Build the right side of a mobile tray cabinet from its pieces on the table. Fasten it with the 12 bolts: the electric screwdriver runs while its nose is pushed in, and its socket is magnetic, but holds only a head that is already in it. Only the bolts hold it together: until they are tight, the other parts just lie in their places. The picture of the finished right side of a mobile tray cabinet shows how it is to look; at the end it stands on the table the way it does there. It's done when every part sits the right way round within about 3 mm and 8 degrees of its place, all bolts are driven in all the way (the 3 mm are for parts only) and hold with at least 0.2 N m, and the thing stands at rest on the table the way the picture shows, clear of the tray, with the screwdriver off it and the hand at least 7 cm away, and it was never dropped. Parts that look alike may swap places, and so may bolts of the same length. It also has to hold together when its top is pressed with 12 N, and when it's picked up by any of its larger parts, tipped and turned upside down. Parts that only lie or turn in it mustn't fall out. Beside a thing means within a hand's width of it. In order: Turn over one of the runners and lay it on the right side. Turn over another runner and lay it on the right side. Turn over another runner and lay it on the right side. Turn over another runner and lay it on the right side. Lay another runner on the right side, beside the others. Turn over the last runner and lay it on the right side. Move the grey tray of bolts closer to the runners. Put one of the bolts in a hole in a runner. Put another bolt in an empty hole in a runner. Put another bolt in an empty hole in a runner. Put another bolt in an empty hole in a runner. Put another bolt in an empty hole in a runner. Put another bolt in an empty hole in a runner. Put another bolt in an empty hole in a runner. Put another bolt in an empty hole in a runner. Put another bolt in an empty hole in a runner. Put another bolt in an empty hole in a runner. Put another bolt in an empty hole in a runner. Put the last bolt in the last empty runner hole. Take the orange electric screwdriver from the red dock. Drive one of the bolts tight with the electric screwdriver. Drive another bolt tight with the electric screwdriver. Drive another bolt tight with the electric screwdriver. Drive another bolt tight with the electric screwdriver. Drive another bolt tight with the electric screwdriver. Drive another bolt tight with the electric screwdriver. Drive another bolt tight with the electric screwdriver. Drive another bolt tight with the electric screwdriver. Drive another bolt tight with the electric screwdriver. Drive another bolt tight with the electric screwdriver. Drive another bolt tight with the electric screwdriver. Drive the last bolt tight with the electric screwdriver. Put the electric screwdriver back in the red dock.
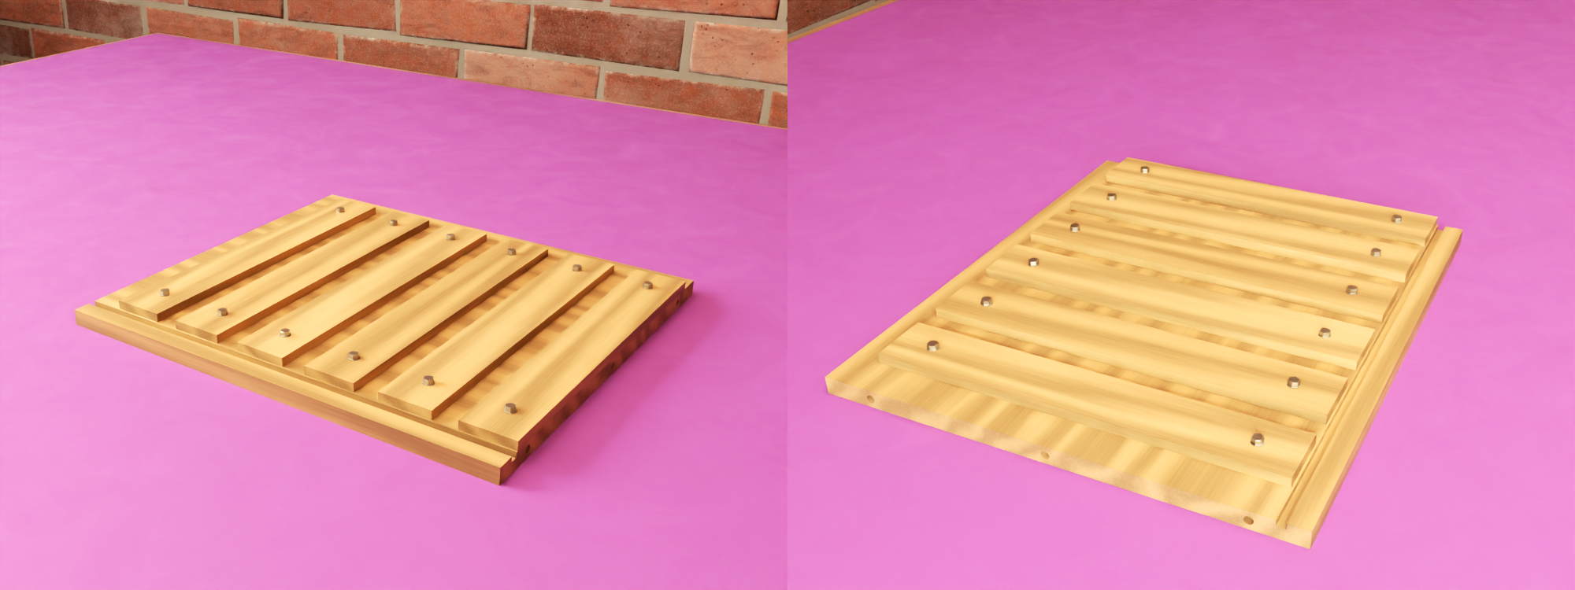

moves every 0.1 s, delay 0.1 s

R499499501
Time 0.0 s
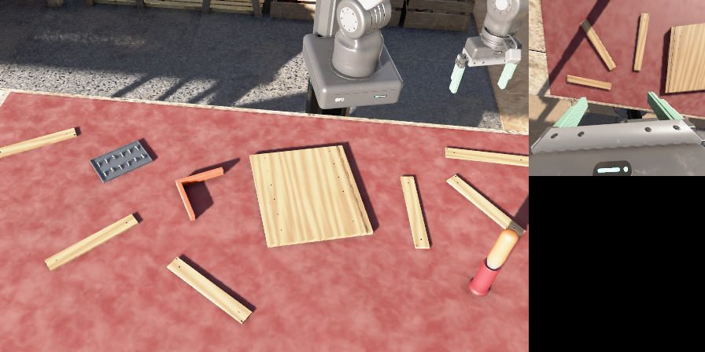C548 R626704505500600500401500486110e588611582

hold
hold
R500500500
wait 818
R499498501
R500496500
R503496496500499500497
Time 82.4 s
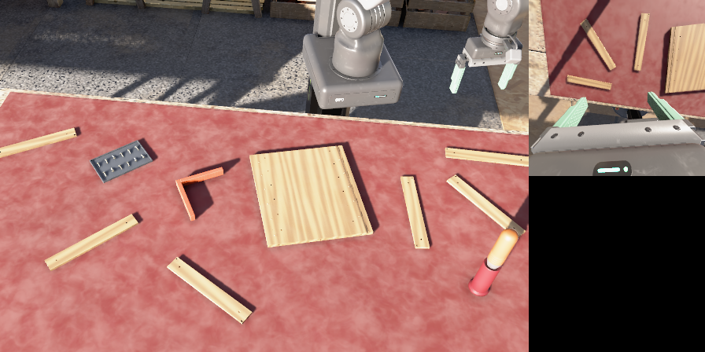C548 R626704505500600500401500486110e588611582

R507500490500497500500
R512508484500494500468
R516519479500492500500
R519528475500492500467
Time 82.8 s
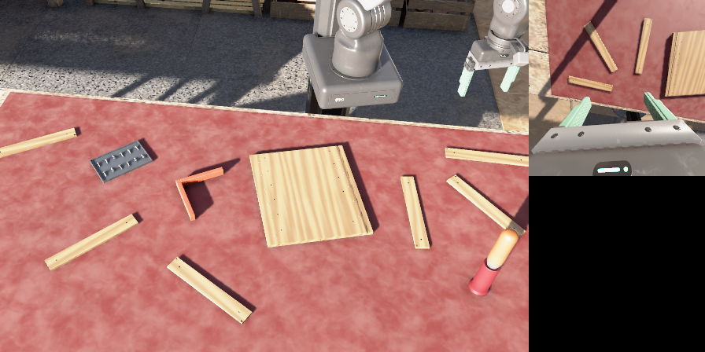C548 R630706500500600500402500479078e594614575

R519533474500492500500
R518535475499491499495
R518536476499491499500
R518535477499492500500
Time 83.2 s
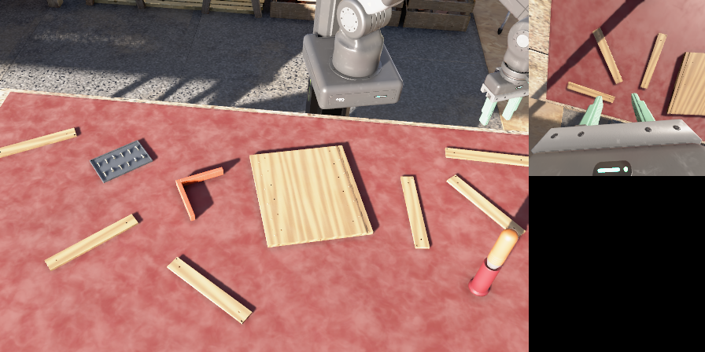C548 R638721488500600500406500467052e604622562

R518535477500492500500
R518535477500492499500
R518536476499492499500
R518537477499492500500
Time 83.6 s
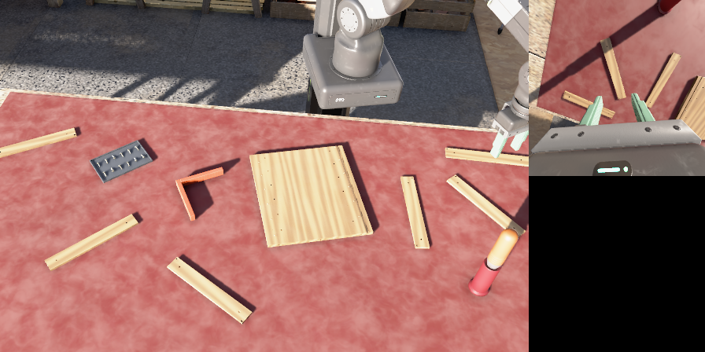C548 R647736478500600501410500456052e614632549

R519537477499492500500
R517537479500492499500
R514534482500493499500
R510528487499495500500
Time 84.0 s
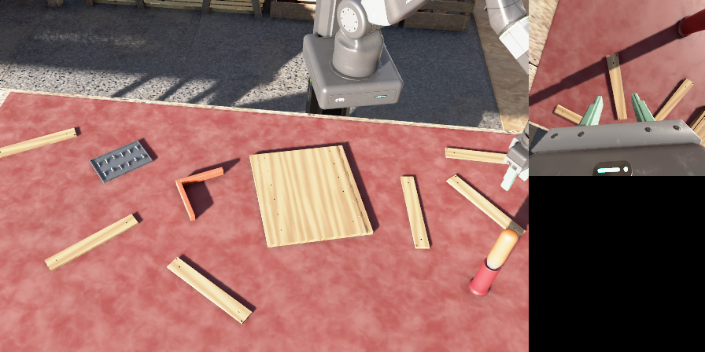C548 R655753468500600501416500445052e622646538

R506518491499497500500
R503509495
R500503498
hold
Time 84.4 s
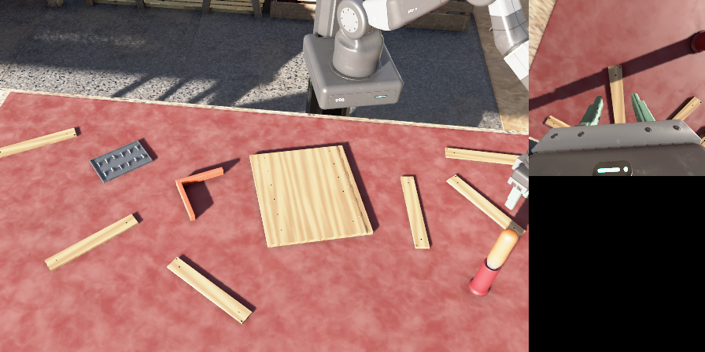C548 R657760464500600500418500442052e624651535

hold
hold
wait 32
R500502500
R502507497
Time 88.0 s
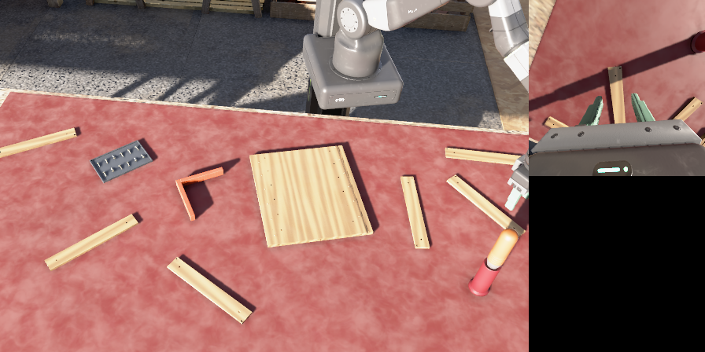C548 R657761464500600500418500442052e625651535

R505516492500500500503
R508525487
R509530484500500499496
R510531485
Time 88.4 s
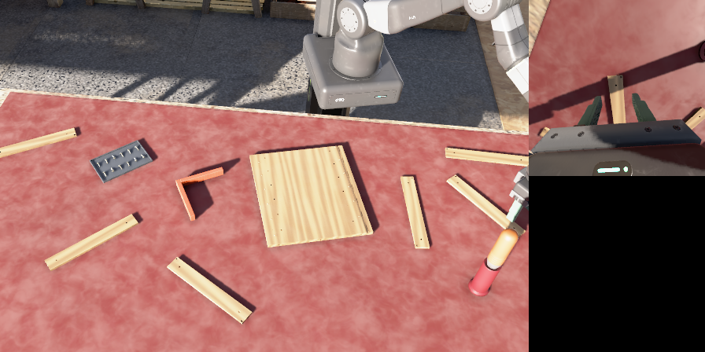C548 R661770459500600500418500442055e628661529

R508527488
R506521493
R503514497
R501509500
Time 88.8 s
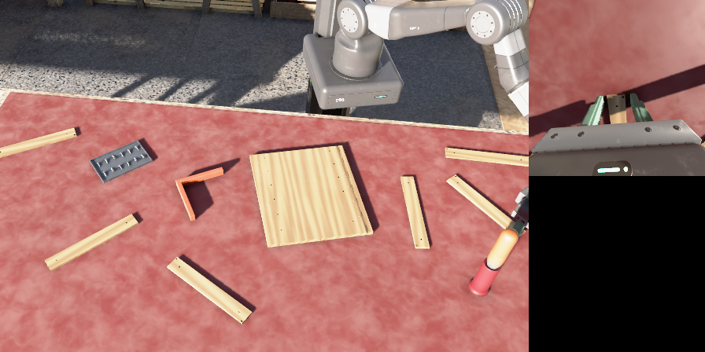C548 R664780455500600500418500442048e631670525

R499504501
R499500501
hold
R499499501500500500481
hold
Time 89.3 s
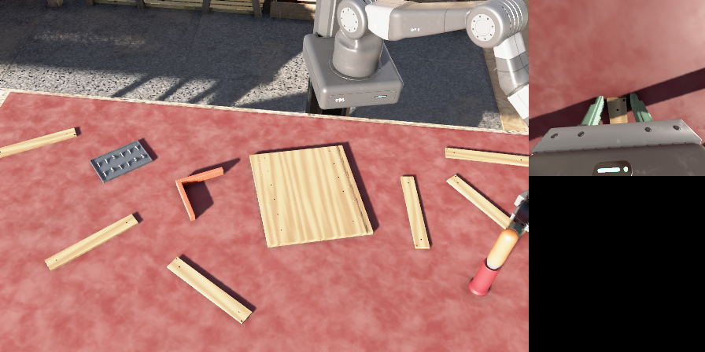C548 R664782455500600500418500442048e631671525

hold
hold
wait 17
R499496501
R499491501
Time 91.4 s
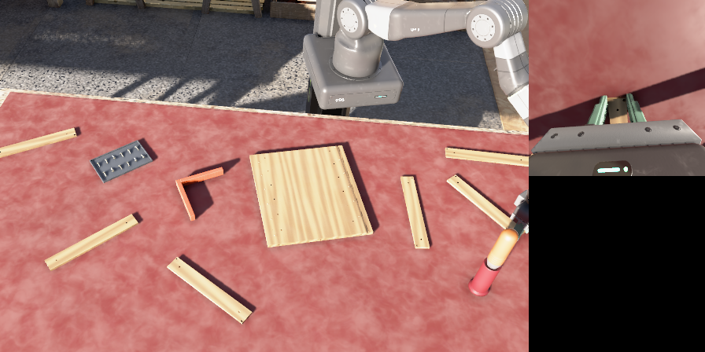C548 R664782455500600500418500442034e631670525

R497482500498499499500
R491473498496497497500
R483467495494495495500
R474464492491493493500
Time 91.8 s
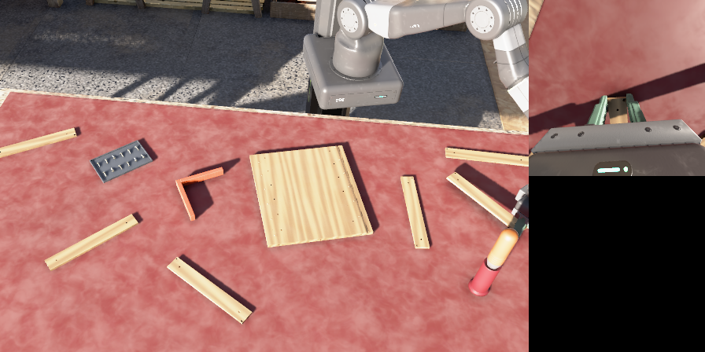C548 R662773454503600496420500440034e627661528

R469464489489492491500
R466464489488491489500
R465465488488491488500
R465465487488491488500
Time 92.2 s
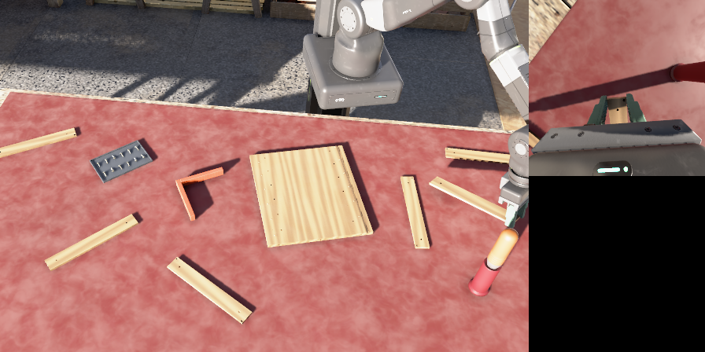C548 R648758450519596481428500430034e612645533

R465466486488490487500
R465467487489490486500
R465469487489490486500
R465470486489490486500
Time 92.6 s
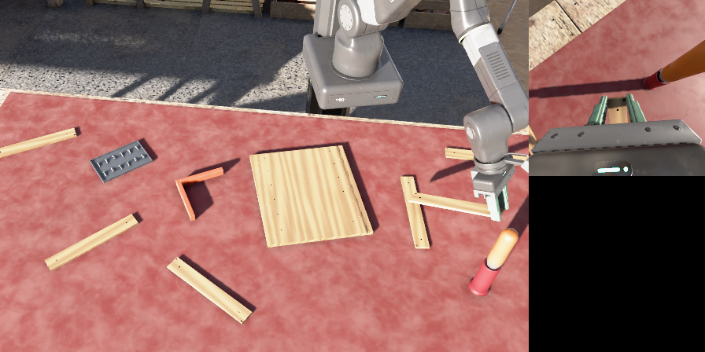C548 R634744444541586469439500421034e596636535

R464471486490490485500
R463471487491489484500
R462472487491489483500
R461474486491489482500
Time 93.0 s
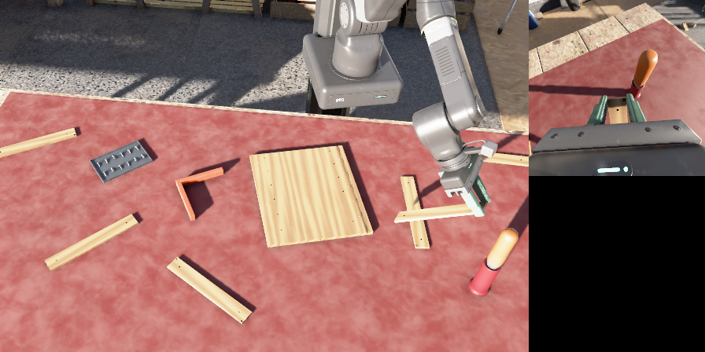C548 R618732438563569465452500412034e579635533

R461477485491488481500
R461480486492488481500
R460484486493488480500
R459489485494488479500
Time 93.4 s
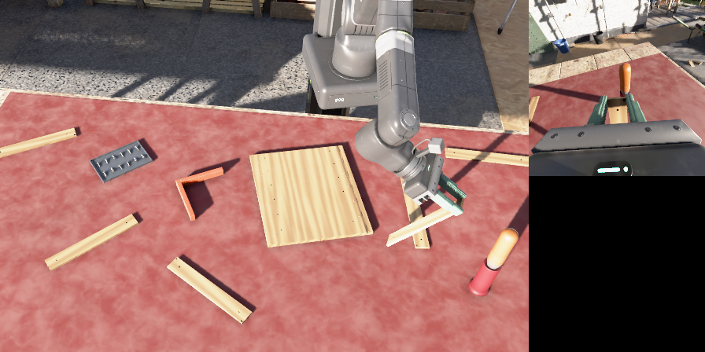C548 R601722431584545471467500406034e563644524

R459496485494487478500
R463501488495487477500
R468506493496488477500
R473509498497491478500
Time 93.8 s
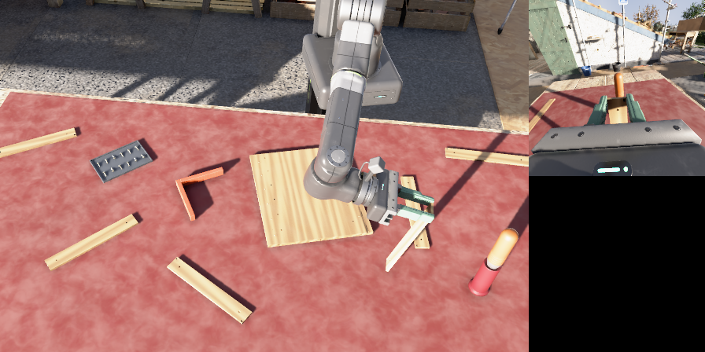C548 R584721425598513485485500401034e547667511

R472510501499495481500
R465510503500498488500
R460511504500499496500
R460512505500499503500
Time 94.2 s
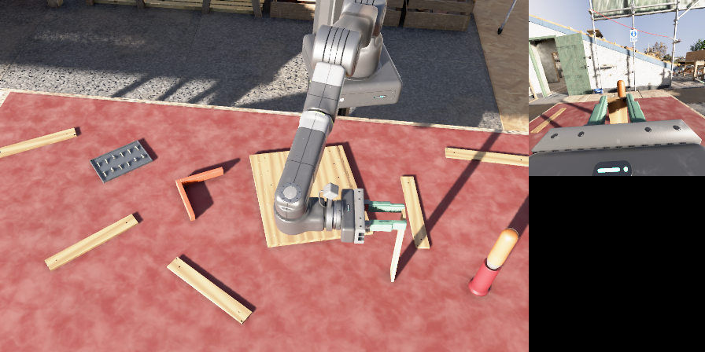C548 R569725425599490492492500400034e536683507

R464515505501500509500
R470515504502500515500
R475515503502500519500
R477515502502500521500
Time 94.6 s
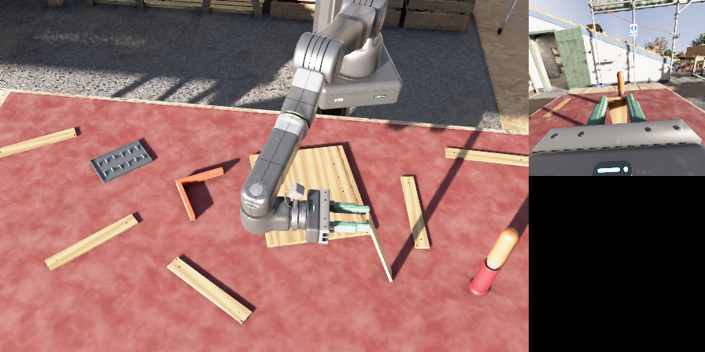C548 R553730427600504492492499400034e530685509

R478517502502500521500
R478517503502500521500
R479518503502500522500
R479519503502500522500
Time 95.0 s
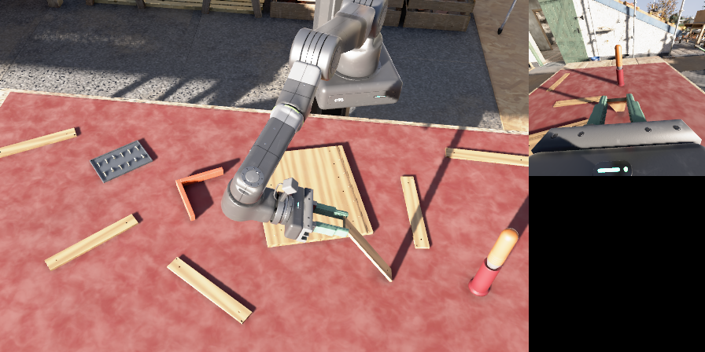C548 R543737428594533492492500400034e530683510

R480520503502500521500
R481521503502500521500
R483521502502499522500
R484522502502499522500
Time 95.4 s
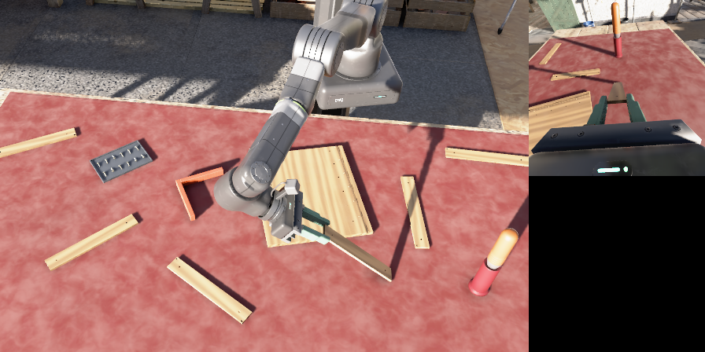C548 R534746428580560494492500400034e532681510

R485523502501500521500
R486523502501500521500
R488523502502500522500
R489525502502500522500
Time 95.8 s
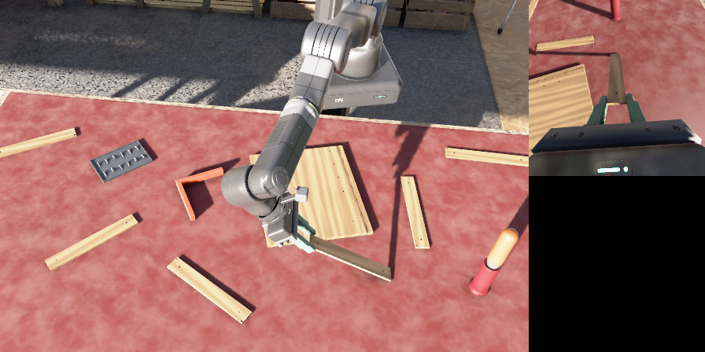C548 R527756429558581496492500400034e537678509

R490526502501500521500
R491526502501500521500
R493526501502500521500
R494526501502500521500
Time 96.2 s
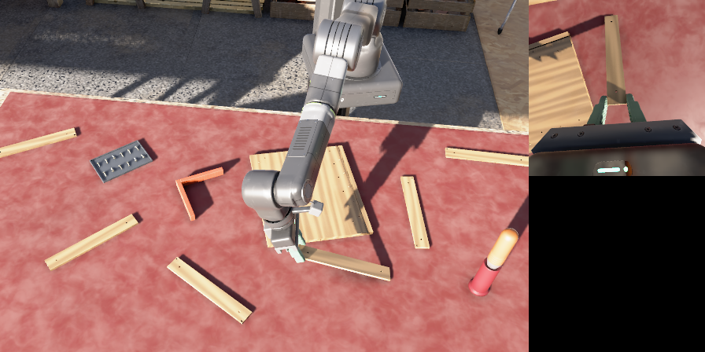C548 R522767429531595498492500400034e544676507

R496525501501500520500
R498523501501500518500
R499520501501500513500
R500515501500500508500
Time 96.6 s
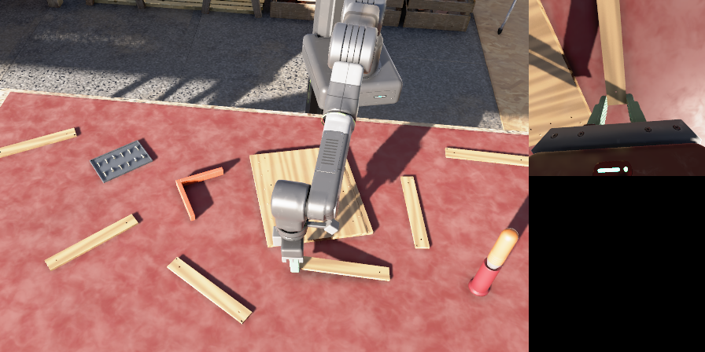C548 R520778429505600500492501400034e551678505

R500509501500500504500
R501503501500500502500
hold
hold
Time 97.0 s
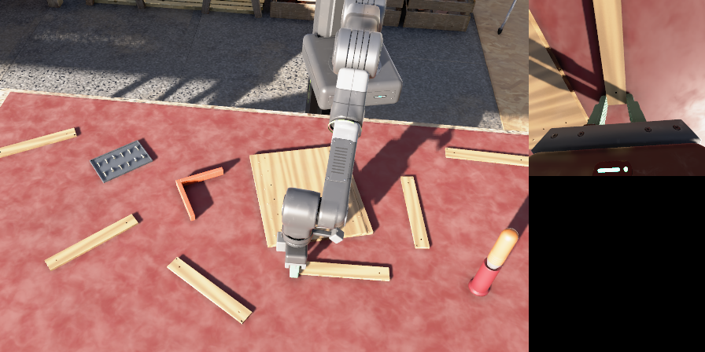C548 R520782429500600501492501400034e552679504

hold
R501500501499500500515
R501500501499500500512
hold
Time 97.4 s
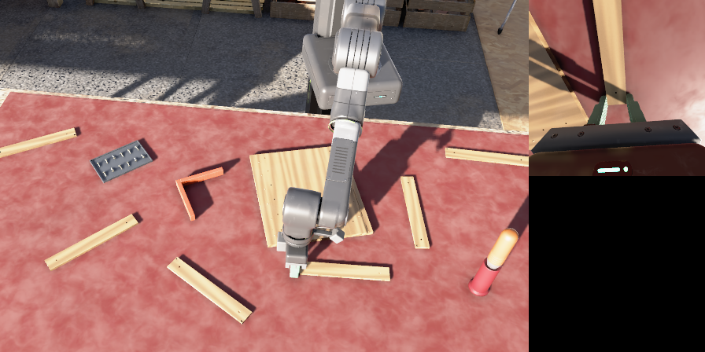C548 R520782429500600500492500400044e552678504

hold
R502498501
R508498500
R517497499
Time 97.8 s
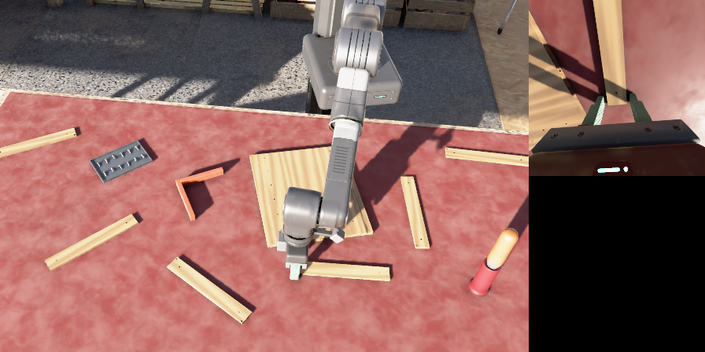C548 R521782429500600500492500400046e552678504

R529497498
R538497498
R543499498
R541501498
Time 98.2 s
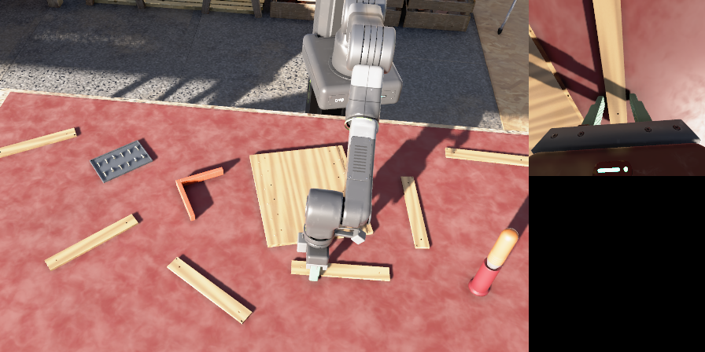C548 R536781428500600500492500400046e561675504

R531502499
R519501499
R509500500
hold
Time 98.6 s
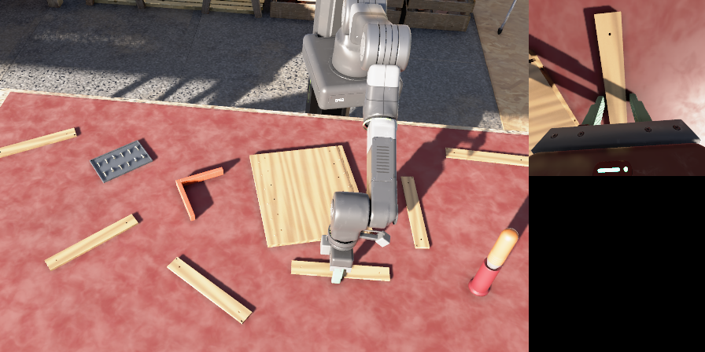C548 R545782427500600500492500400046e566675504

hold
R501500501500500500479
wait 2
R500500501
hold
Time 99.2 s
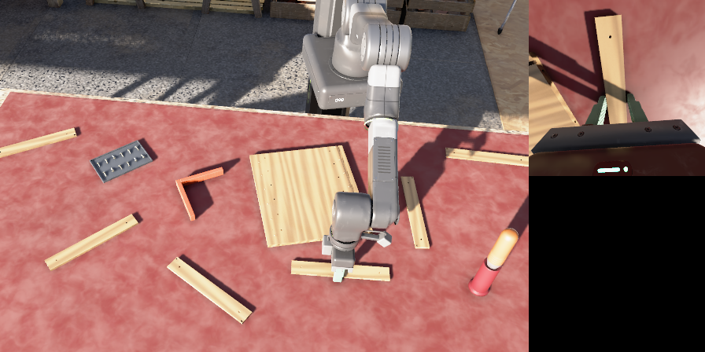C548 R545782427500600500492500400033e566675504

hold
hold
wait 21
R500497501
R500493502
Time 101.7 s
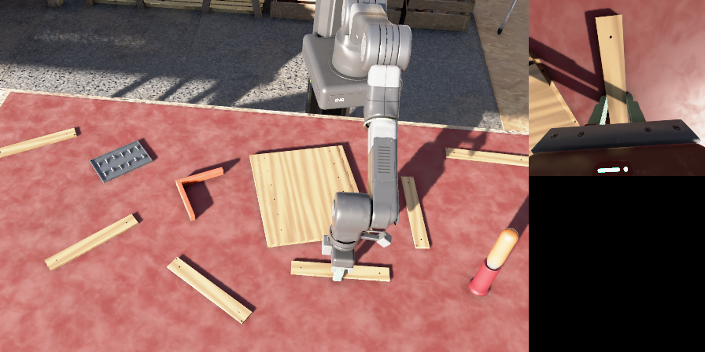C548 R545782427500600500492500400033e566675504

R500486502
R499481505500499500500
R496478512500497500500
R493475521500496500500
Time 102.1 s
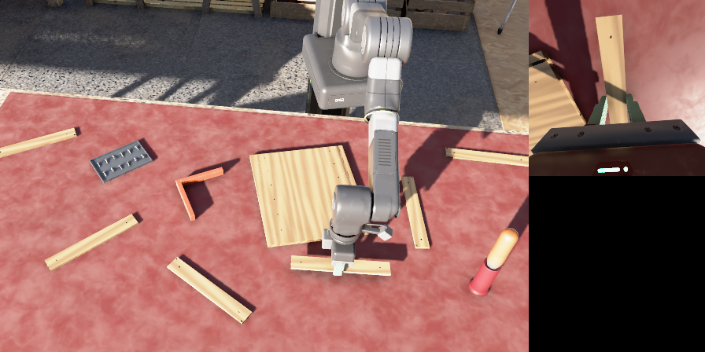C548 R544775430500600500494500400033e566669507

R490472530500494500500
R488472537500492500500
R486474540501492500500
R485477539501492500500
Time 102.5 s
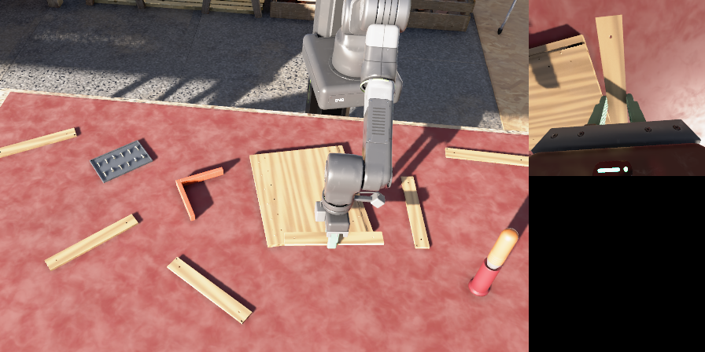C548 R539764444500600500505500400033e563652517

R486482537501492500500
R489487533500493500500
R492492524500495500500
R496495515500497501500
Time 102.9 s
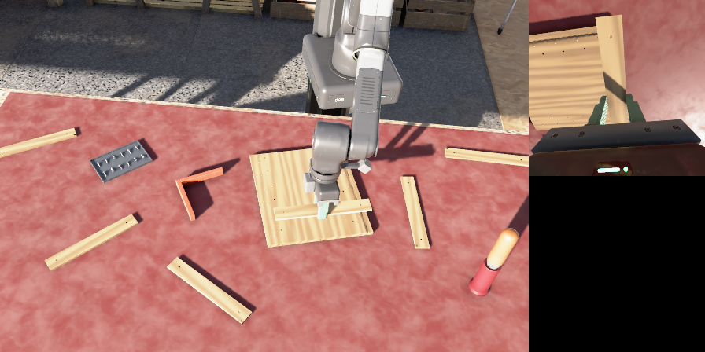C548 R534758457500600500515500401033e561642526

R499498507
hold
hold
R500499501
hold
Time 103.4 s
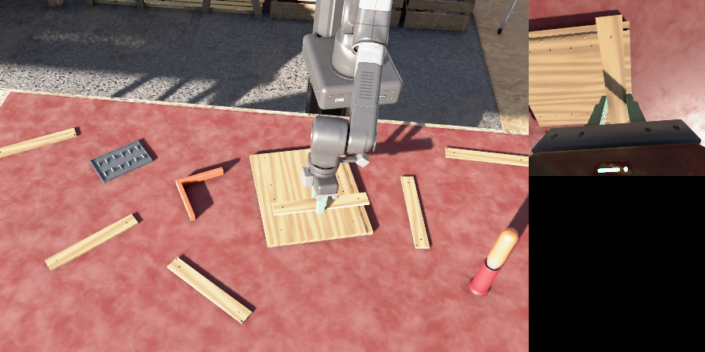C548 R533758459499600500516500401033e561641527

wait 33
R501500501
R501504501
R501510501
R500520501
R500529501500499499500
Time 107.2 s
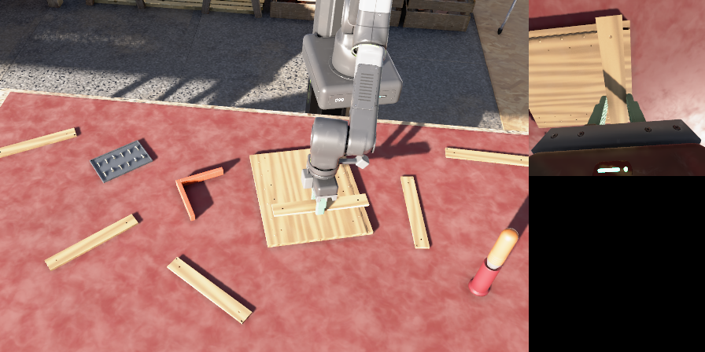C548 R534761459499600500516500401033e560644524

R500532501
R501529501
R501521502
R501514501
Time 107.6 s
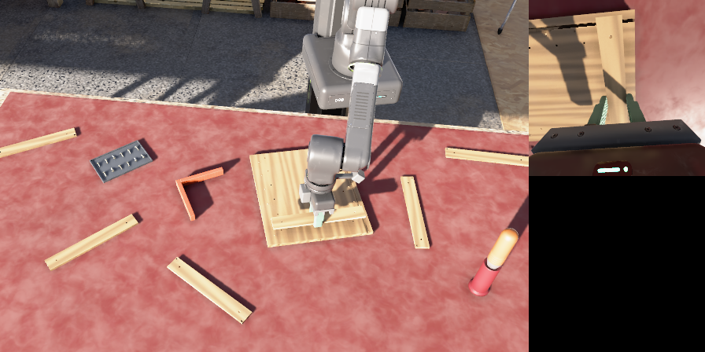C548 R534774459501600500517500401033e559650519

R501507501
R501504501
hold
hold
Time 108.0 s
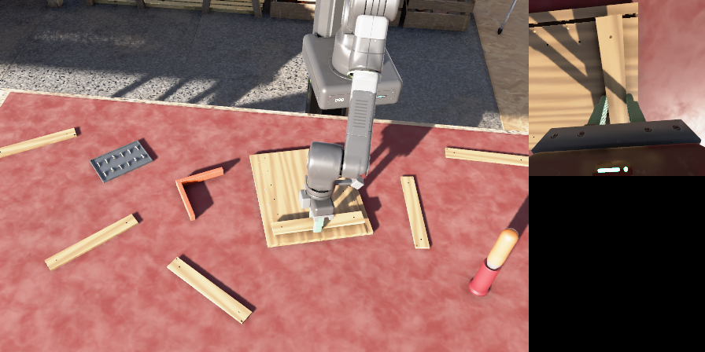C548 R534778459500600500517500401033e559652518

hold
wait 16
R500501500
R500502500500501500500
R500503500
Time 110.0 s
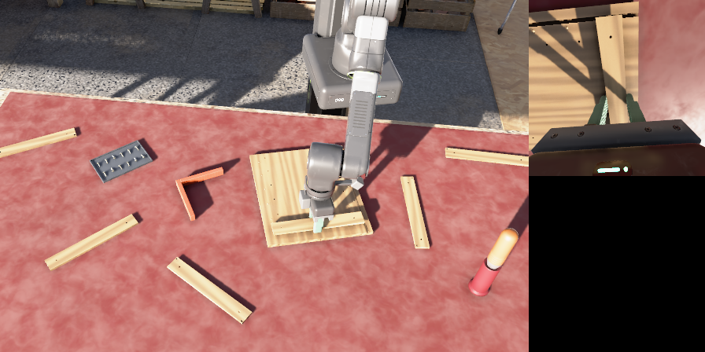C548 R534778459500600500517500401033e559652517

R500502501
R500501501
R500501501500500500514
R500501501500500500507
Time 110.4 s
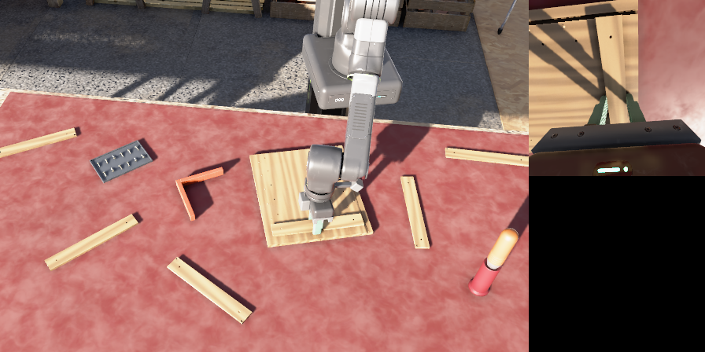C548 R534779459500600500516500401033e559653517

hold
hold
hold
hold
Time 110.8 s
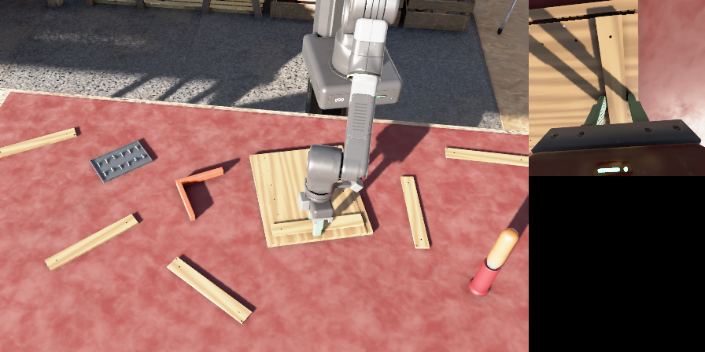C548 R533779459500600500516500401040e559653517

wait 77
R500500501
R500498501
R501495501
R501490501500501500500
R504485501500503500500
R511483501500508500500
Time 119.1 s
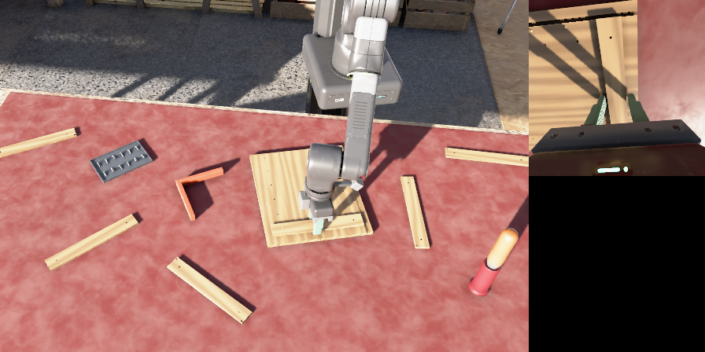C548 R534777459500600500515500401040e559651519

R519482501500514500504
R528483500500520500500
R534484499500524500511
R537486499500526500500
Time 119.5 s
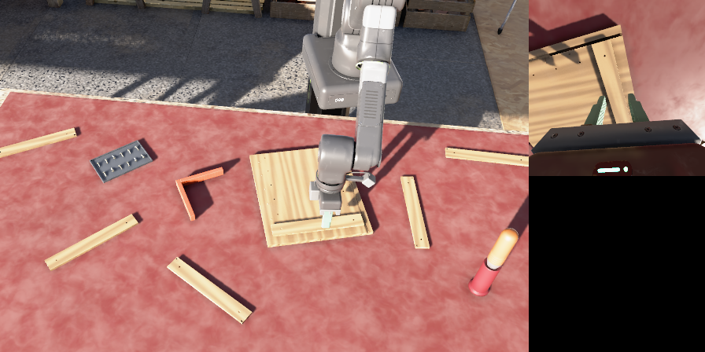C548 R543770459501600500491500400048e566646522

R536489500500526500500
R535490500500526500500
R535491500500526500500
R535491500500527500500
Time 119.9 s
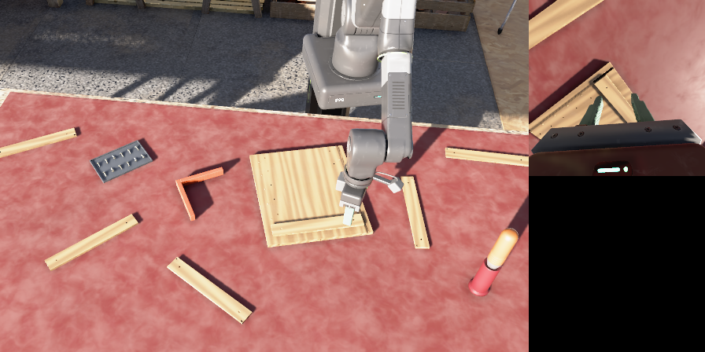C548 R558765458500600500454500411051e574642524

R535492500500527500500
R535493499500527500500
R535493499500526500500
R536493499500526500500
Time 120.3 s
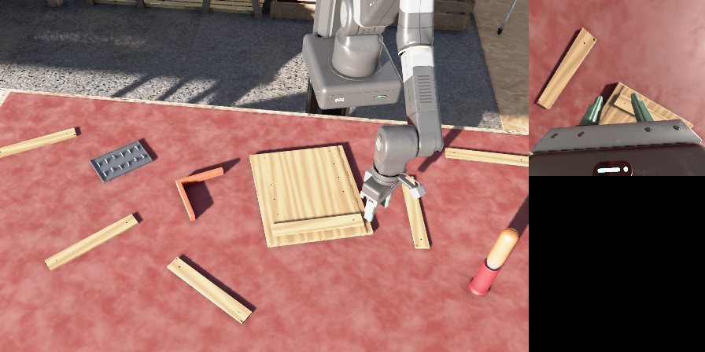C548 R573762457500600500423500437051e583641526

R536494500500527499500
R536495499500527499500
R534497499500526500500
R532499500500524500500
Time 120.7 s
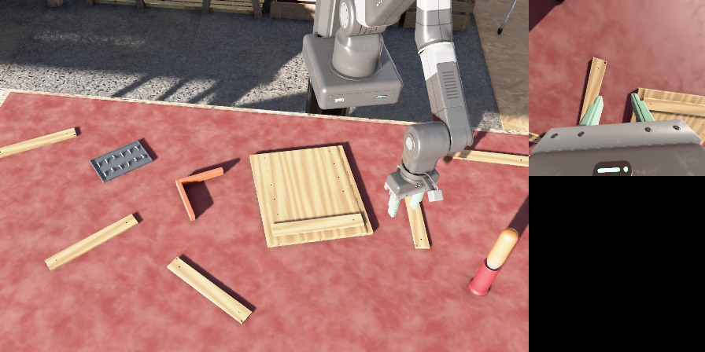C548 R589760456500600500404500472051e591641528

R528501500500521500500
R519501500500515500500
R511501501500509499500
R504500501500504499500
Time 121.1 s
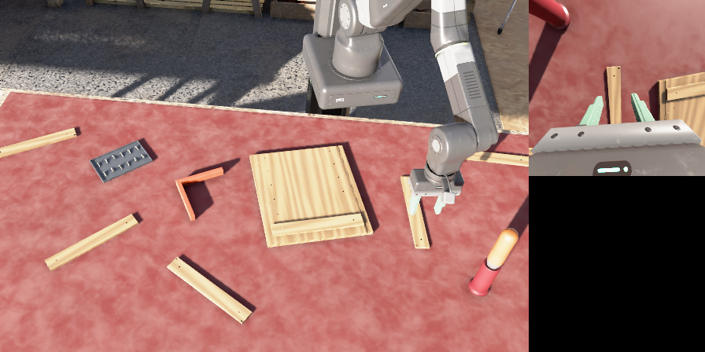C548 R599760456500600500400500498051e595642528

hold
hold
hold
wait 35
R500501500
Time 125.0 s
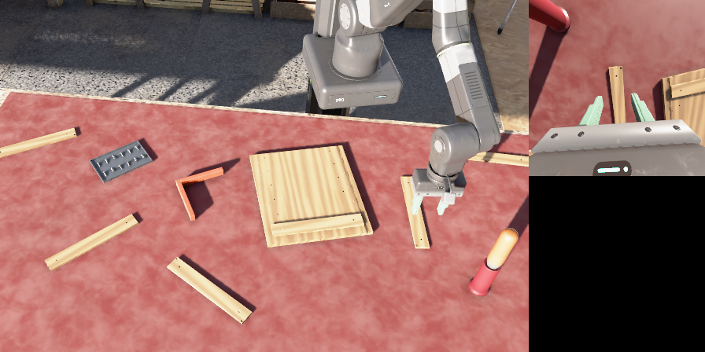C548 R600760456500600500400500500051e595642528

R499505497
R499512492500500500503
R500522486
R501530482500500500497
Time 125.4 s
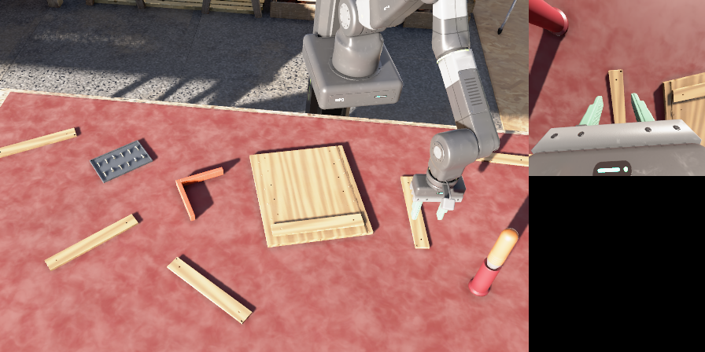C548 R600766453500600500400500500051e596647523

R500532481
R499530484499501500500
R499523490
R499516495499500500500
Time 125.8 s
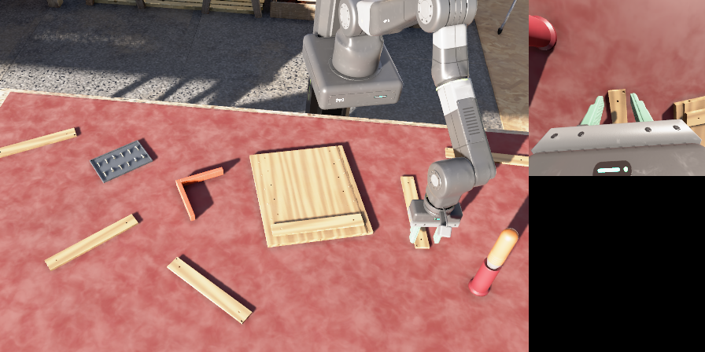C548 R600779446500600500400500501048e597659516

R499509498
R500505500
hold
R500500501
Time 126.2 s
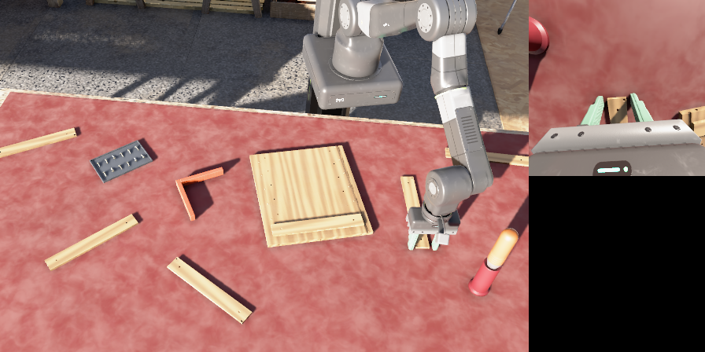C548 R600782445500600500400500501048e597661514

R500499500500500500481
hold
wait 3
R499499501
hold
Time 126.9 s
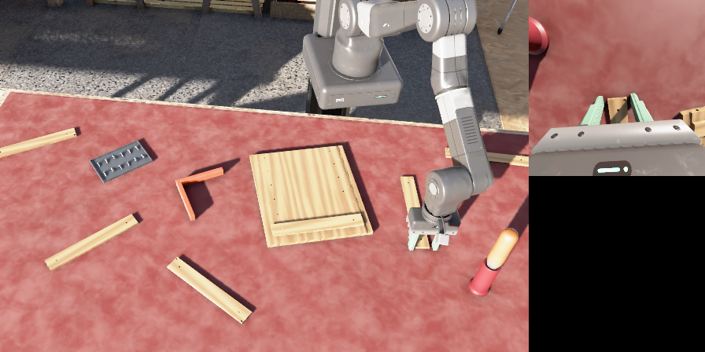C548 R600782445500600500400500501048e597661514

hold
hold
hold
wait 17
R500496501
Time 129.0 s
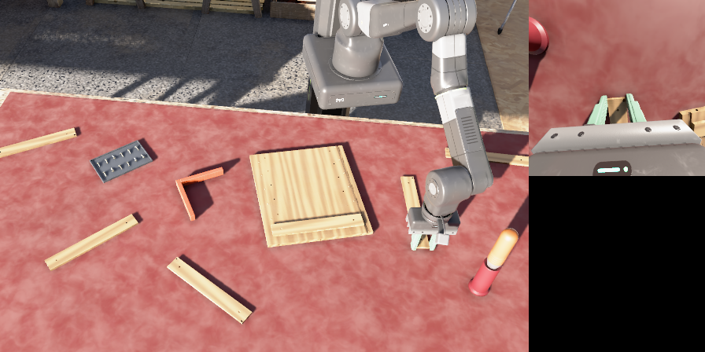C548 R600782445500600500400500501034e597661514

R500490501
R497480499498501500500
R492470497494503500500
R485462494490506501500
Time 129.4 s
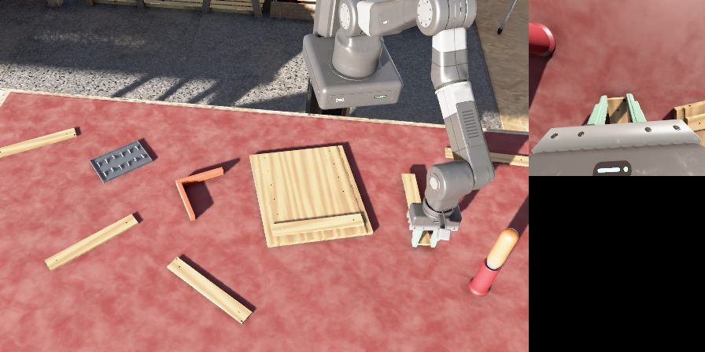C548 R598774444500600496400500503034e596655517

R479457490485509502500
R474456486481511502500
R470458484479512503500
R469460484479513505500
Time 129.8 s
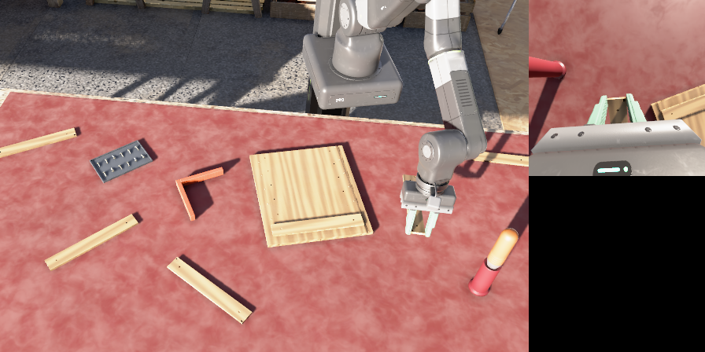C548 R587756438494595471402500518034e590642527

R471461484479513506500
R472463486480512506500
R473467487482511506500
R476471488483510506500
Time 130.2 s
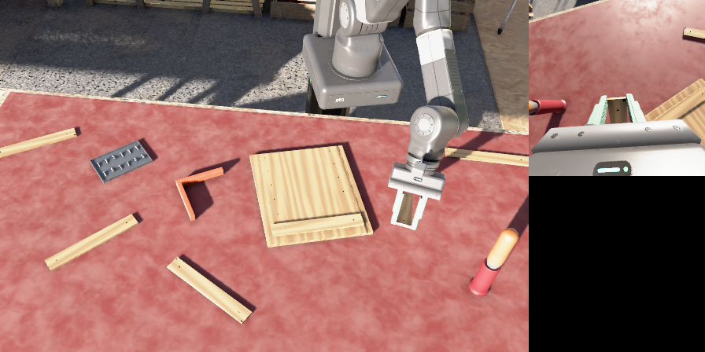C548 R575740432479582447407499536034e586635534

R478474489484510507500
R476474489483510508500
R474472487482511509500
R471473485481512511500
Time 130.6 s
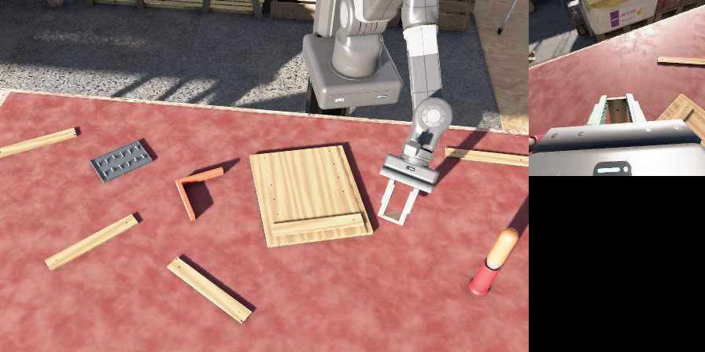C548 R565729427461564434414499550034e581633535

R469475483480513513500
R468479483480513514500
R468485485481514515500
R470491486481514517500
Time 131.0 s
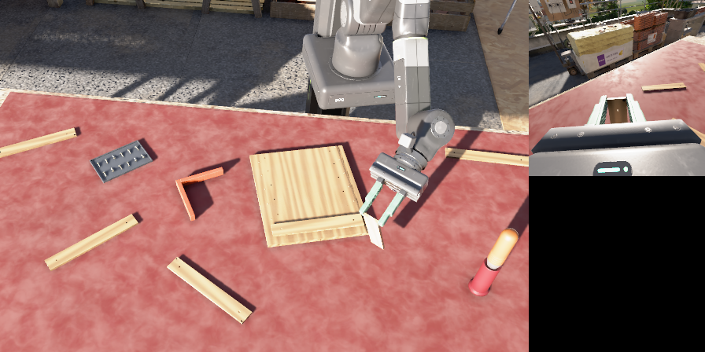C548 R551721420437535430425499567034e578640527

R474498488482514518500
R484504495483513518500
R498508504485510518500
R514511514489506514500
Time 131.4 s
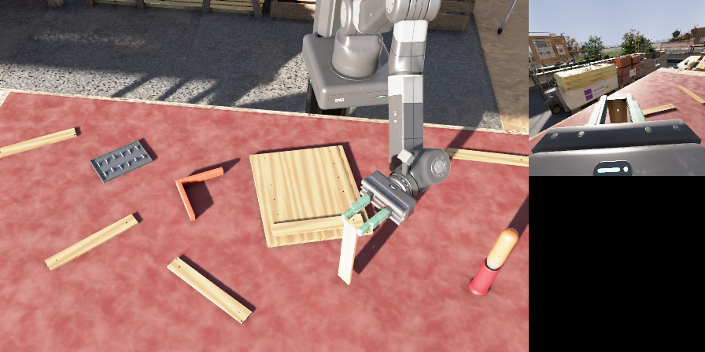C548 R544722417421500438438500579034e579656514

R526512522493502509500
R533511526498501503500
R533513527502501498500
R530515524506501493500
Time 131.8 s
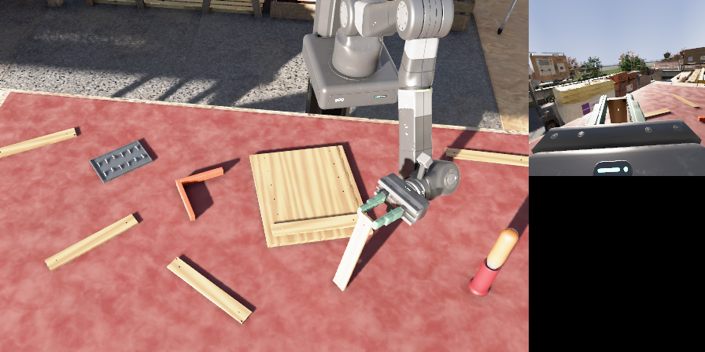C548 R557726427420490440440500580034e588659513

R525515520510500487500
R522516517512500484500
R520516517513501483500
R519517516513501483500
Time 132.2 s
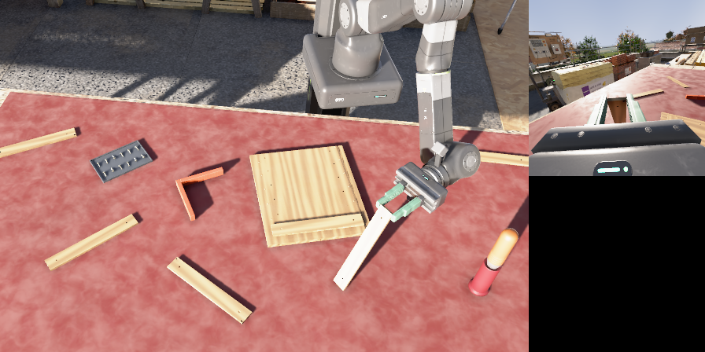C548 R568732434421516441440500580033e596651520

R517517515513500483500
R517518514512500483500
R517519514513500483500
R517520513513500483500
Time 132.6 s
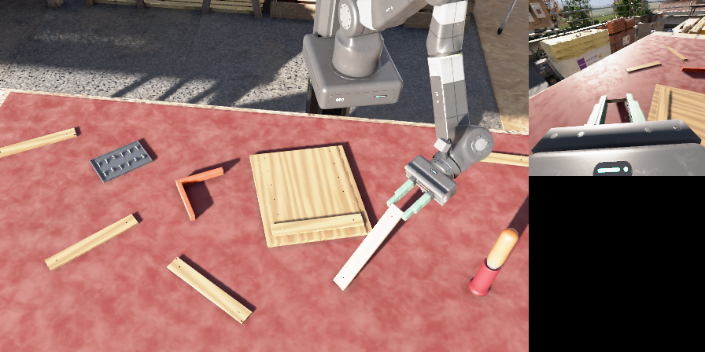C548 R575740440428545447440500580034e600645527

R516519513512500483500
R516520512512500483500
R516522512513500483500
R515523512513500483500
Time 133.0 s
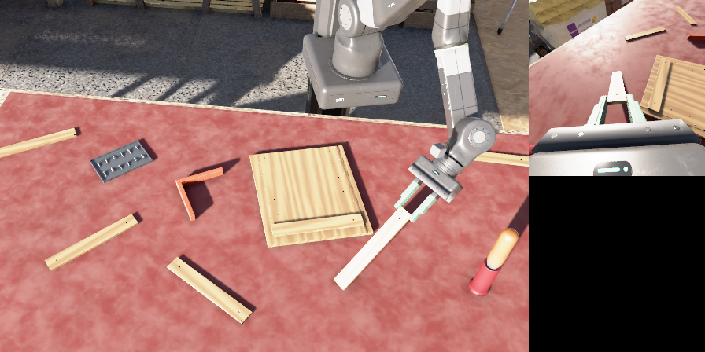C548 R582750445443570457440500580034e601642530

R513523511512500483500
R511523510512500483500
R509524508513500484500
R508526507513500484500
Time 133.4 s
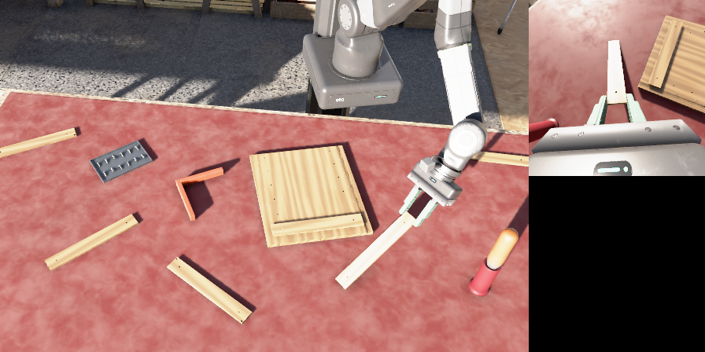C548 R588760449462588472440500580034e600643529

R507527506513500483500
R505527506512500483500
R505526506512500484500
R504525505512500485500
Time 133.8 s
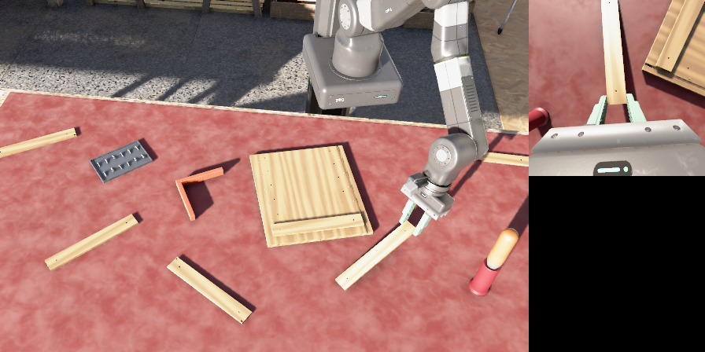C548 R590772451484598488440500580034e597649523

R504523503510500486500
R502519502507500490500
R501513502504500494500
R500507502502500497500
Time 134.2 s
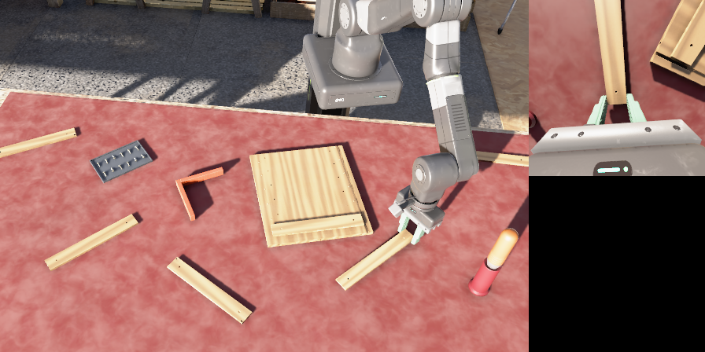C548 R592780452499600499440500580034e594655517

hold
hold
hold
hold
R500499501500501500514
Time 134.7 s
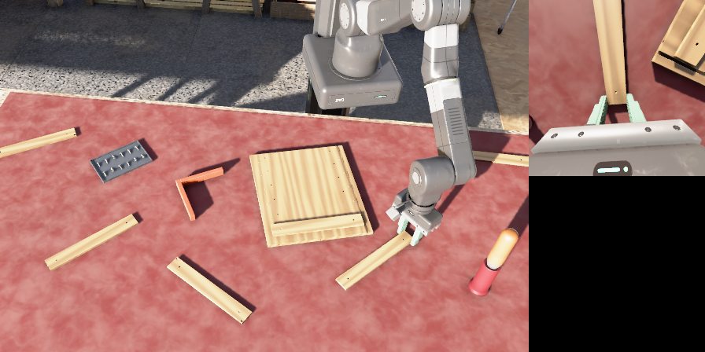C548 R592781452500600500440500580034e593656517

R500500501500501500512
hold
hold
R498498499
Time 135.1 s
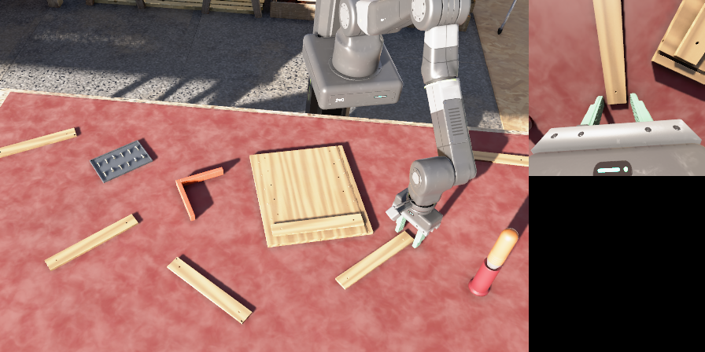C548 R592782452500600500440500580046e593656516

R493498495
R485498489
R474498482
R467499477
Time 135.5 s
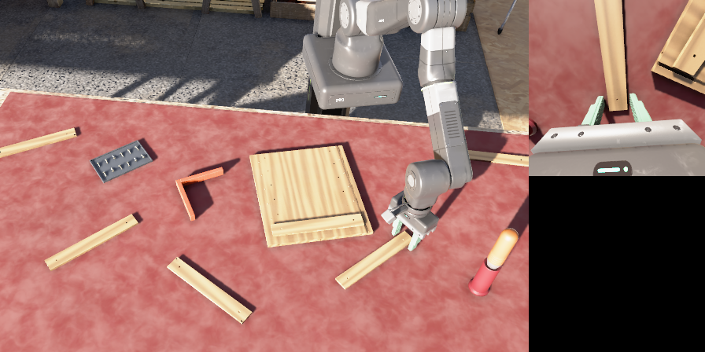C548 R585781447500600500440500580046e589658514

R466502475
R471503477
R479502485
R487501492
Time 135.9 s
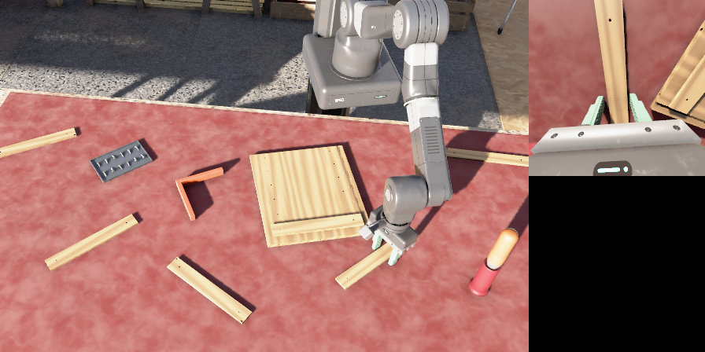C548 R573782438500600500440500580046e582664509

R493501497
R497501499500500500479
R499501500500500500500
hold
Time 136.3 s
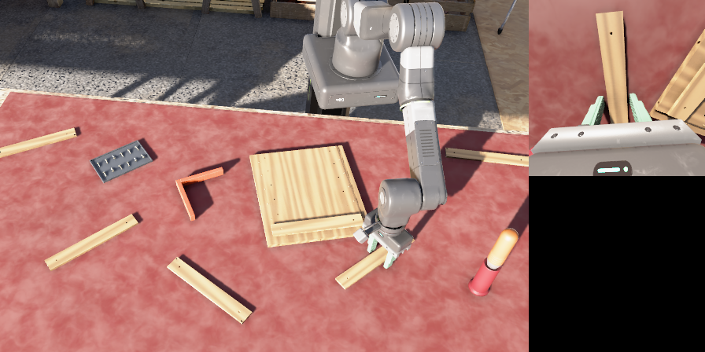C548 R572782437500600500440500580043e581665509

hold
hold
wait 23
R500499501
R500496501
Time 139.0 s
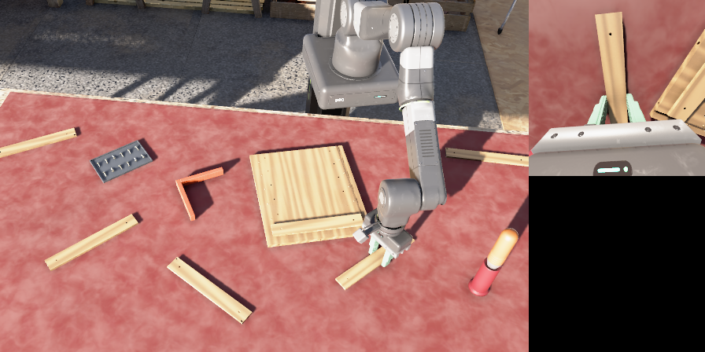C548 R571782437500600500440500580033e581665509

R499490502
R499484503
R494481508500503500500
R488481514500505500500
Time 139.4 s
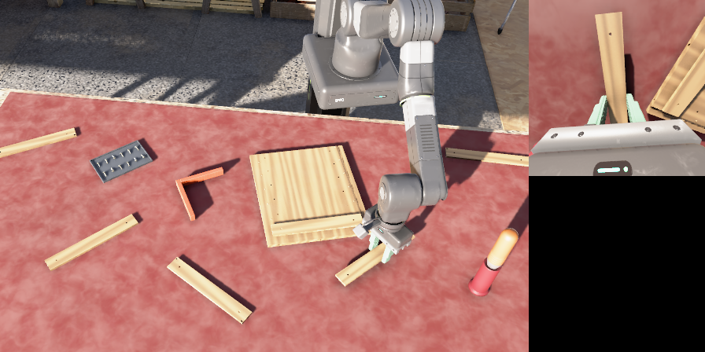C548 R570777438500600500442500581033e581661511

R479483522500508500500
R472486529500511500500
R467490532500512500500
R467494533501513500500
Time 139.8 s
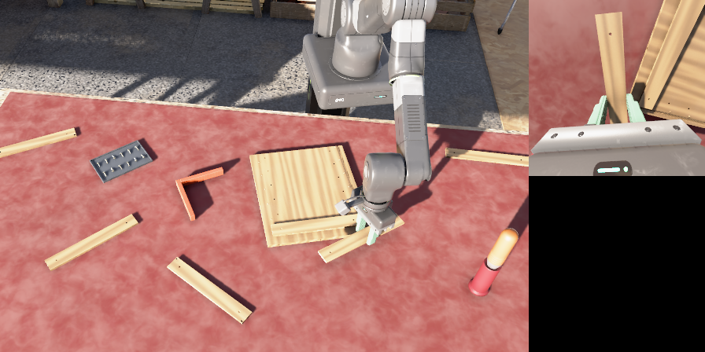C548 R559771449500600499454501589033e574651518

R467498533501513500500
R467500533500513500500
R467502533500512500500
R469505532500512500500
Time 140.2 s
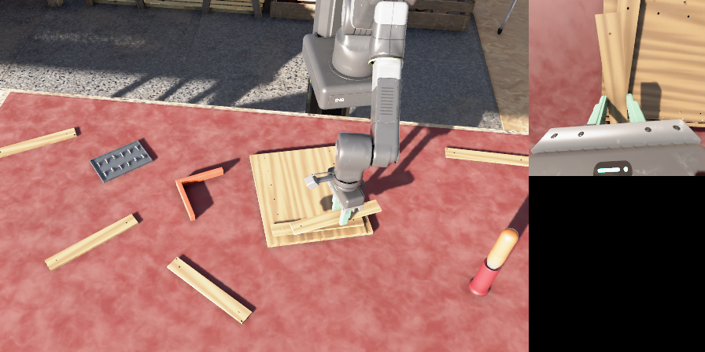C548 R545771463501600500472500596033e566644523

R474509526500510500500
R480512519500507501500
R488512512501504501500
R496510506
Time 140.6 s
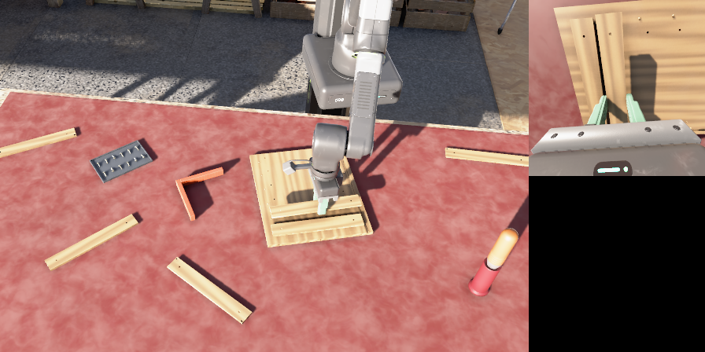C548 R536776472500600500483500599033e560644524

R500507502500501500500
R501504501
hold
hold
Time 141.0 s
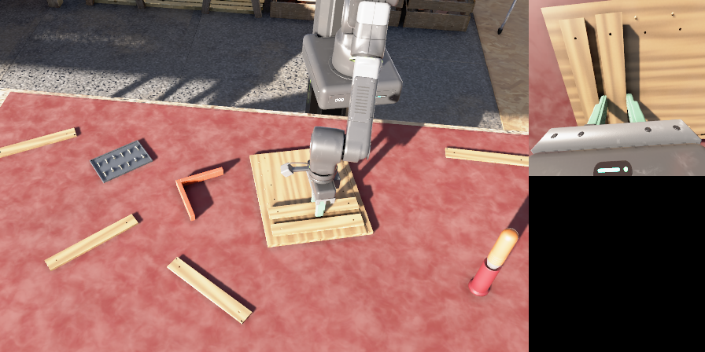C548 R536778472500600500484500599033e560646523

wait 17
R500501501
R500502501
R500502501
R501502501
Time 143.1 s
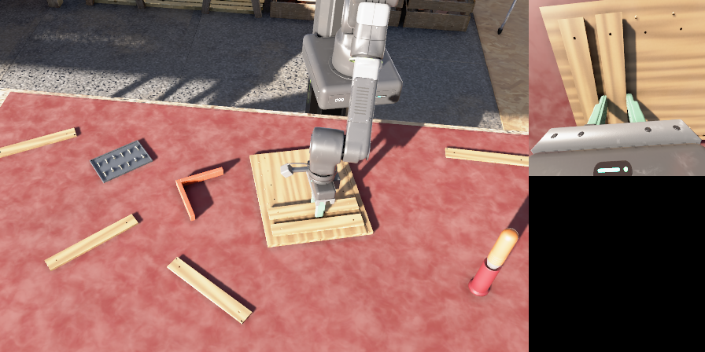C548 R535779472500600500484500599033e560646522

hold
R501501501500500500514
R501500501500500500507
hold
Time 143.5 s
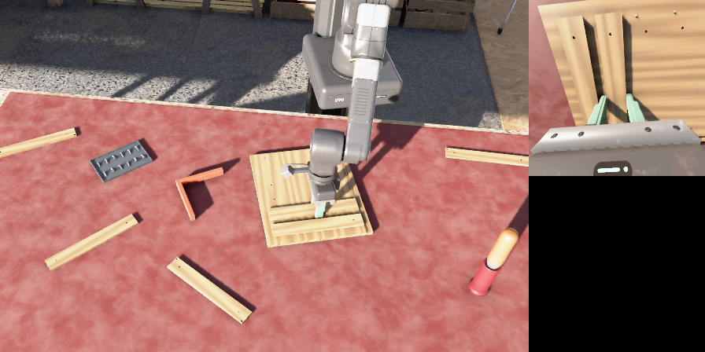C548 R536779472500600500484500599033e560646522

hold
hold
R500500500
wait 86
R500499501
R500497501
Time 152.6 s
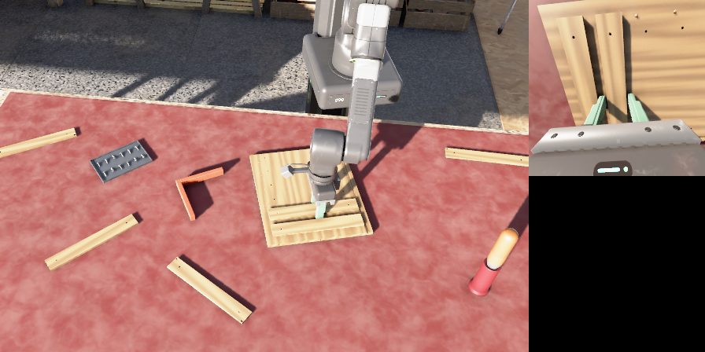C548 R536779472500600500484500599040e560646522

R501493501
R502488502
R508485505
R516484508500501500500
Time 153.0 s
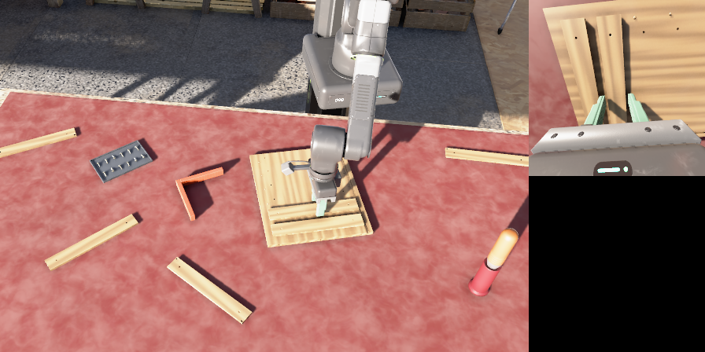C548 R537775473500600500484500599040e561643525

R526485513500502500500
R535485519500503500506
R540487521500504500500
R542489521500504500511
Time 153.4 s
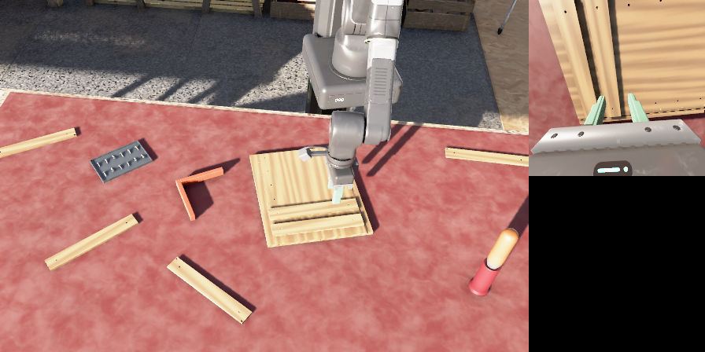C548 R551769480500600500488500599046e569636531

R543491521500503500500
R544491521500503500500
R544492522500504499500
R543492523500504499500
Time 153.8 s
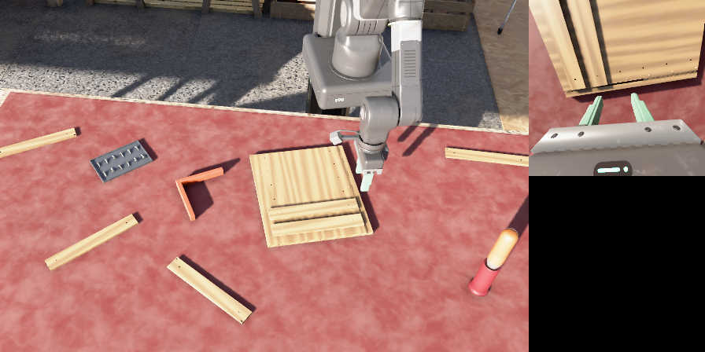C548 R569766488500600500494500600051e580630539

R543493522500503500500
R544493521500503500500
R544495522500503499500
R542495522500504499500
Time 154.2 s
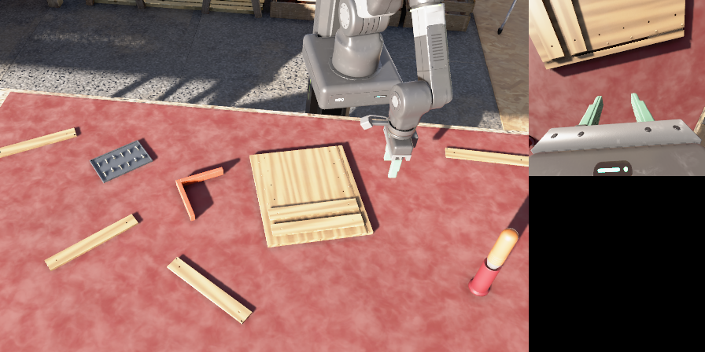C548 R588763497500600499498501600051e590626547

R541495522500504500500
R542494522500503500500
R543495523500503499500
R543496524500504499500
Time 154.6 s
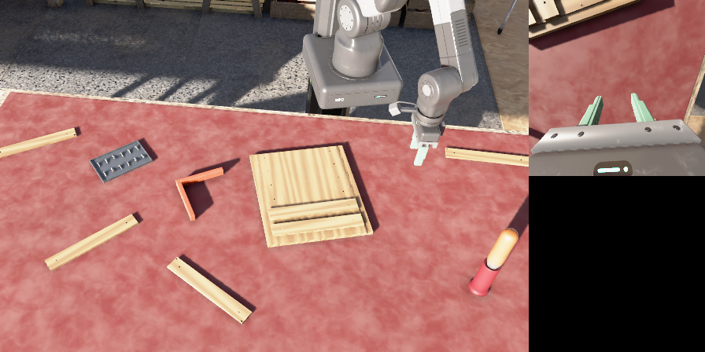C548 R607761507500600499504501600051e599623555

R543497524500504499500
R544496523501503500500
R543496521501503500500
R543497521500503499500
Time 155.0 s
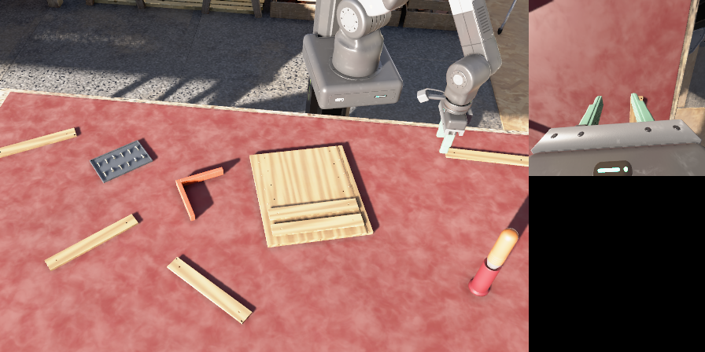C548 R626760516499600500509500600051e608623562

R540499520500503499500
R536501519500503499500
R528503515500503499500
R518503510
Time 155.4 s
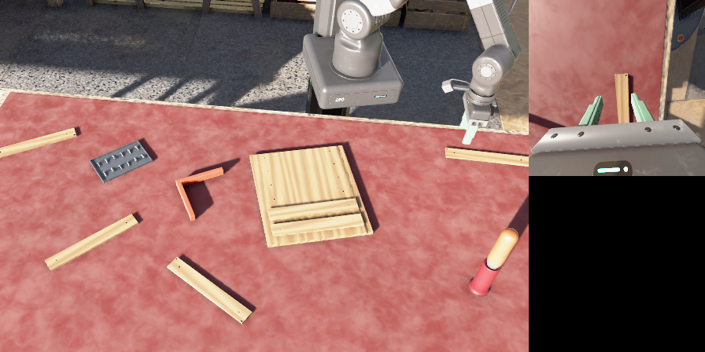C548 R642760524500600499514501599051e616624568

R509501505
hold
hold
R499500500
hold
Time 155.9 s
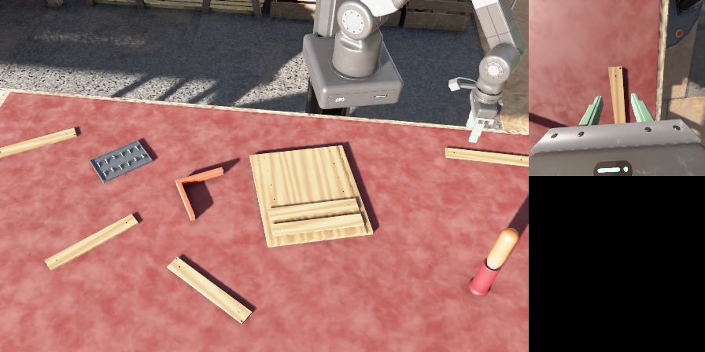C548 R644761525501600499514501599051e617624568

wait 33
R498501501
R495506501
R490514501500500500503
R484523501
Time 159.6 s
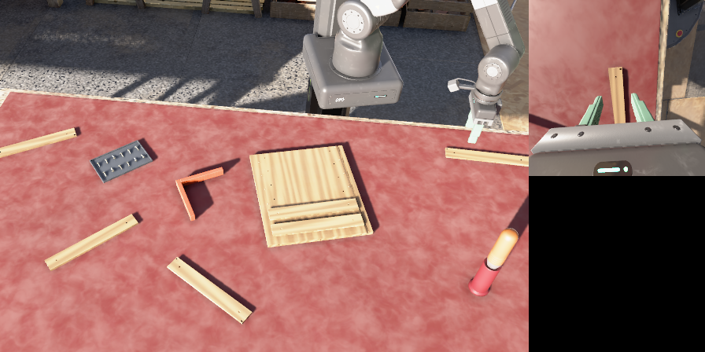C548 R643763525501600499514501599051e618625566

R480528502500501501497
R479530503
R482527503500500500500
R488522503
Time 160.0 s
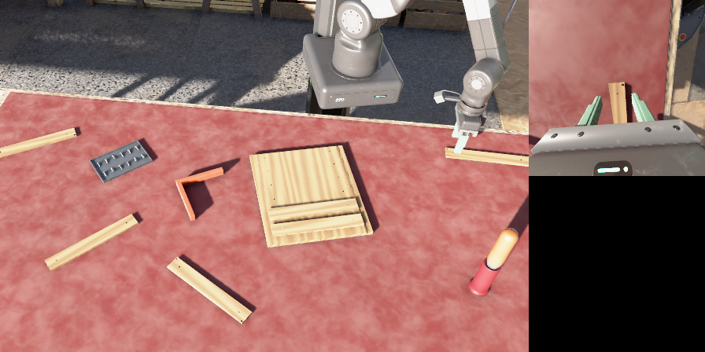C548 R635775526500600500515500599048e623632559

R494516502
R498510501
R499505500
hold
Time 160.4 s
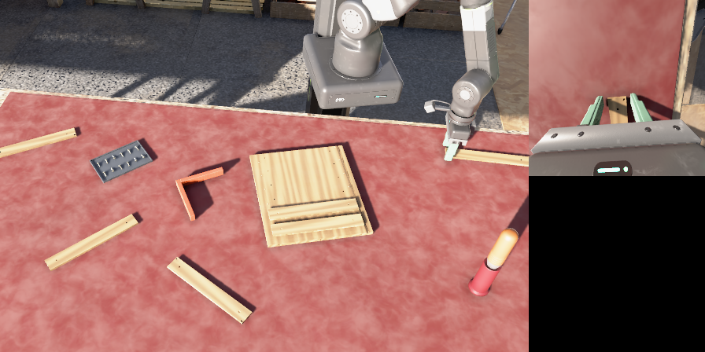C548 R633781527500600500515500599048e626635555

hold
R500499501500500500481
hold
hold
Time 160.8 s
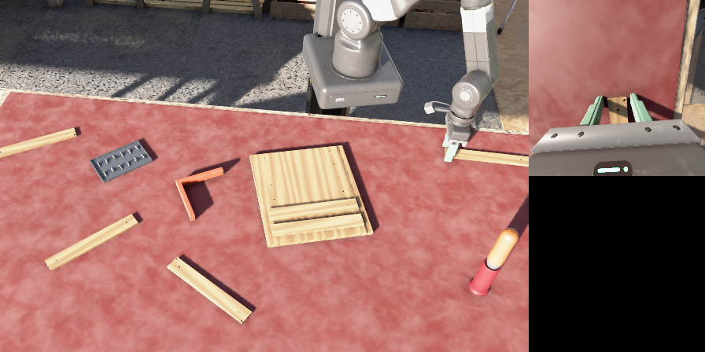C548 R633782527500600500515500599040e626635555

hold
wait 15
R499497500
R499492500
R497483499500500501500
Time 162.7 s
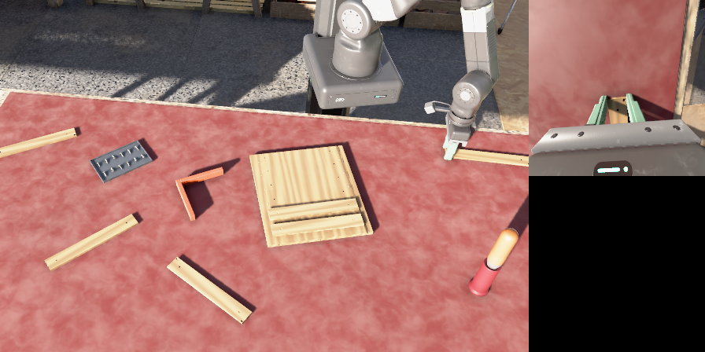C548 R633781526500600500515500599034e625634556

R492473498501499504500
R486466495501498508500
R479462493502498514500
R474459490502497518500
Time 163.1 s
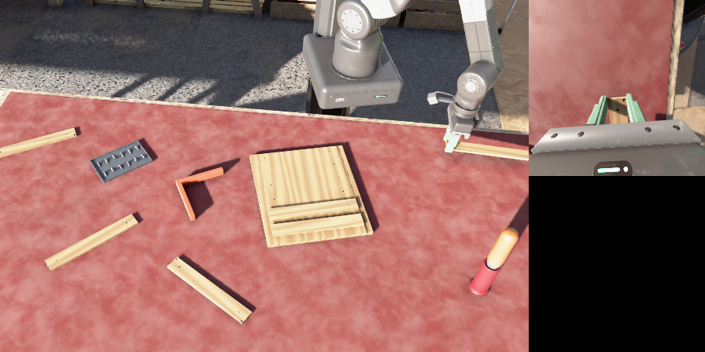C548 R629769525491600501513500599034e617627562

R470457488502496520500
R469457488502496522500
R468459488501496523500
R467460488501496524500
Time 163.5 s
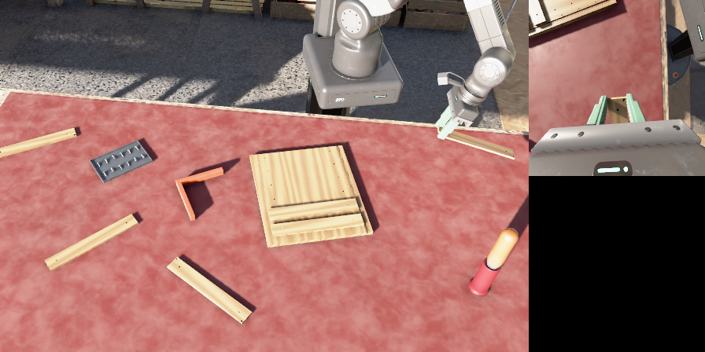C548 R617751520462592503507500600034e612623566

R465460488501496525500
R463461487501495526500
R462462485500495527500
R460464484499495527500
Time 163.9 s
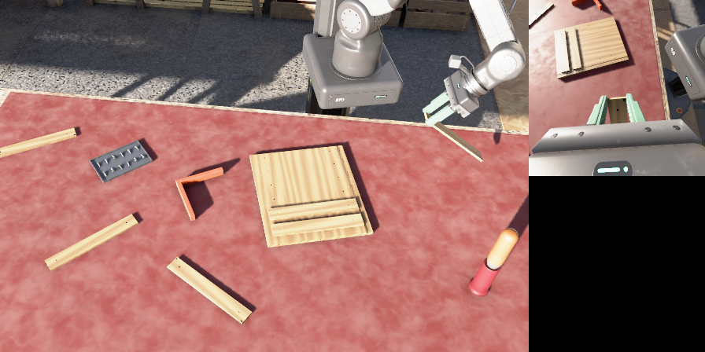C548 R602734514432573501501500600034e611623565

R459468485499495528500
R459475486499495528500
R460483486498495528500
R463491486498494528500
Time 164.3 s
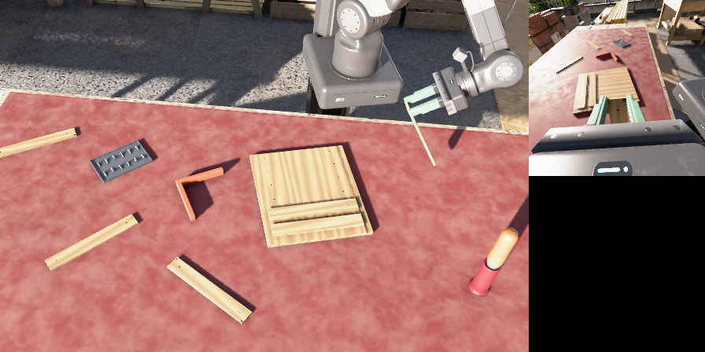C548 R585722508409540494494501600034e612626558

R469500488498494528500
R482507492497495526500
R503510498497497523500
R522511503498498517500
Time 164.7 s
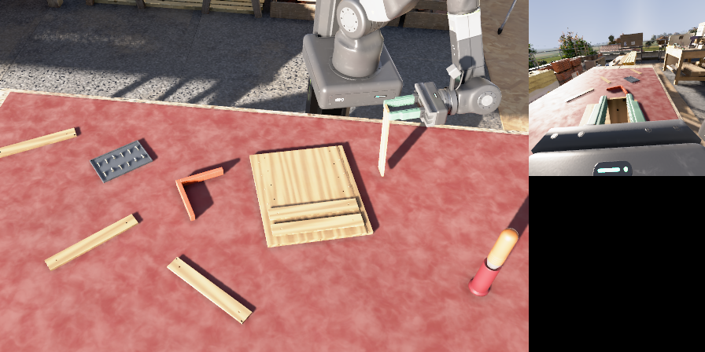C548 R575722503401502487487501599034e619640543

R535511506499499509500
R540510508
R539513507501501495500
R535515506502501489500
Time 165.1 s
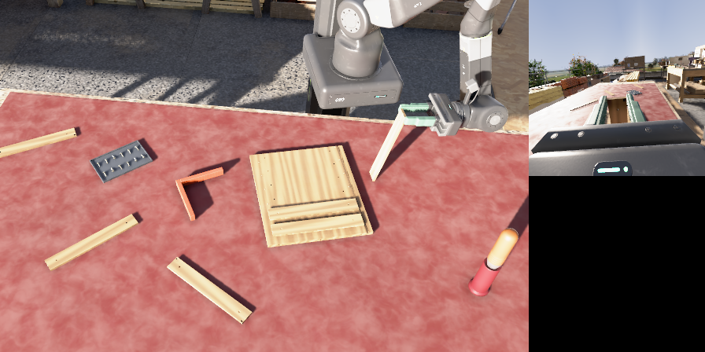C548 R590726506402489485485500599034e633649544

R529515505502500483500
R525514505503500480500
R523514504503500479500
R523515504503500479500
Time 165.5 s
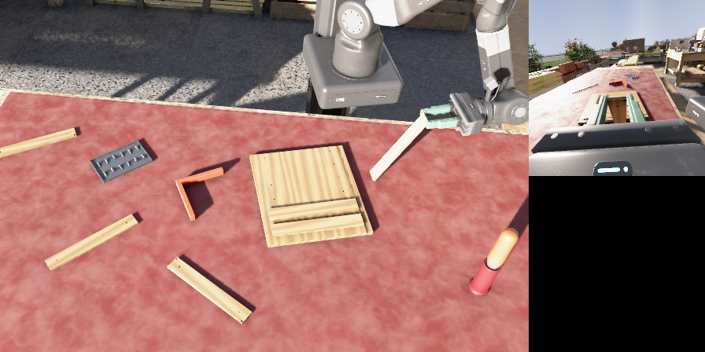C548 R603732508402513486486500599034e635644552

R523516504503500479500
R522517505503500479500
R521518505503500479500
R520519504503500480500
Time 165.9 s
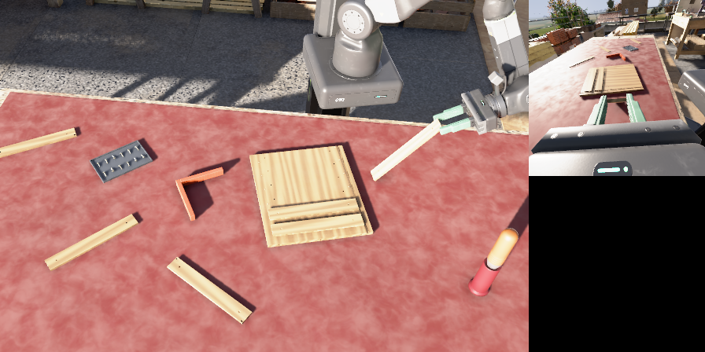C548 R613739509410542487486500599034e633639558

R519520503503500480500
R518521503503500479500
R516521503503500479500
R514522503503500479500
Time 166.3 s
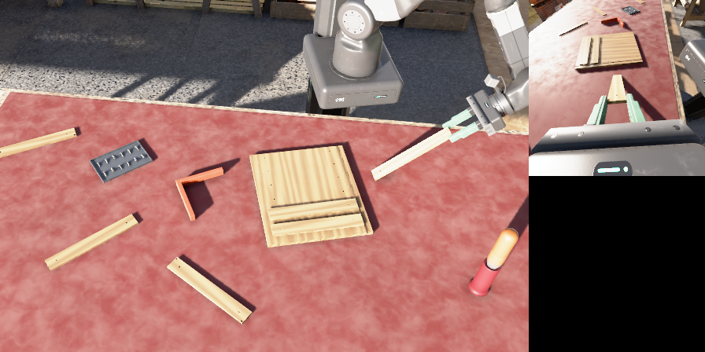C548 R622749510426567489486500599034e631636560

R513523503503500479500
R512524503503500479500
R511524503503500479500
R510525503503500479500
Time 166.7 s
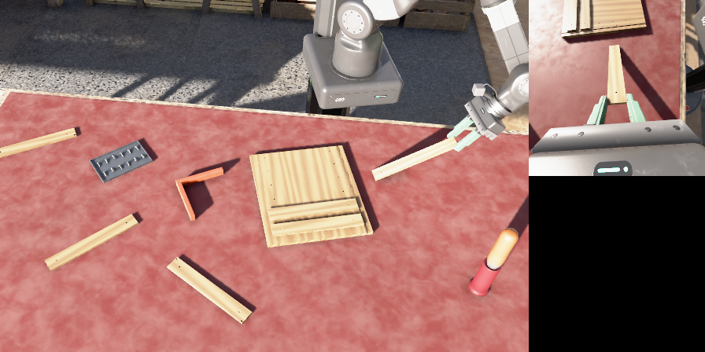C548 R628759511449586493486500599034e627634559

R509526502503501479500
R507526502503501480500
R506526501503500480500
R504525501503500481500
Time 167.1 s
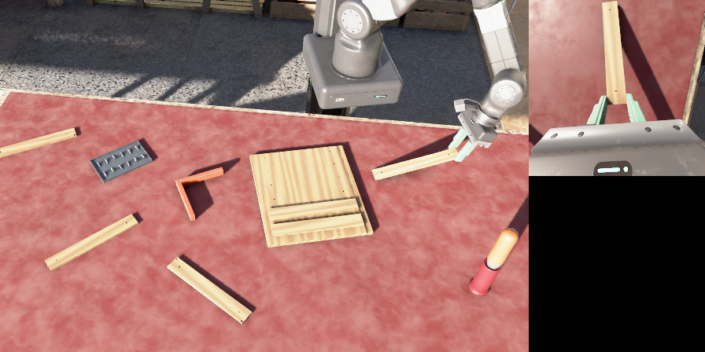C548 R632770512476597497486500599034e624634555

R503524501502500483500
R502520501502500487500
R502514501501500492500
R501508500
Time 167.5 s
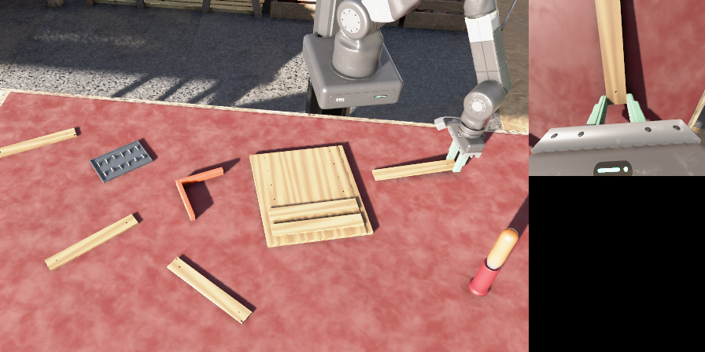C548 R634780512498600500486500599034e623638549

R500503501500500498500
hold
hold
hold
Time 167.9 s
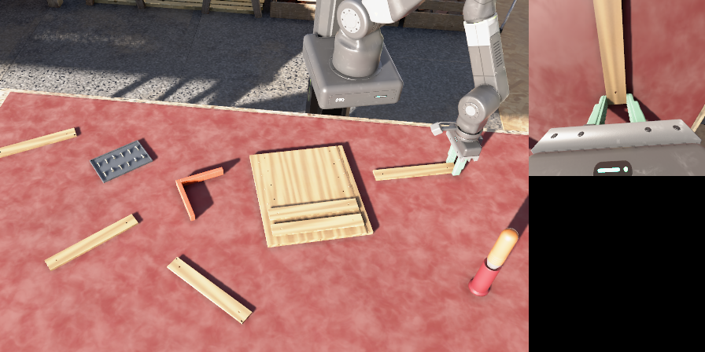C548 R634782512500600500486500599034e623638548

R499499501500500500515
R499499501500500500512
hold
hold
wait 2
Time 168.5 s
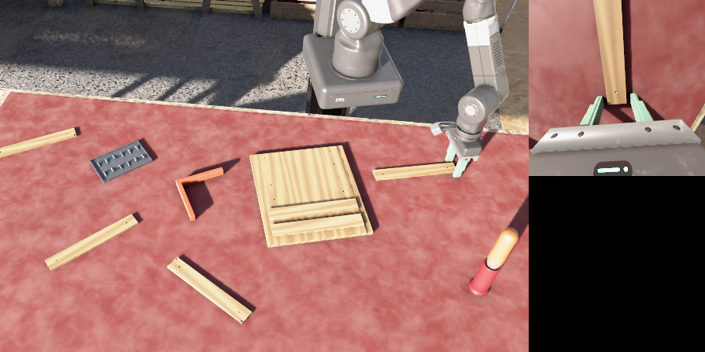C548 R634782512500600500486500599048e623638548

R498499500
R493499500
R485499499
R472498496
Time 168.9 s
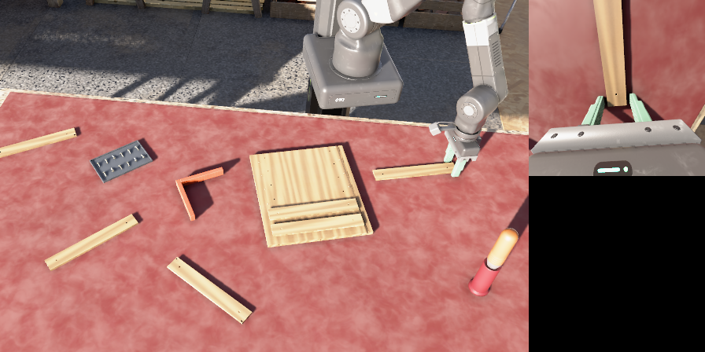C548 R631782512500600500486500599046e621638547

R461498494
R457499494
R459501494
R469501496
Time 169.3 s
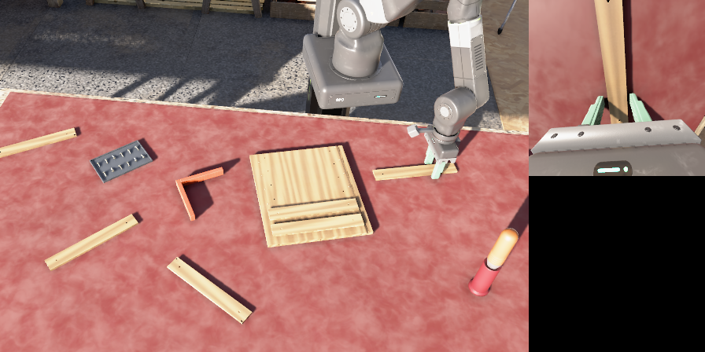C548 R614781509500600500486500599046e612636542

R480501498
R490501500
R496500500
hold
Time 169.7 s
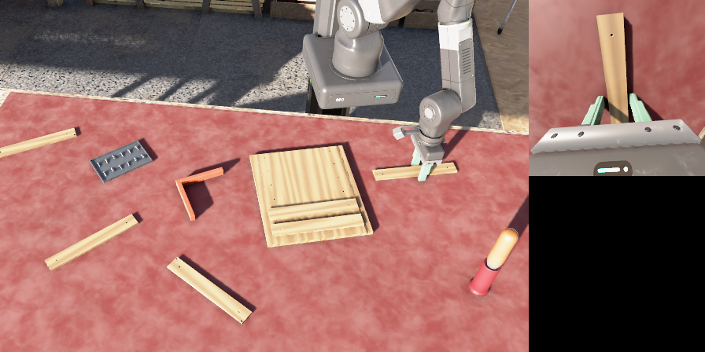C548 R609782508500600500486500599046e609636540

R500500500500500500479
R500500501
hold
hold
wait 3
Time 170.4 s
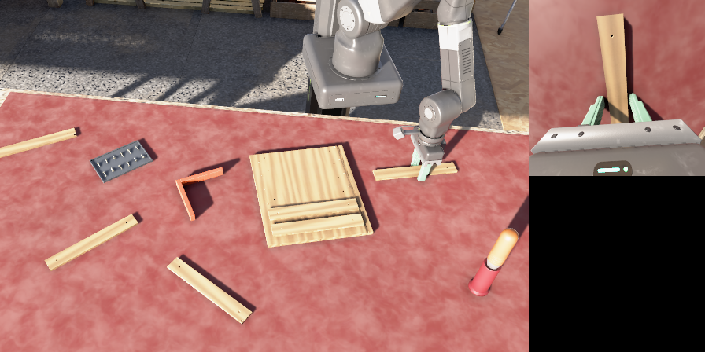C548 R609782508500600500486500599034e609636540

hold
hold
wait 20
R500498500
R500496500
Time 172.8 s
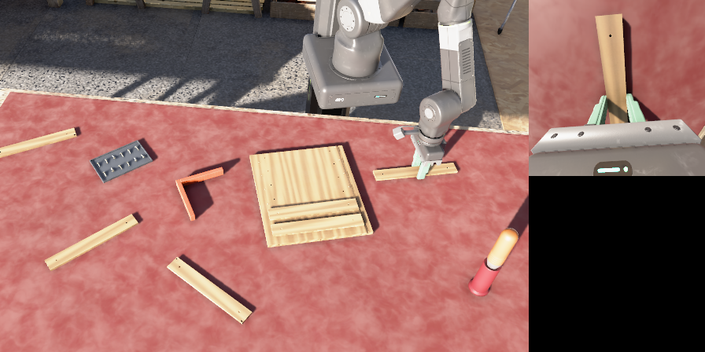C548 R609782508500600500486500599033e609636540

R499490501
R497485500
R490483498
R482484495
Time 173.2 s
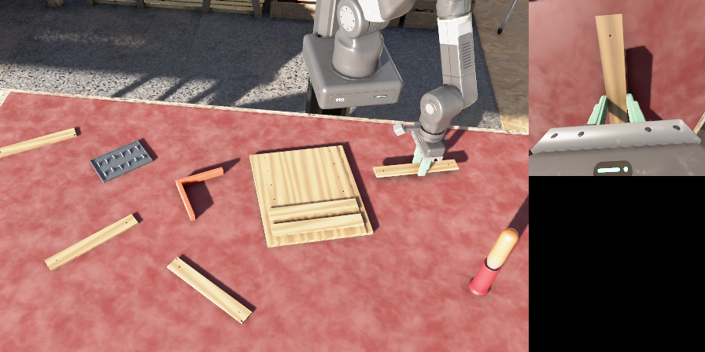C548 R607776507500600500486500599033e606632544

R471485492
R462487489
R456490488
R455493488500499501500
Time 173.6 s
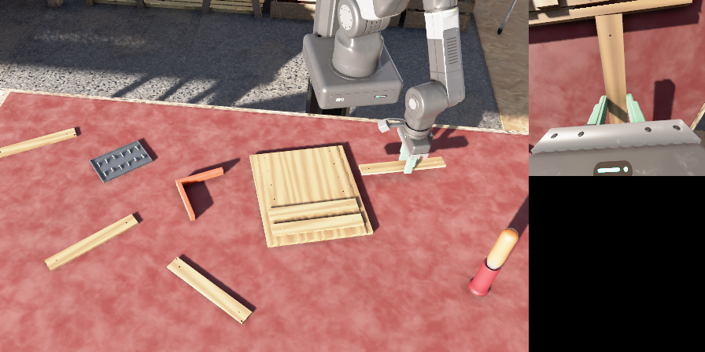C548 R592771503501600500486500599033e595629543

R454494487
R454494486
R455495485
R455497485
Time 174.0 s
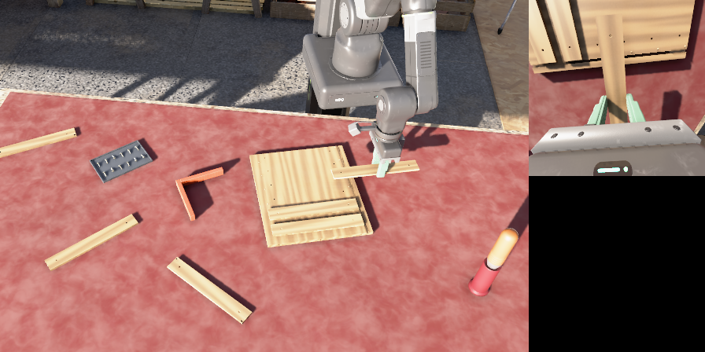C548 R572769497500600500485500599033e582629540

R455498486
R454499487500499500500
R455501488
R456503488
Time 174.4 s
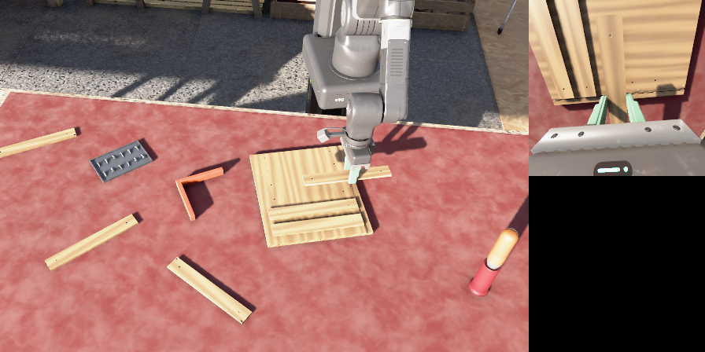C548 R553769491500600501484500599033e570632536

R457505487
R459508487
R468510490
R479512494
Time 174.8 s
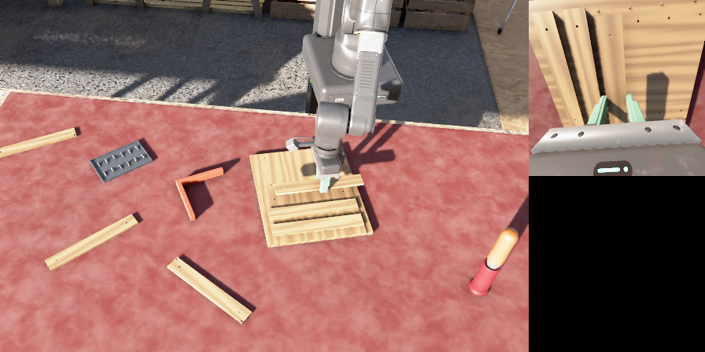C548 R536772485500600501484499599033e560637531

R490511497
R497510499
R500507502
R501504502
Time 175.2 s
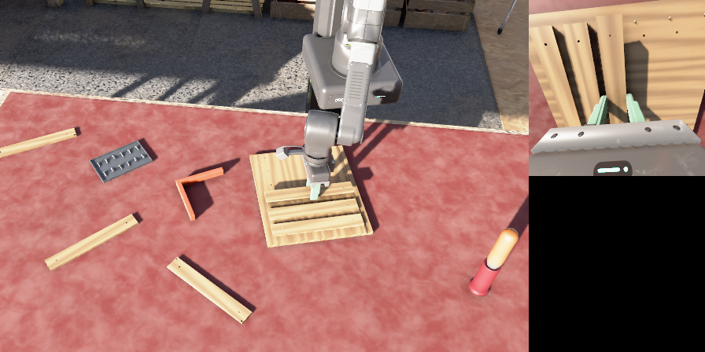C548 R533777484500600501484499599033e558640528

hold
hold
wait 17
R500501501
R500502501
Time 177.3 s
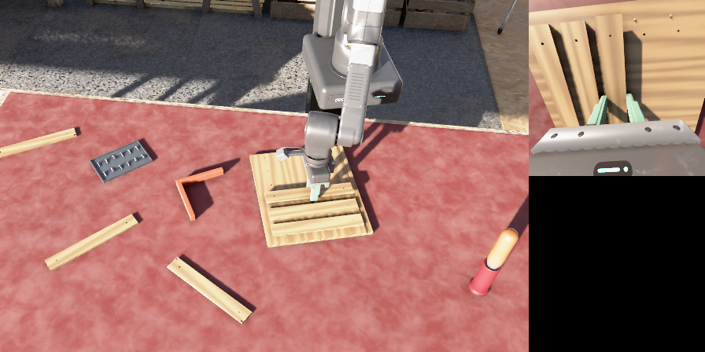C548 R533778485500600500484500599033e558641527

R500503501
R500503501
hold
R501501501
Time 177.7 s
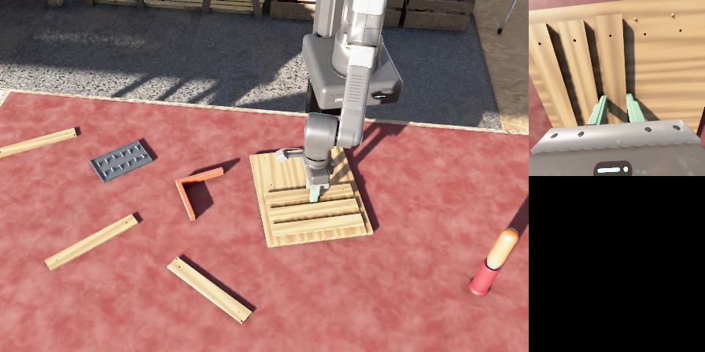C548 R533779485500600500484500599033e558642527

R501501501500499500514
R500501501500499500507
hold
hold
hold
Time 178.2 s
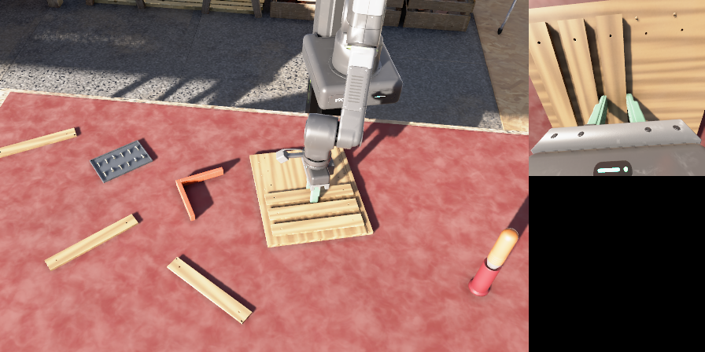C548 R533779485500600500484500599043e558642527

hold
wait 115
R501499501
R501497500
R500493500
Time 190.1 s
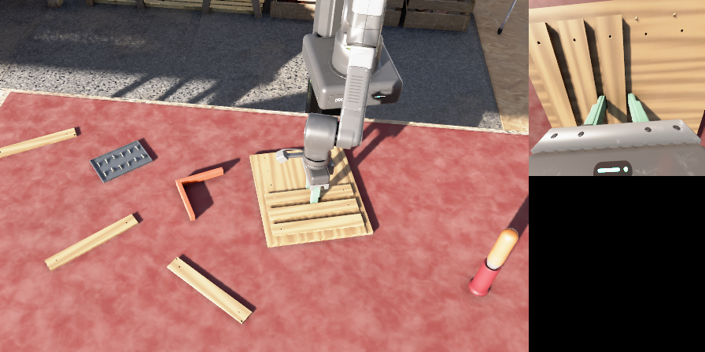C548 R533779485500600500484500599040e558642527

R499489500
R496486496499499501500
R490484489498497503500
R482484480497494505503
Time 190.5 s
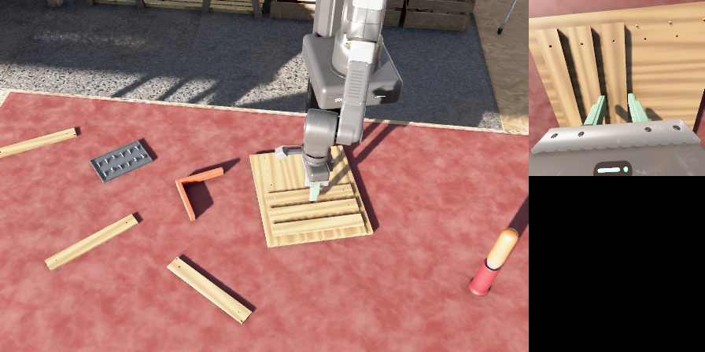C548 R531774482498600499482501598040e558639529

R474485473497492506500
R470486469496490507508
R468487466495489508500
R468487464495489508500
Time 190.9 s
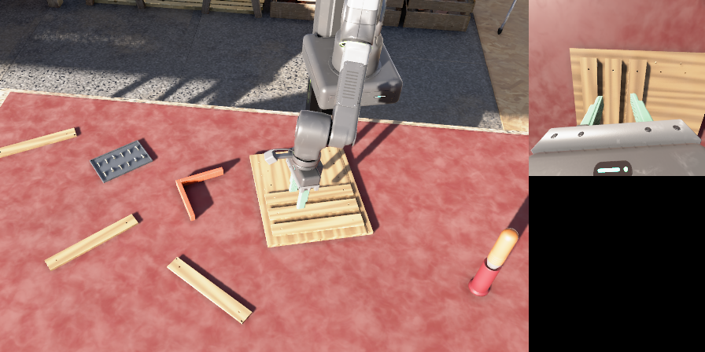C548 R518768469489599493468503595048e555641528

R468487463495489508500
R467489463494489509500
R465491463494488509500
R464493463495488509505
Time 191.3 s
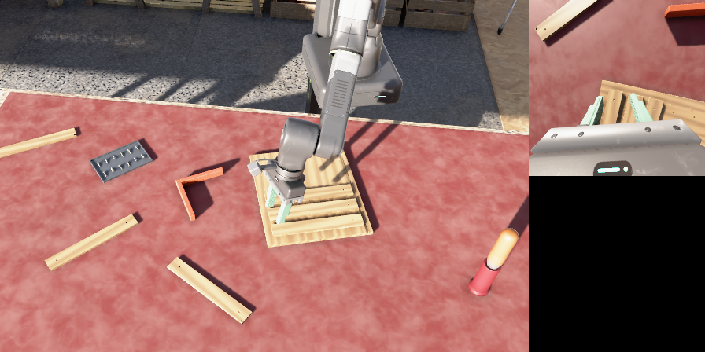C548 R504763453479596483452505587048e550647524

R464494463494489509500
R465494463494489508500
R466495463494488508497
R466496462494488509500
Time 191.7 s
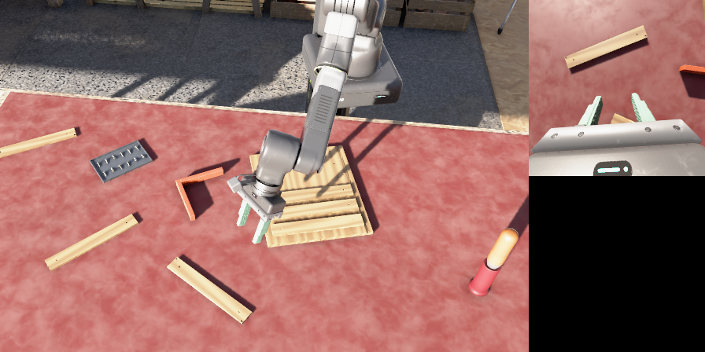C548 R488761436472592471437505577053e544656519

R466498462494489509500
R468499464495490508500
R470500467495490508500
R476501474496492506500
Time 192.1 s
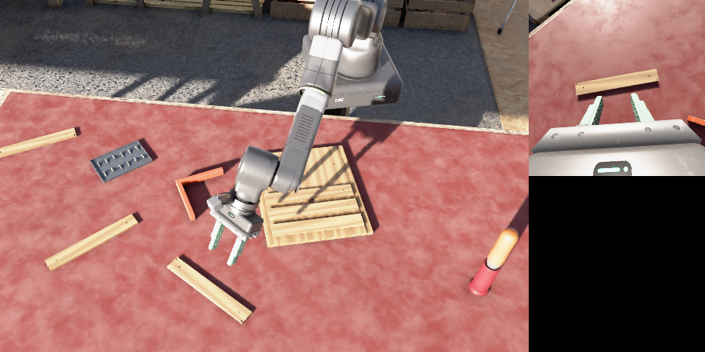C548 R474761420466585460425501566050e537669513

R484501483497495504500
R491500491498497502500
hold
R500499500499500501500
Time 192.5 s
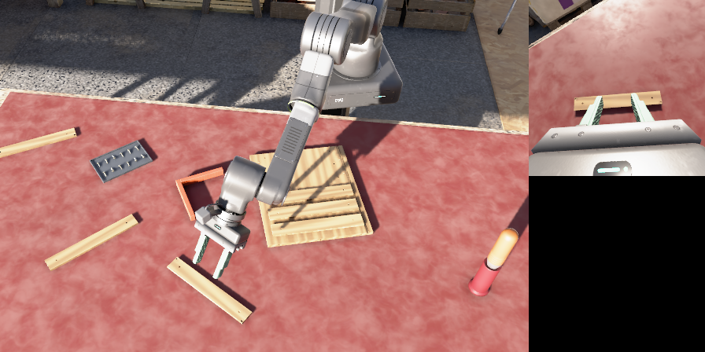C548 R469762415466583457422500562050e535675511

hold
hold
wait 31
R501499501500500500503
R499504498
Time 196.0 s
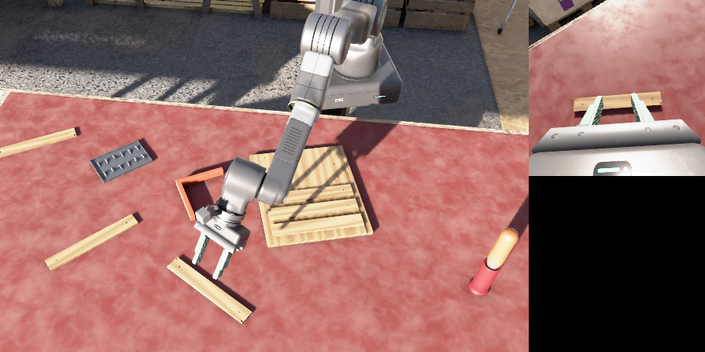C548 R469762415465583456422500562050e535674511

R496511494500500500492
R492521488
R490528484499500500487
R491530485
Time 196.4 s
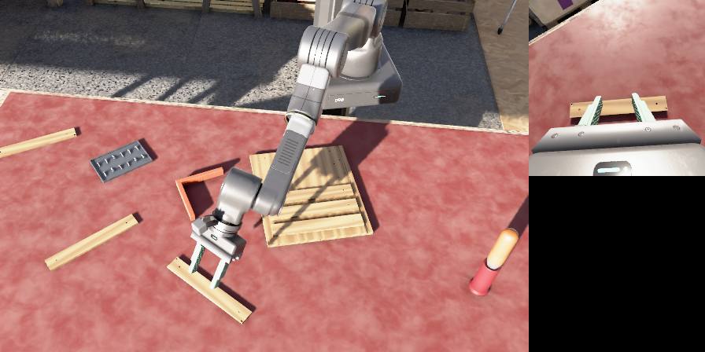C548 R465770410465583456422500562050e533687507

R493525489
R496518495
R500512501500500500500
R506505508502500498500
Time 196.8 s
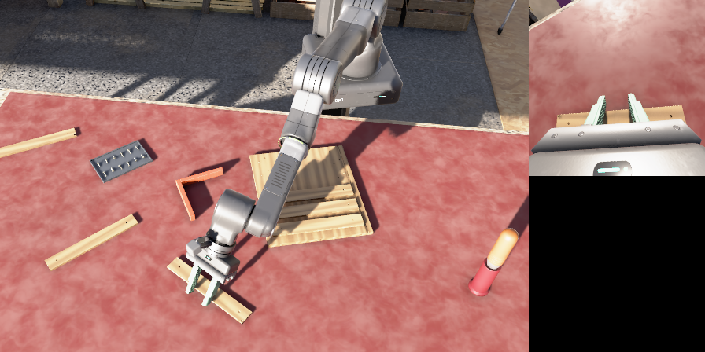C548 R463780407465583456422500562040e531698505

R511502515504500497500
R518499523507500495500
R523498529509500492500
R526500532510500491500
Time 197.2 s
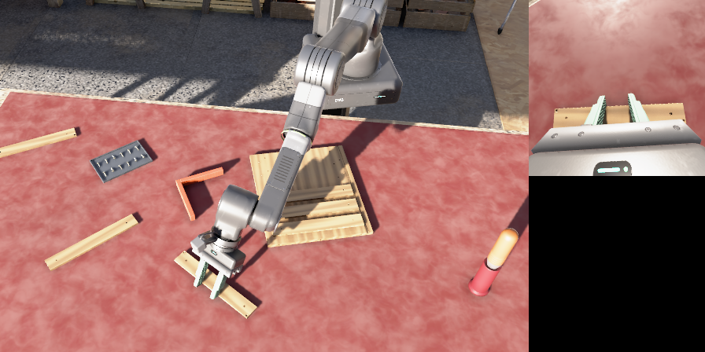C548 R470780416472589464422501562040e533689507

R526501533511500492500
R523501529510500493500
R519499524508500494500
R513499517505500495500
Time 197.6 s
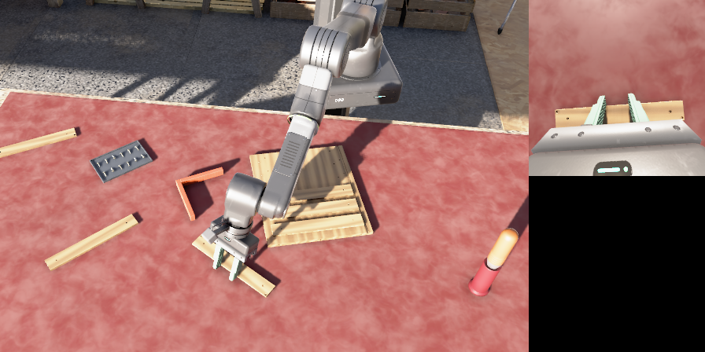C548 R480781427482595476422500562040e535680509

R507499511503500497500
R503500506502500499500
hold
hold
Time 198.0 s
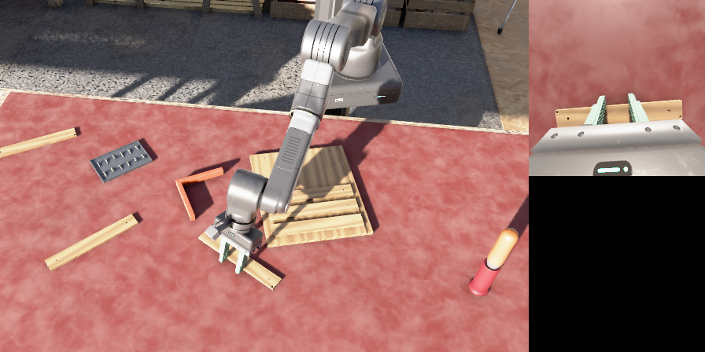C548 R481781430484597479422500562040e535678510

hold
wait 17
R501497501
R501495501
R501491501500499500500
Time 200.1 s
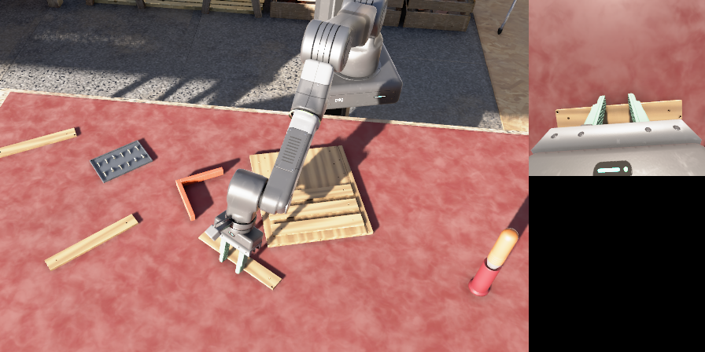C548 R481780430484597479422500562040e535678510

R501486501500498500500
R499483503501494500500
R497483505502488500506
R495484508503482501500
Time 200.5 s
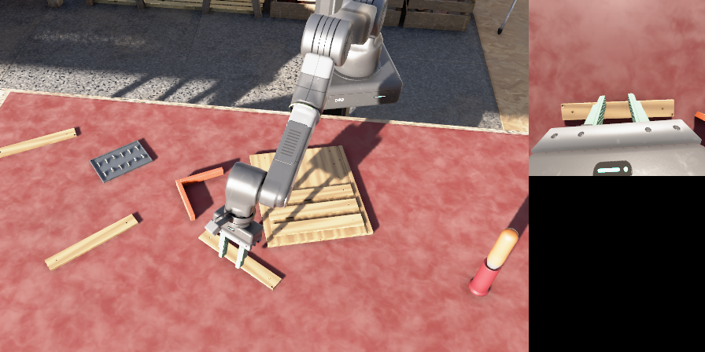C548 R481774431486597480416499554040e535674511

R493485510504477501512
R493487512505475501500
R493488512505474500500
R494488512505473500500
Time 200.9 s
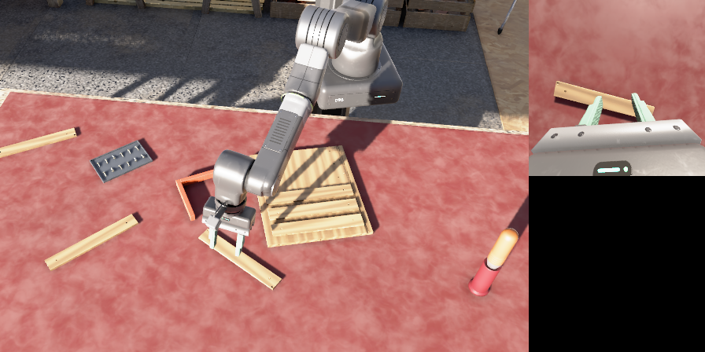C548 R478769435492598482402496521052e532671514

R493489513505473501500
R493490513505473501500
R493490513505474501500
R493490513505474501500
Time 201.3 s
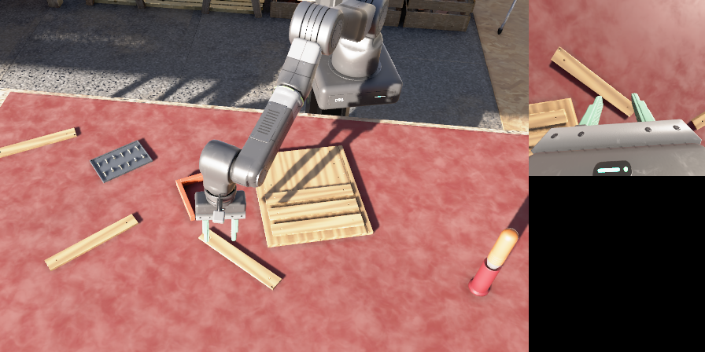C548 R474765440497599487402495481052e529671516

R493490513505473501500
R493492512505473500500
R493493511505474500500
R493494512505475501500
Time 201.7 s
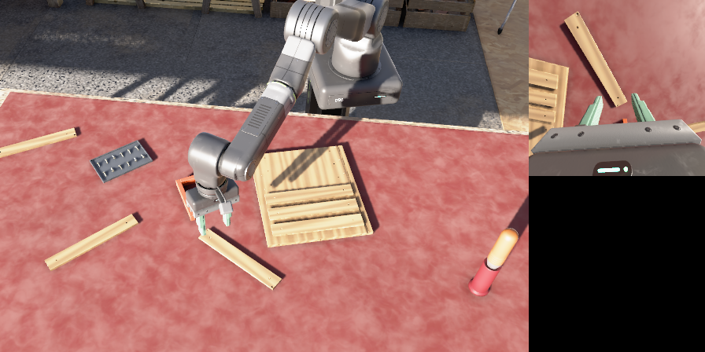C548 R471762445500600494417497444052e526672517

R494494512504476501500
R495496509503482501500
R497498506502488501500
R499499503502494500500
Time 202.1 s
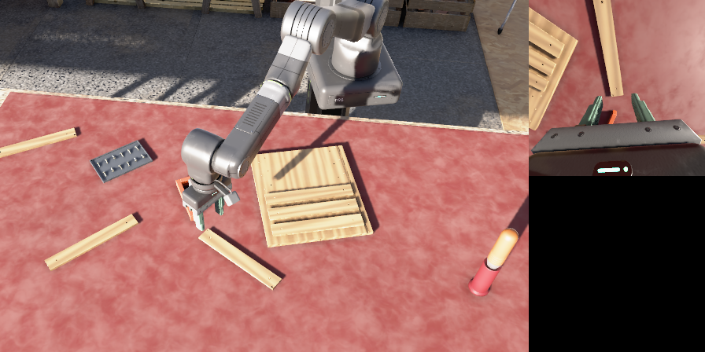C548 R469760449500600499436499423052e525672517

R500498502501498500500
hold
hold
hold
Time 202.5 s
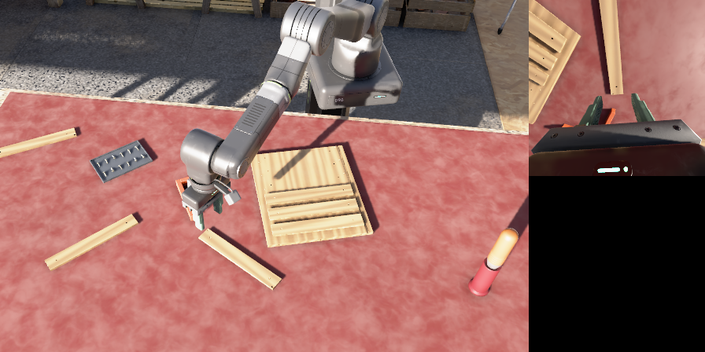C548 R469760449500600500437500422052e525672517

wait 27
R501500501500500500503
R499505503
R497513505500500500497
R494526508
R491537509499499500493
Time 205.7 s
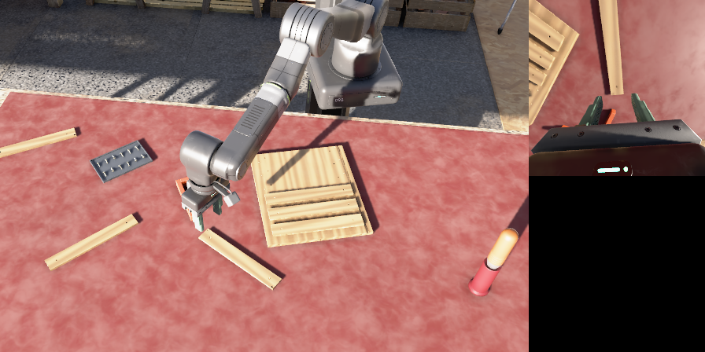C548 R467765450500600500437500422055e523675517

R491537508
R494531507
R498520504
R500511502
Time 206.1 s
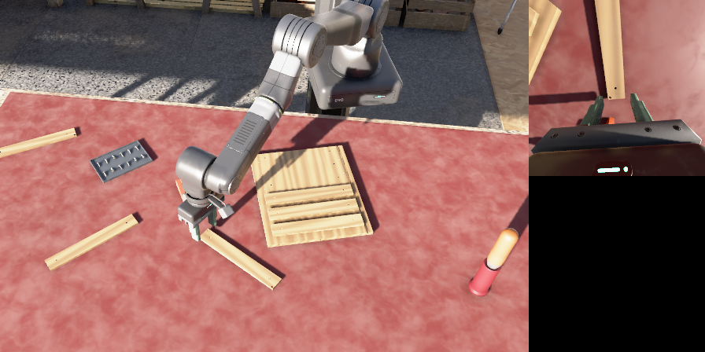C548 R464780453500600500438500421048e520681516

R500503501
hold
R501499501500500500481
hold
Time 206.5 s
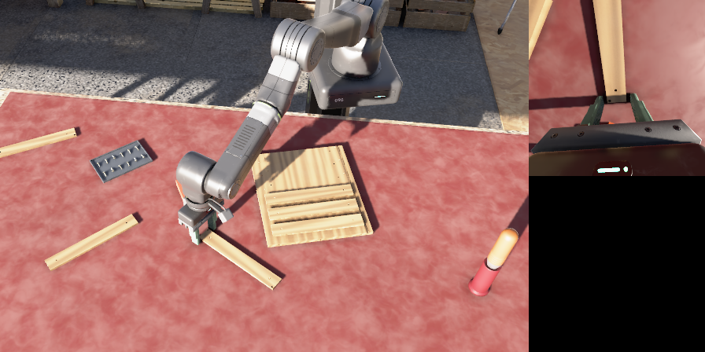C548 R464782453500600500438500421048e520682516

R501499501
hold
hold
hold
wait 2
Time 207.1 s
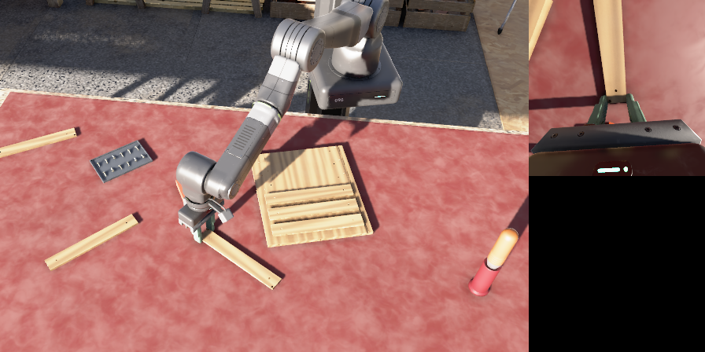C548 R464782453500600500438500421034e520682515

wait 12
R501496501
R500490501
R502481500501499502500
R505471498503497504500
R511464494505495508500
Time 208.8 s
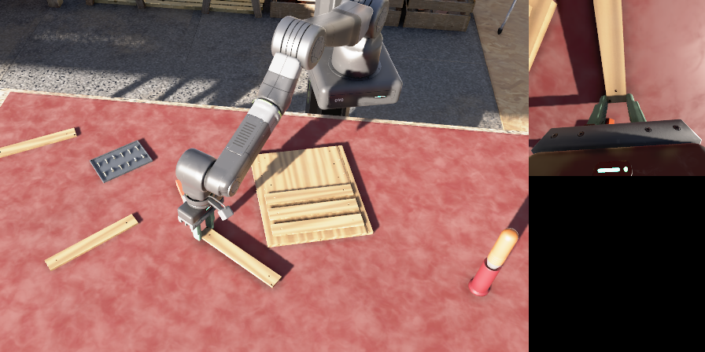C548 R464776453498600501439500421034e522678516

R516460490508492512500
R520458487510490515500
R523459487510489517500
R525459488510489518500
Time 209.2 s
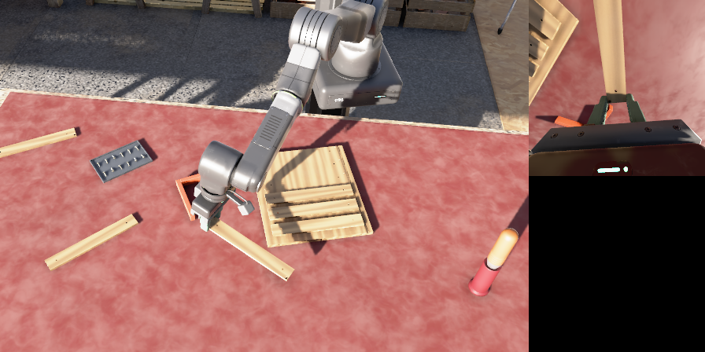C548 R471760448479597512450500414034e534671513

R526458487509488520500
R526459486509488521500
R527460484508487522500
R528462484507487523500
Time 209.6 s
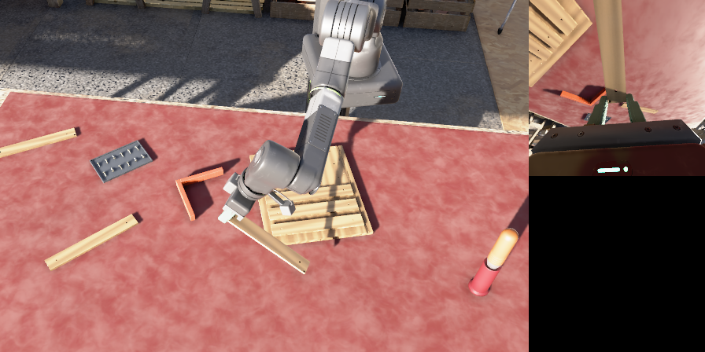C548 R482742442449584518466499406034e549665511

R528463484506487523500
R527466485505486524500
R527471485504486524500
R528475485503487525500
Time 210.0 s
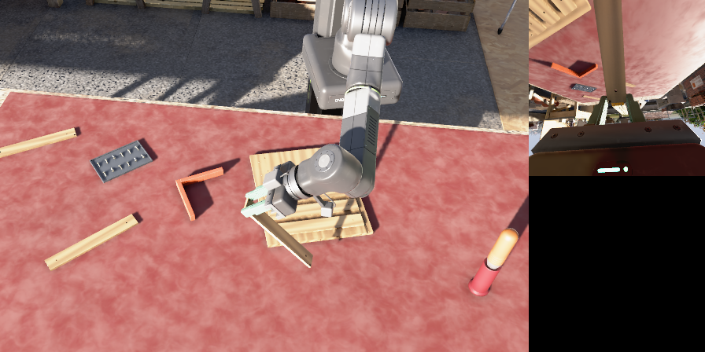C548 R494727435420560511486500401034e562661511

R528482484501487525500
R527489484500486525500
R525496486499486525500
R523502489498487524500
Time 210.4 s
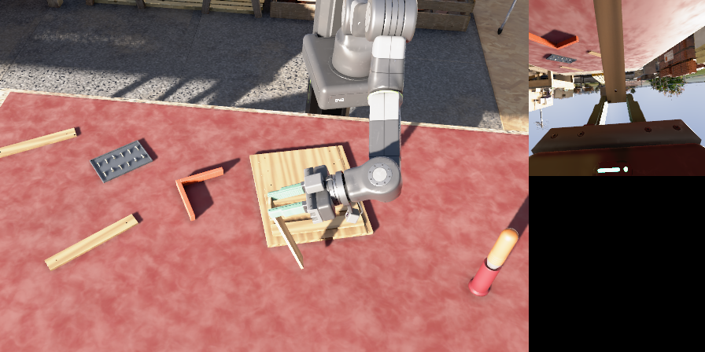C548 R506720427404526494506500400034e569662510

R520506494497489523500
R522509499497491521500
R531509505497495515500
R539509509498499508500
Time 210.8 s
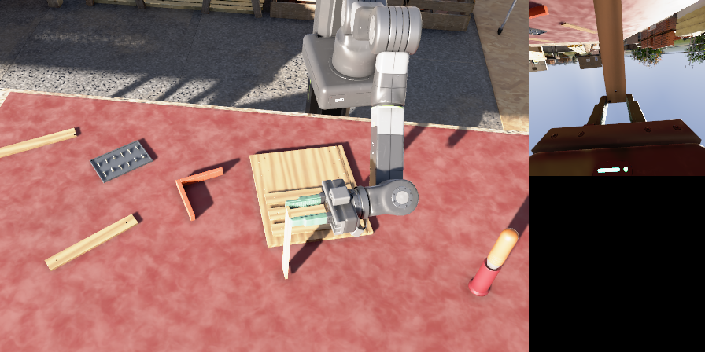C548 R516724425402495479521501402034e572669506

R542509510499500502500
R540513510501501495500
R534514509503501487500
R528515508504500482500
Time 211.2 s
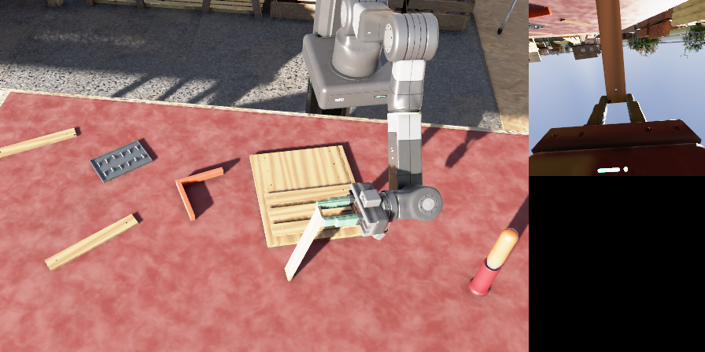C548 R533728429403494478522500402034e583668507

R525515507505500480500
R525515506505500479500
R524516506505501479500
R523517506505501479500
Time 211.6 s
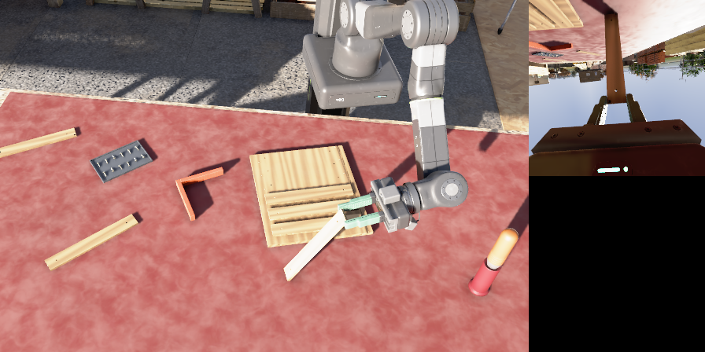C548 R545734431405524479522500402034e591661512

R523518506504500479500
R522519506504500479500
R520519505505500479500
R520521505505500479500
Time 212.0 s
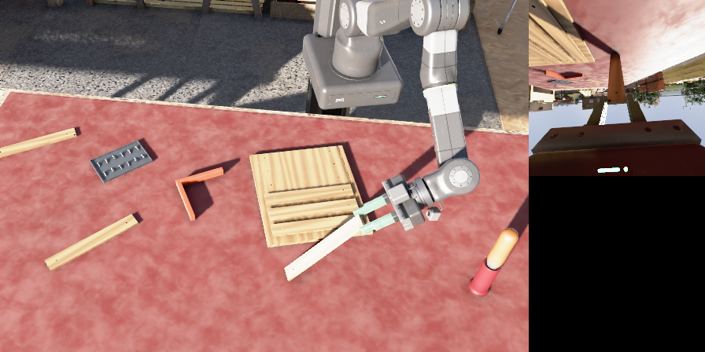C548 R554743433417552482521500402034e594657516

R519522505504500479500
R518522504504500479500
R516522504504500479500
R514524504505500479500
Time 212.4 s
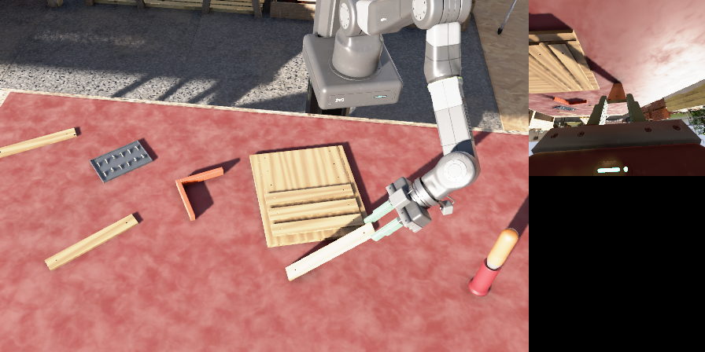C548 R562753435436576486521500402034e593655517

R512525503505500479500
R510526503504500479500
R509526504504500479500
R509526504504500479500
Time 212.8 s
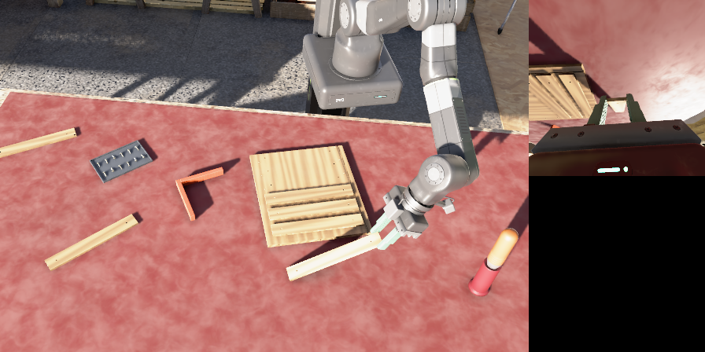C548 R568764436462592491521500402034e589656515

R508526504505500480500
R506525503504500481500
R504524502504500483500
R502520501503500486500
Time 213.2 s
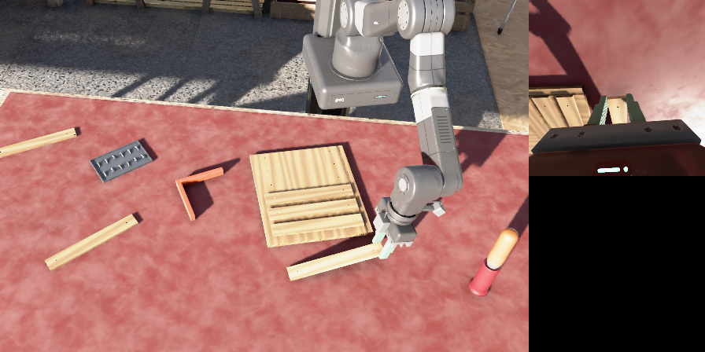C548 R571775437489599497522500402034e583661511

R501516501502500491500
R501509502
R500504502
R500500501500501499500
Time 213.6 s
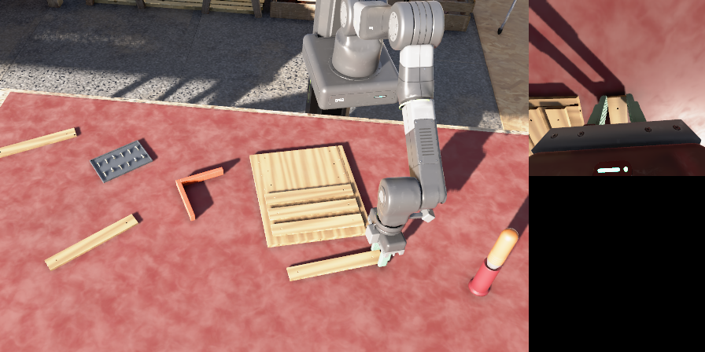C548 R571781437500600500522500402034e581664509

hold
hold
R500500501500500501514
R500500501500500501512
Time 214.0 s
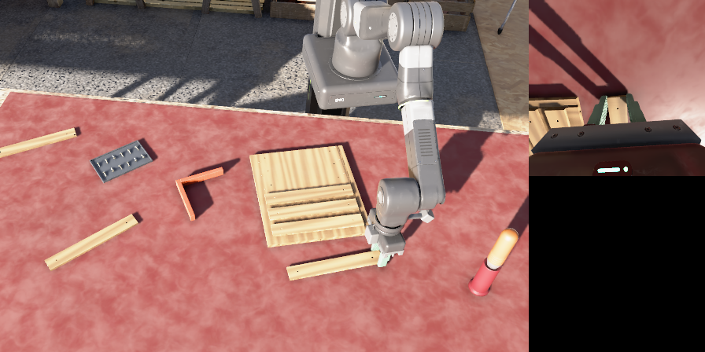C548 R571781437500600500521500402034e581665509

hold
R500498501
R499498501
R495498500
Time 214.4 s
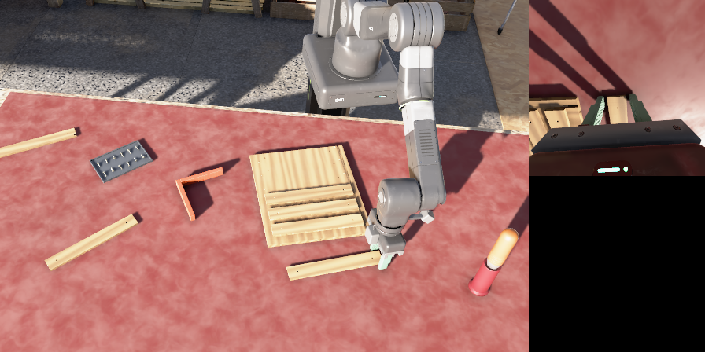C548 R571781437500600500521500402046e581665509

R488498498
R476498495
R466498493
R460498492
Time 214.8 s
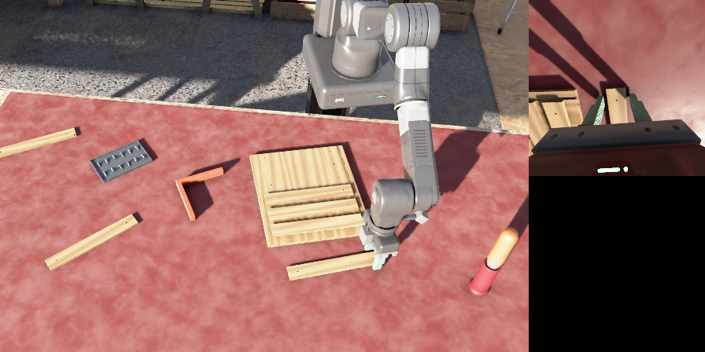C548 R564781435500600500521500402046e575666508

R459499493
R459501493
R461502493
R471503495
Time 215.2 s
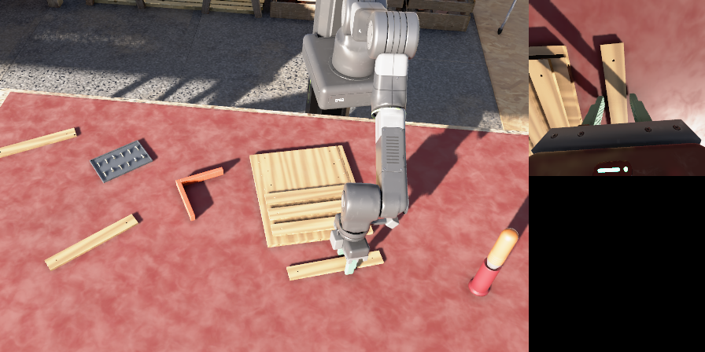C548 R546781432500600500521500402046e566671506

R483501497
R493499500
R498499501
hold
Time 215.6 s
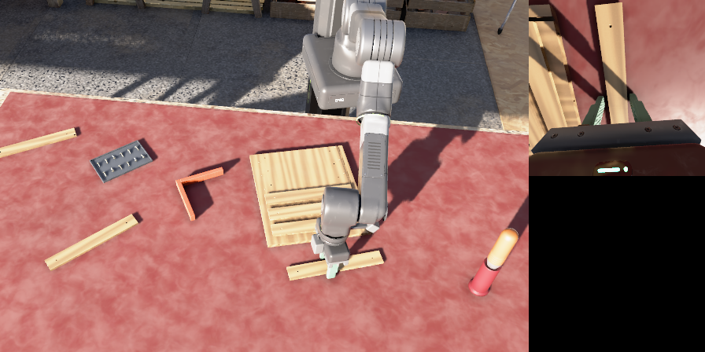C548 R539782431500600500521500402046e563673505

R501499501500500500479
hold
hold
hold
hold
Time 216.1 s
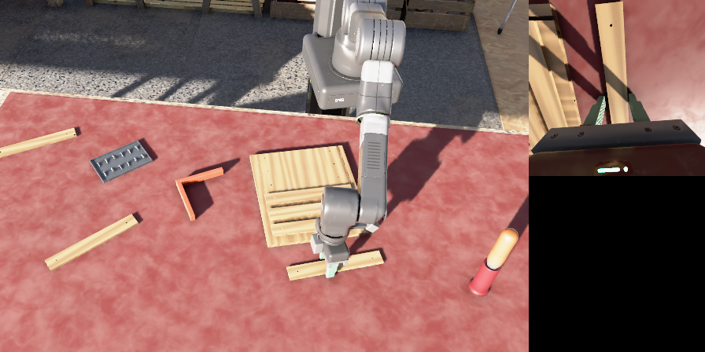C548 R539782431500600500521500402033e563673505

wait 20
R500498500
R500496500
R500492501
R500486503
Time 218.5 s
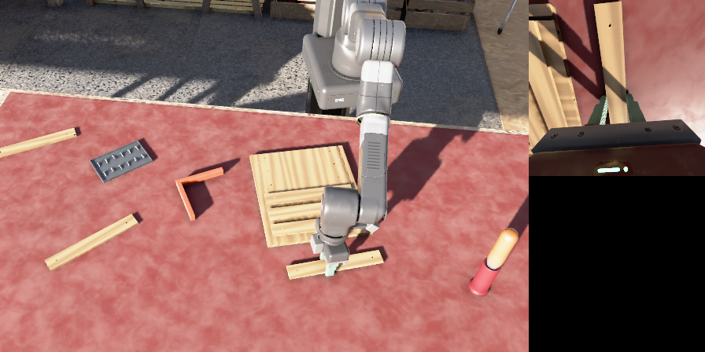C548 R539781430500600500521500402033e563672505

R498482509
R496481520
R494483532
R492486542500501500500
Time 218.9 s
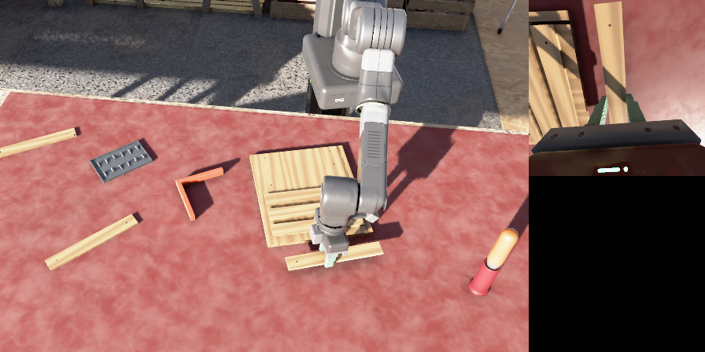C548 R538774436500600500521500402033e562662511

R490489548
R489492551500501500500
R488494551501501500500
R488496552501501500500
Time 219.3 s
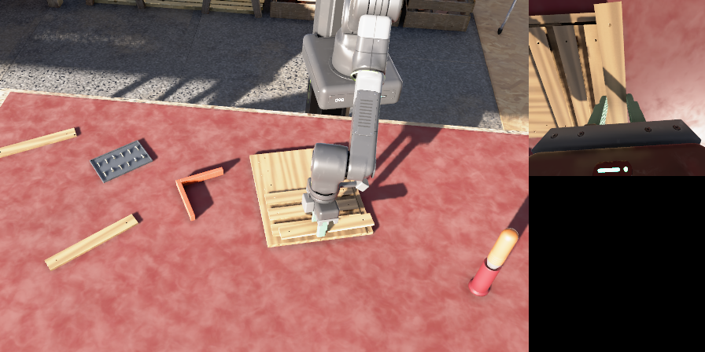C548 R533770456500600499520499402033e559647521

R488497552501502500500
R488498552
R487501550
R488504548500501500500
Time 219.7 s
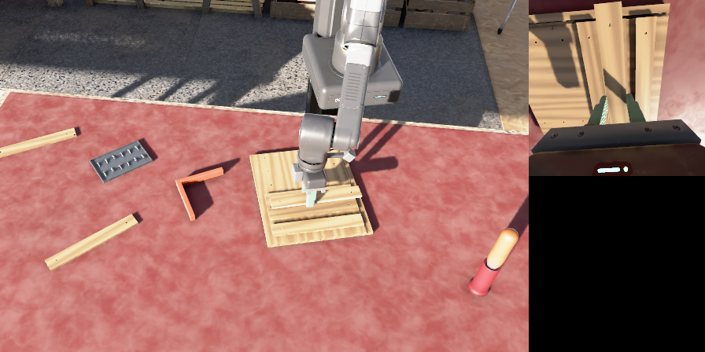C548 R528769478500600500518500402033e555638531

R490507542
R494509533
R497511522
R498511511
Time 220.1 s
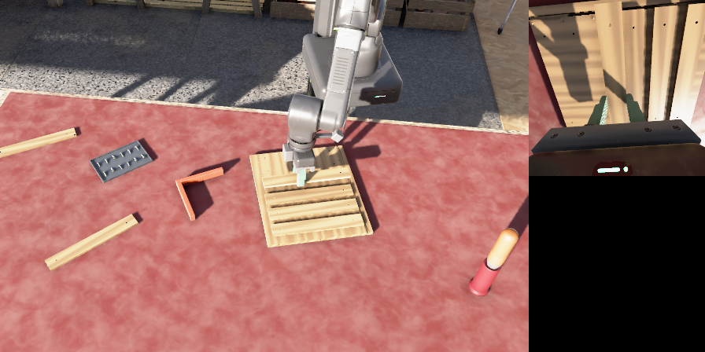C548 R524773495500600500517500401033e552636534

R499510504
R501507501
R502503501500501500500
hold
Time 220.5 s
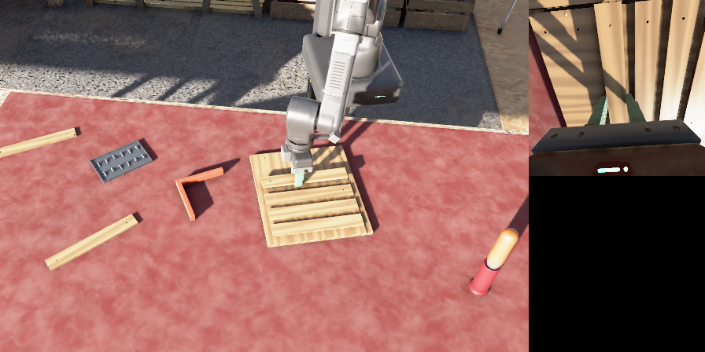C548 R524777496500600500517500401033e551638532

hold
hold
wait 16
R500501501
R500503501
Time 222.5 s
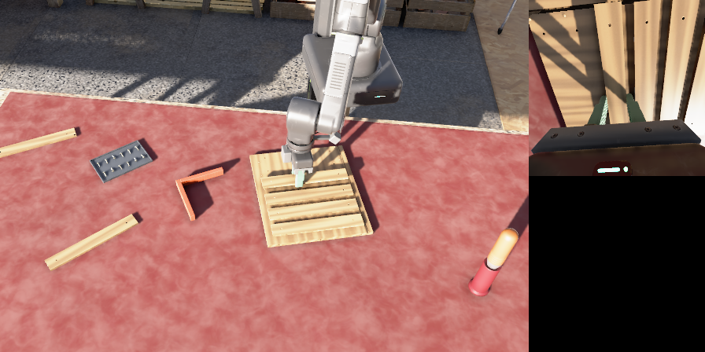C548 R524777496500600500516500401033e551638532

R501503500
R502502500
R502502501
R501501502500500500514
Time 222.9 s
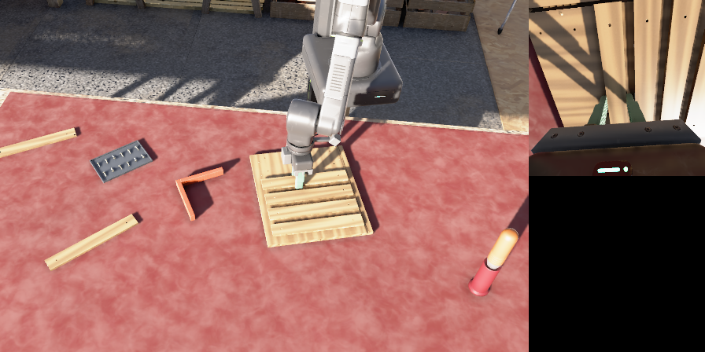C548 R524779496500600500516500401033e551639531

R500500502500500500507
R500500501
hold
hold
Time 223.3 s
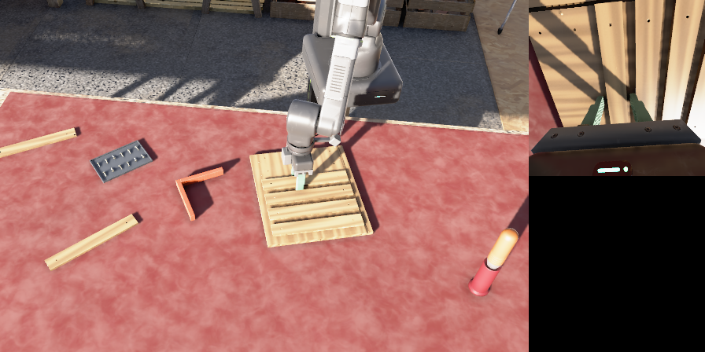C548 R524779496500600500516500401042e551639531

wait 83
R501498501
R501495501
R501491501
R500487501
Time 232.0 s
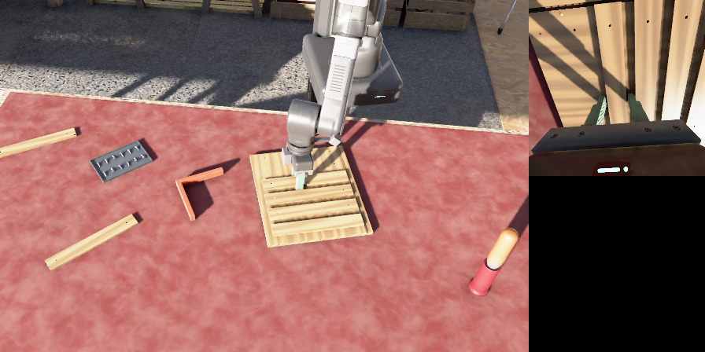C548 R524778496500600500516500401040e551638532

R500485501
R500486501
R500490501
R500494500
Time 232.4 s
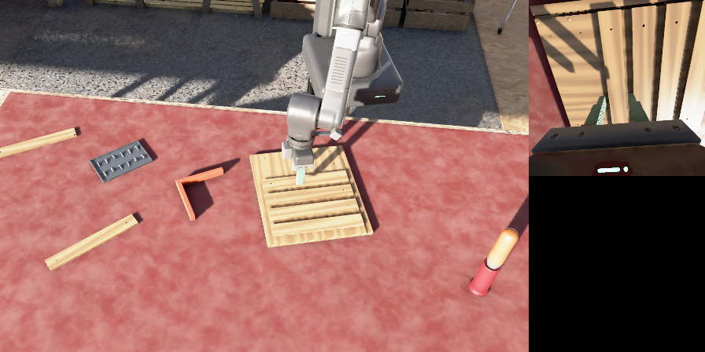C548 R524773496500600500516500401040e552635535

hold
hold
hold
hold
B493496500
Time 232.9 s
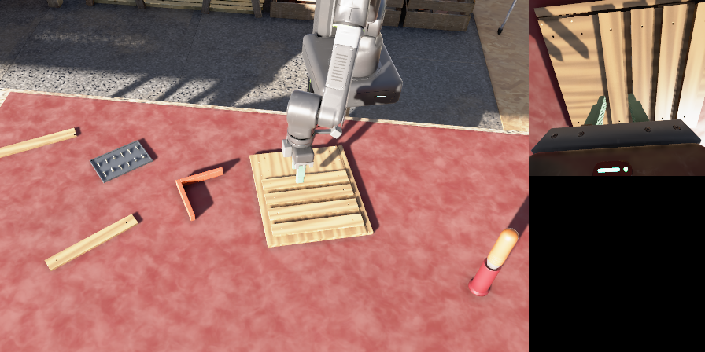C548 R524772496500600500516500401040e552635536

B481489500
B467481500
R499499503 B457475500
B453473500
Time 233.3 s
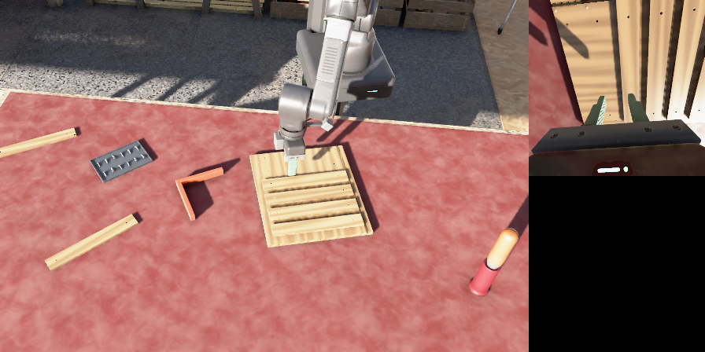C548 R515772507500600500516500401040e544634547

B455474500
B462478500
B473484501
B487492500
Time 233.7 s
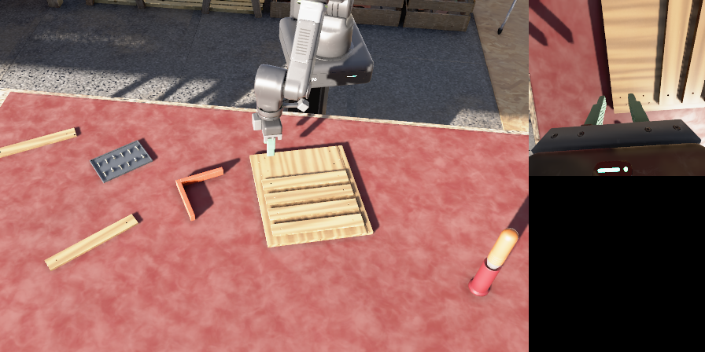C548 R503772522500600500516500401040e532635562

B496495500
B498490500
B496479500
B492469500
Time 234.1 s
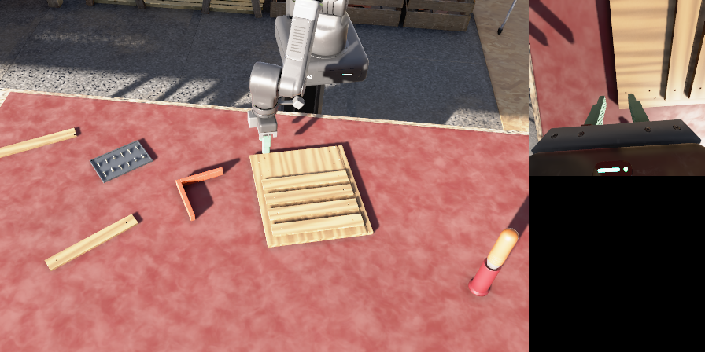C548 R499772523500600500516500401040e527635563

B490461500
B488454500
B486447500
B485442500
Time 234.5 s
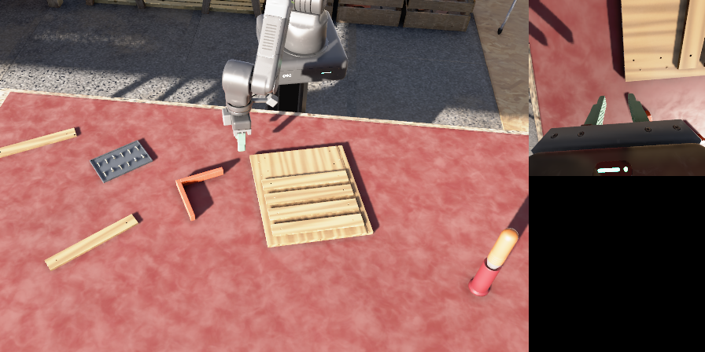C548 R479772525500600500516500401040e507635565

B484438499
B483435499
B483433500
B483433500
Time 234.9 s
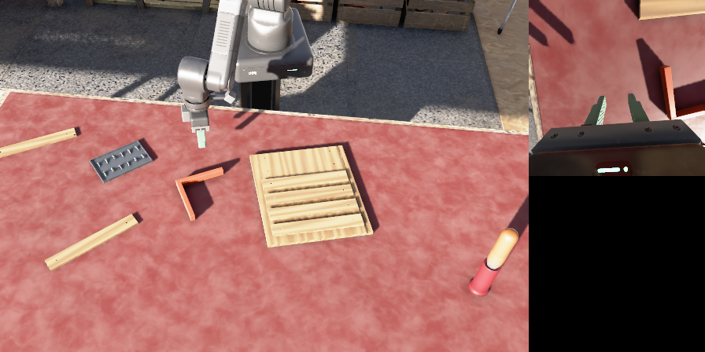C548 R450772528500600500516500401040e478635568

B483434500
B484436500
B485440500
B486446500
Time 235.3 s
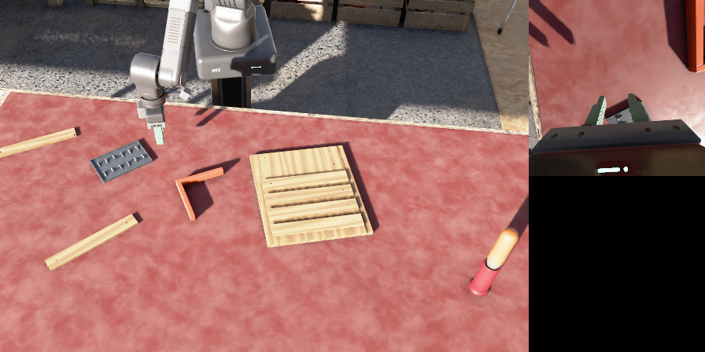C548 R421772531500600500516500401040e450635571

B488452500
B490459500
B491467500
R501499501 B493476500
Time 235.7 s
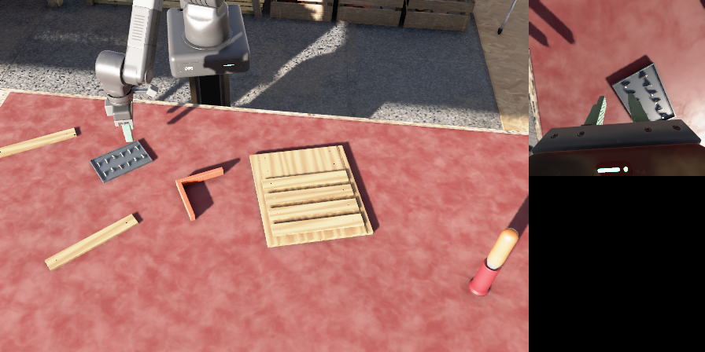C548 R403772533500600500516500401040e432635573

B496485499
hold
hold
hold
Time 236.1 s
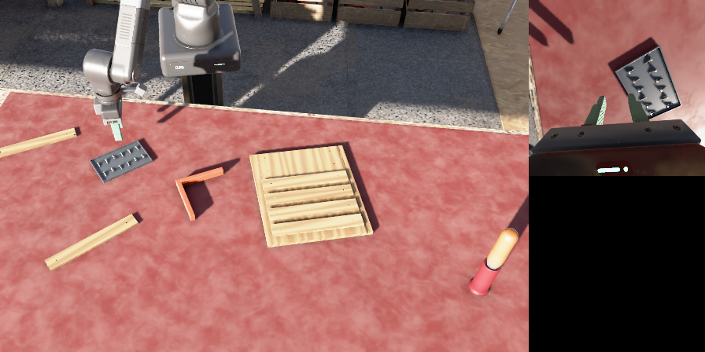C548 R399772534500600500516500401040e427634573

hold
hold
hold
hold
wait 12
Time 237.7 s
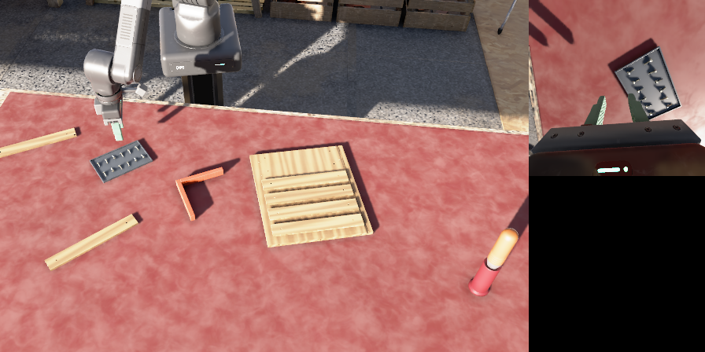C548 R399772534500600500516500401040e427635573

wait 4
R501497500
R501493499500501500500
R501488495500505500500
R502485490500511500500
R502485483500518500500
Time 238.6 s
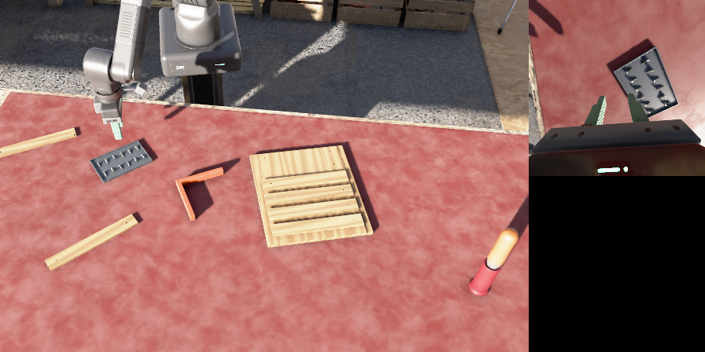C548 R399769532500600500511500401040e428633575

R503486477500523500505
R503489473500526500500
R503492472500528500511
R502494472500528501500
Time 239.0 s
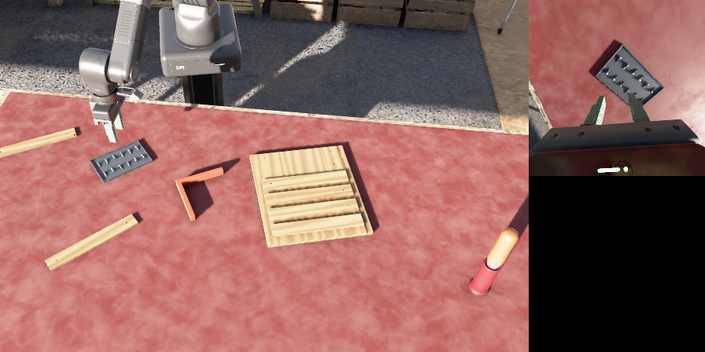C548 R400763521501600501476501403051e430635573

R502494472500528501500
R503494472500528500500
R503494473499527500500
R504495473499527500500
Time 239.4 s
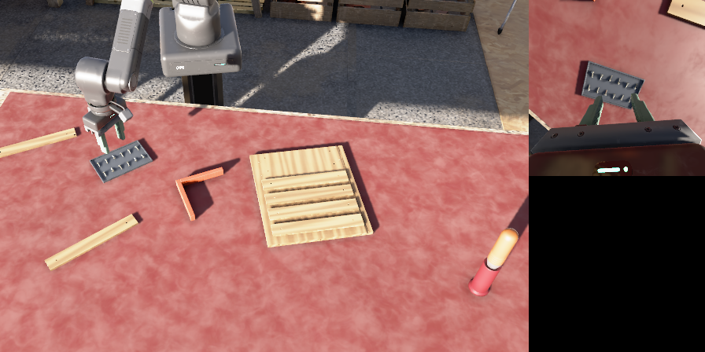C548 R401761509500600501438501422051e431639568

R504496473500528500500
R504497471500528500500
R503497470500528500500
R503497471500528500500
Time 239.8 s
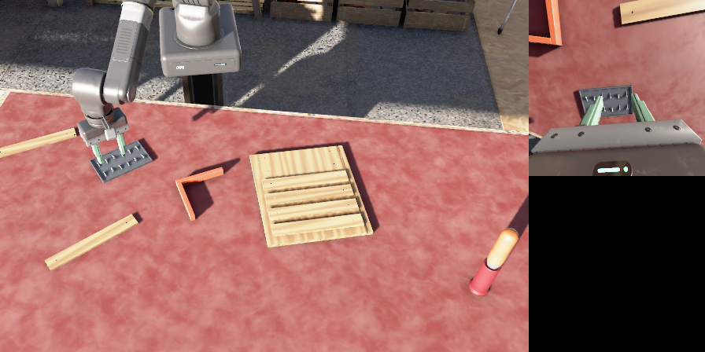C548 R402760496500600500412500453051e432645562

R504497472499528500500
R504496472499527501500
R503497472500527500500
R503498472500528500500
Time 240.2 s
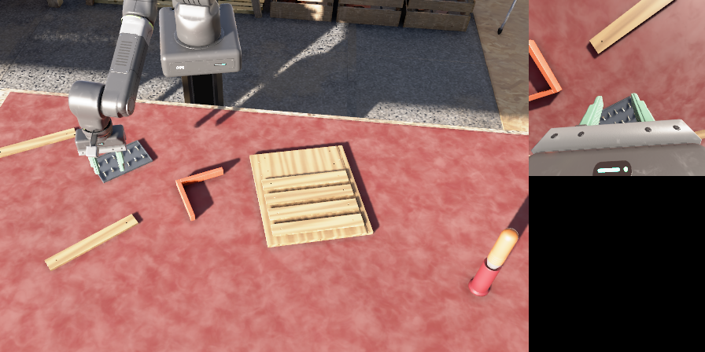C548 R403759484500600500400500493051e433652556

R503498472500528500500
R503497472499528500500
R503498472499528500500
R503500473500527500500
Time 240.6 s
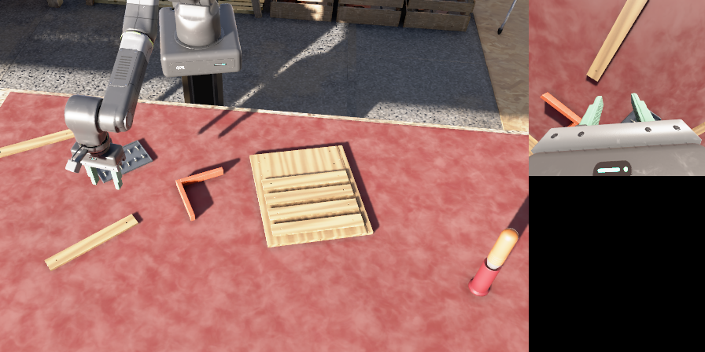C548 R404758471500600500406500535051e433661549

R503503473500527500500
R503504474500527501500
R503503476500525501500
R502502482499519500500
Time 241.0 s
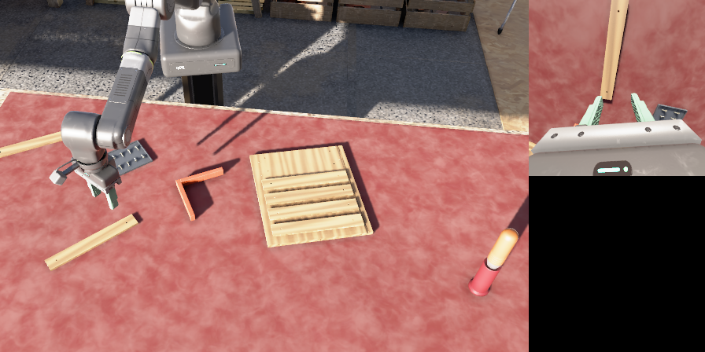C548 R405759459500600501427499569051e434675542

R501502488499512500500
R501500494499506500500
hold
hold
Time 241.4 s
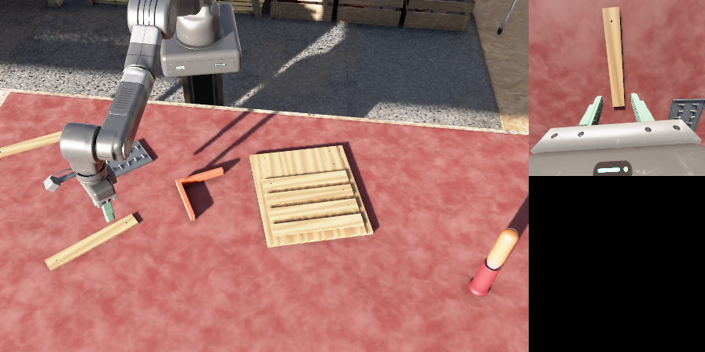C548 R405760454500600500439500579051e434680540

R501499501500500500500
hold
hold
hold
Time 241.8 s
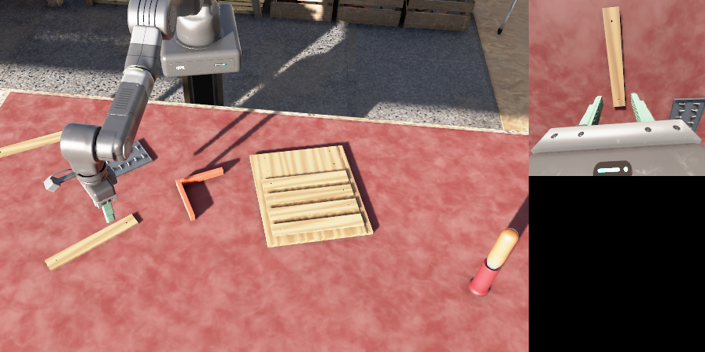C548 R406760454500600500439500579051e434681540

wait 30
R500501501
R499509501
R498519501500500500503
R497532501
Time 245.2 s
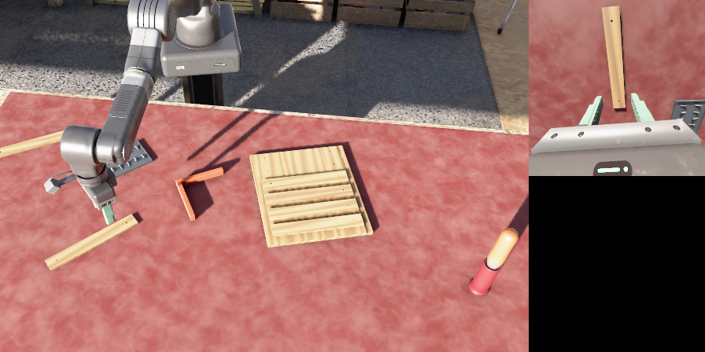C548 R405765454500600500439500579051e433683540

R497539501499501500497
R499535502
R500525502
R501516501
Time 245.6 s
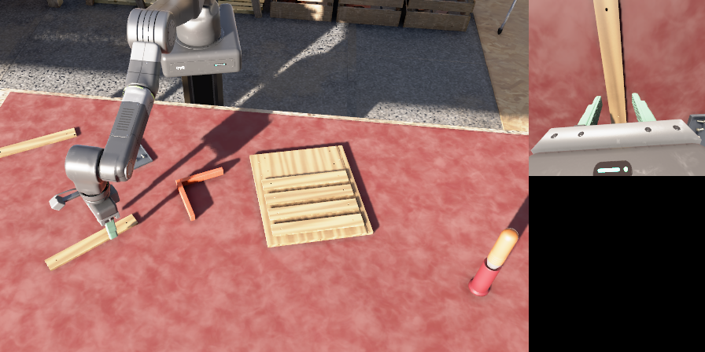C548 R404779454500600499440501580054e433690538

R501508500500500501504
R501502501
hold
hold
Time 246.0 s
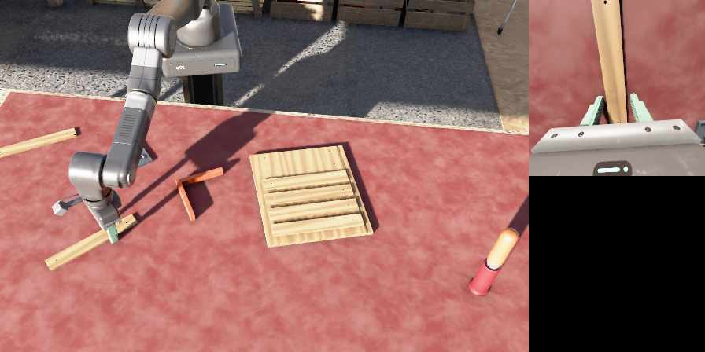C548 R404782454500600500440500580048e433692537

R500499501500500500477
hold
hold
R501499501
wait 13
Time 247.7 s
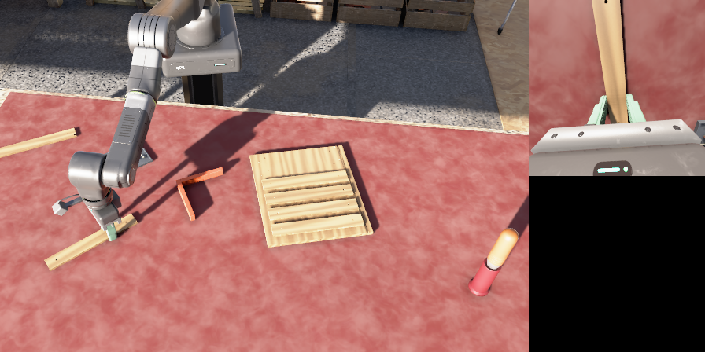C548 R404782454500600500440500580033e433692537

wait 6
R501497501
R501493501
R502488501500499500500
R504484502500497500500
R512481506500492500500
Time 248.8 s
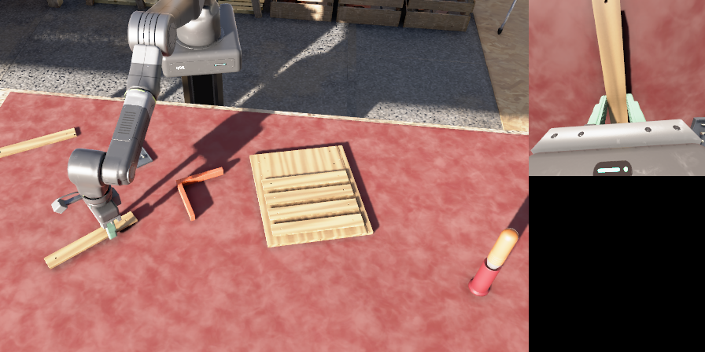C548 R405778454500600500438500579033e433689538

R521480511500486500500
R530482515500480500500
R536485519500476500500
R539488520500473500500
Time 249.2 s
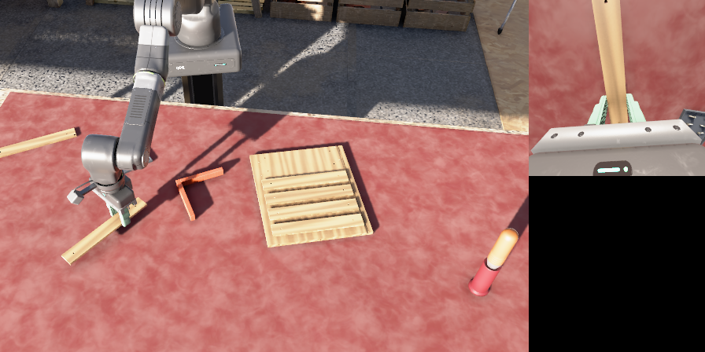C548 R416771460500600499419500559033e440674542

R540489520500472500500
R541490519500473500500
R542490519500473500500
R541490520501473500500
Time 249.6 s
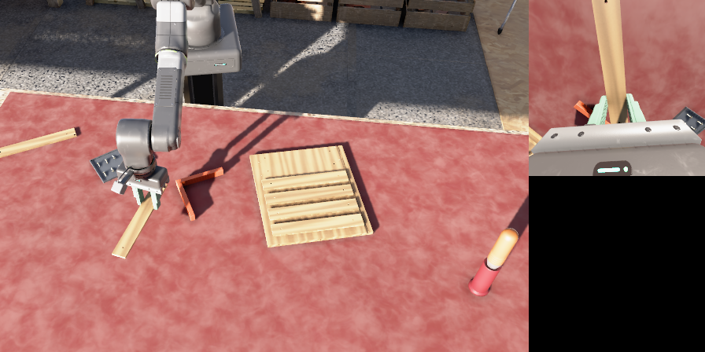C548 R434767468500600499402500521033e449662548

R540491520501473500500
R539492521500472500500
R539493521500472500500
R540493521500473500500
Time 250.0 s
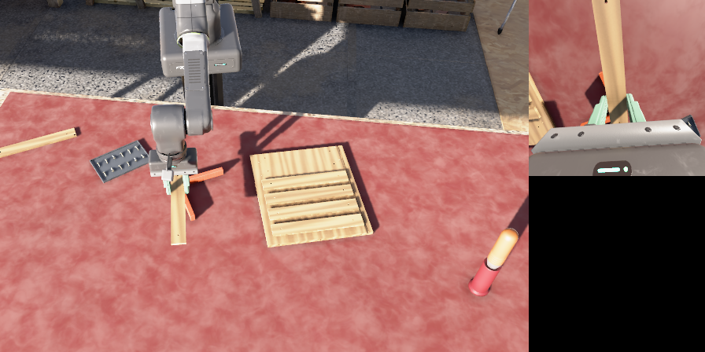C548 R451764476500600499402499479033e458654554

R540493520500473500500
R541492520500473499500
R541493520500473499500
R541494521500472500500
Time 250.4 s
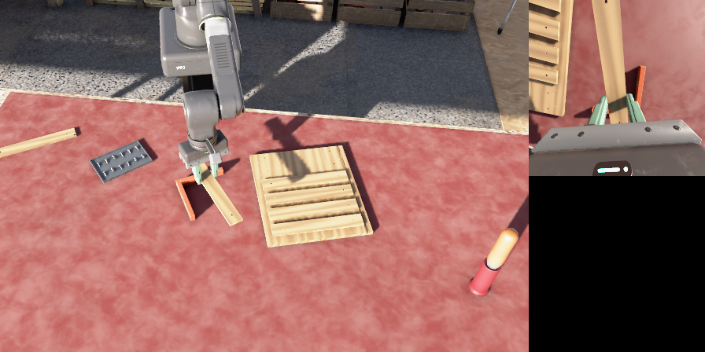C548 R469761485500600499418500442033e467648560

R540493521500472500500
R540493521500473500500
R540494520500473500500
R541495521501473500500
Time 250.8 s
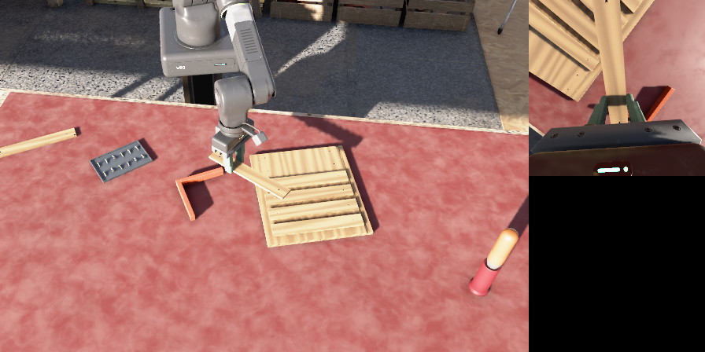C548 R487759493500600499449499414033e476643567

R541495521501473500500
R541495521500472499500
R540497520500473499500
R537499520500475500500
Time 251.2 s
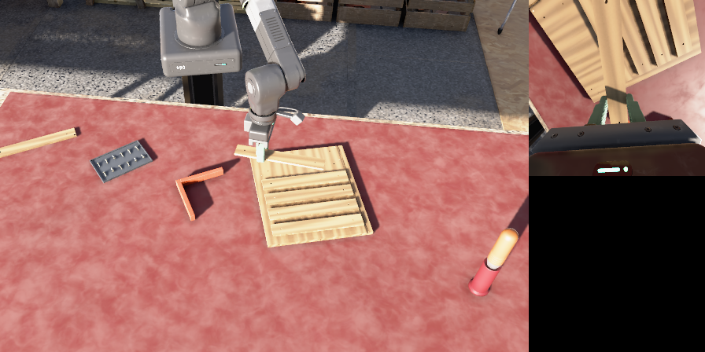C548 R505757502500600500488500401033e485641573

R534500518500477500500
R524500513500483499500
R514501508500489499500
R506500504
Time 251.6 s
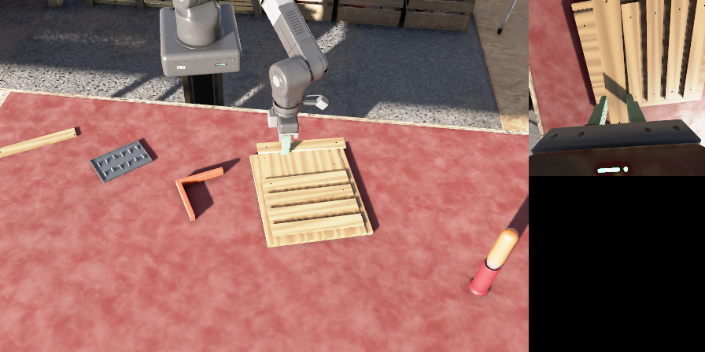C548 R516758507500600500514500401033e490641576

hold
R499499501500500500500
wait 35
R499503500
R499509500
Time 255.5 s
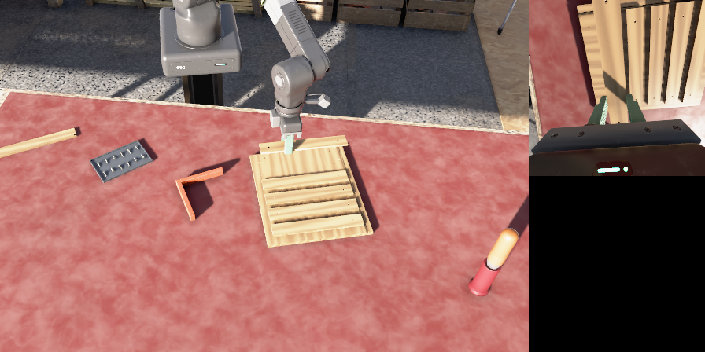C548 R516758508500600500515500401033e491642576

R499518500
R500526500
R500530501
R500530502
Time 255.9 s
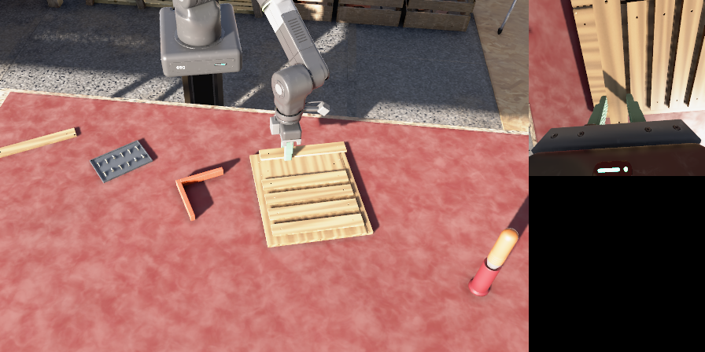C548 R516767507500600500515500401033e493647572

R500523501
R499516500
R499509500
R499505500
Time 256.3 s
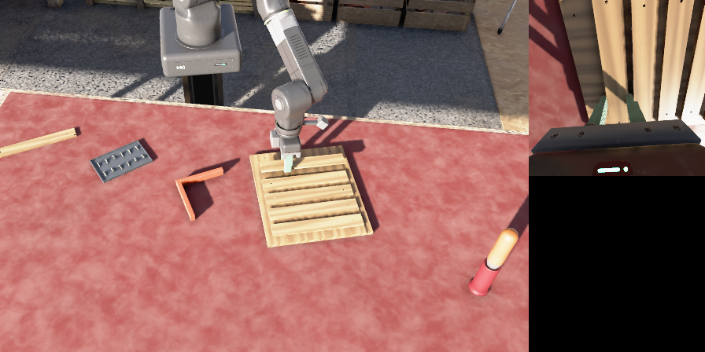C548 R516777507500600500515500401033e495652569

hold
hold
hold
hold
R499499501
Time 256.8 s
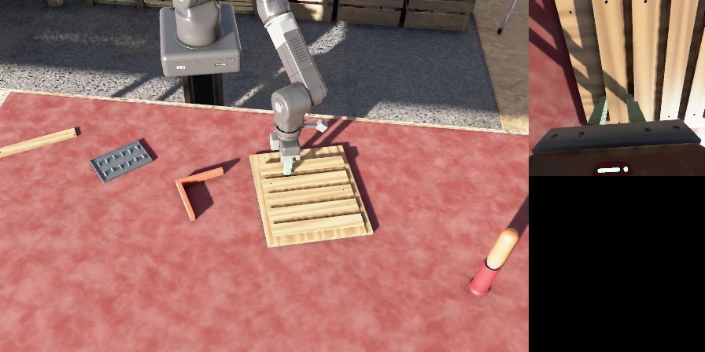C548 R516778507500600500515500401033e495652569

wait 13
R499500501
R499502501
R499503501
R499502500
R499501500
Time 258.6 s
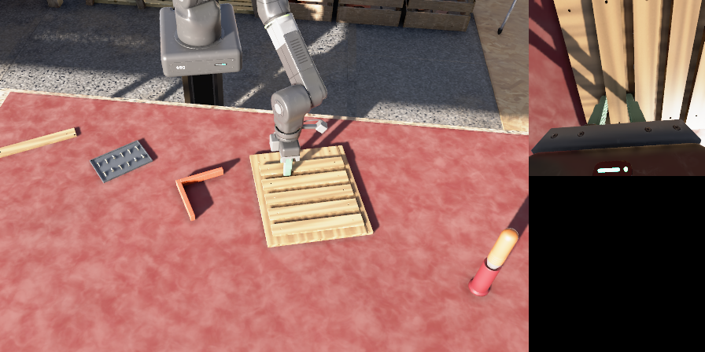C548 R516779507500600500515500401033e496653568

R499501501
R499501501500500500514
R499500501500500500507
hold
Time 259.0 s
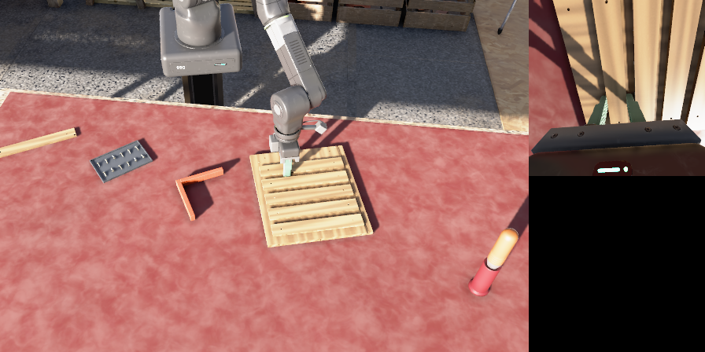C548 R516779507501600500515500401045e496653568

hold
hold
hold
hold
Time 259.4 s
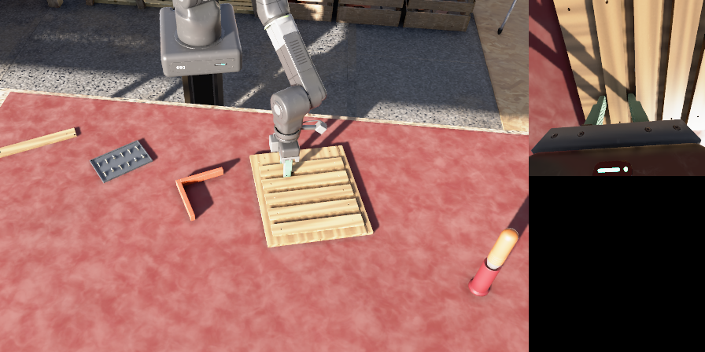C548 R516779507501600500515500401040e496653568

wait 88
R499498500
R499495500
R498491501500501500500
R495487502500502500500
R486485503500506500500
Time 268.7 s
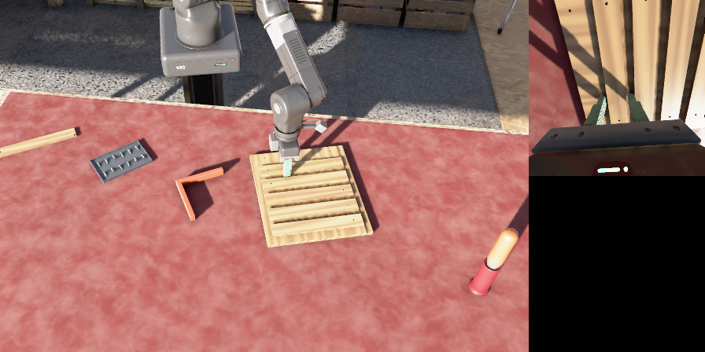C548 R516777507500600500514500401040e494651569

R476484505500512500500
R465485507500518500500
R457487508500523500503
R451489510500525500500
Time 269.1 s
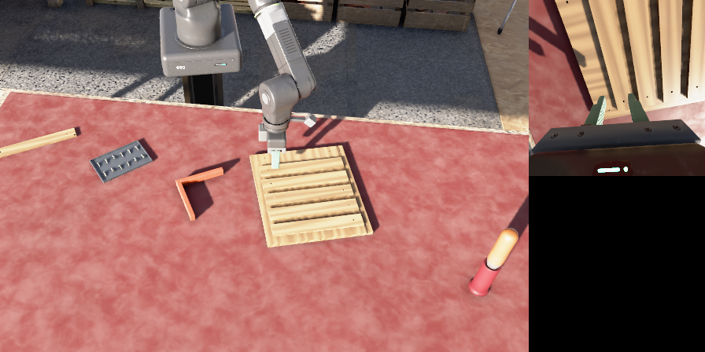C548 R504771510501600500494500400040e486643571

R449490511500526500509
R448492511500526500500
R447493511500526501503
R448494512500526501500
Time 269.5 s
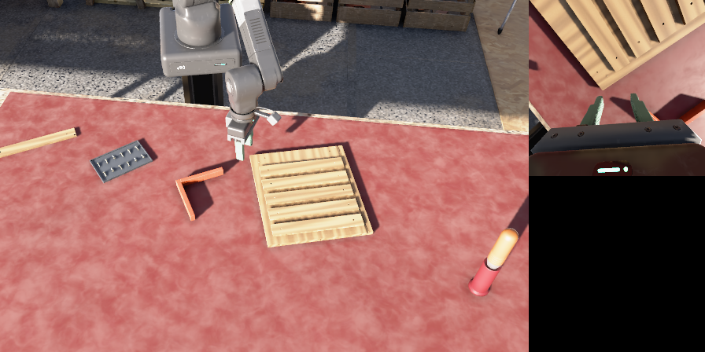C548 R482767514501600500456500410052e474636573

R450494513500526500500
R450495512500525500500
R449496512500525501500
R450495511500526501500
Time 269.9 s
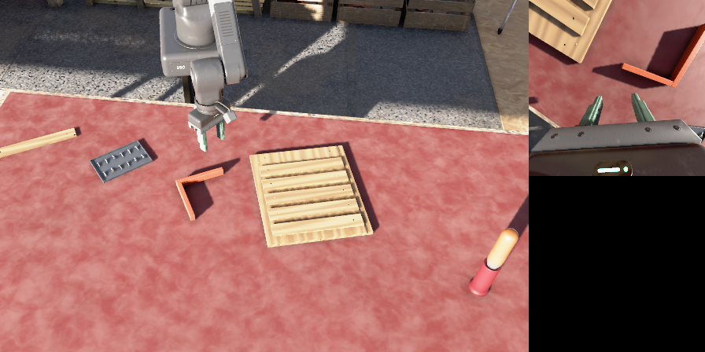C548 R460765519501600499425500433052e462632575

R450494511501526500500
R450494511501526500500
R450496511500526501500
R450496511500526501500
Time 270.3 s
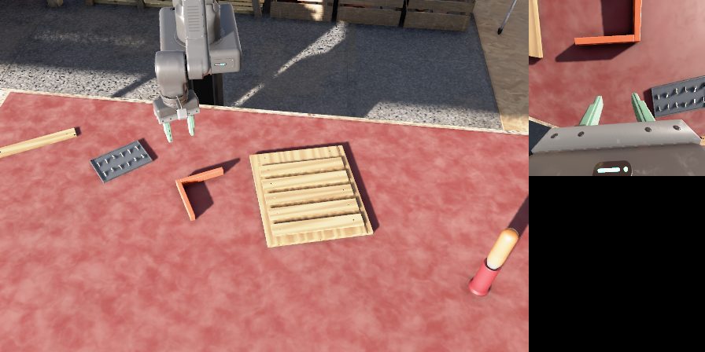C548 R439763523501600500406501467052e450629577

R449495511500525500500
R449496512500525500500
R450497512500526501500
R451497511500526501500
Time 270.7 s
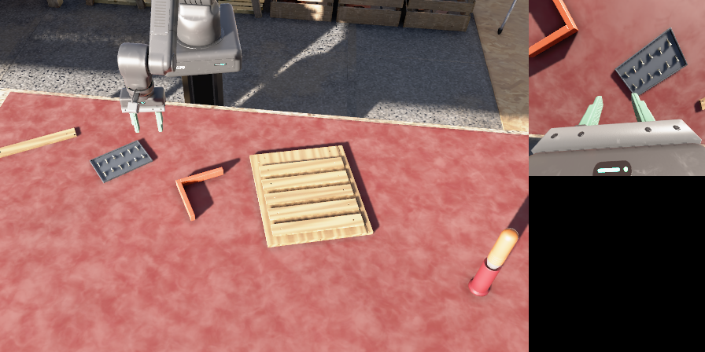C548 R417762528501600500400501505052e438628579

R451497511500526501500
R451497511501526501500
R451497511500525500500
R450497511500525500500
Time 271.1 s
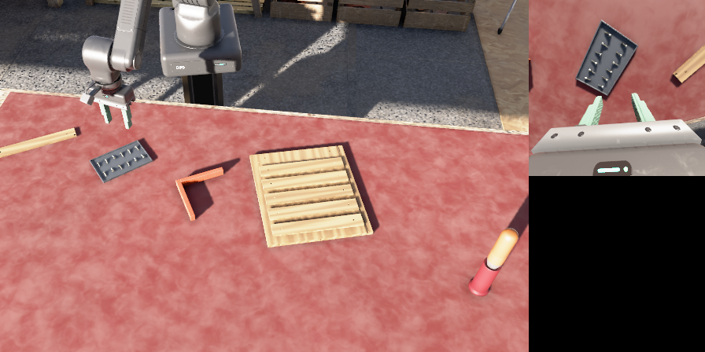C548 R395761533500600500410500543052e426629581

R449496511500526501500
R450498511500526501500
R452500510500525501500
R455501509500524500500
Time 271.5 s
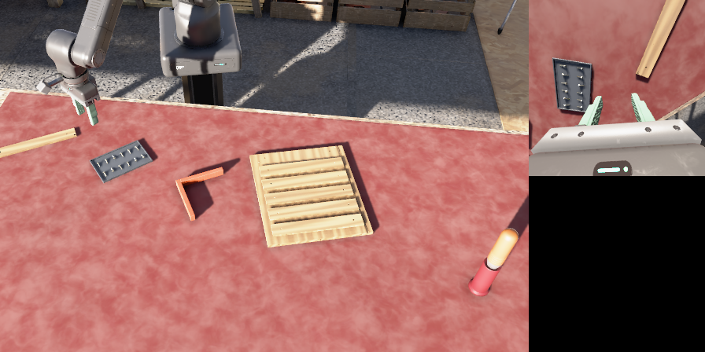C548 R373760537500600500433501574052e414632582

R458501508500522500500
R468500506500517501500
R480500504500510501500
R491500503500505501500
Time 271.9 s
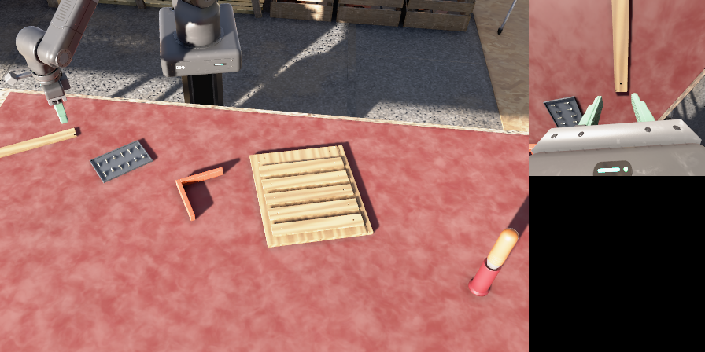C548 R357761540500600500457500590052e406636582

hold
hold
hold
hold
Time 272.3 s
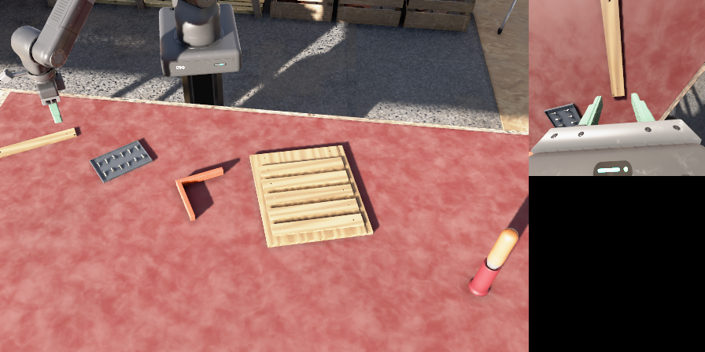C548 R355761540500600500459500591052e406636582

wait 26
R502502501500500500503
R505509503
R508520505500500500497
R512533507
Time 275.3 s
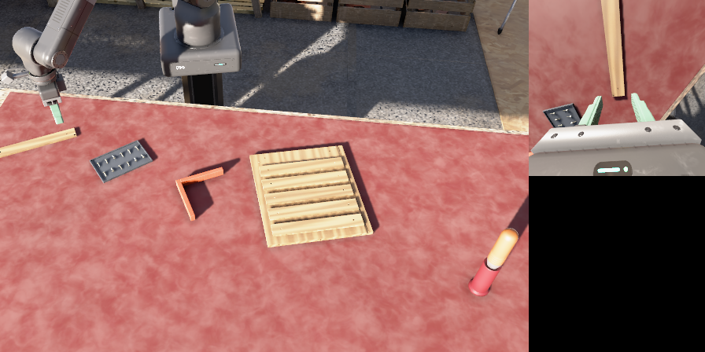C548 R357764541500600500459500591052e405637581

R514539508500500500492
R511534506
R507525504
R503515503
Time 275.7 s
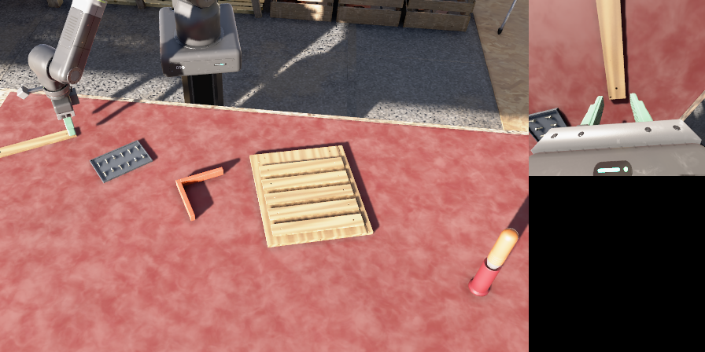C548 R361779543500600500459500591047e403644575

R501507502
hold
R501500501
R501500501500500500482
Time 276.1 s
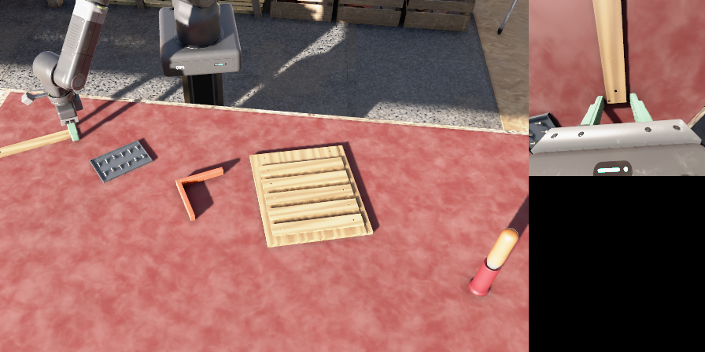C548 R362782544500600500459500591047e402645574

hold
hold
hold
R500500501
hold
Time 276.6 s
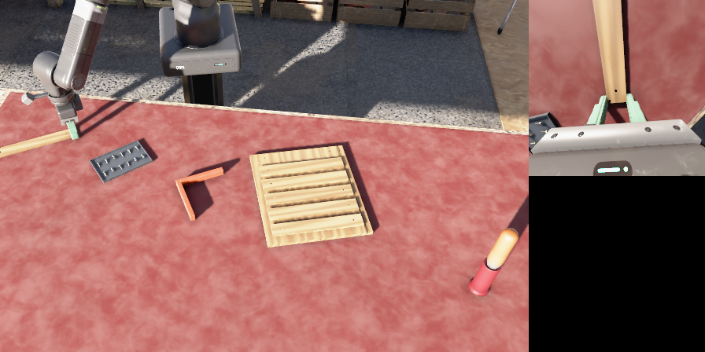C548 R362782544500600500459500591034e402645574

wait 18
R500496501
R500490501
R506481501500500499500
R516473501501500497500
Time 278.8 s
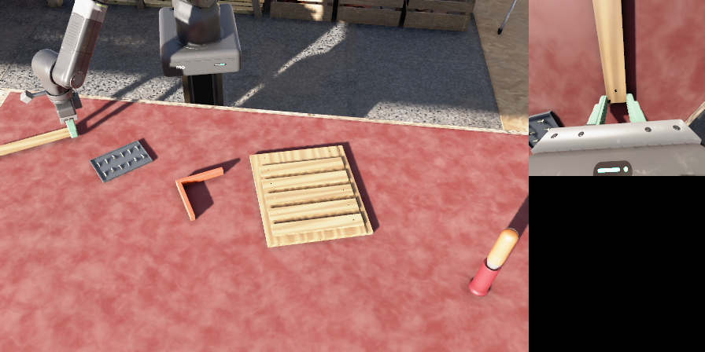C548 R362778544501600500459500591034e403643576

R527468501503501493500
R538468500505501490500
R545469500505501488500
R549471500505502488500
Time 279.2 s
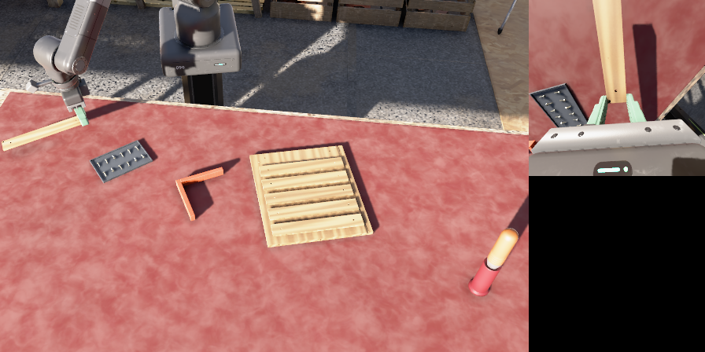C548 R377765544513599506460500592034e412634580

R549472500505502487500
R549472499505502487500
R548472499505502487500
R549473500505501487500
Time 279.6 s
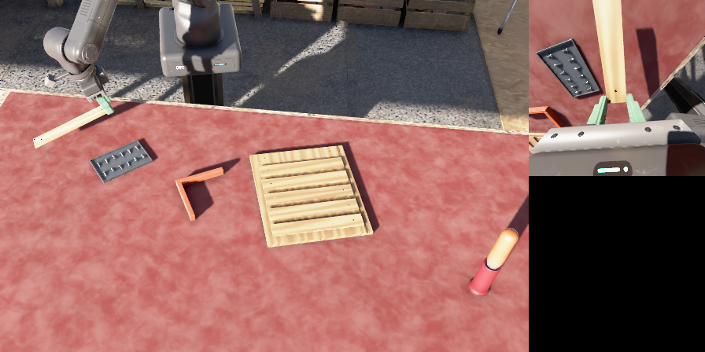C548 R398753543531594512463500593034e420629584

R550475501505501486500
R551476501505502486500
R551476500505502486500
R552476501505502486500
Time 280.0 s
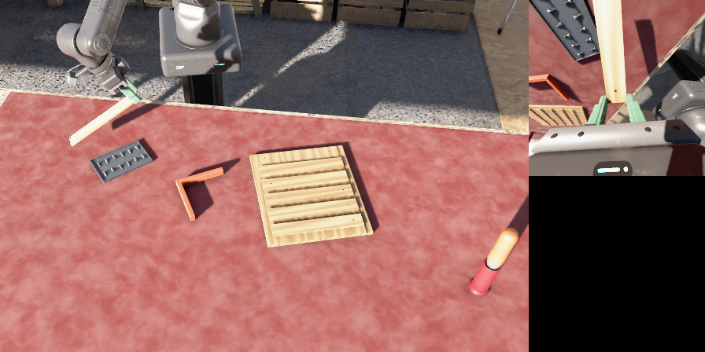C548 R419743543549585518465500594034e427625586

R552477501505502486500
R552478500505502486500
R552479500505502486500
R552478500505502486500
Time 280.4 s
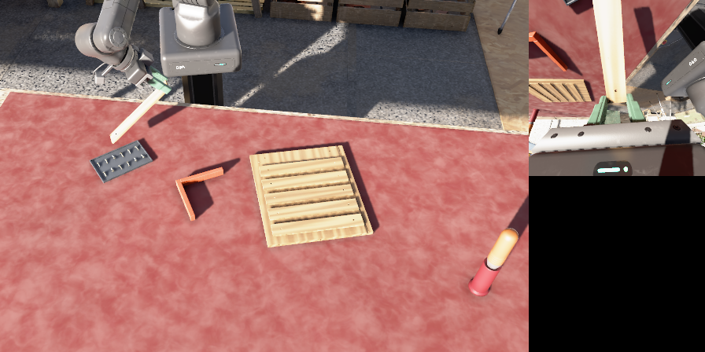C548 R441734543565573522468500595034e433623588

R552478500504502486500
R551480500504502485500
R550483500504502485500
R550484499504502485500
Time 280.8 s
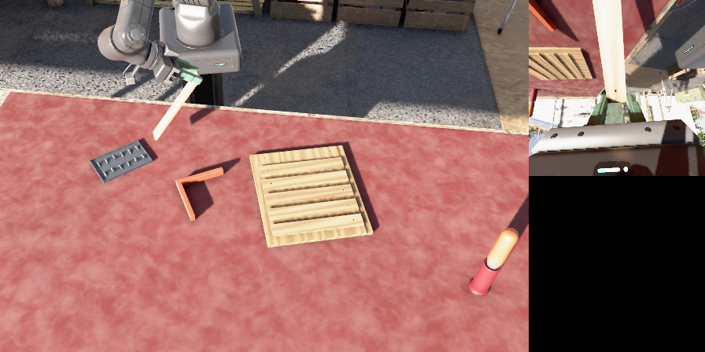C548 R463726543579556524470500596034e438623588

R551486499505502486500
R553490499505502485500
R554493498504502485500
R554495499504503485500
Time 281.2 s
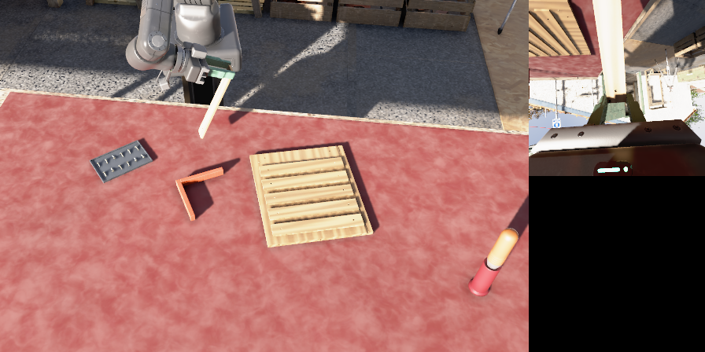C548 R485721542590536526473500596034e444625584

R553497500504503485500
R551500500504503484500
R541504499504503482500
R524509498505503479500
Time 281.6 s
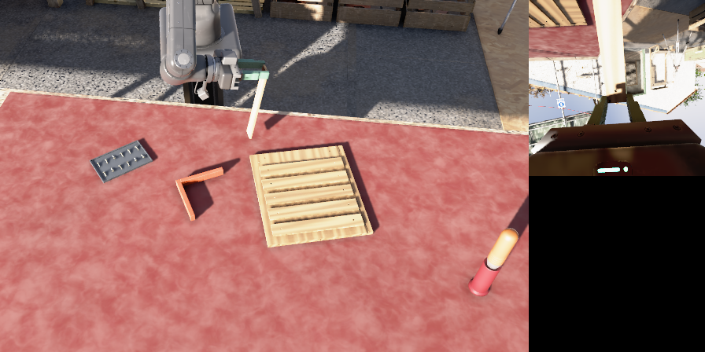C548 R506721541596513524476500597034e451631575

R501512496505502480500
R478511493504501485500
R462509492
R455510492
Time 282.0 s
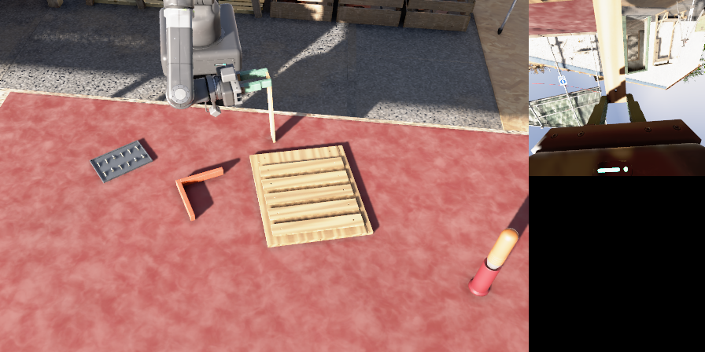C548 R500725538597490522478500598034e445643562

R459513492498500506500
R466515493497500513500
R473514495496500519500
R476514497495500521500
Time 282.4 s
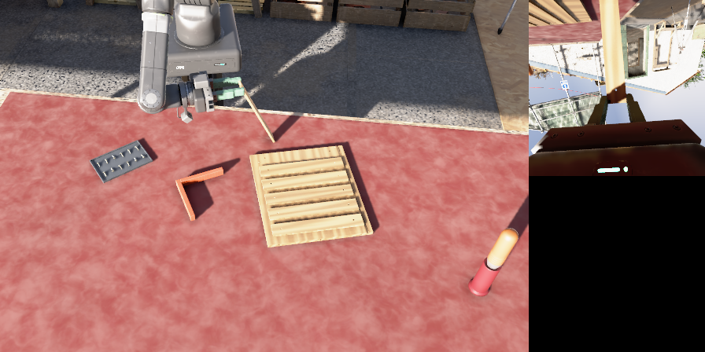C548 R484731535597505522478500598034e437642563

R477515496495500521500
R477517495495500520500
R478518494496500521500
R478519495496500521500
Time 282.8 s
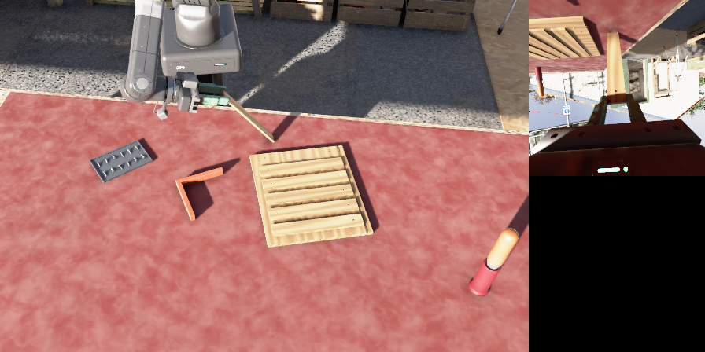C548 R474738533591535520478500598034e436637569

R479519496495500521500
R479520497495500521500
R480521497495500521500
R482523497495500521500
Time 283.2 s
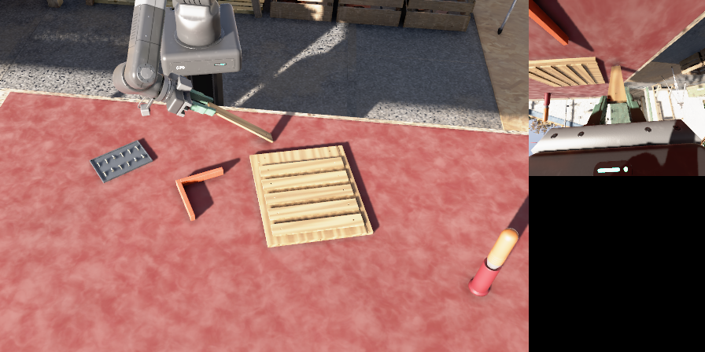C548 R464747531577562517478500598034e438633572

R484523497495499522500
R485523498495499522500
R487524498495500521500
R487526498495500521500
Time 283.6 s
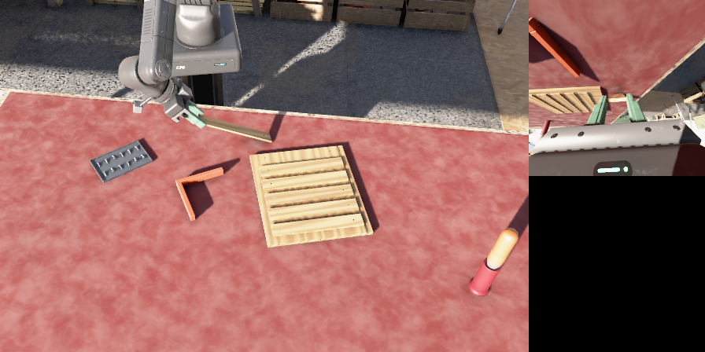C548 R457757529554583512478500598033e443632574

R489526498495500521500
R491527500495500521500
R493527500495500521500
R495528500495500521500
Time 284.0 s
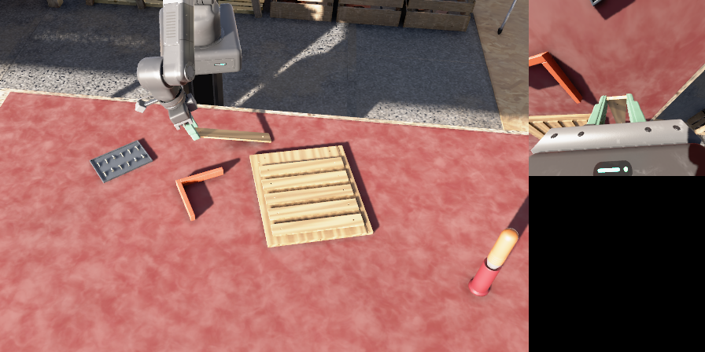C548 R453768528527596506478500597034e451633573

R496527500496500519500
R497525500496500517500
R498521501497500513500
R500515501498500507500
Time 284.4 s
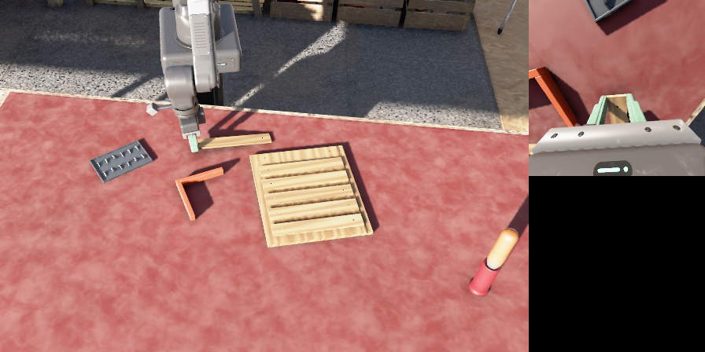C548 R451779527503600501478500597034e459638568

R500509502499500503500
hold
hold
hold
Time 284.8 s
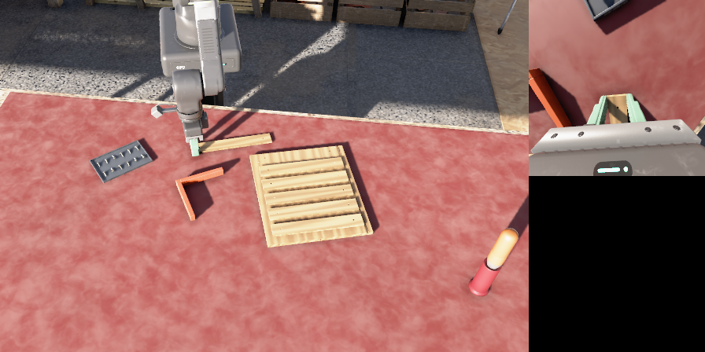C548 R452781528501600500478500597034e461639567

hold
R500500501500500501514
R500500501500500501512
hold
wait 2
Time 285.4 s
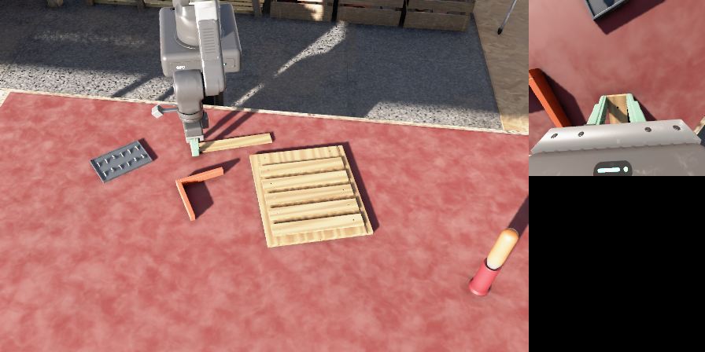C548 R452781528500600500478500597040e461639567

hold
R502499501
R507499502
R515498505
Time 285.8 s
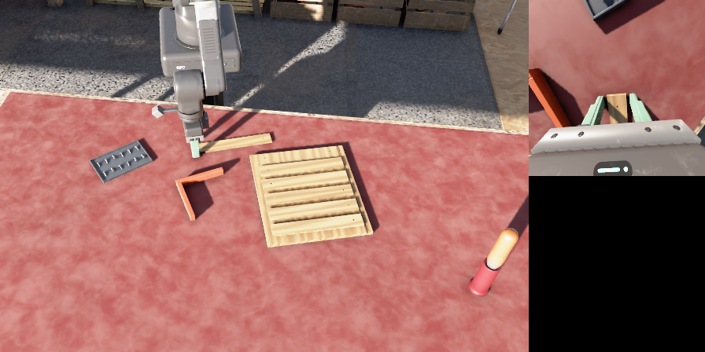C548 R452781528500600500478500597046e462639567

R526497507
R536497509
R542499509
R543501509
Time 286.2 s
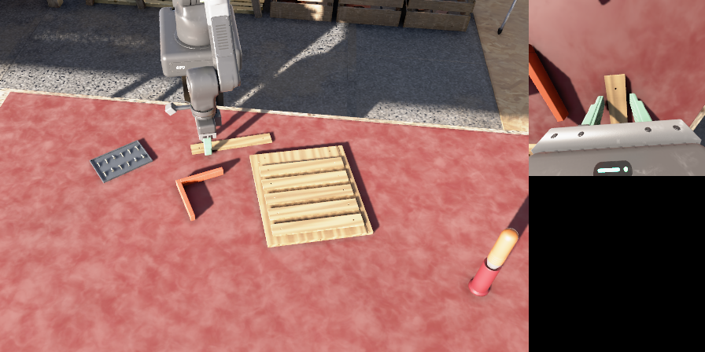C548 R465781531500600500478500597046e471638570

R540502510
R534503510
R524502508
R514501505
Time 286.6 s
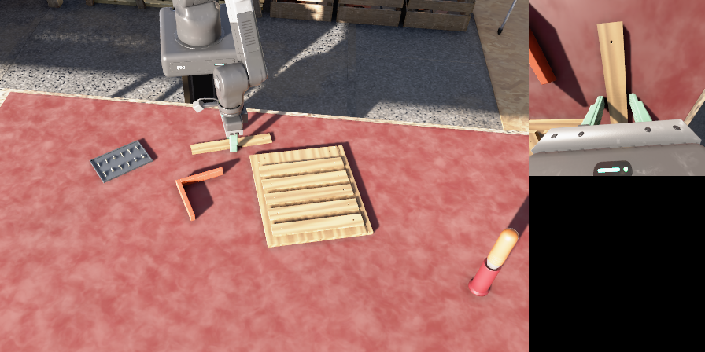C548 R481782534500600500478500597046e481639573

hold
R501501501500500499500
hold
R499500501500500500479
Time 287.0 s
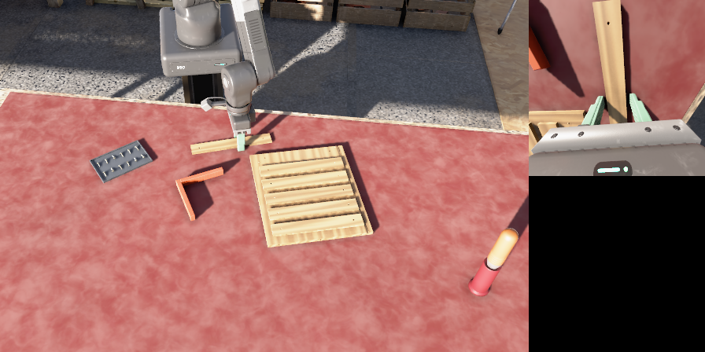C548 R483782535500600500478500597046e482639574

hold
hold
hold
hold
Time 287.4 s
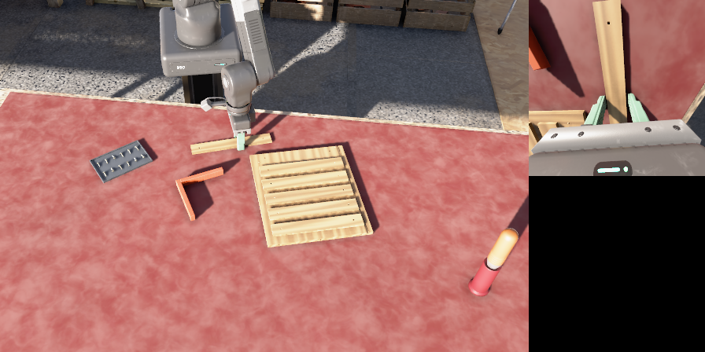C548 R483782535500600500478500597033e482639574

hold
hold
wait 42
R500499500
R499496500
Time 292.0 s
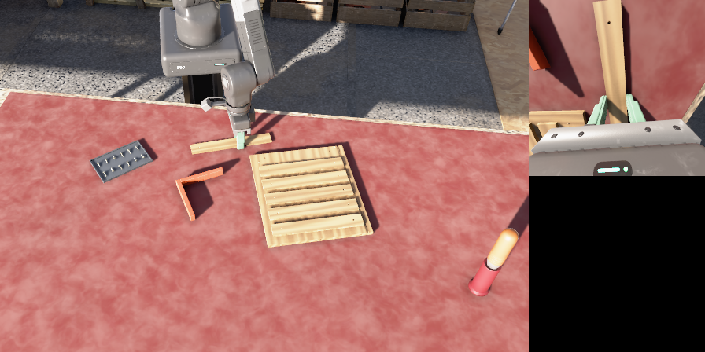C548 R483782535500600500478500597033e482639574

R500490499
R501485499
R509482498
R517481496500501500500
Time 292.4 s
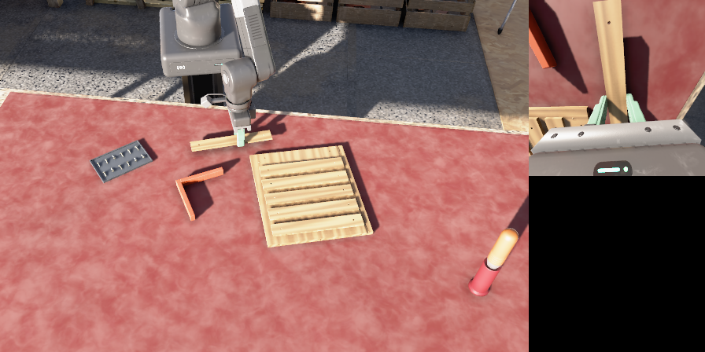C548 R485776534500600500478500598033e481636577

R528483493
R537486491500501500500
R543490490500502500500
R544494490
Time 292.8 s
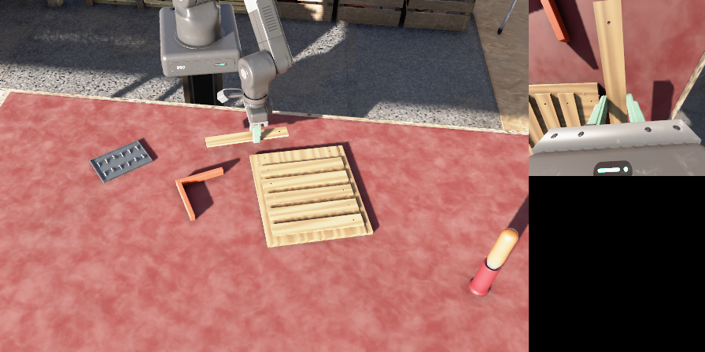C548 R500771530500600500480500598033e487635581

R544496489500502499500
R545497489500502499500
R544500489500502500500
R542504489
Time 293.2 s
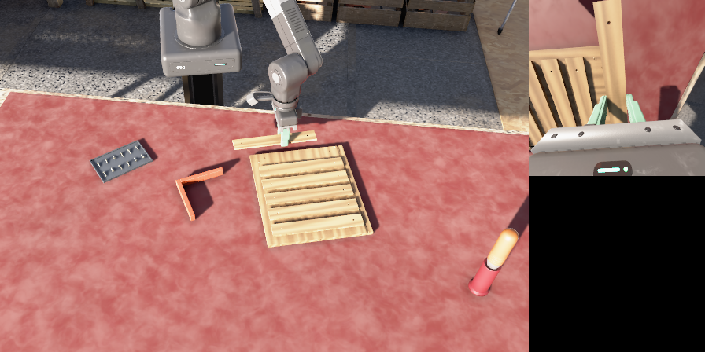C548 R519770525499600500483500599033e496641581

R535508491500501499500
R525512494500501499500
R514512497
R505511499
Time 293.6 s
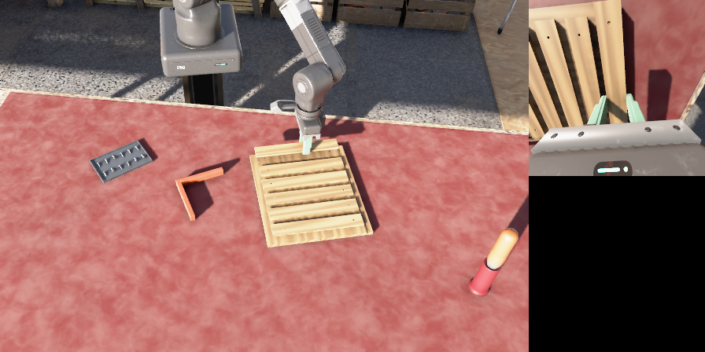C548 R531775522500600501484499599033e503648578

R500508501
R498505502
R498502501
hold
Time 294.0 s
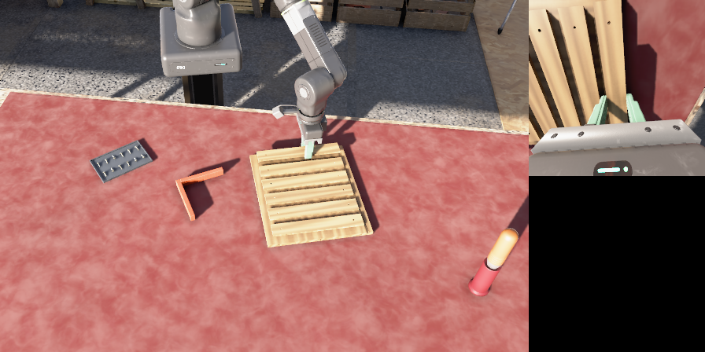C548 R531777522500600500484500599033e504649578

hold
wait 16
R499501501
R499503501
R499503501
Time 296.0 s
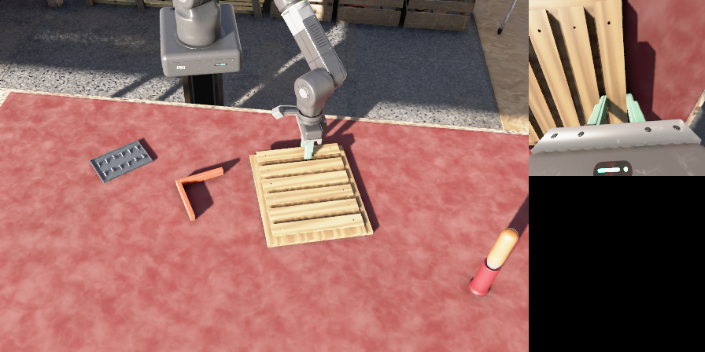C548 R531778522500600500484500599033e504650577

R499502501
R499501501
R499502501500501499514
R499502501500501499507
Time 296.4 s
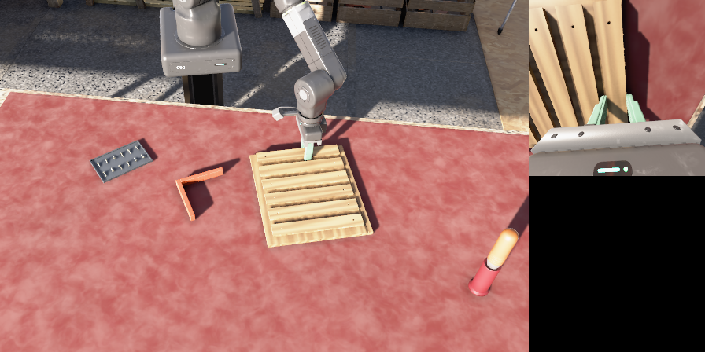C548 R531779522500600500484500599033e504650577

hold
hold
hold
hold
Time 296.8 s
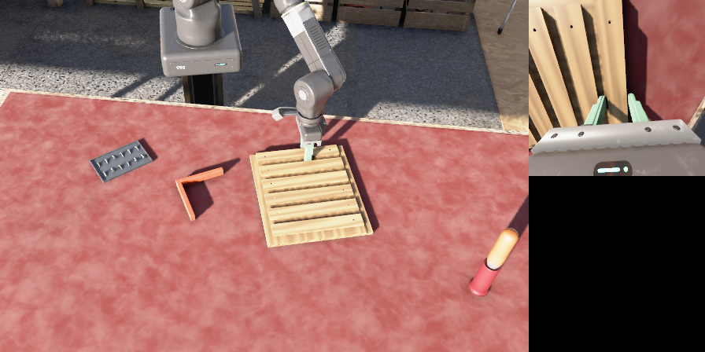C548 R531779522500600500485500599040e504650577

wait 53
R499498501
R499495500
R499489500
R499484501
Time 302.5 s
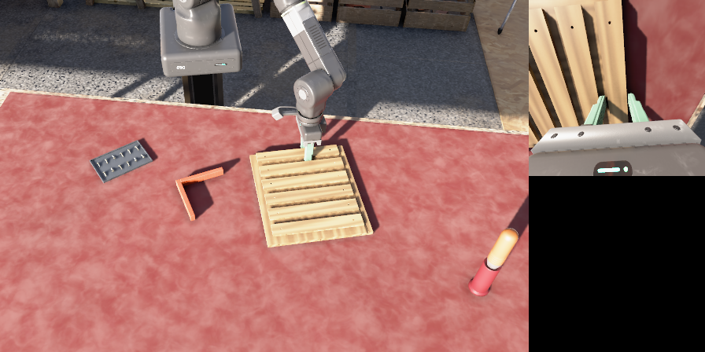C548 R531777522500600500485500599040e504649578

R499484502
R499487501
R499492501
hold
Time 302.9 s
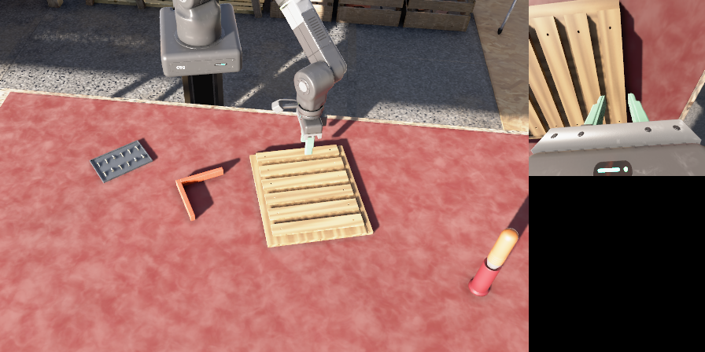C548 R531772522500600500485500599040e502646579

hold
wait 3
B501503500
B503510500
R500499500 B505521500
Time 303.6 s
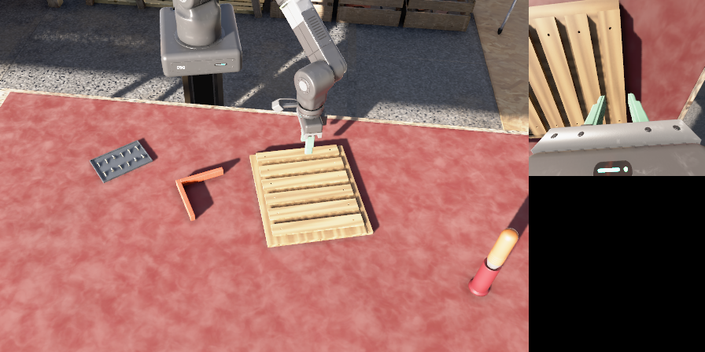C548 R531772522501600500485500599040e504646579

B508532500
B511541501
B513549501
B514556501
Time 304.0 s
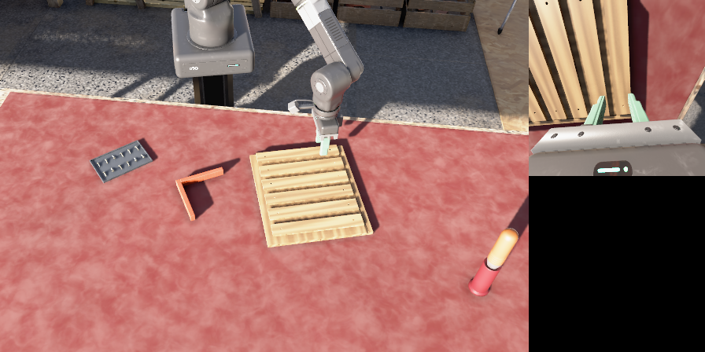C548 R547772521501600500484500599040e521646577

B516561501
B517564501
B517565500
B516564500
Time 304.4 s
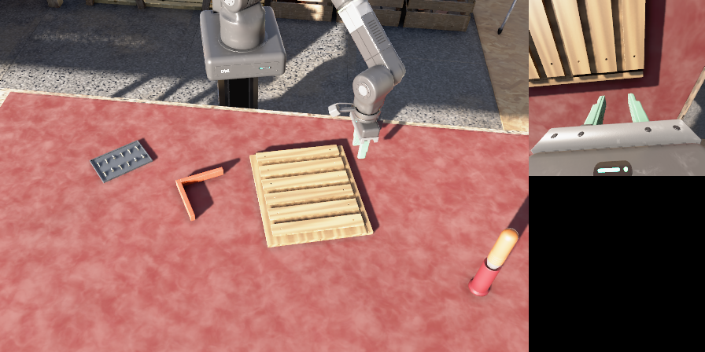C548 R575772518500600500484500599040e549646574

B515561501
B514556501
B513549501
B511540500
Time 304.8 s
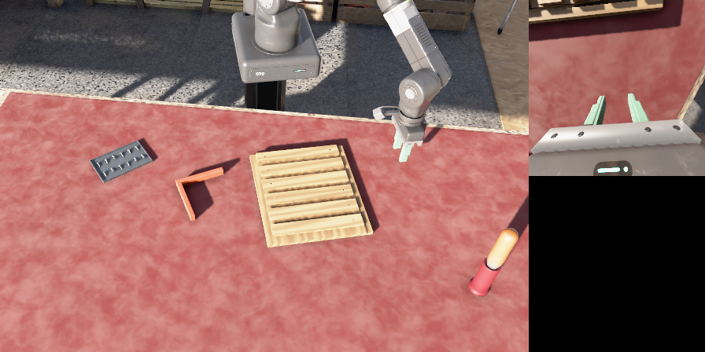C548 R601772516500600500484500599040e574646572

B508531500
B505520500
B503510501
hold
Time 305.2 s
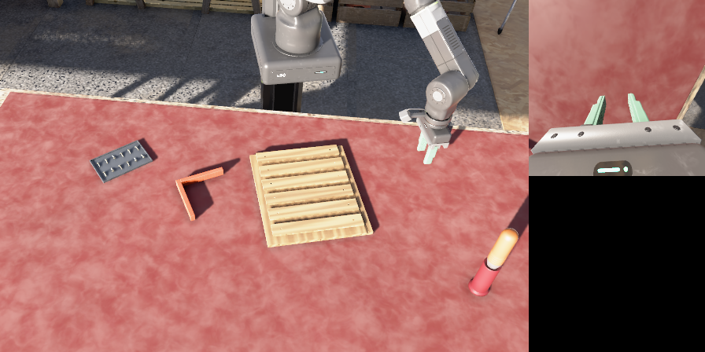C548 R613772514500600500484500599040e584646571

hold
hold
hold
hold
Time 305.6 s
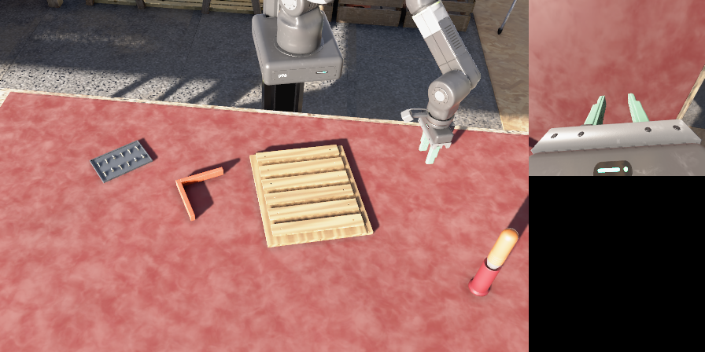C548 R613772514500600500484500599040e584646571

R499499501
hold
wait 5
R498496501
R497491500
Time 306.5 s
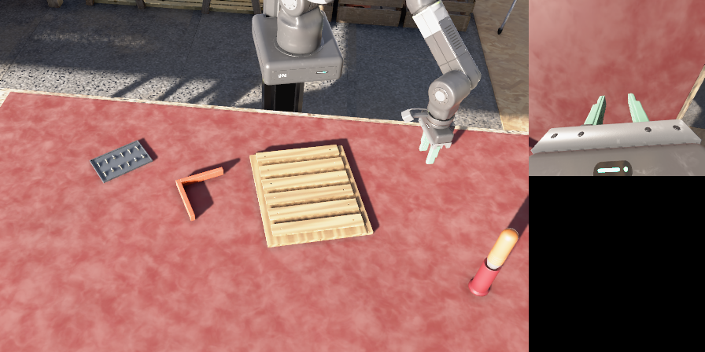C548 R613772514500600500484500599040e584646571

R489485497
R479480494500500500530
R468479491
R459479489500500500540
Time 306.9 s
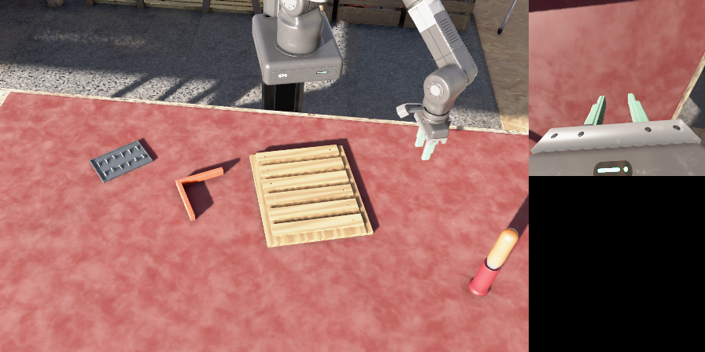C548 R605764512500600500484500599040e578641572

R453482488500500500540
R451484487500500500540
R451486487500500500536
R452486487
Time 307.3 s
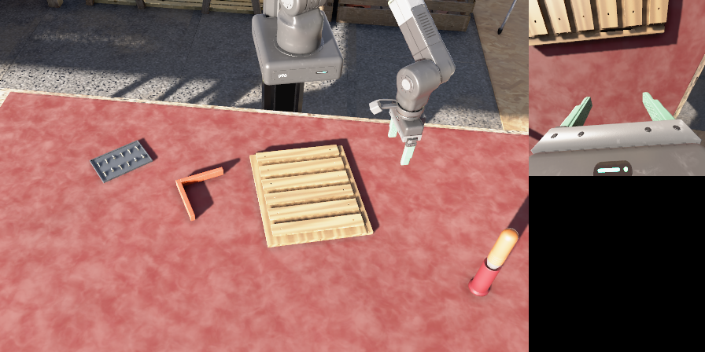C548 R585757506501600500484500599110e566635571

R453487487
R452489487
R451490487
R450489487499500501500
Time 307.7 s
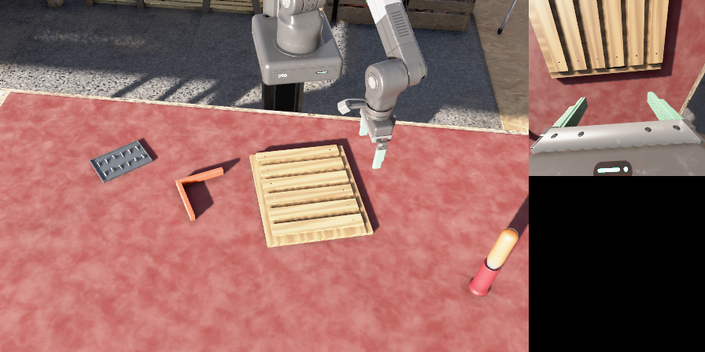C548 R564753500501600500484500599110e554632569

R449491486
R449493485
R452495486
R456497488
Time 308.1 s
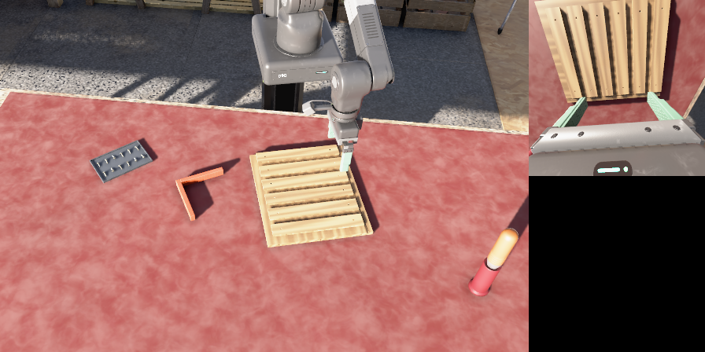C548 R543750494500600500484500599110e544632566

R467499492
R479500495
R491499498
hold
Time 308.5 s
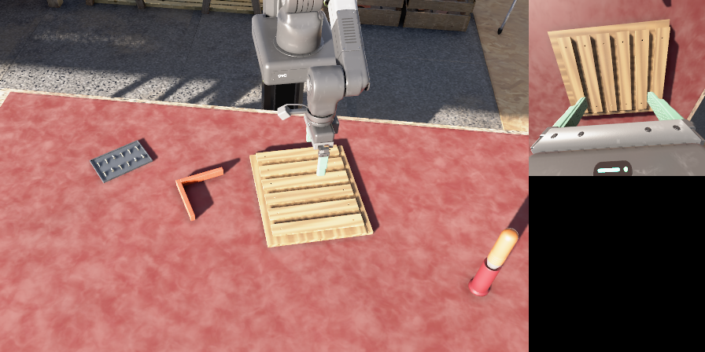C548 R533750491500600500484500599110e539633564

R500499501
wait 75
R499497501
R498493501
R491490503500499500500
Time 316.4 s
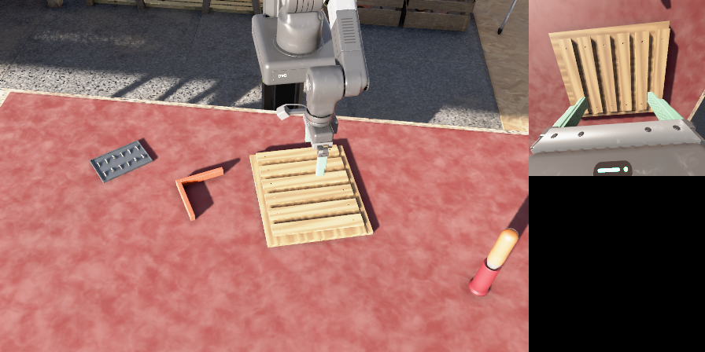C548 R532749491500600500484500599110e539633564

R482489505500498500500
R469491506500497500500
R458493507500496500500
R452497509500496500500
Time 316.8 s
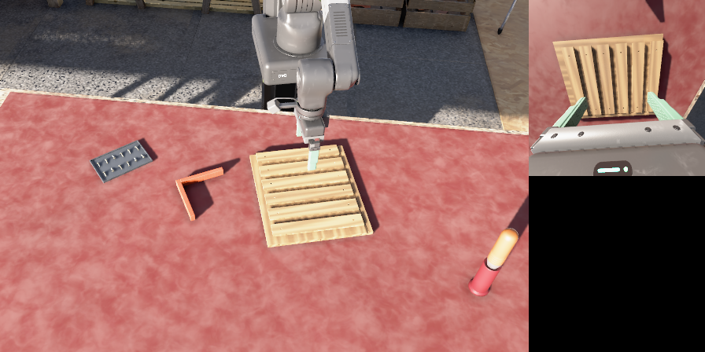C548 R522745493500600500480500598110e533631566

R451500510500496500500
R451501510500495500500
R451500509500495500500
R451500510500496500500
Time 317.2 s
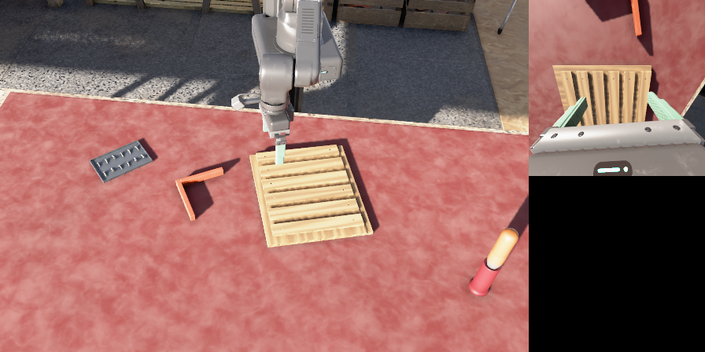C548 R501745496501600500474500596110e522630567

R451501510500496501500
R452503509500495501500
R452504508500495501500
R451504508500495500500
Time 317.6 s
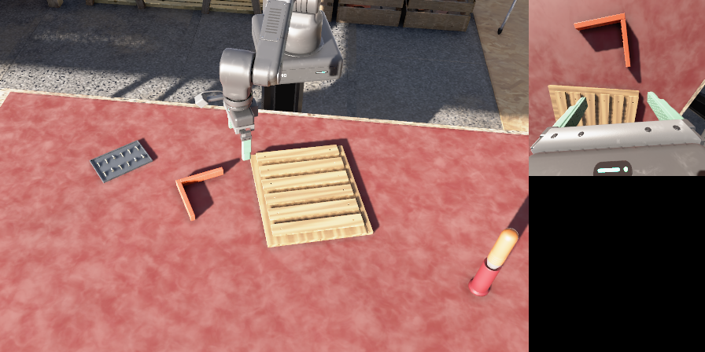C548 R480746500501600500467500594110e512632567

R450503509500495500500
R449504509500496501500
R449504508500496501500
R450505509500495500500
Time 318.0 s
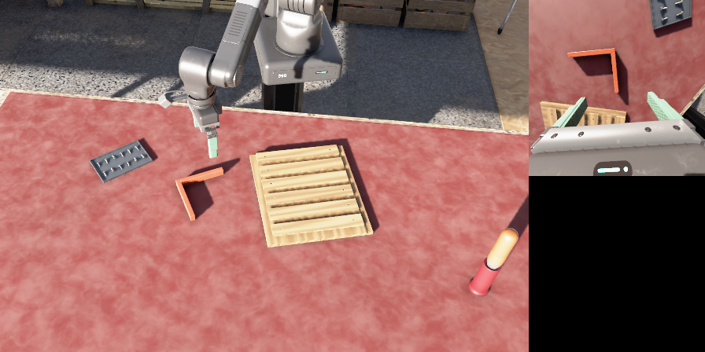C548 R458748504500600500461500592110e500637565

R451505510500495500500
R451506509499496501500
R452506509500496501500
R452505510500495501500
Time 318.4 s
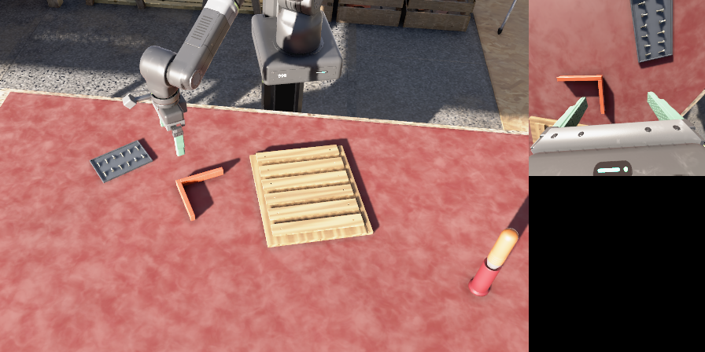C548 R436751507501600500454501589110e488643565

R452505511500495501500
R452506511500496500500
R453508509500496500500
R455509508499496501500
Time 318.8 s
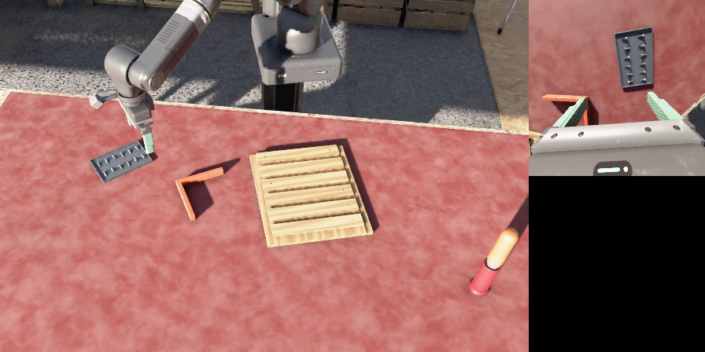C548 R415754511501600500448500586110e475652564

R459509508499496501500
R469506507500497500500
R481504505500498500500
R492501502
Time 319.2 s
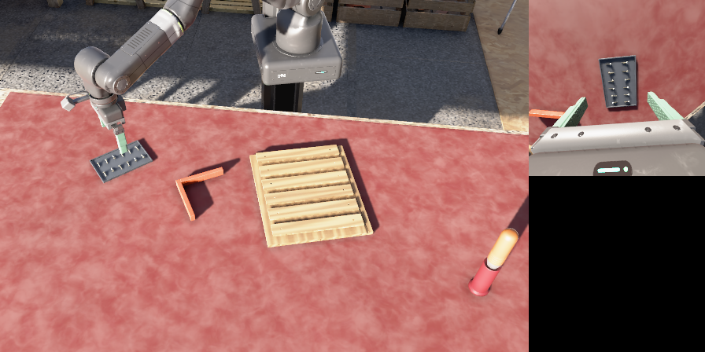C548 R399758514501600500444500583110e467660564

hold
R500499501
hold
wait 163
R501501501
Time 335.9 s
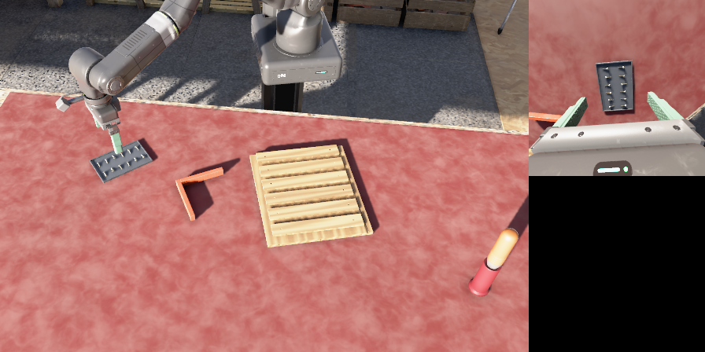C548 R398758514500600500443500582110e466661564

R503507501
R504516502
R505527503500500501500
R506534504
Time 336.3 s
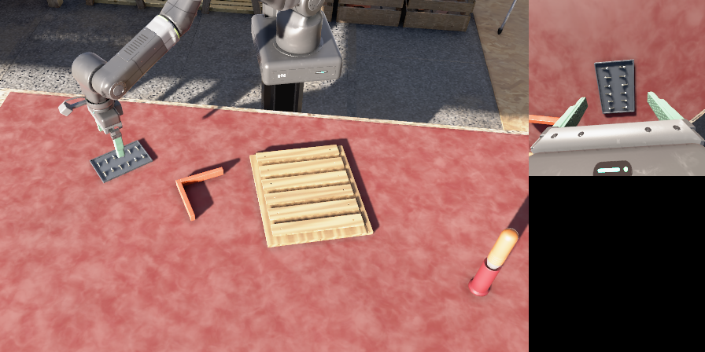C548 R399765515500600500443500582110e466663563

R506535503
R506531502
R504524501
R503516501
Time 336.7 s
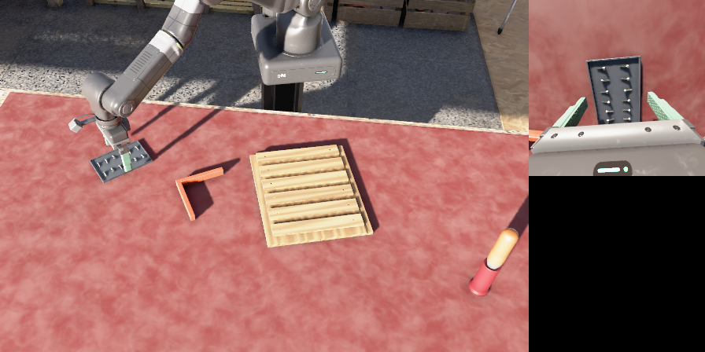C548 R401779515500600500443500582110e464669560

R501509501
R501504501
R501501501
hold
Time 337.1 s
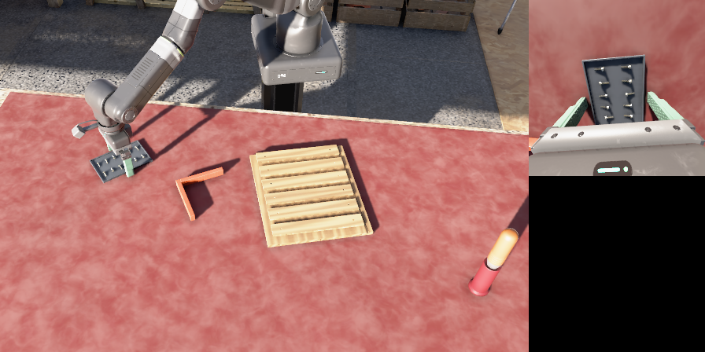C548 R401782515500600500443500582110e464670560

R501499501500500500472
hold
hold
hold
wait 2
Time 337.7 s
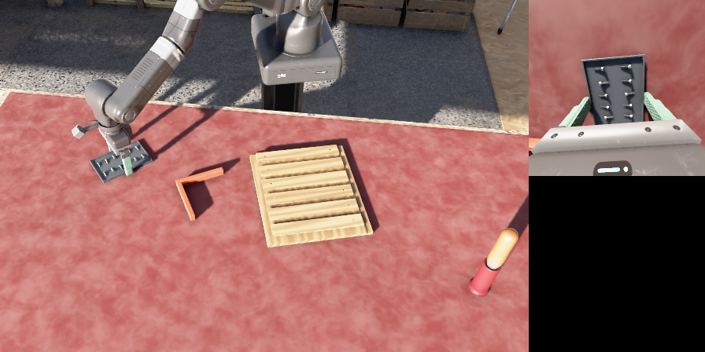C548 R401782515500600500443500582096e464670560

hold
hold
hold
hold
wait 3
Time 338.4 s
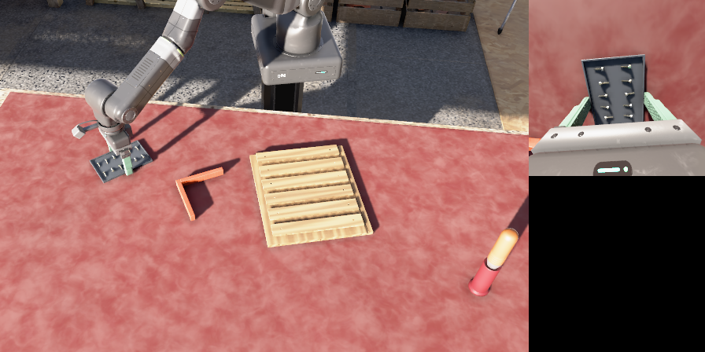C548 R401782515500600500443500582096e464670560

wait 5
R501498501
R501497501
R503495502
R506492504
R511489505
R515486506
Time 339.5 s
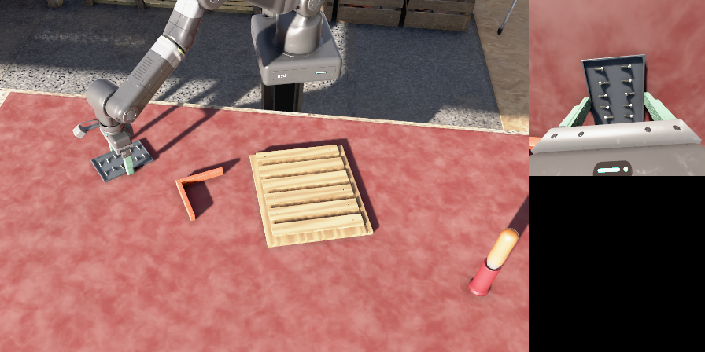C548 R403781516500600500443500582096e465667561

R520484508
R525485510
R530488511
R533492512
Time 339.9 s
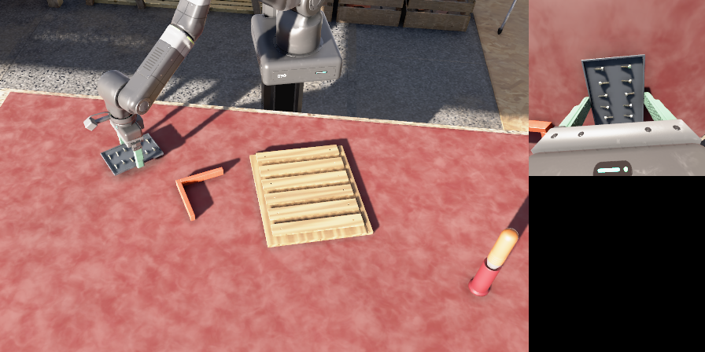C548 R412777519500600500443500582096e471657563

R533493513
R532493513
R532494512
R532495512
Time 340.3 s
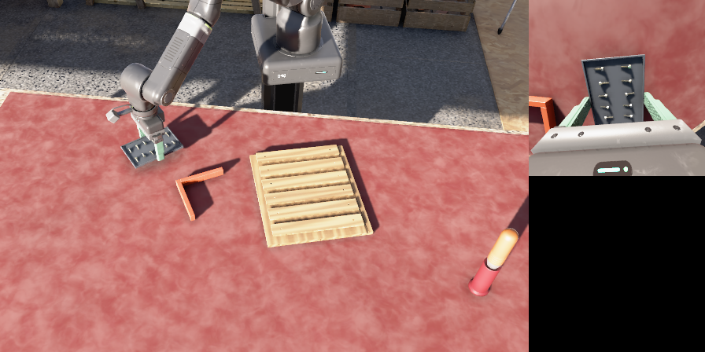C548 R426775524500600500443500582096e479649565

R532496511
R532497510
R532498511
R532498512
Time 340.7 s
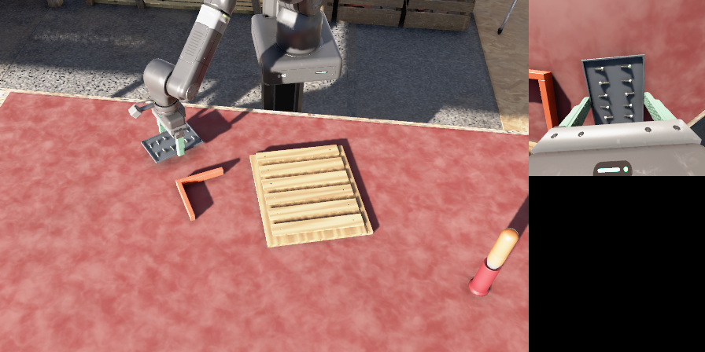C548 R440775529500600500443500582096e485643566

R533498512
R533499511
R532501511
R530503512
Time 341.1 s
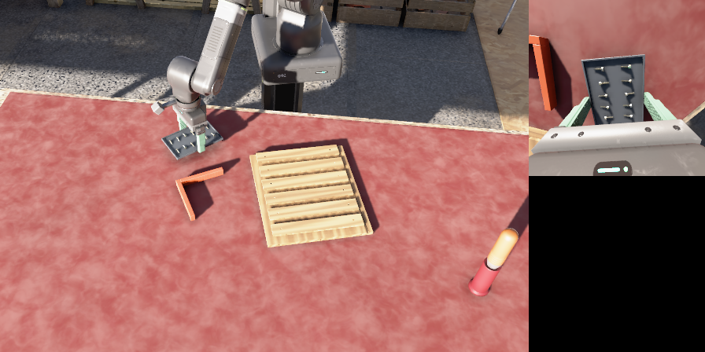C548 R453776533500600500443500582096e492639566

R526504511
R521504509
R516504506
R512504504
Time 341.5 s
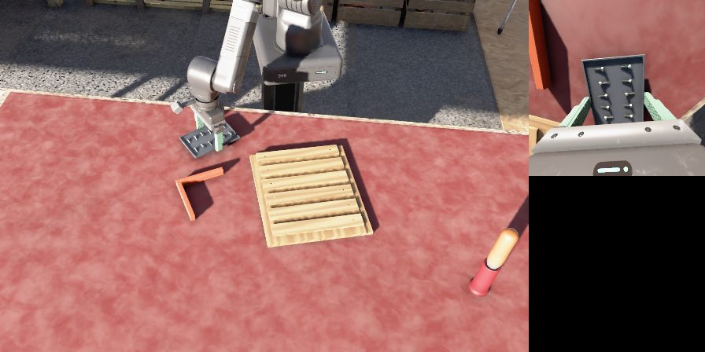C548 R464779537500600500443500582096e496638565

R508502503
R504500502
R502499501
R501501501500500500514
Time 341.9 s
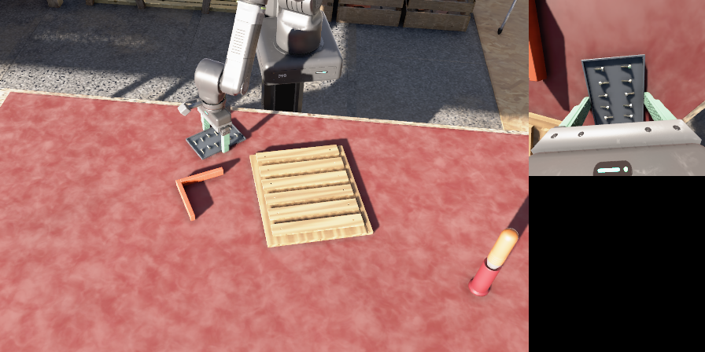C548 R466782538500600500443500582096e497639564

R501500501500500500512
hold
hold
hold
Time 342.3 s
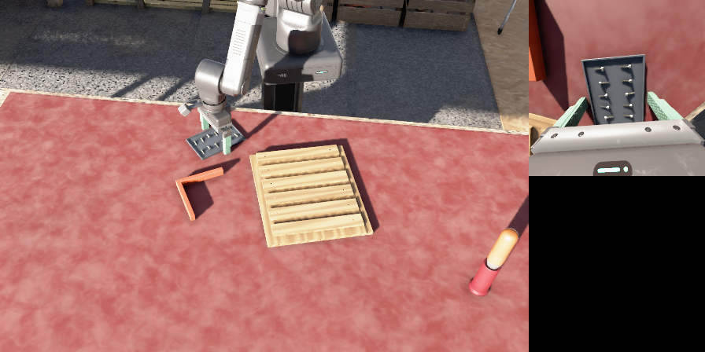C548 R466782537500600500443500582110e497639564

hold
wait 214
R501498501
R501495501
R501490500
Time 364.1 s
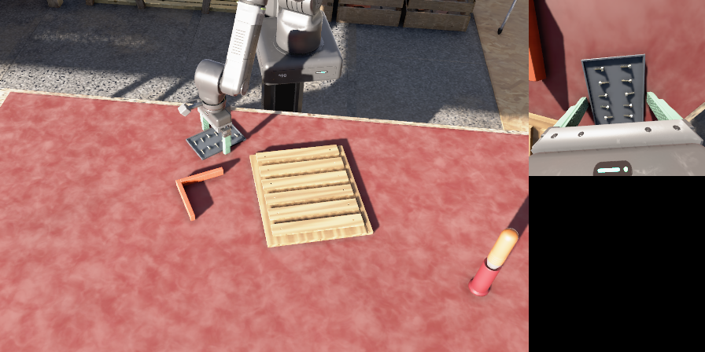C548 R466782538500600500443500582108e497639564

R501487500501498500500
R502484501504494499500
R503482501508490498463
R504483501511484498500
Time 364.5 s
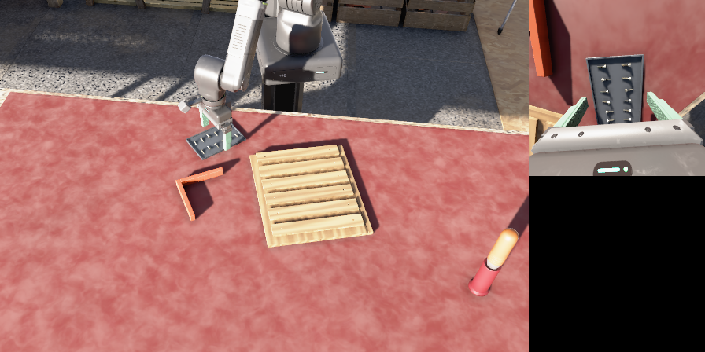C548 R467776538501600504439497579108e499636566

R506485502514480497460
R507488502515479496500
R506491501516479496460
R506493501516478496460
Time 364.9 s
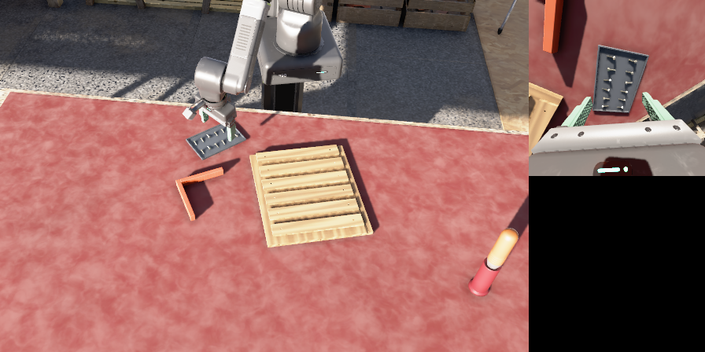C548 R469770538501597525418487556069e502638563

R506494501516478496460
R507495502516478496477
R507497502516478496500
R506498502515478497500
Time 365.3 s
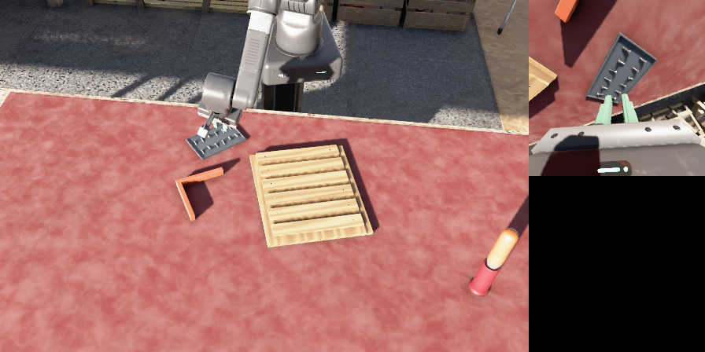C548 R472768538495588547404483522018e506643556

R506499502515479497500
R506500503516479496500
R506502502516478496500
R505505501515478496500
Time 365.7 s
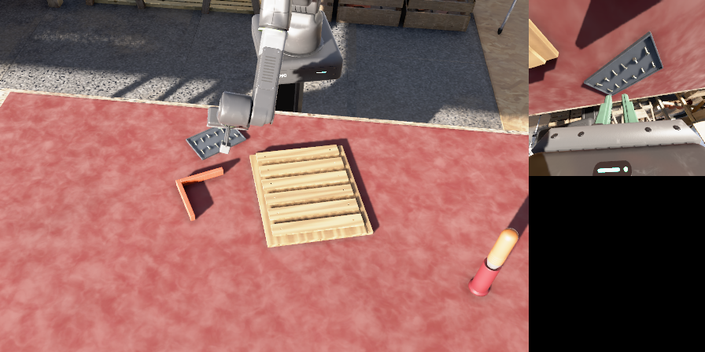C548 R474768538482576563402487487018e512650549

R505508501515480497500
R505511502512483497500
R504512502509487498500
R502509502505492499500
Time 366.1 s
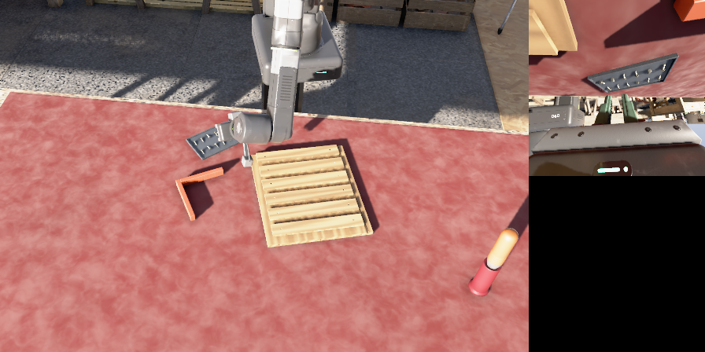C548 R476772539467564569409498458018e517658542

R501506501503496499500
hold
hold
hold
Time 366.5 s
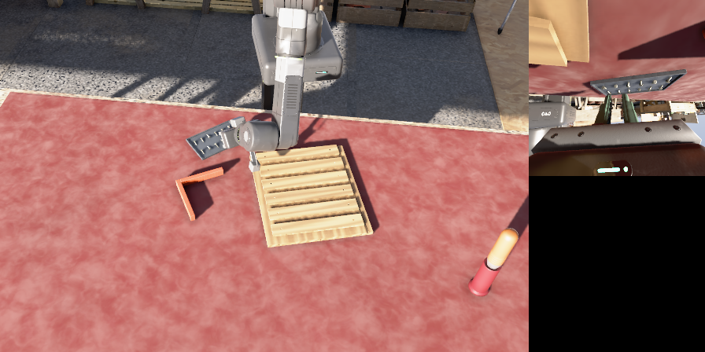C548 R476774539463561570412501453018e518660541

hold
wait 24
R501500501500500501495
R500503501
R500507501499501500500
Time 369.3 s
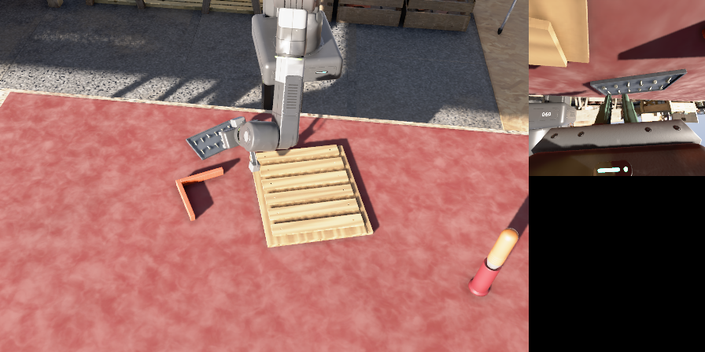C548 R476775539463561570411500454018e518660541

R500508501499501500505
R500507501
R501505501
R501504501
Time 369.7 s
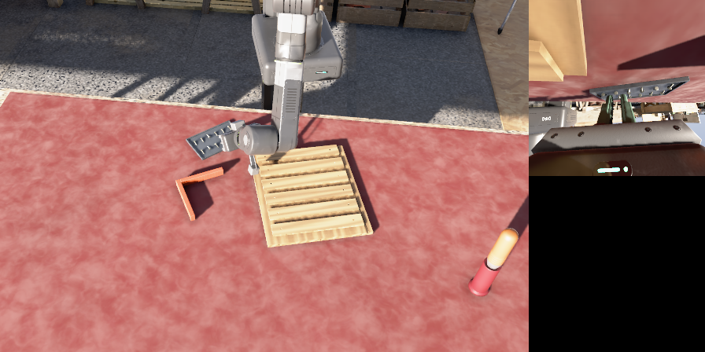C548 R476778539464561570411499454013e517663539

R501503501
R500503501
hold
R500502501
R500502501499500500487
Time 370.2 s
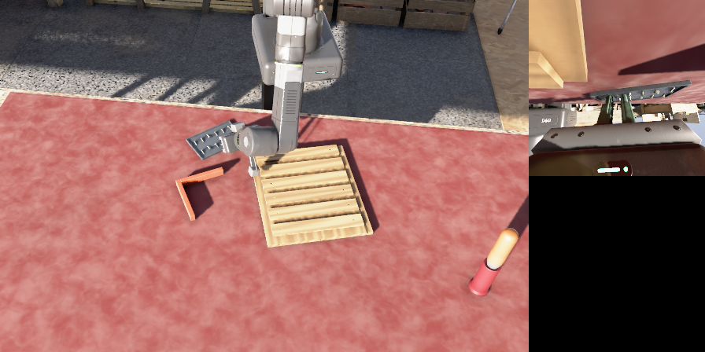C548 R476779539464561570411500454013e517664539

hold
hold
hold
hold
hold
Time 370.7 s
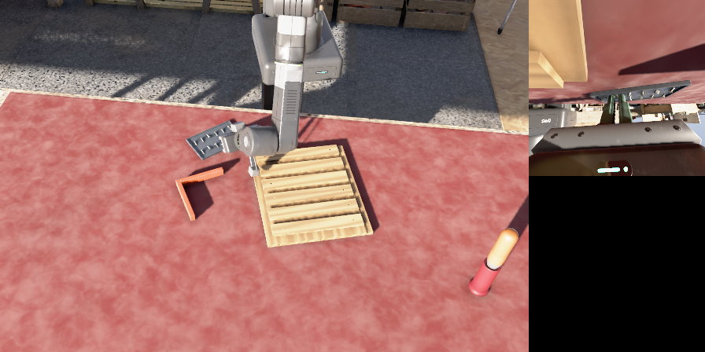C548 R476779539464562570411499454006e517663539

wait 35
R500501501
R500499501
R500495500
R501489500499500499500
R504485499496499497500
R507484496492498494500
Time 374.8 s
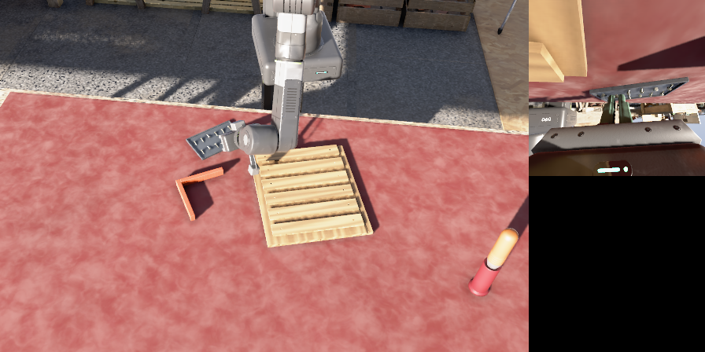C548 R476776539464563569411500454006e518659541

R511485493487497491500
R515488489482496487500
R517490487479495485500
R517492487478495484500
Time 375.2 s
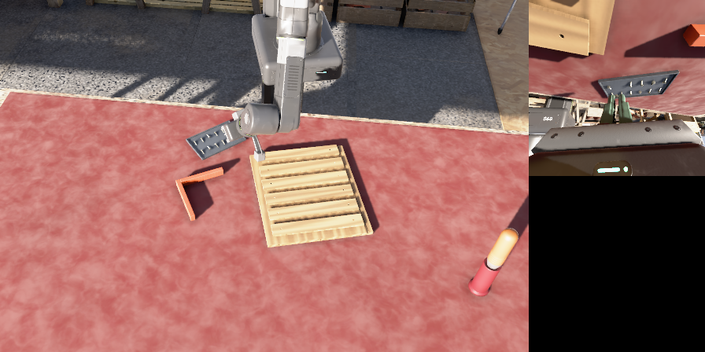C548 R482771534472581551414503449006e519645552

R517494487477495484500
R518495487477495484500
R519496487478495484500
R518497487478495484500
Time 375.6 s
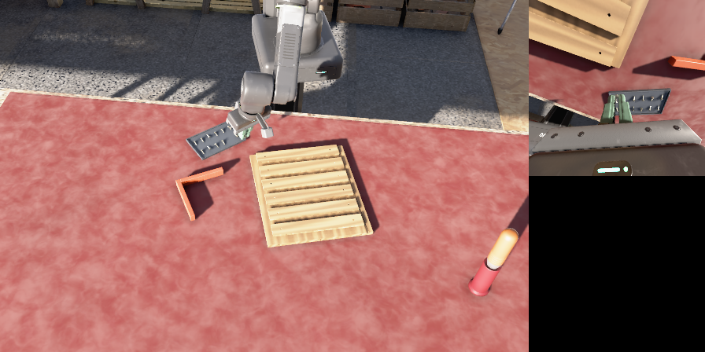C548 R489769529491598520419504441006e518633564

R518498487478495484500
R517499488478495484500
R516501488479495485500
R515504488481495486500
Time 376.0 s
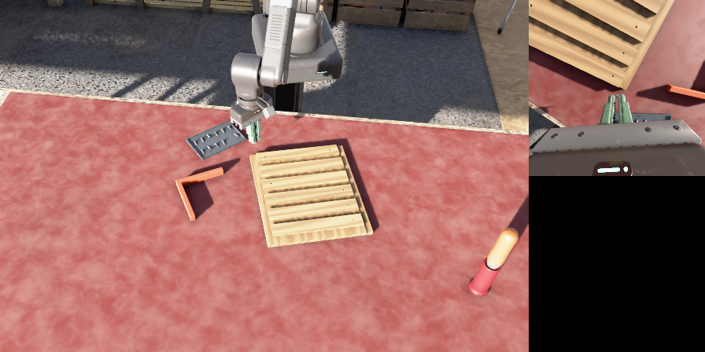C548 R496768523513598488425502434006e513630570

R513507490485496488500
R509510494489497492500
R506509497494498495500
R503506500
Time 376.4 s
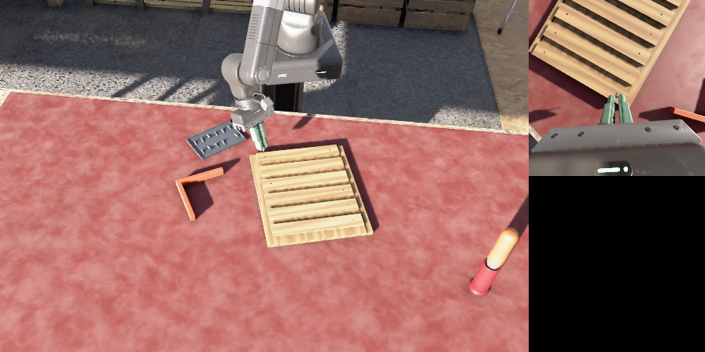C548 R501772519527591469428498430006e507633568

R501504501499500499500
hold
hold
hold
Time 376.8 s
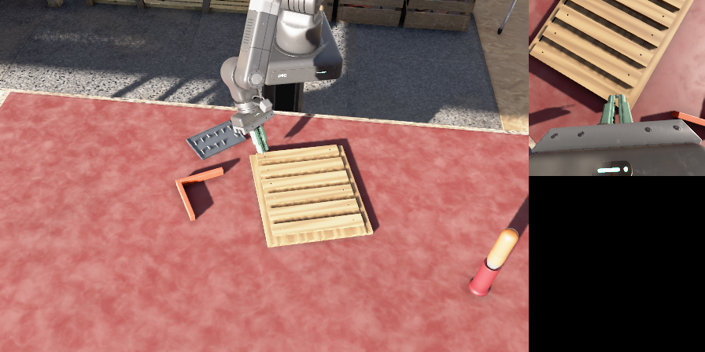C548 R501773519529590468428499430006e506633567

R501499501
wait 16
R501500501
R501502501
R501504501
R501503500
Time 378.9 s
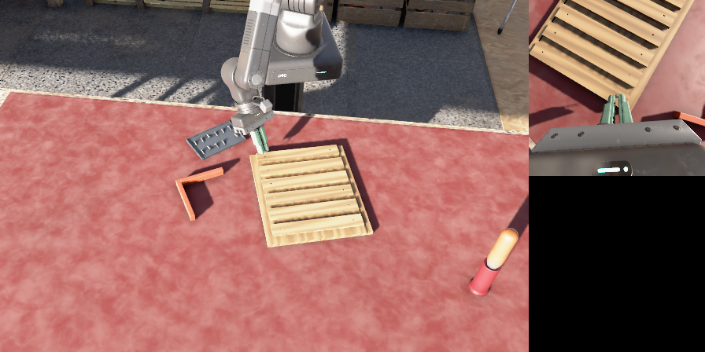C548 R501774519529590468428499430006e506634566

R501502501
R501502501
hold
R500501501
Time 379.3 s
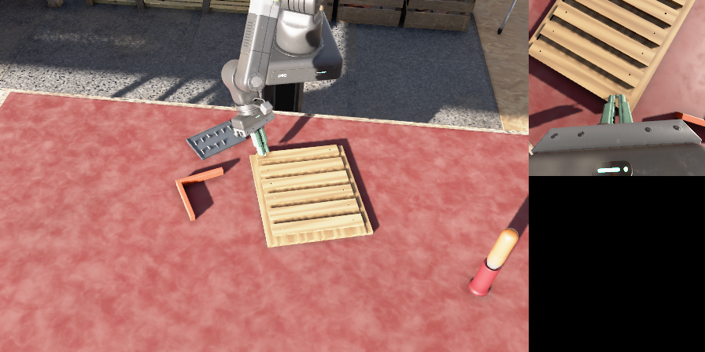C548 R501775519529590468428499430006e506635565

hold
R500500501
R500500501
R501501501
hold
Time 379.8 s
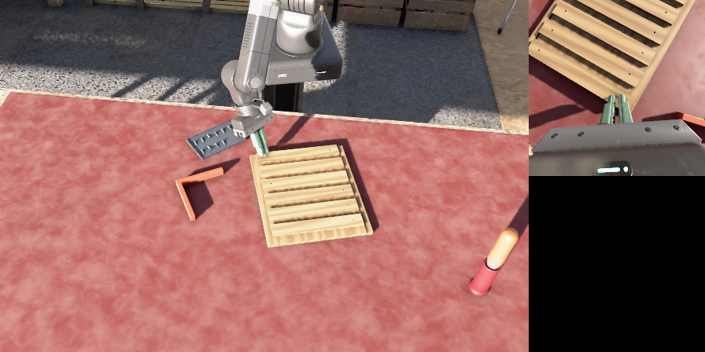C548 R501776519529590468428499430006e506635565

R501500501
R500500501
hold
hold
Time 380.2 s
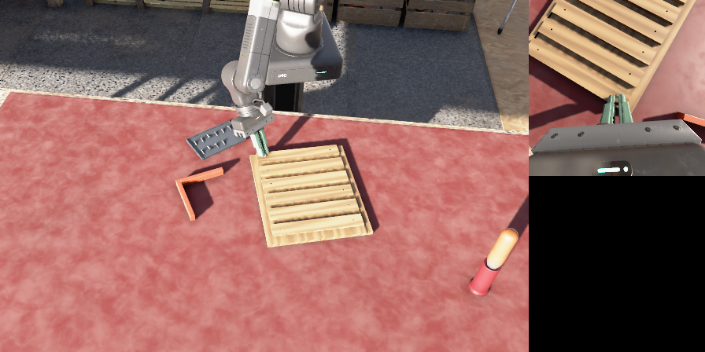C548 R501776519529590468428499430006e506636564

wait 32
R501499501500500500514
R501499501500500500507
hold
hold
hold
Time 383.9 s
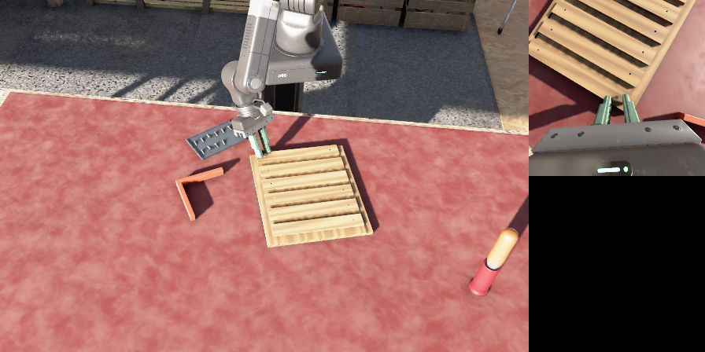C548 R501776519529590469428499430013e506636564

hold
hold
R500498501
R500496501
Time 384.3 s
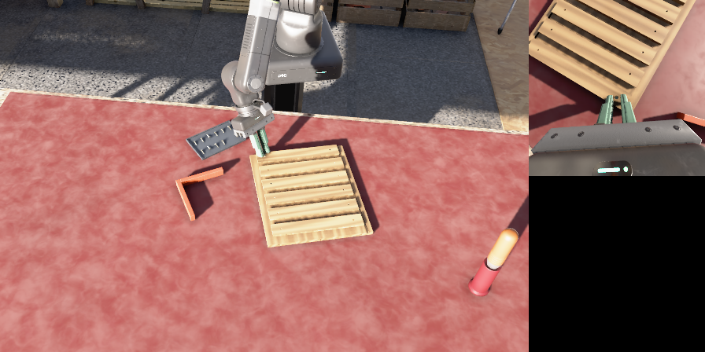C548 R501776519529590469428499430013e506635565

R500492501
R501488501501500501500
R499488503503500503500
R497489505506501505505
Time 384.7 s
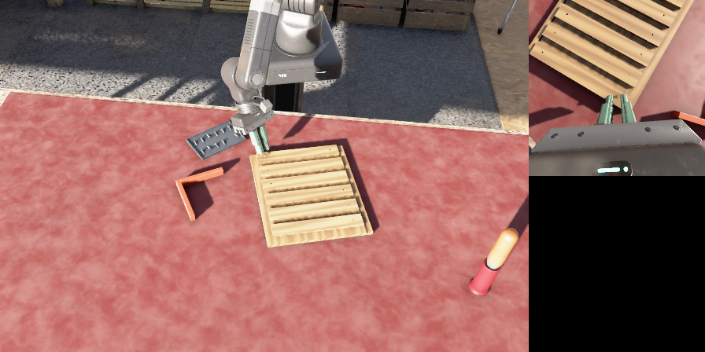C548 R501772519527592470428499430013e508633567

R493491509511502508500
R490494513516503511500
R489496514518504514500
R488498515520505515500
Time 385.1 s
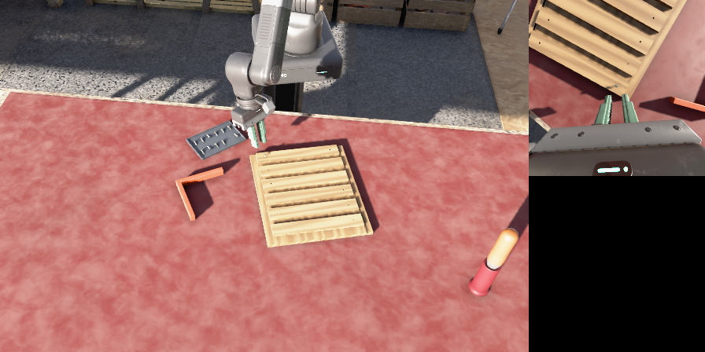C548 R497769524513599490425502434018e515630568

R487499516521505516500
R486500517521504516500
R486500517521504517500
R486501517522505517500
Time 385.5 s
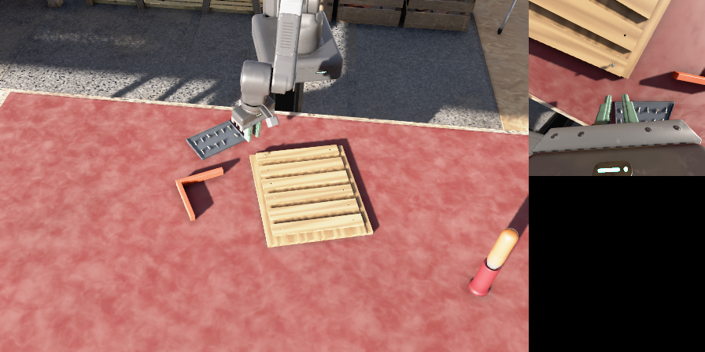C548 R491769530490597520420504440018e519634563

R487501517522505516500
R487502517521504516500
R487503517521504516500
R487505516521504516500
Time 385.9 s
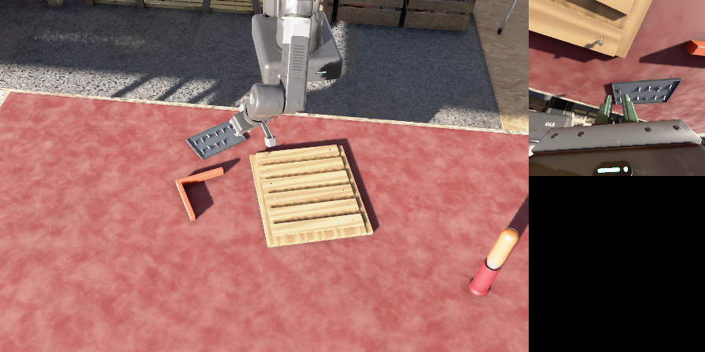C548 R485770537471581551415503447018e522645552

R489507514518504513500
R492508512514503510500
R495507508509502507500
R498506505505501504500
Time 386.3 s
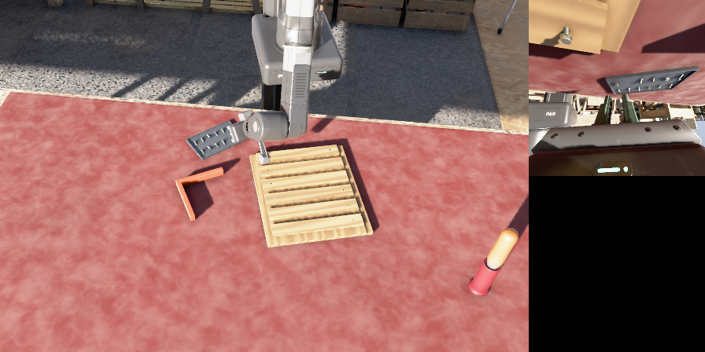C548 R481774542462563568413500452018e522656543

R499503502
hold
hold
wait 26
R501501501500500500492
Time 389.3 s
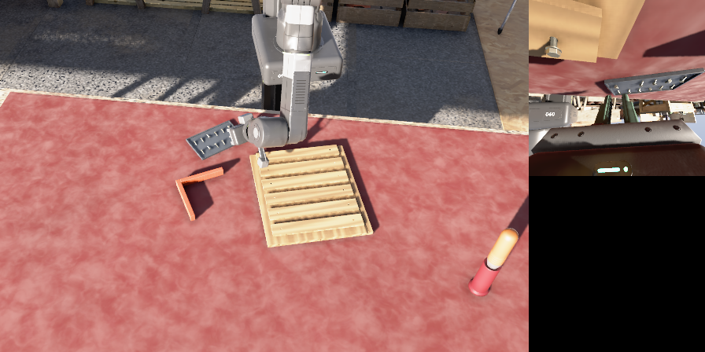C548 R481775542462561569412500452018e522658542

R500503501
R500505501499500500500
R500506501
R500506501
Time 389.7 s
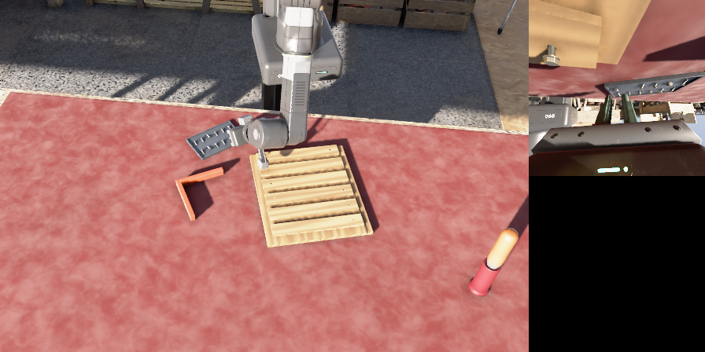C548 R481777542462562569412500452010e521659541

R500504501
R500502501
R501501501
R500500500
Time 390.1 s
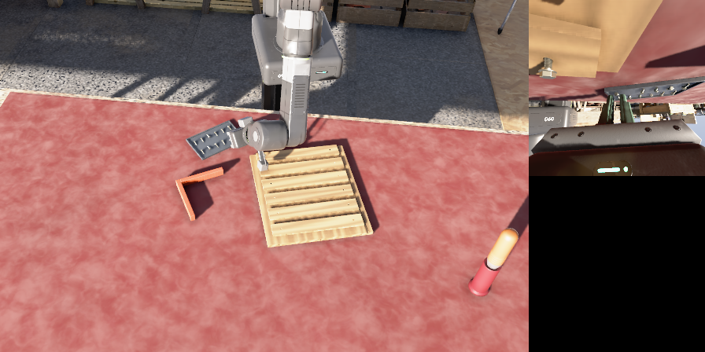C548 R481778542462562569412500452010e521660540

R499500500
R498500500
R498500499
R498500499
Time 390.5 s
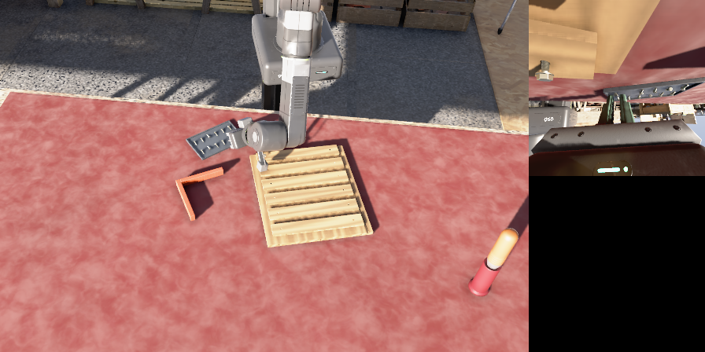C548 R480778542462562569412500452010e521661540

hold
hold
R500499501
hold
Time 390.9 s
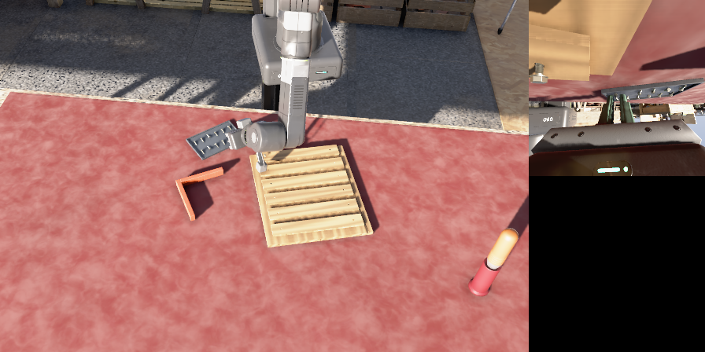C548 R480779542462562569412500452010e521661540

hold
hold
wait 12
R501499501500499500500
R501500501
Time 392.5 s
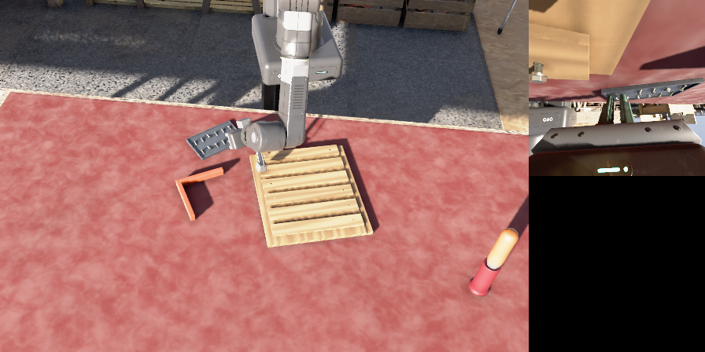C548 R480779542462562569413500452010e521661540

R501501501
hold
R500501501
R500501501
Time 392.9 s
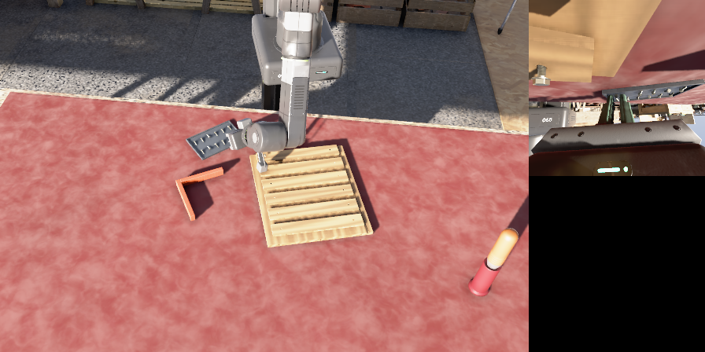C548 R480779542461562568413500451010e521661540

R501501501
hold
R500501501500500500490
R500501501
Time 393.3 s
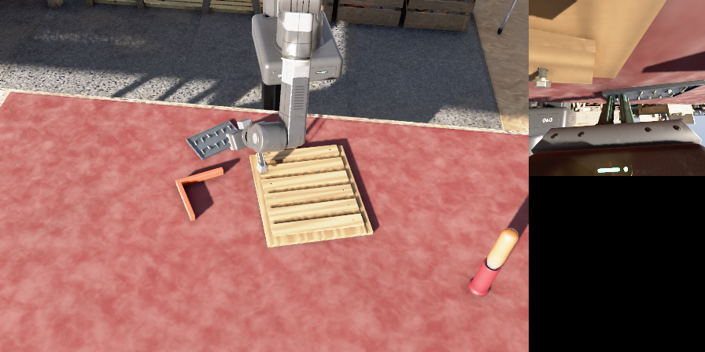C548 R480779542461562569413500451010e521662540

hold
hold
hold
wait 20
R500498501
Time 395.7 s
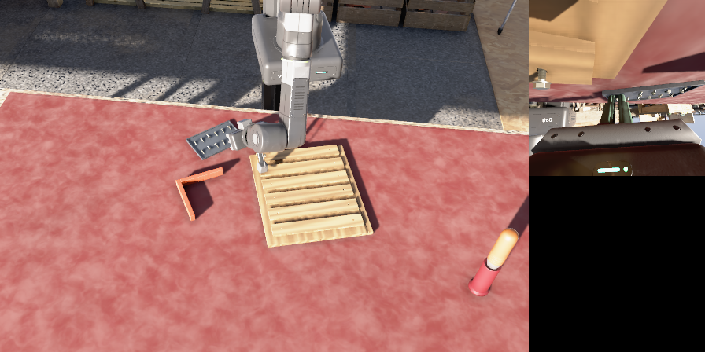C548 R480779542461561569413500451006e521662539

R501495500
R501490500499500500500
R502487498497499498500
R505485494493498494500
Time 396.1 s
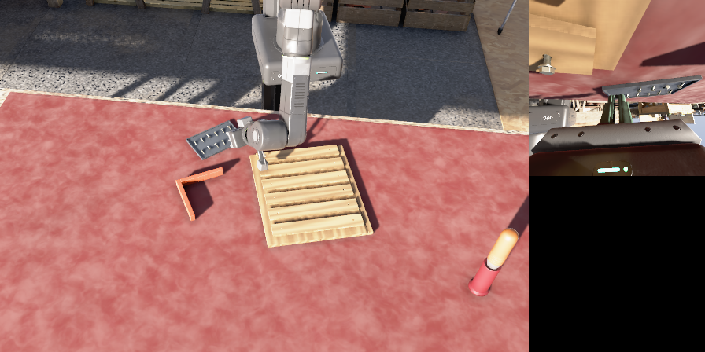C548 R481776541462563567413500450006e521658542

R509485488488498490500
R513488483484497487500
R516491479481497484500
R516493477479496483500
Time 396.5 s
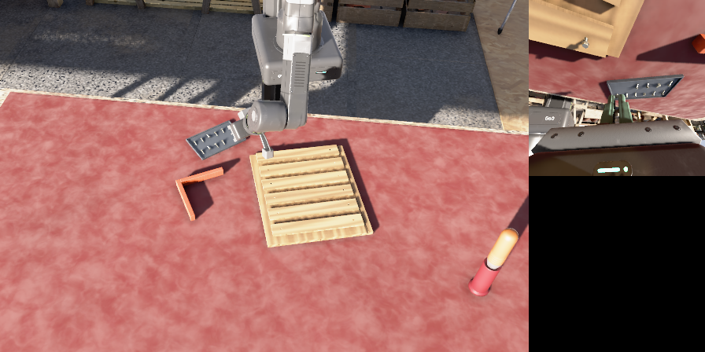C548 R486771534473582550416504446006e522645551

R515494476478496482500
R517496477478496482500
R517496477478496482500
R517497477479496482500
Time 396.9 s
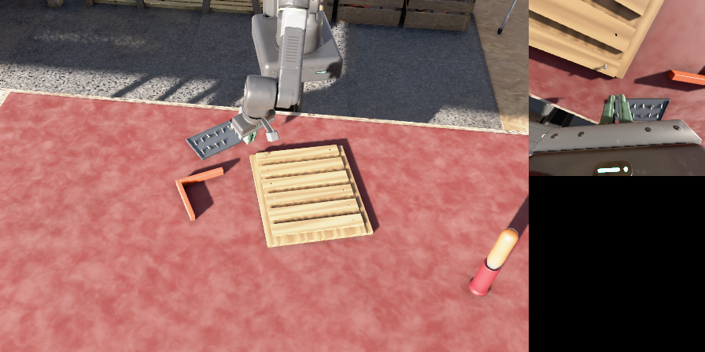C548 R493769523494598519421507439006e519636561

R516498477479496482500
R516499476479496482500
R516501477479496482500
R515503478480496483500
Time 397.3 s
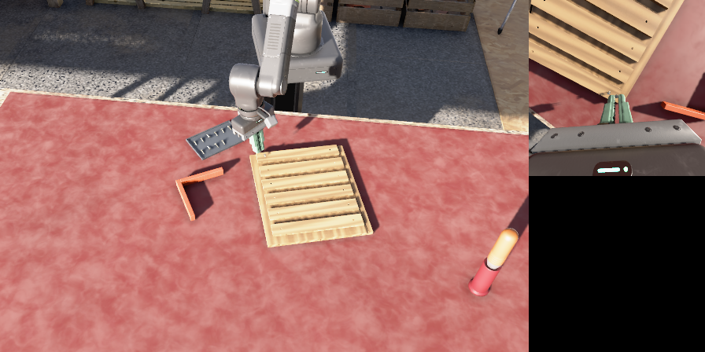C548 R499769513520597489427507432006e514634564

R513506482482497486500
R510508487487498489500
R506508493492499493500
R503506498
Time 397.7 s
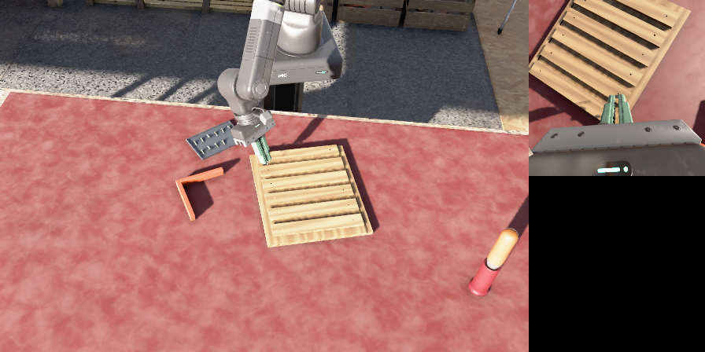C548 R503772506535589471430504428006e507637562

R501504500
hold
hold
hold
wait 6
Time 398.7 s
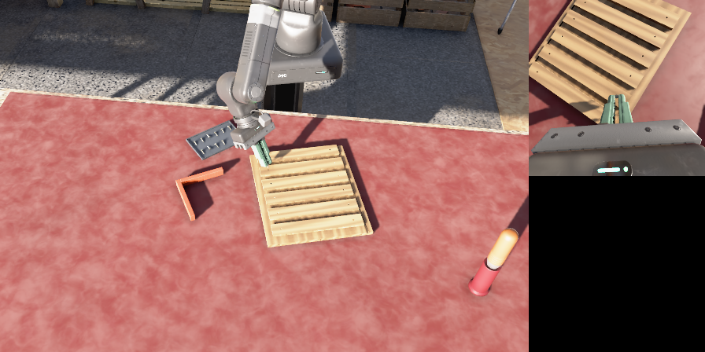C548 R503773506536589471430504428006e507638561

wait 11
R501501501
R502503500
R502503500
R501502501
R500502502
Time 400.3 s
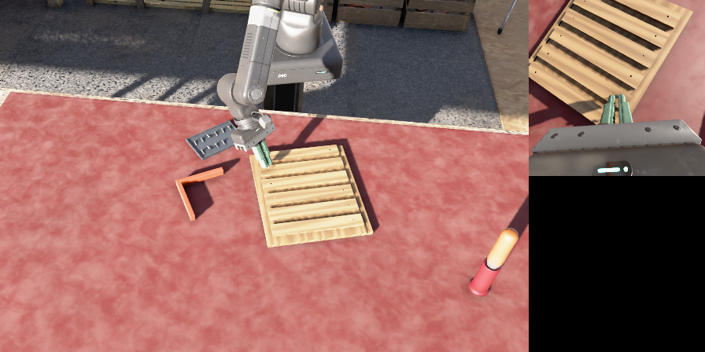C548 R504774506536589471430504428006e507639560

R500502501
hold
R501501501
hold
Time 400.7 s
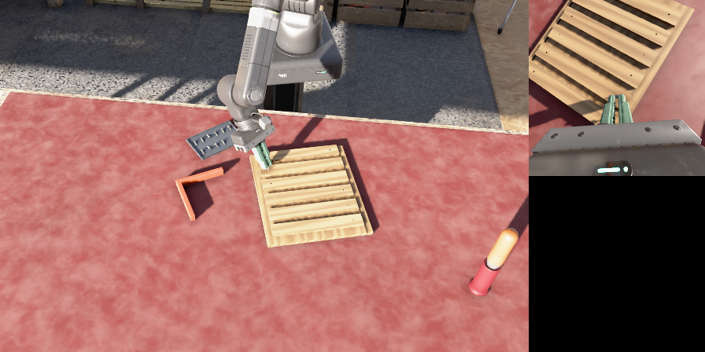C548 R504775506536589471430505428006e506640560

hold
R500500501
hold
R501500501
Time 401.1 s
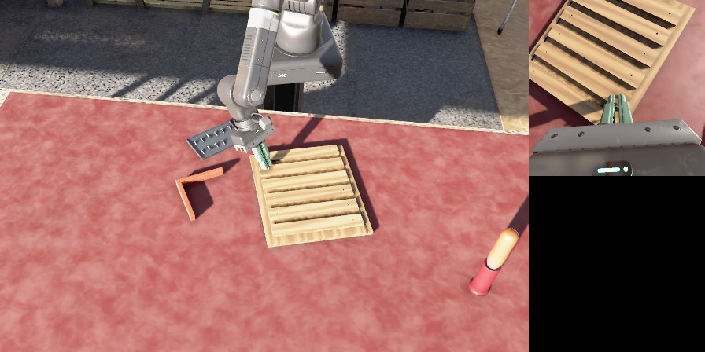C548 R504776506536589471430505428006e506640559

R501500501
hold
hold
hold
hold
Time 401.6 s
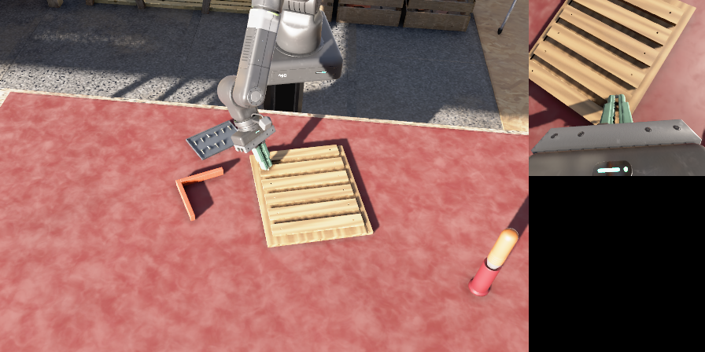C548 R504776506536589471430504428006e506640559

hold
hold
hold
hold
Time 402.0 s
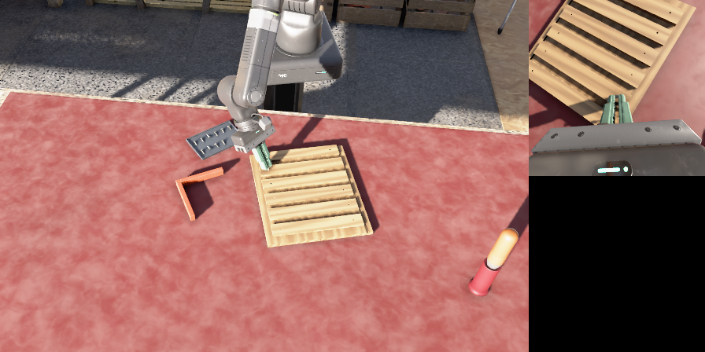C548 R504776506536589471430504428006e506640559

hold
hold
hold
hold
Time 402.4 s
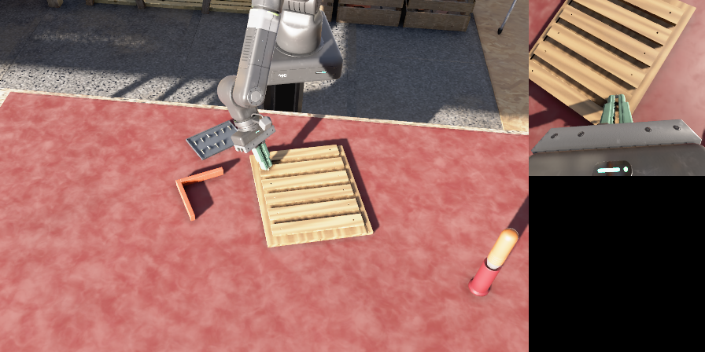C548 R504776506536589471430504428006e506640559

R500499501500499500515
R500499501500499500507
hold
hold
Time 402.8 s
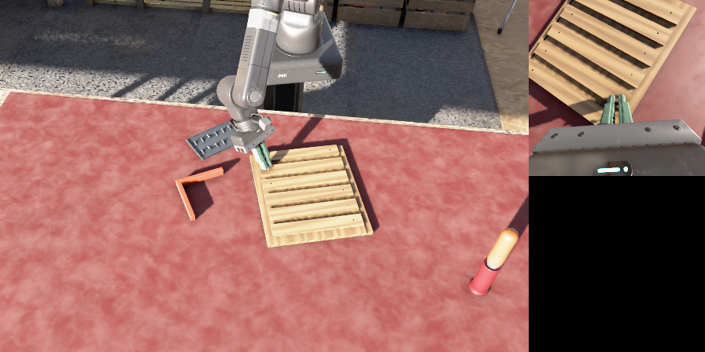C548 R503776506536589471431505428020e506640559

R501498501
R501497501
R500493501
R500489501
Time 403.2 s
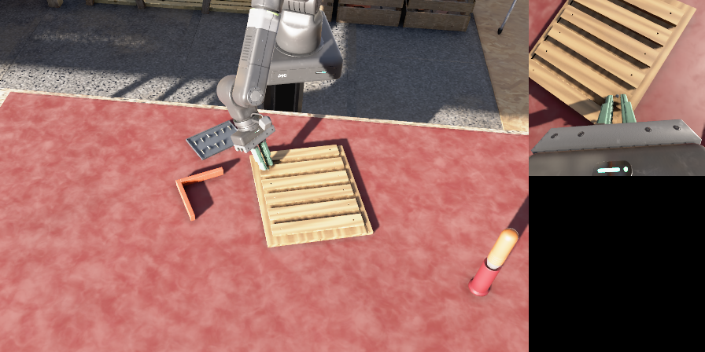C548 R504775506536589471431505428013e506639560

R497487504502501502500
R492487507505501506500
R487488512510500510505
R481491518514500514500
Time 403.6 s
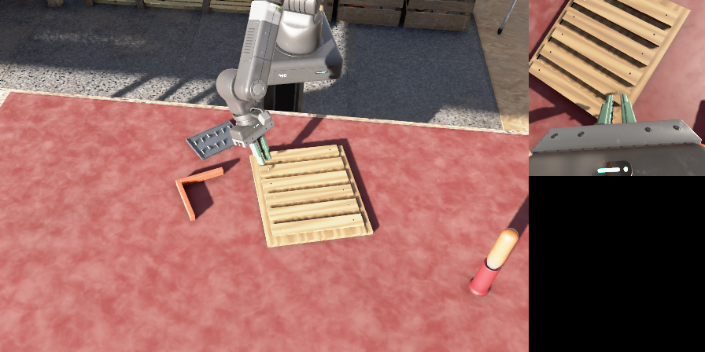C548 R501770508531592475430504429013e509635564

R475493521517501517500
R472494523518502518500
R472496524519501519500
R473498524519501520500
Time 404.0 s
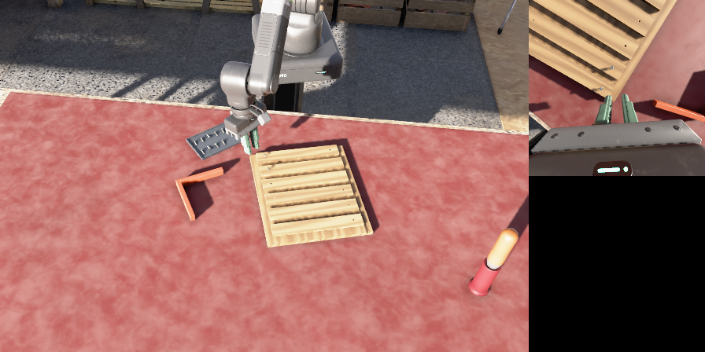C548 R490767517508600499428505431018e514634564

R473500524519501520500
R472501524519501520500
R471501525520501520500
R472503525520501519500
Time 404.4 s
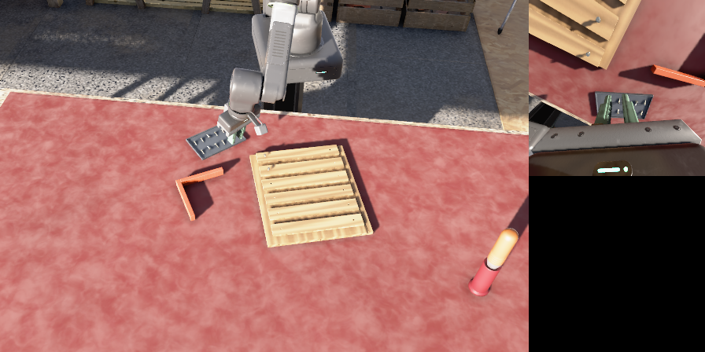C548 R478768527480594527426504433018e515639558

R472505525519501519500
R472506524519501519500
R474508521517501518500
R479511517514501514500
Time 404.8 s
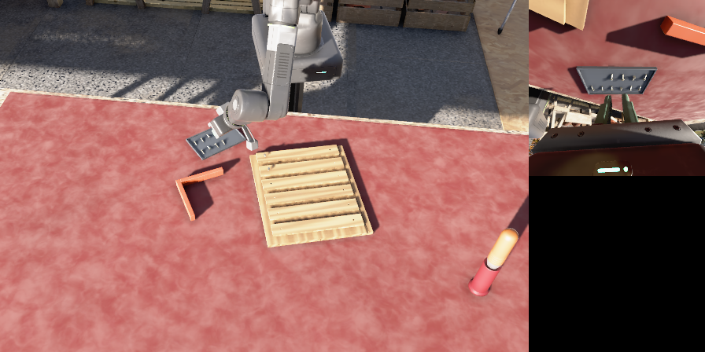C548 R466770537458574552424502436018e513650548

R487510512510500510500
R494508507505500505500
R499505504502500502500
hold
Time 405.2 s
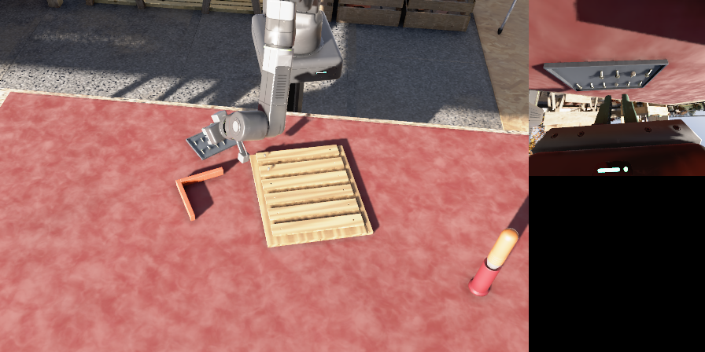C548 R461774541450562561423500436018e511657544

hold
hold
hold
hold
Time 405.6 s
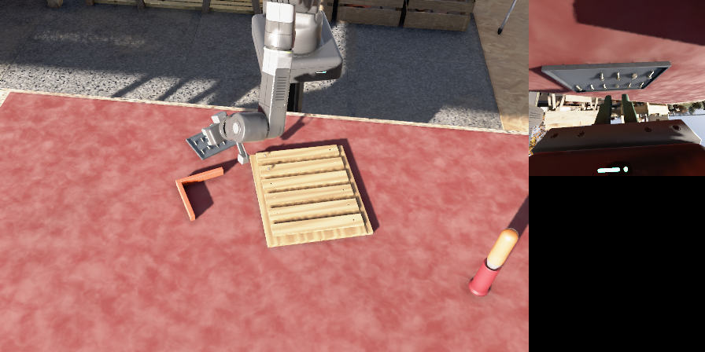C548 R461774541450561561423500436018e511658543

hold
hold
hold
hold
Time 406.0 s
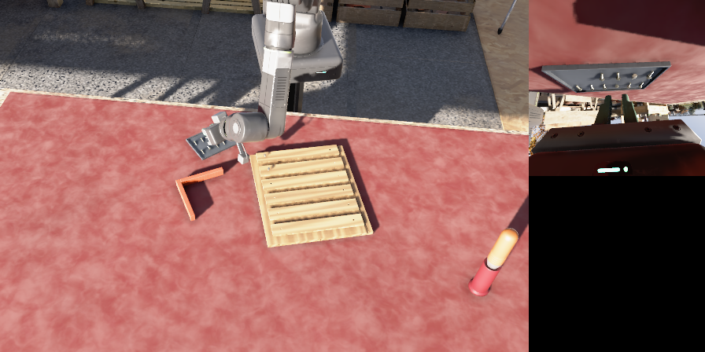C548 R461774541450562561423500436018e511658543

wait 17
R500501500500501501495
R500504500499503501500
R500507500499504500500
R500507501
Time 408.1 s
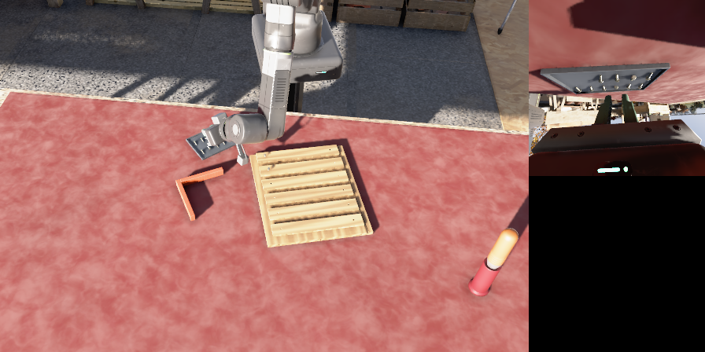C548 R461776541451562562421499438013e510660542

R500506501
R500504501
R500503501
R501502501
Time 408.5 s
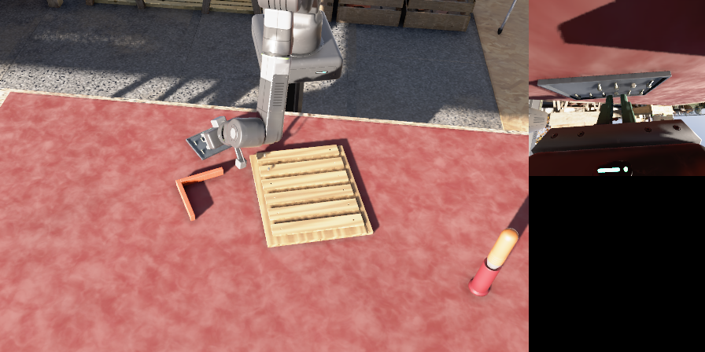C548 R461778541452562562421500439013e510661541

R501502501
hold
hold
R500500501500500500487
hold
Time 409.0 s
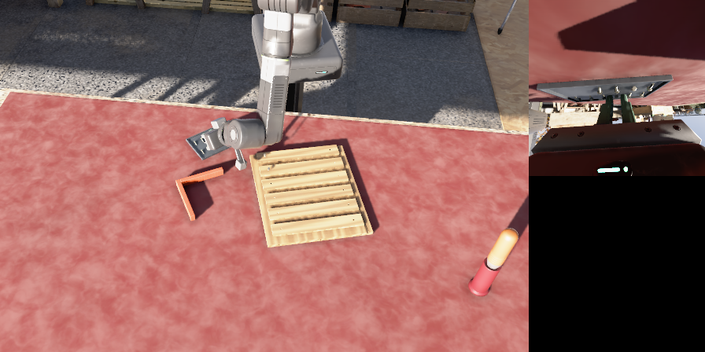C548 R461779541452562562421500439013e510662541

hold
hold
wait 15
R501498501
R501496500
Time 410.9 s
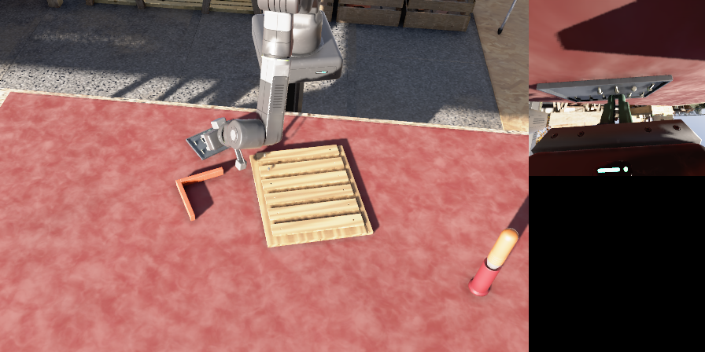C548 R461779541452562563421500439006e510662541

R501491500499500500500
R503487499498500499500
R508484493495499496500
R514484485491499492500
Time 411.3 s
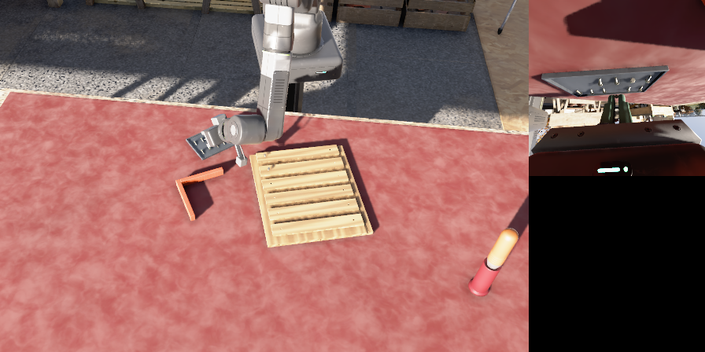C548 R462774539453565560421499439006e511657544

R522486479486499488500
R528488474482498484500
R530490471481498482500
R530493469480498482500
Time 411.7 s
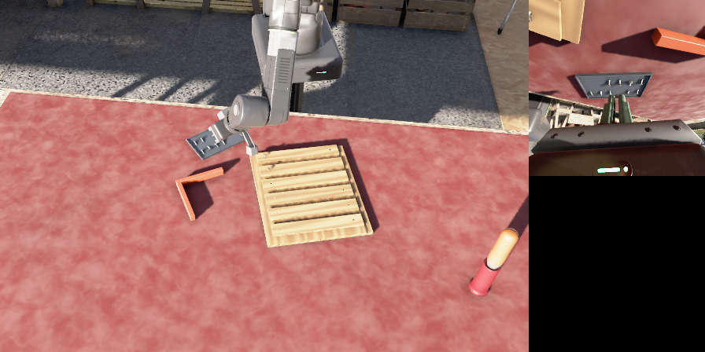C548 R473769528468586541423501437006e515645553

R530496468479498482500
R530496469479498481500
R530497469480498481500
R531498468480498482500
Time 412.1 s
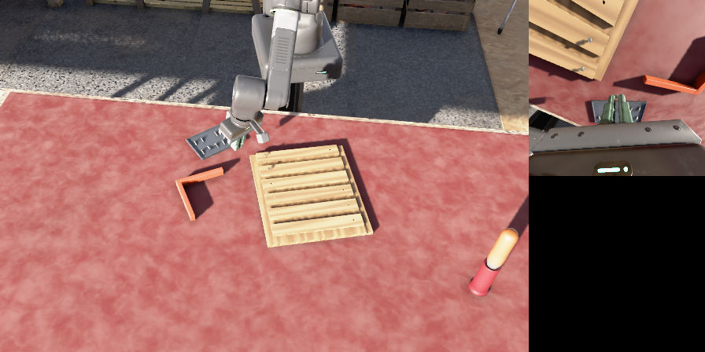C548 R486768514492599512425502434006e516638559

R532499468479498482500
R532500469479498481500
R530503470480498482500
R527506472482498484500
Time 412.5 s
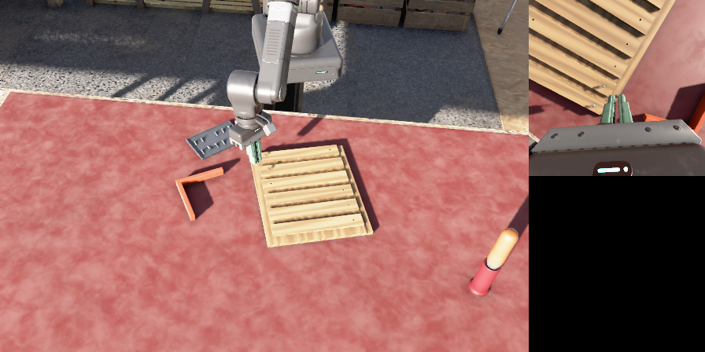C548 R499768501518597482428501431006e514637561

R520509478486499487500
R513511486490500491500
R507509493
R502507499498499498500
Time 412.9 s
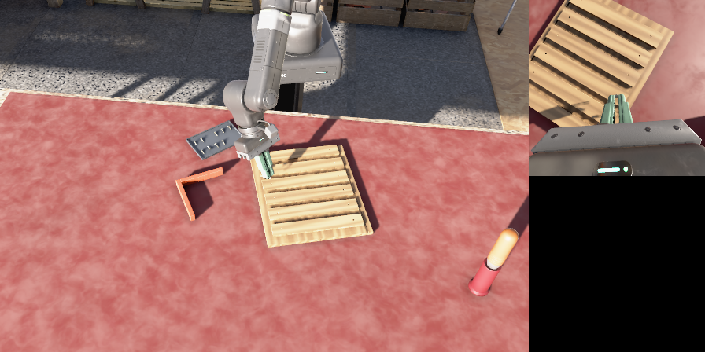C548 R505772493530590469428500430006e511641557

hold
R500501502500500500500
hold
hold
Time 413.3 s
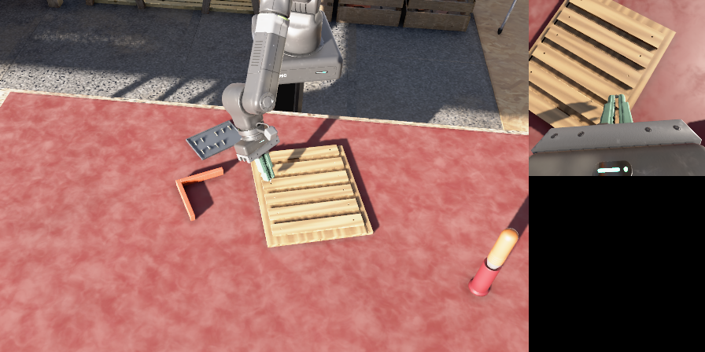C548 R505773493531590468429500430006e511641557

hold
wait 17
R501501501
R502503501
R502504501
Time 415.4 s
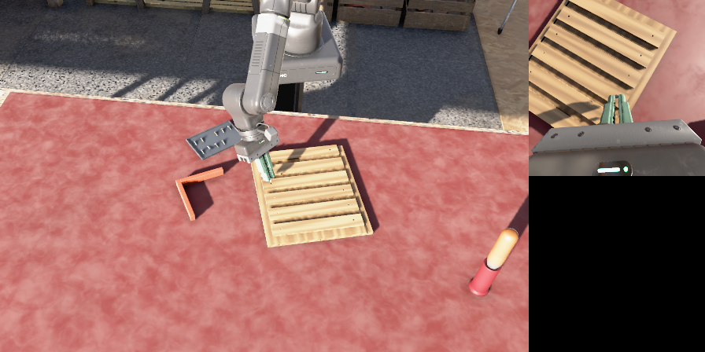C548 R505774493531590468429500430006e511642556

R501503501
R500502501
hold
R500500501
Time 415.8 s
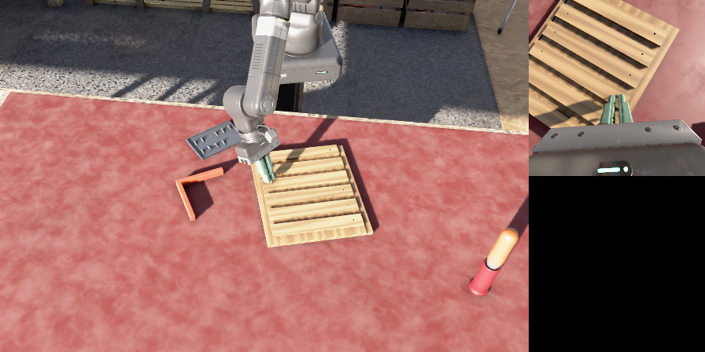C548 R505776494531590468429500430006e511643556

hold
R501500500
R501500500
R501501501
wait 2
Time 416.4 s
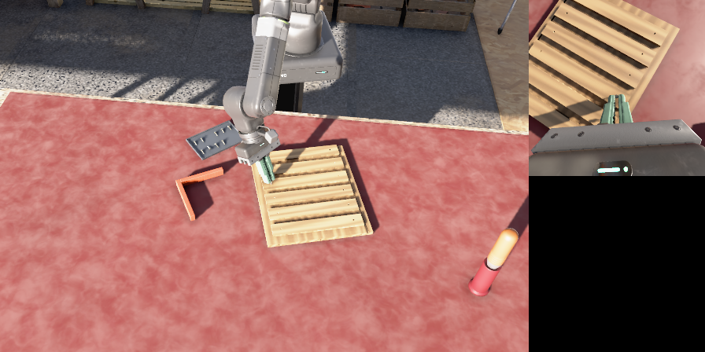C548 R505776494531590468429500430006e510643555

hold
hold
hold
hold
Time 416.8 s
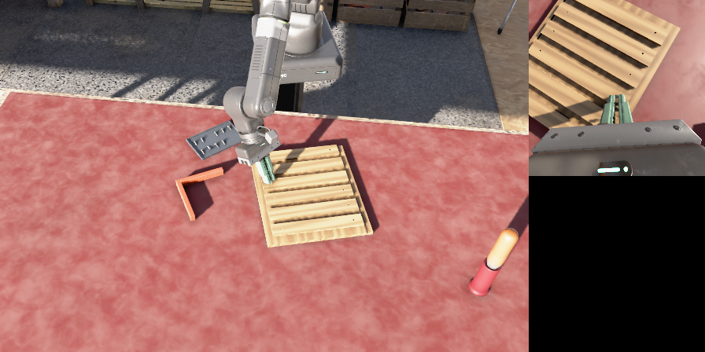C548 R505776493531590468429500430006e510643555

hold
hold
hold
hold
hold
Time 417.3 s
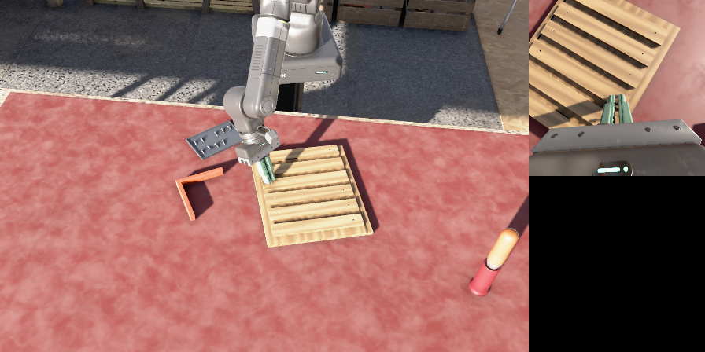C548 R505776493531590468429500430006e510643555

hold
R501500501
hold
hold
hold
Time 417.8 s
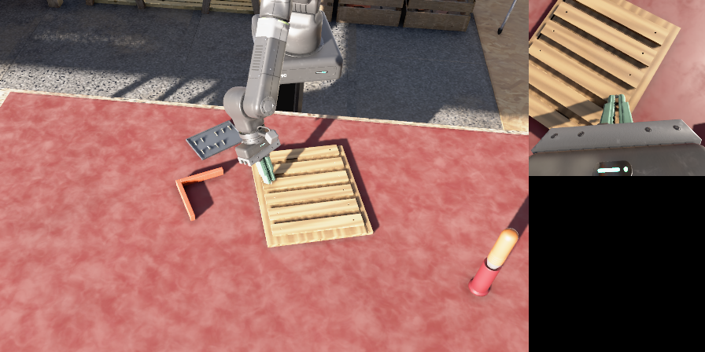C548 R505776494531590468429500430006e511643555

hold
hold
hold
hold
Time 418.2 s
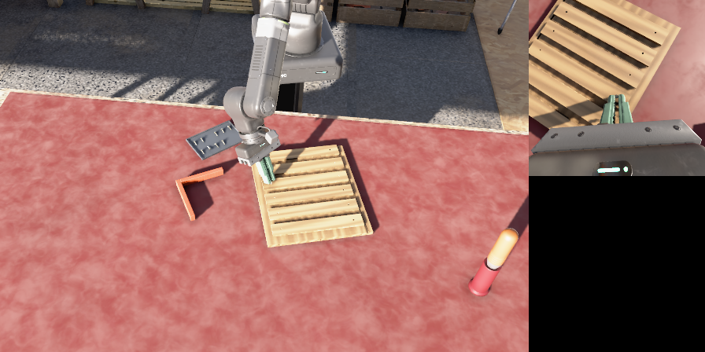C548 R505776494531590468429500430006e511643555

hold
hold
hold
hold
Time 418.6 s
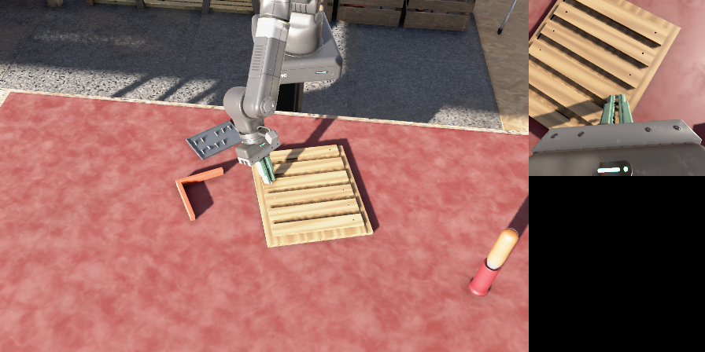C548 R505776494531590468429500430006e511643555

hold
hold
hold
hold
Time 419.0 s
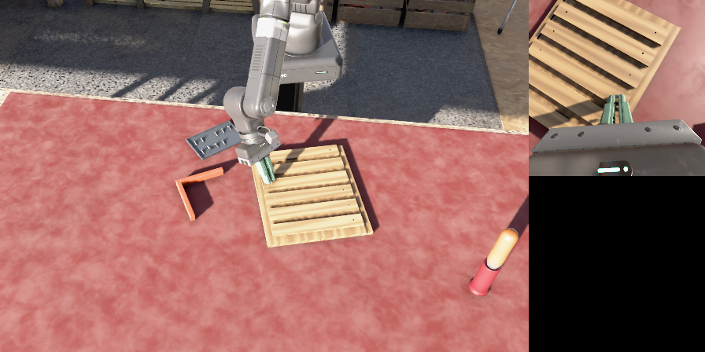C548 R505776494531590468429500430006e511643555

hold
hold
hold
hold
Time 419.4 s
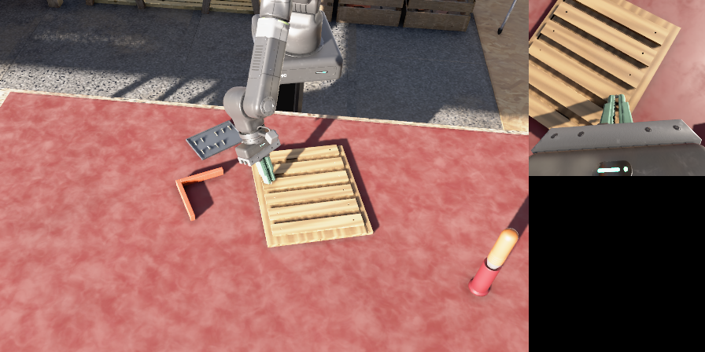C548 R505776494531590468429500430006e511643555

hold
hold
hold
hold
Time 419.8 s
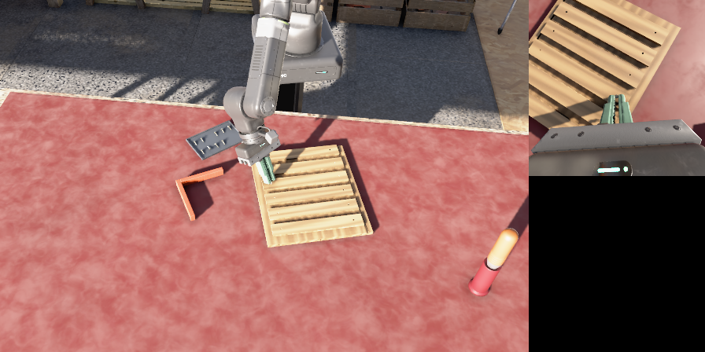C548 R505776494531590468429500430006e511643555

hold
hold
R500499501500500500514
R500499501500500500507
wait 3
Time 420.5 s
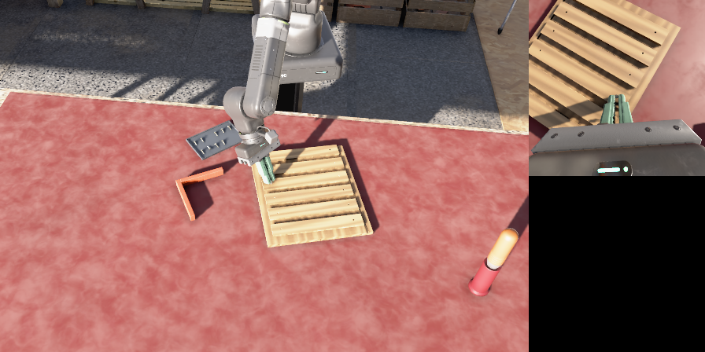C548 R505776494531590469429500430012e510643555

hold
R501498500
R501497501
R500494501
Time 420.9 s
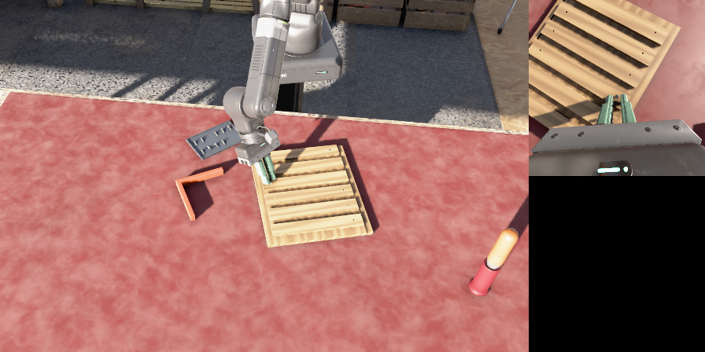C548 R505776493531590469429500430013e511643555

R500489502
R498486503502500502500
R493486507506501505500
R488487511510502507505
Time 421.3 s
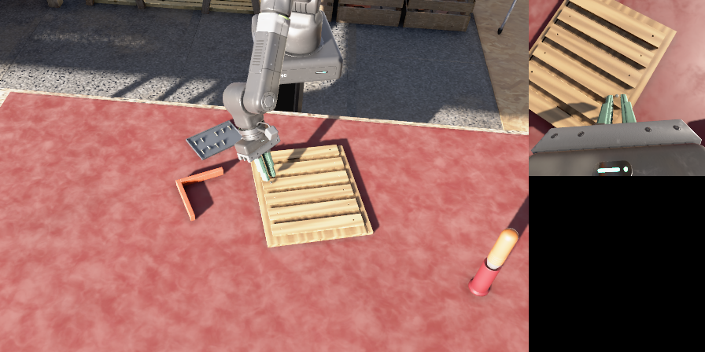C548 R504772494529591471429500430013e512639558

R482490516514502511500
R477493520517503514500
R473496523519504516500
R471498524520504517500
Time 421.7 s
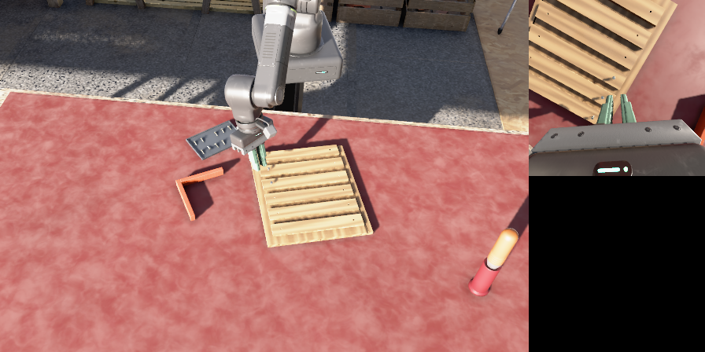C548 R496768501513599490426503433018e515638559

R471499524521503517500
R471500524521503517500
R471501525521504517500
R471501525521504517500
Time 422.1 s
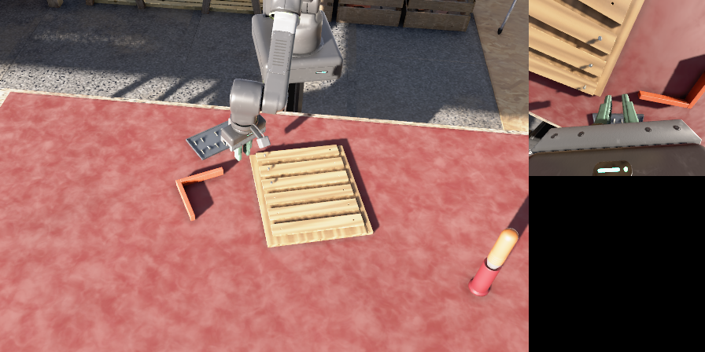C548 R483768511489597521421504438018e516643554

R471503525521503517500
R471504524521503517500
R472506525521504517500
R475508523519504516500
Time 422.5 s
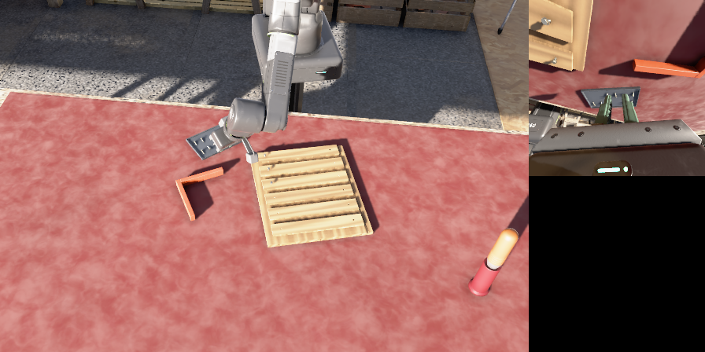C548 R471769521469581550417503444018e513654546

R480511519516502513500
R485511513512501509500
R492508508506501505500
R497505504502501502500
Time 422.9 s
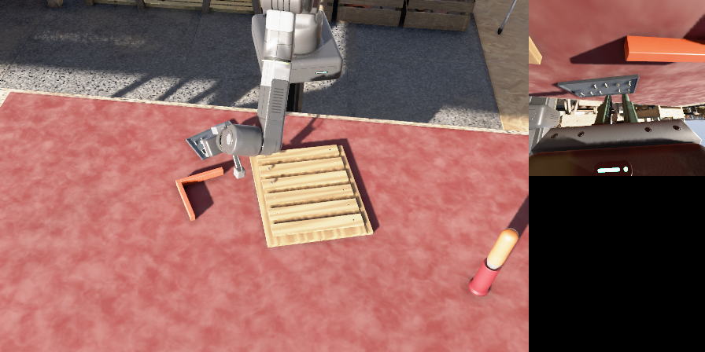C548 R463774528459563566415500447018e511664539

hold
R500500501
hold
hold
hold
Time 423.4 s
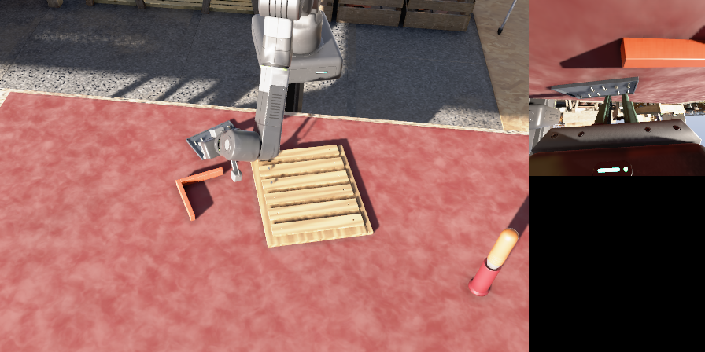C548 R462775529459562567415500448018e510665539

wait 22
R501501501500499500495
R501504501
R501507501500499501500
R500507501500499501505
R500505501
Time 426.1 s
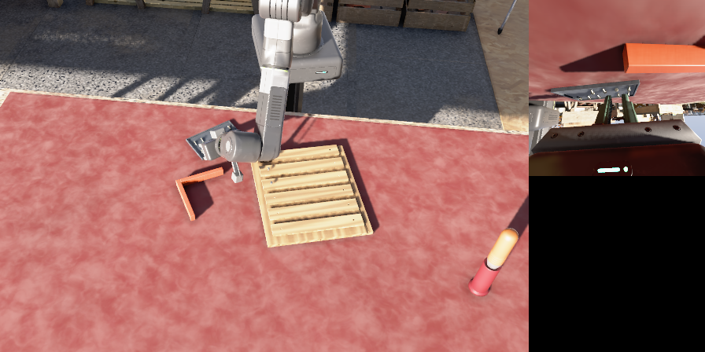C548 R462777529458561567415500447013e511667538

R500503501
R500503501
R500502501
R500501501
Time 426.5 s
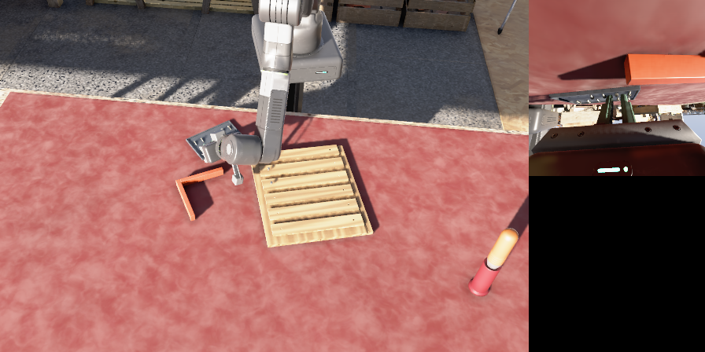C548 R462779529457561567416500446013e510668537

R500501502
R501501502500500500487
R501501501
hold
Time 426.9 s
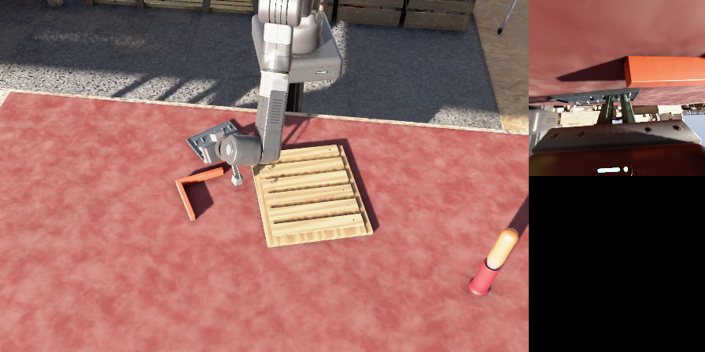C548 R462779529457561567416500446013e510668537

hold
hold
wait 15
R500500501
R500498501
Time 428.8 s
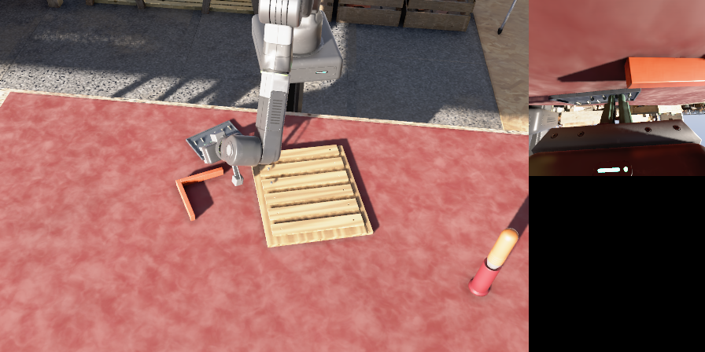C548 R462779529457561567416500446006e510669537

R501495501
R501489500500500499500
R504486498499498497500
R508485492497495494500
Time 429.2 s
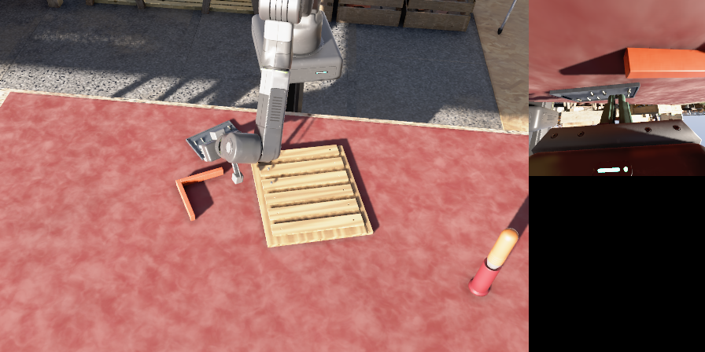C548 R462776528458562566416501445006e511665539

R514485487496491490500
R519487482494488484500
R522490478493486481500
R523492476492485480500
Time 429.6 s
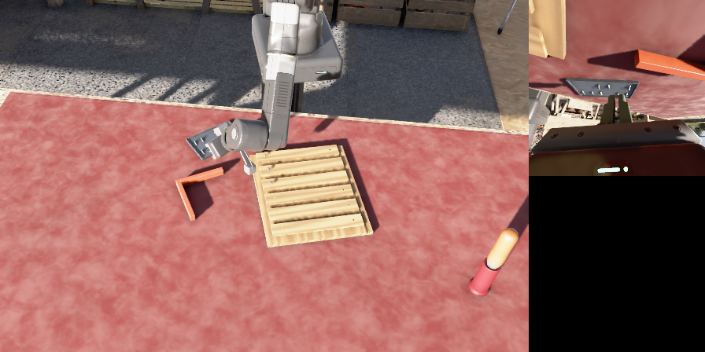C548 R470770521462576554428513432006e515656544

R523494475492484480500
R523495475492484479500
R524495474492484479500
R525496474492484479500
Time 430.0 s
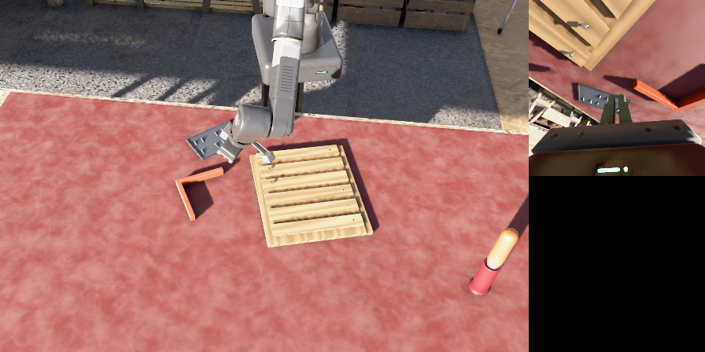C548 R480768509477590536452522415006e517650548

R525497474492484479500
R524498474492484480500
R523499474492485480500
R523500475492485479500
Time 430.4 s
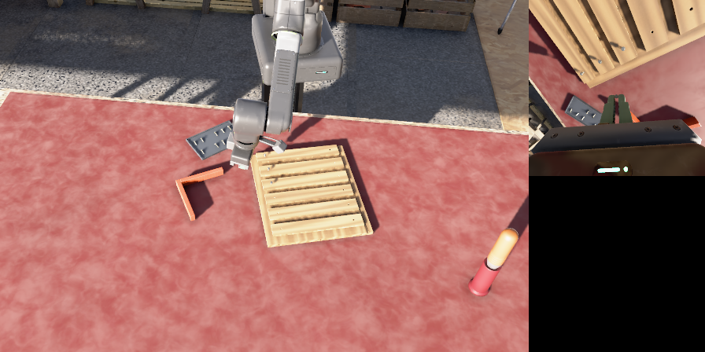C548 R490768498498597523481522404006e517649549

R523500476493484479500
R524501476493484479500
R524502476492484479500
R523505478492485481500
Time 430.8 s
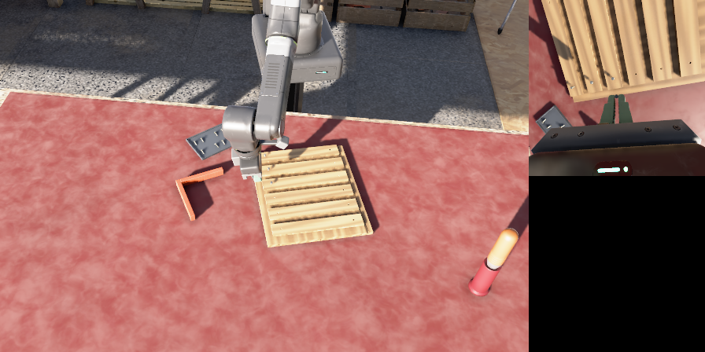C548 R500768487524596515510512401006e514654546

R520507482494488484500
R515510488496492488500
R509510493497495492500
R504507498
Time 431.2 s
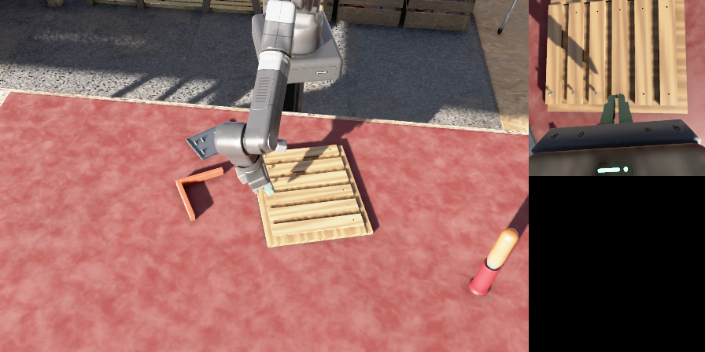C548 R506772480539591512525502403006e512661541

R501504501500499499500
hold
R500500501
hold
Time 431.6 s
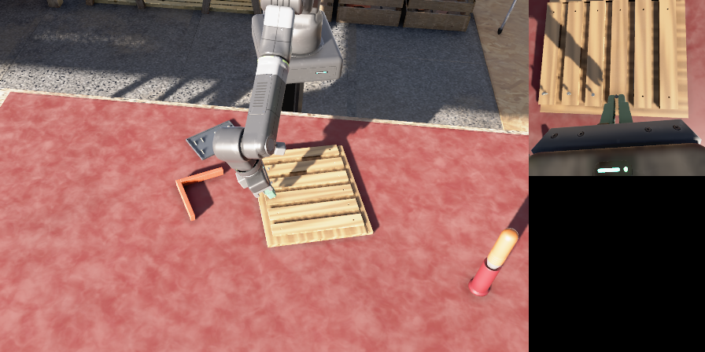C548 R507774480540591513526502404006e511662541

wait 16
R501500501
R502501500
R502503500
R502503500
R501502501
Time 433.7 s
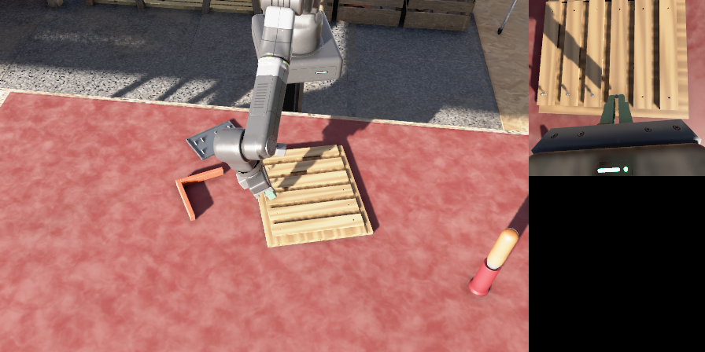C548 R507775480540591513526502404006e512663540

R501501501
hold
R501501501
hold
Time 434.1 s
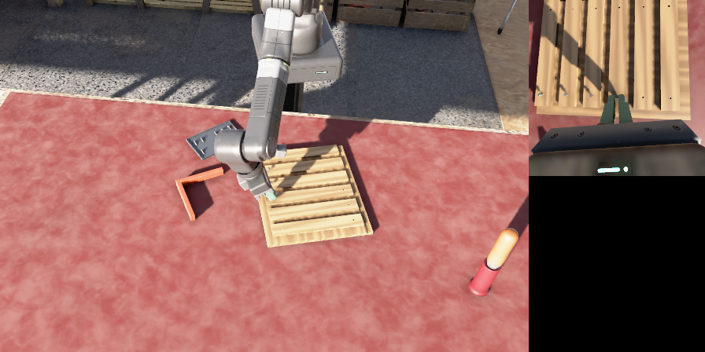C548 R507775480540591513526502404006e512663540

R500501501
hold
R501500501
R501500501
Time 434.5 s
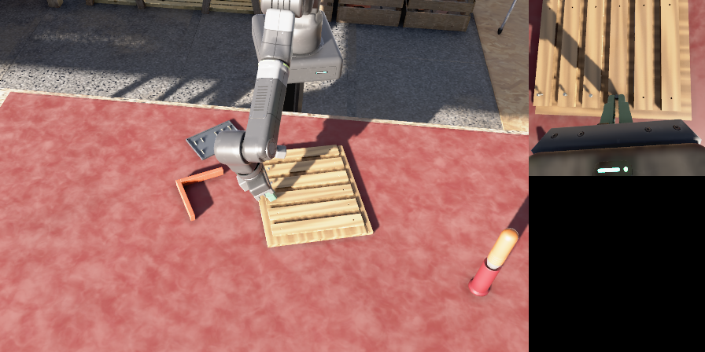C548 R507776480540591513526502404006e512664540

R501500501
R501500501
hold
hold
hold
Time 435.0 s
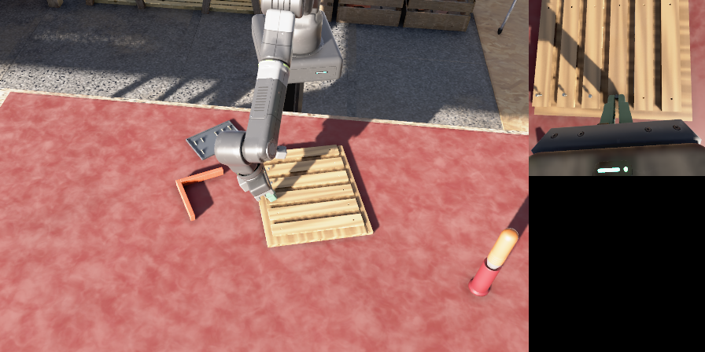C548 R507776480540591513526502404006e512664540

hold
hold
hold
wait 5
R500499501500500500514
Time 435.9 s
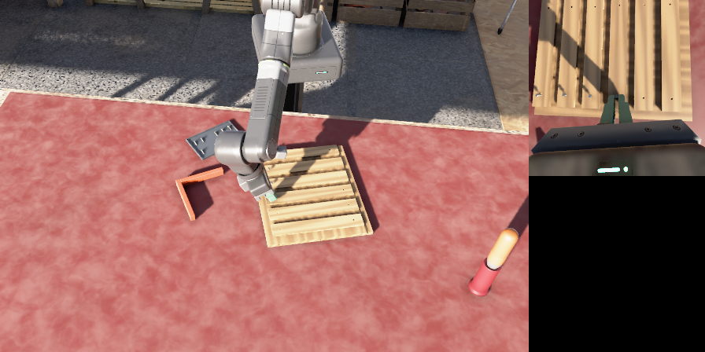C548 R507776480540591513526502404006e512664540

R500499501500500500507
hold
hold
hold
hold
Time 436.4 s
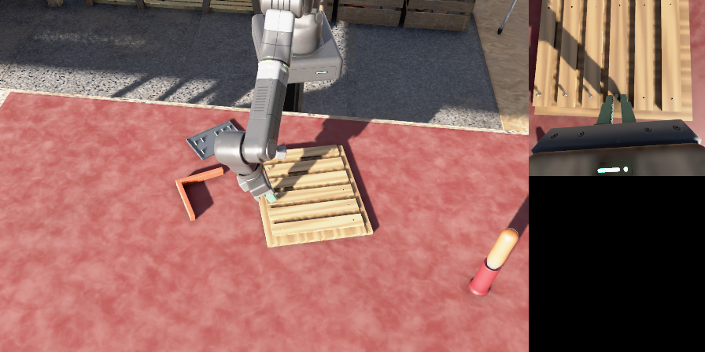C548 R507776480540591513526502404013e512664540

R501498501
R501496501
R501492501
R500489501500501500500
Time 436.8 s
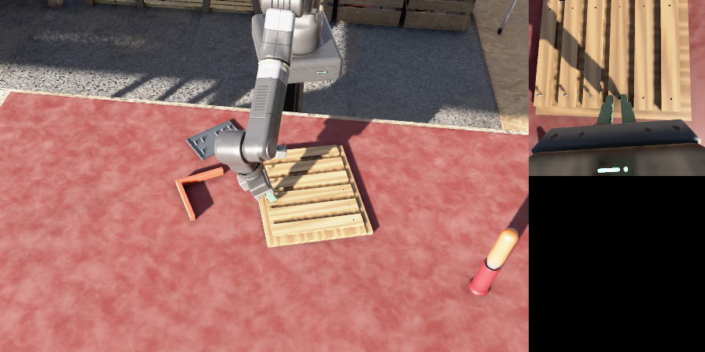C548 R507775480540591513526502404013e512663540

R498487503501505500500
R496486506502511499500
R495488510504517498500
R494491512506522497500
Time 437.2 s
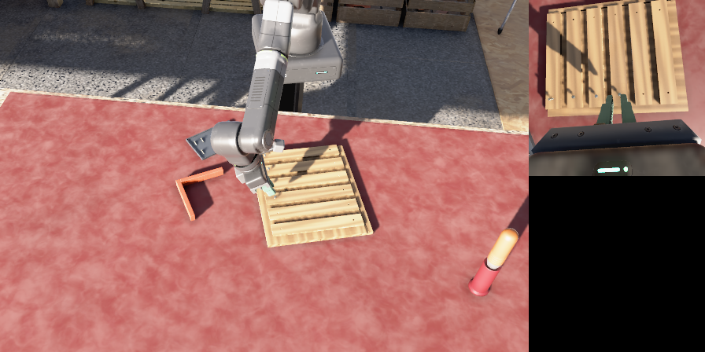C548 R506770482543590510511505401013e510658543

R493493514507525496500
R492495515508526496500
R492496514509526496505
R493497513510525495500
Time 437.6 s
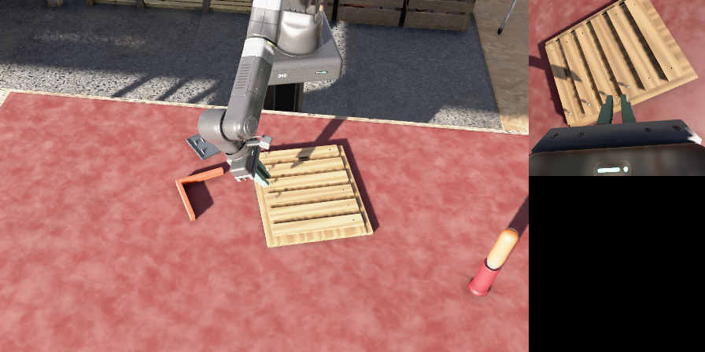C548 R502768488551586502474517405013e505654548

R493498513510525495504
R493499515510525495500
R493498515510525494500
R492498514511525494500
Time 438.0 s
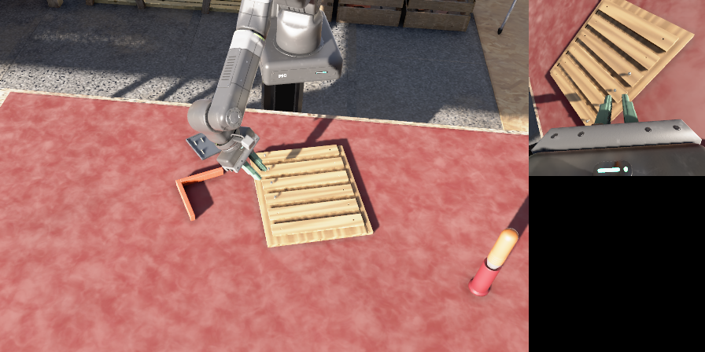C548 R499768494557582494444534425017e499651552

R492498513511525494500
R492498513511525493500
R492499513511525493500
R492499513512524493500
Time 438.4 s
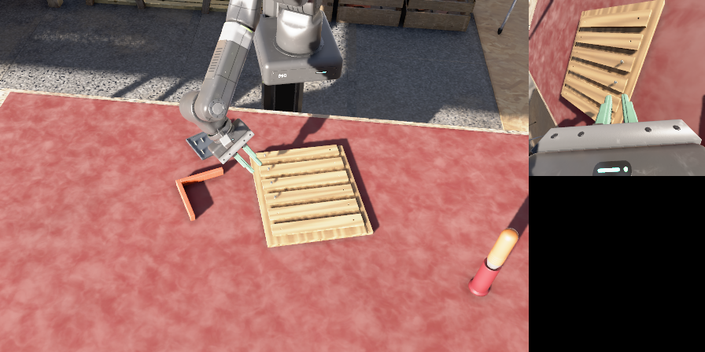C548 R495767499561578485425551457017e494648556

R493499513512523492504
R492499513511524492500
R492499514511524492500
R493499514512523492500
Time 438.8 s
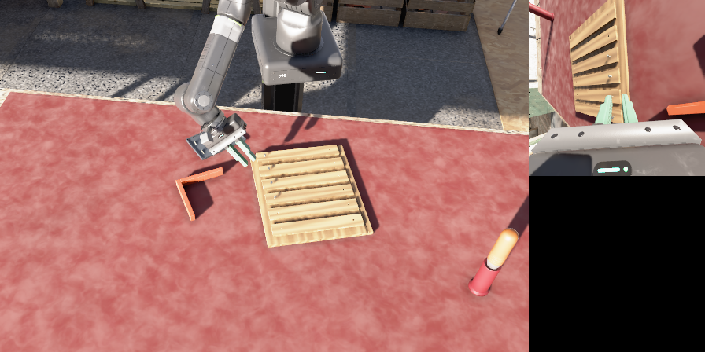C548 R491767504563574475423564495017e490647560

R493499513512523491504
R493499512512523491497
R492499513512523490500
R493499513511523490500
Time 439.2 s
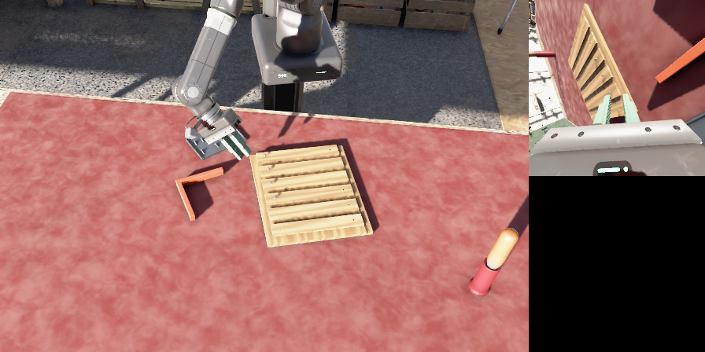C548 R488767509563570466438571532018e485645564

R492500514511523490500
R492500514512523490500
R492501513512522489500
R493501513511522488500
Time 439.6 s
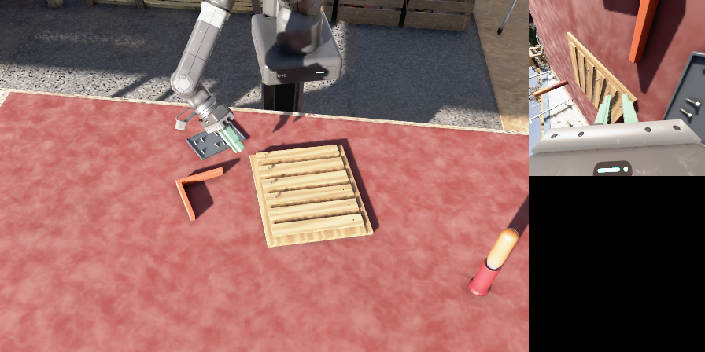C548 R484768515561567457466571562018e481644568

R493501512511523488500
R493501512511523488500
R493501513511522488500
R493500513511521488500
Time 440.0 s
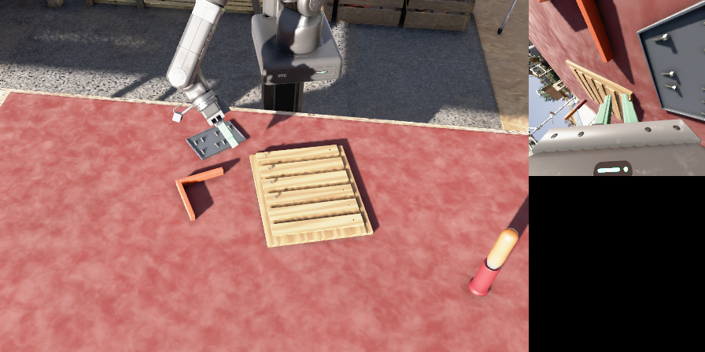C548 R481769520556564448503562579018e477643572

R493500513511521487500
R493501512510522487500
R493502512510522487500
R494502512510521486500
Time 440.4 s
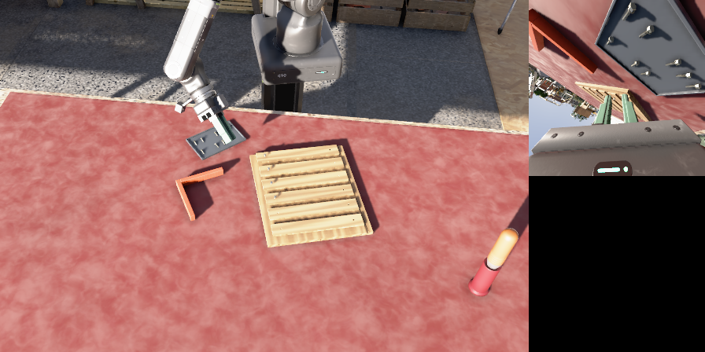C548 R478769525550562440540545580018e473643577

R494502512510521486500
R494503512510521486500
R493503512509521486500
R494504512509521486500
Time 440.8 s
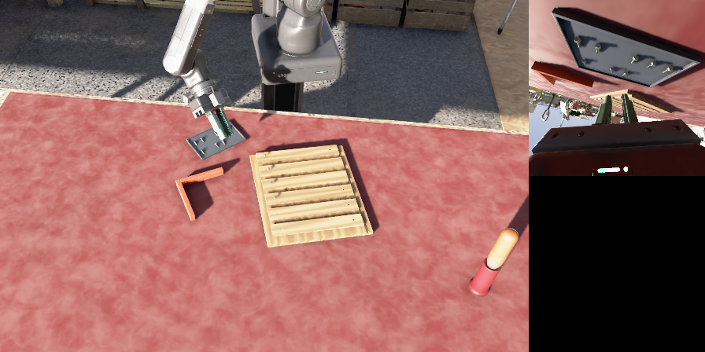C548 R475771530544561434571522567018e469643580

R494506511508519487500
R496507509507516489500
R497507506505511492500
R499506504503506496500
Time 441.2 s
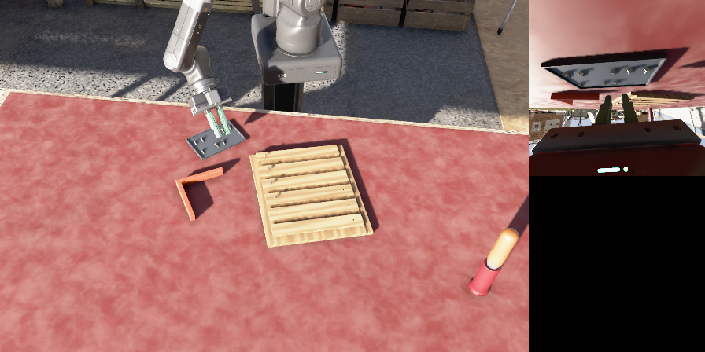C548 R472774534538561431587502549018e466644582

R499504502501502498500
R500501501
hold
hold
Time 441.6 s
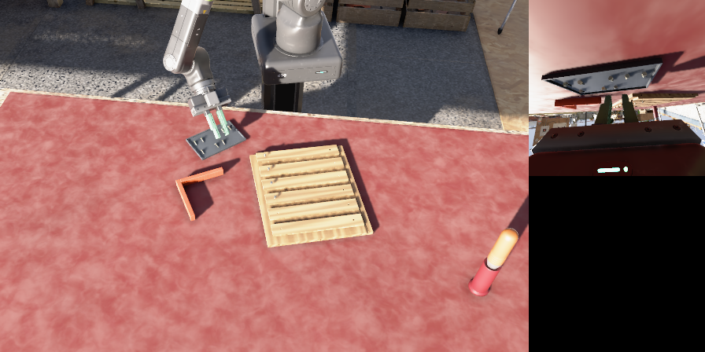C548 R472775534538561431588500548018e465645582

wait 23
R501501501500501500495
R501505500
R501507500501501501500
R501507500
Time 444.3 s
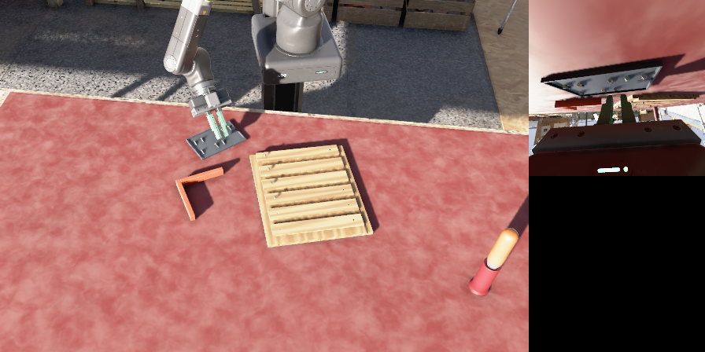C548 R472777534537562431588500547013e464646582

R501506501500501500500
R501504501
R501502501
R501502500
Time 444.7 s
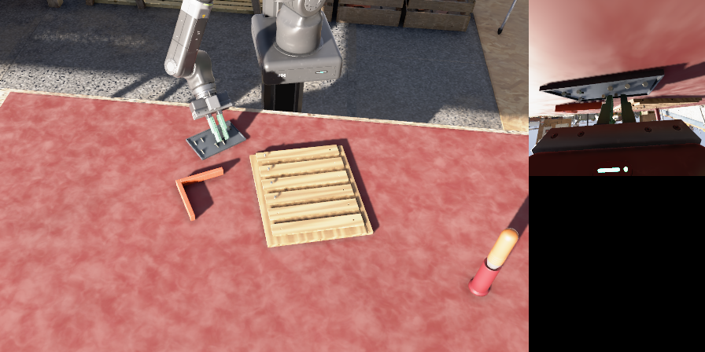C548 R472779534536562430589500546013e463648581

R500502500
R500502501
hold
hold
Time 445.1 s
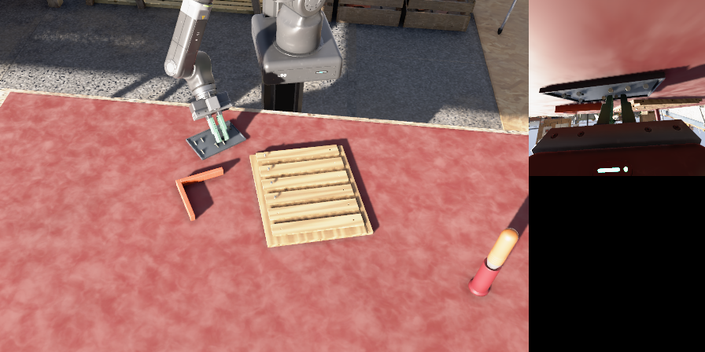C548 R472779534536562430589500546013e462649581

R501501500500500500487
hold
hold
hold
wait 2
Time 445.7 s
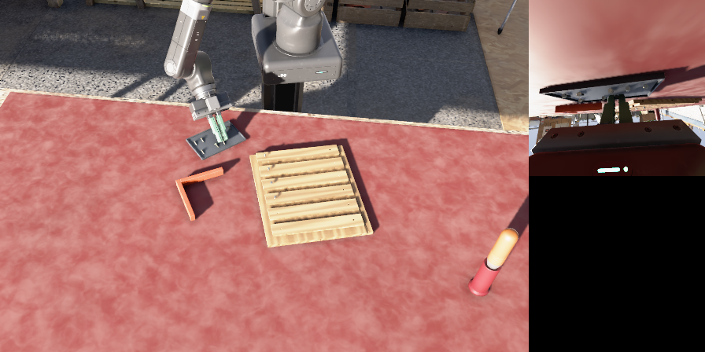C548 R472779534536561430589500546006e462649581

hold
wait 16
R501500500
R501497500
R501492499501499501500
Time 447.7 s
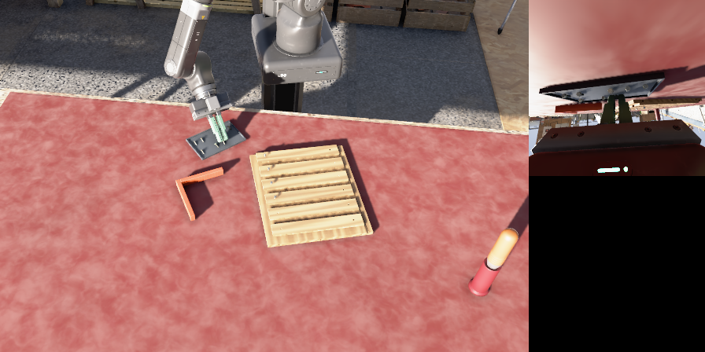C548 R472779534536562430589500546006e463649581

R502487497501499502500
R505485491503497505500
R510485484506495508500
R517487475509492513500
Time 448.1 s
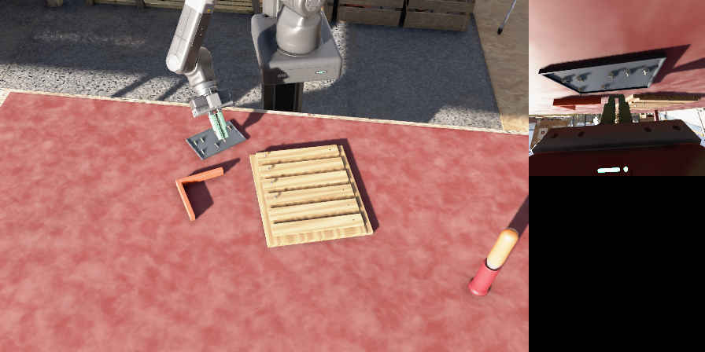C548 R474773530535567435586504550006e472641580

R521490470512489516500
R523492467513488518500
R523493466513488518500
R521494466512489518500
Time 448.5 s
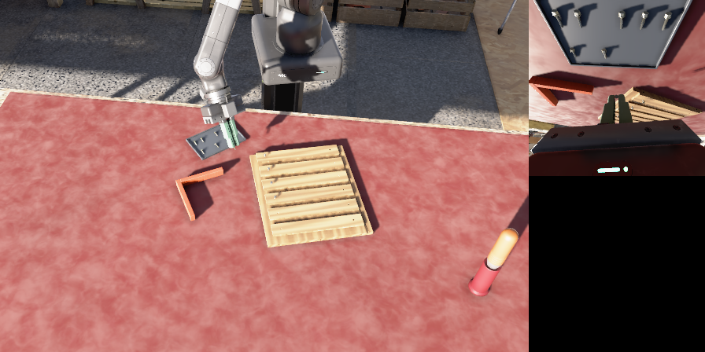C548 R483770517526585454574513566006e495634572

R519496467512490518500
R519497468511490517500
R519497467511489517500
R520498467512489518500
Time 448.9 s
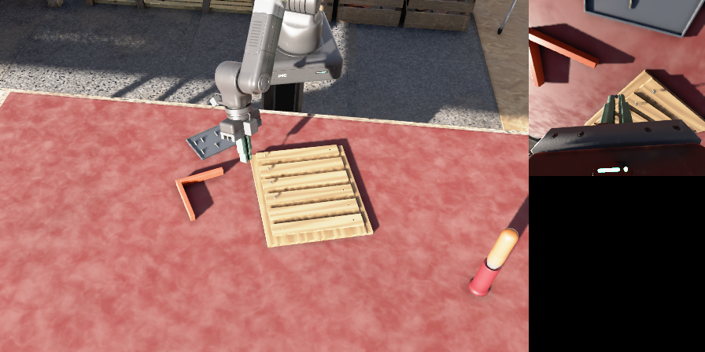C548 R491768502509596473558517579006e513635563

R521499466513489519500
R522499465513488519500
R521500465513488519500
R521500465513488519500
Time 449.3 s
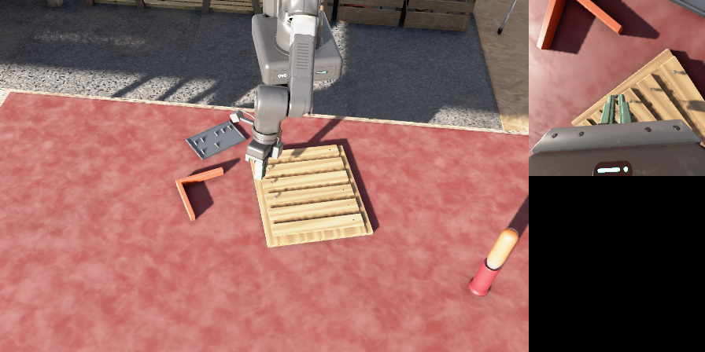C548 R501768486484598492539513591006e527644552

R521501465513488519500
R519504467512488518500
R516507472510490516500
R512509480508493511500
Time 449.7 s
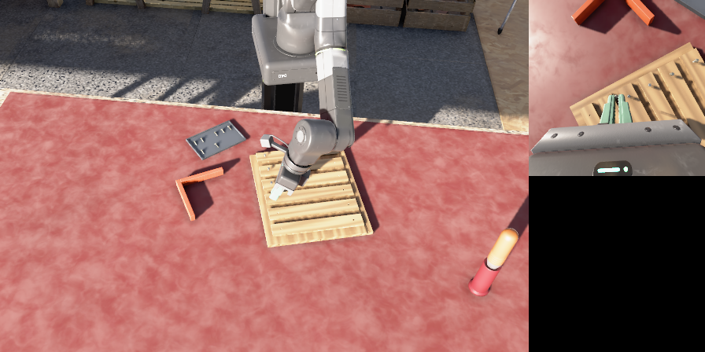C548 R509770472459591505521504598006e539660541

R507509488505495507500
R503506495
R501504499500499501500
hold
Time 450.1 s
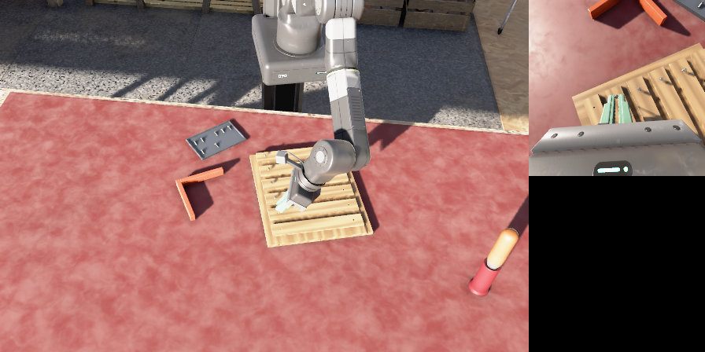C548 R511773468453588507516501599006e543666537

hold
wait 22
R500500501
R500502500
R501503500
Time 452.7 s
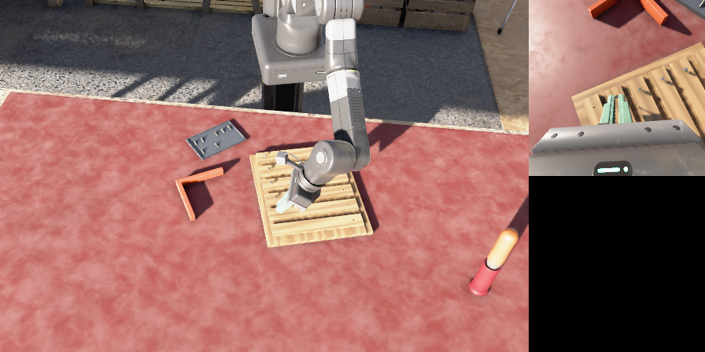C548 R511773468453588507516500599006e543667537

R501503500
R501502501
R500502501
hold
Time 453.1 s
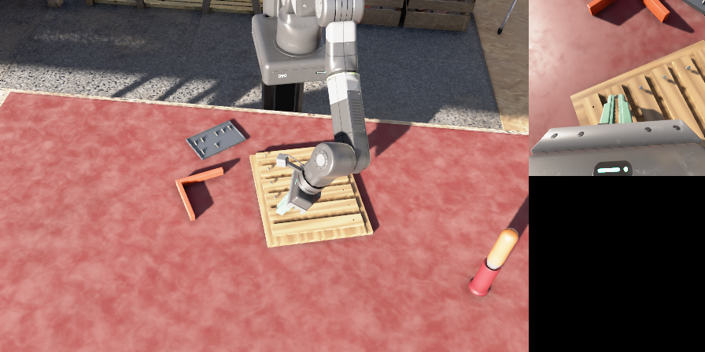C548 R511775468453588507516500599006e543668537

R500500501
R500500501
hold
R500500500
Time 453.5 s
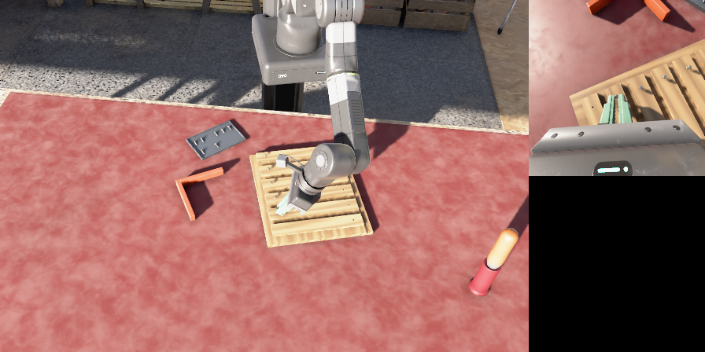C548 R511775468453588507516500599006e543668537

R500500500
hold
R500501501
hold
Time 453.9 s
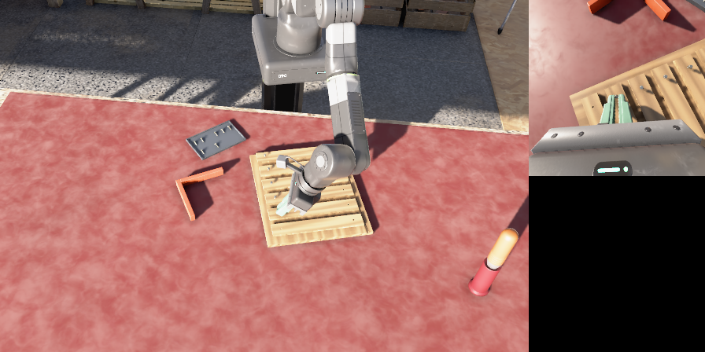C548 R511776468453588507516501599006e543669536

R500500501
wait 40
R500499501500500500514
R500499501500500500507
hold
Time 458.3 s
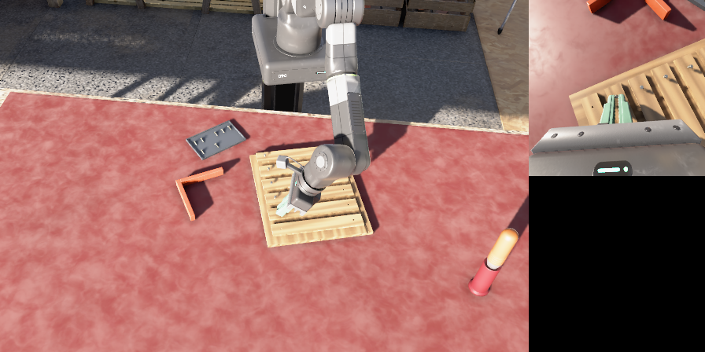C548 R511776468453588507516500599008e543669536

hold
hold
hold
hold
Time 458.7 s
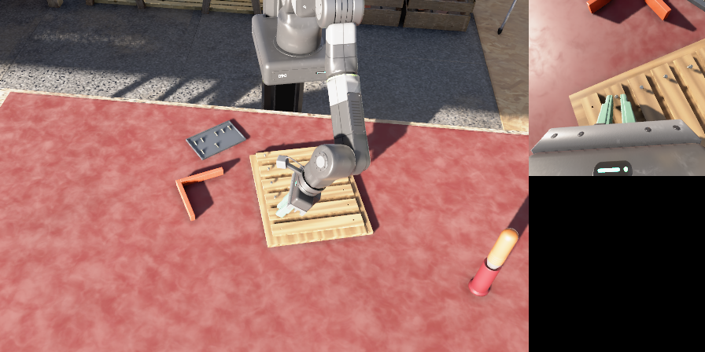C548 R511776468453588507516500599013e543669536

R500497501
R500494501
R500490502500500499500
R497487505499501498500
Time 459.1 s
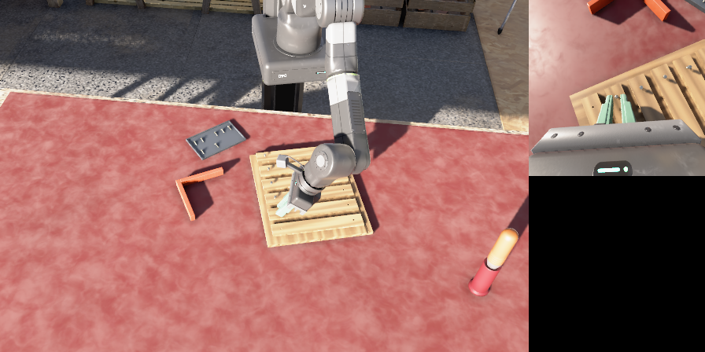C548 R511774468453588507516500599013e543667537

R492486512496503494500
R487487519494505490505
R481489527491508485500
R478493532489509482500
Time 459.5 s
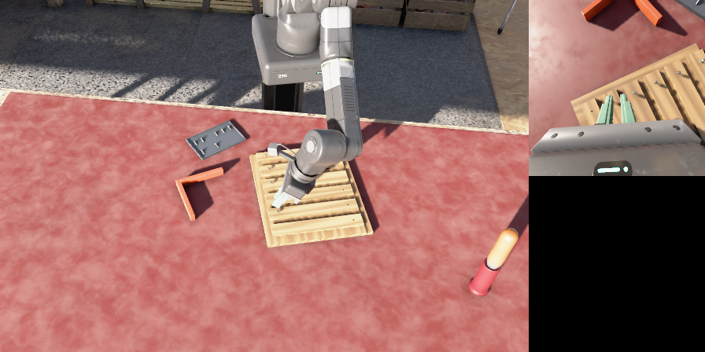C548 R507769474464593503522505598013e536654544

R476494534489510480500
R477496535489510479500
R476496536488510480500
R476497537488510480500
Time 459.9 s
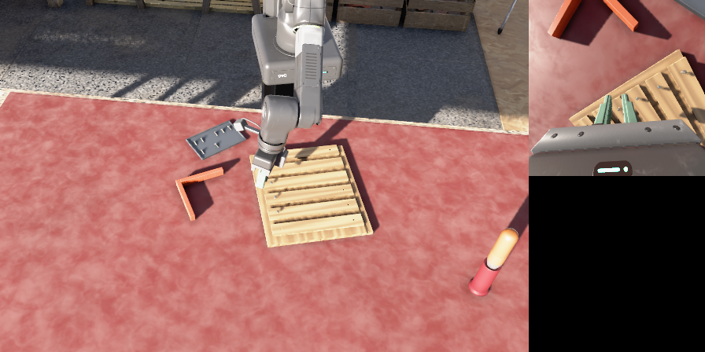C548 R497768488492599490538512592018e521641556

R477499537489510480500
R477500536489509479500
R476501536489509479500
R474501536489510480500
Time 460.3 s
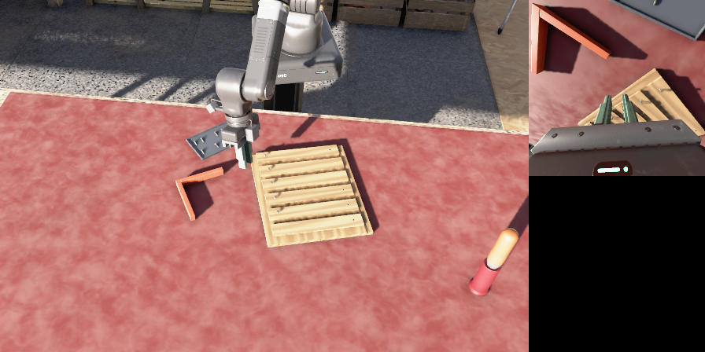C548 R486767504519594472555514582018e504635566

R475503537489510480500
R476505537488510479500
R477505536488510479500
R478506534489509481500
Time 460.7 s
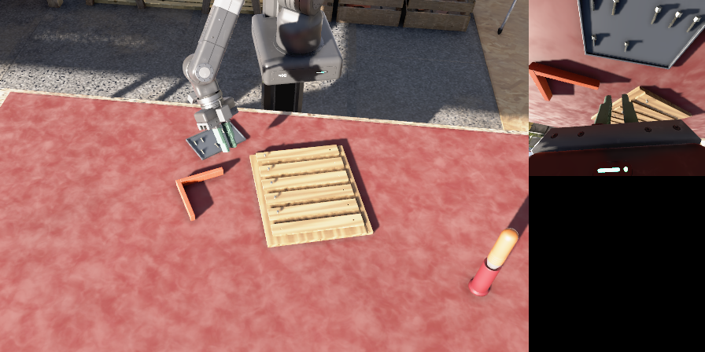C548 R475769520539579452570508571018e481639574

R482509529490507484500
R487511521493505488500
R493509512496503493500
R498505505498501497500
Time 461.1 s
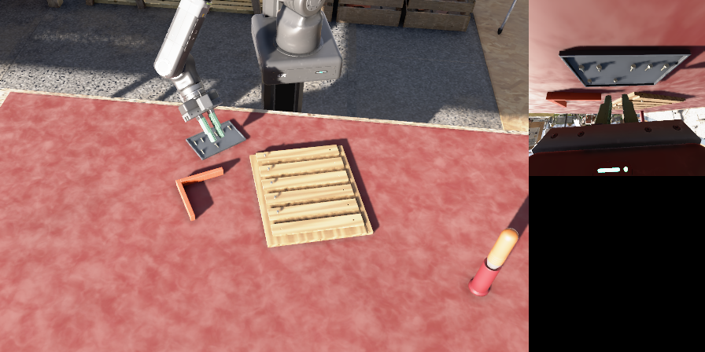C548 R468774530548563439578501563018e465647580

R500503502
hold
hold
hold
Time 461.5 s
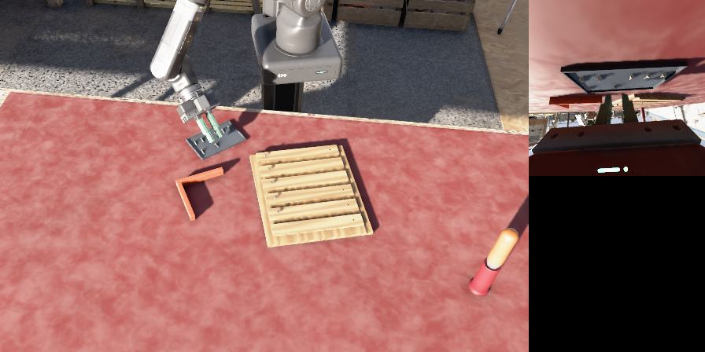C548 R468775531549561438578500562018e464648580

hold
hold
R501499501
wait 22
R501499500500500500495
R501501500
R501505501
R500507501500500500505
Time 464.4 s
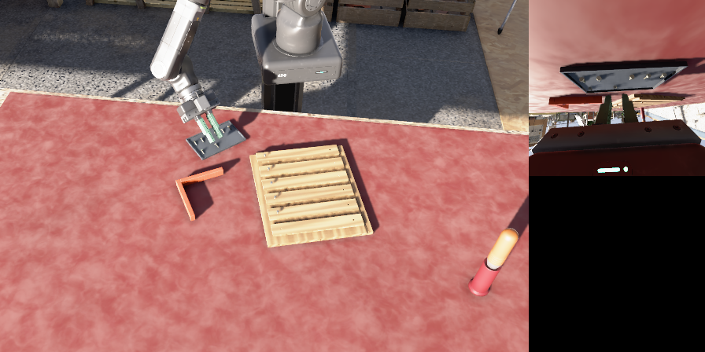C548 R468776531549561438578500562017e464649579

R500507500
R501506500
R501504501
R500502501
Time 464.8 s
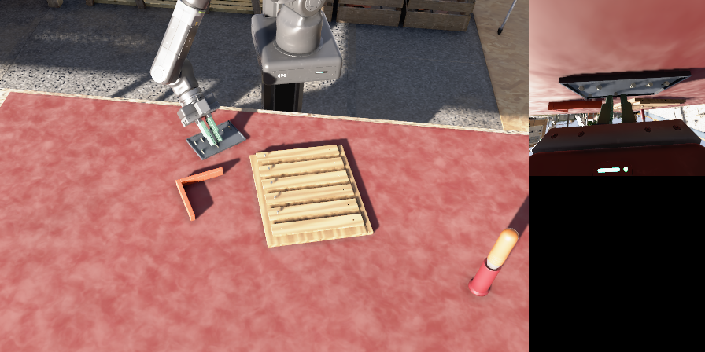C548 R468778531549561438578500563013e462651578

R500502501
hold
R500501500
R500500500500500500487
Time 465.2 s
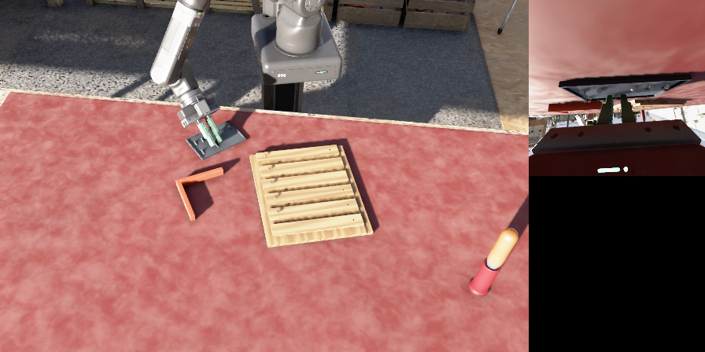C548 R467779531549561438578500562013e462652578

hold
hold
hold
hold
hold
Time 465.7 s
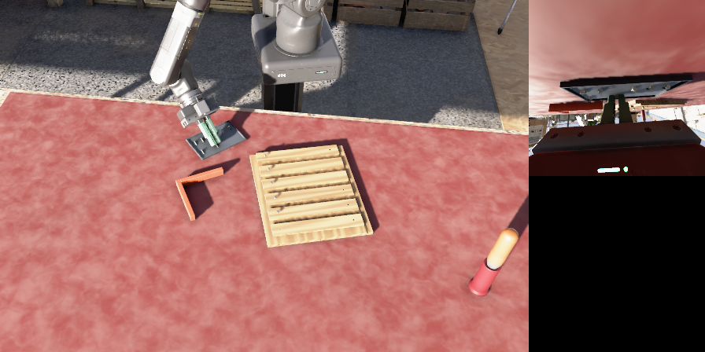C548 R467779531549561438578500562006e462652578

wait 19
R501499501
R501497501
R501492499500500501500
R502488498
R505486493502498504500
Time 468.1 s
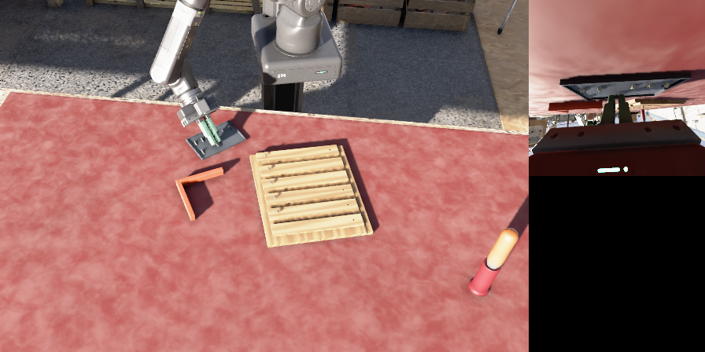C548 R468777531549562438578500562006e464649579

R510486486504496507500
R516486476506493512500
R521489469507490517500
R524491464508489519500
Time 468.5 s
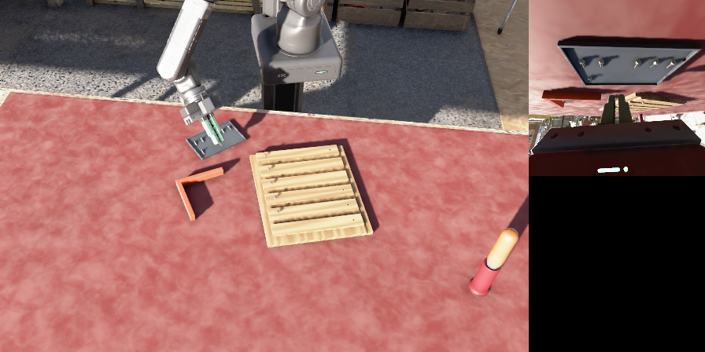C548 R472772523545572447572506569006e479641574

R525493462509489520500
R524494461509488520500
R525495460509488521500
R524496459509488521500
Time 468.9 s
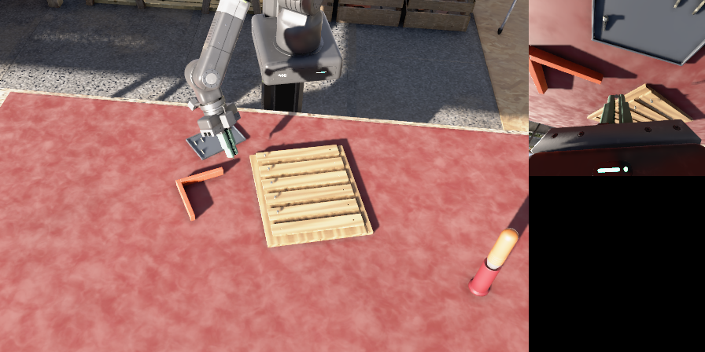C548 R482769506529589464556515582006e500637565

R525497459508488521500
R525498461508489520500
R525498462509489520500
R524499463509488521500
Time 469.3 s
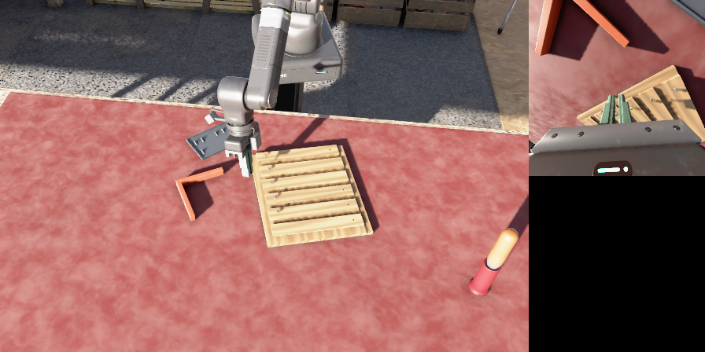C548 R493768488506598480535517592006e518642555

R525499462509488521500
R525499461508488521500
R525500461508488520500
R524503462508488519500
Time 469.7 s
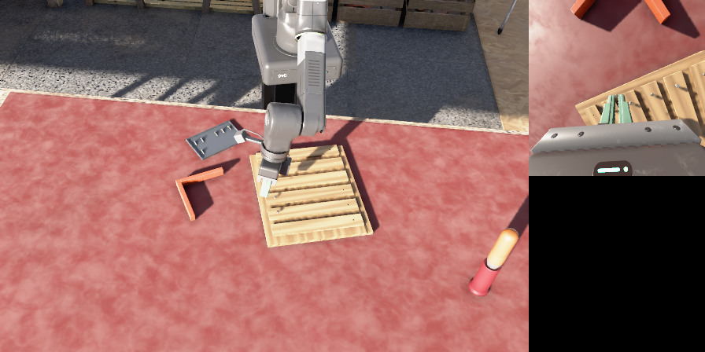C548 R504768471478597492514511598006e533654544

R523506464508489519500
R518509472506491515500
R512511482504494510500
R505509491502497506500
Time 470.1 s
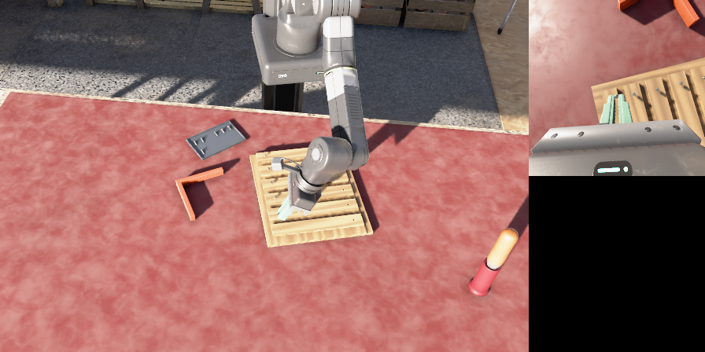C548 R513771457456590498498501600006e543670536

R501506497
R500502500500499500500
hold
hold
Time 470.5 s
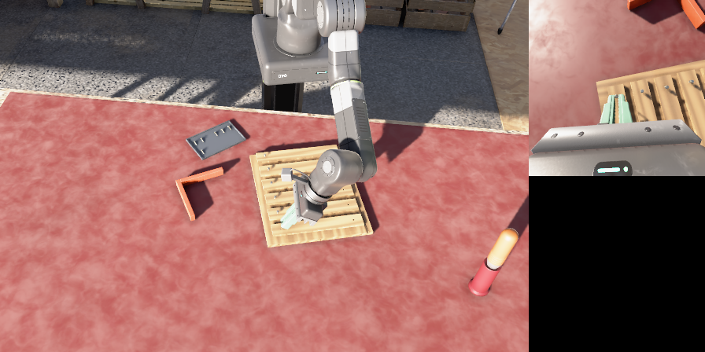C548 R514773455453588498495500600006e544673535

hold
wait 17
R500501501
R499503501
R499504501
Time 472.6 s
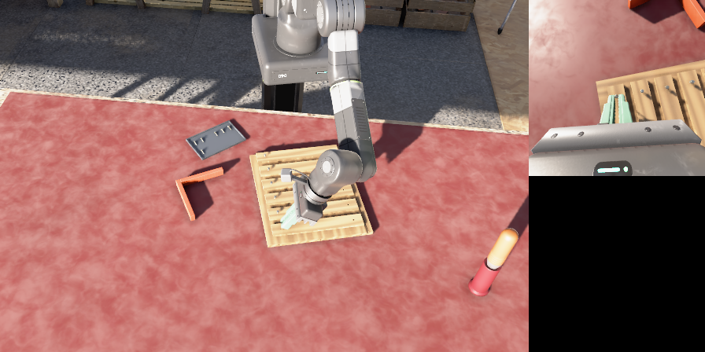C548 R513774455453588498495500600006e544673534

R499503501
R500501501
R500500501
R500500501
R500501501
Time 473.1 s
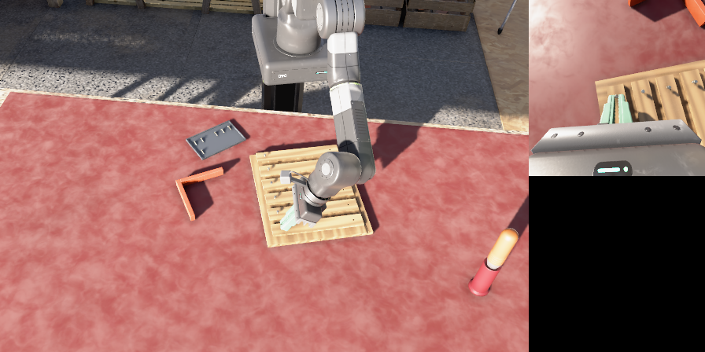C548 R513775455453588498495500600006e544674534

hold
R500500501
R500500501
R500501501
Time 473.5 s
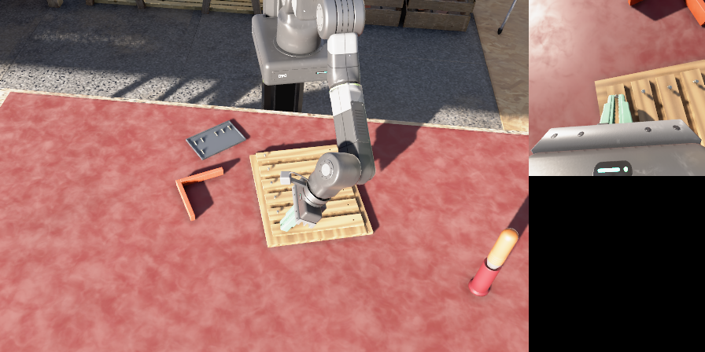C548 R513776455453588498495500600006e544674534

hold
R500500501
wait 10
R500499501500500500514
R500499501500500500507
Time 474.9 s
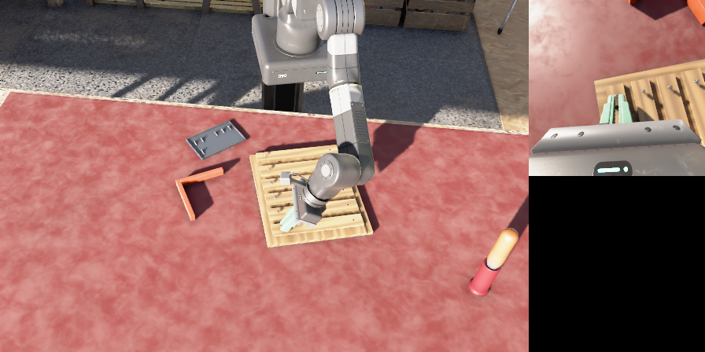C548 R513776456453588498495500600006e544675534

hold
hold
hold
R500498501
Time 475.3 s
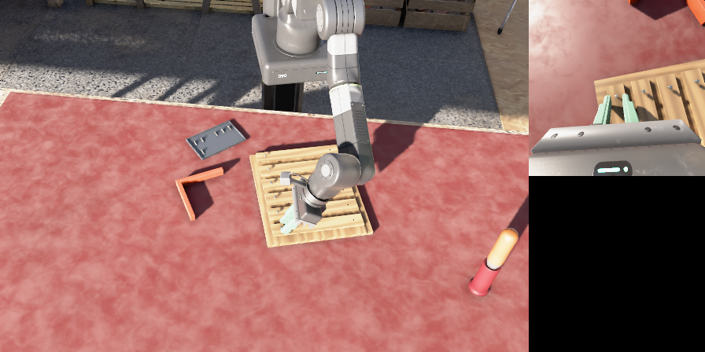C548 R513776456453588498495500600013e544675534

R500496501
R500492501
R499488502499501499500
R494487508498503497500
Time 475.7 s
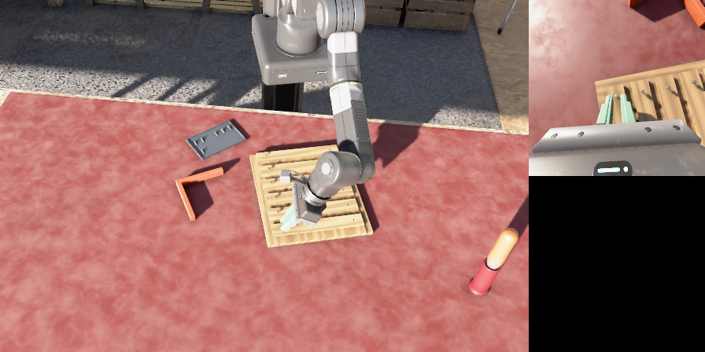C548 R513773456453588498496500600013e544672535

R489487516495506493505
R482488523492510489500
R477489530490513485504
R474493533489514483500
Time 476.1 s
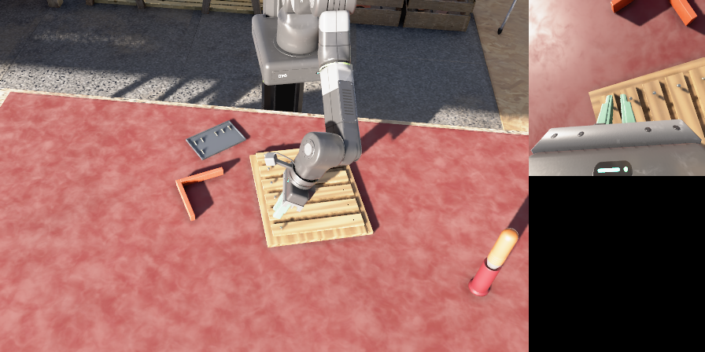C548 R506769465467594493510510599016e536658541

R472495534488515482500
R472496534488515482500
R472497535488515482500
R472498535488515482500
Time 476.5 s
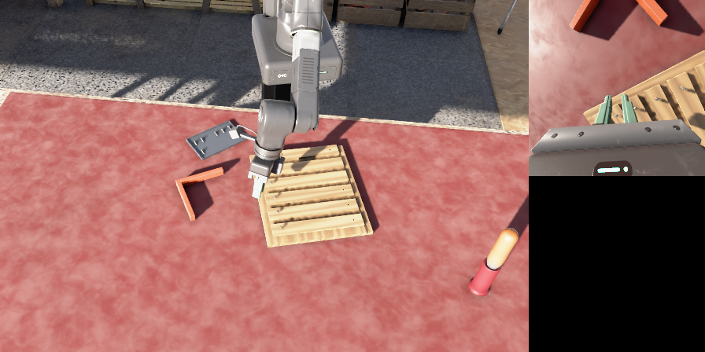C548 R494767479490598481536522591017e522644552

R472498535489515482504
R472498535489515482500
R471500535488515482500
R472501535488515482500
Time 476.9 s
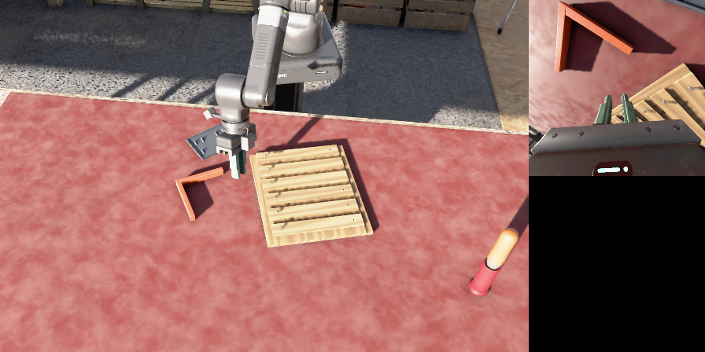C548 R481767494509593463561524576021e507637562

R474501534489515482497
R475502534489515482500
R474503534488515482500
R473504534488515482500
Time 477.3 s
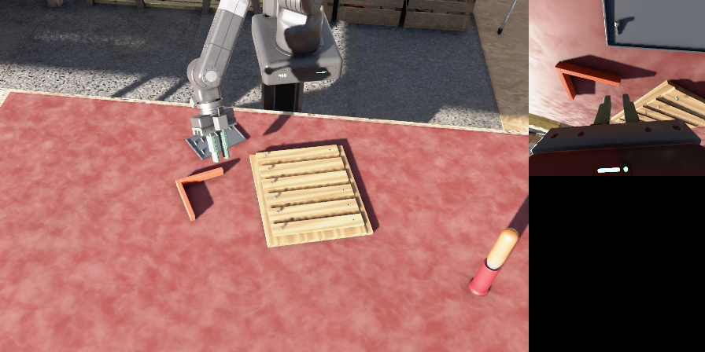C548 R470769509521581445582516555018e488637571

R472505535488515482500
R475506531489513484500
R480510525491511487500
R488510516493507491500
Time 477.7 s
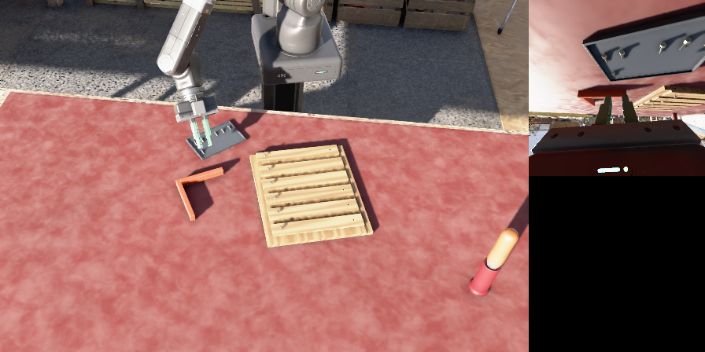C548 R459772522526565428593503536018e469644580

R494508509496504495500
R499504504
hold
hold
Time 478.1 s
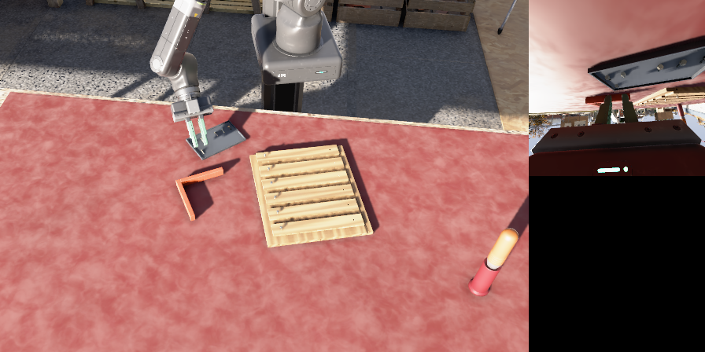C548 R457774524526561425594500533018e464647582

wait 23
R500500501500500500492
R501502500500499500500
R501505500500498500500
R501506500
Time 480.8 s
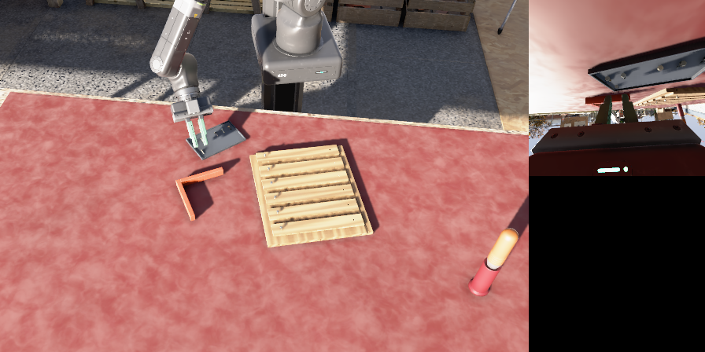C548 R457775524527561426594500534014e463648581

R501506501500499500500
R501505501
R501504501
hold
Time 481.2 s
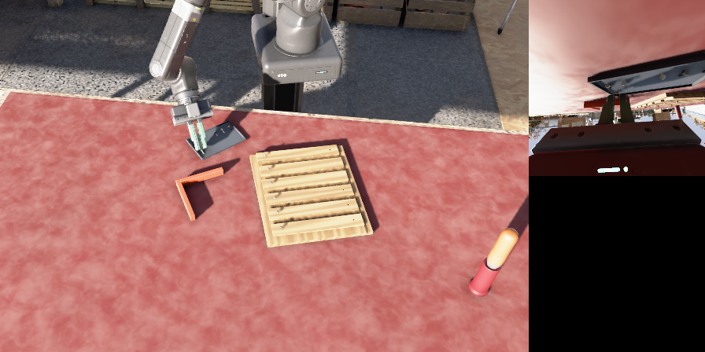C548 R457778524528561426594500535010e462650580

hold
R502500501
R504500501
R504499502
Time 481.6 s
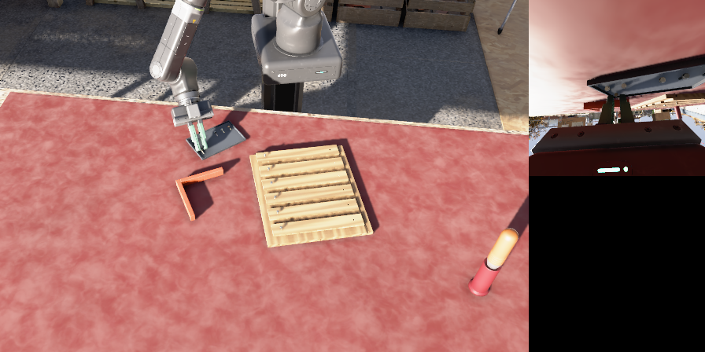C548 R458778524528561426594500535010e462650580

R504499502
hold
hold
R501500501
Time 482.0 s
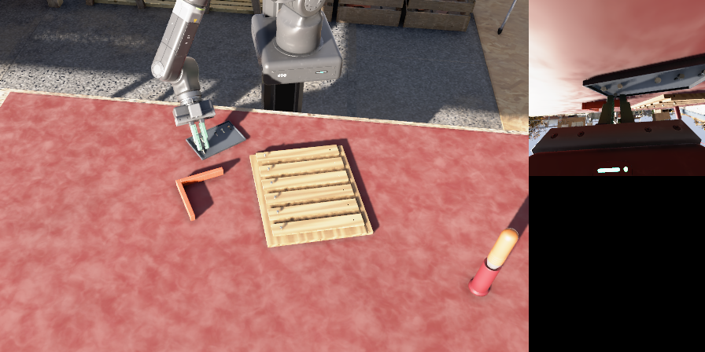C548 R459778525528561426594500535010e462650580

hold
hold
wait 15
R501499500
R501499500500500501500
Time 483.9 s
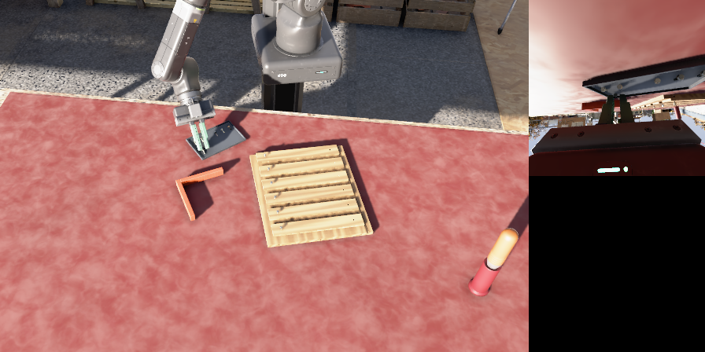C548 R459778525528561426594500535010e462650580

R500499500
R500500500
R500501500
R501501501
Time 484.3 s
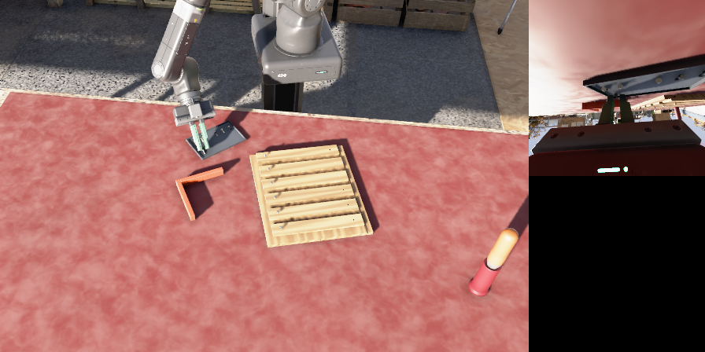C548 R459779525527562426594501535010e462650580

R501501501
hold
hold
R501500500500500500490
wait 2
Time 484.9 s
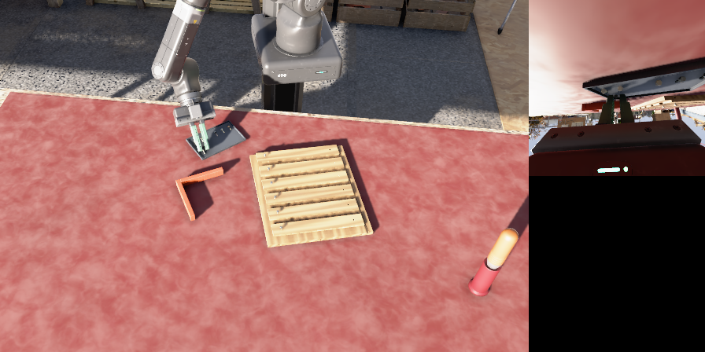C548 R459779525527562426594501535010e462651580

hold
hold
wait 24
R500498501
R500496501
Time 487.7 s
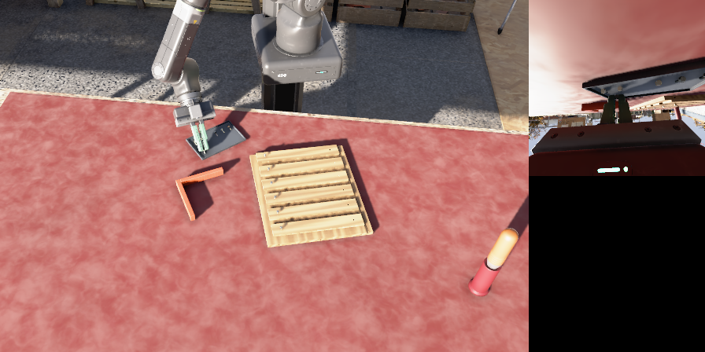C548 R459779525527562426594500535006e462650580

R501493500
R503489498501499501500
R510486494501496504500
R519485489502492508500
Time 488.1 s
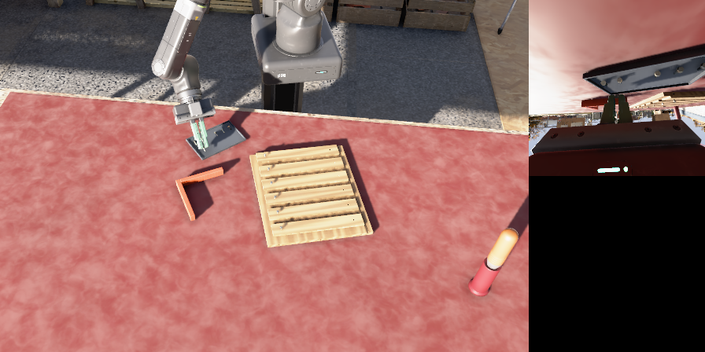C548 R460775524528563427593503537006e466646580

R530486483503488512500
R538488478504484516500
R542491475505482519500
R544493475505481519500
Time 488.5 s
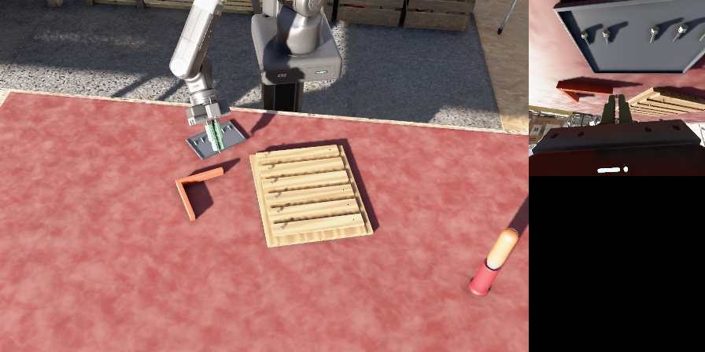C548 R475770514527573438580519557006e483638574

R543495475505481519500
R542496474504481519500
R542496474504481519500
R543497475505481519500
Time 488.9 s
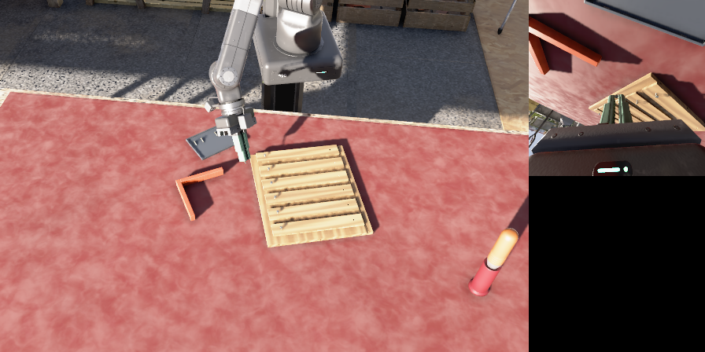C548 R493769503521584450552533579006e504634567

R543497475505482518500
R542497476504482518500
R541497477504482518500
R542497476504482519500
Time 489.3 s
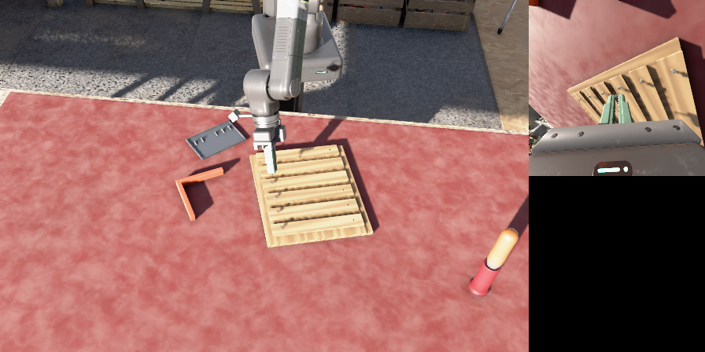C548 R511767492510592461519536591006e524635561

R543498476504482519500
R543499477503482518500
R543500477504481518500
R543501475504481519500
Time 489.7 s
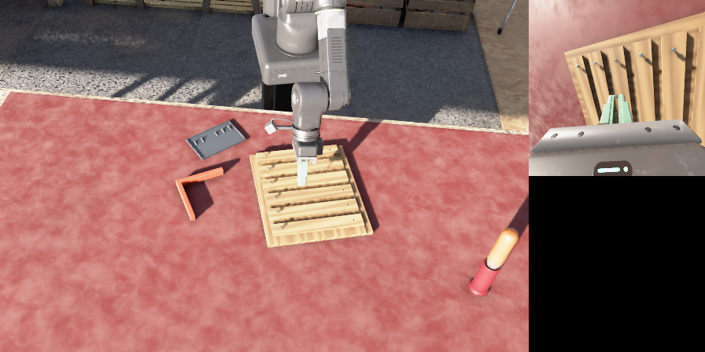C548 R530767481494595468484531594006e541640557

R543501475504481519500
R542501476504481519500
R541502476504482518500
R540505476504482517500
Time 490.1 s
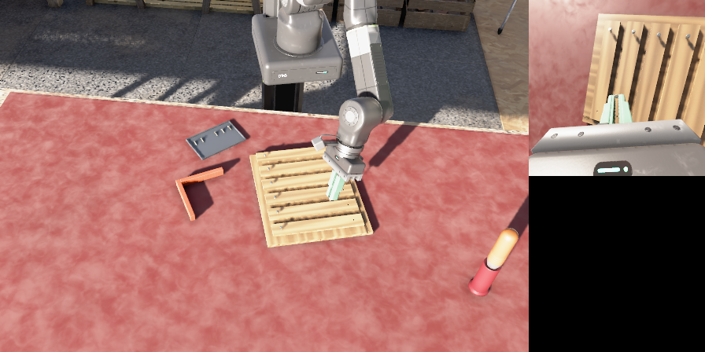C548 R548768470476592470452515586006e556649552

R532507480503485514500
R521509486502490510500
R511509493501494505500
R504506497
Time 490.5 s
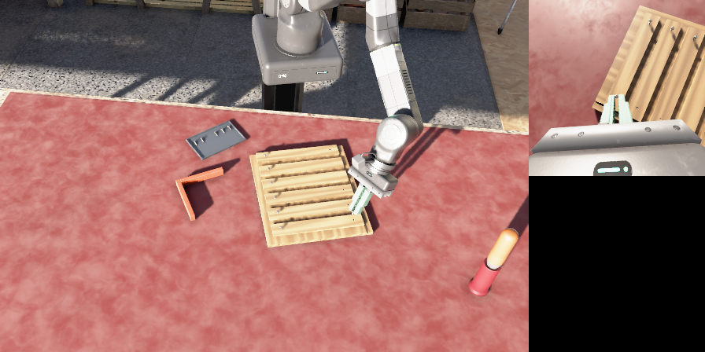C548 R559772464466589469437503577006e565658548

R501503500
hold
hold
hold
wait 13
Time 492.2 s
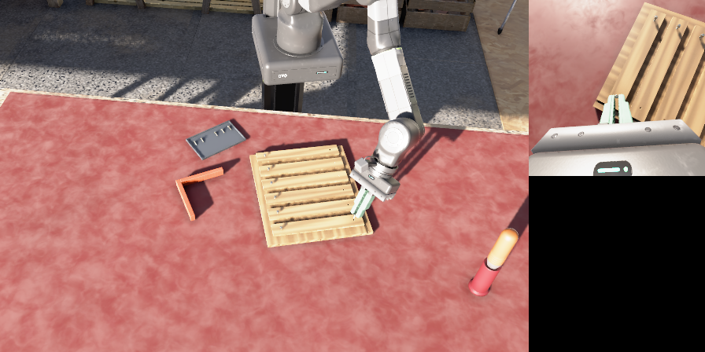C548 R559773463466589469436503577006e565659548

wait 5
R499500501
R499502501
R500504501
R500503501
R500502501
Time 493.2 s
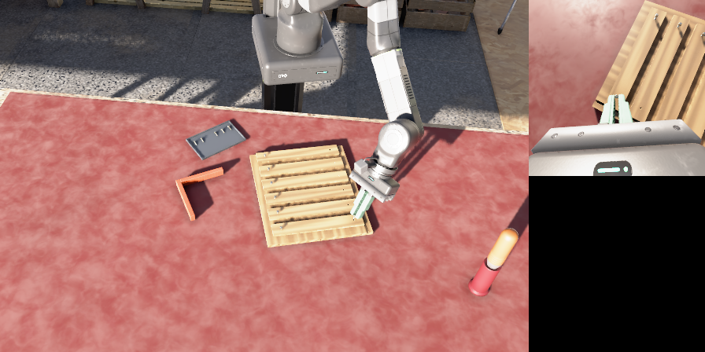C548 R559774463466589469436503577006e565660547

R499502501
hold
R499501501
hold
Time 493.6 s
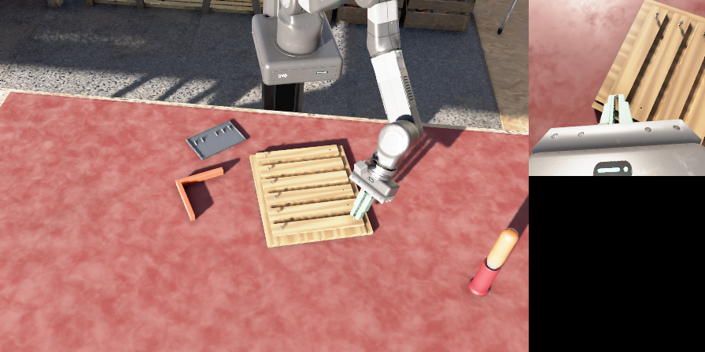C548 R559775463466589469436503577006e565660547

hold
R500500501
hold
R500500501
R500500501
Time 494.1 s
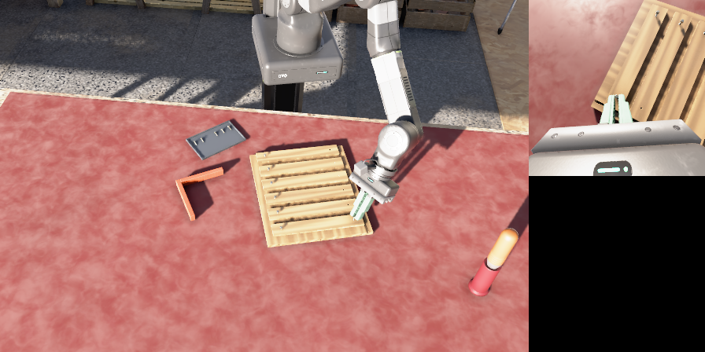C548 R559776464466589469436503577006e566661547

hold
hold
hold
hold
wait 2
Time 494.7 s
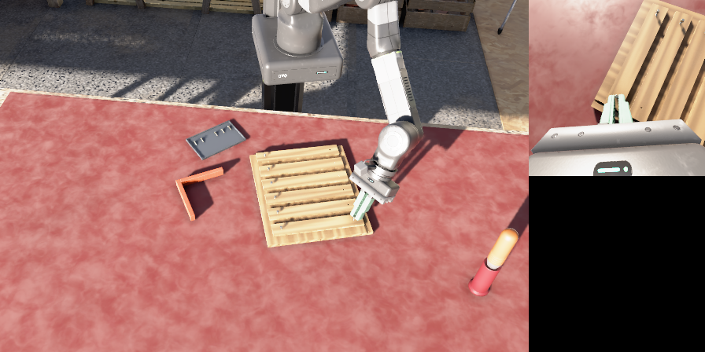C548 R559776464466589469436503577006e566661547

hold
hold
hold
hold
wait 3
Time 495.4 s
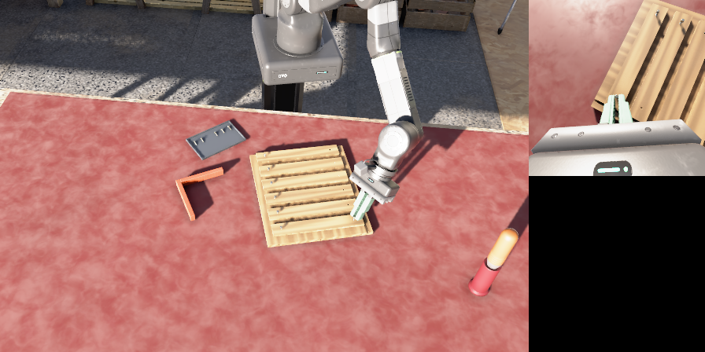C548 R559776464466589469436503577006e566661547

hold
hold
hold
hold
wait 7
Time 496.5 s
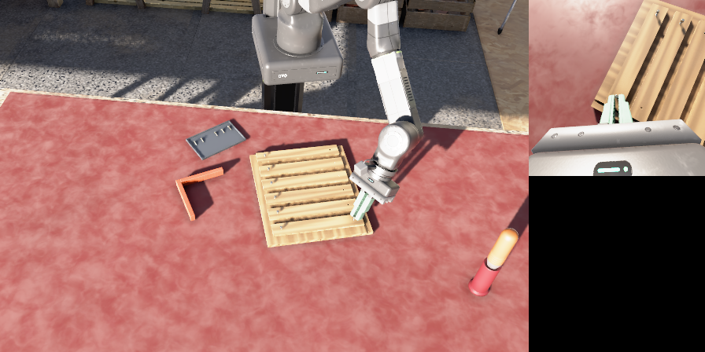C548 R559776464466589469436503577006e566661547

hold
hold
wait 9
R499499500500500500514
R499499500500500500507
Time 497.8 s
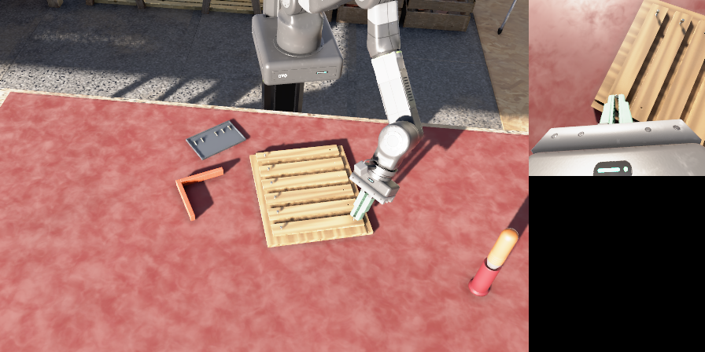C548 R559776463466589469436503577006e566661547

hold
R500499501
hold
hold
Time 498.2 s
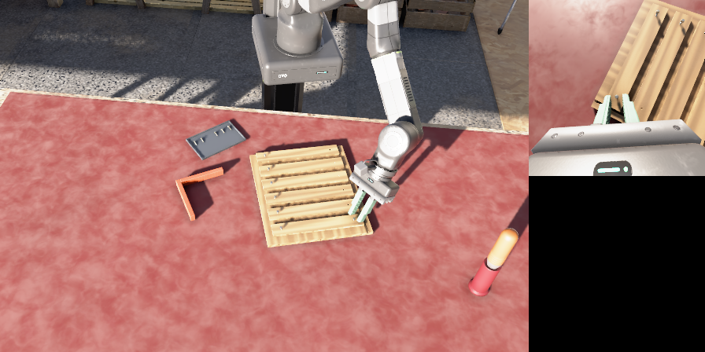C548 R559776463466589469436503577013e566661547

hold
R499498501
R499496501
R498491502
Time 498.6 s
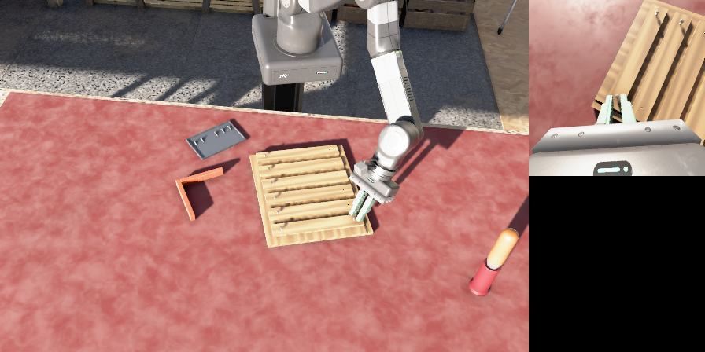C548 R559775464466589469436503577013e566660547

R497487503499501499500
R491486509499504496500
R483486516499508492500
R473489525498512487500
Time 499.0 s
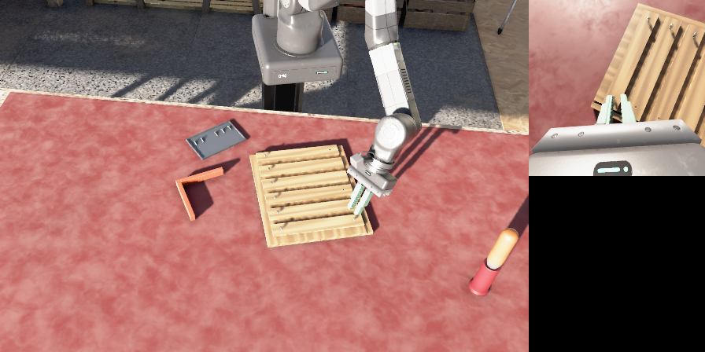C548 R556770467470590470441508581013e562654550

R467492532497515483504
R465495536497517482500
R465497536497517482505
R465499536497517482500
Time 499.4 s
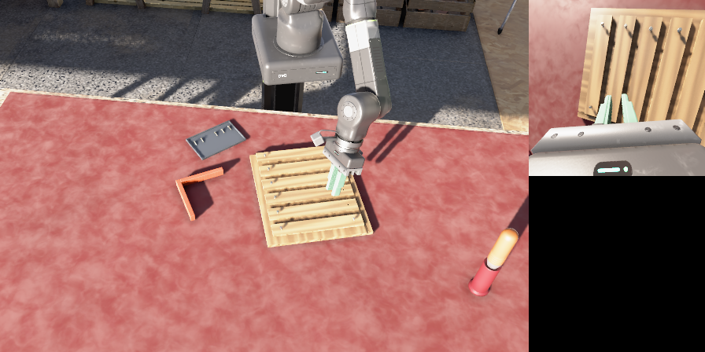C548 R541768481487595470466524591018e549641557

R463499536497517482500
R463498535497517482500
R464498533498516482500
R465499532498516483500
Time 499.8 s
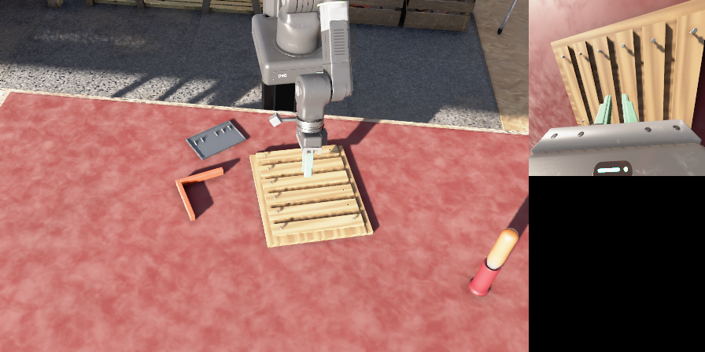C548 R525768496505594467498533594018e535633563

R465500533498516483500
R465500533498516483500
R465501532497516483500
R466501532497516482500
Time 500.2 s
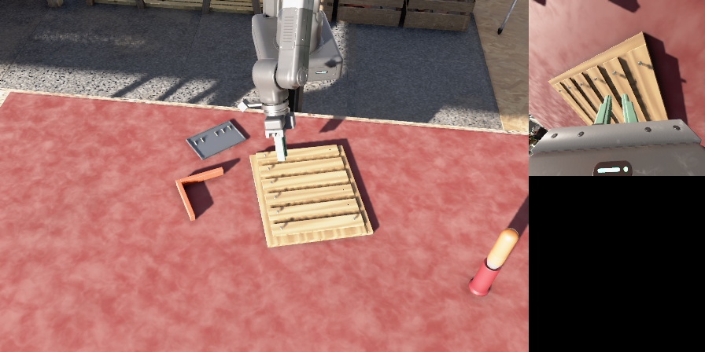C548 R510768510519590460529534590018e517630568

R466500532497516482500
R466500532497516482500
R466502534497516482500
R465503535497517481500
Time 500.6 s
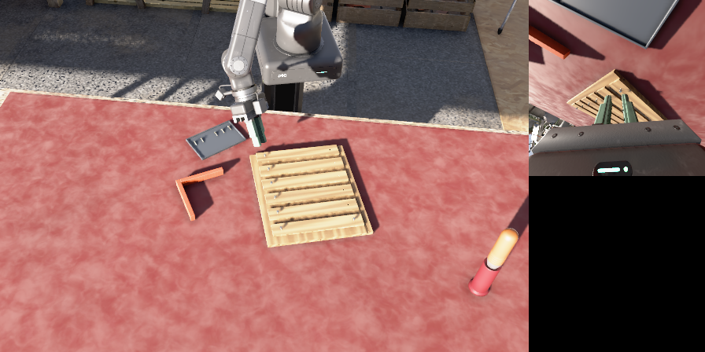C548 R495769524531581450557526578018e496631575

R464503535497517481500
R464503535497517482500
R464504534497516482500
R469507530497514484500
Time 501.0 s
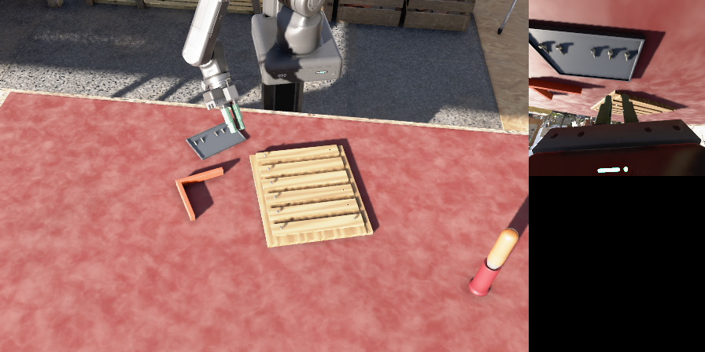C548 R479770539537568437580510559018e474637584

R475509523498512487500
R485509514499508492500
R493507507
R498504502500501499500
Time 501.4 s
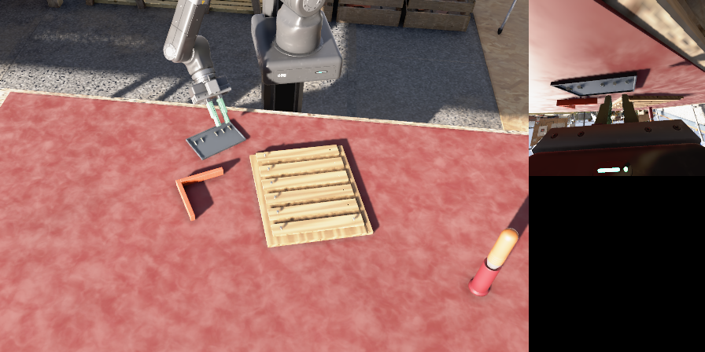C548 R471774546538562431587500549018e462644589

R500501501
hold
hold
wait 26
R501501500500500500495
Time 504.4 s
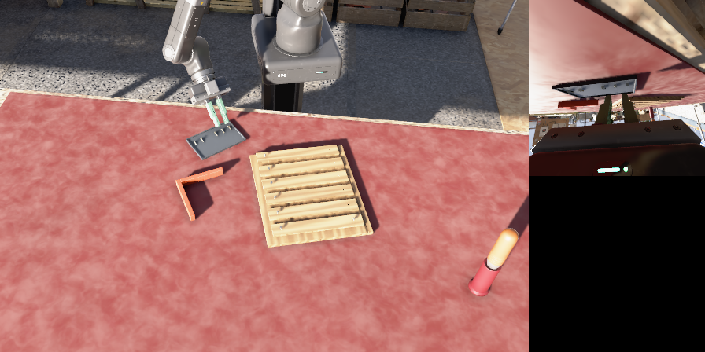C548 R471774546538562431588500548018e461644589

R500504500500499501500
R500507500
R500507500499499500505
R500506500
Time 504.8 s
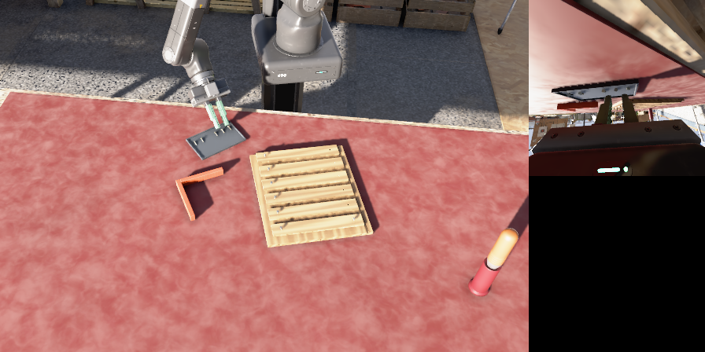C548 R471777546539561431587501549013e459646588

R500505500
R501504501
R501503501
R501502501
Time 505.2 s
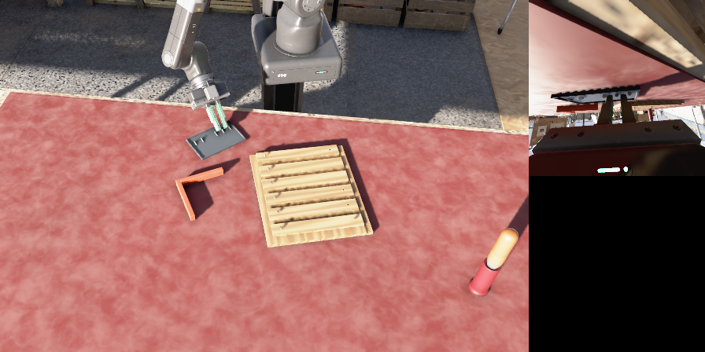C548 R471779546539561431587501549013e458649588

hold
R501501500
R501501500501500500487
hold
hold
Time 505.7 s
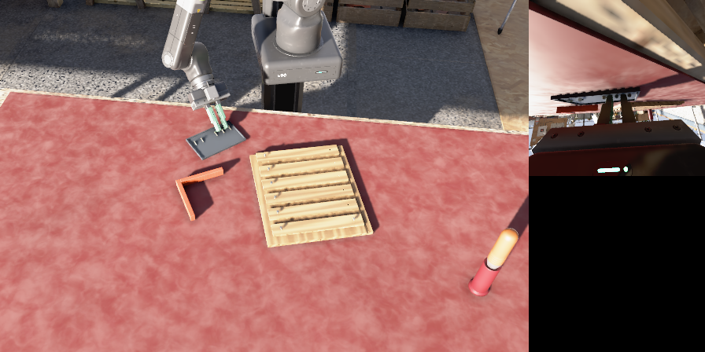C548 R471779546539561431587500549012e458649587

hold
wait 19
R501500500
R501498500
R501494500500500501500
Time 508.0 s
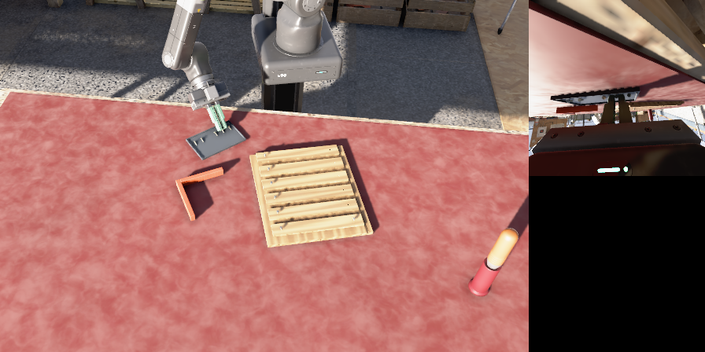C548 R471779546539562432587500549006e458648587

R503489500500499501500
R507486497500497503500
R513486490501494506500
R521487483502490510500
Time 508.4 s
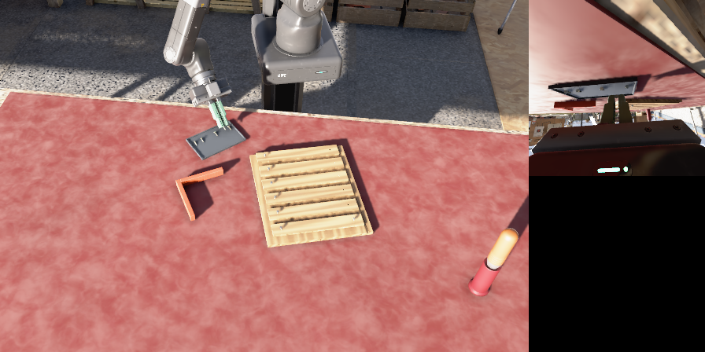C548 R474774544539564434584504553006e465642587

R530488476503486515500
R536490472503484518500
R538494470503483519500
R538496469504482519500
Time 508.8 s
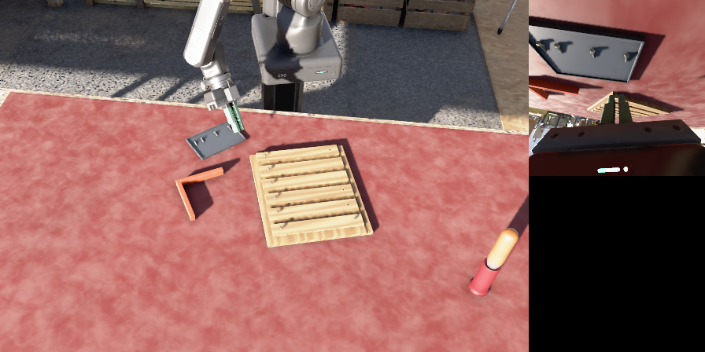C548 R488770533535576446567520571006e485633578

R539495469504482519500
R539495470504482519500
R538496471503482519500
R537497472503483519500
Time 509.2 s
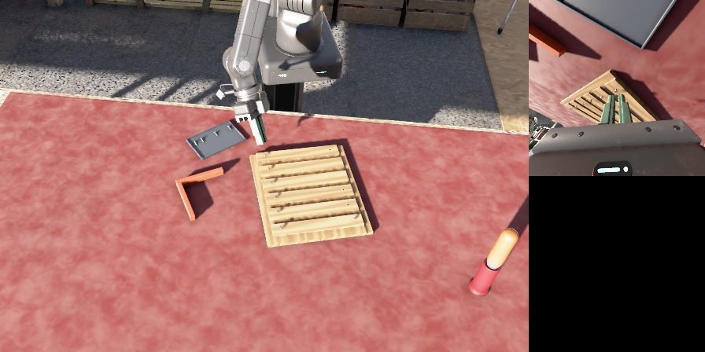C548 R504769519525588459538530588006e509629571

R536497472503484518500
R535498473503484518500
R533499475503484517500
R533499475503484517500
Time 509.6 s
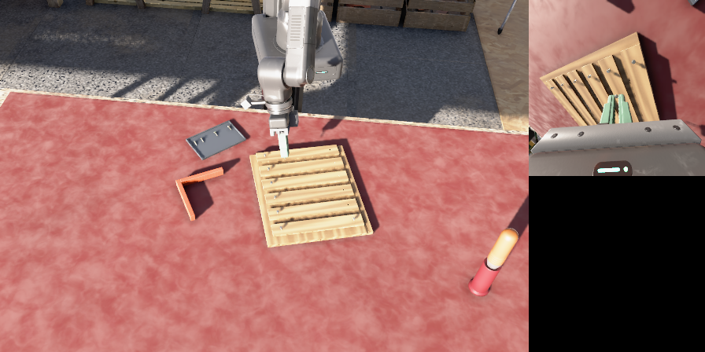C548 R519768507510594468507531595006e529630567

R535499475502484517500
R537499474502483518500
R537500473503483519500
R537500471503483519500
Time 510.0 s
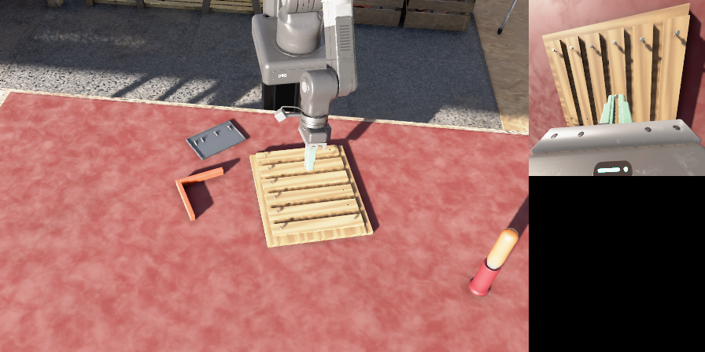C548 R535768495492596473476524594006e545635562

R537501469503482519500
R536502469503482519500
R534505471503483518500
R530507475503485515500
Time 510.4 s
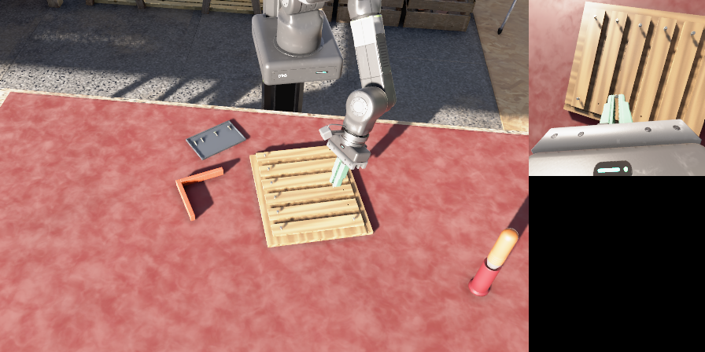C548 R551769482472592474447508585006e559645556

R522509482502489511500
R513509490501493506500
R504506496500497503500
R500503499
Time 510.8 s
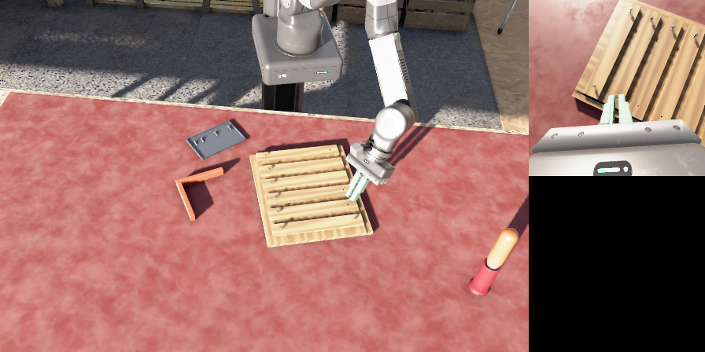C548 R557773476464589472438499578006e565653553

hold
hold
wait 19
R499500501
R498502501
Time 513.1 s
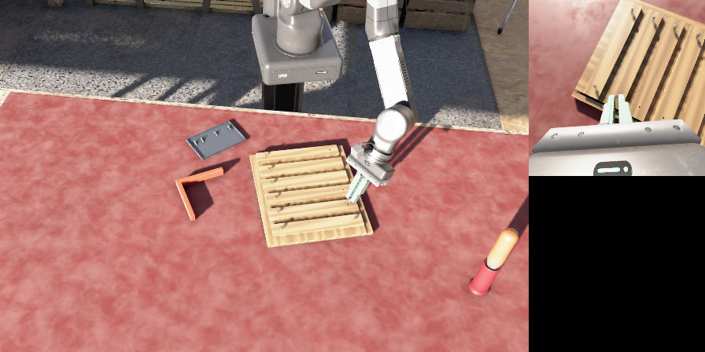C548 R557773476464589472438500578006e565653552

R498503500
R499503500
hold
R499501501
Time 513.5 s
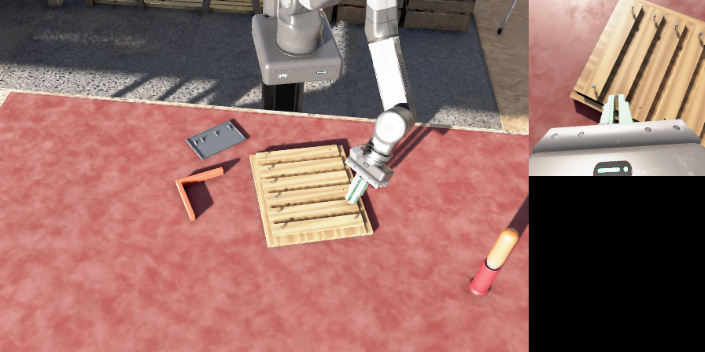C548 R557775476464589472438500578006e565654552

R499501501
hold
R500501500
hold
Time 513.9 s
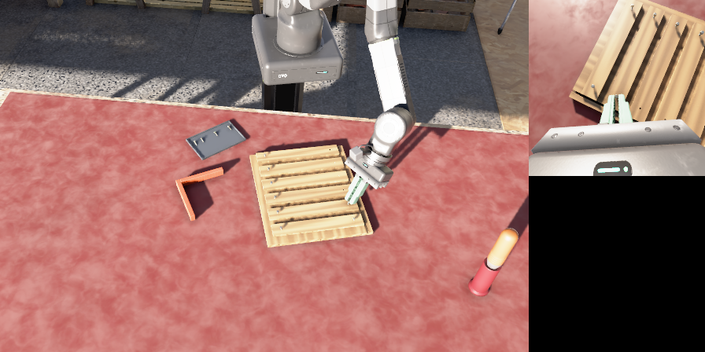C548 R557775476464589472438500578006e565654551

hold
R499500501
R499501501
hold
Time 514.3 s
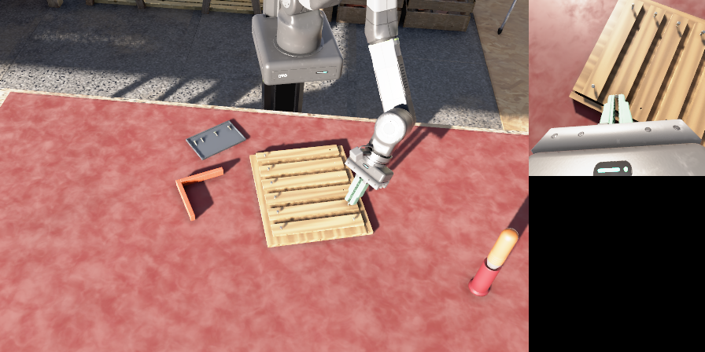C548 R557776476464589472438500578006e565655551

hold
hold
hold
hold
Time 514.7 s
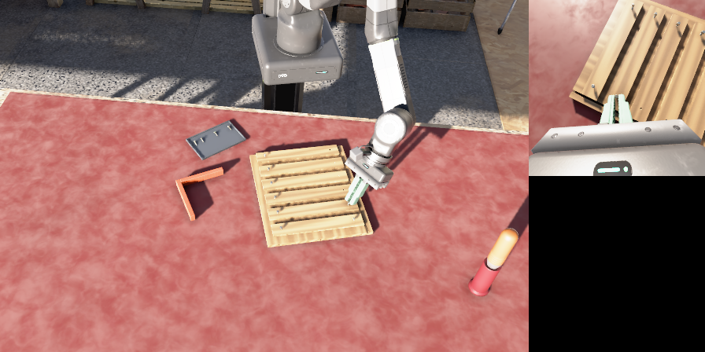C548 R557776476464589472438500578006e566655551

hold
hold
hold
hold
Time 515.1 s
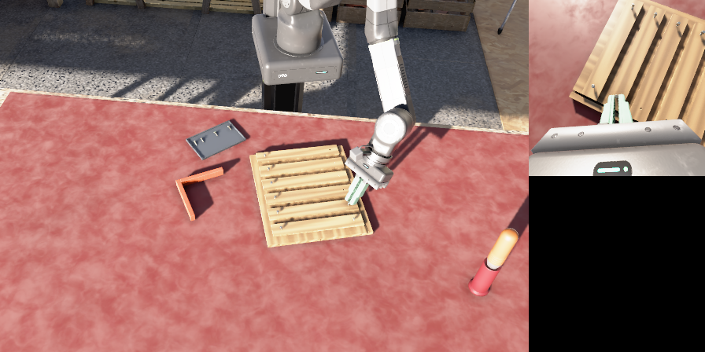C548 R557776476464589472438500578006e566655551

hold
hold
hold
hold
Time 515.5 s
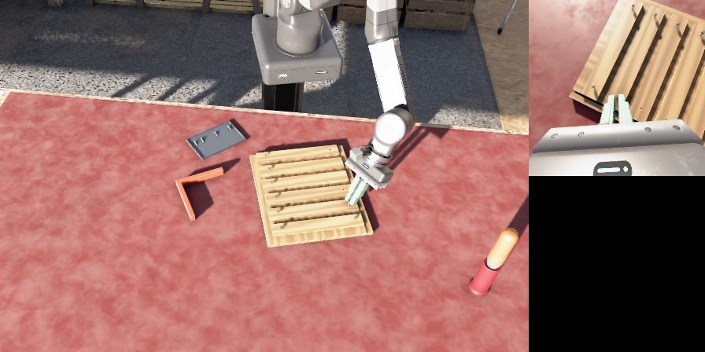C548 R557776476464589472438500578006e566655551

hold
R499499502
hold
R500498501
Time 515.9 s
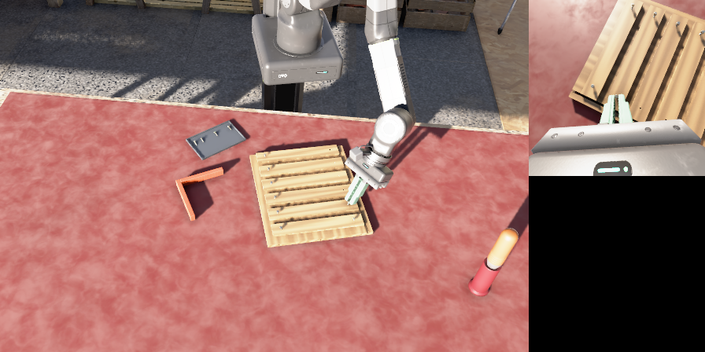C548 R557776476464589472438500578006e565654551

R500498500
hold
hold
hold
R500500501
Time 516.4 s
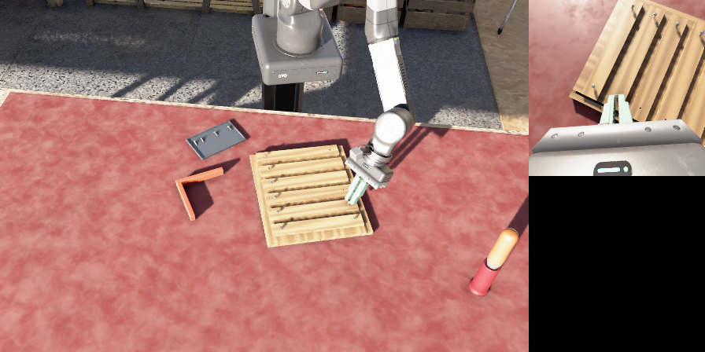C548 R557775476464589472438500578006e565654551

hold
R500500501
R499500501
hold
R499500500
R500501500
hold
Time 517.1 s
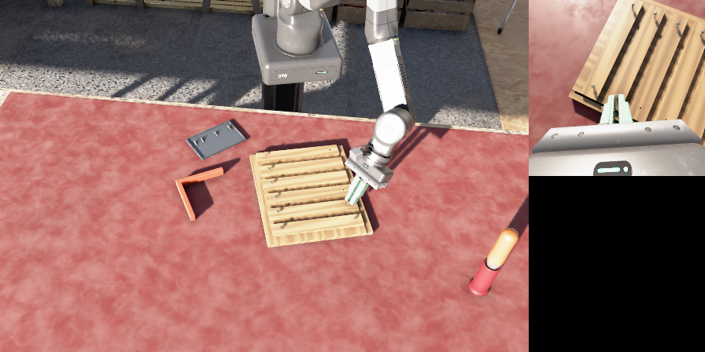C548 R557776476464589472438500578006e566655551

R500500501
hold
hold
hold
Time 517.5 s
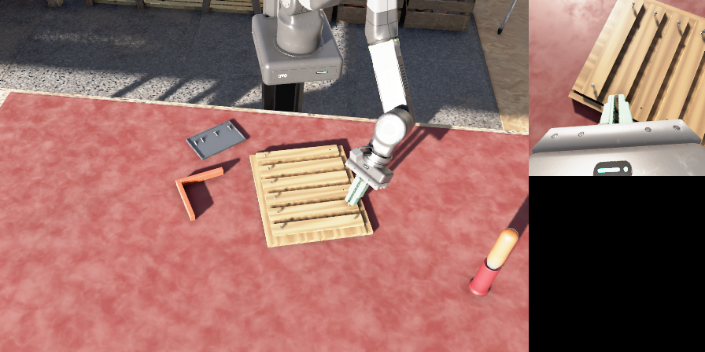C548 R557776476464589472438500578006e566655551

hold
hold
hold
hold
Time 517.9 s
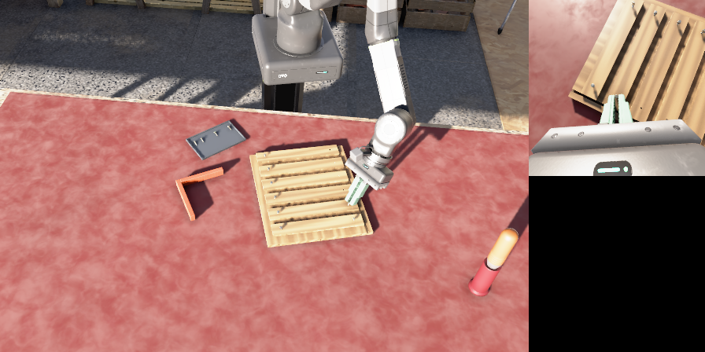C548 R557776476464589472438500578006e566655551

hold
hold
hold
hold
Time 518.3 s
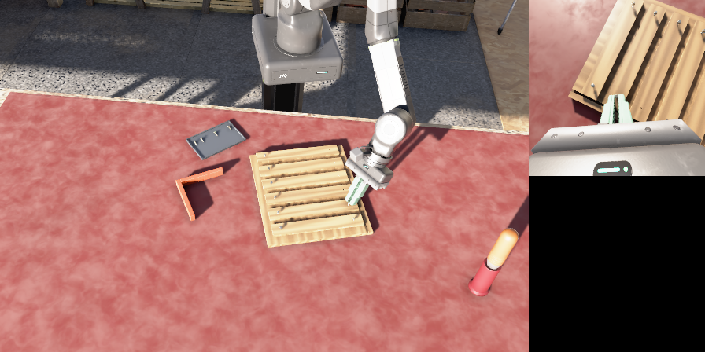C548 R557776476464589472438500578006e566655551

R499499501500500500514
R499499501500500500507
hold
hold
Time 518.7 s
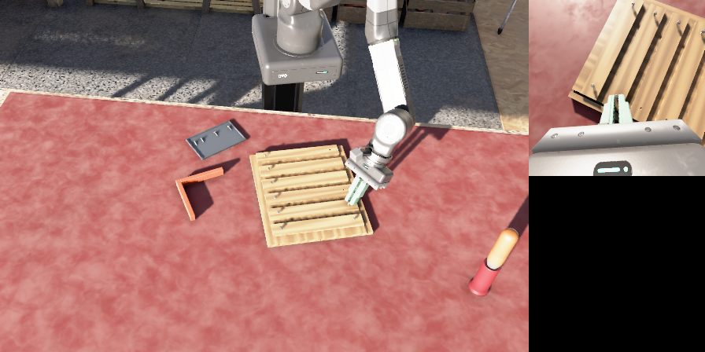C548 R557776476464589472438500578006e566655551

hold
hold
hold
hold
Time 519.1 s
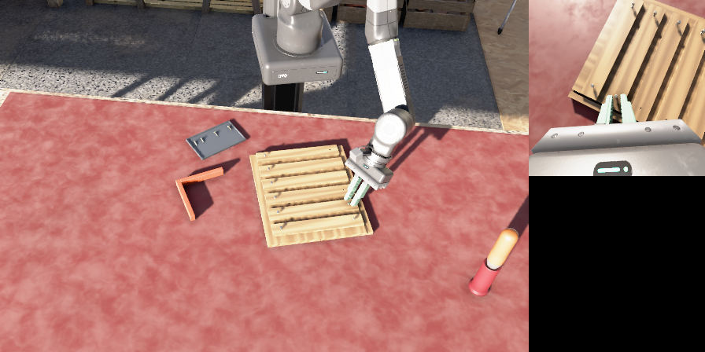C548 R557776476464589472438500578013e566655551

R500498501
R500497500
R499493501500500499500
R498489502500501499500
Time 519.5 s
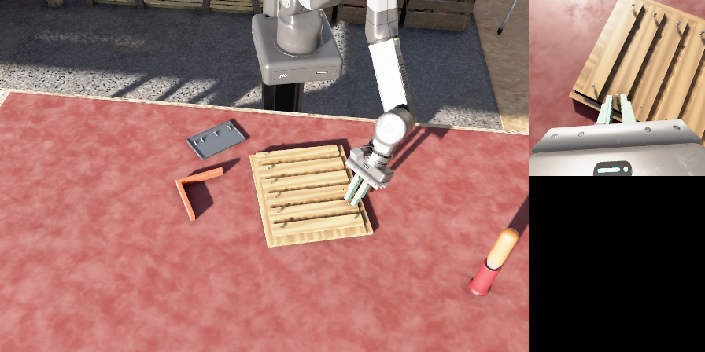C548 R557775476465589472438500578013e565654552

R493486506500503497500
R485486512500505493500
R476487520499509488504
R470489526499512484500
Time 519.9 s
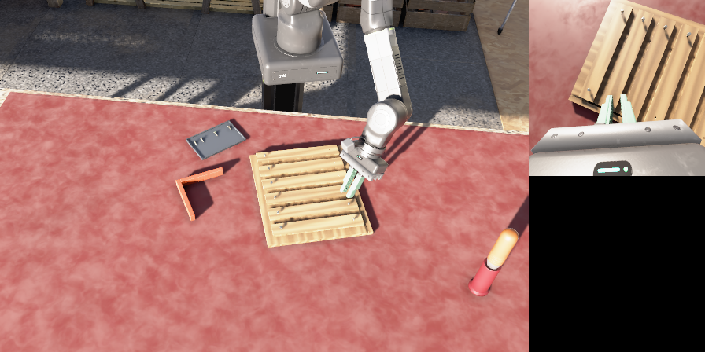C548 R551770481472592474444506583013e559646556

R465492531500514482500
R462495533500515481500
R461496534500515481500
R462497535500515481500
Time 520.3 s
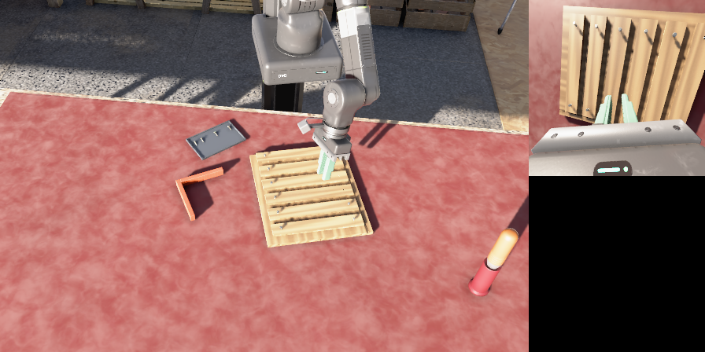C548 R536767494493597477467519592017e544636562

R464498535500515481500
R466499535500515481500
R466500534500515481504
R465500534500515481500
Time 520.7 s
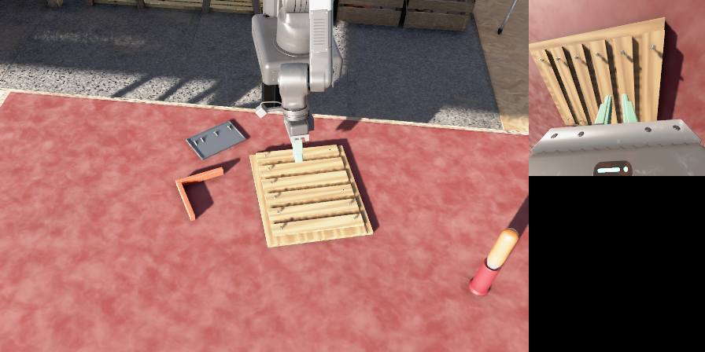C548 R520767509515596475495526596017e528630567

R465500535501515480500
R465500534500514480500
R465502533500514481497
R465503533500515481500
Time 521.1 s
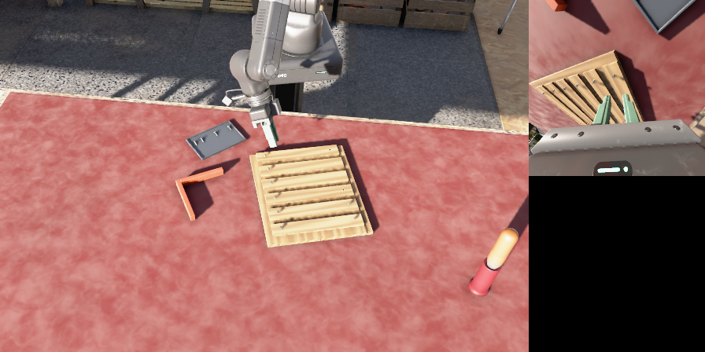C548 R505768524536588469523523594021e507630572

R465503533500515481500
R465503533500515481500
R466504533499514481500
R466506534499514481500
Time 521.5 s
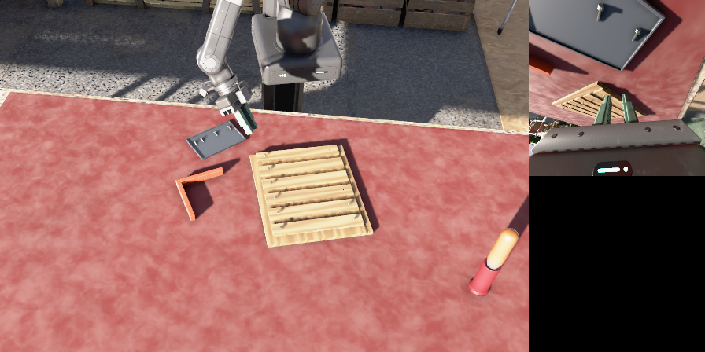C548 R490769538552575459549514586018e484635577

R468507531500513482500
R473509525500511486500
R481510517500508490500
R490508509500504494500
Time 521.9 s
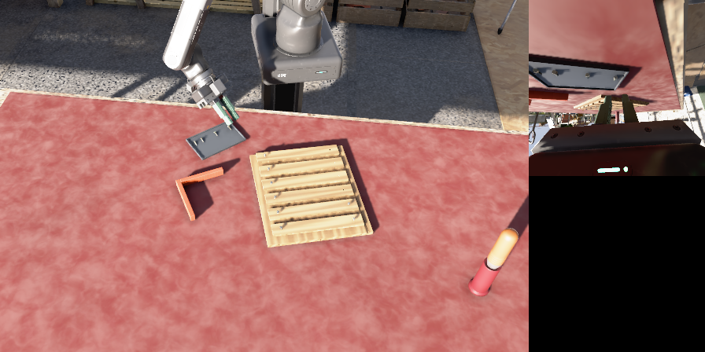C548 R478773549559562449564502576018e465644584

R496505503500502498500
R500502501
hold
hold
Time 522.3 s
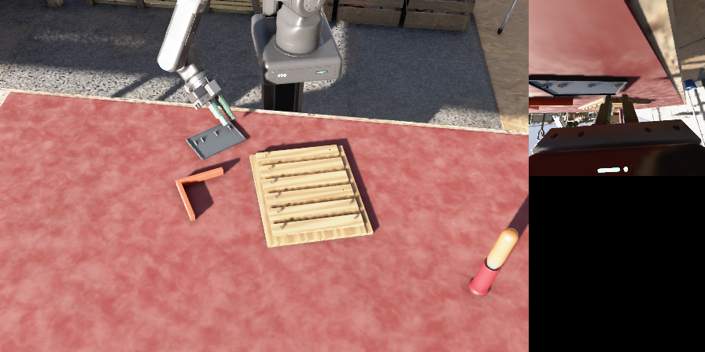C548 R476775549559561448566500575018e462646585

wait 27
R500501500500500500492
R500504500501500500500
R500507500
R500507500
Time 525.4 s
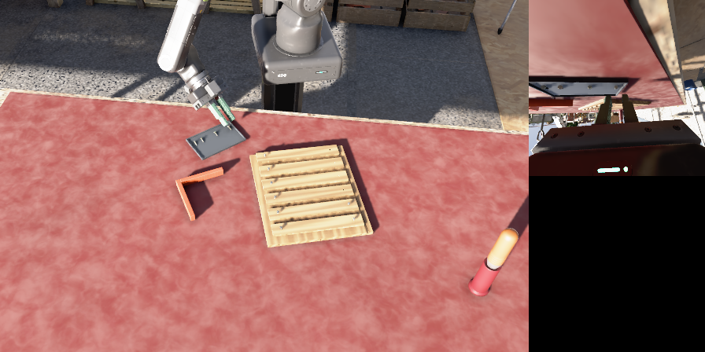C548 R476776549559562448566500575010e462647584

R500505500
R500504501
hold
R501501500
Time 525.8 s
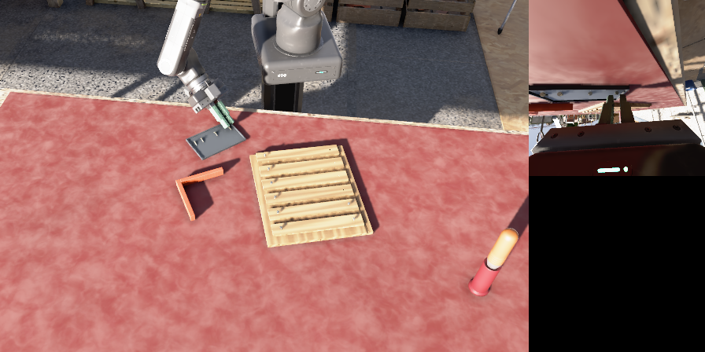C548 R476778549559562448566500575010e460649583

hold
R500500500
R499500499
R499501498
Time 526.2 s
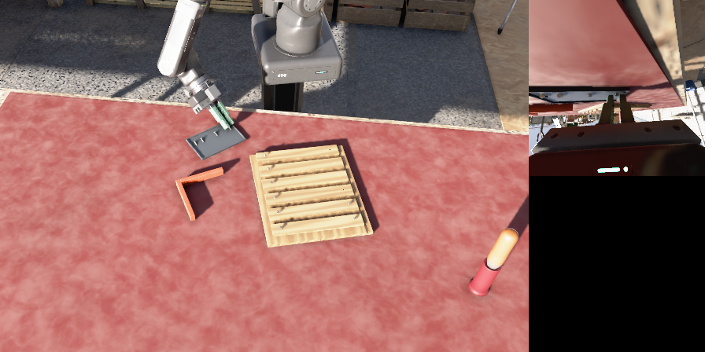C548 R476778549559562448566500575010e460649583

hold
R500500500
hold
hold
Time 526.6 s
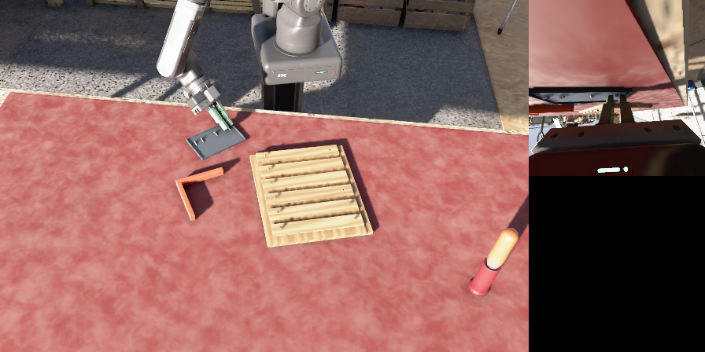C548 R475779549559562448566500575010e460650583

hold
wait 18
R500501501
hold
R501501500
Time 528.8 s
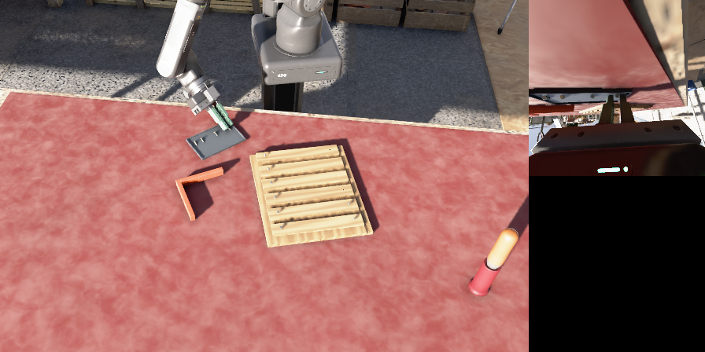C548 R475779549559562448566500575010e460650583

R501501500
hold
R501501501500500500490
hold
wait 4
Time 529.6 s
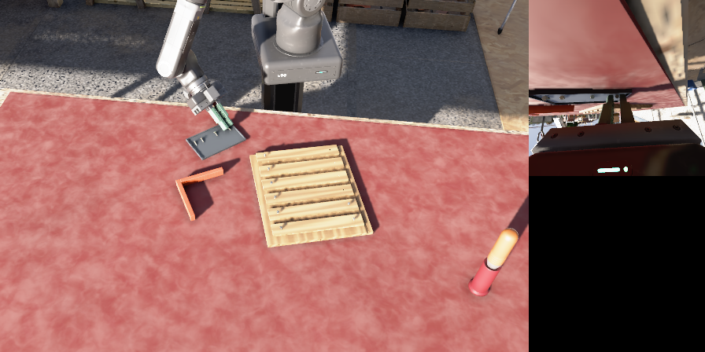C548 R475779549559561448566500575010e459650583

hold
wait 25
R501500500
R501498500
R502493500500499501500
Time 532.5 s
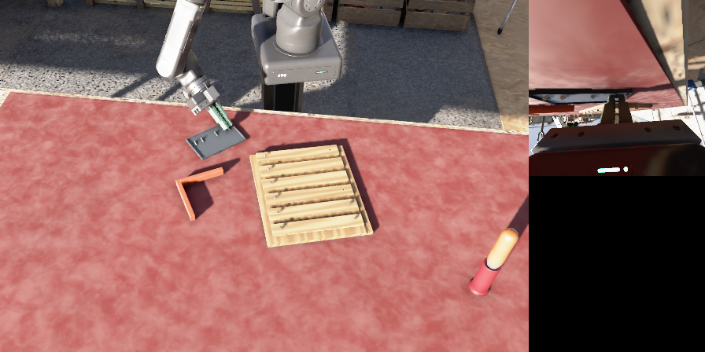C548 R475779549559562448566500575006e460650583

R503488499500499502500
R509486495500497504500
R517485489500494508500
R526486483500490513500
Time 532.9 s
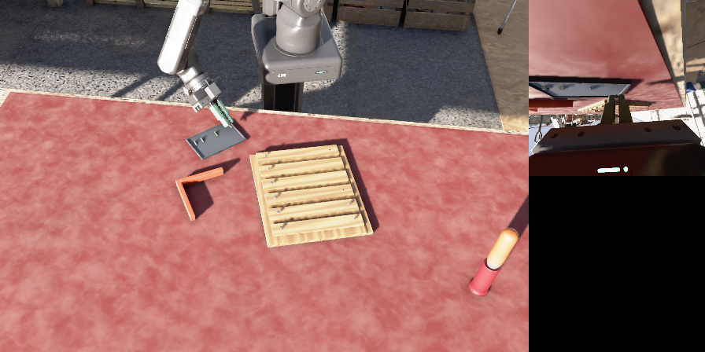C548 R478774547558564450563503578006e467643582

R533489478500486517500
R537492474501485520500
R538494471501485521500
R538495471500484520500
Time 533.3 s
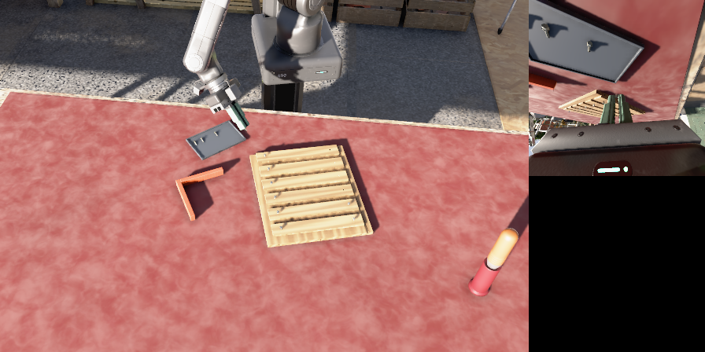C548 R492770537548579462544516588006e491633575

R538496471500484520500
R538496472500485520500
R538496473500485521500
R537496473500485521500
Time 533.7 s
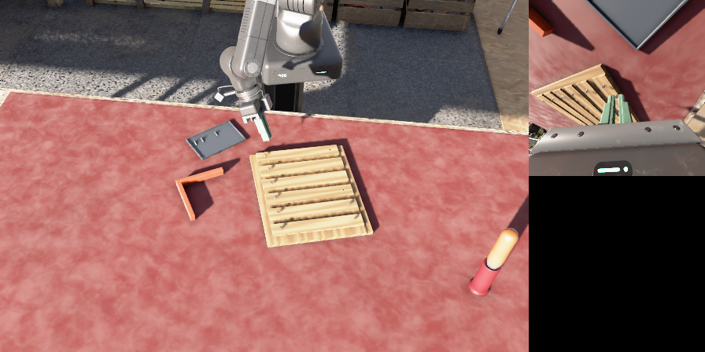C548 R508769524530591472516524596006e515628571

R537496473500485520500
R536498474500485520500
R536499475500485519500
R537499474500485519500
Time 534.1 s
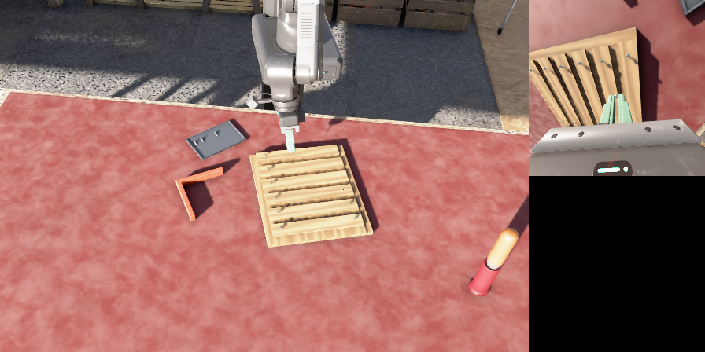C548 R524768512508597478486523596006e535630568

R536500472500485520500
R536501472500485520500
R537501472499484520500
R537502474499484520500
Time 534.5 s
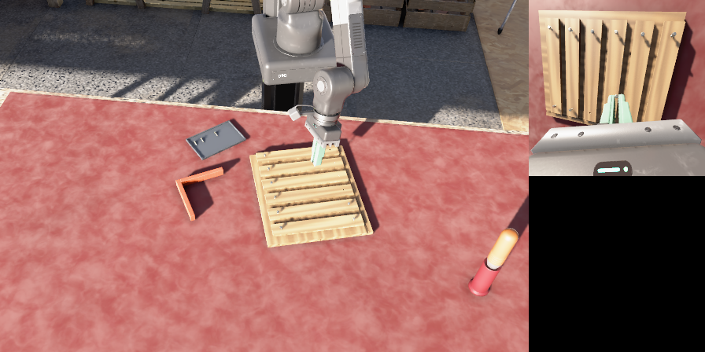C548 R540768500484596478459514590006e551636563

R536505475500486519500
R529507479500489515500
R519510485500492510500
R509509492500495505500
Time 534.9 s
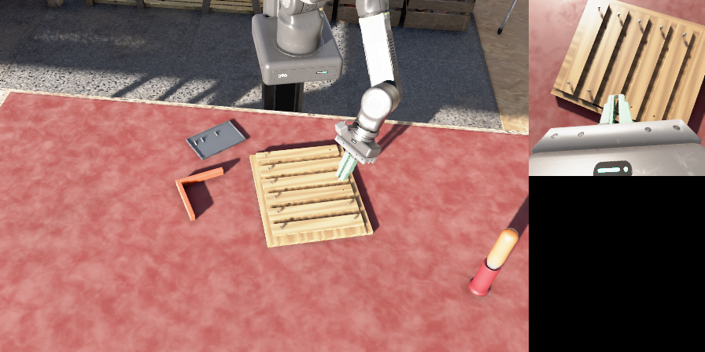C548 R554770490465590473440501580006e564645558

R503506498
R500503501
R499501502500500500500
R499500501
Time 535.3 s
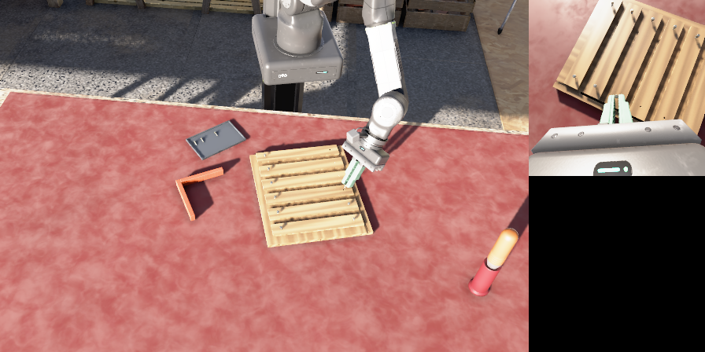C548 R556773488464589472438499578006e565647557

hold
hold
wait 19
R499501501
R499503500
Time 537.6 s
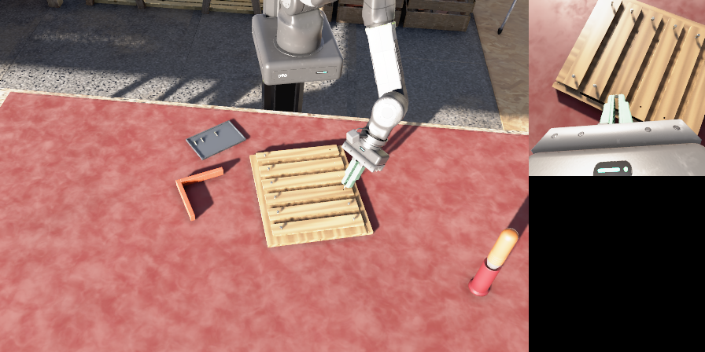C548 R556773488463589472438499578006e565648557

R499503500
R499502501
R499502501
R499502501
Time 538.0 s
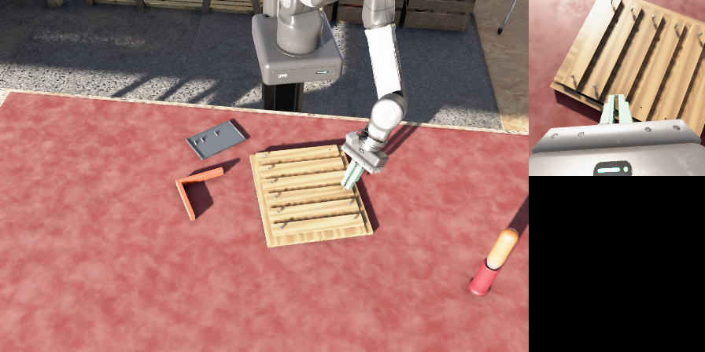C548 R555775488463589472438499578006e565649556

hold
R500501501
hold
hold
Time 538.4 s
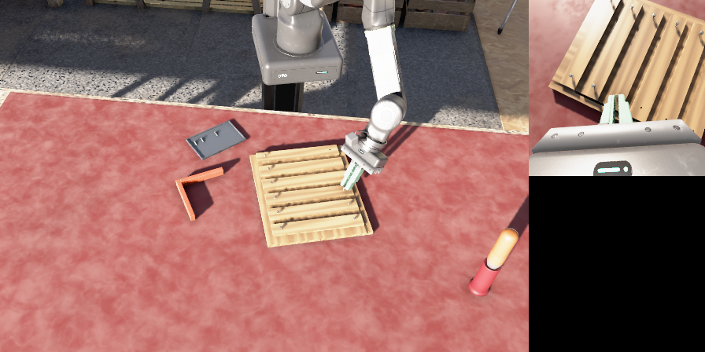C548 R555776488463589472438499578006e565649556

R499500501
R499501501
hold
hold
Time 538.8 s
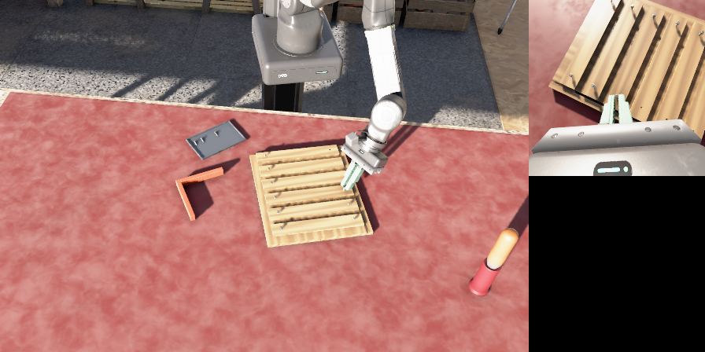C548 R555776488463589472438499578006e565649556

hold
hold
hold
hold
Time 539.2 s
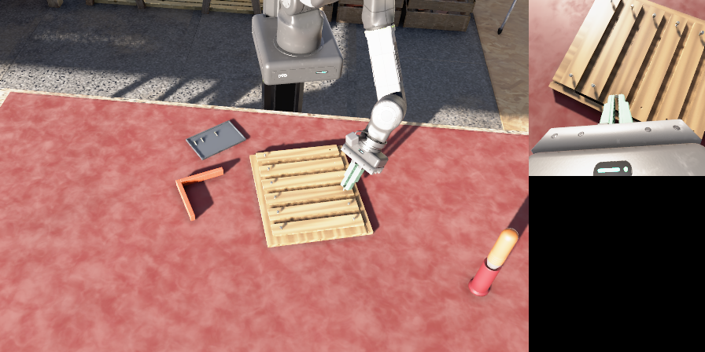C548 R555776488463589472438499578006e566649556

hold
hold
hold
hold
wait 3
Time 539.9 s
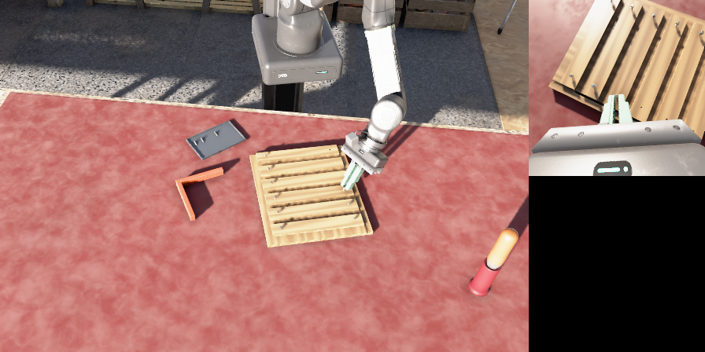C548 R555776488463589472438499578006e566649556

R499502501
hold
hold
hold
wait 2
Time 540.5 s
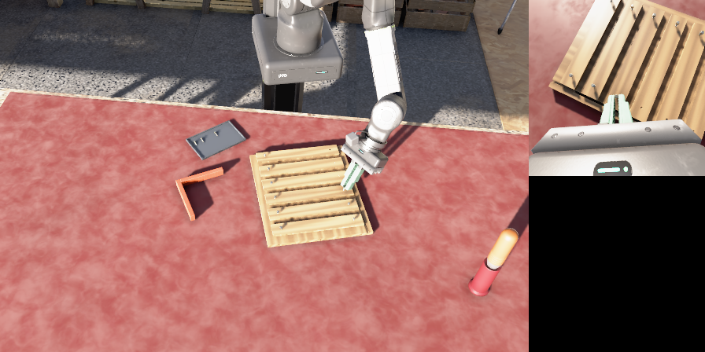C548 R555776488463589472438499578006e566649556

hold
hold
hold
hold
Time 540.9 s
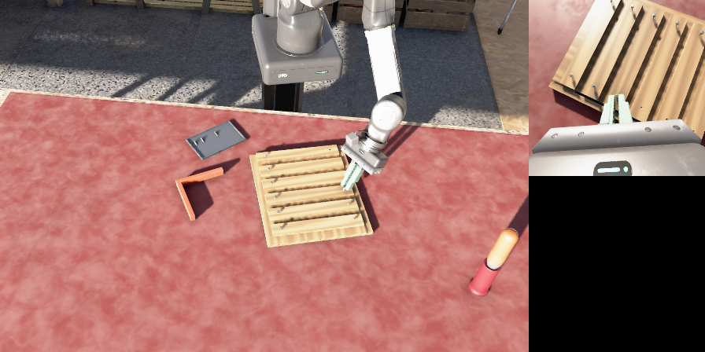C548 R555776488463589472438499579006e566649556

hold
hold
hold
hold
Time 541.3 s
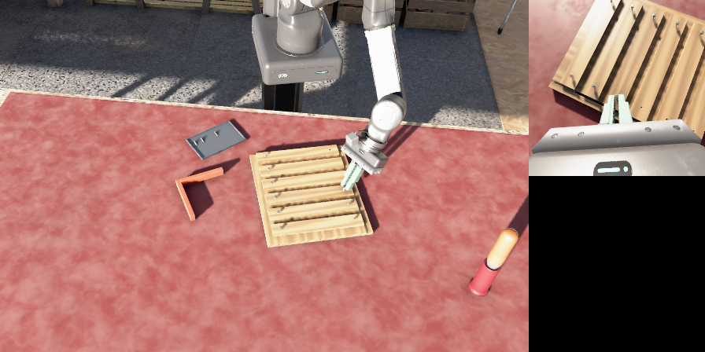C548 R555776488463589472438499579006e566649556

hold
R499500501
R499499501
R499498501
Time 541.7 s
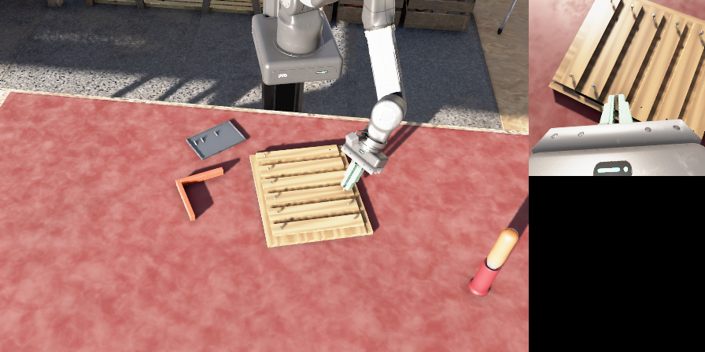C548 R555776488463589472438499578006e565649556

hold
hold
hold
R499500501
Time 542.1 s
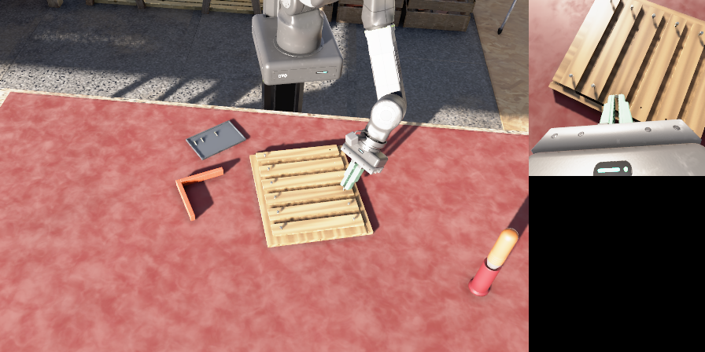C548 R555775488463589472438499579006e565649556

hold
R499500501
hold
R500501501
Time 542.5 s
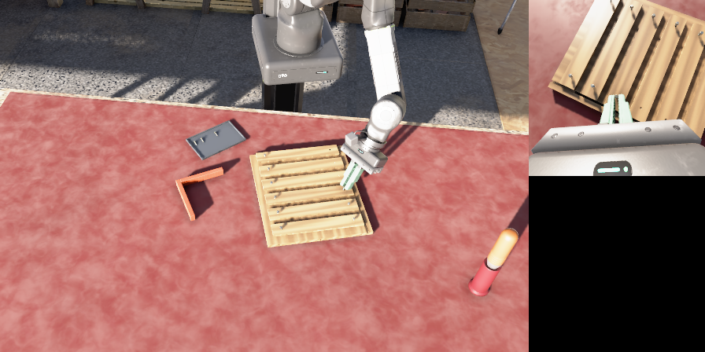C548 R555776488463589472438499578006e565649556

hold
hold
R499501500
R499502500
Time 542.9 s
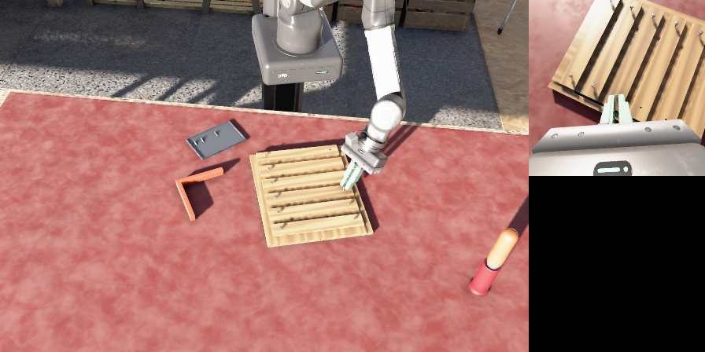C548 R555776488463589472438499579006e565649556

hold
hold
hold
hold
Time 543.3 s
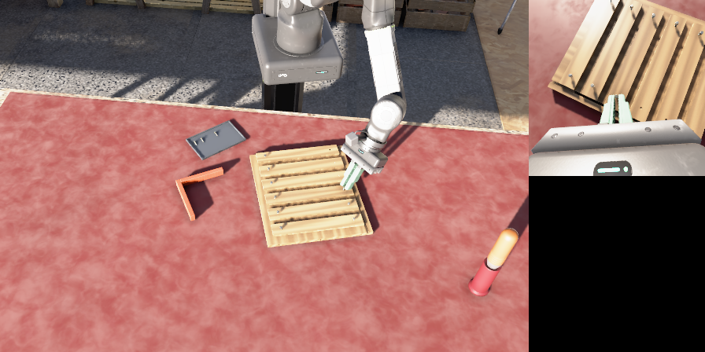C548 R555776488463589472438499579006e565649556

hold
hold
hold
hold
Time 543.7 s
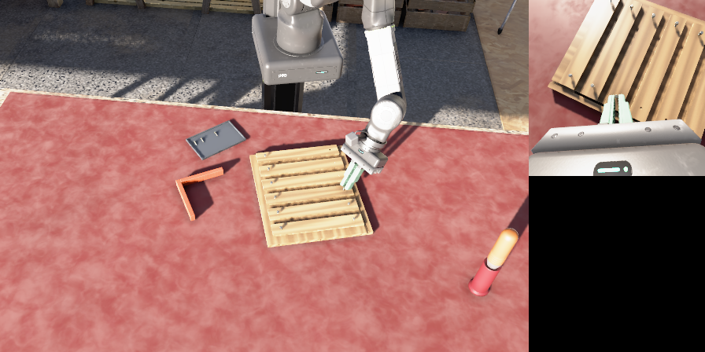C548 R555776488463589472438499579006e565649556

hold
hold
hold
hold
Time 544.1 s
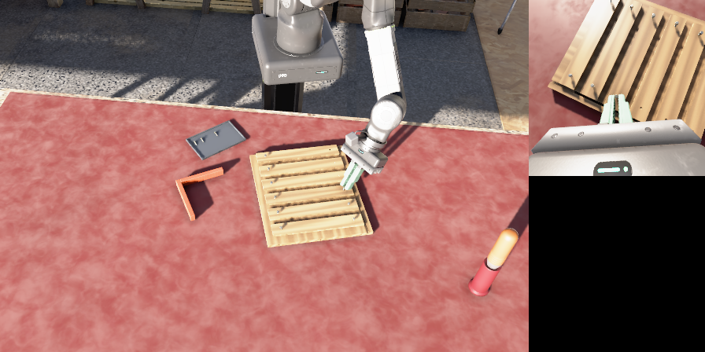C548 R555776488463589472438499579006e565649556

R499501500
R499500500
R499499500
R499498501
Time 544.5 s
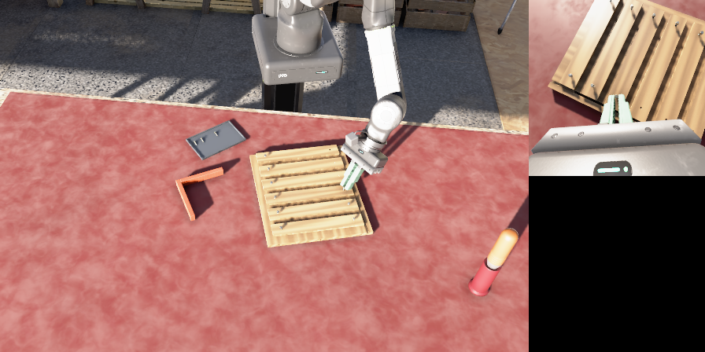C548 R555776488463589472438499578006e565649556

hold
R500499501
hold
hold
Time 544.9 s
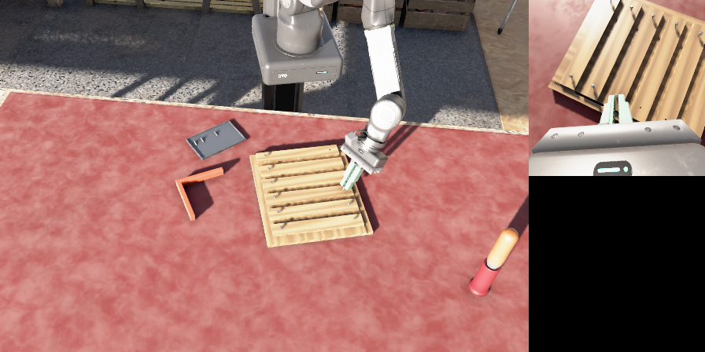C548 R555775488463589472438499578006e565649556

hold
R500500501
hold
R500500501
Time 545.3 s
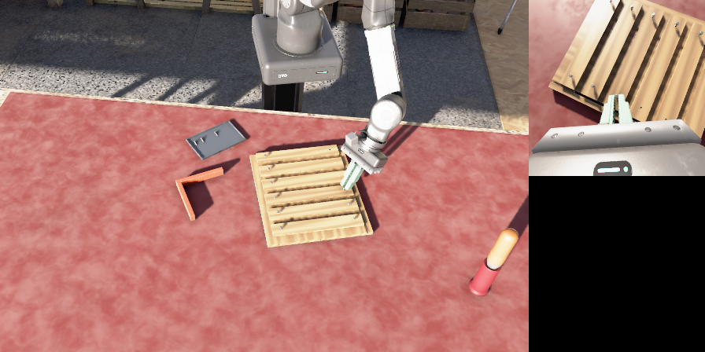C548 R555776488463589472438499578006e565649556

hold
R499500501
R499501501
hold
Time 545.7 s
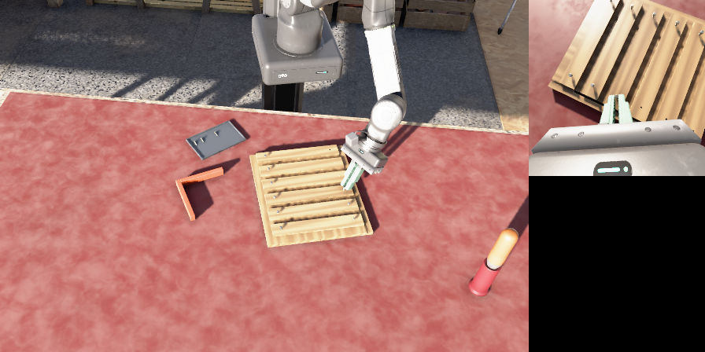C548 R555776489463589472438499578006e565649556

R500500501
hold
hold
hold
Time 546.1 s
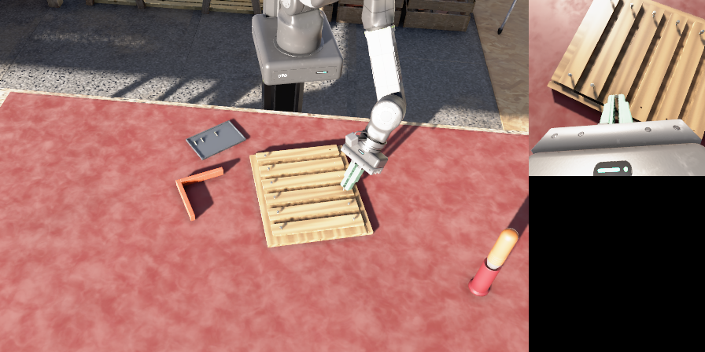C548 R555776489463589472438499579006e566649556

hold
hold
hold
hold
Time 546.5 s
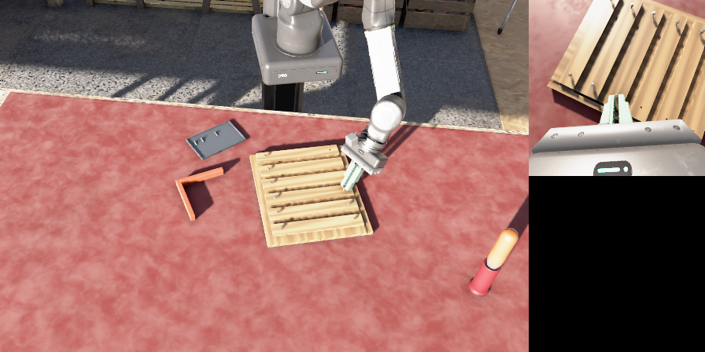C548 R555776489463589472438499578006e566649556

hold
hold
hold
hold
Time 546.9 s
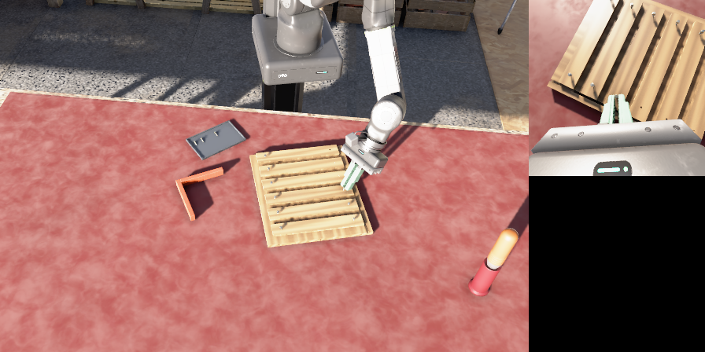C548 R555776489463589472438499578006e566649556

hold
hold
hold
hold
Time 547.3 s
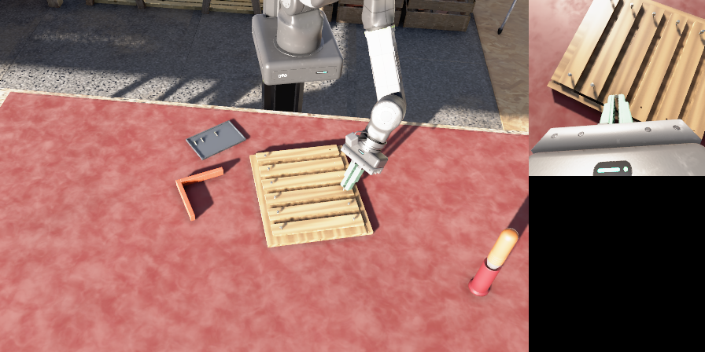C548 R555776489463589472438499578006e566649556

hold
hold
hold
hold
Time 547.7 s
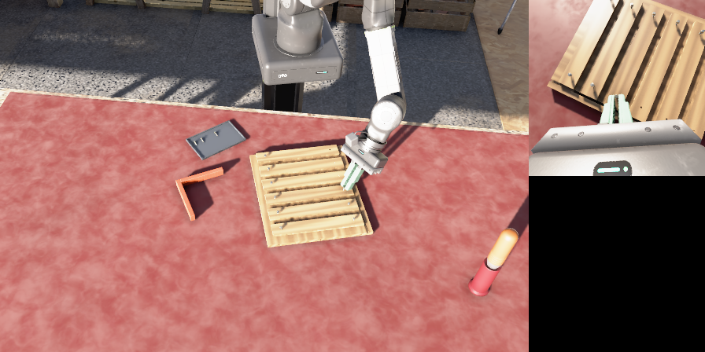C548 R555776489463589472438499578006e566649556

hold
hold
hold
hold
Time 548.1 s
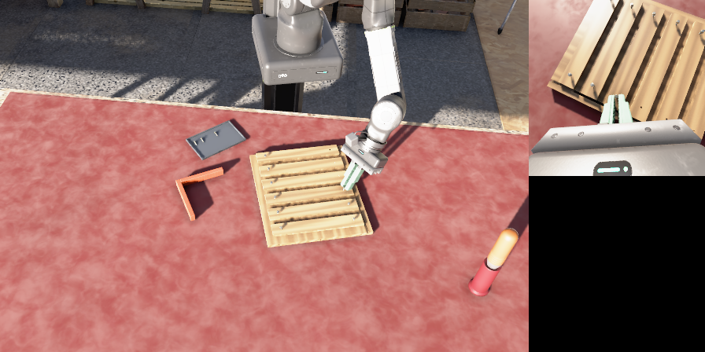C548 R555776489463589472438499578006e566649556

hold
hold
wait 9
R499500500500500500514
R499500500500500500507
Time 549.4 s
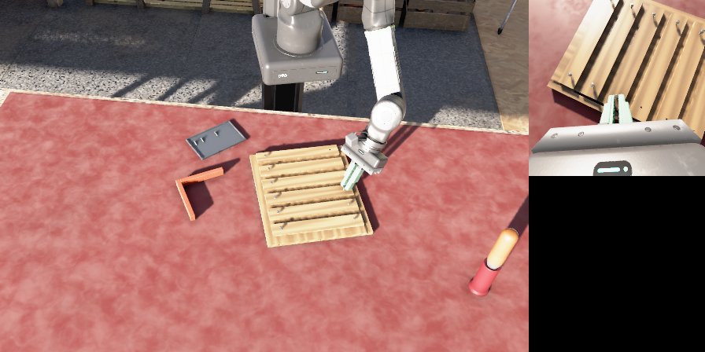C548 R555776488463589472438499578006e566649556

R500499501
hold
hold
hold
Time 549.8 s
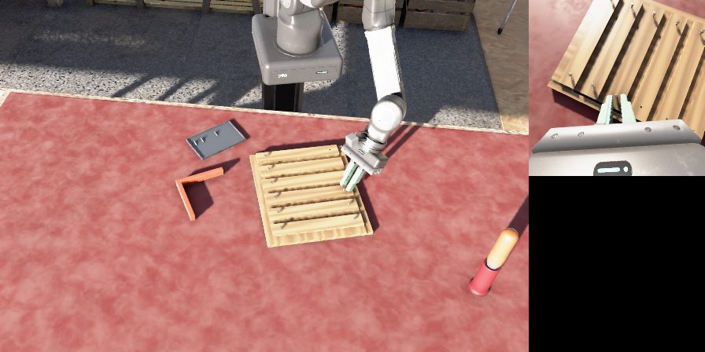C548 R556776489463589472438499578013e566649556

hold
R499497500
R499495500
R498491501
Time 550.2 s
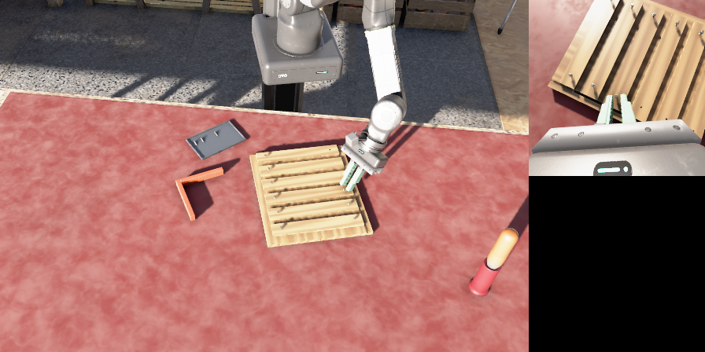C548 R555775488463589472438499578013e565649556

R495487503499501498500
R488486507499505494500
R479488513498509490504
R469490519498513486500
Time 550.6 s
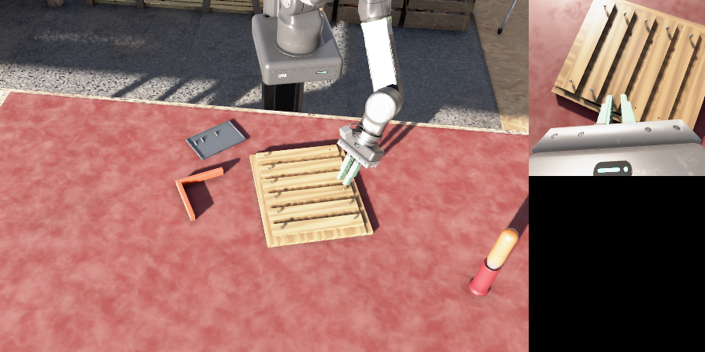C548 R551770491469591473444505583013e560643559

R462491523497516482500
R459494525497518480500
R459496526497518479500
R461497524497518480500
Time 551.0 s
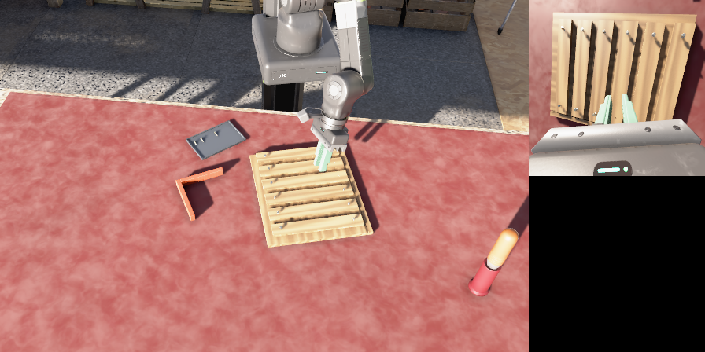C548 R534768501489596474470522593017e545633565

R461497523497517482500
R464498522498515483500
R465498522498515483504
R465500523498515483500
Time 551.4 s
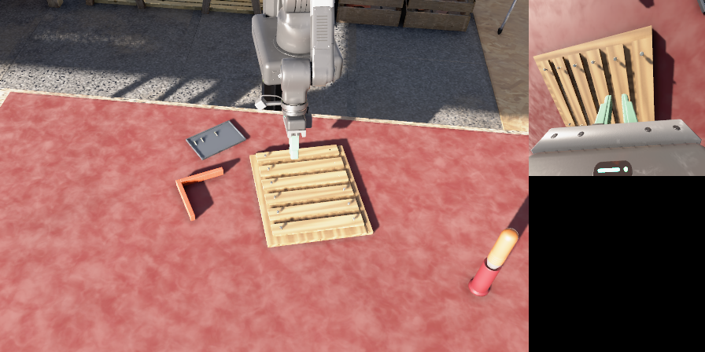C548 R518767511508595470500530595017e529629569

R463501524498516482500
R462501525498517481500
R461501525497518480500
R460501525497518479497
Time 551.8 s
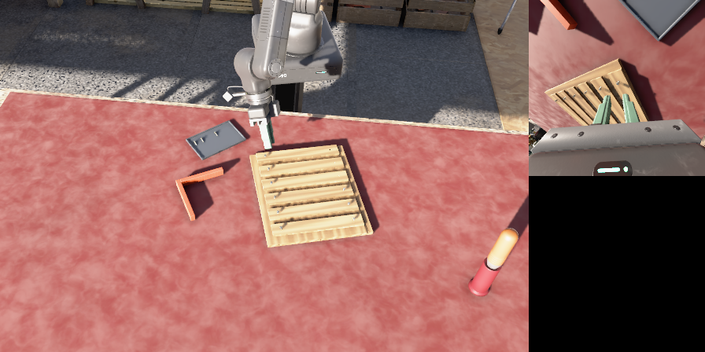C548 R501768521525589462532529590021e508628573

R460501526497518479500
R459501527496518479500
R458503528496518479500
R458506527497518479500
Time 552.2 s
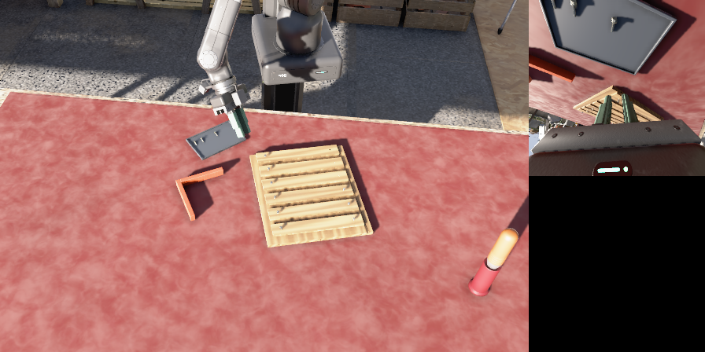C548 R483769533539576448563519576018e484634579

R461508525497517480500
R467509520498515483500
R475510516498512487500
R485508510499507493500
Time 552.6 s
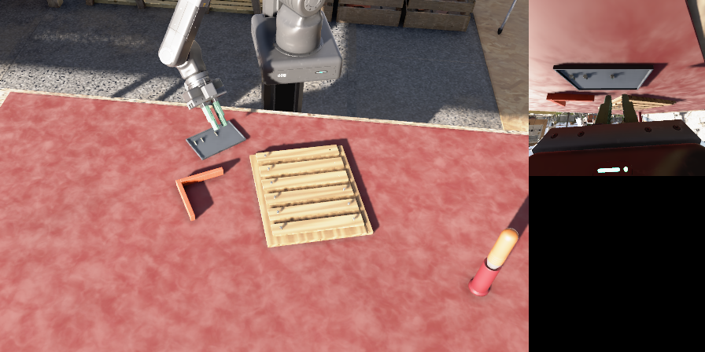C548 R468773542544563436581502559018e464644586

R494506505500503497500
R499503502500501499500
hold
hold
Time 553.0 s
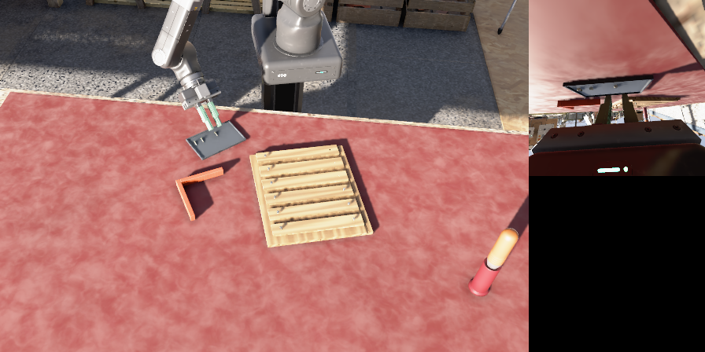C548 R466775543545561435582500557018e461646587

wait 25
R501499500500500500495
R501502500
R501505500
R500507500500501500505
R500507500
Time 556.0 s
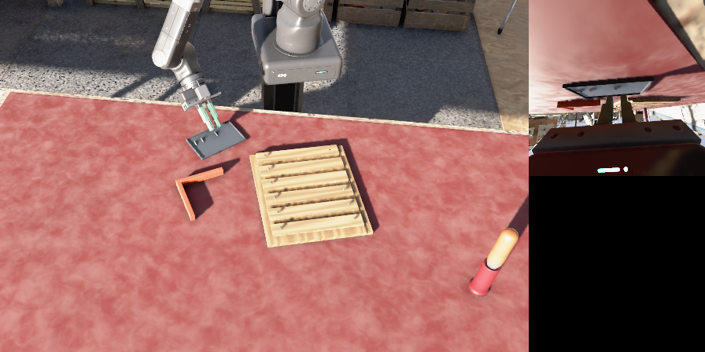C548 R466776543545561435583500556013e459648587

R501506501
R501504501
R501502500
R501502500
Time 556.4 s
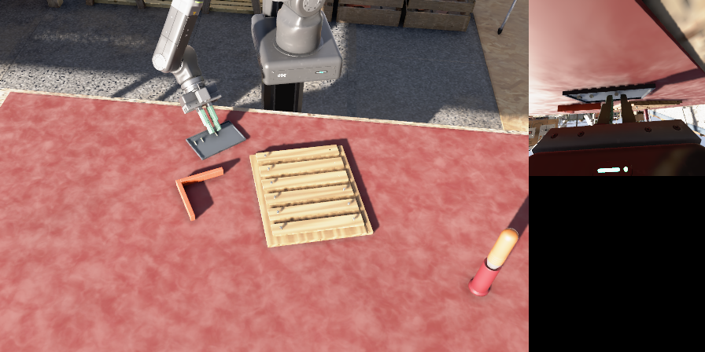C548 R466778543544561435583500556013e458649586

hold
R500501501
R500501501500500501487
hold
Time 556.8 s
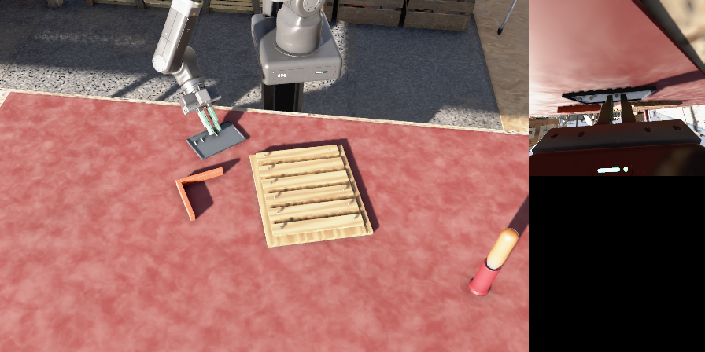C548 R466779543544561435583500556013e458650586

R501500500
hold
hold
hold
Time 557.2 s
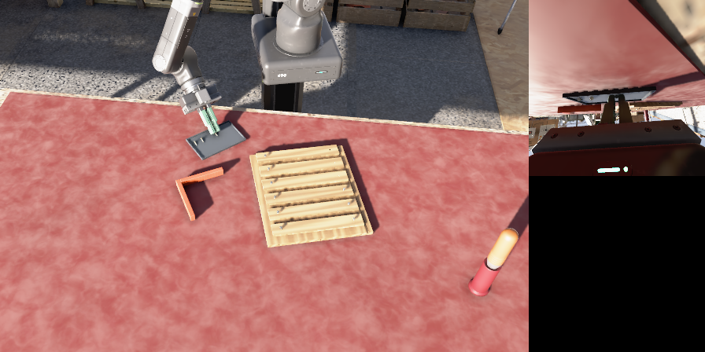C548 R466779543544562435583501556006e458650586

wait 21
R501498500
R502495500
R503490500
R505487499501499501500
R513485495504497505500
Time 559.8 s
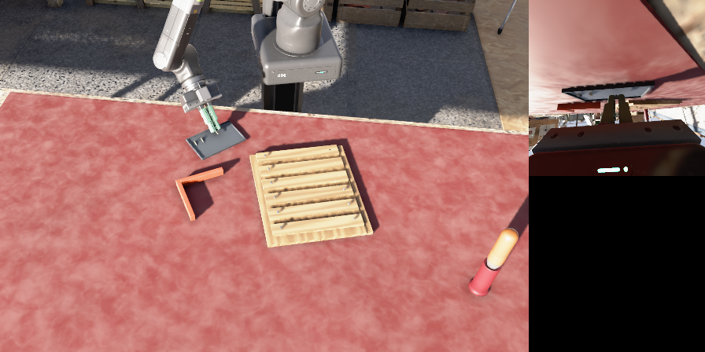C548 R467776543544562435583501556006e461646586

R523486490507496509500
R534488484509495512500
R541490481511494515500
R543492480512493516500
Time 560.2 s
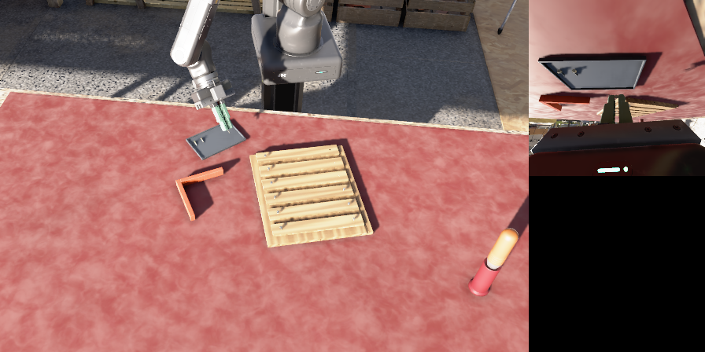C548 R480771536536577447578506563006e481634581

R542493480512493516500
R541495481512493515500
R540496482511494515500
R539497482511494515500
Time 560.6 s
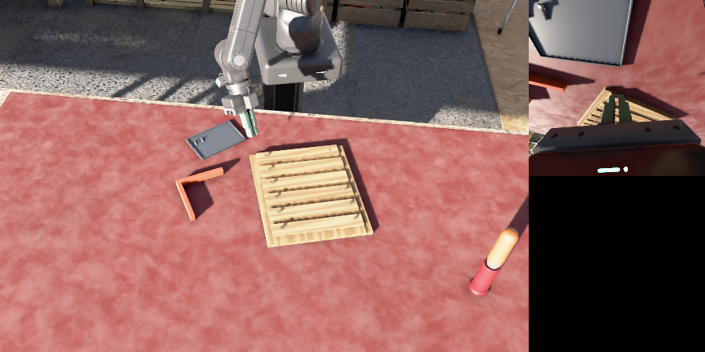C548 R498769528521591465568511572006e508627575

R538497482510494514500
R538497481510494514500
R539498481510494515500
R541500480511494516500
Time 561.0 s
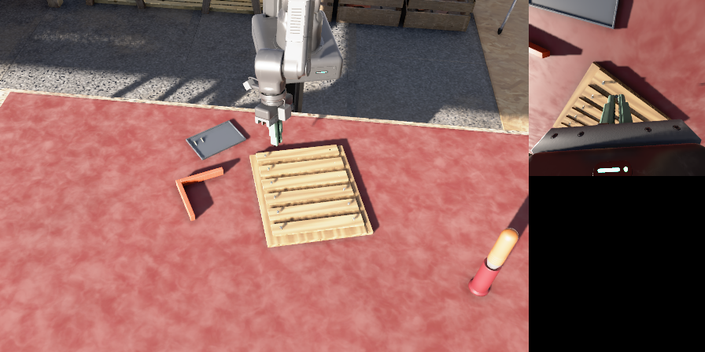C548 R514768519504598482558512580006e529628570

R541501481511494516500
R540502480511494516500
R540502480511494515500
R541501480511494515500
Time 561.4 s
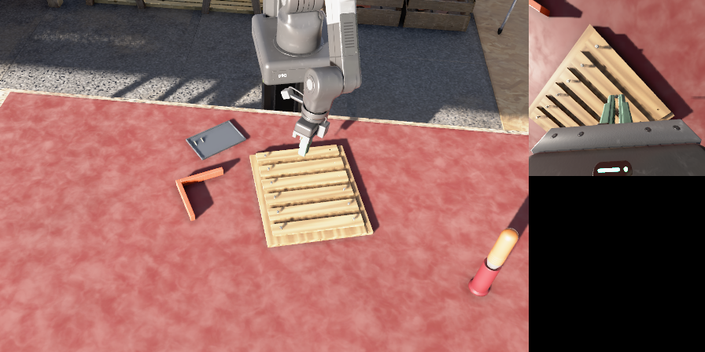C548 R532768510481598498548511587006e547635563

R542501481511493515500
R540503483511493515500
R535506485510495513500
R526509488508496509500
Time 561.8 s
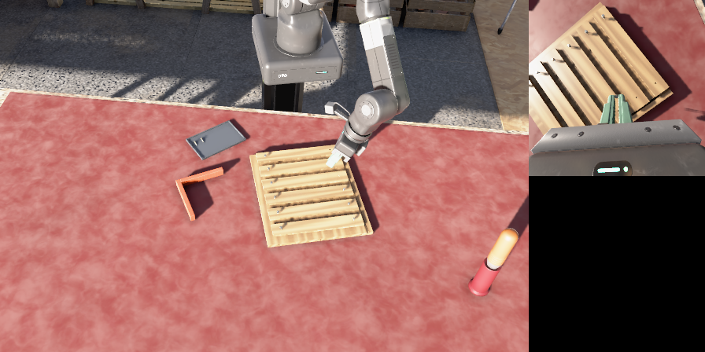C548 R549770502460591511538505592006e563648556

R516510492505497506500
R507507497
R501504500
hold
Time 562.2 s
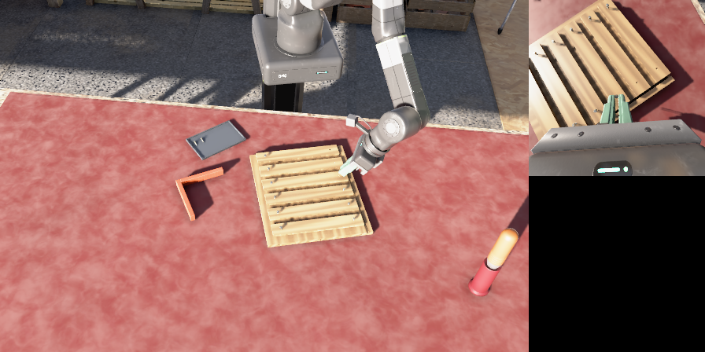C548 R554773500455588514535503594006e568654553

R499500500500500500500
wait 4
R499499501
hold
hold
hold
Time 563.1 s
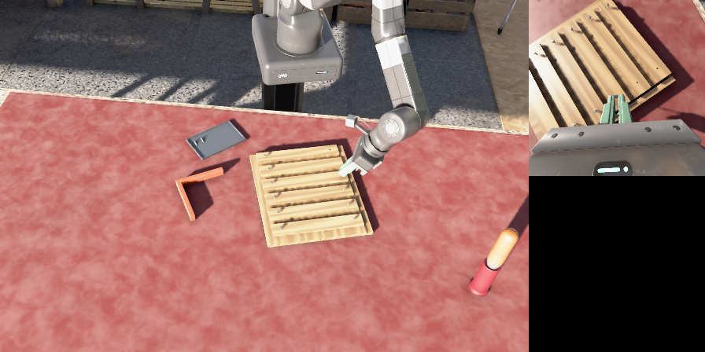C548 R554773500455588514535503594006e568654553

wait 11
R499501501
R499502501
R499503500
R499502500
R499502500
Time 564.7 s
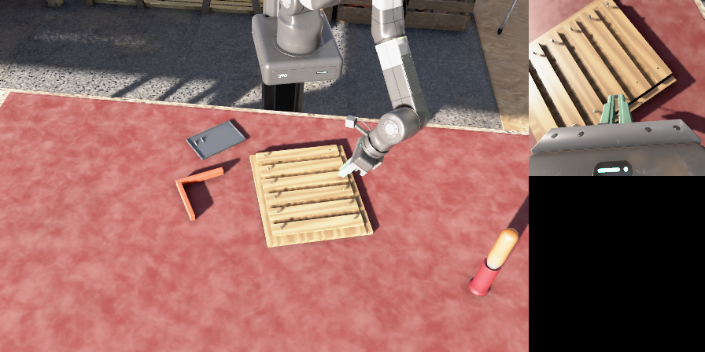C548 R554774500455588514535503594006e568655552

R499501500
R499501500
hold
R499500501
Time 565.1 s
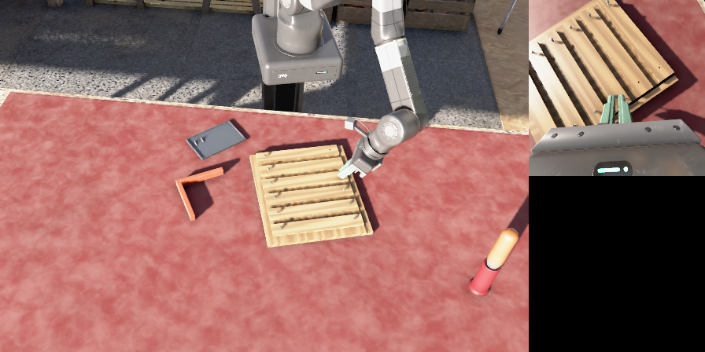C548 R553775500455588514535503594006e568656552

R499500501
hold
R500500501
R500501501
hold
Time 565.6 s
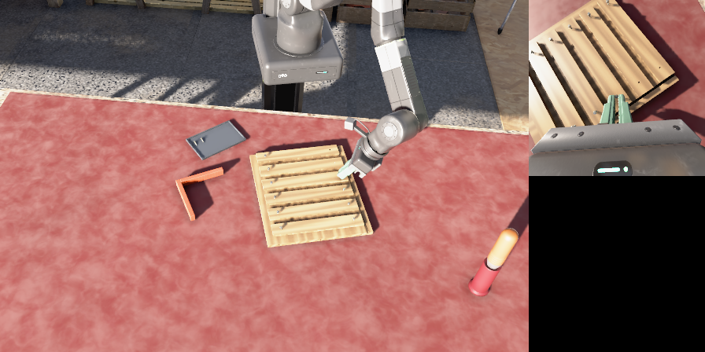C548 R553775500454588514535503594006e568656552

hold
hold
hold
hold
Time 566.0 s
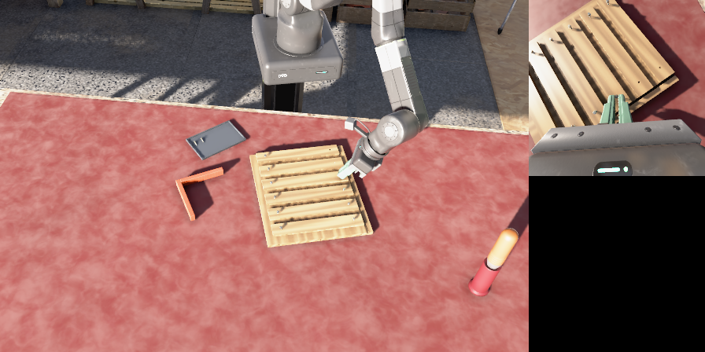C548 R553775500454588514535503594006e568656552

hold
hold
hold
hold
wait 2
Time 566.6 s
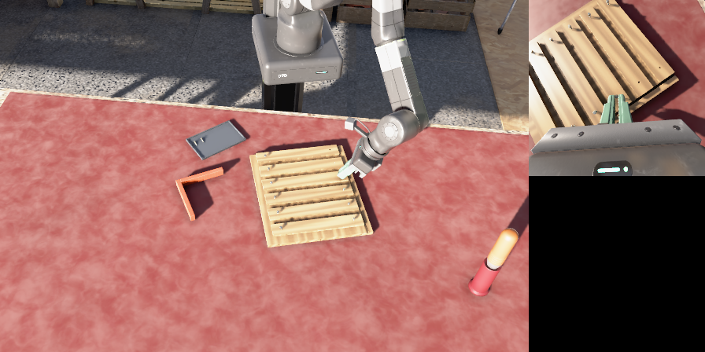C548 R553775500454588514535503594006e568656552

hold
hold
R499500501
R499499501
R499498502
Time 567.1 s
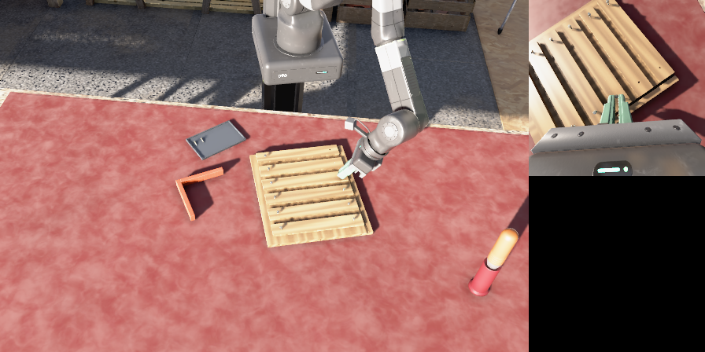C548 R553775500454588514535503594006e568656552

hold
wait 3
R499500500
hold
hold
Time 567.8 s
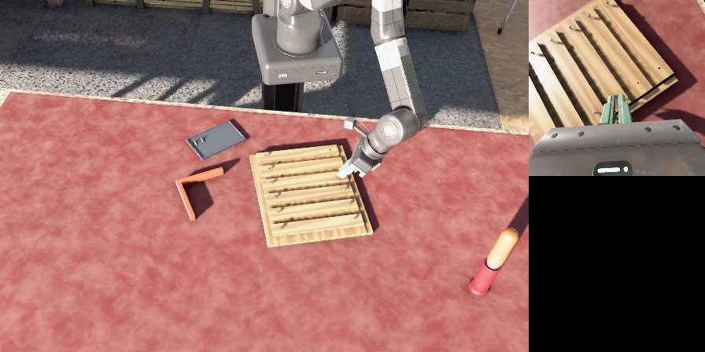C548 R553775500455588514535503594006e568655552

R499500501
R500501501
hold
hold
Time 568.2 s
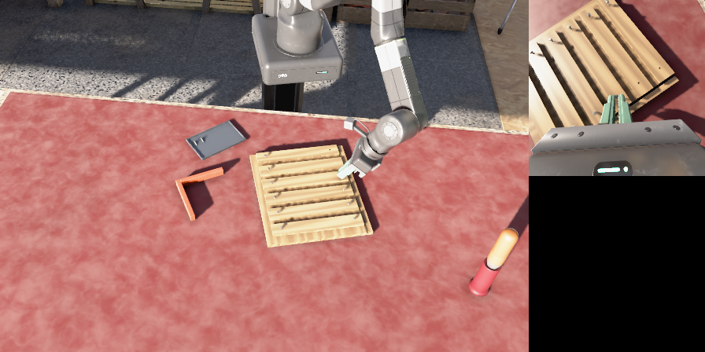C548 R553775500454588514535503594006e568656552

R499501501
hold
R499502501
hold
hold
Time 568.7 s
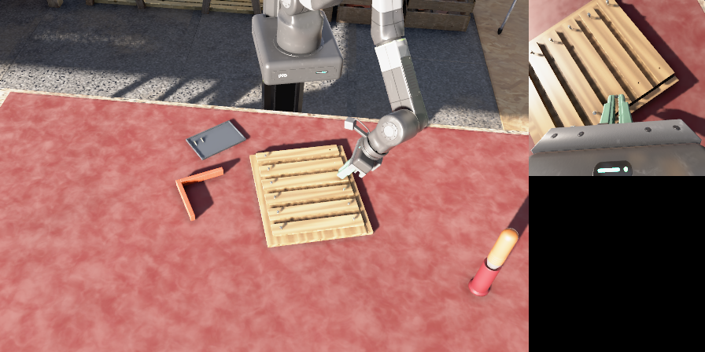C548 R553775500454588514535503594006e568656552

hold
hold
hold
hold
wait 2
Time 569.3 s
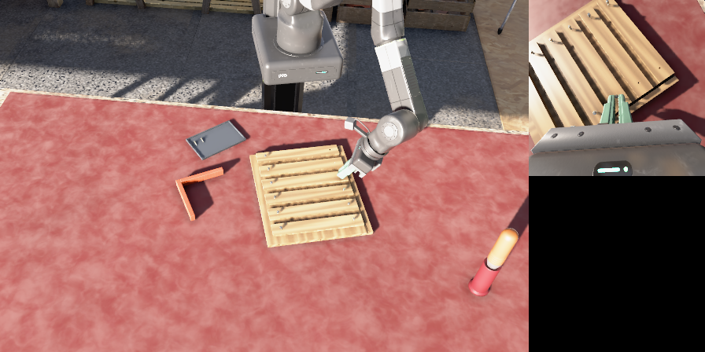C548 R553775500454588514535503594006e568656552

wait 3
R499501501
R499500501
R499499501
hold
R500498501
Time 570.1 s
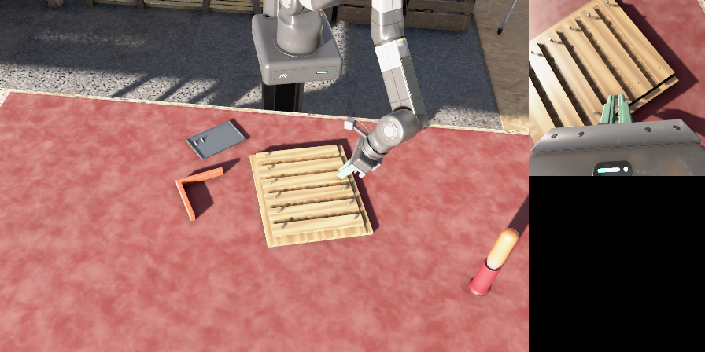C548 R553775500455588514535503594006e568655552

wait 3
R499500501
hold
hold
R500500500
hold
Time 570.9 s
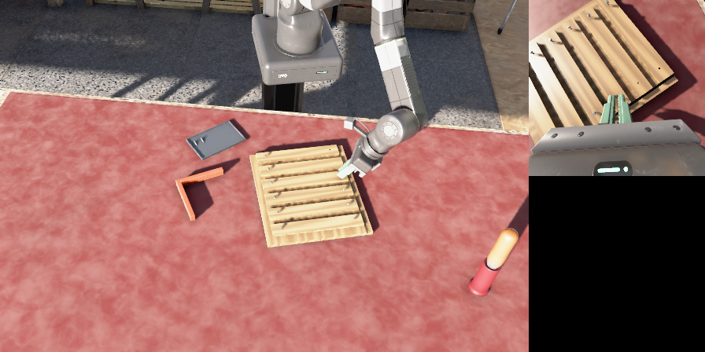C548 R553775500455588514535503594006e568655552

R500501501
R499501501
hold
R499500501
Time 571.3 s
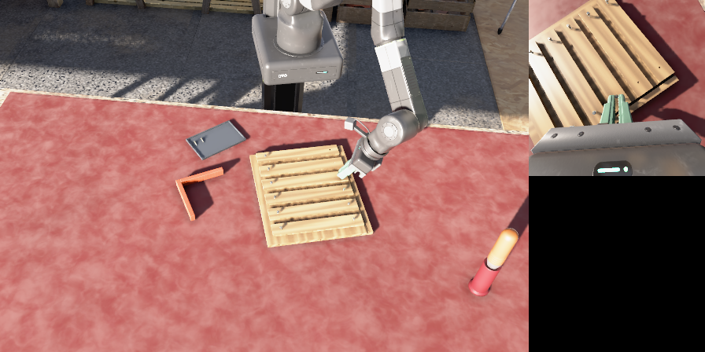C548 R553776500455588514535503594006e568656552

hold
hold
hold
hold
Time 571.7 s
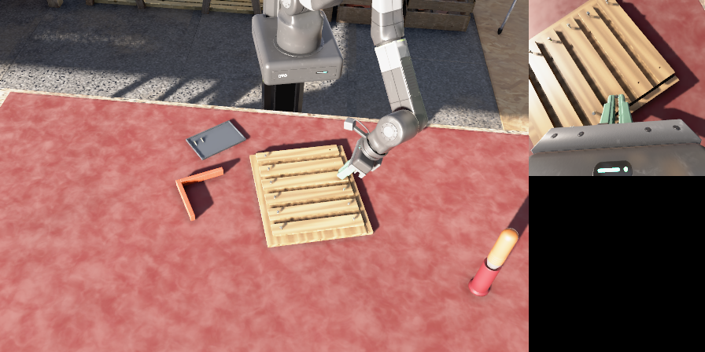C548 R553776500455588514535503594006e568656552

hold
hold
hold
hold
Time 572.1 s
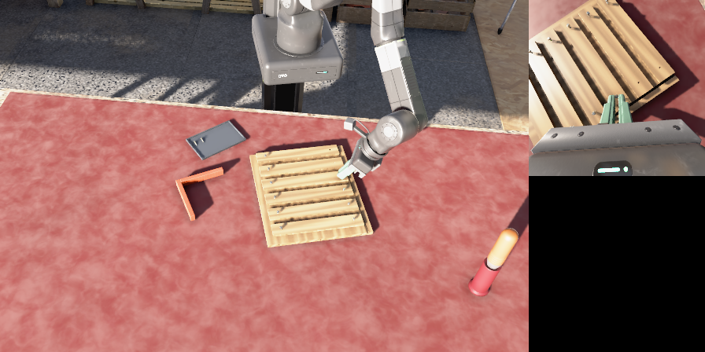C548 R553776500455588514535503594006e568656552

hold
hold
R499499500500500500514
R499499500500500500507
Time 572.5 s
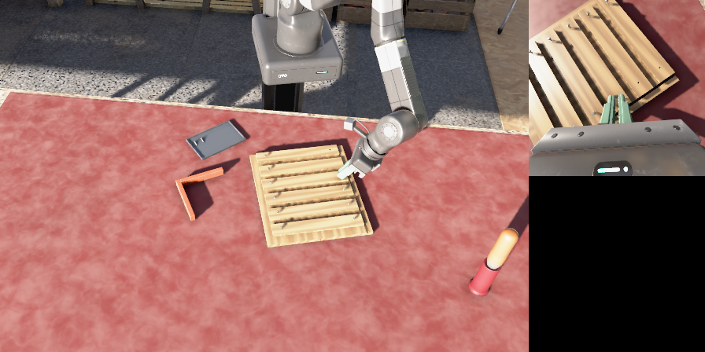C548 R553776500455588514535503594006e568656552

hold
hold
hold
hold
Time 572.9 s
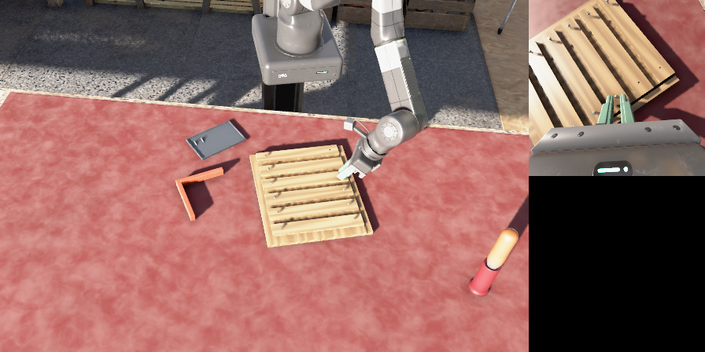C548 R553776500455588514535503594013e568656551

R500499501
R500497501
R500494501
R498490501
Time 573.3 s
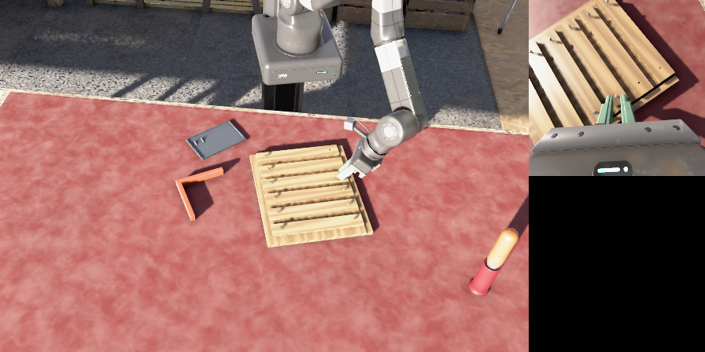C548 R553775500455588514535503594013e568655552

R495488503499501498500
R487487506496502496500
R477488508494504493504
R467491512491506489500
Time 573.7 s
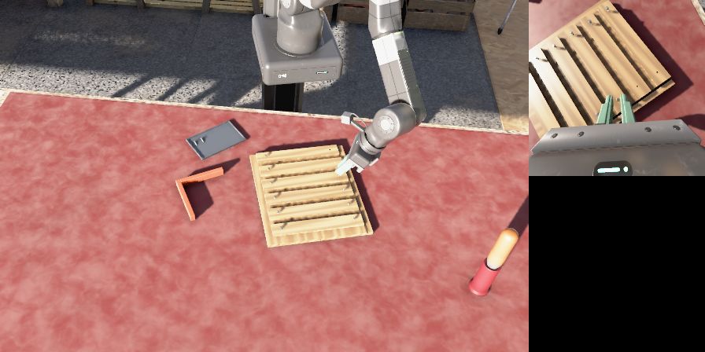C548 R550771501458590512537505593013e562648555

R460493514489507486500
R456494516488507486500
R455496518488508486500
R454497518488508485500
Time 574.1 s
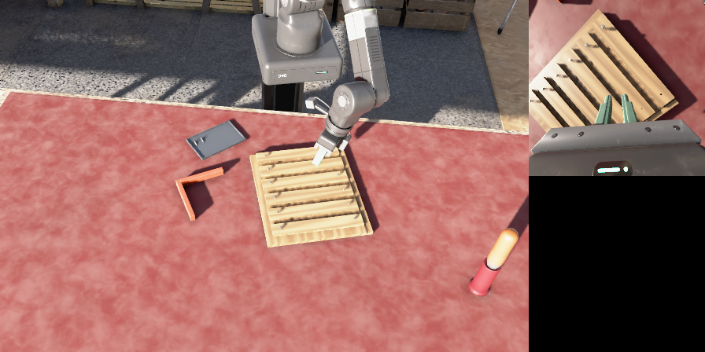C548 R532768507478597500548511587017e545635562

R454498518487507485500
R455499517487507486504
R456499517488508486500
R457499516489508486500
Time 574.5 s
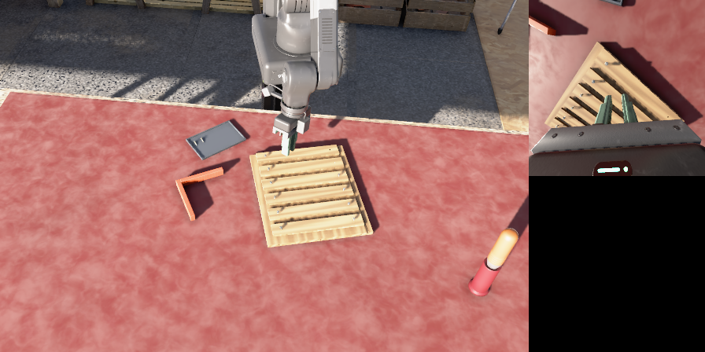C548 R513768515499598482560515578017e527629568

R458499517489507486497
R458500517489507487500
R458501517489507487500
R459502518488507486500
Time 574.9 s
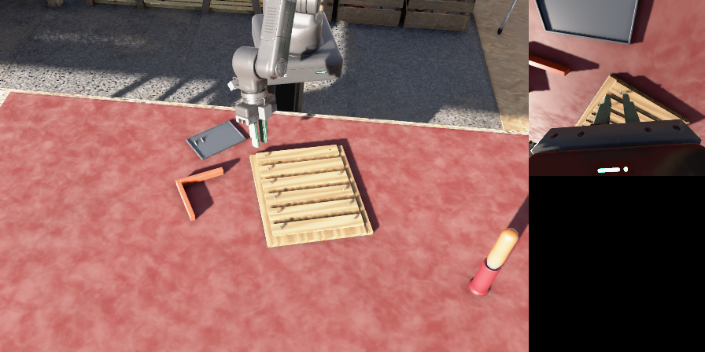C548 R494768522515593466572514568018e507628574

R458502517487507485500
R457503516487507485500
R457505516488507485500
R458506517488507486500
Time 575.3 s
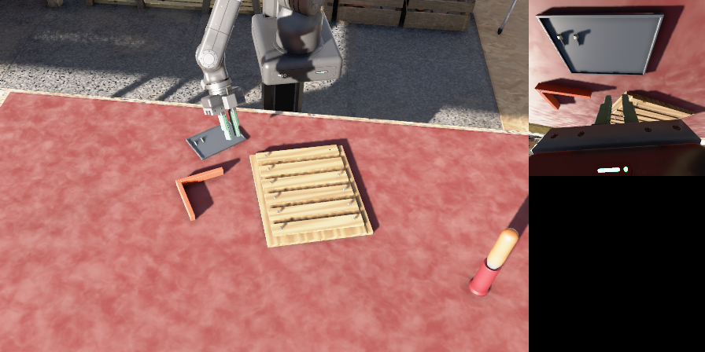C548 R475769529529580447581509558018e481635580

R460507517488507487500
R467508514490506489500
R476509510493504492500
R487507506496502495500
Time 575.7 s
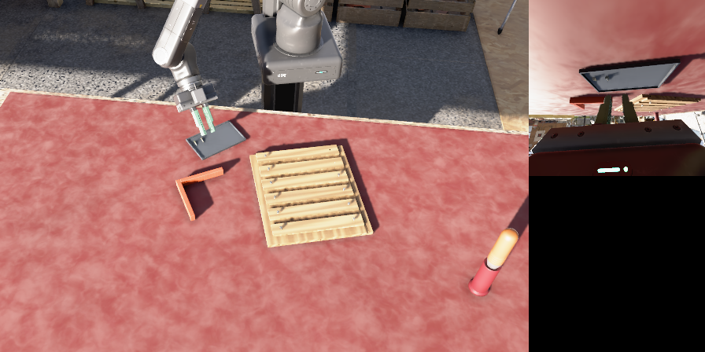C548 R459773535536564433587502549018e462645586

R495505503
hold
hold
hold
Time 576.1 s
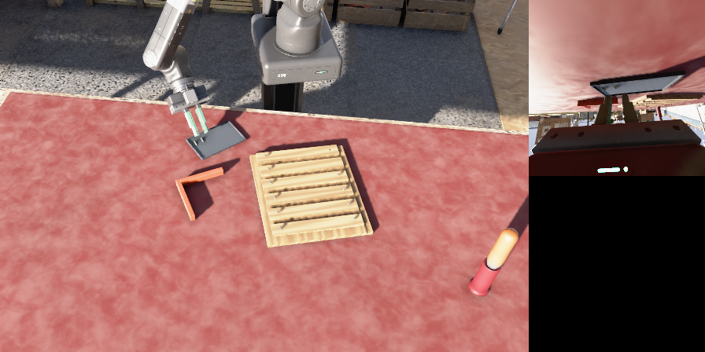C548 R457775536538562431588500548018e459648587

hold
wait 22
R500502500500500500495
R500505500
R501507500
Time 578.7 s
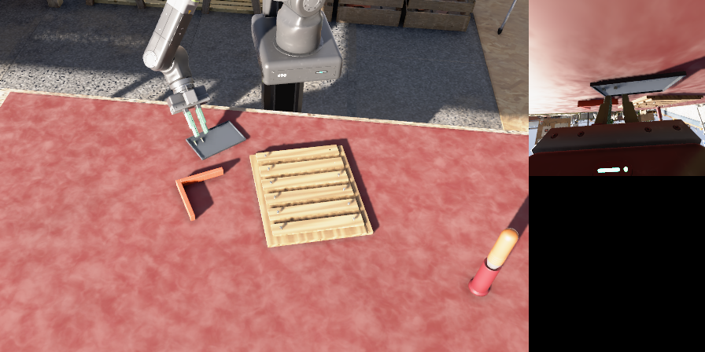C548 R457776536538562431588500548013e459648586

R501507500
R501506500
R501504501
R501503501
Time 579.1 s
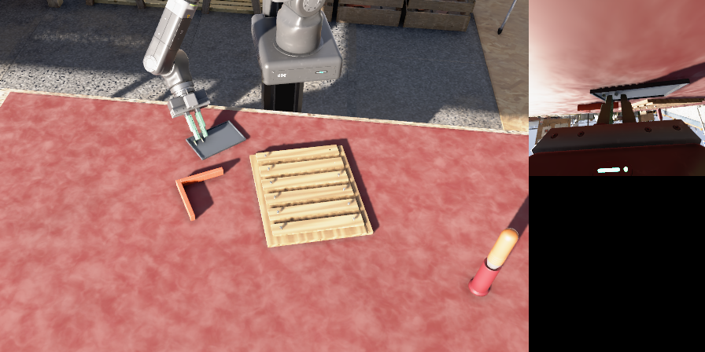C548 R457779536538562431588500548013e457651585

R500502500
R500501500
hold
R501501501500501500487
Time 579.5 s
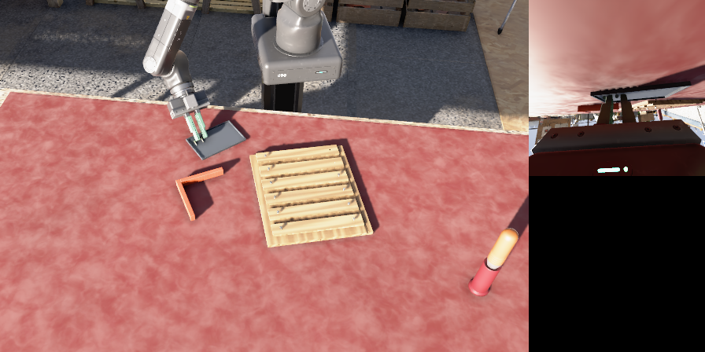C548 R457779536538562431588500548013e457651585

hold
hold
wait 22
R501499500
R501496500
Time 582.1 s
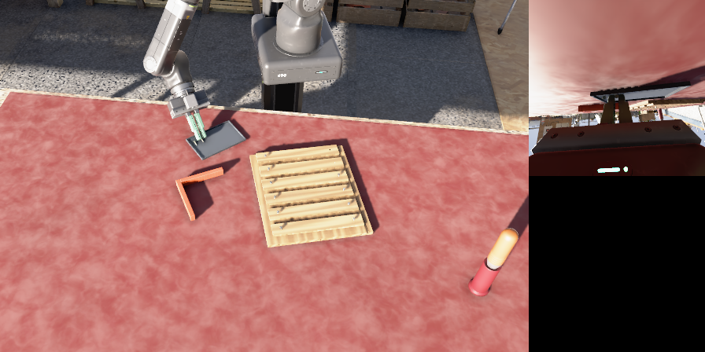C548 R457779536537561430588500547006e457651585

R503491500500499501500
R506487500501499502500
R514485497504498504500
R524485493507497506500
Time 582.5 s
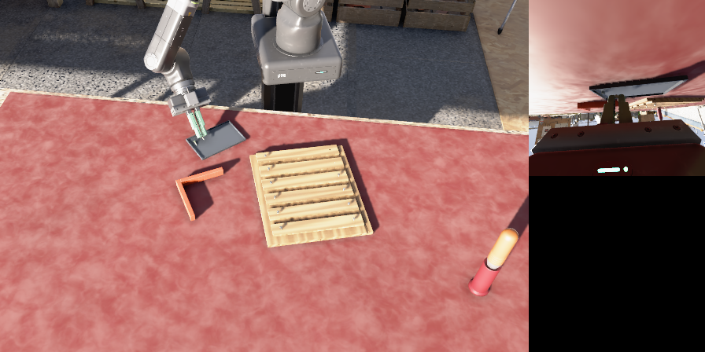C548 R458775536537563432588501548006e462645585

R536487490510496510500
R544490490513495513500
R546492489514495514500
R546493488514494514500
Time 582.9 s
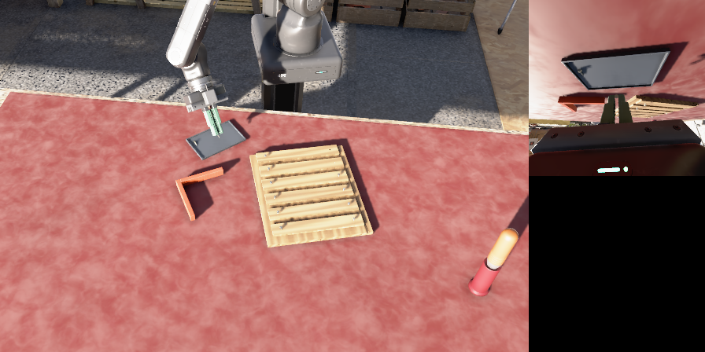C548 R474770532529578445584506554006e485633580

R545495489514494513500
R543496491514495513500
R541496492513495513500
R541496491512495512500
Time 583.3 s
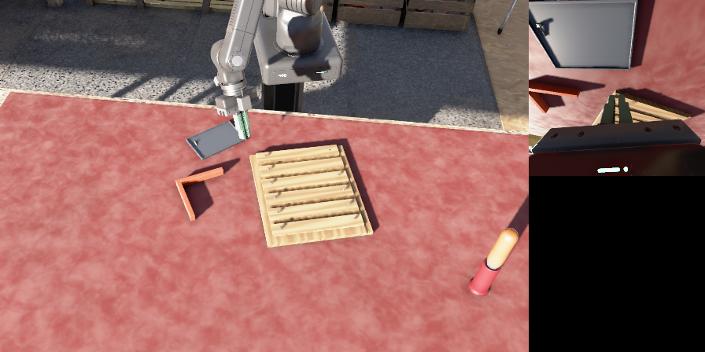C548 R492768527517592465577510563006e510627574

R541497490512495512500
R542498489512496512500
R543499490512496513500
R544499490513495513500
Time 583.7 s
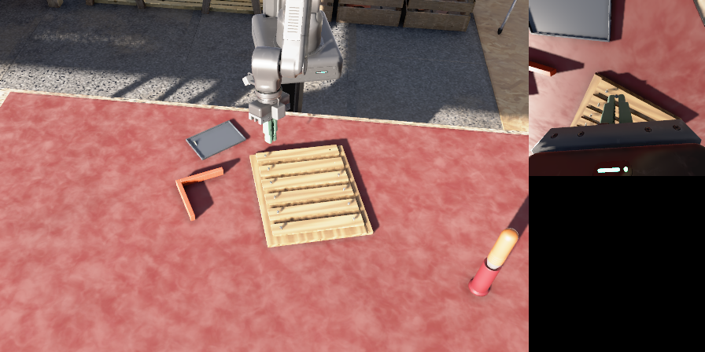C548 R511767522502599484570511570006e530628570

R544500489513494513500
R545501488513495513500
R545502489513495513500
R544503491514495513500
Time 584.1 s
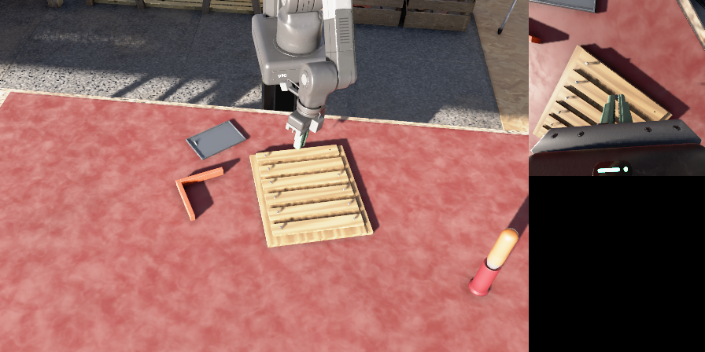C548 R530768517482598503562509578006e547634565

R542505492513495513500
R539506492512495511500
R530508493509496508500
R519509496506498505500
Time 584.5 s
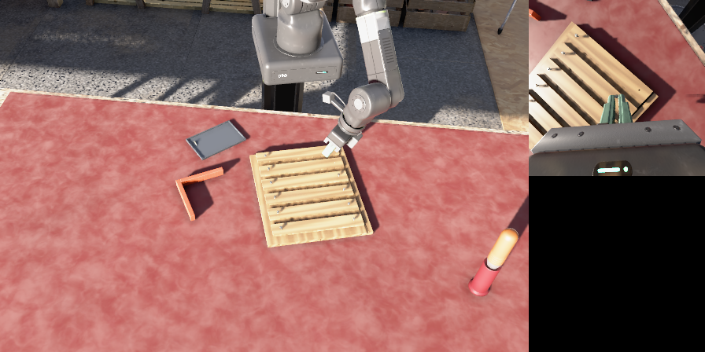C548 R548770513464591519555505583006e563645558

R508507499
R502505500
R499502501500500500500
hold
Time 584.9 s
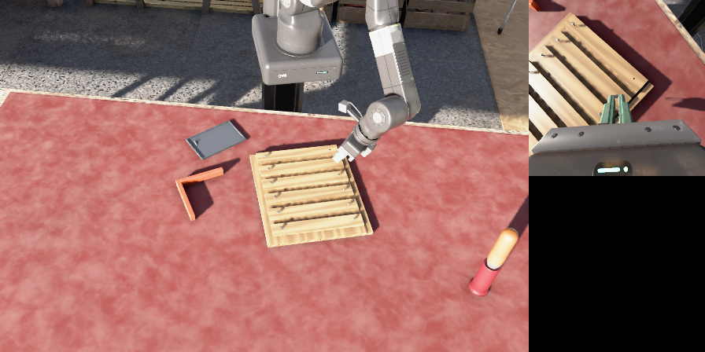C548 R551773512461590522554503584006e565649556

hold
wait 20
R500500500
R500502500
R499504501
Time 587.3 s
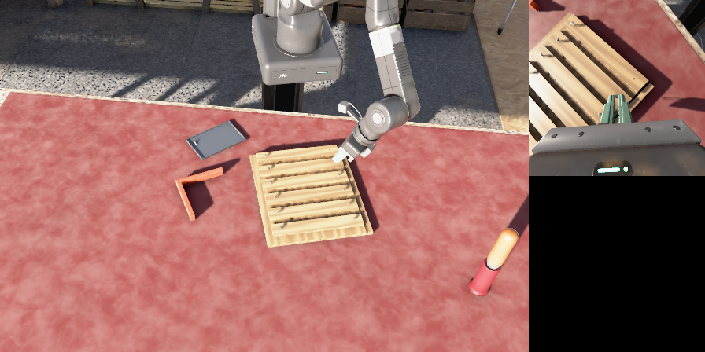C548 R551773512461589522554503584006e565649556

R499504501
hold
R500501501
R500501501
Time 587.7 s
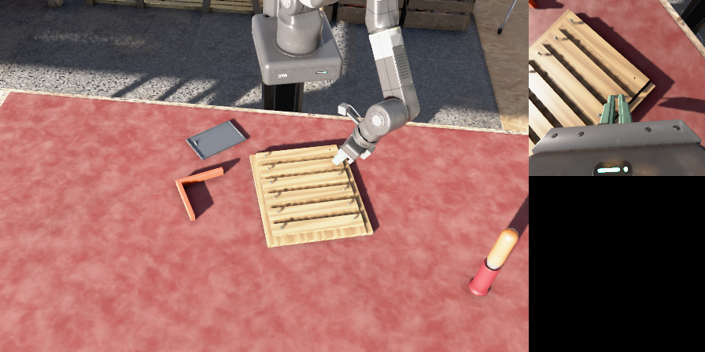C548 R551775512461589522554503584006e565650555

R499501501
R499501500
hold
R500500501
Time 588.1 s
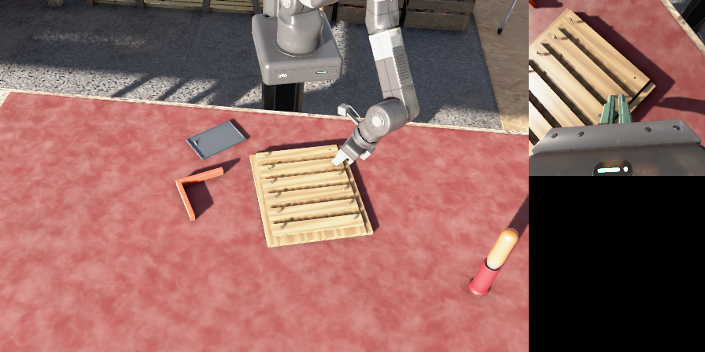C548 R551776512461589522554503584006e566650555

R500500501
R500501501
hold
hold
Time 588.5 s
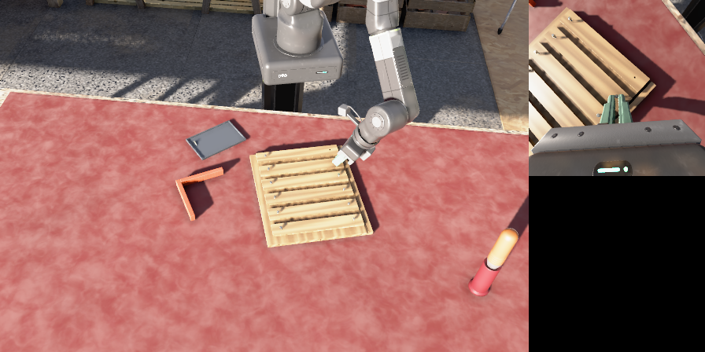C548 R551776512461589522554503584006e566651555

R499500501
hold
hold
hold
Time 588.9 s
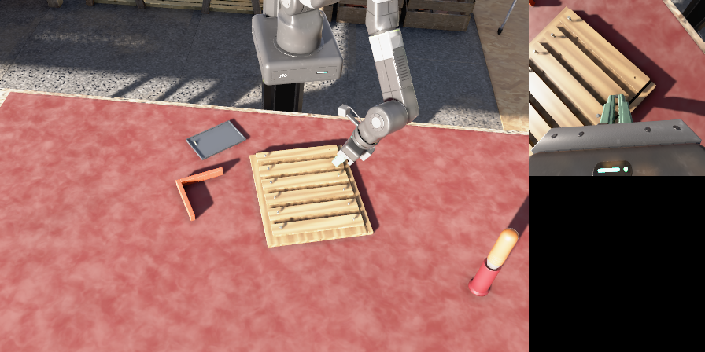C548 R551776512461589522554503584006e566651554

hold
hold
hold
hold
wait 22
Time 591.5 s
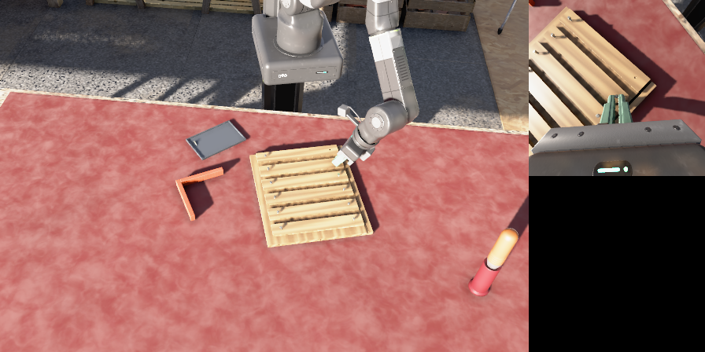C548 R551776512461589522554503584006e566651554

hold
hold
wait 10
R500499500500500500514
R500499500500500500507
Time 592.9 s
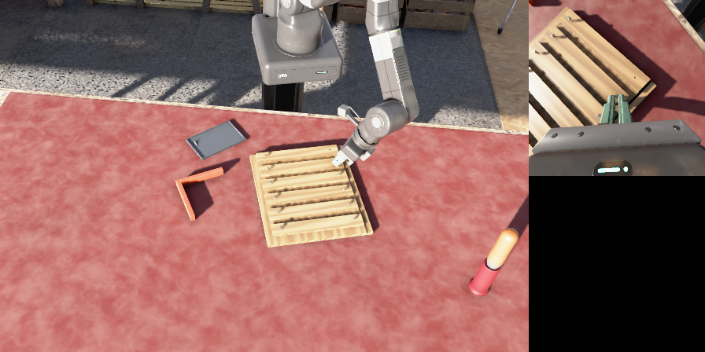C548 R551776512461589522554503584006e566651554

hold
hold
hold
hold
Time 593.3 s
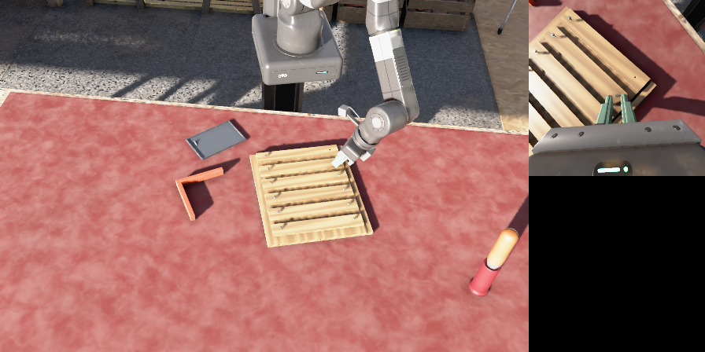C548 R551776512461589522554503584013e566651554

R499499501
R499497501
R499494501
R499490502499500500500
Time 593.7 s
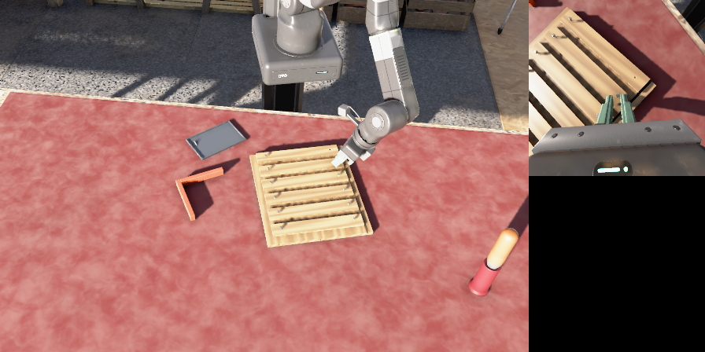C548 R551775512461589522554503584013e565650555

R495487502498501498500
R486486503495502496500
R474487505492504494504
R462490508489505491500
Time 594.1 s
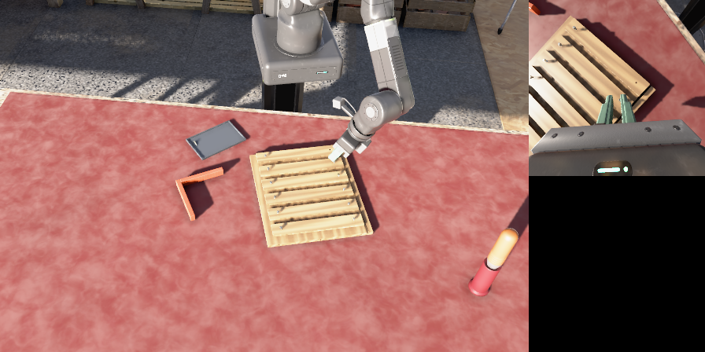C548 R546770513466593517557506582013e559642559

R455493509487506489500
R453495510486507488500
R454496510485507488500
R455497510485507488500
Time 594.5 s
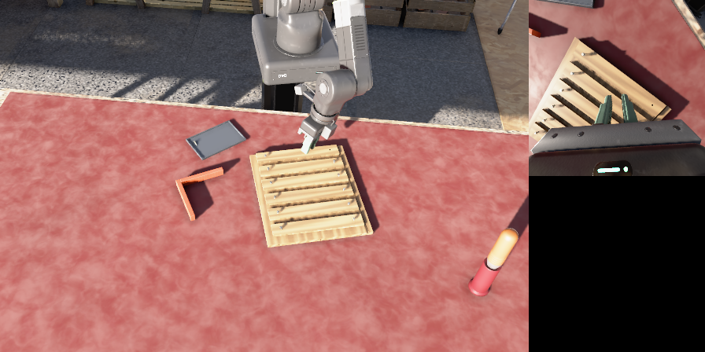C548 R526768517484599499566512574017e542632566

R455498510486507488500
R454499510486507488500
R455499510486507489504
R457500511486507489500
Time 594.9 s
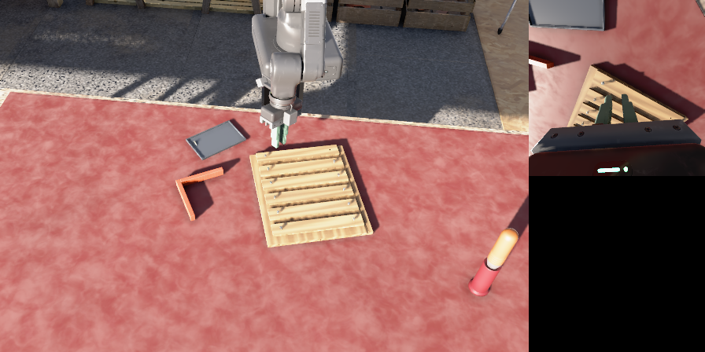C548 R506767521500598479576513564017e525627571

R460501511487506489500
R461500509488506490497
R462500509488506490500
R460500509487506489500
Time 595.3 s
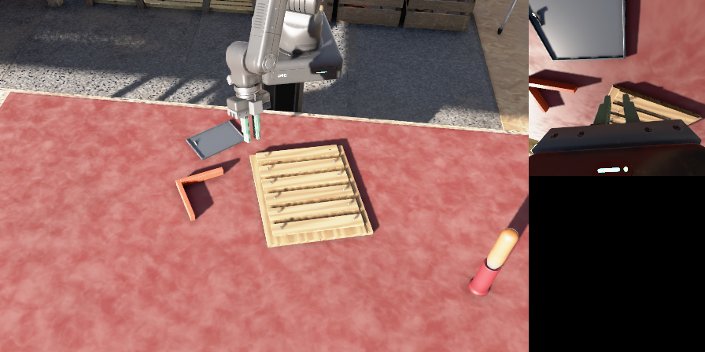C548 R489768525512591461583512554020e506627575

R457501509486506489500
R454502510486506488500
R453503510485506488500
R454505510485507488500
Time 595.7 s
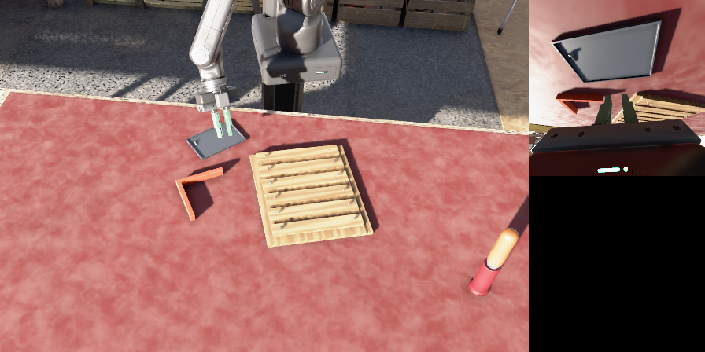C548 R469769529522578441590507543018e481634581

R457507509486507489500
R465509508489505491500
R475510506492504493500
R486508503495502496500
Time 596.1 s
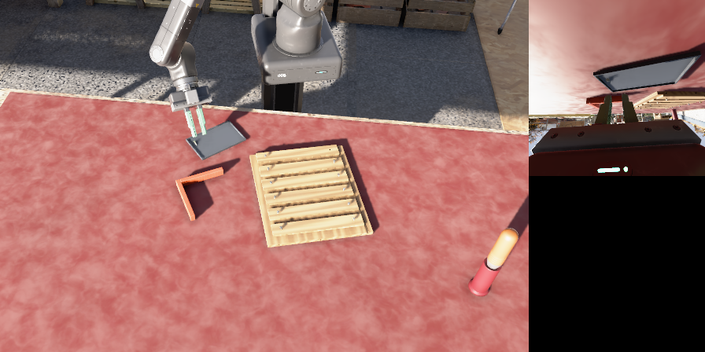C548 R453773533527563427594501535018e462645587

R494505501
R499502500499501500500
hold
R501500501500500500500
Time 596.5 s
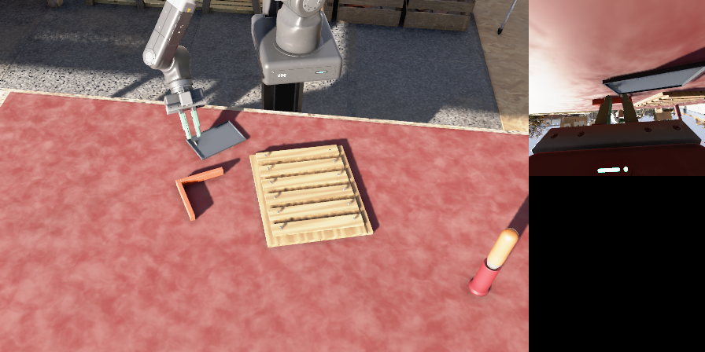C548 R452775533526561426594500534018e460647587

hold
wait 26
R501501500500499500492
R501503500
R501505500500499500500
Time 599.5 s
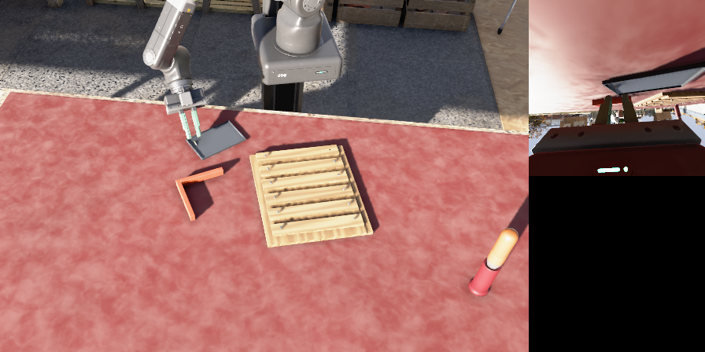C548 R452775533527561426594500535018e459648587

R500506500
R500506500
R501505500
hold
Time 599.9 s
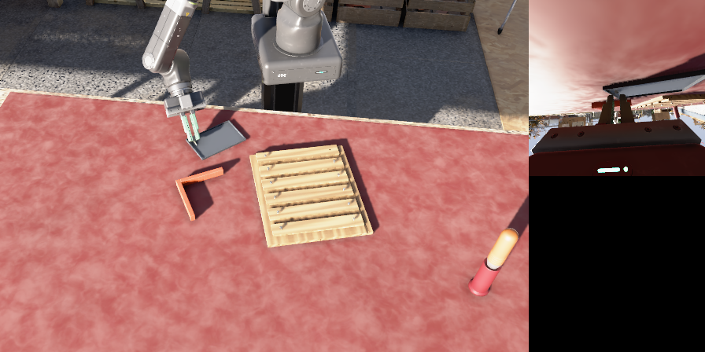C548 R452778533528561426594500535010e458650586

R501501500
R501500501
R502500502
R503500502
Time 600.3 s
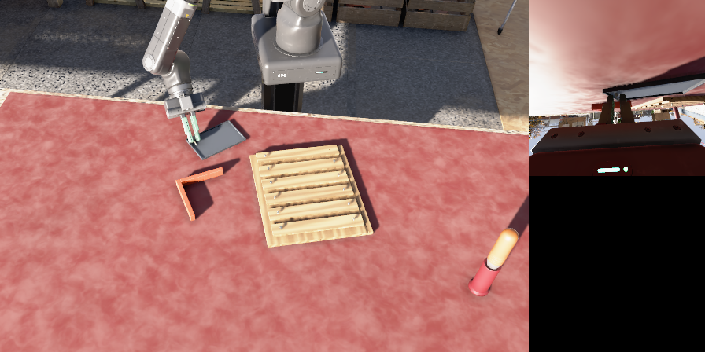C548 R452778533528561426594500535010e457650586

R504500502
R504501502501499500500
hold
R501499500500500500500
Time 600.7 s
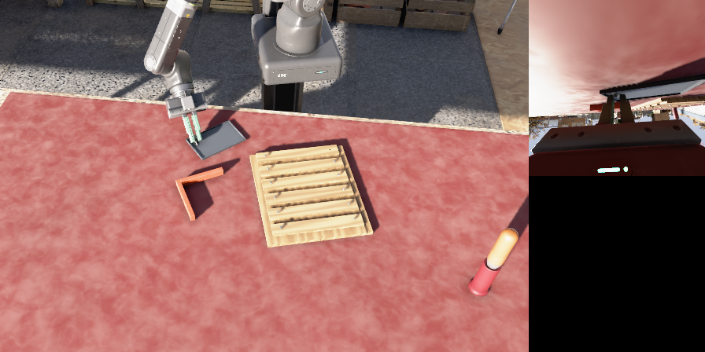C548 R453779533528562427593500536010e457650586

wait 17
R500499501
hold
R500500500
R500501500
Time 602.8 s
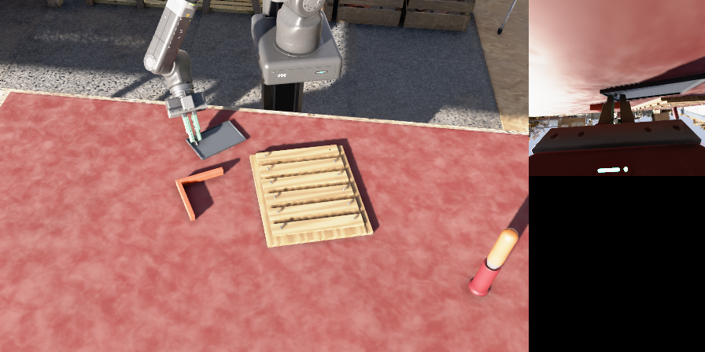C548 R453779533528562426593500536010e457650586

R501502500
hold
hold
R501501501500500501490
hold
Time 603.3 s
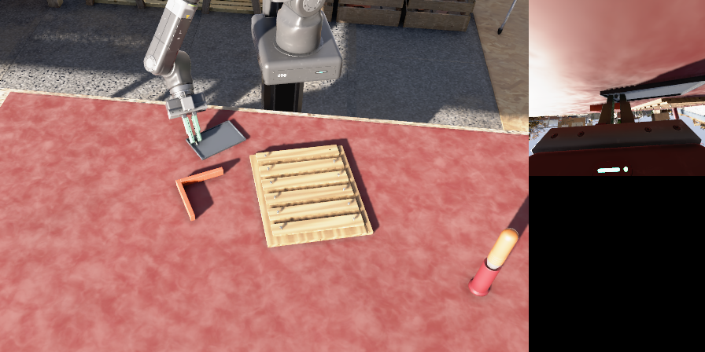C548 R453779533528562426593501536010e457651586

hold
hold
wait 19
R500499500
R500497500
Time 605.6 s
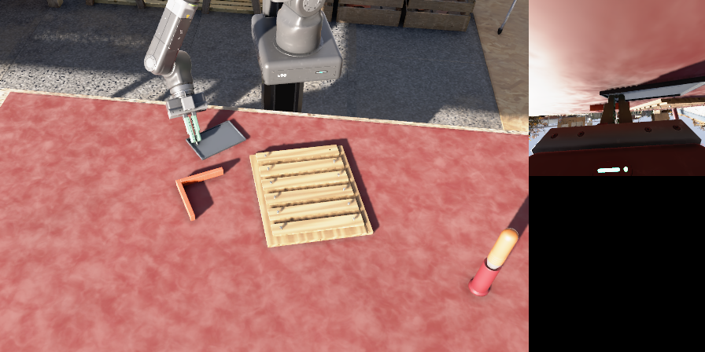C548 R453779533528562426593501536006e457651586

R502493499
R503489500
R509487500503499502500
R519486499506497504500
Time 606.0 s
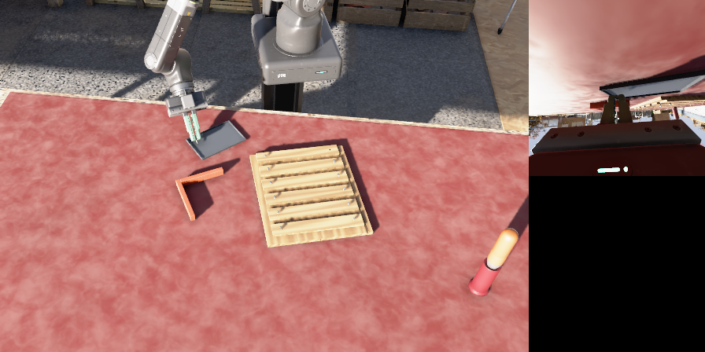C548 R453776533527562427593501536006e461646586

R530486497509495508500
R539487496513494511500
R545490495515493512500
R548493495516493512500
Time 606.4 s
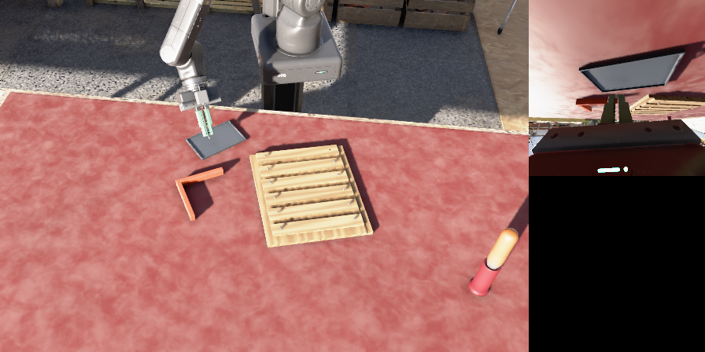C548 R467770532524576440590506543006e481634582

R547495496516493512500
R545496497515493512500
R543497497514493512500
R542496497513494511500
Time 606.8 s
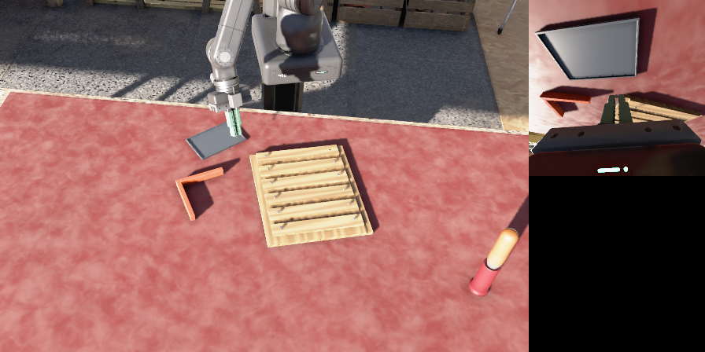C548 R487769530514591461583510555006e505627576

R541495497513494511500
R541496498513494511500
R542498497514494512500
R545499497514494513500
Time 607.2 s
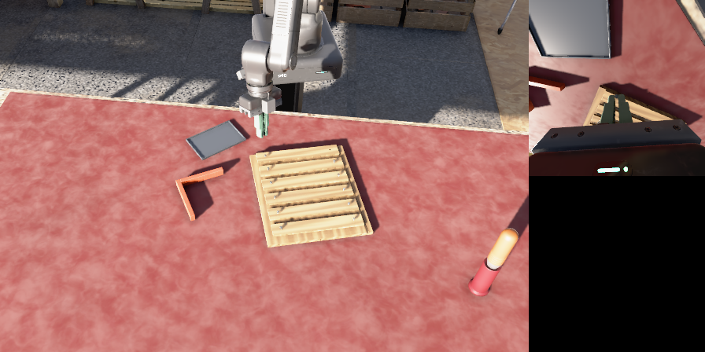C548 R505767528502598481575511565006e526626573

R547500496515494513500
R547501496515493512500
R547502496516493512500
R547503498516493513500
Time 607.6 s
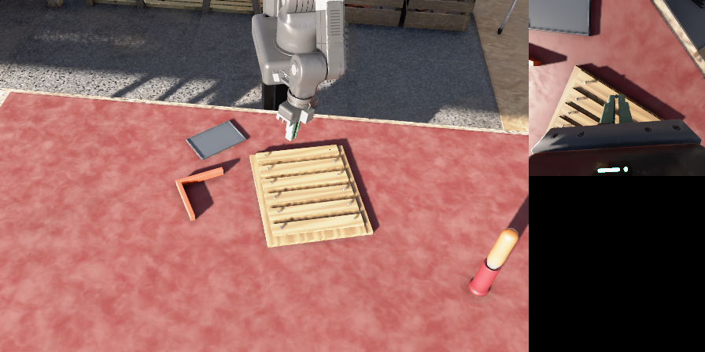C548 R525767526484599502566509574006e544630568

R545505498515493512500
R542506498514493511500
R534507499512495509500
R525509500509497506500
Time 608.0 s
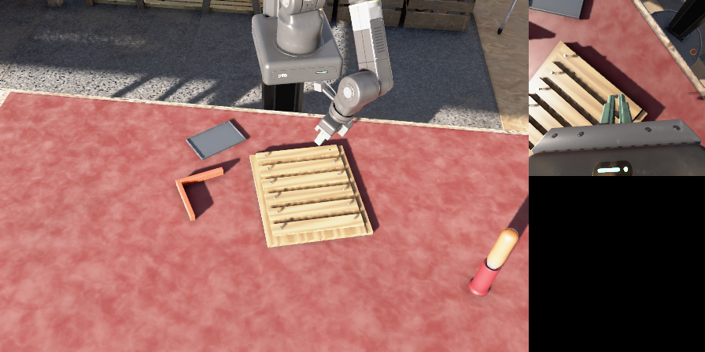C548 R544770525465591521557503582006e561640562

R514509501505498503500
R505506501
R500503500
hold
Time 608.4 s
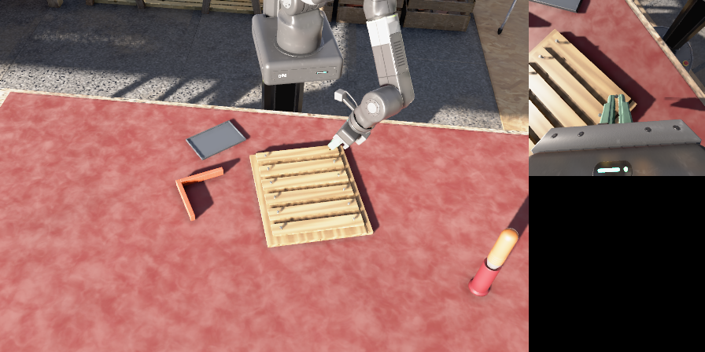C548 R549773525460588526555500584006e565644560

hold
hold
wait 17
R499501501
R499503501
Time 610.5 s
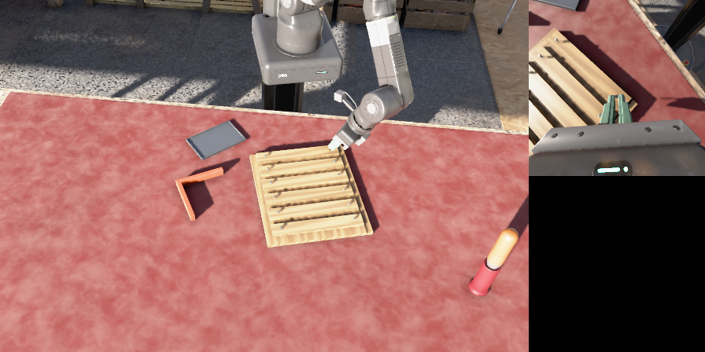C548 R549773524461588526555500584006e565645560

R499504501
R499503501
R500502501
R500501501
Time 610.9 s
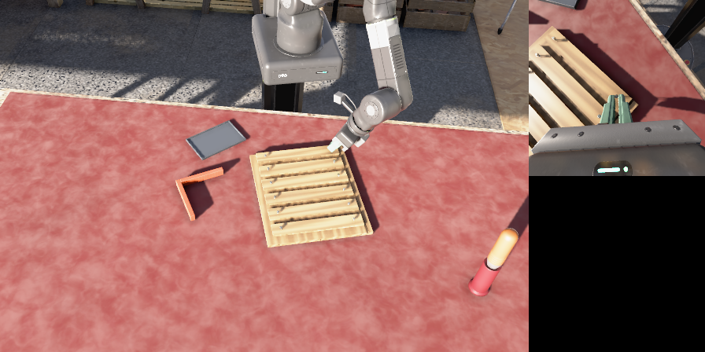C548 R549775525461588526555500584006e565646559

R500501501
hold
R500501501
hold
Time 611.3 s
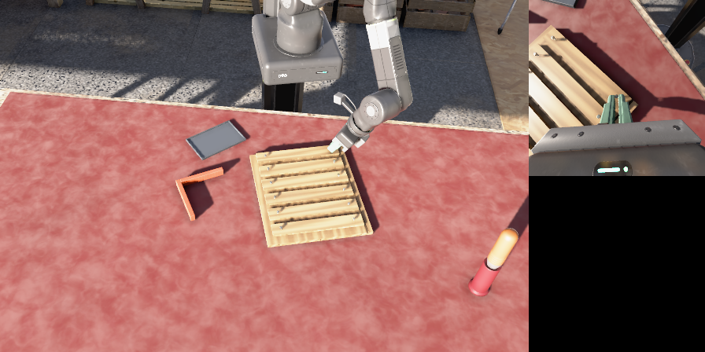C548 R549776525461588526555500584006e566646559

R500501500
hold
R499501501
hold
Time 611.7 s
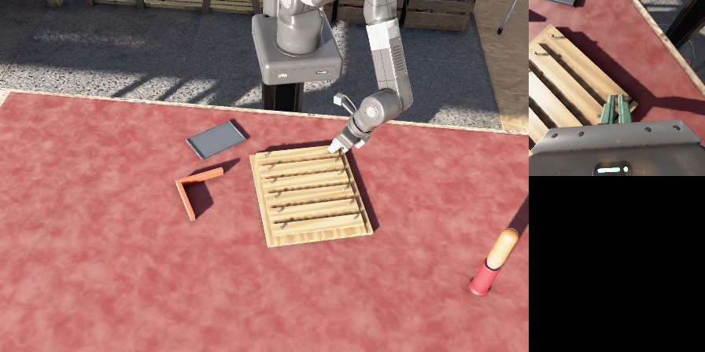C548 R549776525461588526555500584006e566646558

hold
hold
hold
hold
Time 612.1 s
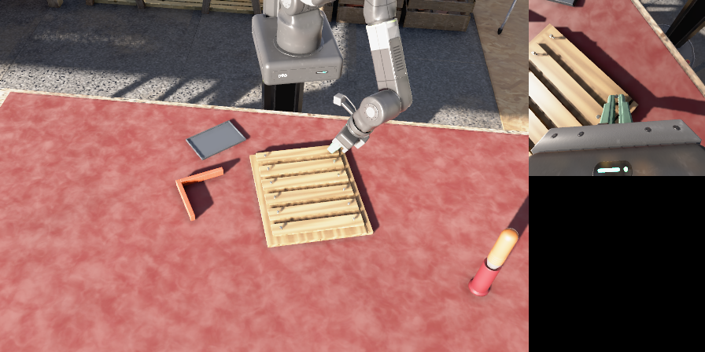C548 R549776525461588526555500584006e566646558

hold
hold
hold
hold
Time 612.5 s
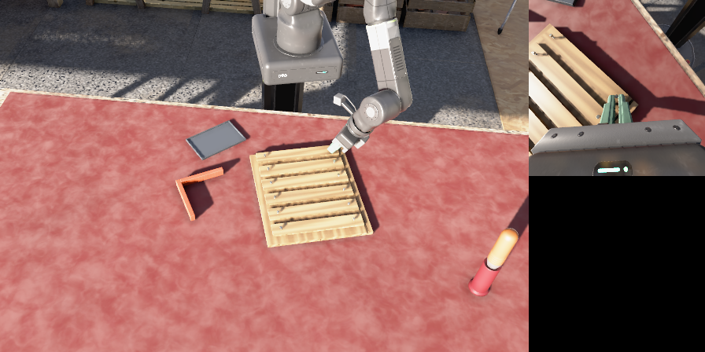C548 R549776525461588526555500584006e566646558

hold
hold
hold
hold
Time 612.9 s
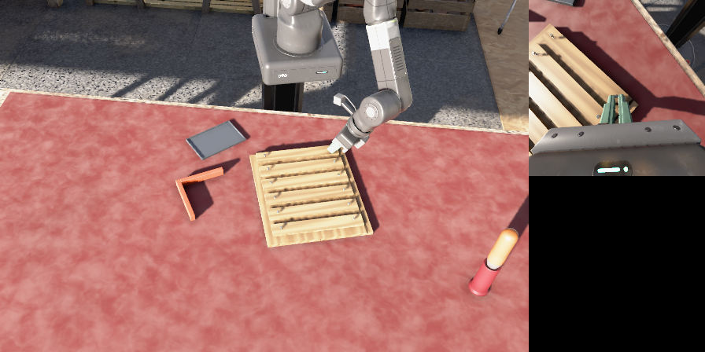C548 R549776525461588526555500584006e566646558

hold
hold
hold
hold
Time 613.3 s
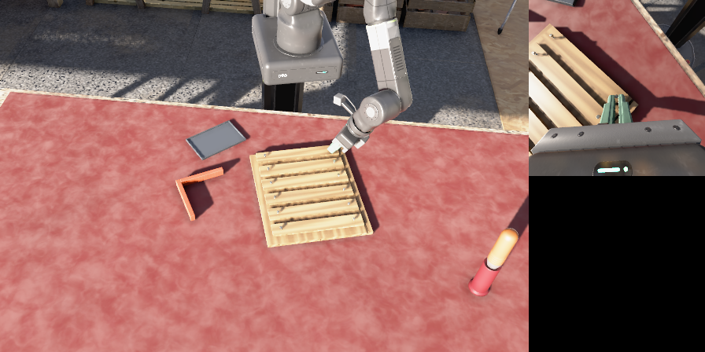C548 R549776525461588526555500584006e566646558

hold
hold
hold
hold
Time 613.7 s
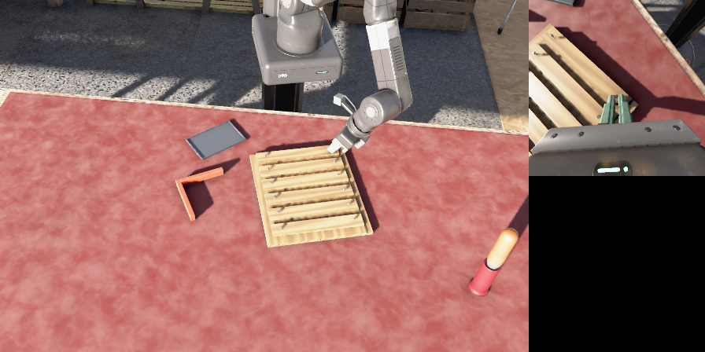C548 R549776525461588526555500584006e566646558

hold
hold
hold
hold
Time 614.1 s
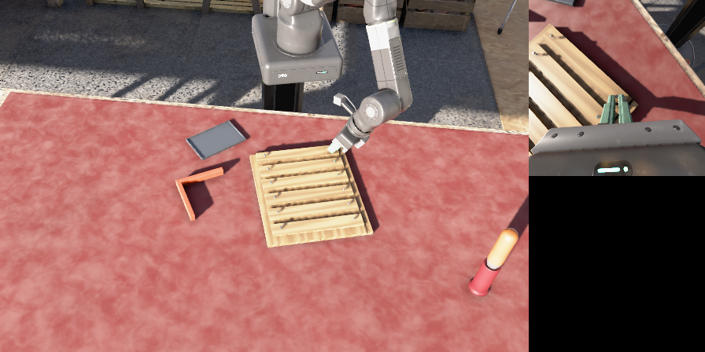C548 R549776525461588526555500584006e566646558

hold
hold
hold
hold
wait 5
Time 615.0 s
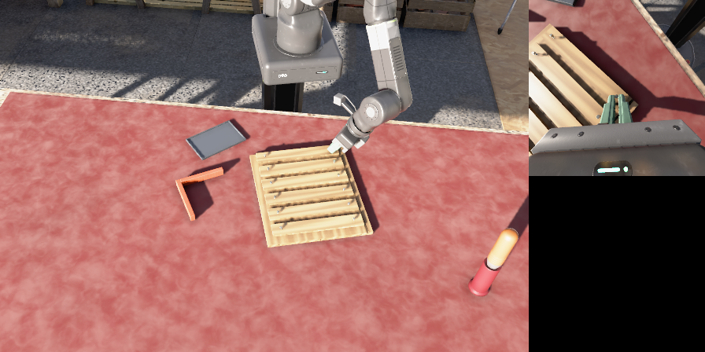C548 R549776525461588526555500584006e566646558

hold
hold
hold
hold
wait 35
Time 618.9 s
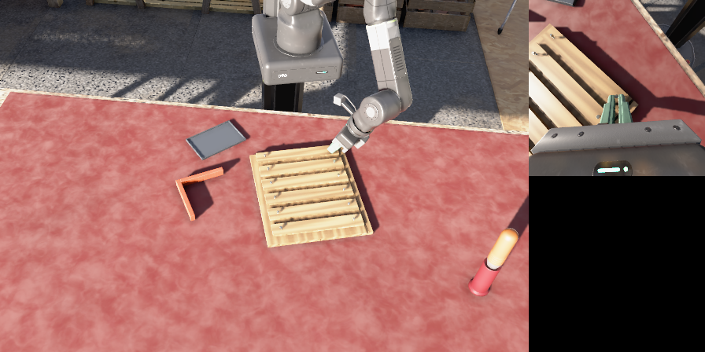C548 R549776525461588526555500584006e566646558

hold
R500500501500500500515
R500500501500500500507
hold
R499499500
hold
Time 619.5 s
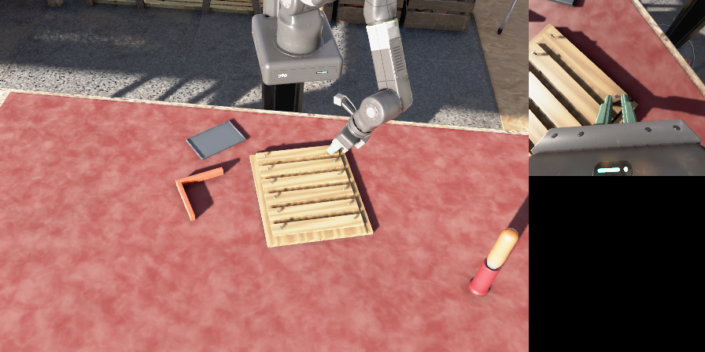C548 R549776525461588526555500584013e566647558

R499498501
R500496501
R500493501
R500489501
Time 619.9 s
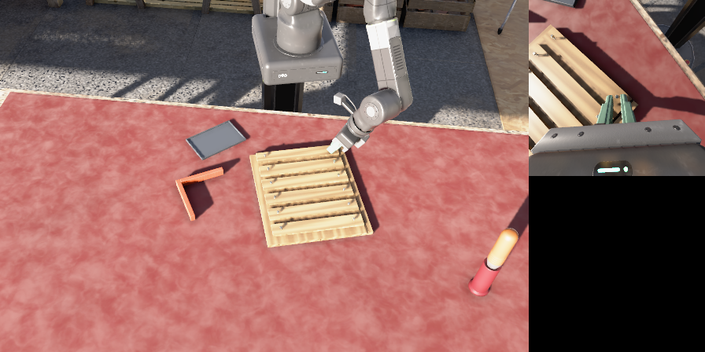C548 R549775525461588526555500584013e566646559

R500488500498500497500
R501490500495500493500
R502494499492500488500
R503497498489500483500
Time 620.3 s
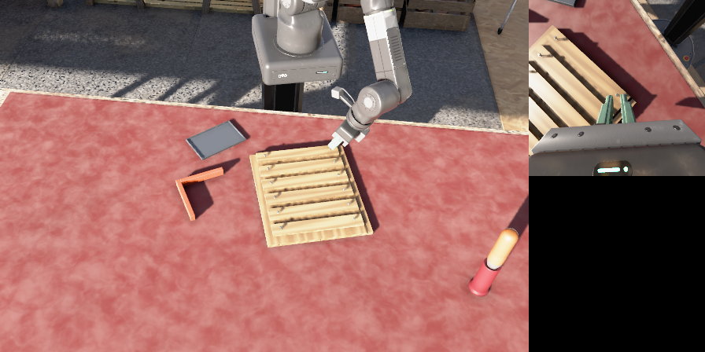C548 R550771524470593519555500584013e562640563

R503500497487500481500
R504501498488500481500
R504501498490500485500
R502500499493500490500
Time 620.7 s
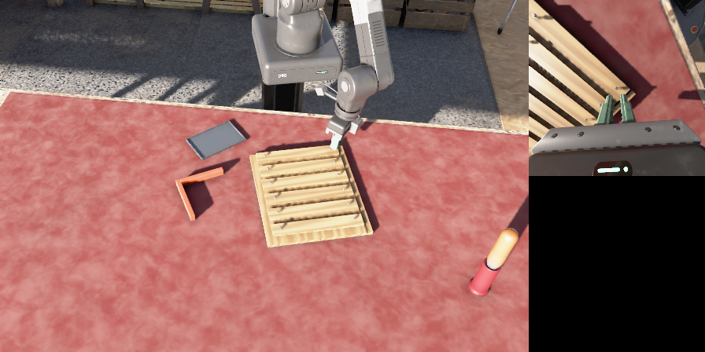C548 R552772523495600503555501584013e554633568

R501500500496500494500
hold
hold
hold
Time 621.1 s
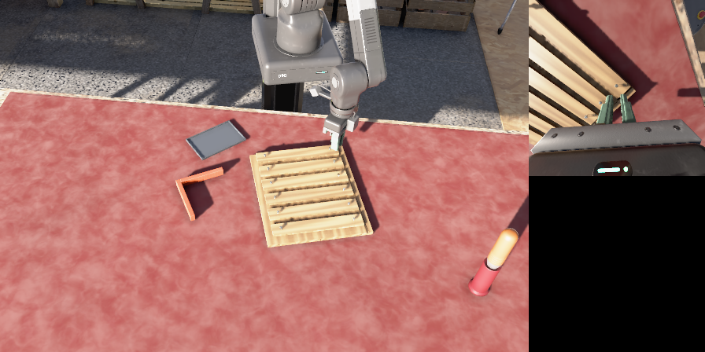C548 R552772523500600499555501584013e553632568

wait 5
B501502500
B507508500
B516519500
B526530500
B533538499
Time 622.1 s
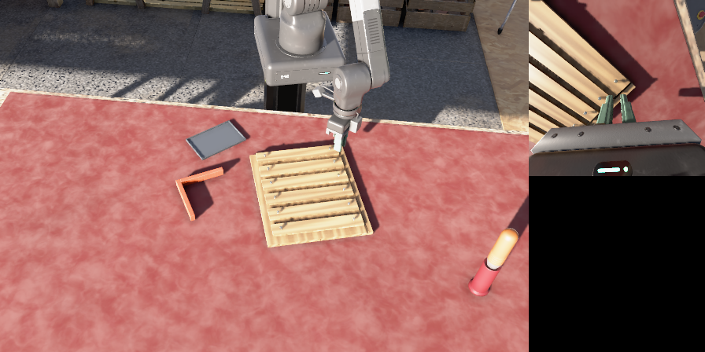C548 R557772519500600499555501584013e561632563

B537543499
B538545499
B538544500
B535541500
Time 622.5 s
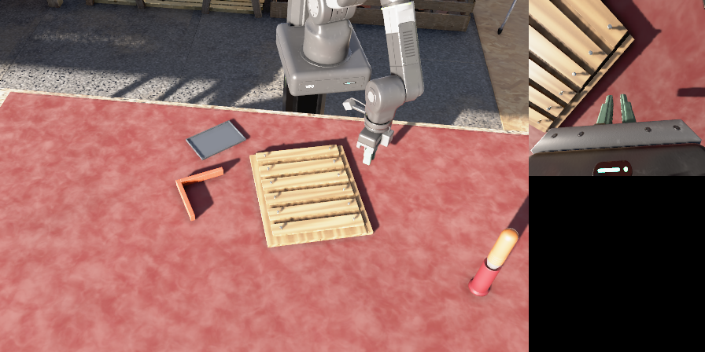C548 R578772506500600499555501583013e582632550

B529534500
B521525499
B512514500
hold
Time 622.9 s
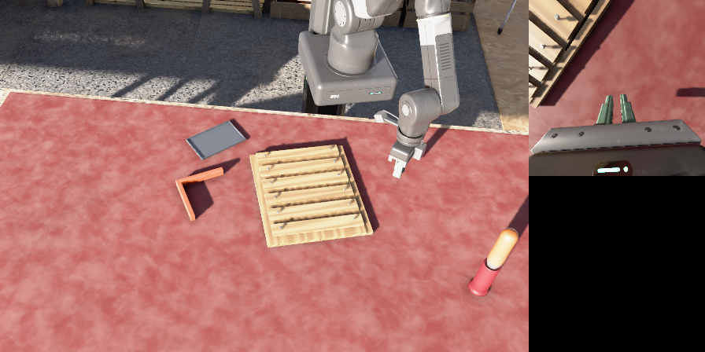C548 R593772497500600499555501583013e594632542

hold
hold
hold
hold
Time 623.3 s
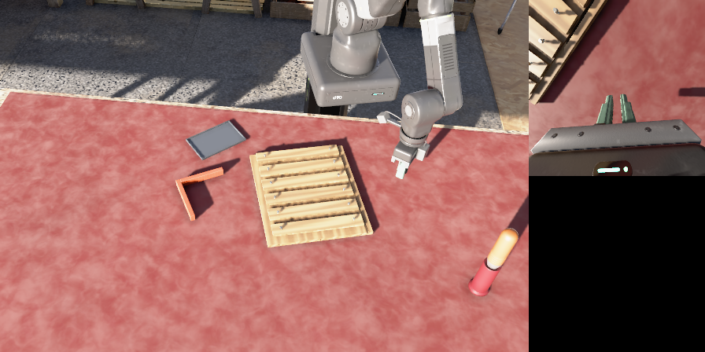C548 R593772497500600499555501583013e594632542

R500499500
hold
hold
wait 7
R500497501
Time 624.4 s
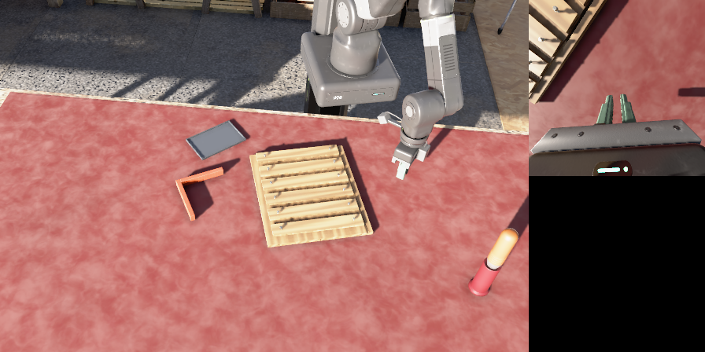C548 R594772496500600499555501583013e594632542

R500494500500499500500
R500487500499495501500
R501480499499491502506
R503475498498485503500
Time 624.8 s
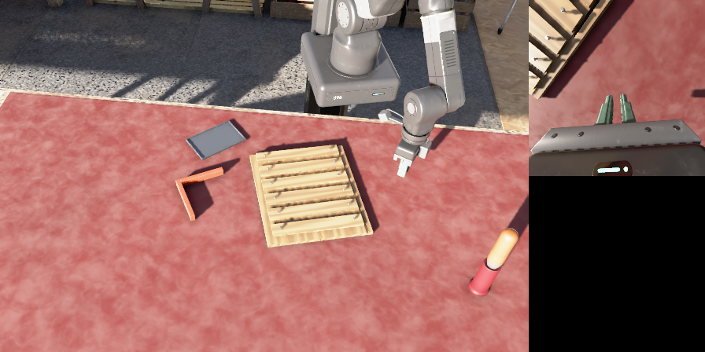C548 R594767496498600498549502587013e594629546

R506474496498480505535
R508474495497476506500
R509475494497475506529
R509476492497475506500
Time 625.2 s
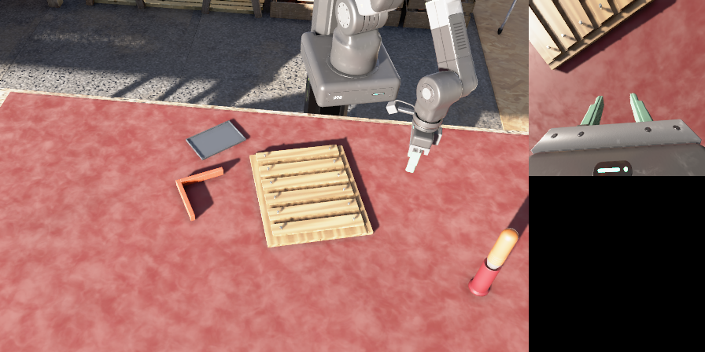C548 R597756494492599493517508598069e594624554

R509477489497475506500
R510479486497475505500
R510479483497475505500
R512480478497475506500
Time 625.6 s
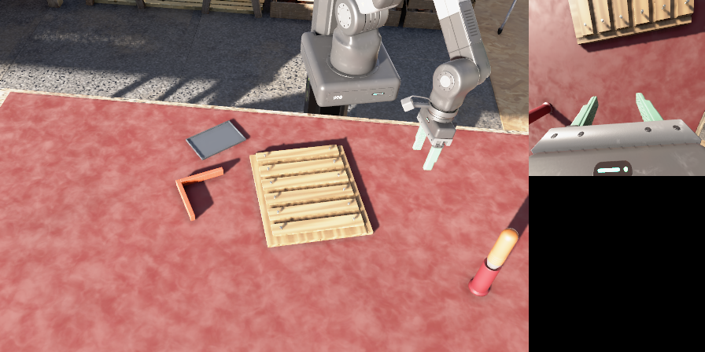C548 R601746487488598485479513597069e595622558

R513481475497475506500
R514481470497475506500
R514481465497475506500
R515482462497475506500
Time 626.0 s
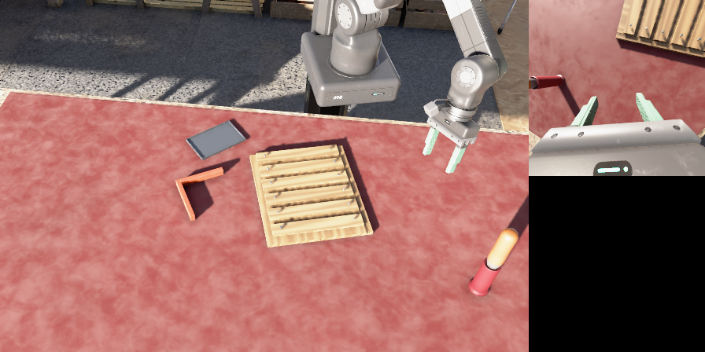C548 R607738474486596476444512582069e597623557

R516483459497475505500
R517483458497476505500
R517484457497477505500
R517485456497478505500
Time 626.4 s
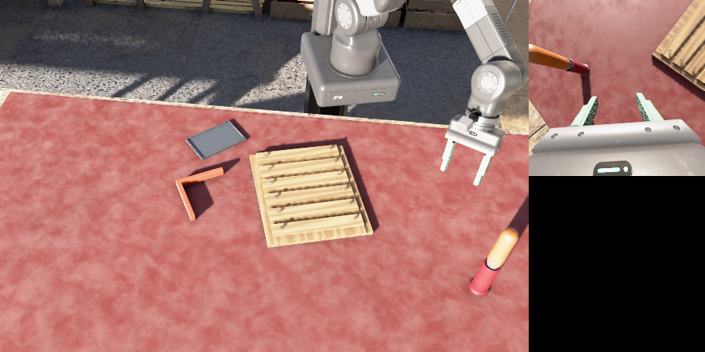C548 R615731456489594468417509556069e600628550

R517486454497478505500
R517487453497479504500
R517487454497480504500
R517489457497481504500
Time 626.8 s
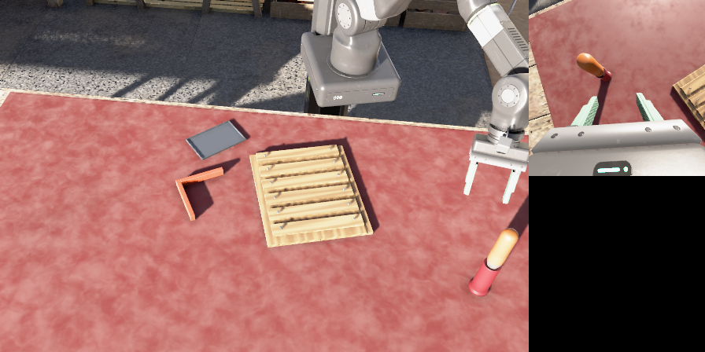C548 R622726435493592461404504527069e604637540

R516491461497482504500
R512494470498486503500
R507496481498492502500
R503498490499496500500
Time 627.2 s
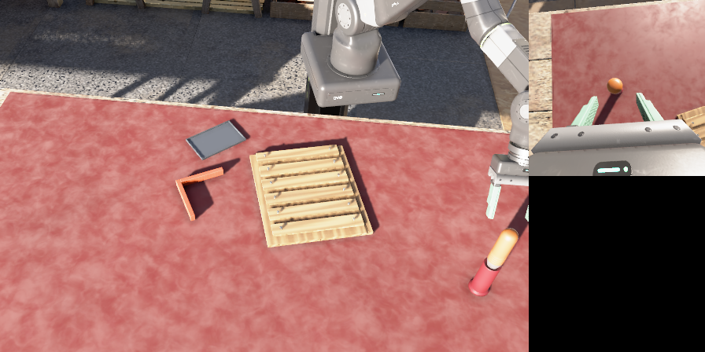C548 R628723422497591458400500507069e606645533

hold
hold
hold
hold
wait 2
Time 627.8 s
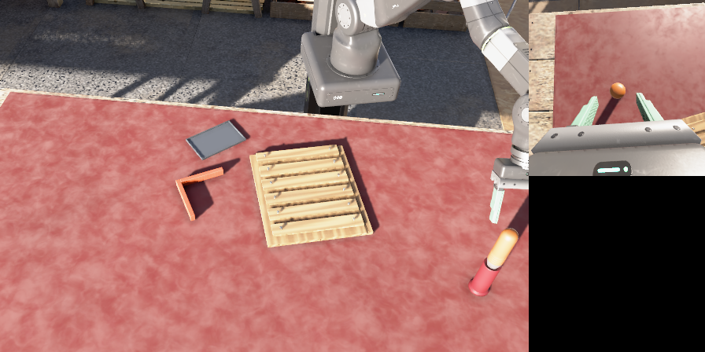C548 R628723421498591458400500506069e606646532

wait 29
R499500500500500500503
R498502497
R497508493499500500493
R497516488
R498523487500500500483
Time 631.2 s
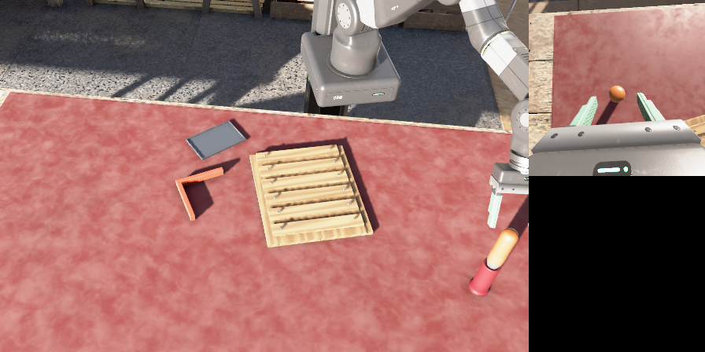C548 R628727418498590457400500506062e607650529

R499531490
R499533495499499500497
R500530500
R500523502
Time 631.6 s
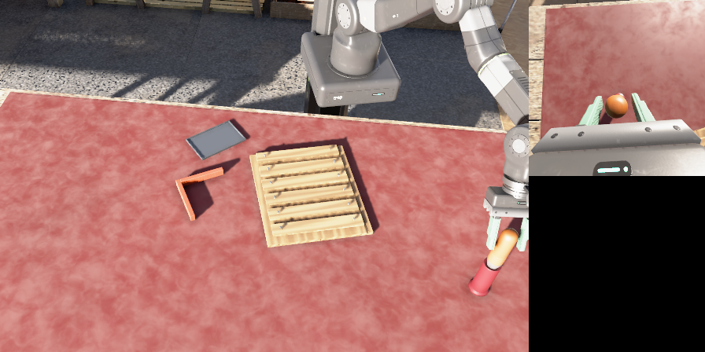C548 R627741415498590457400500505052e608656524

R500515502
R499509501
R499504501
R499502500
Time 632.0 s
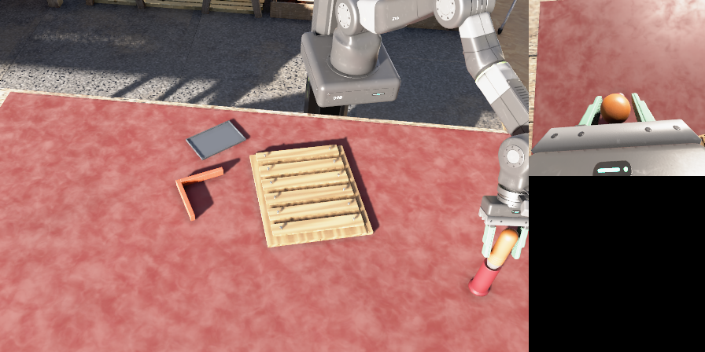C548 R628746415498590457400500505052e609658523

hold
R500499501500500500460
R500498501500500500460
R500498501500500500460
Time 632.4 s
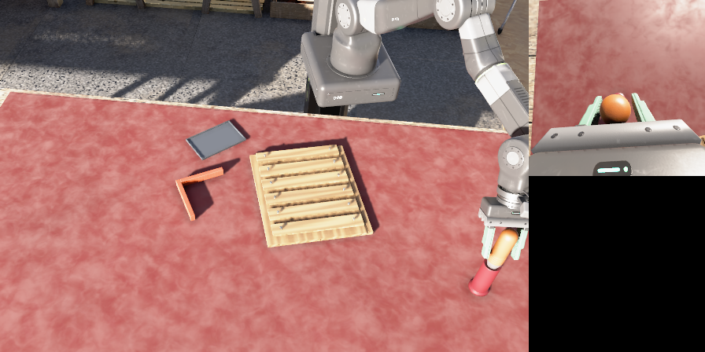C548 R628746415498590457400500505052e609658523

R499499501
R499499501500500500464
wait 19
R499498501
R499495501
R500489501
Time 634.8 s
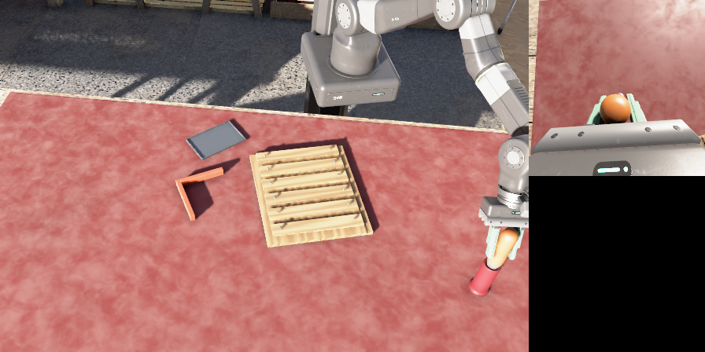C548 R628746415498590457400500505035e609658523

R500480501
R500469502
R499461502
R498454501500501500500
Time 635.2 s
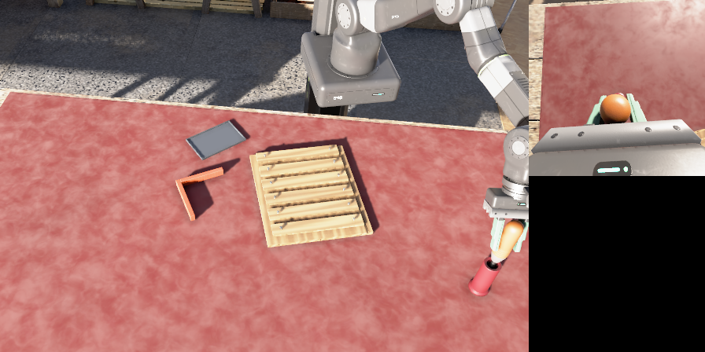C548 R628734415498590457400500505035e608654526

R497454502
R491459506500505500500
R483469511500510500500
R472481517499516500500
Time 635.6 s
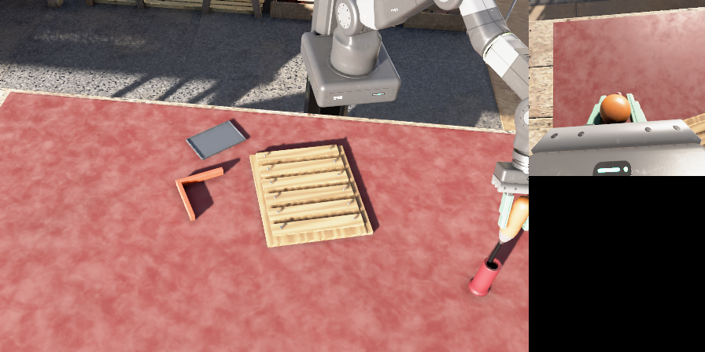C548 R624718417494591458401500513035e605648530

R463493523499521500500
R457500526500524500500
R454504527501526500500
R454506529500527500500
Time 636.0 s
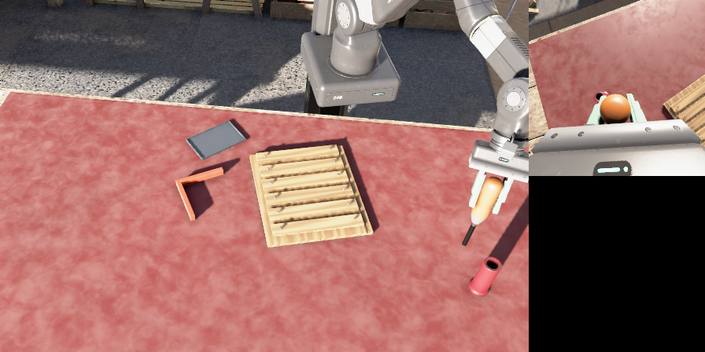C548 R607718427481591462411500545035e600639536

R455506531500527500500
R455507531500526500500
R455508529501526500500
R455509528501526500500
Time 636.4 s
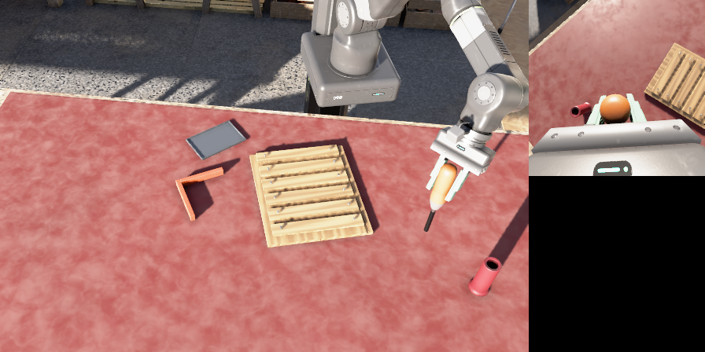C548 R588721440468591472435501576035e593633540

R456510527500525500500
R456511528500525501500
R457512528500525500500
R459514527500524500500
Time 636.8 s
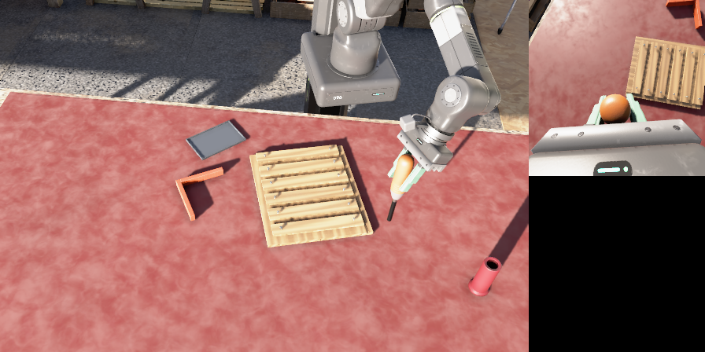C548 R569727451460591486468501595035e587631541

R461516527500523500500
R468516522501520500500
R476514516501515500500
R486511510500509500500
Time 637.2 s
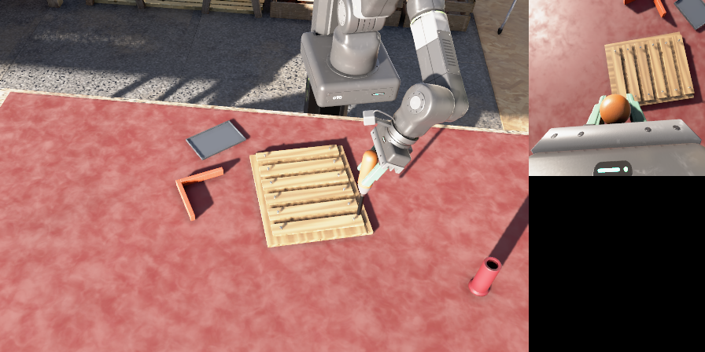C548 R555734460458591498496500600035e582632539

R494509505
R499506503500501501500
R500503502
hold
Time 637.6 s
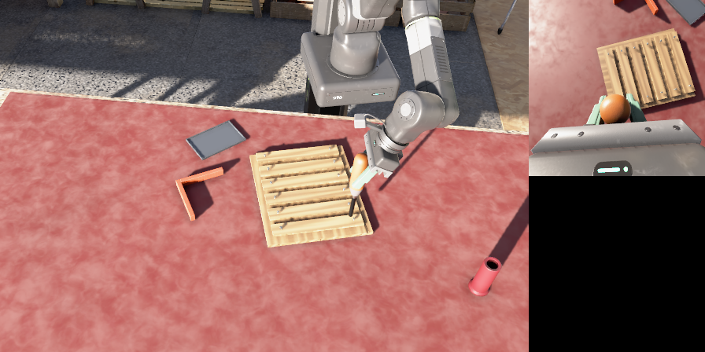C548 R553738462457591500500500600035e581633538

hold
hold
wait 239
R502499501
R503500501
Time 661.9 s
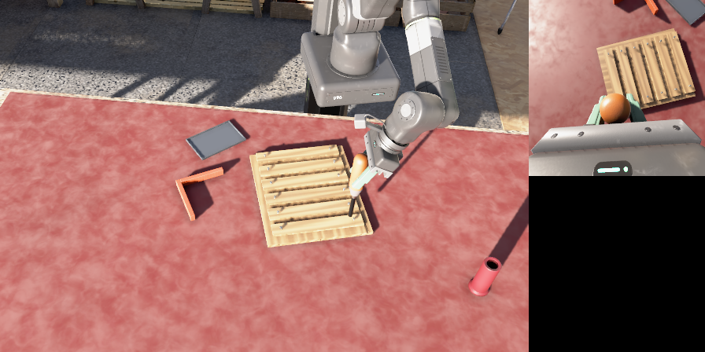C548 R553738462458591500500500600035e581633538

R505501502
R507502504
R508502504
R506501503
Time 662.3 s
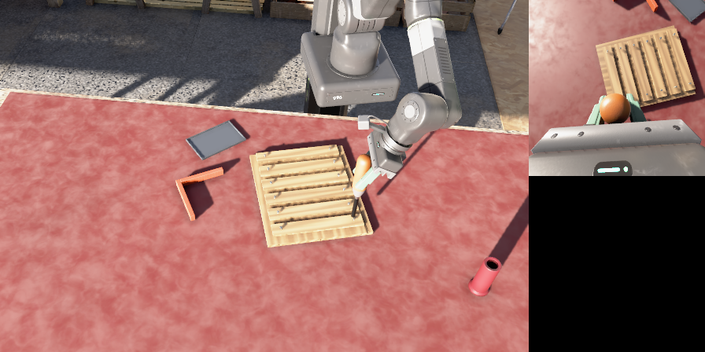C548 R556739463457591500500500600035e583633538

R503501502
hold
R501500501
R501500501
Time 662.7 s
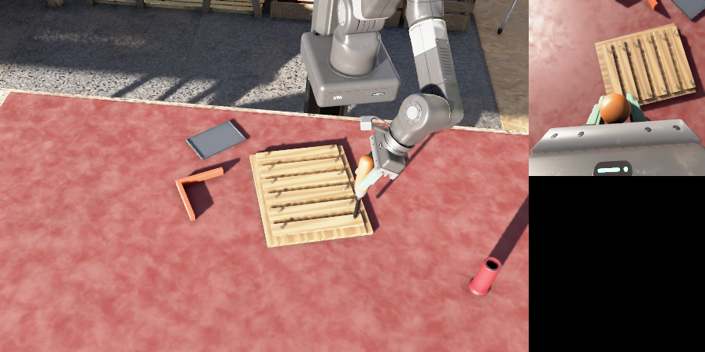C548 R557740463458591500500500600035e583634538

R500501501
hold
R500500501
hold
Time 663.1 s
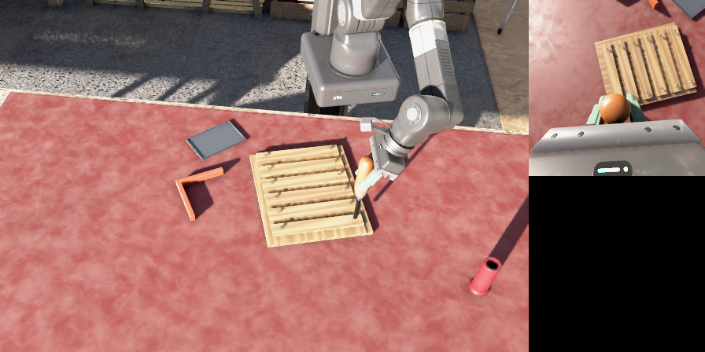C548 R557741463458591500500500600035e583634537

R500500501
hold
R499499502
R499499502
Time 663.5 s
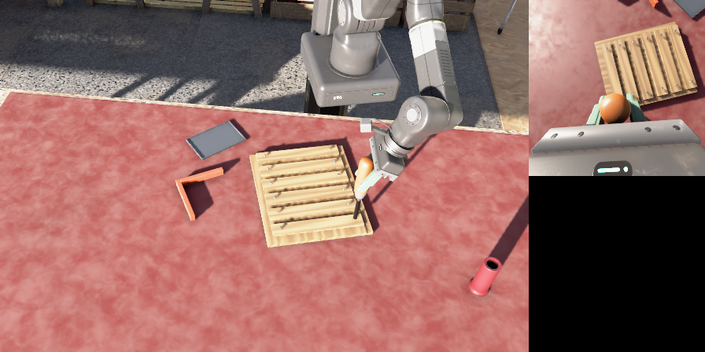C548 R557741463458591500500500600035e583634537

hold
R500500501
hold
R500501501
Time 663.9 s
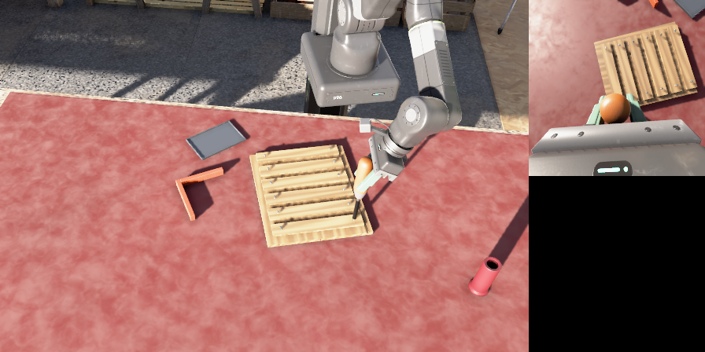C548 R556742463457591500500500600035e583634537

R501502501
R501503501
R501504501
R501505501500500499500
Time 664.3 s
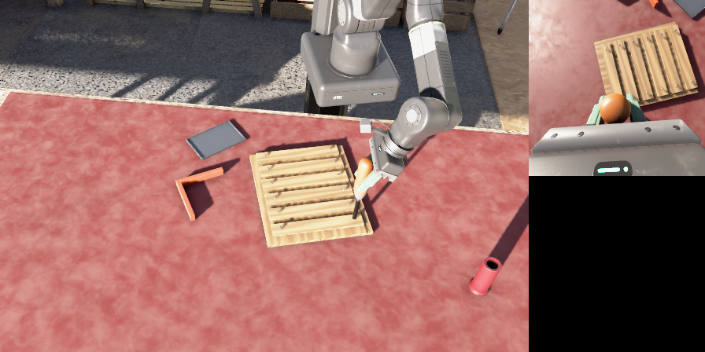C548 R557742463457590500500500600035e584634537

hold
R500504502
hold
R500504503
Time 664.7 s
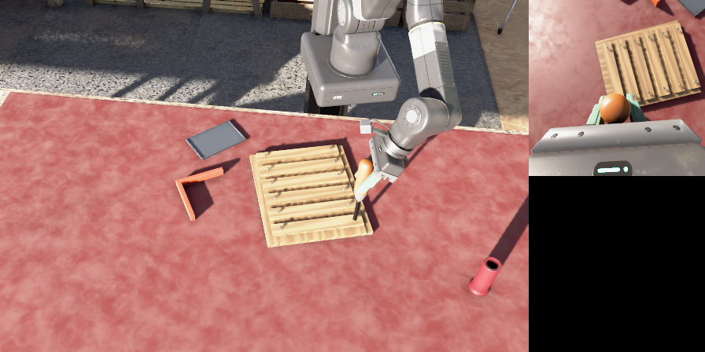C548 R557743463457590498500502600035e584634537

hold
hold
R500504502
hold
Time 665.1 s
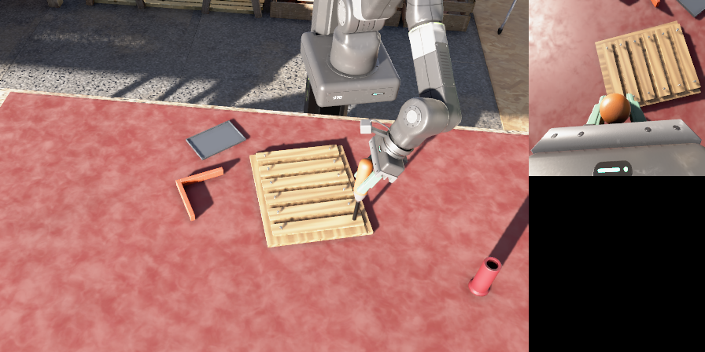C548 R556743462457590498500502600035e584635536

hold
hold
hold
R501505502
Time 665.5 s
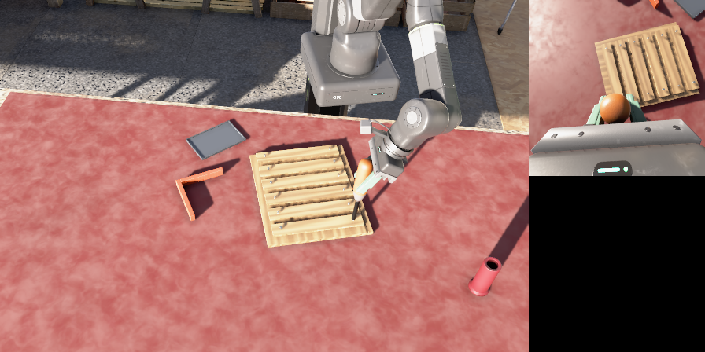C548 R556743463456590500500500600035e584635536

hold
hold
hold
hold
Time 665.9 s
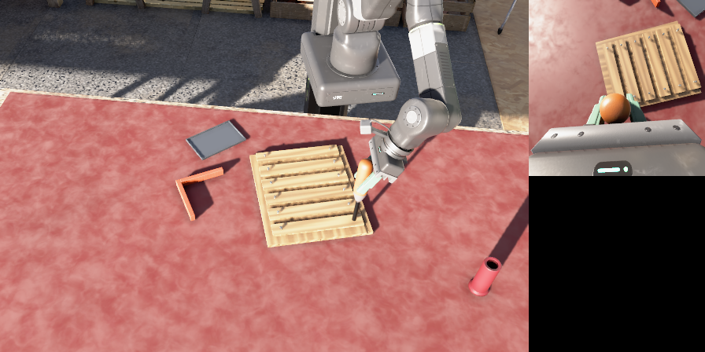C548 R556743462456590498500502600035e584635536

hold
hold
R502505501
hold
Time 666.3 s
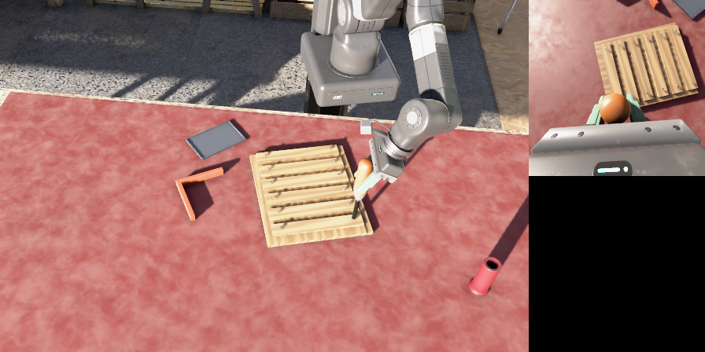C548 R557743463457590500500500600035e584635536

R501504501
hold
hold
R501504501
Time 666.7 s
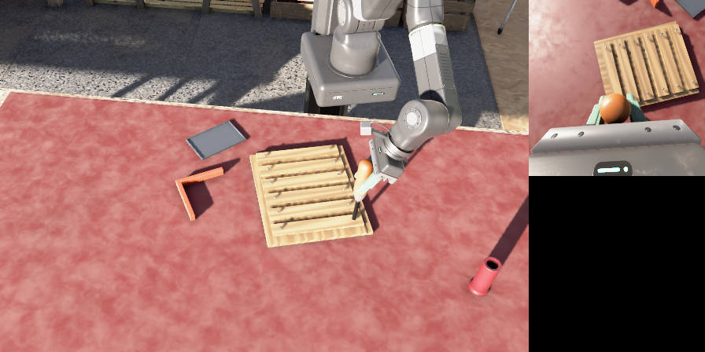C548 R557743463457590500500500600035e584635536

hold
hold
hold
hold
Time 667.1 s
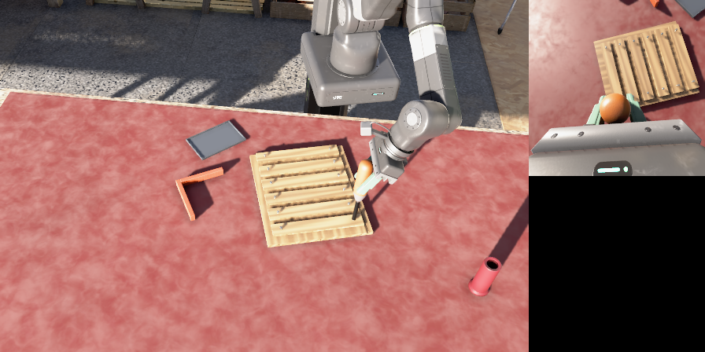C548 R557743463457590500500500600035e584635536

hold
hold
hold
R500504501
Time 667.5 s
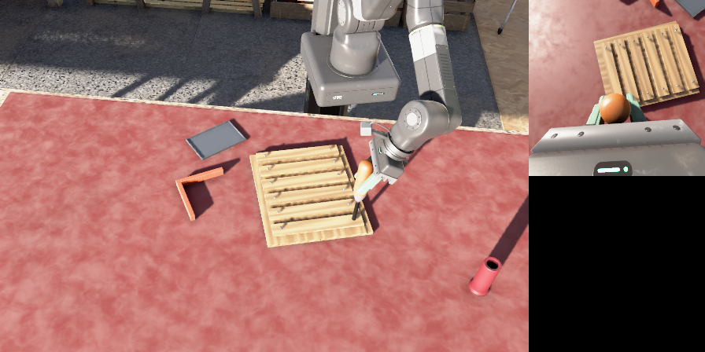C548 R557744463457590500500500600035e584635536

hold
hold
hold
hold
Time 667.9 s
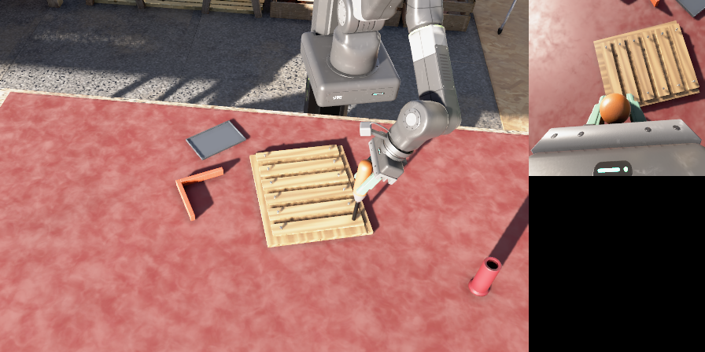C548 R557744463457590500500500600035e584635535

hold
hold
hold
hold
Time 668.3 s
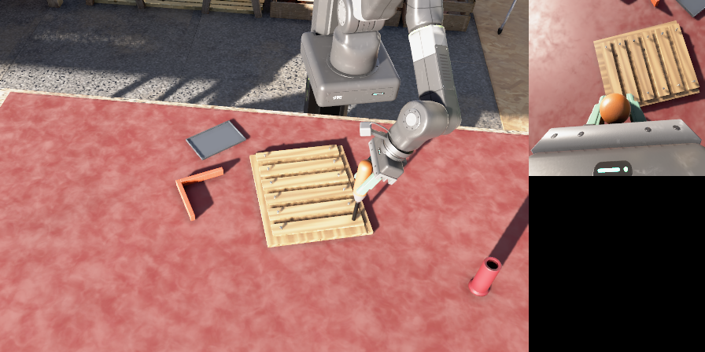C548 R556744463457590500500500600035e584635535

hold
hold
hold
hold
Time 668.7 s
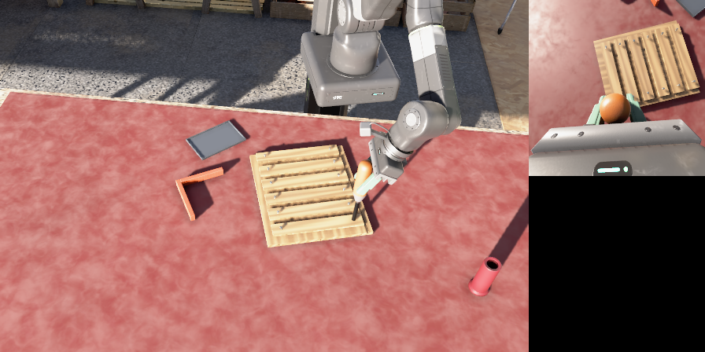C548 R556744463457590500500500600035e584635535

hold
hold
R500503501
hold
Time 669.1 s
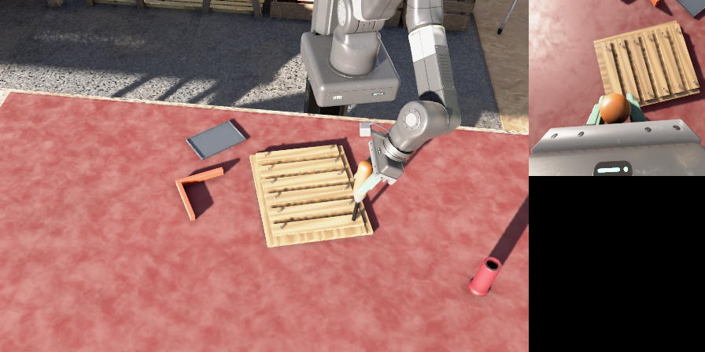C548 R556744463457590500500500600035e584636535

hold
hold
hold
hold
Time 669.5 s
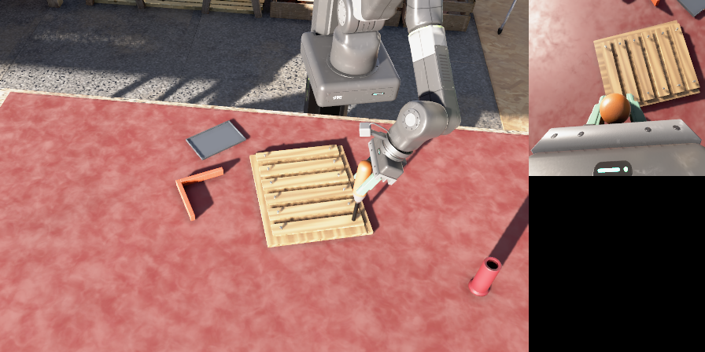C548 R556744463457590500499500600035e584635535

hold
hold
hold
hold
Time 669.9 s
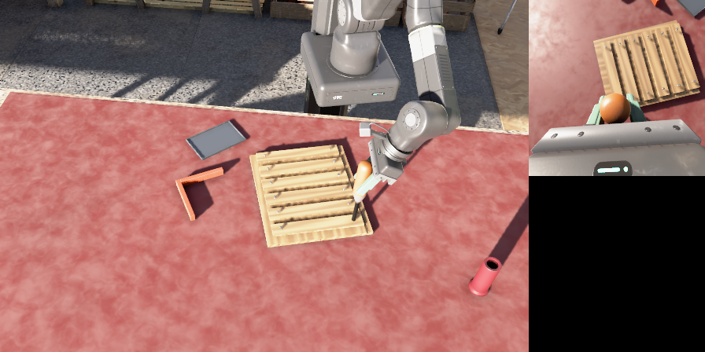C548 R556744463457590500500500600035e584636535

hold
hold
hold
hold
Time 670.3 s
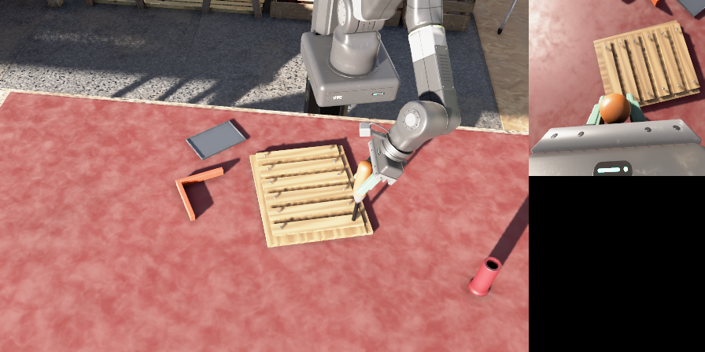C548 R556744463457590500500500600035e584636535

hold
hold
hold
hold
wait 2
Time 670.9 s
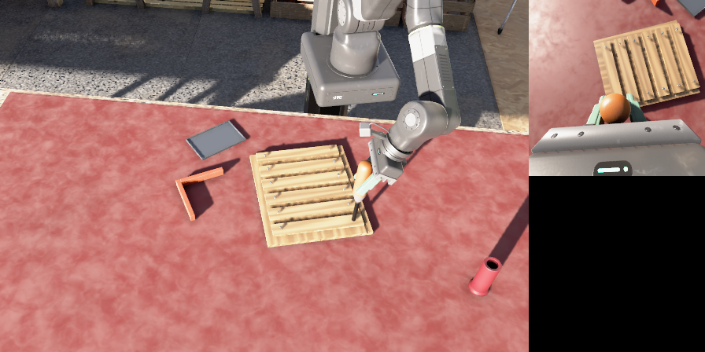C548 R556744463457590500500500600035e584636535

hold
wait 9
R500501501
R500499502
R500498502499499499500
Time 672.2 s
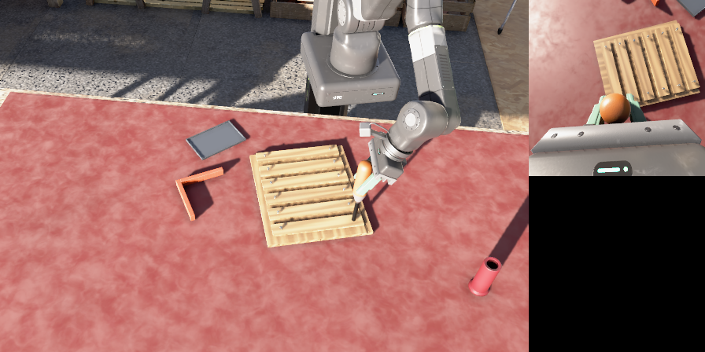C548 R556744463457590500500500600035e584635536

R500499501500498499500
R500498501500498499500
R500498501
R500497501
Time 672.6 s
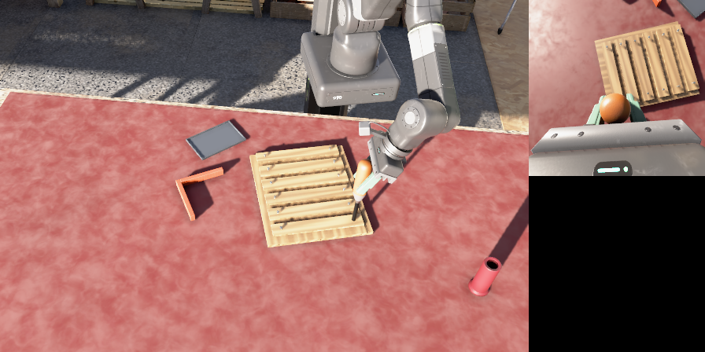C548 R556743463458591499497500600035e583635537

R500496500
hold
R500495500
R500495501
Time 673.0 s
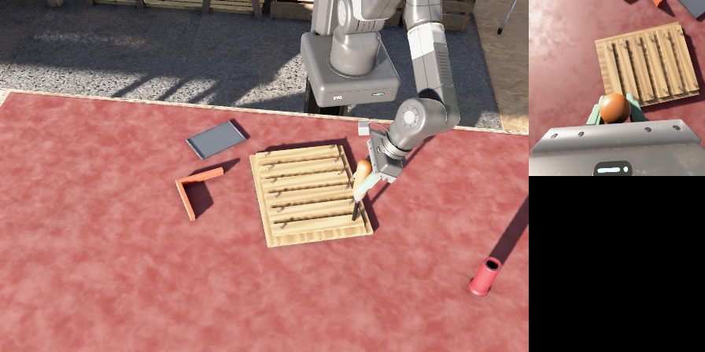C548 R556743463458591499497500600035e583634537

R500495502
hold
hold
hold
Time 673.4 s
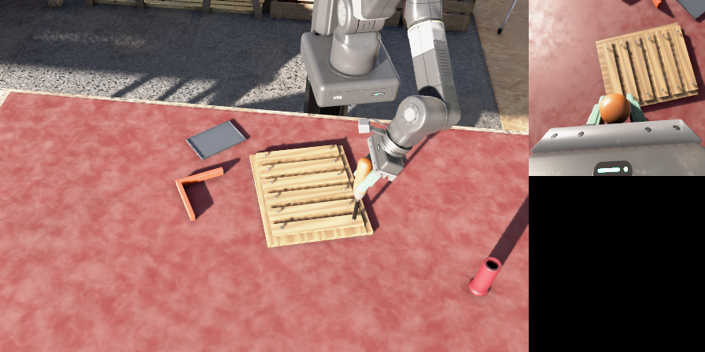C548 R556742463458591499497500600035e583634537

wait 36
R500497503
R499494508
R499493515
R498494523
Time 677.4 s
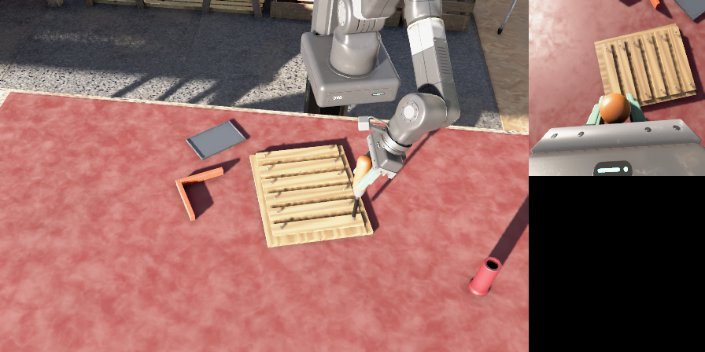C548 R556740466458591499497500600035e583632540

R497495526
R497496523
R498498516
R499501508
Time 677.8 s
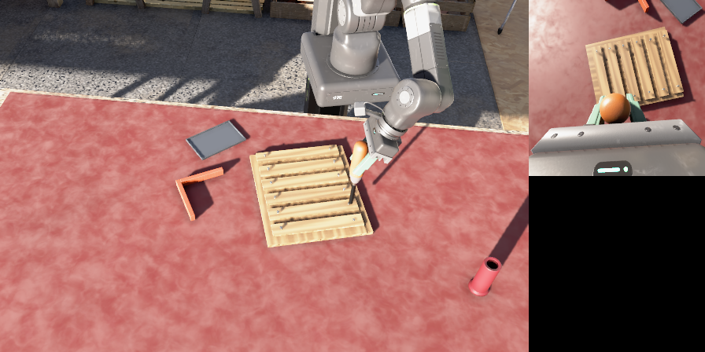C548 R555739475458591498497500600035e582627546

R500501502
R500501501
R500500501
R500500501
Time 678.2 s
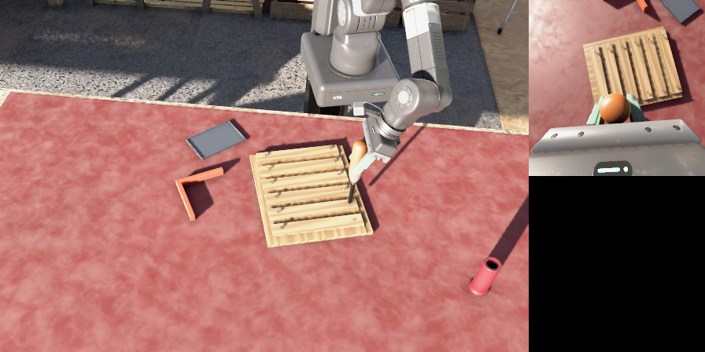C548 R555741475458591499497500600035e582627545

R500500501
R500500501
R499500501
hold
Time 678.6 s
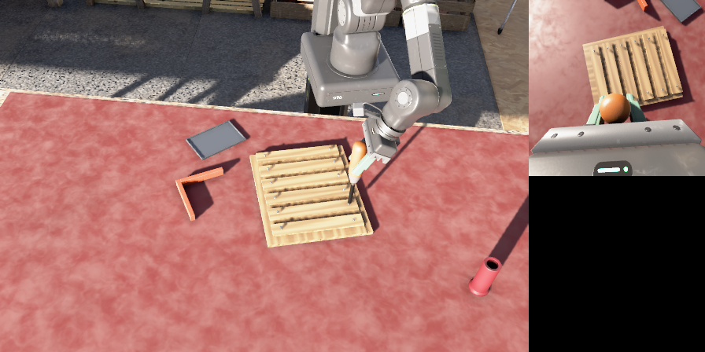C548 R554741475458591499497500600035e582628545

R500500501
R500500501
R500500501
R500500501
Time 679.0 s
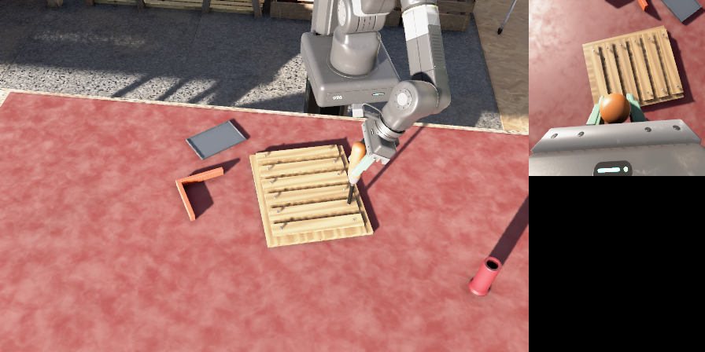C548 R554742475458591499497500600035e582628545

R500500501
R500501501
R500502501
R500503501
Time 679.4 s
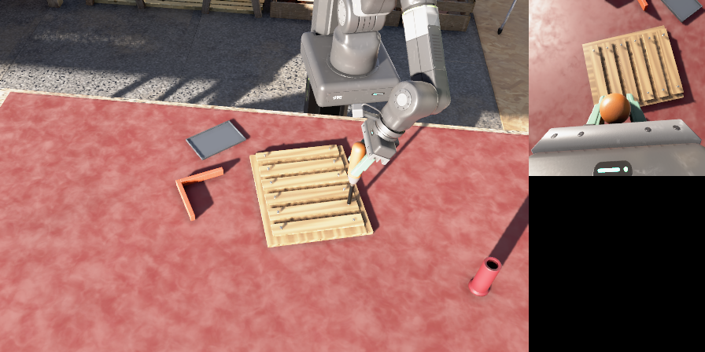C548 R554742475458591499497500600035e582628544

R500503500
R501504500
hold
R500503501
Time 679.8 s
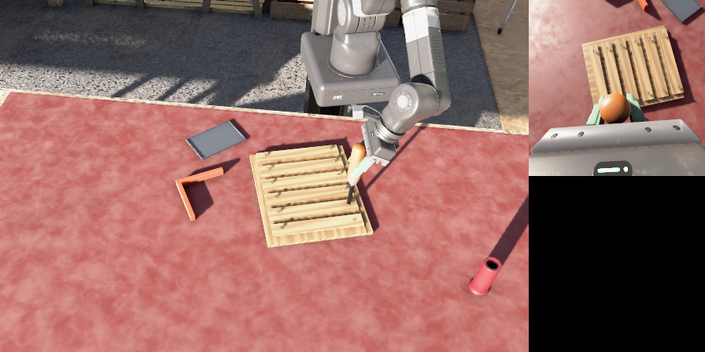C548 R554743475457590499497500600035e582629544

hold
hold
hold
R500503502
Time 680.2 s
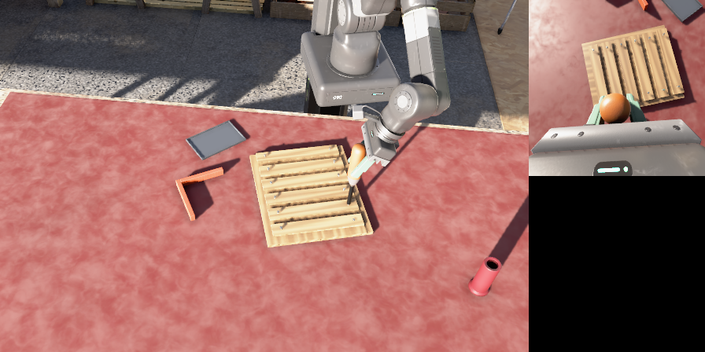C548 R554743475458591499497500600035e582629544

hold
hold
hold
R501503501
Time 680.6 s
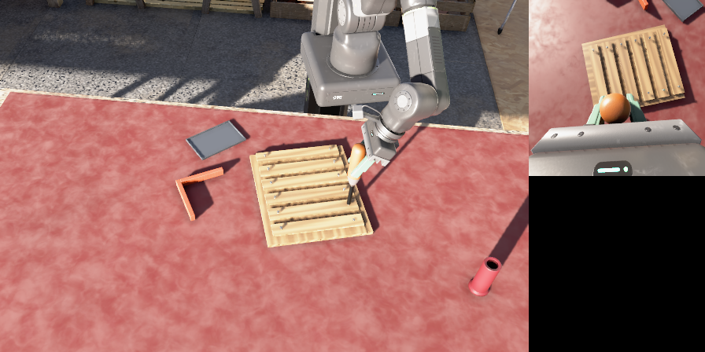C548 R554743475458591498497500600035e582629544

hold
hold
R500503501
hold
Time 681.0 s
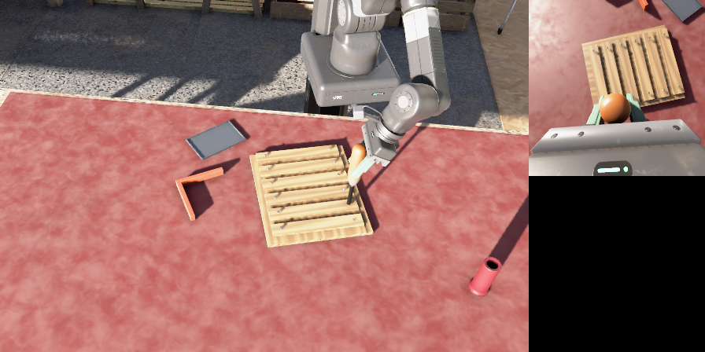C548 R554744475457590499497500600035e582629544

hold
hold
hold
hold
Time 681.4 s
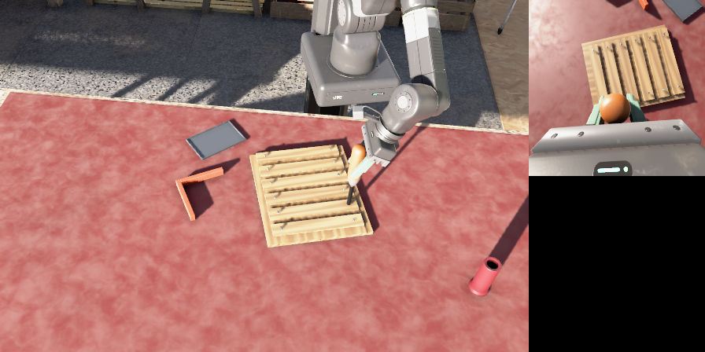C548 R554744475457590499497500600035e582629543

hold
hold
hold
hold
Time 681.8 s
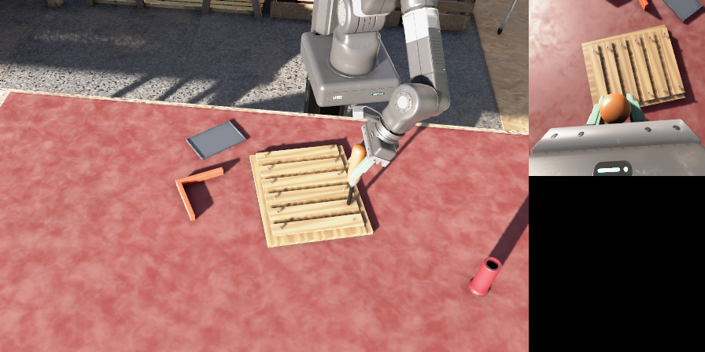C548 R554744475457590499497500600035e582629543

hold
R501503501
hold
R500503501
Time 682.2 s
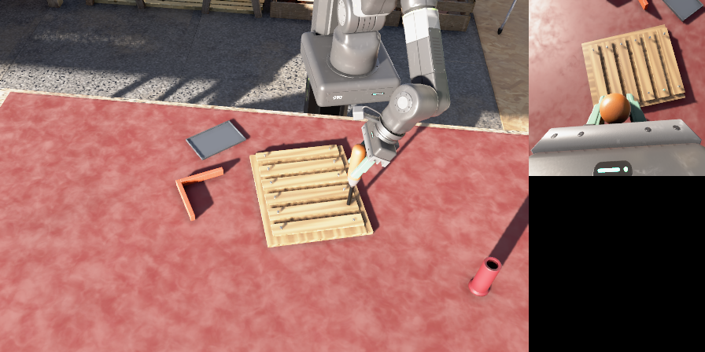C548 R554744475457590499497500600035e582629543

hold
hold
R501503501
hold
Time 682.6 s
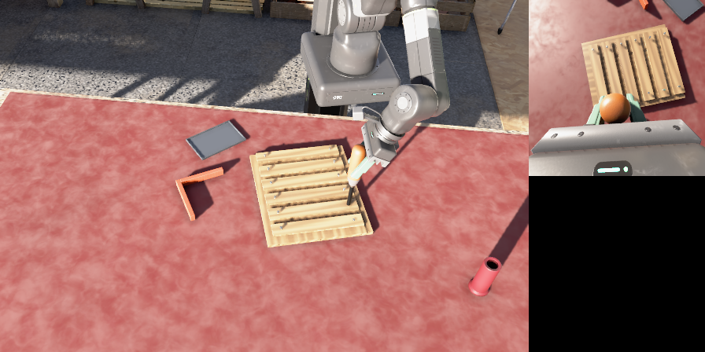C548 R554744475457590499497500600035e582629543

hold
R500503502
hold
hold
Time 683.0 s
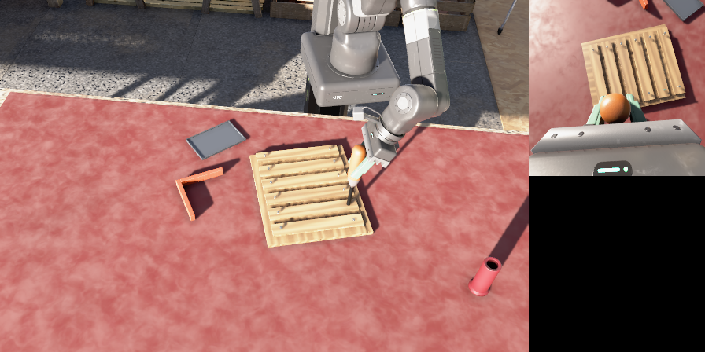C548 R554744475457590498497500600035e582629543

R500503501
hold
hold
hold
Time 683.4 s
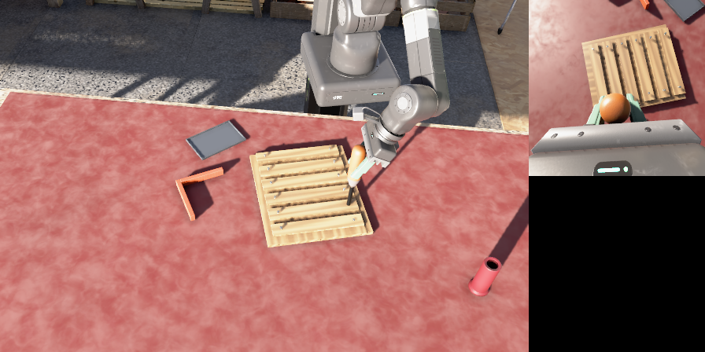C548 R554744475457590498497500600035e582629543

hold
hold
hold
hold
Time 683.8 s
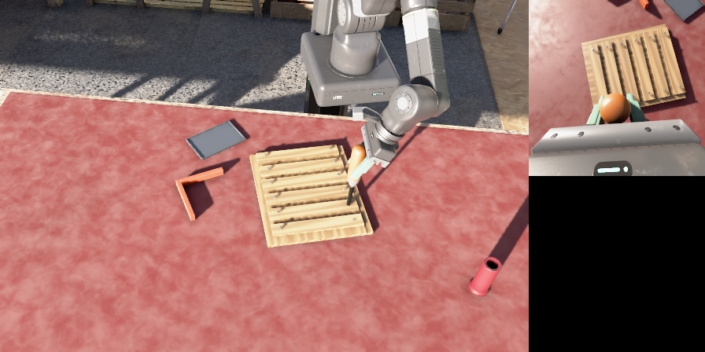C548 R554744475457590499497500600035e582629543

hold
hold
hold
hold
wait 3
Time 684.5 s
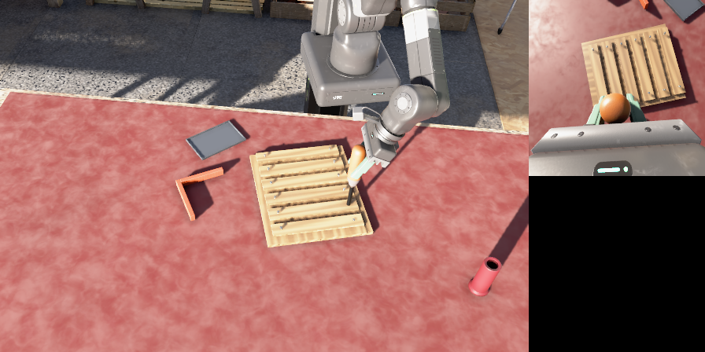C548 R554744475457590499497500600035e582629543

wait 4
R500501501
R499499501
R499498501500499499500
R499498501500498500500
R500499501500498500500
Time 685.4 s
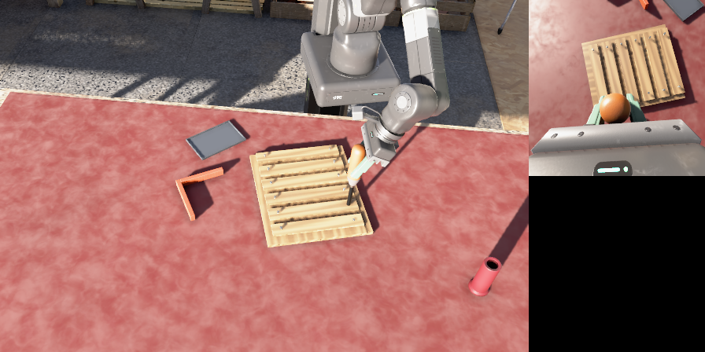C548 R554744475458591498496500600035e582629544

R499498501
hold
R500497501
hold
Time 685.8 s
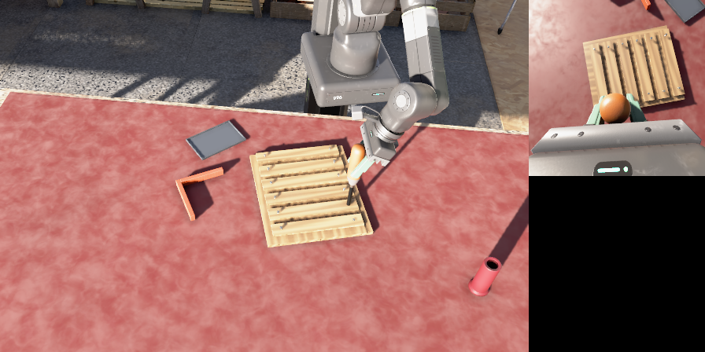C548 R554743475458591498495500600035e582628544

R500496501
R500495501
R500494501
R501496501
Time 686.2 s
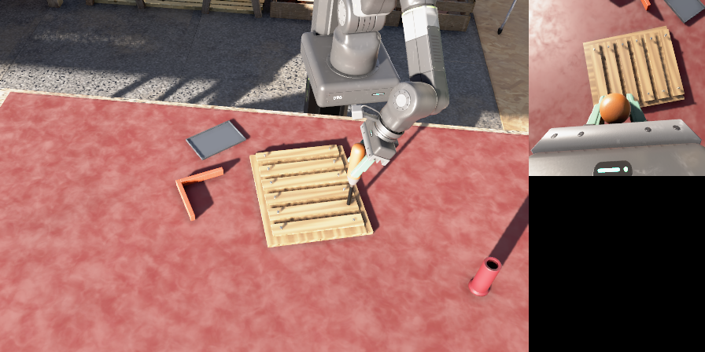C548 R554742475458591498495500600035e582628545

hold
hold
R500498501
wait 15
R500497503
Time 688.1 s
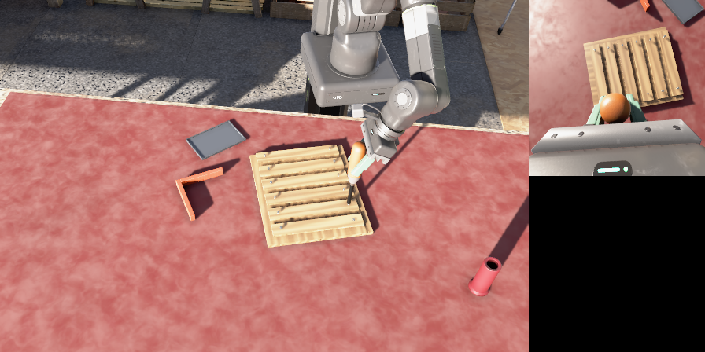C548 R554742475458591498495500600035e582628545

R499495508
R499493515
R498494523
R497496525
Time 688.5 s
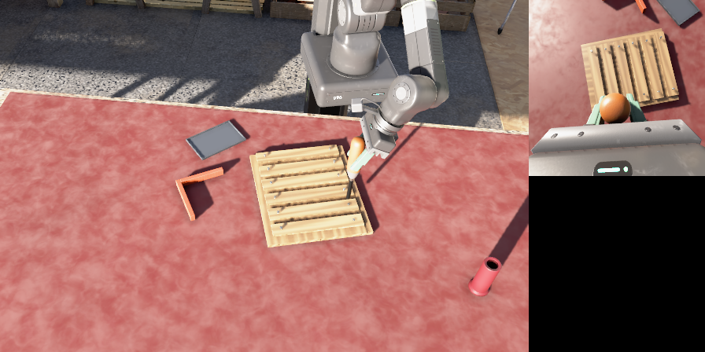C548 R554740481458591498495500600035e581625549

R497497522
R498499515
hold
R500500502
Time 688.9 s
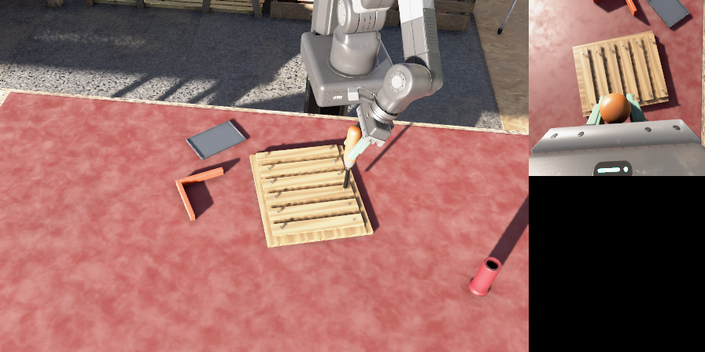C548 R553740487458591498495500600035e580622553

R500500501
R500501501
hold
R500500501
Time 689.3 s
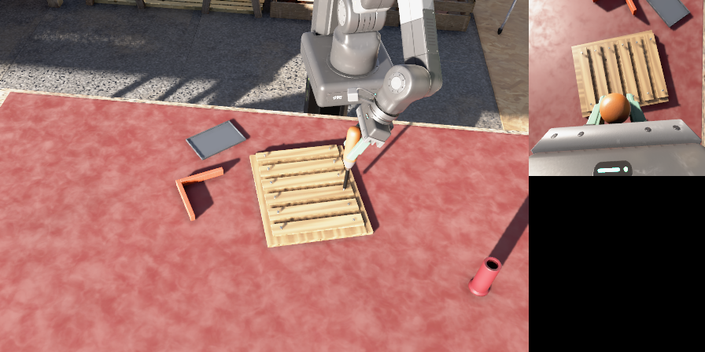C548 R553741487458591498495500600035e581623553

R500500502
hold
R499500501
hold
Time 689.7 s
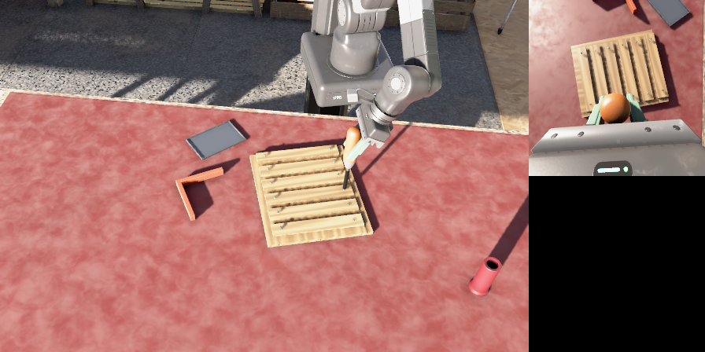C548 R552742488458591498495500600035e580623553

hold
R500500501
R500501501
hold
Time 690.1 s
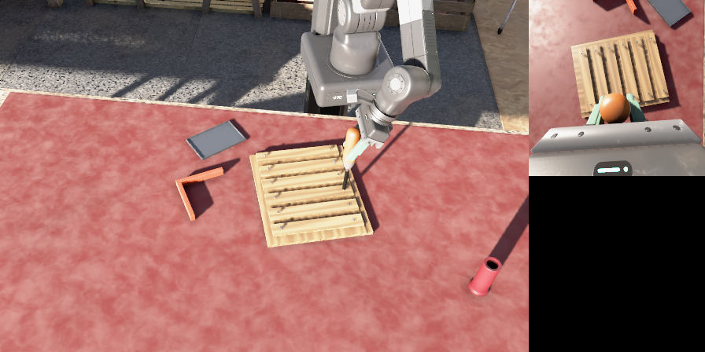C548 R552742487458591498495500600035e580623552

R501502501
R501503502
R500504502
hold
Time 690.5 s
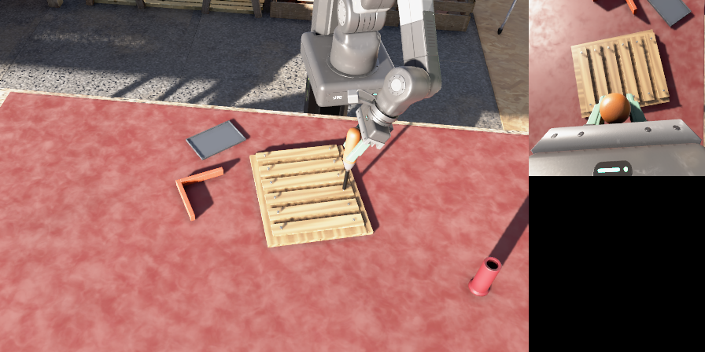C548 R553742487458590497495500600035e581623552

R499504501
R500504501
R500504501
hold
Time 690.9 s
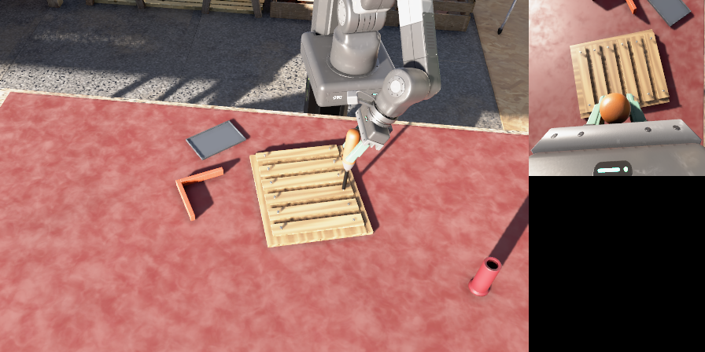C548 R552743488457590498495500600035e581624551

hold
hold
R500503501
hold
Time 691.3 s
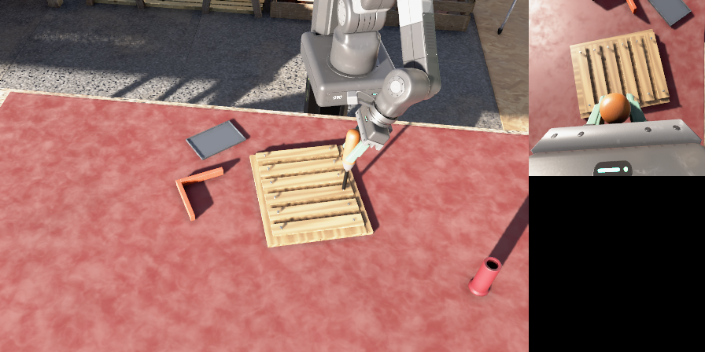C548 R552743488457590498495500600035e581624551

hold
R500503501
hold
hold
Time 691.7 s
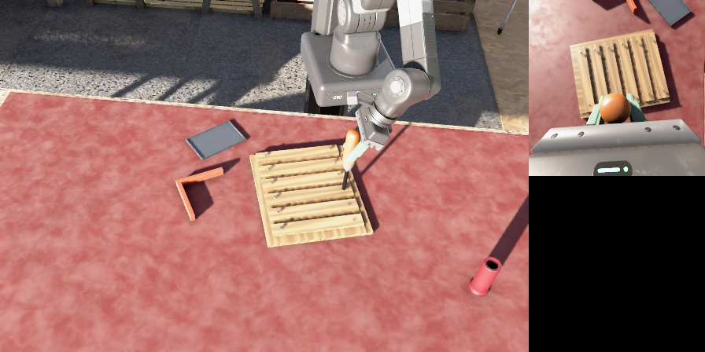C548 R552743488457590498495500600035e581624551

R500503500
hold
hold
hold
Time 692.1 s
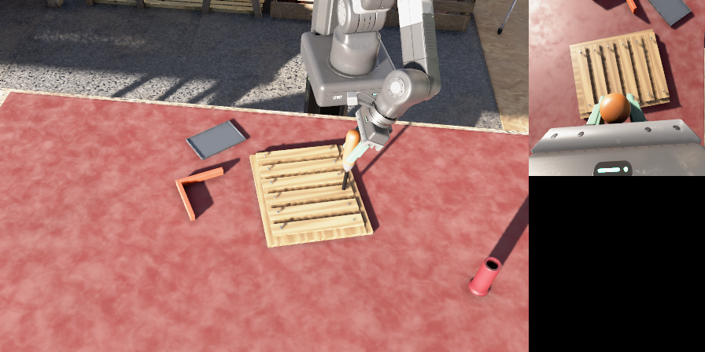C548 R552744488457590498495499600035e581624551

R500503501
hold
R500503501
hold
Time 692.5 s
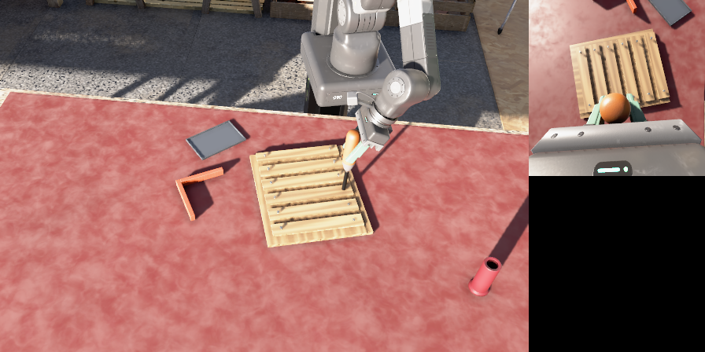C548 R552744488457590498495500600035e581624551

R500504500
hold
hold
hold
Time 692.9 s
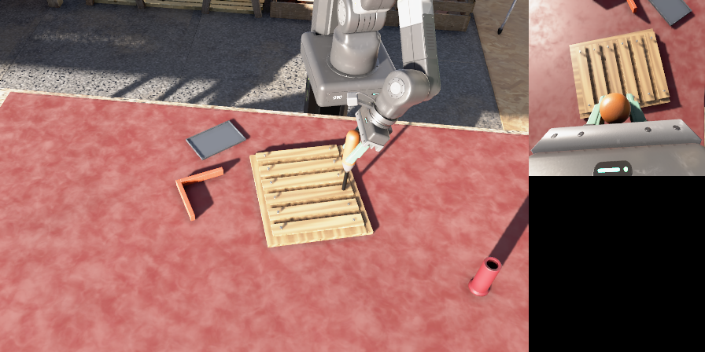C548 R552744488457590498495499600035e581624551

hold
hold
hold
hold
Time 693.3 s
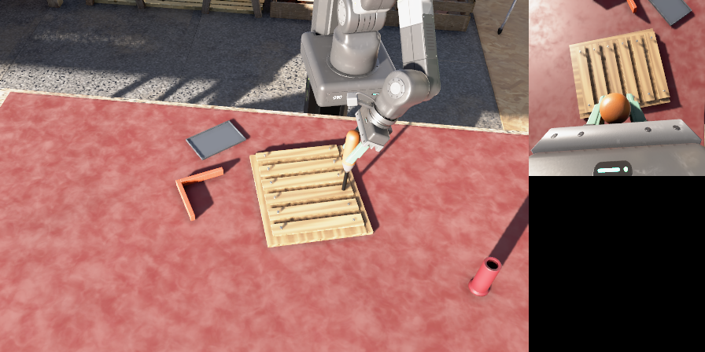C548 R552744488457590498495499600035e581624550

R500503501
hold
R500504501
hold
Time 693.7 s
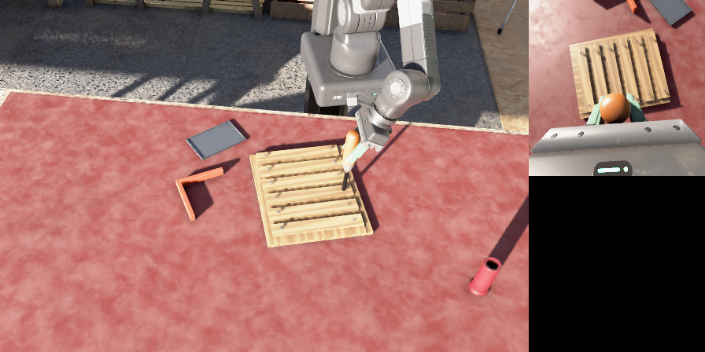C548 R552744488457590498495500600035e581624550

hold
hold
R499503501
hold
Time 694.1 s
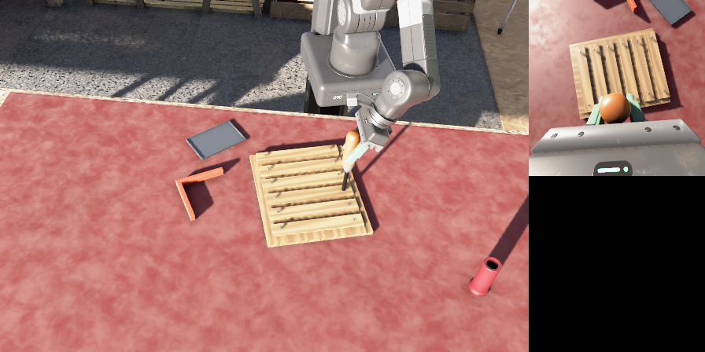C548 R552744488457590498495500600035e581624550

R499504501
hold
hold
hold
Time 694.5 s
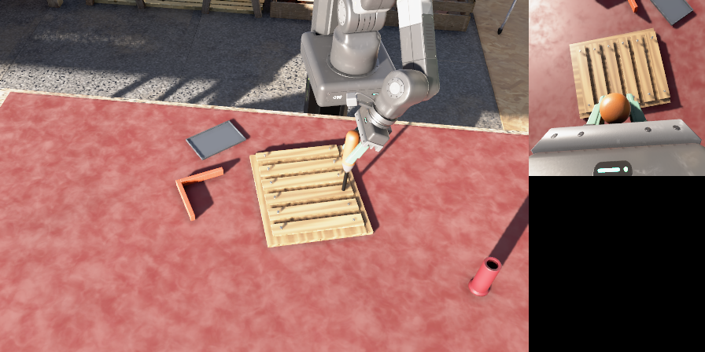C548 R552744488458591498494500600035e581624550

hold
hold
hold
hold
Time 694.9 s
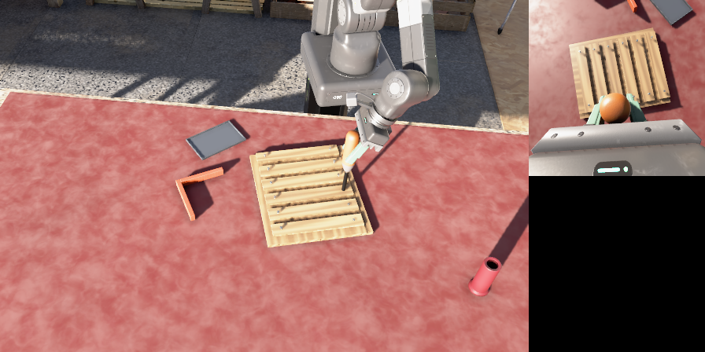C548 R552744488458591498495500600035e581624550

hold
hold
hold
hold
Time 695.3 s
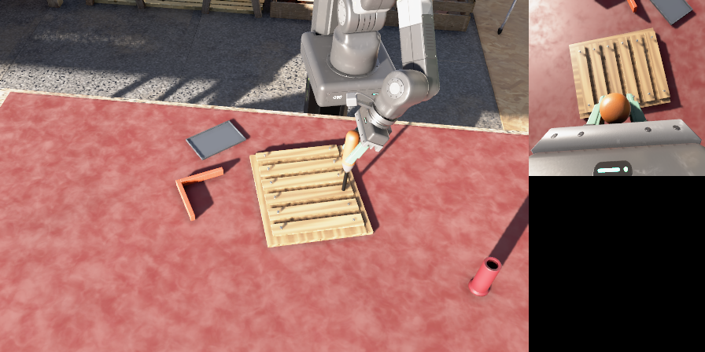C548 R552744488458591498495500600035e581624550

hold
hold
hold
hold
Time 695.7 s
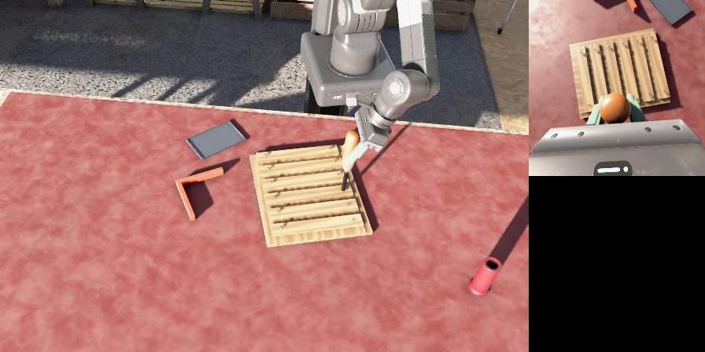C548 R552745488458591498495500600035e581624550

hold
hold
R500501501
R500498501
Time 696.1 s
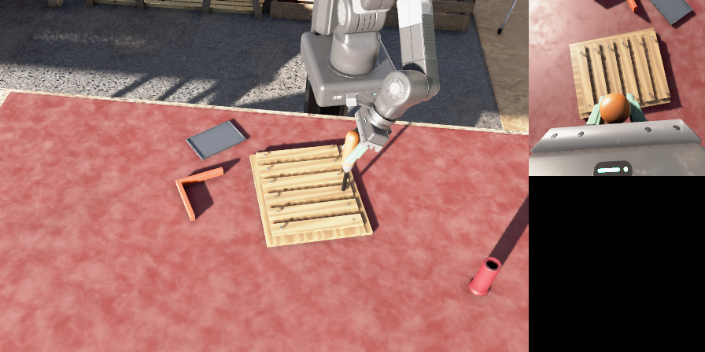C548 R552744488458591498495500600035e581624551

R500498501499499500500
R499499501499497499500
R499498501
R500498501500499500500
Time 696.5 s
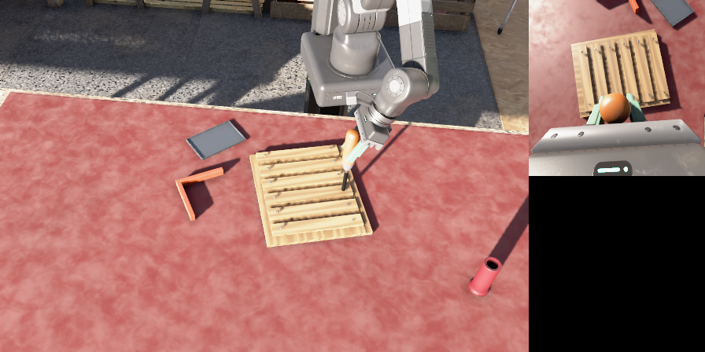C548 R552744488458591496492500600035e580623552

hold
R501497501
R500496501
R500495501
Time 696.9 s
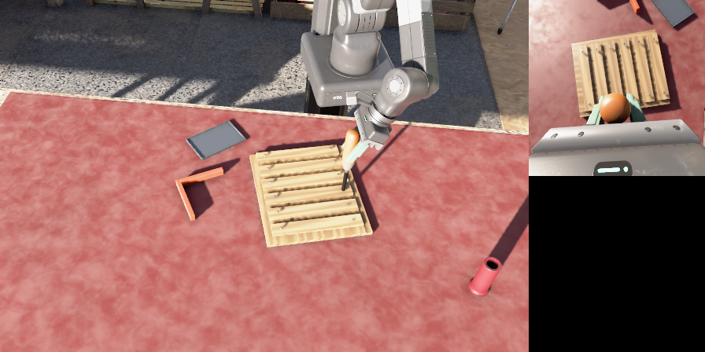C548 R552743488458591496492500600035e580623552

R500495501
R500496501
R500497500
hold
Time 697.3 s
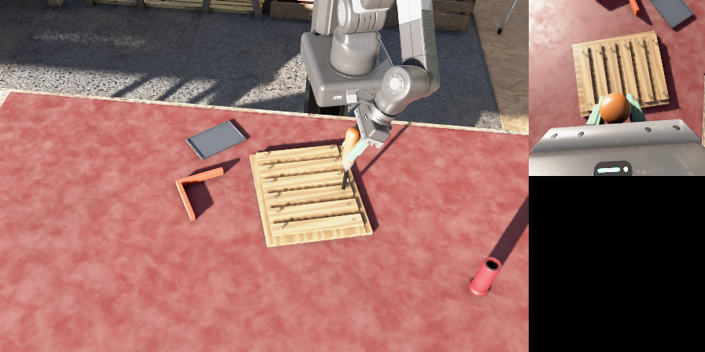C548 R552742488458591496492500600035e580623553

hold
hold
hold
hold
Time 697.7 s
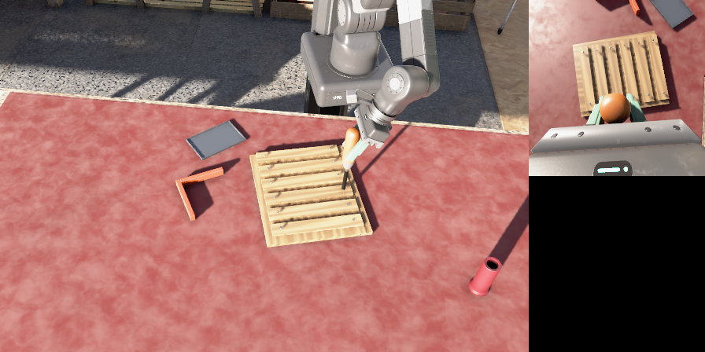C548 R552742487458591496492500600035e580623553

hold
hold
hold
hold
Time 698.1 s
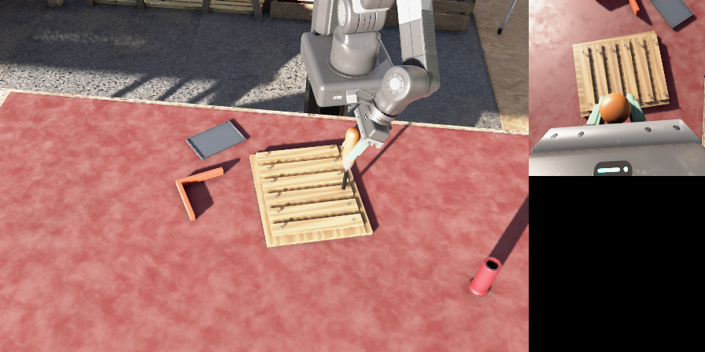C548 R552742487458591496492500600035e580623553

hold
hold
hold
hold
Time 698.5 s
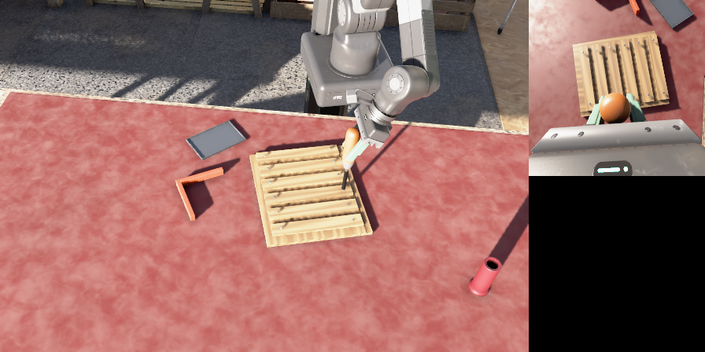C548 R552742487458591496492500600035e580623553

hold
hold
hold
hold
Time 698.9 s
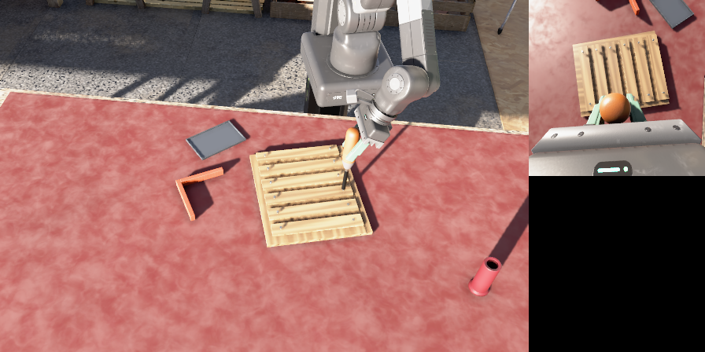C548 R552742487458591496492500600035e580623553

hold
hold
R500498502
R499495506
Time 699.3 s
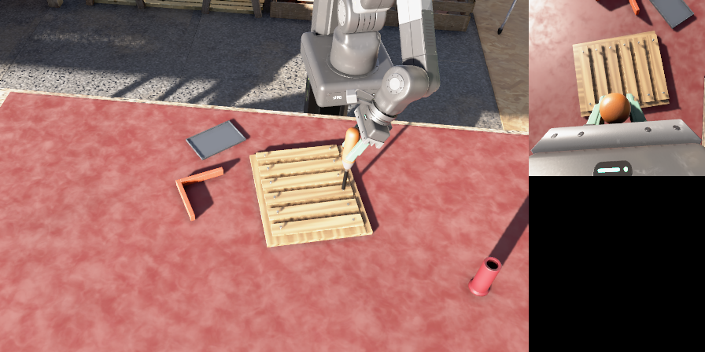C548 R552742488458591496492500600035e580623553

R498492512
R497492521
R497495528
R498498526
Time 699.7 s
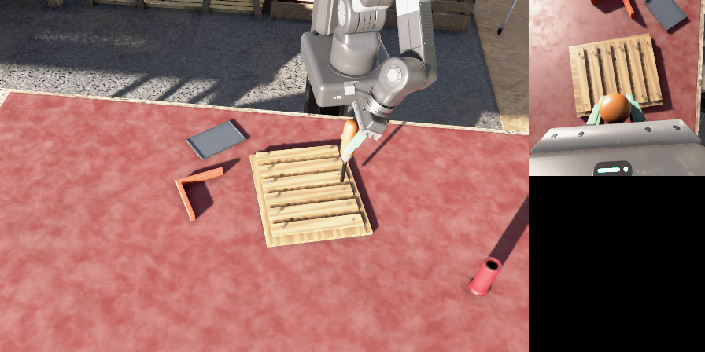C548 R551740496458591496492500600035e579619559

R498499518
R499500509
hold
R500501501
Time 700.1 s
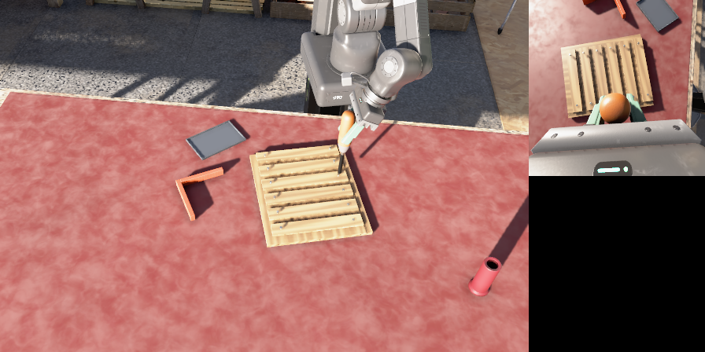C548 R550740500458591496492500600035e579618562

R500501501
hold
R500500501
hold
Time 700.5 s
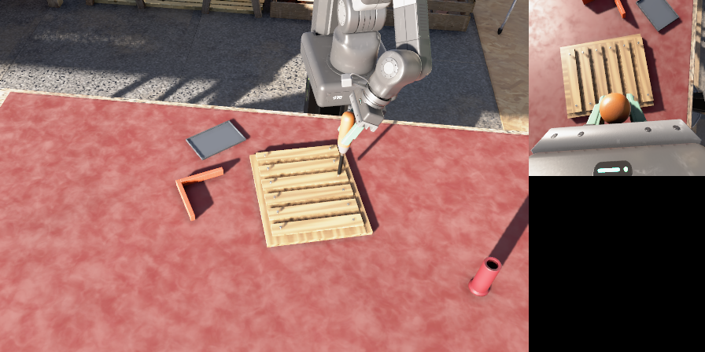C548 R550741500458591496492500600035e579618561

hold
R499499501
R499500501
hold
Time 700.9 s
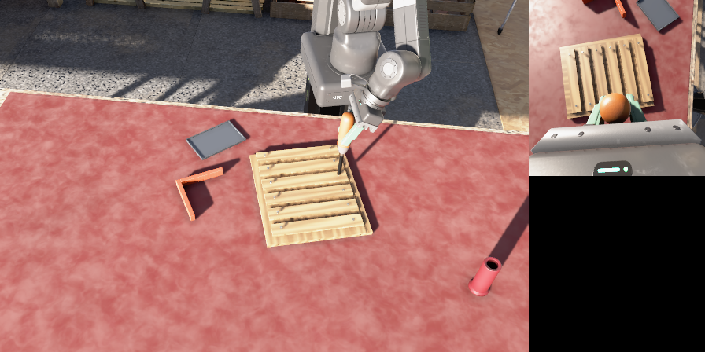C548 R550742500458591496492500600035e579618561

R500500501
hold
R500501502
hold
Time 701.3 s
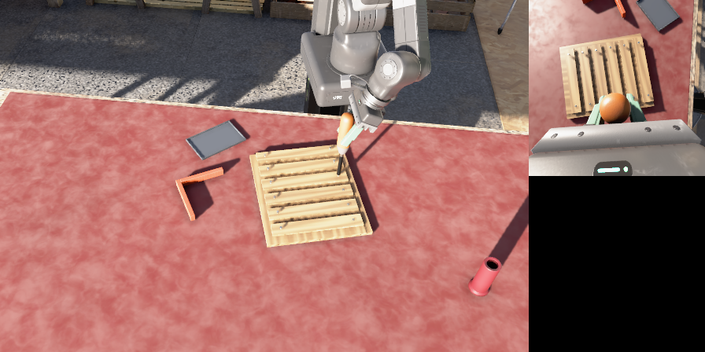C548 R550742500458591496492500600035e579618561

R500502501
R500504501
R500504501
R499504501
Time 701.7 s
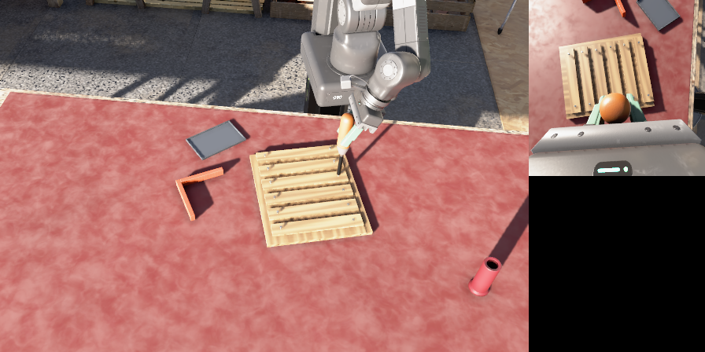C548 R550743500458590496492500600035e579619560

R499504501
R499504501
hold
R500503501
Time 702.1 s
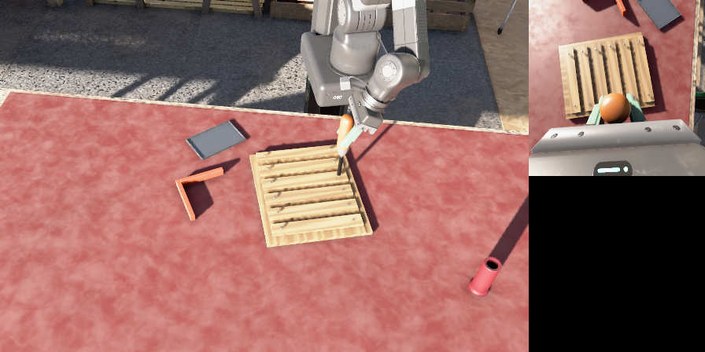C548 R550743500458591496492500600035e579619559

hold
hold
hold
hold
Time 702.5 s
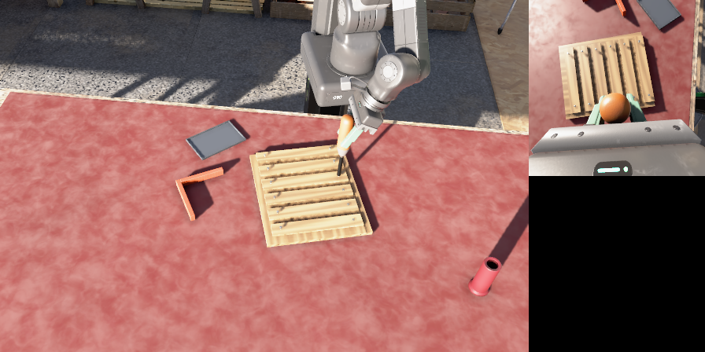C548 R550743500458591496492500600035e579619559

hold
R500503501
hold
hold
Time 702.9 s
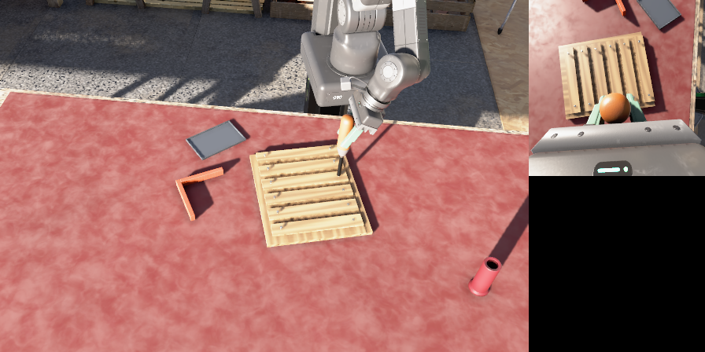C548 R550744500458590496492500600035e579619559

hold
hold
hold
hold
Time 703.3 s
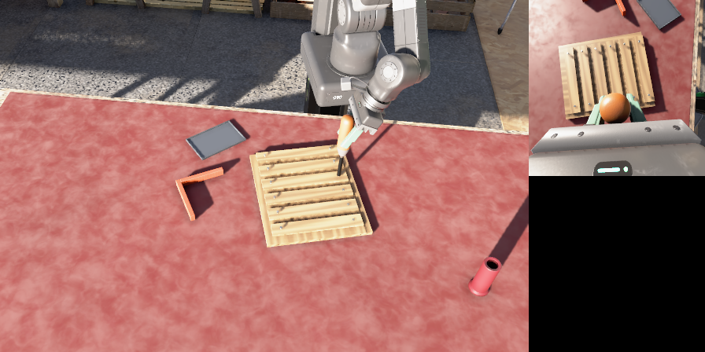C548 R550744500458590496492500600035e579619559

R499503501
hold
R500503501
hold
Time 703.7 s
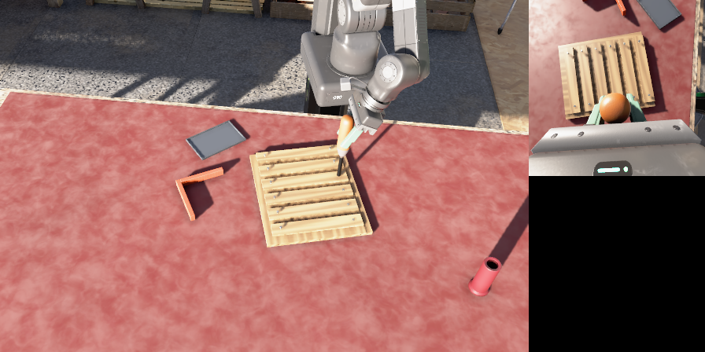C548 R550744500458591496492500600035e579619559

hold
hold
hold
hold
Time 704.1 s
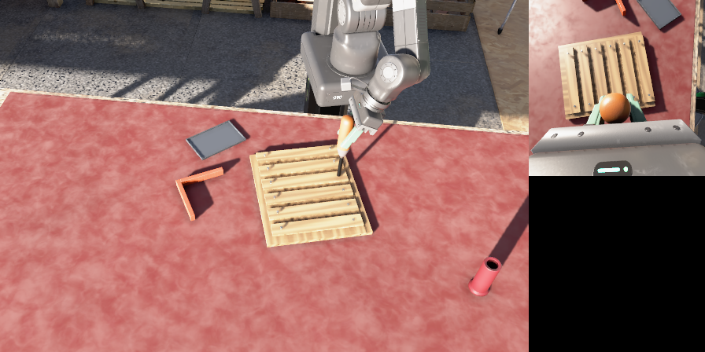C548 R550744500458590496492500600035e579619559

R499503501
hold
hold
R500503501
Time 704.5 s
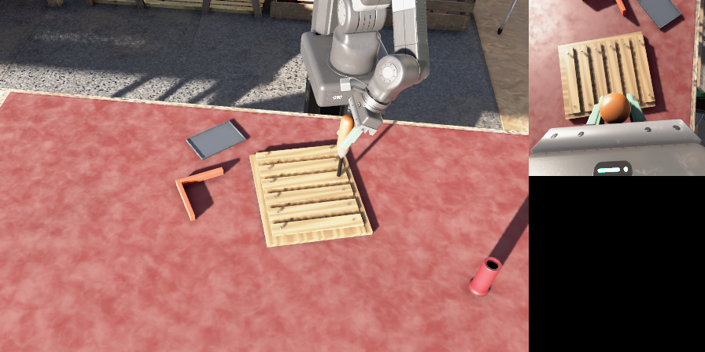C548 R550744500458591496492500600035e579619559

hold
hold
R500503500
hold
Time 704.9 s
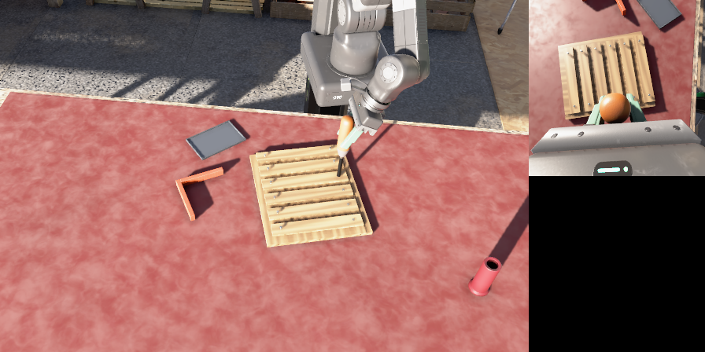C548 R550744500458590496492500600035e579619559

R500503501
hold
R500503501
hold
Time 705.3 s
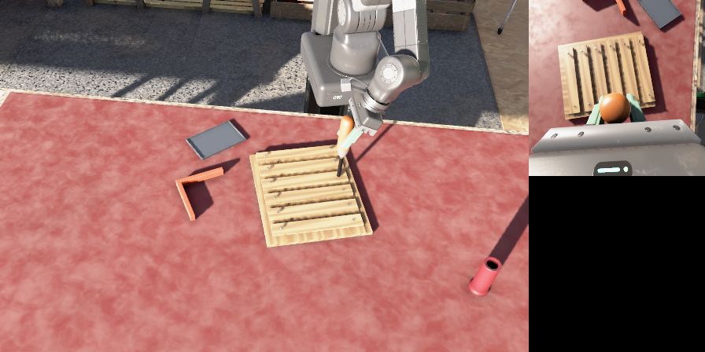C548 R550744500457590496491500600035e579619559

hold
hold
hold
hold
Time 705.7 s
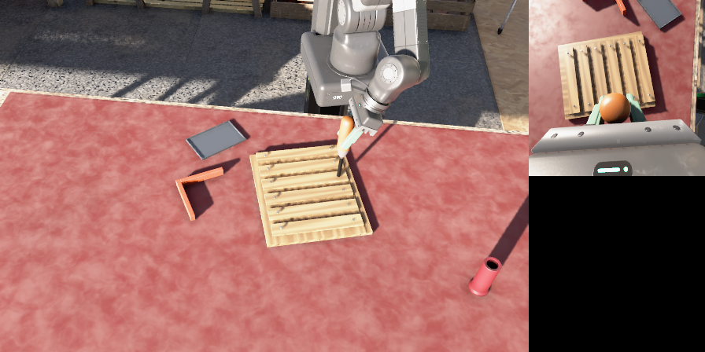C548 R550744500457590496492500600035e579620558

hold
hold
hold
hold
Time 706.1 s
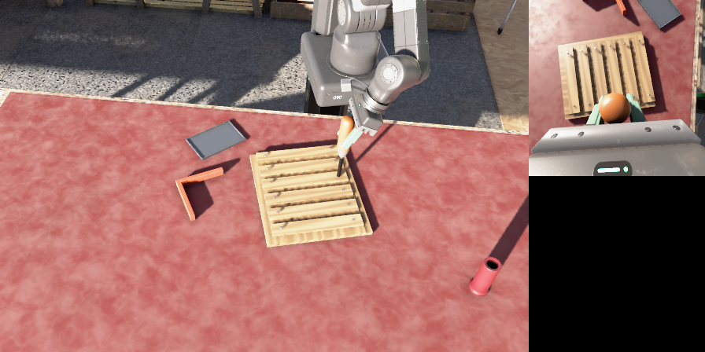C548 R550744500457590496492500600035e579620558

hold
hold
hold
hold
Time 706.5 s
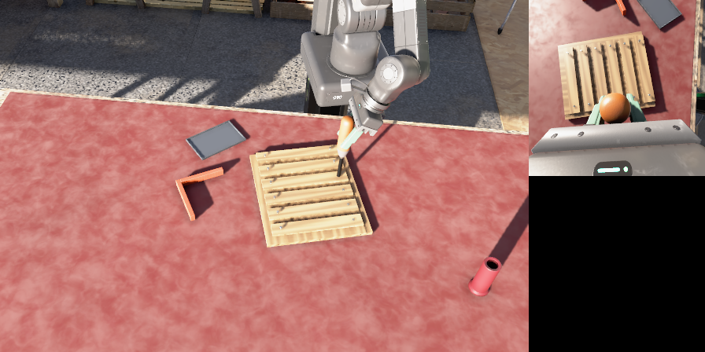C548 R550744500457590496492500600035e579620558

hold
hold
hold
hold
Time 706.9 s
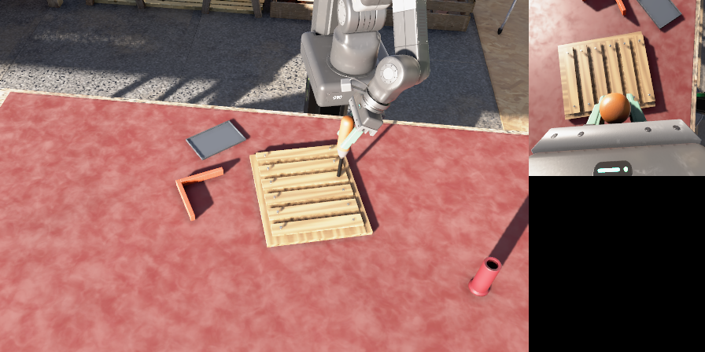C548 R550744500457590496492500600035e579620558

hold
R499502500
R499500500
R499499500
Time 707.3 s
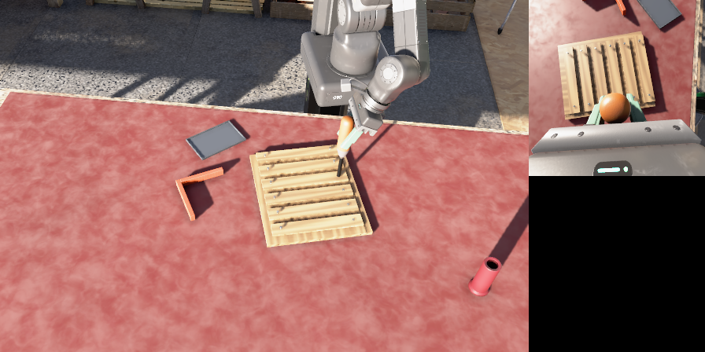C548 R550744500458591497492500600035e579619559

R499499500499499500500
R499499500499498500500
R499499500
R499499500500499500500
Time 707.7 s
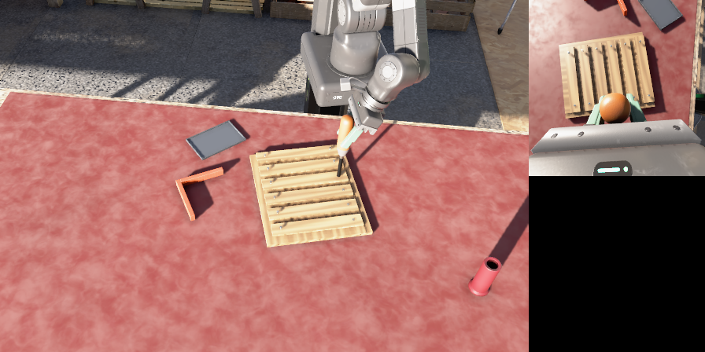C548 R550744500458591496490500599035e579619559

R500498500
R500497501
R500496501
R500495501
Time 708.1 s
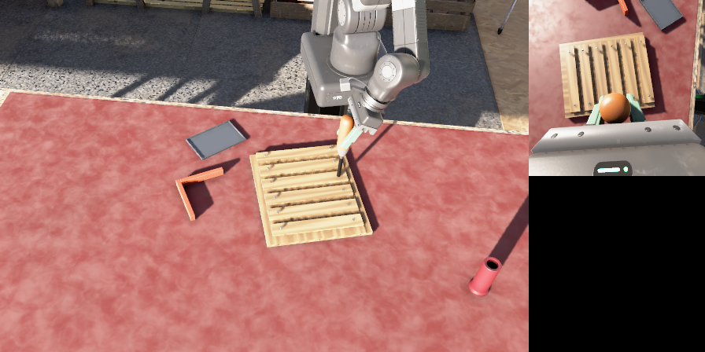C548 R550743500458591496489500599035e579619560

R500494501
R500495501
hold
hold
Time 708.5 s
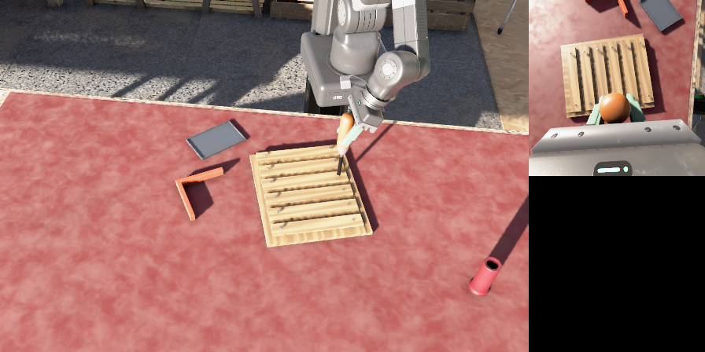C548 R550742500458591495489500599035e579618561

hold
hold
hold
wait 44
R500497504
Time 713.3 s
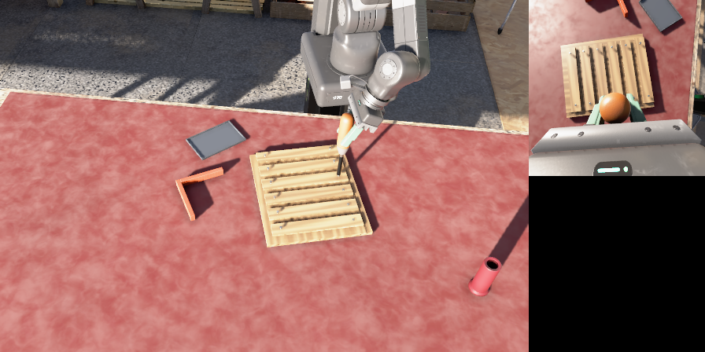C548 R550742500458591496489500599035e579618561

R500494508
R498493516
R497494525
R496496528
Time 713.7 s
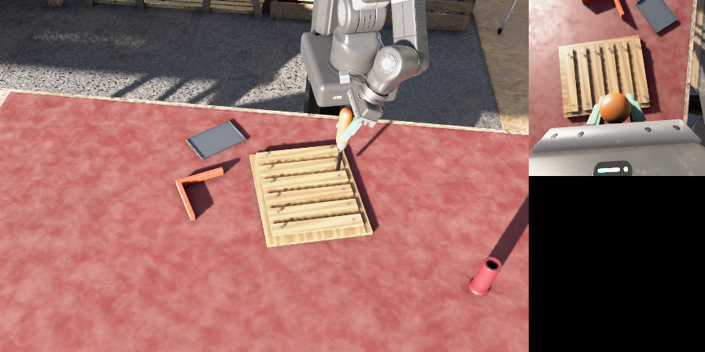C548 R549740506458591495489500599035e578616566

R497498523
R498500515
R499501507
R500501502
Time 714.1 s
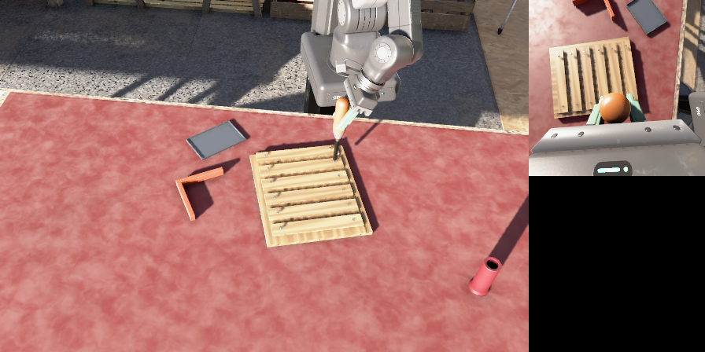C548 R548740513458591495489500599035e577614570

R500501501
R500500501
R500500501
R500500500
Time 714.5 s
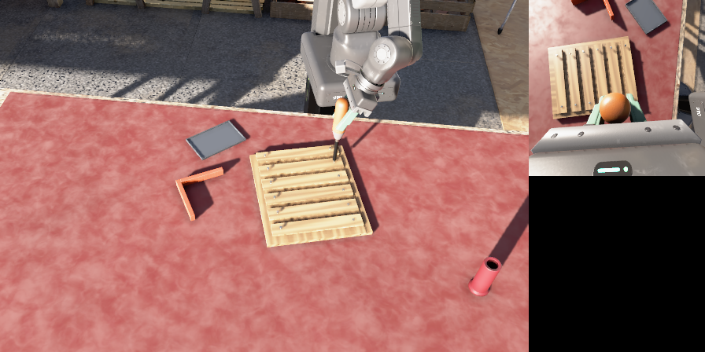C548 R548741513458591496489500599035e577615570

R500500500
R500500501
hold
R499500501
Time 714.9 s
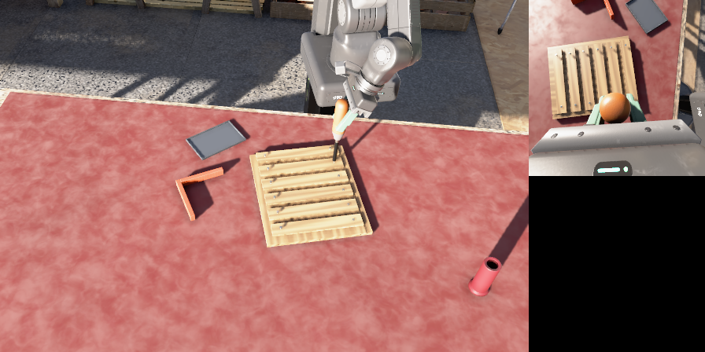C548 R548742513458591496489500599035e577615569

hold
R499500501
R500500501
R500501501
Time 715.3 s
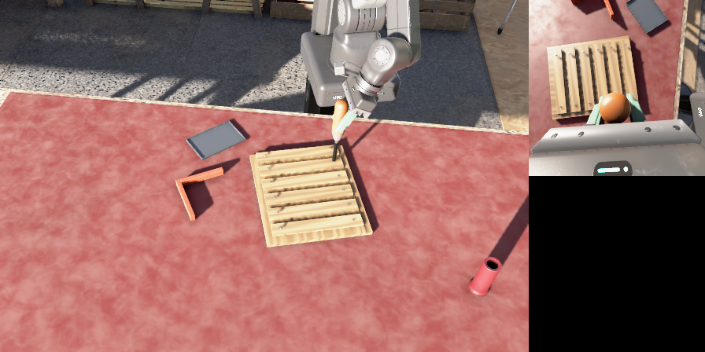C548 R548742513458591495489500599035e577615569

R500502501
R500503501
R500503501
R500504501
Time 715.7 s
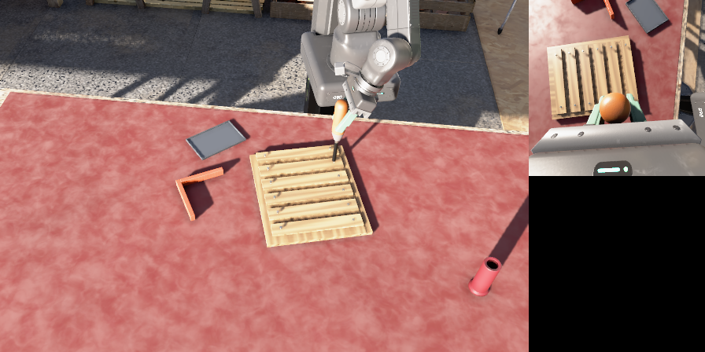C548 R548742513458591495489500599035e577615568

R500505501
hold
hold
R499503502
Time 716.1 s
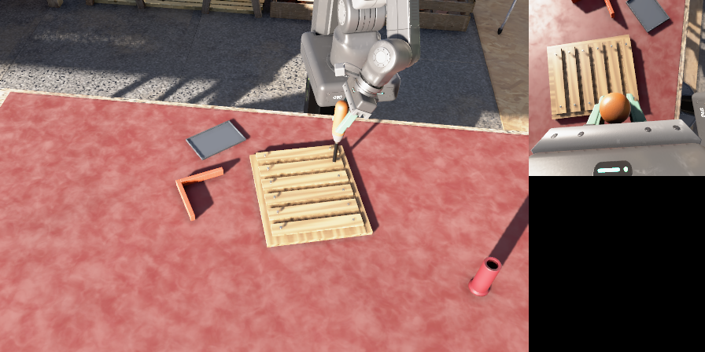C548 R548743513458591495489501599035e577615568

R499504501
hold
hold
R500503501
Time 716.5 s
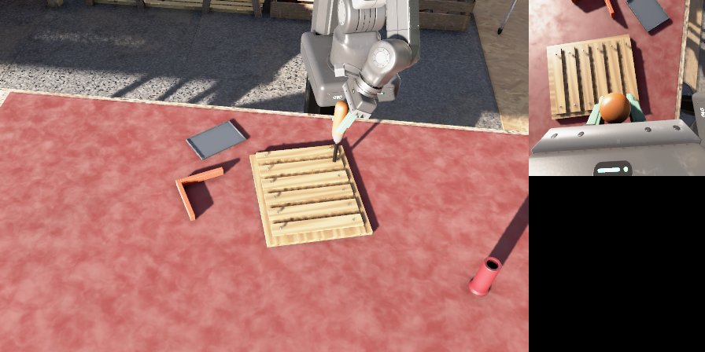C548 R548743513458591495489501599035e577615567

hold
hold
hold
hold
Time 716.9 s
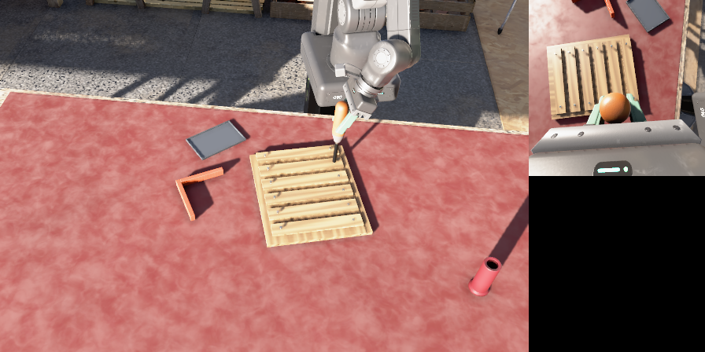C548 R548744513458591495489501599035e578615567

hold
R500503501
hold
hold
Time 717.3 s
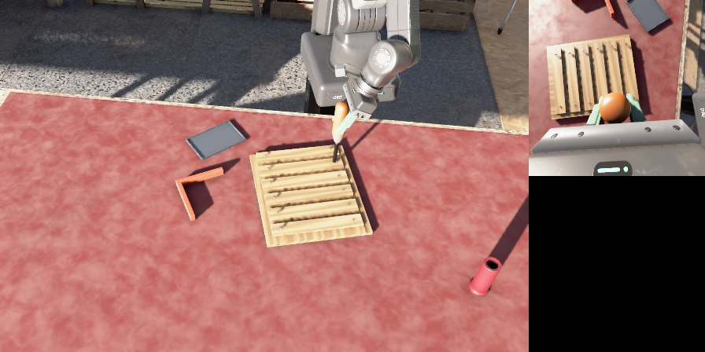C548 R548744513458591495489500599035e578615567

R499503501
R499504501
hold
hold
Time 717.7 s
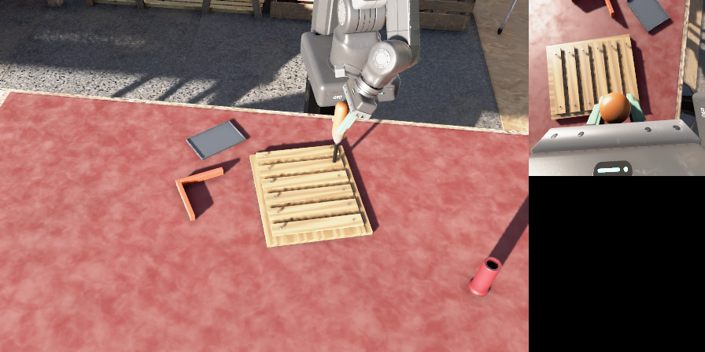C548 R548744513458591495489500599035e578616567

hold
R500504501
hold
hold
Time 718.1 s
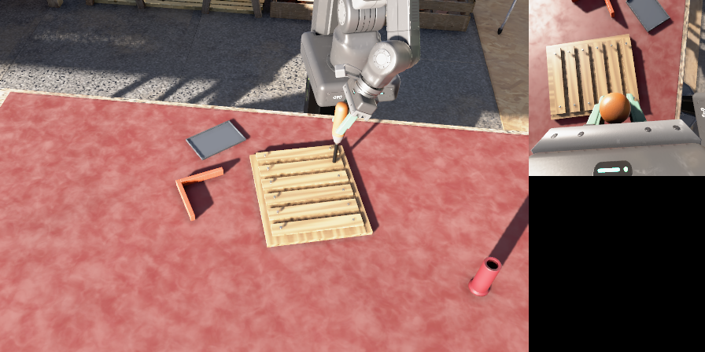C548 R548744513458591495489500599035e578616567

hold
hold
hold
hold
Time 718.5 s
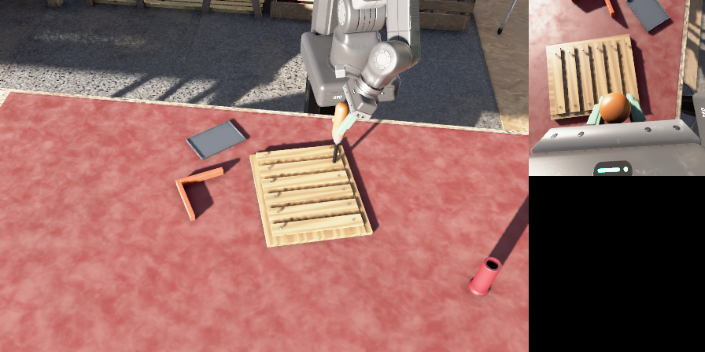C548 R548744513458591495489500599035e578616567

R499503501
hold
hold
R500503500
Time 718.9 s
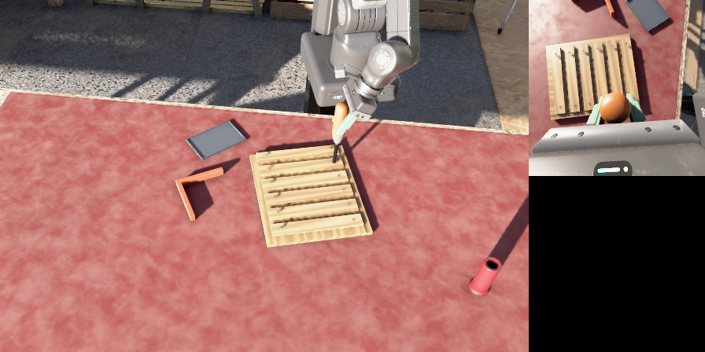C548 R548744513458591495489500599035e578616567

hold
R500503501
R499503501
R499503501
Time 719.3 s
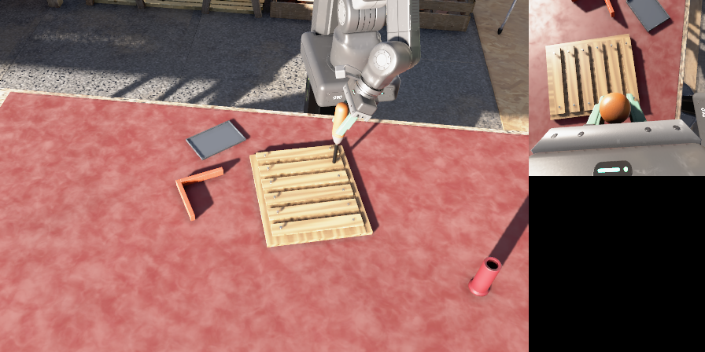C548 R548744513458591495489500599035e578616566

hold
R500503501
hold
hold
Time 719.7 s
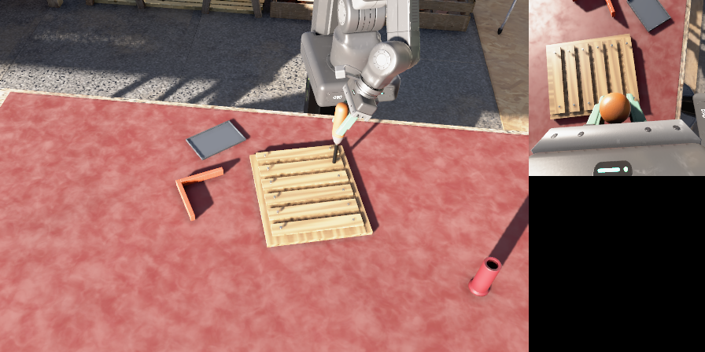C548 R548745513458591495489500599035e578616566

R499503501
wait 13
R499502501
R499499501
R499498500500500500500
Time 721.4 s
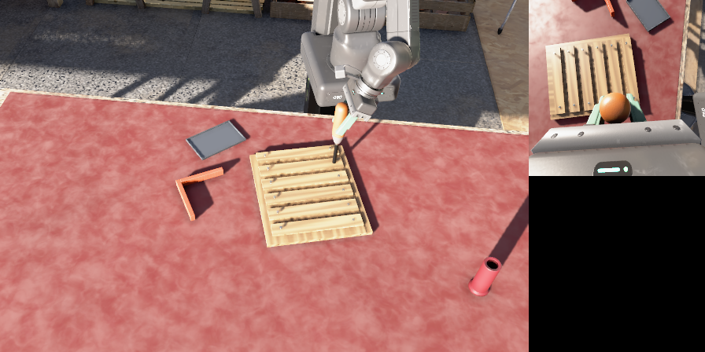C548 R548744513458591495489500599035e578616567

R499499500500498500500
R499499500
R499498501
R500498501
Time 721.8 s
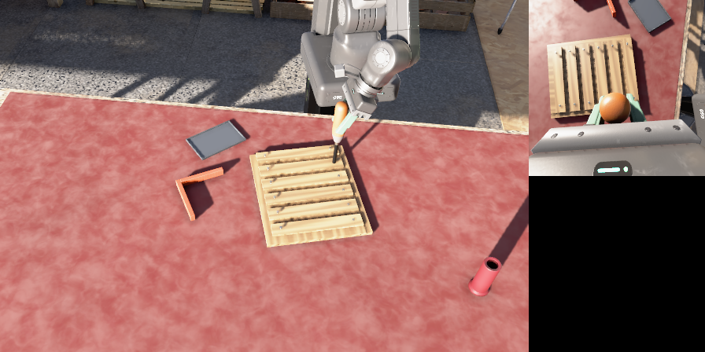C548 R548744513459591495487500599035e577615568

R500497501
R500496501500499501500
R500496501
R500496501
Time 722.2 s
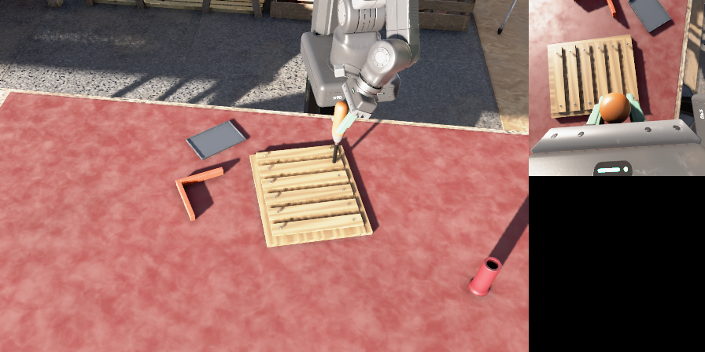C548 R548743513459591494487500599035e577615568

R500496500
R500496500
hold
hold
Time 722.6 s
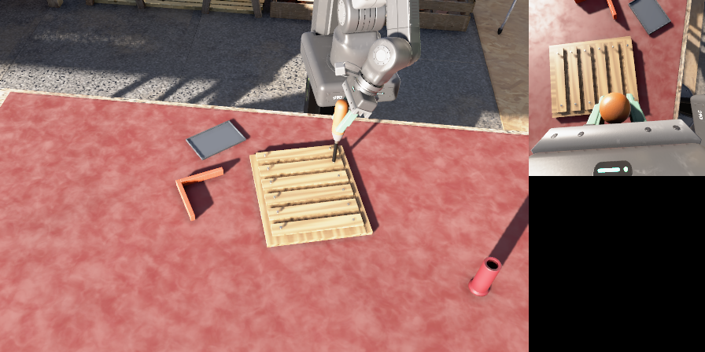C548 R548742513458591494487500599035e577615569

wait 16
R500497503
R499494507
R498493515
R498494524
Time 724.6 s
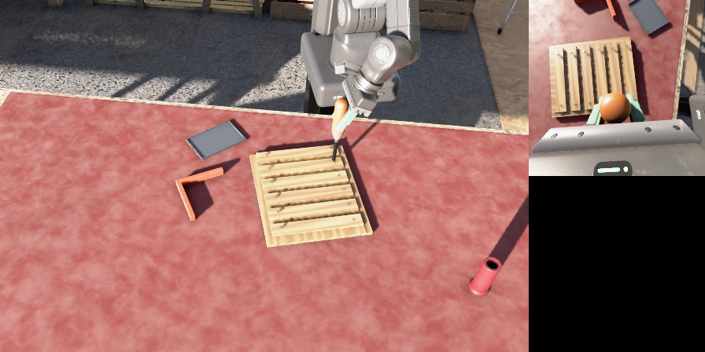C548 R548741514458591494486500599035e577613573

R498497527
R498499524
R498500516
R499500508
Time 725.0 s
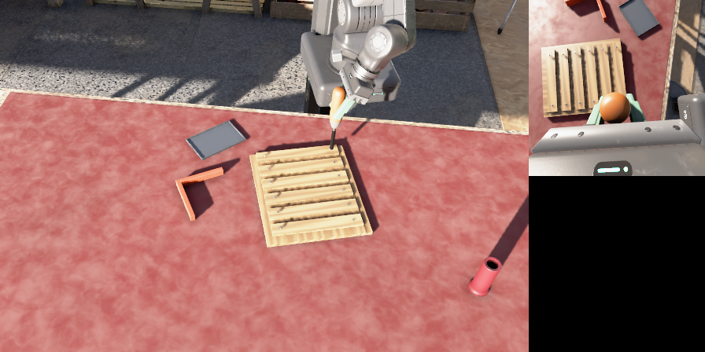C548 R547740524458591494487500599035e576611579

R500501502
hold
R500501500
hold
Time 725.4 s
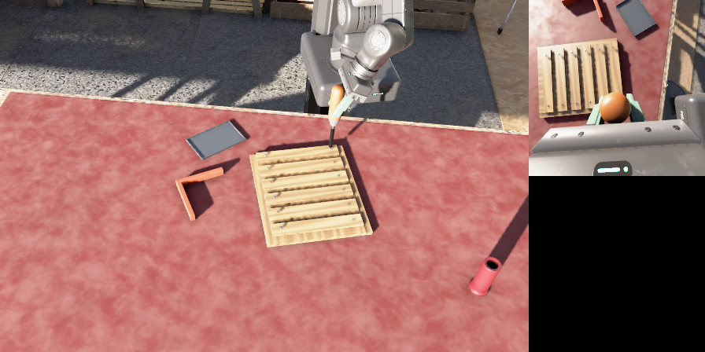C548 R546741525458591494487500599035e576612579

R500500501
R500500501
R500500501
R500500501
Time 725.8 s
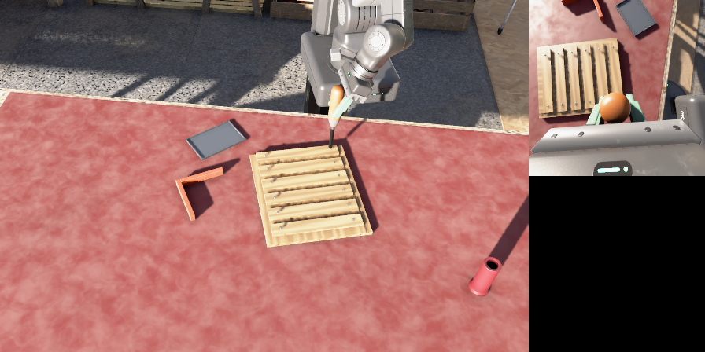C548 R546741525458591494486500599035e576612578

R499500501
R499500501
R499500501
R500501501
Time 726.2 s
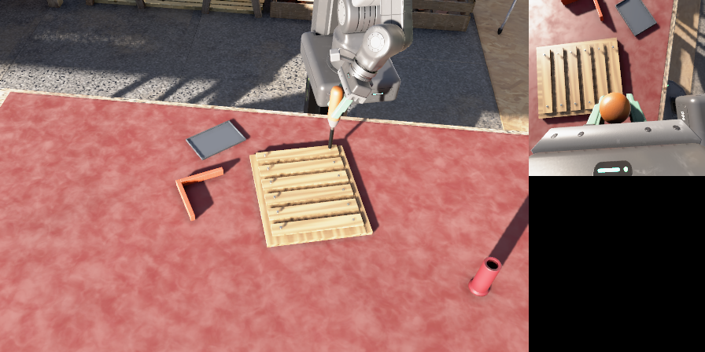C548 R546742525458591494487500599035e576612578

hold
R500502500
R500503500
R500504500
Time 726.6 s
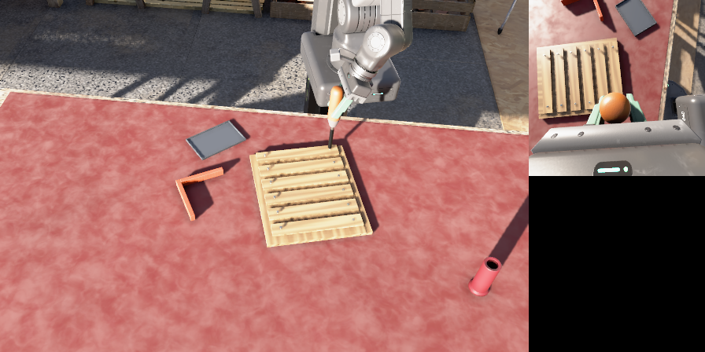C548 R546742525458591494487500599035e576612577

R500504501
R500504500
R500504500
R499505500
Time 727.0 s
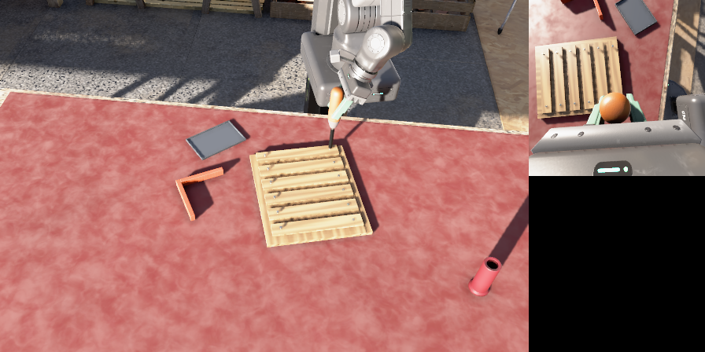C548 R547743525459591494486501599035e576612577

hold
hold
R500506500
hold
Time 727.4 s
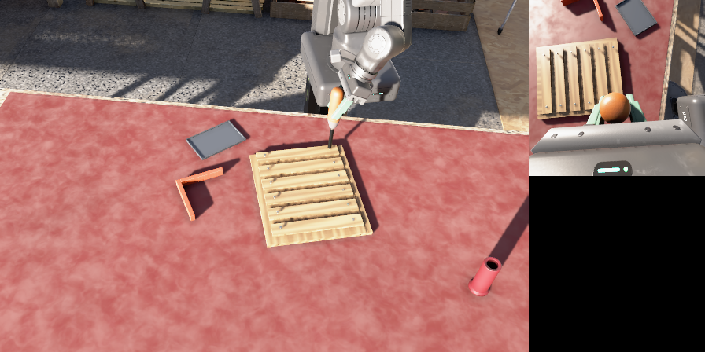C548 R547743525458591494486500599035e576612576

hold
hold
R500506500
hold
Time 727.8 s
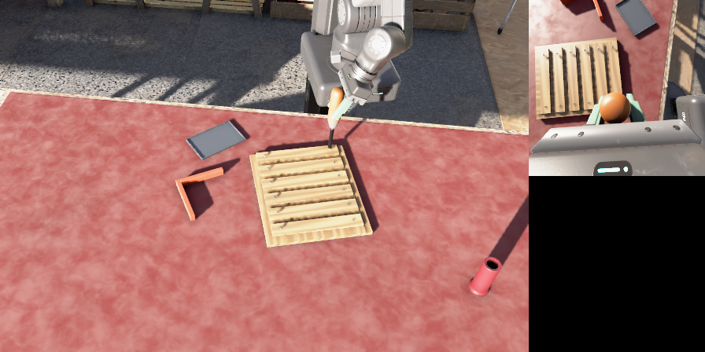C548 R547743525458591494486500599035e576612576

hold
R499506501
hold
R499507499
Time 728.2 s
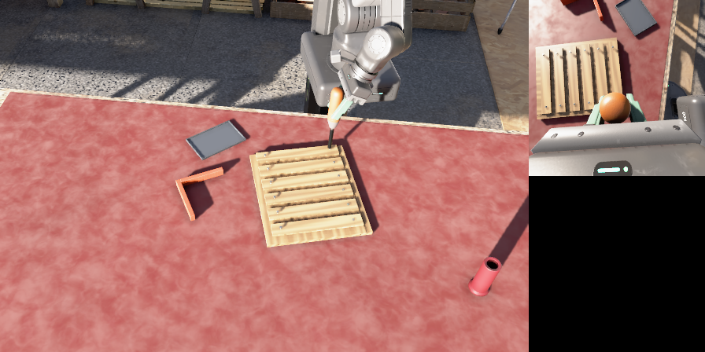C548 R547743525458591494486500599035e576612576

hold
hold
hold
hold
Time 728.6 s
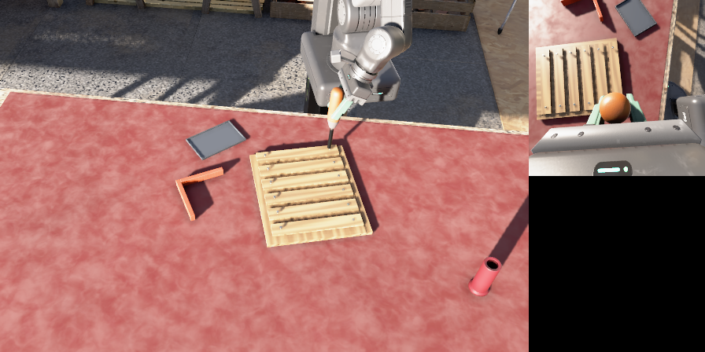C548 R547743526458591495486499599035e576612576

hold
hold
hold
hold
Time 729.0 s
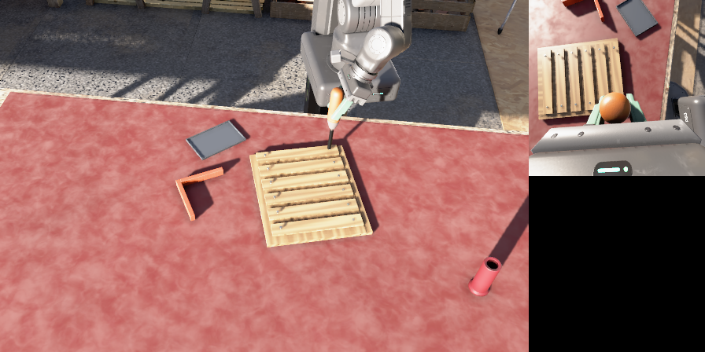C548 R546743526457590494487500599035e576612576

R499507498
hold
R498508501
hold
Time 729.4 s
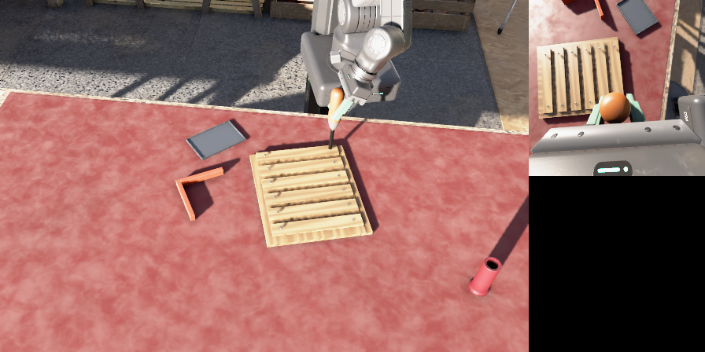C548 R546743525457590493487501599035e576612576

hold
hold
R497508501
hold
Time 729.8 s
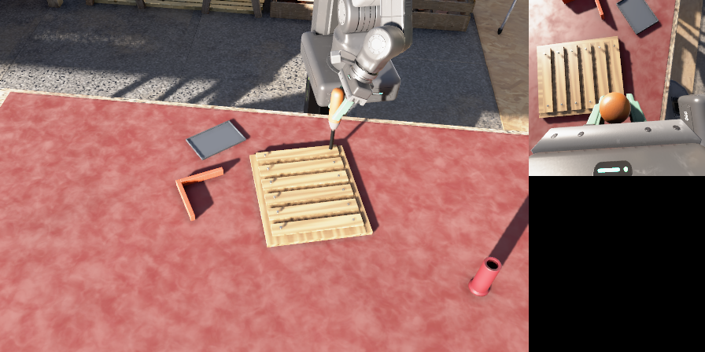C548 R546743525457590493486501599035e576613576

hold
R499509498
hold
R498509502
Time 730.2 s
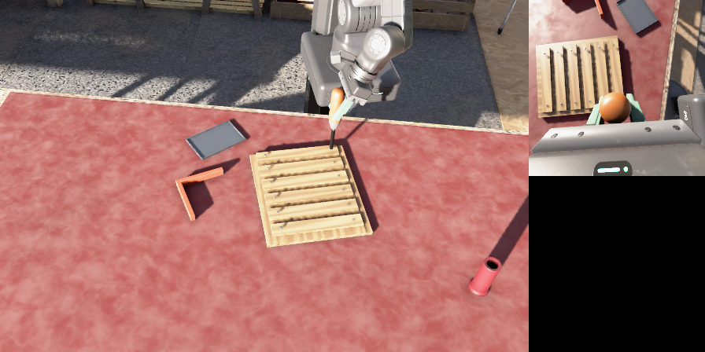C548 R546743525457590492486502599035e576612576

hold
hold
hold
hold
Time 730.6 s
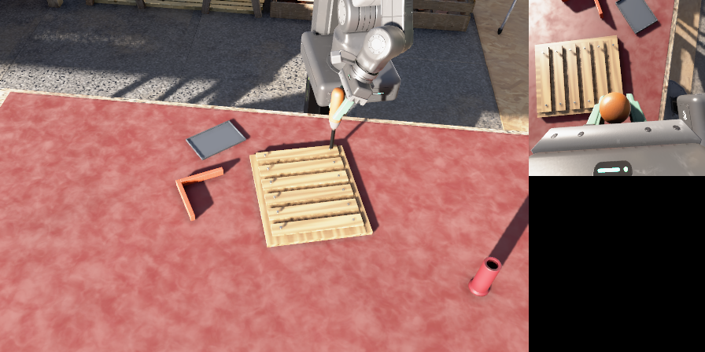C548 R547743525458590492486502599035e576612576

hold
hold
hold
hold
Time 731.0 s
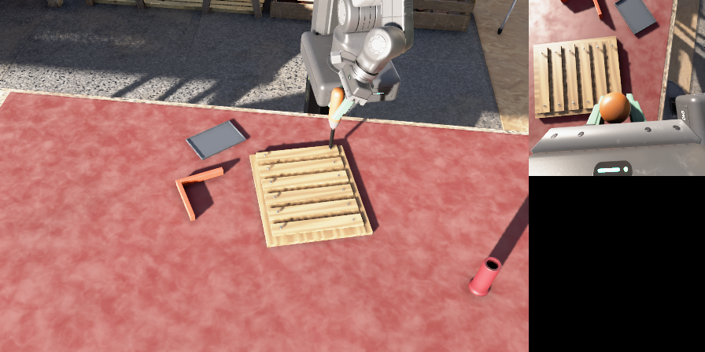C548 R547743525459591493486501599035e576612576

R497509502
hold
hold
hold
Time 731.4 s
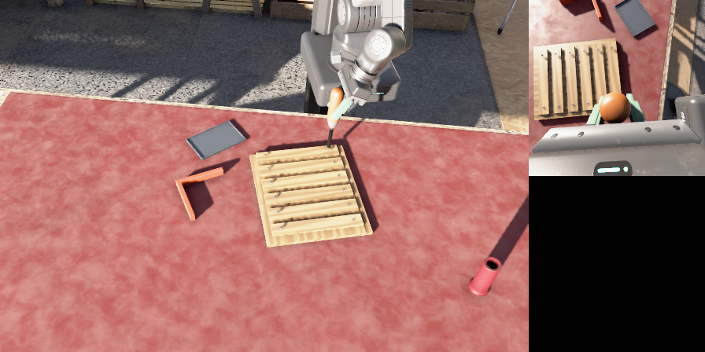C548 R547743526459591495486499599035e576612576

hold
hold
hold
hold
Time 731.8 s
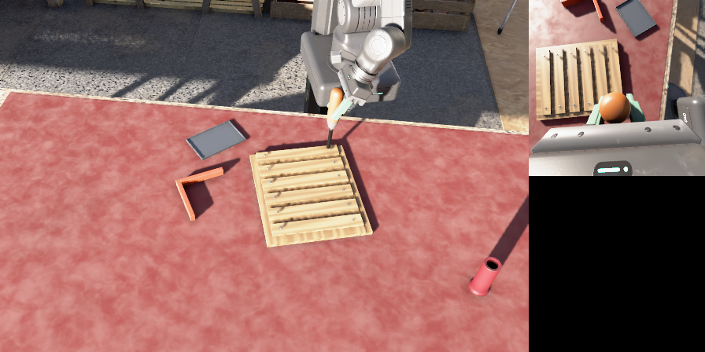C548 R547743526458590496486498599035e576612576

hold
hold
hold
hold
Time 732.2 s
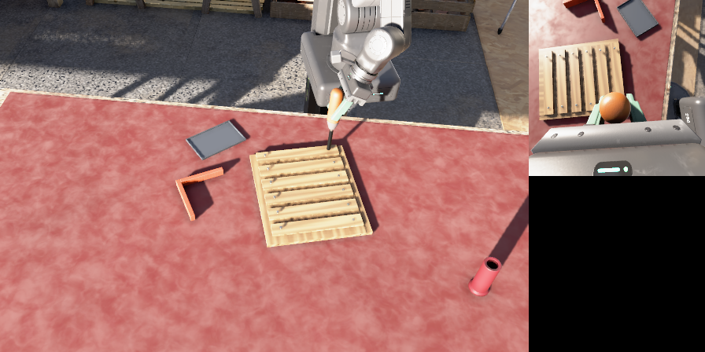C548 R546743526456589495487499599035e576613575

hold
hold
hold
hold
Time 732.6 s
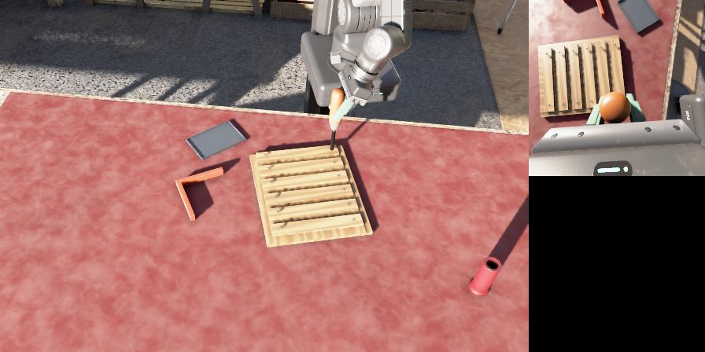C548 R546743524457590492487503599035e576613575

hold
hold
hold
hold
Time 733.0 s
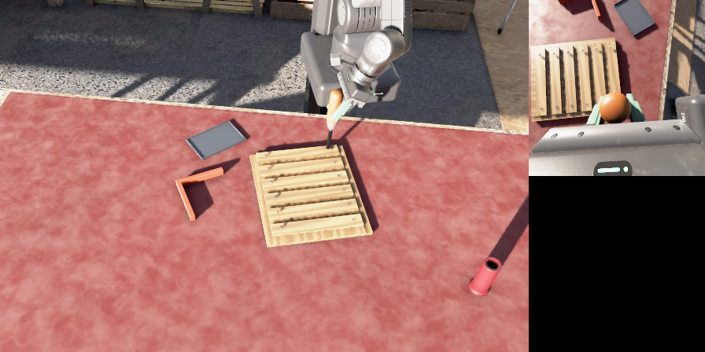C548 R546745526457590496487498599035e576613574

hold
hold
hold
hold
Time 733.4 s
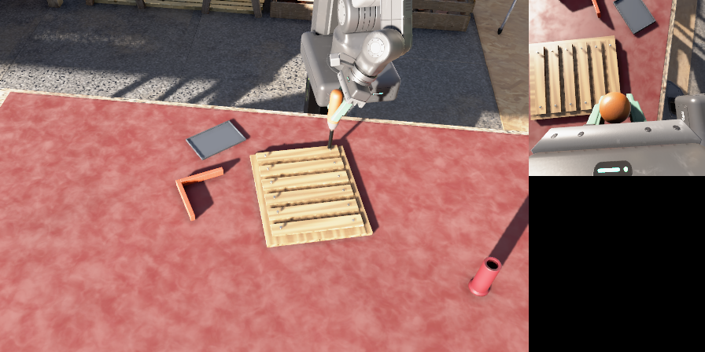C548 R547745526459591497486498599034e576613574

hold
hold
hold
hold
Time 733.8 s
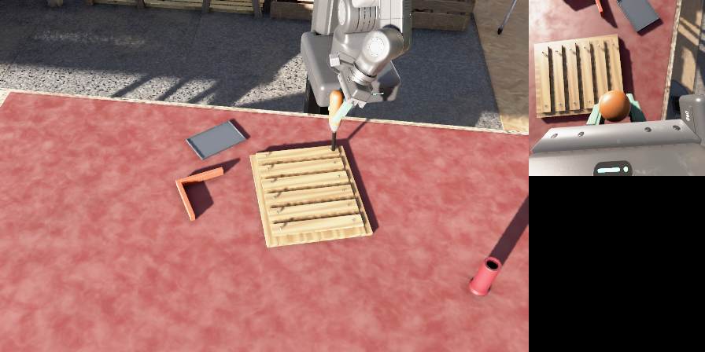C548 R547745525459591493487502599035e576613575

hold
hold
hold
hold
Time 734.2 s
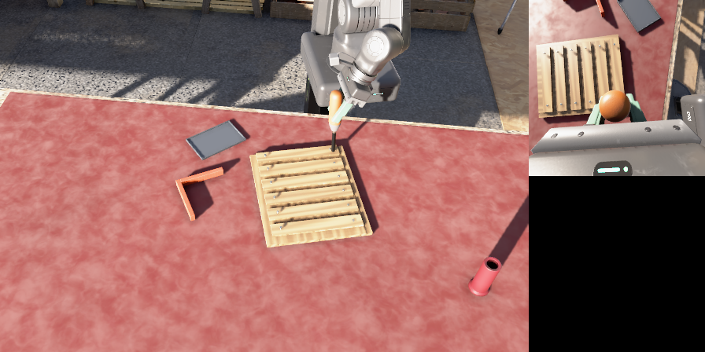C548 R547745524459591492486503599034e576613575

hold
hold
hold
hold
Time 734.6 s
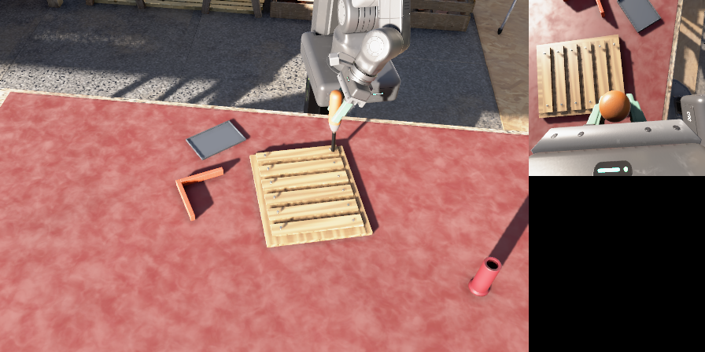C548 R546745525459591492486503599035e576613575

hold
hold
hold
hold
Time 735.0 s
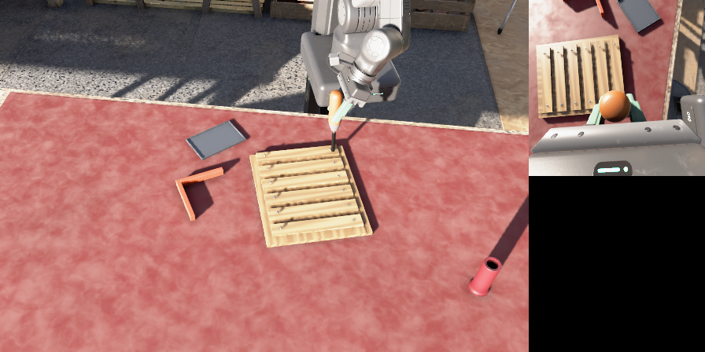C548 R546745525459591492486502599035e576613575

hold
hold
hold
hold
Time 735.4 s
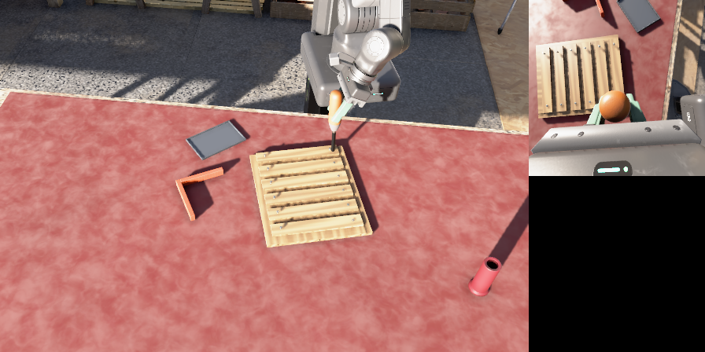C548 R546745525459591493487502599035e576613575

hold
hold
hold
hold
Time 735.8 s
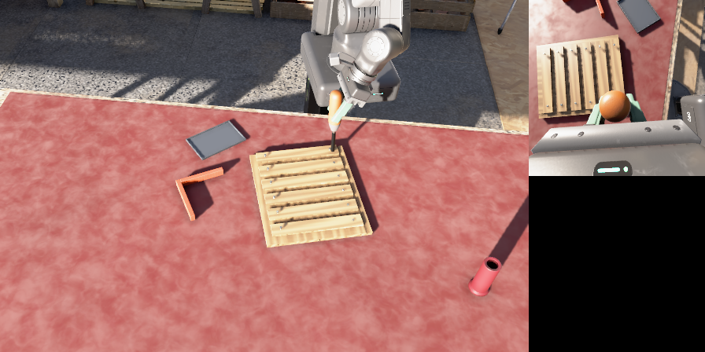C548 R546745525459591492486502599035e576613575

hold
hold
hold
hold
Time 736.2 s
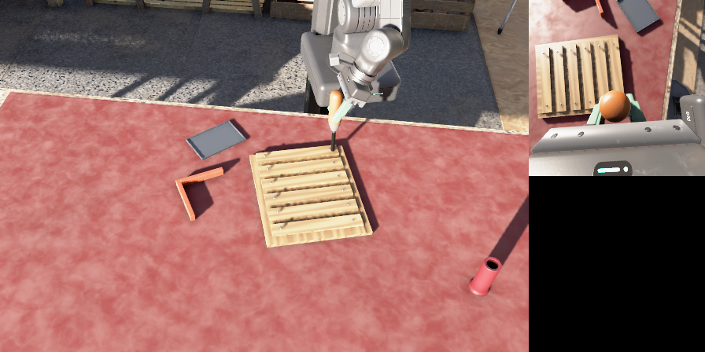C548 R546745525459591493486502599034e576613575

hold
hold
hold
hold
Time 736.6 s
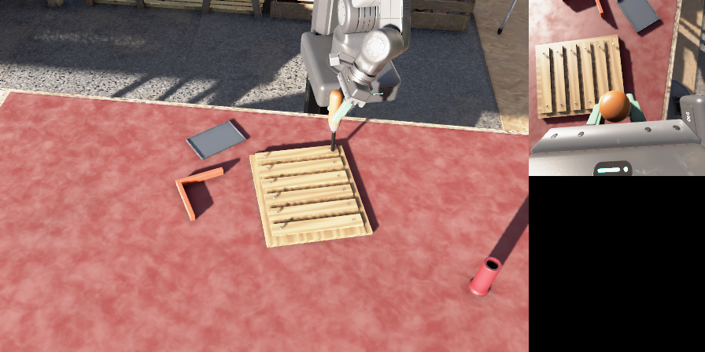C548 R546745525459591493486502599034e576613574

hold
hold
hold
hold
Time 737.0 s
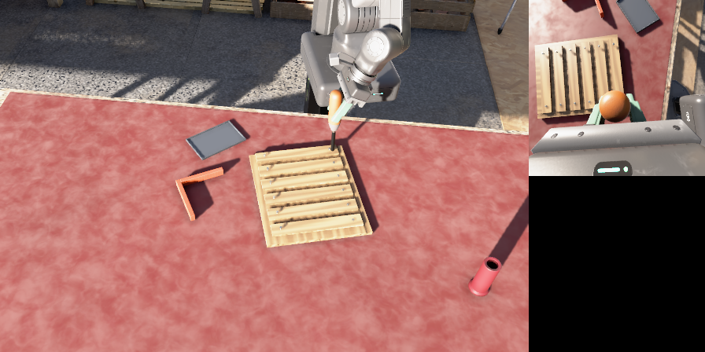C548 R546745525459591493487501599034e576613574

hold
hold
hold
hold
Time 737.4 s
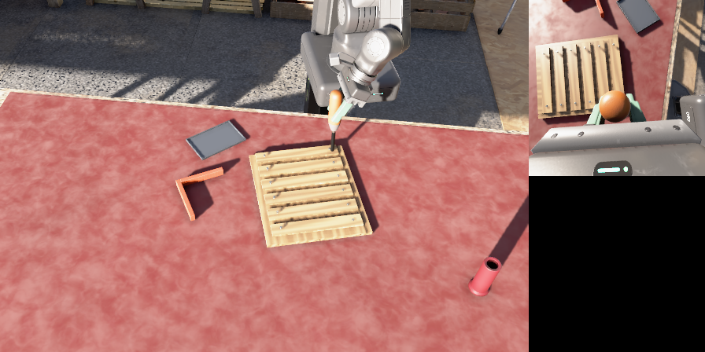C548 R546745525459591493486502599034e576613575

hold
hold
hold
hold
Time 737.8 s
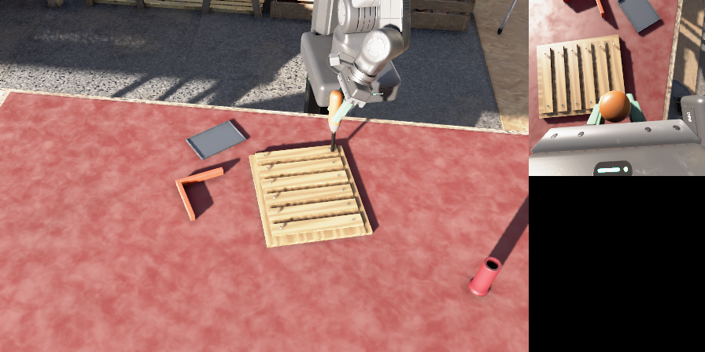C548 R546745525459591492486502599034e576613574

hold
hold
hold
hold
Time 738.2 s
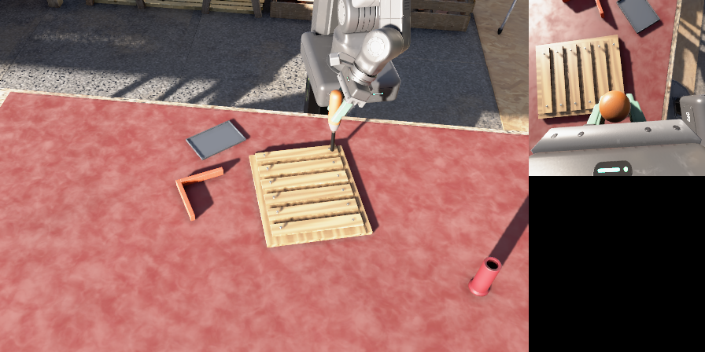C548 R546745525458591493486502599034e576613574

hold
hold
hold
hold
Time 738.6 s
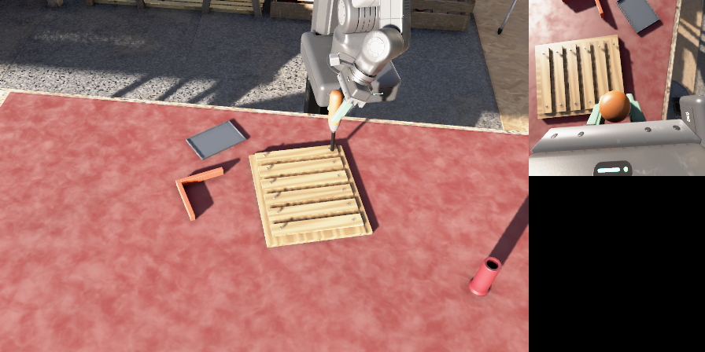C548 R546745525459591493486502599034e576613574

hold
hold
hold
hold
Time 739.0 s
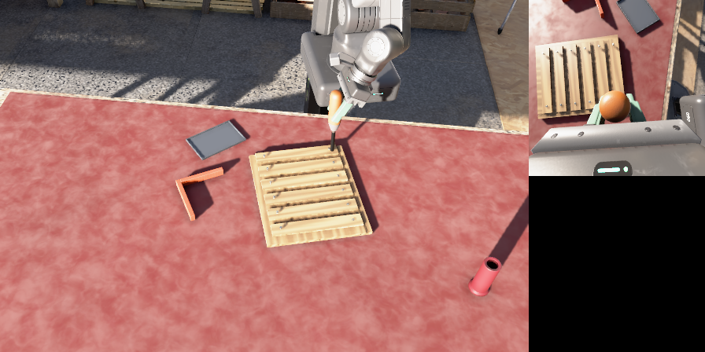C548 R546745525458591493486502599034e576613574

hold
hold
hold
hold
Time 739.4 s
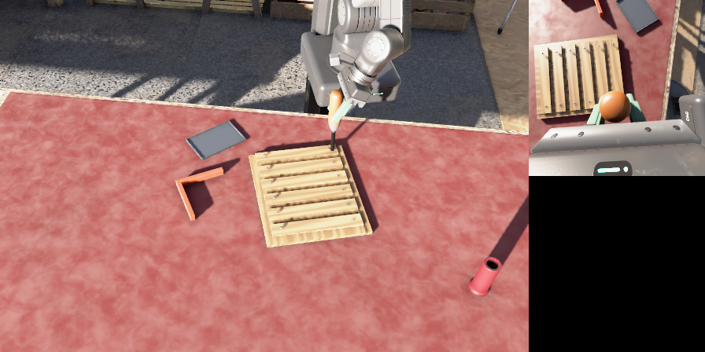C548 R546745525458591493487501599034e576613574

hold
hold
hold
hold
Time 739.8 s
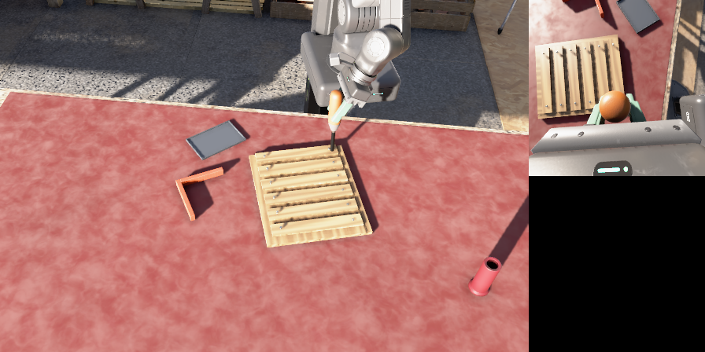C548 R546745525458591493486502599034e576613574

hold
hold
hold
hold
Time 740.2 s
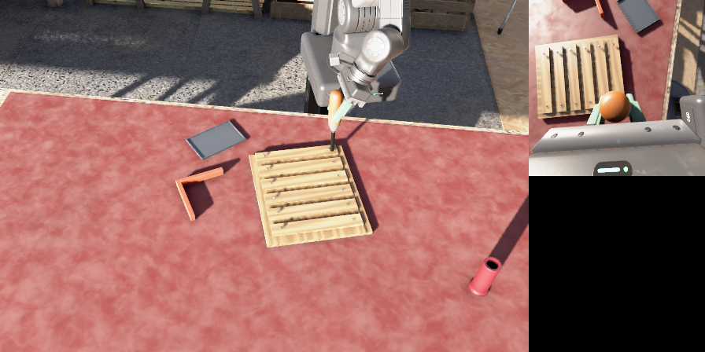C548 R546745525458591493486502599034e576613574

hold
hold
hold
hold
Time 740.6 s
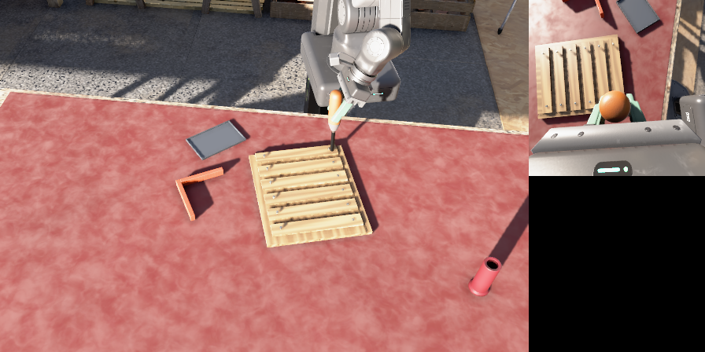C548 R546745525459591493487502599034e576613574

R499502502
R500501502
R500500502
R501498501
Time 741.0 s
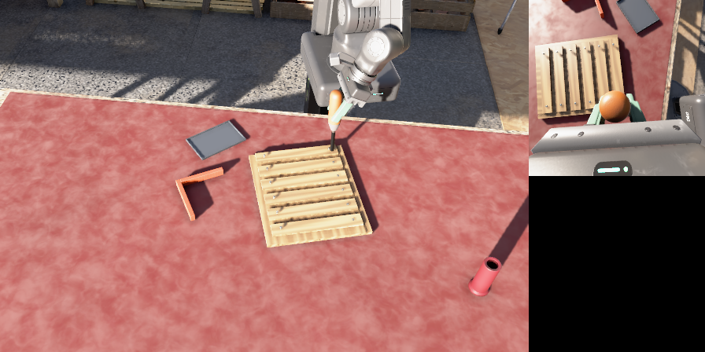C548 R546744525458591493487501599034e576613575

R502496500
R502493499
R502489499
R501487500
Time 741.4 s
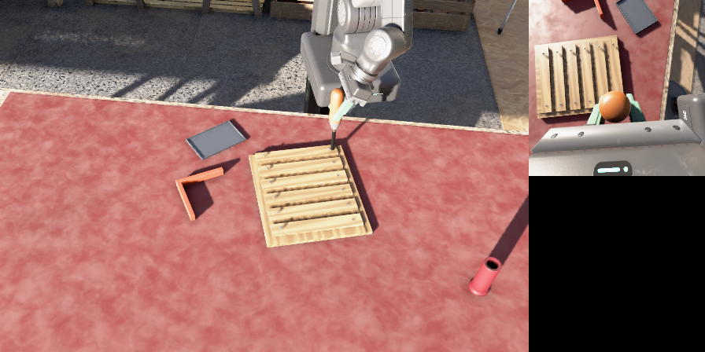C548 R547742525458591494487500599034e576612577

R500488501
R497491501
R495495501
R494497501
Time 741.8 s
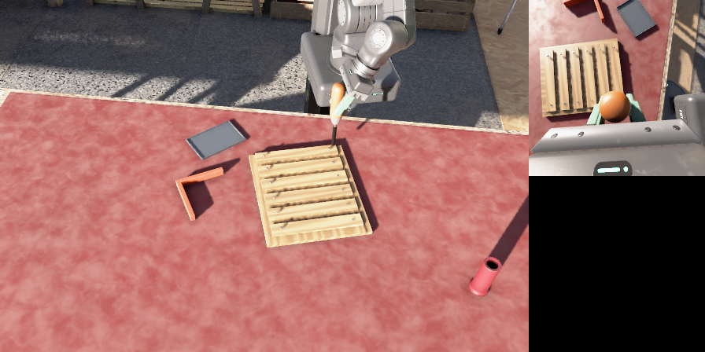C548 R546738525458591494487500599034e575611581

R495498500
R496499500
hold
R499499501
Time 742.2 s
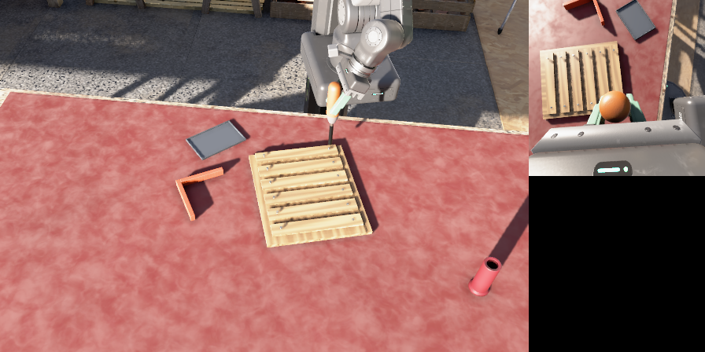C548 R544738525458591494487500599034e575611581

hold
hold
hold
hold
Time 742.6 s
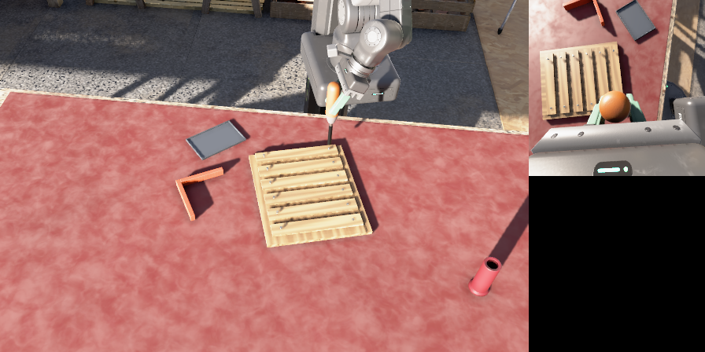C548 R544738525458591494487500599034e575611581

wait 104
R501500501
R501502501
R502503501
R502503501
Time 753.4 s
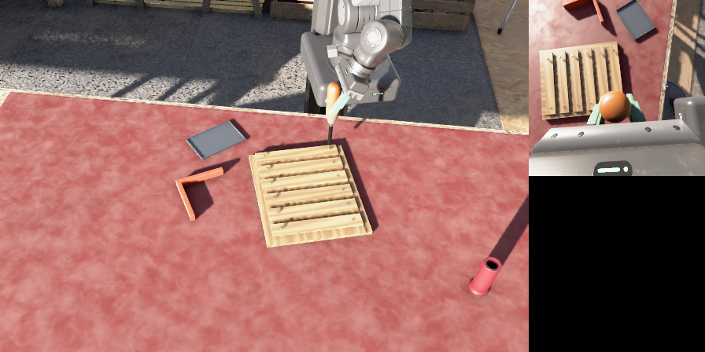C548 R544739525458591494487500599034e575611580

R502502501
R501502500
R501501500
hold
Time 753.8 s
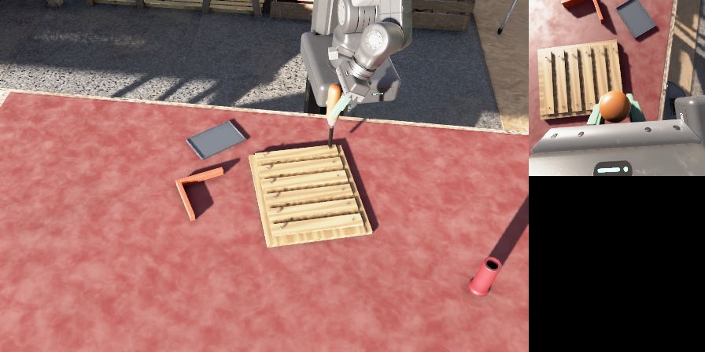C548 R545741525458591494487500599034e575612579

R500500501
R500501501
hold
R500500501
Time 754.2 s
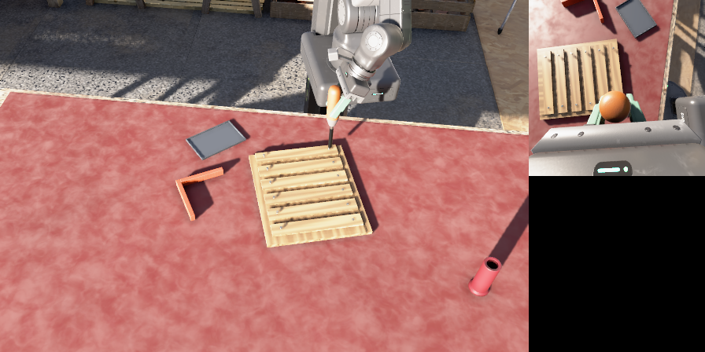C548 R545741525458591494487500599034e575612578

R499500501
hold
R500500500
R500500500
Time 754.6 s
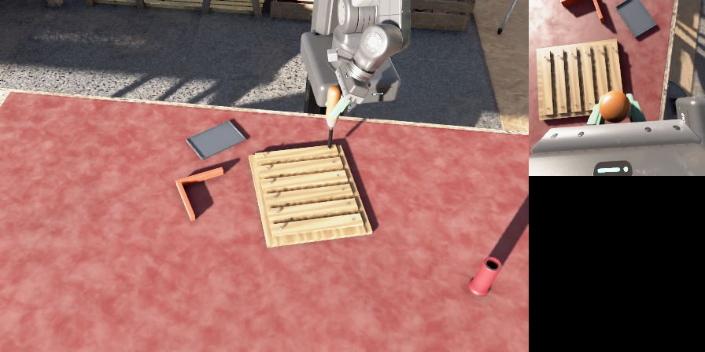C548 R545742525458591494487500599034e575612577

R500500501
R500500501
R500501501
R500501501
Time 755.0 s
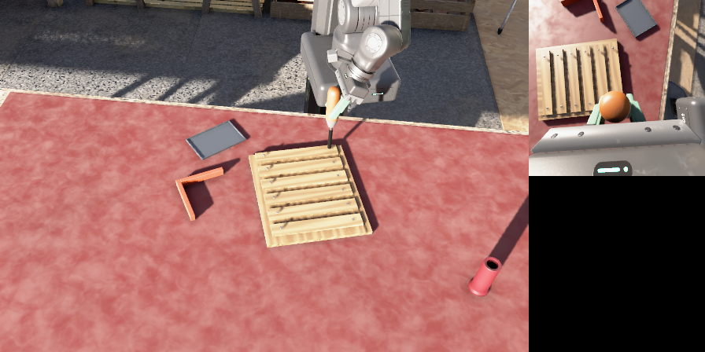C548 R545742525458591494487500599034e575612577

R501501501
R501502501
R500504500
R500504500
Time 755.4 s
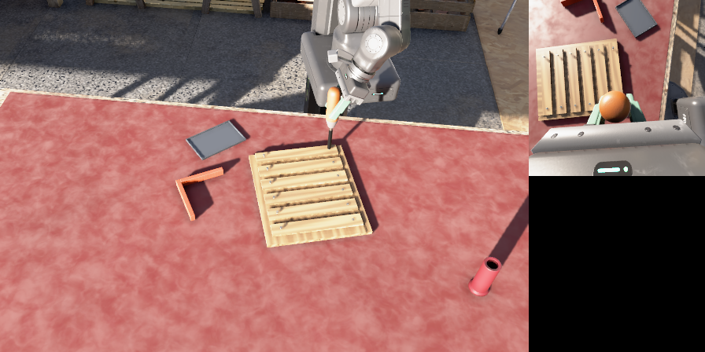C548 R545743525458590494487500599034e575612576

R500504500
hold
R500503500
hold
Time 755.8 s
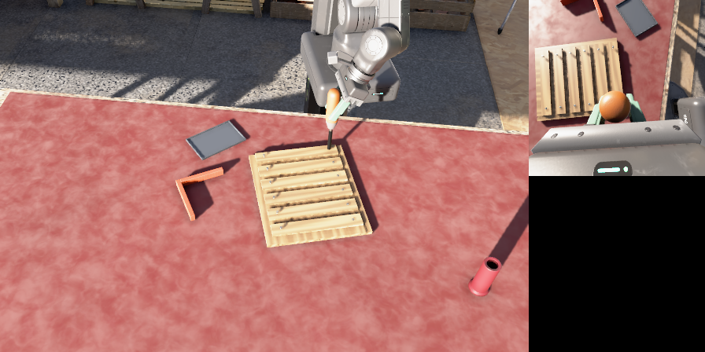C548 R545744525458590494486500599034e575613575

hold
R500502501
hold
R500502500
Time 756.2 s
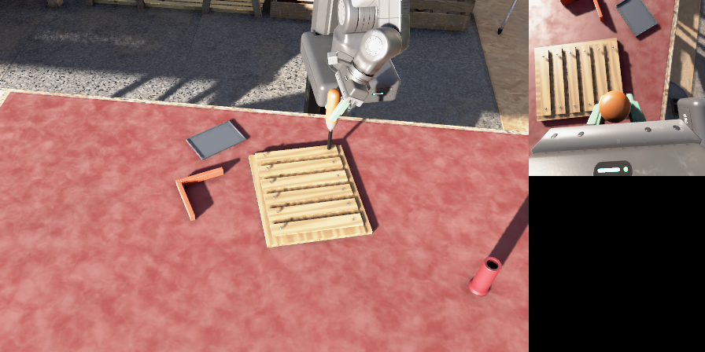C548 R545744525458590494486500599034e575613575

hold
R500502500
hold
hold
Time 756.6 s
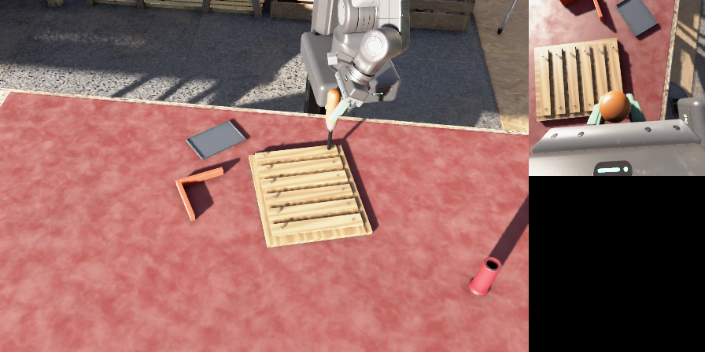C548 R545744525458590494486500599034e575613575

R500502500
R500503500
hold
hold
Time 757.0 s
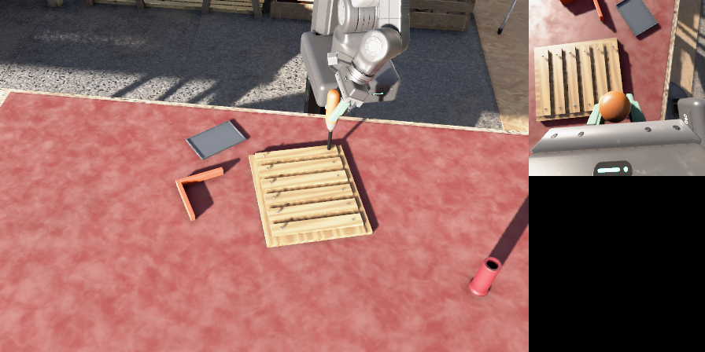C548 R545744525458590494486500599034e576613574

R500502501
hold
hold
hold
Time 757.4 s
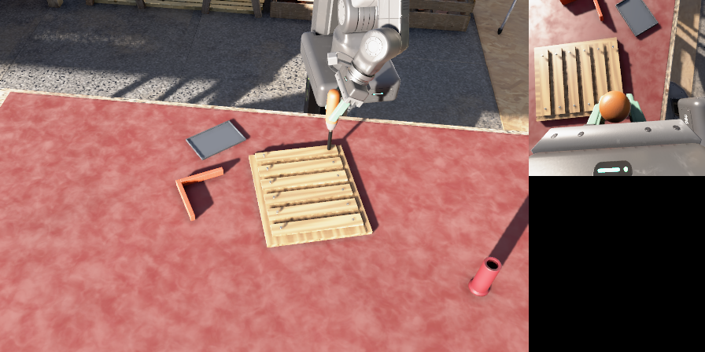C548 R545744525458590494486500599034e575613574

hold
hold
hold
R500503500
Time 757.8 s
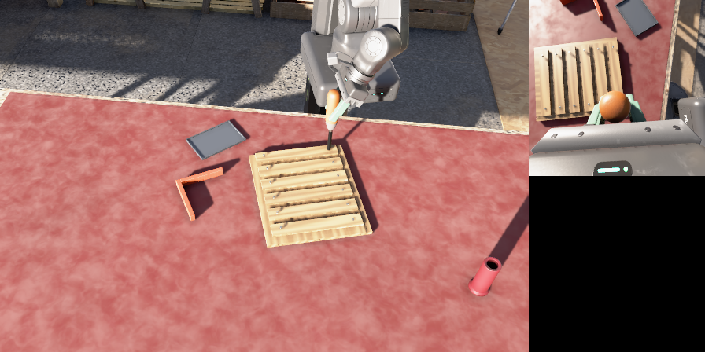C548 R545744525458590494486500599034e575613574

hold
hold
hold
hold
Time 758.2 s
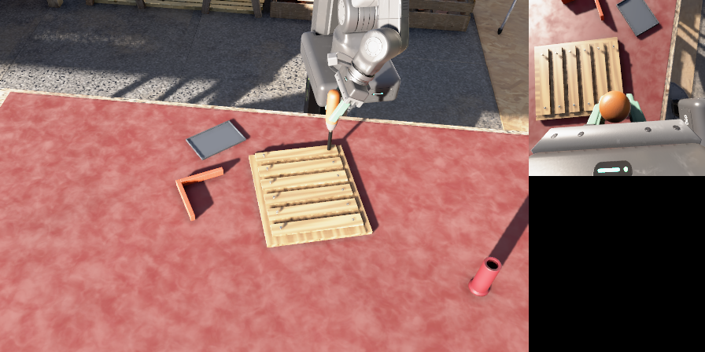C548 R545744525458590494486500599034e576613574

hold
hold
hold
R500503501
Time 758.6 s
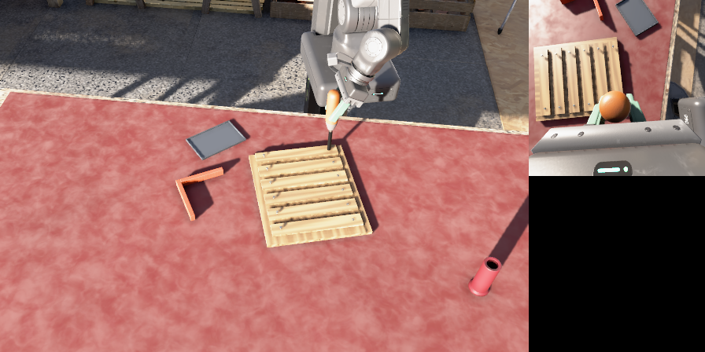C548 R545744525458590494486500599034e576613574

hold
hold
hold
R500503500
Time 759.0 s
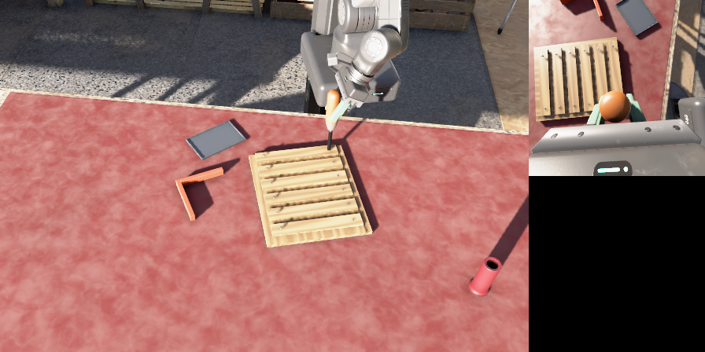C548 R545745525458590494486500599034e576613574

hold
hold
hold
hold
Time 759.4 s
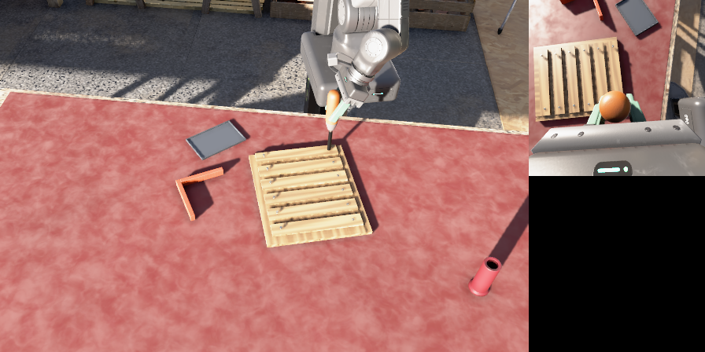C548 R545745525458590494486500599034e576613574

hold
hold
hold
hold
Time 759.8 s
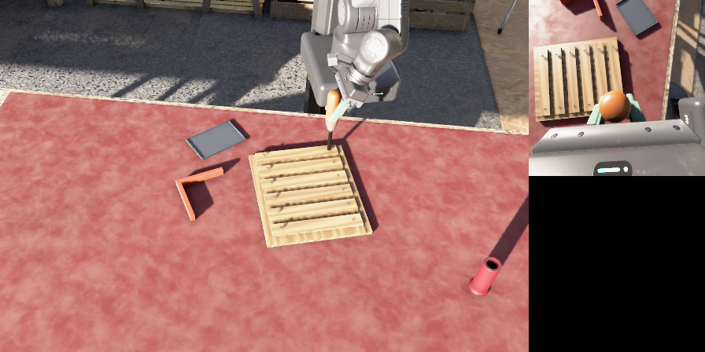C548 R545745525458590494486500599034e576613574

hold
hold
hold
hold
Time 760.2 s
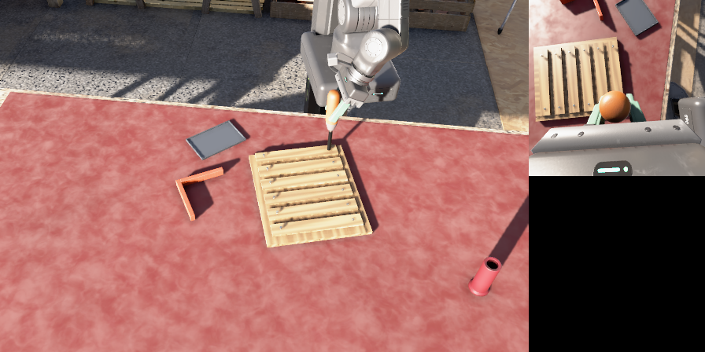C548 R545745525458590494486500599034e576613574

hold
hold
hold
hold
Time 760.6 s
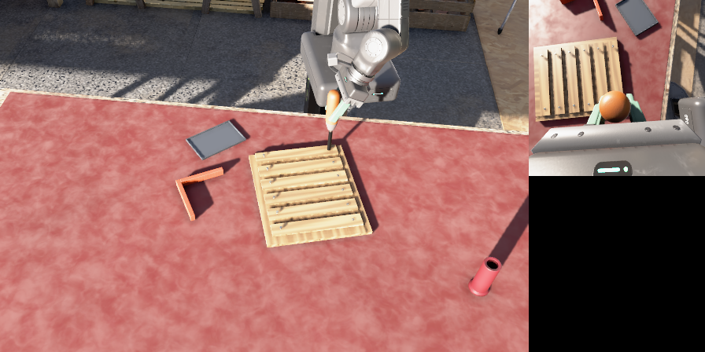C548 R545745525458590494486500599034e576613574

hold
R500501500
R500499500
R499499500500499499500
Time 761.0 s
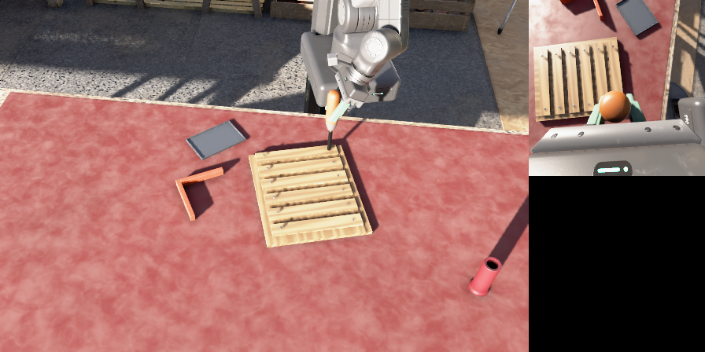C548 R545744525458590494486500599034e576613574

R499499500500498499500
R500499500
R500498500500499500500
hold
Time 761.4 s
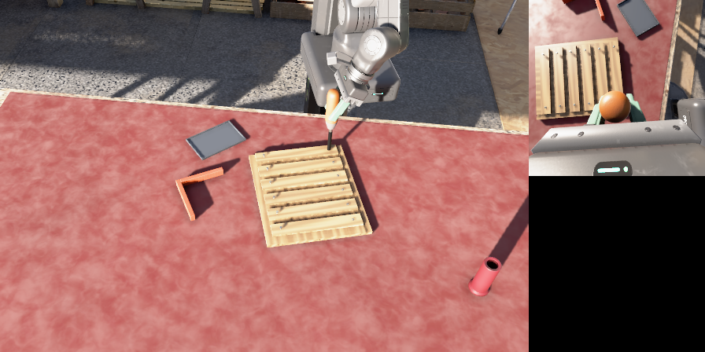C548 R544744525458591493485500599034e575613575

R500498500
R501497500
R500496500
R500495500
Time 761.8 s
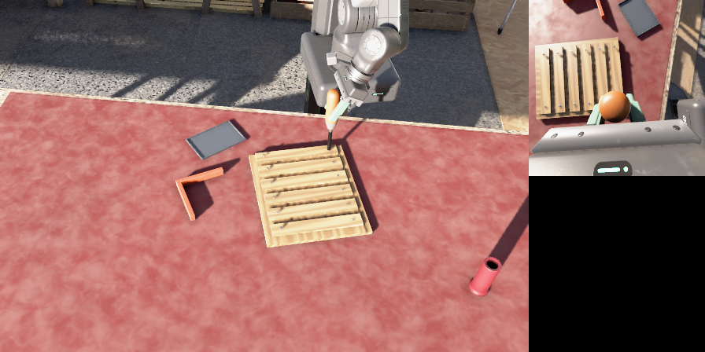C548 R544743525458591494484500599034e575612576

R500495501
hold
hold
hold
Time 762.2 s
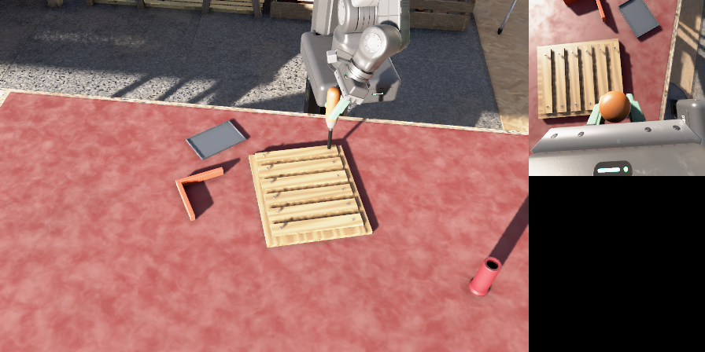C548 R544742525458591493484500599034e575612577

hold
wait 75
R500498500
R498496500
R494493499
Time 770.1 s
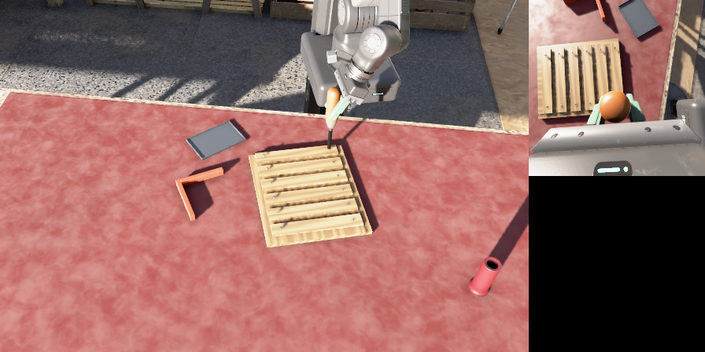C548 R544742525458591493484500599034e575612577

R486491498
R478490497
R468493495
R460496494
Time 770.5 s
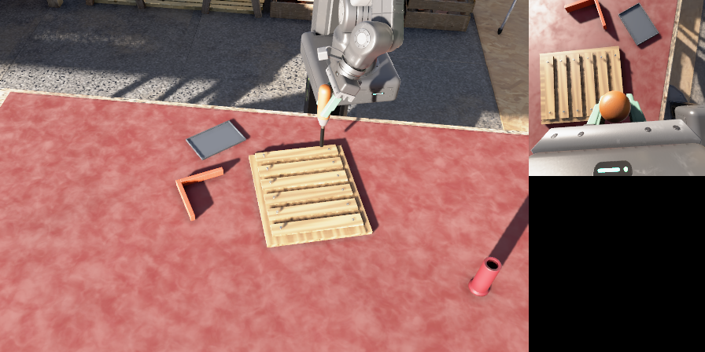C548 R535739523459591493484500599034e571612579

R457498494
R457498494
R457498494
R457498494
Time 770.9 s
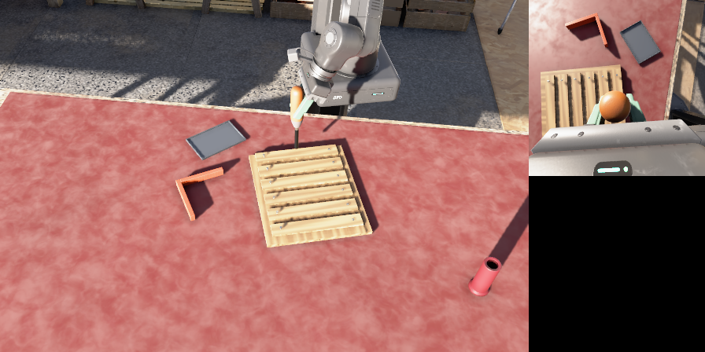C548 R516739520459591493484500599034e564613574

R459498494
R462498494
R470499495
R479499496
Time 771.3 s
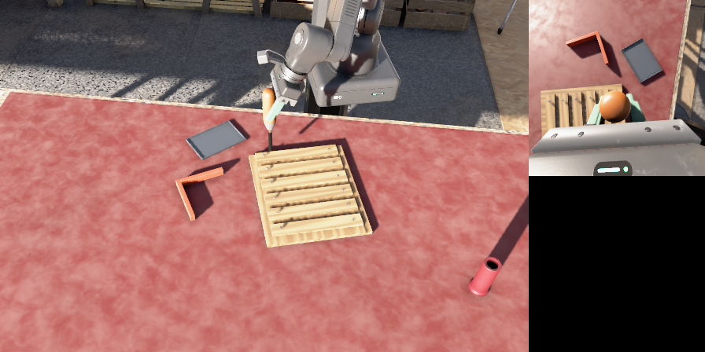C548 R499739518459591493484500599034e557615570

R489499498
hold
hold
R501498501
hold
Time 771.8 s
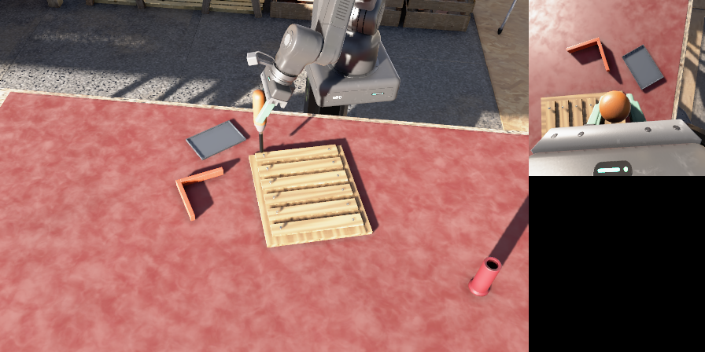C548 R496739517458591493484500599034e555616569

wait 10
R502499501
R504501501
R505502501
R505502501
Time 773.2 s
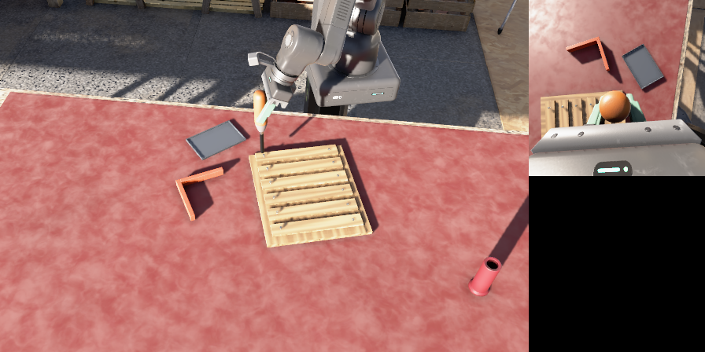C548 R497740517458591493484500599034e555616569

R504501501
R503501501
R501501501
R501501501
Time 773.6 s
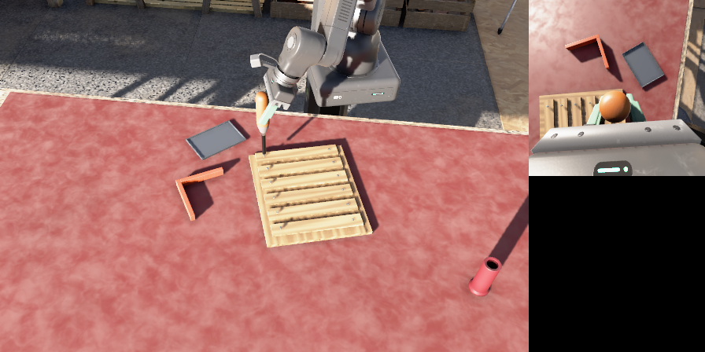C548 R498741517458591493484500599034e555616568

hold
R501500501
R501500501
R500500501
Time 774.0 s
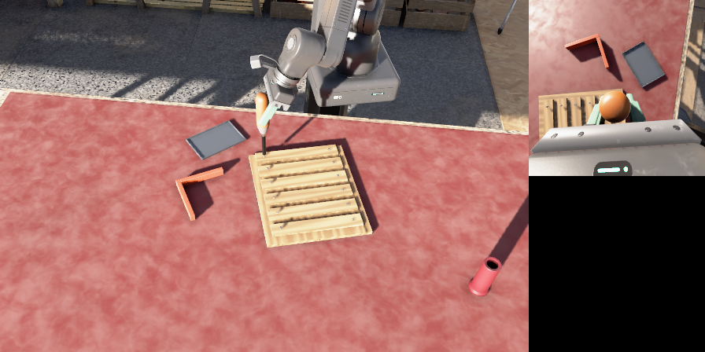C548 R498741517458591493484500599034e555617567

R500500501
hold
R501500501
hold
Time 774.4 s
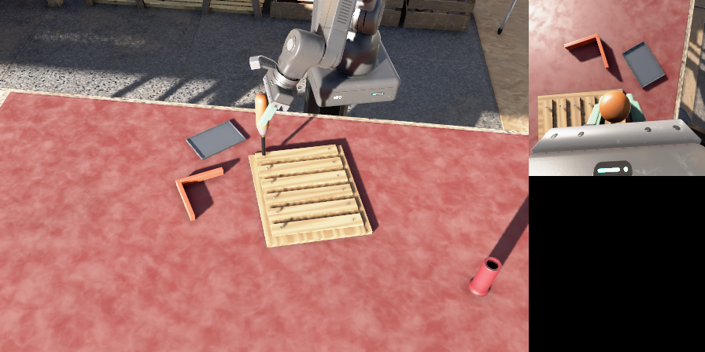C548 R498742517458591493484500599034e555617567

R501500501
hold
R501500501
R501501501
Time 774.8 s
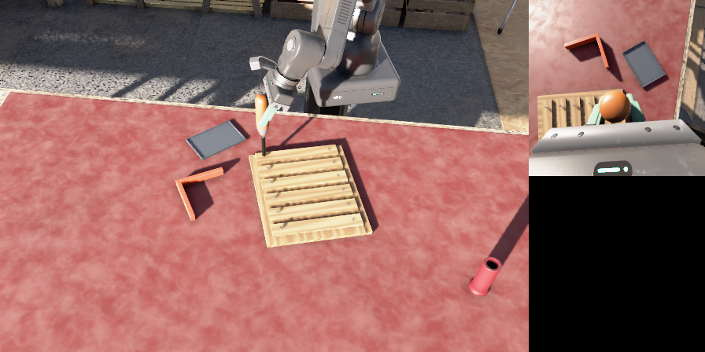C548 R498743517458591493484500599034e555617567

R501502501
R500503501
R500504501
hold
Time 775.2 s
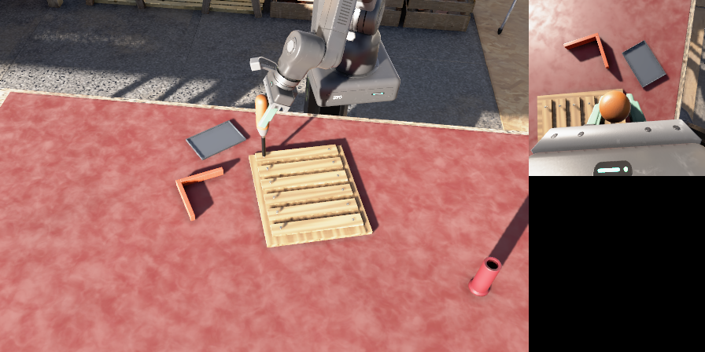C548 R498743517458591493484500599034e554617566

R500503501
R500503501
hold
R501503501
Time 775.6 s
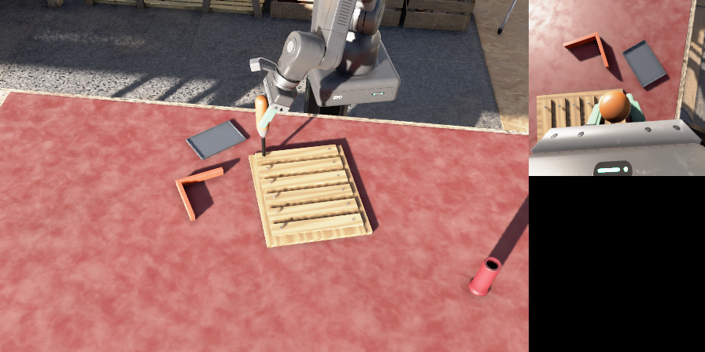C548 R498743517458591493484500599034e554617566

hold
R500503500
R500503500
hold
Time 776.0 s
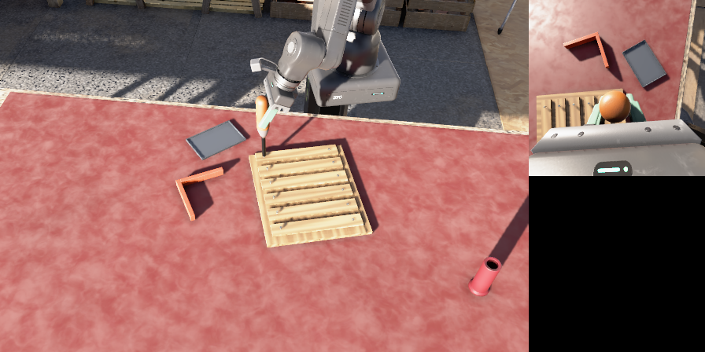C548 R498744517458591493484500599034e554617565

hold
R501503501
hold
hold
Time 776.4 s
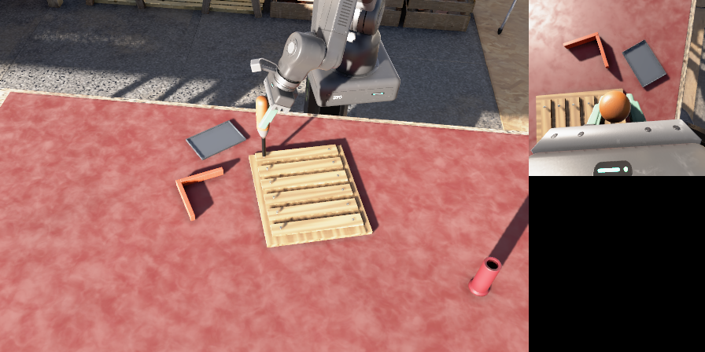C548 R498744517458590493484500599034e554617565

R500503500
hold
hold
hold
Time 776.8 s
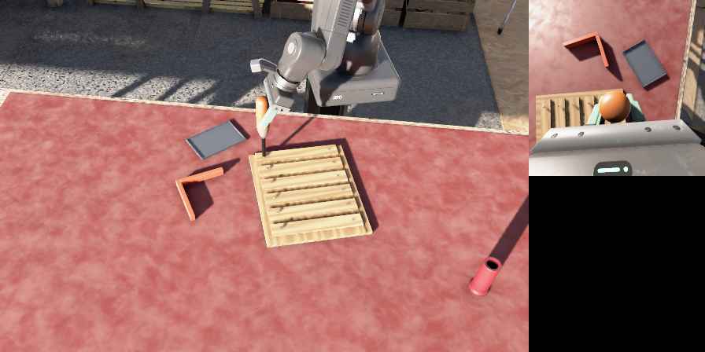C548 R498744517458591493484500599034e554618565

hold
R500504500
hold
hold
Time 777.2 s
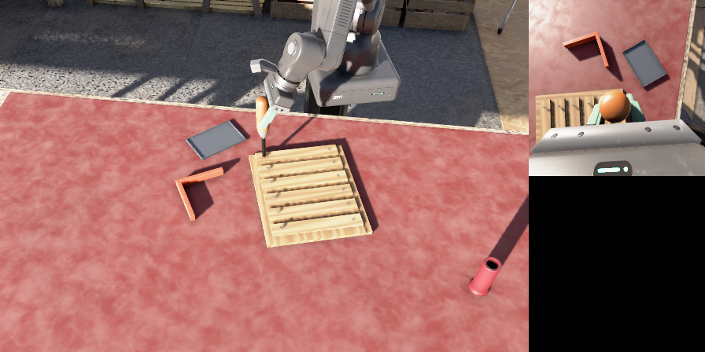C548 R498744517458591493484500599034e554618565

hold
hold
hold
hold
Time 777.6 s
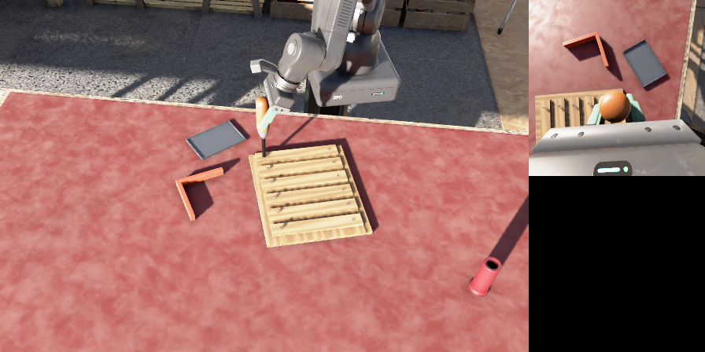C548 R498744517458591494484500599034e554618565

R500503501
hold
hold
hold
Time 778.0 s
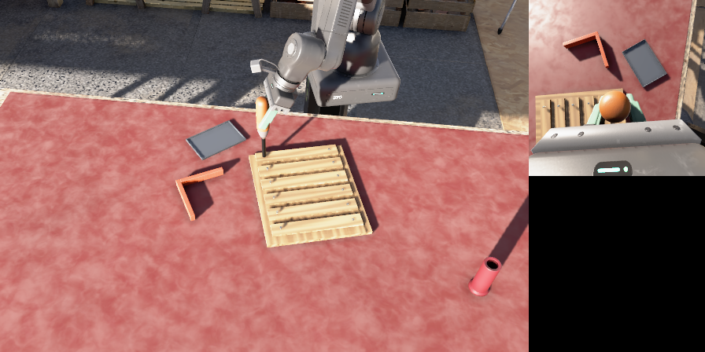C548 R498744517458591493484500599034e554618565

R501503500
hold
hold
R500504501
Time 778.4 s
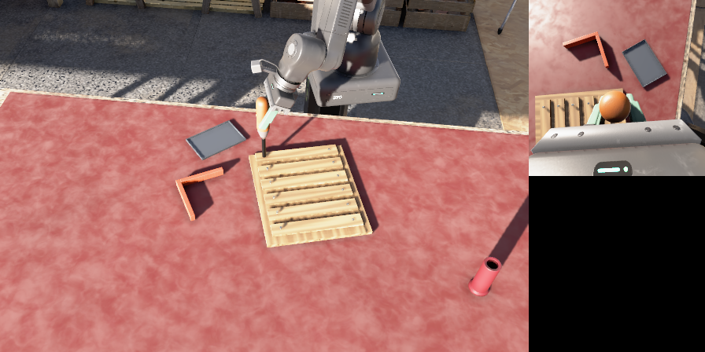C548 R498744517458590493484500599034e554618565

hold
hold
hold
R500504500
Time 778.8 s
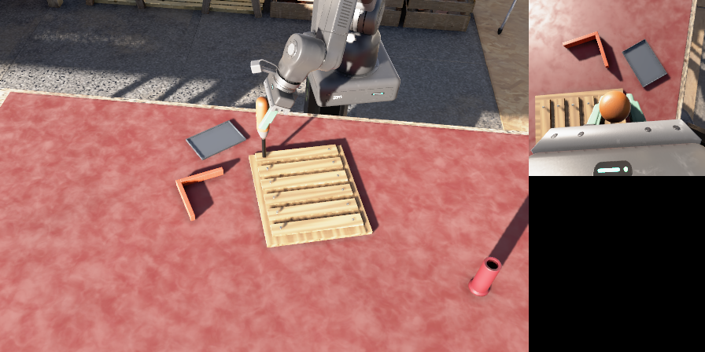C548 R498745517458590493484500599034e554618565

hold
hold
hold
hold
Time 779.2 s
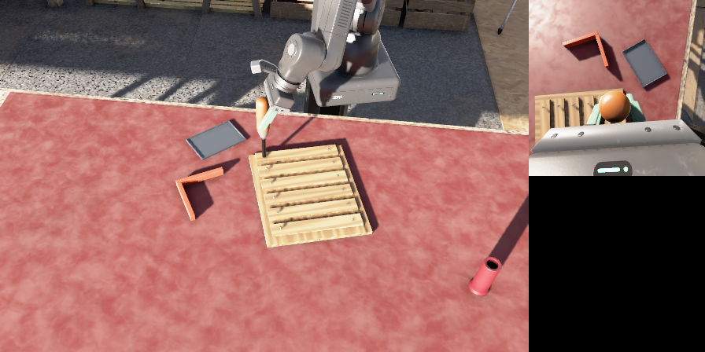C548 R498745517458590493484500599034e554618565

hold
hold
hold
hold
hold
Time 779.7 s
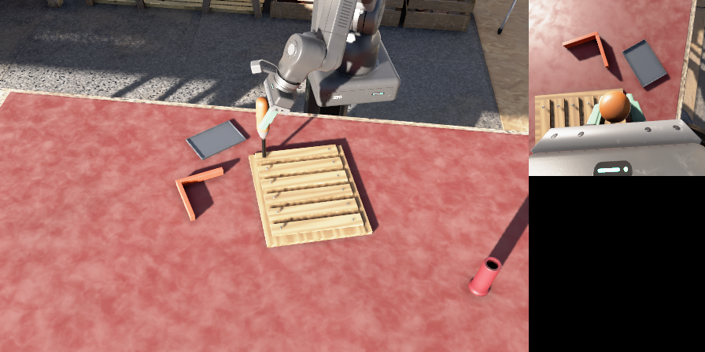C548 R498745517458590493484500599034e554618565

hold
hold
hold
hold
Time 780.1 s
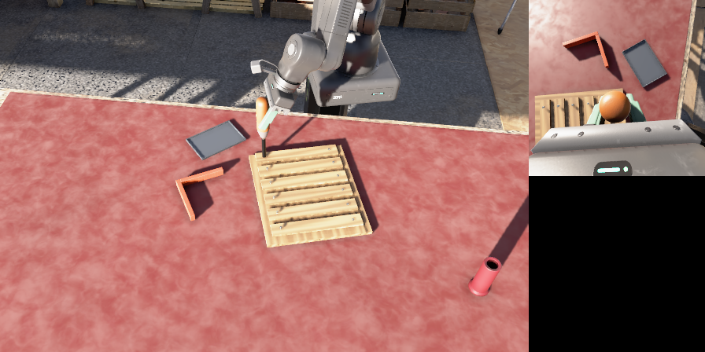C548 R498745517458590493484500599034e554618565

hold
hold
hold
R500503500
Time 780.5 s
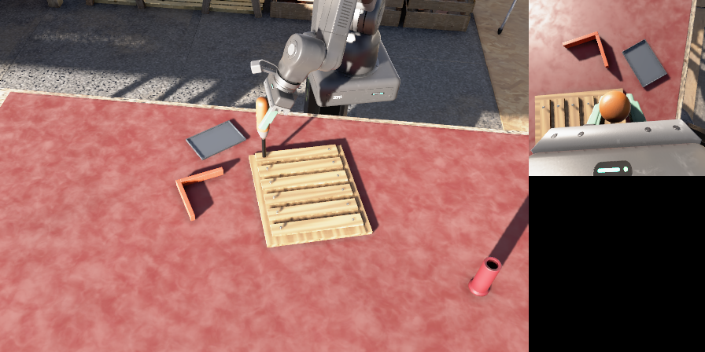C548 R498745517458590493484500599034e554618565

R500500501
R499498501
R499498501500498500500
R500498500500497500500
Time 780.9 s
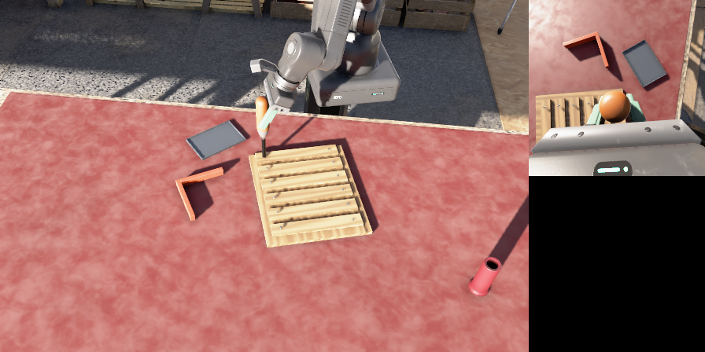C548 R498744517459591493484500599034e554617566

R500498500
R500498501
R500497501
hold
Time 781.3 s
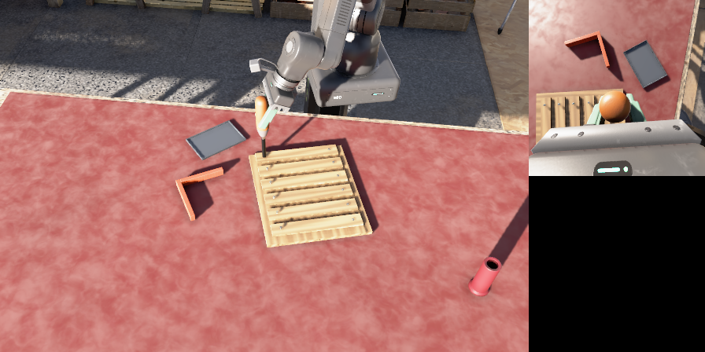C548 R498744517459591492481500598034e554617566

R500496501
R501495500
R501494500
R501495500
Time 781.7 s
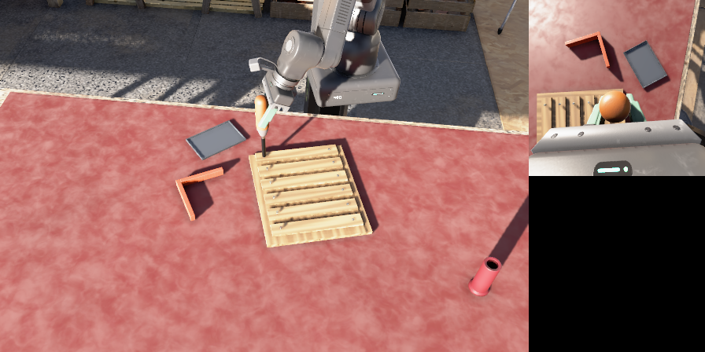C548 R498743517459591492481500598034e554617567

hold
hold
hold
hold
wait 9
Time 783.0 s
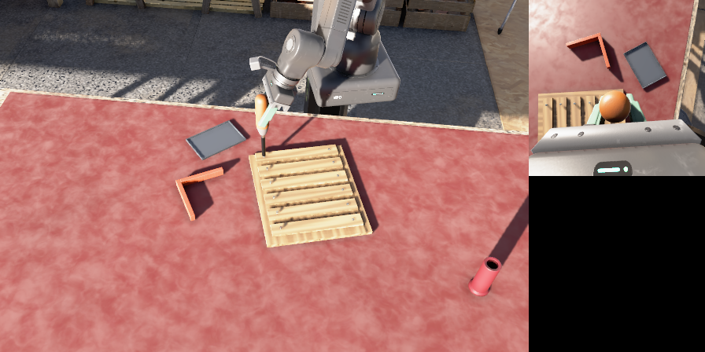C548 R498742517459591492481500598034e555617567

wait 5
R501497499
R502494494
R504492487
R505493478
R505495475
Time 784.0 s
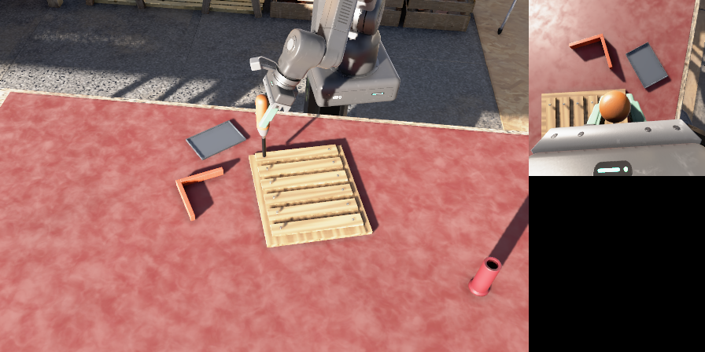C548 R499740513459591492481500598034e556617565

R504497479
R504498487
R503500495
R502501500
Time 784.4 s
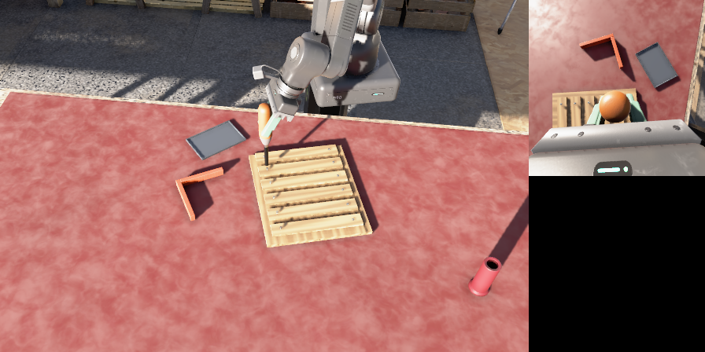C548 R500740505459591492481500598034e556619562

R501501501
R501501501
hold
R501500501
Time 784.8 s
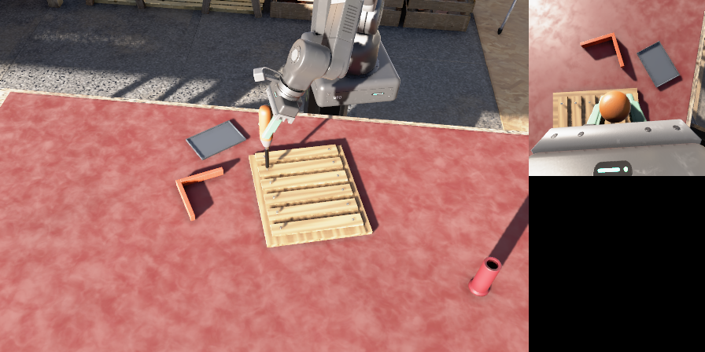C548 R500741505459591492481500598034e556619561

hold
R500500501
hold
R500500501
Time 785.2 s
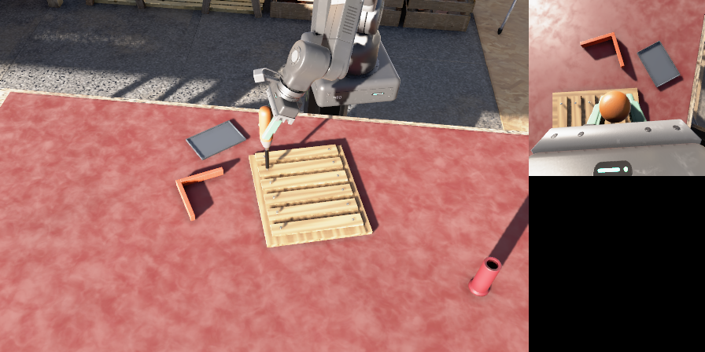C548 R500741505459591492481500598034e556619560

hold
R501500501
R501500501
R501501501
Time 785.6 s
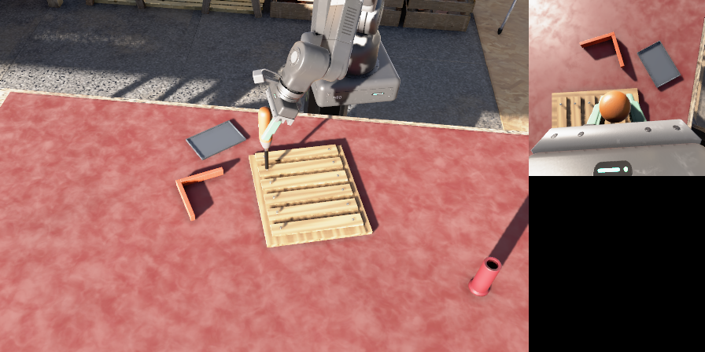C548 R500742505459591492481500598034e555620560

R501502501
R501503501
R501503501
R501504501
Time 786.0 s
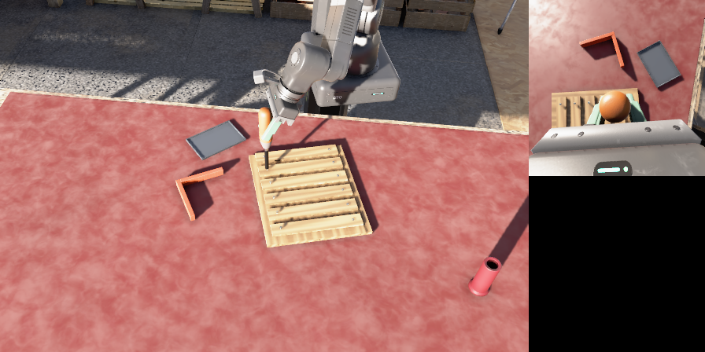C548 R500742505458591492481500598034e555620560

R501504501
R500504500
hold
R500503501
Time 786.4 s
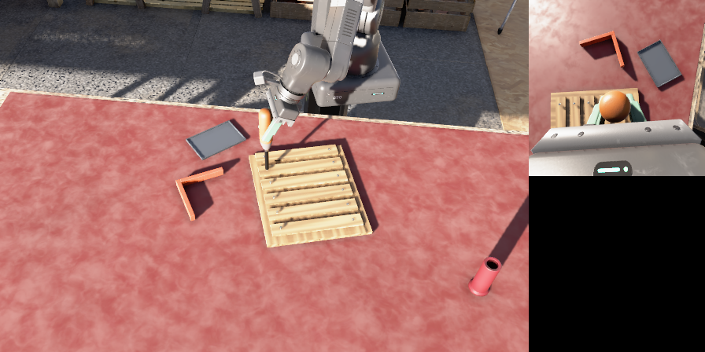C548 R500743505458591492481500598034e555620559

hold
hold
hold
hold
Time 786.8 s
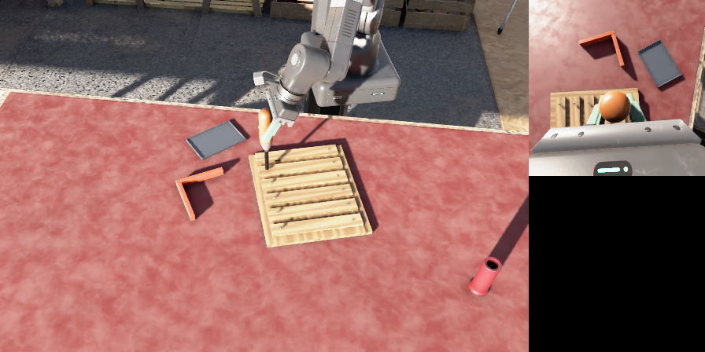C548 R500744505458591492481500598034e555620559

hold
R501503501
hold
hold
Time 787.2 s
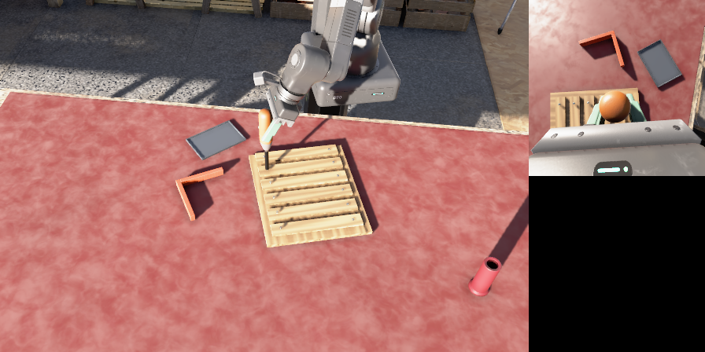C548 R500744505458590492481500598034e555620559

R500503500
hold
hold
hold
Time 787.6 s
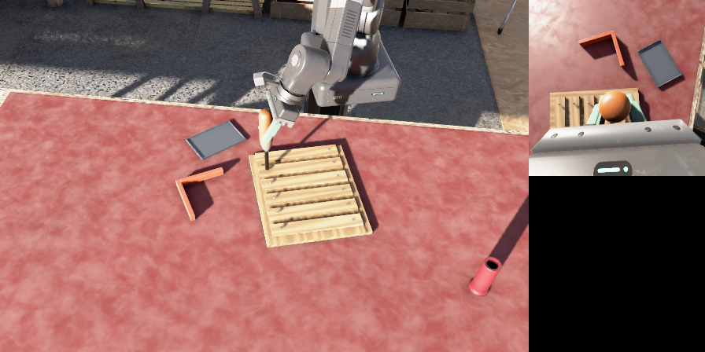C548 R500744505458591492481500598034e555620559

R500502501
hold
R501503501
hold
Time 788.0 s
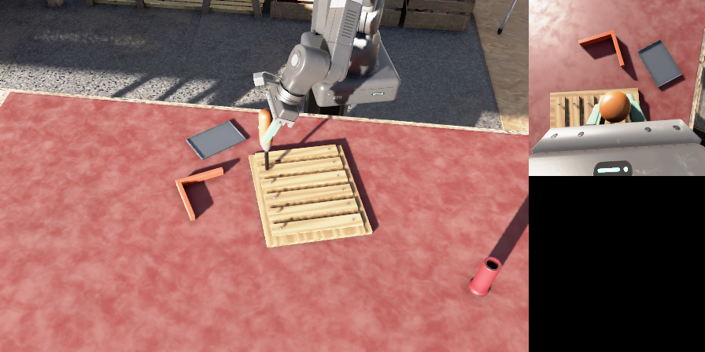C548 R500744505458591492481500598034e555620559

hold
hold
R500503501
hold
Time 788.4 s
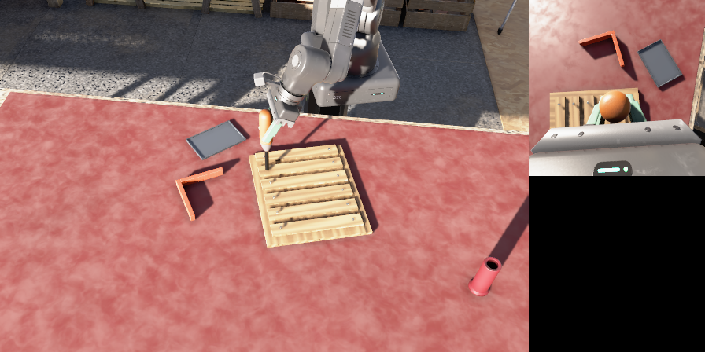C548 R500744505458590492481500598034e555620559

hold
hold
hold
hold
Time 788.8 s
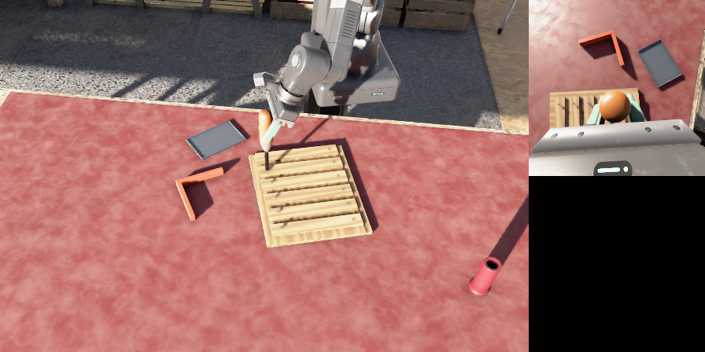C548 R500744505458591492481500598034e555621559

R500503501
hold
hold
hold
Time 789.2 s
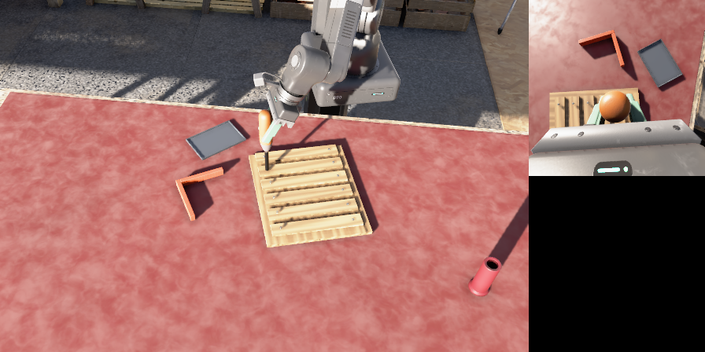C548 R500744505458591492481500598034e555621558

hold
hold
R500503500
hold
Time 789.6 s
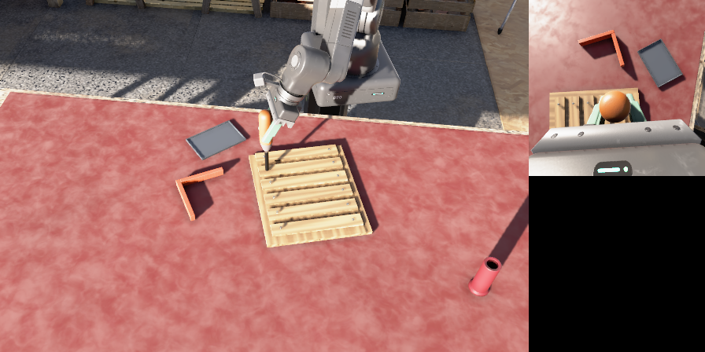C548 R500744505458591492481500598034e555621558

R500503501
hold
hold
hold
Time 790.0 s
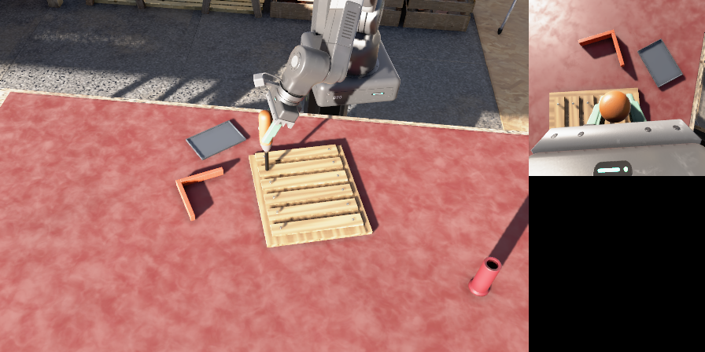C548 R500745505458591492481500598034e555621558

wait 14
R500500500
R500498500
R500498500500499500500
R500498500499498500500
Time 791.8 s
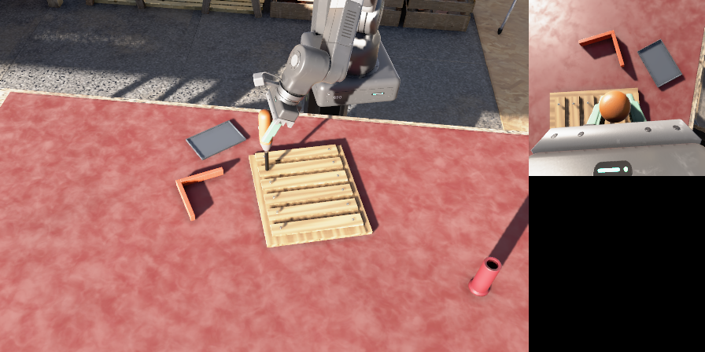C548 R500744505459591492481500598034e555620559

R500498500499498500500
hold
R501497500
hold
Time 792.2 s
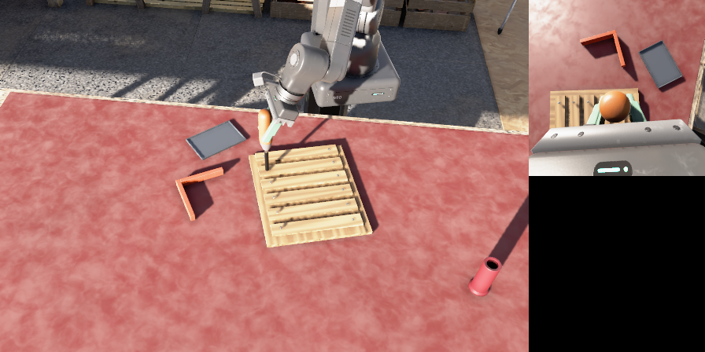C548 R500744504459591491479500598034e555620559

R501496501
R501495501
R501494501
R501495501
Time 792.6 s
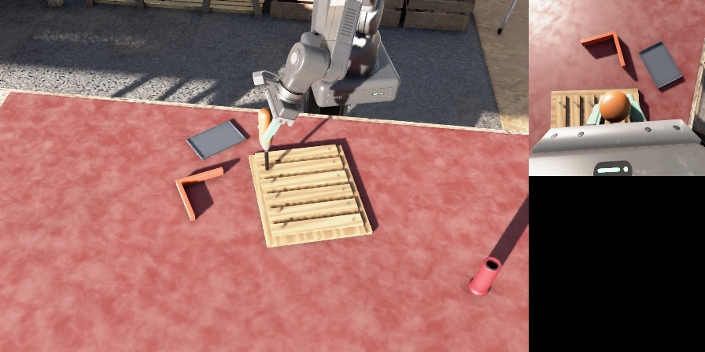C548 R500743504459591491479500598034e555620560

hold
hold
hold
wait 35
R501497499
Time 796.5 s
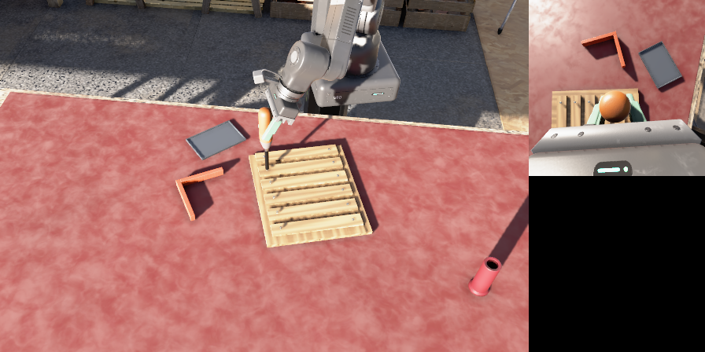C548 R500742504459591491479500598034e555620560

R502495495
R503493489
R505493481
R505494476
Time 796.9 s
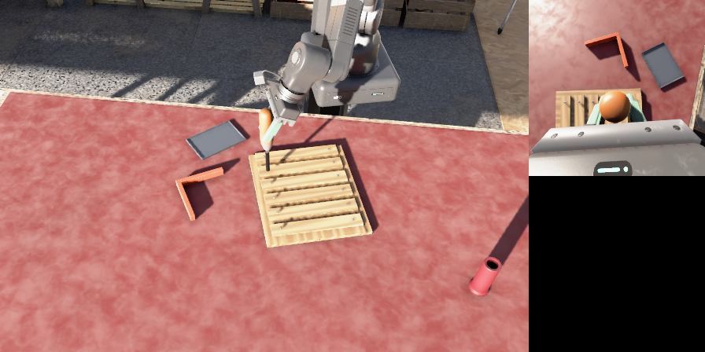C548 R501740499459591491479500598034e556620559

R505497479
R504499485
R502500493
R501500499
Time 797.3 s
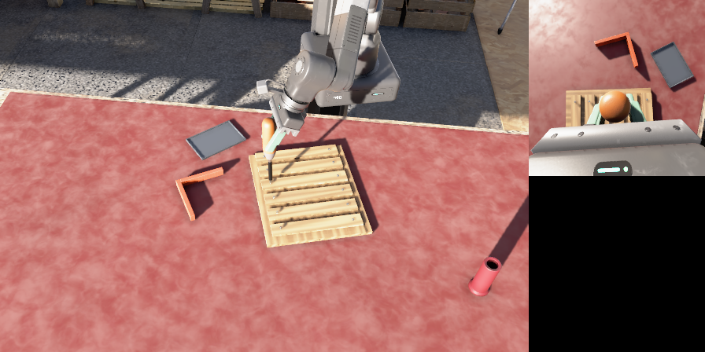C548 R502740492459591491479500598034e557622555

hold
R501500502
R501500501
R501500501
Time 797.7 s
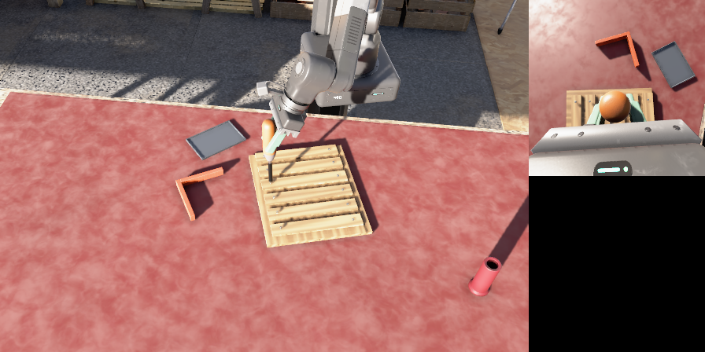C548 R502741492459591491479500598034e556623554

R500500501
R500500501
hold
R501499501
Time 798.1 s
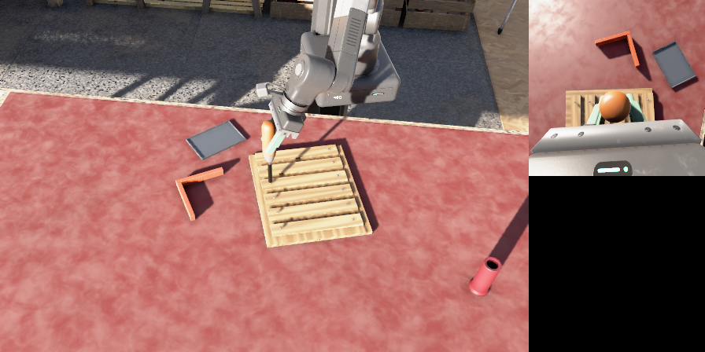C548 R502742492459591491479500598034e556623554

hold
R501500501
R500500501
R500501501
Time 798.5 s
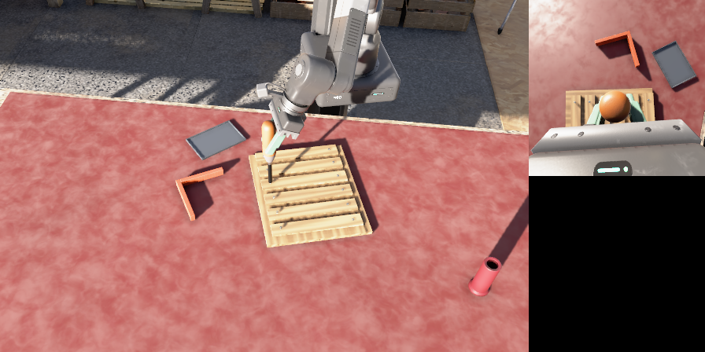C548 R502742492459591491479500598034e556623554

R500502502
hold
R500503502
R500504501
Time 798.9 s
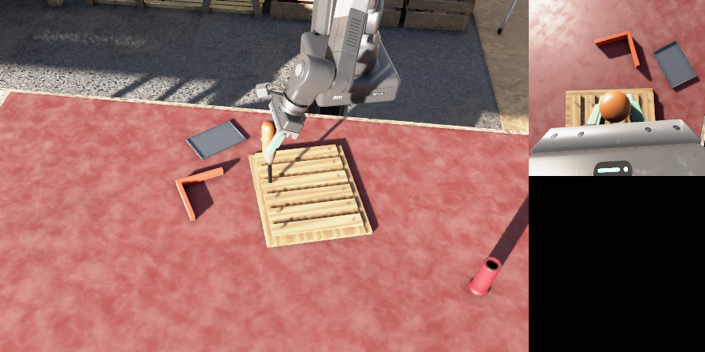C548 R502742492459591490479501598034e556623553

R500505501
R501505502
hold
hold
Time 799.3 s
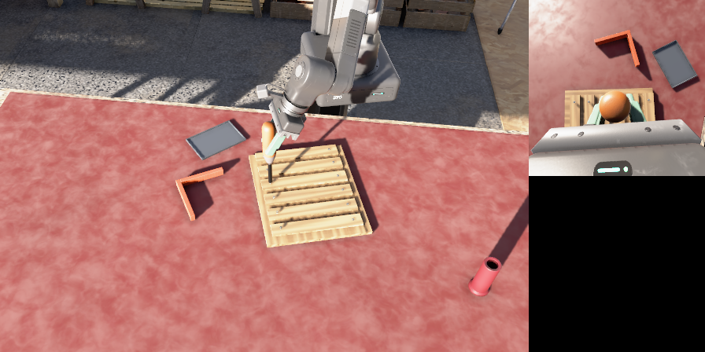C548 R502743492459591490479501598034e556623553

R500504501
R500503501
hold
hold
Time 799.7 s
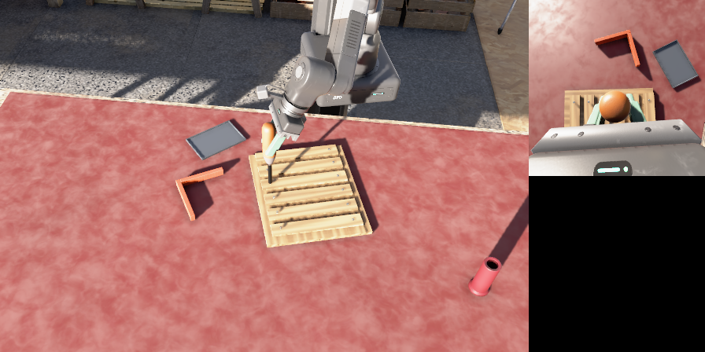C548 R502744492459591490479501598034e556624553

hold
hold
R500503501
hold
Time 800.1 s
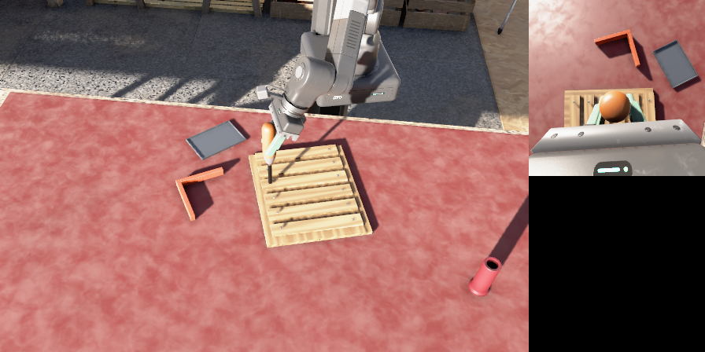C548 R502744492459591490479501598034e556624553

hold
R499503500
hold
hold
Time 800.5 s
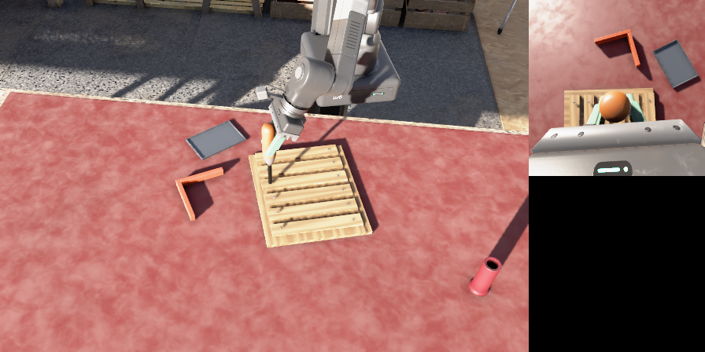C548 R502744492459591491479500598034e556624552

R500502501
hold
hold
R500503501
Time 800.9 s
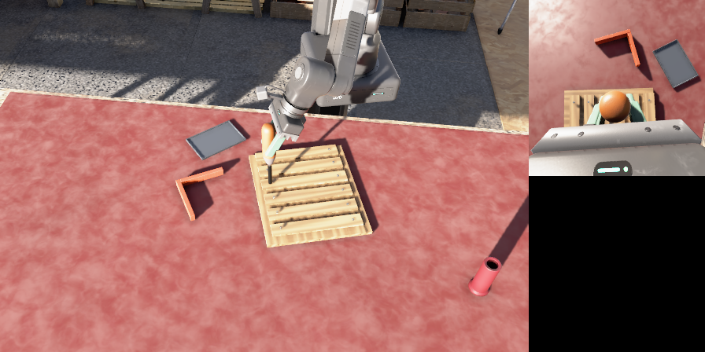C548 R502744492459591491479500598034e556624552

hold
hold
R500503501
hold
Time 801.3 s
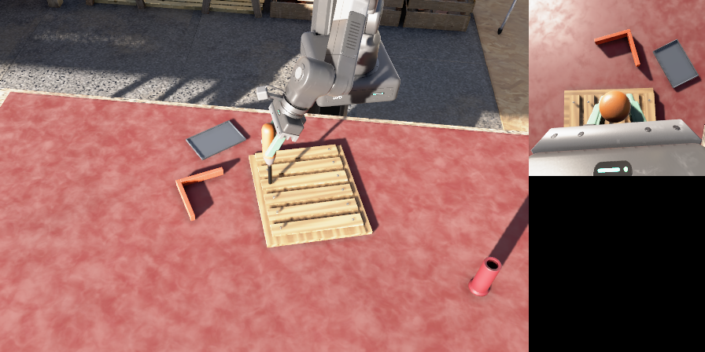C548 R502744492459591491479500598034e556624552

hold
hold
R500503500
hold
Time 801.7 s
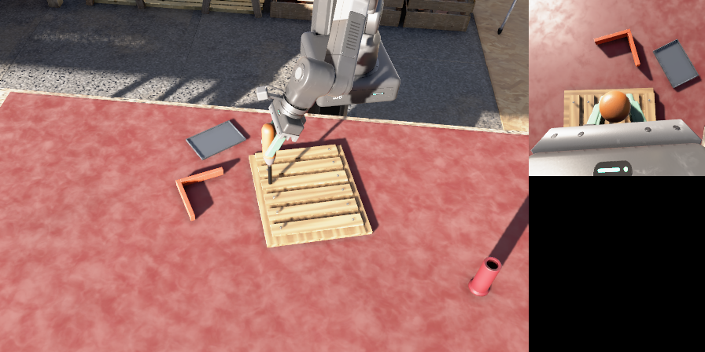C548 R502744492459591491479500598034e556624552

hold
R500503501
hold
hold
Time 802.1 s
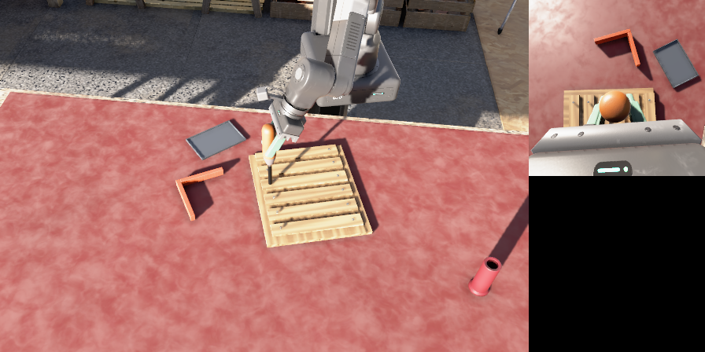C548 R502744492459591491479500598034e556624552

hold
hold
hold
hold
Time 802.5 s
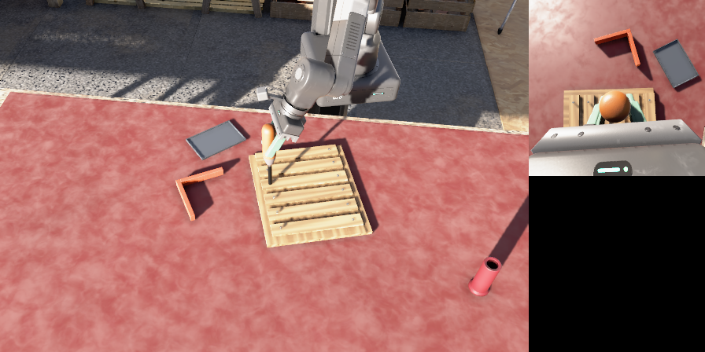C548 R502745492459591491479500598034e556624552

hold
hold
hold
hold
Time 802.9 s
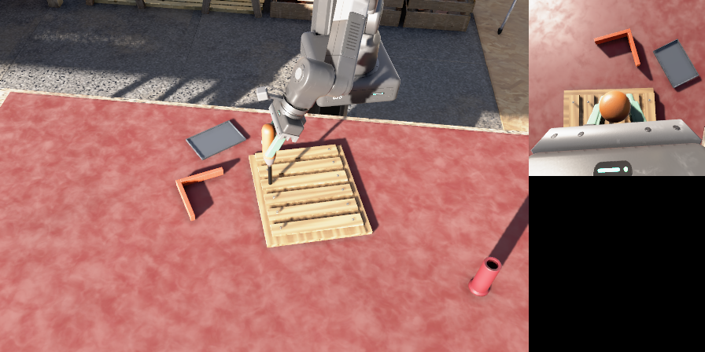C548 R502745492459591491479500598034e556624552

hold
hold
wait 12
R500500500
R500498500
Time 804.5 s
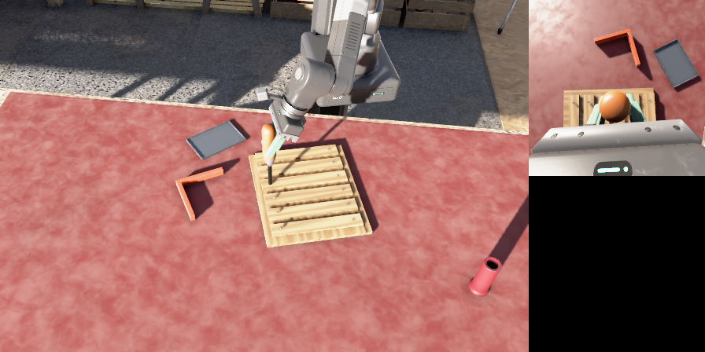C548 R502744492459591491479500598034e556624552

R500498501500499500500
R500498501500498500500
R500498501500498500500
hold
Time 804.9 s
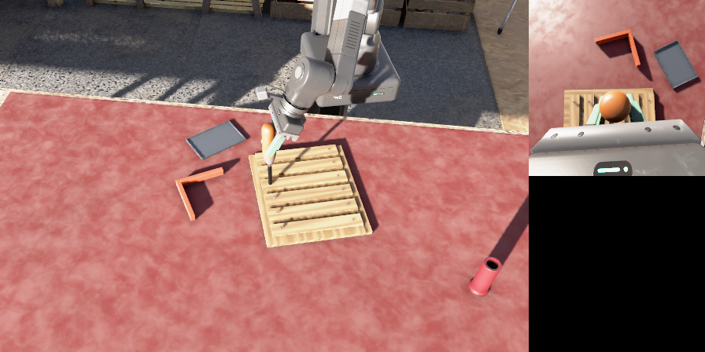C548 R502744492459591490477500597034e556624553

R500497501
hold
R501496502
R501495502
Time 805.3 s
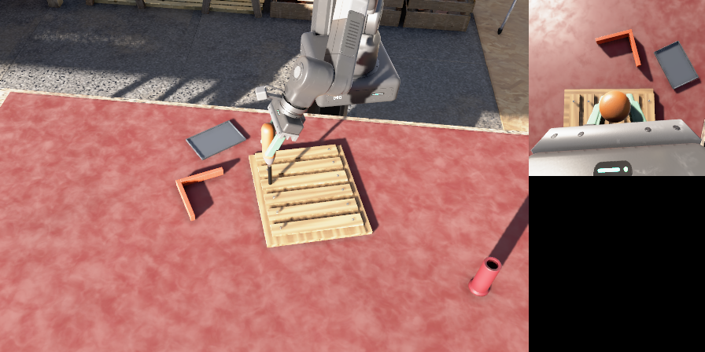C548 R502744492460591490477500597034e556623553

R501494502
R501495501
hold
hold
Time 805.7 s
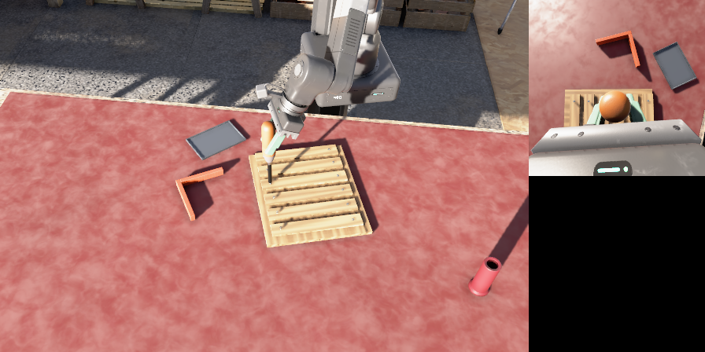C548 R502742492459591490477500597034e556623554

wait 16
R501497500
R502495496
R503492490
R505493481
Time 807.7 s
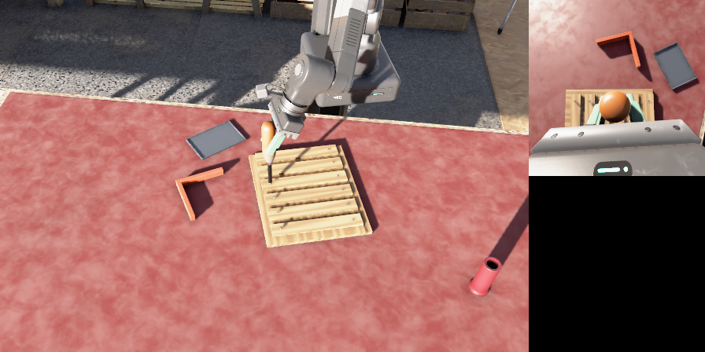C548 R502741491459591490477500597034e556623553

R506495474
R506497475
R504498482
R503498492
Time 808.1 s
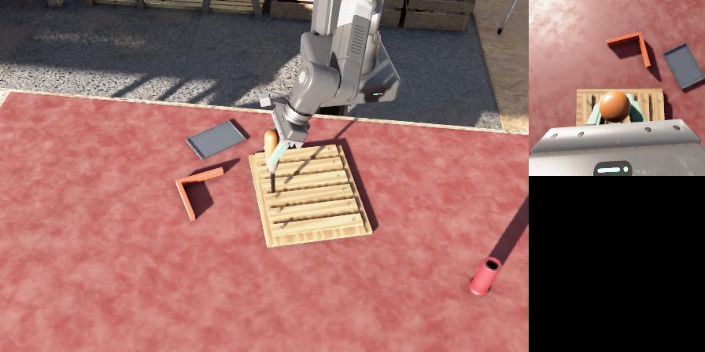C548 R504740480459591491477500597034e557626548

R502500498
R501501501
hold
R501500502
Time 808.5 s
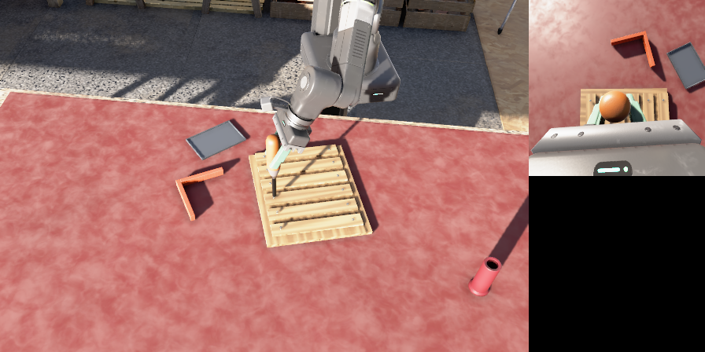C548 R505741479459591490477500597034e557627547

R501500502
R500500501
hold
R500499501
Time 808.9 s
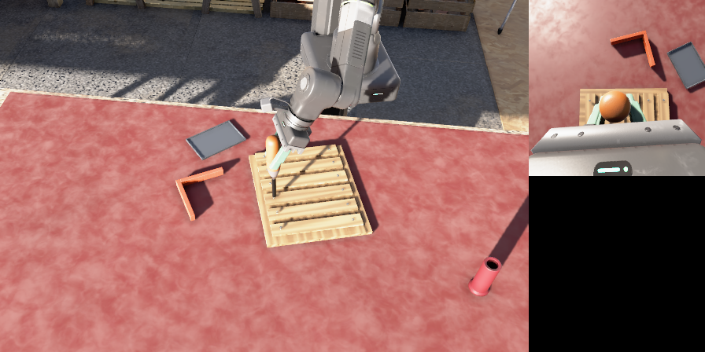C548 R504742479459591490477500597034e557627547

R500500501
hold
hold
R501499502
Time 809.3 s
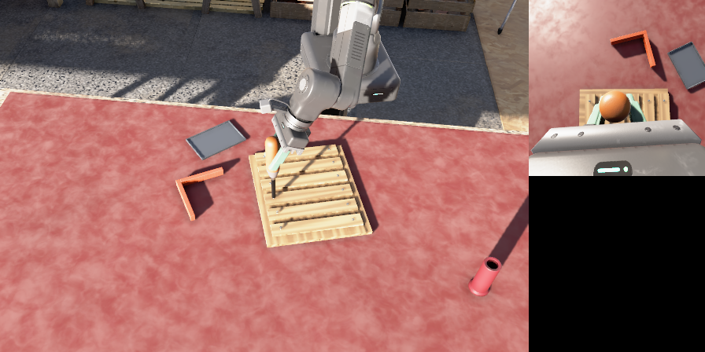C548 R504742479459591490477500597034e557627546

R501500502
R501500501
R501501500
R501502501
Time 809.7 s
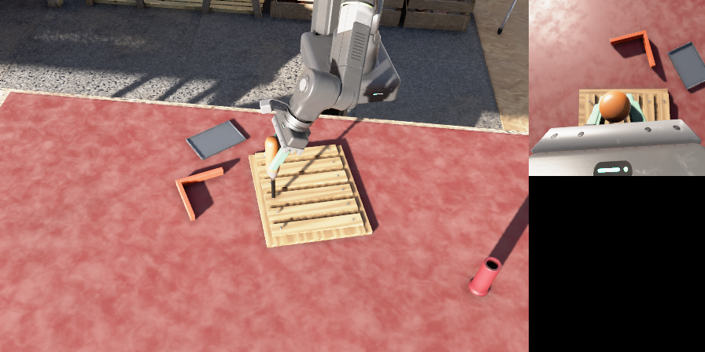C548 R504742479459591490477500597034e557628546

R501503501499500500500
R501503501
R501504500
hold
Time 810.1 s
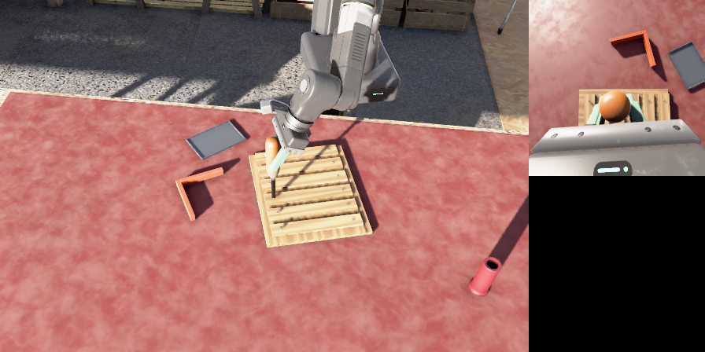C548 R504743479459591490476500597034e557628546

hold
R500503501
hold
hold
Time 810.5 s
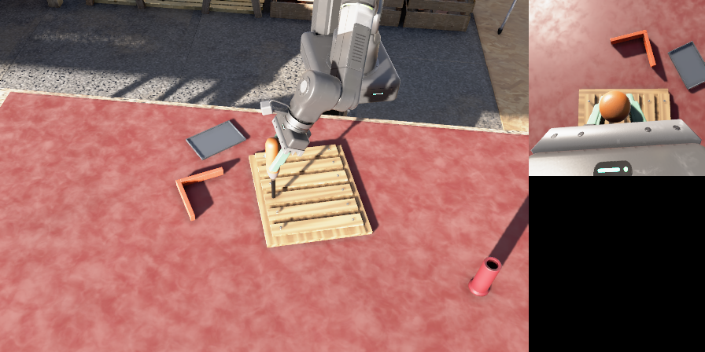C548 R504743479459591490476499597034e557628545

hold
hold
R500503501
hold
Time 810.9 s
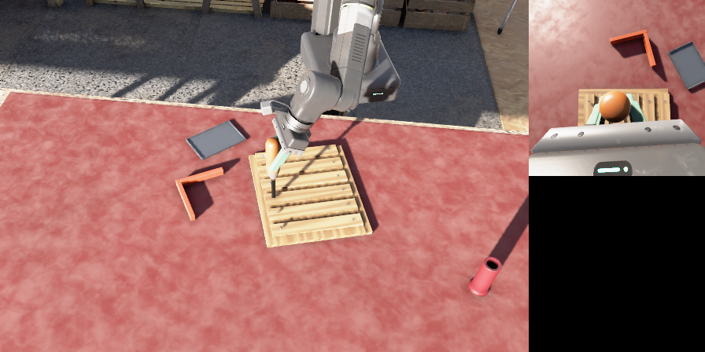C548 R504743479459591490476500597034e557628545

hold
hold
R500503501
hold
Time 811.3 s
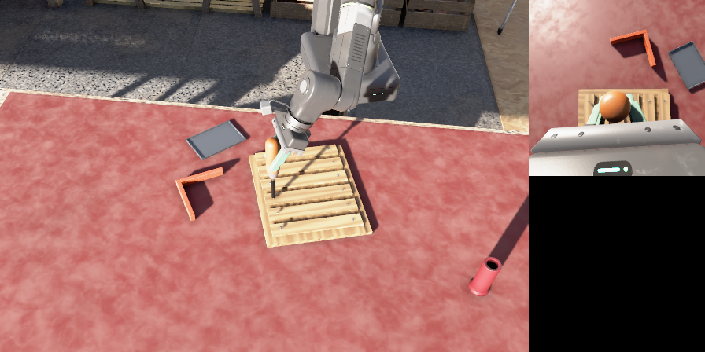C548 R504744479459591490476500597034e557628546

R500504501
hold
hold
hold
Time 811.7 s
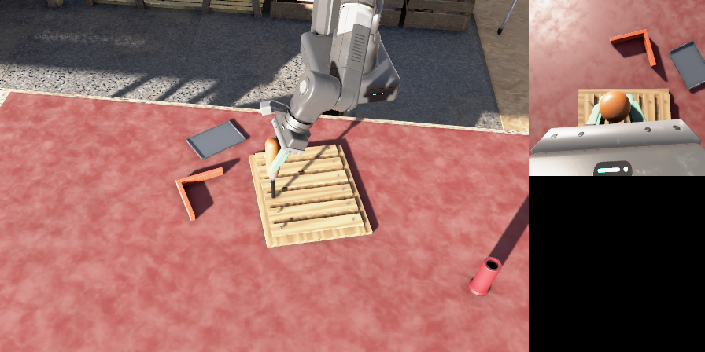C548 R504744479459591490476500597034e557628545

hold
hold
R500504501
hold
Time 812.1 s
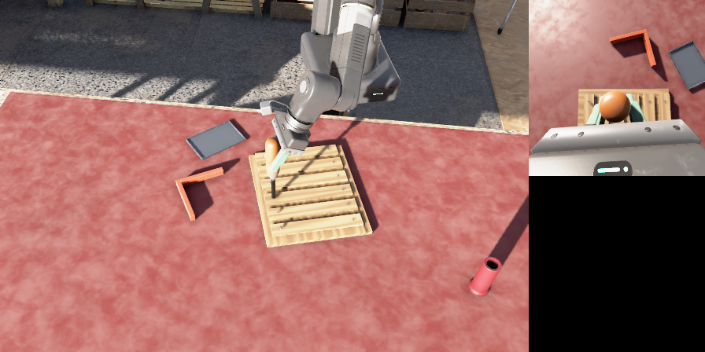C548 R504744480459591490476500597034e557628545

hold
hold
hold
hold
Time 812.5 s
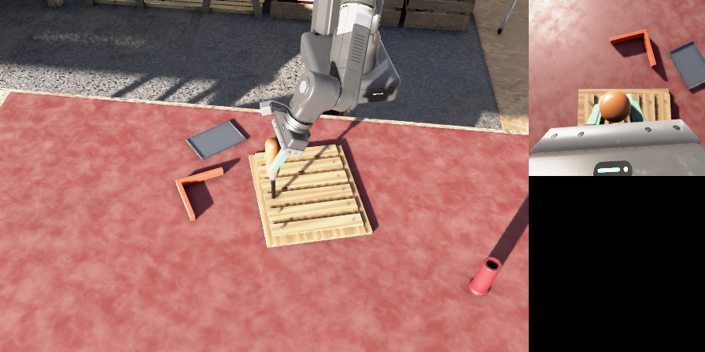C548 R504744480459591490476500597034e557628545

R501503501
hold
hold
hold
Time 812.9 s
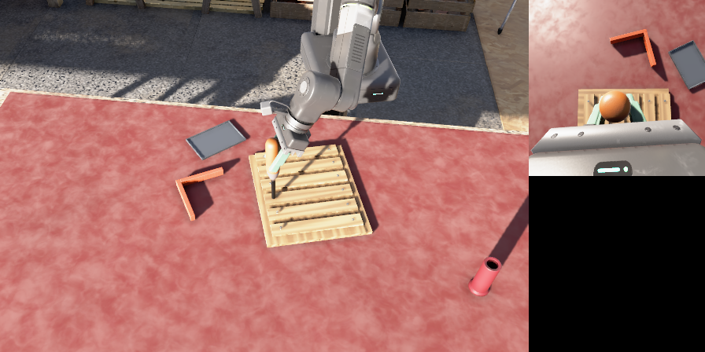C548 R504744480459591490476500597034e557628545

R500503501
hold
hold
R500503501
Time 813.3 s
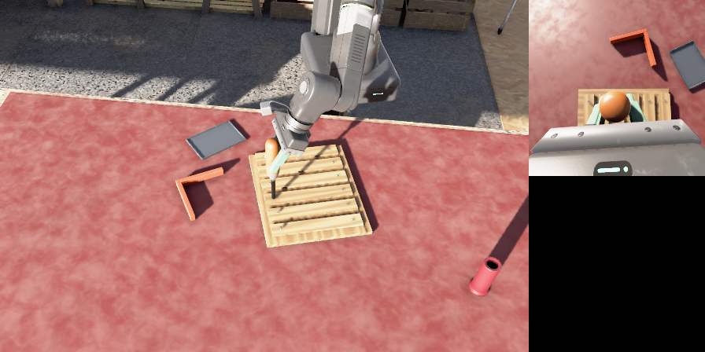C548 R504744480459591490476500597034e557628545

hold
hold
R500503501
hold
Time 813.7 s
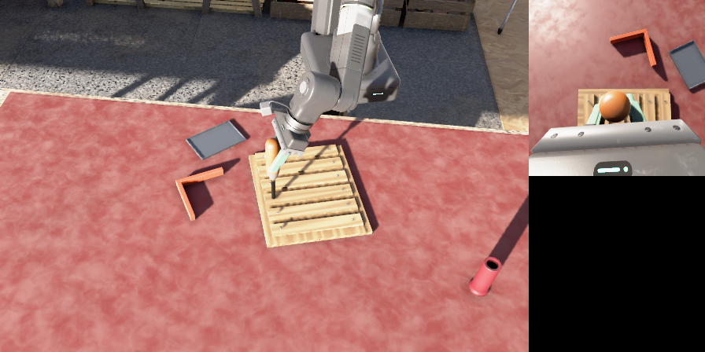C548 R504744480459591490476500597034e557628545

hold
hold
R500503501
hold
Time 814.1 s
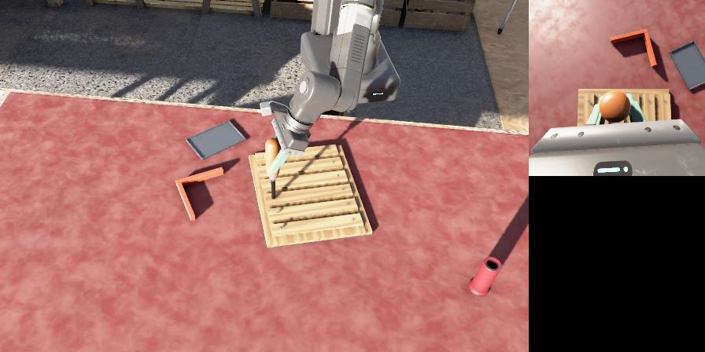C548 R504744480459591490476500597034e557628545

hold
hold
hold
hold
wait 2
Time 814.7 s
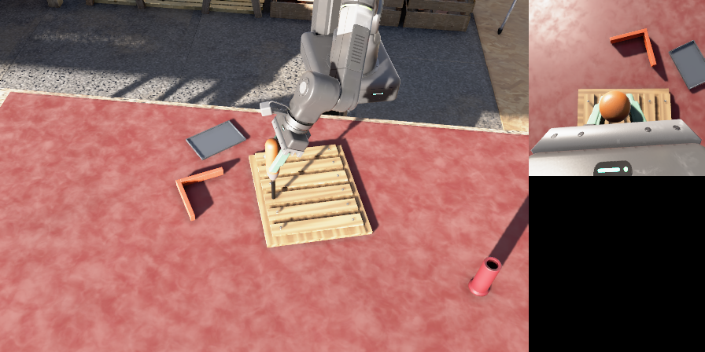C548 R504744480459591490476500597034e557628545

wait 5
R500501500
R500499500
R500498500499499500500
R500499500499498500500
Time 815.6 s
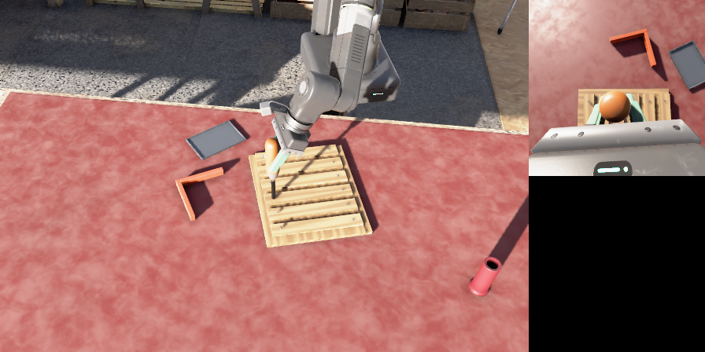C548 R504744479459591490476500597034e557628546

R500499500499498500500
R500498500
R500497500
R501496501
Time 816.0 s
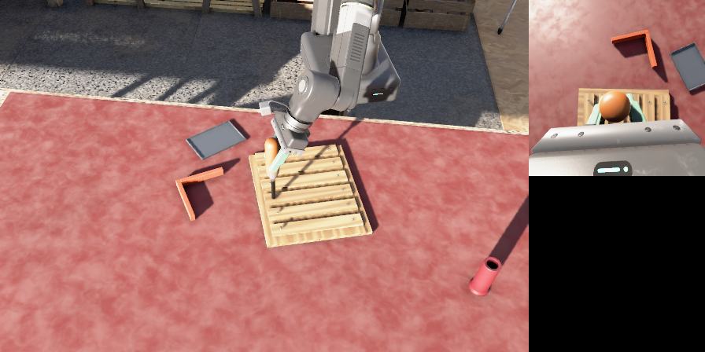C548 R504744479460591489474500597034e557628546

hold
R501495501
R500495500
R501495501
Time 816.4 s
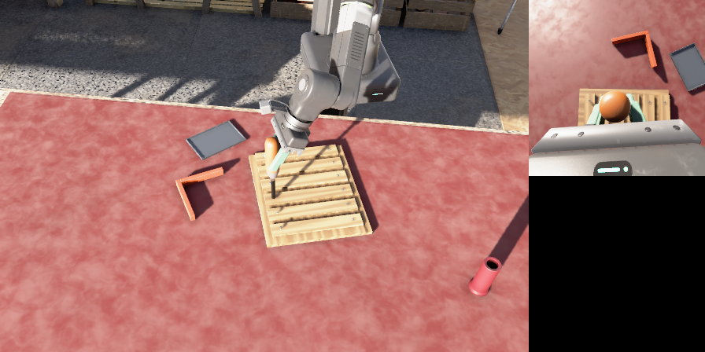C548 R504743479459591488474501597034e557627547

hold
R501497501
hold
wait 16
R502496498
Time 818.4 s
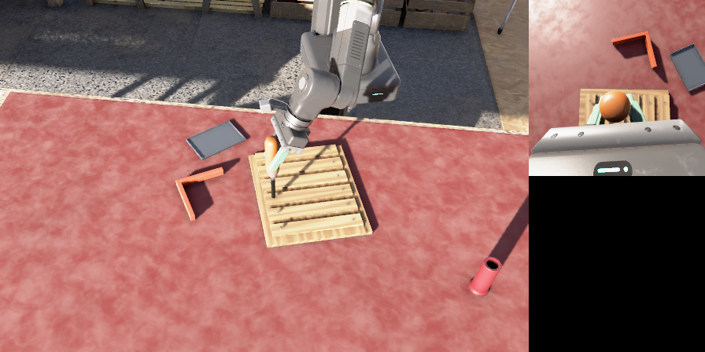C548 R504742479459591489474501597034e557627547

R503493492
R505493483
R506495476
R506497477
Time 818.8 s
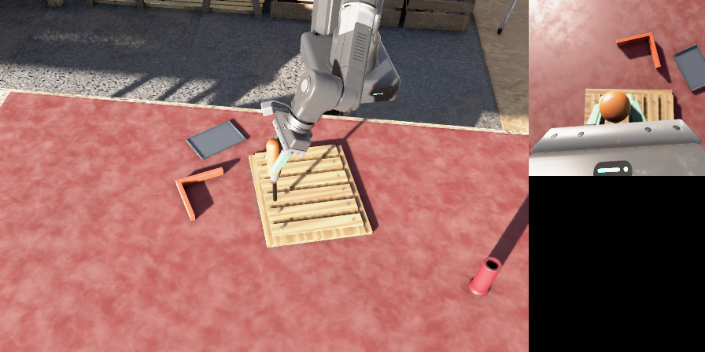C548 R506740472460591489474500597034e558629544

R504498484
R503498492
R501499498
R501500501
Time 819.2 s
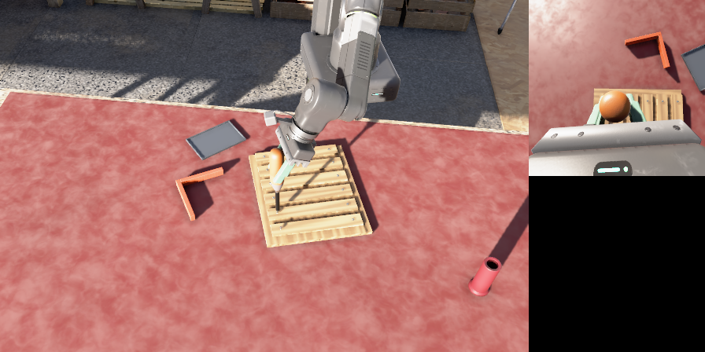C548 R507740467459591489474500597034e558631541

R501500501
R501500501
hold
R500500501
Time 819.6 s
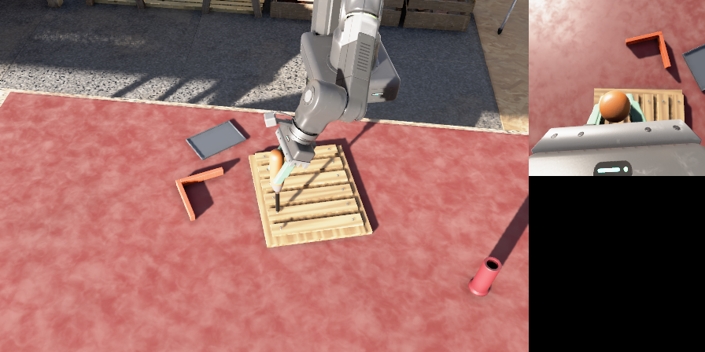C548 R507741467459591489474501597034e558631541

R500500501
R500500501
hold
R501499502
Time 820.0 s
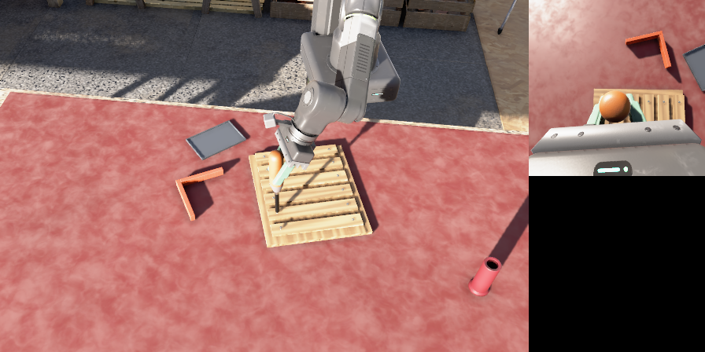C548 R506742467459591489474501597034e558632540

R501499501
R501500501
hold
R501501501
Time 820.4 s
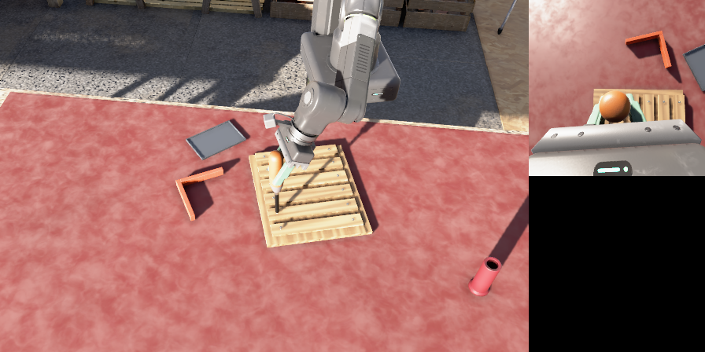C548 R506742467459591488474501597034e558632540

R500502501
R500503501
R501503502
R501504502
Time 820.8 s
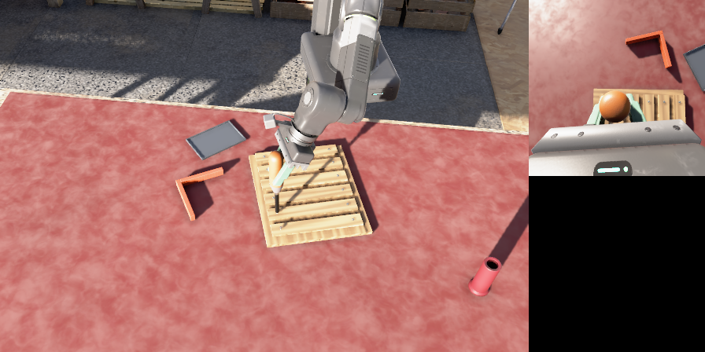C548 R506743467459591488474501597034e558632540

R501505501
R500505501
hold
R500504501
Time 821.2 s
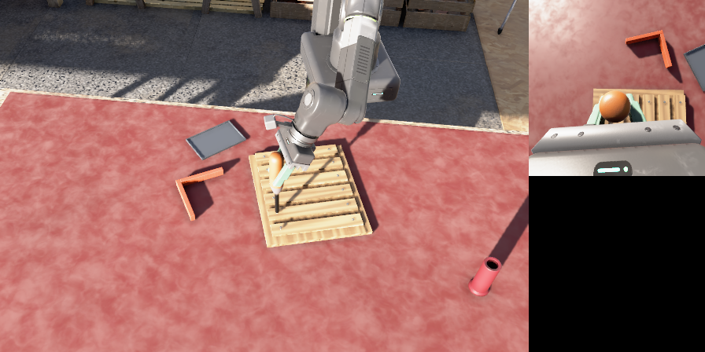C548 R506743467459591488474501597034e558632539

hold
R500503501
R500503502500500500500
hold
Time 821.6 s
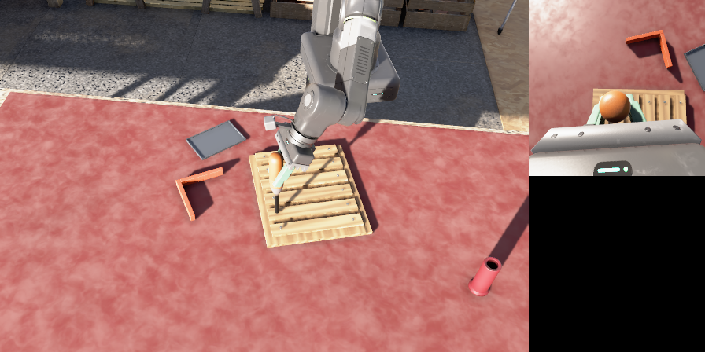C548 R506744467459590489474500597034e558633539

hold
hold
hold
R500503502
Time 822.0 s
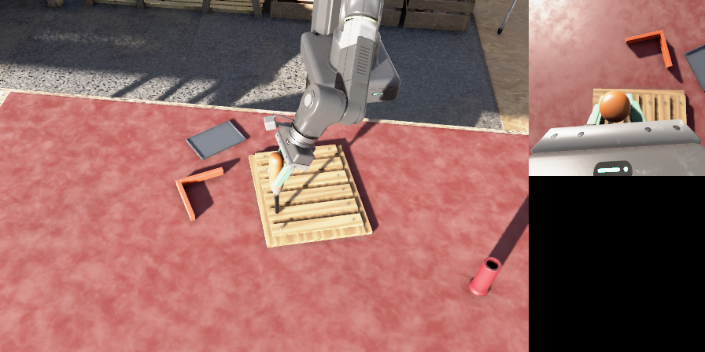C548 R506744467459591488474501597034e558632539

hold
hold
R500503501
hold
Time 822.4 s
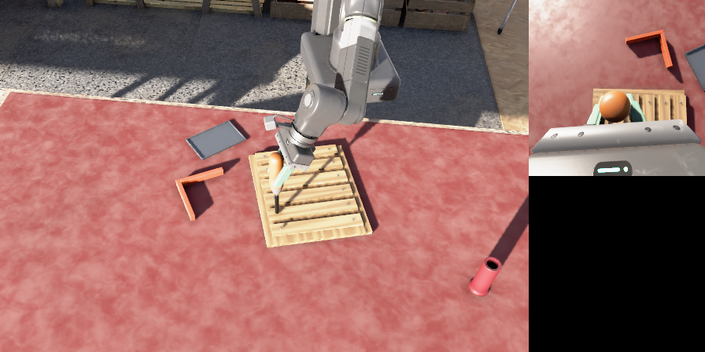C548 R506744467459591488474501596034e558633539

hold
hold
R499503501
R500504501
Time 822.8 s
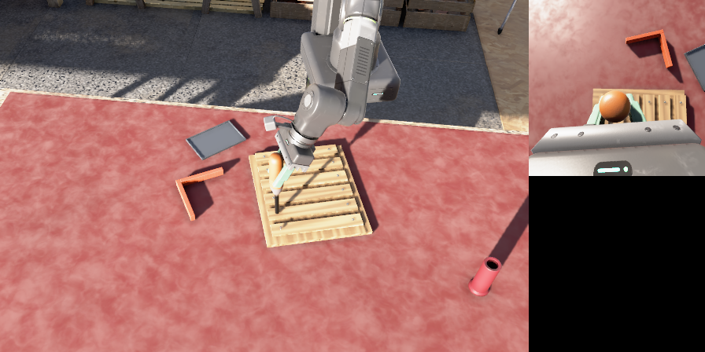C548 R506744467459591489474500597034e558633539

hold
hold
hold
hold
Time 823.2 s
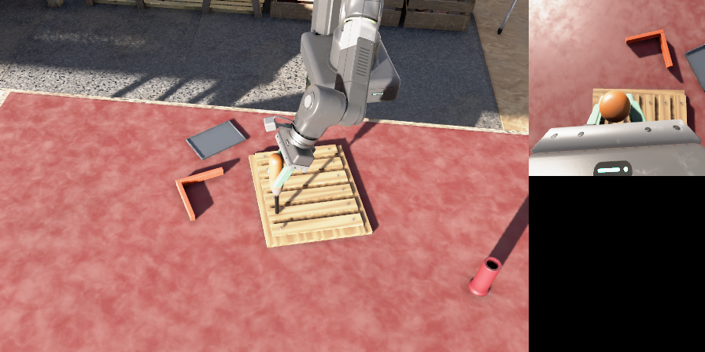C548 R506744467459591489474500597034e558633539

hold
hold
hold
R500503502
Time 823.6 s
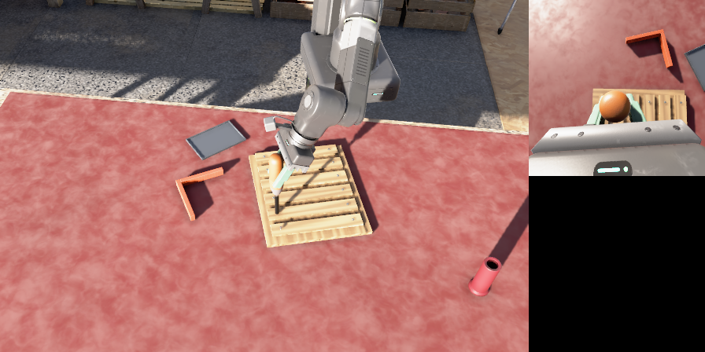C548 R506744467459591489474500597034e558633539

hold
hold
R500503501
hold
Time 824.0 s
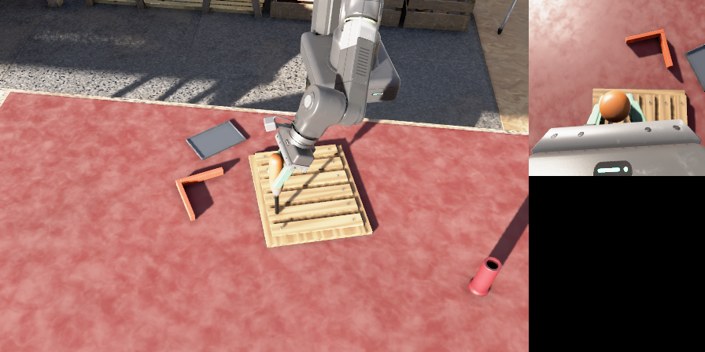C548 R506744467459591489474500596034e558633539

hold
R500503502
hold
hold
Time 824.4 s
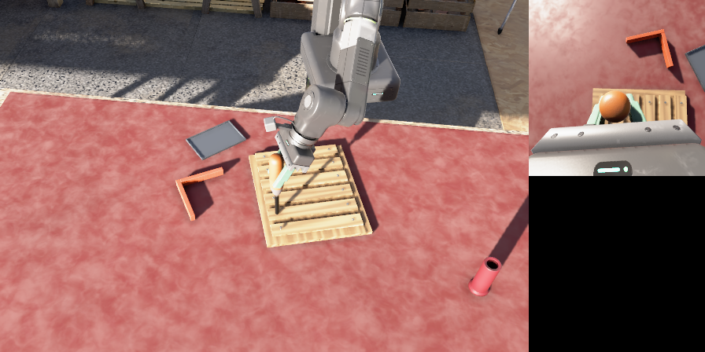C548 R506745467459591488474501596034e558633539

hold
hold
hold
hold
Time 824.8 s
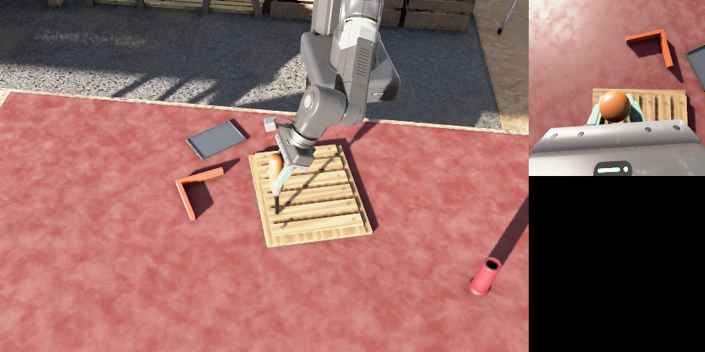C548 R506745467459591488474501596034e558633539

hold
hold
hold
hold
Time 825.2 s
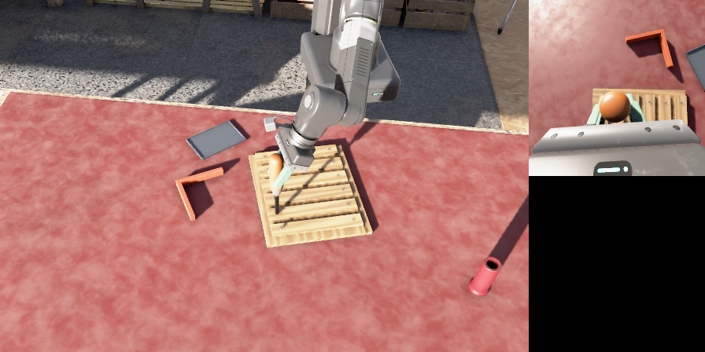C548 R506745467459591488474501596034e558633539

hold
hold
hold
hold
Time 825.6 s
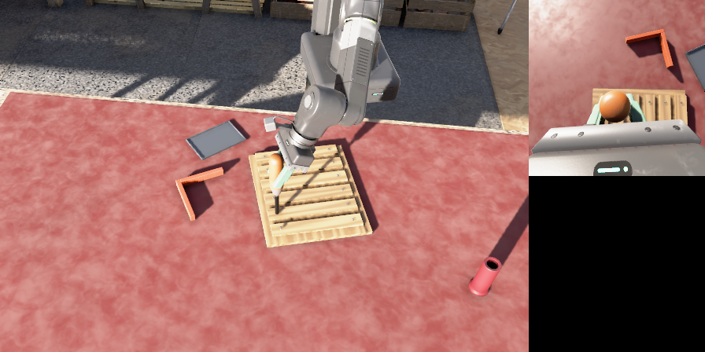C548 R506745467459591488474501596034e558633539

hold
hold
hold
hold
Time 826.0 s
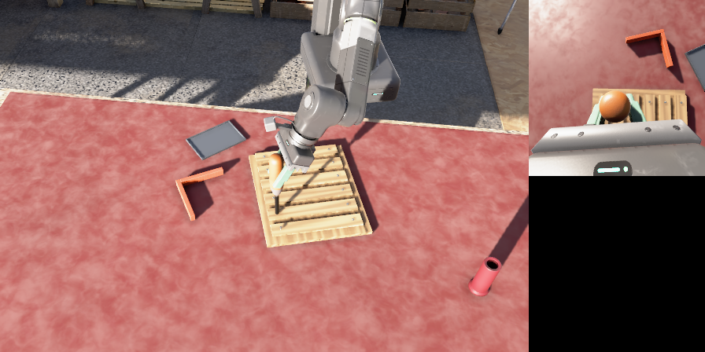C548 R506745467459591488474501596034e558633539

hold
hold
R500501502
R499499502
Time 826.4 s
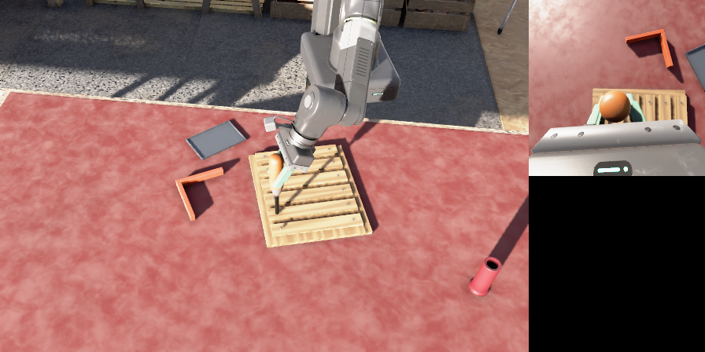C548 R506744467459591488474501596034e558633539

R499498501500498500500
R500498501
R500499501
R500498501
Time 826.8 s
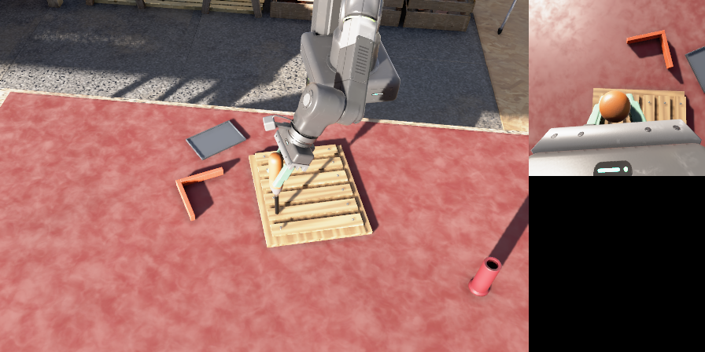C548 R506744467460591488472501596034e558632539

R500497501
hold
R501496501500499501500
R501495501
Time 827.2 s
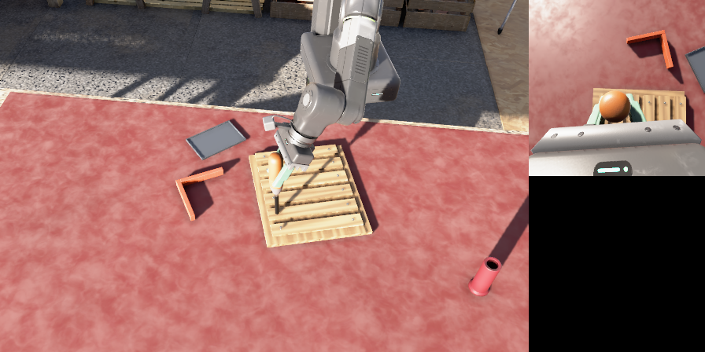C548 R506744467460591488472500596034e558632540

R500494501
R500495501
R501497501
hold
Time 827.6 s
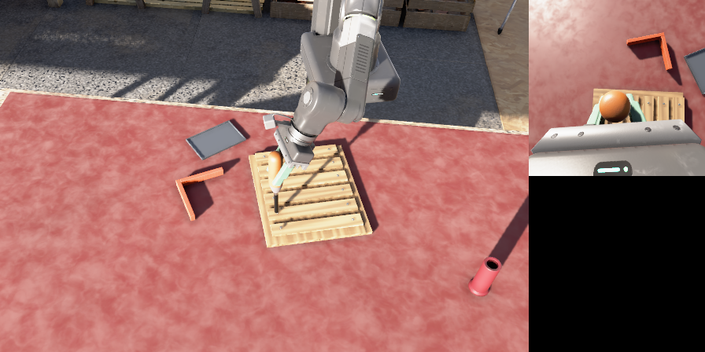C548 R506742467459591488471500596034e558632540

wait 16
R501495498
R502492493
R504492485
R506495477
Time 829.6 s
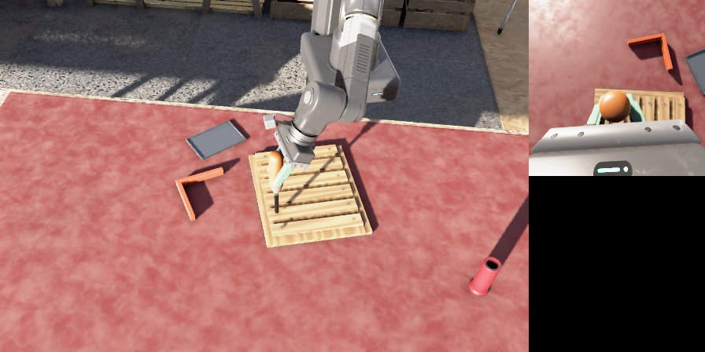C548 R506741465459591488471500596034e558633539

R507498476
R506498481
R504498490
R502499497
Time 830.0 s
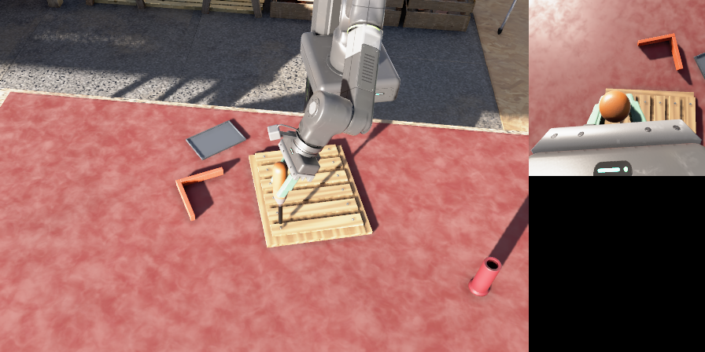C548 R509740455459591488471500596034e559637534

R501500500
hold
R501499501
R501500501
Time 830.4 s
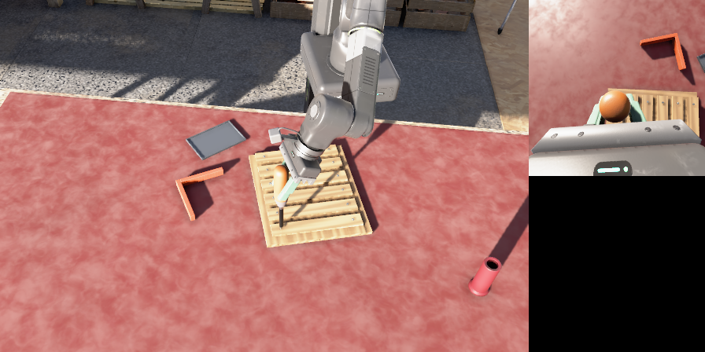C548 R509741455459591488471500596034e559637534

R500500501
hold
R500499501
hold
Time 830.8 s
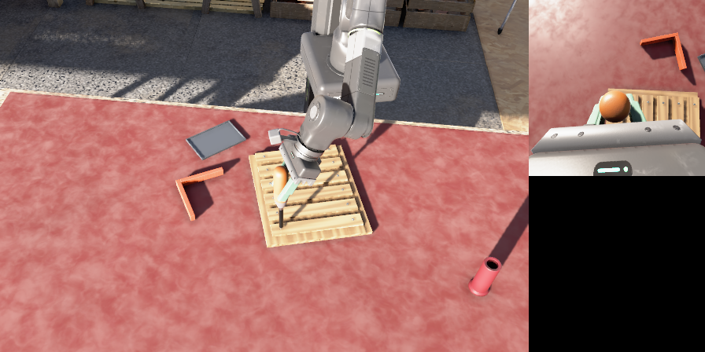C548 R509742455459591488471500596034e559637533

R500499501
R500499501
hold
R501500501
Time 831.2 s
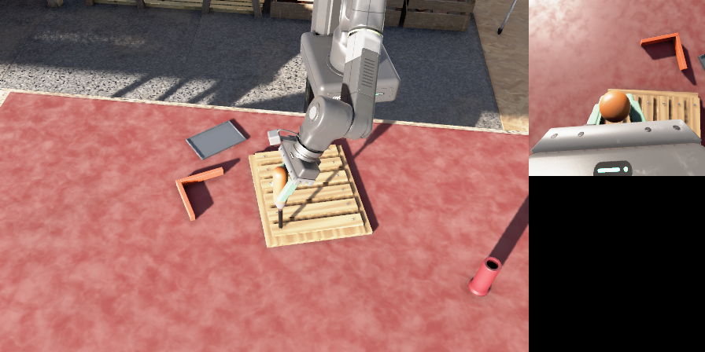C548 R508742455459591488471500596034e559638533

R501501501
R500500501
R500501501
R501502501
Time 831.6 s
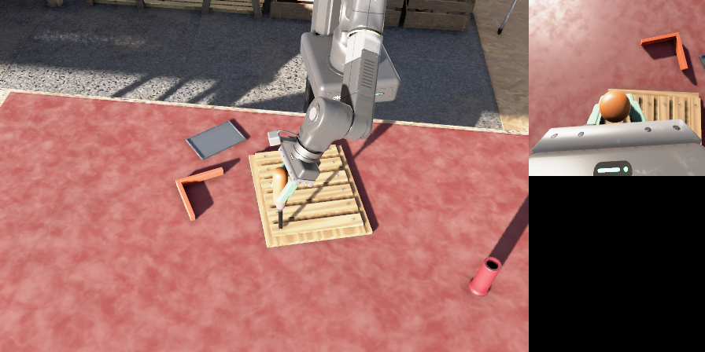C548 R508743455460591487471500596034e559638533

R501503501
R501504501
R500504501
hold
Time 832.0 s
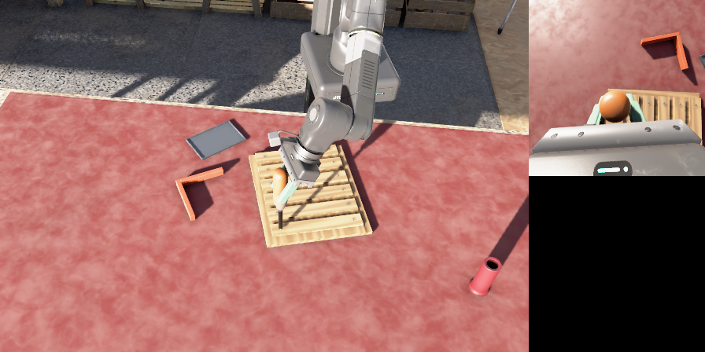C548 R509743454459590488471500596034e559638532

R500503501
hold
R501503502
hold
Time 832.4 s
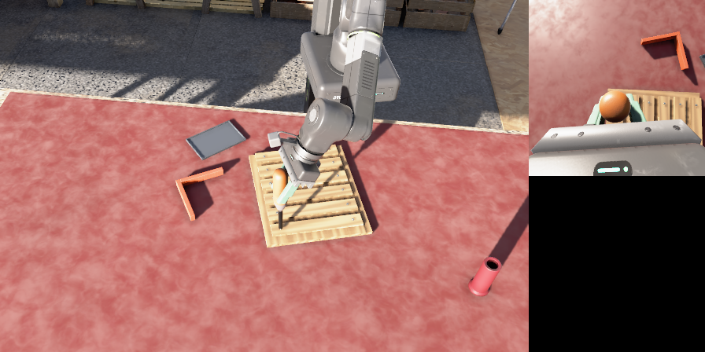C548 R509743454459590488471500596034e559638532

hold
hold
hold
R500503501
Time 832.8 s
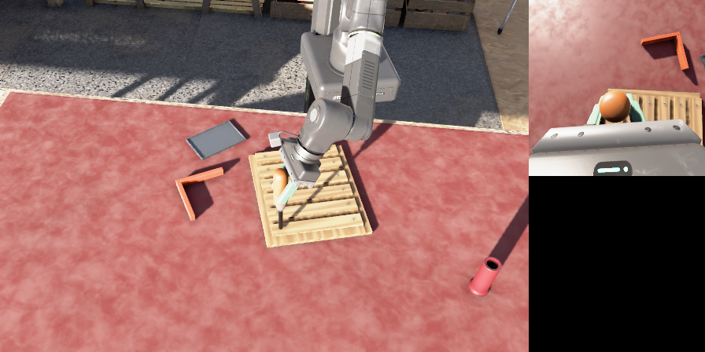C548 R509743454459590487471500596034e559638532

hold
hold
R501503502
R501504502
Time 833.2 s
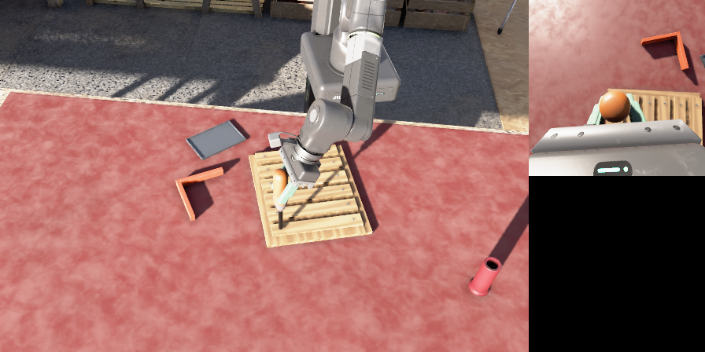C548 R509744454459590488471500596034e559638532

hold
hold
hold
hold
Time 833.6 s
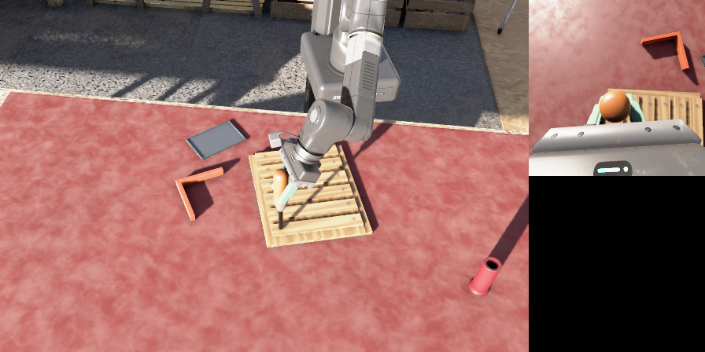C548 R509744454459590487471500596034e559638532

hold
hold
R500504502
hold
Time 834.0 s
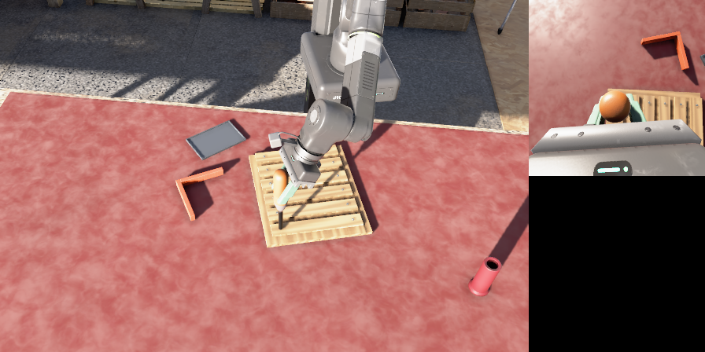C548 R509744454459590487471500596034e559638532

hold
hold
hold
R500504501
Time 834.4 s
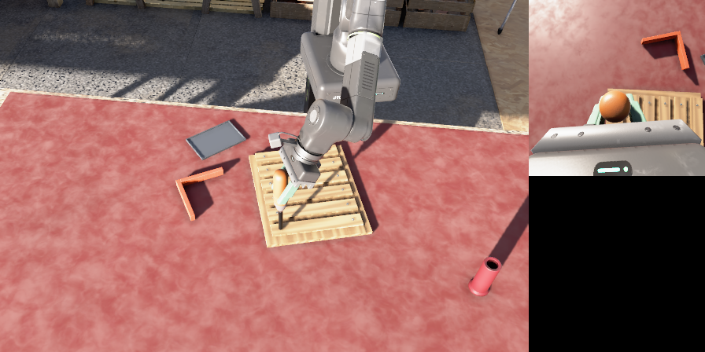C548 R509744455459590487471500596034e559638532

hold
hold
hold
hold
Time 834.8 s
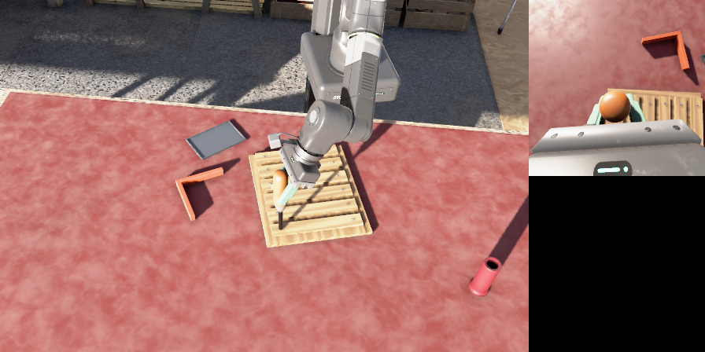C548 R509744454459590488471500596034e559639532

hold
hold
hold
hold
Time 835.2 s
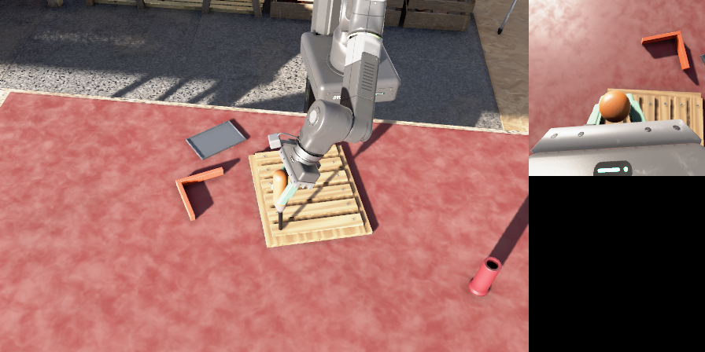C548 R509744454459590488471500596034e559639532

hold
hold
hold
hold
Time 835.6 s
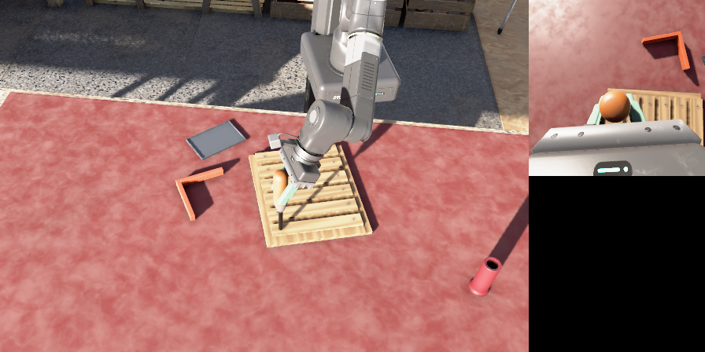C548 R509744454459590487471500596034e559639532

hold
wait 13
R500502501
R500499502
R500498502500499500500
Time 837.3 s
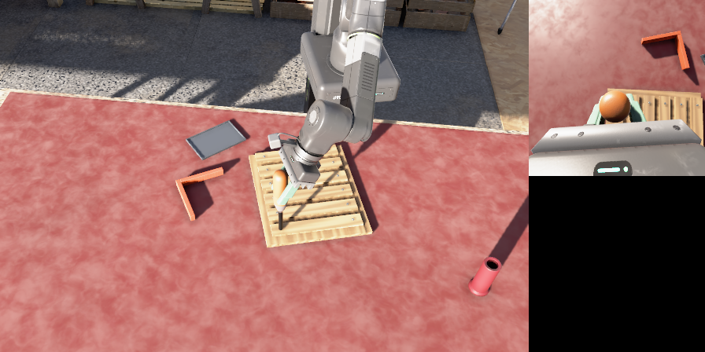C548 R509744454459590488471500596034e559639532

R500498501500498500500
R500498501
R500497501500499500500
hold
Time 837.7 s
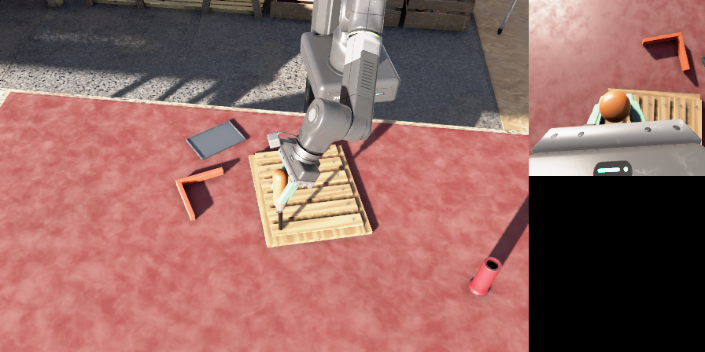C548 R508744454460591487469500595034e559638533

R501496502
R501495502
R501494501
R501495501
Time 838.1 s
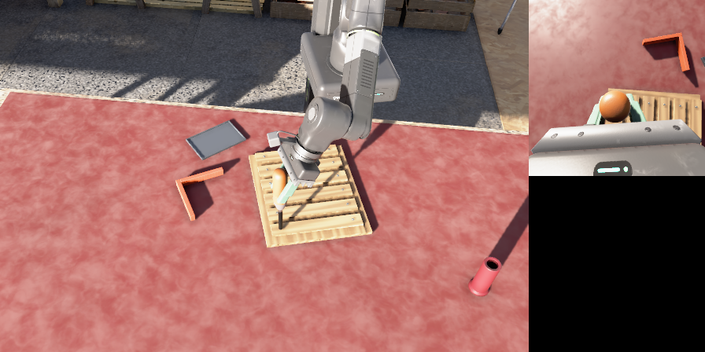C548 R508743455460591487469500595034e559637533

R501496501
R501496501
hold
hold
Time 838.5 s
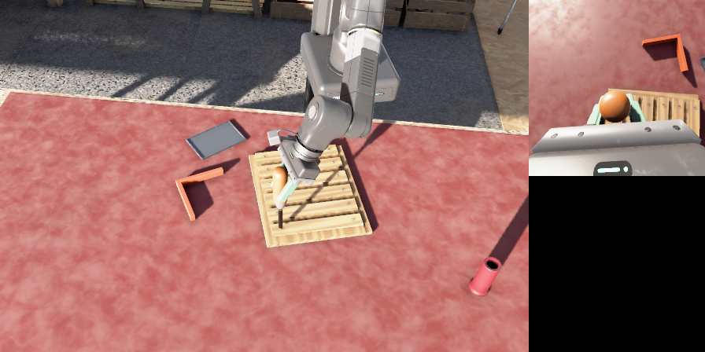C548 R508742454460591487469500595034e559637534

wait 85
R501496502
R501493501
R504488500500499500500
R510483499500496500500
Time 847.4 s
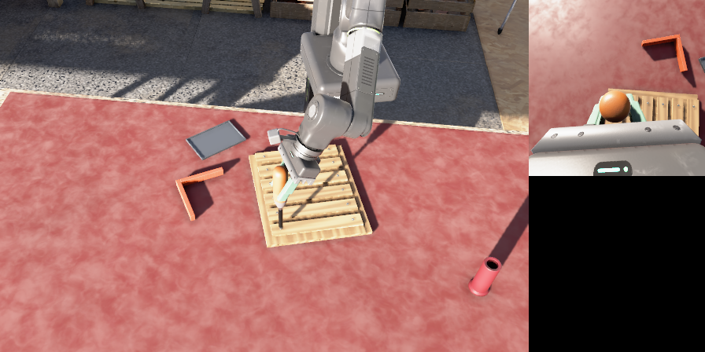C548 R508741455460591487469500595034e559636534

R519479496499492500500
R530478491499486500500
R539480487500482500500
R545484485500480500500
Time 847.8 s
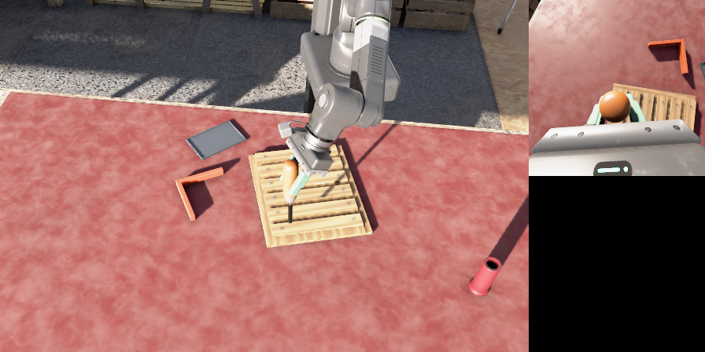C548 R518733451463591480454501589034e564632539

R548487485500478500500
R549488485500477500500
R550488485499478500500
R550489485499478500500
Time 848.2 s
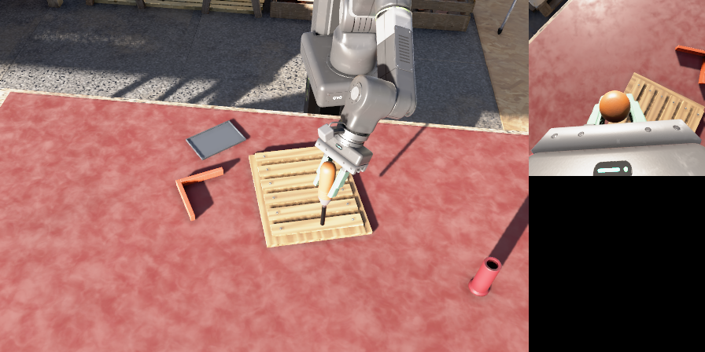C548 R539728444471591469428500569034e572630541

R550489486500477500500
R550489486500477500500
R550489486499478500500
R550490485499478500500
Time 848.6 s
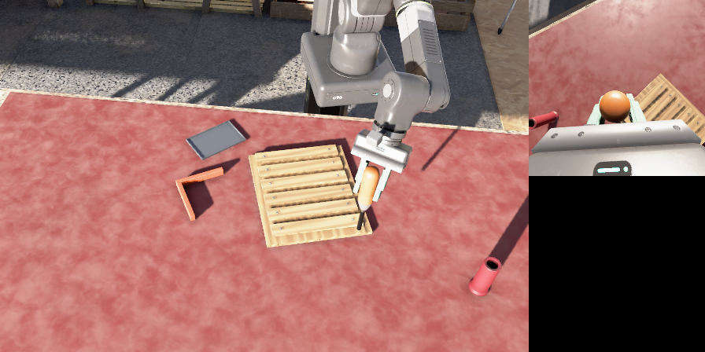C548 R560724437482590461409500542034e579629542

R550491485500478500500
R549492485500478499500
R549492485499477499500
R549493486499477500500
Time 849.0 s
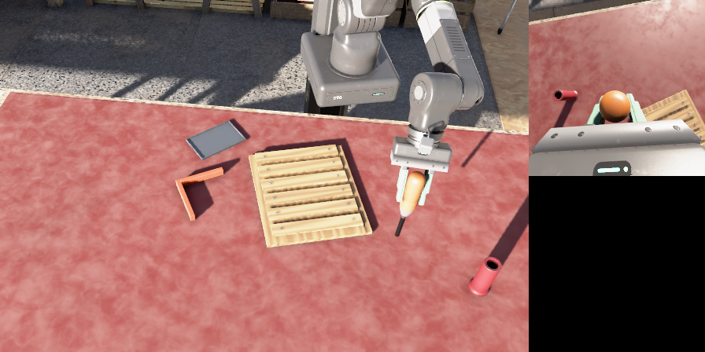C548 R582721430496590457400500510034e585632540

R549494487500478500500
R549495487500478500500
R549494486499477499500
R548495486499477499500
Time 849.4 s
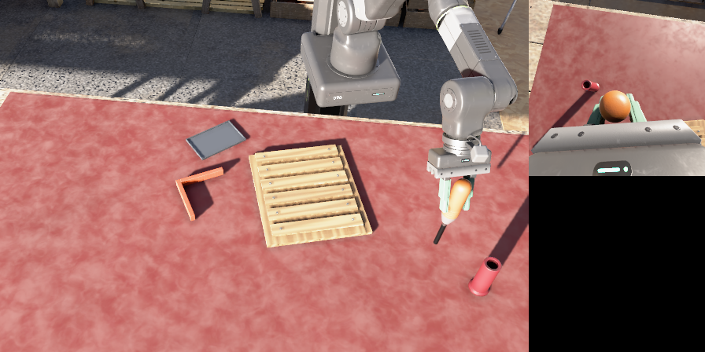C548 R604719424510590458403500476034e591637536

R546497486500479500500
R542499487500480500500
R535499489499483500500
R523498493499489499500
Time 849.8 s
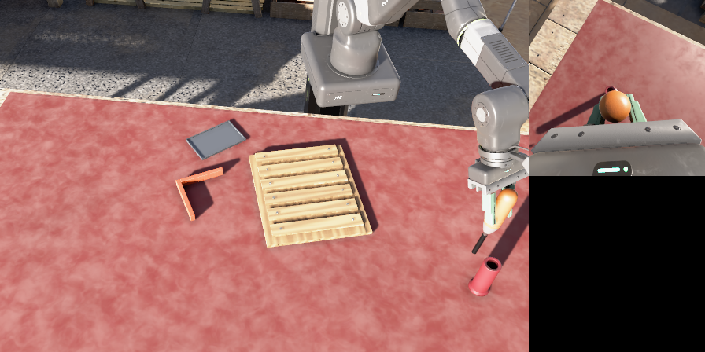C548 R623718418523590463415500447034e597646529

R512498498500494499500
R504498500
hold
hold
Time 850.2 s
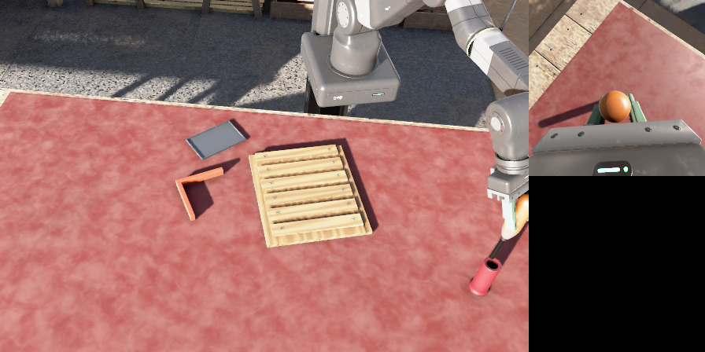C548 R628718416526590465420500441034e599648527

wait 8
R500499501
R502501499
R503507497
R503516496
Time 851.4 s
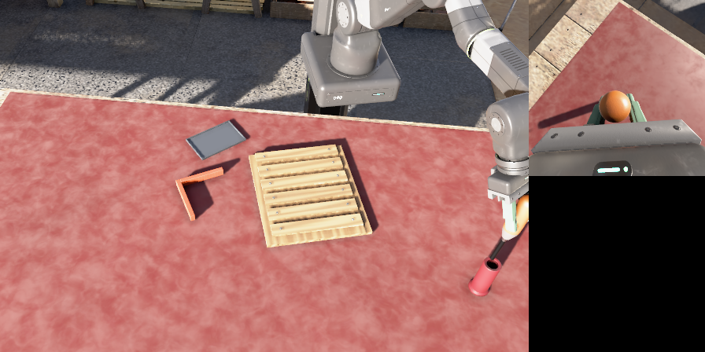C548 R629719415526590465419500441034e599649526

R503524497
R501531499
R500534500
R500535501
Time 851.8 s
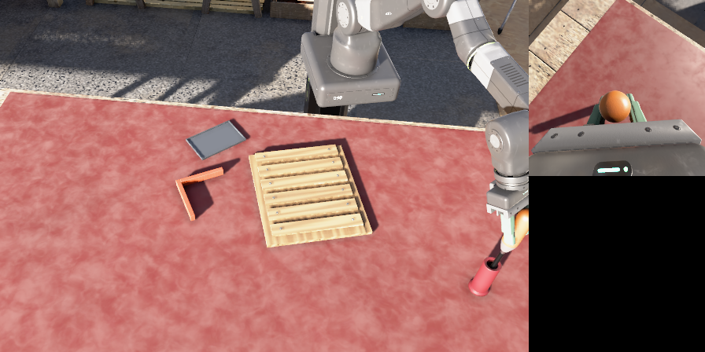C548 R630731414526590465419500441034e601654523

R500530501
R499524502
R498515502
R498509502
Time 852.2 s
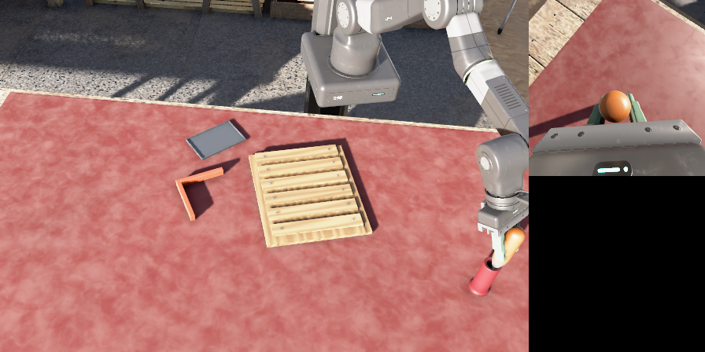C548 R630744414526590465419500441034e601657521

R499509502
R499510501
R499511501501500501528
hold
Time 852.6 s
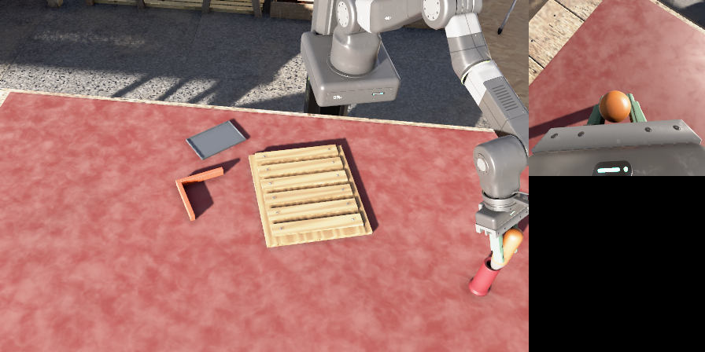C548 R630744414527589464419500441034e601657521

hold
hold
hold
R500505502501499501500
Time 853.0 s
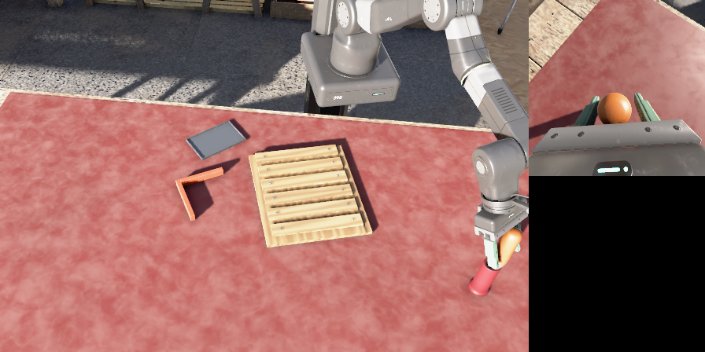C548 R630746414526589464419500441062e601658520

hold
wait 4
R500503502
R500498502
R499490503
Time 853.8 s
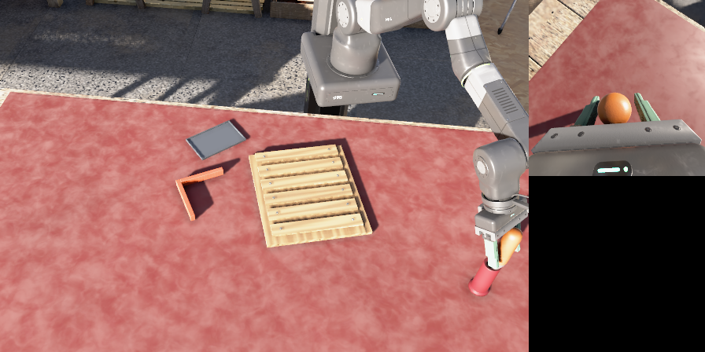C548 R630746414526590464420500440062e601658520

R498476504
R495466508
R491462514
R488463517
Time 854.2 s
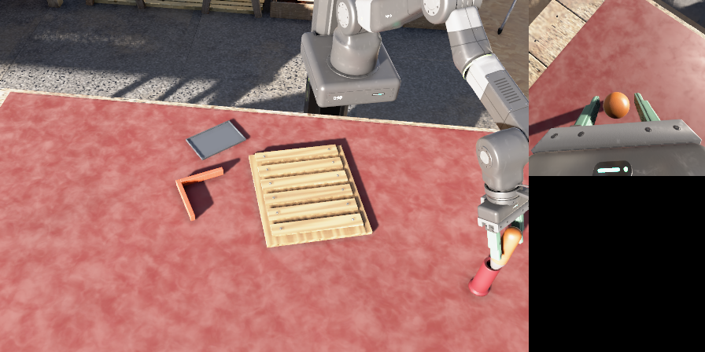C548 R629736416526590465420500440062e599650525

R487464519
R487469517
R490477512
R493487507
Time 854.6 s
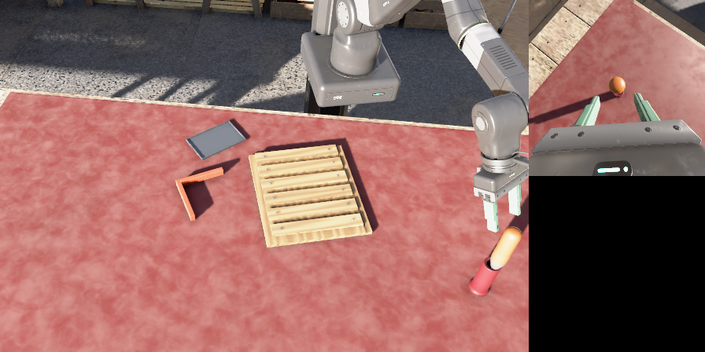C548 R623721423526590464420500440062e595641533

R497495503
hold
hold
hold
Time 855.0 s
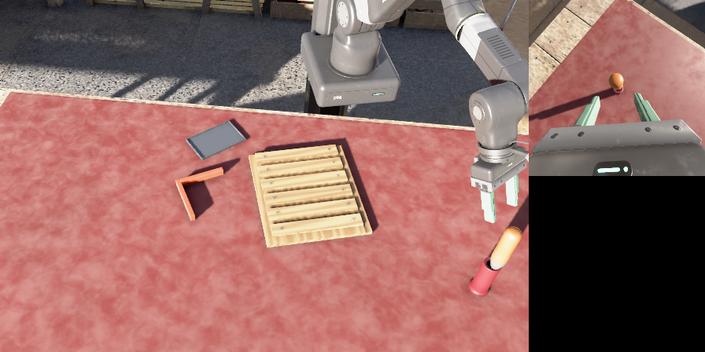C548 R622719424526590465420500440062e595640533

hold
hold
hold
hold
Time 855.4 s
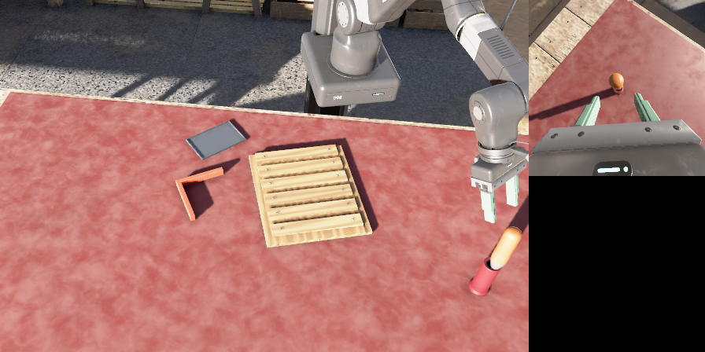C548 R622719424526590465420500440062e595640533

hold
hold
hold
hold
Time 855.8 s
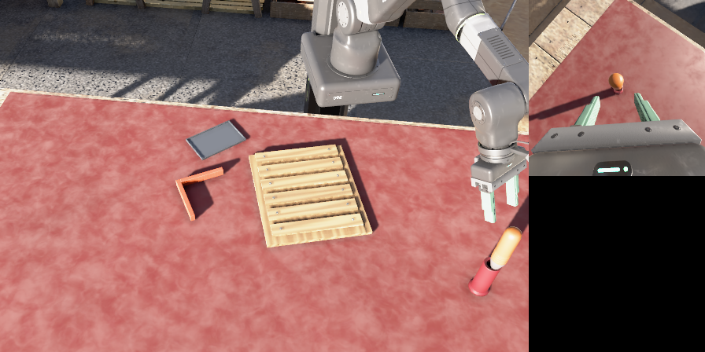C548 R622719424526590465420500440062e595640533

done
